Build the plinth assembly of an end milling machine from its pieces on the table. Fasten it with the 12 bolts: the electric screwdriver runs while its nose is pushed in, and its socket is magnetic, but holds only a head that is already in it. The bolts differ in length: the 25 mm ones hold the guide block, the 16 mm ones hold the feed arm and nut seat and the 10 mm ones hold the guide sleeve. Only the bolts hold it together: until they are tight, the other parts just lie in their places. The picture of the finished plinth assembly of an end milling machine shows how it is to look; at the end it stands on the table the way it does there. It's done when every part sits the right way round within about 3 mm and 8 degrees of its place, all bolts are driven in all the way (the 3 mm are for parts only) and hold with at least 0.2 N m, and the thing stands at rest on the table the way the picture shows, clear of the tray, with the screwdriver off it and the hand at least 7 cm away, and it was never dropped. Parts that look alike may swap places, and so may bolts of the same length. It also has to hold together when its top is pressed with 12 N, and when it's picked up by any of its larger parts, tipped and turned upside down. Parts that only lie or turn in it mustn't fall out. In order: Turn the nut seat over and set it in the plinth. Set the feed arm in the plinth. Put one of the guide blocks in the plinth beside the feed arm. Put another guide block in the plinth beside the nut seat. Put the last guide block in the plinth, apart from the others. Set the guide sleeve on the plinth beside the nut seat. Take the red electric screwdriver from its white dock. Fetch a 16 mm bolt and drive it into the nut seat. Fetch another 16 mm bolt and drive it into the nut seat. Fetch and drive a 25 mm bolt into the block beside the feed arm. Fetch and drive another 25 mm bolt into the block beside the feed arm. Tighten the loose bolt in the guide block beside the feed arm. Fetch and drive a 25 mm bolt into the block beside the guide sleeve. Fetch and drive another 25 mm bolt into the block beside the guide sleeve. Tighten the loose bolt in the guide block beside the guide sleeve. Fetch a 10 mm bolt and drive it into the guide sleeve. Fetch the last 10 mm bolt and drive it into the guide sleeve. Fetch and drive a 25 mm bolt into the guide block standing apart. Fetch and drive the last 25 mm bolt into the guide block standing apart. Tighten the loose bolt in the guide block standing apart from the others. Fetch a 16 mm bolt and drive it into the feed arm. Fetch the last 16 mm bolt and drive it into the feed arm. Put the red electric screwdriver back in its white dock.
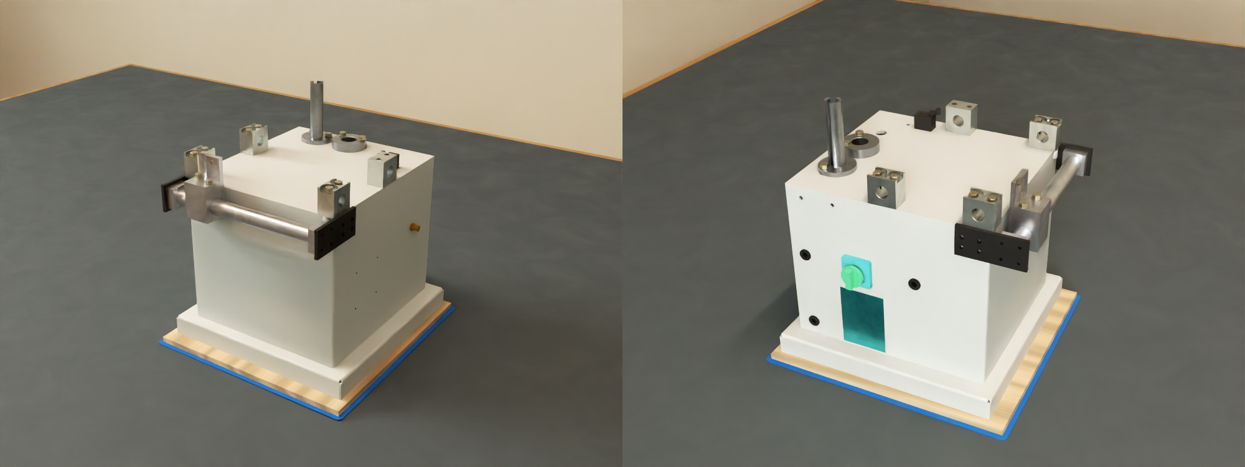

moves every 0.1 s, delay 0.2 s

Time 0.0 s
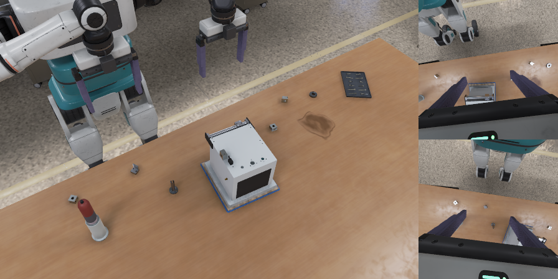C552 R433679429500600499586500550128e367633399 L508689473501600499586499552128e511612548

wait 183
R500497500 L500497500
R500491500e500491500 L500491500e500491500
R500483500e500482500 L500483500e500481500
R500476500e500475500 L500476500e501474500
R500473500e500473500 L500473500e501472500
R500473500e500472499 L500473500e501471500
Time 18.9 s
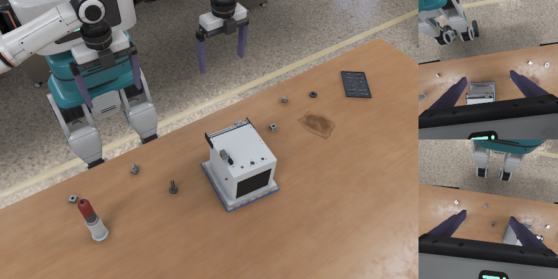C552 R433673429500600499586500550128e367629399 L508683473501600499586499552128e511607548

R500476500e500474499 L500476500e502473500
R500481500e500480498 L500481500e503478500
R500488500 L500488500
hold
hold
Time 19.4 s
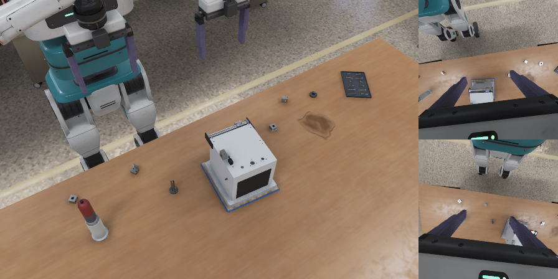C552 R433660429500600499586500550128e367616399 L508670473501600499586499552128e510594548

hold
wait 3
B500500501
R501500501 L501500502 B500500505
R503500502500499500500 L502500505500499500500 B500500511
R506500503500498500500 L503500509500498500500 B500500518
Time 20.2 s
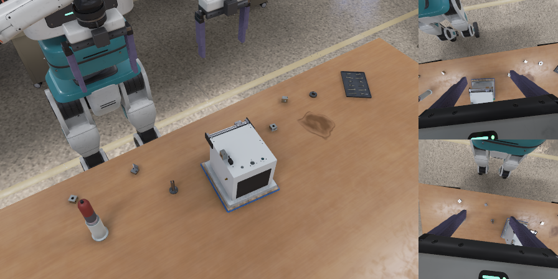C552 R433660429500600499586500550128e367615399 L508670473501600499586499552128e510593548

R508500505500497500500 L503500512500497500500 B500500526
R509500506500497500500 L503500513500497500500 B500500533
R509500506500497500500 L503500513500497500500 B500500539
R508500506500497500500 L502500513500497500500 B500500545
R508500506500497500500 L502500513500497500500 B500500551
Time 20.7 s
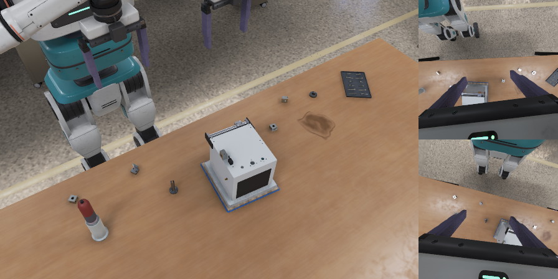C552 R443660435500600500580500560128e379615399 L512670487501600499579499561128e507596563

R507500506500497500500 L501500512500497500500 B500500557
R506500506500497500500 L500500512501497500500 B500500562
R505500506 L499500511501497500500 B500500567
R505500506500498499500 L499500510 B500500571
R504500506500498499500 L499500509500498500500 B500500575
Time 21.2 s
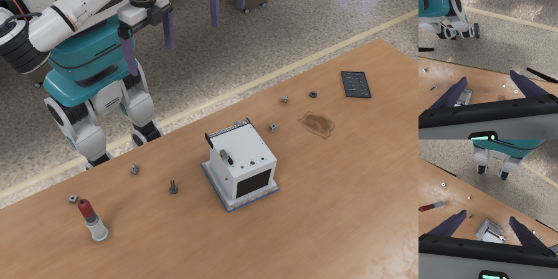C552 R461660451500600500562500579128e406615403 L514670519501600499561499580128e493602592

R503499505500498500500 L498500508 B500500577
R502499504500498500500 L498500506501499500500 B500500580
R501500504 L498500505501499500500 B500500582
R501500503 L498500504 B500500583
R501500502500499500500 L498500503500499500500 B500500583
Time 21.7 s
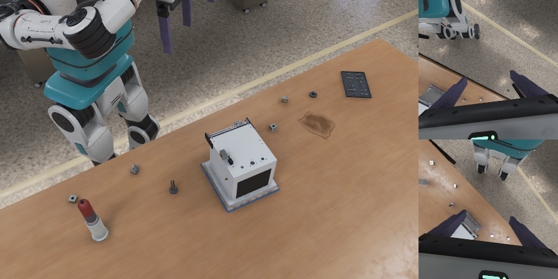C552 R477660476500600500533500594128e438615414 L505670558501600500532500595128e464606622

L499499502 B500500583
R500500501 Le499495498 B500500583
B500500582
R500500499 L500500499 B500500580
R500500498500501499500 L502500498 B500500578
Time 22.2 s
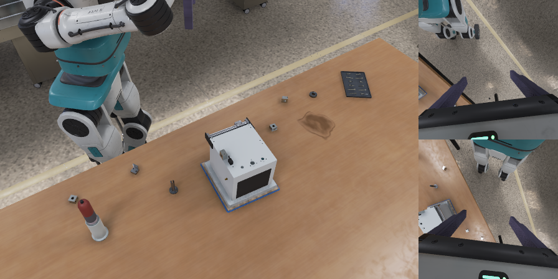C552 R483660506500600500501500600128e466615436 L484670593501600500500500600128e425607640

R500500497 L503500497501501500500 B500500575
R500500496500501500500 L504500497 B500500571
R501500494500502500500 L505500496500502500500 B500500566
R502500494500502500500 L507500496 B500500561
R502500494500502500500 L508500496500502500500 B500500557
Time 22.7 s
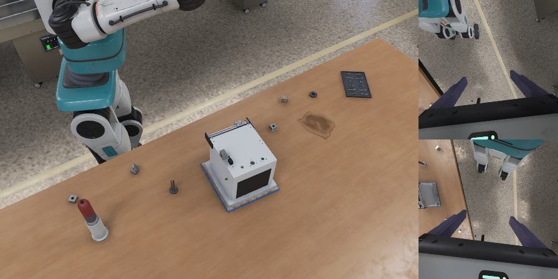C552 R481660533501600500473500596128e485614460 L458670616501600501472499596128e387605644

R502500493500502500500 L508500495500502501500 B500500552
R502500493500502500500 L508499495500502500500 B500500545
R503500492500503500500 L510499495500503500500 B500500539
R504500491500503500500 L511500495500503500500 B500500532
R504500491500503500500 L512500495500503500500 B500500526
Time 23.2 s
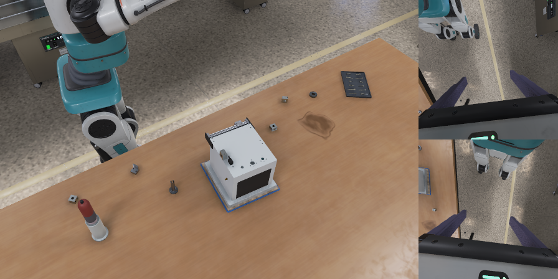C552 R477660548501600500457500590128e495615477 L439670626501600501456499590128e365600639

R504500491500503500500 L512500495500503500500 B500500519
R504500491500503500500 L512500496500503500500 B500500512
R504500490500503501500 L513500495500503500500 B501500504
R504500490500503501500 L513500495500503500500 B507500500
R504500493500502500500 L510500496 B519500500
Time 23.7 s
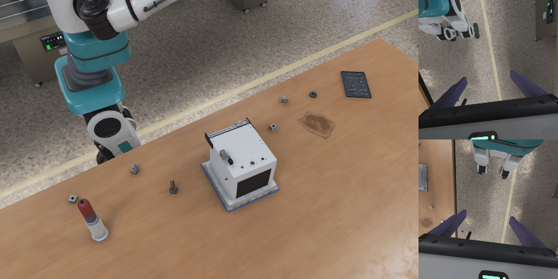C552 R475660551501600500454500589128e499615482 L435670628500600501453499588128e361595635

R504501497 L506501499500501500500 B533500501
B546500501
L503501501 B555500501
B559500501
B561500501
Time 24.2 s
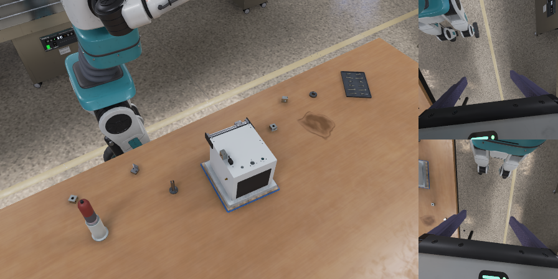C552 R488660553501600500457500590128e512616485 L450670632501600501456499590128e376593640

L500500500 B559500500
B554500500
R500499499500501500500 B545500501
R498499499 B534500501
B520500500
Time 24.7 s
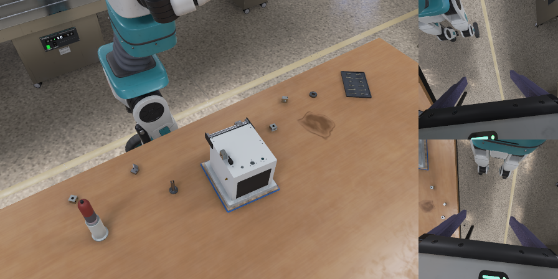C552 R518660568500600500457500590128e541616499 L480670646500600501455499589128e405593654

R498499499 B508500499
R499499498 L499499499500501499500 B501500496
R500499496 L502499498 B500500490
R503500494500502500500 L508500497500502500500 B503500482
R505501492500503500500 L512500495500503500500 B505500475
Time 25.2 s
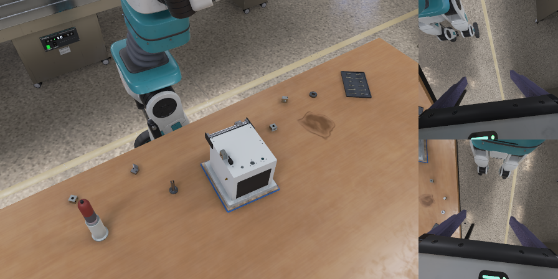C552 R526660571500600500458500591128e550616503 L489670650501600501456499590128e415593659

R505501491500503500500 L514500494500503500500 B507500468
R503500490500503500500 L511500493500503500500 B508500462
R502499490500503500500 L511500494500503500500 B509500456
R502500491500503500500 L511500494500503500500 B509499450
R502500491500503500500 L510500493500503500500 B510499444
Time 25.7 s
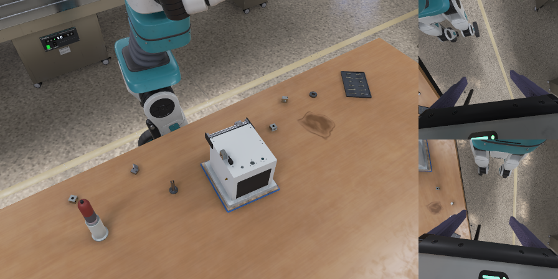C552 R533660559501600500472500596128e549616488 L508670642501600501470499595128e436591660

R501500491500503500500 L509500492500503500500 B511499439
R501500492500502501500 L508500493500502499500 B512500434
R500500493500502501500 L507500494500502499500 B513500430
R499500494500502500500 L506500494500502500500 B514499427
R499500494 L505500493500502500500 B514499424
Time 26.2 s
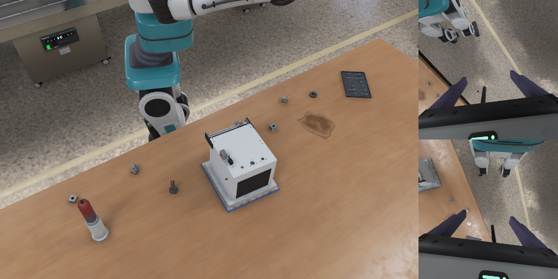C552 R541660535501600500499500600128e541617463 L540670622501600501497499600128e474589656

R500500494500502500500 L504500493 B515499421
R499500495 L503499495500501499500 B515499418
R499500496500501500500 L503500496500502500500 B515499417
R499500497500501500500 L502500496 B515499417
L500500497 B516498416
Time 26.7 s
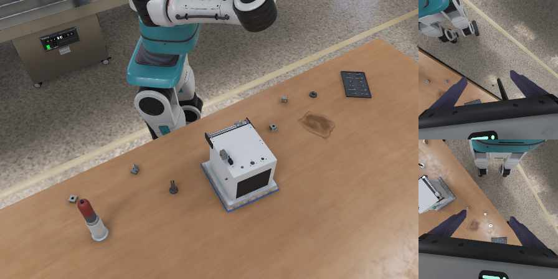C552 R543660505500600500531500595128e521617436 L570670588501600501529499596128e517587640

R499500499 B516498416
B515499418
R500500501e500496502 L500500502 B514499420
R501500503 L500500504 B514499422
R502499503500499500500 L500500504499499500500 B514499424
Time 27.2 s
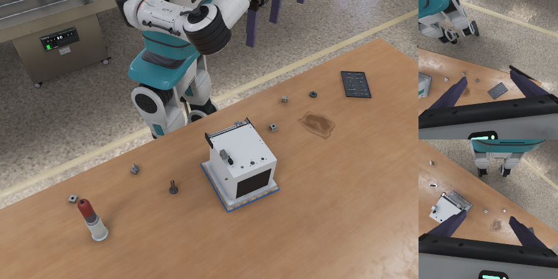C552 R536660476500600500560500580128e493617418 L588670545501600501559499581128e555587612

R503500502 L500500504 B514499428
R503500503500498500500 L500500506500498500500 B513499432
R504500503 L500500507 B512500436
R504500504500498500500 L501499508500498499500 B510500441
R505500504500498500500 L502499509 B509499447
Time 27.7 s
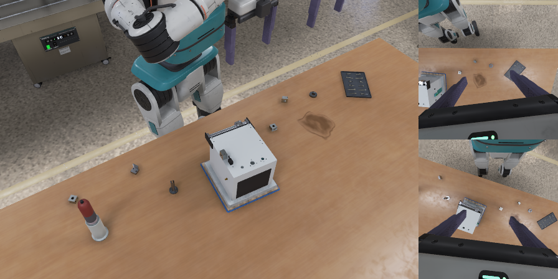C552 R524660455500600500579500562128e466616411 L592670508501600500578499563128e578588581

R506500504500498500500 L502500510500498500500 B509499452
R507500503500498500500 L502500510500497500500 B508500458
R508500504499497500500 L504500510500497500500 B507500464
R508500505499497500500 L504500512500497500500 B505500471
R508500505500497500500 L504500513500497500500 B504500478
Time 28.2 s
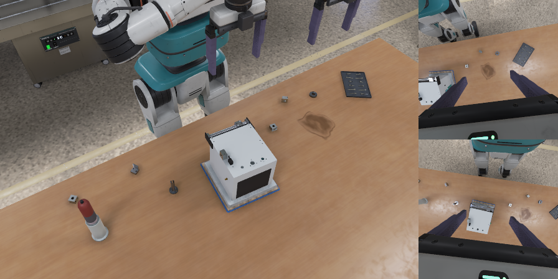C552 R514660443500600500588500548128e449616411 L590670485502600500587499550128e590589560

R509500505500497500500 L504500513500497500500 B503500485
R509500505500497500500 L505500513500497500500 B502500492
R509500504500497500500 L504500512500497500500
R508500504500497500500 L503500511500497500500
R506500503 L502500508
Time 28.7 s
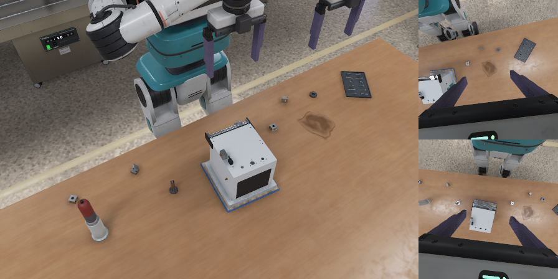C552 R514660441500600499588500547128e447616412 L590670481502600500588499548128e594592556

R503500501500499500500 L502500504500499500500
hold
hold
hold
hold
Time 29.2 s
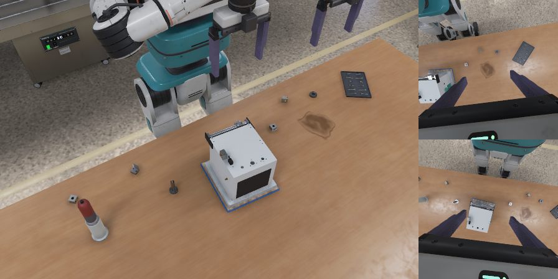C552 R516660442500600500587500550128e450615413 L592670485501600499586499551128e595593560

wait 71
L502500501
L510500505501499497500
L520500510502497494500
L533499515503495490500
L544499521504494486500
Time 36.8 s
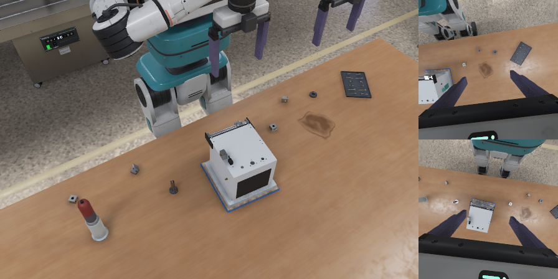C552 R516660442500600500587500549128e450615413 L595670486505600500585496552128e595593560

L549498527505494485500
L549496530506494485500
L548494532506493485500
L546492533506493484500
L544490536507493485500
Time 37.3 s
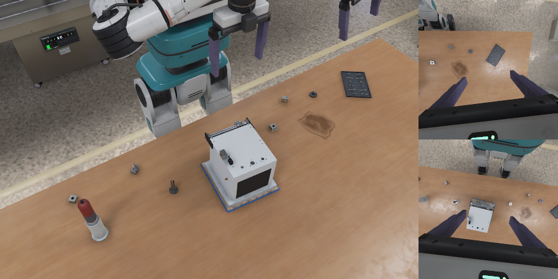C552 R516660442500600500587500549128e450615413 L619669499528595510575472559128e594595566

L541490537507493486500
L535499534505493489500
L524512527502494495500
L505531510497497504500
L488545493493499511500
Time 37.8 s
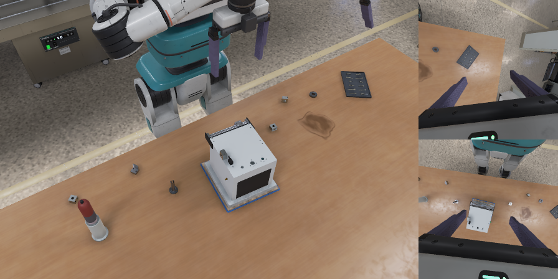C552 R516660442500600500587500549128e450615413 L640666518547585523558451564128e592596574

L479549484491500515500
L474548482491501516481
L470546481490501516500
L467543480490501516460
L465539477490501516460
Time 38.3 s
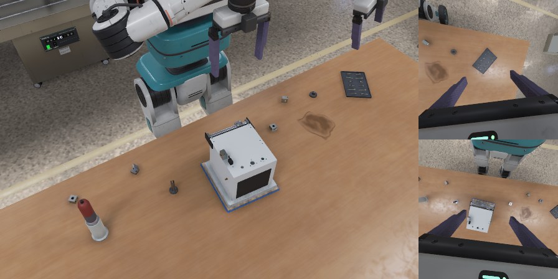C552 R516660442500600500587500549128e450615413 L632690513525596512566474570128e598610577

L463536476490501516460
L461532475490501516460
L460529474490501516462
L459526473490501516500
L457524471490501516500
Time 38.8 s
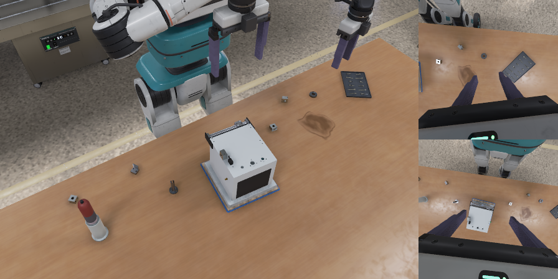C552 R516660442500600499587500549128e450615413 L612711501495600494570508571052e602627578

L455520470490501516500
L459519474492501513500
L480527485498502502500
L503534496505504490500
L522533504510506482500
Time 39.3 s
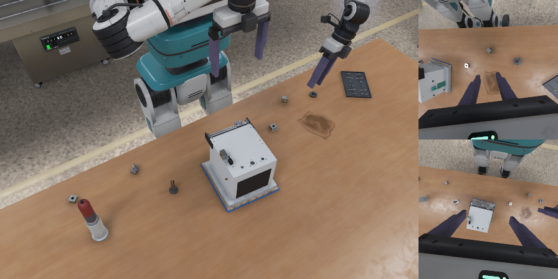C552 R516660442500600499587500549128e450615413 L589724487469593480566536566046e606625568

L531526508511506479500
L528517508509505483500
L520509506506503488500
L511504503503501493500
hold
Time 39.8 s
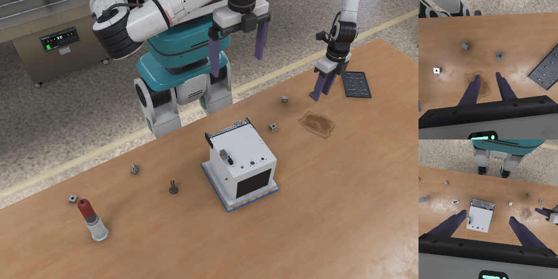C552 R516660442500600499587500549128e450615413 L601738489497600498578503563046e607615542

hold
hold
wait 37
L501500502
L505499506
L512497512
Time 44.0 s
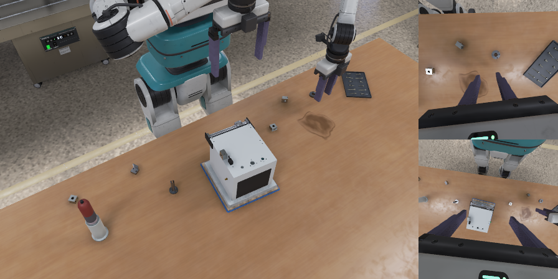C552 R516660442500600499587500549128e450615413 L602738490501600499578499562046e606613538

L521495520
L527494527
L528495534
L522499535
L500512525501499500500
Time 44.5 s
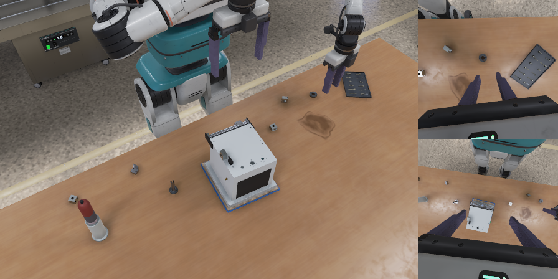C552 R516660442500600500587500549128e450615413 L613736500501600499578500562046e606614551

L479523513
L469524502
L468520494
L474514493
L483509496
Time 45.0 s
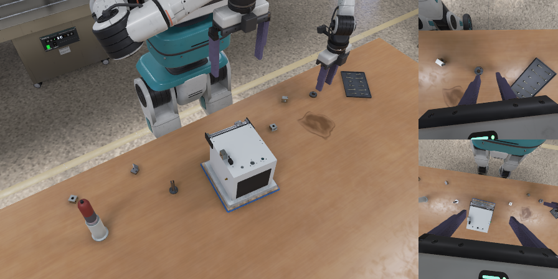C552 R516660442500600499587500549128e450615413 L607744508501600500578499563046e607618557

L492504498
hold
hold
hold
hold
hold
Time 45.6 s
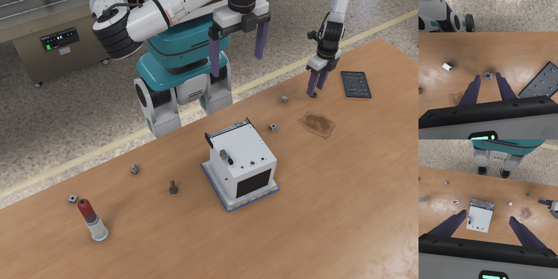C552 R516660442500600499587500550128e450615413 L600747507501600500578499563046e608620550

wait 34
L500503500
L499506499
L500507499
L500508499
L500508499
L500507500
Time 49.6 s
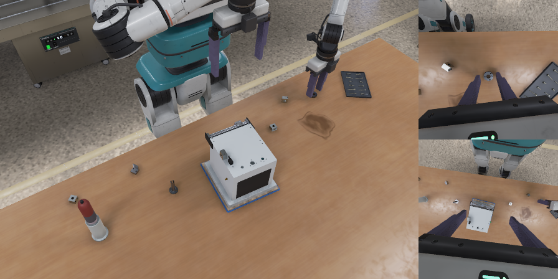C552 R516660442500600499587500549128e450615413 L600749507501600500578499563046e608621549

L500504500
hold
hold
L500500500499500500460
L500500500499500500460
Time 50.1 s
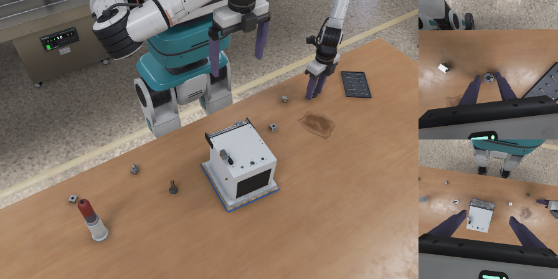C552 R516660442500600499587500549128e450615413 L600752506501600500578499563046e609622547

L500500500500500500460
hold
hold
hold
L500500500500500500460
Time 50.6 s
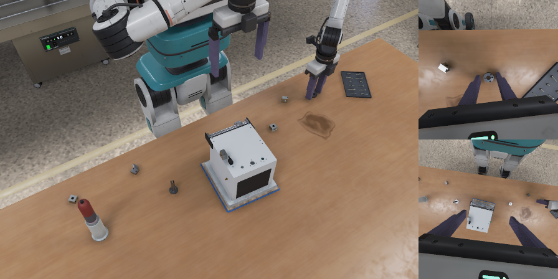C552 R516660442500600500587500549128e450615413 L600752506501600499578500563046e609622547

L500500500500500500490
L500500500500500500490
L500500500500500500490
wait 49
R500500500501501498500 L501496500
R500500500504503493500e480499495 L501489500
R500500499509504487500e464503491 L501481500500498500500
R499500499513506482500 L500477500500495501500
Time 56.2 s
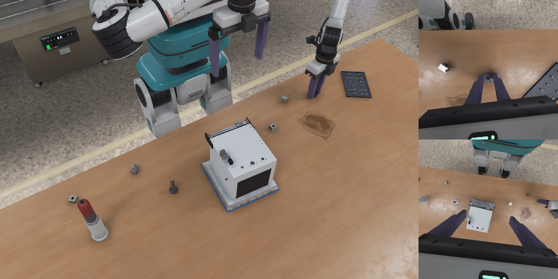C552 R516660442501600500587499549128e449616413 L600752506501600499578499563029e609622548

R499500499515507479500 L500477498499490503500
R500499498516508478500e448540491 L500479496498482505500
R500498498517508478500 L500481494498476507500
R500498498518507479500 L498482493498474508500e496499518
R499497498518506480460 L497482492499474509500
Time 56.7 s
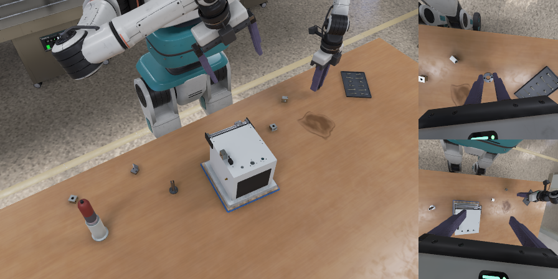C552 R516660441535591520585460534128e425627408 L601740506497600497566504575029e606618558

R498496497519505480460 L496483490499474509500
R498496497520505480460 L495483490500474510500
R498495497520504481500 L495482491501474510500
R497494497520504481460 L494482490501474510500
R496494496520503481460 L495483490502474511500
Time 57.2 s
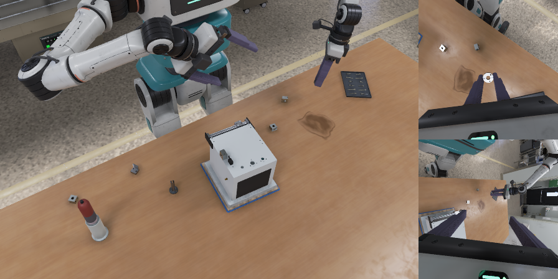C552 R514658439570559540563423504124e397646414 L599731502484598490521513597029e605618567

R496494496520502481460 L495483490503475512500
R496494495520502481460 L494483489503475512500e499497501
R499495497517502484471 L494483489504476512500
R506497502510501491500 L493483489504476512500
R510499505504500496500 L492484489505476513500
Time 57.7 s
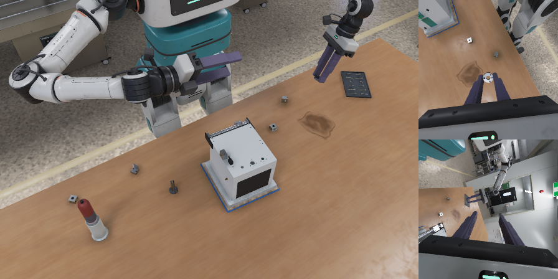C552 R512656437586513549532410469054e384660425 L595721497470594483470507595029e603618570

L491484488506476513500
R501500501 L490483487507477514500
L490483487507477514500
L491484488507478514500e499493495
Re500497498 L490483488508478515500
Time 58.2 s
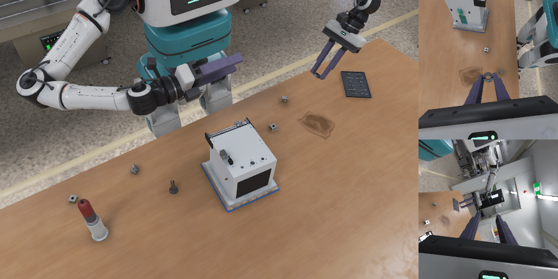C552 R514655437587501549523411460046e385666426 L590712491457587477432485572029e603615569

L489483487509479516500
L488484486509479516500
L488486486510479515500
L488485486511480516500
L487484486511481517500
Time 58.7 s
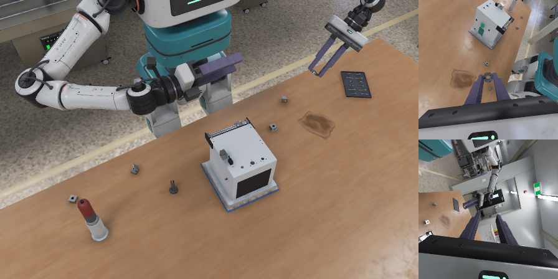C552 R514655437587501549523411460046e385665426 L584703484444577470418454534029e603612566

L487485486511481517500
L487485486512482517500
L486485486513483517500
L486485485513483517500
L485485484513484518500
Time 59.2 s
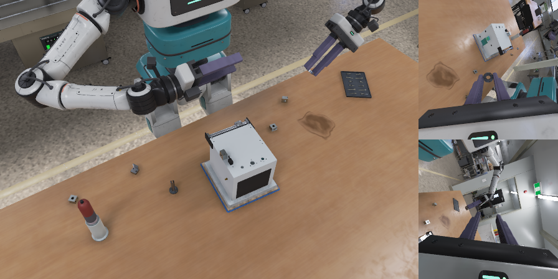C552 R514655438587501549523411461046e385665426 L576694476434566464432427492029e603609561

L485485484514484519500
L486486483515485519500
L485487483514486518500e500494483
L484488483515486518500
L484487484516487519500
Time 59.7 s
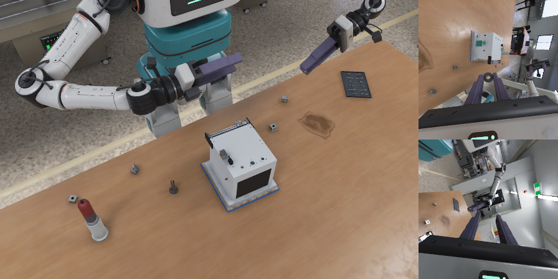C552 R514655437587501549523411460046e385665426 L568685467425552459467417454029e603607553

L483486484516488519500
L483486483516489519500
L482486483516489520500
L483486483516490520500
L482486482517491520500
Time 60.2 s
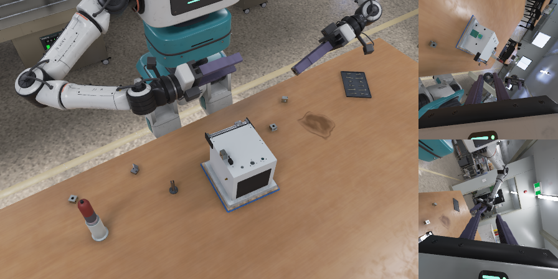C552 R514655437587501549523411460046e385665426 L559678457420538455509432427029e603604544

L481487482517492520500
L480488482517493520500
L479488481518493520500
L479488481518494521500e501508485
L479489481518495521500
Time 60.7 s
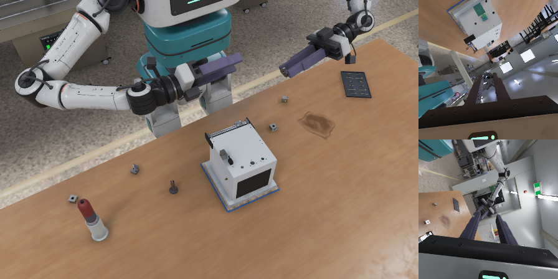C552 R514655437587501549523411460046e385665426 L549671447416523451541469414029e602604535

L480489481518496521500
L479489480518497520500e501511483
L478490479518497520500
L480491481516498518500
L482493485512499514500
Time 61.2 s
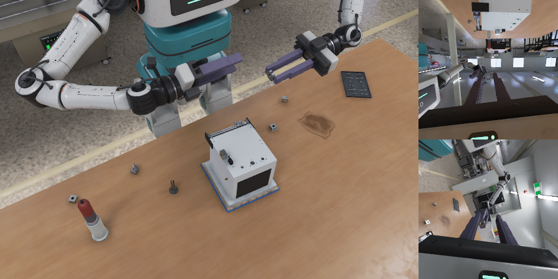C552 R514655437587501549523411460046e385665426 L538665436414508450551518416029e601608524

L488496490507499509500
L495498496503499504500
hold
hold
hold
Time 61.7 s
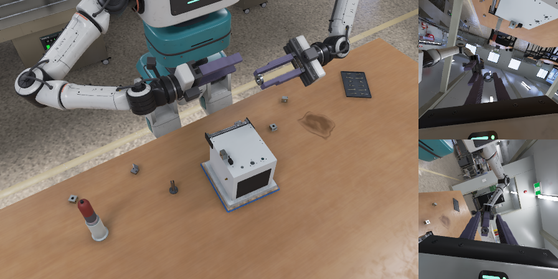C552 R514655437587501549523411460046e385665426 L530662429414499448545545423029e600611517

hold
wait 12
R502503495
R506508487
R510512479
R512514475501499500500
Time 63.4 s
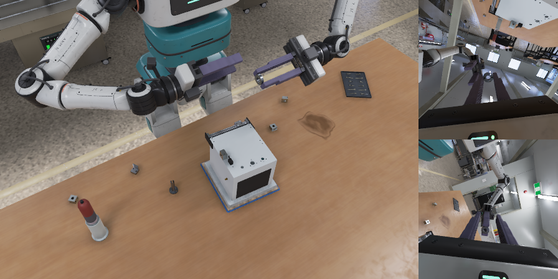C552 R515655437587501549523411461046e385665426 L530662429414499448546545423029e600611517

R511513477
R508510482
R505506489
hold
hold
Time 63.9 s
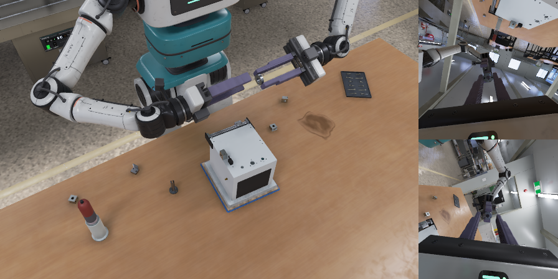C552 R520662425587500550523411460046e394670423 L530662429414499448546545423029e600611517

R500500500
hold
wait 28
R502500501500500500494
R506501503499500500500
R509501505
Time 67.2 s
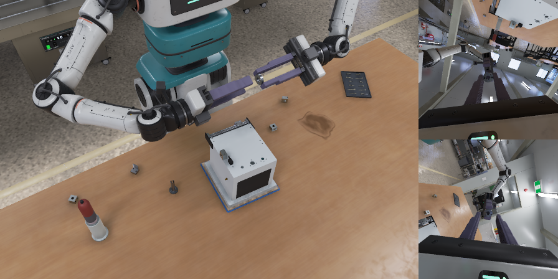C552 R520663424587500550523411460046e395671423 L530662429414499448546545423029e600611517

R510500506499500500504
R509500506
R508500505
R507500504
R507501504
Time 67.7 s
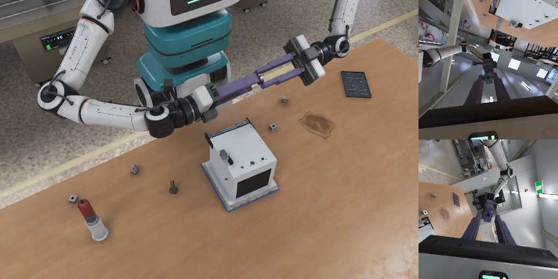C552 R525663427587501550523411461040e398672422 L530662429414499448546545423029e600611517

R507501504
R506500504
R504500503
hold
hold
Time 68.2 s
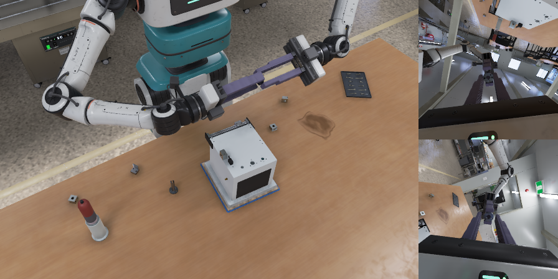C552 R529663429587501550523411461040e401673421 L530662429414499448546545423029e600611517

R500500500
hold
hold
hold
R500499500
hold
hold
R500500500500500500460
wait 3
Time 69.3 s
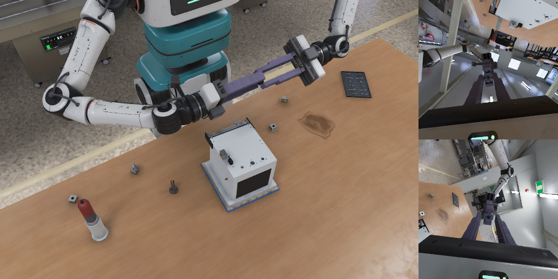C552 R529663429587501550523411461040e401673421 L530662429414499448546545423029e600611517

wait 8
L500500500500500500514
L500500500500500500509
hold
hold
hold
L504500503
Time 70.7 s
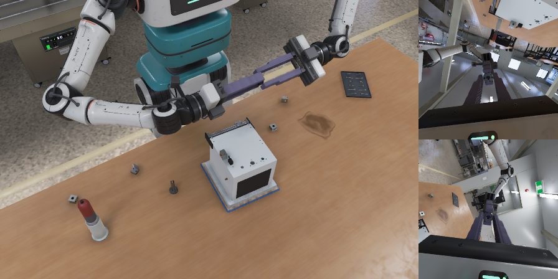C552 R529663429587501550523411461028e401673421 L530662429414499448546545423038e600611517

L510500506
L514500509
L516501511
L515500510
L514500509
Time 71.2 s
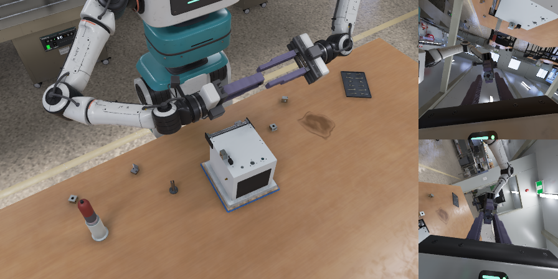C552 R529663429587501550523411461028e401673421 L534662431414499448546545423038e601611520

L509500506
hold
hold
hold
hold
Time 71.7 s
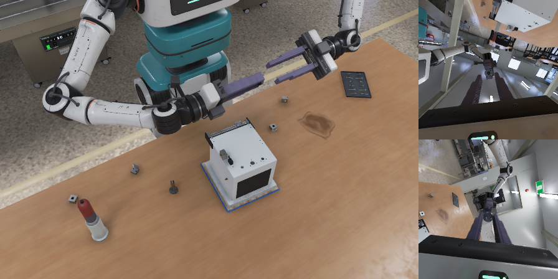C552 R529663429587501550523411461028e401673421 L539662435414499448546545423038e602611524

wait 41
R500501500499500501500 L501499502500501499500
R500506497496500505500 L505497509499502495500
R501512493493500510500 L510495518498504490500
R501519489490500516500e504472486 L517493531498507484500e497479531
R501525485487500520500 L522493540498509479500e495476541
R500526484485500521500 L525493544498508478500
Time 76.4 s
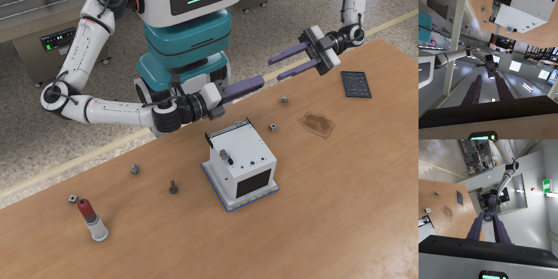C552 R529665428586510550530411466028e401669419 L542661439413505451547540421038e602607527

R500526485485499521500 L527494545499507479500
R499526484485499522500 L529495546500506480500
R499525483485499522500 L529496546501505481500
R499524482485500522500 L529497547502504482500
R498524482485499522500 L528499547503503483500
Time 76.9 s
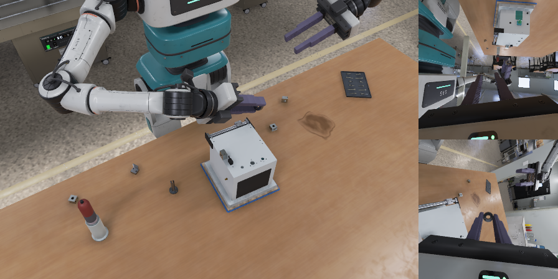C552 R529679420573554543563424488028e409654411 L555657462416537461548519414038e596594551

R498523481485499522500 L526500548504502485500e478490537
R498523481485499521500 L525501549504501486500
R498522482485499521500e539478499 L526502551504500486500e476497538
R497522481486499522500 L526503552504499487500e477502539
R497520481486498522500 L524507553504499488500e478508539
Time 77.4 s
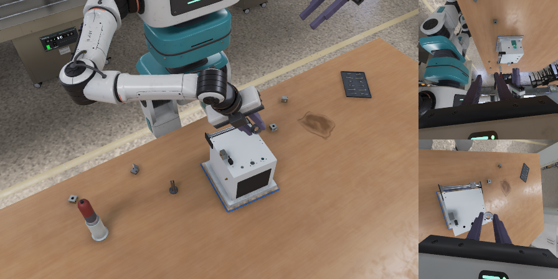C552 R529692410542587525589455507028e427642407 L570656487429562465550508414038e584586572

R498519482486498520500 L522510553505498489500e477511537
R498518486489499516500 L520513552505498489500e476512533
R498517491493499511500 L518516552505498490500e477513530
R499515495496499506500 L516520550505497491500e479516529
R500513498 L515524547505497491500e480514524
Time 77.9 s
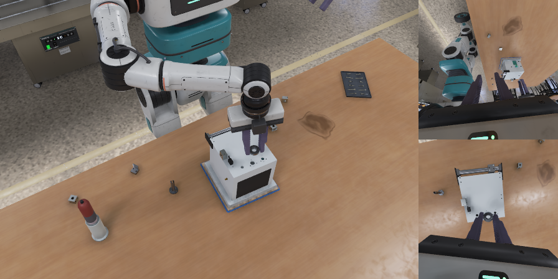C552 R528702401505600503599495515028e449635410 L583661515447578466554501416038e572591593

R500508500 L514530544505498492500
L513535540506498492500e482496505
R500500500 L512541534506498491500
L512546526505498490500
L515549514505499490500
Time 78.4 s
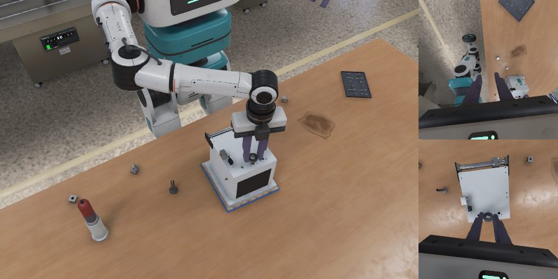C552 R527708400500600499599501516028e453636411 L592675539461587470559499419038e561596604

L518545499505503489500
L518528478505510489500
L516509461505517489500e535506483
L509495452504521491500
L503488450504522492500
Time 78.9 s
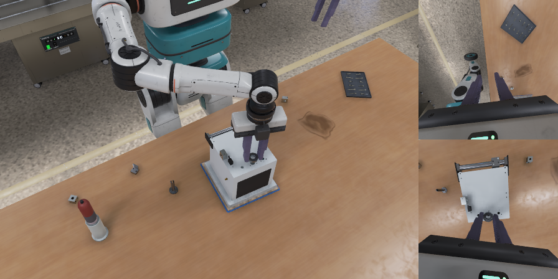C552 R527708400500600499599500516028e453636411 L600698542477595479554494416038e568597601

L498486451504523493500
L495486452503523494500
L493488458502520494500
L492490465501516495500e526515475
L495492472501512495500
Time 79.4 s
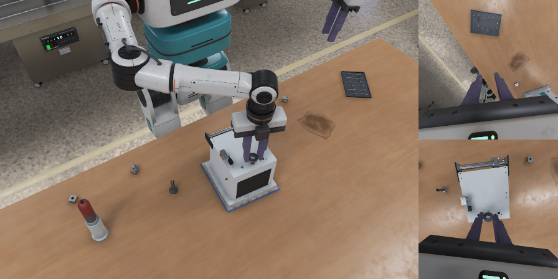C552 R527708400500600499599500516028e453636411 L600693516485599495514497401038e588605588

L506493483500507492500
L512495492499503492500
hold
L502499499
hold
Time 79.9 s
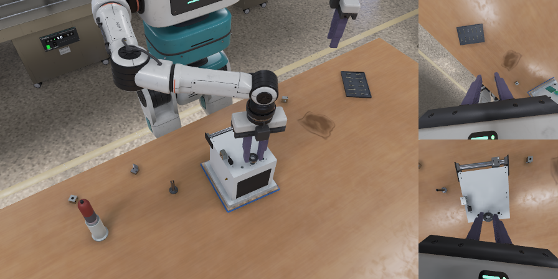C552 R527708400500600499599500516028e453636411 L600689504498600500494499400038e596607578

hold
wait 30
R500501500
R501505500
R502510500500499500500
R501511500
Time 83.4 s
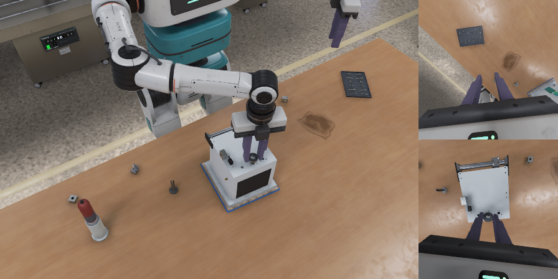C552 R527708400500600499599500516028e453636411 L601689504498600499494499400038e596607578

R500509500
R499507500
R500505500
R500504500
R500504500
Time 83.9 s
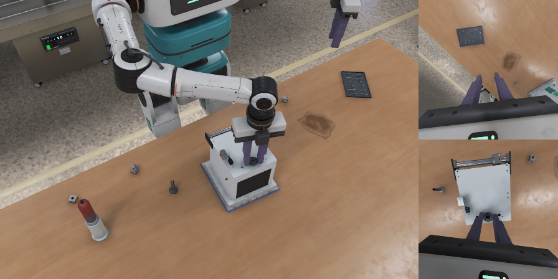C552 R528712400500600499598500517028e453638411 L601689504498600499494499400038e596607578

L500500500
R500504500500500500500
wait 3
R500504500500500500515
R500503500500500500507
R500501500
R500497500
R500492500500500500517
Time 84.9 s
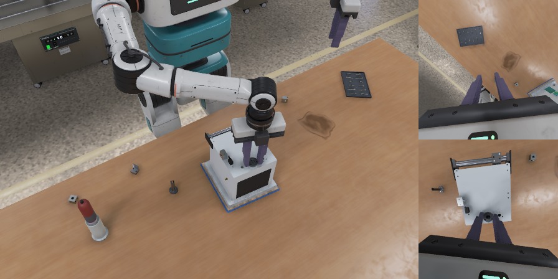C552 R528713400500600499599500517028e453639411 L601689504498600499494499400038e596607579

R500487500
R499486501
R499491501
hold
hold
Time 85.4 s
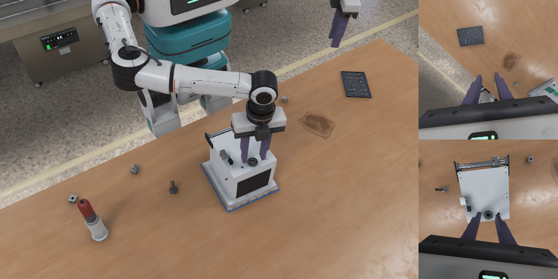C552 R527708400500600499599500517045e453636411 L601689504498600499494499400038e596607579

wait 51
R499499500
R493494501500501500500
R485489503501503500500
R473484506501506499500
R462481508501508499500
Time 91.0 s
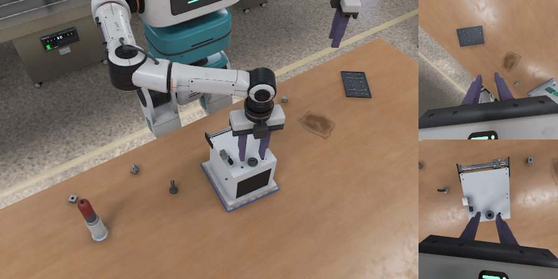C552 R525706400500600499599500516045e451635410 L601689504498600499494499400038e596607579

R455483509502509500500
R451488510502510500500
R449494509502511500500
R448498510502511501500
R449504510503511501500
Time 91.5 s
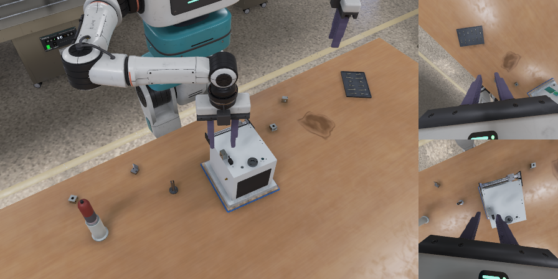C552 R503698405502600500600498500045e429631407 L601689504498600499494499400038e596607579

R450510510503510501500
R450517510502510501500
R451521509502510501500
R454525510502509500500
R456529510502509500500
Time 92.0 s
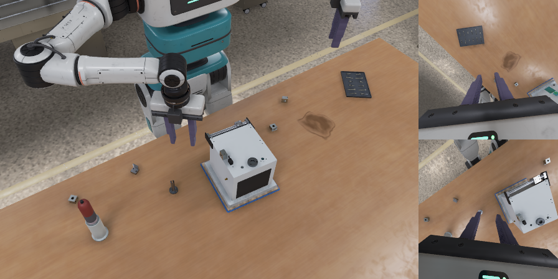C552 R476703410502600503598498480045e401634412 L601689504498600499494499400038e596607579

R459531509502509501500
R460532509502508501500
R461533508501508500500
R462534507501508500500
R465536506501507501500
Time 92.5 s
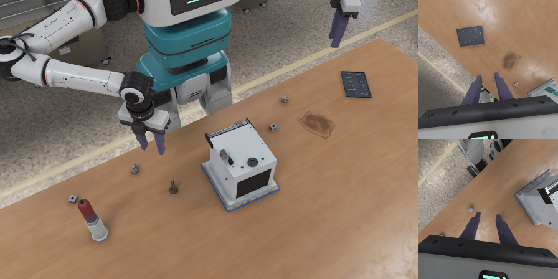C552 R452720416503600506593499464045e379640424 L601689504498600499494499400038e596607579

R468537506501506501500
R476532505501505500500
R484525504500503500500
R492519502500502500500
R497515501
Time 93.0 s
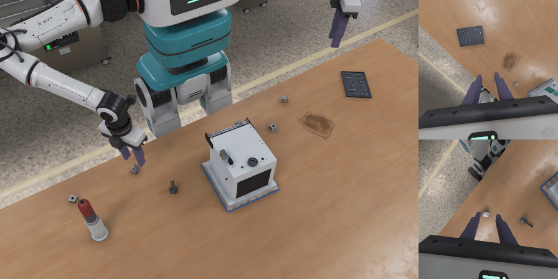C552 R436738419504600507588500453045e368642436 L601689504498600499494499400038e596607579

R500508500
hold
R500500500
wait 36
R500500500500500500491
R500502499
R500506499
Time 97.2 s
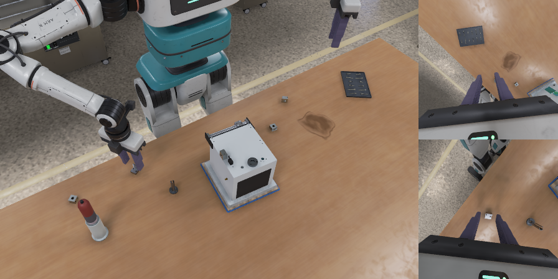C552 R435743419504600507588500452045e368643435 L601689504498600499494499400038e596607579

R500508499500501500500
R500509498
R500510499
R500510500
R500508500
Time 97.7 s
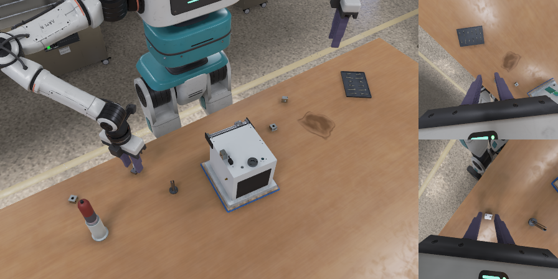C552 R435747419504600507587500452036e369644434 L601689504498600499494499400038e596607579

R500507500
R500505500
hold
hold
R500500500500500500464
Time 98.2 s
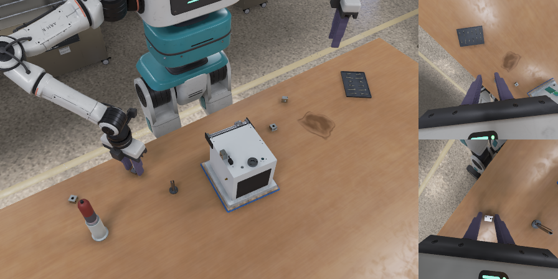C552 R435751419504600507587500451036e371645433 L601689504498600499494499400038e596607579

hold
hold
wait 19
R500499500
R500492500
R500484500
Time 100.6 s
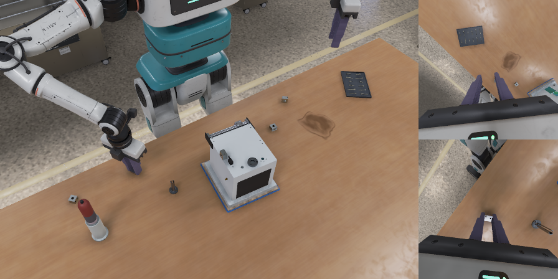C552 R435751419504600507587500451021e371645433 L601689504498600499494499400038e596607579

R502479500500501501500
R506476499500503501500
R514472495500506501500
R522468491500511501500e509494489
R529465489500515501500
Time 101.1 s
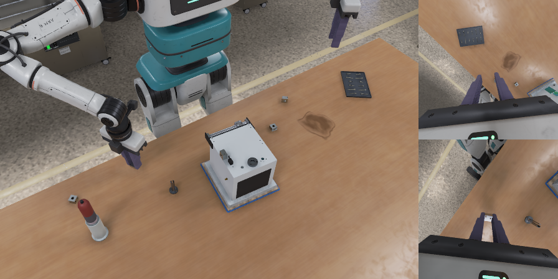C552 R436741418503600507586501449021e369643435 L601689504498600499494499400038e596607579

R533464489500517501500
R535465490500519501500
R536464491499520501500e525492478
R538464492499521501500
R539464492499523501500
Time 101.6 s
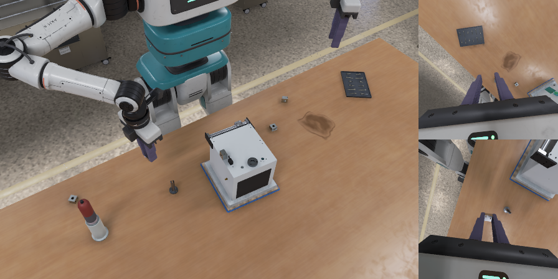C552 R451723413503600506569502428021e377641426 L601689504498600499494499400038e596607578

R541465494499524501500
R541467496499525500500e537486481
R541470500499527500500 Le499501499
R540473502499528500500e538485487
R539479505499528500500
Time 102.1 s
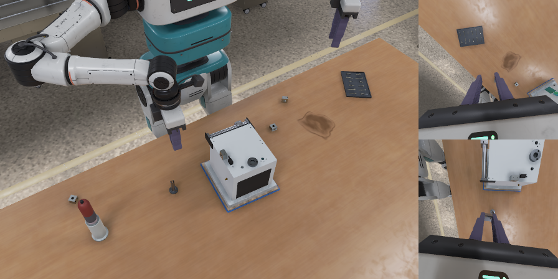C552 R474702409503600502527502404021e396635414 L601689504498600499494499400038e596606578

R538482507499527499500
R535487511499527499500
R534490513499528499500
R532494517499528499500
R530498519499528499500
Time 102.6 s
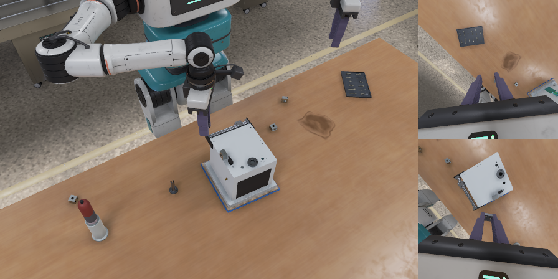C552 R495692413502600499475500403021e416628408 L601689504498600499494499400038e596607578

R528503521499528498500
R527507524499528498500
R526512527499528498500e533497504
R524517529499527498500
R519520527500524498500
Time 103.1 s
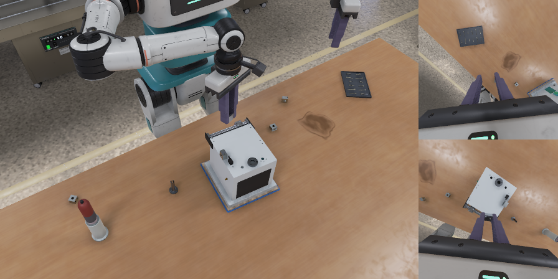C552 R511693425503600496429499429021e435626408 L601689504498600499494499400038e596607578

R513523524500519498500
R508522517500512498500
R504520509500505499500
R502517503500502500500
R500515501
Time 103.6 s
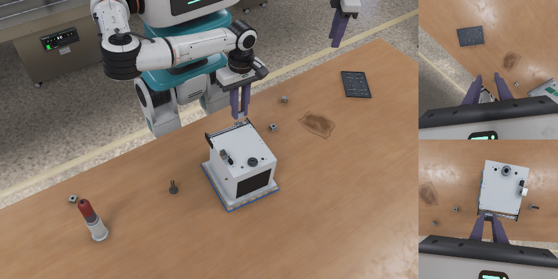C552 R519704438503600493410500457021e449628410 L601689504498600499494499400038e596607578

R500510500
hold
hold
hold
hold
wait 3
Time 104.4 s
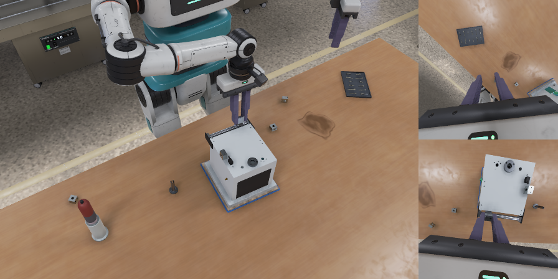C552 R519710438503600493409500458021e451632410 L601689504498600499494499400038e596607578

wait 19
R500502499
R501504499499500499500
R501505499
R500505500499500499500
R500504500
R499504500
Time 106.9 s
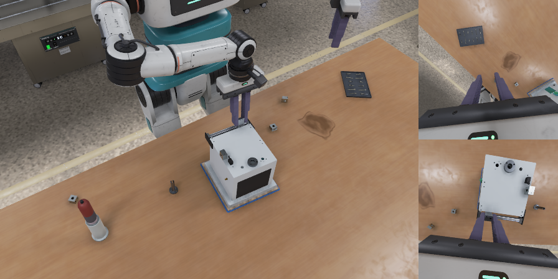C552 R519711438504600492409501458021e451632410 L601689504498600499494499400038e596607578

hold
hold
R500501499
hold
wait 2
R500501499500500500515
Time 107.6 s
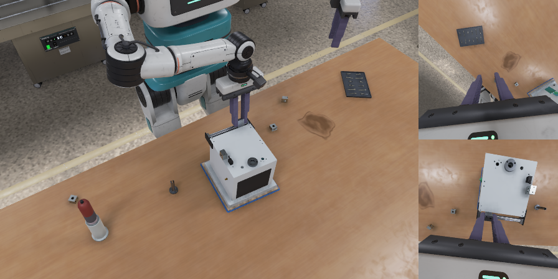C552 R519713438504600492409501458021e451633410 L601689504498600499494499400038e596607579

R500501499500500500506
R500499499
R500495500
R500490500
R500485500
R500482499500500500519
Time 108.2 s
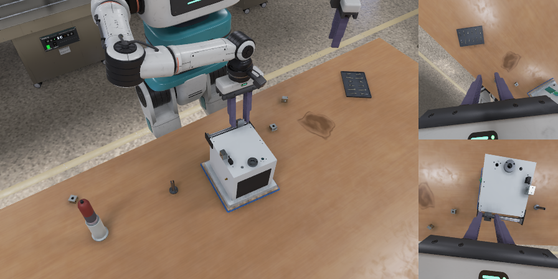C552 R519711438504600492409501458028e450633410 L601689504498600499494499400038e596607578

R499484500
R500489500
R500494500
hold
hold
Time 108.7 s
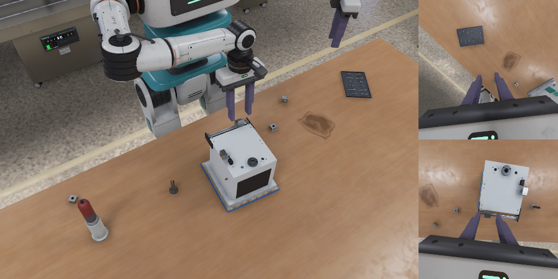C552 R519704437505600492409501458046e449629410 L601689504498600499494499400038e596607578

hold
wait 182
R498497495500498501500 L506501504501499499500
R495494487500496501500 L513502510502498498500
R488489477500493501500 L523503520503496497500
R481486469500490501500 L532503528504495496500
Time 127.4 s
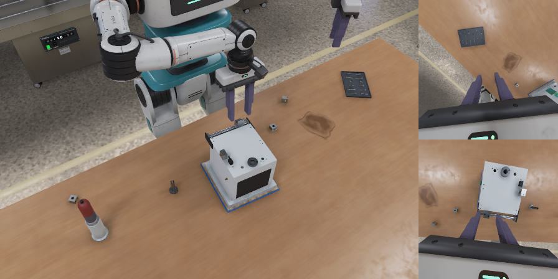C552 R518703436504600492410500456046e449628410 L602689505499600500495500400038e596607579

R475484464500488501500 L534507532504495497500
R471483462501486502500e461492496 L530514532504496498500
R467484464501485502500 L510522514501499503500
R463486466501485502500 L485529488496503509500
R459489470501484502500 L469531472493506512500
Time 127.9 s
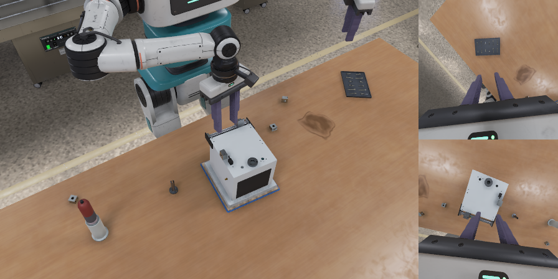C552 R506694418503600494422499438046e432626408 L618694519502600506503506400038e592606584

R457490473500484502500 L465529468492507512500
R454491478500484503500 L462525467493506512500
R454492483501484502500 L460521466493506513500
R452494487501484502500 L459517465492506513500
R450495489501485502500 L457514465492506513500
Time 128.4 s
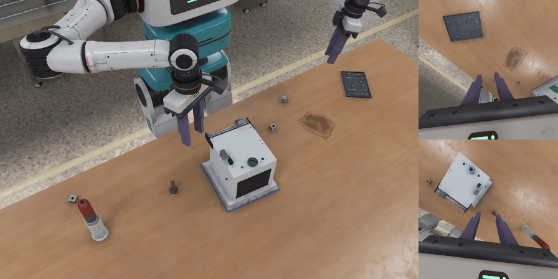C552 R485689404502600496441498419046e408626410 L602708506482598496494494400038e600624581

R449497493501485502500 L456510465492506513500
R450499496501485502500 L456509466492506512500
R449500500501486502500 L455506469492506512500
R447500504501487502500 L452501471492506513500
R449501507501487501500 L451498471492506513500
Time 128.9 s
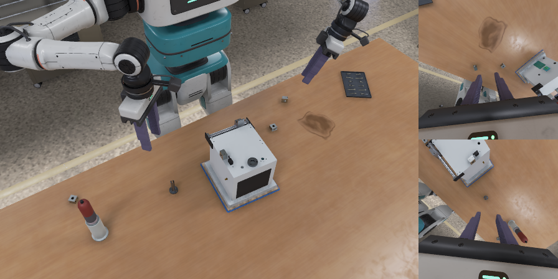C552 R455687400501600499469499405046e385630420 L576715487456588485485476404038e601660573

R453502508502488501500 L451497470492506513508
R464503507502491502500 L451494471492506513500e490533475
R475503506501495502500 L452491474492506513500
R486501503500497501500 L455494478493508510500
L459500481494511506500
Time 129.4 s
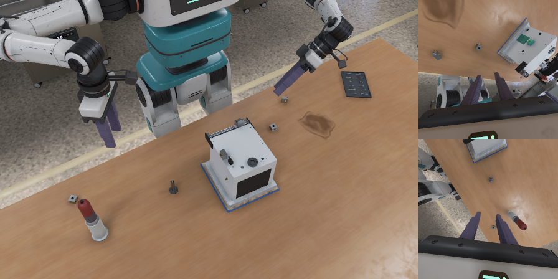C552 R431688403500600501490501401046e367635437 L550713472434572480482459411046e597678560

L471508486496512501500
L484514493498511496500
R500500501 L494511498499507496500
R500500501 L498504500500503498500
hold
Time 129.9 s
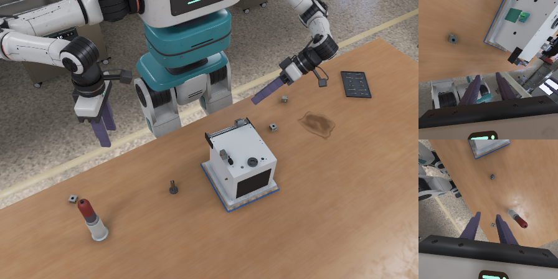C552 R429688404499600501491501400046e365636440 L533716465428568489467452419046e592688545

hold
hold
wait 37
L501501500
L504507500500503496500
L508513500500506492500
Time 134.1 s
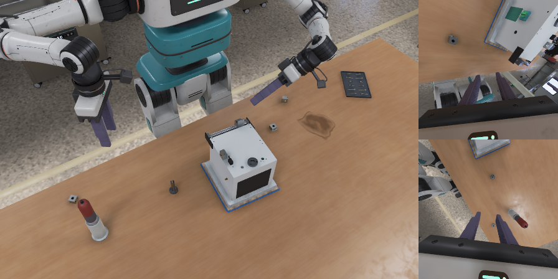C552 R429688404499600501491501400046e365636440 L534716465428569490465452419046e592688544

L512520500500510487500
L516526500500514483500
L519528499501516482500
L521527499502516482500
L521527499502516482500
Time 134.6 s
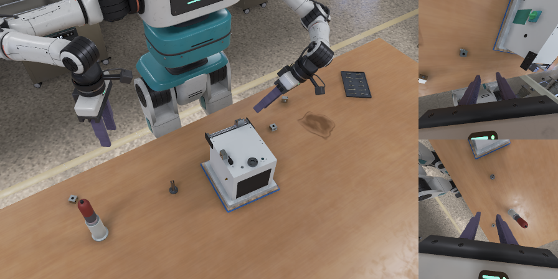C552 R429688404499600501491501400046e365636440 L539727465444583502442462428046e592687537

L519527500503517483500
L519526500504517484500e498492476
L519524500504515485500
L515518500503512488500
L510512500502508492500
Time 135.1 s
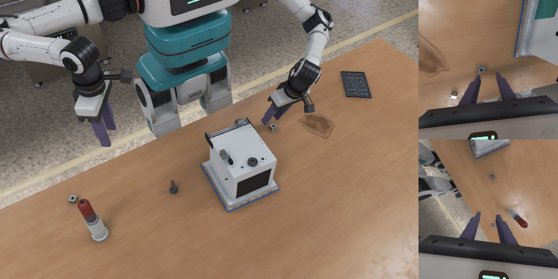C552 R429688404499600501491501400046e365636440 L550741465475595520414488450046e591684524

L505505500501504496500
hold
L500500499500500499500
hold
hold
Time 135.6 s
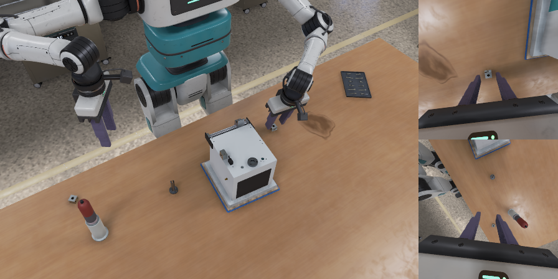C552 R429688404499600501491501400046e365636440 L554746465488596524409499459046e589683518

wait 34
L500500500500500500490
L500504500500501500500
L499509500
L499511500500501500500
L500511499
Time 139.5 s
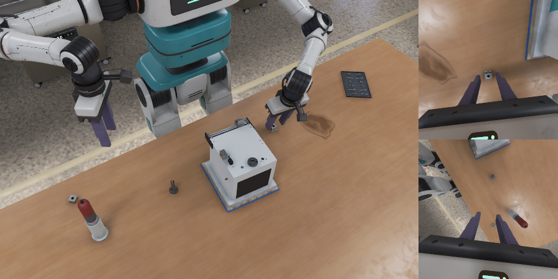C552 R429688404499600501491501400046e365636440 L554747465488596525409499459046e589683518

L500507499
L500503500
hold
L500500501500500500464
hold
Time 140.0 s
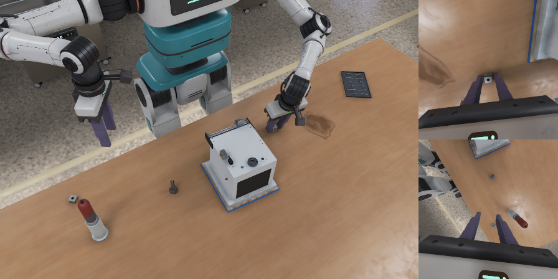C552 R429688404499600501491501400046e365636440 L554751464488596525408499460036e588685518

L500500500
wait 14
L500499500
L500493500
L500485500
L500479499499501501500e509487497
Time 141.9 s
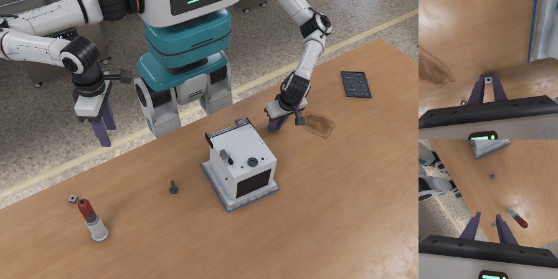C552 R429688404499600501491501400046e365636440 L554751464488596525408499460021e588685518

L498477498499503503500e513482497
L494476494496507509500
L490475490492512514500
L488476488488515516500
L488477487487516517500
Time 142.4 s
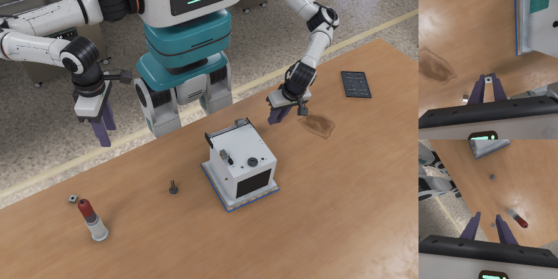C552 R429688404499600501491501400046e365636440 L552739463482596521406489467021e593679518

L487478487486516517500
L487479487485516516500
L487479488483515515500
L488479488482514514500
L488480488481514513500
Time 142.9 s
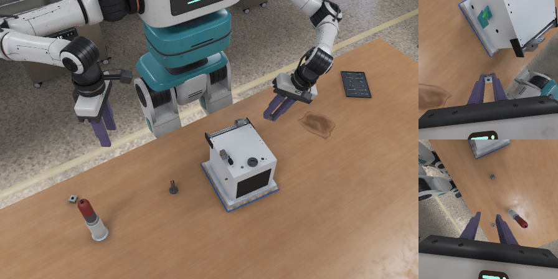C552 R429688404499600501491501400046e365636440 L545726456457590505410456504021e596677523

L488481487481514512500
L488481487480513512500
L488482487479512511500
L489483487478511510500
L490483488477510510500
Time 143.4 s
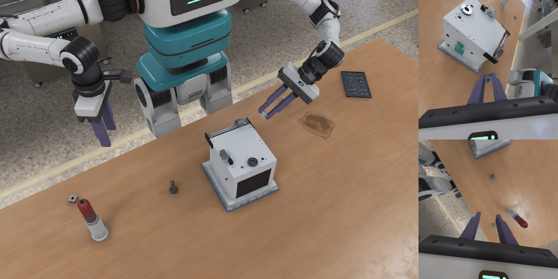C552 R429688404499600501491501400046e365636440 L540717450438578491426445539021e596679529

L490484488476510509500
L489485487476509508500
L489486487476507508500
L489487488475506507500
L490487488474506506500
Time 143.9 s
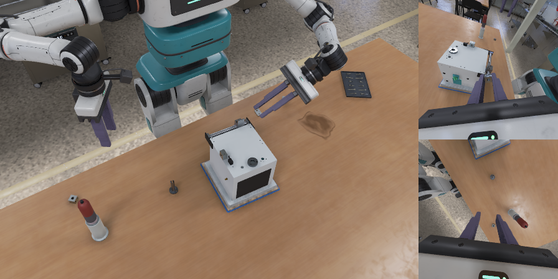C552 R429688404499600501491501400046e365636440 L534707443421555473448461576021e594684534

L490489487475505506500
L491494489478503505500
L494501492482501504500
L496507496489501502500
L498511499
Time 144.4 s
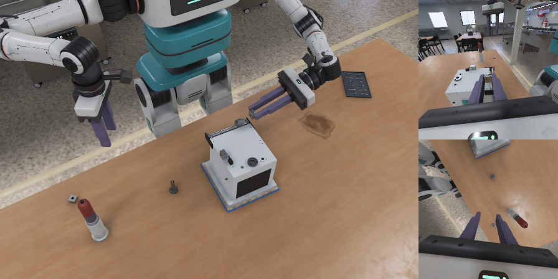C552 R429688404499600501491501400046e365636440 L528703437413530461458494590021e586693536

L499509500
hold
hold
hold
hold
hold
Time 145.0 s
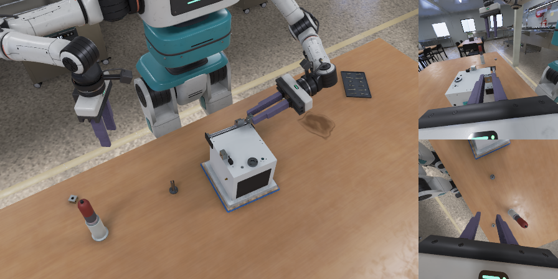C552 R429688404499600501491501400046e365636440 L528707436412527460458499591021e583696537

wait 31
L501501500
L501506501
L501510501
L500511501
L500510500
L500508499
L500506500
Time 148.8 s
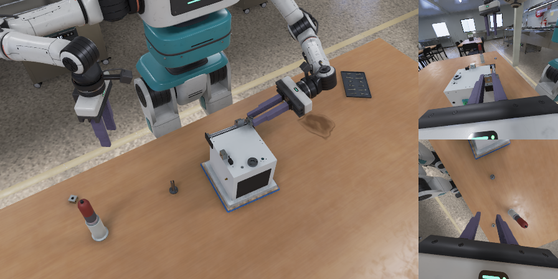C552 R429688404499600501491501400046e365636440 L528710436412527460458499591021e582697538

L500505500
L501504500
hold
hold
hold
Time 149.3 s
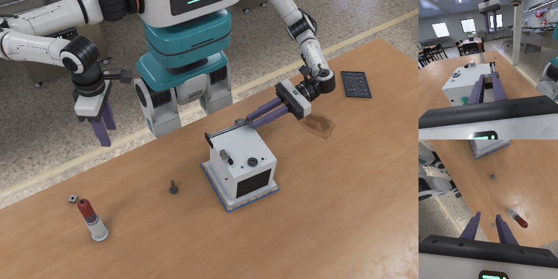C552 R429688404499600501491501400046e365636440 L528712436412526460458499591021e581698537

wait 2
L501504500501500499514
L501504500500500499507
L500503500
L500498500
L500493500
L500489499
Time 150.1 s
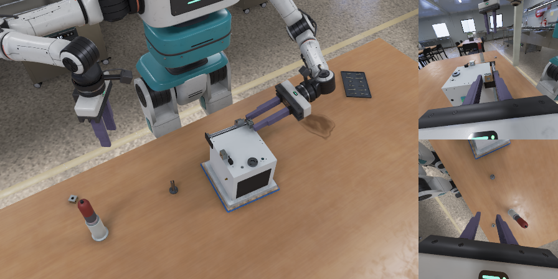C552 R429688404499600501491501400046e365636440 L528713436412526460458499591035e581698538

L500485499501500500518
L500485500
L500487501
L499492501
hold
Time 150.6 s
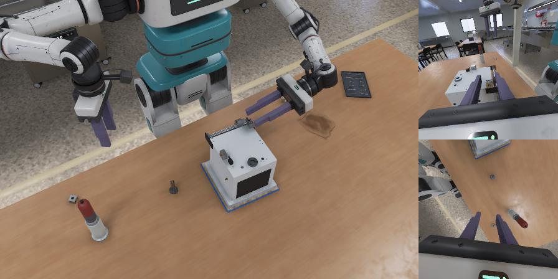C552 R429688404499600501491501400046e365636440 L528706436412527460458499591046e583696537

L500500500
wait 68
R499501500 L501500501
R496506499499501496500 L505498505500500497500
R491513497499501492500 L512496511500501493500
R484522495498502487500 L522495521501502487500
R479530494497502483500e475517552 L531495529502502483500
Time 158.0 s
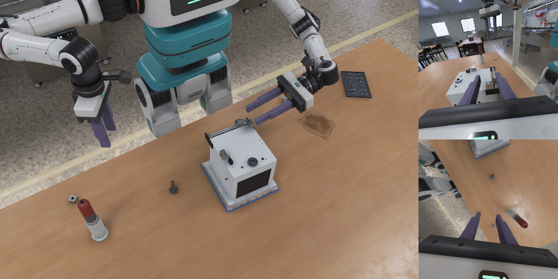C552 R428689404501600500491500400046e364637442 L529705437413528460458499591046e584695538

R476534493496502480500 L536495534502503480500
R475535492495503478500 L538494536502505479500
R473536492496503478500e490516549 L538493536503505479500
R474536492496503478500 L537493537504505479500e515469519
R475535491496502478500 L537493537504506480500
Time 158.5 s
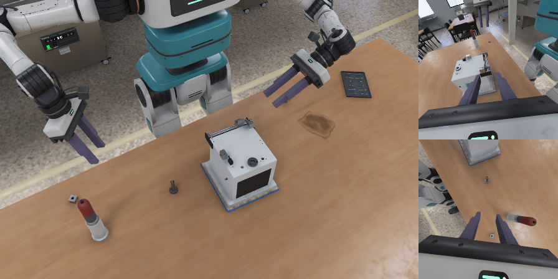C552 R417705401533594494486498401046e353644467 L546702452425556465464510593046e597682549

R473535492496502478500 L539494537504507480500
R472533491497502478500e506529503 L540493537505507480500
R473532491497502479500 L539492537505507480500
R478526492497502483500 L533494532505507483500
R482521495498501487500 L526495525504505487500
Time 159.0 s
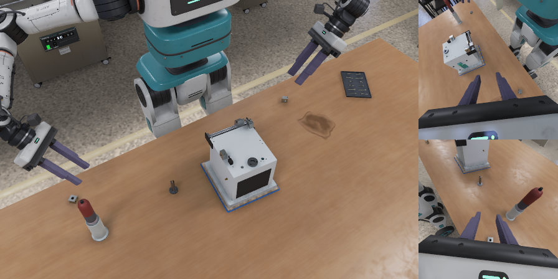C552 R402725396568571486481499402046e353657478 L567698472449583476479515597046e604665560

R484518496498501489500e517534488 L522495522504504490500
R484517496498501490500e525545488 L524494524504505489500
R487520497499501491500 L531493531506507485500
R491520497500501493500 L537492537507507482500
R496517499501500496500 L538491537507507482500
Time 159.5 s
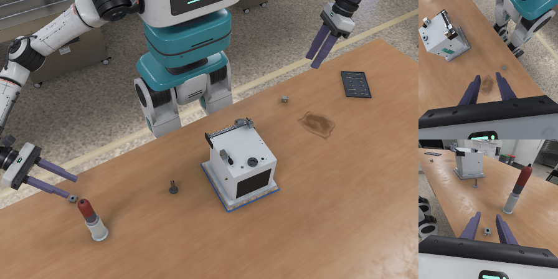C552 R391737393585549481478499402046e362676471 L583694487470594486492512599046e605654567

R499513500 L534492534507507485500
R500508500 L525494525506505489500
L516497515504503493500
L507499507502502496500
L502500502
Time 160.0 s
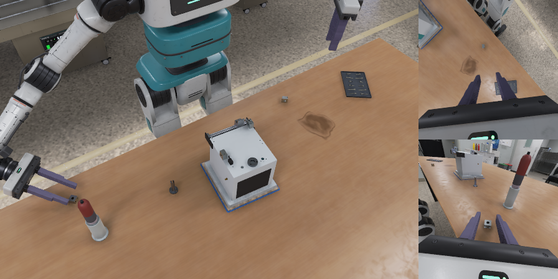C552 R389745393588542481478501402046e371685461 L601689504498600499507501600046e603640577

hold
hold
hold
hold
hold
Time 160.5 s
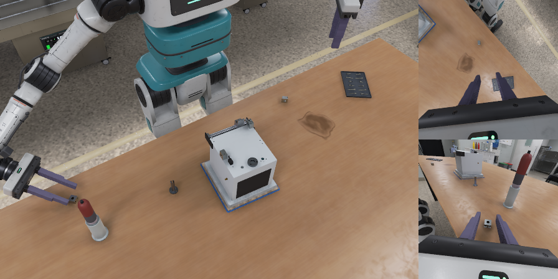C552 R389745393588543481478501402046e371685461 L603689505502600501508499600046e603639578

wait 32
R499500500500500500490
R498503499
R497506499
R499507499499501500500
R500507500
R500505501
R500503500
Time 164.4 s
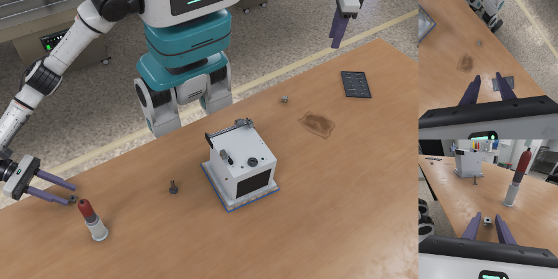C552 R389747393588543480477501403036e373685459 L603689505502600501508499600046e603639578

hold
hold
hold
hold
hold
hold
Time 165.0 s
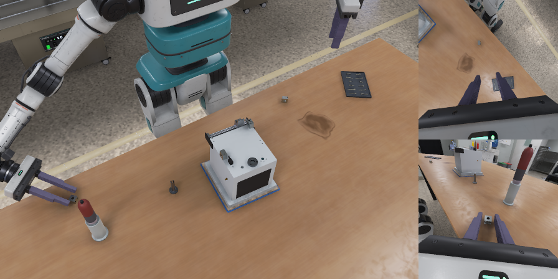C552 R389748393588543479477500403036e373686458 L603689505502600501508499600046e603639578

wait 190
R500499500 L500501500
Re499504504 L500503500
Re498507507 L500506500e500506500
Re496508508 L500508500e500508500
Re496508508 L500508500e500509500
R500500500500500500500e496509507 L500508500e500510500
L500508500e500509500
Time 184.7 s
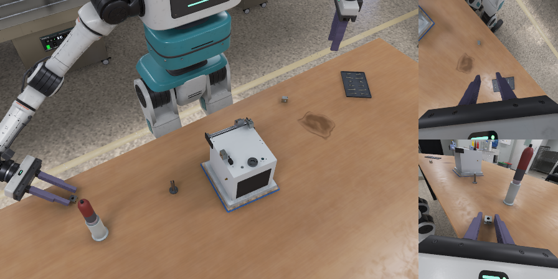C552 R389748393588543480477500403036e372688460 L603692505502600501508499600046e603641578

L500507500
L500504500e500504500
hold
hold
hold
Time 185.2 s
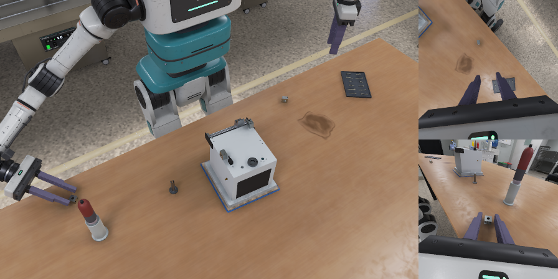C552 R389748393588543480477501403036e371691463 L603695505502600501509499600046e603645578

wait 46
R500502500
R500503500
R500503499
R500503499
hold
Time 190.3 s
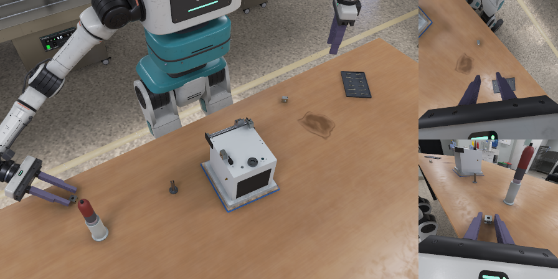C552 R389749393588543480477501403036e371692463 L603695505502600501508499600046e603645578

hold
hold
R500500500501500500464
hold
hold
hold
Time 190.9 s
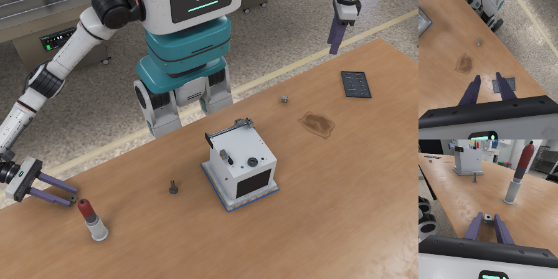C552 R389750393588543480477501403036e371692462 L603695505502600501508499600046e603645578

hold
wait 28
R500496500
R500489500
R501482500
R503477499502501500500
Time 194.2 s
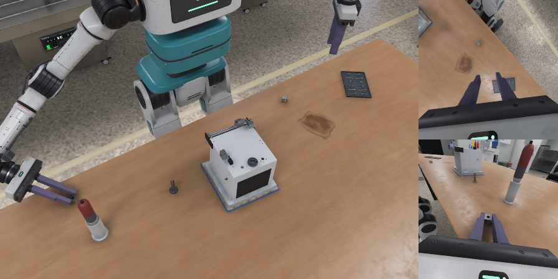C552 R389749393588543480477501403021e371691462 L603695505502600501508499600046e603645578

R506472498506502500500
R511466497512504500500
R518462497517506501500
R526460498521508502500e489488514
R531460499524510502500
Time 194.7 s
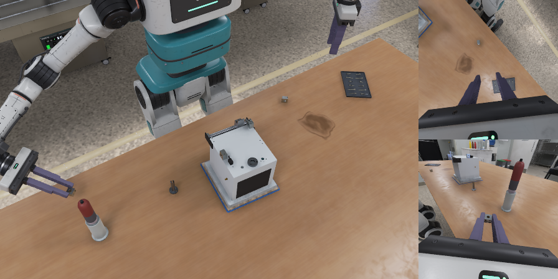C552 R390738392587545481475508404021e366688470 L603695505502600501508499600046e603645578

R534461500525511502500
R536463500525512503500e490482498
R540466502525513503500
R542469504525514504500
R542471505525514504500e493479486
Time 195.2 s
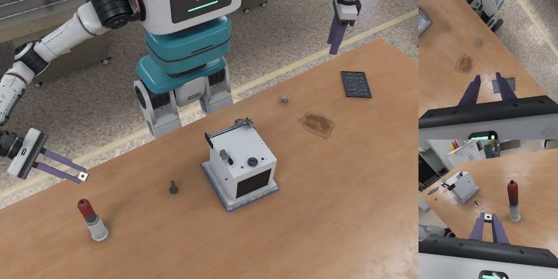C552 R408714391581557489456547424021e360679474 L603695505502600501508499600046e603646578

R543474506524515504500
R544476506523515505500
R546479507523516506500e500474473
R547483509522516506500
R548487510521517506500
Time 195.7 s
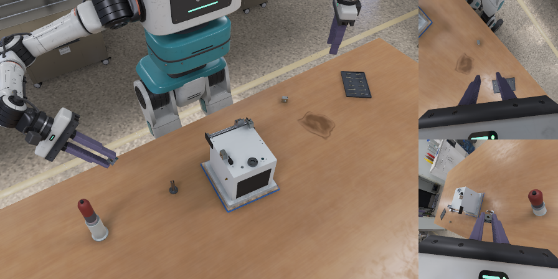C552 R432699394574568497435568466021e356666465 L603695505502600501508499600046e603646578

R549490511520517507500
R551492511519517507500
R551495511518517507500
R550497512517517507500
R549499512516517507500
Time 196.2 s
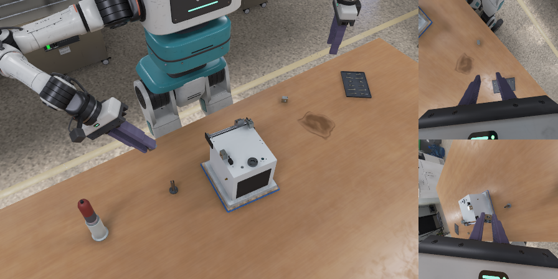C552 R459692399564577504424563515021e361648446 L603695505502600501508499600046e603646578

R549500511515517507500
R549502510515516507500e545466467
R549503511514516507500
R550504512513517507500
R550506514512517507500
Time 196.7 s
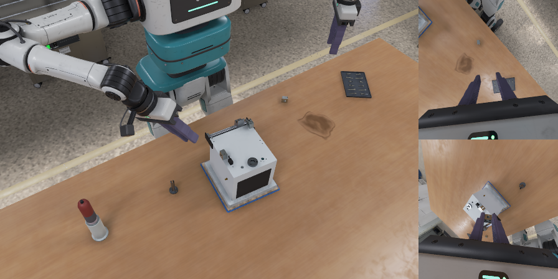C552 R487691406554583511427541554021e381629425 L603695505502600501508499600046e603646578

R549507514511516508500
R549509514511515508500
R549511514510515507500
R546514513509514506500e558493496
R541515512507512505500
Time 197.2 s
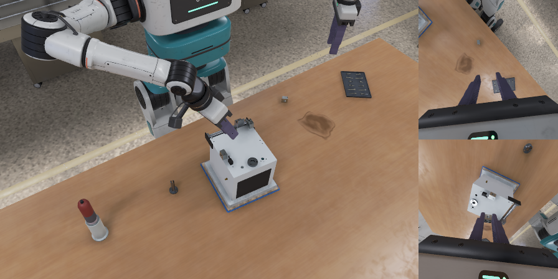C552 R514695413545588516443515581021e413617414 L603695505502600501508499600046e603646578

R531516508505509504500
R517518504502505502500
R507518501501502500500
R503517499
R501513499 L500500500
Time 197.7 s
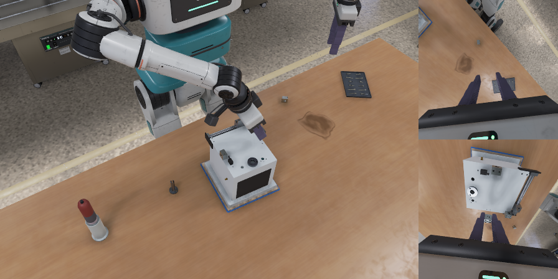C552 R533703419539590519458500591021e438616412 L603695506502600501508499600046e603645578

R500506499
hold
hold
hold
hold
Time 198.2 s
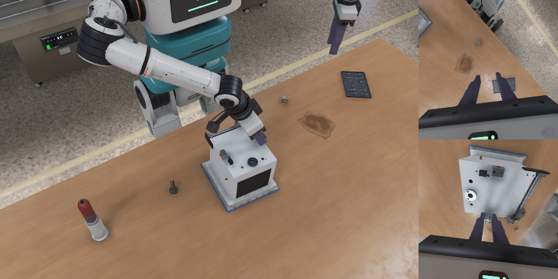C552 R534709419540590519458500591021e439619412 L603695505502600501508499600046e603645578

R500500500
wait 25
R500502501
R500504502
R500506502499500501500
R500505501
R500503501500500500500
R500503500
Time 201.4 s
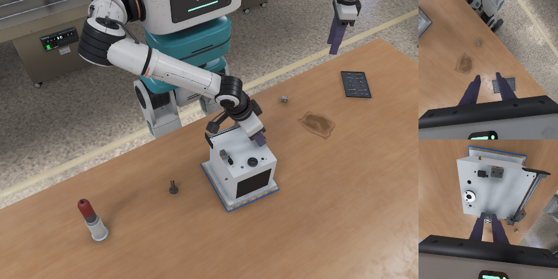C552 R534711419539590518458500591021e440619412 L603695505502600501508499600046e603645578

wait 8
R499501499
hold
hold
R500501500
hold
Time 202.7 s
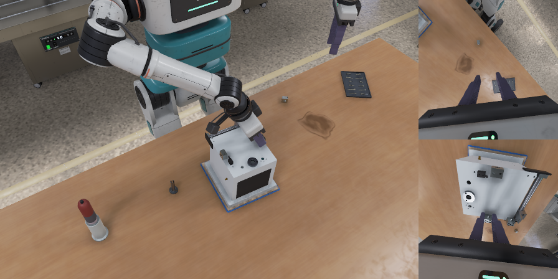C552 R534711419540590518459500591021e440620411 L603695506502600501508499600046e603645578

hold
R500501500500500500515
R500500500500500500507
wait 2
R500499500
R500494500
R500488500500500500518
R501484499
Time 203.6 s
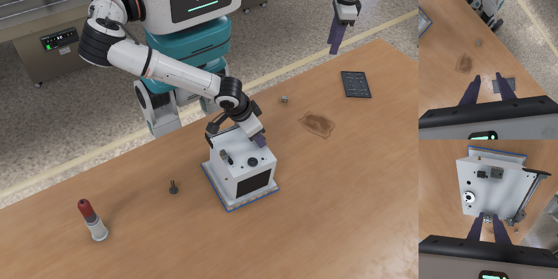C552 R534711419539590518458500591028e440620412 L603695505502600501508499600046e603645578

R500483499
R500488499
hold
hold
hold
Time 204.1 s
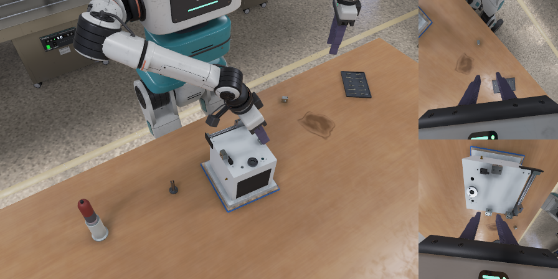C552 R534704419540590518459500591046e438616412 L603695505502600501508499600046e603645578

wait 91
R497499499499499500500 L500501500500498501500
R490498498498497501500 L498504500500493502500
R480496497497495501500 L495507500501486503500
R467494495495492502500 L492511498502479505500
R456494494494489503500 L491513497502475506500
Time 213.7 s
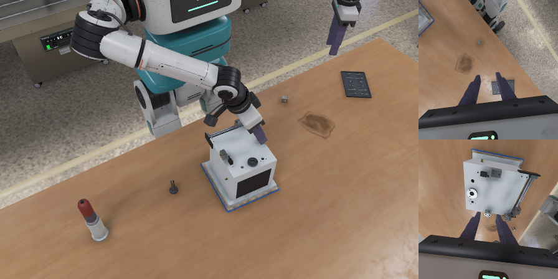C552 R531703418538591518456501590046e437616412 L602696506499600501501499600046e603645578

R452493493493487503500 L491514497502474506500
R451493493493486503500 L490513498503474506500
R450493493493486504500 L490513499504474507500
R450493493494486505500e459508505 L491513499505473507500
R450492492494486505500 L491513499505473506500
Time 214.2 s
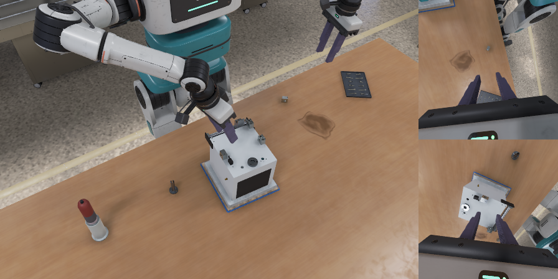C552 R506700416531594514437509577046e418612414 L597703505487599503456491589046e603648577

R450493492494486505500 L490513498506474506500
R450493493495486505500e460516510 L490513498507474506500
R449494493495486505500 L490513498507474506500
R449494492495485505500 L490513498508475505500
R449492492495485505500 L491513498509475505500
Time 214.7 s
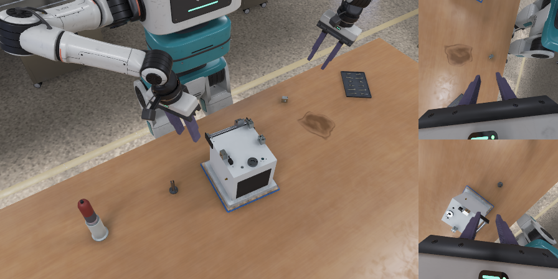C552 R479696412521597510418512557046e396618419 L591711504473596505420475555046e604651576

R449491492496486506500 L491513498509475506500
R449492492496486506500 L491513498510475506500
R449492491496485506500 L490513498511475505500
R450492491496485506500 L490513498511476505500
R453493492497486506500 L490513498512476505500
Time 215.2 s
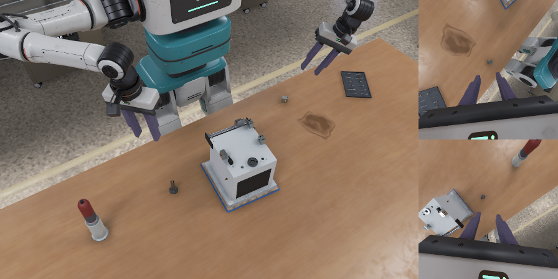C552 R452692409511599505405508531046e376628429 L585717503460592506409460507046e604656574

R459494493497488506500 L490513498513476505500
R470495494498492505500 L490513498513476505500
R481496496499495503500 L490513498513477505500
R490498498 L491513498514477505500
L491513498515478505500
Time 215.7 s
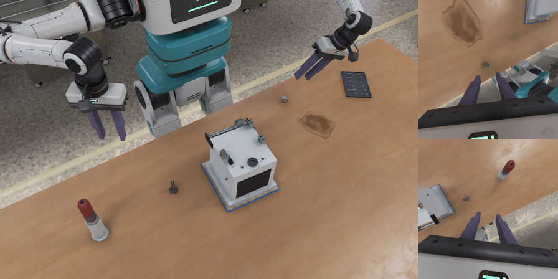C552 R431688405502600502401502510046e366639438 L579724502449586507421456457046e604661571

R500500500500500501500 L491513499516478505500
L491513499516478505500
L491512498516479504500
L491512498517480504500
L491513498518480504500
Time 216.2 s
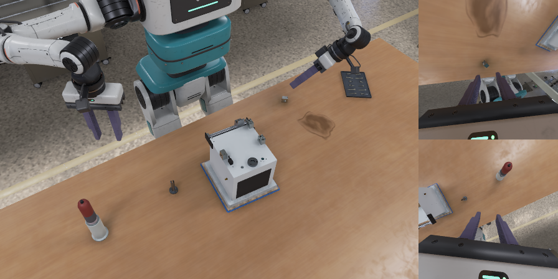C552 R429688405501600501400501509046e365640439 L574731500438578507452470418046e603667569

L491513498517480504500
L492513498515483504500
L494513499512488503500
L497514500507494502500
L499513500
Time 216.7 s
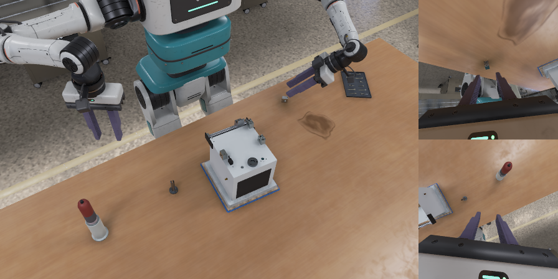C552 R429688405501600501400501509046e365640439 L570737499430571508483494402046e602673565

L500507500
L500502500500500499500
hold
hold
hold
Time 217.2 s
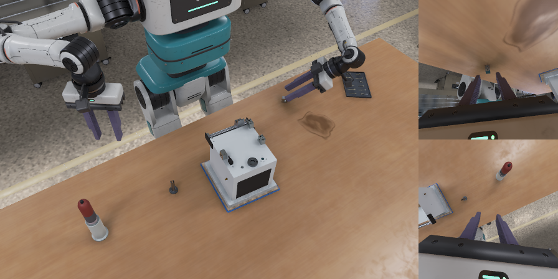C552 R429688405501600501400501509046e365640439 L569742498429570508489500401046e601676564

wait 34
L500500500500500500483
L499504500
L499509499
L499511499
L499511500
L499511500
L500510500
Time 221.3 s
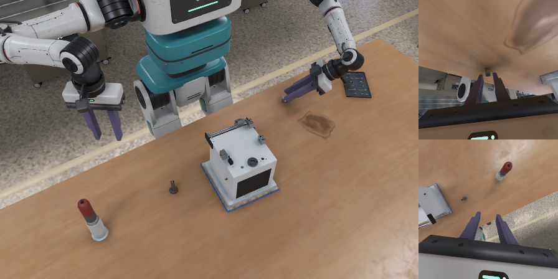C552 R429688405501600501400501509046e365640439 L569745498429570508488500401029e600677563

L501506500
hold
L500500500
L500500500500500500471
L500500500
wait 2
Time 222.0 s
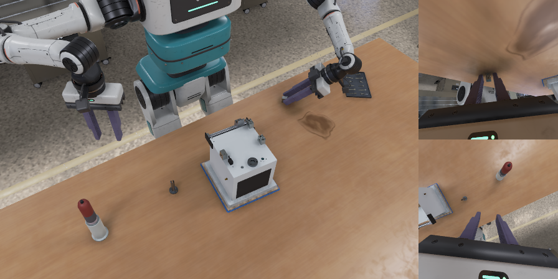C552 R429688405501600501400501509046e365640439 L569749498429570508489500401029e600679562

hold
hold
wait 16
L500498500
L499491499
L499483498499500500500
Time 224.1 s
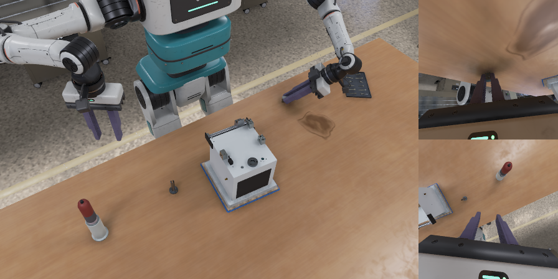C552 R429688405501600501400501509046e365640439 L569749498429570508488500401014e600679562

L499478497
L499475492498501499500
L497471481494502497500
L494468471491502495500
L491466466490503494500
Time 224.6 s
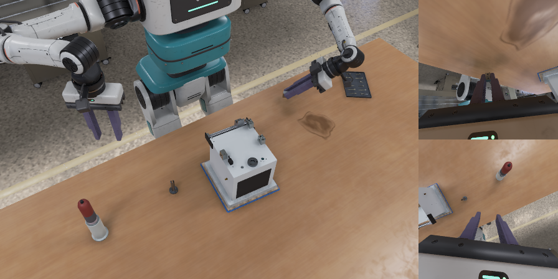C552 R429688405501600501400501509046e365640439 L568740496430571507488498401014e601675563

L489465463488503493500
L488465462487504492500
L486466462487504492500
L484468461486504491500
L483469460486505490500
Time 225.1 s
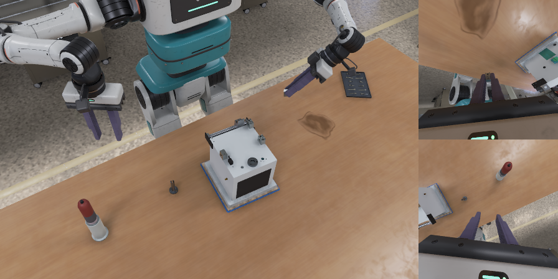C552 R429688405501600501400501509046e365640439 L564724481438579497482482403014e603674556

L482470462486506488500
L481471463486506487500
L478473463485506486500
L475475462485507485500
L472478461486507484500
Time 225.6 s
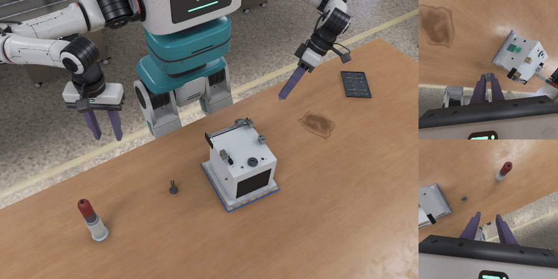C552 R429688405501600501400501509046e365640439 L553705458456587480465462414014e604675538

L470480461486508482500
L468483464486508480500
L465486467487508479500
L461492471487508478500
L458498474488508478500e467482450
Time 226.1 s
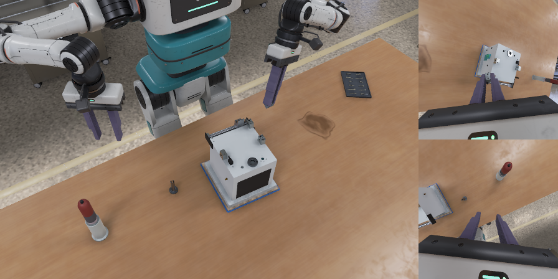C552 R429688405501600501400500509046e365640439 L537694438481590460440457432014e597670511

L457504478490508477500e465469452
L456508482492508477500e460456453
L456513486493507477500e451453456
L458517490494506479500e444457463
Re500501500 L466519495496504484500e447467473
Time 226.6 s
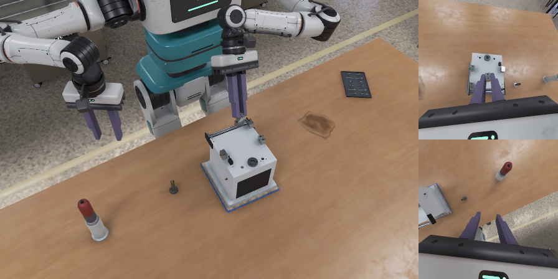C552 R429688405501600501400500509046e365639439 L514694425511582443416477450014e578655483

L475521499498503489500
L486521499500502494500
L494517499500501498500
L498517500e495505499
Re500500500 L499514501
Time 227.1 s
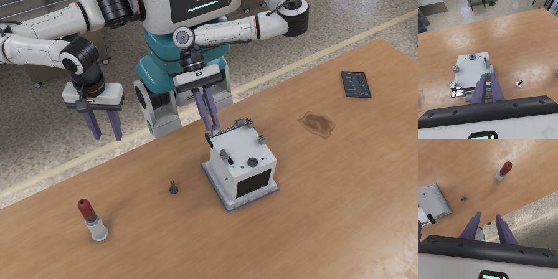C552 R429688405501600501400501509046e365640439 L498705422529571436409498458014e553644470

L500507501
hold
L500499500
hold
hold
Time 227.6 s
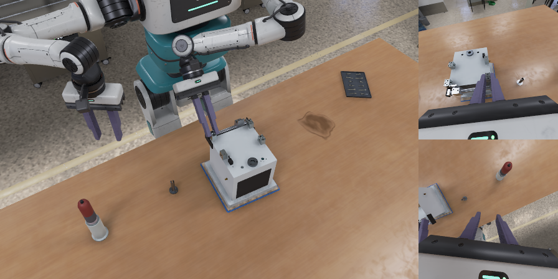C552 R429688405501600501400501509046e365640439 L498710423528571436409498458014e552646470

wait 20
L500501500
L500503499
L500505498501500499500
L500505499
L500505500500500500500
L500504500
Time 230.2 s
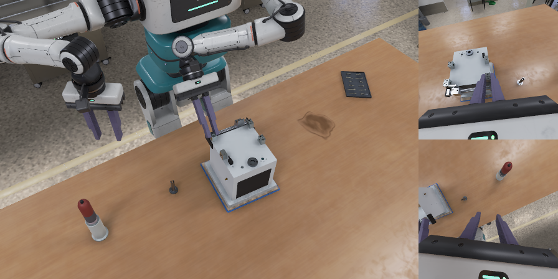C552 R429688405501600501400501509046e365639439 L498711422529571436409499458014e552646470

L500503500
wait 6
L500502501
L500503501
hold
hold
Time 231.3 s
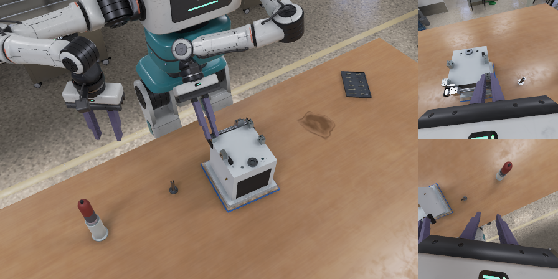C552 R429688405501600501400501509046e365639439 L498713422529571436409499458014e551647470

hold
hold
hold
hold
L500502500
L501502500
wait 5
L501502500501500500515
L501501500501500500506
hold
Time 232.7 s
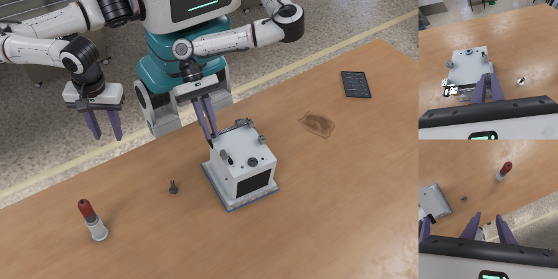C552 R429688405501600501400501509046e365639439 L498713422529571436409499458014e551647470

hold
hold
hold
hold
L500498500
L500495500
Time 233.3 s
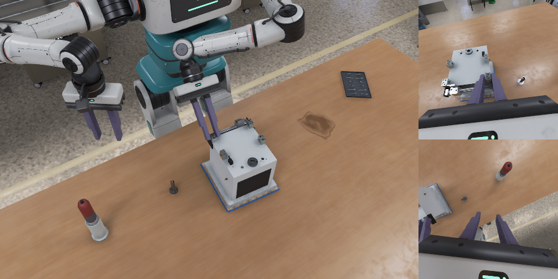C552 R429688405501600501400501509046e365639439 L498713422529572437409499458020e552647470

L500489500
L500485499500500500526
L500484499
L500487500
L500492501
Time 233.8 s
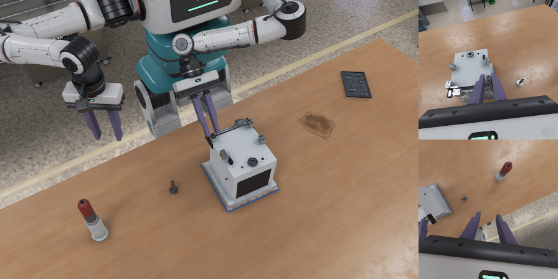C552 R429688405501600501400501509046e365639439 L498709422529572436409499458020e552645470

hold
L500499500
hold
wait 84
R503503499500498500500 L505499500500499501500
R507509499501495500500 L513497500501499502500
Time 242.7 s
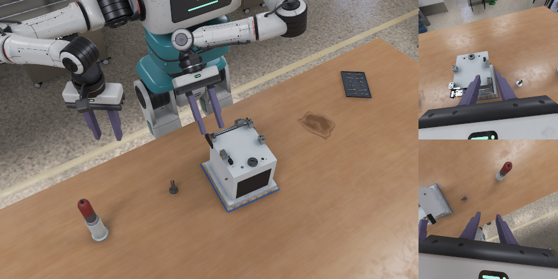C552 R429688405501600501400501509046e365639439 L498705422529572437409499458046e553643470

R514518499501491501500 L525494501503498503500
R523526498501486501500 L537491504504497504500
R528531498501483501500 L544489507505497506500e546490522
R530533498501481501500 L546487511506496507500
R531535498501480500500e528493476 L547486515506495506500
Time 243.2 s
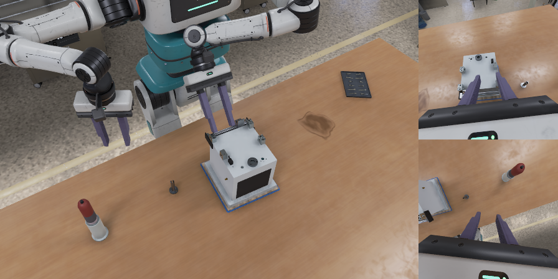C552 R435695404499600503400500496046e369636435 L508702423527575440411497455046e564642474

R532536499502480500500 L548488517506495506500
R532534499502480500500 L548489518506495506500e542494540
R533534499502481500500 L547489520507495506500
R532535500502481500500 L544490523507495506500
R531534499502481499500 L542491526507495506500
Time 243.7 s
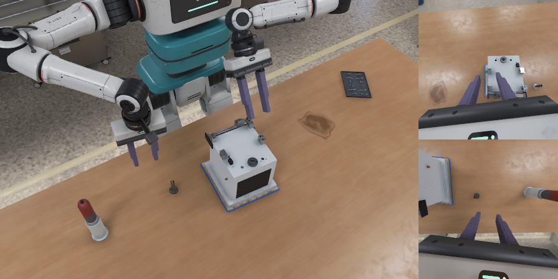C552 R452714403496600506408498460046e385632421 L534695430522584450415491447046e589638492

R526530498501484499500 L542493529507495506500
R518525498501489499500 L541494530507494506500
R510519498500494499500 L540495532508494506500
R503515498 L538496534508495505500e513498545
R500511499 L537496536507494505500
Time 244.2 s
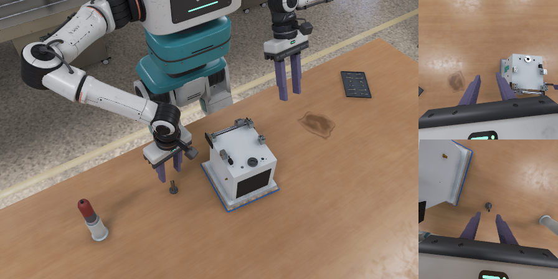C552 R466731402493599508425500434046e404636411 L557690444515592463422488438046e605638517

R499505500500500500500 L536496538507494505500
L535497539508494505500
L533498540508495504500
R500500500 L531499542508495504500
L530500544508494504500
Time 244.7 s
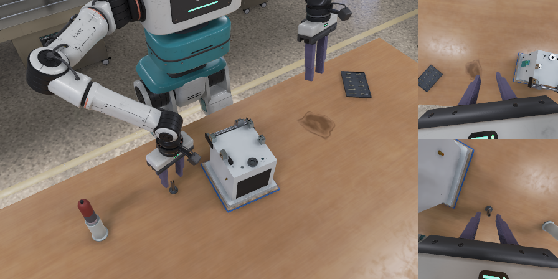C552 R467736401493599508426500433046e405638411 L578688464508597477430489429046e610639542

L529501545507494504500
L527502546507495504500
L523502545507495503500
L520501542507495503500
L516501535506496502500
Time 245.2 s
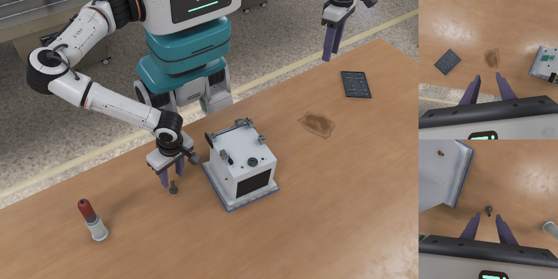C552 R467736401494600508426500433046e405638411 L594688488502600491438494422046e608641565

L510502526504497501500
L504502515503499501500
L501501506
hold
hold
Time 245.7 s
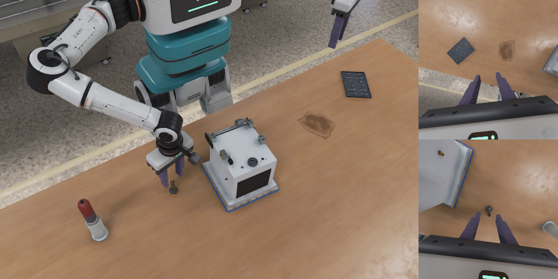C552 R467736401494600508426500433046e405638411 L601689504498600499443498418046e604642577

hold
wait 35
R500501500500499500492
R501506500500498500500
R501510500500498500488e505501498
R500512499500498500500 Le500499501
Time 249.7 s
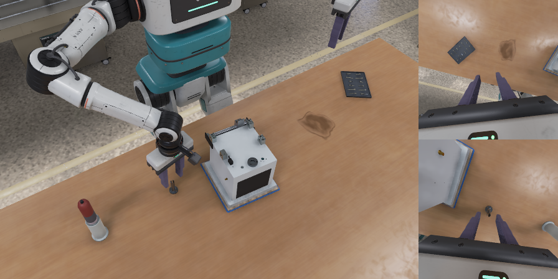C552 R467736401493600508427500432046e405638411 L601689504498600500443499418046e604642576

R500512499
R499512500
R500510500
R499511500e503502499
R499509499
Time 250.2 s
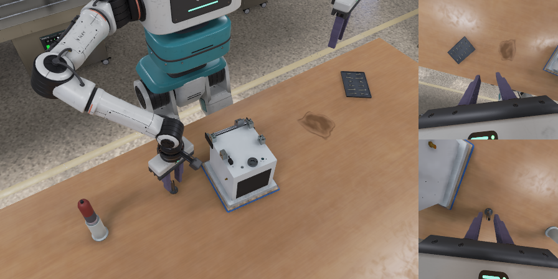C552 R467742401493599507428500430034e407640410 L601689504498600500443499418046e604642577

hold
hold
R500500500500499500466
R500500500
hold
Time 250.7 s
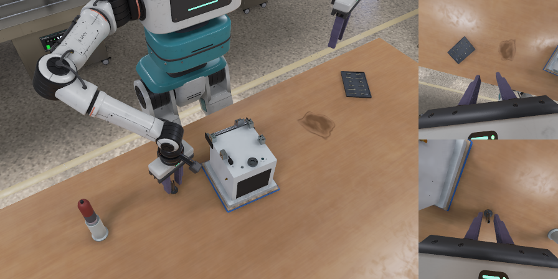C552 R467746401493599507428500430034e408641409 L601689504498600500443499418046e603641577

hold
hold
hold
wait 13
R501497500
R501489501
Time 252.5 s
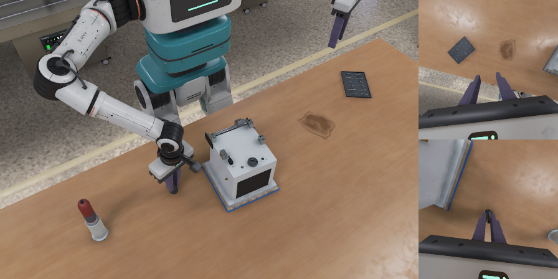C552 R467746401493599507429500430013e409641409 L601689504498600500443499418046e603641577

R502482501500501500500
R503478500500502500500
R506474499500504500500
R510468500500509500500
R516462500499515500500e505482501
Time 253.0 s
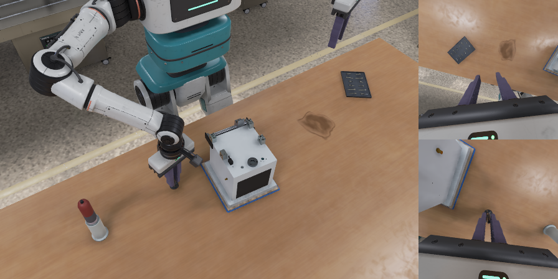C552 R468738401494600507427500431013e407638410 L601689504498600500443499418046e603641577

R522459500499519500500
R526458501499522500500
R529459502499524500500
R530461503499525500500
R531463503499526499500e522480502
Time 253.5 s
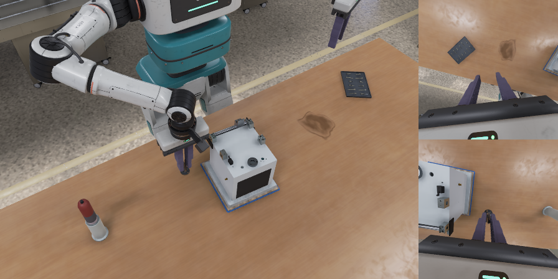C552 R479716401496600507409500459013e410630410 L601689504498600500443499418046e604642577

R533466503500527499500
R534469502500527499500
R535473502500527499500
R535478502500527499500
R535483502500527499500
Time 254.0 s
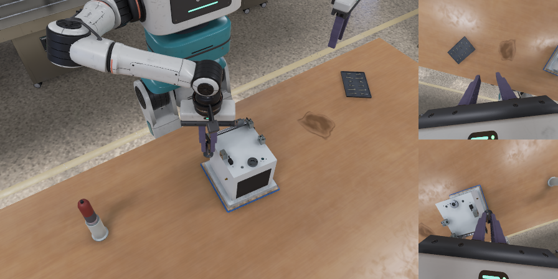C552 R495699403500600507400500503013e423620411 L601689504498600500443499418046e604642576

R534488502500527499500
R533493502500527499500
R533498502500527499500
R533503501500527499500
R534507501501527499500
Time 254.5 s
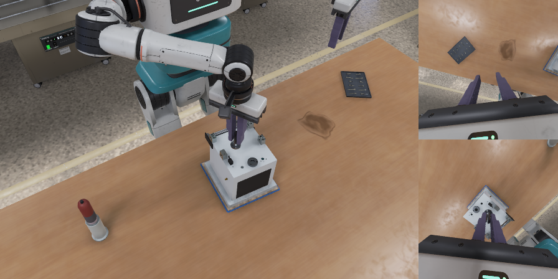C552 R514690404504600506414501552013e439615413 L601689504498600500443499418046e604642576

R532511502501526499500
R528516502501523499500e525504506
R521519502501518499500
R513520501500511499500
R506519500
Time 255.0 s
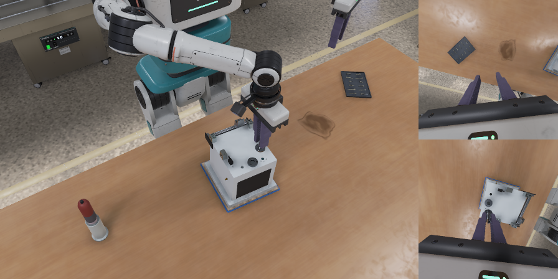C552 R533696404508600505452500588013e455617416 L601689504498600500443499418046e604642576

R502516499500501499500
R500513500
R499507500
hold
hold
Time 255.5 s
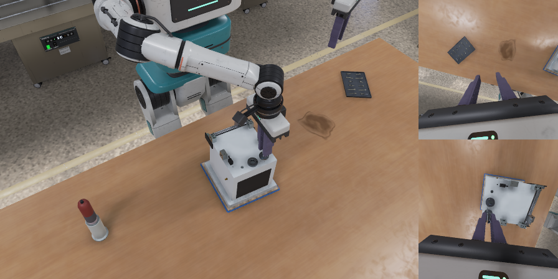C552 R536705404509599504458500591013e458621416 L601689504498600500443499418046e604642577

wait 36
R500501500
R500504500499502501500
R499506499499503501500
R499506499500502501500
R499505500
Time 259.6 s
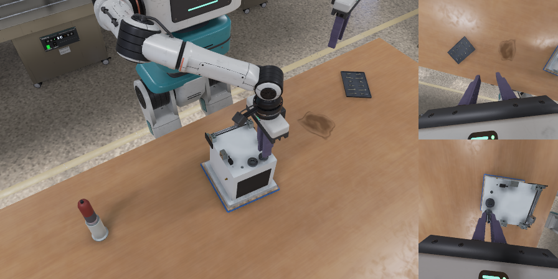C552 R535706404509600503459500591013e458621416 L601689504498600500443499418046e604642577

R500504500500501500500
R500504500
hold
hold
hold
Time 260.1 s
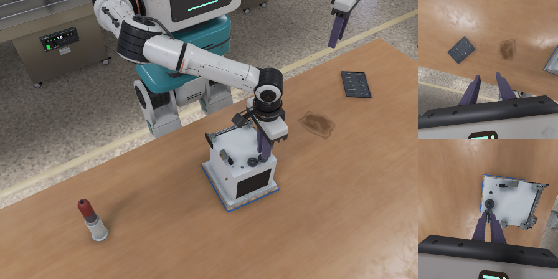C552 R535708404509600503461500592013e459622416 L601689504498600500443499418046e604641577

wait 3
R500503499500500500514
R500502499500500500505
R500500499
R500496499
R500490500
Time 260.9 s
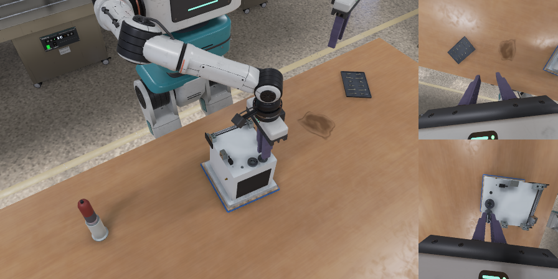C552 R535708404509600504461500592013e459622416 L601689504498600500443499418046e604642577

R500482501
R500479501500500500528
R500481500
R500486500
R500492500
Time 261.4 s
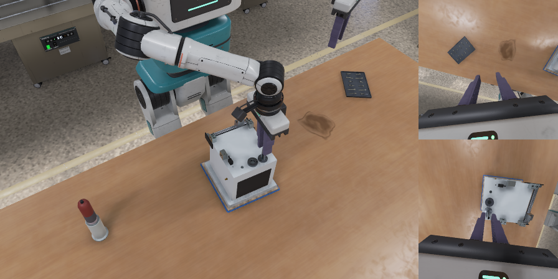C552 R535701404509600503461500592018e458619417 L601689504498600500443499418046e604642577

hold
hold
hold
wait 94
R497500498500499500500 L503501498500499500500
R489499495499496500500 L509503494500498500500
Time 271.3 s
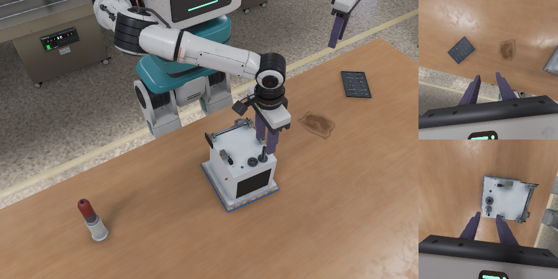C552 R535697404509600504461500592046e458617417 L601689504498600500443499418046e604642577

R478498491499492500500 L516507490500496500500
R466498487499488501500 L526511485500494500500
R457499484499485501500 L534516483500492500500
R452499483499484501500 L537522485500490499500
R450498483499483501500 L536529491500489499500
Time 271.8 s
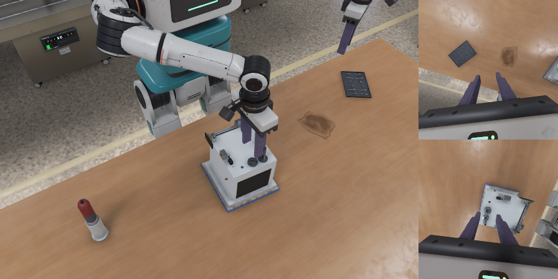C552 R523697400508600503448502586046e449616415 L610692499497600500449499414046e605642573

R450498483499483501500 L533534498499489499500
R452498483499483501500 L530538505499489499540
R453498483499483501500 L525539513500489499540
R452499483499483501500 L520539520500489499540
R452500483499483501500e462504506 L514539525499490499540
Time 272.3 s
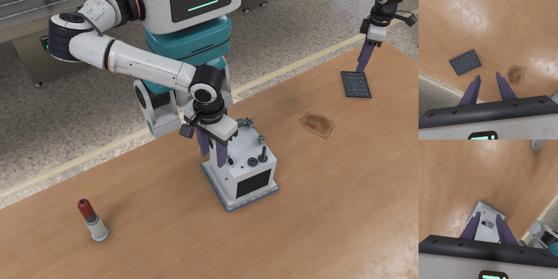C552 R496696391506600503424503565046e425617412 L628710496497600500468499405046e607644568

R452499484499483501510 L509539528499491499540
R452498485499483501500 L505538531500492499530
R452498485499483502514 L502535532500493499500
R452499485499483502500 L499533531500494500500
R451498484499483501500 L499528528500495500500
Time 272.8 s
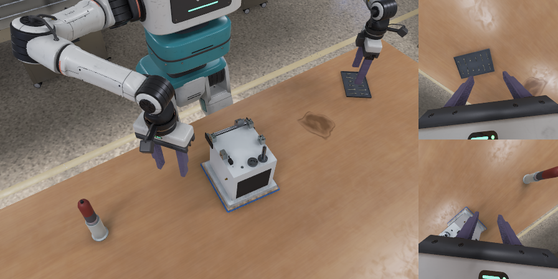C552 R470695383505600502407504537060e403620415 L634731511498600499485499401087e604646576

R449497484499483501500 L499519520500496500500
R449497484499483501500e474508514 L499511511
R450498483499483502500 L499505505500499500500
R452498484500483502500
R453497484500483501500
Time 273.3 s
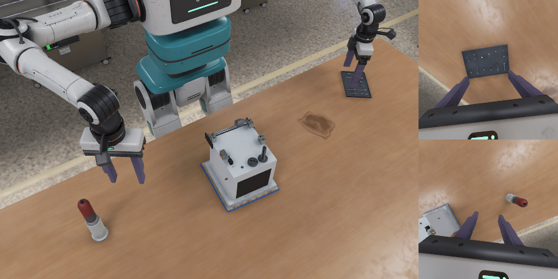C552 R442694374503600502400503505060e386626422 L634743522498600499492499400114e601645582

R455497485499484501500
R461499487499486501500
R471503490500489502500
R485509494e497500502
R496511498
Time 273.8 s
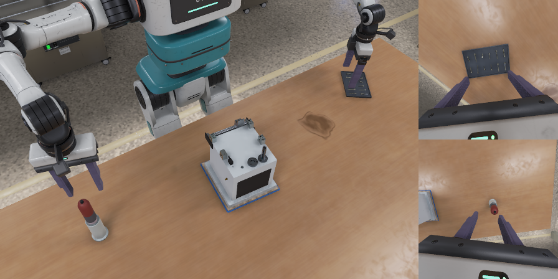C552 R418693367502600502403502477060e377632428 L634742522498600499492499400114e601646582

R500507500499500500500
hold
hold
hold
hold
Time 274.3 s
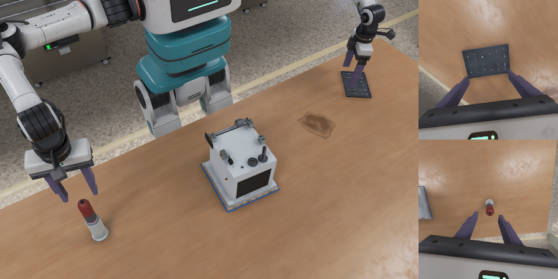C552 R416696366501600501404501474060e376632429 L634743522498600499492499400114e601644582

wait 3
R500502499
R498507498
R497513497
R497519497
R498523498500500500494
R499528499
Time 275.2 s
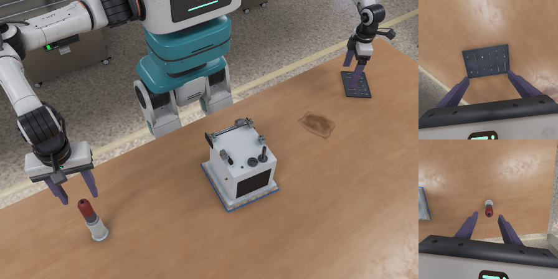C552 R415699365501600501403501474060e376633428 L634742522498600499492499400114e601644582

R499532500500500500488
R500534500
R501532500
R501525500
R500518500
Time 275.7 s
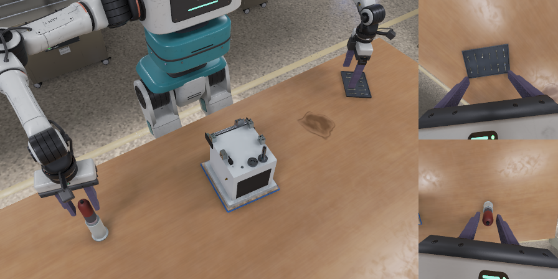C552 R415715365500600502403501474048e377636427 L634742522498600499492499400114e601644582

R500513500
R500510501
R500505500
hold
R500500500
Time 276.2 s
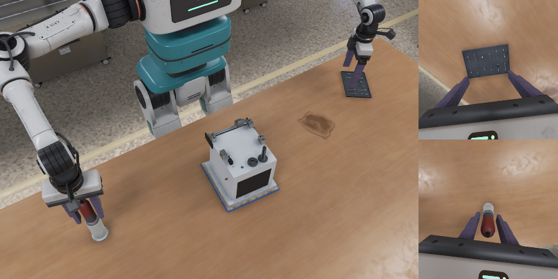C552 R415725365500600501403501474048e378638426 L634742522498600499492499400114e601644582

R500500500500500500460
R500500500500500500460
R500500500500500500460
R500500500500500500460
R500500500500500500490
R500500500500500500490
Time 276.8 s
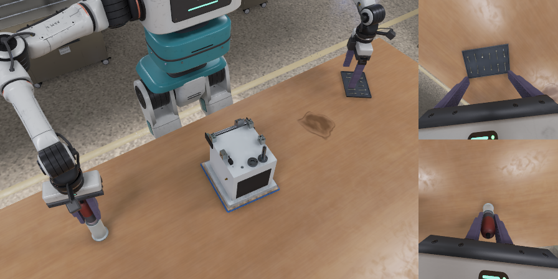C552 R415725365500600501403501474031e378638426 L634742522498600499492499400114e601644582

R500500500500500500490
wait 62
R500494500 L501500500500504500500
R499486501 L501500499500510500500
R499475500 L501500499500518500500
R500466500 L502500499500524500500
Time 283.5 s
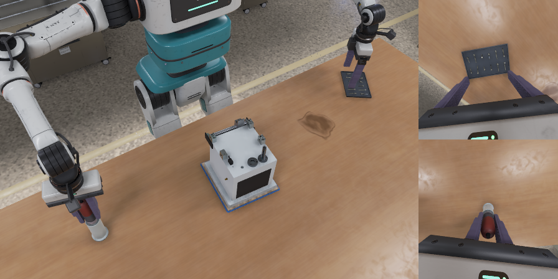C552 R415724365500600501403501474031e378638426 L634742522498600499488499401114e601644582

R500463500 L503501499500527500500
R500463500 L503501499500528500500
R501463501 L502501499500528500500
R503464502 L502501499500528500500
R512471510500501500500 L502501499500528500500
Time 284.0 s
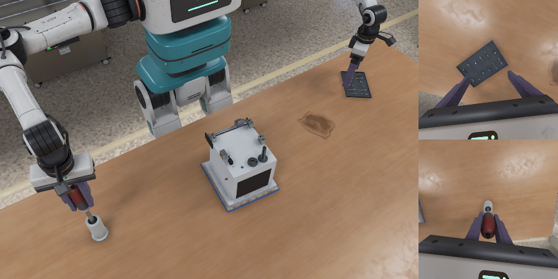C552 R414706365501600501403501474031e375636428 L635743522498600500444499417114e601645581

R525480522500503500500 L502501499499528500500
R533487531500504500500 L502501499499529500500
R536490533501504500500 L503501499500529499500
R538490534501505500500e505491497 L503501498500528499500
R539489534501505500500 L502501498500528500500
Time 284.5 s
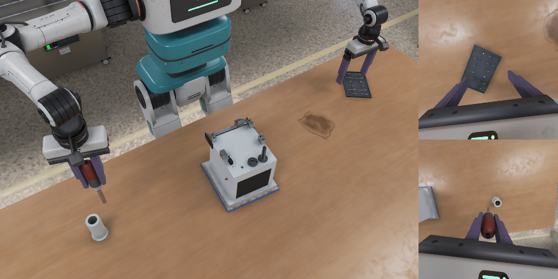C552 R426694375500600500402500478031e375634429 L636743522498600500409498458114e602645580

R539488534501504500500 L502501499500528500500
R539489535501504499500 L502501500500528500482
R538489534501505499500 L503500499500528500500
R537489533500505499500e518484491 L502500499500528500460
R538491534500504500500 L502501499500528500460
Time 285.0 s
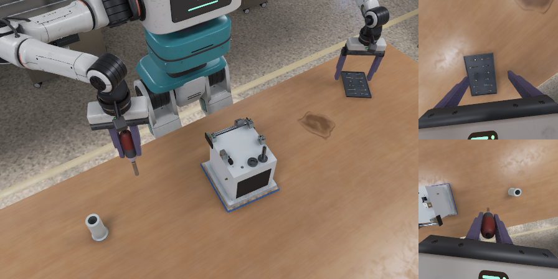C552 R447688393500600501401500487031e380629426 L638744522499600501401499510114e602646579

R537492535501504500500 L502501500500528500460
R537492534501504499500 L502500499500529500460
R535492533501504499500e528481492 L501500498500529500460
R535491534501505499500 L502501498500528500460
R536490534500505500500 L502502499500528500469
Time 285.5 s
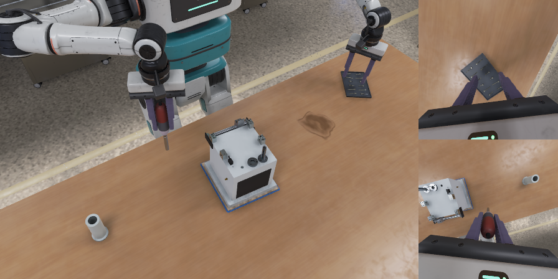C552 R467683411500600501400500495031e392620420 L640744521500600501420499560051e603646578

R537489534500504500500 L502501499500528500500
R537488533501504499500 L502501499500528500500
R538489533501505499500e541479502 L502501499500528500500
R538490534500505500500 L502501499500529500500
R538490535500504500500 L503501500500528500500
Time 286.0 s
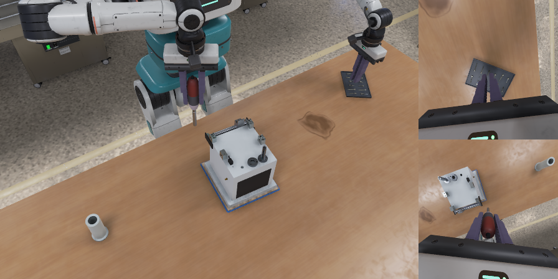C552 R487678430500600502400500504031e412609417 L641744520500600501462499593008e603647577

R538489536500504499500 L502501500500527500500
R537489536501504499500 L501504499500521500500
R537489535501504499500 L500510499500511500500
R535491531500504499500 L500511500500504500500
R529495527500504499500
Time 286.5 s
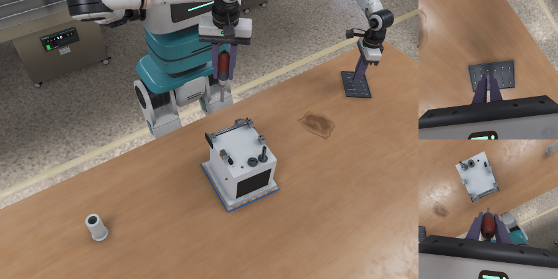C552 R508673449500600502401499512031e437599421 L643746519501600500507500600008e604648576

R519501518
R509509507
R502510501
R500505500
hold
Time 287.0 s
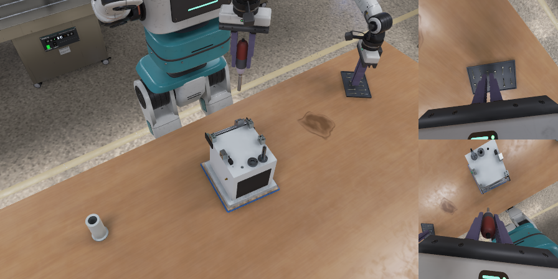C552 R520674459500600502401500517031e452597427 L643748519501600500509500600008e604649575

hold
hold
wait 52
L501502500
L501506500
L501508500
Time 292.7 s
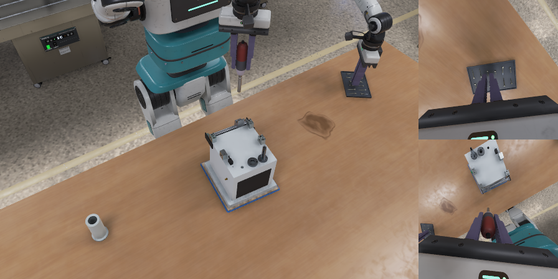C552 R520674459501600502401500516031e452597427 L643748519501600500509500600008e604649575

L501507500500499499500
L500506500
L500506500
L501504500
hold
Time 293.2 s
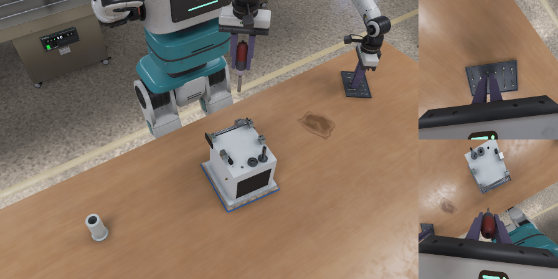C552 R520674459501600502401500516031e452597427 L643752519501600500508500600008e604650574

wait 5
L501500500
L501500500500500500503
R500499500 L501500500500500500503
L501500500500501500503
L500500500500501500503
L500500500500500500503
L500500500500500500496
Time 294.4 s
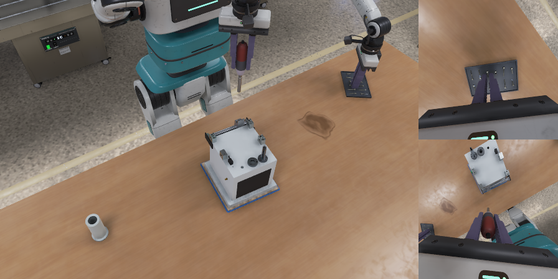C552 R520674459501600502401500516031e452597427 L644752519501600501509499600010e605650573

hold
hold
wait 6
L499500500
L497500500
L497500500
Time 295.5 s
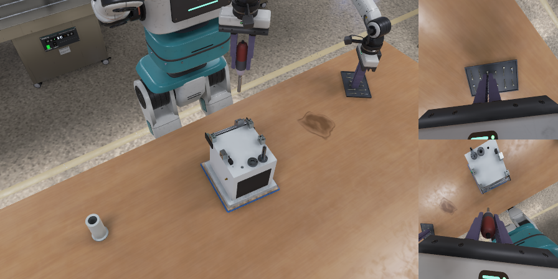C552 R520674459501600502401500516031e452597427 L644752519501600501509499600004e605650573

L497500501
L498501501
L499502500
L499503500
L499503500500500500495
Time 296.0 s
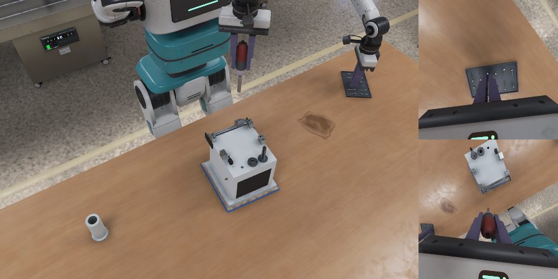C552 R520674459501600502401500516031e452597427 L642752519501600501509499600004e604650574

L498503500
hold
hold
hold
hold
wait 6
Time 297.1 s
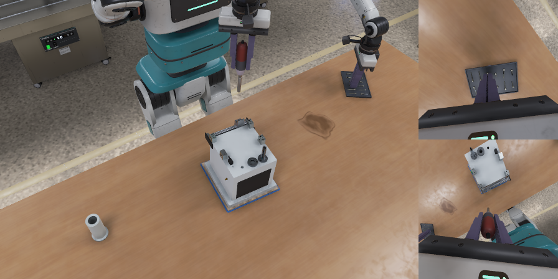C552 R519674459501600502401500516031e452597427 L642752519502600501508499600002e604650574

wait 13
L499499500
L498491500500500501500
L491483495498498503500
L476482487496496508500
L464485479494495512500
L456487475492494515500
L452487474492493516500
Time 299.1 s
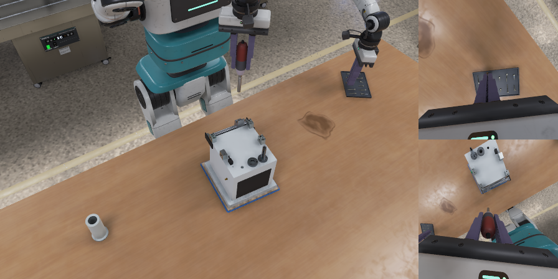C552 R520674459501600502401500516031e452597427 L635746516494600497504504600002e603648576

L452486474492493516500
L453485474492493517500
L454485474492493518500
L454485474493494518500
L454485474494495517500
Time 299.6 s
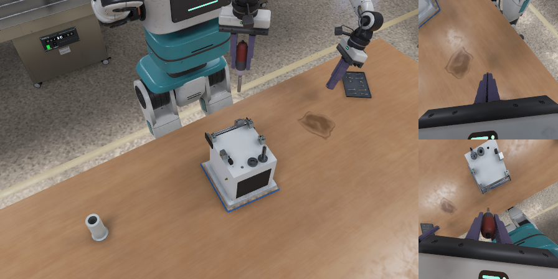C552 R520674459501600502401500516031e452597427 L609739502467592480488517598002e603647578

L453484474494494517500
L452483476494494518500
L452483476494495518500
L453483476494495518500
L453484475495495518500
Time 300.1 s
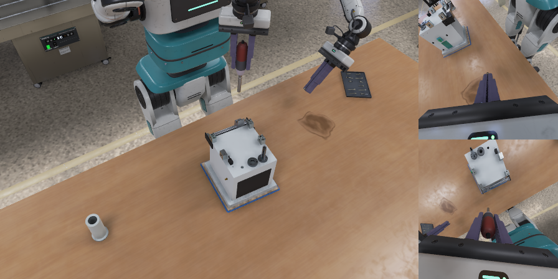C552 R520674459501600502401500516031e452597427 L583730489442574466471520594002e603648577

L454485476495496518500
L454484476496497519500e505511486
L455483475496497519500
L456481474496497518500
R500499500500501500500 L455482477496497518500
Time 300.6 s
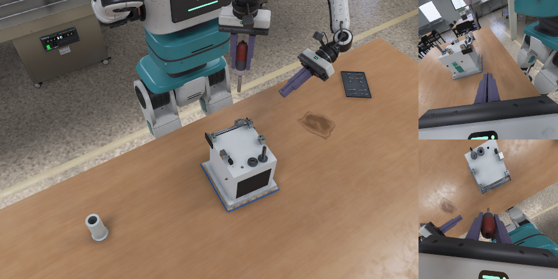C552 R520674459501600502401500516031e452597427 L559723477425550457459516590002e605653572

L456482477496497519500
L457482475496498519500
L458483476497499518500
L460484479497499516500
L467488483498499512500
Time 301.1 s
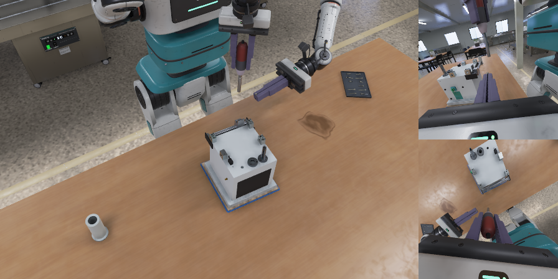C552 R520674459501600502401500517031e452597427 L532712462414515451451505587002e606665561

L477494487499499507500e495514485
L487498492
L495500496
hold
hold
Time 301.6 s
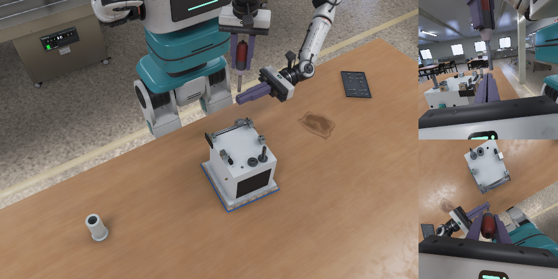C552 R520674459501600502401500517031e452597427 L519708455414501449449499586002e603675552

L500500501
hold
L500500500499500500509
L500500500
hold
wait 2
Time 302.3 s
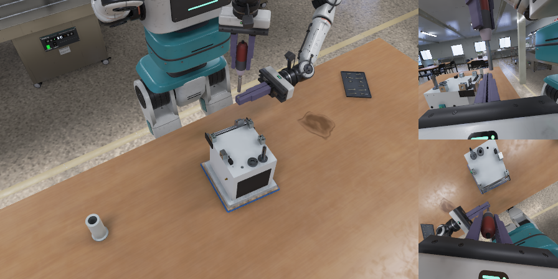C552 R520674459501600502401500517031e452597427 L519708455414501449449500586002e603676552

hold
hold
L500500500500500500509
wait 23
R500500497
R500501494
R500501492
R499502492
R499503494
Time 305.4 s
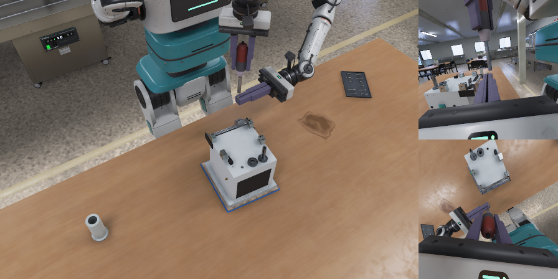C552 R520675457501600502401500517031e452597426 L519708455414501449449499586002e603676552

R500503497
R500503499
R500503500
hold
hold
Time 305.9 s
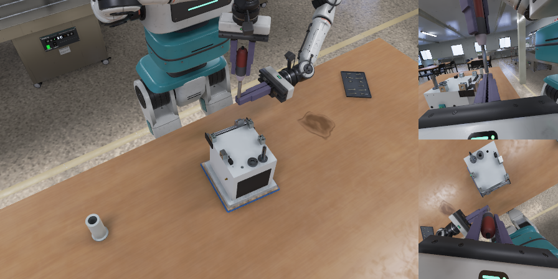C552 R519676455501600502401500517031e451598425 L519708455414501449449499586002e603676552

hold
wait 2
R501500500500498500500
R501501499500484500500
R502502499500466500500
R502502499500457499500
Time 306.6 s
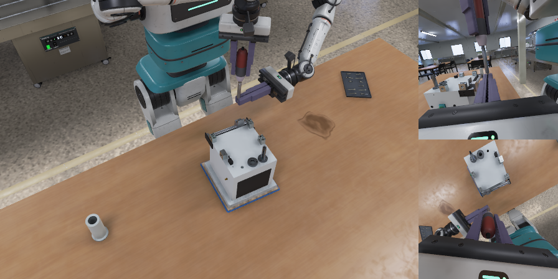C552 R519677455500600502401500513031e451599425 L519708455414501449449499586003e603676552

R502502501500454499500
R501503502500454499500
R500503502500454499500
R499502501500454499500 L499498500
R497501500500456500500
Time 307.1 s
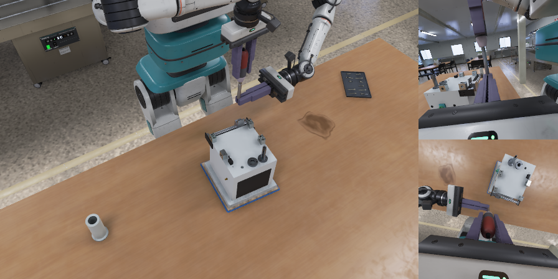C552 R520678455499600502423500437031e454606421 L519708455414501449449499586002e603676552

R498501498500485500500
R499502496500522500500
R500502497500542501500e497488506
R502502498499547501500
R503501500499548500500
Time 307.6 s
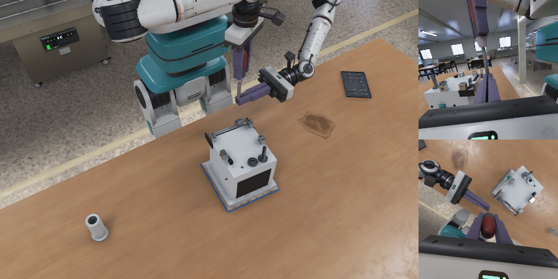C552 R519678454499600502445502417031e453610419 L519708455414501449449499586002e603675552

R502501501499548500500
R500501502499547499500
R499502503499544499500
R498502502500513499500
R498501500500473499500
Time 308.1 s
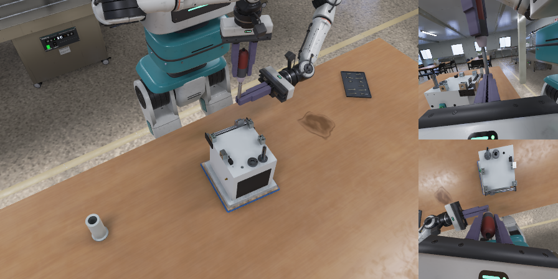C552 R520678455499600502400500496031e453603423 L519708455414501449449499586002e603676552

R499501499501451500500
R500502498501449500500
R501502498500482500500e501504498
R500502499500526500500
R500502500499550500500
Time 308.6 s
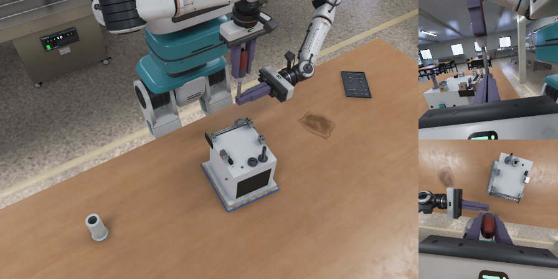C552 R519678454499600502416501447031e453606421 L519708455414501449449499586002e603676552

R499501501499555500500
R499500500499538500500
R500499500500516500500
R500499499
hold
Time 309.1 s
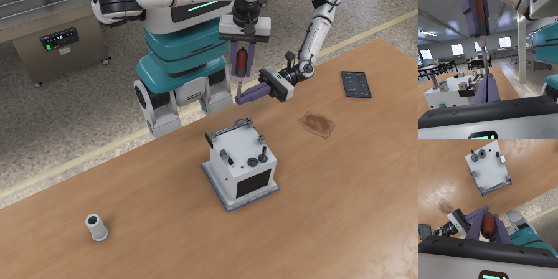C552 R519677455500600502401500515031e452600424 L519708455414501449449499586002e603676552

R500500500
hold
hold
L500500500500500500514
L500500500500500500510
hold
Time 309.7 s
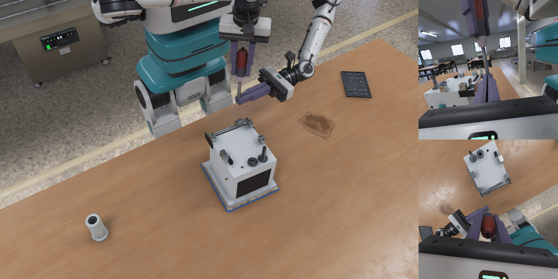C552 R519677455500600502401500517031e452600424 L519708455414501449449499586002e603676552

hold
hold
hold
hold
L503501502
L507501504
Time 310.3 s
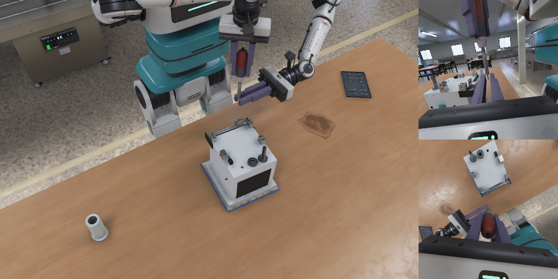C552 R519677455500600502401500517031e452600424 L519708455414501449449499586012e603676552

L510501505
L510500506
L507500504
L503500502
hold
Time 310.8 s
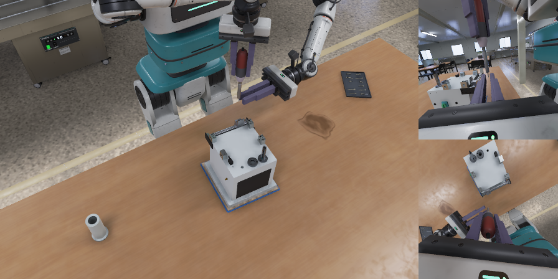C552 R519677455500600502401500517031e451600424 L522708457414501449449499586012e603674555

hold
hold
hold
hold
hold
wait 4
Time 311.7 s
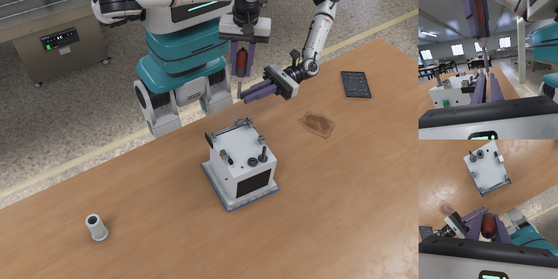C552 R519677455500600502401500517031e451600424 L523708458414501449449499586012e603674555

hold
hold
hold
hold
hold
hold
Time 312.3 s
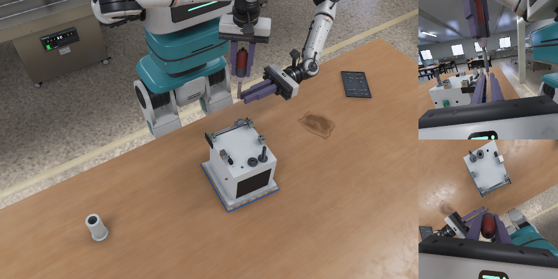C552 R519677455500600502401500517031e451600424 L523708458414501449449499586012e603674555

hold
hold
hold
hold
hold
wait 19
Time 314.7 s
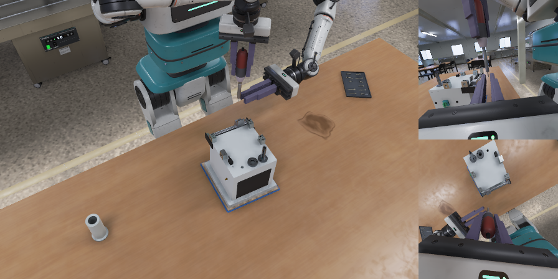C552 R519677455500600502401500517031e451600424 L523708458414501449449499586012e603674555

hold
hold
hold
hold
hold
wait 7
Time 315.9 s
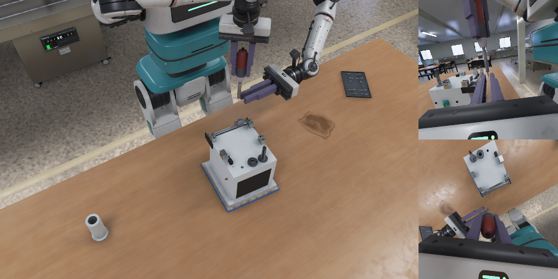C552 R519677455500600502401500517031e451600424 L523708458414501449449499586012e603674555

hold
hold
hold
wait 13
R500493500 L506502503502500500500
R500486499 L513504507505500500500
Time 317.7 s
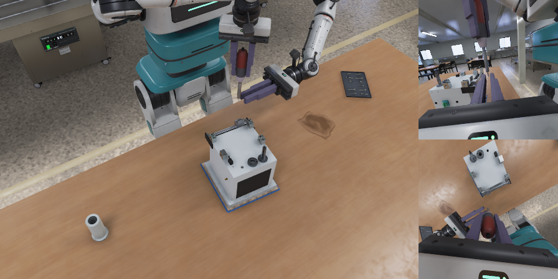C552 R519677455500600502401500517031e451600424 L523708458414501449449499586012e603674555

R503485487 L523507513513499500500
R505490472 L531511517521499500500
R507496461 L536513518526498500500
R508500456 L537514518527497499500
R509502455 L537513519527495499500
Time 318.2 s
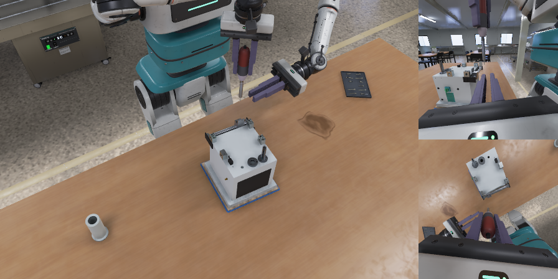C552 R521672449500600502401500517031e450600424 L533711463414511449448483584012e605666560

R510503454 L538513519527494500500
R510503453 L538514518527492500500
R510503453 L538515518526492499500
R509503454 L539514519526491499500
R510503455 L539514520525489498500
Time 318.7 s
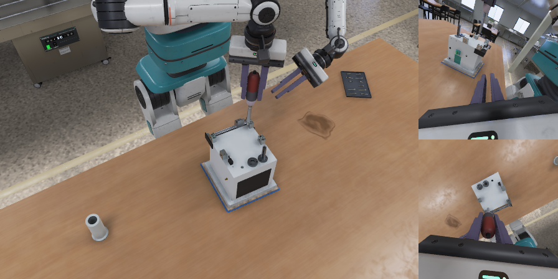C552 R525673424500600503401500517031e451607420 L553718473420537453440446560012e606654569

R509505462 L538514520525488498500
R507507471 L538513520524487498500
R504511483 L539512520523485497500
R501512494 L539512520523485496497
R500508499 L539512520522484496506
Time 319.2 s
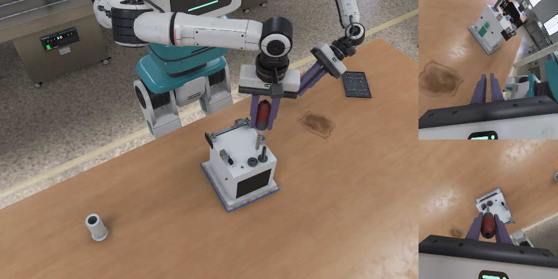C552 R529676402500600503401500517031e457614419 L574724483431560460430430516012e604649574

R500503500 L539511519521483496500
L539511520520482496500
L540512520520481495500
L541512520519481494500
L541511520518480493500
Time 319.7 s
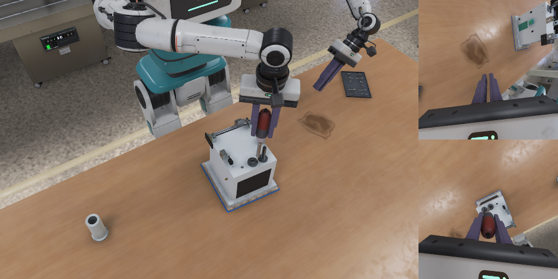C552 R530680400500600502401500517031e457616418 L595730493447579469428439466008e603647577

L540511521516479492500
L540511521515479492500
L539512521515478492500
L538513519514478491500
L538512519513478490500
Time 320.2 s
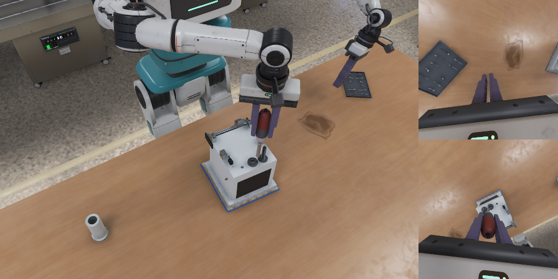C552 R530680400500600502401500517031e457616418 L618737504468593481444465425008e603647577

L539510520511477489500
L539509521510478489500e502498495
L537510519509479490500
L526512513506486492500
L512515507503494496500
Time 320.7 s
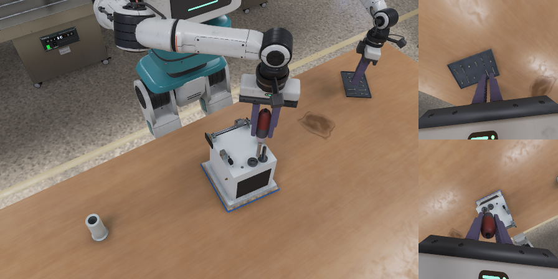C552 R530680400500600502401500517031e457615418 L639743514490599494478492403008e604648574

L504510502501498498500
L501504500
hold
hold
hold
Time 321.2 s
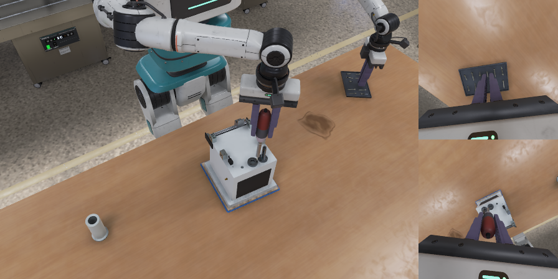C552 R530680400500600502401500517031e457615418 L646748517498600499491499400008e605649571

hold
hold
hold
hold
hold
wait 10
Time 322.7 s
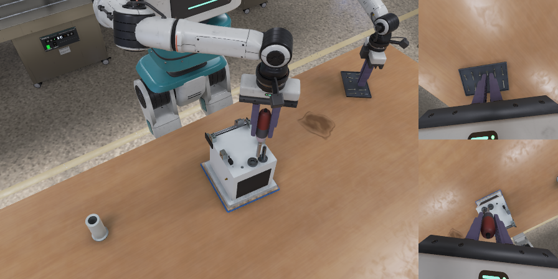C552 R530680400500600502401500517031e457615418 L646748517498600499491499400008e605649571

hold
hold
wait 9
R500500500
R500501499
R500502499
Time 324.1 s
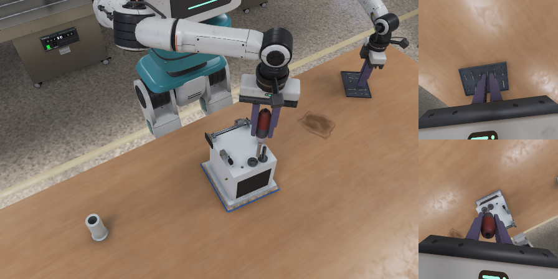C552 R530680400500600502401500517031e457615418 L646748517498600499491499400008e605649571

R500502499
hold
hold
hold
hold
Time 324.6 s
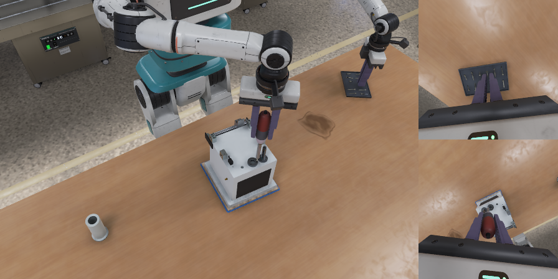C552 R530682400500600502401500517031e457616417 L646748517498600499491499400008e605649571

hold
hold
R500500500
R500502501
R500504501
R500504500
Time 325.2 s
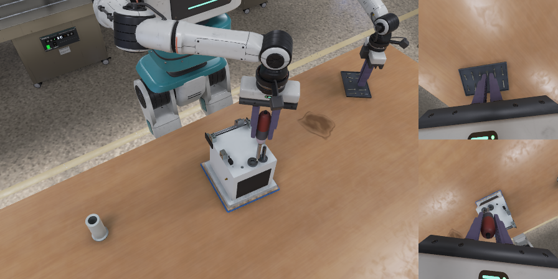C552 R530682400500600502401500517031e457616417 L646748517498600499491499400008e605649571

R500503500
R500503500
hold
hold
hold
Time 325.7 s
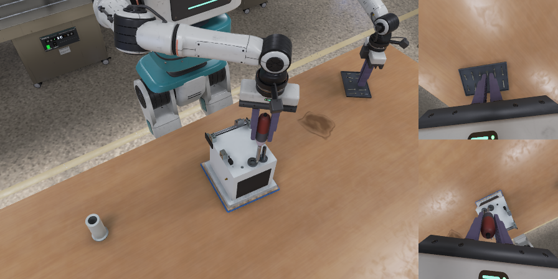C552 R530684400500600502401500517031e457617417 L646748517498600499491499400008e605649571

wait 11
R500500500
R500503500
R500505500
R500506500
R500506500
R500507500
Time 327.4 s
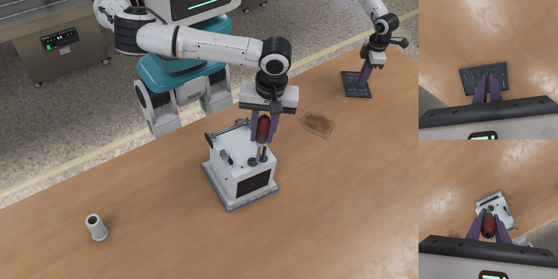C552 R530685400500600502401500517031e457617417 L646748517498600499491499400008e605649571

R500506500
R500506500
R500506500
R500506500
R500507500
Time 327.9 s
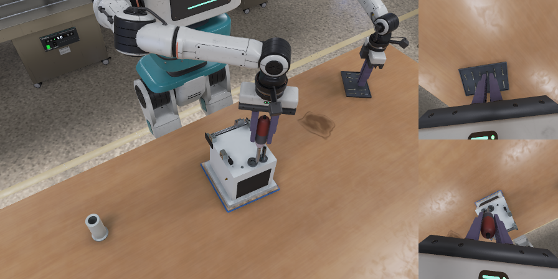C552 R530686400500600502401500517031e457618417 L646748517498600499491499400008e605649571

hold
hold
R500506500500500500500
R500507500
hold
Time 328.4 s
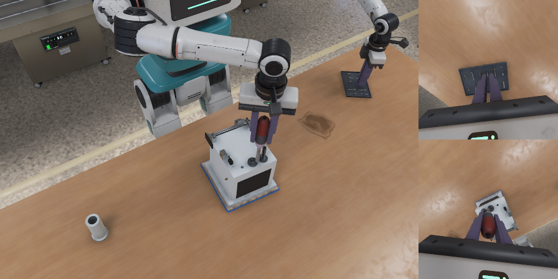C552 R530686400500600502401500517031e457618417 L646748517498600499491499400008e605649571

hold
hold
hold
hold
hold
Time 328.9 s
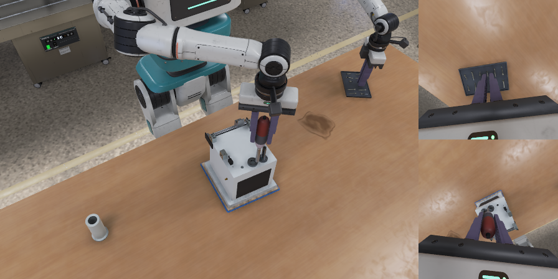C552 R530687400500600502401500517031e457618417 L646748517498600499491499400008e605649571

Re498513495
hold
R500507499
hold
hold
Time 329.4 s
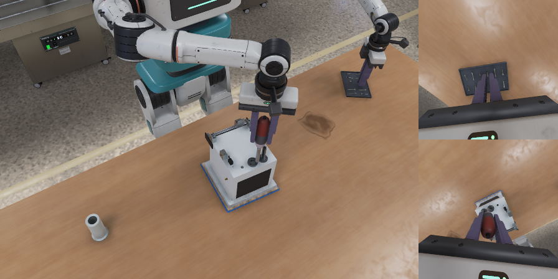C552 R530687400500600502401500517031e457620416 L646748517498600499491499400008e605649571

hold
R500507500
hold
hold
hold
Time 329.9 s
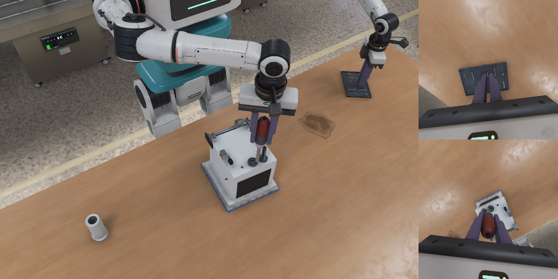C552 R530687400501600502401500517031e457621415 L646748517498600499491499400008e605649571

hold
hold
R500507500
hold
hold
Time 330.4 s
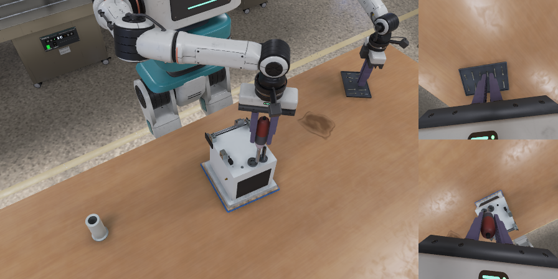C552 R530687400501600502401500517031e457621415 L646748517498600499491499400008e605649571

hold
hold
R500507500
hold
hold
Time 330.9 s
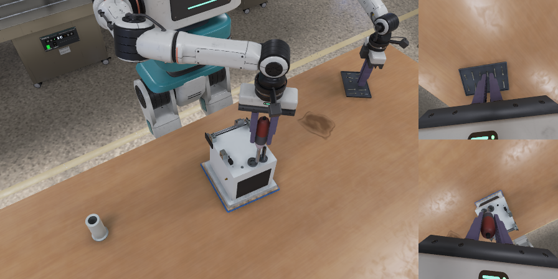C552 R530687400501600502401500517031e457621415 L646748517498600499491499400008e605649571

R500507500
hold
hold
R500507500
hold
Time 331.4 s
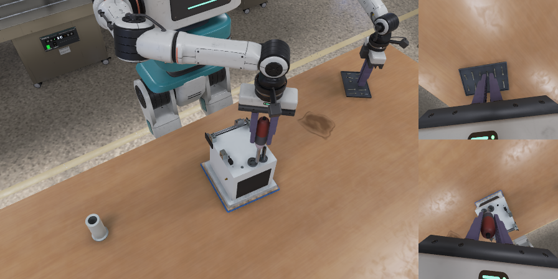C552 R530687400501600502401500517031e457621415 L646748517498600499491499400008e605649571

hold
R500507500
hold
R500507500
hold
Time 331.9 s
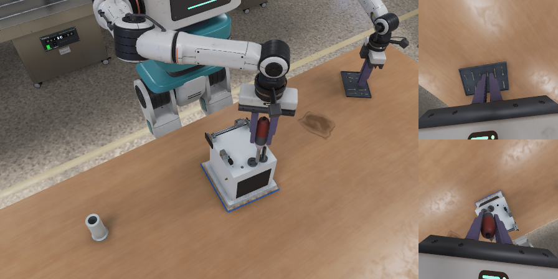C552 R530687400501600502401500517031e457621415 L646748517498600499491499400008e605649571

R500508500
hold
hold
hold
hold
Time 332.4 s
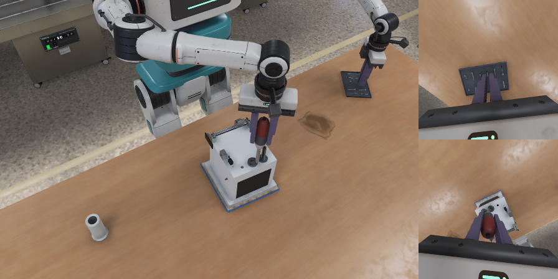C552 R530688400501600502401500517031e457621415 L646748517498600499491499400008e605649571

hold
hold
hold
hold
hold
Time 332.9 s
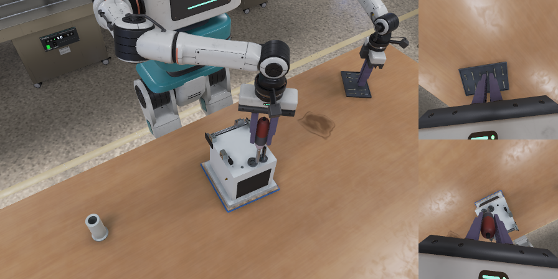C552 R530688400501600502401500517031e457621415 L646748517498600499491499400008e605649571

hold
hold
hold
R500508499
hold
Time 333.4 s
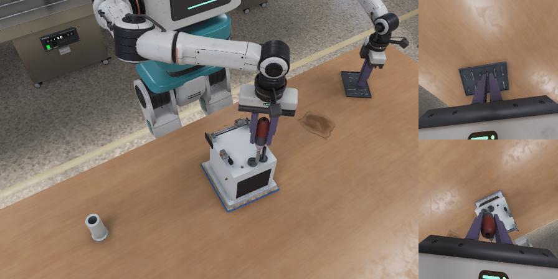C552 R530688400500600501401500516031e457621415 L646748517498600499491499400008e605649571

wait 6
L500502500
L498505500500497500500
L497507500500496500500
L499508500
L500508500
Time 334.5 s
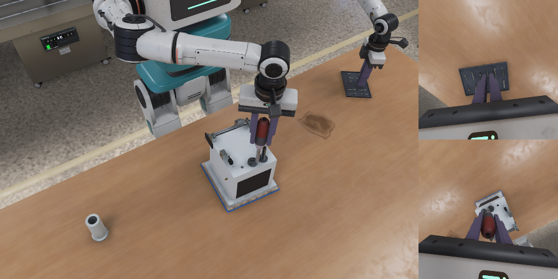C552 R530688400501600502401500517031e457621415 L646749517498600499493499400008e605649571

L500507500
L500505500
hold
hold
hold
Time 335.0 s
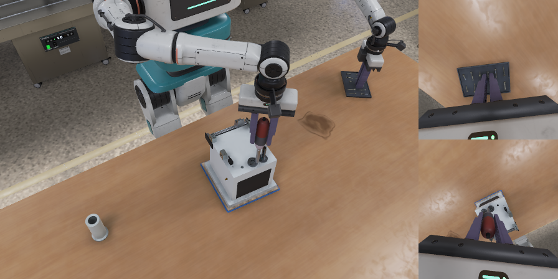C552 R530688400501600502401500517031e457621415 L645752518499600499495499400008e605650571

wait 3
L500502499
L500500499500500501503
L500500499500500501503
L500500498500500500503
R500507500 L500500499500500500496
hold
hold
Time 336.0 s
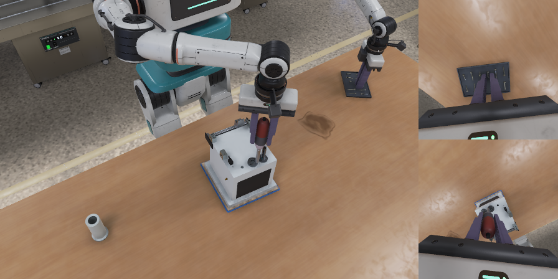C552 R530688400500600502401500517031e457621415 L645752518498600499495499400011e606650571

hold
hold
R500508500
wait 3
L501501499
L502501499
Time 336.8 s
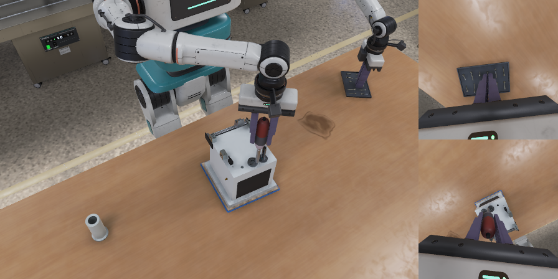C552 R530688400501600502401500517031e457621415 L645752518498600499495498400003e605650571

L502501499
L502501499
L503501499
L503502499
L503503499
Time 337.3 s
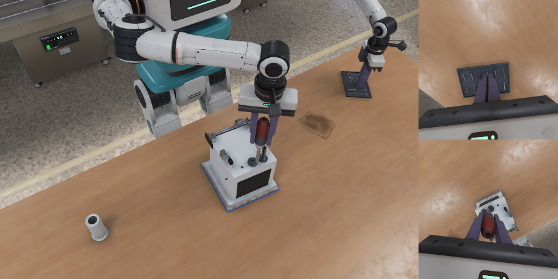C552 R530688400501600501401500517031e457621415 L646752517498600499495499400003e606650570

hold
hold
L502503500500500499495
hold
hold
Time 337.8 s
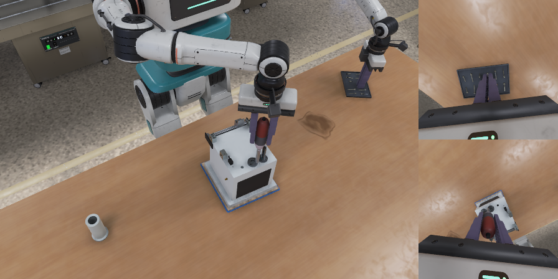C552 R530688400501600501401501517031e457621415 L647752517498600499495499400004e606651569

hold
L501502499
hold
hold
hold
hold
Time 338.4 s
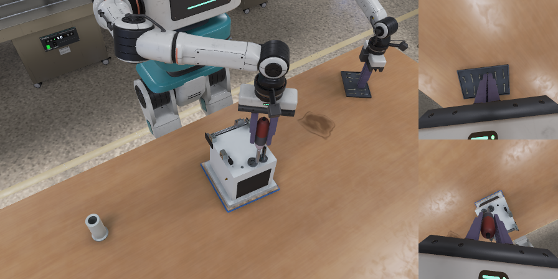C552 R530688400501600502401500517031e457621415 L647752517499600499495499400002e606651569

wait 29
R500505499 L499497500
R500499499 L498489500500501501500
R500491499 L490483496498506503500
R500485500 L475484488495514508500
R500474500 L463487482492521510500
R501468501 L458488478490523511500
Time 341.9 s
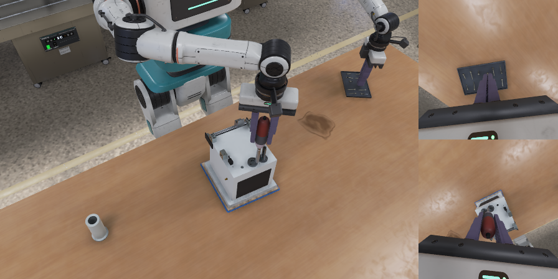C552 R530686400500600502401500517031e457621416 L644747516495600497488496401002e605649572

R499471509 L457489477488523511500
R496480524 L457489477487523511500
R492489537 L457488478486523510500
R490495544 L457488479485523509500
R490498547 L457488480484522508500
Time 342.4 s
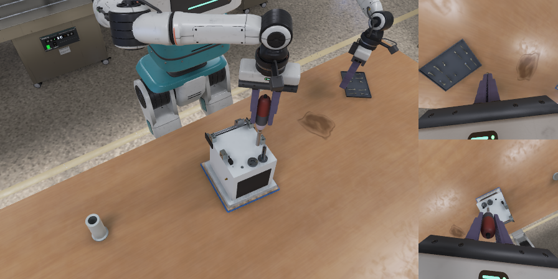C552 R529673407501600501401500517031e456614418 L621740505472595484451471418002e604647575

R491499548 L457487480483521507500
R491499549 L458486479482521506500
R492498550 L459487479481520506500
R493498551 L459487478480519506500
R493499551 L459487478479519505500
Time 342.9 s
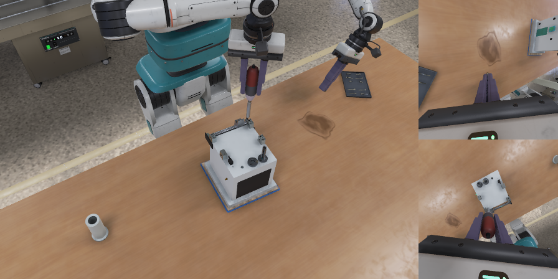C552 R524672430500600501401500517031e450608418 L600734496453584473431446452002e604647576

R493500545 L459487478478518504500
R493501537 L459488479478516504500
R495504525 L459488479477515503500
R498509511500501500500 L460487479476515503500
R500510503 L460486479475514503500e503507490
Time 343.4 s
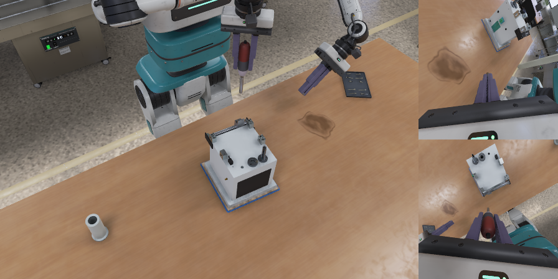C552 R520672456500600501401500517031e453603422 L575726484433564462429430507002e604649574

L459486479475512502500
L459485479474511501500
L459485481473510501500
L460485481473509501500
L460486481473507501500
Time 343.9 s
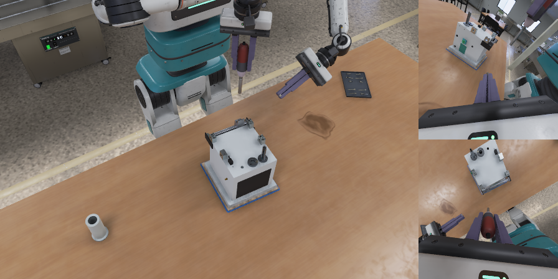C552 R520675458500600501402500518031e454603422 L553719472421540454439442555002e605654569

L460485482472506500500
L461485482472505500500e497525485
L462485481473503500500
L464486480473502500500
L469490482479501500500
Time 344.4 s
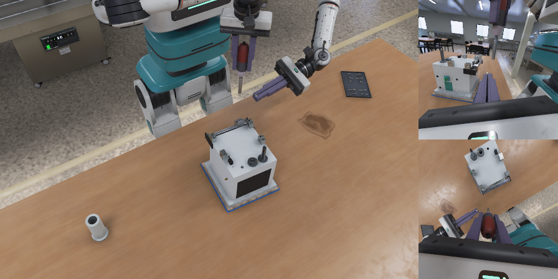C552 R520675458500600501402500518031e454604422 L531712462414514450448478583002e604666562

L478495486489500500500
R500500500 L487498492
hold
hold
hold
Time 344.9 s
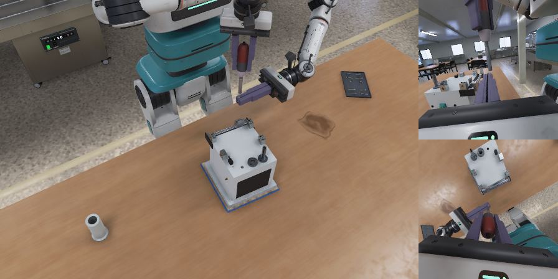C552 R520675458500600501402500518031e454604422 L519708455414501449449499586002e600679555

hold
hold
L500500500500500500509
hold
hold
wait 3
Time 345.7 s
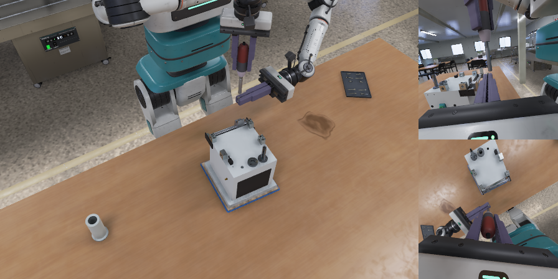C552 R520675458500600501402500518031e454604422 L519708455414501449449499586002e600679555

L500500500500500500509
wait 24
R500499499
R499499496
R498500494
R498501494
R498502495
R499503496
R499503498
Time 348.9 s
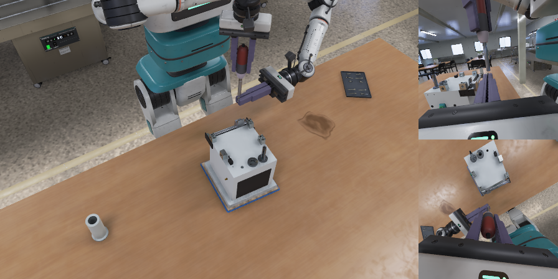C552 R520675456500600501402500518031e453604421 L519708455414501449449499586002e600679555

R499503499
R500503500
hold
hold
hold
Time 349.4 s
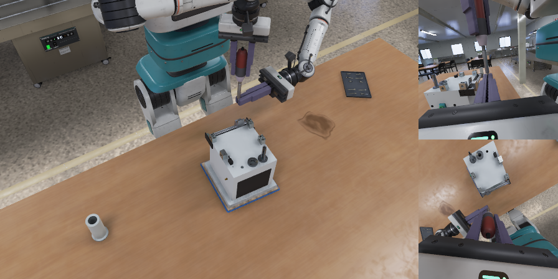C552 R519677455501600501402500518031e452605420 L519708455414502449449499586002e600679555

R499500500
hold
hold
R500500500
R500501500
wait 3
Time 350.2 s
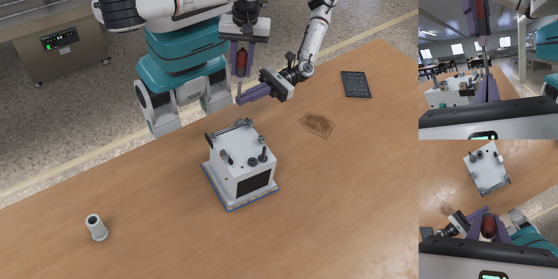C552 R519677455501600502402500518031e453605420 L519708455414502449449499586002e600679555

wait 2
R500500500500499500500
R500501500500486500500
R500502499500467500500e502508496
R501503499500457500500
R501503501500454500500
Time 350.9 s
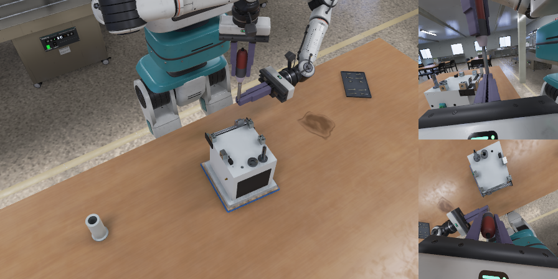C552 R519678455500600501400500502031e453606420 L519708455414502449449499586003e600679555

R501503502500453500500
R500503503500453500500
R498502502500454500500
R497502501500455500500
R497502498501481501500 L500498499499500501500
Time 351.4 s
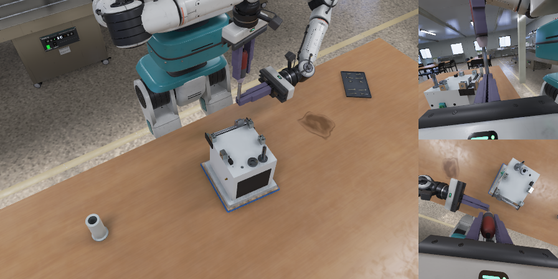C552 R519678454499600501434500425031e455612418 L519709455414502449449499586002e600679555

R498502496501518501500
R499502497500541501500
R501502498500547502500e500486506
R502502500500547502500
R502501502499547501500
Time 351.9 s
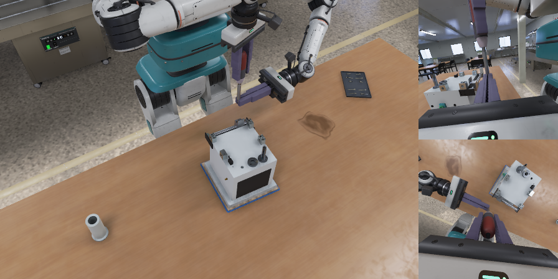C552 R519678454500600502426502433031e453614416 L519709455414502449449499586002e600679554

R500501503499547500500
R498501504500546500500
R497502502500517500500
R498502501501476500500
R499502499501452500500
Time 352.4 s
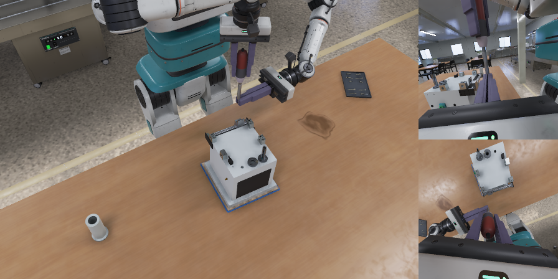C552 R519678455500600501400500507031e453606420 L519708455414502450450499586002e600679555

R500502498501447501500
R500503499500477501500
R501503500500522501500
R500502500500548501500
R499501501500555500500
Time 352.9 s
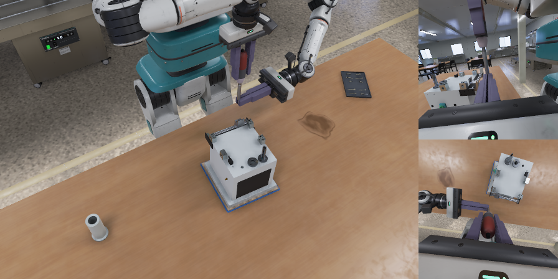C552 R519678454500600502411501454031e453611418 L519709455414502449449499586002e600679554

R499501501500540500500
R499500501500518500500
R500500500
hold
hold
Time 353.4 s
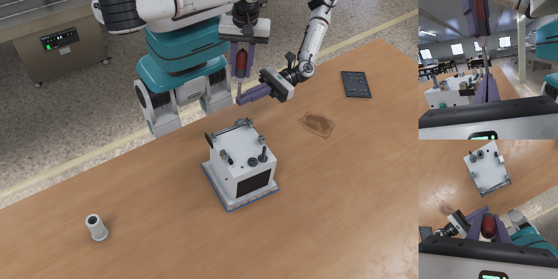C552 R519678455500600502401500517031e453606420 L519708455414502449449499586002e600679554

hold
hold
hold
L499499500500500500514
L499499500500500500510
L500499500
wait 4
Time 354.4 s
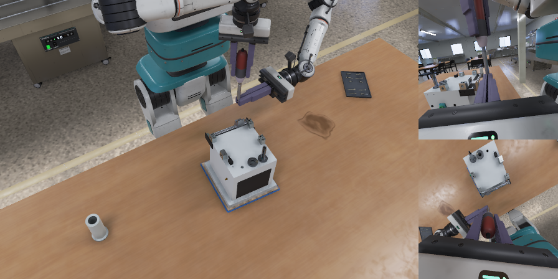C552 R519678454500600502401500517031e453606420 L519708455414502449449499586002e600679554

R500500501
L503501502
L507501505
L510501506
L510501506
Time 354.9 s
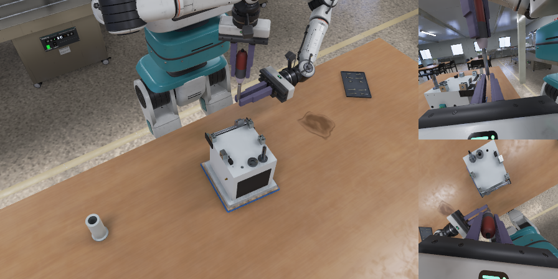C552 R519678455500600502401500517031e453606420 L519708455414501449449499586012e600679555

L507500505
hold
hold
L500500500
hold
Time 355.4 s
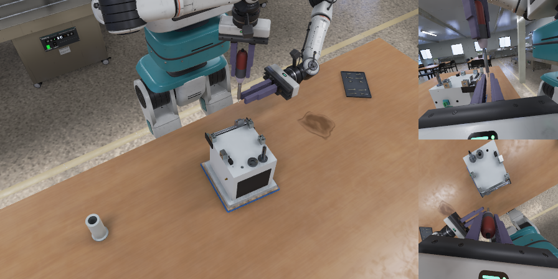C552 R519678455500600502402500517031e453606420 L523708458414502449449499586012e601677558

hold
hold
hold
hold
hold
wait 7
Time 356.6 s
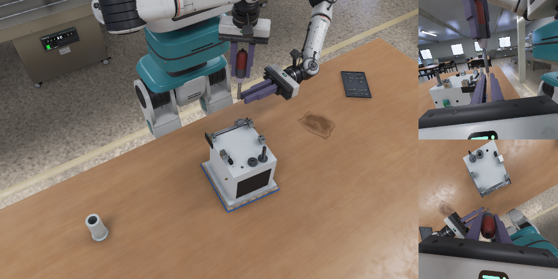C552 R519678455500600502402500517031e453606420 L523708458414501449449499586012e601677558

hold
hold
hold
hold
hold
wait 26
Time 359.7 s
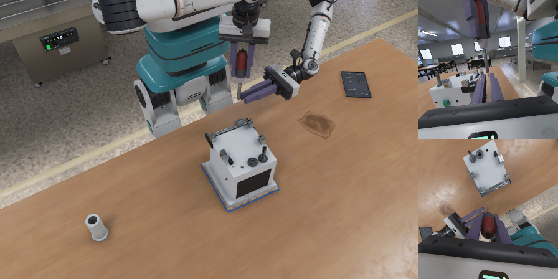C552 R519678455500600502402500517031e453606420 L523708458414501449449499586012e601677558

hold
hold
hold
hold
hold
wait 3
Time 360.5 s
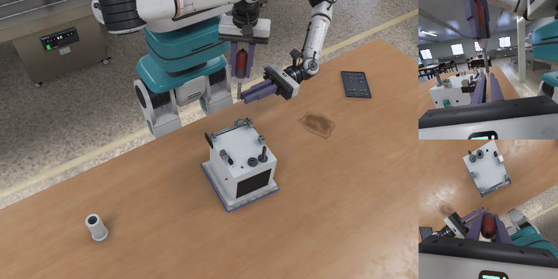C552 R519678455500600502402500517031e453606420 L523708458414501449449499586012e601677558

hold
hold
hold
hold
hold
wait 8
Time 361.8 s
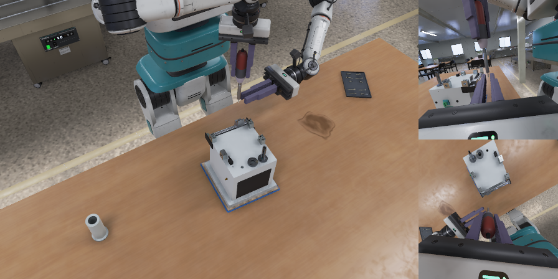C552 R519678455500600502402500517031e453606420 L523708458414501449449499586012e601677558

hold
R500498500 L501500501
R499491499 L507502504503500500500
R499484496500499500500 L515504508507500500500
R501485482500493500500 L524508512515499500500
R504490466500486500500 L530512515523498500500
R506496455500482500500 L532514516527497500500
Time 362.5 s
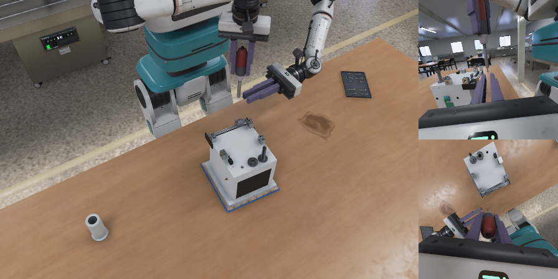C552 R519675454500600502401500517031e452605420 L527709459414504449449495586012e602674559

R507500450499481500500 L533515516527496500500
R507503450499481500500 L533514517527495500500
R506503452500481500500e498510495 L533513518527494500500
R505502452500480500500 L533512518526492500500
R505502451499480499500 L534512518526491499500
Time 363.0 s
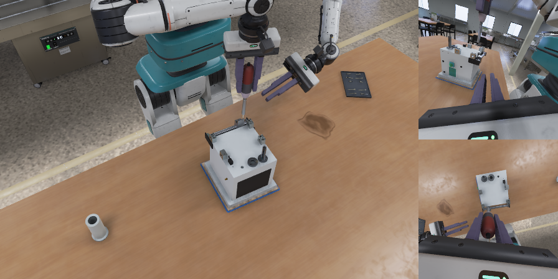C552 R522673430500600502401500485031e449612416 L544716468417528452444457571012e605660566

R506502452499481499500 L535513518526490499500
R507503454499482500500 L536513517525489499500
R506506464499485500500 L536513518525487498500
R504511475499489499500 L536513518524486497500
R502514488499494499500 L535513518523485497500
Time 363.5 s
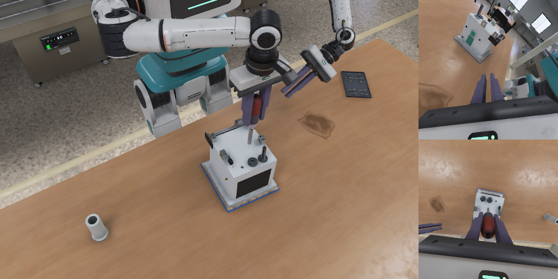C552 R524675404499600503413501451031e451617414 L563722478426552457434432532012e605651572

R500514496 L535513518523484497497
R500509500 L536513518522484497506
L537513518521483496500
L536512518520482495500
L536511518520481495500
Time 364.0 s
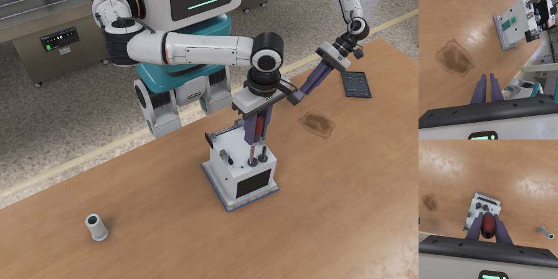C552 R525681397500600502418501442031e452622413 L582728487441573466428433482012e604648576

L536512519519480494500
L536513518517479493500
L536512519516479493500
L536510520516478493500
L535510520515478492500
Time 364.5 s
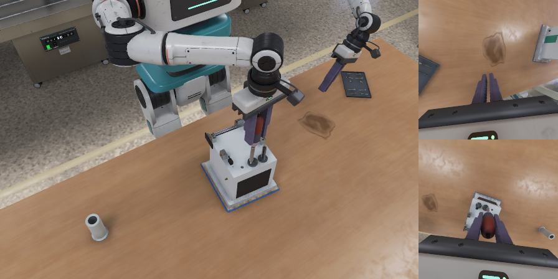C552 R525681397500600502418501442031e452622413 L602735496460589477438455436008e603646576

L536511519513478490500
L536510519512477490500
L537509519511477490500
L536510518510477489500
L532511517509479490500
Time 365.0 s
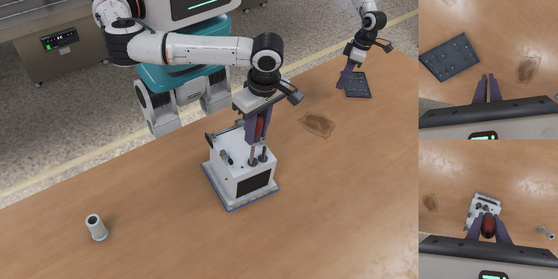C552 R525681397500600502418501442031e452622413 L622741506482598489467483407008e604647576

L520513511506487493500
L508514505502495496500
L502509502e501499497
L500503501500499500500
hold
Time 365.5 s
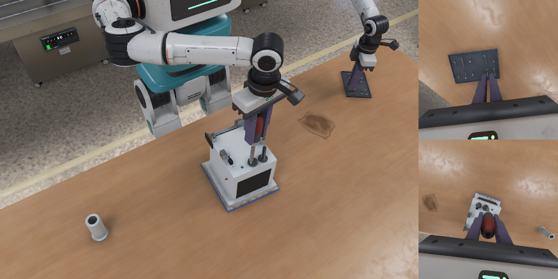C552 R525681397500600502418501442031e452622413 L635748512498600499495498400008e604649574

hold
hold
hold
hold
hold
hold
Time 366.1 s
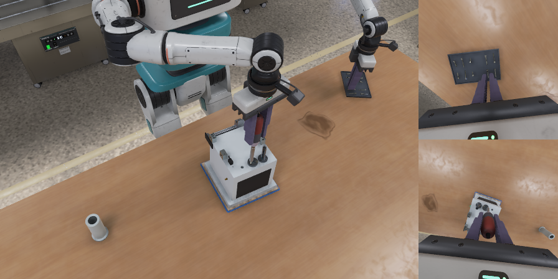C552 R525681397500600502418501442031e452621413 L635748512498600499496499400008e605648573

hold
hold
hold
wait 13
R500500500
R500501501
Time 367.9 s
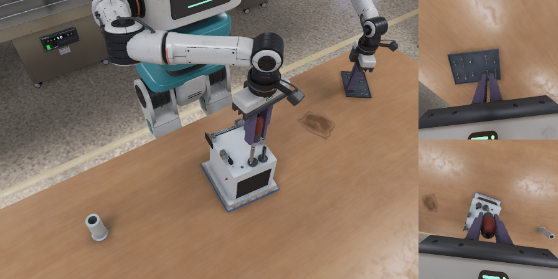C552 R525681397500600502418501442031e452621413 L635748512498600499496498400008e605648573

R500501501
R500501501
hold
hold
hold
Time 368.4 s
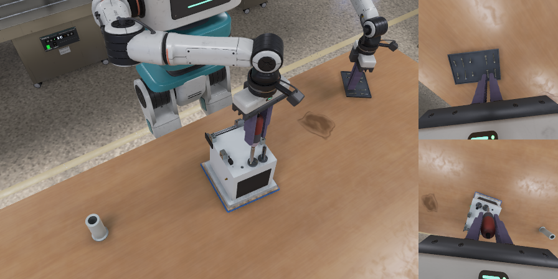C552 R525682398500600502418501442031e452621413 L635748512498600499496498400008e605648573

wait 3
R500501500
R500503500
R500504501
R500503501
hold
R500500500
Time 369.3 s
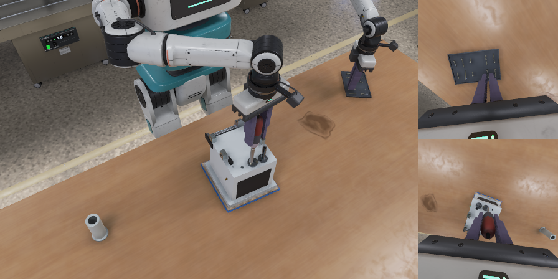C552 R525684398500600502418501442031e452622413 L635748512498600499496498400008e605648573

hold
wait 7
R500502500
R500505500
R500507500
R500507500
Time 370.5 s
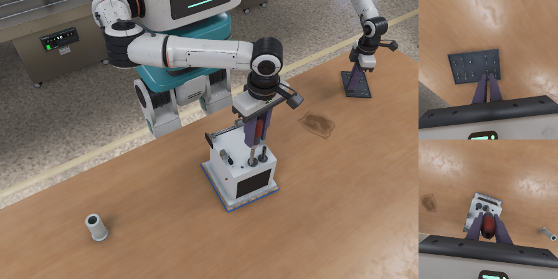C552 R525685398500600502418501442031e452622413 L635748512498600499496498400008e605648573

R500507500
hold
R500506500
hold
R499506500
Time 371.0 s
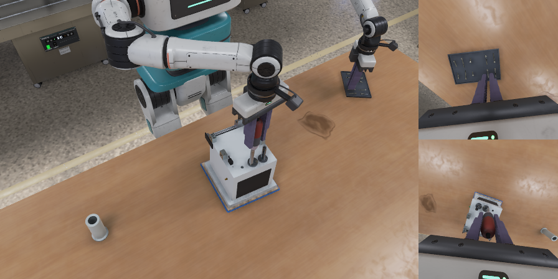C552 R525686398500600501418501442031e452623413 L635748513498600498496498400008e605648573

hold
R500506500
hold
R500507500
hold
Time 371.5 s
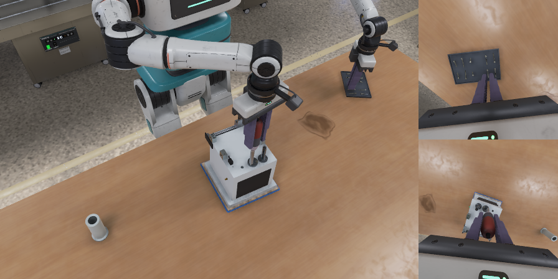C552 R525686398500600501418500442031e452623413 L635748513498600499496498400008e605648573

hold
hold
hold
hold
hold
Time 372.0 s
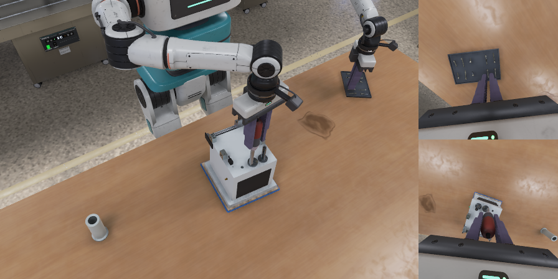C552 R525686398500600501418500442031e452623413 L635748513498600498496498400008e605648573

hold
Re499513497
hold
hold
hold
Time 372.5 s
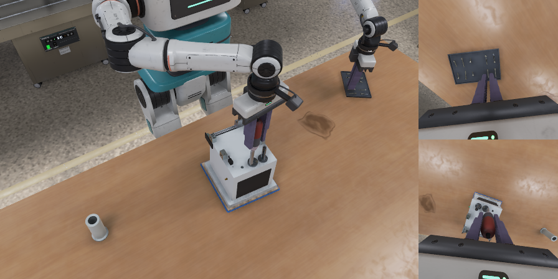C552 R525687398500600501418500442031e452625412 L635748513498600499496498400008e605648573

hold
R500507500
hold
hold
hold
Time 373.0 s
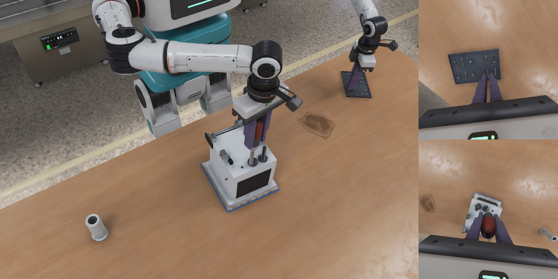C552 R525687398500600501418500442031e452626412 L635748513498600498496498400008e605648573

hold
hold
hold
hold
hold
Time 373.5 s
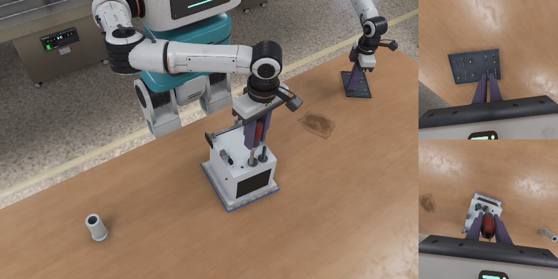C552 R525687398500600501418500442031e452626412 L635748513498600498496498400008e605648573

L501501500
L502504499500498500500
R500507500 L503507499500497500500
L502507499
L501506499
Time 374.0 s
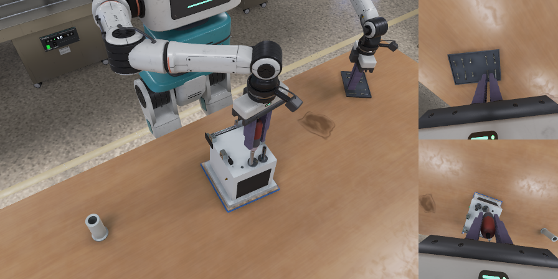C552 R525687398500600501418500442031e452626412 L636749512498600498498498400008e605649573

L501505499
L501504500
hold
hold
L500500500501500500503
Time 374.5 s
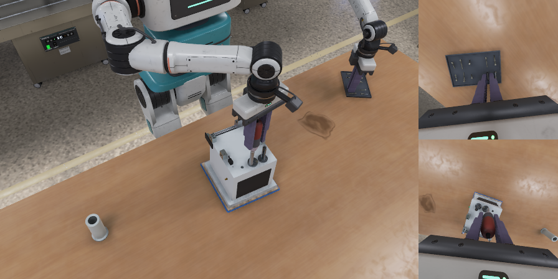C552 R525687398500600501418500442031e452626412 L636752512498600498498498400008e605650571

L500500500501500500503
L501501499500500500503
L501501499500500500503
L500500500500500500496
hold
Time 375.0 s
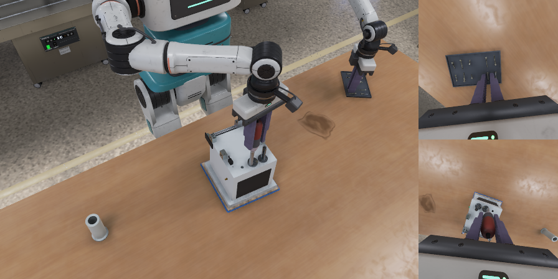C552 R525687398500600501418500442031e452626412 L636752512498600499498499400011e605650571

R500506500
hold
hold
hold
R500506500
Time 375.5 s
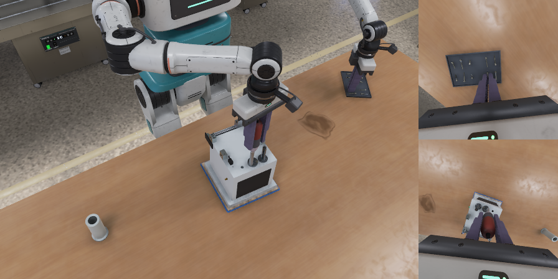C552 R525687398500600501418500442031e452626412 L636752512498600499498499400004e605650571

hold
L501501499
R500506500 L502501499
L503501499
hold
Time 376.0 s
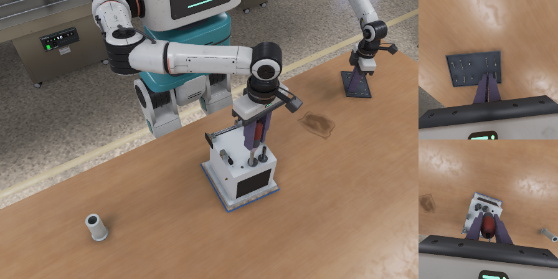C552 R525688398500600501418500442031e452626412 L636752512498600499498499400004e605650571

R500507500 L503501500
L502502500
L502503499
L501503499500500500495
hold
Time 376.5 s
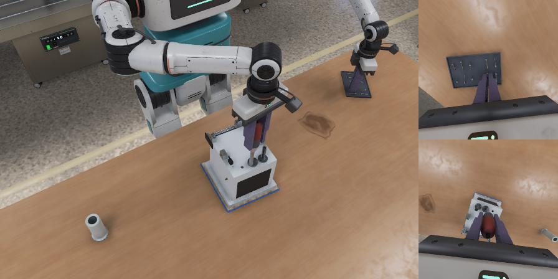C552 R525688398500600501418500442031e452626412 L637752512498600499498499400004e605651571

hold
R500507500 L502503499
hold
hold
hold
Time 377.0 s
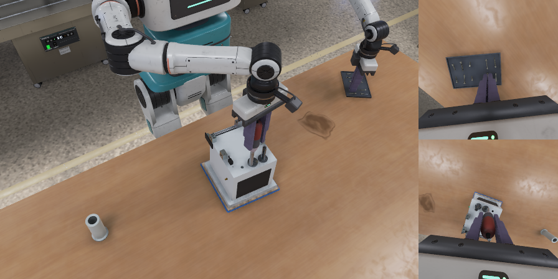C552 R525688398500600501419501442031e452626412 L638752512498600499498499400002e605651571

hold
hold
hold
hold
hold
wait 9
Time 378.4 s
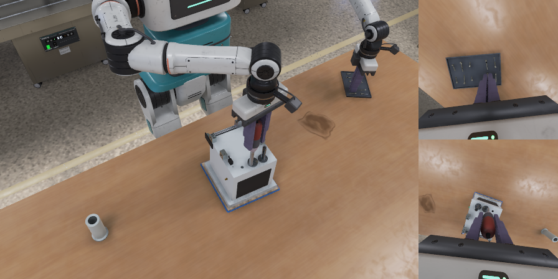C552 R525688398500600501418501442031e452626412 L638752512498600499498499400002e605651570

hold
hold
hold
L500503500
hold
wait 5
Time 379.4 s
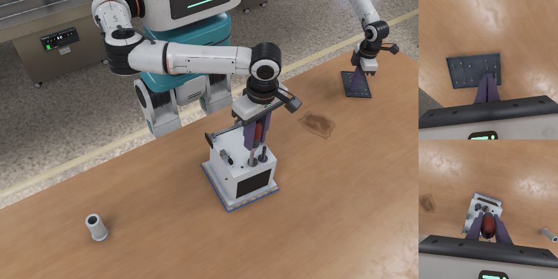C552 R525688398500600501418501442031e452626412 L638752512498600499498499400002e605651571

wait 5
R500505500 L500500500
R500500501 L499492500
R500493501 L494484497499504502500
R500485501 L480482490495512506500
R499478506500502500500 L468484484492519509500
R498478519500507500500 L462486481490523511500
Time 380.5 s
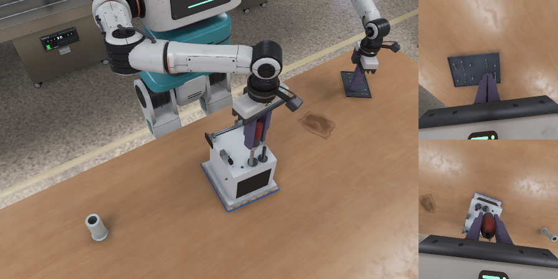C552 R525687398500600501418500442031e452626412 L637750512498600499498499400002e605649572

R496484532500513500500 L461488481489524511500
R495488543500517500500 L461490480488524510500
R494491550501518501500 L461489480487523510500
R494492551501518501500 L461489480485523509500
R495493550501519500500 L460489481484523508500
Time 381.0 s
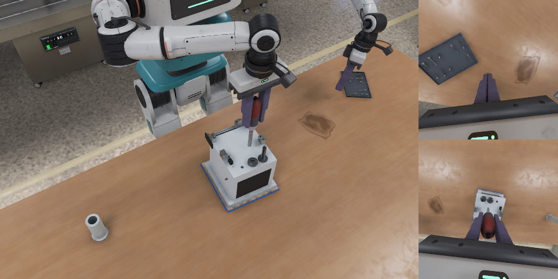C552 R524677411500600501410501457031e450620413 L617741503476596486458477412002e604647575

R494492551501519500500 L461488481483522507500
R494492551501519500500 L461487480482521507500
R495493550501519500500 L461488481481520506500
R495494547501518501500 L462488480480520505500
R496495541501516501500 L462487480480519505500
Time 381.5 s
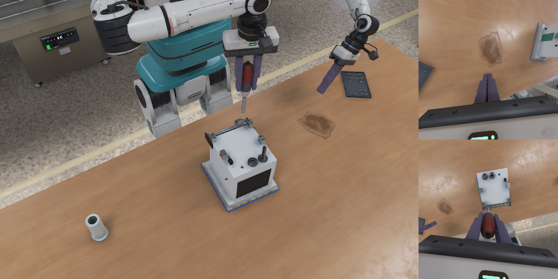C552 R521673438501600501400501491031e450614415 L595734493454585473433447447002e604647576

R497498531501512500500 L461487480479518505500
R499506516501507500500 L461487480478517504500
R500510505 L462486480477516503500
R500507501 L462486480476515503500
L463486482475514502500e502508492
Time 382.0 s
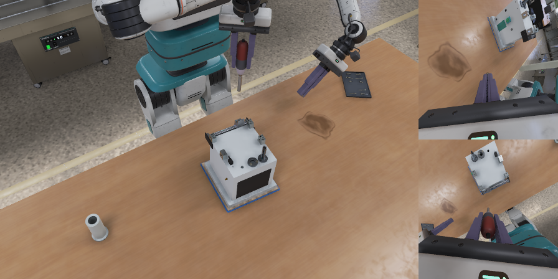C552 R520673457500600502401500517031e455609419 L575727483436567463429430497002e604650574

L463485482474513502500
L464485481474512501500
L463486482474511501500
L463485482473509501500
L463485482472508501500
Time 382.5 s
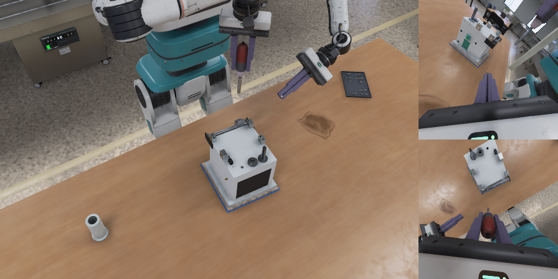C552 R520675458500600502401500517031e455610419 L554720473422545455437438547002e605656569

L463486483472507500500
L464487483472505500500
L465486482472504500500
L466486483473502500500
L469488485476501500500
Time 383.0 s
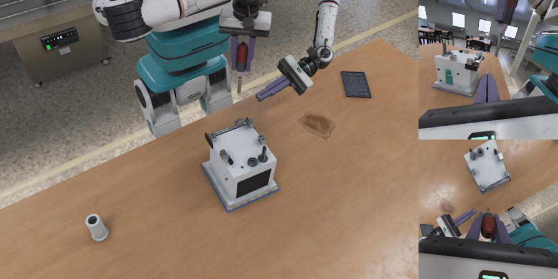C552 R520675458500600502401500517031e455610419 L534713463415519451447471580002e603669563

L475494488486501500500
L483498490495500500500
L492500495
hold
hold
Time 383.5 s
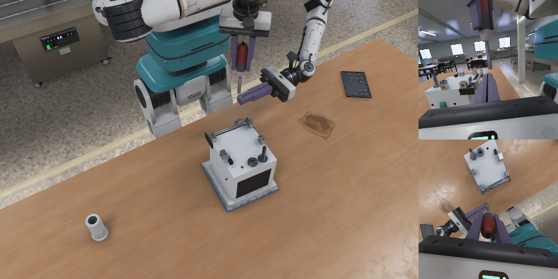C552 R520675458500600502401500517031e455610419 L519708455414501449449499586002e597683557

hold
hold
L500500500499500500509
hold
L500500500500500500500
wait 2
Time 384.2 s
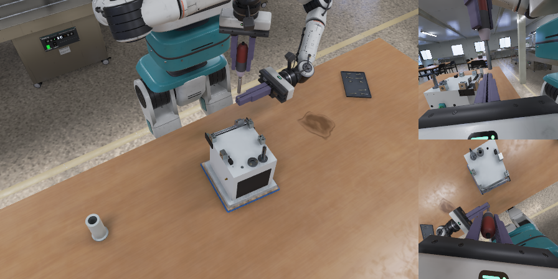C552 R520675458500600502401500517031e455610419 L519708455414501449449499586002e597683557

hold
hold
L500500500500500500509
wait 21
R500500499
R500501496
R500502494
R500503494
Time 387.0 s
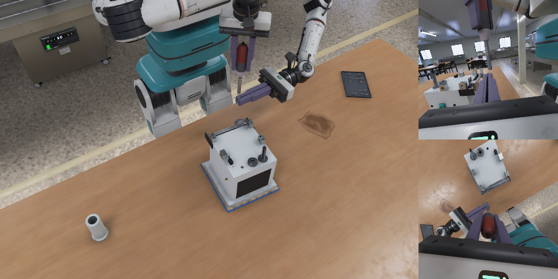C552 R520675457500600502401500517031e455610419 L519708455414501449449499586002e597683557

R500503495
R500503497 L500499500
R500504499
R500504500
R500503500 L500500500
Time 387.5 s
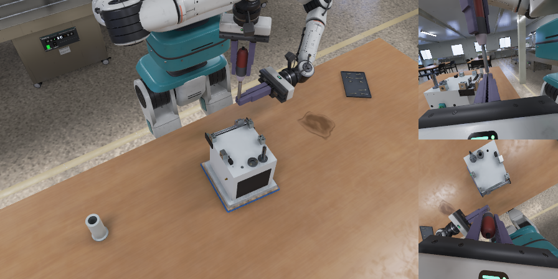C552 R520677455500600502401500517031e454611418 L519708455414501449449499586002e597683557

hold
hold
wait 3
R500501500499496500500
R500502500499479500500e502502499
R501503500500462500500
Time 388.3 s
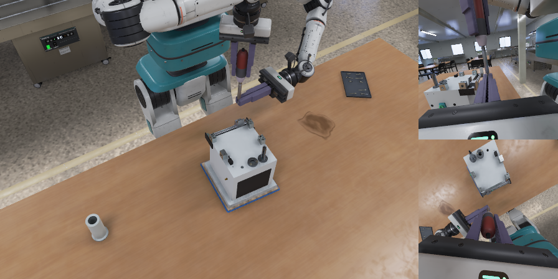C552 R520678455500600502401500517031e454612417 L519709455414501449449499586002e597683557

R501504500500454500500
R501504501500453500500
R500503502500453500500
R499503503500453499500
R498503501500453500500
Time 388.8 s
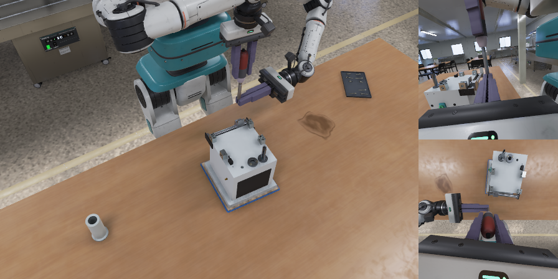C552 R520678454499600502411500454031e456615416 L519709455414502449449499586002e597682557

R497502500501462500500
R498503498501496501500
R499503497500529501500
R501502497500544501500
R502502498500547501500
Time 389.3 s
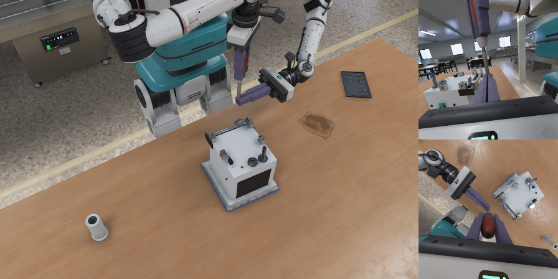C552 R519679454499600501453501412031e456620415 L519709455414502449449499586002e597682557

R502503500499547501500
R502502502499547500500
R500501503499547499500e497486504
R498502502499537499500
R497502501500500499500
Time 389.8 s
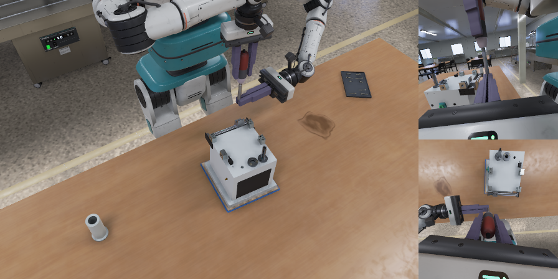C552 R520679455499600502403499477031e456615417 L519709455414502449449499586003e597682557

R497502499501464500500
R499503498501447501500
R500503498500455501500
R500503499499495501500
R499502499499535501500
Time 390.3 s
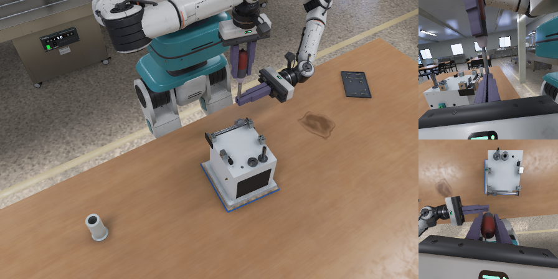C552 R519678455500600502408501462031e455615416 L519709455414502449449499586002e597682557

R499502500500552501500
R499502500500550500500
R499500501499531500500
R499499500
R499500500
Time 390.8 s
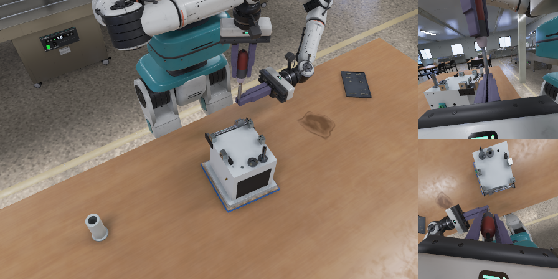C552 R520679455500600502400500507031e454613417 L519709455414502449449499586003e597682557

hold
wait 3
L500500500500500500514
L500500500500500500510
hold
hold
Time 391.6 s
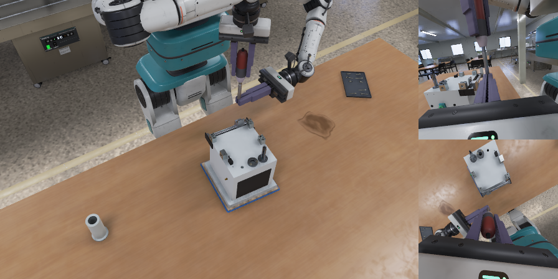C552 R520678455501600502401500517031e454611417 L519709455414501449449499586002e597682557

hold
hold
hold
L504500502
L508500505
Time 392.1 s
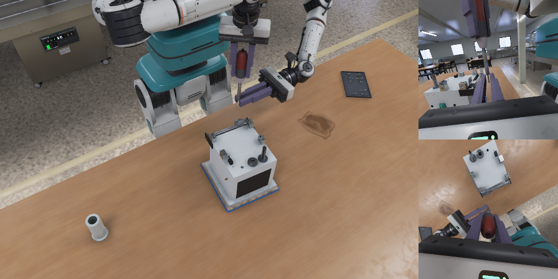C552 R519678455500600502401500517031e454612417 L519708455414501449449499586012e597682557

L510500506
L510499506
hold
hold
L500500500
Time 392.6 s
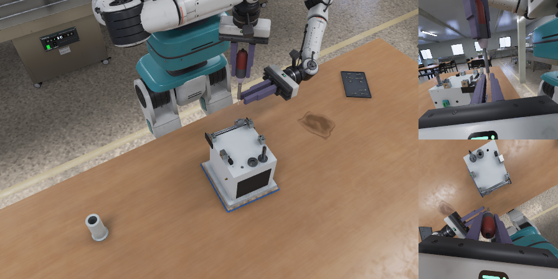C552 R519678455500600502401500517031e454612417 L523708457414501449449499586012e598680559

hold
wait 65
R500497500 L501501501
R500490500 L507501505500500499500
R502484496 L516503509500500496500
R507485483 L526508516501501490500
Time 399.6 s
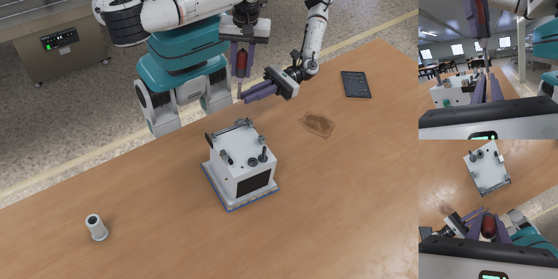C552 R519678455500600502401500517031e454611417 L524708458414501449449499586012e598680560

R512491469 L533513521502501485500
R515497462 L539515524502501483500
R513502463 L541516527502502482500
R509507476 L543517528503502481500
R505510489 L543518527503503481500
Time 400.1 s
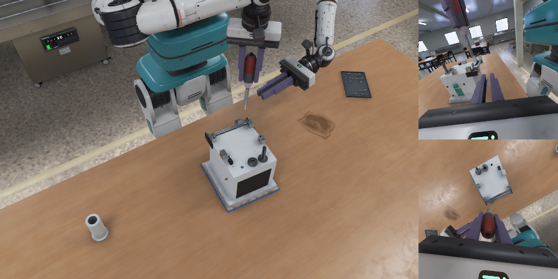C552 R525673441500600502401500517031e454612417 L541714468416523451451509587012e602668568

R502506497 L544517527503504481500
R501502499500500500500 L544516527503504482500
L544515528503504482500
L543515529504505481500
L543514529504505481500
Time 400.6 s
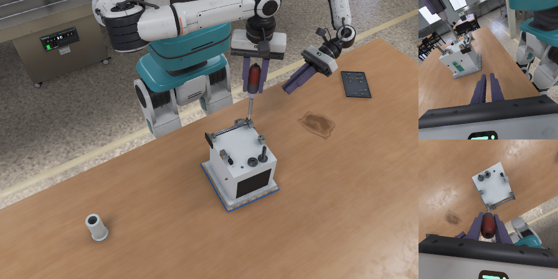C552 R527676436500600502401500517031e454614416 L566723483427553457462521590012e603652576

L542514528504505482497
L543514528505506483500
L544515528505506483500
L544514528505507482506
L544513529506507482500
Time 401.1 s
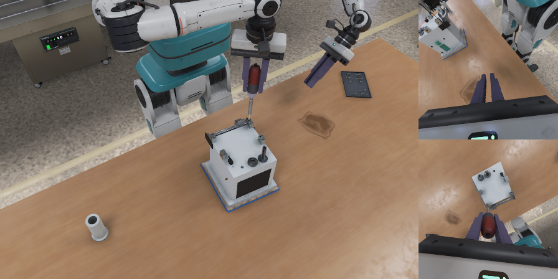C552 R526676436500600502401500517031e454614416 L590730498446578468479524595012e602643580

L545513530507507483500
L545515530507507483500
L545515530507507483500
L545514530507507484500
L546513529507508484500
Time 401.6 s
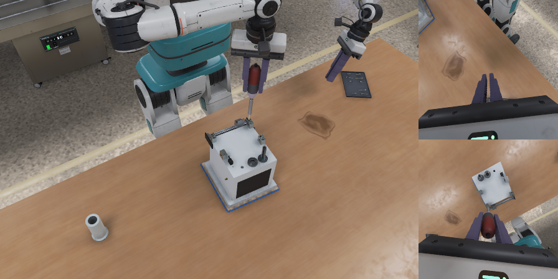C552 R527676436500600502401500517031e454614416 L615738514471594483499517598008e601639582

L546512528508508484500
L541511526508507485500
L533511522506506488500
L519513513504503493500
L507513505502501497500
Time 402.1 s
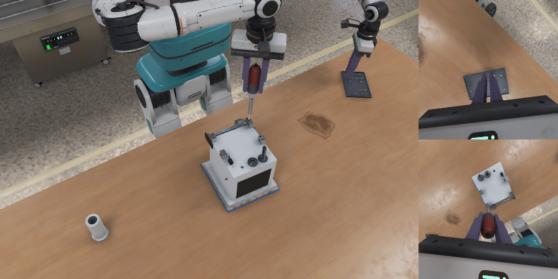C552 R526676436500600502401500517031e454614416 L639744528497600498516502599008e601640582

L501509501
hold
hold
hold
hold
hold
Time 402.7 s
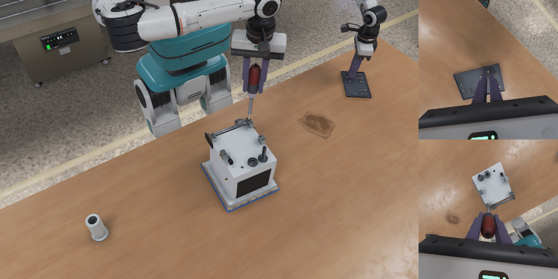C552 R526676436500600502401500517031e454614416 L642748530501600501518499598008e602642581

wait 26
R500502501
R500503501
hold
R500500500
hold
hold
hold
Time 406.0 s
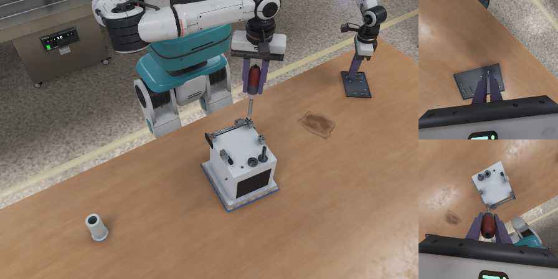C552 R527677437500600502401500517031e454615416 L642748530501600501518499598008e602642581

hold
R500501500
R500503500
R500504501
R501504500
R501505500
R500505500
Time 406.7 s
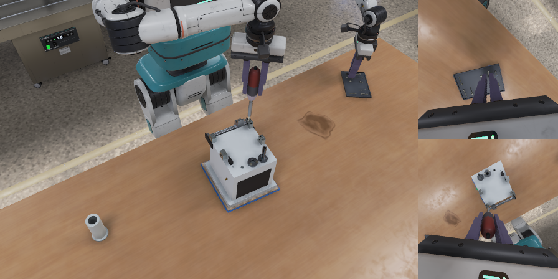C552 R527679437500600502401500517031e455615416 L642748530501600501518499598008e602642581

R500504501
R500504501
hold
R500500500
hold
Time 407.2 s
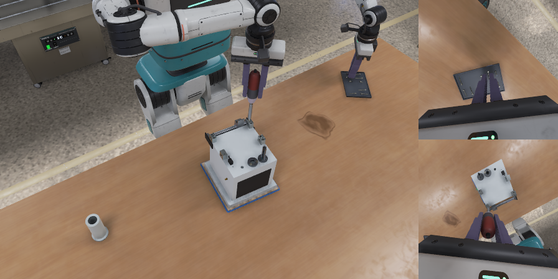C552 R527682437500600502401500517031e455617415 L642748530501600501518499598008e602642581

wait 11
R500500500
R500502500
R500505500
R500506500
R500507500
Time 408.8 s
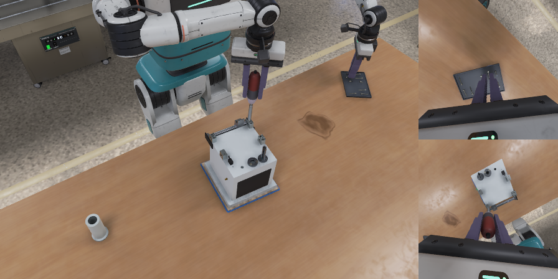C552 R527682437500600502401500517031e455617415 L642748530501600501518499598008e602642581

R500506500
hold
R500506499
hold
hold
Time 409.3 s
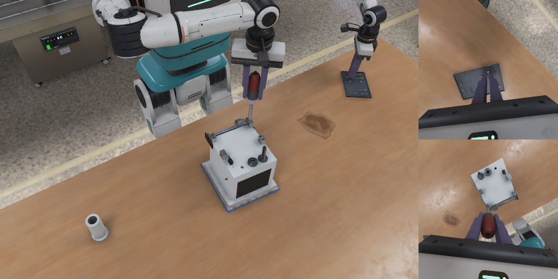C552 R527683437501600502401500517031e455618415 L642748531501600501518499598008e602642581

R498506500
hold
hold
R499507501
hold
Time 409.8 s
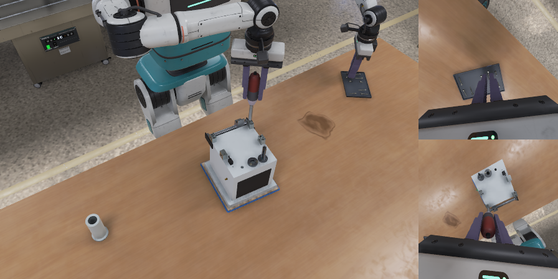C552 R527683436501600501401501517031e455617415 L642748530501600501518499598008e602642581

hold
R499506500
hold
hold
R499506501
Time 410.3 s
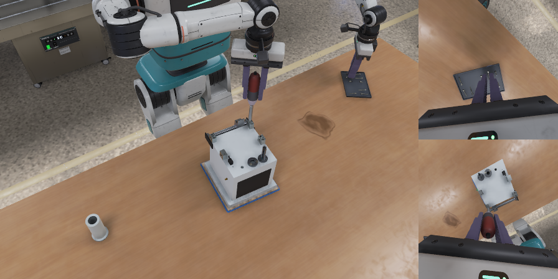C552 R527683436501600501401501517031e455617415 L642748530501600501518499598008e602642581

hold
Re501508498
hold
R499504501
R499501501
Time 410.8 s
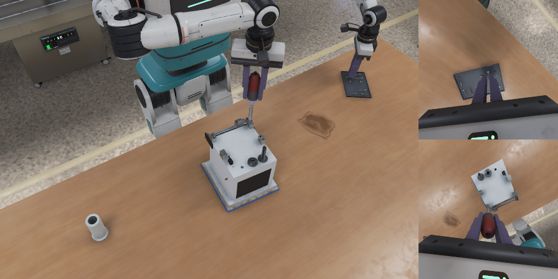C552 R527683436501600501401501517031e455618415 L642748531501600501518499598008e602642581

R499498501
R499496501
R499497501
R500498501
hold
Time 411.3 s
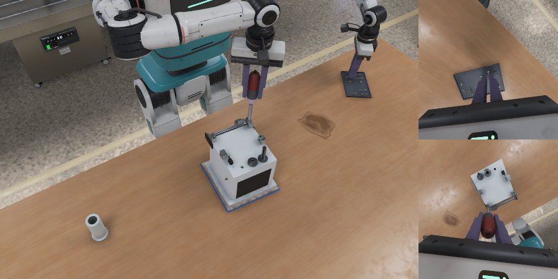C552 R527682437500600502401500517031e455618415 L642748530501600501518499598008e602642581

R500499501
hold
hold
hold
hold
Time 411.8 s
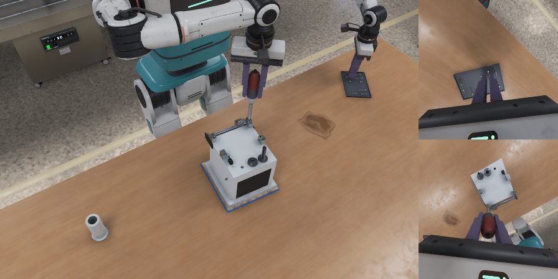C552 R527682437500600502401500517031e455618415 L642748530501600501518499598008e602642581

R500501500
R500504499
R500506498
R500507498
R500507499
R500506499
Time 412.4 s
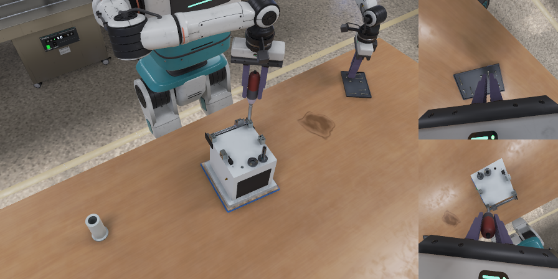C552 R527683437500600502401500517031e455618415 L642748530501600501518499598008e602642581

R499506499
R499506499
hold
R498507500
R498507501
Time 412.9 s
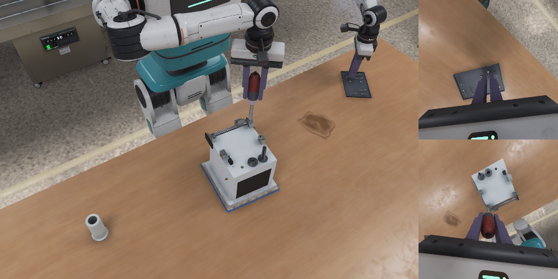C552 R527683437502600502401501517031e455619415 L642748530501600501518499598008e602642581

hold
hold
hold
hold
hold
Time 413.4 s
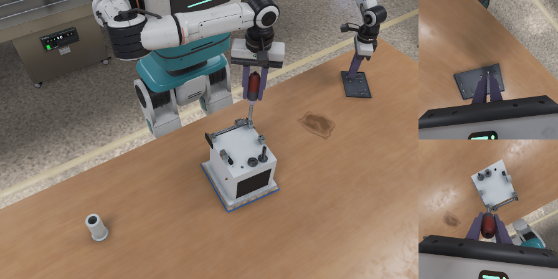C552 R527683436501600501401501517031e455619415 L642748530501600501518499598008e602642581

hold
hold
hold
hold
hold
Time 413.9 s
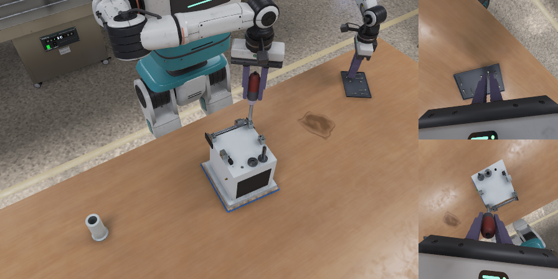C552 R527683436501600501401501517031e455619415 L642748530501600501518499598008e602642581

Re502511498
hold
hold
hold
hold
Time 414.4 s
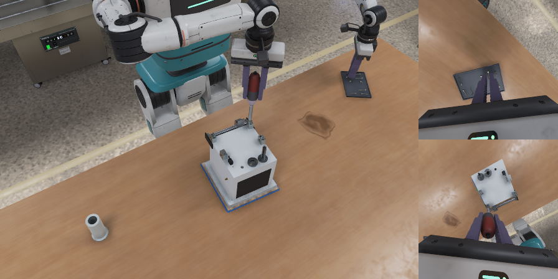C552 R527683437501600501401501517031e455621415 L642748530501600501518499598008e602643581

hold
hold
hold
hold
hold
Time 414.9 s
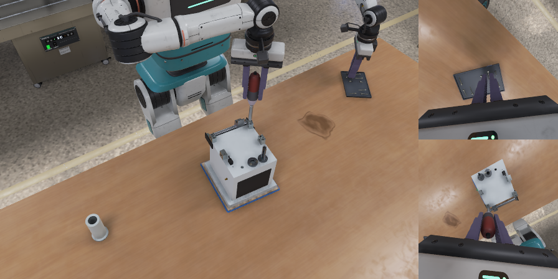C552 R527683437501600501401501517031e455621414 L642748530501600501518499598008e602642581

hold
hold
hold
hold
hold
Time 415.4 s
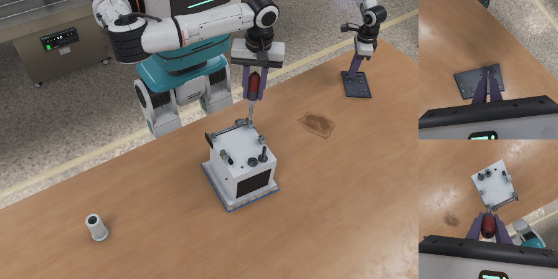C552 R527683437501600501401501517031e455621414 L642748530501600501518499598008e602643581

hold
hold
R498504501
R498500501
R499497501
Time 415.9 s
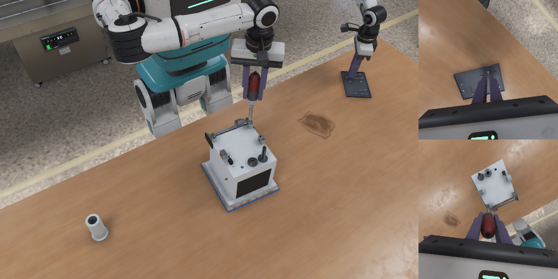C552 R527683437501600501401501517031e455621414 L642748530501600501518499598008e602643581

R499497501
R499497501
R499498501
R500500501
hold
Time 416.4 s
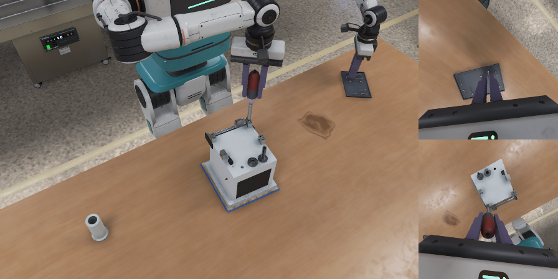C552 R526682437500600502401500517031e455620415 L642748530501600501518499598008e602643581

hold
hold
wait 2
R500501499
R500504499
R500506499
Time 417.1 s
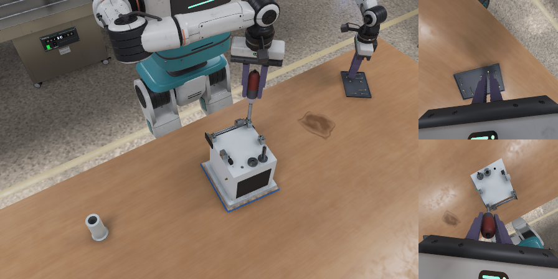C552 R527682437500600502401500517031e455620415 L642748530501600501518499598008e601642581

R500508499
hold
R500506499
hold
hold
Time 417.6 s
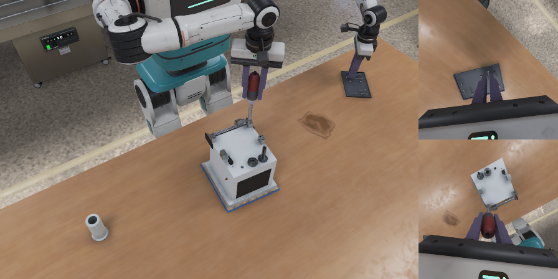C552 R527683437501600502401500517031e455621414 L642748530501600501518499598008e602642581

R499506500
hold
R499507500
hold
hold
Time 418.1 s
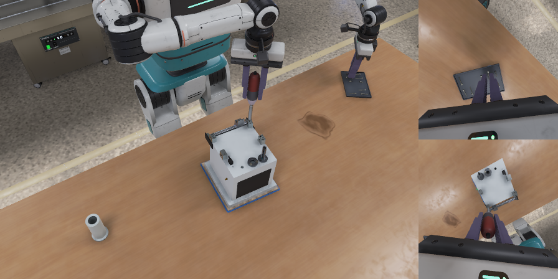C552 R527683437501600502401501517031e455621414 L642748530501600501518499598008e602643581

hold
R499506500
hold
hold
hold
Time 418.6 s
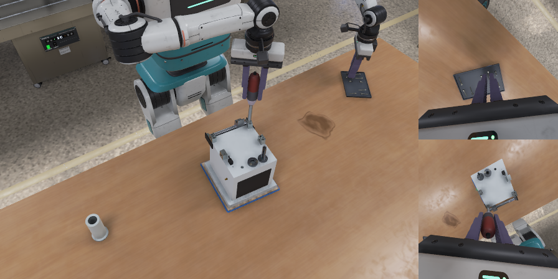C552 R527683437501600501401500517031e455621414 L642748530501600501518499598008e602643581

hold
hold
Re501508498
hold
R499506501
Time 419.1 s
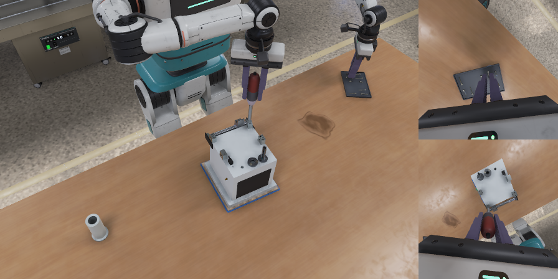C552 R527683437501600501401500517031e455621414 L642748530501600501518499598008e602643581

R499507501
hold
hold
hold
hold
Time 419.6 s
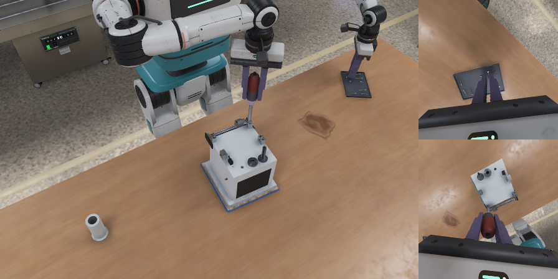C552 R527684437501600501401501517031e455622414 L642748531501600501518499598008e602642581

R499507500
hold
hold
hold
hold
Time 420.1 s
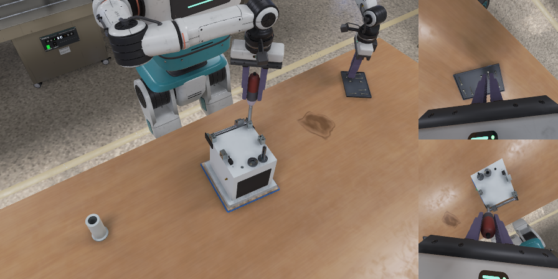C552 R527684437501600501401501517031e455622414 L642748531501600501518499598008e602642581

R500503501
R500498501
R499494501
R499492501
R499490501
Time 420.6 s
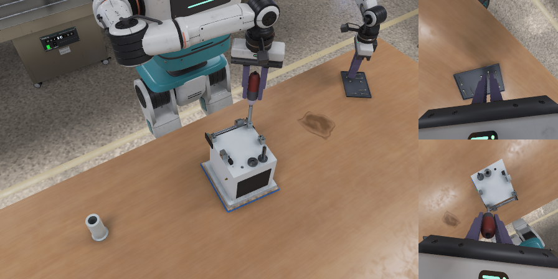C552 R527683437500600501401500517031e455622414 L642748530501600501518499598008e602642581

hold
hold
hold
hold
hold
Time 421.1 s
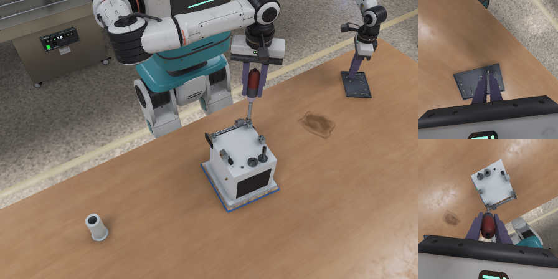C552 R526681437500600502401500517031e455621414 L642748530501600501518499598008e602642581

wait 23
L501502501500501500500
L502505502500502500500
L502506502
L502506501
L501505500
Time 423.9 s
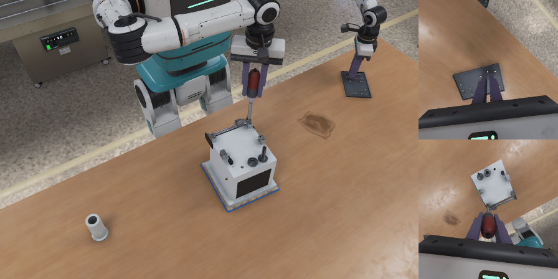C552 R526681437500600502401500517031e455621414 L643749531501600501519499598008e602643581

L501505500
hold
L500501500
L500500500500500500503
L500500500500500500503
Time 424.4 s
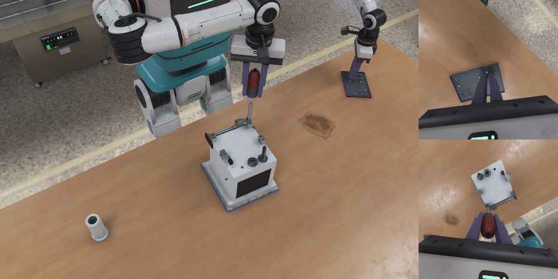C552 R527681437500600502401500517031e455621414 L643752531501600501520499598008e602645580

L500500500500500500503
L500500500500500500495
hold
hold
hold
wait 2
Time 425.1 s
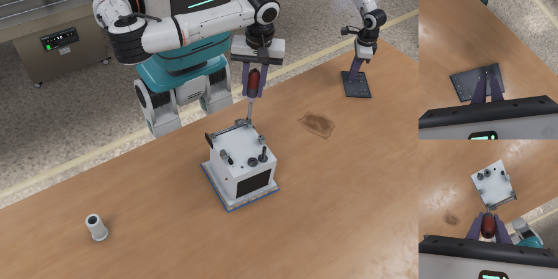C552 R526681437500600502401500517031e455621414 L643752531501600501519499598011e602645580

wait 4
L499500500
L497500500
L497500501
L498500501
L498501500
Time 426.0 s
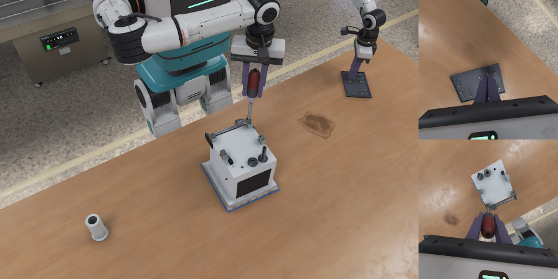C552 R527681437500600502401500517031e455621414 L643752531501600501520499598003e602645580

L498502500
hold
hold
L499502500500501500495
hold
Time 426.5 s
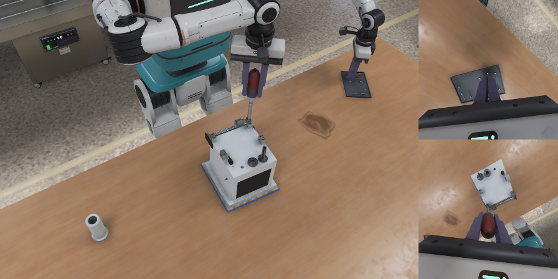C552 R526681437500600502401500517031e455621414 L642752531502600501519499598003e602644580

L499503501
hold
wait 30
R500497500 L499499501
R500491501 L498490500500499501500
R498486507 L492482495498498503500
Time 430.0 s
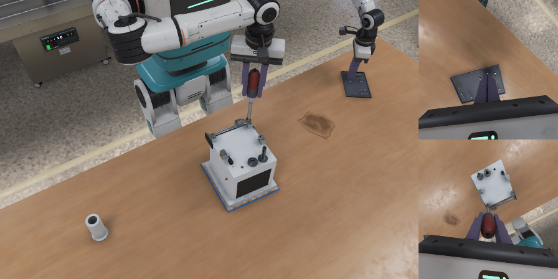C552 R526681437500600502401500517031e455621414 L642752531502600500520499598002e602644580

R493486520 L477481486496496507500
R489488531 L464484477494494512500
R488488536 L457486471492493515500
R488489536 L454487469492492516500
R490494530 L453487469492492516500
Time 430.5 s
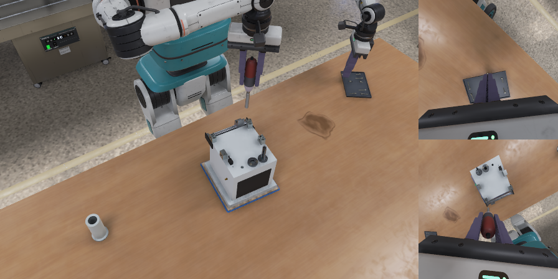C552 R524675445501600502401500517031e455617416 L633745526492600495514506599002e601639582

R494500521501501501500 L453486469493492517500
R497506510 L453486470493492518500
R500508503 L454486469493493518500
R500505500 L455485469494493517500
R500501500 L454484469495493518500
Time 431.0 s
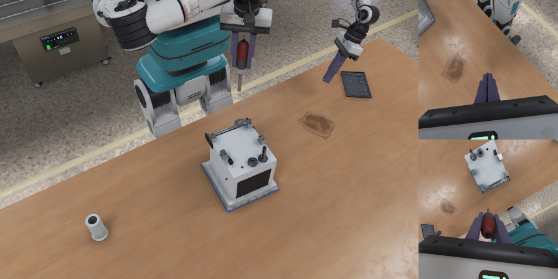C552 R520673458500600502402499518031e457614418 L607738510464591479495520598002e601639582

L453484470495493518500
L454484470495494518500
L454484470495494518500
L454484470495494519500e503514491
L454484471496495519500
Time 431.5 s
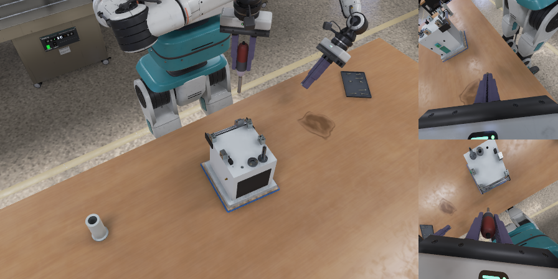C552 R520675458500600502402499518031e457615417 L581729494440572466475524594002e602645580

L455484470496496518500
L454484470497496519500
L455482470497496519500e502525485
L455482472497496519500
L456481473497497519500
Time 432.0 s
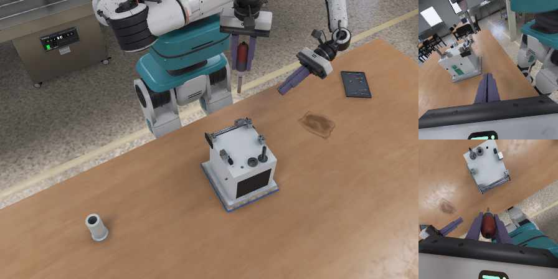C552 R520675458499600502402499518031e457614417 L555721477423545455459518589002e603656574

L456482474498498519500
L458483474498498519500
L462484475498499518500
L468487478498499514500
L476493484499499507500
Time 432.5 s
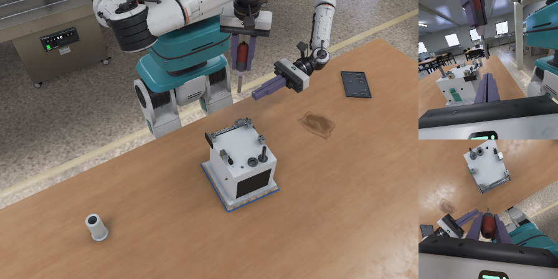C552 R520675458500600502402499518031e457615417 L531711463414514450450504587002e601673564

L484497491
L492499496500500500500
hold
hold
hold
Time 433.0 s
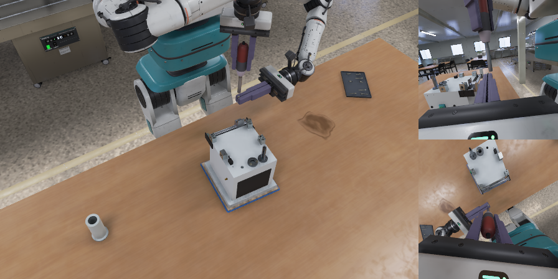C552 R520675458500600502402499518031e457615417 L519707455414501450450499586002e597682557

hold
L500500500500500500509
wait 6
L500500500500500500509
hold
hold
hold
hold
hold
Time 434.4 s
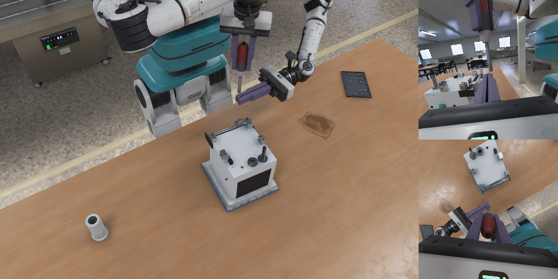C552 R520675458500600502402499518031e457615417 L519708455414501450450499586002e597682557

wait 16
R500500497
R500500494
R499500492
R499501493
R500502495
R500503498 L500499501
R500503499
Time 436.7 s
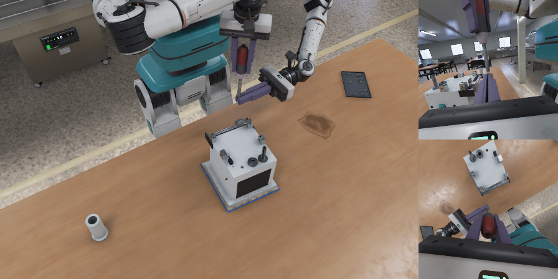C552 R520675456499600502402499518031e456616416 L519708455414501450450499586002e597682557

R500502500 L500500500
hold
hold
hold
hold
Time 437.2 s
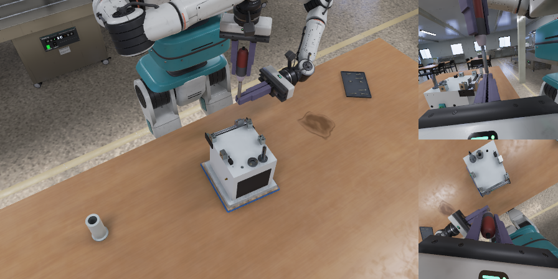C552 R520677455500600502402499518031e456616416 L519708455414502450450499586002e597682557

R500501500
R500501500500497500500
R500502500500482500500
R501502500500465500500
R501503500500456500500
R501503501499453500500
R500502503499453499500
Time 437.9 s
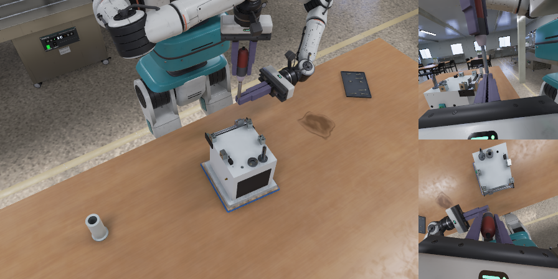C552 R520677455499600502400499491031e456618416 L519708455414502450449499586002e597682557

R499502503500454499500
R498502502500454500500
R497502500500457500500
R497502498500488500500
R499502496501524501500
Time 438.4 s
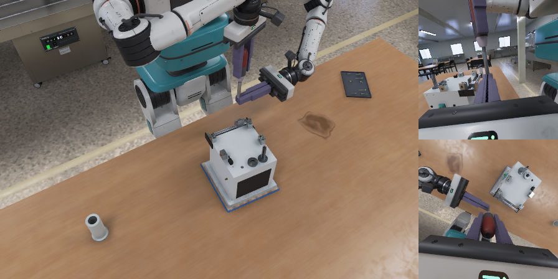C552 R519677455499600500443500418031e458623415 L519708456414502450450499586002e597682557

R501501496500543501500 L501498500499500501500
R503501498499547501500
R502502501499547501500
R502502502499547500500
R500502503499547499500
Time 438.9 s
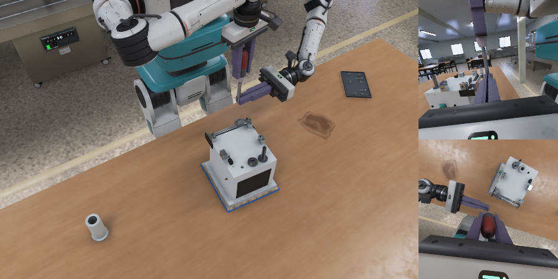C552 R519677454499600502419500442031e457622415 L519708455414502449449499586002e597682557

R499502503500543499500
R498502502501509499500
R498502500501469500500
R499502499501449500500
R500502498501450500500
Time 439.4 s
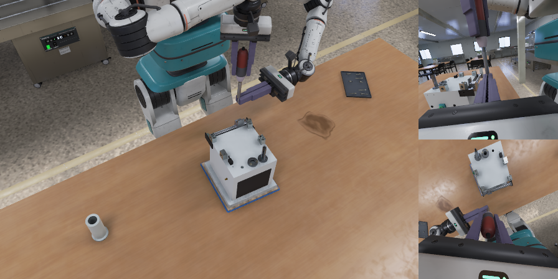C552 R519677455499600501400499502031e456618416 L519708456414502450450499586002e597682557

R500502499500487500500
R500502499500530501500
R500502500500551501500
R499502501499553500500
R499500501499535500500
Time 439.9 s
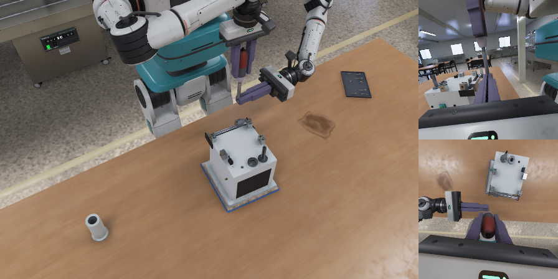C552 R519677455499600502406500466031e457620415 L519708455414502450450499586002e597682557

R499499501500514500500
R500499500
hold
hold
hold
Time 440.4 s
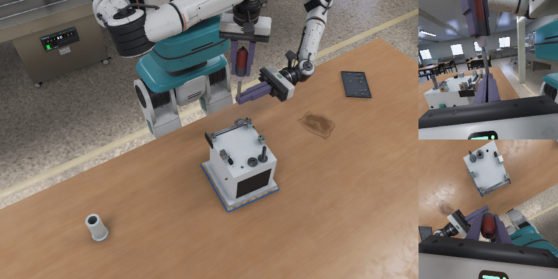C552 R519677455500600502401499517031e456617416 L519707455414501450450499586002e597682557

hold
L500500500500500500514
L500500500500500500510
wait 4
R500499500
L503501502
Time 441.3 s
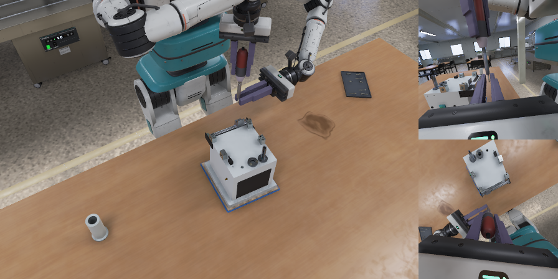C552 R519677455499600502401499517031e456617416 L519707455414501450450499586012e597682557

L507501504
L509501506
L509501506
L506500504
hold
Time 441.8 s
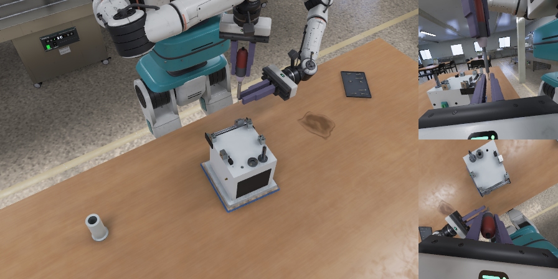C552 R519677455500600502401499517031e456617416 L522708457414501450450500586012e598681559

hold
L500500500
hold
hold
hold
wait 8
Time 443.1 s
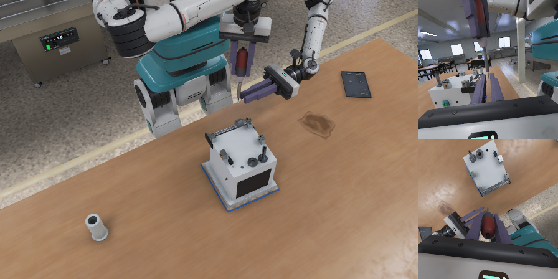C552 R519677455500600502401499517031e456617416 L523708458414501450450499586012e598680560

hold
hold
hold
hold
hold
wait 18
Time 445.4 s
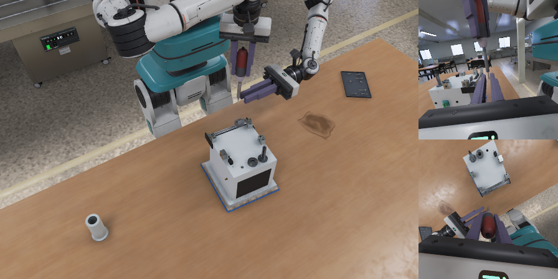C552 R519677455500600502401499517031e456617416 L523708458414501450450499586012e598680560

hold
hold
hold
hold
hold
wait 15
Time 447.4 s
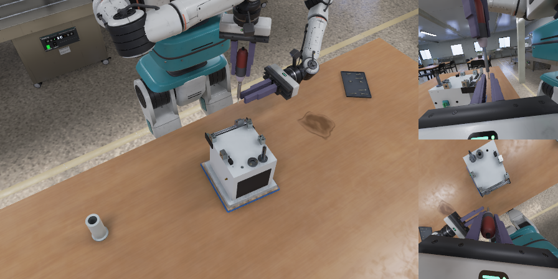C552 R519677455500600502401499517031e456617416 L523708458414501450450499586012e598680560

hold
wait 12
R500497500 L502501501501500500500
R499491500 L510502505503500500500
R501486497 L519504509508499500500
R506486486 L527508512517499500500e511473509
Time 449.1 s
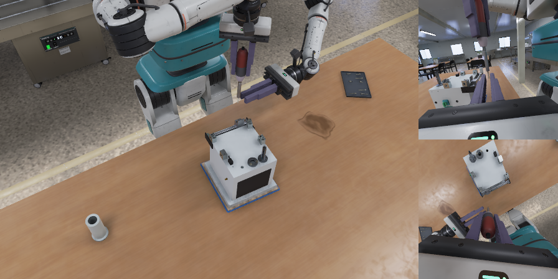C552 R519676455499600502401499517031e456617416 L524708458414502450450498586012e598680560

R510489475 L533512514524498500500
R513496466 L536514515527497500500
R514502463 L537515516527496500500
R513504466 L538514516527494500500
R512504473 L538514517527493500500
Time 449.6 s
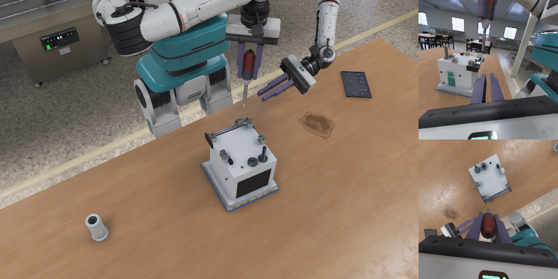C552 R524672443499600502401499517031e455616416 L541713466416521451446467578012e603667565

R507507486 L537514518527492499500
R503509495 L538513518526491499500
L539513517525490499500
R500501500 L539514517525489499500
L539514517525487498500
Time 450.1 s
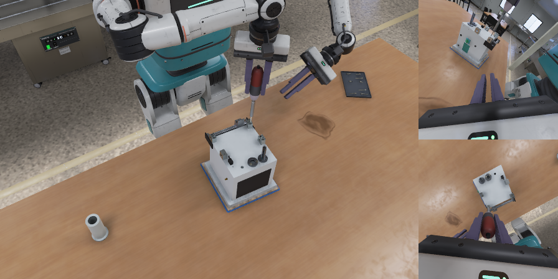C552 R528676434500600502401499517031e456619415 L561720475423546456436437544012e605655571

L540513518524486497500
L539513518523485497500
L539513519523484497497
L540513519522483496506
L540512518521482495500
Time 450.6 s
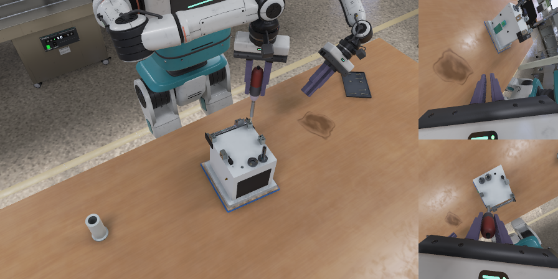C552 R528676434500600502401499517031e456619415 L583727484437568463428430495012e604650573

L540512519520481495500
L540512519519481495500
L540512519518480494500
L539512519518479493500
L540511519517479493500
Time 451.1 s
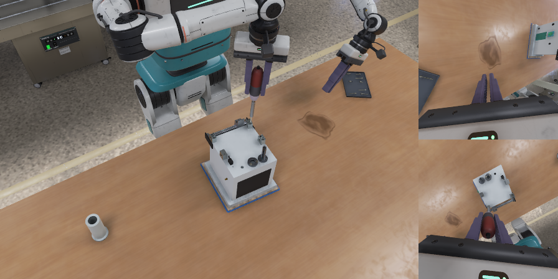C552 R528676434500600502401499517031e456619415 L602733493453584473432445451008e604648574

L540510518515478492500
L539510518514478491500
L539511519513477491500
L540511518512477490500
L541510518511477489500
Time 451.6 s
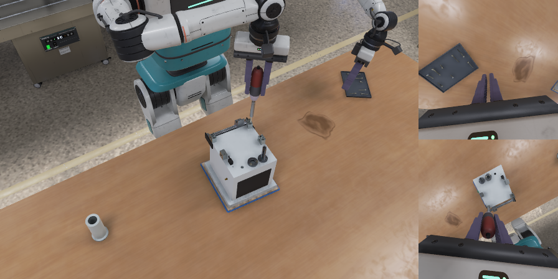C552 R528676434500600502401499517031e456619415 L626739503476596486458477412008e605649572

L539510516510478489500e503501491
L533511514508481490500
L520513508505488493500
L507514504502495497500
L502508502
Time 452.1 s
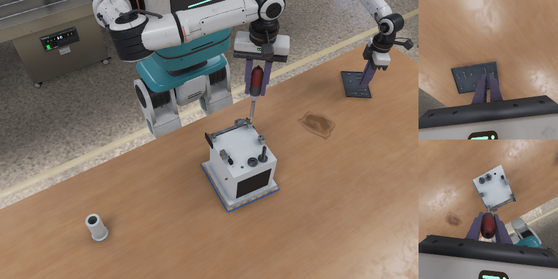C552 R528676434500600502401499517031e456619415 L646745511497600498494498400008e606650568

hold
hold
hold
hold
hold
hold
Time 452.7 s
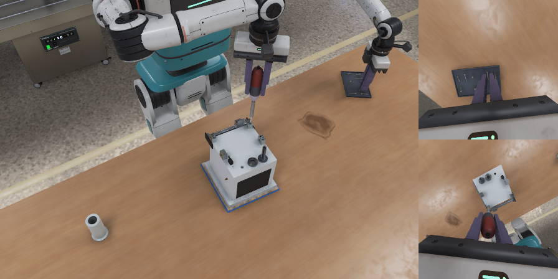C552 R528676434500600502401499517031e456619415 L647749511498600499496499400008e606652567

hold
hold
hold
hold
hold
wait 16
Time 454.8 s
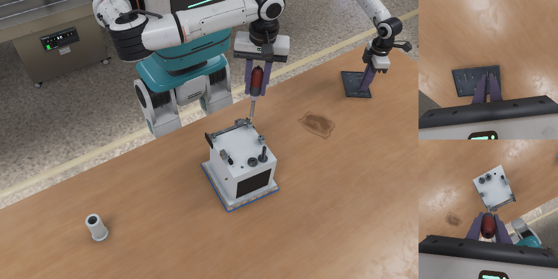C552 R528676434500600502401499517031e456619415 L647748511498600499496499400008e606652567

hold
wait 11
R501501500
R502503500
R502503500
R501501500
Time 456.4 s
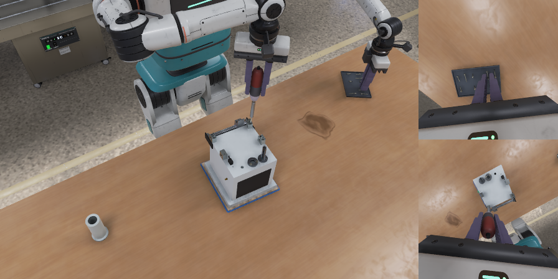C552 R528676434500600502401499517031e456619415 L647748511498600499496499400008e606652567

hold
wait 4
R500500500
R500501500
R500503500
R500504500
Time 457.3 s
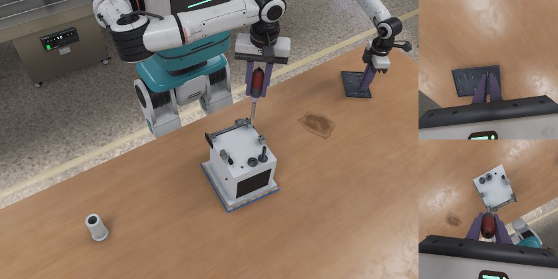C552 R528677433500600502401499517031e457620415 L647748511498600499496499400008e606652567

R500505501
R500507501
R500499500
hold
hold
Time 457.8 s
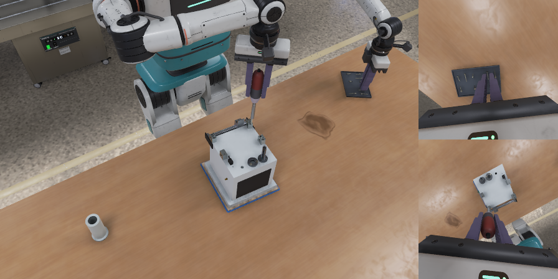C552 R529678434500600501401500517031e457621415 L647748511498600499496499400008e606652567

R500500500
hold
hold
hold
hold
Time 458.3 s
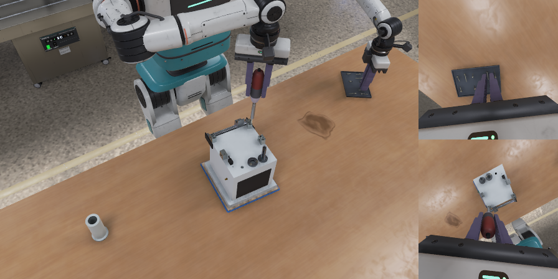C552 R528678434500600502401499517031e457620415 L647748511498600499496499400008e606652567

R499499501
hold
R499498500
hold
hold
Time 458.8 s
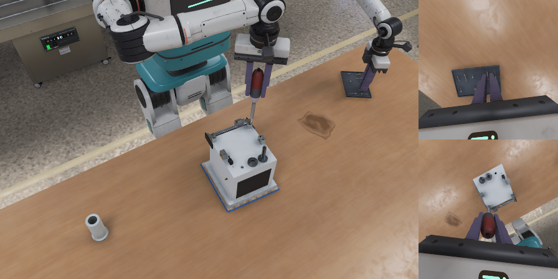C552 R528678434500600502401499517031e457620415 L647748511498600499496499400008e606652567

hold
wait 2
R500500500
R500502500
R500504500
R500499500
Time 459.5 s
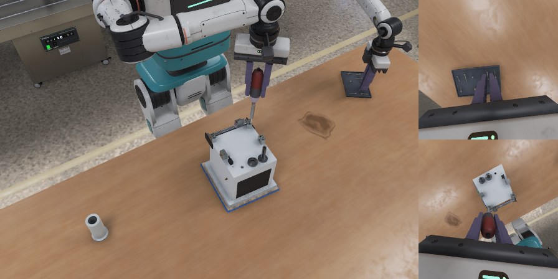C552 R528677434500600502401499517031e456620415 L647748511498600499496499400008e606652567

R500499500
hold
hold
hold
hold
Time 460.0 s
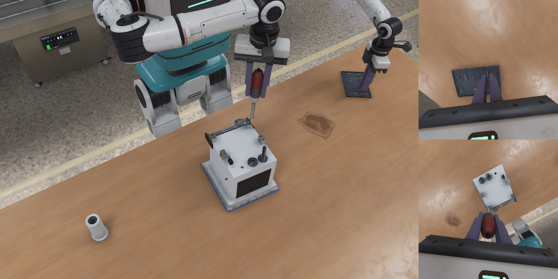C552 R528678434500600502401499517031e456620415 L647749511498600499496499400008e606652567

hold
hold
R500499500
R500497500
R500496500
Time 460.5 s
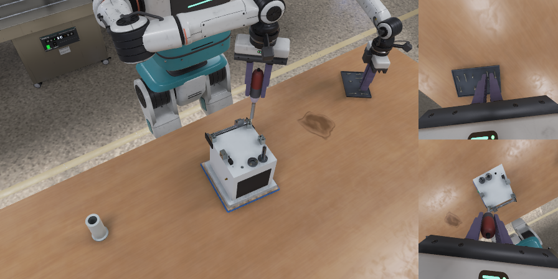C552 R528678434500600502401499517031e456620415 L647748511498600499496499400008e606652567

R500496501
R500497501
hold
hold
hold
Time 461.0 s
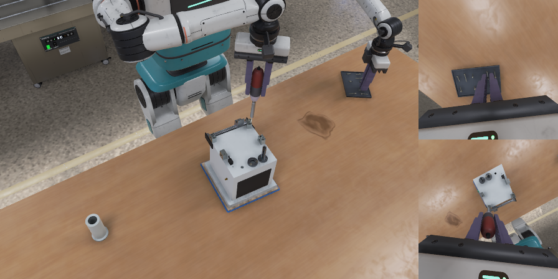C552 R528676434500600502401499517031e456620415 L647748511498600499496499400008e606652567

hold
hold
hold
hold
hold
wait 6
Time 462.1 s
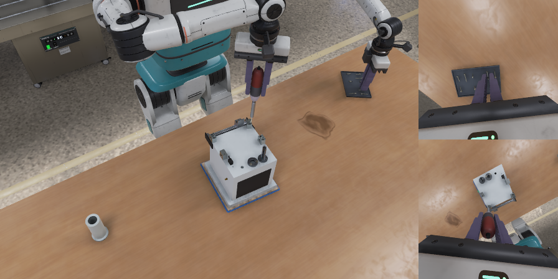C552 R528676434500600502401499517031e457620415 L647748511498600499496499400008e606652567

hold
hold
hold
hold
hold
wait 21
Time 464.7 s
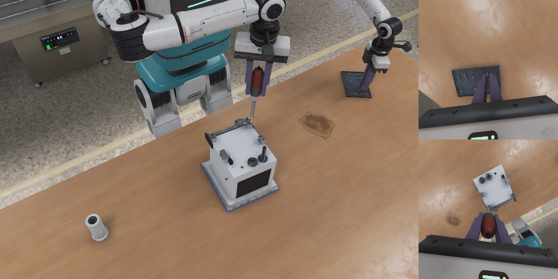C552 R528676434500600502401499517031e457620415 L647748511498600499496499400008e606652567

hold
R498500499
R497501499
R497501499
R498501499
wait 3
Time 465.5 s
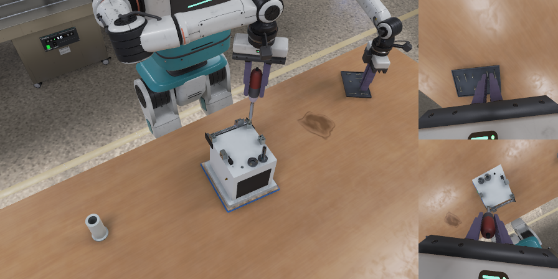C552 R527677433500600502401499517031e455620415 L647748511498600499496499400008e606652567

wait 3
R500500500
R500502501
R500504501
R501505500
R501504500
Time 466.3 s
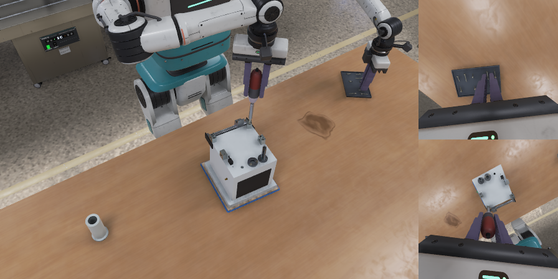C552 R527678433500600502401499517031e455620415 L647748511498600499496499400008e606652567

R501503501
R502503501
R502504500
R502504500
R501503500
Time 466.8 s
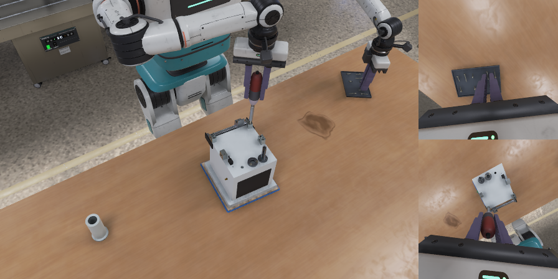C552 R528680434500600502401499517031e456621414 L647748511498600499496499400008e606652567

R501501500
hold
hold
hold
hold
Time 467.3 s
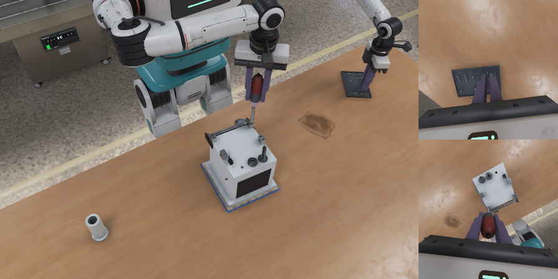C552 R528682434500600502401499517031e457622414 L647748511498600499496499400008e606652567

hold
hold
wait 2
R500500500
R500502500
R499505500
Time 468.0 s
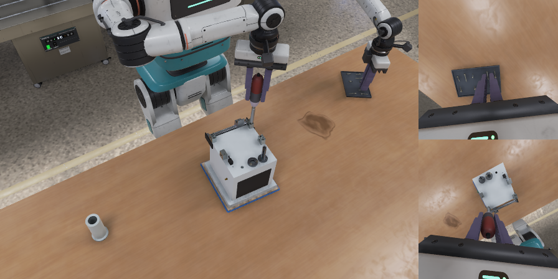C552 R528682434500600502401499517031e457622414 L647748511498600499496499400008e606652567

R499506500
R500508500
hold
R500505500500500500500
R500505500
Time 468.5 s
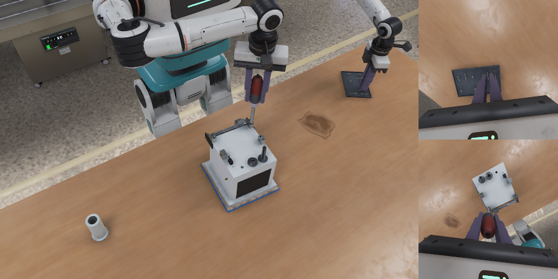C552 R528683434500600502401500517031e456623414 L647748511499600499496499400008e606652567

R500506500
hold
R500506500
hold
hold
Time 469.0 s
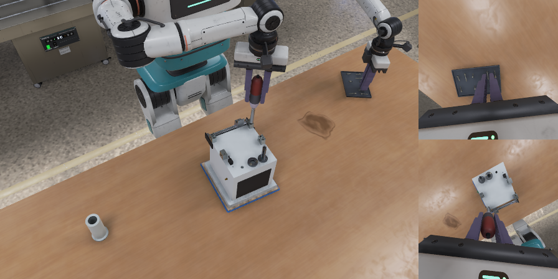C552 R528683434500600502401500517031e456623414 L647748511498600499496499400008e606652567

R500507500
hold
hold
hold
hold
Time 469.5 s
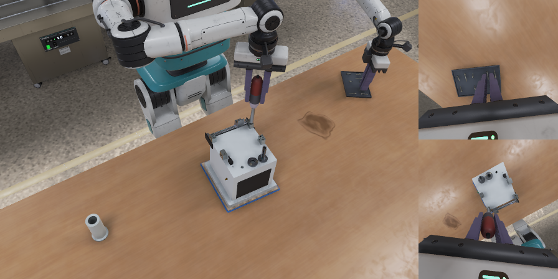C552 R528684434500600501401500517031e456623414 L647748511498600499496499400008e606652567

hold
hold
hold
Re500507498
hold
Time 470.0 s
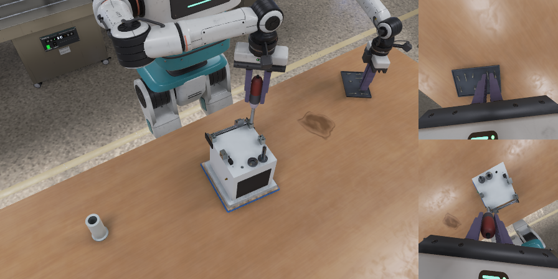C552 R528684434500600502401500517031e456623414 L647748511498600499496499400008e606652567

hold
hold
R500506499
hold
R500507500
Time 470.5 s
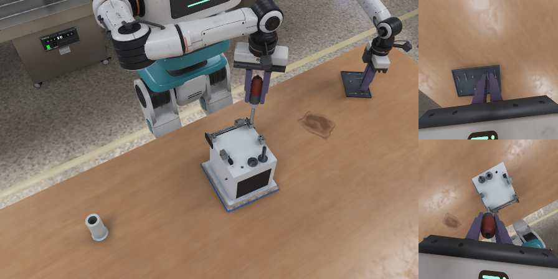C552 R528684434500600501401500517031e457624414 L647748511498600499496499400008e606652567

hold
hold
hold
hold
hold
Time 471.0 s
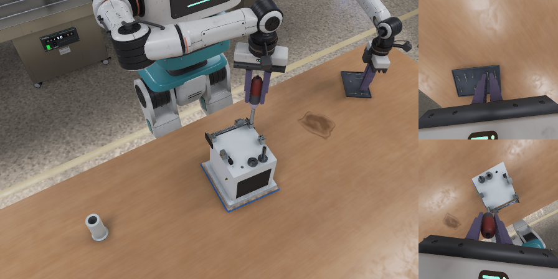C552 R528684434500600501401500517031e456624414 L647748511498600499496499400008e606652567

hold
R500507500
hold
hold
R500507499
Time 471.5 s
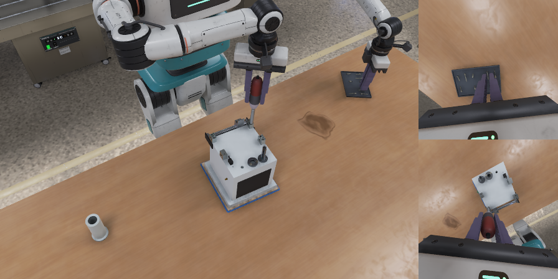C552 R528684434500600501401500517031e457624414 L647748511498600499496499400008e606652567

hold
R500507500
hold
R500507500
hold
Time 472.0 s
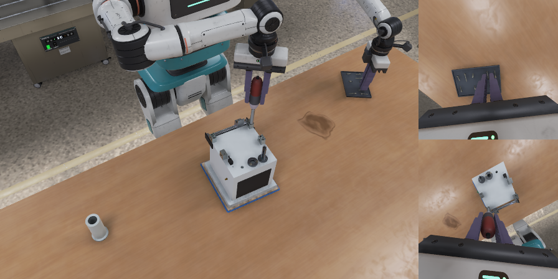C552 R528684434500600502401500517031e456625414 L647748511499600499496499400008e606652567

hold
R500508500
hold
hold
hold
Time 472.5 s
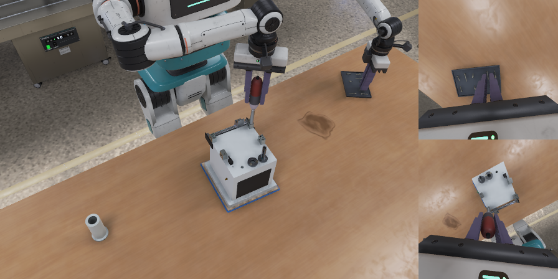C552 R528684434500600502401500517031e457625414 L647748511499600499496499400008e606652567

hold
hold
hold
hold
hold
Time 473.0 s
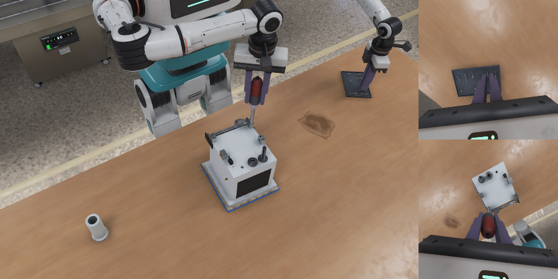C552 R528685434500600501401500517031e457625414 L647748511499600499496499400008e606652567

hold
hold
hold
R500507500
R500508500
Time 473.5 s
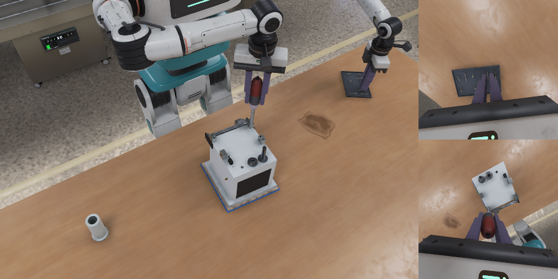C552 R528685434500600501401500517031e457625414 L647748511498600499496499400008e606652567

hold
hold
hold
hold
hold
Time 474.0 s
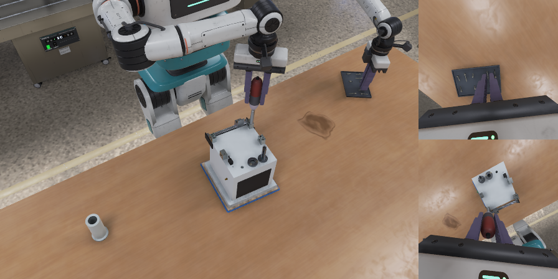C552 R528685434500600501401500517031e457625414 L647748511499600499496499400008e606652567

hold
hold
hold
hold
hold
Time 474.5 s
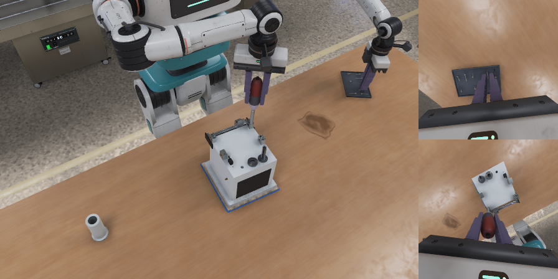C552 R528685434500600501401500517031e456625414 L647748511499600499496499400008e606652567

hold
hold
hold
L499503500500498500500
L498506501500496500500
R500508499 L498507501500497500500
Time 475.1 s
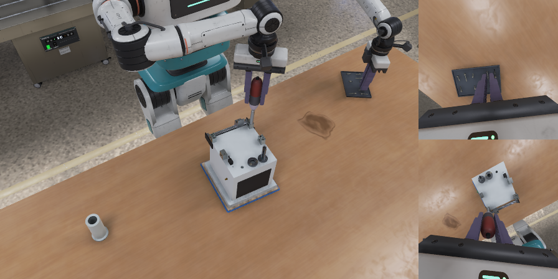C552 R528685434500600501401500517031e456625414 L647748511499600499497499400008e606652567

L500507500500498500500
L500506499
L500504499
L500502500
hold
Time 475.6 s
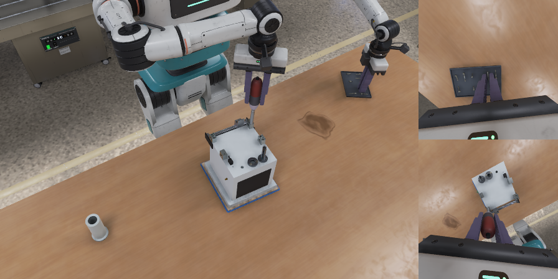C552 R528685434500600502401500517031e456625414 L646752511499600499501499400008e606652567

L500501500500500500503
L500501499500500500503
L500500499500500500503
L501500499500500500503
L501500500500500500503
L500501500500500500495
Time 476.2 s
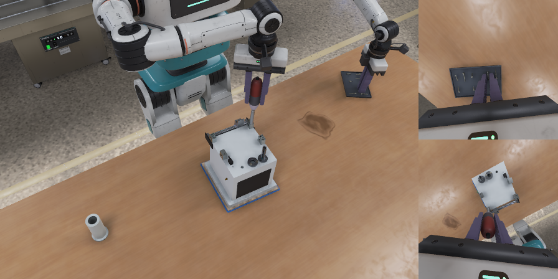C552 R528685434500600502401500517031e456625414 L646752512499600498501498400008e606653567

hold
hold
L501500499
hold
hold
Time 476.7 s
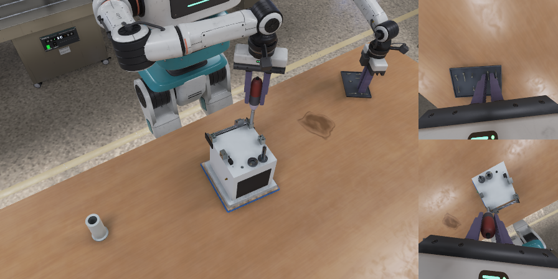C552 R528685434500600502401500517031e456625414 L646752512499600498501498400011e606652567

hold
hold
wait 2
L501501500
L502501500
L503501499
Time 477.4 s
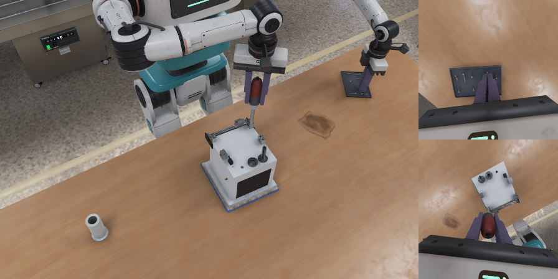C552 R528685434500600502401500517031e456625414 L646752512499600498501498400003e606653567

L503501499
L502502500
L502502500
L502502500
hold
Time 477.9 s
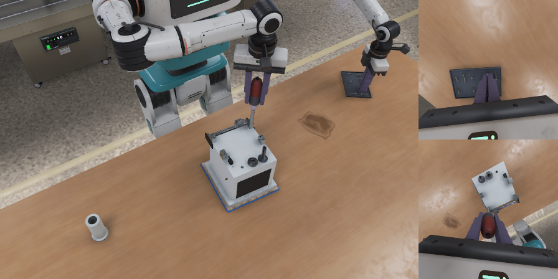C552 R528685434500600502401500517031e456625414 L647752511499600498501498400003e606653566

hold
L502502500501500500495
hold
hold
hold
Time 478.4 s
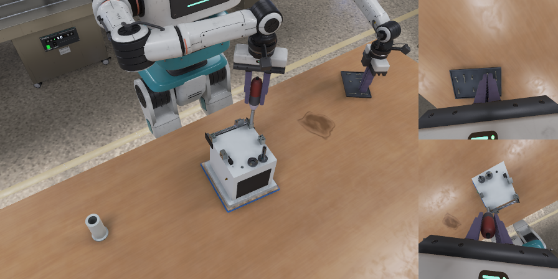C552 R528685434500600502401500517031e456625414 L647752511498600499501499400003e606653565

hold
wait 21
R500506500
R500500500
R500493500
R499489501
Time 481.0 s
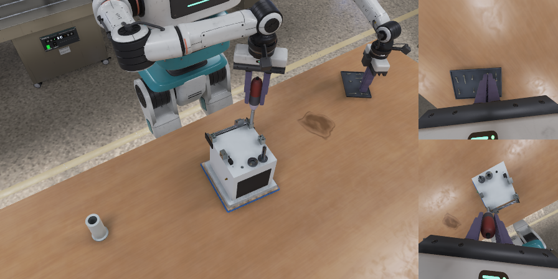C552 R528685434500600502401500517031e456625414 L648752511499600499501499400002e606653565

R498487504
R497492507
R497499508
R498503505
R499504502
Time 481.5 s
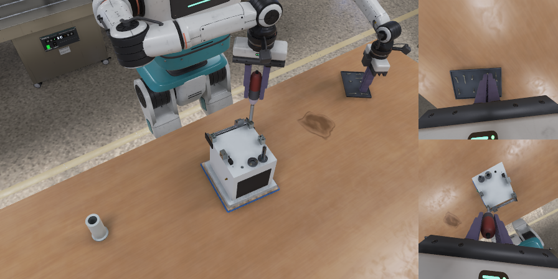C552 R527681435500600502401500517031e456623414 L648752511499600499501499400002e606653565

hold
hold
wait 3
R501500500
R501502500
R501505500
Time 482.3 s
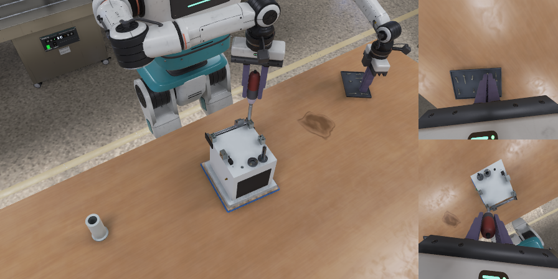C552 R527682436500600502401500517031e456623414 L648752511499600499501499400002e606653565

R500507500
R500508500
R500507500
hold
R500505500
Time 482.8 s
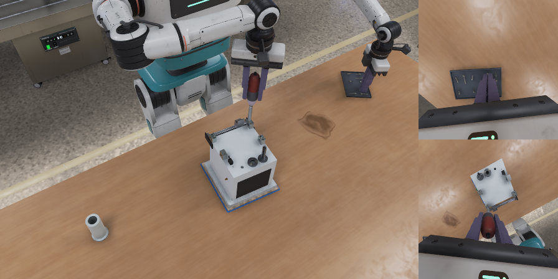C552 R527684436500600502401500517031e456624414 L648752511499600499501499400002e606653565

R500506500
hold
R500506500
hold
R500506500
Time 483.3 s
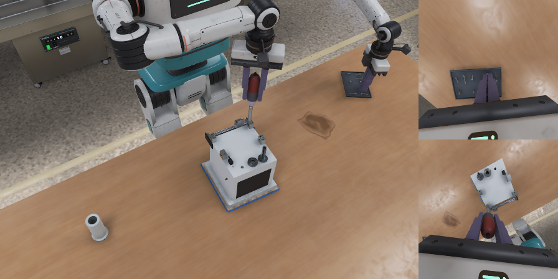C552 R527684437500600502401500517031e456624414 L648752511499600499501499400002e606653565

hold
R500507500
hold
hold
hold
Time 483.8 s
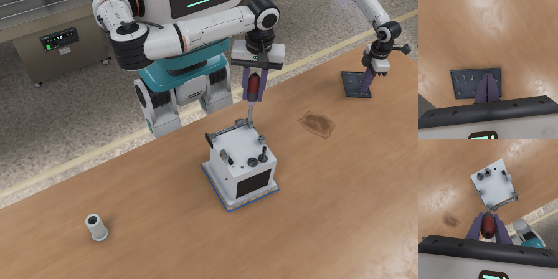C552 R527684437500600501401500517031e456624414 L648752511499600499501499400002e606653565

hold
hold
hold
hold
hold
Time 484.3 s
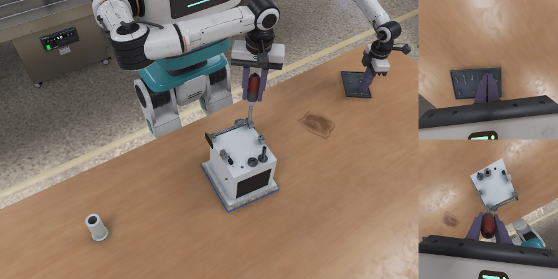C552 R527684437500600501401500517031e456624414 L648752511499600499501499400002e606653565

hold
R500507500
hold
hold
hold
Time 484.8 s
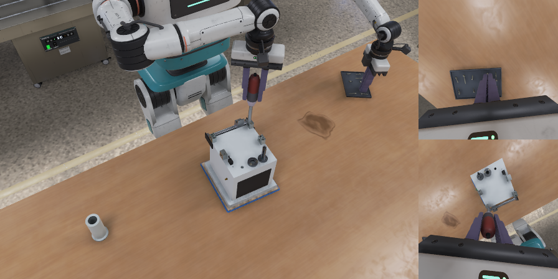C552 R527684437500600501401500517031e456624414 L648752511499600499501499400002e606653565

hold
hold
hold
L499498500
L498490499499501501500
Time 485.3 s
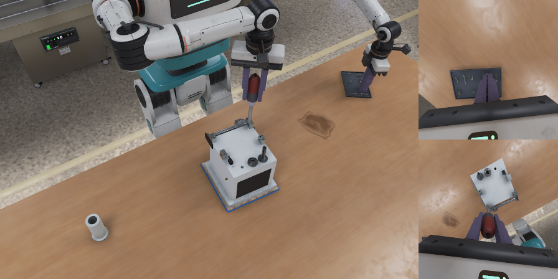C552 R527685437500600501401500517031e456625414 L648752511499600499501499400002e606653565

L491483494497506503500
L479483488495513506500
L467487483493519509500
R500507500 L462489481491522510500
L460490481490523511500
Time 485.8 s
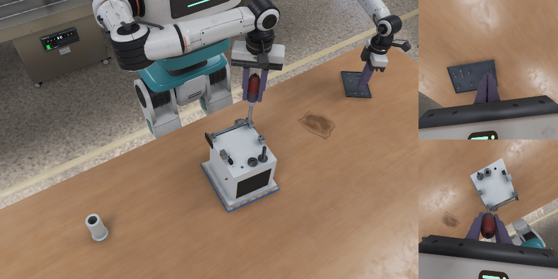C552 R527685437500600501401500517031e456625414 L643746509494600495491495401002e606651568

L461489482489522510500
L461489481488522509500
L460489481486522509500
L459489482485521508500
L459488482485521507500
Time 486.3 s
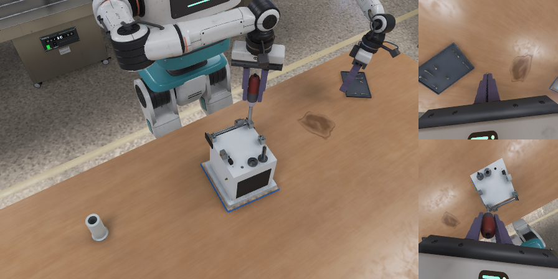C552 R527685437500600501401500517031e456625414 L619739499470594482451469418002e605649571

L459488482484521507500
R500507499 L460488482483520507500
L461489482482519506500
L462489481481518505500
L462489481480517504500
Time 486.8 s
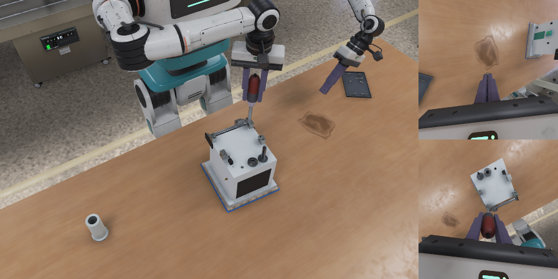C552 R527685437500600502401500517031e456625414 L597732490450582471432442456002e604648573

R500507500 L462488481479517504500
L461488481478516504500
L460487481478515503500
L461487482478514502500
L463486482477513502500
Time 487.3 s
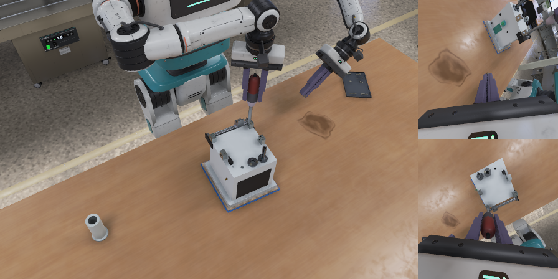C552 R527685437500600501401500517031e456625414 L576726481433564461430429504002e604651573

L463486482476512502500e501509493
L462487483475511502500
L463487483475510501500
L463487483475509501500
L464487482474508500500
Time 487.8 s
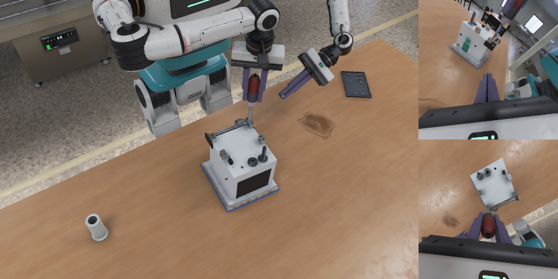C552 R527685437500600501401500517031e456625414 L557720473423545455437437546002e605656570

L464487483474507500500
L464487483474505500500
L464486483473504500500
L465487483474503500500e491529487
L466488484475502500500
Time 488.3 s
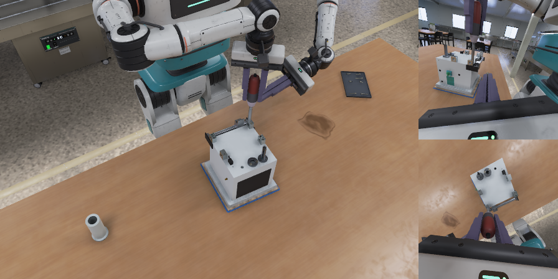C552 R527685437500600501401500517031e456625414 L535712463415518450447472580002e602668564

L472491485481501500500
L479496488491500500500
L488499492497500500500
L495500497
hold
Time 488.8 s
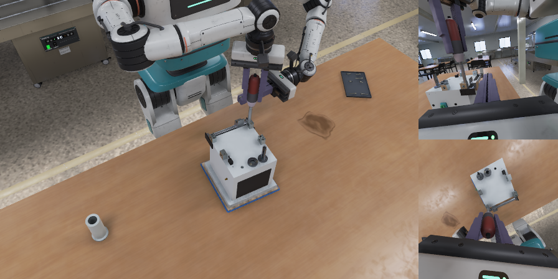C552 R527685437500600501401500517031e456625414 L520708455414501449449499586002e597682558

hold
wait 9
R500506500
R500502499
R500496499
R500489500
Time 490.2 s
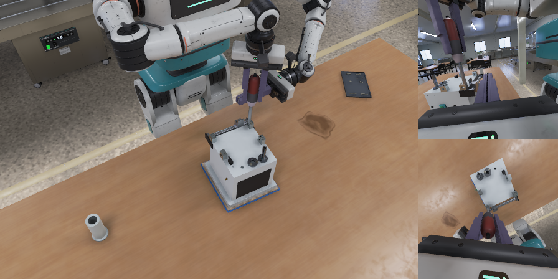C552 R527685437500600501401500517031e456625414 L519708455414501449449499586002e596683557

R499484502
R495480514
R491482526
R488483535
R487484538
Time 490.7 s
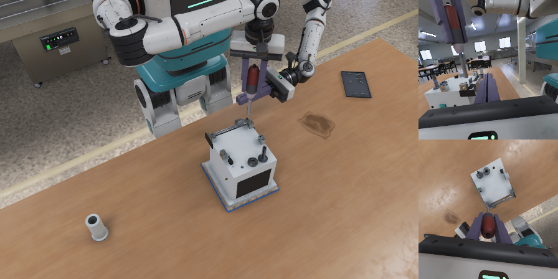C552 R526678440500600502401500517031e456622414 L519708455414501449449499586002e596683557

R488488534
R490494526
R494503514
R498509505
R500508501501500500500
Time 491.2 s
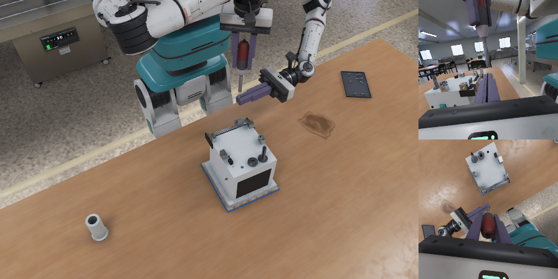C552 R520672457500600501401500517031e457616417 L519708455414501449449499586002e596683557

hold
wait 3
L500500500500500500509
hold
hold
hold
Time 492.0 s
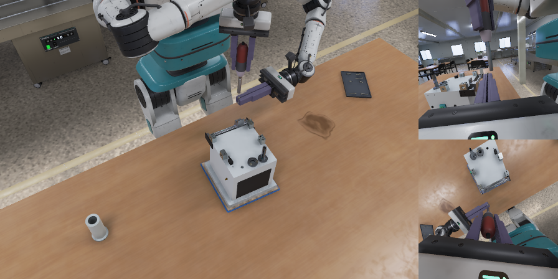C552 R520675458500600502401500517031e457617416 L519708455414501449449499586002e596683557

hold
hold
L500500500500500499509
hold
L500500500500500500500
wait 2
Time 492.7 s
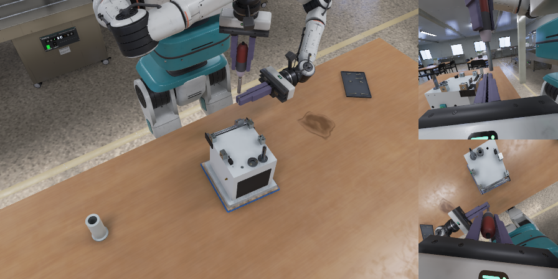C552 R520675458500600502401500517031e457617416 L519708455414501449449500586002e597683557

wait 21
R499499498
R499500495
R500501492
R501501492
R501501494
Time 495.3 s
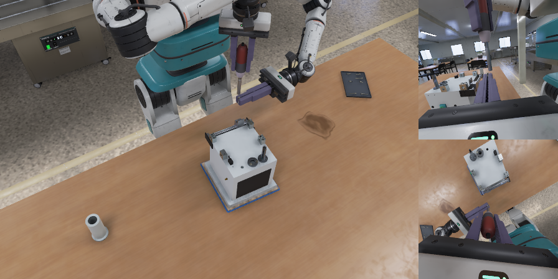C552 R519675456500600502401500517031e457617416 L519708455414501449449500586002e597683557

R500502496
R500503498
R500503500
hold
hold
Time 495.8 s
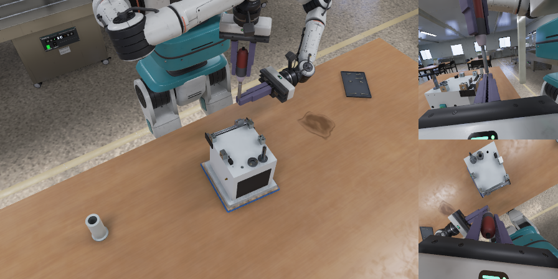C552 R520676454500600502401500517031e456619415 L519708455414501449449500586002e597683557

R500500500
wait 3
R500500500500491500500
R501501500500473500500
R501502500500459500500
R501502501500455500500
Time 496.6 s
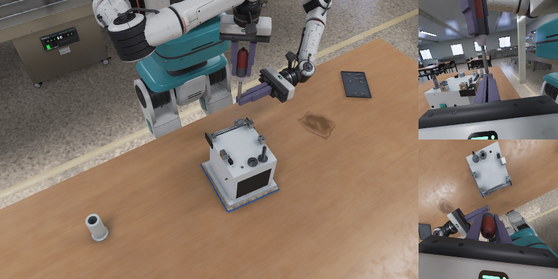C552 R520677454500600502400500506031e456619415 L519708455414501449449500586002e597683557

R501503502500454500500
R500503503500454500500
R498503502500454500500
R497502501500454500500e498501499
R497502499500471500500e496494499
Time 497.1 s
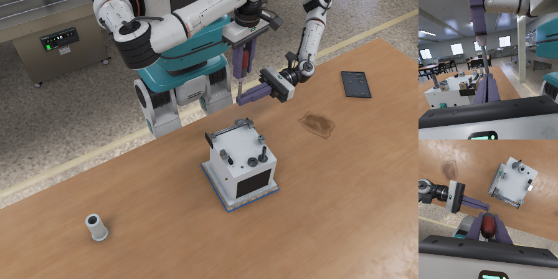C552 R520677454499600501430500429031e458624415 L519708455414502449449500586002e597683557

R498501497500507501500
R500501496500535501500
R502502497500546501500
R502502499499548501500
R502501501499547500500
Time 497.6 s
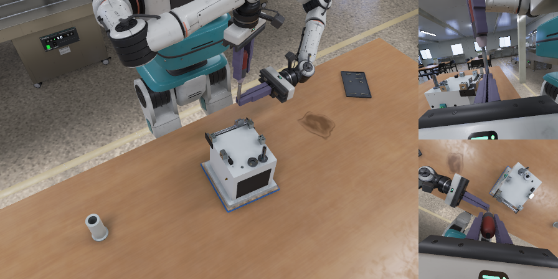C552 R519677453499600502437501423031e456622414 L519708455414502449449500586002e596683557

R501501503499547500500
R500501503499547500500
R498501502500528499500
R497501501500488499500
R498501499501457500500
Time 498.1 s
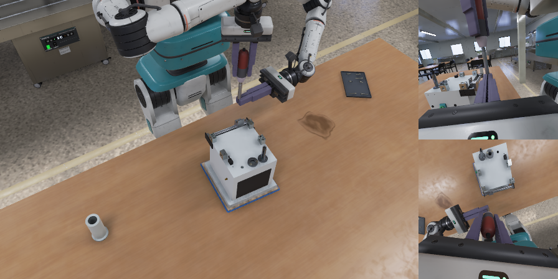C552 R520678455499600502400499504031e456617416 L519708455414501450450499586002e596682557

R499501498501446501500
R500502499500465501500
R501502500500509500500
R501502500500542500500
R500501501500554500500
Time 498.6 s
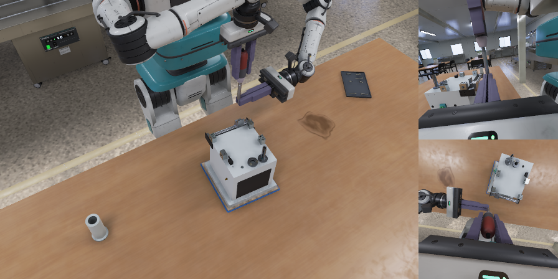C552 R519678454499600502413500450031e456620415 L519708455414502449449499586002e596683557

R499500501500546500500
R499499501500524500500
R500498500500507500500
hold
hold
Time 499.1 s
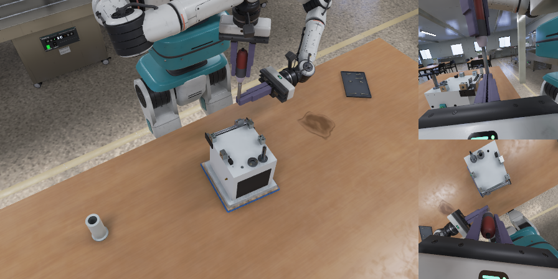C552 R519677454500600502401500516031e455616415 L519708455414501450450500586002e596682557

hold
hold
hold
L500501500500500500510
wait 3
L501500501
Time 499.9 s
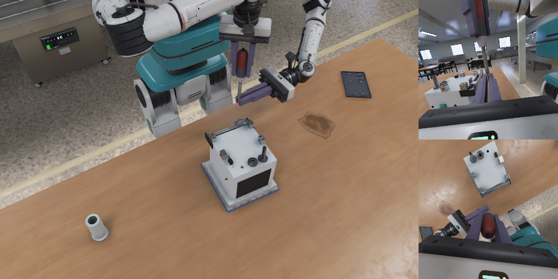C552 R520677454500600502401500517031e455616416 L519708455414501449449500586011e596683557

L505500504
L509500506
L510500506
L508500505
L505500503
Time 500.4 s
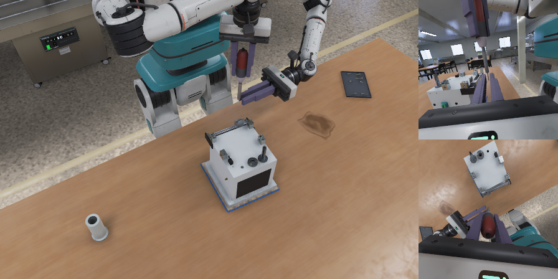C552 R520677454500600502401500517031e455616415 L522708456414501449449500586012e597682558

hold
hold
hold
hold
hold
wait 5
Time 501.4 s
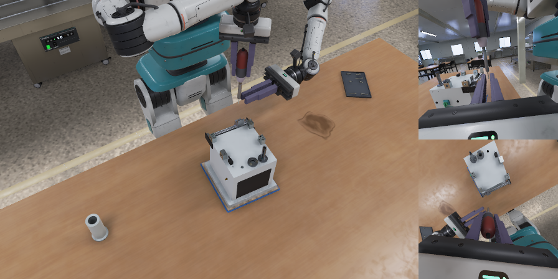C552 R520677454500600502401500517031e455616415 L524708457414501449449500586012e597681560

hold
hold
hold
hold
hold
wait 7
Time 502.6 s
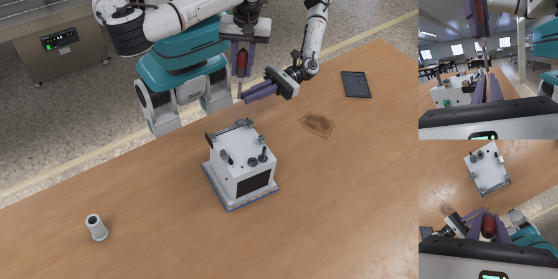C552 R520677454500600502401500517031e455616415 L524708457414501449449500586012e597681560

hold
hold
hold
hold
hold
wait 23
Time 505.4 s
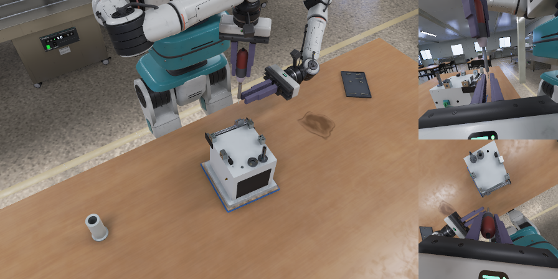C552 R520677454500600502401500517031e455616415 L524708457414501449449500586012e597681560

hold
hold
hold
hold
hold
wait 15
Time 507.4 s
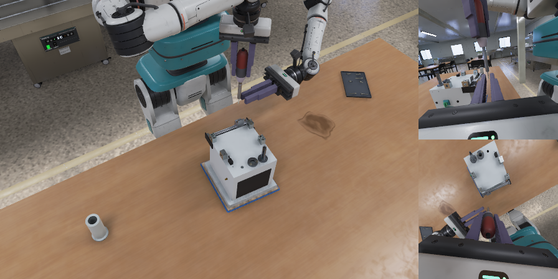C552 R520677454500600502401500517031e455616415 L524708457414501449449500586012e597681560

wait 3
R500496500 L503501502501500500500
R500489500 L510502507504500500500
R502485494500499500500 L519505512509500500500
R508486481500496500500 L528509517517499500500
R514492468500493500500 L534513520524498500500
R517498461500491500500 L537514522527497500500
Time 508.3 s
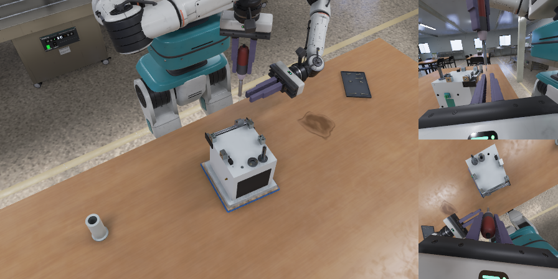C552 R520673452500600502401500515031e455615416 L530709461414506450449491586012e599677562

R519502459500491500500 L538514522527496500500
R520502458499491500500 L538515522527494499500
R520502460499491500500 L538515523527493499500
R517502464499492499500 L538513523526492499500
R513504472499494499500 L538513523526491499500
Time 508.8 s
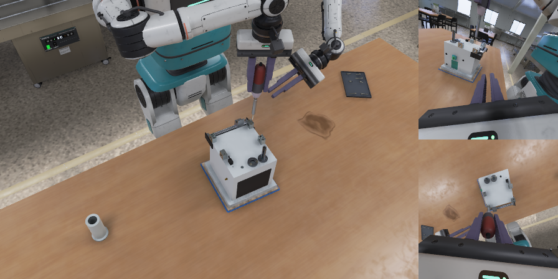C552 R530672431499600503400499499031e457618416 L550717473418533452442452566012e603660570

R507508485499496499500 L538513522526489499500
R503509496 L538513522525488498500
L539512522524488498500
R500500500 L539512523523486497500
L539513524523485497500
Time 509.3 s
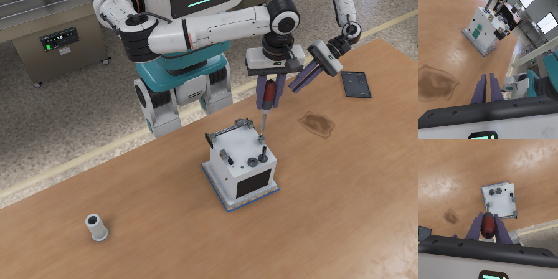C552 R534676421500600502400500491031e461621416 L571723485429557459431431524012e603649576

L540514525523484497503
L540513524522483496500
L540511524520483495500
L540512526519482495500
L540512527519481494495
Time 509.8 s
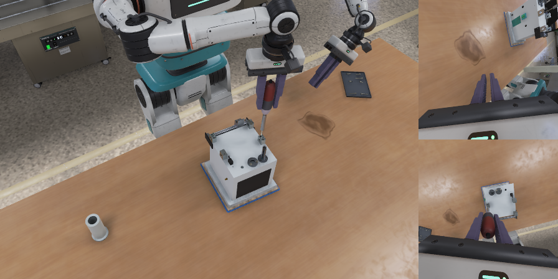C552 R534676421500600502400500491031e461621416 L592730498444576468428436474012e602644579

L540512525519480494500
L541511523517479493500
L540511523516479492504
L540511524515479492500
L541511524514478491500
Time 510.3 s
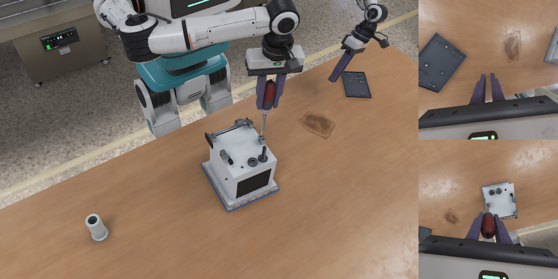C552 R534676421500600502400500491031e461621416 L615736510464591479440460431015e602642581

L541511524513477490500
L540511524512477490500
L539511523511478489500
L538510523509479489500
L530511519507483491500
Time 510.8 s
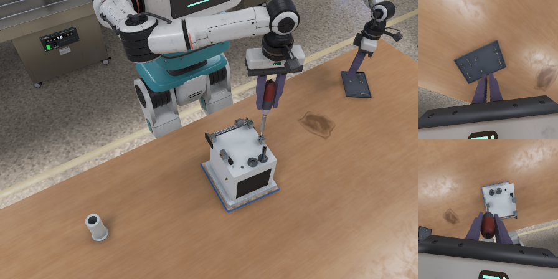C552 R534676421500600502400500491031e461621416 L637742523486599492472488405009e602643580

L517514510504490495500
L506512503
L501506501
L500502500500500499500
L499500500
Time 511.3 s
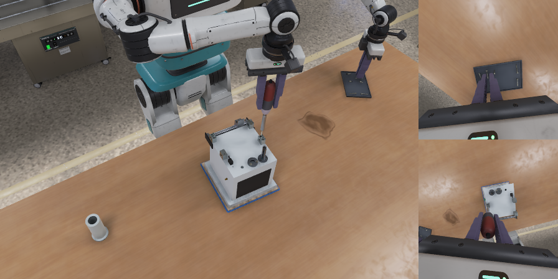C552 R534676421500600502400500491031e461621416 L648748529497600499492499400009e603646577

hold
hold
hold
hold
hold
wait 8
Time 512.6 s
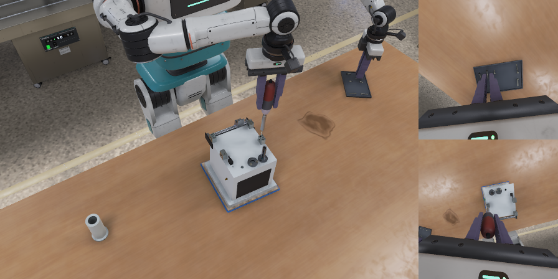C552 R534676421500600502400500491031e461621416 L648748529498600499492499400009e603646578

hold
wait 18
R499500500
R498502500
R499503500
hold
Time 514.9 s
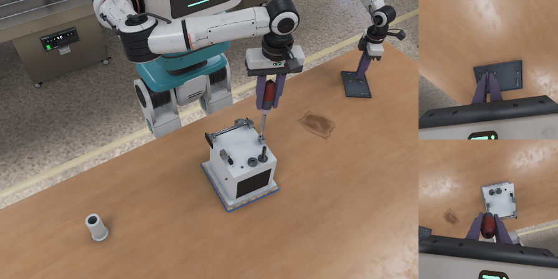C552 R534676421500600502400500491031e460621416 L648748529498600499492499400009e603646578

hold
hold
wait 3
R500501500
R500503500
R499504500
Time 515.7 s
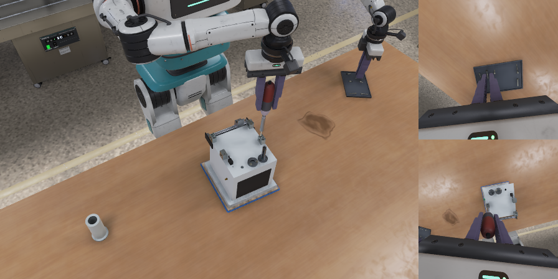C552 R534677421500600502400500491031e460622416 L648748529498600499492499400009e603646578

R499504500
R499504500
R500504501
R500503501
R500503500
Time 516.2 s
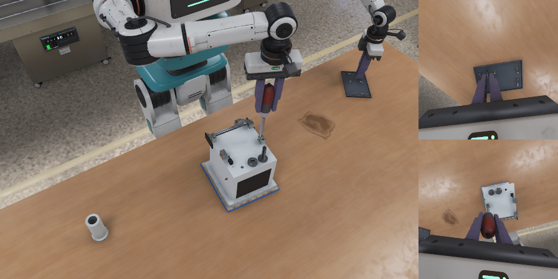C552 R534679421500600502400500491031e460623416 L647748529498600499492499400009e603646578

R500503500
R501503500
hold
hold
hold
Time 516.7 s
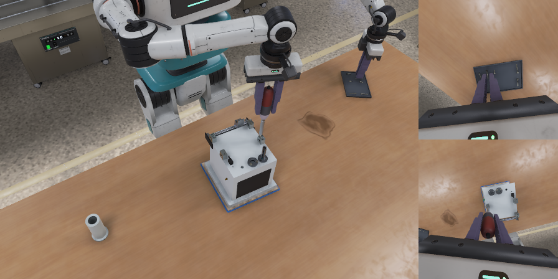C552 R534682421500600502400500491031e460624415 L647748529498600499492499400009e603646578

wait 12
R500501500
R500503500
R499505500
R499507500
hold
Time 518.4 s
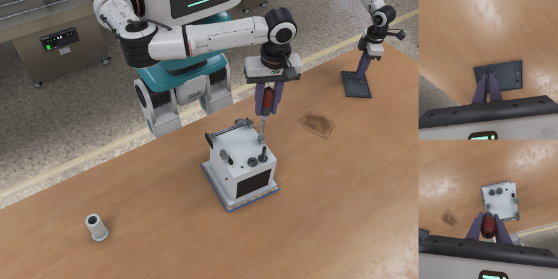C552 R534682421500600502400500491031e460624415 L647748529498600499492499400009e603646578

R500506500
hold
hold
R499506500
hold
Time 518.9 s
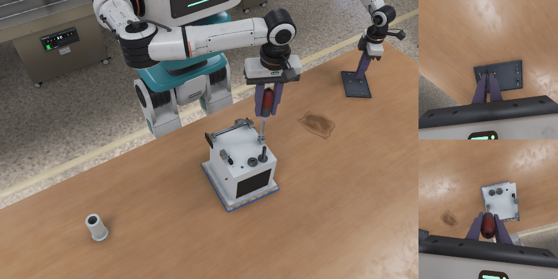C552 R534683421500600501400501491031e460625415 L647748529498600499492498400009e603646578

R499506500
R500506500
R500507500
hold
hold
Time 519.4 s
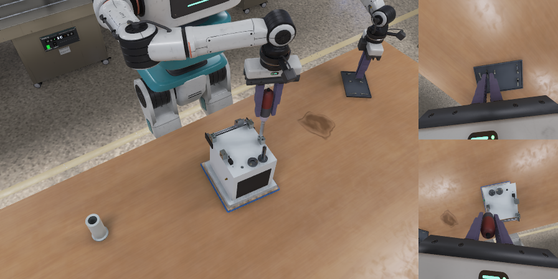C552 R534683421500600502400501491031e460625415 L647748529498600499492498400009e603646578

R499507500
hold
hold
hold
hold
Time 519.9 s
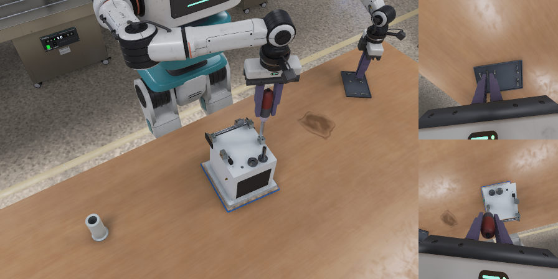C552 R534684421501600502400501491031e460625415 L647748529498600499492498400009e603646578

hold
hold
R500507500
hold
hold
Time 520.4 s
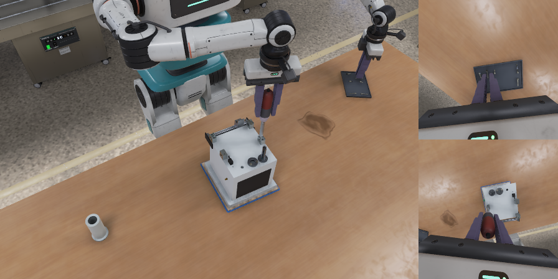C552 R534684421501600502400501491031e460625415 L647748529498600499492498400009e603646578

hold
hold
hold
hold
hold
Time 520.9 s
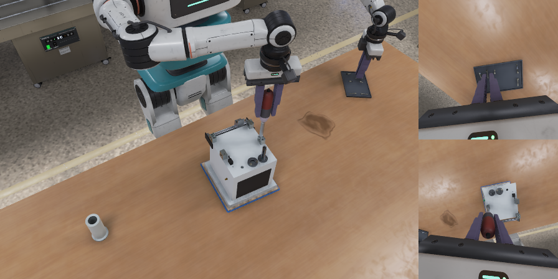C552 R534684421500600502400500491031e460625415 L647748529498600499492498400009e603646578

hold
R499507500
hold
R499504500
R500499501
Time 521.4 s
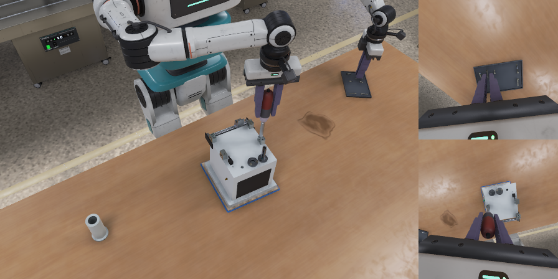C552 R534684421501600502400501491031e460625415 L647748529498600499492498400009e603646578

R499494501
R499492501
R499490501
hold
R500498500
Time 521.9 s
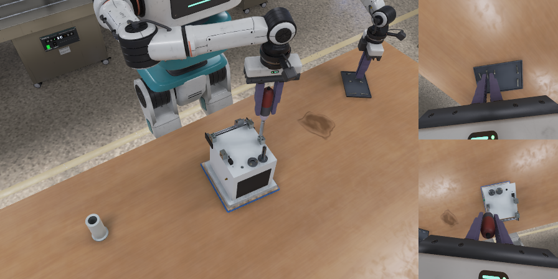C552 R534682421500600502400500491031e460624415 L648748529498600499492499400009e603646578

hold
hold
hold
hold
hold
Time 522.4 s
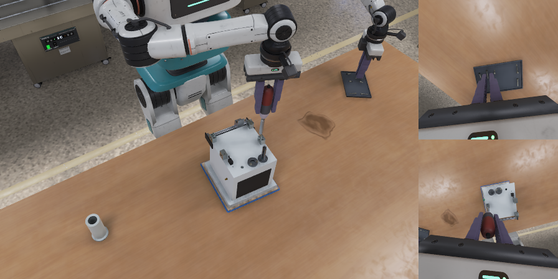C552 R534681421500600502400500491031e460623415 L648748529498600499492499400009e603646578

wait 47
L501502501500502500500
L501504502500504500500
L500506502500504500500
L500506502500503500500
L500505501
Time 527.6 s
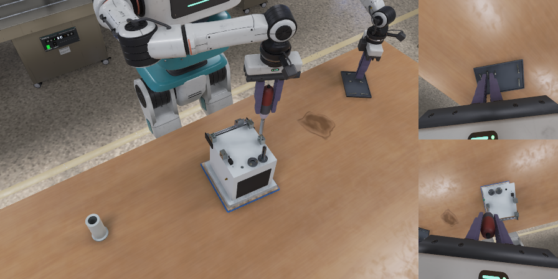C552 R534681421500600502400500491031e460623415 L648750529498600499488499401009e603647577

L500504500
L500503500
hold
hold
L500500500500500500503
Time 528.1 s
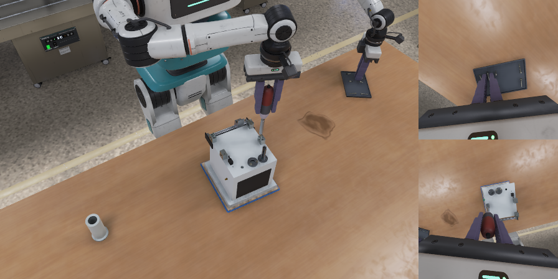C552 R534681421500600502400500491031e460623415 L648752529498600499486499401009e603648577

L500500500500500500503
L500500500500500500503
L500500500500500500503
L500500500500500500495
hold
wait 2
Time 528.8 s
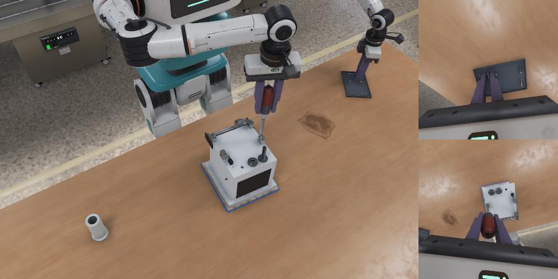C552 R534681421500600502400500491031e460623415 L648752529498600499486499401007e603648577

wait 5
L502500500
L503500500
L503500499
hold
L501501500
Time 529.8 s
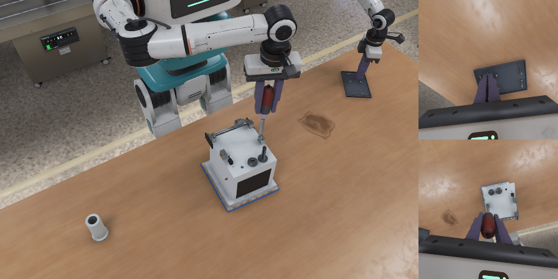C552 R534681421500600502400500491031e460623415 L648752530498600499486499401003e603648576

L502502501500500500495
hold
hold
hold
hold
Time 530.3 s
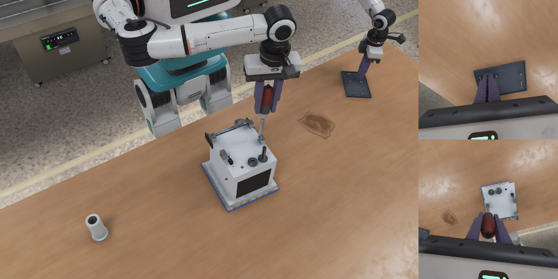C552 R534681421500600502400500491031e460623415 L649752529498600499486498401003e603649576

hold
R501499500
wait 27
R499494502 L499495499
R498487505500501501500 L498486498500501500500
R493486516500504500500 L486482492497508504500
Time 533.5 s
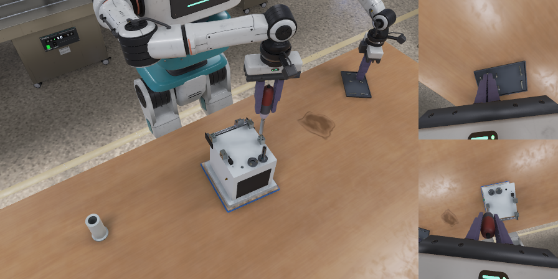C552 R534681421500600502400500491031e460623415 L649752529498600499486499401002e603649576

R487490531500507500500 L471484483494516508500
R484492540500508500500 L461487477491520510500
R482492543500509501500 L457489475490522511500
R481492545501509501500 L455489474488523511500
R482492544501509501500 L455489474487523511500
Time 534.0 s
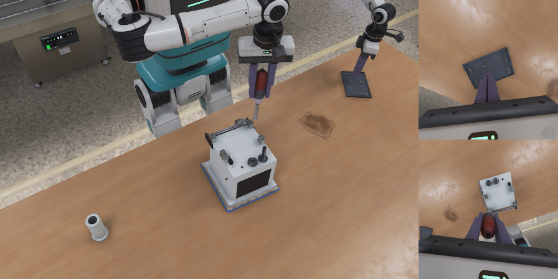C552 R529675433500600501400500500031e457619415 L638744523488599493467489406002e602644579

R484493540501508501500 L456489474486522510500
R486496534501507500500 L457490473485522509500
R491503522501504500500 L458488473484521508500
R496509509 L458486473483521508500
R499508502 L458486475482520507500
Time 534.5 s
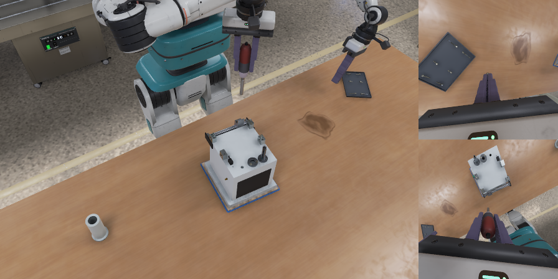C552 R521672455500600502401500515031e456614417 L614738510464591480436460434002e602643580

R500503501500501500500 L459487476481519506500
L459486476480518505500
R500499500 L458486475479518505500
L457486474478517505500
L456486475478516505500
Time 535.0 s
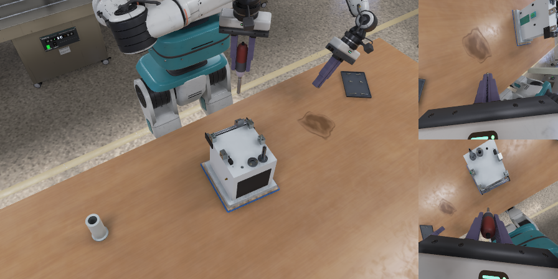C552 R519675458500600502402499518031e457615417 L592731497444577468426437478002e602644579

L458486476477515504500
L459486476476514503500e503510492
L459486475475512502500
L459485475474511502500
L458485476474511502500
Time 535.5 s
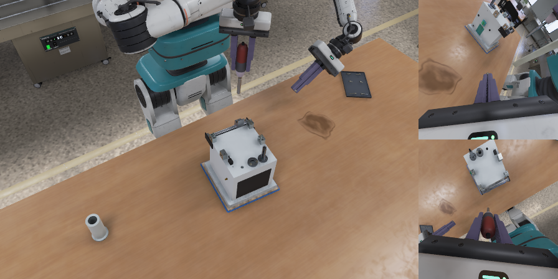C552 R519675458500600502402499517031e457615417 L568724484428556459432433529002e603650576

L460485474474509501500
L459486474474508501500
L459486475473507501500
L459485477473505501500
L460485477473504501500e492532484
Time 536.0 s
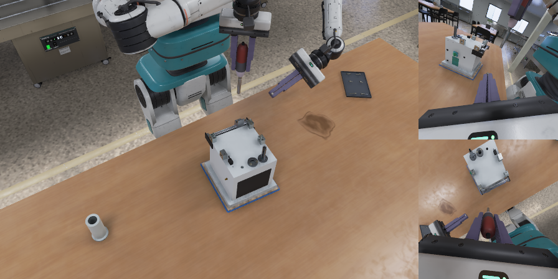C552 R520675458500600502402499517031e457615417 L548717472419534453442452566002e603661569

L462486478474503500500
L464487479476501500500
L471492484484500500500
L480497489493500500500
L489500494498500500500
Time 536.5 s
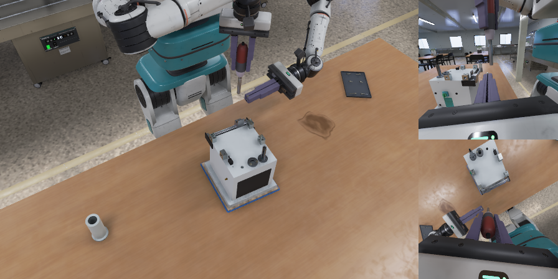C552 R520675457500600502402499517031e457615417 L524709458414505449449494586002e598679560

L496500498
hold
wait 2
L500500500500500500509
hold
hold
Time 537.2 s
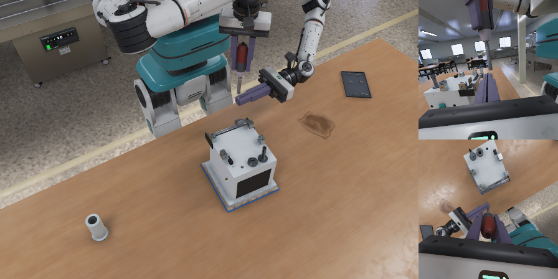C552 R519675458500600502402499517031e457615417 L519708455414501449449499586002e596684558

hold
hold
hold
hold
L500500500500500500509
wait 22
R500500497
R500501494
R499502493
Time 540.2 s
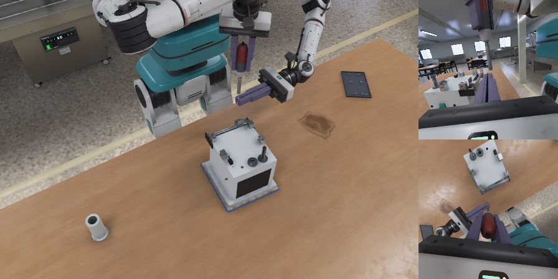C552 R519675457500600502402499517031e457615417 L519708455414501449449499586002e596684558

R499502494
R500502496
R501503499
R500503500
R500503500
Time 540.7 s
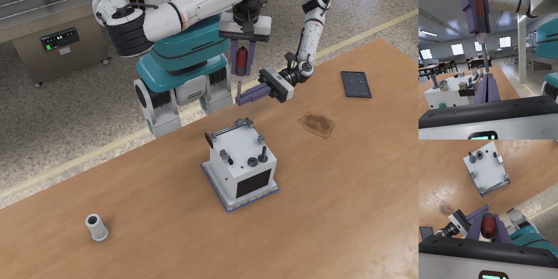C552 R519676454500600502402499517031e455616416 L519708455414501449449499586002e596684558

hold
hold
hold
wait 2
R500500500500498500500
R500501500500484500500 L500499500
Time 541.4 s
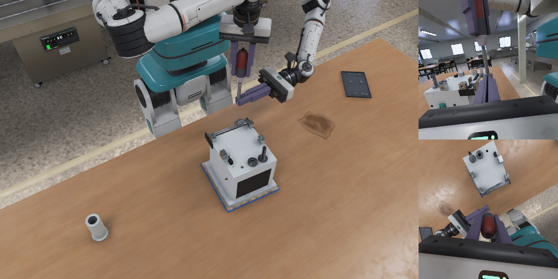C552 R519677454500600502402499517031e456617416 L519709455414502449449499586002e596684558

R500502499500466500500
R501502499500456500500
R501503501500454500500
R501503502499454500500
R499503502500454500500
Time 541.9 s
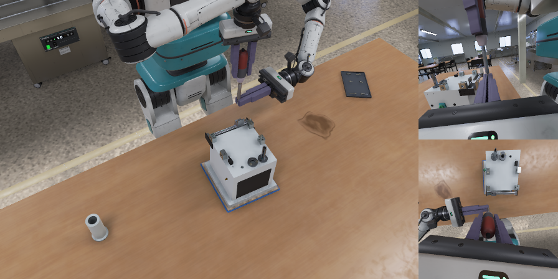C552 R519678454499600502406500467031e456620415 L519709455414502449449499586002e596684558

R498502501500454500500
R497502500500456500500
R497502499500485500500
R498502497500522501500
R500502497500542502500
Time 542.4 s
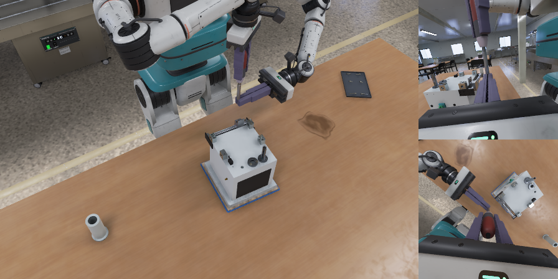C552 R519678454499600500458500409031e457624414 L519709455414502449449499586002e596684558

R502502498500547501500
R502501500499547501500
R501501502499547500500
R500502503499548500500
R498502503500545500500
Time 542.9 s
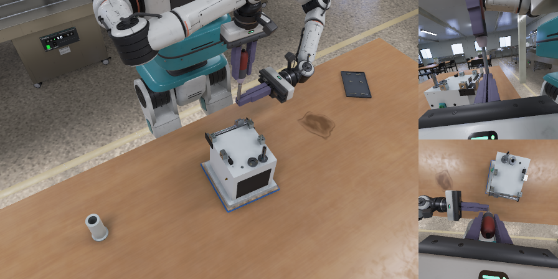C552 R519678454499600502411500455031e457622415 L519709455414502449449499586002e596684558

R498502501501513499500
R497502500501473500500
R499502499501451501500
R500502498500448501500 L500498499499500501500
R500502499500482501500
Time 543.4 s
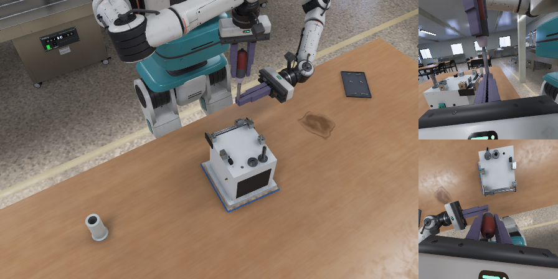C552 R519678454500600501403500477031e456620415 L519709455414502449449499586002e596684558

R500502499500526500500
R500502500500550500500
R499502501500554500500 L500499501
R499500501500538500500
R499499500500516500500
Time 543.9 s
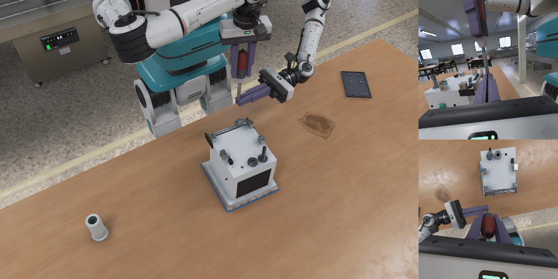C552 R519678454499600502400500493031e456620415 L519709455414501449449499586002e596684557

R500499500
hold
hold
L500500500
hold
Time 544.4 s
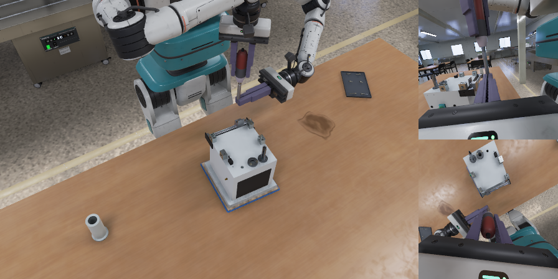C552 R519678454500600502401499517031e456618415 L519708455414501449449499586002e596684557

L500500500500500500514
L500500500500500500510
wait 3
L503500502
L507500505
L509500506
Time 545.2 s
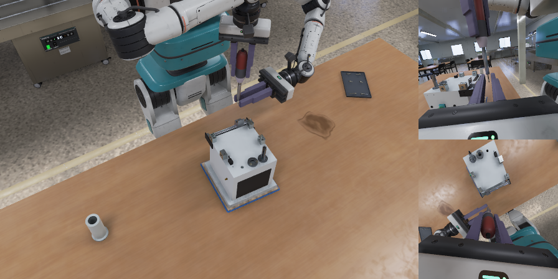C552 R519678454500600502401499517031e456618415 L519708455414501449449499586016e596684557

L510501506
L507500504
hold
hold
hold
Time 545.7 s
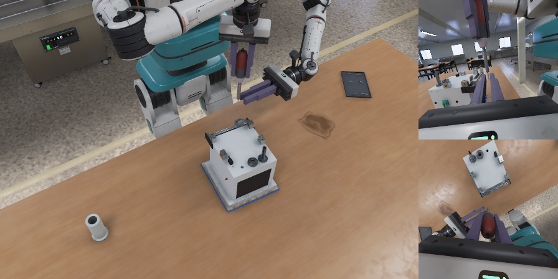C552 R519678454500600502401500517031e455618415 L523708457414501449449499586012e596682560

hold
hold
hold
hold
hold
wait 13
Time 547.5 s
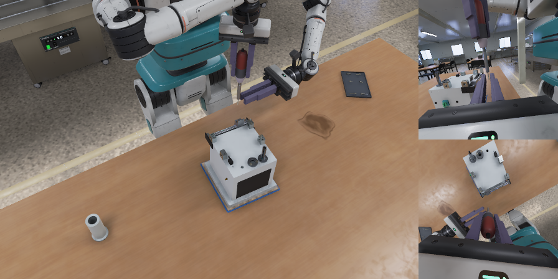C552 R519678454500600502401500517031e456618415 L523708457414501449449499586012e596682560

hold
hold
hold
hold
hold
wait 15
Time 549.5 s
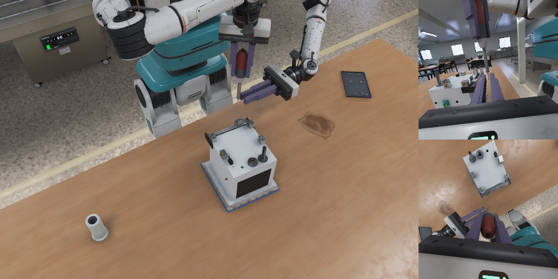C552 R519678454500600502401500517031e455618415 L523708457414501449449499586012e596682560

hold
hold
hold
hold
hold
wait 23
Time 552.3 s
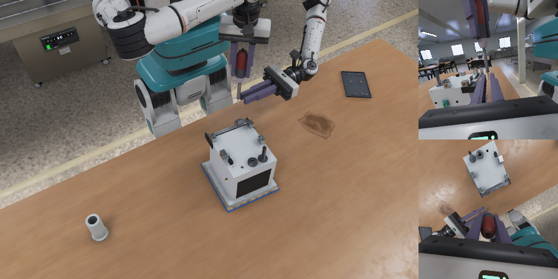C552 R519678454500600502401500517031e455618415 L523708457414501449449499586012e596682560

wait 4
R500496500 L503501502500500499500
R500488500 L510502506501500498500
R504484493500499500500 L519505512501500495500
R511486479500496500500 L530509518502500490500
R516491466500493500500 L538513521503501485500
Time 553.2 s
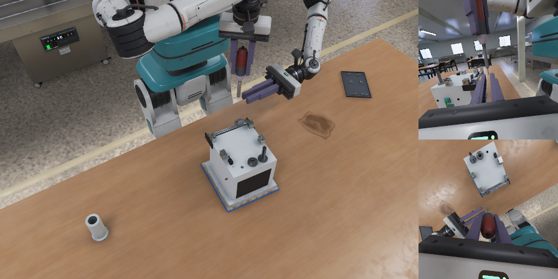C552 R519676454500600502401499517031e455617415 L525709458414503449449500586012e597680561

R519497458500492500500 L542516523504501483500
R520500455499491500500 L543517525505501483500
R521501456499491500500 L543517526505502483500
R520501458499491499500 L543516525504503482500
R519501461499492499500 L543516524504503482500
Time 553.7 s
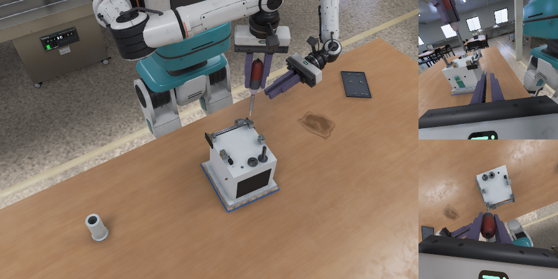C552 R528672434499600502400499502031e457619416 L548717471418531452452509587012e602664571

R515503470499493499500 L543516524505503482500
R508507483 L544516525505503483500
R503508494 L544515526505504483500
R501504498 L544515527506504483500
L545515528506504482497
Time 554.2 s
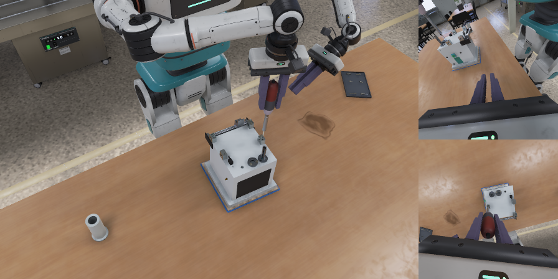C552 R535675418499600502400500491031e462621417 L572725485431560459461516591012e603651576

L545515529506504483500
L545514528506505483500
L546514527506505483500
L545514526507505483500
L544514526507505483500
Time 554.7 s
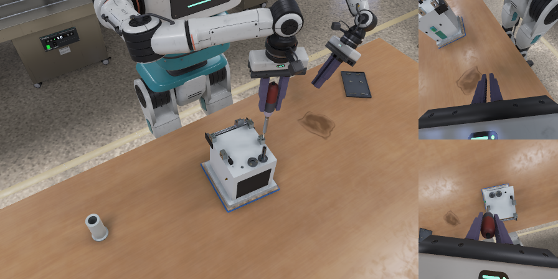C552 R536675418500600502400500491031e462622417 L595732498449581470473518595009e602644580

L544514525507505484500
L545514526508505484500
L546513527508506484500
L546512528508506484500
L544511527508505484500
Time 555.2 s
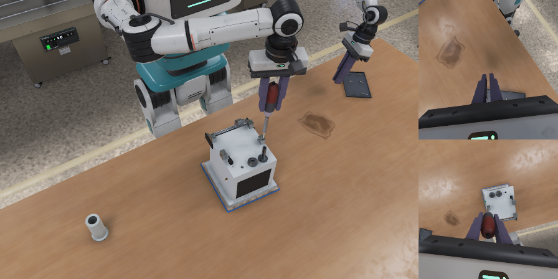C552 R536675418500600502400500491031e462622417 L623740513477597487488511599009e602643580

L541510523508505486500
L532511517506504490500
R500500500 L517514509503502494500
L506513504
hold
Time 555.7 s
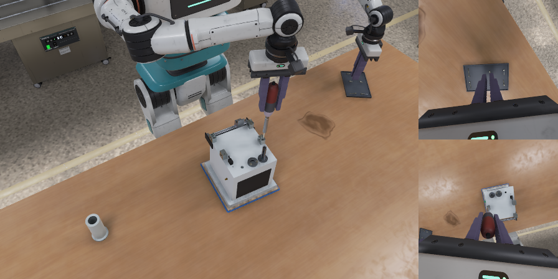C552 R536675418500600502400500491031e462622417 L644746525500600500499500600009e602646579

hold
hold
hold
hold
hold
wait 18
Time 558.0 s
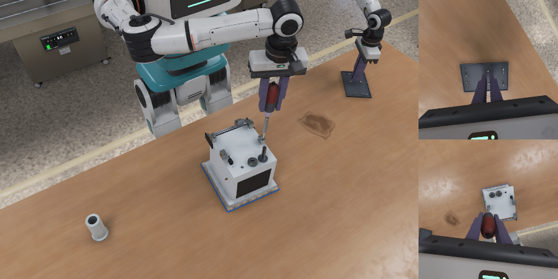C552 R536676418500600502400500491031e462622417 L644748525501600500499500600009e603647578

hold
hold
hold
hold
hold
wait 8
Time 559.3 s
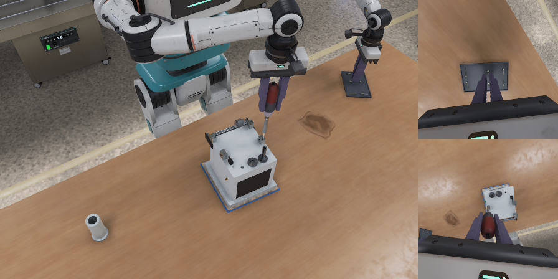C552 R536676418500600502400500491031e462622417 L644748525501600500499500600009e603647578

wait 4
R499501500
R499503500
R499504500
R499503500
hold
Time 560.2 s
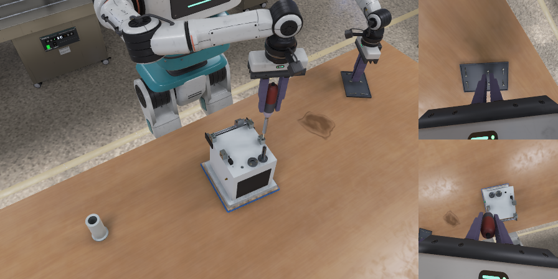C552 R535676418500600501400500491031e462622417 L644748525501600500499500600009e603647578

hold
hold
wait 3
R500501501
R500503501
R500505500
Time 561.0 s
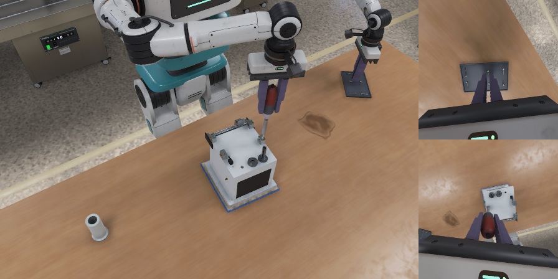C552 R535677418500600502400500491031e462623417 L644748525501600500499500600009e603647578

R500506500
R500499500
hold
hold
hold
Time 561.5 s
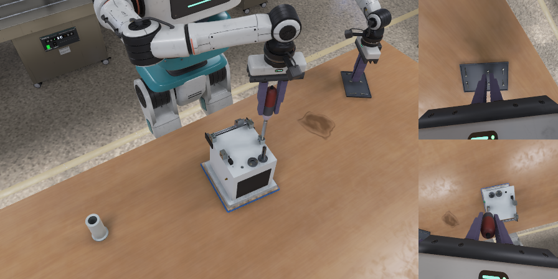C552 R535679418499600502400500491031e462623416 L644748525501600500499500600009e603647578

hold
hold
hold
hold
R500498500
R500496500
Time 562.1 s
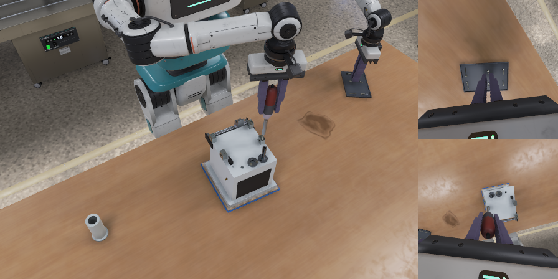C552 R535678418500600502400500491031e462623417 L644748525501600500499500600009e603647578

R500495500
R500495500
hold
hold
hold
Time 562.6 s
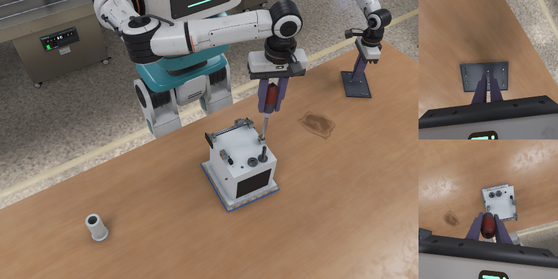C552 R535676418500600502400500491031e462622417 L644748525501600500499500600009e603647578

hold
hold
hold
hold
hold
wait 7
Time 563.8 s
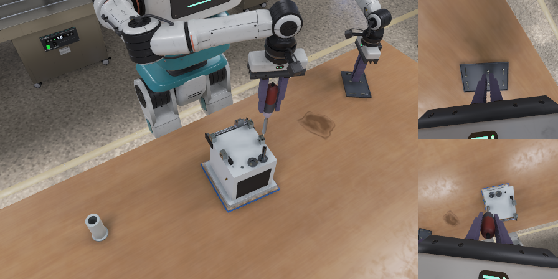C552 R535676418500600502400500491031e462622417 L644748525501600500499500600009e603647578

hold
hold
hold
hold
hold
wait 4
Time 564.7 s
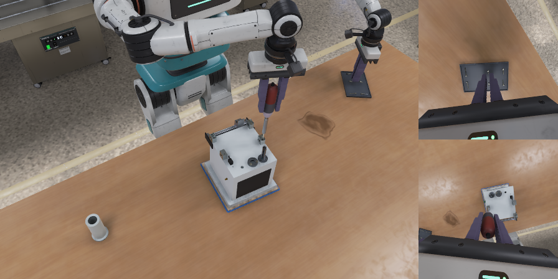C552 R535676418500600502400500491031e462622417 L644748525501600500499500600009e603647578

hold
hold
hold
hold
hold
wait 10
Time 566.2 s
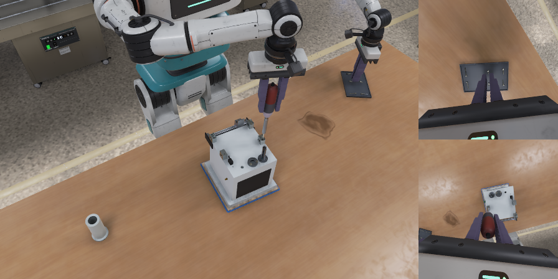C552 R535676418500600502400500491031e462622417 L644748525501600500499500600009e603647578

hold
hold
R499500501
R499501500
R500502500
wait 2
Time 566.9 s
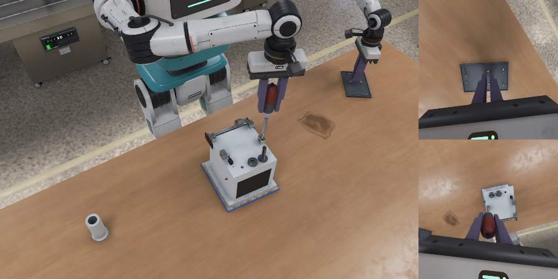C552 R535677418500600502400500491031e462622417 L644748525501600500499500600009e603647578

hold
hold
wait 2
R500501500
R500503500
R499504500
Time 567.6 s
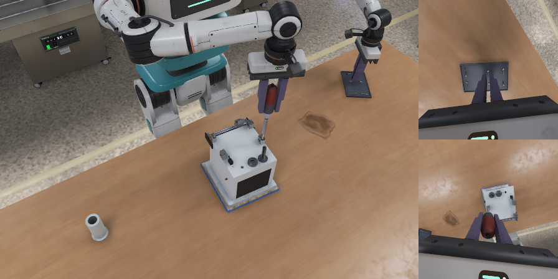C552 R535677418500600502400500491031e462623417 L644748525501600500499500600009e603647578

R500504500
R500504500
R500504499
R500503499
R500503499
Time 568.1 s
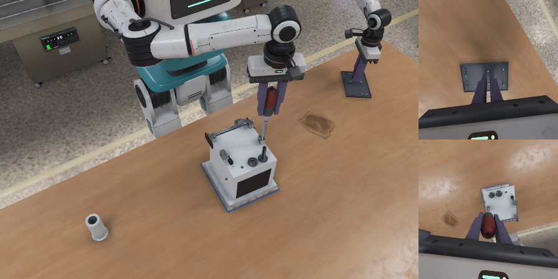C552 R535680418500600502400500491031e462624416 L644748525501600500499500600009e603647578

R500503500
R500503500
R500502500
hold
hold
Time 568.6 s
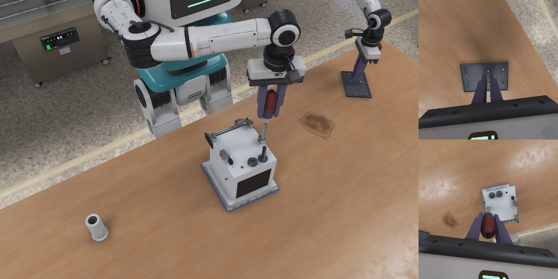C552 R535682418500600502400500491031e461625416 L644748525501600500499500600009e603647578

R500499500
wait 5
R500500500
R500502500
R500505500
R500507500
R500507500
hold
R500506500
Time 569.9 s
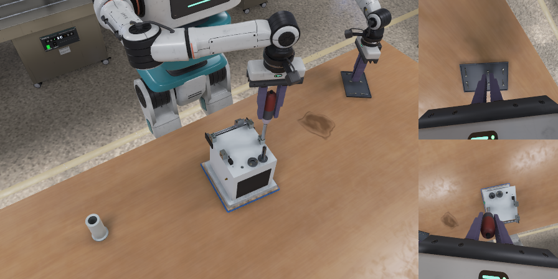C552 R535683418500600501400500491031e462626416 L644748525501600500499500600009e603647578

hold
R500505501
R501506500
R500506498500500500500
hold
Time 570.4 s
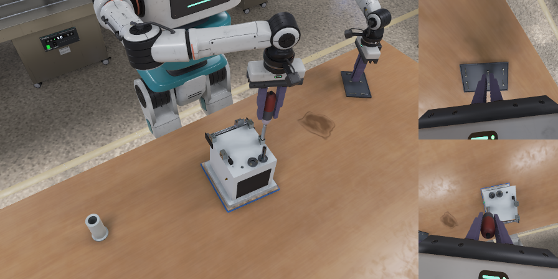C552 R535683418500600502400500491031e462626416 L644748525501600500499500600009e603647578

R498506500
R499507500
hold
hold
hold
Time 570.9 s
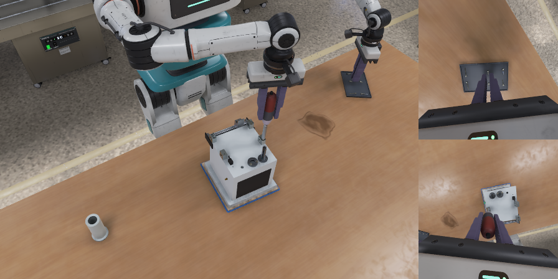C552 R535683418500600502400500491031e462626416 L644748525501600500499500600009e603647578

R500507500
hold
hold
R499507500
hold
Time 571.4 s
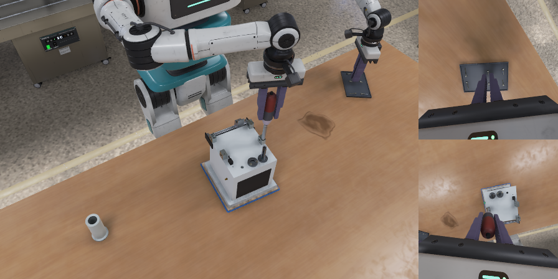C552 R536684418500600502400500491031e462626416 L644748525501600500499500600009e603647578

hold
hold
hold
hold
R500507500
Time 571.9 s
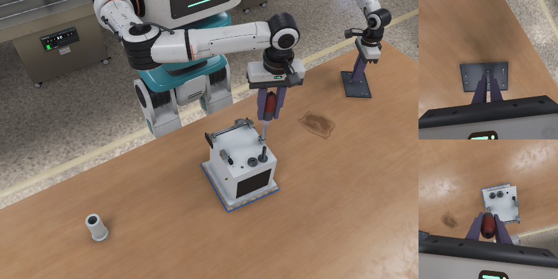C552 R535684418500600502400500491031e461626416 L644748525501600500499500600009e603647578

hold
hold
R499507500
hold
hold
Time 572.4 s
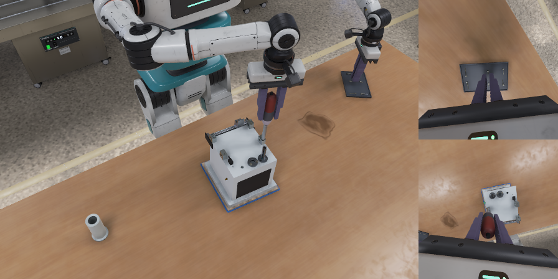C552 R536684418500600502400500491031e462626416 L644748525501600500499500600009e603647578

hold
hold
hold
R499507500
hold
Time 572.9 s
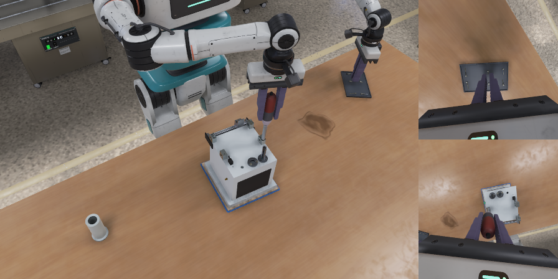C552 R535684418500600502400500491031e461626416 L644748525501600500499500600009e603647578

hold
hold
hold
hold
hold
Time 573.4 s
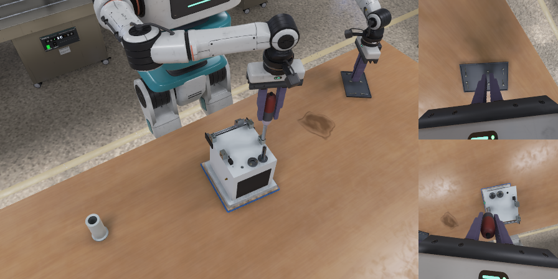C552 R535684418500600502400500491031e461626416 L644748525501600500499500600009e603647578

R500507500
hold
hold
hold
L501503500500499500500
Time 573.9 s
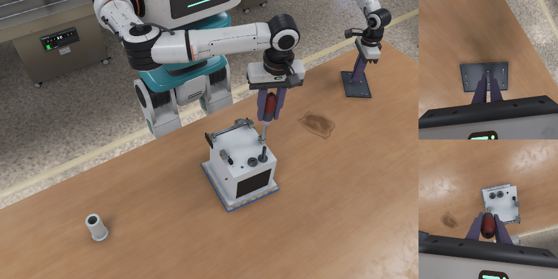C552 R536684418500600502400500491031e462626416 L644748525501600500499500600009e603647578

L501506501500498500500
R499506500 L501507501
L502506501500499500500
L501505500
R499507500 L500504500
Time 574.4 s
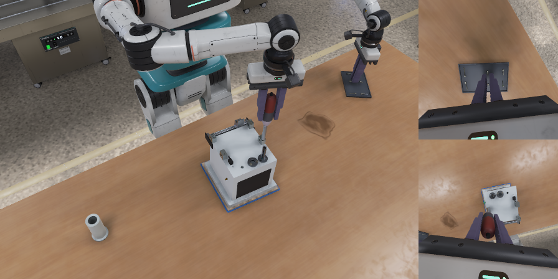C552 R536684418500600502400500491031e462627416 L644750526501600500497500600009e603648578

L500503500
hold
hold
L500500500500500500503
L500500500500500500503
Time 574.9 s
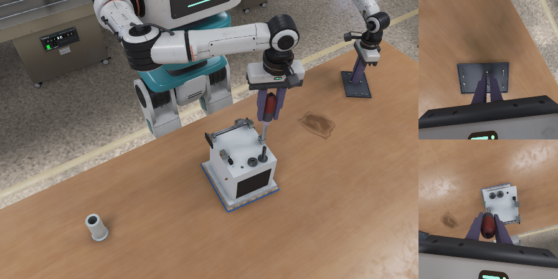C552 R535685418500600502400500491031e461627416 L645752526501600500496500600009e603649577

L500500500500500500503
L500501499501500500503
L500501499501500500495
L501500499
R500507500
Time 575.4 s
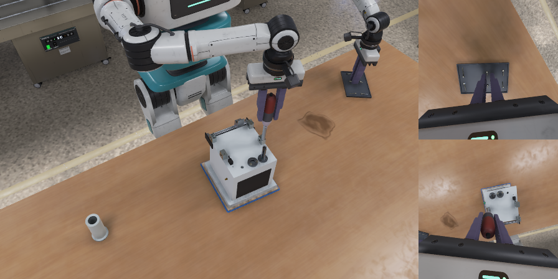C552 R535685418500600502400500491031e461627415 L645752526501600501496499600012e603649577

hold
hold
R499506500
hold
hold
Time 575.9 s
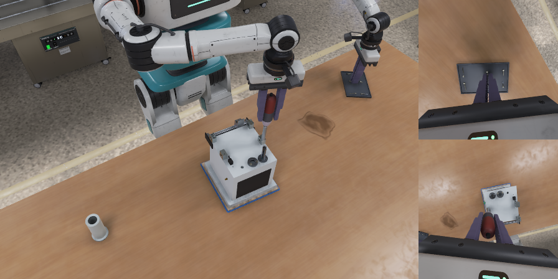C552 R536685418500600502400500491031e462627416 L645752526501600501496499600004e603649577

R499506500 L499500500
L498501500
R499507500 L497501500
hold
L498501500
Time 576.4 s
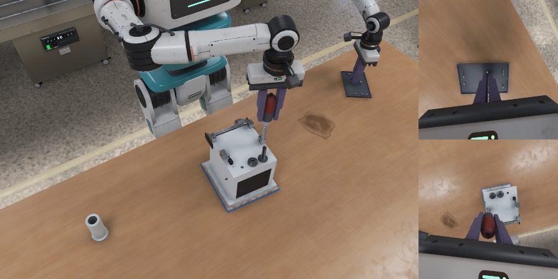C552 R535685418500600502401500490031e461627415 L644752526501600501496499600004e603649577

L498502499
L499502499
L499502499
L499502499500500500495
hold
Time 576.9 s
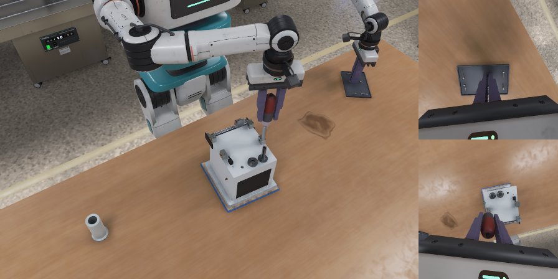C552 R535685418500600502400500491031e461627415 L643752526501600501496499600004e603649578

hold
hold
hold
hold
hold
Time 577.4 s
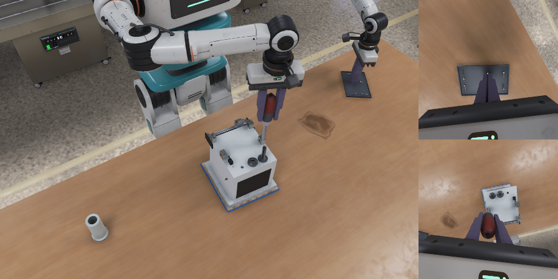C552 R535685418500600502400500491031e461627415 L643752526502600501496499600002e603649578

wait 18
R500504500
R499498499
R499492500
R498489502
R497486505
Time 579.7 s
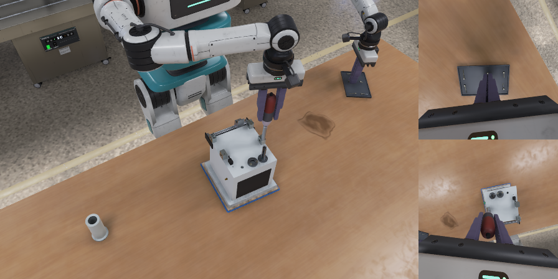C552 R535685418500600502400500491031e462626416 L643752526501600501496499600002e603649578

R497493508
R497500507
R498504504
R499504502
R500502500
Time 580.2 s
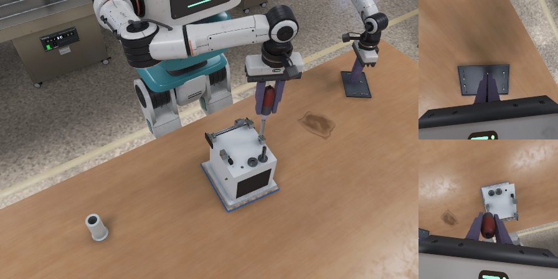C552 R534681420500600502400500491031e461624416 L643752526501600501496499600002e603649578

hold
hold
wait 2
R501500500
R501503500
R501504500
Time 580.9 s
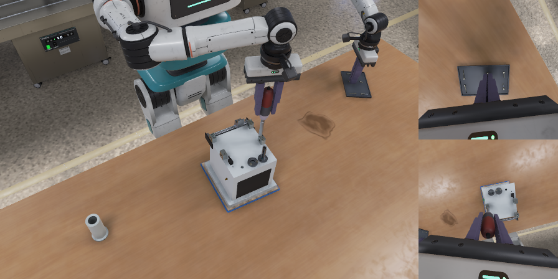C552 R534682421500600502400500491031e460625415 L643752526501600501496499600002e603649578

R501504500
R501505500
R501505500
R501505500
R500505500
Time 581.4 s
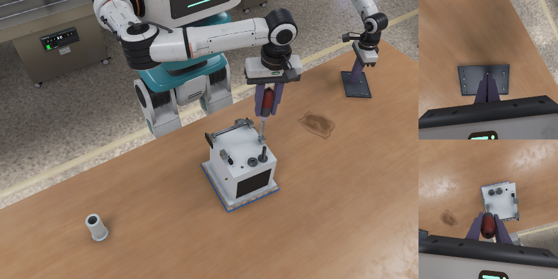C552 R534683421499600502400500491031e461626415 L643752526501600501496499600002e603649578

R499506500
hold
R499506501
R500506501
hold
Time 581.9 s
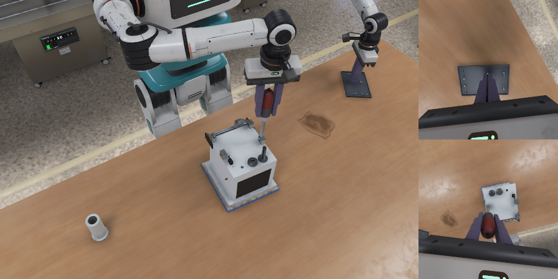C552 R534683421500600501400500491031e460626415 L643752526501600501496499600002e603649578

R500506500
hold
R500506500
hold
hold
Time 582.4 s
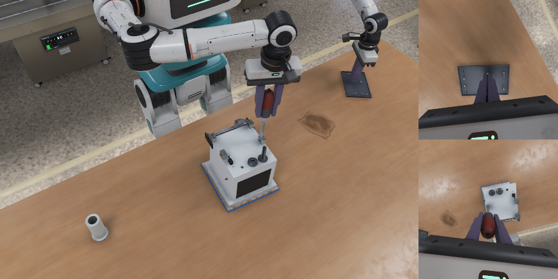C552 R534684421500600502400500491031e461626415 L643752526501600501496499600002e603649578

hold
hold
hold
Re500507499
R500506500
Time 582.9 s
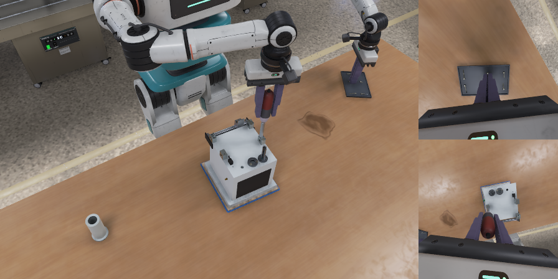C552 R534684421500600502400500491031e461626415 L643752526501600501496499600002e603649578

hold
R500506500
hold
R500507500
hold
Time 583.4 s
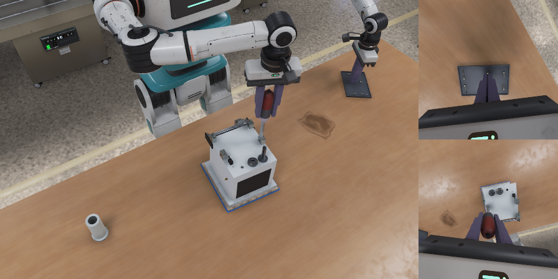C552 R534685421500600502400500491031e461628415 L643752526502600501496499600002e603649578

hold
hold
R500507500
L499498500
L498491499500500501500
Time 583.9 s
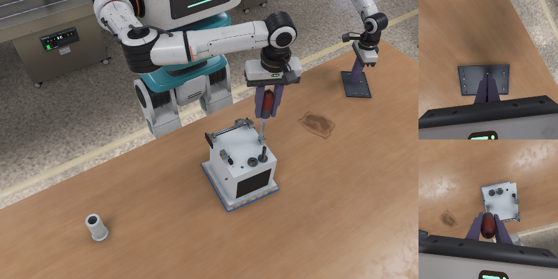C552 R534685421500600502400500491031e461628415 L643752526502600501496499600002e603649578

L493483495498499503500
L479481486495497507500
L465484478493496512500
L456487474493495515500
L453487472492494516500
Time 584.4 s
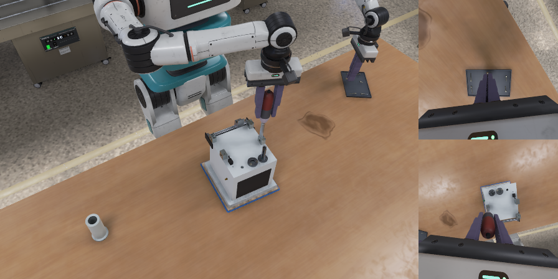C552 R534685421500600502400500491031e461628415 L636745522494600496493504600002e602645579

R499507500 L451486471492494516500
L450486471492495517500
L451486471492495517500
L453486470492495517500
L453487470493495517500
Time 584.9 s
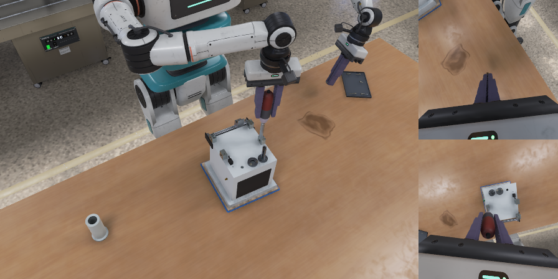C552 R534685421500600502400500491031e460628415 L610738507467592480481514597002e602643580

L454487470493495517500
L455486471493496517500
R500507500 L455484472494496518500
L455483472494496518500
L454483473494496518500
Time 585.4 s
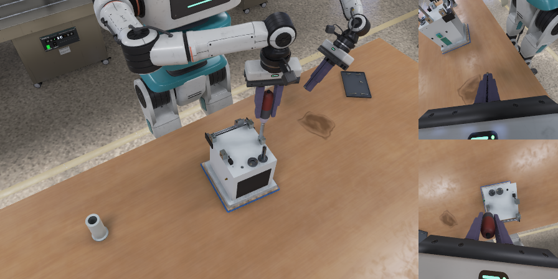C552 R534685421500600502400500491031e460628415 L584731492443574466467517593002e602647579

L455484473495496517500
L455484473495497518500
L455483473494497518500
L455482474494497518500e498523489
L456482474495498518500
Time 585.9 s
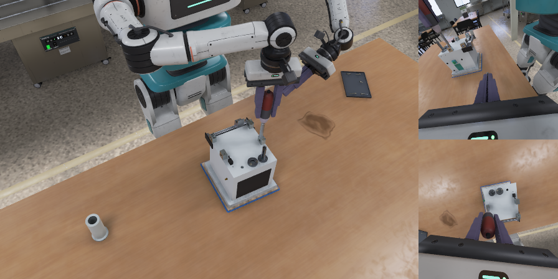C552 R534685421500600502400500491031e461628415 L561723479426551457457513589002e603656575

L456483474496499518500
L456484474496499518500
L458483474496498517500
L461484475496499516500
L465488478497499513500
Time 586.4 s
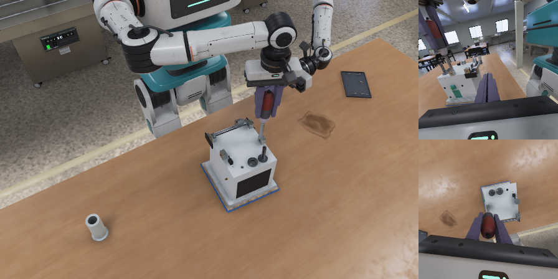C552 R534685421500600502400500491031e461628415 L533712463415516450450504587002e600673567

L475494484498499507500
L486498490
L494499495
hold
hold
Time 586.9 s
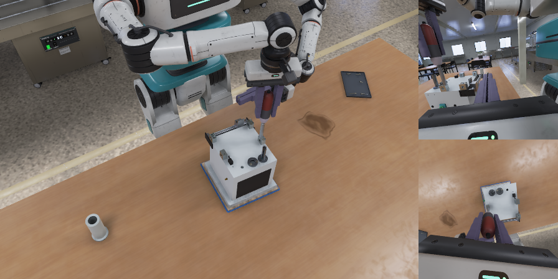C552 R534685421500600502400500491031e461628415 L519708455414501449449499586002e593687559

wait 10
R499505500
R499499500
R499491501
R499485502
R496480510500502500500
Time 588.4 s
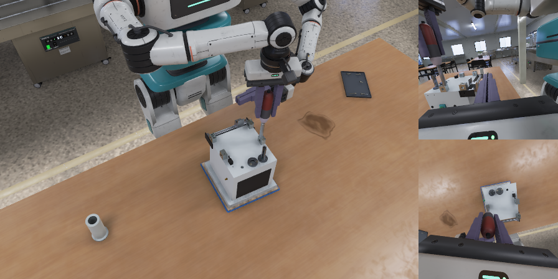C552 R534684421500600502400500491031e460627415 L519708455414501449449499586002e593687559

R490484525500505500500
R484488537500508500500
R481489543500509500500
R480489545501509501500
R481489547501509501500
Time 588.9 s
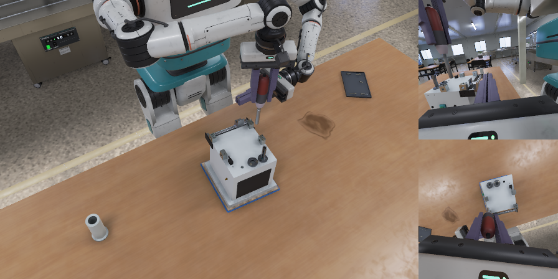C552 R530677431500600502400500498031e458623415 L519708455414501449449499586002e593686559

R483490544501509501500
R485493537501508501500
R489497527501506500500
R495505515
R498509505
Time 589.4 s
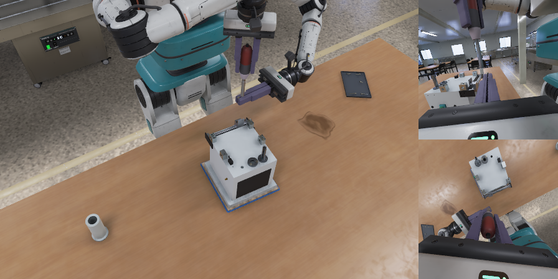C552 R522672452500600502401500513031e457617416 L519708455414501449449499586002e593686559

R500507501
R500502500
hold
hold
hold
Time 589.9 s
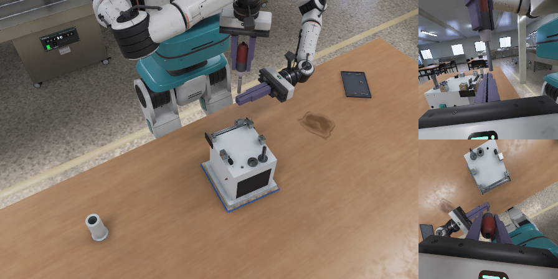C552 R520675458500600502401499517031e458618416 L519708455414501449449499586002e593686559

L500500500500500500509
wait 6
L500500500500500500509
hold
hold
hold
hold
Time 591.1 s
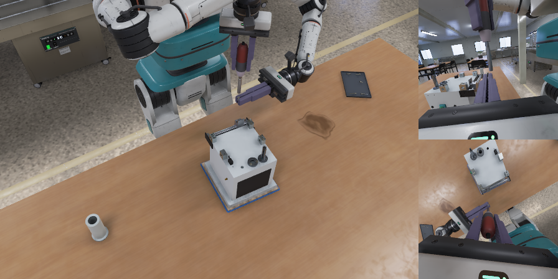C552 R520675458500600502401499517031e458618416 L519708455414501449449499586002e593686559

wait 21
R500499498
R499500495
R499501493
R499501493
R499501494
R499502497
R500503499
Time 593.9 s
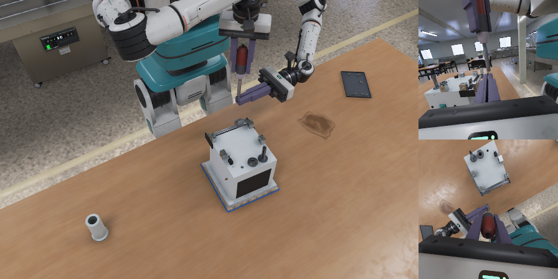C552 R519675455500600502401499517031e456619415 L519708455414501449449499586002e593686559

R501504500
R501503500
hold
hold
hold
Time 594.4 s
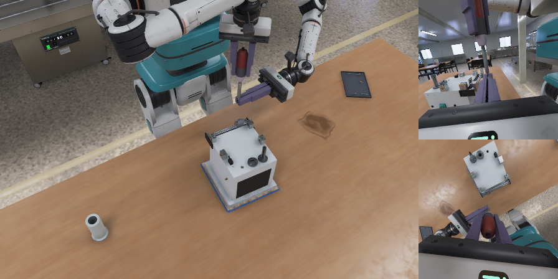C552 R519677454500600502401500517031e456620415 L519708455414502449449499586002e593686559

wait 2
R500501500500491500500
R500502499500473500500
R501503499500459500500
R501503500499454500500
R501502501499454500500
R500502502500454500500
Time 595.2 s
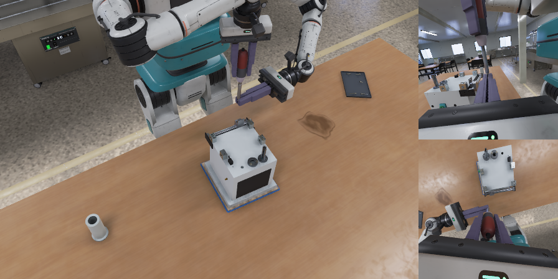C552 R519677454499600503402500482031e456622414 L519708455414502449449499586002e594686559

R499502502500453500500
R497502501500453500500e497496500
R497502499500471500500
R497502497500508501500
R499502496500535501500
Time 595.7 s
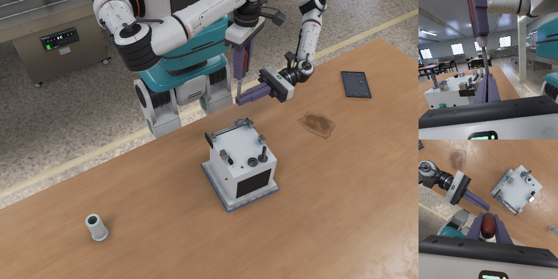C552 R519678454499600501451500413031e458624414 L519708455414502449449499586002e594687559

R501501496500545502500
R502501498499547502500
R501501501498547501500
R500501503498547500500
R498501503499548500500
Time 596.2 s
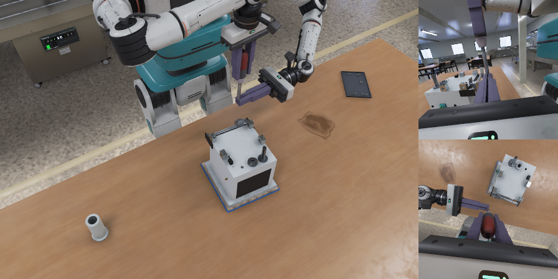C552 R519678453498600503414500449031e456621415 L519708454414502449449499586002e594687559

R497501502
R497501500501488500500
R498501499501457500500
R499502498500446501500
R500502498500465501500
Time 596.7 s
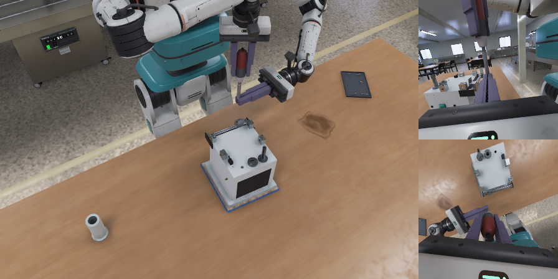C552 R519677454500600502400500494031e455618415 L519708455414502449449499586002e594687559

R501502499500509501500
R500502500500542501500
R499501500499554501500
R499500500499546500500
R499500500500524500500
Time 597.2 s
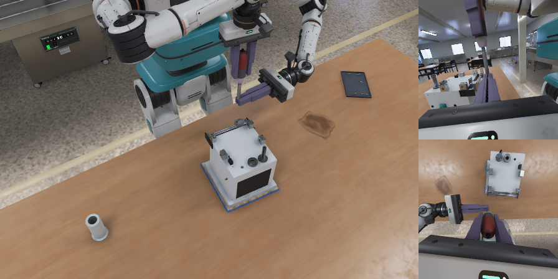C552 R519678454499600503403500475031e456619415 L519708455414502449449499586002e594687559

R499499500500507500500
hold
hold
R500500500
hold
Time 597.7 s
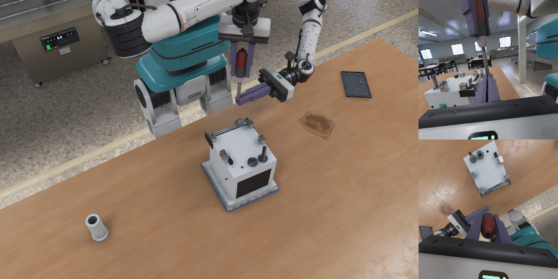C552 R519677454500600502401500516031e454617415 L519708455414501449449499586002e594687559

hold
L500500500500500500514
L500500500500500500510
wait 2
L502501502
L506501504e503494502
L510500505
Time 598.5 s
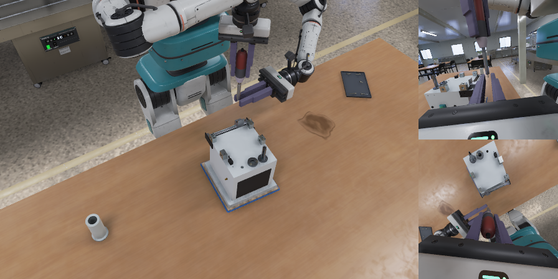C552 R519677454500600502401500517031e455617415 L519708455414501449449499586016e594687559

L511500506
L508501506
hold
L501500500
hold
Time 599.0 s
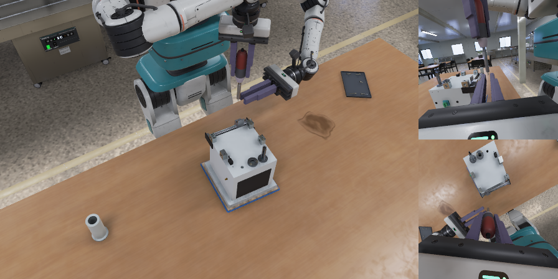C552 R519677454500600502401500517031e455617415 L523708457414501449449499586012e595684561

hold
hold
hold
hold
hold
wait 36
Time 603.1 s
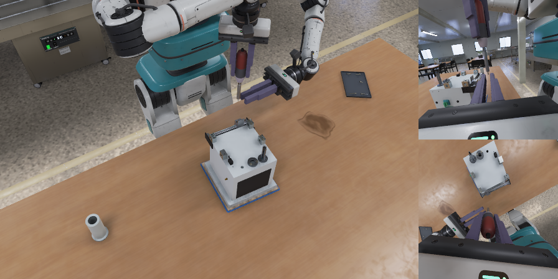C552 R519677454500600502401500517031e455617415 L523708457414501449449499586012e595684561

hold
hold
hold
hold
hold
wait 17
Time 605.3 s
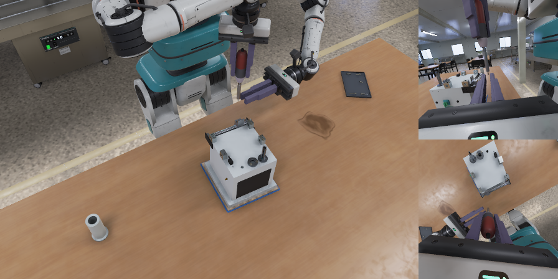C552 R519677454500600502401500517031e455617415 L523708457414501449449499586012e595684561

hold
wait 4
R500495500 L503500502
R500488499 L510502507500500498500
R503484491500502500500 L521505512500499493500
R509486476500504501500 L533510516501498486500
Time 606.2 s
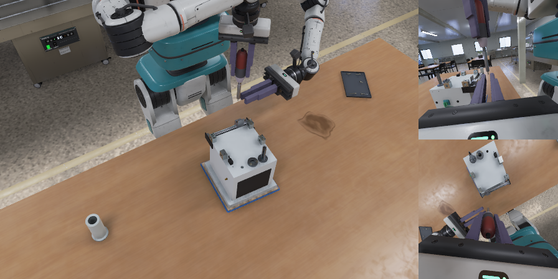C552 R519677454500600502401500517031e455616415 L524708457414501449449499586012e595683562

R515490463500505500500 L541514520501498481500
R517494457500506500500 L544515522501498479500
R517497454499507500500 L545516523502499479500
R518498453499507500500 L546518523502500478500
R519499452499507499500 L547518524502500478500
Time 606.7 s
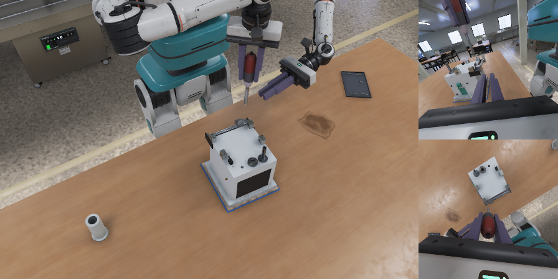C552 R524671442500600503403499522031e454615416 L540713465418521447448511585012e600667572

R518499452499507499500 L546517525503501478500
R517499454499507499500 L546517526504502478500
R516500457499507500500 L547516526504502478500
R514504466499506500500 L548516526504503478500
R509512480 L548516526505504478500
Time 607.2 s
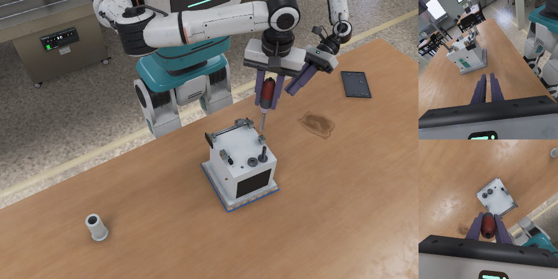C552 R534670414500600503407499536031e461618418 L568723479436557449457529586012e602648579

R504519491 L549516525505504479500
R501522497 L550515525506504479500
R500522500 L550514526506504479495
R500519500 L551514526507505479500
R500512500500501500500 L551513526508506479500
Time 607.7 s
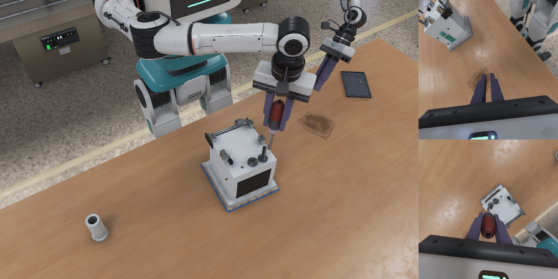C552 R538678404500600502409499541031e466622419 L595731493462582458477535591012e601636582

R501505500 L551512526509506480500
L550512527509505480500
L551512527509506480500
L551512527510506481500
L549512529511506481500
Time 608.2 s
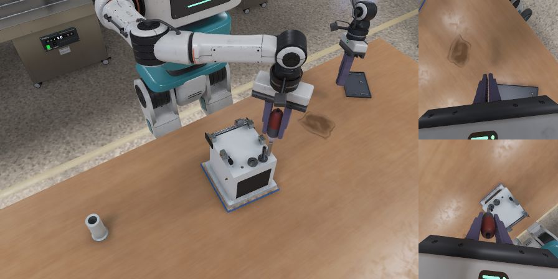C552 R538684403500600502409499542031e465625418 L624738507493596473499527596004e600633582

L547510528511506482500
L543508525511505484500
L533510519509504487500
L518514510505502493500
L506514503502501497500
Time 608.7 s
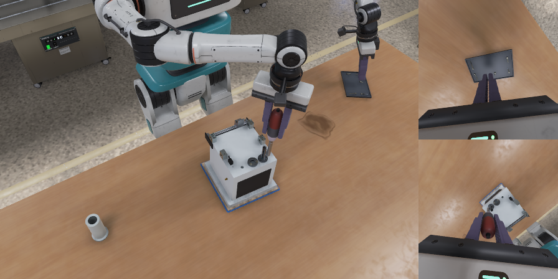C552 R538684404500600502409499542031e465625418 L650743521523597491517505598004e601637581

L501507501
hold
hold
hold
hold
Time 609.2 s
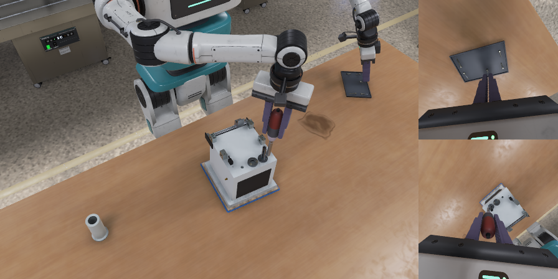C552 R538684404500600502409499542031e465625418 L655747524530595495519499598004e602642581

hold
hold
hold
hold
hold
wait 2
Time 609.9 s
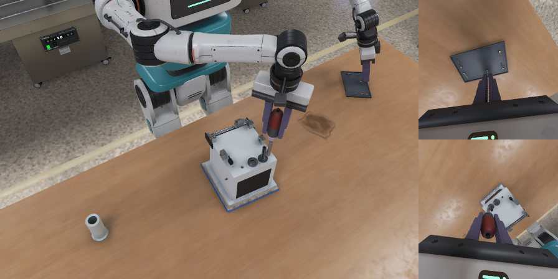C552 R538684404500600502409499542031e465625418 L655747524530595495519499598004e602642581

hold
hold
hold
hold
hold
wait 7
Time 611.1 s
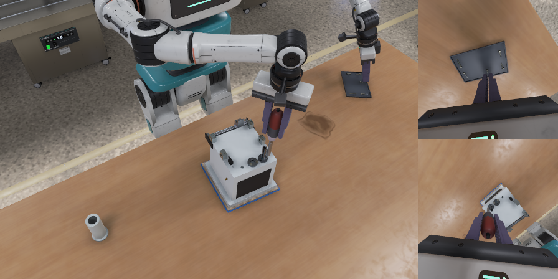C552 R538684404500600502409499542031e465625418 L655747524530595495519499598004e602642581

hold
hold
hold
hold
hold
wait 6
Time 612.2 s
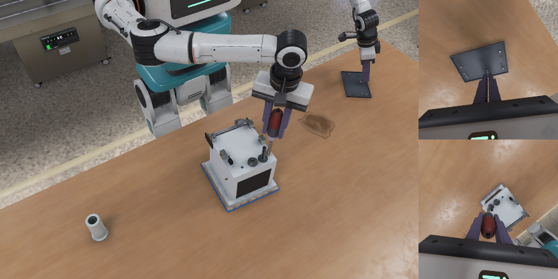C552 R538684404500600502409499542031e465625418 L655747524530595495519499598004e602642581

hold
hold
hold
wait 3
R498500500
R497501500
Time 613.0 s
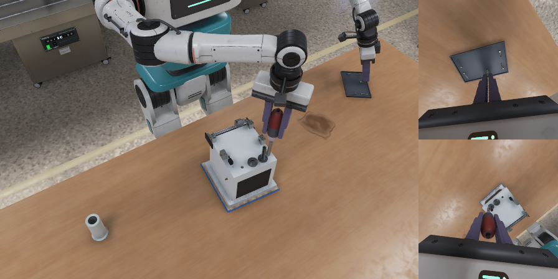C552 R538684404500600502409499542031e465625418 L655747524530595495519499598004e602642581

R498502500 L500500500
R499502500
hold
hold
hold
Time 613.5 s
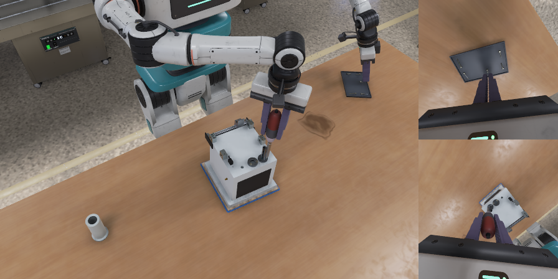C552 R537685403500600502409499542031e464625417 L655747524530595495519499598004e602642581

hold
hold
hold
R500500500
R500502500
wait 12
R500500501
hold
hold
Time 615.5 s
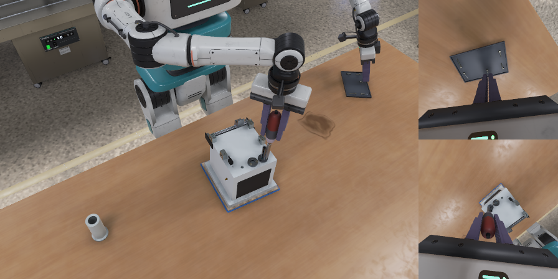C552 R537685403500600502409499542031e464626417 L655747524530595495519499598004e602642581

hold
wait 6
R500501500
R500504500
R500506500
R500507500
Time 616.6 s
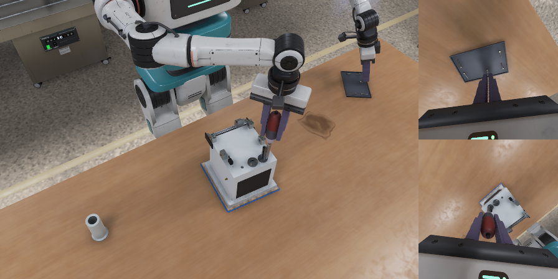C552 R537686404500600502409499542031e464626417 L655747524530595495519499598004e602642581

R500508500
hold
hold
R500505500
R500506500
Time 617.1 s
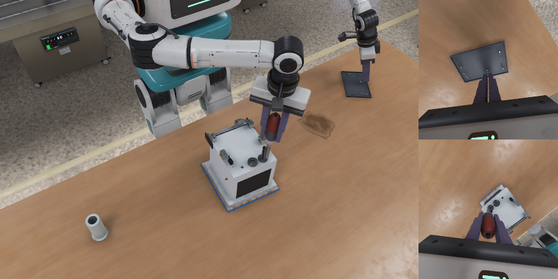C552 R537687404500600502409500542031e464627417 L655747524530595495519500598004e602642581

hold
R500506500
hold
R500507500
hold
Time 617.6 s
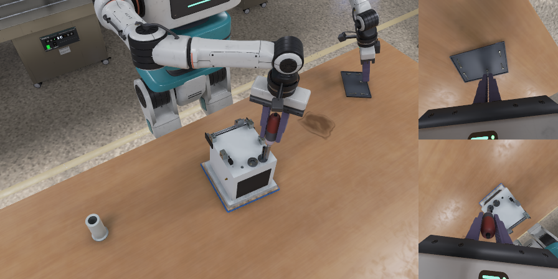C552 R537688404500600502409500542031e464627417 L655747524530595495519500598004e602642581

hold
hold
hold
hold
hold
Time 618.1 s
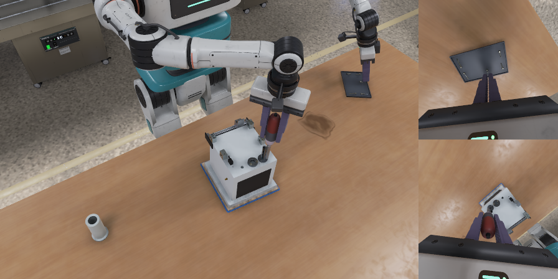C552 R537688404500600502409500542031e464627417 L655747524530595495519500598004e602642581

hold
hold
hold
hold
R500506500
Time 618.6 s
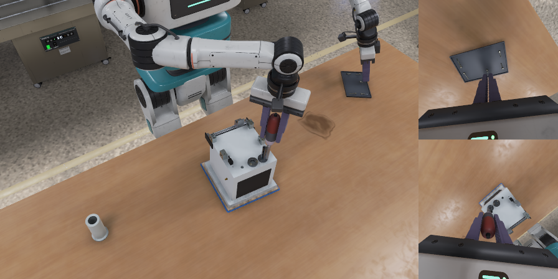C552 R537688404500600502409500542031e464627417 L655747524530595495519500598004e602642581

hold
hold
R500507500
hold
hold
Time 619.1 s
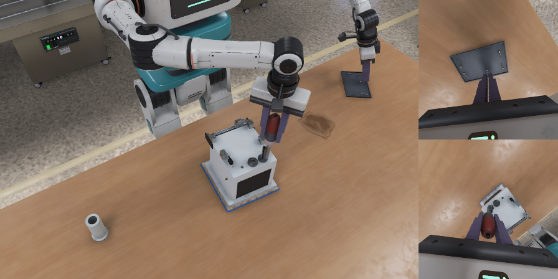C552 R537688404500600502409500542031e464627417 L655747524530595495519500598004e602642581

hold
hold
hold
hold
hold
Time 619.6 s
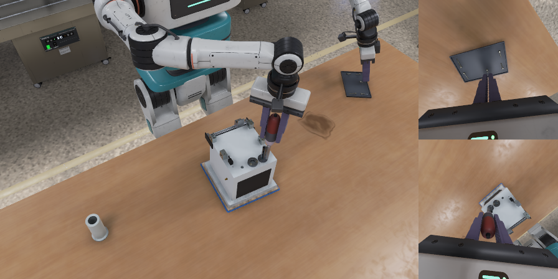C552 R537688404500600502409500542031e464627417 L655747524530595495519500598004e602642581

hold
hold
hold
R500507500
hold
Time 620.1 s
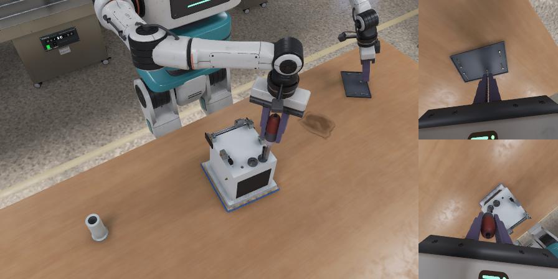C552 R537689404500600502409500542031e464627417 L655747524530595495519500598004e602642581

hold
hold
hold
hold
hold
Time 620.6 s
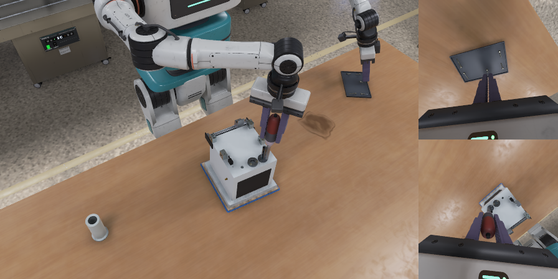C552 R537689404500600502409500542031e464627417 L655747524530595495519500598004e602642581

hold
hold
R500506500
hold
hold
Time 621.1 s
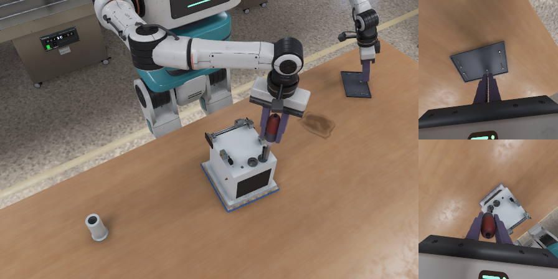C552 R537689404500600502409500542031e464627417 L655747524530595495519500598004e602642581

hold
R500507500
hold
hold
hold
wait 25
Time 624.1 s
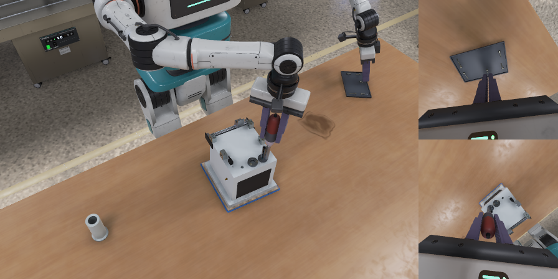C552 R537689404500600502409500542031e464627417 L655747524530595495519500598004e602642581

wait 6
L501502500500499500500
L501505500500497500500
L501507499500496500500
L501507498500497500500
L501506499
L500505499
L500504500
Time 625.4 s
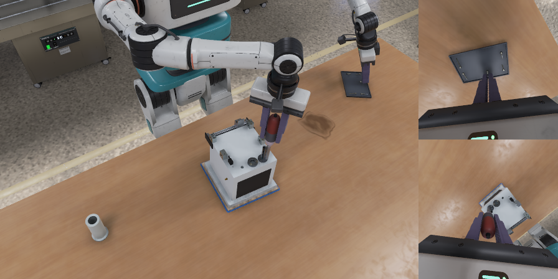C552 R537689404500600502409500542031e464627417 L655749524530595496514500599004e602645580

hold
L500501500
L499501499
L497501500
L496501500
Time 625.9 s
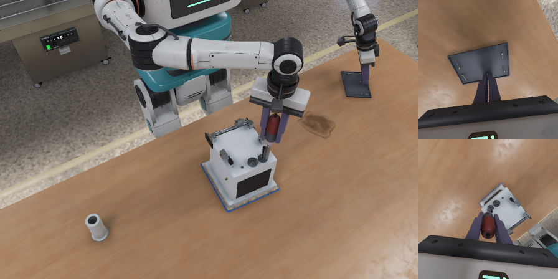C552 R537689404500600502409500542031e464627417 L655751524530595496514500599004e602646580

L496501500
L496501500
L497501500
L498501500
L500502500500500502500
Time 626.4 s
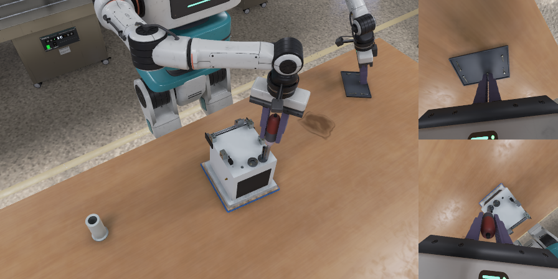C552 R537689404500600502409500542031e464627417 L653751524531595496514500599004e602645580

L501502500501500507500
L501502500502500512500
L502502500502500514500
L502502499502500513500
L502501499502500512500
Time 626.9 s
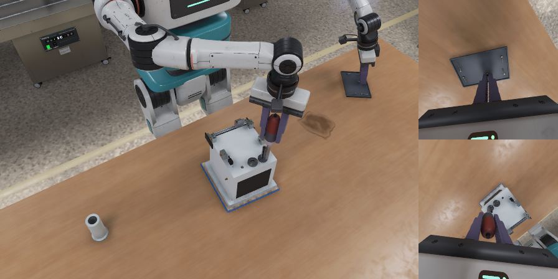C552 R537689404501600502409500542031e464627417 L653751524521598498514499599004e602648579

L500501499502500510500
L498501499501500506500
L497501500
L498500501
L499501501
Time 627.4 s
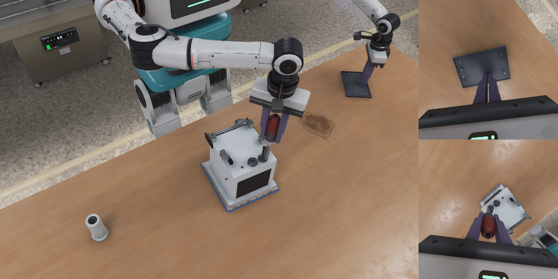C552 R537689404500600502409500542031e464627417 L653752524501600500515500599004e602659573

L499502500
L499503499
hold
hold
L499502499500500500495
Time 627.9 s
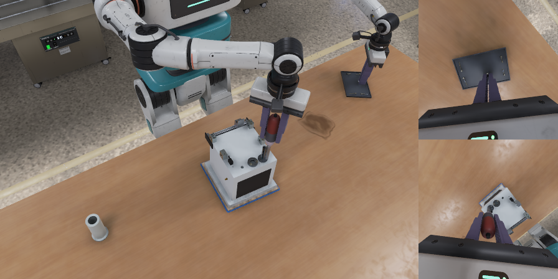C552 R537689404500600502409500542031e464627417 L652752524501600501515499599004e602658574

hold
L498502499
hold
hold
hold
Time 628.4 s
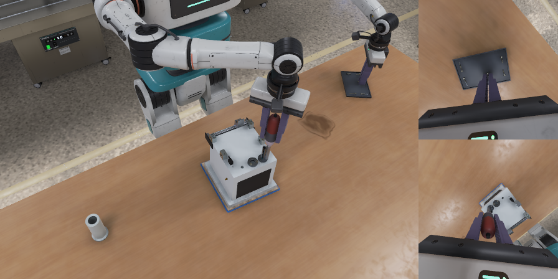C552 R537689404500600502409500542031e464627417 L652752524502600501515499599002e602658574

hold
hold
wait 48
R500503500 L500497500
R500497500 L499488499
R499489500 L490482494498498504500
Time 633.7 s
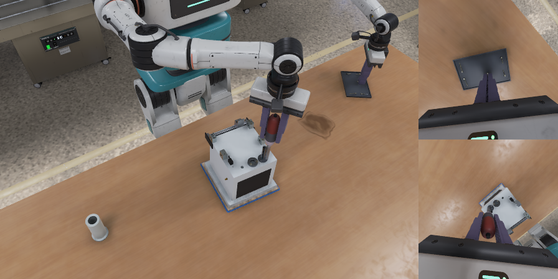C552 R537689404500600502409500542031e464627417 L652752524501600501515499599002e602658574

R499483501 L474482486495496508500
R499472501 L461485480493494512500
R499468501 L455487477493493514500
R496471508500499500500 L453488476493493515500
R492479522500497500500 L451489475493493516500
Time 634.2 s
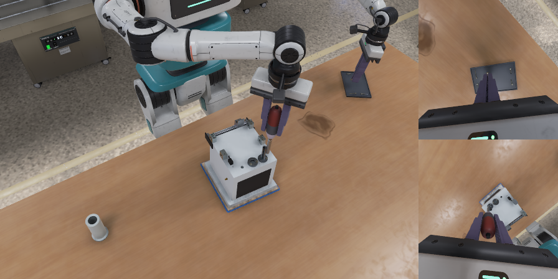C552 R537679404501600502409500542031e464624418 L639744518489599493507508599002e602652577

R488488535500495501500 L451488474492493516500
R486495542500494501500 L452488473493493516500
R485499546501494500500 L455487473494494516500
R484500547501494500500 L455486472494494516500
R483499547501493500500 L454486473494494517500
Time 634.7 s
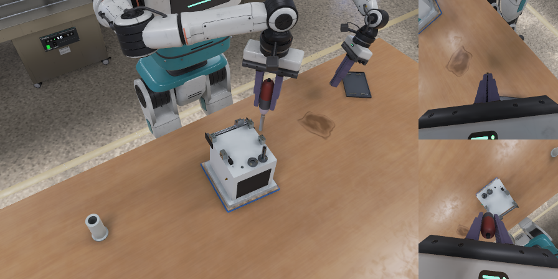C552 R532672420500600501406500535031e459618417 L613738504463590478490519598002e602648579

R484497547501493500500 L454486475494494517500
R485497547501494501500 L454485476495494517500
R485498546501494501500 L455485476495495516500
R486500541501494500500 L455485476495495516500e500509496
R488501535501495500500 L454485475496495517500
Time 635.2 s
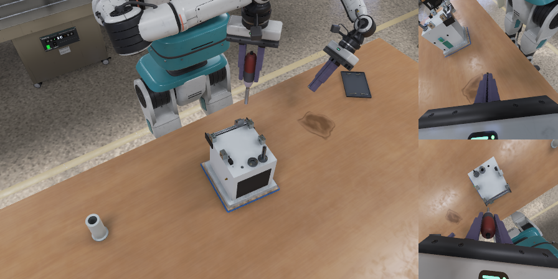C552 R523671445500600502403500523031e455615416 L587730491441573465473522594002e602651578

R493505523501497500500 L455485474496496517500
R498510511 L454485475496496518500
R500510503 L454484476497496518500
L454484476497497517500
L454484476497497517500
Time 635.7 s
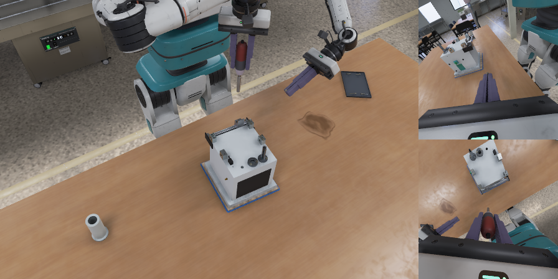C552 R519673458500600502402500517031e456614417 L564723479426551456460519590002e601660576

L455483475497497518500e493530487
L455483475497498518500
L456483475497499517500
L458484477497499516500
L461485479498499515500
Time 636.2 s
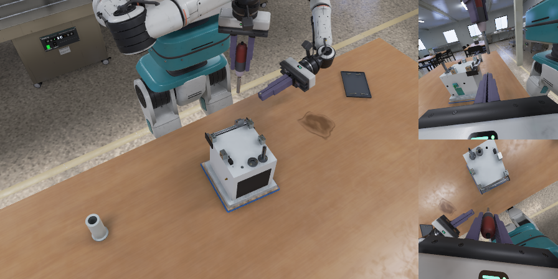C552 R519675458500600503402500517031e456615416 L536713464415519451451506587002e597676570

L468490483499499511500
L478496488
L489500494
L496500498
hold
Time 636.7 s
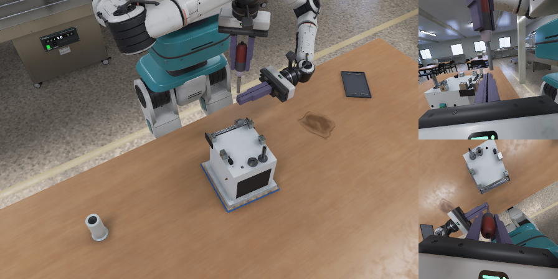C552 R519675458500600502402500517031e456615416 L519708455414501450450499586002e589691562

hold
hold
hold
L500500500500500500509
hold
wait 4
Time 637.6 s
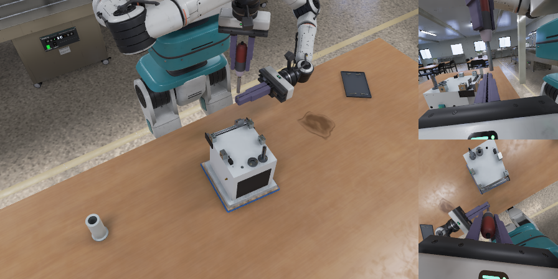C552 R519675458500600502402500517031e456615416 L518708455414501449449499586002e589691561

hold
L500500501500500500509
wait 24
R500500498
R500500495
R500500493
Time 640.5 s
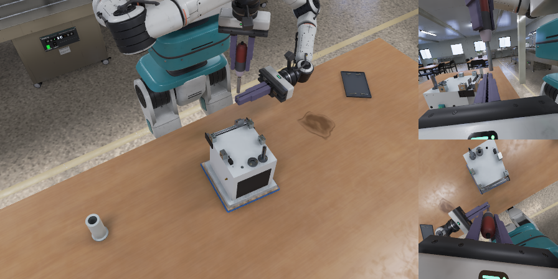C552 R519675458500600502402500517031e456615416 L518708455414501449449499586002e589691561

R500500492
R500501493
R500502496
R500503499
R500503500
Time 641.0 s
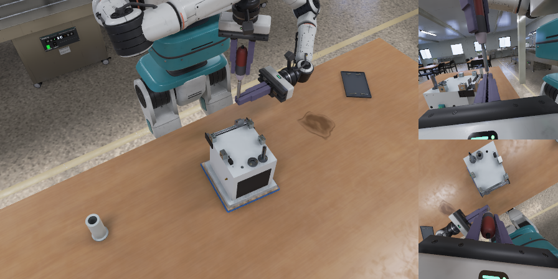C552 R519675454500600503402500517031e455616416 L518708455414501449449499586002e589691561

R500503500
hold
hold
L500498500499500501500
hold
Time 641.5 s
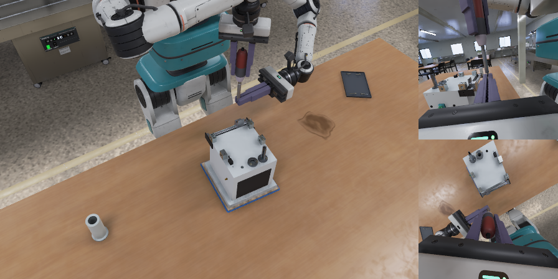C552 R519677454500600503402500517031e455617415 L519708455414502449449499586003e589691561

hold
hold
R500500500499495500500
R501501500499478500500
R501502499500462500500
R502502500500455500500 L500499500
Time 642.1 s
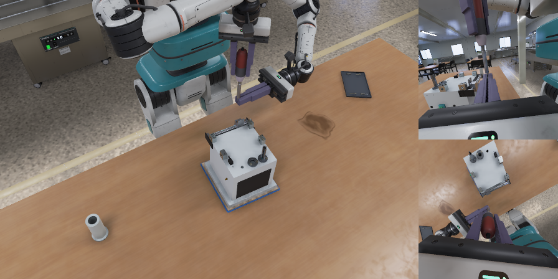C552 R519677454500600503401500515031e455617415 L519708455414501449449499586002e589691561

R502502501499454500500
R501503502499454500500
R499503502500454500500
R498501501500453499500
R498501499500462500500
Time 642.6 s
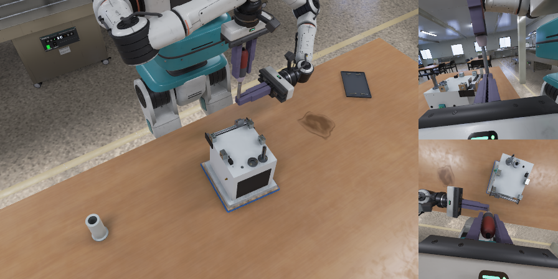C552 R519677454498600502420499439031e458622415 L519708455414501449449499586003e589691561

R498501497500496500500
R499501496500530501500
R501501496500544501500
R503501497499547501500
R503501500498547500500
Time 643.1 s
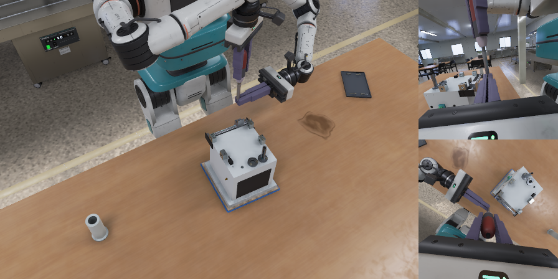C552 R519677454499600502440501420031e457624414 L518708455414501449449499586003e589692561

R501501502498547500500
R499501503499547499500
R498501502500537499500
R498500500500500499500
R499501499500464500500
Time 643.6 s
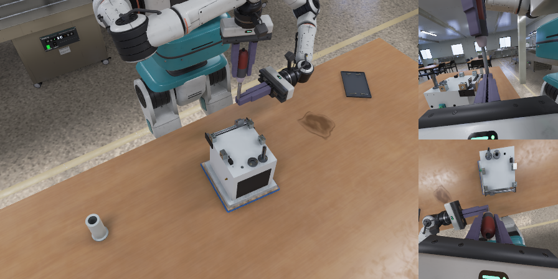C552 R519678454499600502400499494031e456619415 L519708455414501449449499586002e589691561

R500501498500448500500
R501501498500455500500
R501501498500495500500
R501501499499535500500
R500501500499553500500
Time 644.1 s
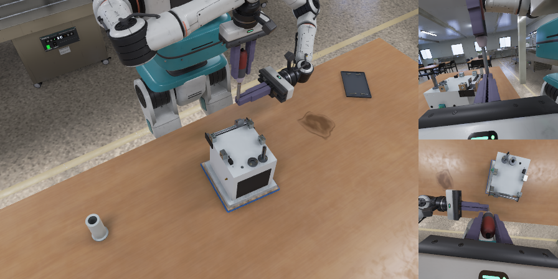C552 R519677454499600502411500454031e456622414 L519708455414501449449499586003e589691561

R499500500499550500500
R500499500499531500500
R501498500
hold
hold
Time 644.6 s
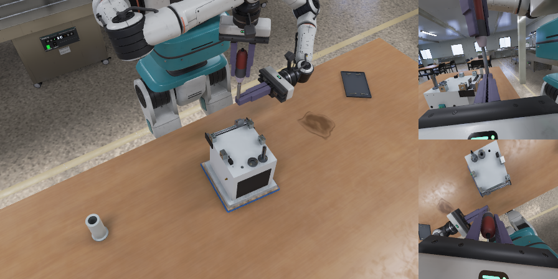C552 R519677454500600503401499513031e455618415 L519708455414501449449499586002e589692561

hold
hold
hold
L500501500500500500514
R500499500 L500500500500500500510
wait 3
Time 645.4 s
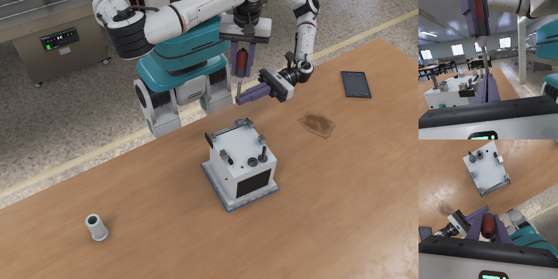C552 R519677454499600502401499517031e456618415 L519708455414501449449499586002e589692561

L500501500
hold
L504500502
L508500505
L510501506
L509501506
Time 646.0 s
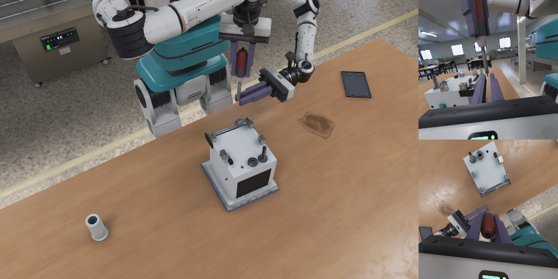C552 R519677454500600502401499517031e455618415 L520708455414501449449499586012e589691562

L506500503
hold
hold
hold
hold
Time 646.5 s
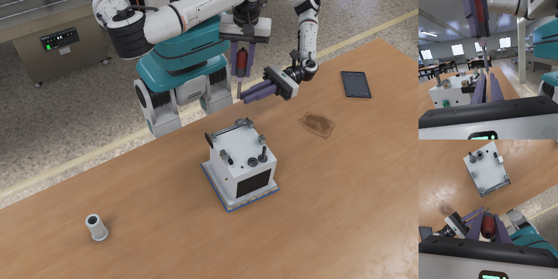C552 R519677454500600502401499517031e455618415 L523708457414501449449499586012e590690564

hold
hold
hold
hold
hold
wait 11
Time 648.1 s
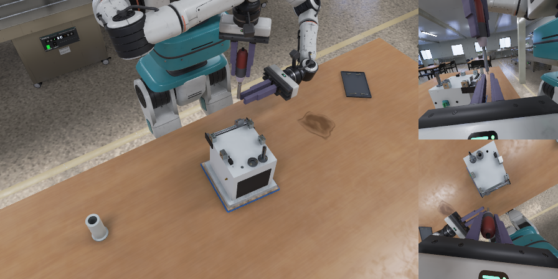C552 R519677454500600502401499517031e455618415 L523708457414501449449499586012e590690564

hold
hold
hold
hold
hold
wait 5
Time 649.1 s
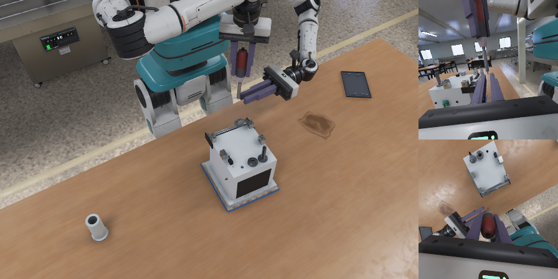C552 R519677454500600502401499517031e455618415 L523708457414501449449499586012e590690564

hold
hold
hold
hold
hold
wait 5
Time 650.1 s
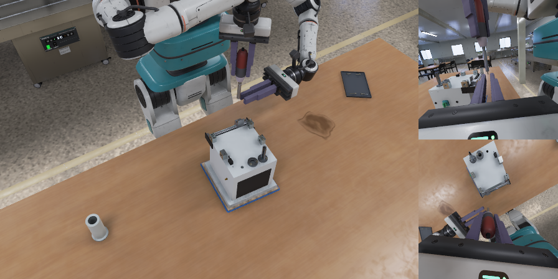C552 R519677454500600502401499517031e455618415 L523708457414501449449499586012e590690564

hold
hold
hold
hold
hold
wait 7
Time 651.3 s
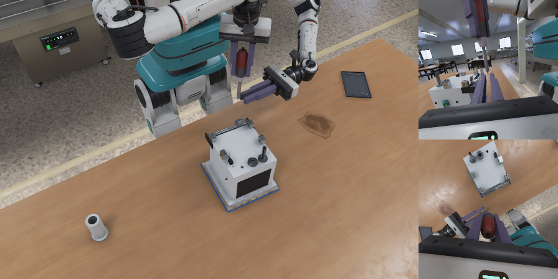C552 R519677454500600502401499517031e455618415 L523708457414501449449499586012e590690564

hold
hold
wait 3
R500494500 L505501503502500500500
R500485499 L512503507504500500500
R503482489500496500500 L521506511510499500500
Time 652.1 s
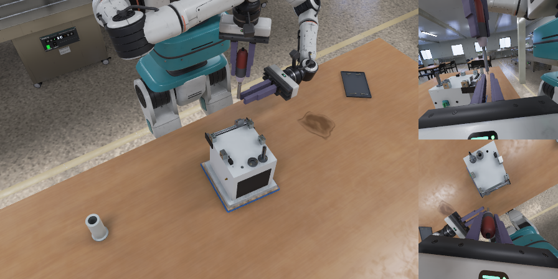C552 R519677454500600502401499517031e455618415 L523708457414501449449499586012e590690564

R508487472500489500500 L530511514520497500500
R511494459500483500500 L536514515526496500500
R512499453500480500500 L538515516527495501500
R513500451500479499500 L537514517527493501500
R513500451499479499500 L537513518527492501500
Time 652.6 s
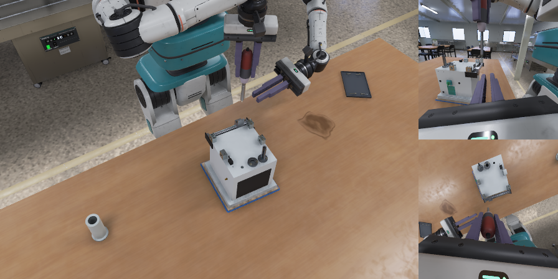C552 R521671446499600502400499506031e454617415 L534711463415513448447480582012e596678569

R512499450499479499500 L537512518526491500500
R512498450499479500500 L537513517525489500500
R512498452499479500500 L537514516525488500500
R513499455499480499500 L538514517525487500500
R510504464499485499500 L539514517524486500500
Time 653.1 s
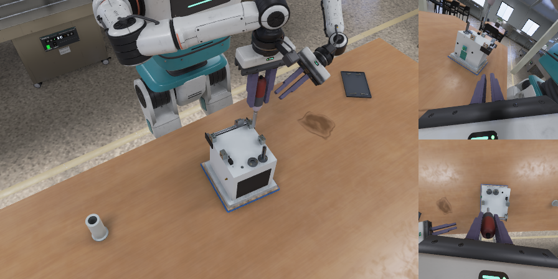C552 R528671416499600503407500463031e456621415 L556719473424541449435442550012e602660575

R506511478498491499500 L539515517523485500500
R503518491 L538514516523484500500
R501522498499499500500 L536513516522483499500
R501521500 L537514517521481498495
R501518500 L537514519520480498500
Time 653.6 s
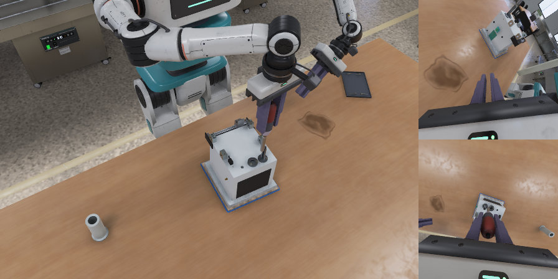C552 R532674400499600502418500443031e461624416 L575725481436561453429430506012e602650578

R501512500 L538514519519480498500
L539514519519479498500
L540514519518478497500
L540513519516477496500
L539513518515477496500
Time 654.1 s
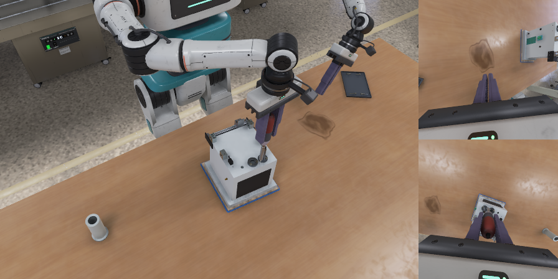C552 R532684400499600501418500442031e461628415 L597733490456581461436442450004e602645579

L539513519514476495500
L539512518513476495500
L539511519512475494500
L539510518511475493500
L538510518510476493500
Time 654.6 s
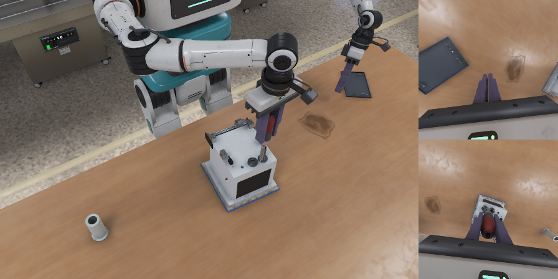C552 R532684400499600501418500443031e461628415 L619740500478593471463465414004e602645579

L529511514507481494500
L515514508504490497500
L505513504502497499500
L501506501501499499500
L499501500
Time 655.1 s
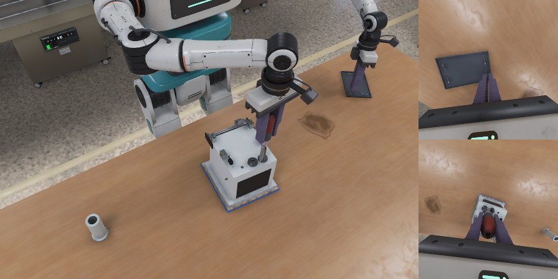C552 R532684400499600501418500443031e461628415 L635746506497598481494480402004e603649578

hold
hold
hold
hold
hold
hold
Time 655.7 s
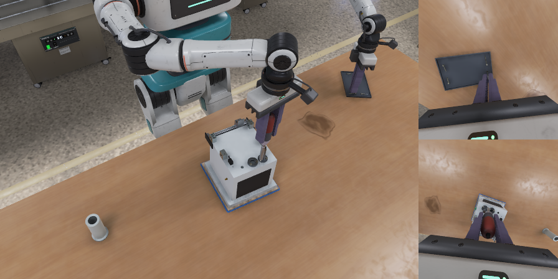C552 R532684400499600501418500443031e461628415 L636748507498598482495482402004e603649577

hold
hold
hold
hold
hold
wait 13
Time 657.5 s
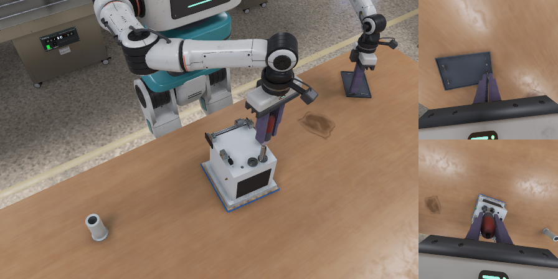C552 R532684400499600501418500443031e461628415 L636748507498598482495482402004e603649577

hold
R500500502
R501501504
R501501505
R501501504
R501501502
hold
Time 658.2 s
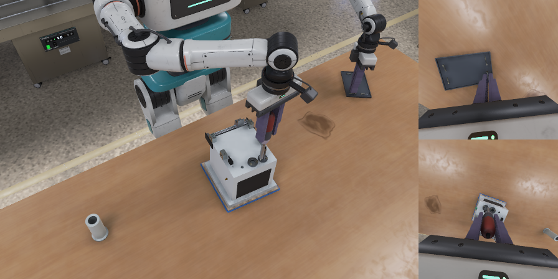C552 R533684402499600501418500443031e461629415 L636748507498598482495482402004e603649577

hold
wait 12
R500502500
R500503500
R500502500501500500500
hold
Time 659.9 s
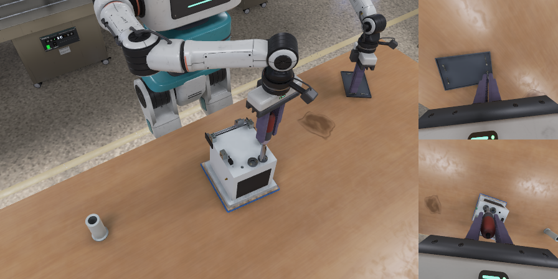C552 R533685402499600501418500442031e461629415 L636748507498598482495482402004e603649577

hold
hold
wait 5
R499500500
R499503500
R500506500
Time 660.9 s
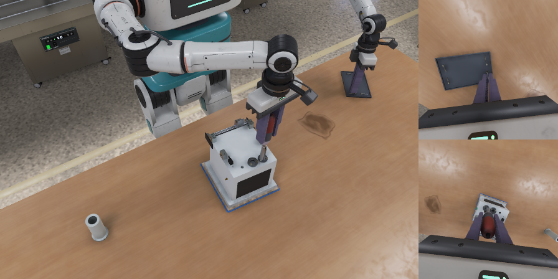C552 R533686402499600502418500442031e461629415 L636748507498598482495482402004e603649577

R500507500
R500508500
hold
R500506500
hold
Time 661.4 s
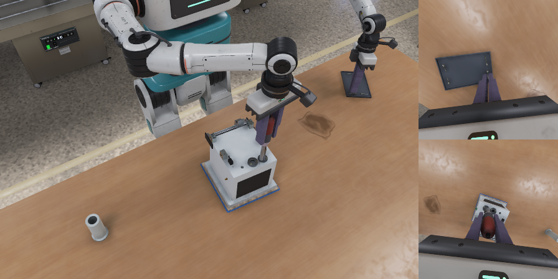C552 R533687402499600502418500442031e461630415 L636748507498598482495482402004e603649577

R500507500
hold
hold
hold
R499507500
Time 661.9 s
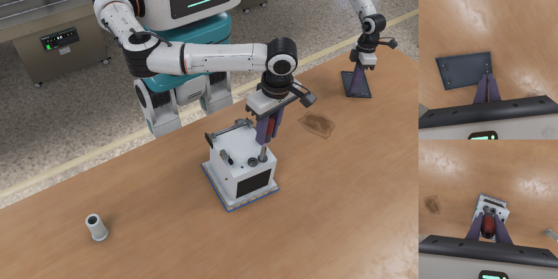C552 R533687402499600502418500443031e461630415 L636748507498598482495482402004e603649577

hold
hold
hold
R500507500
hold
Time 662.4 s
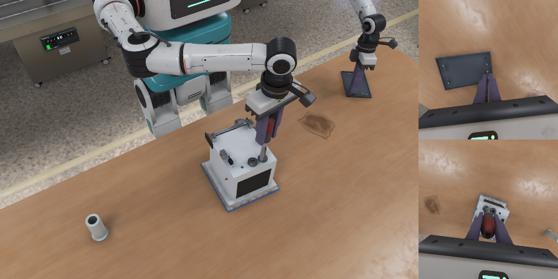C552 R533688401499600501418500442031e460630414 L636748507498598482495482402004e603649577

hold
hold
hold
hold
R499507500
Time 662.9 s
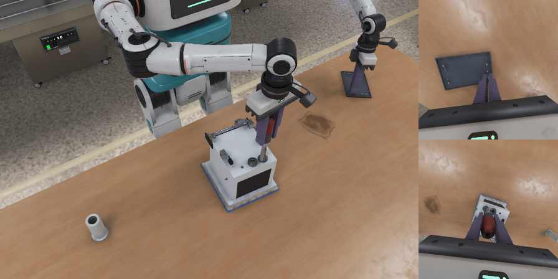C552 R533688401499600501418500442031e460630414 L636748507498598482495482402004e603649577

hold
hold
hold
R500507500
hold
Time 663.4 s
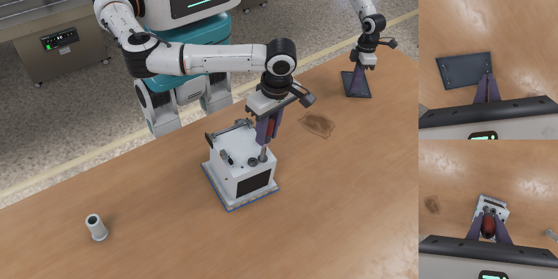C552 R533688401500600501418500442031e460631414 L636748507498598482495482402004e603649577

R499508500
hold
hold
hold
hold
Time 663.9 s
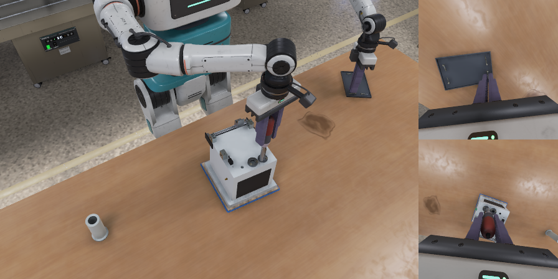C552 R533688401500600501418500442031e460631414 L636748507498598482495482402004e603649577

hold
hold
hold
hold
hold
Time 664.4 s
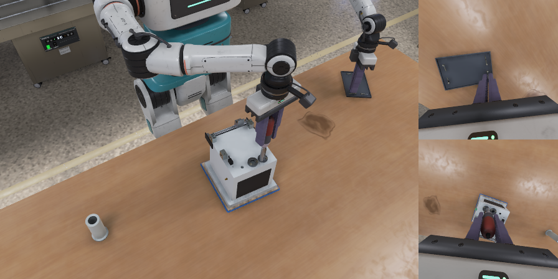C552 R533688401500600501418500442031e460631414 L636748507498598482495482402004e603649577

hold
hold
R499507500
hold
hold
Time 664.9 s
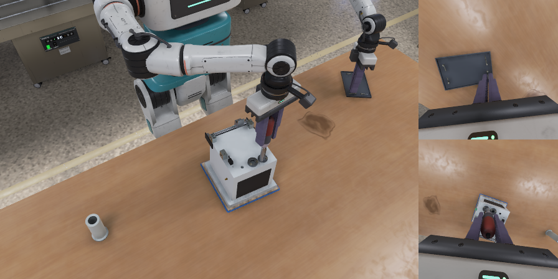C552 R533688401500600501418500442031e460631414 L636748507498598482495482402004e603649577

R500508500
L500503499
L499506498500501500500
L499506499
L500505499
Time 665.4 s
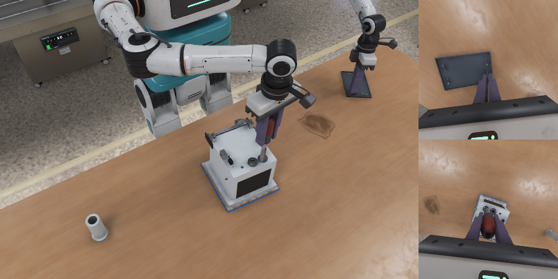C552 R533689401499600501418500442031e461631414 L636749507498598482495482402004e603650577

R499507500 L500505499
L500504499
L501502500
R499508500
L501501501
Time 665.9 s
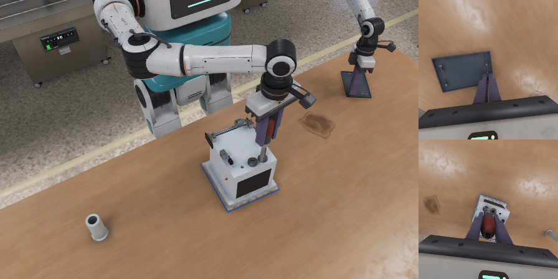C552 R533689401499600501418500442031e460631414 L635751507497598482494482402004e603651576

L500500502
L500500503
L500500503
hold
L501501500501500500500
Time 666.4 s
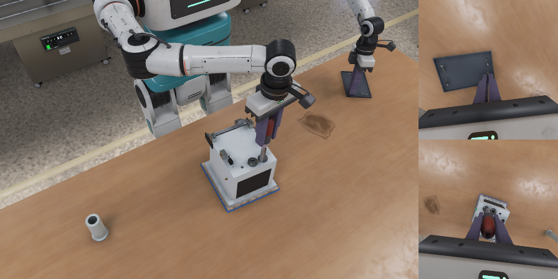C552 R533689401500600501418500442031e460631414 L635751507498598481494481402004e603651577

L500502499506500500500
L500502499511500500500
L500501498512500500500
L501500499510500499500e503511485
L503500499
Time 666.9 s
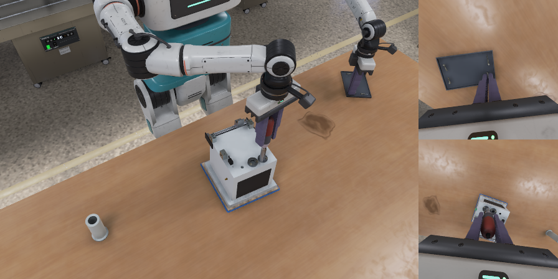C552 R533689401500600501418500442031e460631414 L635752508498600492494492400004e603654574

L504500499
L503501500
L502501499
L502502499
hold
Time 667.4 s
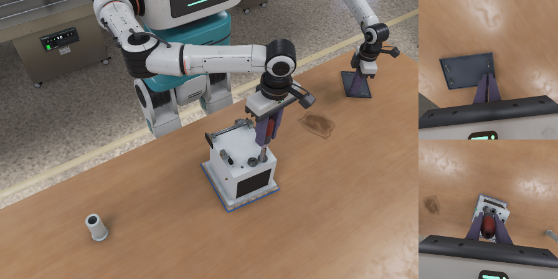C552 R533689401500600501418500442031e460631414 L637752508499600499494499400004e604657570

hold
L500501499500500500495
hold
hold
hold
hold
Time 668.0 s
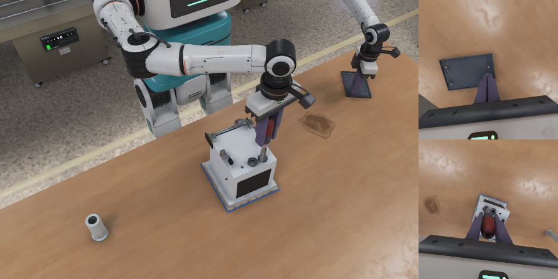C552 R533689401500600501418500442031e460631414 L637752508499600498494498400002e604658570

hold
hold
hold
hold
hold
hold
hold
hold
L501501500
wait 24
R500507500 L500500499
R500503500 L499494499
R500497500 L498485498500501501500
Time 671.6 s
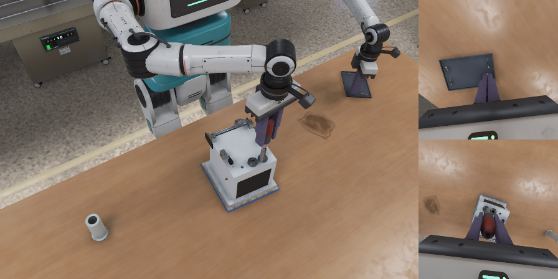C552 R533689401500600501418500442031e460631414 L637752508499600498494498400002e604658570

R500489500 L487481492497508505500
R500483500 L473484486494517509500
R500470500 L464487483491522510500
R500465501 L461489484489523511500
R496470511499504500500 L462489483488524511500
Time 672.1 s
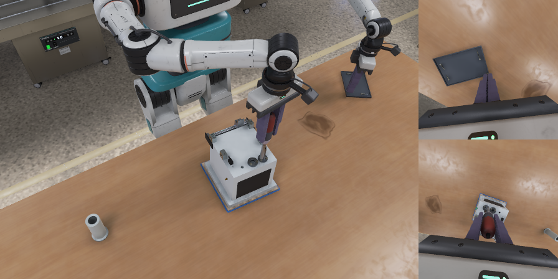C552 R533683401499600502418500442031e461628415 L629744504490599494478491403002e604655572

R493480525500510500500 L462488482487524510500
R490490537500515500500 L461487482486522509500
R488496545501518500500 L460487482485522509500
R488498548501519501500 L461488482484522508500
R488498547501519501500 L461488483483521507500
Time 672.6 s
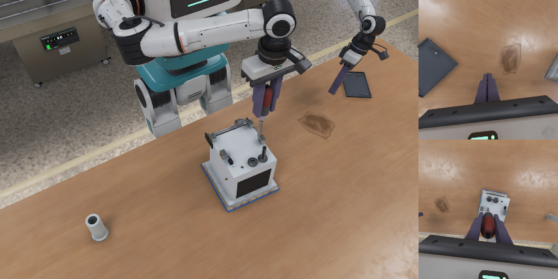C552 R530672414500600501410500457031e458622415 L608737495466592480443463426002e604652574

R489499548501519500500 L461488482482520506500
R489500549501520500500 L461487481481520506500
R488500549501520501500 L461487481479519506500
R489499549501519501500 L462487482479518505500
R490500543501517500500 L463487482478517504500
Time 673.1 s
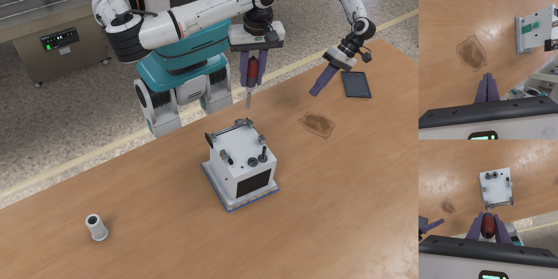C552 R524671437500600502401500489031e455619414 L589731487448580470428440464002e603653575

R491502534501514500500 L462487482477517503500
R495507520501508500500 L462487481476515503500
R498511508 L462486481476514503500
R500509502 L463487482476513502500e498516495
R500503500500501500500 L464487483475512502500
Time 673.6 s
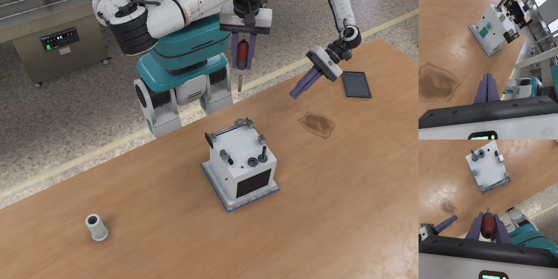C552 R520673458500600502401500516031e457616416 L566724477429558459431431521002e602658574

L464486484474511502500
L464486484473510501500
L463486483473508501500
L464486482473507501500
L464486483473506500500
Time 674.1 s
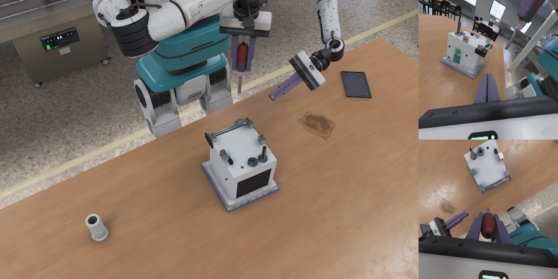C552 R520675458500600502402500517031e457617416 L546717468419534453442450564002e599670571

L464485484472504500500
L465485484473503500500
L466485483474502500500
L472490486482501500500
L480496489492500500500
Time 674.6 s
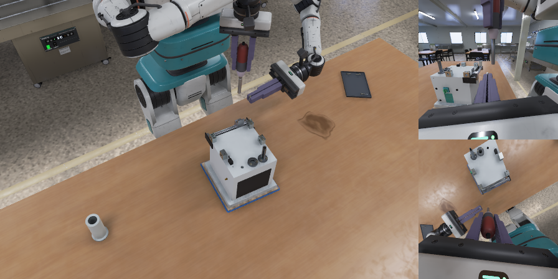C552 R520675458500600502401500517031e457617416 L527709458414508450449489586002e590688566

L489499494
hold
hold
hold
hold
L500501500500500500509
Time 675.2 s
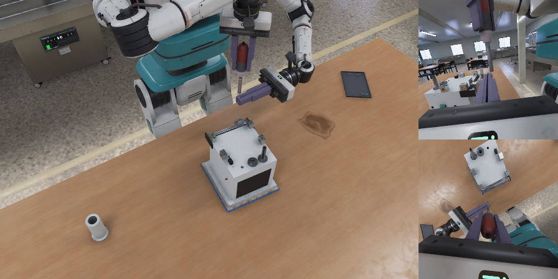C552 R520675458500600502401500517031e457617416 L519708454414501450450499586002e584696562

hold
hold
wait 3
L500499500500500500509
hold
L500500500
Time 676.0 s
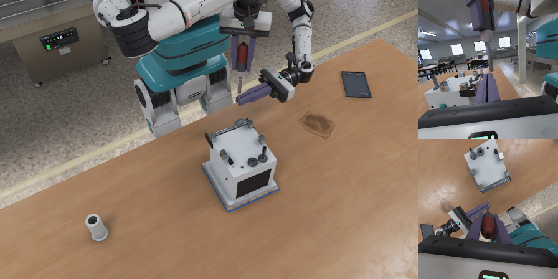C552 R520675458500600502401500517031e457617416 L519708454414501450450499586002e584696562

hold
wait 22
R500499498
R500499494
R499499492
R499499492
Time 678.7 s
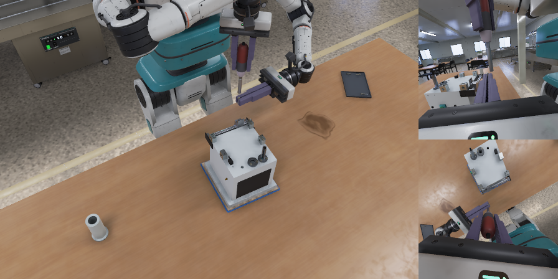C552 R520675458500600502401500517031e457617416 L519708454414501450450499586002e584696562

R499500493
R499502496
R500504498
R500504499
hold
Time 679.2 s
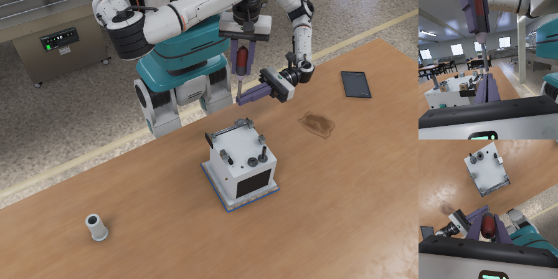C552 R519675454500600502401500517031e455618415 L519708454414501450450499586002e584696562

hold
hold
L500499500
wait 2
R500501500500491500500
R500501500500473500500
R501502500500459500500
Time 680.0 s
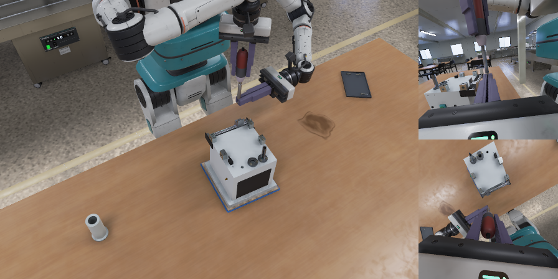C552 R519676454500600502401500517031e455619415 L519708454414501450450499586002e584696562

R501503501500454500500
R501503502500454500500
R499503503500454500500
R498503502500454500500
R497502501500454501500e500504499
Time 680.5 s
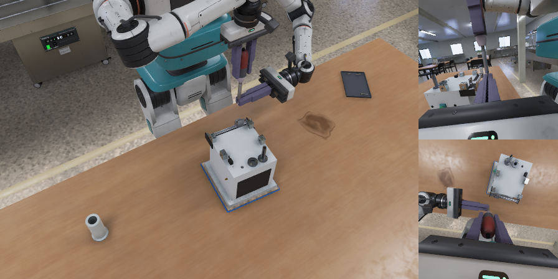C552 R520677454499600502419500442031e457623414 L519708454414502450450499586002e584696562

R497502499500471501500e497493500
R497502497500508501500
R498502496500536501500
R501502497500546502500
R502502499499547502500
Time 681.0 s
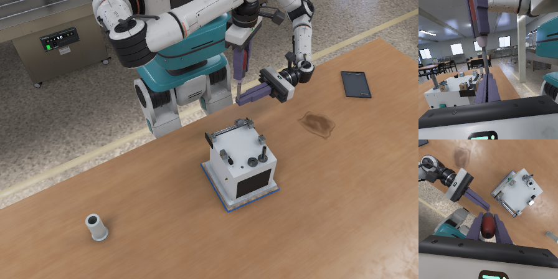C552 R519677453500600502443502418031e456622414 L519708454414502450450499586002e584695562

R502501501499547501500
R500501502499548500500
R498501503500548500500
R497502502500528500500
R497501501500488500500
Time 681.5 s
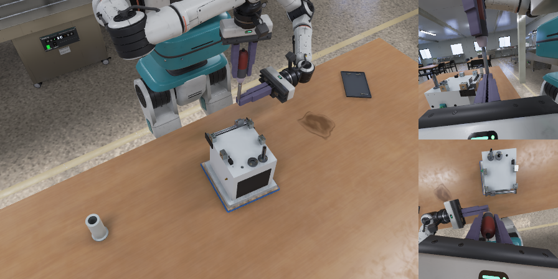C552 R519677454499600502402499481031e456618415 L519708454414502450450499586002e584695562

R498501500501458500500
R500502499501446501500
R500502498500465501500
R500502499500509501500
R500502500500543501500
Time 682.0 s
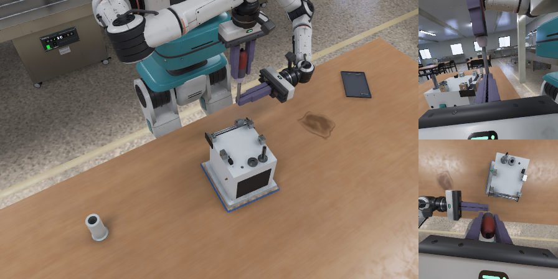C552 R519677454500600502414501449031e455619415 L519708454414502450450499586002e584695562

R499501500500555501500e497487504
R499500501500546500500
R499499500500524500500
R500498500
hold
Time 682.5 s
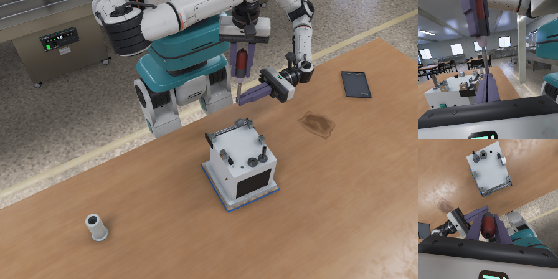C552 R519677454500600502401500511031e454616416 L519708454414502450450499586002e584696562

hold
R500500500500501500500
hold
L500500500500500500497
hold
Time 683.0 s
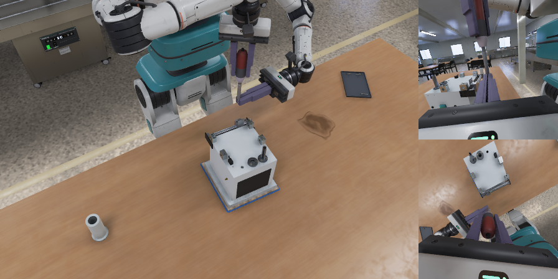C552 R519677454500600502401500517031e454615416 L519708454414501450450499586002e584696562

L500500500500500500511
hold
hold
hold
hold
hold
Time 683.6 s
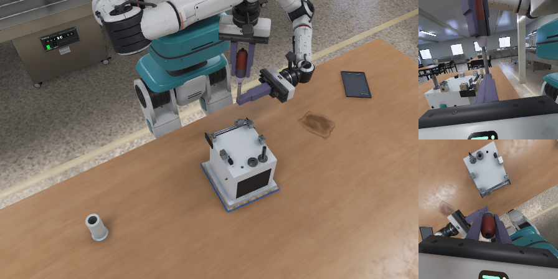C552 R519677454500600502401500517031e454615416 L519708454414501450450499586002e584696562

L501501502
L505501504
L509501506
L510501507
L508500506
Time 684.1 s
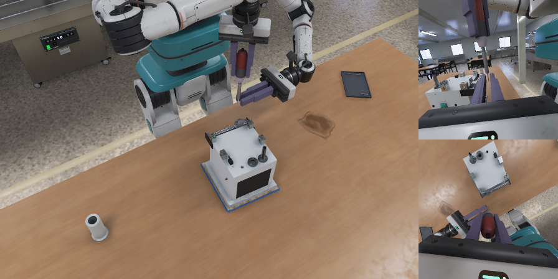C552 R519677454500600502401500517031e454615416 L521708455414501450449499586013e584696563

hold
L501500500
hold
hold
hold
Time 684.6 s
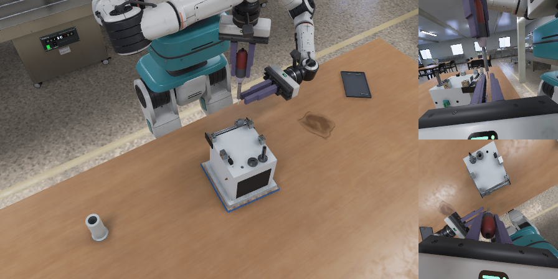C552 R519677454500600502401500517031e454615416 L523708457414501450450499586013e585694565

hold
hold
hold
hold
hold
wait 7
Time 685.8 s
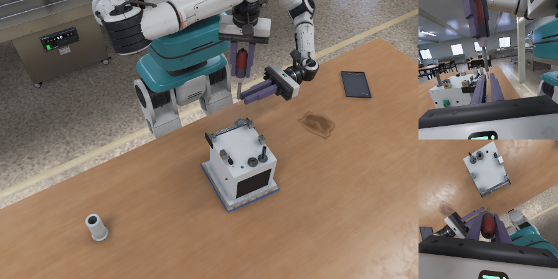C552 R519677454500600502401500517031e454615416 L523708457414501450450499586013e585694565

hold
hold
hold
hold
hold
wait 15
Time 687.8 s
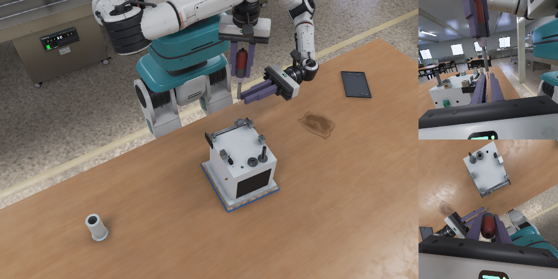C552 R519677454500600502401500517031e454615416 L523708457414501450450499586013e585694565

hold
hold
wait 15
R500494501 L504501503500500499500
R500486501 L511502507500500498500
R495485493500498500500 L522506511500499494500
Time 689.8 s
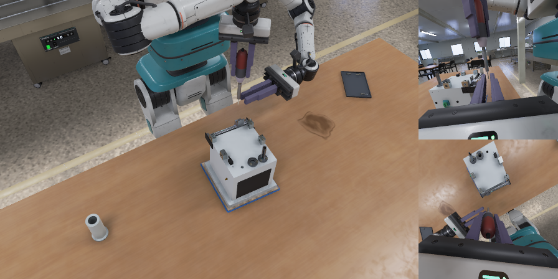C552 R519677454500600502401500517031e454615416 L523708457414501450450499586013e585694565

R486489480500495500500 L533511513501499489500e516475513
R478494470500492500500 L540514515502499485500
R474498465500491500500 L544516517502499482500
R472501463500491501500 L545516519502499482500
R473501462500491501500 L546515518502500482500
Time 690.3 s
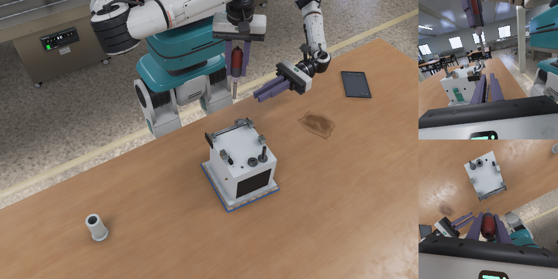C552 R514672446501600502401500510031e446614414 L537712463416515448449506586013e591684571

R475501463500491501500 L546515518503501482500
R478502466500492500500 L546515519503501482500
R484505475499494500500 L547515520503501482500
R492509488 L549516519503501482500
R498509497 L549516518503502483500
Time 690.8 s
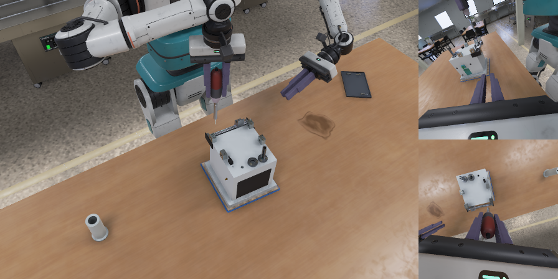C552 R499673427500600503400500493031e428620409 L563720473426545449453520586013e598667577

R500504499 L549516519504502483495
L548515520504503482500
L547515520504503482500
L547515520505503482500
L547514520506504483500
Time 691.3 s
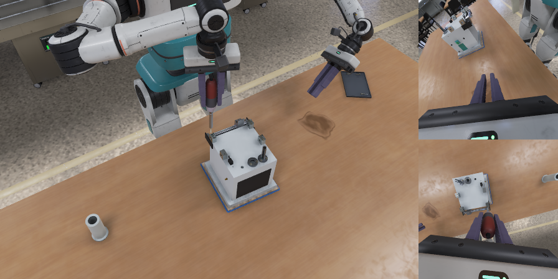C552 R497676423500600502400500491031e425623409 L590729483444569455465529589011e601657579

L548513520506504483500
L548514521506504483500
L549514521506504483500
L549514521506504483500
L549514520507505483500
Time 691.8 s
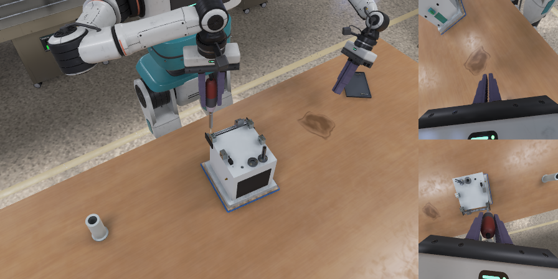C552 R497676423500600502400500491031e425623409 L617736494466588466481529594005e602654578

L549514520508505483500
L546513518507504485500
L540511516506504487500
L528512512505503490500
L513514506
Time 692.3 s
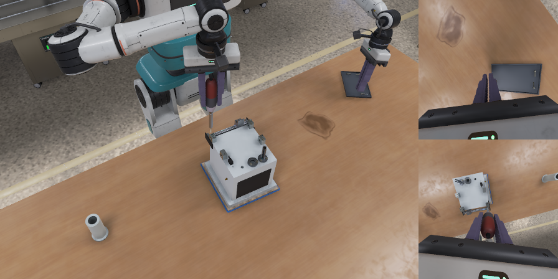C552 R497676423500600502400500491031e425622409 L643743504492597479497521598005e602659574

L504512502501500498500
hold
hold
hold
hold
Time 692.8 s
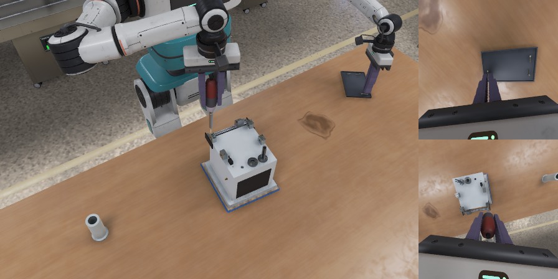C552 R497676423500600502400500491031e425622409 L651748508500599483502517599005e602662572

hold
hold
hold
hold
hold
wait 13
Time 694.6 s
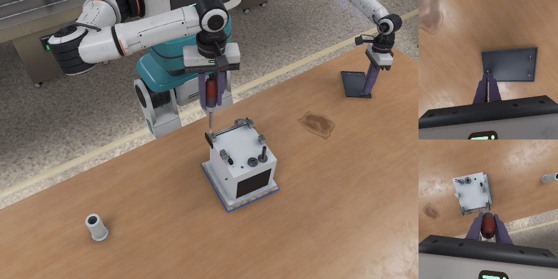C552 R497676423500600502400500491031e425622409 L651748507501599483501517599005e602662572

hold
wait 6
R501500499
R502502498
R502502498
R502501499
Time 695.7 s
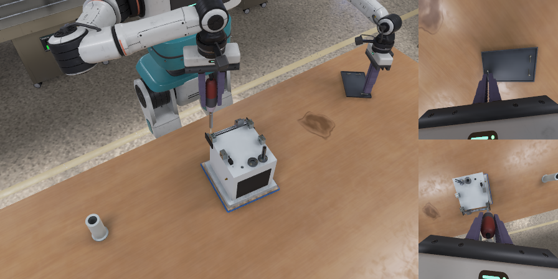C552 R497676423500600502400500491031e425623409 L651748507501599483501517599005e602662572

hold
R500500500
hold
hold
hold
hold
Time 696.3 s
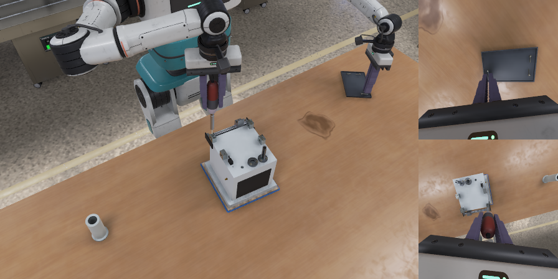C552 R498677423500600502400500491031e426623409 L651748507501599483501517599005e602662572

R500499501
hold
R500500501
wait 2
R500499500
hold
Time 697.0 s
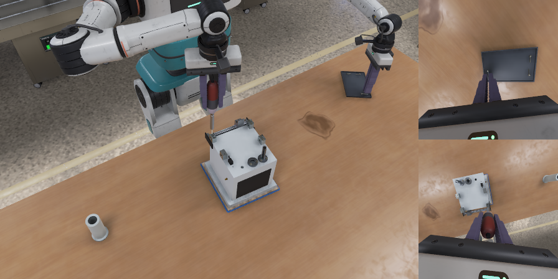C552 R498677423500600502400500491031e426623409 L651748507501599483501517599005e602662572

hold
R500500500
R500503500
R500505501
R500505501
R500505500
R500505500
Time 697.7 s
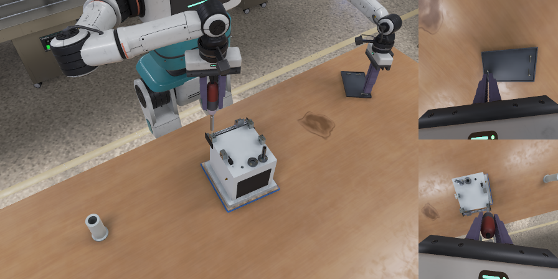C552 R498679423500600502400500491031e426624409 L651748507501599483501517599005e602662572

R500505500
R500504500
R500503500
hold
hold
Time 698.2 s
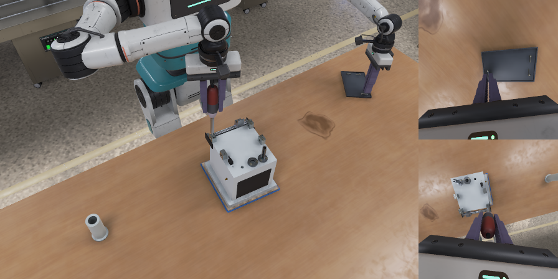C552 R498682423500600502400500491031e426625408 L651748507501599483501517599005e602662572

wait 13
R500501500
R499503500
R499504500
R499505500
R500505500
hold
R500505500
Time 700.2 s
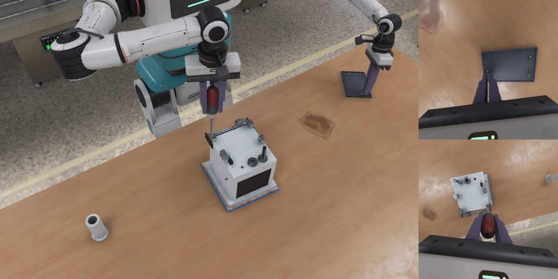C552 R498683423500600502400500491031e425626408 L651748508501599483501517599005e602662572

hold
R499505500
R499505500
R498506500
R498506500
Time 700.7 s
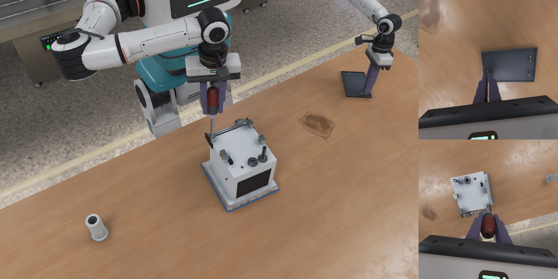C552 R498683423500600502400501491031e425626408 L651748508501599483501517599005e602662572

hold
hold
hold
hold
hold
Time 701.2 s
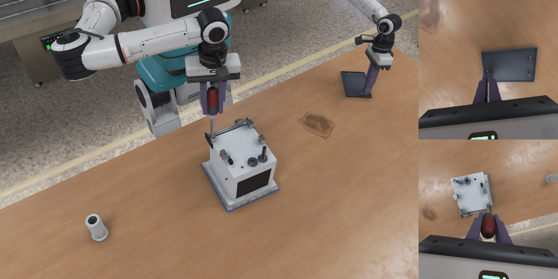C552 R498683423500600501400501491031e425626408 L651748508501599483501517599005e602662572

hold
hold
hold
hold
Re503519497
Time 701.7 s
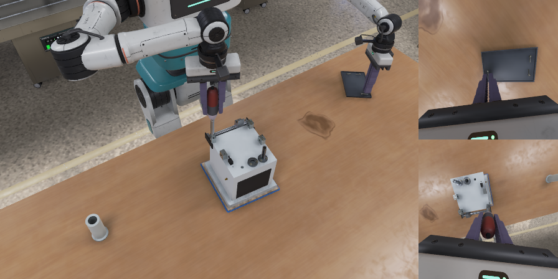C552 R498683423500600501400500491031e425626408 L651748508501599483501517599005e602662572

R499505501
R499502501
R499498500
R498496501
R498496501
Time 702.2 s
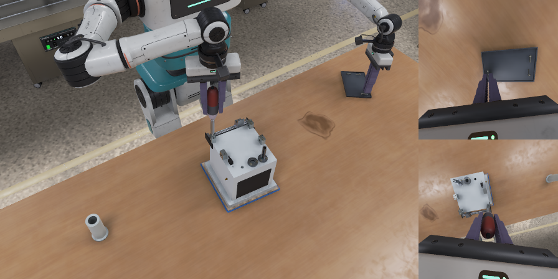C552 R498683423500600502400501491031e426630407 L651748508501599483501517599005e602662572

hold
hold
hold
R500500500
hold
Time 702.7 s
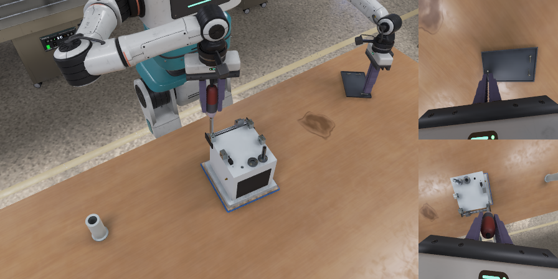C552 R498681423500600502400500491031e426629408 L651748507501599483501517599005e602662572

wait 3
R500502500
R500504499
R500506499
R500507499
hold
hold
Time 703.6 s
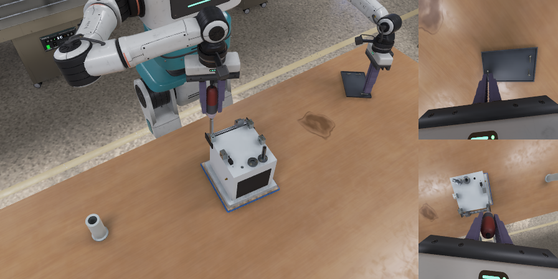C552 R498683423500600502400500491031e426630407 L651748508501599483501517599005e602662572

R500504500
R500505500
R499505501
hold
R499505500
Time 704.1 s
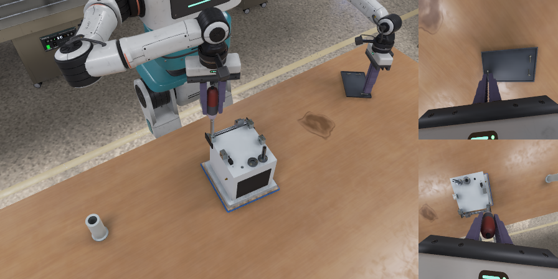C552 R498683423500600502400500491031e426630407 L651748508501599483501517599005e602662572

hold
R499505500
hold
R499506501
hold
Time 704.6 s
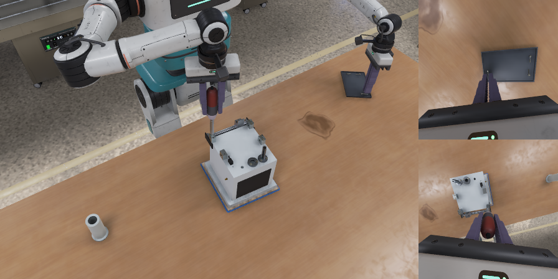C552 R498683423500600502400500491031e426630407 L651748508501599483501517599005e602662572

hold
hold
hold
hold
Re504517498
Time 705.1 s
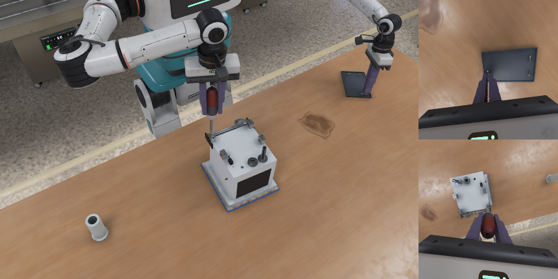C552 R498684423500600501400500491031e426631407 L651748508501599483501517599005e602662572

hold
R499506500
L500501500
hold
R499506500
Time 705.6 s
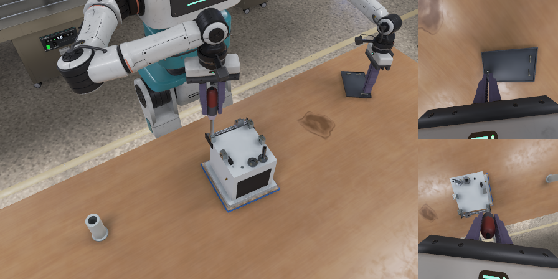C552 R498684423500600502400500491031e427634407 L651748507500599483502517599005e602661572

hold
hold
hold
hold
hold
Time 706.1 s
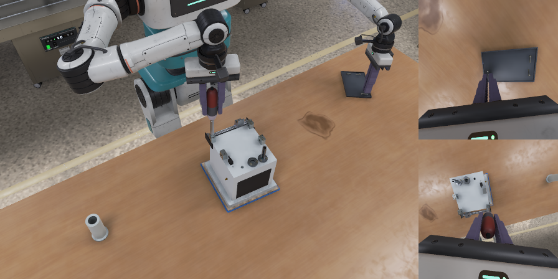C552 R498684423500600502400500491031e427634407 L651748508501599483501517599005e602661572

R499506500
hold
R499502500
R500497501e500493500
R499493501
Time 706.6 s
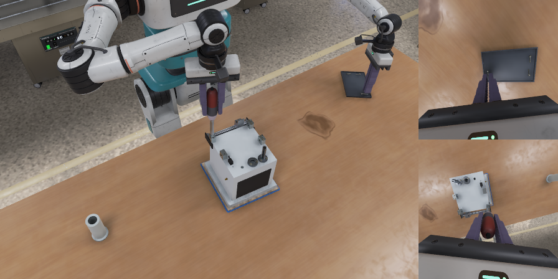C552 R498684423500600502400500491031e427635407 L651748508501599483501517599005e602661572

R499491501e499488501
R499489501
hold
hold
hold
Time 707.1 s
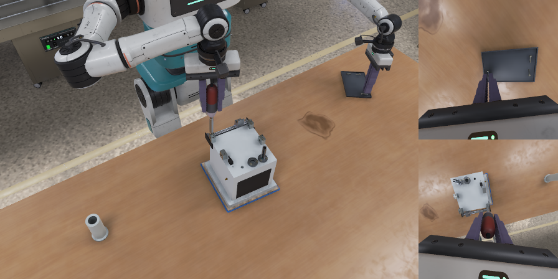C552 R498681423500600502400500491031e426630407 L651748507501599483501517599005e602661572

hold
hold
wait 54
L500502500
L500504499
L500506499
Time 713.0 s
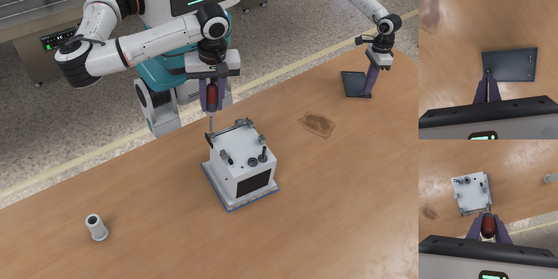C552 R498680423500600502400500491031e427630407 L651748507501599483501517599005e602661572

L500506500
L500506500
L500505500
L500503500
hold
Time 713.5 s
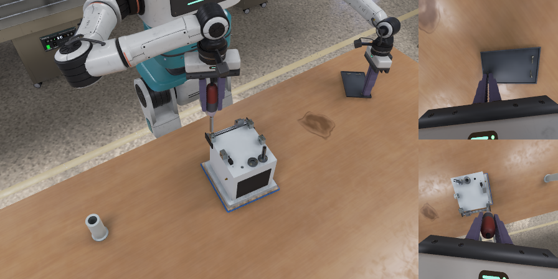C552 R498680423500600502400500491031e427630407 L651752507500599483501517599005e602663571

hold
L500501502
L501501503
L501501505
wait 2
L500502502503500500500
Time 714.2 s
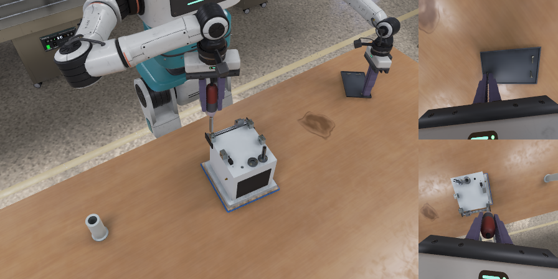C552 R498680423500600502400500491031e427630407 L651752508501599483502517599005e601663571

L500502501509500500500
L500502501512500500500
L500501500511500500500
L499500499508500500500
L498499499
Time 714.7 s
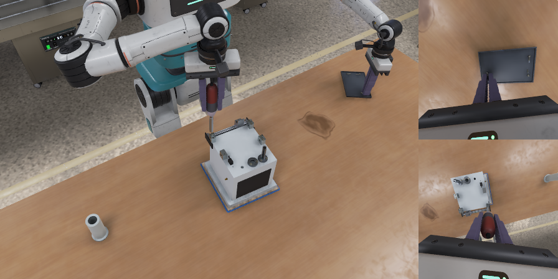C552 R498680423500600502400500491031e427630407 L651752509501600494502506600005e602665567

L498499499
L498500500
L498501500
L498502500
hold
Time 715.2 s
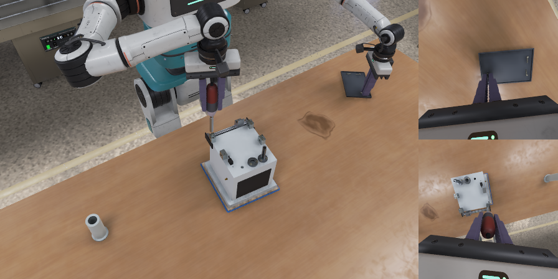C552 R498680423500600502400500491031e427630407 L651752508501600501502499600005e603667564

L499502499500500500500
L499502499500500500495
hold
L498502500
hold
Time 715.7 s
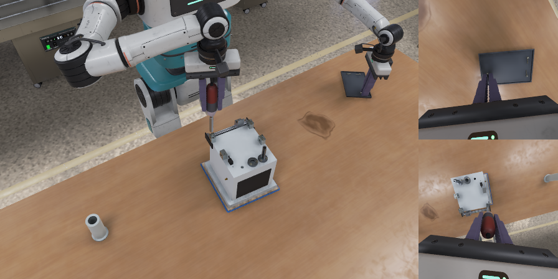C552 R498680423500600502400500491031e427630407 L650752508502600501501499600005e602667564

hold
hold
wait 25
R501495502 L499495500
R504488505500501500500e504487502 L497486499
R510486517500503500500e511478504 L486481493497498504500
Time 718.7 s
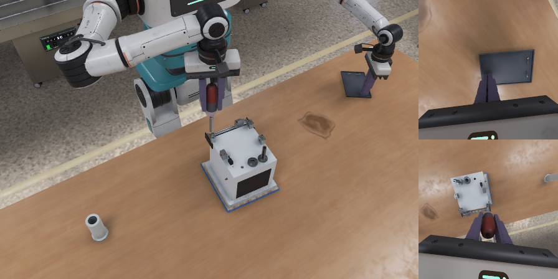C552 R498680423500600502400500491031e427630407 L650752508501600501502499600002e602667564

R518489530500506500500 L471482487495496510500
R524491538500508500500 L458485482493495514500
R527492541500509500500 L452485480492494515500
R526492542501509500500 L449486479492494516500
R525491541501509499500 L450487479492494517500
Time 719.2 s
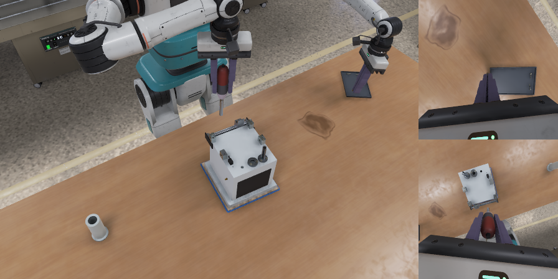C552 R507675437499600502400499501031e436622409 L635743502487599492495507600002e603663568

R523493537500508499500 L450488478492494517500
R520496531500507499500 L450487478492494517500
R513503521501505500500 L449486478492494518500
R505510509 L449485479493495518500
R501510502 L450484478494495518500
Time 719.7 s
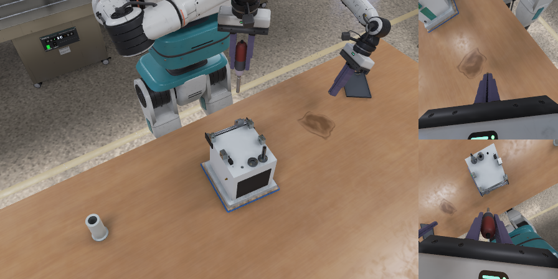C552 R518672455500600502401500515031e455616415 L611737492463590478482516597002e602661573

L450483477494495518500
R500500500 L450483479494495518500
L451483481494496518500
L452482481494496518500
L452482480495496518500
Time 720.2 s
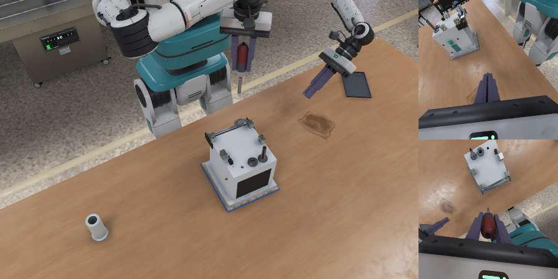C552 R520675458500600503401499517031e457617416 L580728480437568463465517592002e600664574

L451483480495497518500
L450483480495497518500
L451483479495497518500
L451483480495498518500
L452483480496498518500
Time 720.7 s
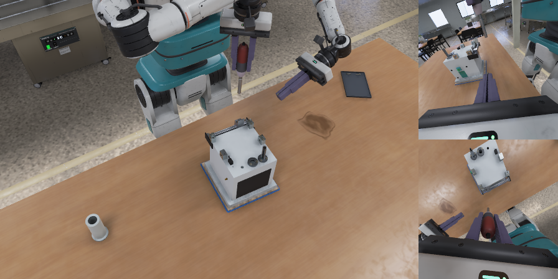C552 R520675458500600503401499517031e458617416 L553719470421540454454512588002e596675574

L453483479496498518500
L456484480496499517500
L460485482496499516500
L469490485498500511500
L479496489499500505500
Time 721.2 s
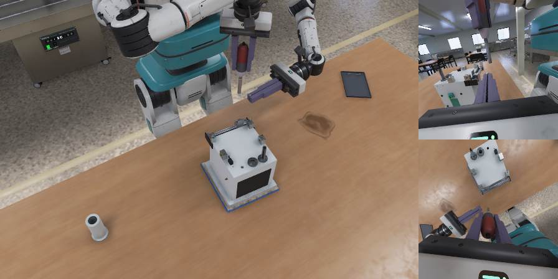C552 R520675458500600503401499517031e458617416 L527710459414508450450502587002e585692568

L489499494
L496500498
hold
hold
hold
hold
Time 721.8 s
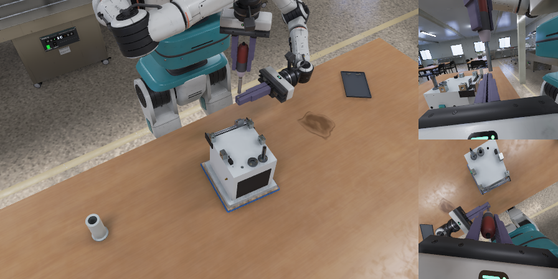C552 R520675458500600503401499517031e458617416 L519708455414501450450499586002e580698563

L500500500500500500509
hold
hold
hold
hold
hold
L500500500500500500509
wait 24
R499499498
R498500495
R498501492
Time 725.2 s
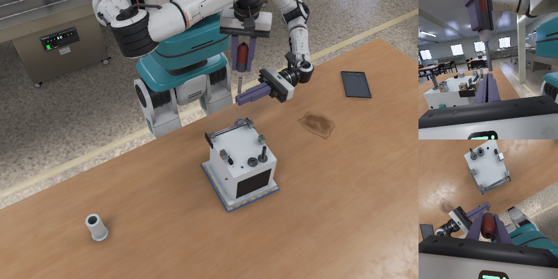C552 R520675458500600503401499517031e457617416 L519708455414501450450499586002e580698563

R498501492
R499501495
R499503498499500500500 L500499501
R500503500
R500502500 L500500500
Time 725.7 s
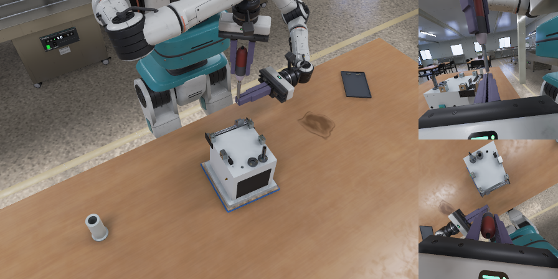C552 R519676454500600503401499517031e455618415 L519708455414501450450499586002e580698563

R500502500
hold
hold
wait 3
R500501500500486500500
R501502500500467500500
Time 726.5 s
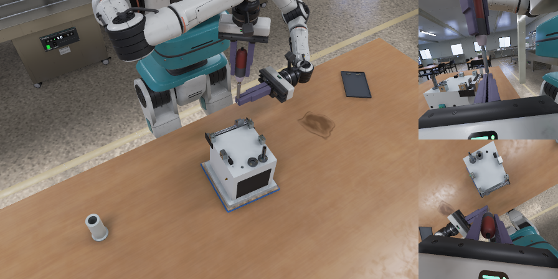C552 R519677454500600502401500517031e455618415 L519708455414501450450499586002e580698563

R502503500500457500500
R502503501500454500500
R501503502500453500500
R499503503500453500500
R498503502500453500500
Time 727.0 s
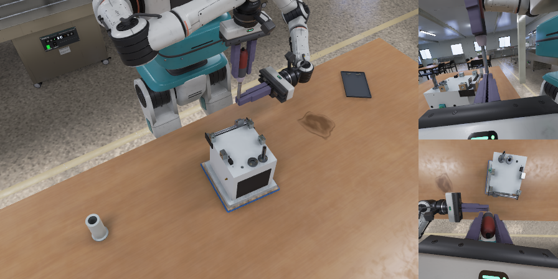C552 R519677454499600502412500453031e457622414 L519708455414502450450499586002e580698563

R497503501500454500500
R497503499501481501500
R498502496501519501500
R499502496500540501500
R501502497499546502500
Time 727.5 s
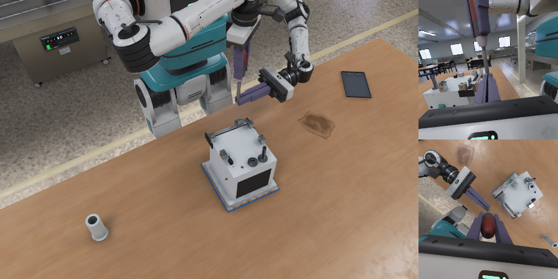C552 R519677454499600502452501412031e457625414 L518708455414502450450499586003e580698563

R501502499499547502500
R501502501499547501500
R499502502499547500500
R497502503499546500500
R497502502500517500500
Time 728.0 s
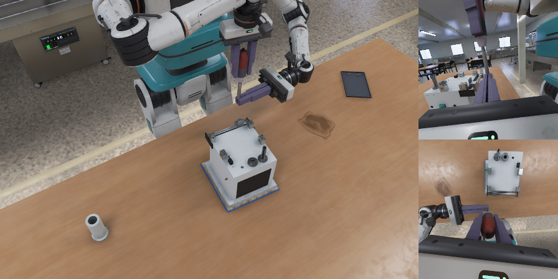C552 R519677454499600502402500478031e457622414 L519708455414501450450499586002e580698563

R497501500501476500500
R498502498501451501500
R499502498500446501500
R500502499500477501500
R501502500500522501500
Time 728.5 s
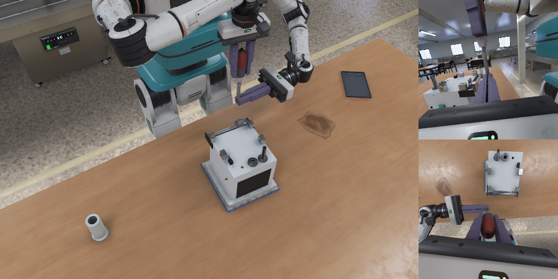C552 R519677454500600502409501460031e456622414 L518708455414502450450499586002e580698563

R500502500500548501500
R499501501500555500500
R499500501500540500500
R499499501500517500500
R499499501
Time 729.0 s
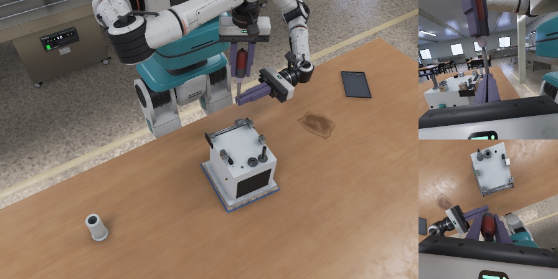C552 R519677454500600502400500509031e456620414 L519708455414501450450499586002e580698563

R500499500
hold
hold
hold
hold
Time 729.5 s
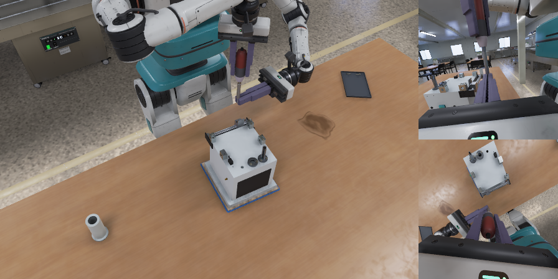C552 R519677454500600502401500516031e455619415 L519708455414501450450499586002e580698563

L500500500500500500514
L500500500500500500510
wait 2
L502501502
L506501505
L510500506
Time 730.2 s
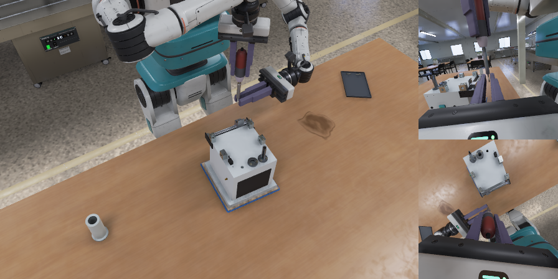C552 R519677454500600502401500516031e455619415 L519707455414501450450499586012e580698563

L510500507
L507500506
hold
hold
hold
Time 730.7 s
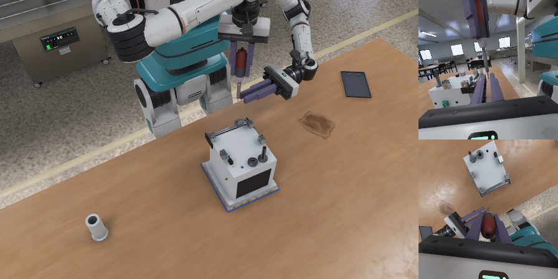C552 R519677454500600502401500516031e455619414 L523708458414501450450499586012e581696566

hold
hold
hold
hold
hold
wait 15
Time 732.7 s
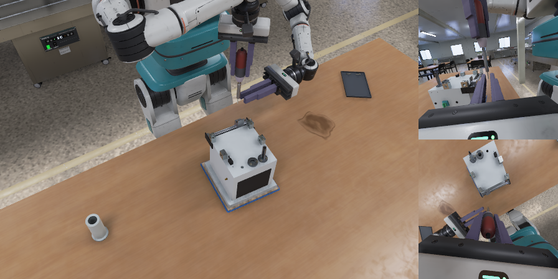C552 R519677454500600502401500516031e455619414 L523708458414501450450499586012e581696566

hold
hold
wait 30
R499498500 L501500501
R499491500 L508502505503500500500
R498484497 L516504510507500500500
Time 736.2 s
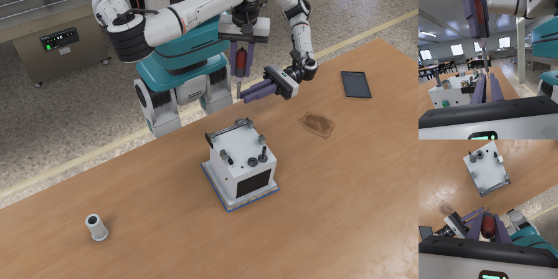C552 R519677454500600502401500516031e455619414 L523708458414501450450499586012e581696566

R492485486 L525507515515500500500
R484490472 L532510519523500500500
R479496461 L535512521527499500500
R478500457 L535513522528498500500
R476502457 L535513523528497500500
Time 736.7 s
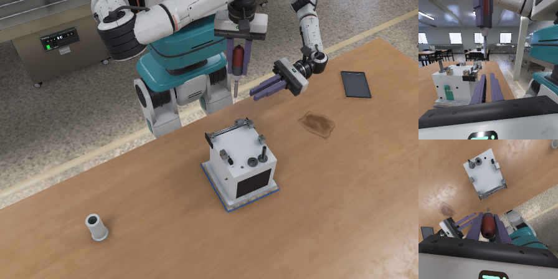C552 R515672448500600502401500516031e449617413 L534711464414512451450481584012e588687570

R475502458 L535512523528496500500
R476502460e469504496 L535512523527495499500
R480502465 L536513523527493499500
R488506479 L537514524527492498500
R495510491 L537514524527491498500
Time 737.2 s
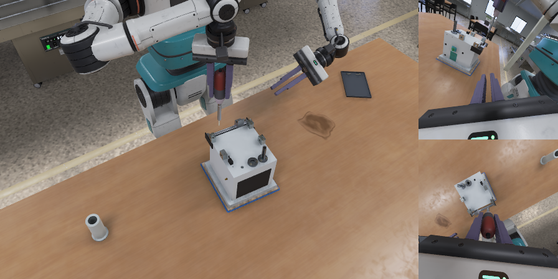C552 R502673425501600503401500516031e430622409 L553717477417537458444442559012e598668575

L536513524526490497500
R500501500 L536513525525489496500
L536512524524488496500
L535512524524487496500
L535511524524486495500
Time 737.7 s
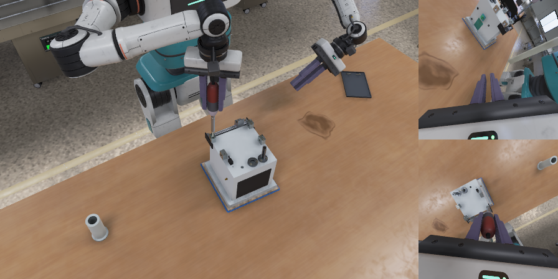C552 R499676420500600502401500516031e426624408 L571723488425558467435427519012e602655577

L535511523523485494497
L537512524522484493506
L537512524521483493490
L538511524521482492497
L538511525520482491500
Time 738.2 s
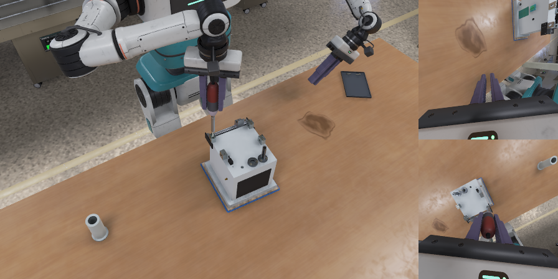C552 R499676420500600502401500516031e426624408 L590728500439576479430436469012e602649578

L537512525518482491500
L537512525517481490500
L537511525517480489500
L538510525516479489500
L537510524515479488500
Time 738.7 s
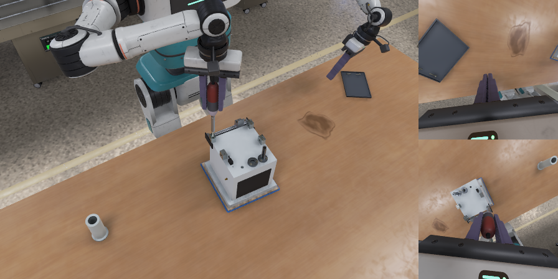C552 R499676420500600502401500516031e426624408 L611735513457590492441465428002e602647578

L537509523514479487500
L537509523512479486500
L537509523511479485500
L536509523510479485500
L533509520508481487500
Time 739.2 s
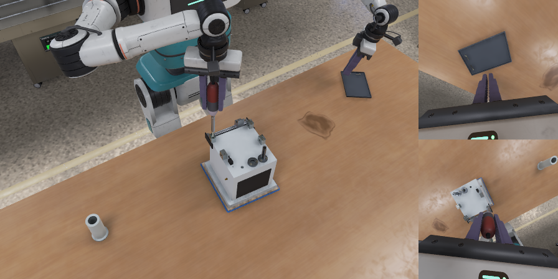C552 R499676420500600502401500516031e426624408 L633741526481598507475502403006e603648577

L522512513505488491500
L510514506503495495500
L503509502
hold
L500500500
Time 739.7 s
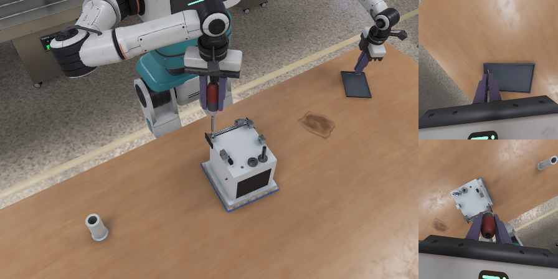C552 R499676420500600502401500516031e426624408 L647747534497599516505516401006e603653575

hold
hold
hold
hold
hold
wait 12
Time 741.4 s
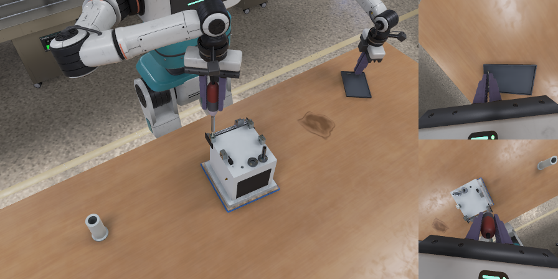C552 R499676420500600502401500516031e426624408 L648748534498599516504516401006e603653575

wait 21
R500501501
R501503501
R501503501
R500503502
hold
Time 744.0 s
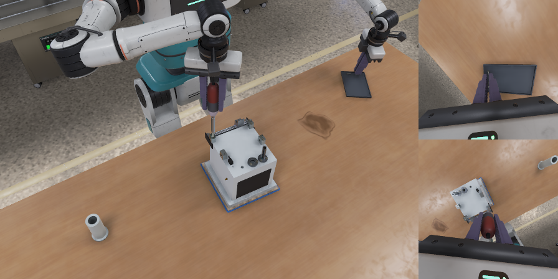C552 R499677420500600502401500516031e426624408 L648748534498599516504516401006e603653575

R500500500
hold
hold
hold
hold
R500500500
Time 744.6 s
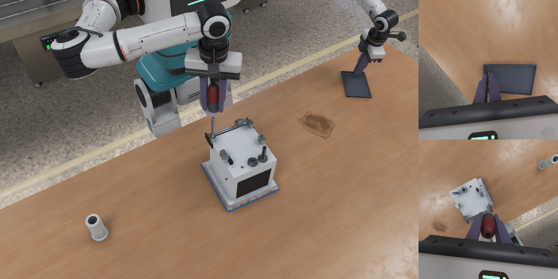C552 R499677420500600502401500516031e426625408 L648748534498599516504516401006e603653575

R500502500
R500503500
R501504500
R501505501
R501505501
R500505500
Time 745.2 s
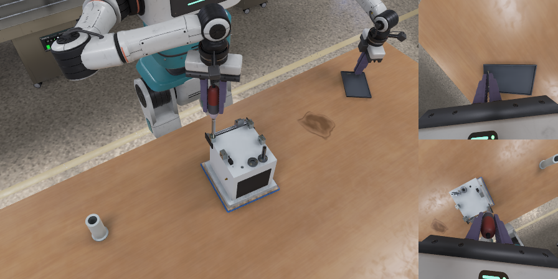C552 R499679420501600502401500516031e426625408 L648748534498599516504516401006e603653575

R501504500
R501503500
R501501500
hold
hold
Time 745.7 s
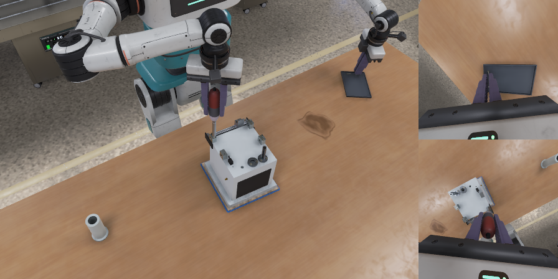C552 R500682420500600502401500516031e426627408 L648748534498599516504516401006e603653575

R500499500
hold
hold
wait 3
R500500500
R500503500
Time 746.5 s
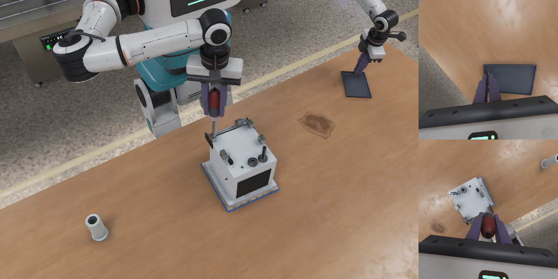C552 R500682420500600502401500516031e426627408 L648748534498599516504516401006e603653575

R499504500
R499505500
hold
R500505500
hold
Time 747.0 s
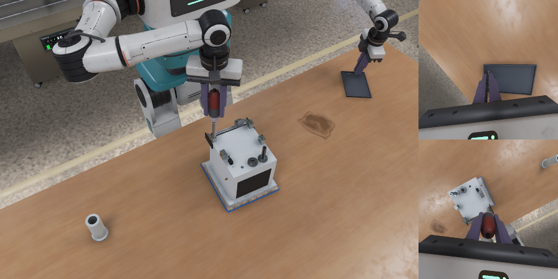C552 R500683420501600502401501516031e426627408 L648748535498599516504516401006e603653575

R499505500
hold
R498506500
hold
hold
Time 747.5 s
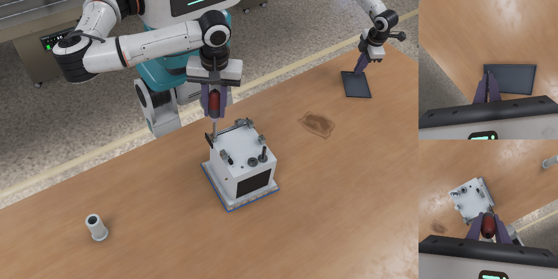C552 R500683420501600502401501517031e426627408 L648748535498599516504516401006e603653575

hold
R499506501
hold
hold
hold
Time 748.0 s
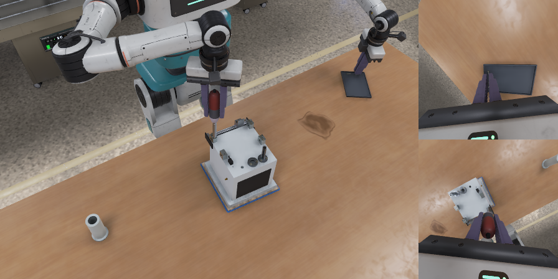C552 R500683420501600501401501517031e426627408 L648748535498599516504516401006e603653575

hold
hold
hold
hold
Re504518498
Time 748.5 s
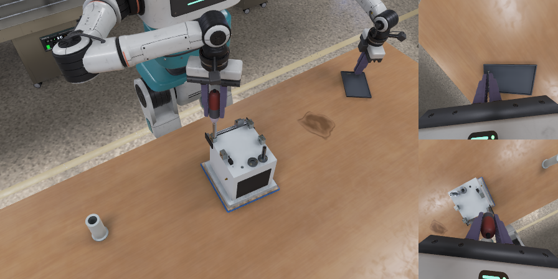C552 R500683420501600501401501517031e426627408 L648748535498599516504516401006e603653575

hold
R499503500
R499499501501500501500
R499497501
R499496501
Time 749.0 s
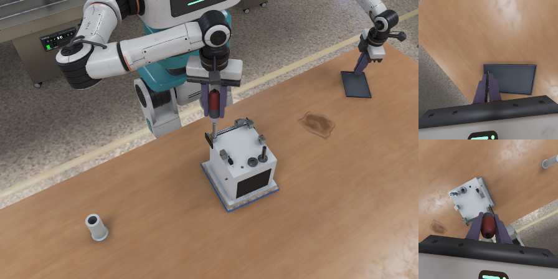C552 R500683420501600501401501517031e427631407 L648748535498599516504516401006e603653575

hold
R499498501
hold
hold
hold
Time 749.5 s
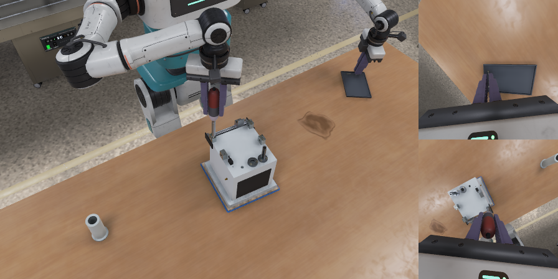C552 R499682420500600502401500517031e427630407 L648748534498599516504516401006e603653575

hold
hold
hold
R500501500
R501504500
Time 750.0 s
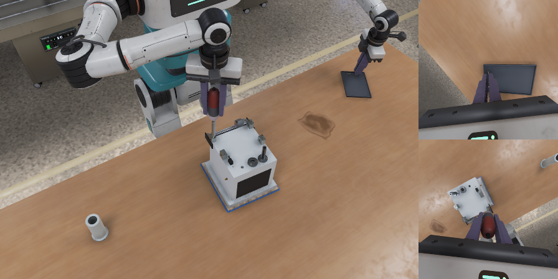C552 R499682420500600502401500517031e427631407 L648748535498599516504516401006e603653575

R501506499
R500507500
R500507500
hold
hold
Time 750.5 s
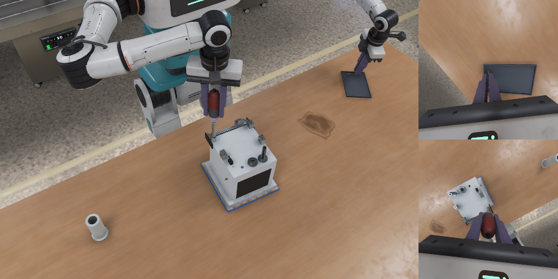C552 R499683420500600502401500517031e427631407 L648748535498599516504516401006e603653575

hold
R499506499
hold
R498506500
hold
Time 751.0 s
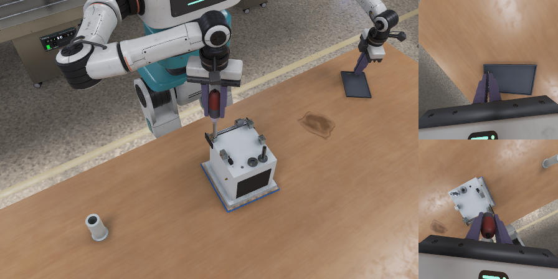C552 R500683420501600502401501517031e427631407 L648748535498599516504516401006e603653575

hold
hold
hold
R499507501
hold
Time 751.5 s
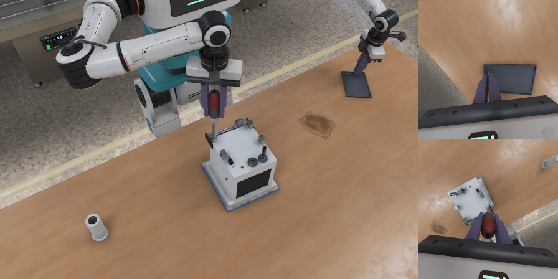C552 R500683420501600501401501517031e427631407 L648748535498599516504516401006e603653575

hold
hold
hold
Re502515499
hold
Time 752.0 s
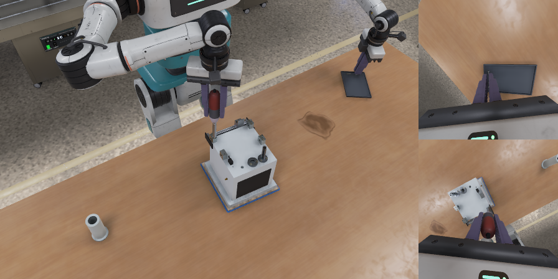C552 R500683420501600501401501517031e427631407 L648748535498599516504516401006e603653575

hold
R499506501
hold
hold
hold
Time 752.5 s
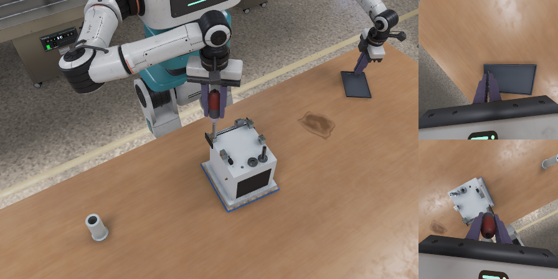C552 R500683420501600501401501517031e428634407 L648748535498599516504516401006e603653575

hold
hold
hold
hold
hold
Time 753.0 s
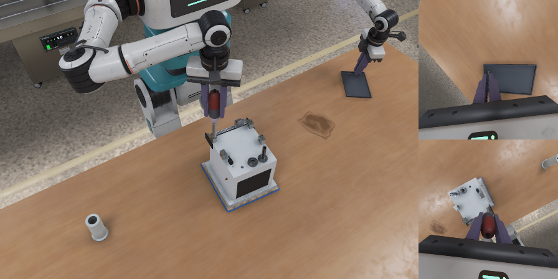C552 R500683420501600501401501517031e428634407 L648748535498599516504516401006e603653575

hold
hold
hold
hold
hold
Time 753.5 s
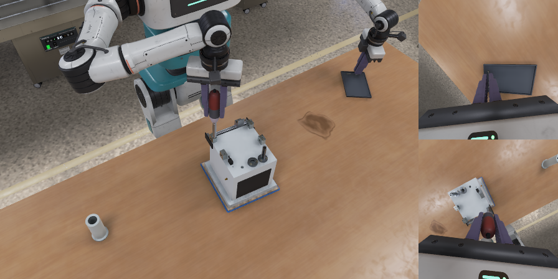C552 R500683420501600501401501517031e428634407 L648748535498599516504516401006e603653575

hold
hold
hold
hold
hold
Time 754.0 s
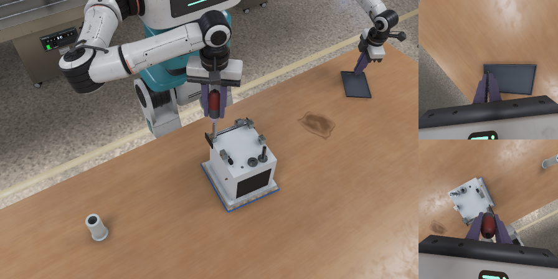C552 R500683420501600501401501517031e428634407 L648748535498599516504516401006e603653575

hold
hold
hold
hold
hold
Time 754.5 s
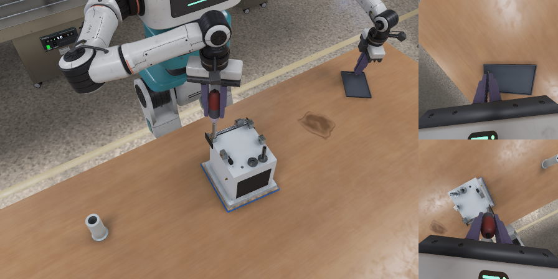C552 R500683420501600501401501517031e428634407 L648748535498599516504516401006e603653575

hold
hold
hold
hold
hold
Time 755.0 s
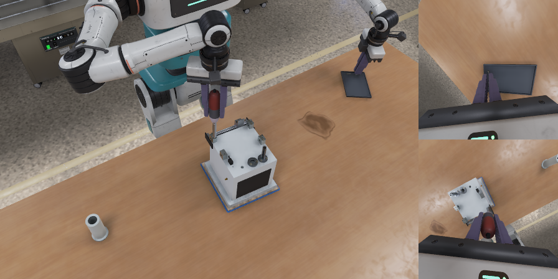C552 R500683420501600501401501517031e428634407 L648748535498599516504516401006e603653575

hold
hold
hold
hold
hold
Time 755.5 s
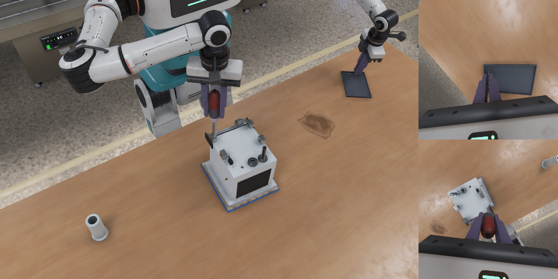C552 R500683420501600501401501517031e428634407 L648748535498599516504516401006e603653575

hold
hold
hold
hold
hold
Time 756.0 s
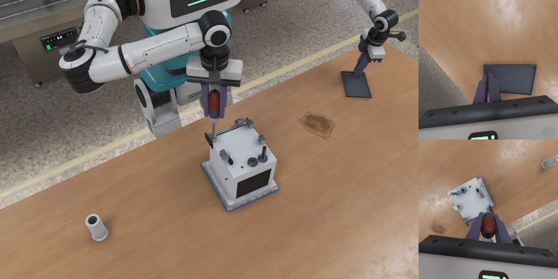C552 R500683420501600501401501517031e428634407 L648748535498599516504516401006e603653575

hold
hold
hold
hold
hold
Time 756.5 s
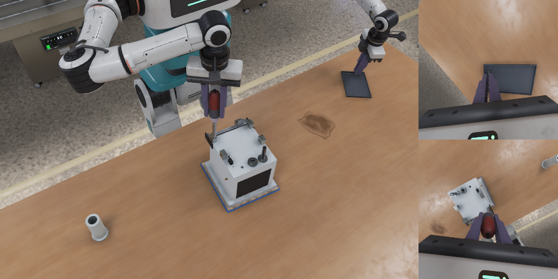C552 R500683420501600501401501517031e428634407 L648748535498599516504516401006e603653575

hold
hold
hold
hold
hold
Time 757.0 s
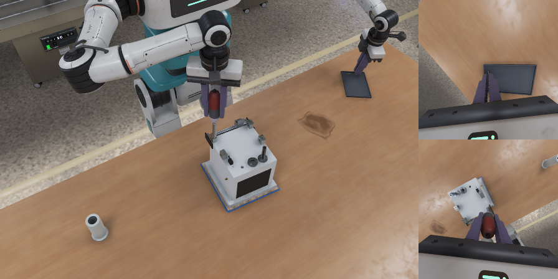C552 R500683420501600501401501517031e428634407 L648748535498599516504516401006e603653575

hold
hold
hold
hold
hold
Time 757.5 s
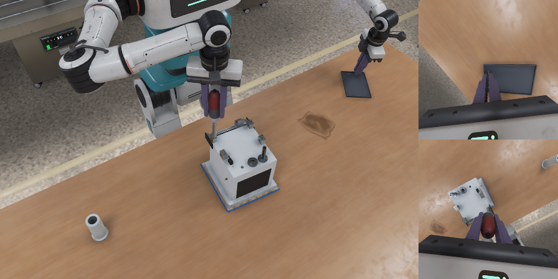C552 R500683420501600501401501517031e428634407 L648748535498599516504516401006e603653575

hold
hold
hold
hold
hold
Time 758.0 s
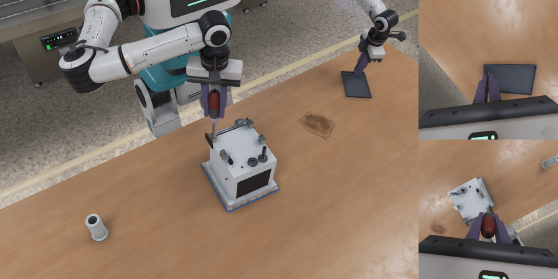C552 R500683420501600501401501517031e428634407 L648748535498599516504516401006e603653575

hold
hold
hold
hold
hold
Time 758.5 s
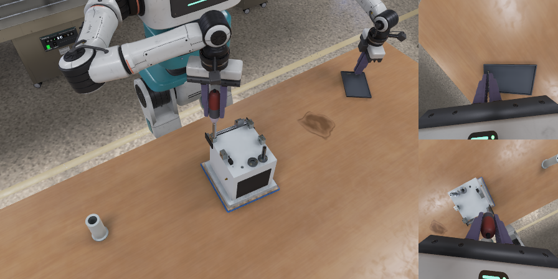C552 R500683420501600501401501517031e428634407 L648748535498599516504516401006e603653575

hold
hold
hold
hold
R499505501
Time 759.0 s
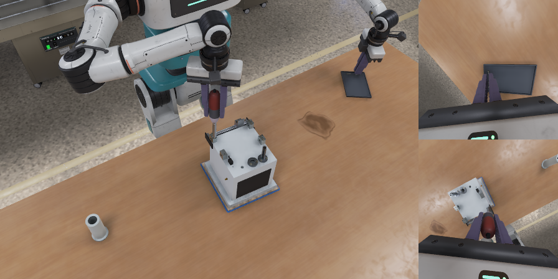C552 R500683420501600501401501517031e428634407 L648748535498599516504516401006e603653575

R499500501
R499497501e499492501
R499497502
R499497501e499491501
hold
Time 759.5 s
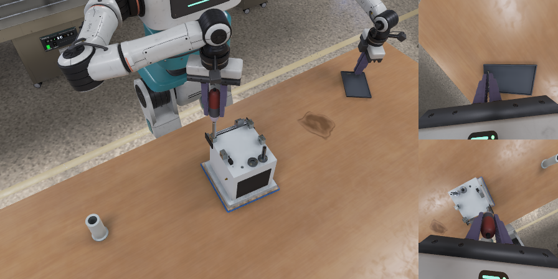C552 R499682420500600502401500517031e428633407 L648748535498599516504516401006e603654576

hold
hold
hold
hold
hold
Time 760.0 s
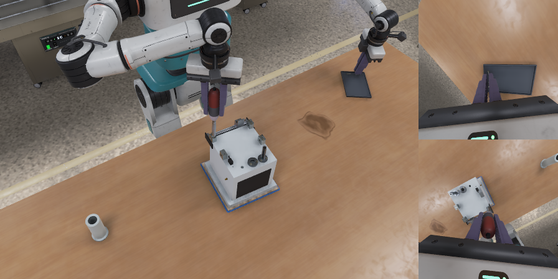C552 R499682420500600502401500517031e427630407 L648748534498599516504516401006e603653576

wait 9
R500501499
R500504499
R500504499
R500504500
R500505500
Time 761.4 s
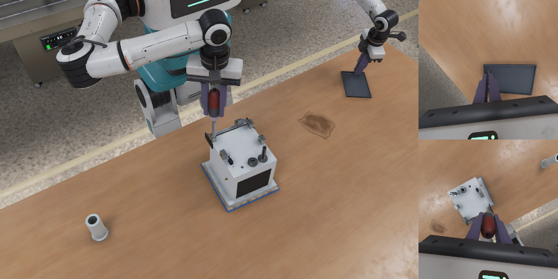C552 R499682420500600502401500517031e427631407 L648748534498599516504516401006e603653576

R500505500
hold
R500505500
R500505499
hold
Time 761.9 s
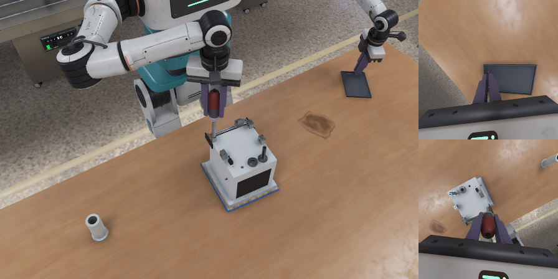C552 R499683420500600502401500517031e427631407 L648748535498599516504516401006e603653576

R498505499
hold
R498506500
hold
R499505501
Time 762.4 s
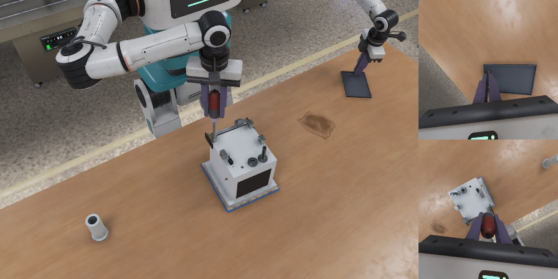C552 R500683420501600502401501517031e427631407 L648748535498599516504516401006e603653576

hold
hold
hold
hold
hold
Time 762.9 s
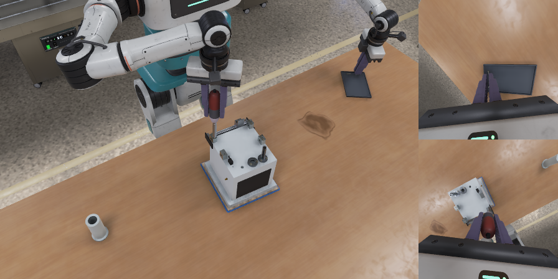C552 R500683420501600501401501517031e427631407 L648748535498599516504516401006e603653576

Re503514499
hold
R499506500
hold
hold
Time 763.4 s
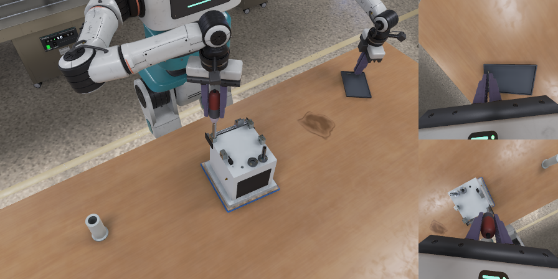C552 R500683420501600501401501517031e428634407 L648748535498599516504516401006e603654576

hold
hold
hold
hold
hold
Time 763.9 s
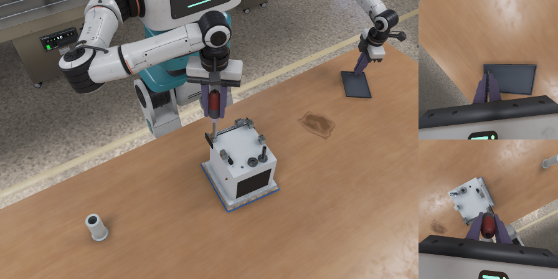C552 R500683420501600502401501517031e427634407 L648748535498599516504516401006e603654576

hold
hold
hold
hold
hold
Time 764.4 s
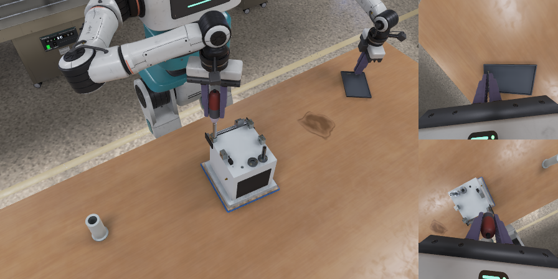C552 R500683420501600502401501517031e427634407 L648748535498599516504516401006e603654576

hold
hold
hold
hold
hold
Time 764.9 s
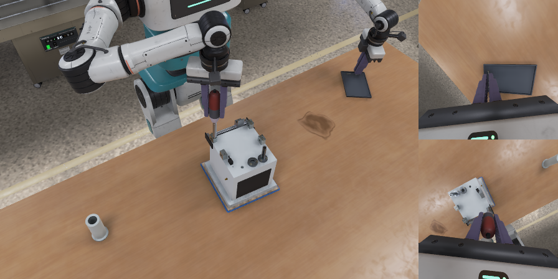C552 R500683420501600502401501517031e427634407 L648748535498599516504516401006e603654576

hold
hold
hold
hold
hold
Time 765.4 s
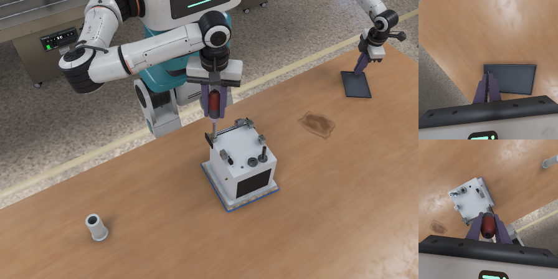C552 R500683420501600502401501517031e427634407 L648748535498599516504516401006e603654576

hold
hold
hold
hold
hold
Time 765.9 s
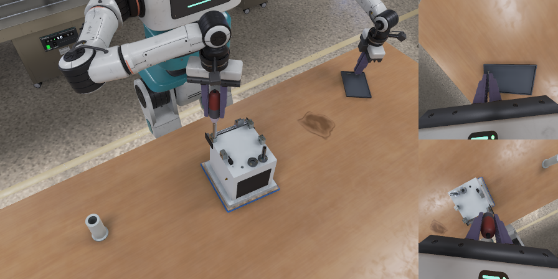C552 R500683420501600502401501517031e427634407 L648748535498599516504516401006e603654576

hold
hold
hold
hold
hold
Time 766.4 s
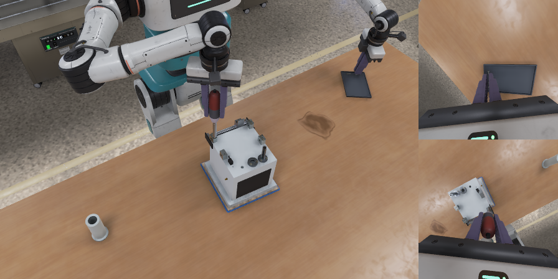C552 R500683420501600502401501517031e427634407 L648748535498599516504516401006e603654576

R499502501
R498498501e500493501
R498497501
R498498501e498491501
hold
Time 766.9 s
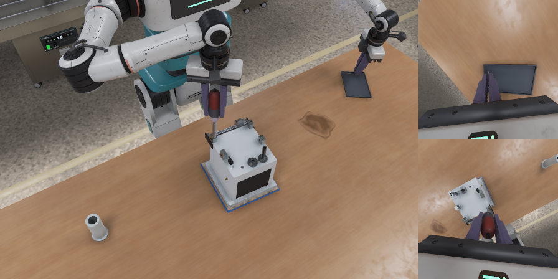C552 R500682420501600502401501517031e427633407 L648748535498599516504516401006e603654576

hold
hold
hold
hold
hold
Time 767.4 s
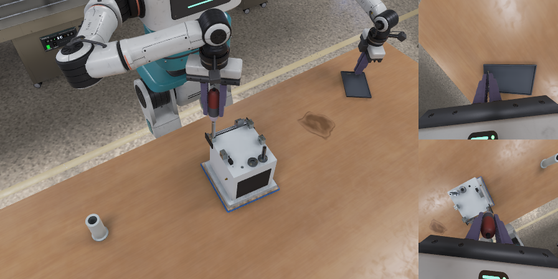C552 R499682420500600502401500517031e427631407 L648748534498599516504516401006e603654576

hold
R500501500
R500503500
R500506500
R500507500
hold
R499505500
R499506501
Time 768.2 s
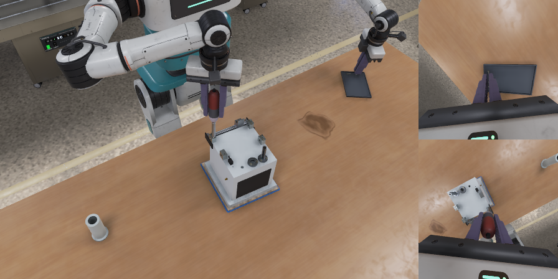C552 R499683420500600502401500517031e427631407 L648748535498599516504516401006e603654576

hold
hold
hold
R499506500
hold
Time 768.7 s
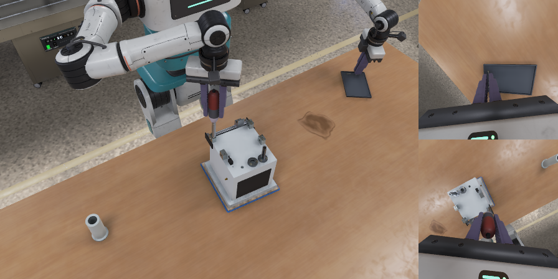C552 R499683420501600501401501517031e427631407 L648748535498599516504516401006e603654576

hold
hold
hold
R499506501
hold
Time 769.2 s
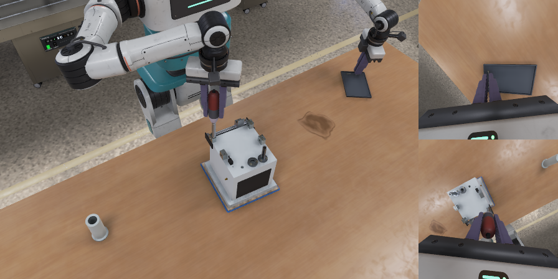C552 R499683420501600502401500517031e426632407 L648748535498599516504516401006e603654576

hold
hold
hold
hold
Re503514499
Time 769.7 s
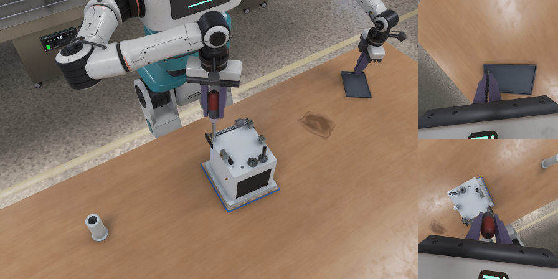C552 R499684420501600501401501517031e427632407 L648748535498599516504516401006e603654576

hold
hold
hold
hold
hold
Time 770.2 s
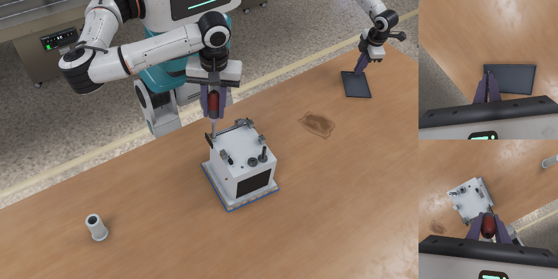C552 R499684420501600501401501517031e427635407 L648748535498599516504516401006e603654576

R499506500
hold
hold
hold
hold
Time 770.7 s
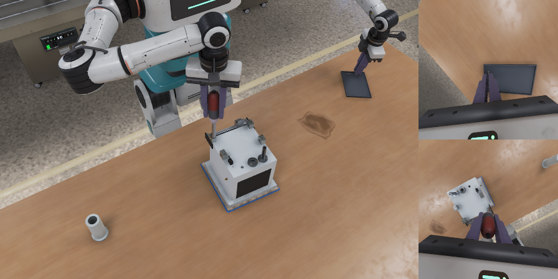C552 R499684420501600502401501517031e427635407 L648748535498599516504516401006e603654576

hold
hold
hold
hold
hold
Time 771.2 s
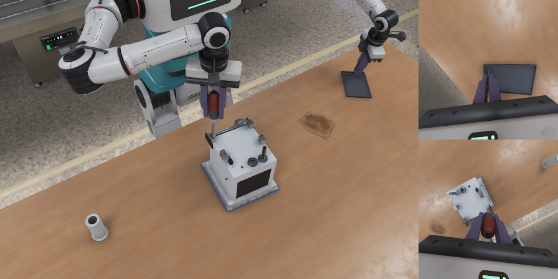C552 R499684420501600502401501517031e427635407 L648748535498599516504516401006e603654576

R499505501
hold
hold
hold
R499505500
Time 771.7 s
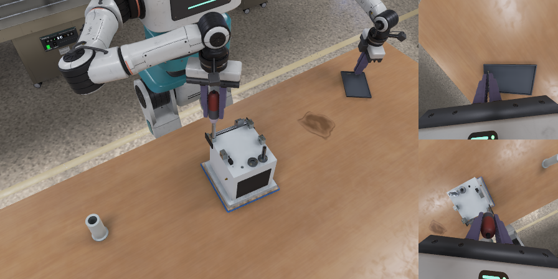C552 R499684420501600501401501517031e427635407 L648748535498599516504516401006e603654576

hold
hold
R499505501
hold
hold
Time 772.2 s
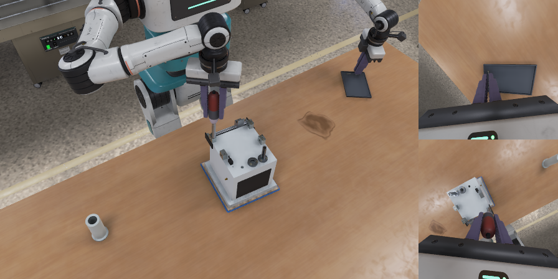C552 R499684420501600502401501517031e427635407 L648748535498599516504516401006e603654576

hold
R499505500
hold
hold
R499505501
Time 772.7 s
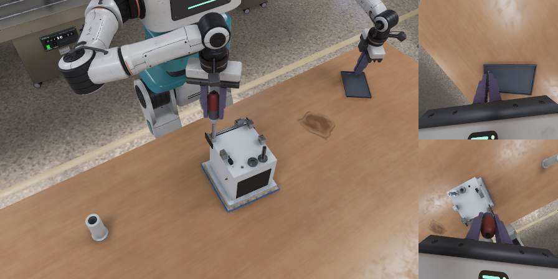C552 R499684420501600502401501517031e427635407 L648748535498599516504516401006e603654576

hold
hold
R499506500
hold
hold
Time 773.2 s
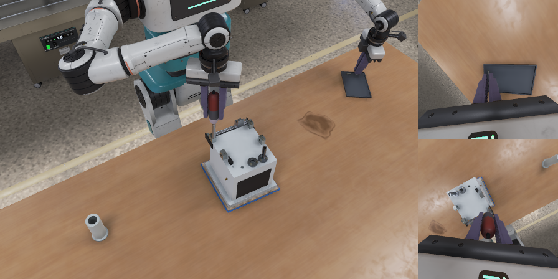C552 R499685420501600501401501517031e427635407 L648748535498599516504516401006e603654576

hold
hold
hold
hold
hold
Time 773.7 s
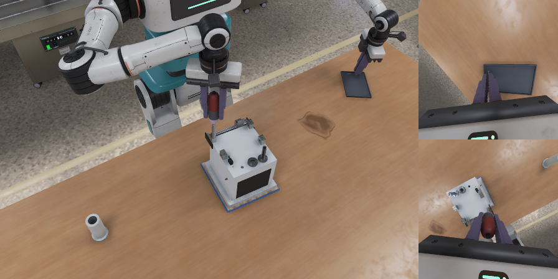C552 R499685420501600502401501517031e427635407 L648748535498599516504516401006e603654576

R499505501
hold
hold
R499505500
hold
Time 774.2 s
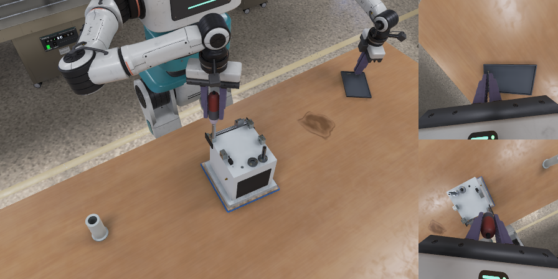C552 R499685420501600501401501516031e427635407 L648748535498599516504516401006e603654576

R499506500
hold
hold
L500501499500499500500
L499504499500497500500
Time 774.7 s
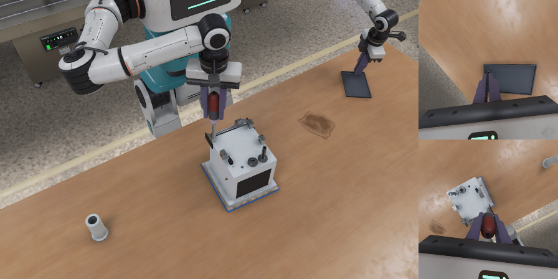C552 R499685420501600502401500517031e427635407 L648748535498599516504516401006e603654576

L499506499500496500500
L499507499
L500506499
L500505499
L500504500
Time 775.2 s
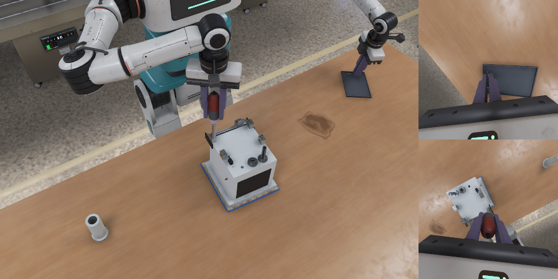C552 R499685420501600502401500517031e427635407 L647751534497599516508516402006e603656575

L500502500
L500501499
L500501498
L501501497
L500501496
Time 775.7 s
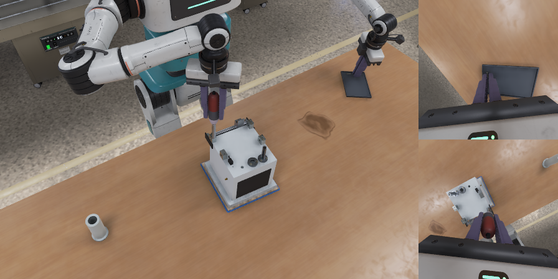C552 R499685420501600502401501517031e427635407 L647752534497599516508516402005e603657575

L500502495
hold
L500502497497500500500
L500503497492500500500
L500503498488500499500
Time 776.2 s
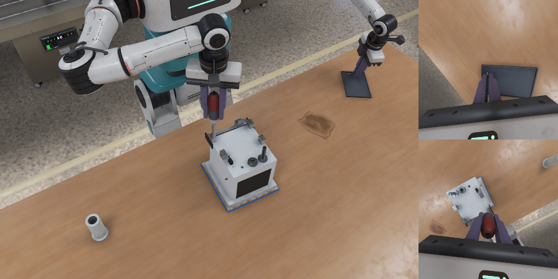C552 R499685420501600502401501517031e427635407 L647752534497599517509517402005e603658574

L500502498488500499500
L500500498491500499500
L502500498
L503500500
L503500500
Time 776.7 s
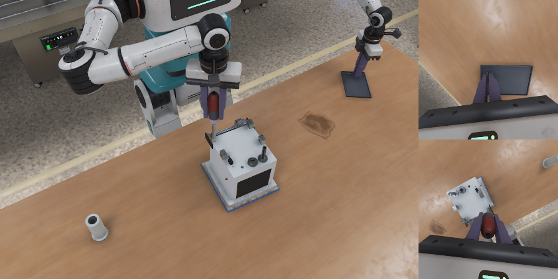C552 R499685420501600502401501517031e427635407 L647752533498600499509499400006e602648579

L502501500
L501502500
L501503500
hold
hold
L501503500500500500494
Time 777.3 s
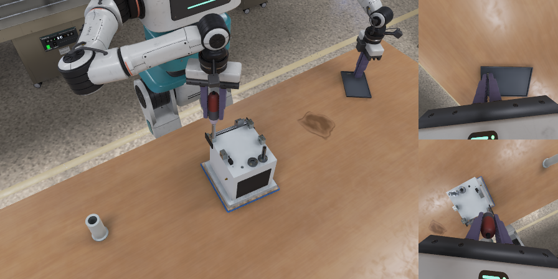C552 R499685420501600502401501517031e427635407 L648752533499600499509499400006e602649579

hold
hold
hold
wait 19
R499500501e500495500
R499494501e499486501
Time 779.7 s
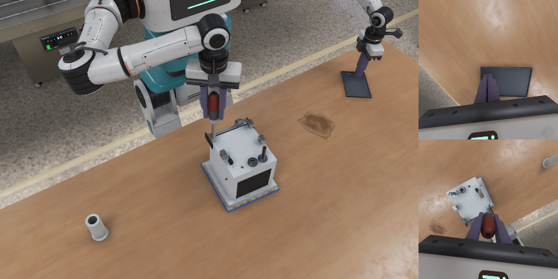C552 R499685420501600502401501517031e427635407 L649752533499600499509499400002e602649579

R499490502
R498486504
R498489506
R498497508
R498502506
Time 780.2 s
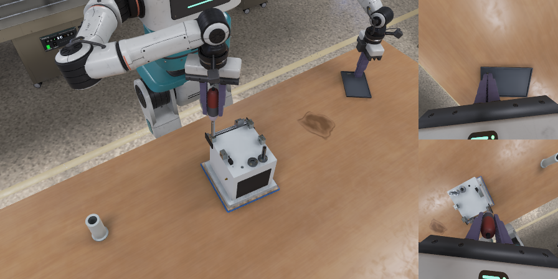C552 R499681421500600502401500517031e427631407 L649752533499600499509499400002e602649579

R499503502
R500503500
hold
hold
hold
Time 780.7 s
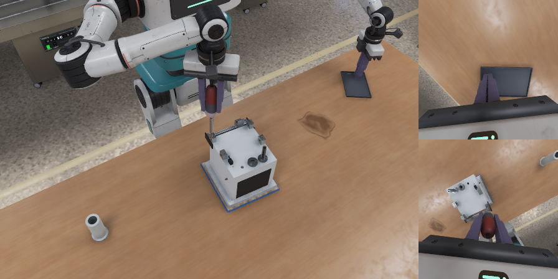C552 R498681423500600502401500517031e426631407 L649752533499600499509499400002e602649579

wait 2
R501501500
R501503500
R501505500
R501504500
R501505500
hold
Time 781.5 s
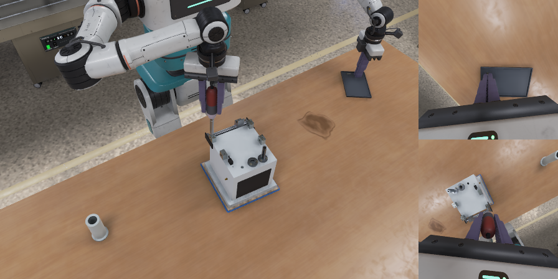C552 R498683423500600502401500517031e426631407 L649752533499600499509499400002e602649579

R500505500
hold
R500505501
R500505501
hold
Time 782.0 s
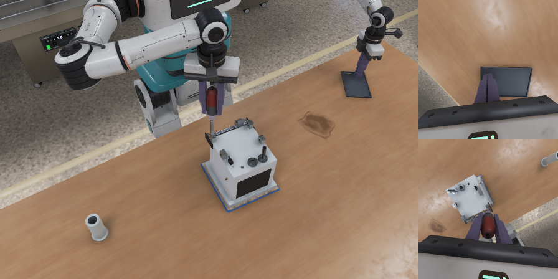C552 R498683423501600501401501517031e426632407 L649752533499600499509499400002e602649579

R500506500
hold
hold
hold
R500505500
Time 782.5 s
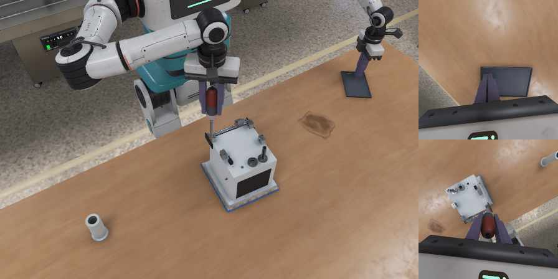C552 R498684423500600501401500517031e426632407 L649752533499600499509499400002e602649579

hold
hold
hold
hold
hold
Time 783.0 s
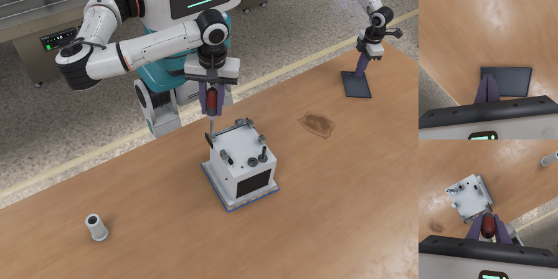C552 R498684423500600502401500517031e426632407 L649752533499600499509499400002e602649579

Re502515499
R500505500
hold
hold
hold
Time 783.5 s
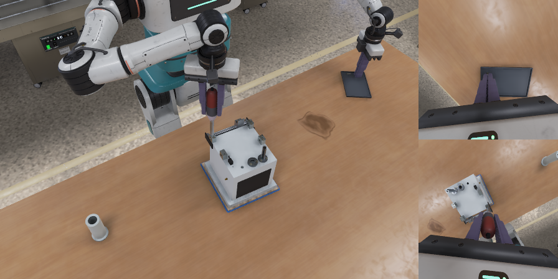C552 R498684423500600502401500516031e427636407 L649752533499600499509499400002e602649579

R500505500
hold
R500506500
hold
hold
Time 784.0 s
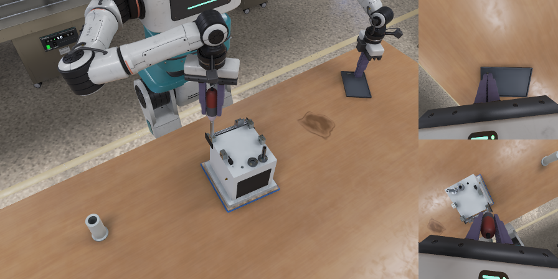C552 R498684423501600502401500516031e427636407 L649752533499600499509499400002e602649579

L499496500
L498487499500501501500
R500505500 L488482493497507504500
L474483485494515507500
L464488479492521509500
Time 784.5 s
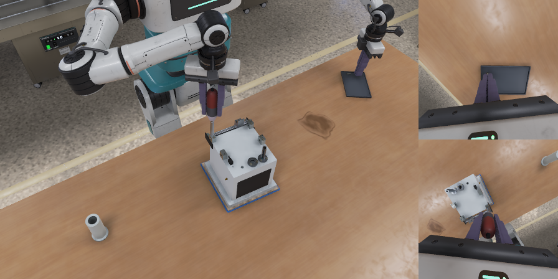C552 R498685423500600502401500517031e427636407 L648750533498600499508499400002e602647580

R500506500 L460490475491523511500
L459490474490523511500
L461489474488523510500
L461489474487523509500
L460489474486522508500
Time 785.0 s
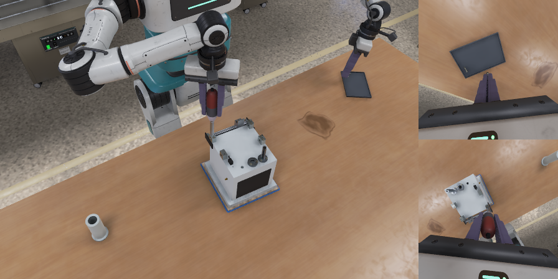C552 R498685423500600502401500516031e427636407 L627741521477597487469480407002e601640581

L460488474485522507500
R500506500 L461488474484521507500
L461488474483521507500
L461489474482520506500
L461489475481519505500
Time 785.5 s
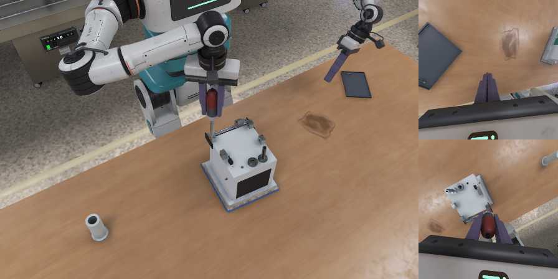C552 R498685423500600502401500516031e427636407 L606735508457587475440452436002e601640581

L461489475480519505500
L461489475479518504500
L461488476479517504500
L461487476478516503500
L462487474477516502500
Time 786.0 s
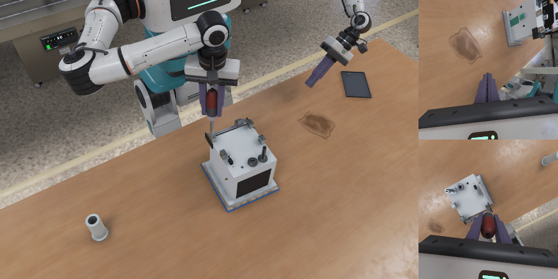C552 R498685423500600502401500516031e427636407 L584729496439571465430431482002e602644580

L462487474477515502500
L463488474476513502500
L463488476475512502500
L462487477475511501500
L462486476475510500500
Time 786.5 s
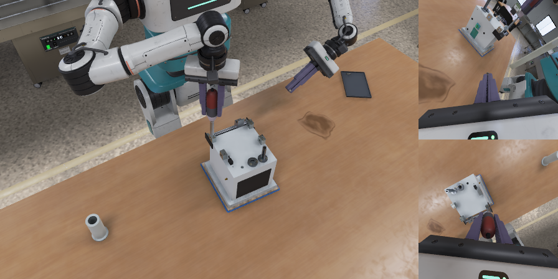C552 R498685423500600502401500516031e427636407 L565723484426553458434430528002e602654578

L462485475474509500500
L462486476474507500500
L463486477474506500500
L464486477473505500500
L465487477473504500500
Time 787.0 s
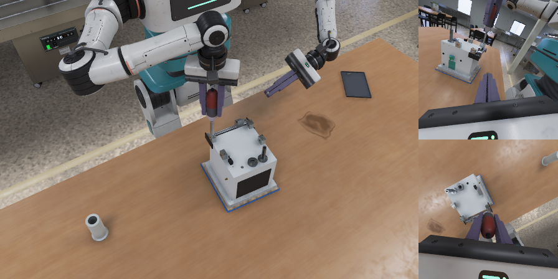C552 R498685423500600502401500516031e427636407 L542715470417527452444457571002e599670574

L466488477474503500500e482537484
L467488477475502499500
L472491481483501499500
L480496487493500500500
L489499493498500500500
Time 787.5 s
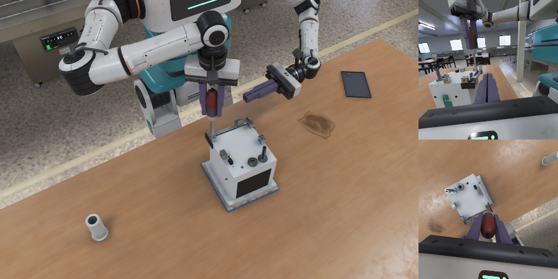C552 R498685423500600502401500516031e427636407 L523708458414503450450496586002e590690566

L496500498
hold
hold
hold
hold
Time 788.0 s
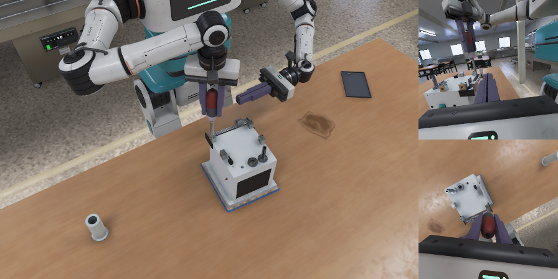C552 R498685423500600502401500516031e427636407 L519708455414501450450499586002e587695562

hold
L500500499
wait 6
R500500500e499495500
R500494501e498486501 Le500499501
R500487502
R502480505e502482503
R510480518e512475504
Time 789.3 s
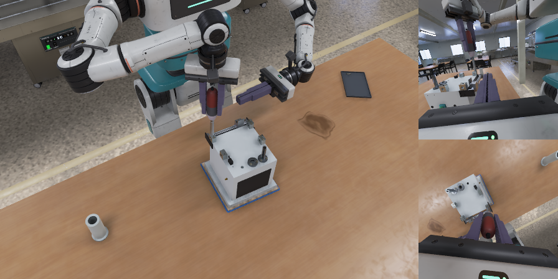C552 R498684423500600502401500516031e427633407 L519708455414501450450499586002e587694562

R519487531
R525490539
R526490542
R525489543
R524489542
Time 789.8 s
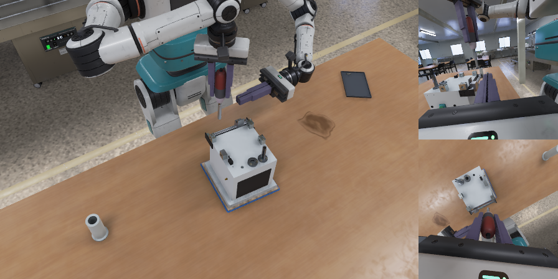C552 R505676435500600502401499517031e436624409 L519708455414501450450499586002e587694562

R522491538
R520494531
R513501519
R505509508
R500509502
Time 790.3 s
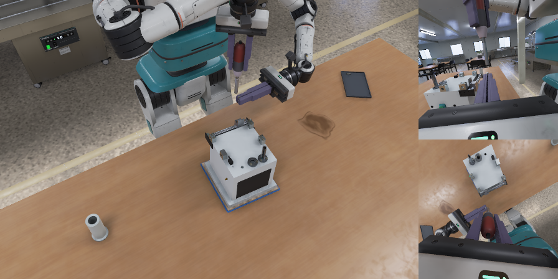C552 R518671456500600502401499517031e456617416 L519708455414501450450499586002e587694562

R500504500
hold
R500500500500500501500
hold
hold
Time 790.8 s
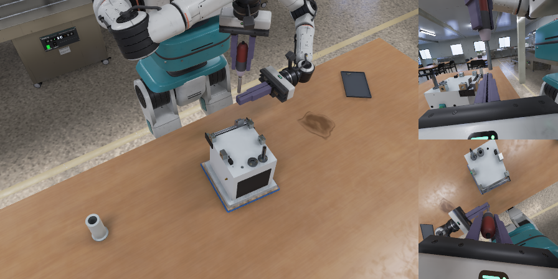C552 R520674458500600502401500517031e458619416 L519708455414501450450499586002e587694562

L500500500500500500509
hold
hold
hold
hold
hold
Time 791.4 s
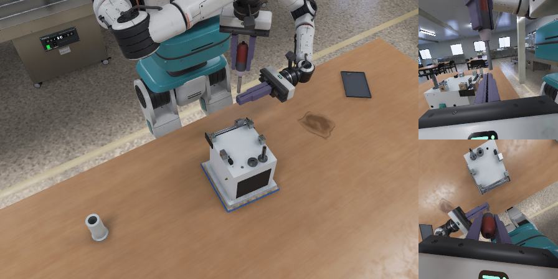C552 R520674458499600502401499517031e458619416 L519708455414501450450499586002e587694562

L500500500500500500509
hold
hold
R500499500
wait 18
R500499499
R500500497
R501501494
R501502494
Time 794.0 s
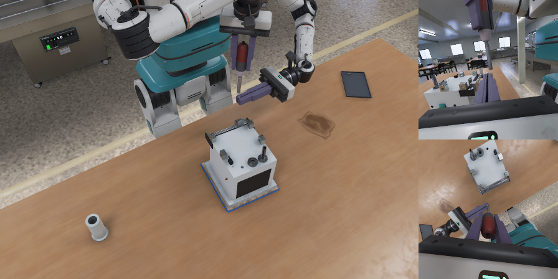C552 R520674457499600502401499517031e458619416 L519708455414501450450499586002e587694562

R501503495
R501503497
R500503498
R500503499
R500503500
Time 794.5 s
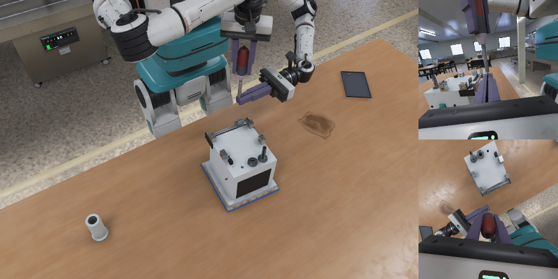C552 R520676455499600502401499517031e457620416 L519708455414501450450499586002e587694562

hold
hold
hold
hold
hold
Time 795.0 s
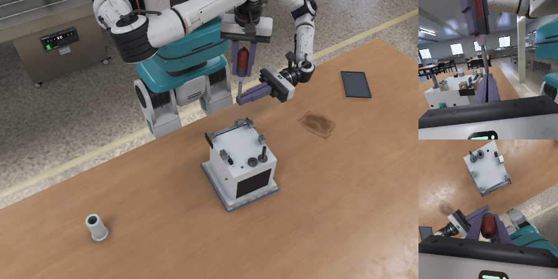C552 R520677455499600502401499517031e457620415 L519708455414502450450499586003e587694562

R500501500500498500500
R500501500500483500500
R500502499500465500500
R501503500500456500500
R501503501500454500500
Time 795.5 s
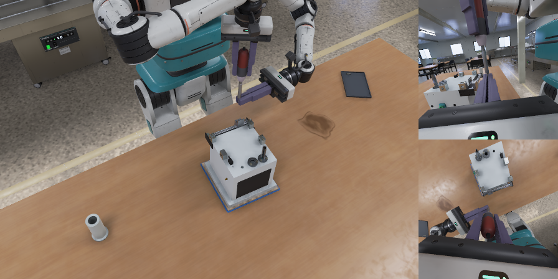C552 R520677455499600502400499499031e457621415 L519708455414502450450499586003e587694562

R500502502500454500500 L500499501
R498502502500454499500e501505500
R497502501500454500500e496495500
R497501500500458500500
R497501498500489501500
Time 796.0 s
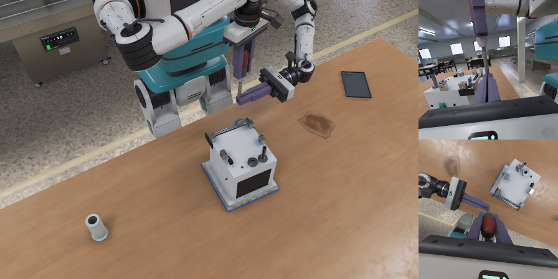C552 R520678455499600501436500423031e459625415 L519708455413502450450499587002e587694562

R498502496500524501500
R500502496500543501500
R502501497499547502500
R502501500499547502500
R501502502499548500500
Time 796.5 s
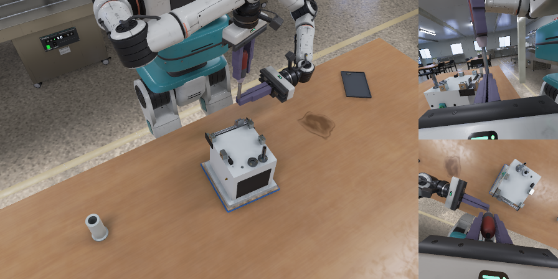C552 R519678454499600503424501435031e456623415 L519708455414502450450499586002e587694562

R499501503499548500500
R498501503499543500500
R498501502500509500500
R498501500501470500500
R498502498501450500500
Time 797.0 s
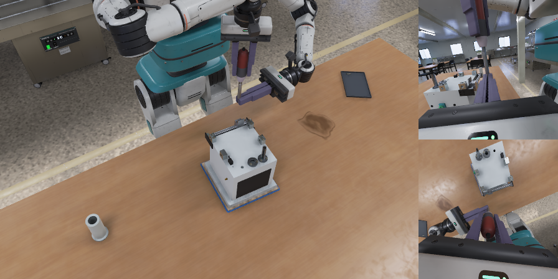C552 R520678455499600501400499507031e456617416 L519708455413502450450499587002e587694562

R499502498500450501500
R500501499500486501500
R500501499500529501500e499492502
R500501499500551501500
R499501500500554501500
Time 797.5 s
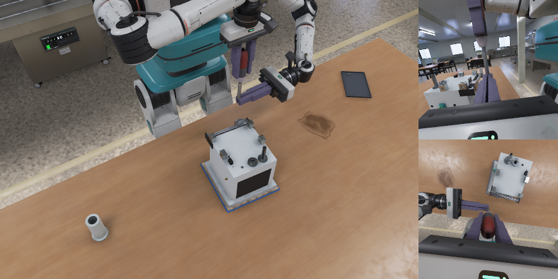C552 R520678455499600502410500457031e457621415 L519708455414502450450499586003e587694562

R499500500500536500500
R499498500500514500500
hold
hold
hold
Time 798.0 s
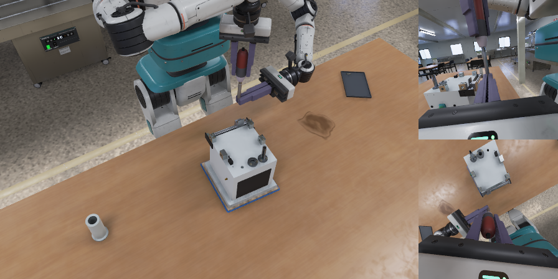C552 R520677455500600503401500516031e455616416 L519708455413502450450499587002e587694562

hold
hold
L500500500500499500514
L500500500500499500510
hold
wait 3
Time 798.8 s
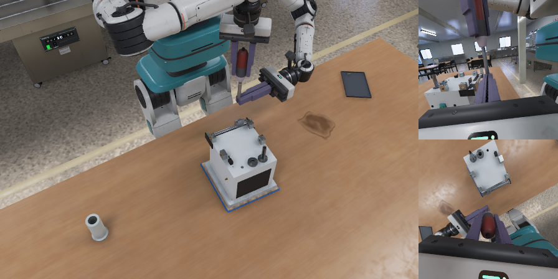C552 R520677455500600503401499517031e455616416 L519708455414501449449499586004e587694563

hold
L502501502
L506501504
L508500506
L509499506
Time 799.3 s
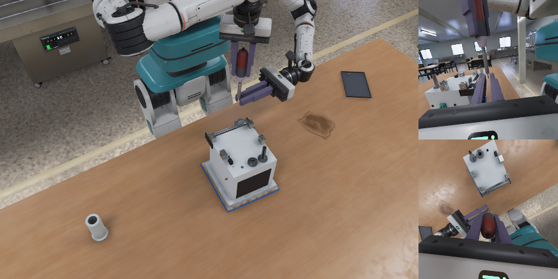C552 R520677455500600503401499517031e455616416 L520708456414501449449499586012e587694563

L507499504
L503500502
hold
hold
hold
hold
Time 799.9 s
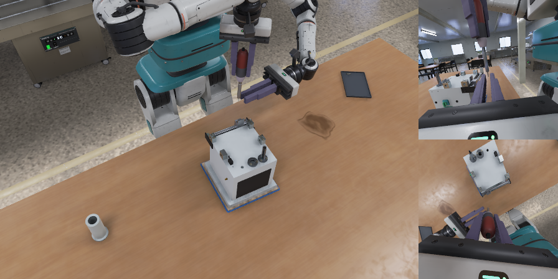C552 R520677455500600503401499517031e455616416 L523708458414501449449499586012e588692565

hold
hold
hold
hold
hold
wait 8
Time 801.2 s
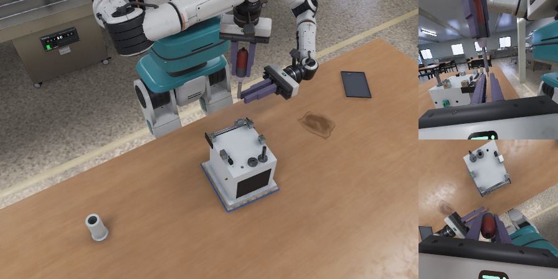C552 R520677455500600503401499517031e455616416 L523708458414501449449499586012e588693565

hold
hold
hold
hold
hold
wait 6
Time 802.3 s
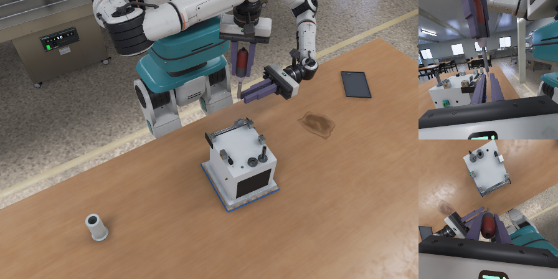C552 R520677455500600503401499517031e455616416 L523708458414501449449499586012e588693565

hold
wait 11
R500497500 L502500501
R500492500 L509502505500501498500
R501487497 L518505511501501496500
R502489487 L527509518503502491500
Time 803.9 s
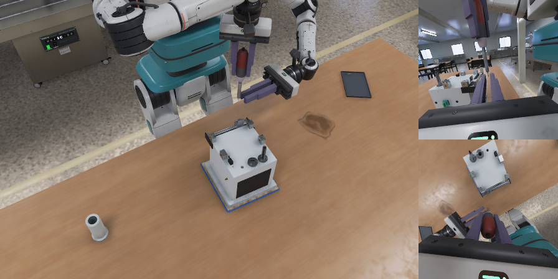C552 R520677455500600503401499517031e455616416 L523708458414501449449499586012e588692565

R503495476 L534514524505503486500
R503502468 L539516527506503483500
R503508468 L542517529506504483500
R502512477 L543516530506504483500
R501514488499500500500 L544516531506504483500
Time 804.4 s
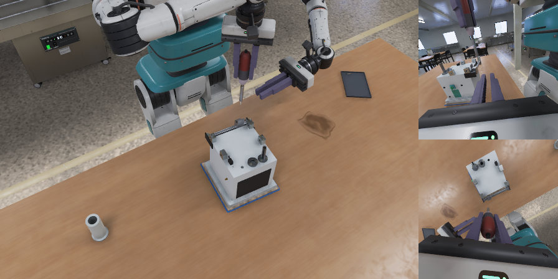C552 R521674445500600503401499517031e453616415 L539713468414522453453503588012e595679572

R500513495 L544516531506505483500
R500511500 L543516531507505483500
L543515531507505483500
L543515531507506483500
R500499500 L544516531507506483500
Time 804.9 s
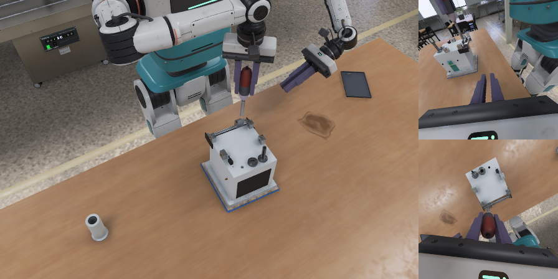C552 R521681439500600502401499517031e451620413 L564722485423553464462508592012e601660578

L545516531507506483500
L544515530507506484500
L544514530507506484495
L544514531508506483500
L545515531508507483500
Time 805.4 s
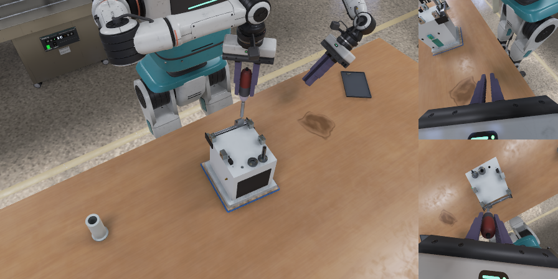C552 R521681439500600502401499517031e451621413 L588730501441578479474506596012e602649579

L546515531508507484500
L547514531508506484500
L547512532508506484500
L547512532509507484500
L547512532509507484500
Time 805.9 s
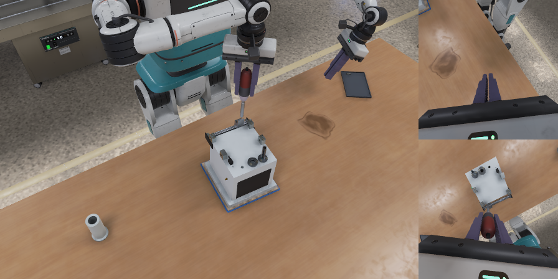C552 R521681439500600502401499517031e451621413 L611737516463593495486500599005e602645580

L545511530509507485500
L540510528509506486500
L532510522507505488500
L519514513504503493500
L507515505
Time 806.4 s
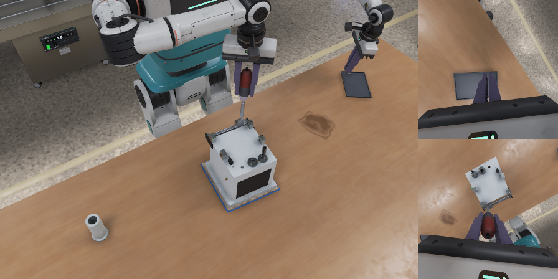C552 R521681439500600502401499517031e451621413 L639743534494599514497485599005e602647580

hold
L500502500
hold
hold
hold
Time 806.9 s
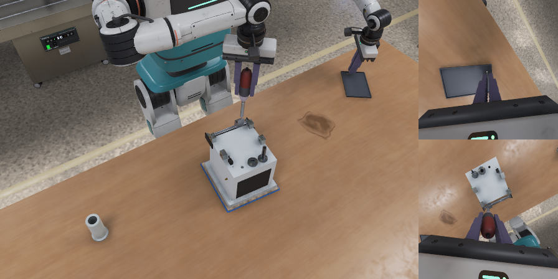C552 R521681439500600502401499517031e451621413 L644748537501598518499482598005e602650579

hold
hold
hold
hold
hold
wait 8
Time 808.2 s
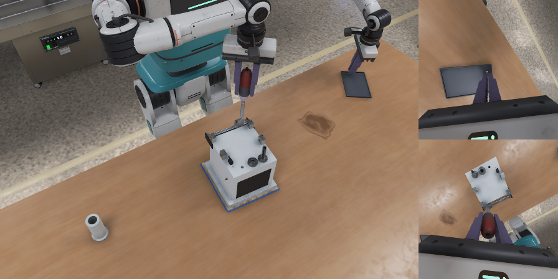C552 R521681439500600502401499517031e451621413 L644748537501598518498482598005e602650579

hold
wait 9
R500500500
R501500499
R501500498
hold
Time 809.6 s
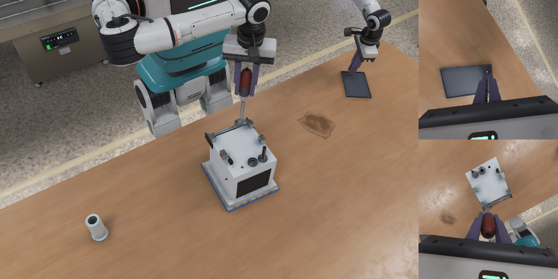C552 R521681439500600502401499517031e451621413 L644748537501598518498482598005e602650579

R500500499
hold
hold
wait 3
R500500500
R500502500
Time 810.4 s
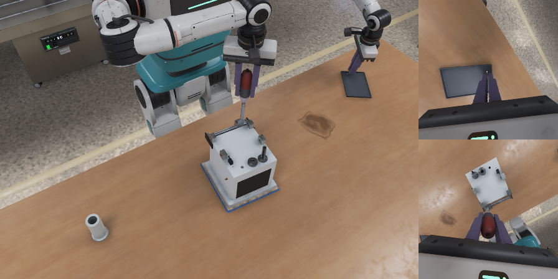C552 R521682438500600502401499517031e451621413 L644748537501598518498482598005e602650579

R500503500
R499503500
R499503500
R500503500
hold
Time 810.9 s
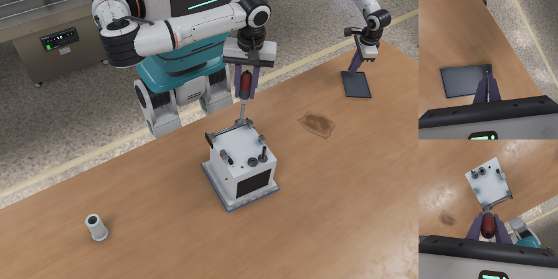C552 R521683438500600502401499517031e451622413 L644748537501598518498482598005e602650579

hold
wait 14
R500500500
R500503500
R500504500
R500503500
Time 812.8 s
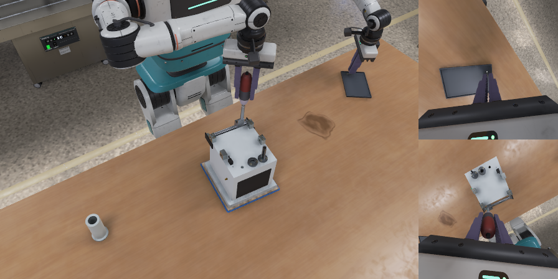C552 R521684438500600502401499517031e451622413 L644748537501598518498482598005e602650579

R500504500
R500505500
hold
R499505500
hold
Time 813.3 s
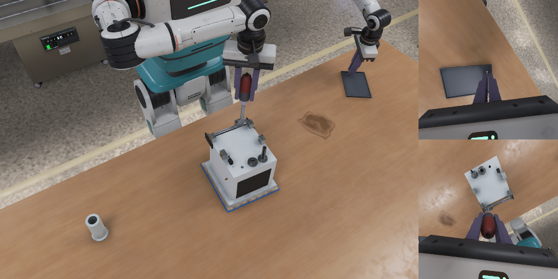C552 R521685438500600502401499517031e451623413 L644748537501598518498482598005e602650579

R500505500
hold
R500505500
hold
R499505500
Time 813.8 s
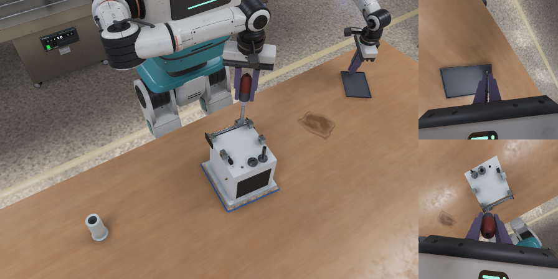C552 R521686438500600502401499517031e451623413 L644748537501598518498482598005e602650579

hold
R500506500
hold
hold
hold
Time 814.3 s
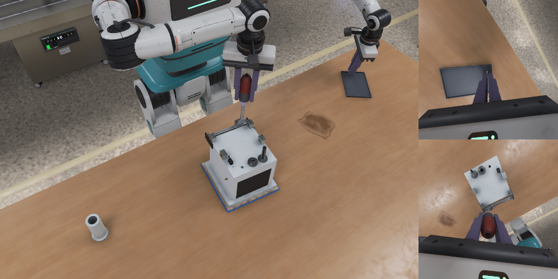C552 R521686438500600502401499517031e451623413 L644748537501598518498482598005e602650579

hold
hold
Re499508498
hold
hold
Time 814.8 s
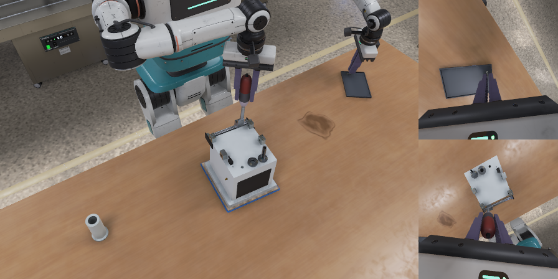C552 R521686438500600502401499517031e451623413 L644748537501598518498482598005e602650579

hold
R500505500
hold
hold
R499505500
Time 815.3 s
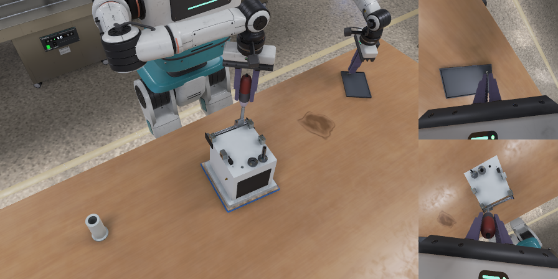C552 R521686438500600502401499517031e451625412 L644748537501598518498482598005e602650579

R499506500
hold
R500505500
hold
R500506500
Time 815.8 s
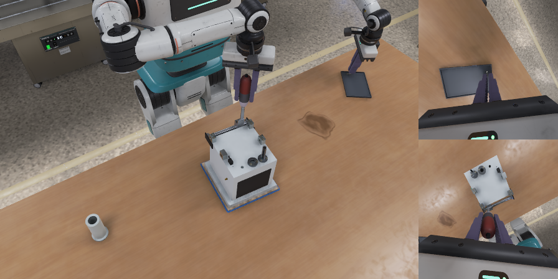C552 R521686438500600502401500517031e451625412 L644748537501598518498482598005e602650579

hold
hold
hold
hold
hold
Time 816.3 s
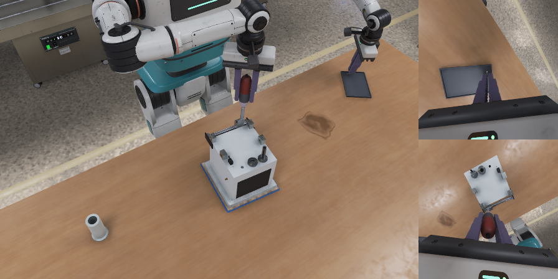C552 R521687438500600502401499517031e451625412 L644748537501598518498482598005e602650579

hold
hold
hold
hold
hold
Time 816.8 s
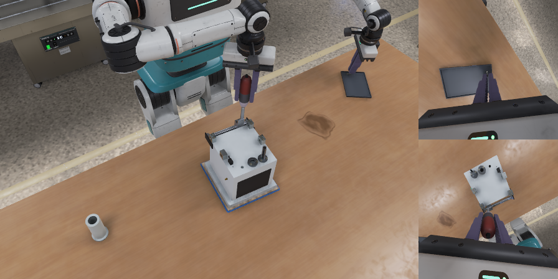C552 R521687438500600502401499517031e451625412 L644748537501598518498482598005e602650579

hold
R500506500
hold
hold
hold
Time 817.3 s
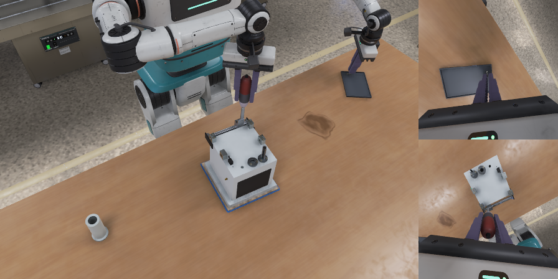C552 R521687438500600502401499517031e451625412 L644748537501598518498482598005e602650579

hold
hold
hold
hold
hold
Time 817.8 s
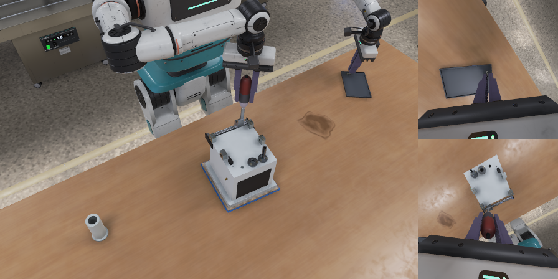C552 R521687438500600502401499517031e451625412 L644748537501598518498482598005e602650579

hold
hold
R499506500
hold
hold
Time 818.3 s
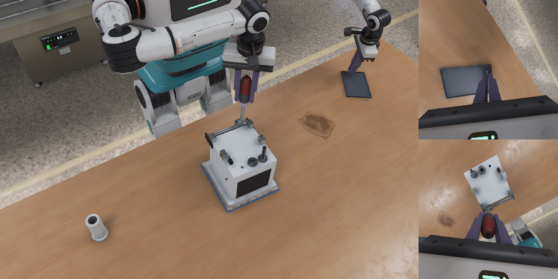C552 R521687438500600502401499517031e451625412 L644748537501598518498482598005e602650579

R500505500
hold
hold
R500505500500501500500
hold
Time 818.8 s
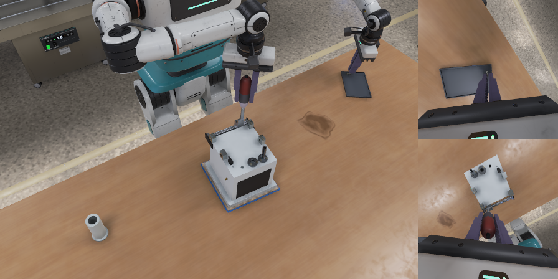C552 R521687438500600502401499516031e451625412 L644748537501598518498482598005e602650579

hold
hold
hold
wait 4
L501500500501500499500
L502501500501500495500
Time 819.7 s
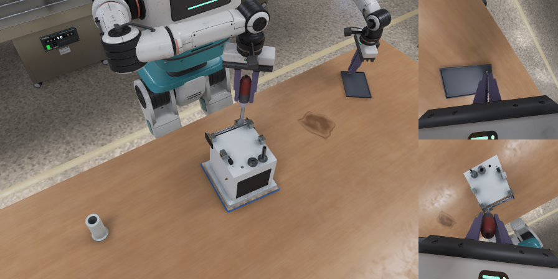C552 R521687438500600502401500517031e451625412 L644748537501598518498482598005e602650579

L502502500500500490500
L502503500500499488500
L502504500501499489500
L502505499501500493500
L501505499500500497500
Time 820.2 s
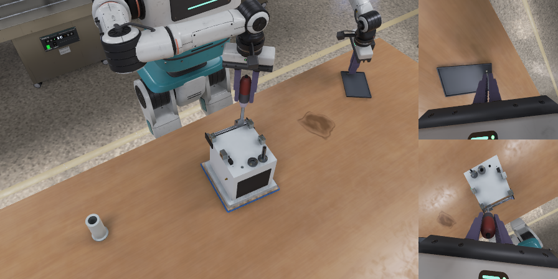C552 R521687438500600502401500517031e451625412 L645749537515597519495482598005e602646580

L500506500
L500505500
hold
hold
L500502498
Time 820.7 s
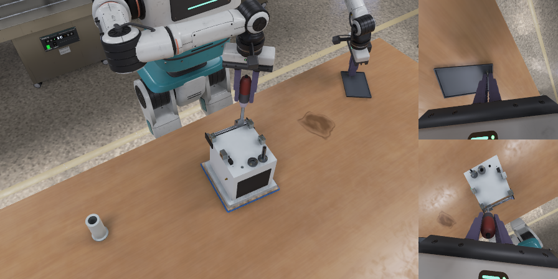C552 R521687438500600502401500517031e451625412 L645751537519596519494482598005e602646580

L500501496
L500501494
L500502493
hold
L500503496498500500500
L500503497493500500500
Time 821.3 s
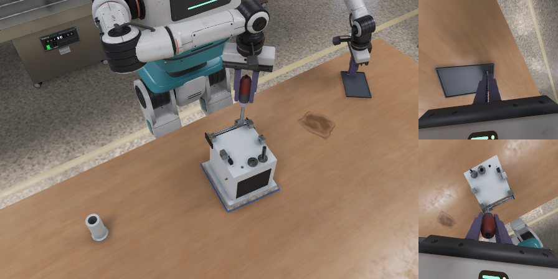C552 R521687438500600501401500517031e451625412 L645751536519596520494481598004e602648580

L500503498489500499500
L500503497488500499500
L499503498490500500500
L498502498494500500500
hold
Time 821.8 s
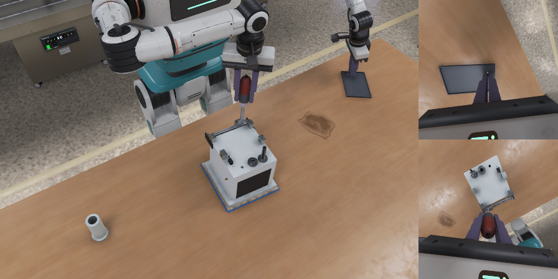C552 R521687438500600501401500517031e451625412 L645751536520598508494494600004e602638581

L497502499
hold
hold
L499502500500500501500
L500502501500500504500
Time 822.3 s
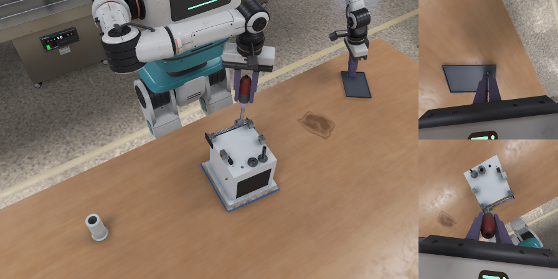C552 R521687438500600502401500517031e451625412 L644751535521598502494499600005e601635580

L500503501500500507500
L501503501500500509500
L501502500500500509500
L501502500499500508500
L501501500499500507500
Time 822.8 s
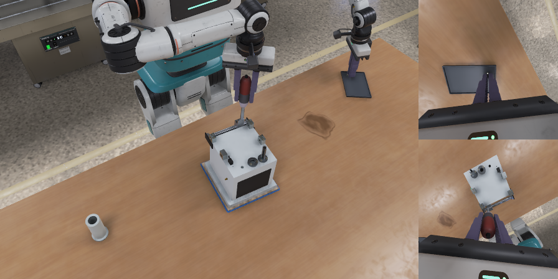C552 R521687438500600502401500517031e451625412 L644752535512599502494499600005e601637581

L499501500500500504500
hold
L498501499
L498501500
L498502500
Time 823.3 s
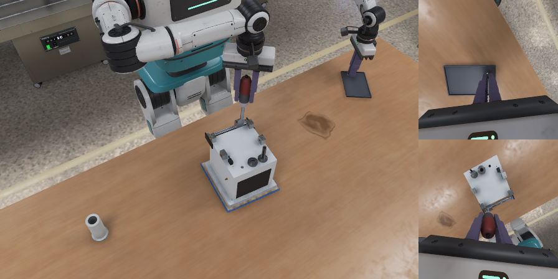C552 R521687438500600502401500517031e451625412 L644752535501600501494499600005e602642581

L498502500
L498503500
hold
hold
L499503500500500501495
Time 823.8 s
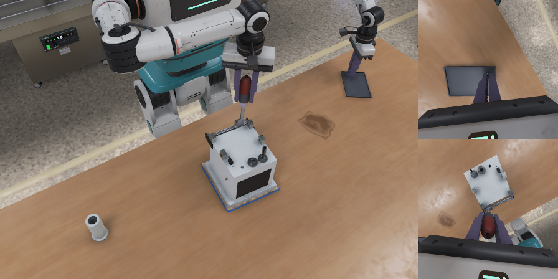C552 R521687438500600502401500517031e451625412 L643752535502600501494499600005e602641581

L498503500
hold
hold
hold
hold
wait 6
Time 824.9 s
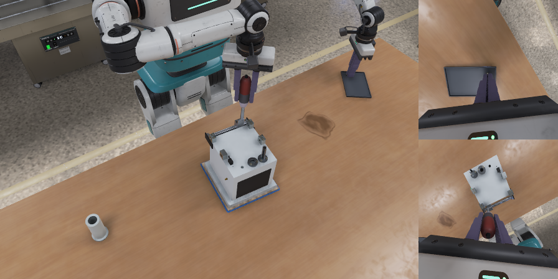C552 R521687438500600502401500517031e451625412 L643752535501600501494499600002e602641581

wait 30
R500504500 L499502500
R500499500 L499493499
R500493499 L495484496499500502500
R500488499 L483481487497498506500
R499481501 L467484478494496511500
R498476510 L458486471492495513500
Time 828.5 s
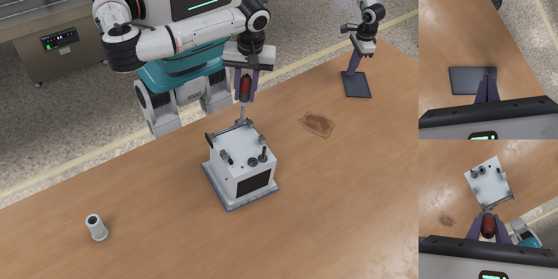C552 R521686438500600502401499517031e451625412 L641748534499600500494500600002e601638581

R498476521 L454487468491495515500
R497478532 L454487468492495516500
R496483538 L454487470492495517500
R496489535 L453487470492495517500
R497494527 L452486469492495517500
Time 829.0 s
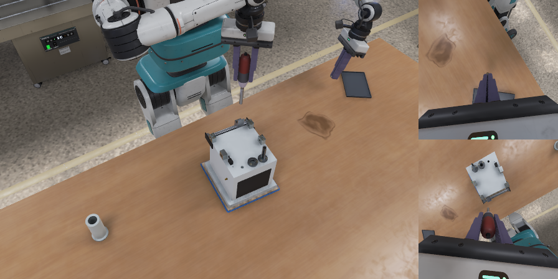C552 R521675446500600502401500517031e453618415 L620741520477596487484510598002e601634581

R499502514 L452486468492495517500
R500508504 L453485468493495517500
R500507500 L454484467493496517500
L453484467493496517500
L453484468494496517500
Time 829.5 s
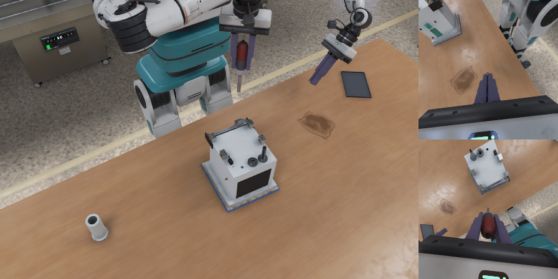C552 R520674458500600502401499517031e457615417 L591733502448580470469516594002e601638581

L453484468494496517500
L454483469494497517500
L456482469494497518500
L457483469494497518500
L456484470495497517500
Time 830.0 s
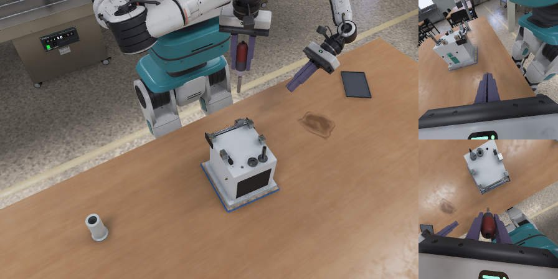C552 R519674458500600502401499517031e457616417 L565724485428556459459514590002e602651579

L456483470495498517500
L457483470495498518500
L458483471495498518500
L458483472495498517500e487537481
L460484473495499516500
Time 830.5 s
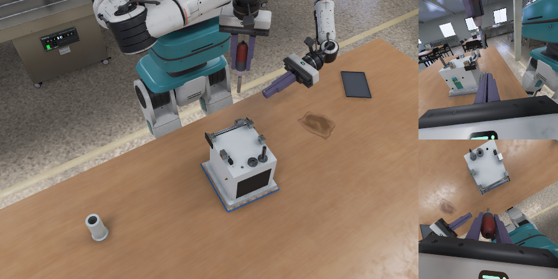C552 R519674458500600502401499517031e457616417 L540715468416525452452506587002e599672573

L463486474496499514500
L471491480498499509500
L480496488
L491499495500500501500
L498501498
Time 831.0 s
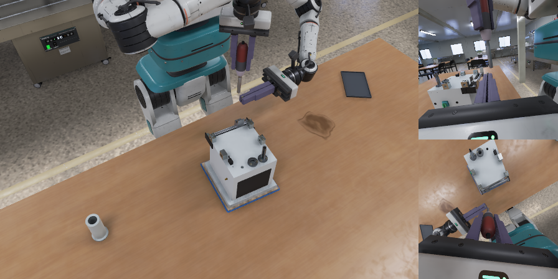C552 R519674458500600502401499517031e457616417 L522708456414502450450500586002e591690562

L500501500
hold
hold
L500500500500500500509
hold
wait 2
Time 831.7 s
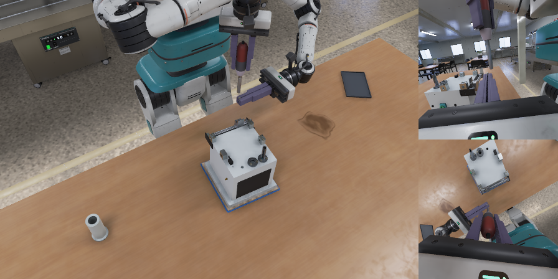C552 R519674458500600502401499517031e457616417 L520708455414501450450499586002e590692561

hold
hold
L500500500500500500509
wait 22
R500500499
R501501496
R501502493
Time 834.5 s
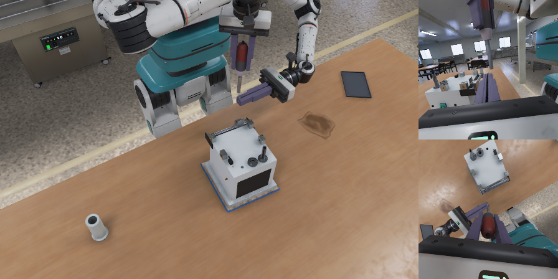C552 R519674458500600502401499517031e457616417 L520708455414501450450499586002e590692561

R501503492
R501503493
R500503497
R500504499
R500504500
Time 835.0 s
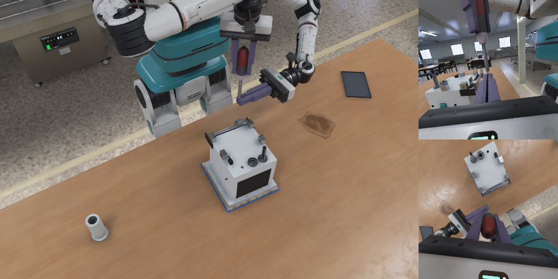C552 R520676455500600502401499517031e456617416 L520708455414501450450499586002e590692561

R500502500
R500501500
hold
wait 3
R500501500500493500500
R500502499500475500500
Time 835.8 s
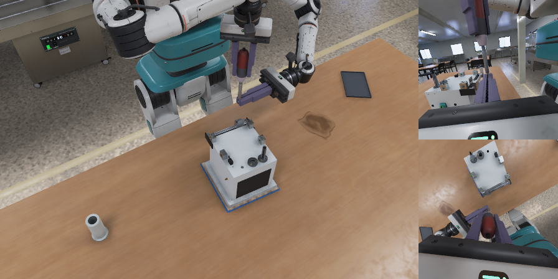C552 R520677454500600502401500517031e456618416 L520708455414502450450499586002e590692561

R501503499500460500500
R502503500500455500500
R502502502500454500500
R500502503500453500500
R499502502500453499500
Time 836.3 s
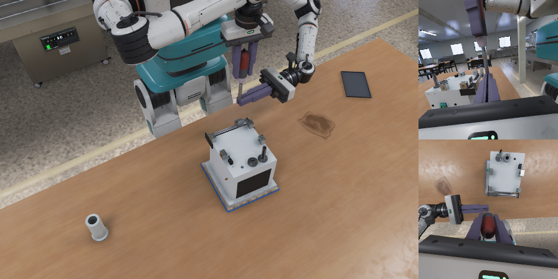C552 R520678454499600502409500459031e457621415 L520708455414502449449499586002e590692561

R497502501500454499500
R497502499500468500500
R498502497500504501500 L500498500
R499501496500534501500
R501501496500545501500
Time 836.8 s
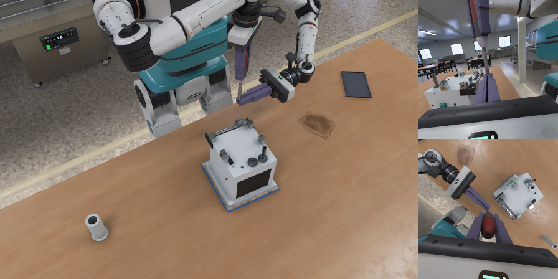C552 R520678454500600501456501410031e458625414 L519709455414502450450499586003e590692561

R502502498499547501500
R502502500499548501500
R501501502499548500500
R500501503499547500500
R499502503499531499500
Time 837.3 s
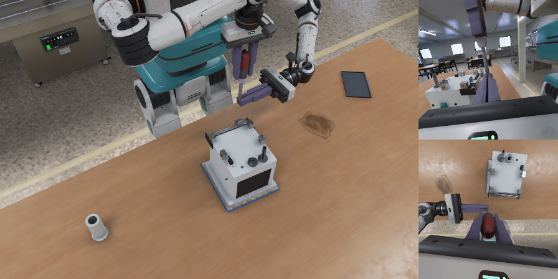C552 R520678454499600503407500464031e457622415 L520709455414502449449499586003e590692561

R498502501500492499500
R498502499501460500500
R499502498500447500500
R500502498500462500500
R501502499500504501500
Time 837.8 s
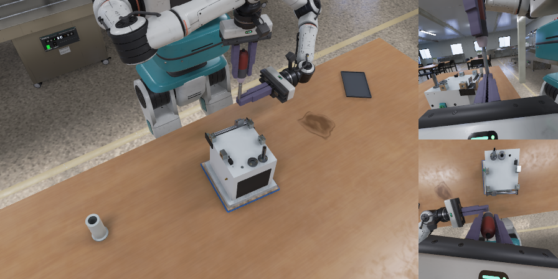C552 R520678454500600502405500468031e456621415 L519708455414502450450499586002e590692561

R501502499500540501500
R500501500499554500500
R499500500499548500500
R499499500499527500500
R500499500
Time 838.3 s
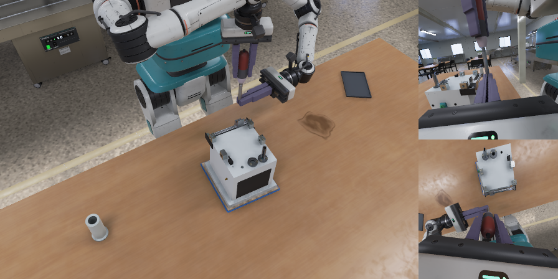C552 R520678454500600502400500502031e456620415 L520708455414502449449499586002e590692561

hold
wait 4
L500500500500500500514
L500500500499500500510
hold
L500500500500500500500
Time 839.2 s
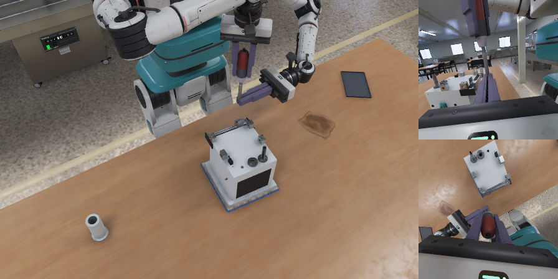C552 R520678454500600502401499517031e456619416 L520708455414502450450499586002e590692561

R500499500 L501500501
L504500504
L507500506
L509501507
L509501506
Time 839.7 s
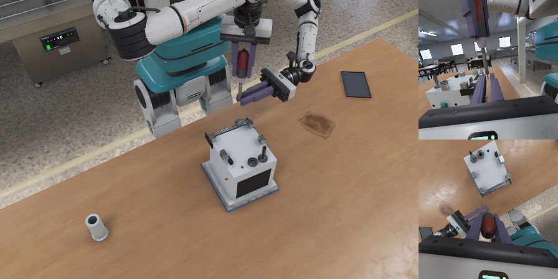C552 R520678454500600502401500517031e456619416 L521708456414501450450500586012e590691562

hold
hold
L500500500
hold
hold
hold
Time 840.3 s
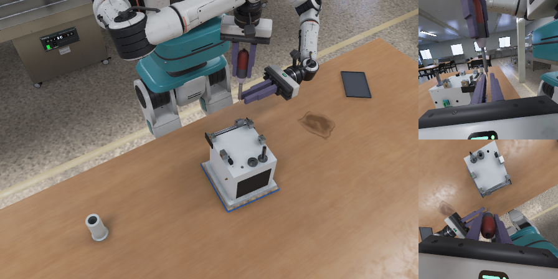C552 R520678454500600502401500517031e456619416 L523708458414501450450500586012e591690564

hold
hold
hold
hold
hold
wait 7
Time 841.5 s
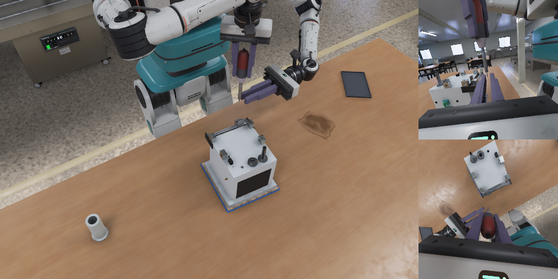C552 R520678454500600502401500517031e456619416 L523708458414501450450500586012e591690564

hold
hold
hold
hold
hold
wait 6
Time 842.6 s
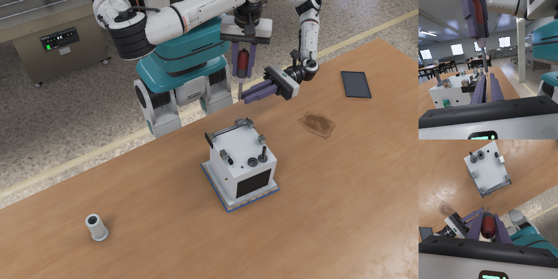C552 R520678454500600502401500517031e456619416 L523708458414501450450500586012e591690564

hold
hold
hold
hold
hold
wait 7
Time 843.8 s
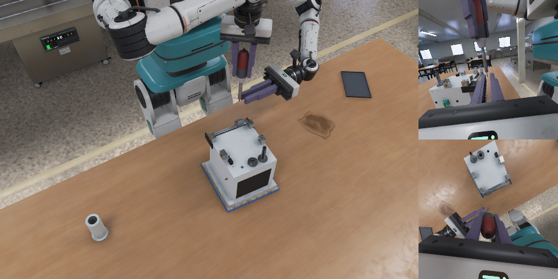C552 R520678454500600502401500517031e456619416 L523708458414501450450500586012e591690564

hold
hold
hold
hold
hold
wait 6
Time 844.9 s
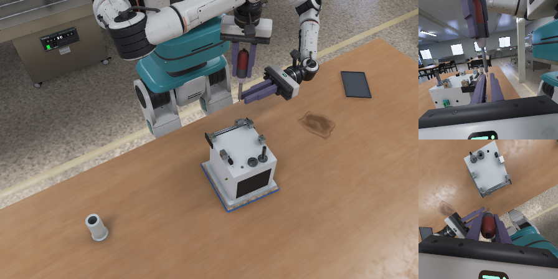C552 R520678454500600502401500517031e456619416 L523708458414501450450500586012e591690564

hold
hold
hold
hold
hold
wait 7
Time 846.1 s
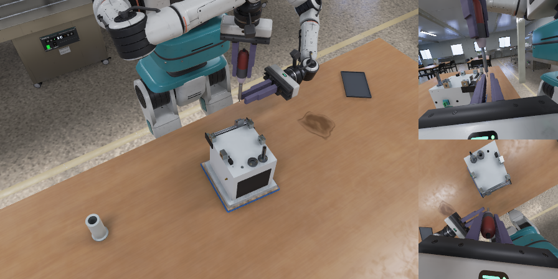C552 R520678454500600502401500517031e456619416 L523708458414501450450500586012e591690564

hold
R500497500 L502499501501500499500
R499489500 L509498506503500495500
R498484496500497500500 L518497512506500490500
R497489486500488500500 L530495518509500485500
R496496477501479500500 L538493523512500480500
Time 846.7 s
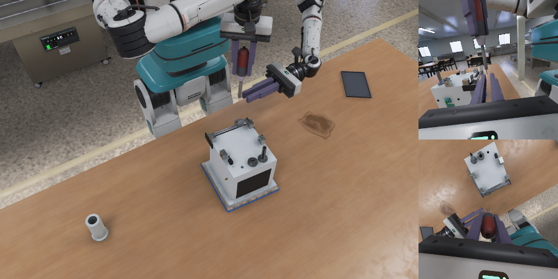C552 R520675454500600502401500516031e456618416 L526708459414508450449499586012e593687565

R496501472501474500500 L543491527514500478500
R496504473500475500500 L544490529514500477500
R497509477499478500500 L545491529514501477500
R498513482499484500500 L545491529515501477500
R500515491500492500500 L547490529515500478500
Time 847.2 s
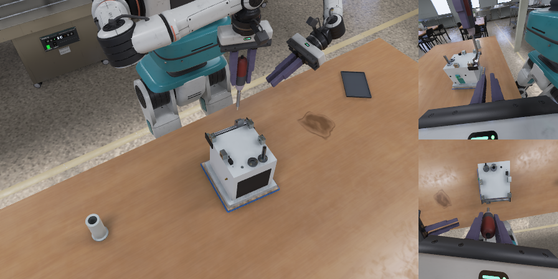C552 R518675441499600503403500477031e450621413 L548703473426551456449500586012e603656575

R501514498 L548490528514500477500
R500508501500499500500 L548490529514501477500
L547489530515501477500
L548487532515500477500
L548487532515500477500
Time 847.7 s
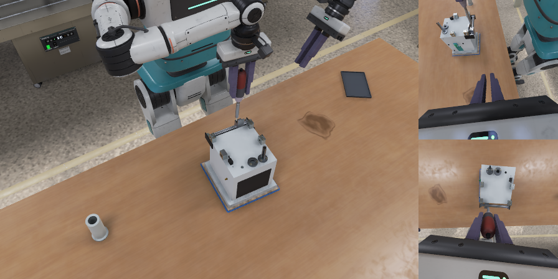C552 R517681438499600502406500465031e449626411 L575697489457587475449500586012e602640581

L547487530515501478500
L542488525513501481500
L531491518510501486500
R500499500 L519495512507501491500
L508499506
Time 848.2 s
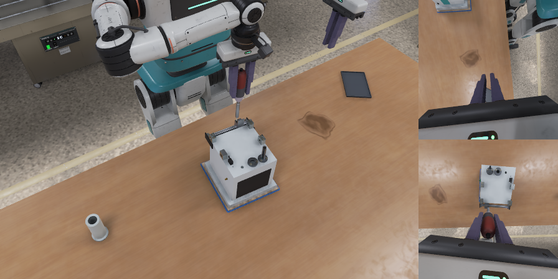C552 R517681438499600502406500466031e448626411 L599689504494600497448499585012e603643578

L502501502501500498500
L500501500
hold
hold
hold
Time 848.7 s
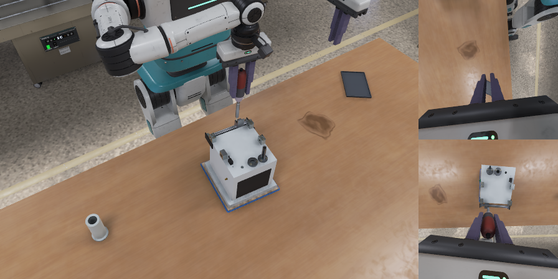C552 R517681438499600502406500466031e449626411 L603688506501600501448499585012e604645576

hold
hold
hold
hold
hold
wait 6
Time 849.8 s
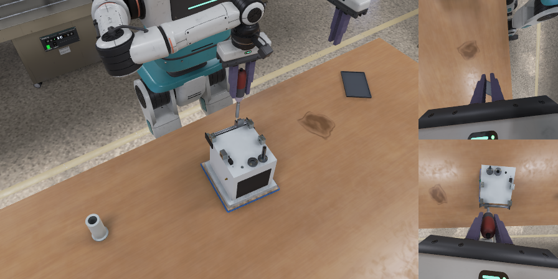C552 R517681438499600502406500466031e449626411 L603688506501600501448499586012e604645576

hold
hold
hold
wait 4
R500500499
R501501498
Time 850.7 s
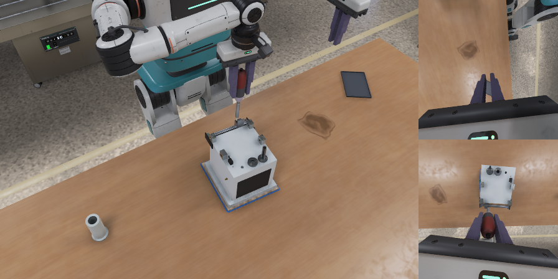C552 R517681438499600502406500466031e449626411 L603688506501600501448499586012e604645576

hold
hold
R500500500
hold
hold
hold
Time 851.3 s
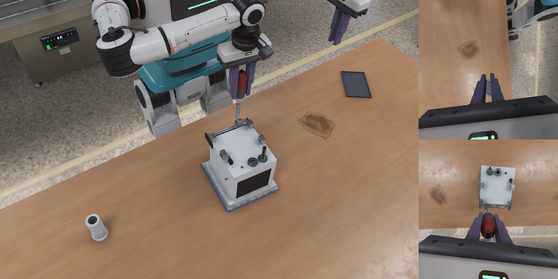C552 R518682437499600502406500466031e449626411 L603688506501600501448499586012e604645576

R500499501
hold
hold
hold
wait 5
R499501500
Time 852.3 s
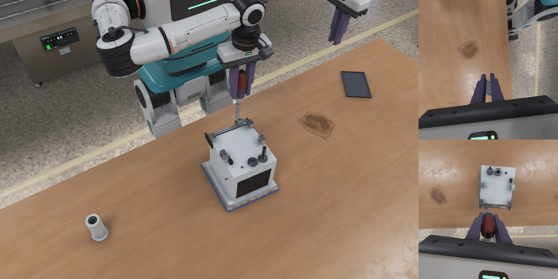C552 R518682437499600502406500466031e449626411 L603688506501600501448499586012e604645576

R499502500
R500503500
R500503500
R500503500
R500502500
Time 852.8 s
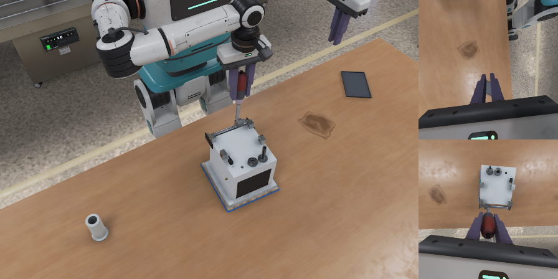C552 R518683437499600502406500466031e448627411 L603688506501600501448499586012e604645576

R500501500
hold
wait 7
R500500500
R500503501
R499506501
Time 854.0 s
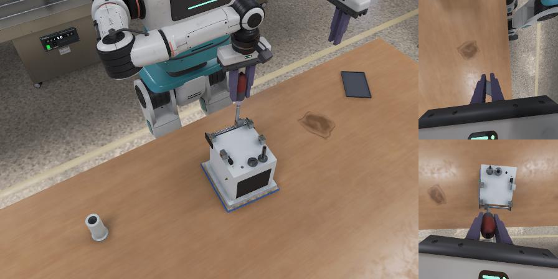C552 R518684437499600502406500466031e449627411 L603688506501600501448499586012e604645576

R500506500
R500507500
L500500500
hold
R499505500
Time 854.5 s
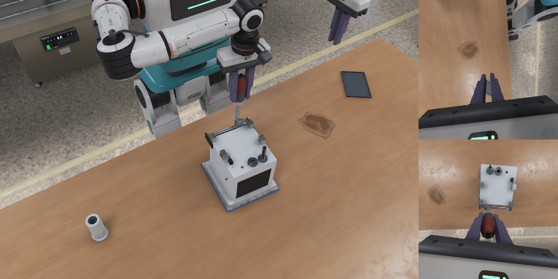C552 R518686437499600502406500466031e448628411 L602688506501600501448499586012e604645576

hold
hold
R500505500
hold
R500506500
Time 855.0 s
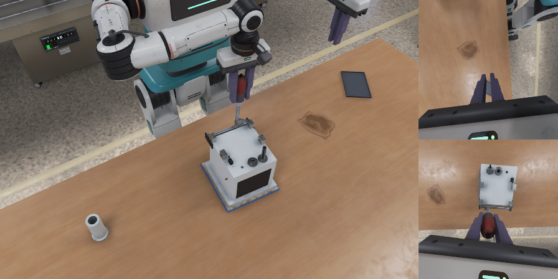C552 R518686437500600502406500466031e448628411 L602688506501600501448499586012e604645576

hold
hold
hold
hold
hold
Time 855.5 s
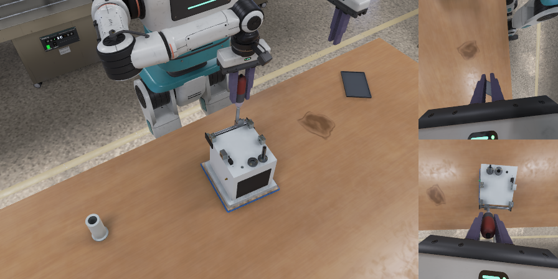C552 R518686437499600502406500466031e449628411 L602688506501600501448499586012e604645576

hold
hold
hold
Re500509499
Le500499500
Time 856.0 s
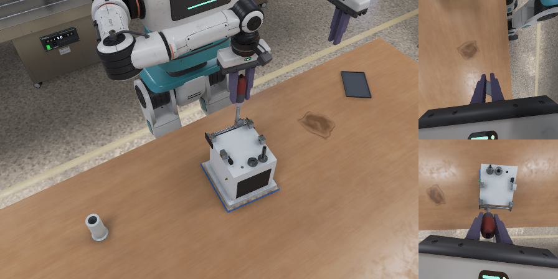C552 R518686437499600502406500466031e449629411 L602688506501600501448499586012e604645576

hold
hold
R499506500
hold
hold
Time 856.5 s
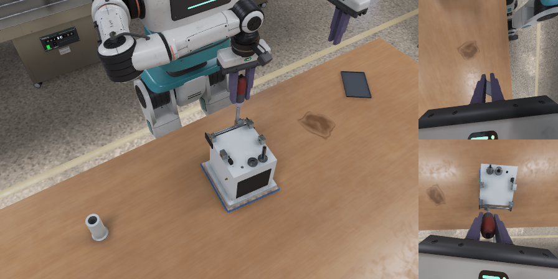C552 R518686437499600502406500466031e449630410 L602688506501600501448499586012e604645576

hold
hold
hold
R500506500
hold
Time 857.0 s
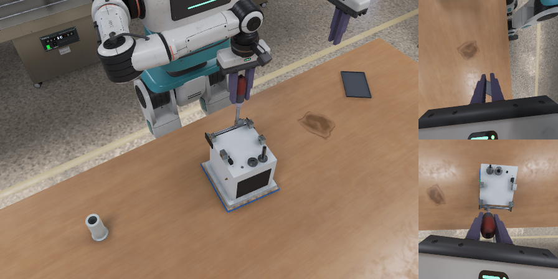C552 R518686437499600502406500466031e449630410 L602688506501600501448499586012e604645576

hold
hold
hold
hold
hold
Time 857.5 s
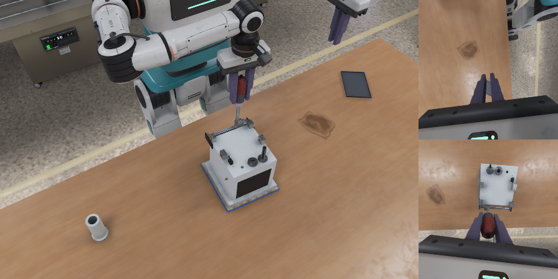C552 R518687437499600502406500466031e449630410 L602688506501600501448499586012e604645576

hold
hold
hold
hold
hold
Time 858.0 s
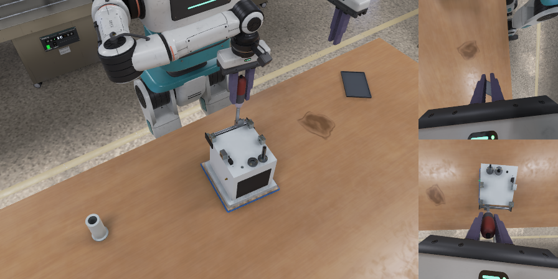C552 R518687437499600502406500466031e449630410 L602688506501600501448499586012e604645576

R499505500
hold
hold
R500505500
hold
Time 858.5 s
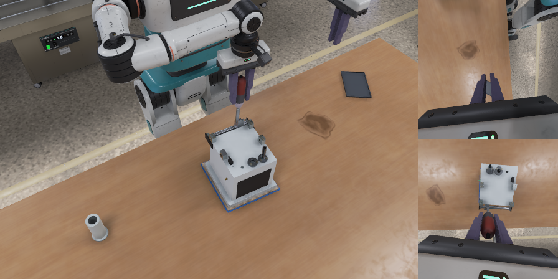C552 R518687437500600502406500466031e448630410 L602688506501600501448499586012e604645576

hold
hold
hold
hold
hold
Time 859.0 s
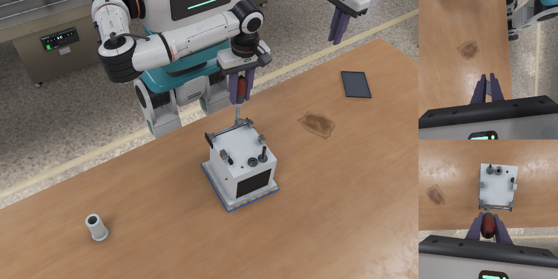C552 R518687437499600502406500466031e449630410 L602688506501600501448499586012e604645576

R499505500
hold
hold
hold
hold
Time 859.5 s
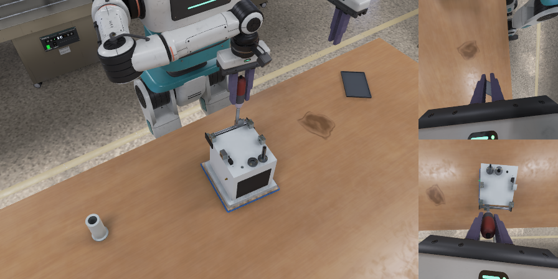C552 R518687437500600502406500466031e448630410 L602688506501600501448499586012e604645576

hold
R500505500
hold
hold
hold
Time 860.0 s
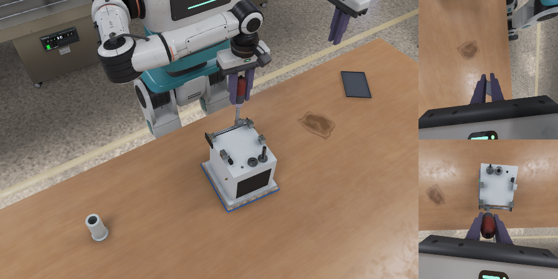C552 R518687437499600502406500466031e449630410 L602688506501600501448499586012e604645576

hold
hold
hold
hold
hold
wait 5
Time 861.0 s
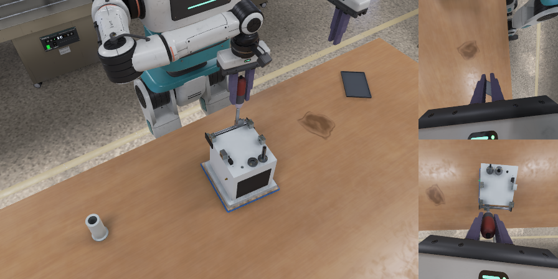C552 R518687437499600502406500466031e449630410 L602688506501600501448499586012e604645576

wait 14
R499501500
R499494501
R499488501
R499480500
R490478493
R477483483500501500500
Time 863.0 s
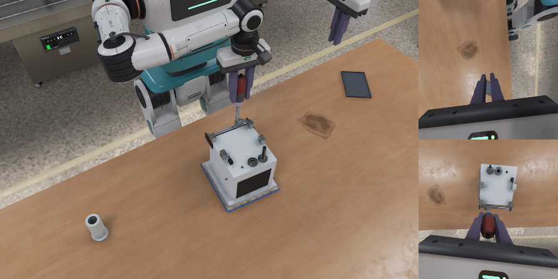C552 R517685437499600502406500466031e449629411 L603688506501600502448499586012e604645576

R466490475
R461495472500501500500
R459498471e453495498
R458499470500501501500
R458499469
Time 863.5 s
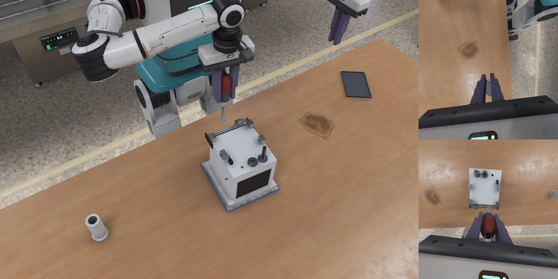C552 R504677428500600502406501467031e434627408 L602688506501600501448499586012e604645576

R459501470500501501500
R460503471
R460503471500501500500
R459504471500502500500e462506511
R459505470
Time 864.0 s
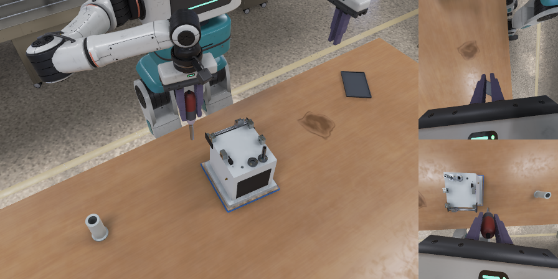C552 R484678414500600503405501468031e409629410 L602688506501600501448499586012e604646576

R460505470499501501500
R461505471
R461506470
R461507470500501500500
R460509470500502500500
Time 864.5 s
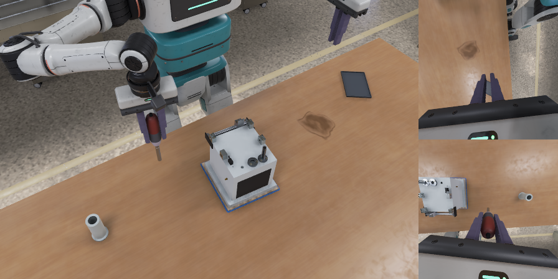C552 R461681398500600503405501470031e391634417 L602688506501600501448499586012e604646576

R460510471
R461511472499501501500
R461511471499501501500e487501510
R461511470
R461511471499501500500
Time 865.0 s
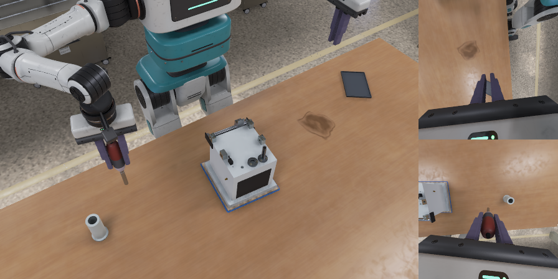C552 R437686380500600503404501472031e380638424 L602688506501600501448499586012e604646575

R465513475
R471513479500501500500
R481513486
R492514493
R499510499499500501500
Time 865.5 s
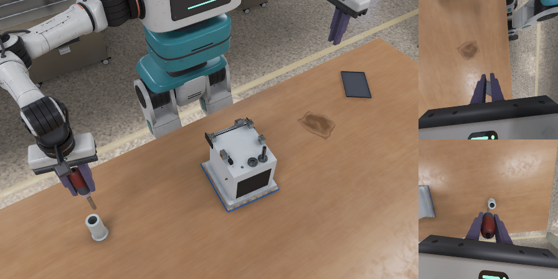C552 R417693366500600503404501474031e377639426 L602688506501600501448499586012e604645576

hold
hold
R500499500
hold
hold
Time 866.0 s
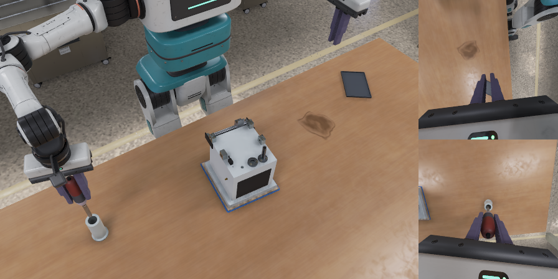C552 R415698365499600502403500474031e377640427 L602688506501600501448499586012e604645576

hold
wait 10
R500501500
R500505500
R499510501
R499512501
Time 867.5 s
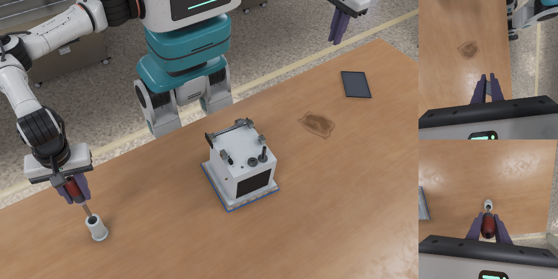C552 R415698364500600502403500474031e377640427 L602688506501600501448499586012e604645576

R499513500
R499513500
R499513500
R499514501
R500516501
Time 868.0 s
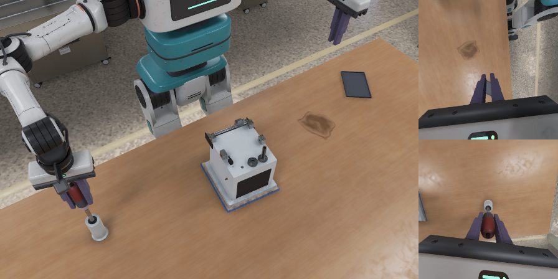C552 R415705365500600502403500474031e376641427 L602688506501600501448499586012e604645576

R500519501
R500522501
R500523500
R500522499
R500519499
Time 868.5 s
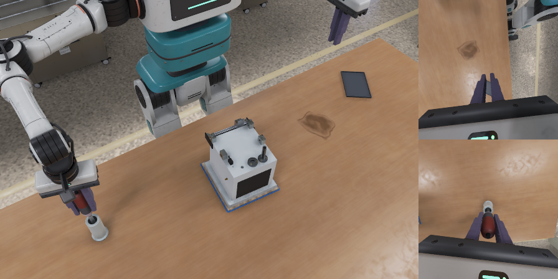C552 R415715365499600502403500474031e376643427 L602688506501600501448499586012e604645576

R500515499
R500508500
hold
hold
hold
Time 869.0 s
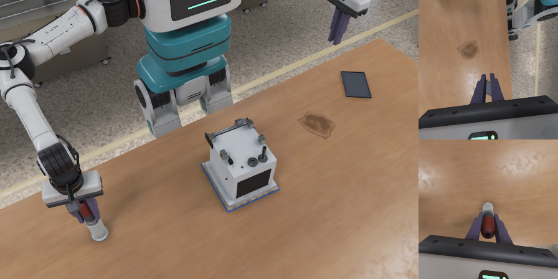C552 R415725365500600502403500474031e377646426 L602688506501600501448499586012e604645576

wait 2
R500500500
R500501500
R500502500
R500503500
R499503500
R500499500
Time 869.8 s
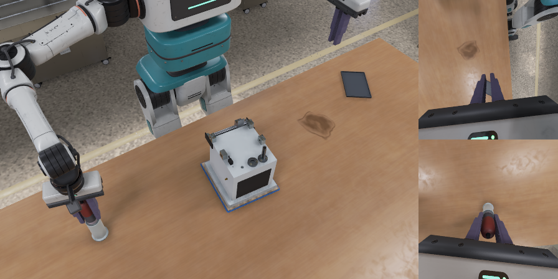C552 R415725365500600502403500474031e377646426 L602688506501600501448499586012e604645576

hold
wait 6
R499500500500500500517
hold
hold
hold
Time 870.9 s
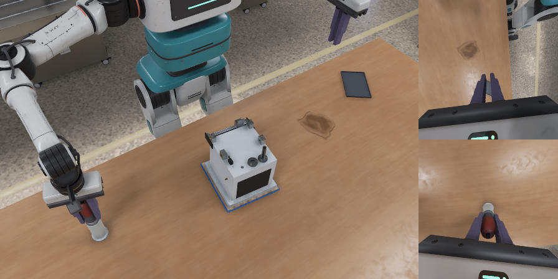C552 R415725365500600502403500474031e377646426 L602688506501600501448499586012e604645576

hold
hold
R501497500
R500491500
R500483501
R500476501
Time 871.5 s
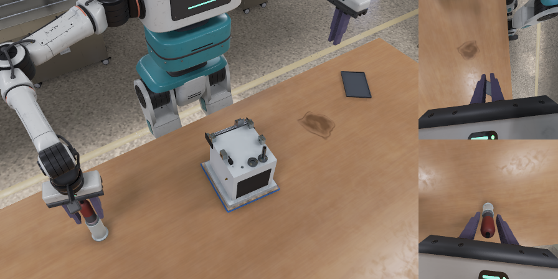C552 R415724365500600502403500474048e377646426 L602688506501600501448499586012e604645576

R500471501
R499469500
R499469500
R500470500
R500474499
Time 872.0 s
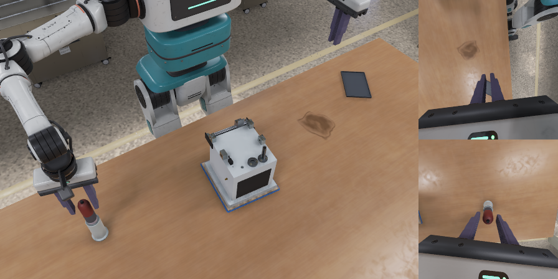C552 R414710365500600502403500474048e376643428 L602688506501600501448499586012e604645576

R500481499
R500489500
hold
R500499500
hold
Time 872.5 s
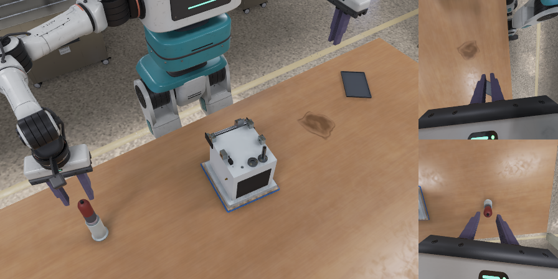C552 R414699365500600502403500474048e376641427 L602688506501600501448499586012e604645576

hold
hold
hold
hold
hold
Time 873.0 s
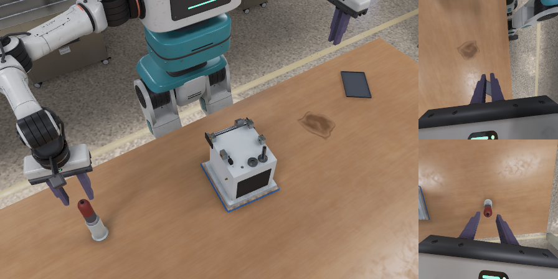C552 R414699365500600502403500474048e376641427 L602688506501600501448499586012e604645576

hold
hold
hold
hold
hold
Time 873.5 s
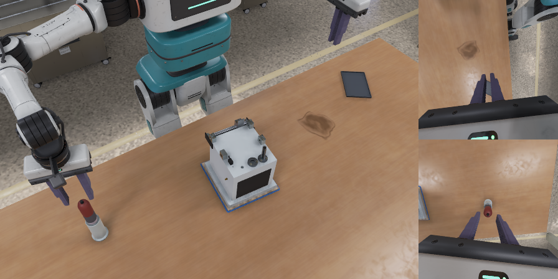C552 R414699365500600502403500474048e376641427 L602688506501600501448499586012e604645576

done
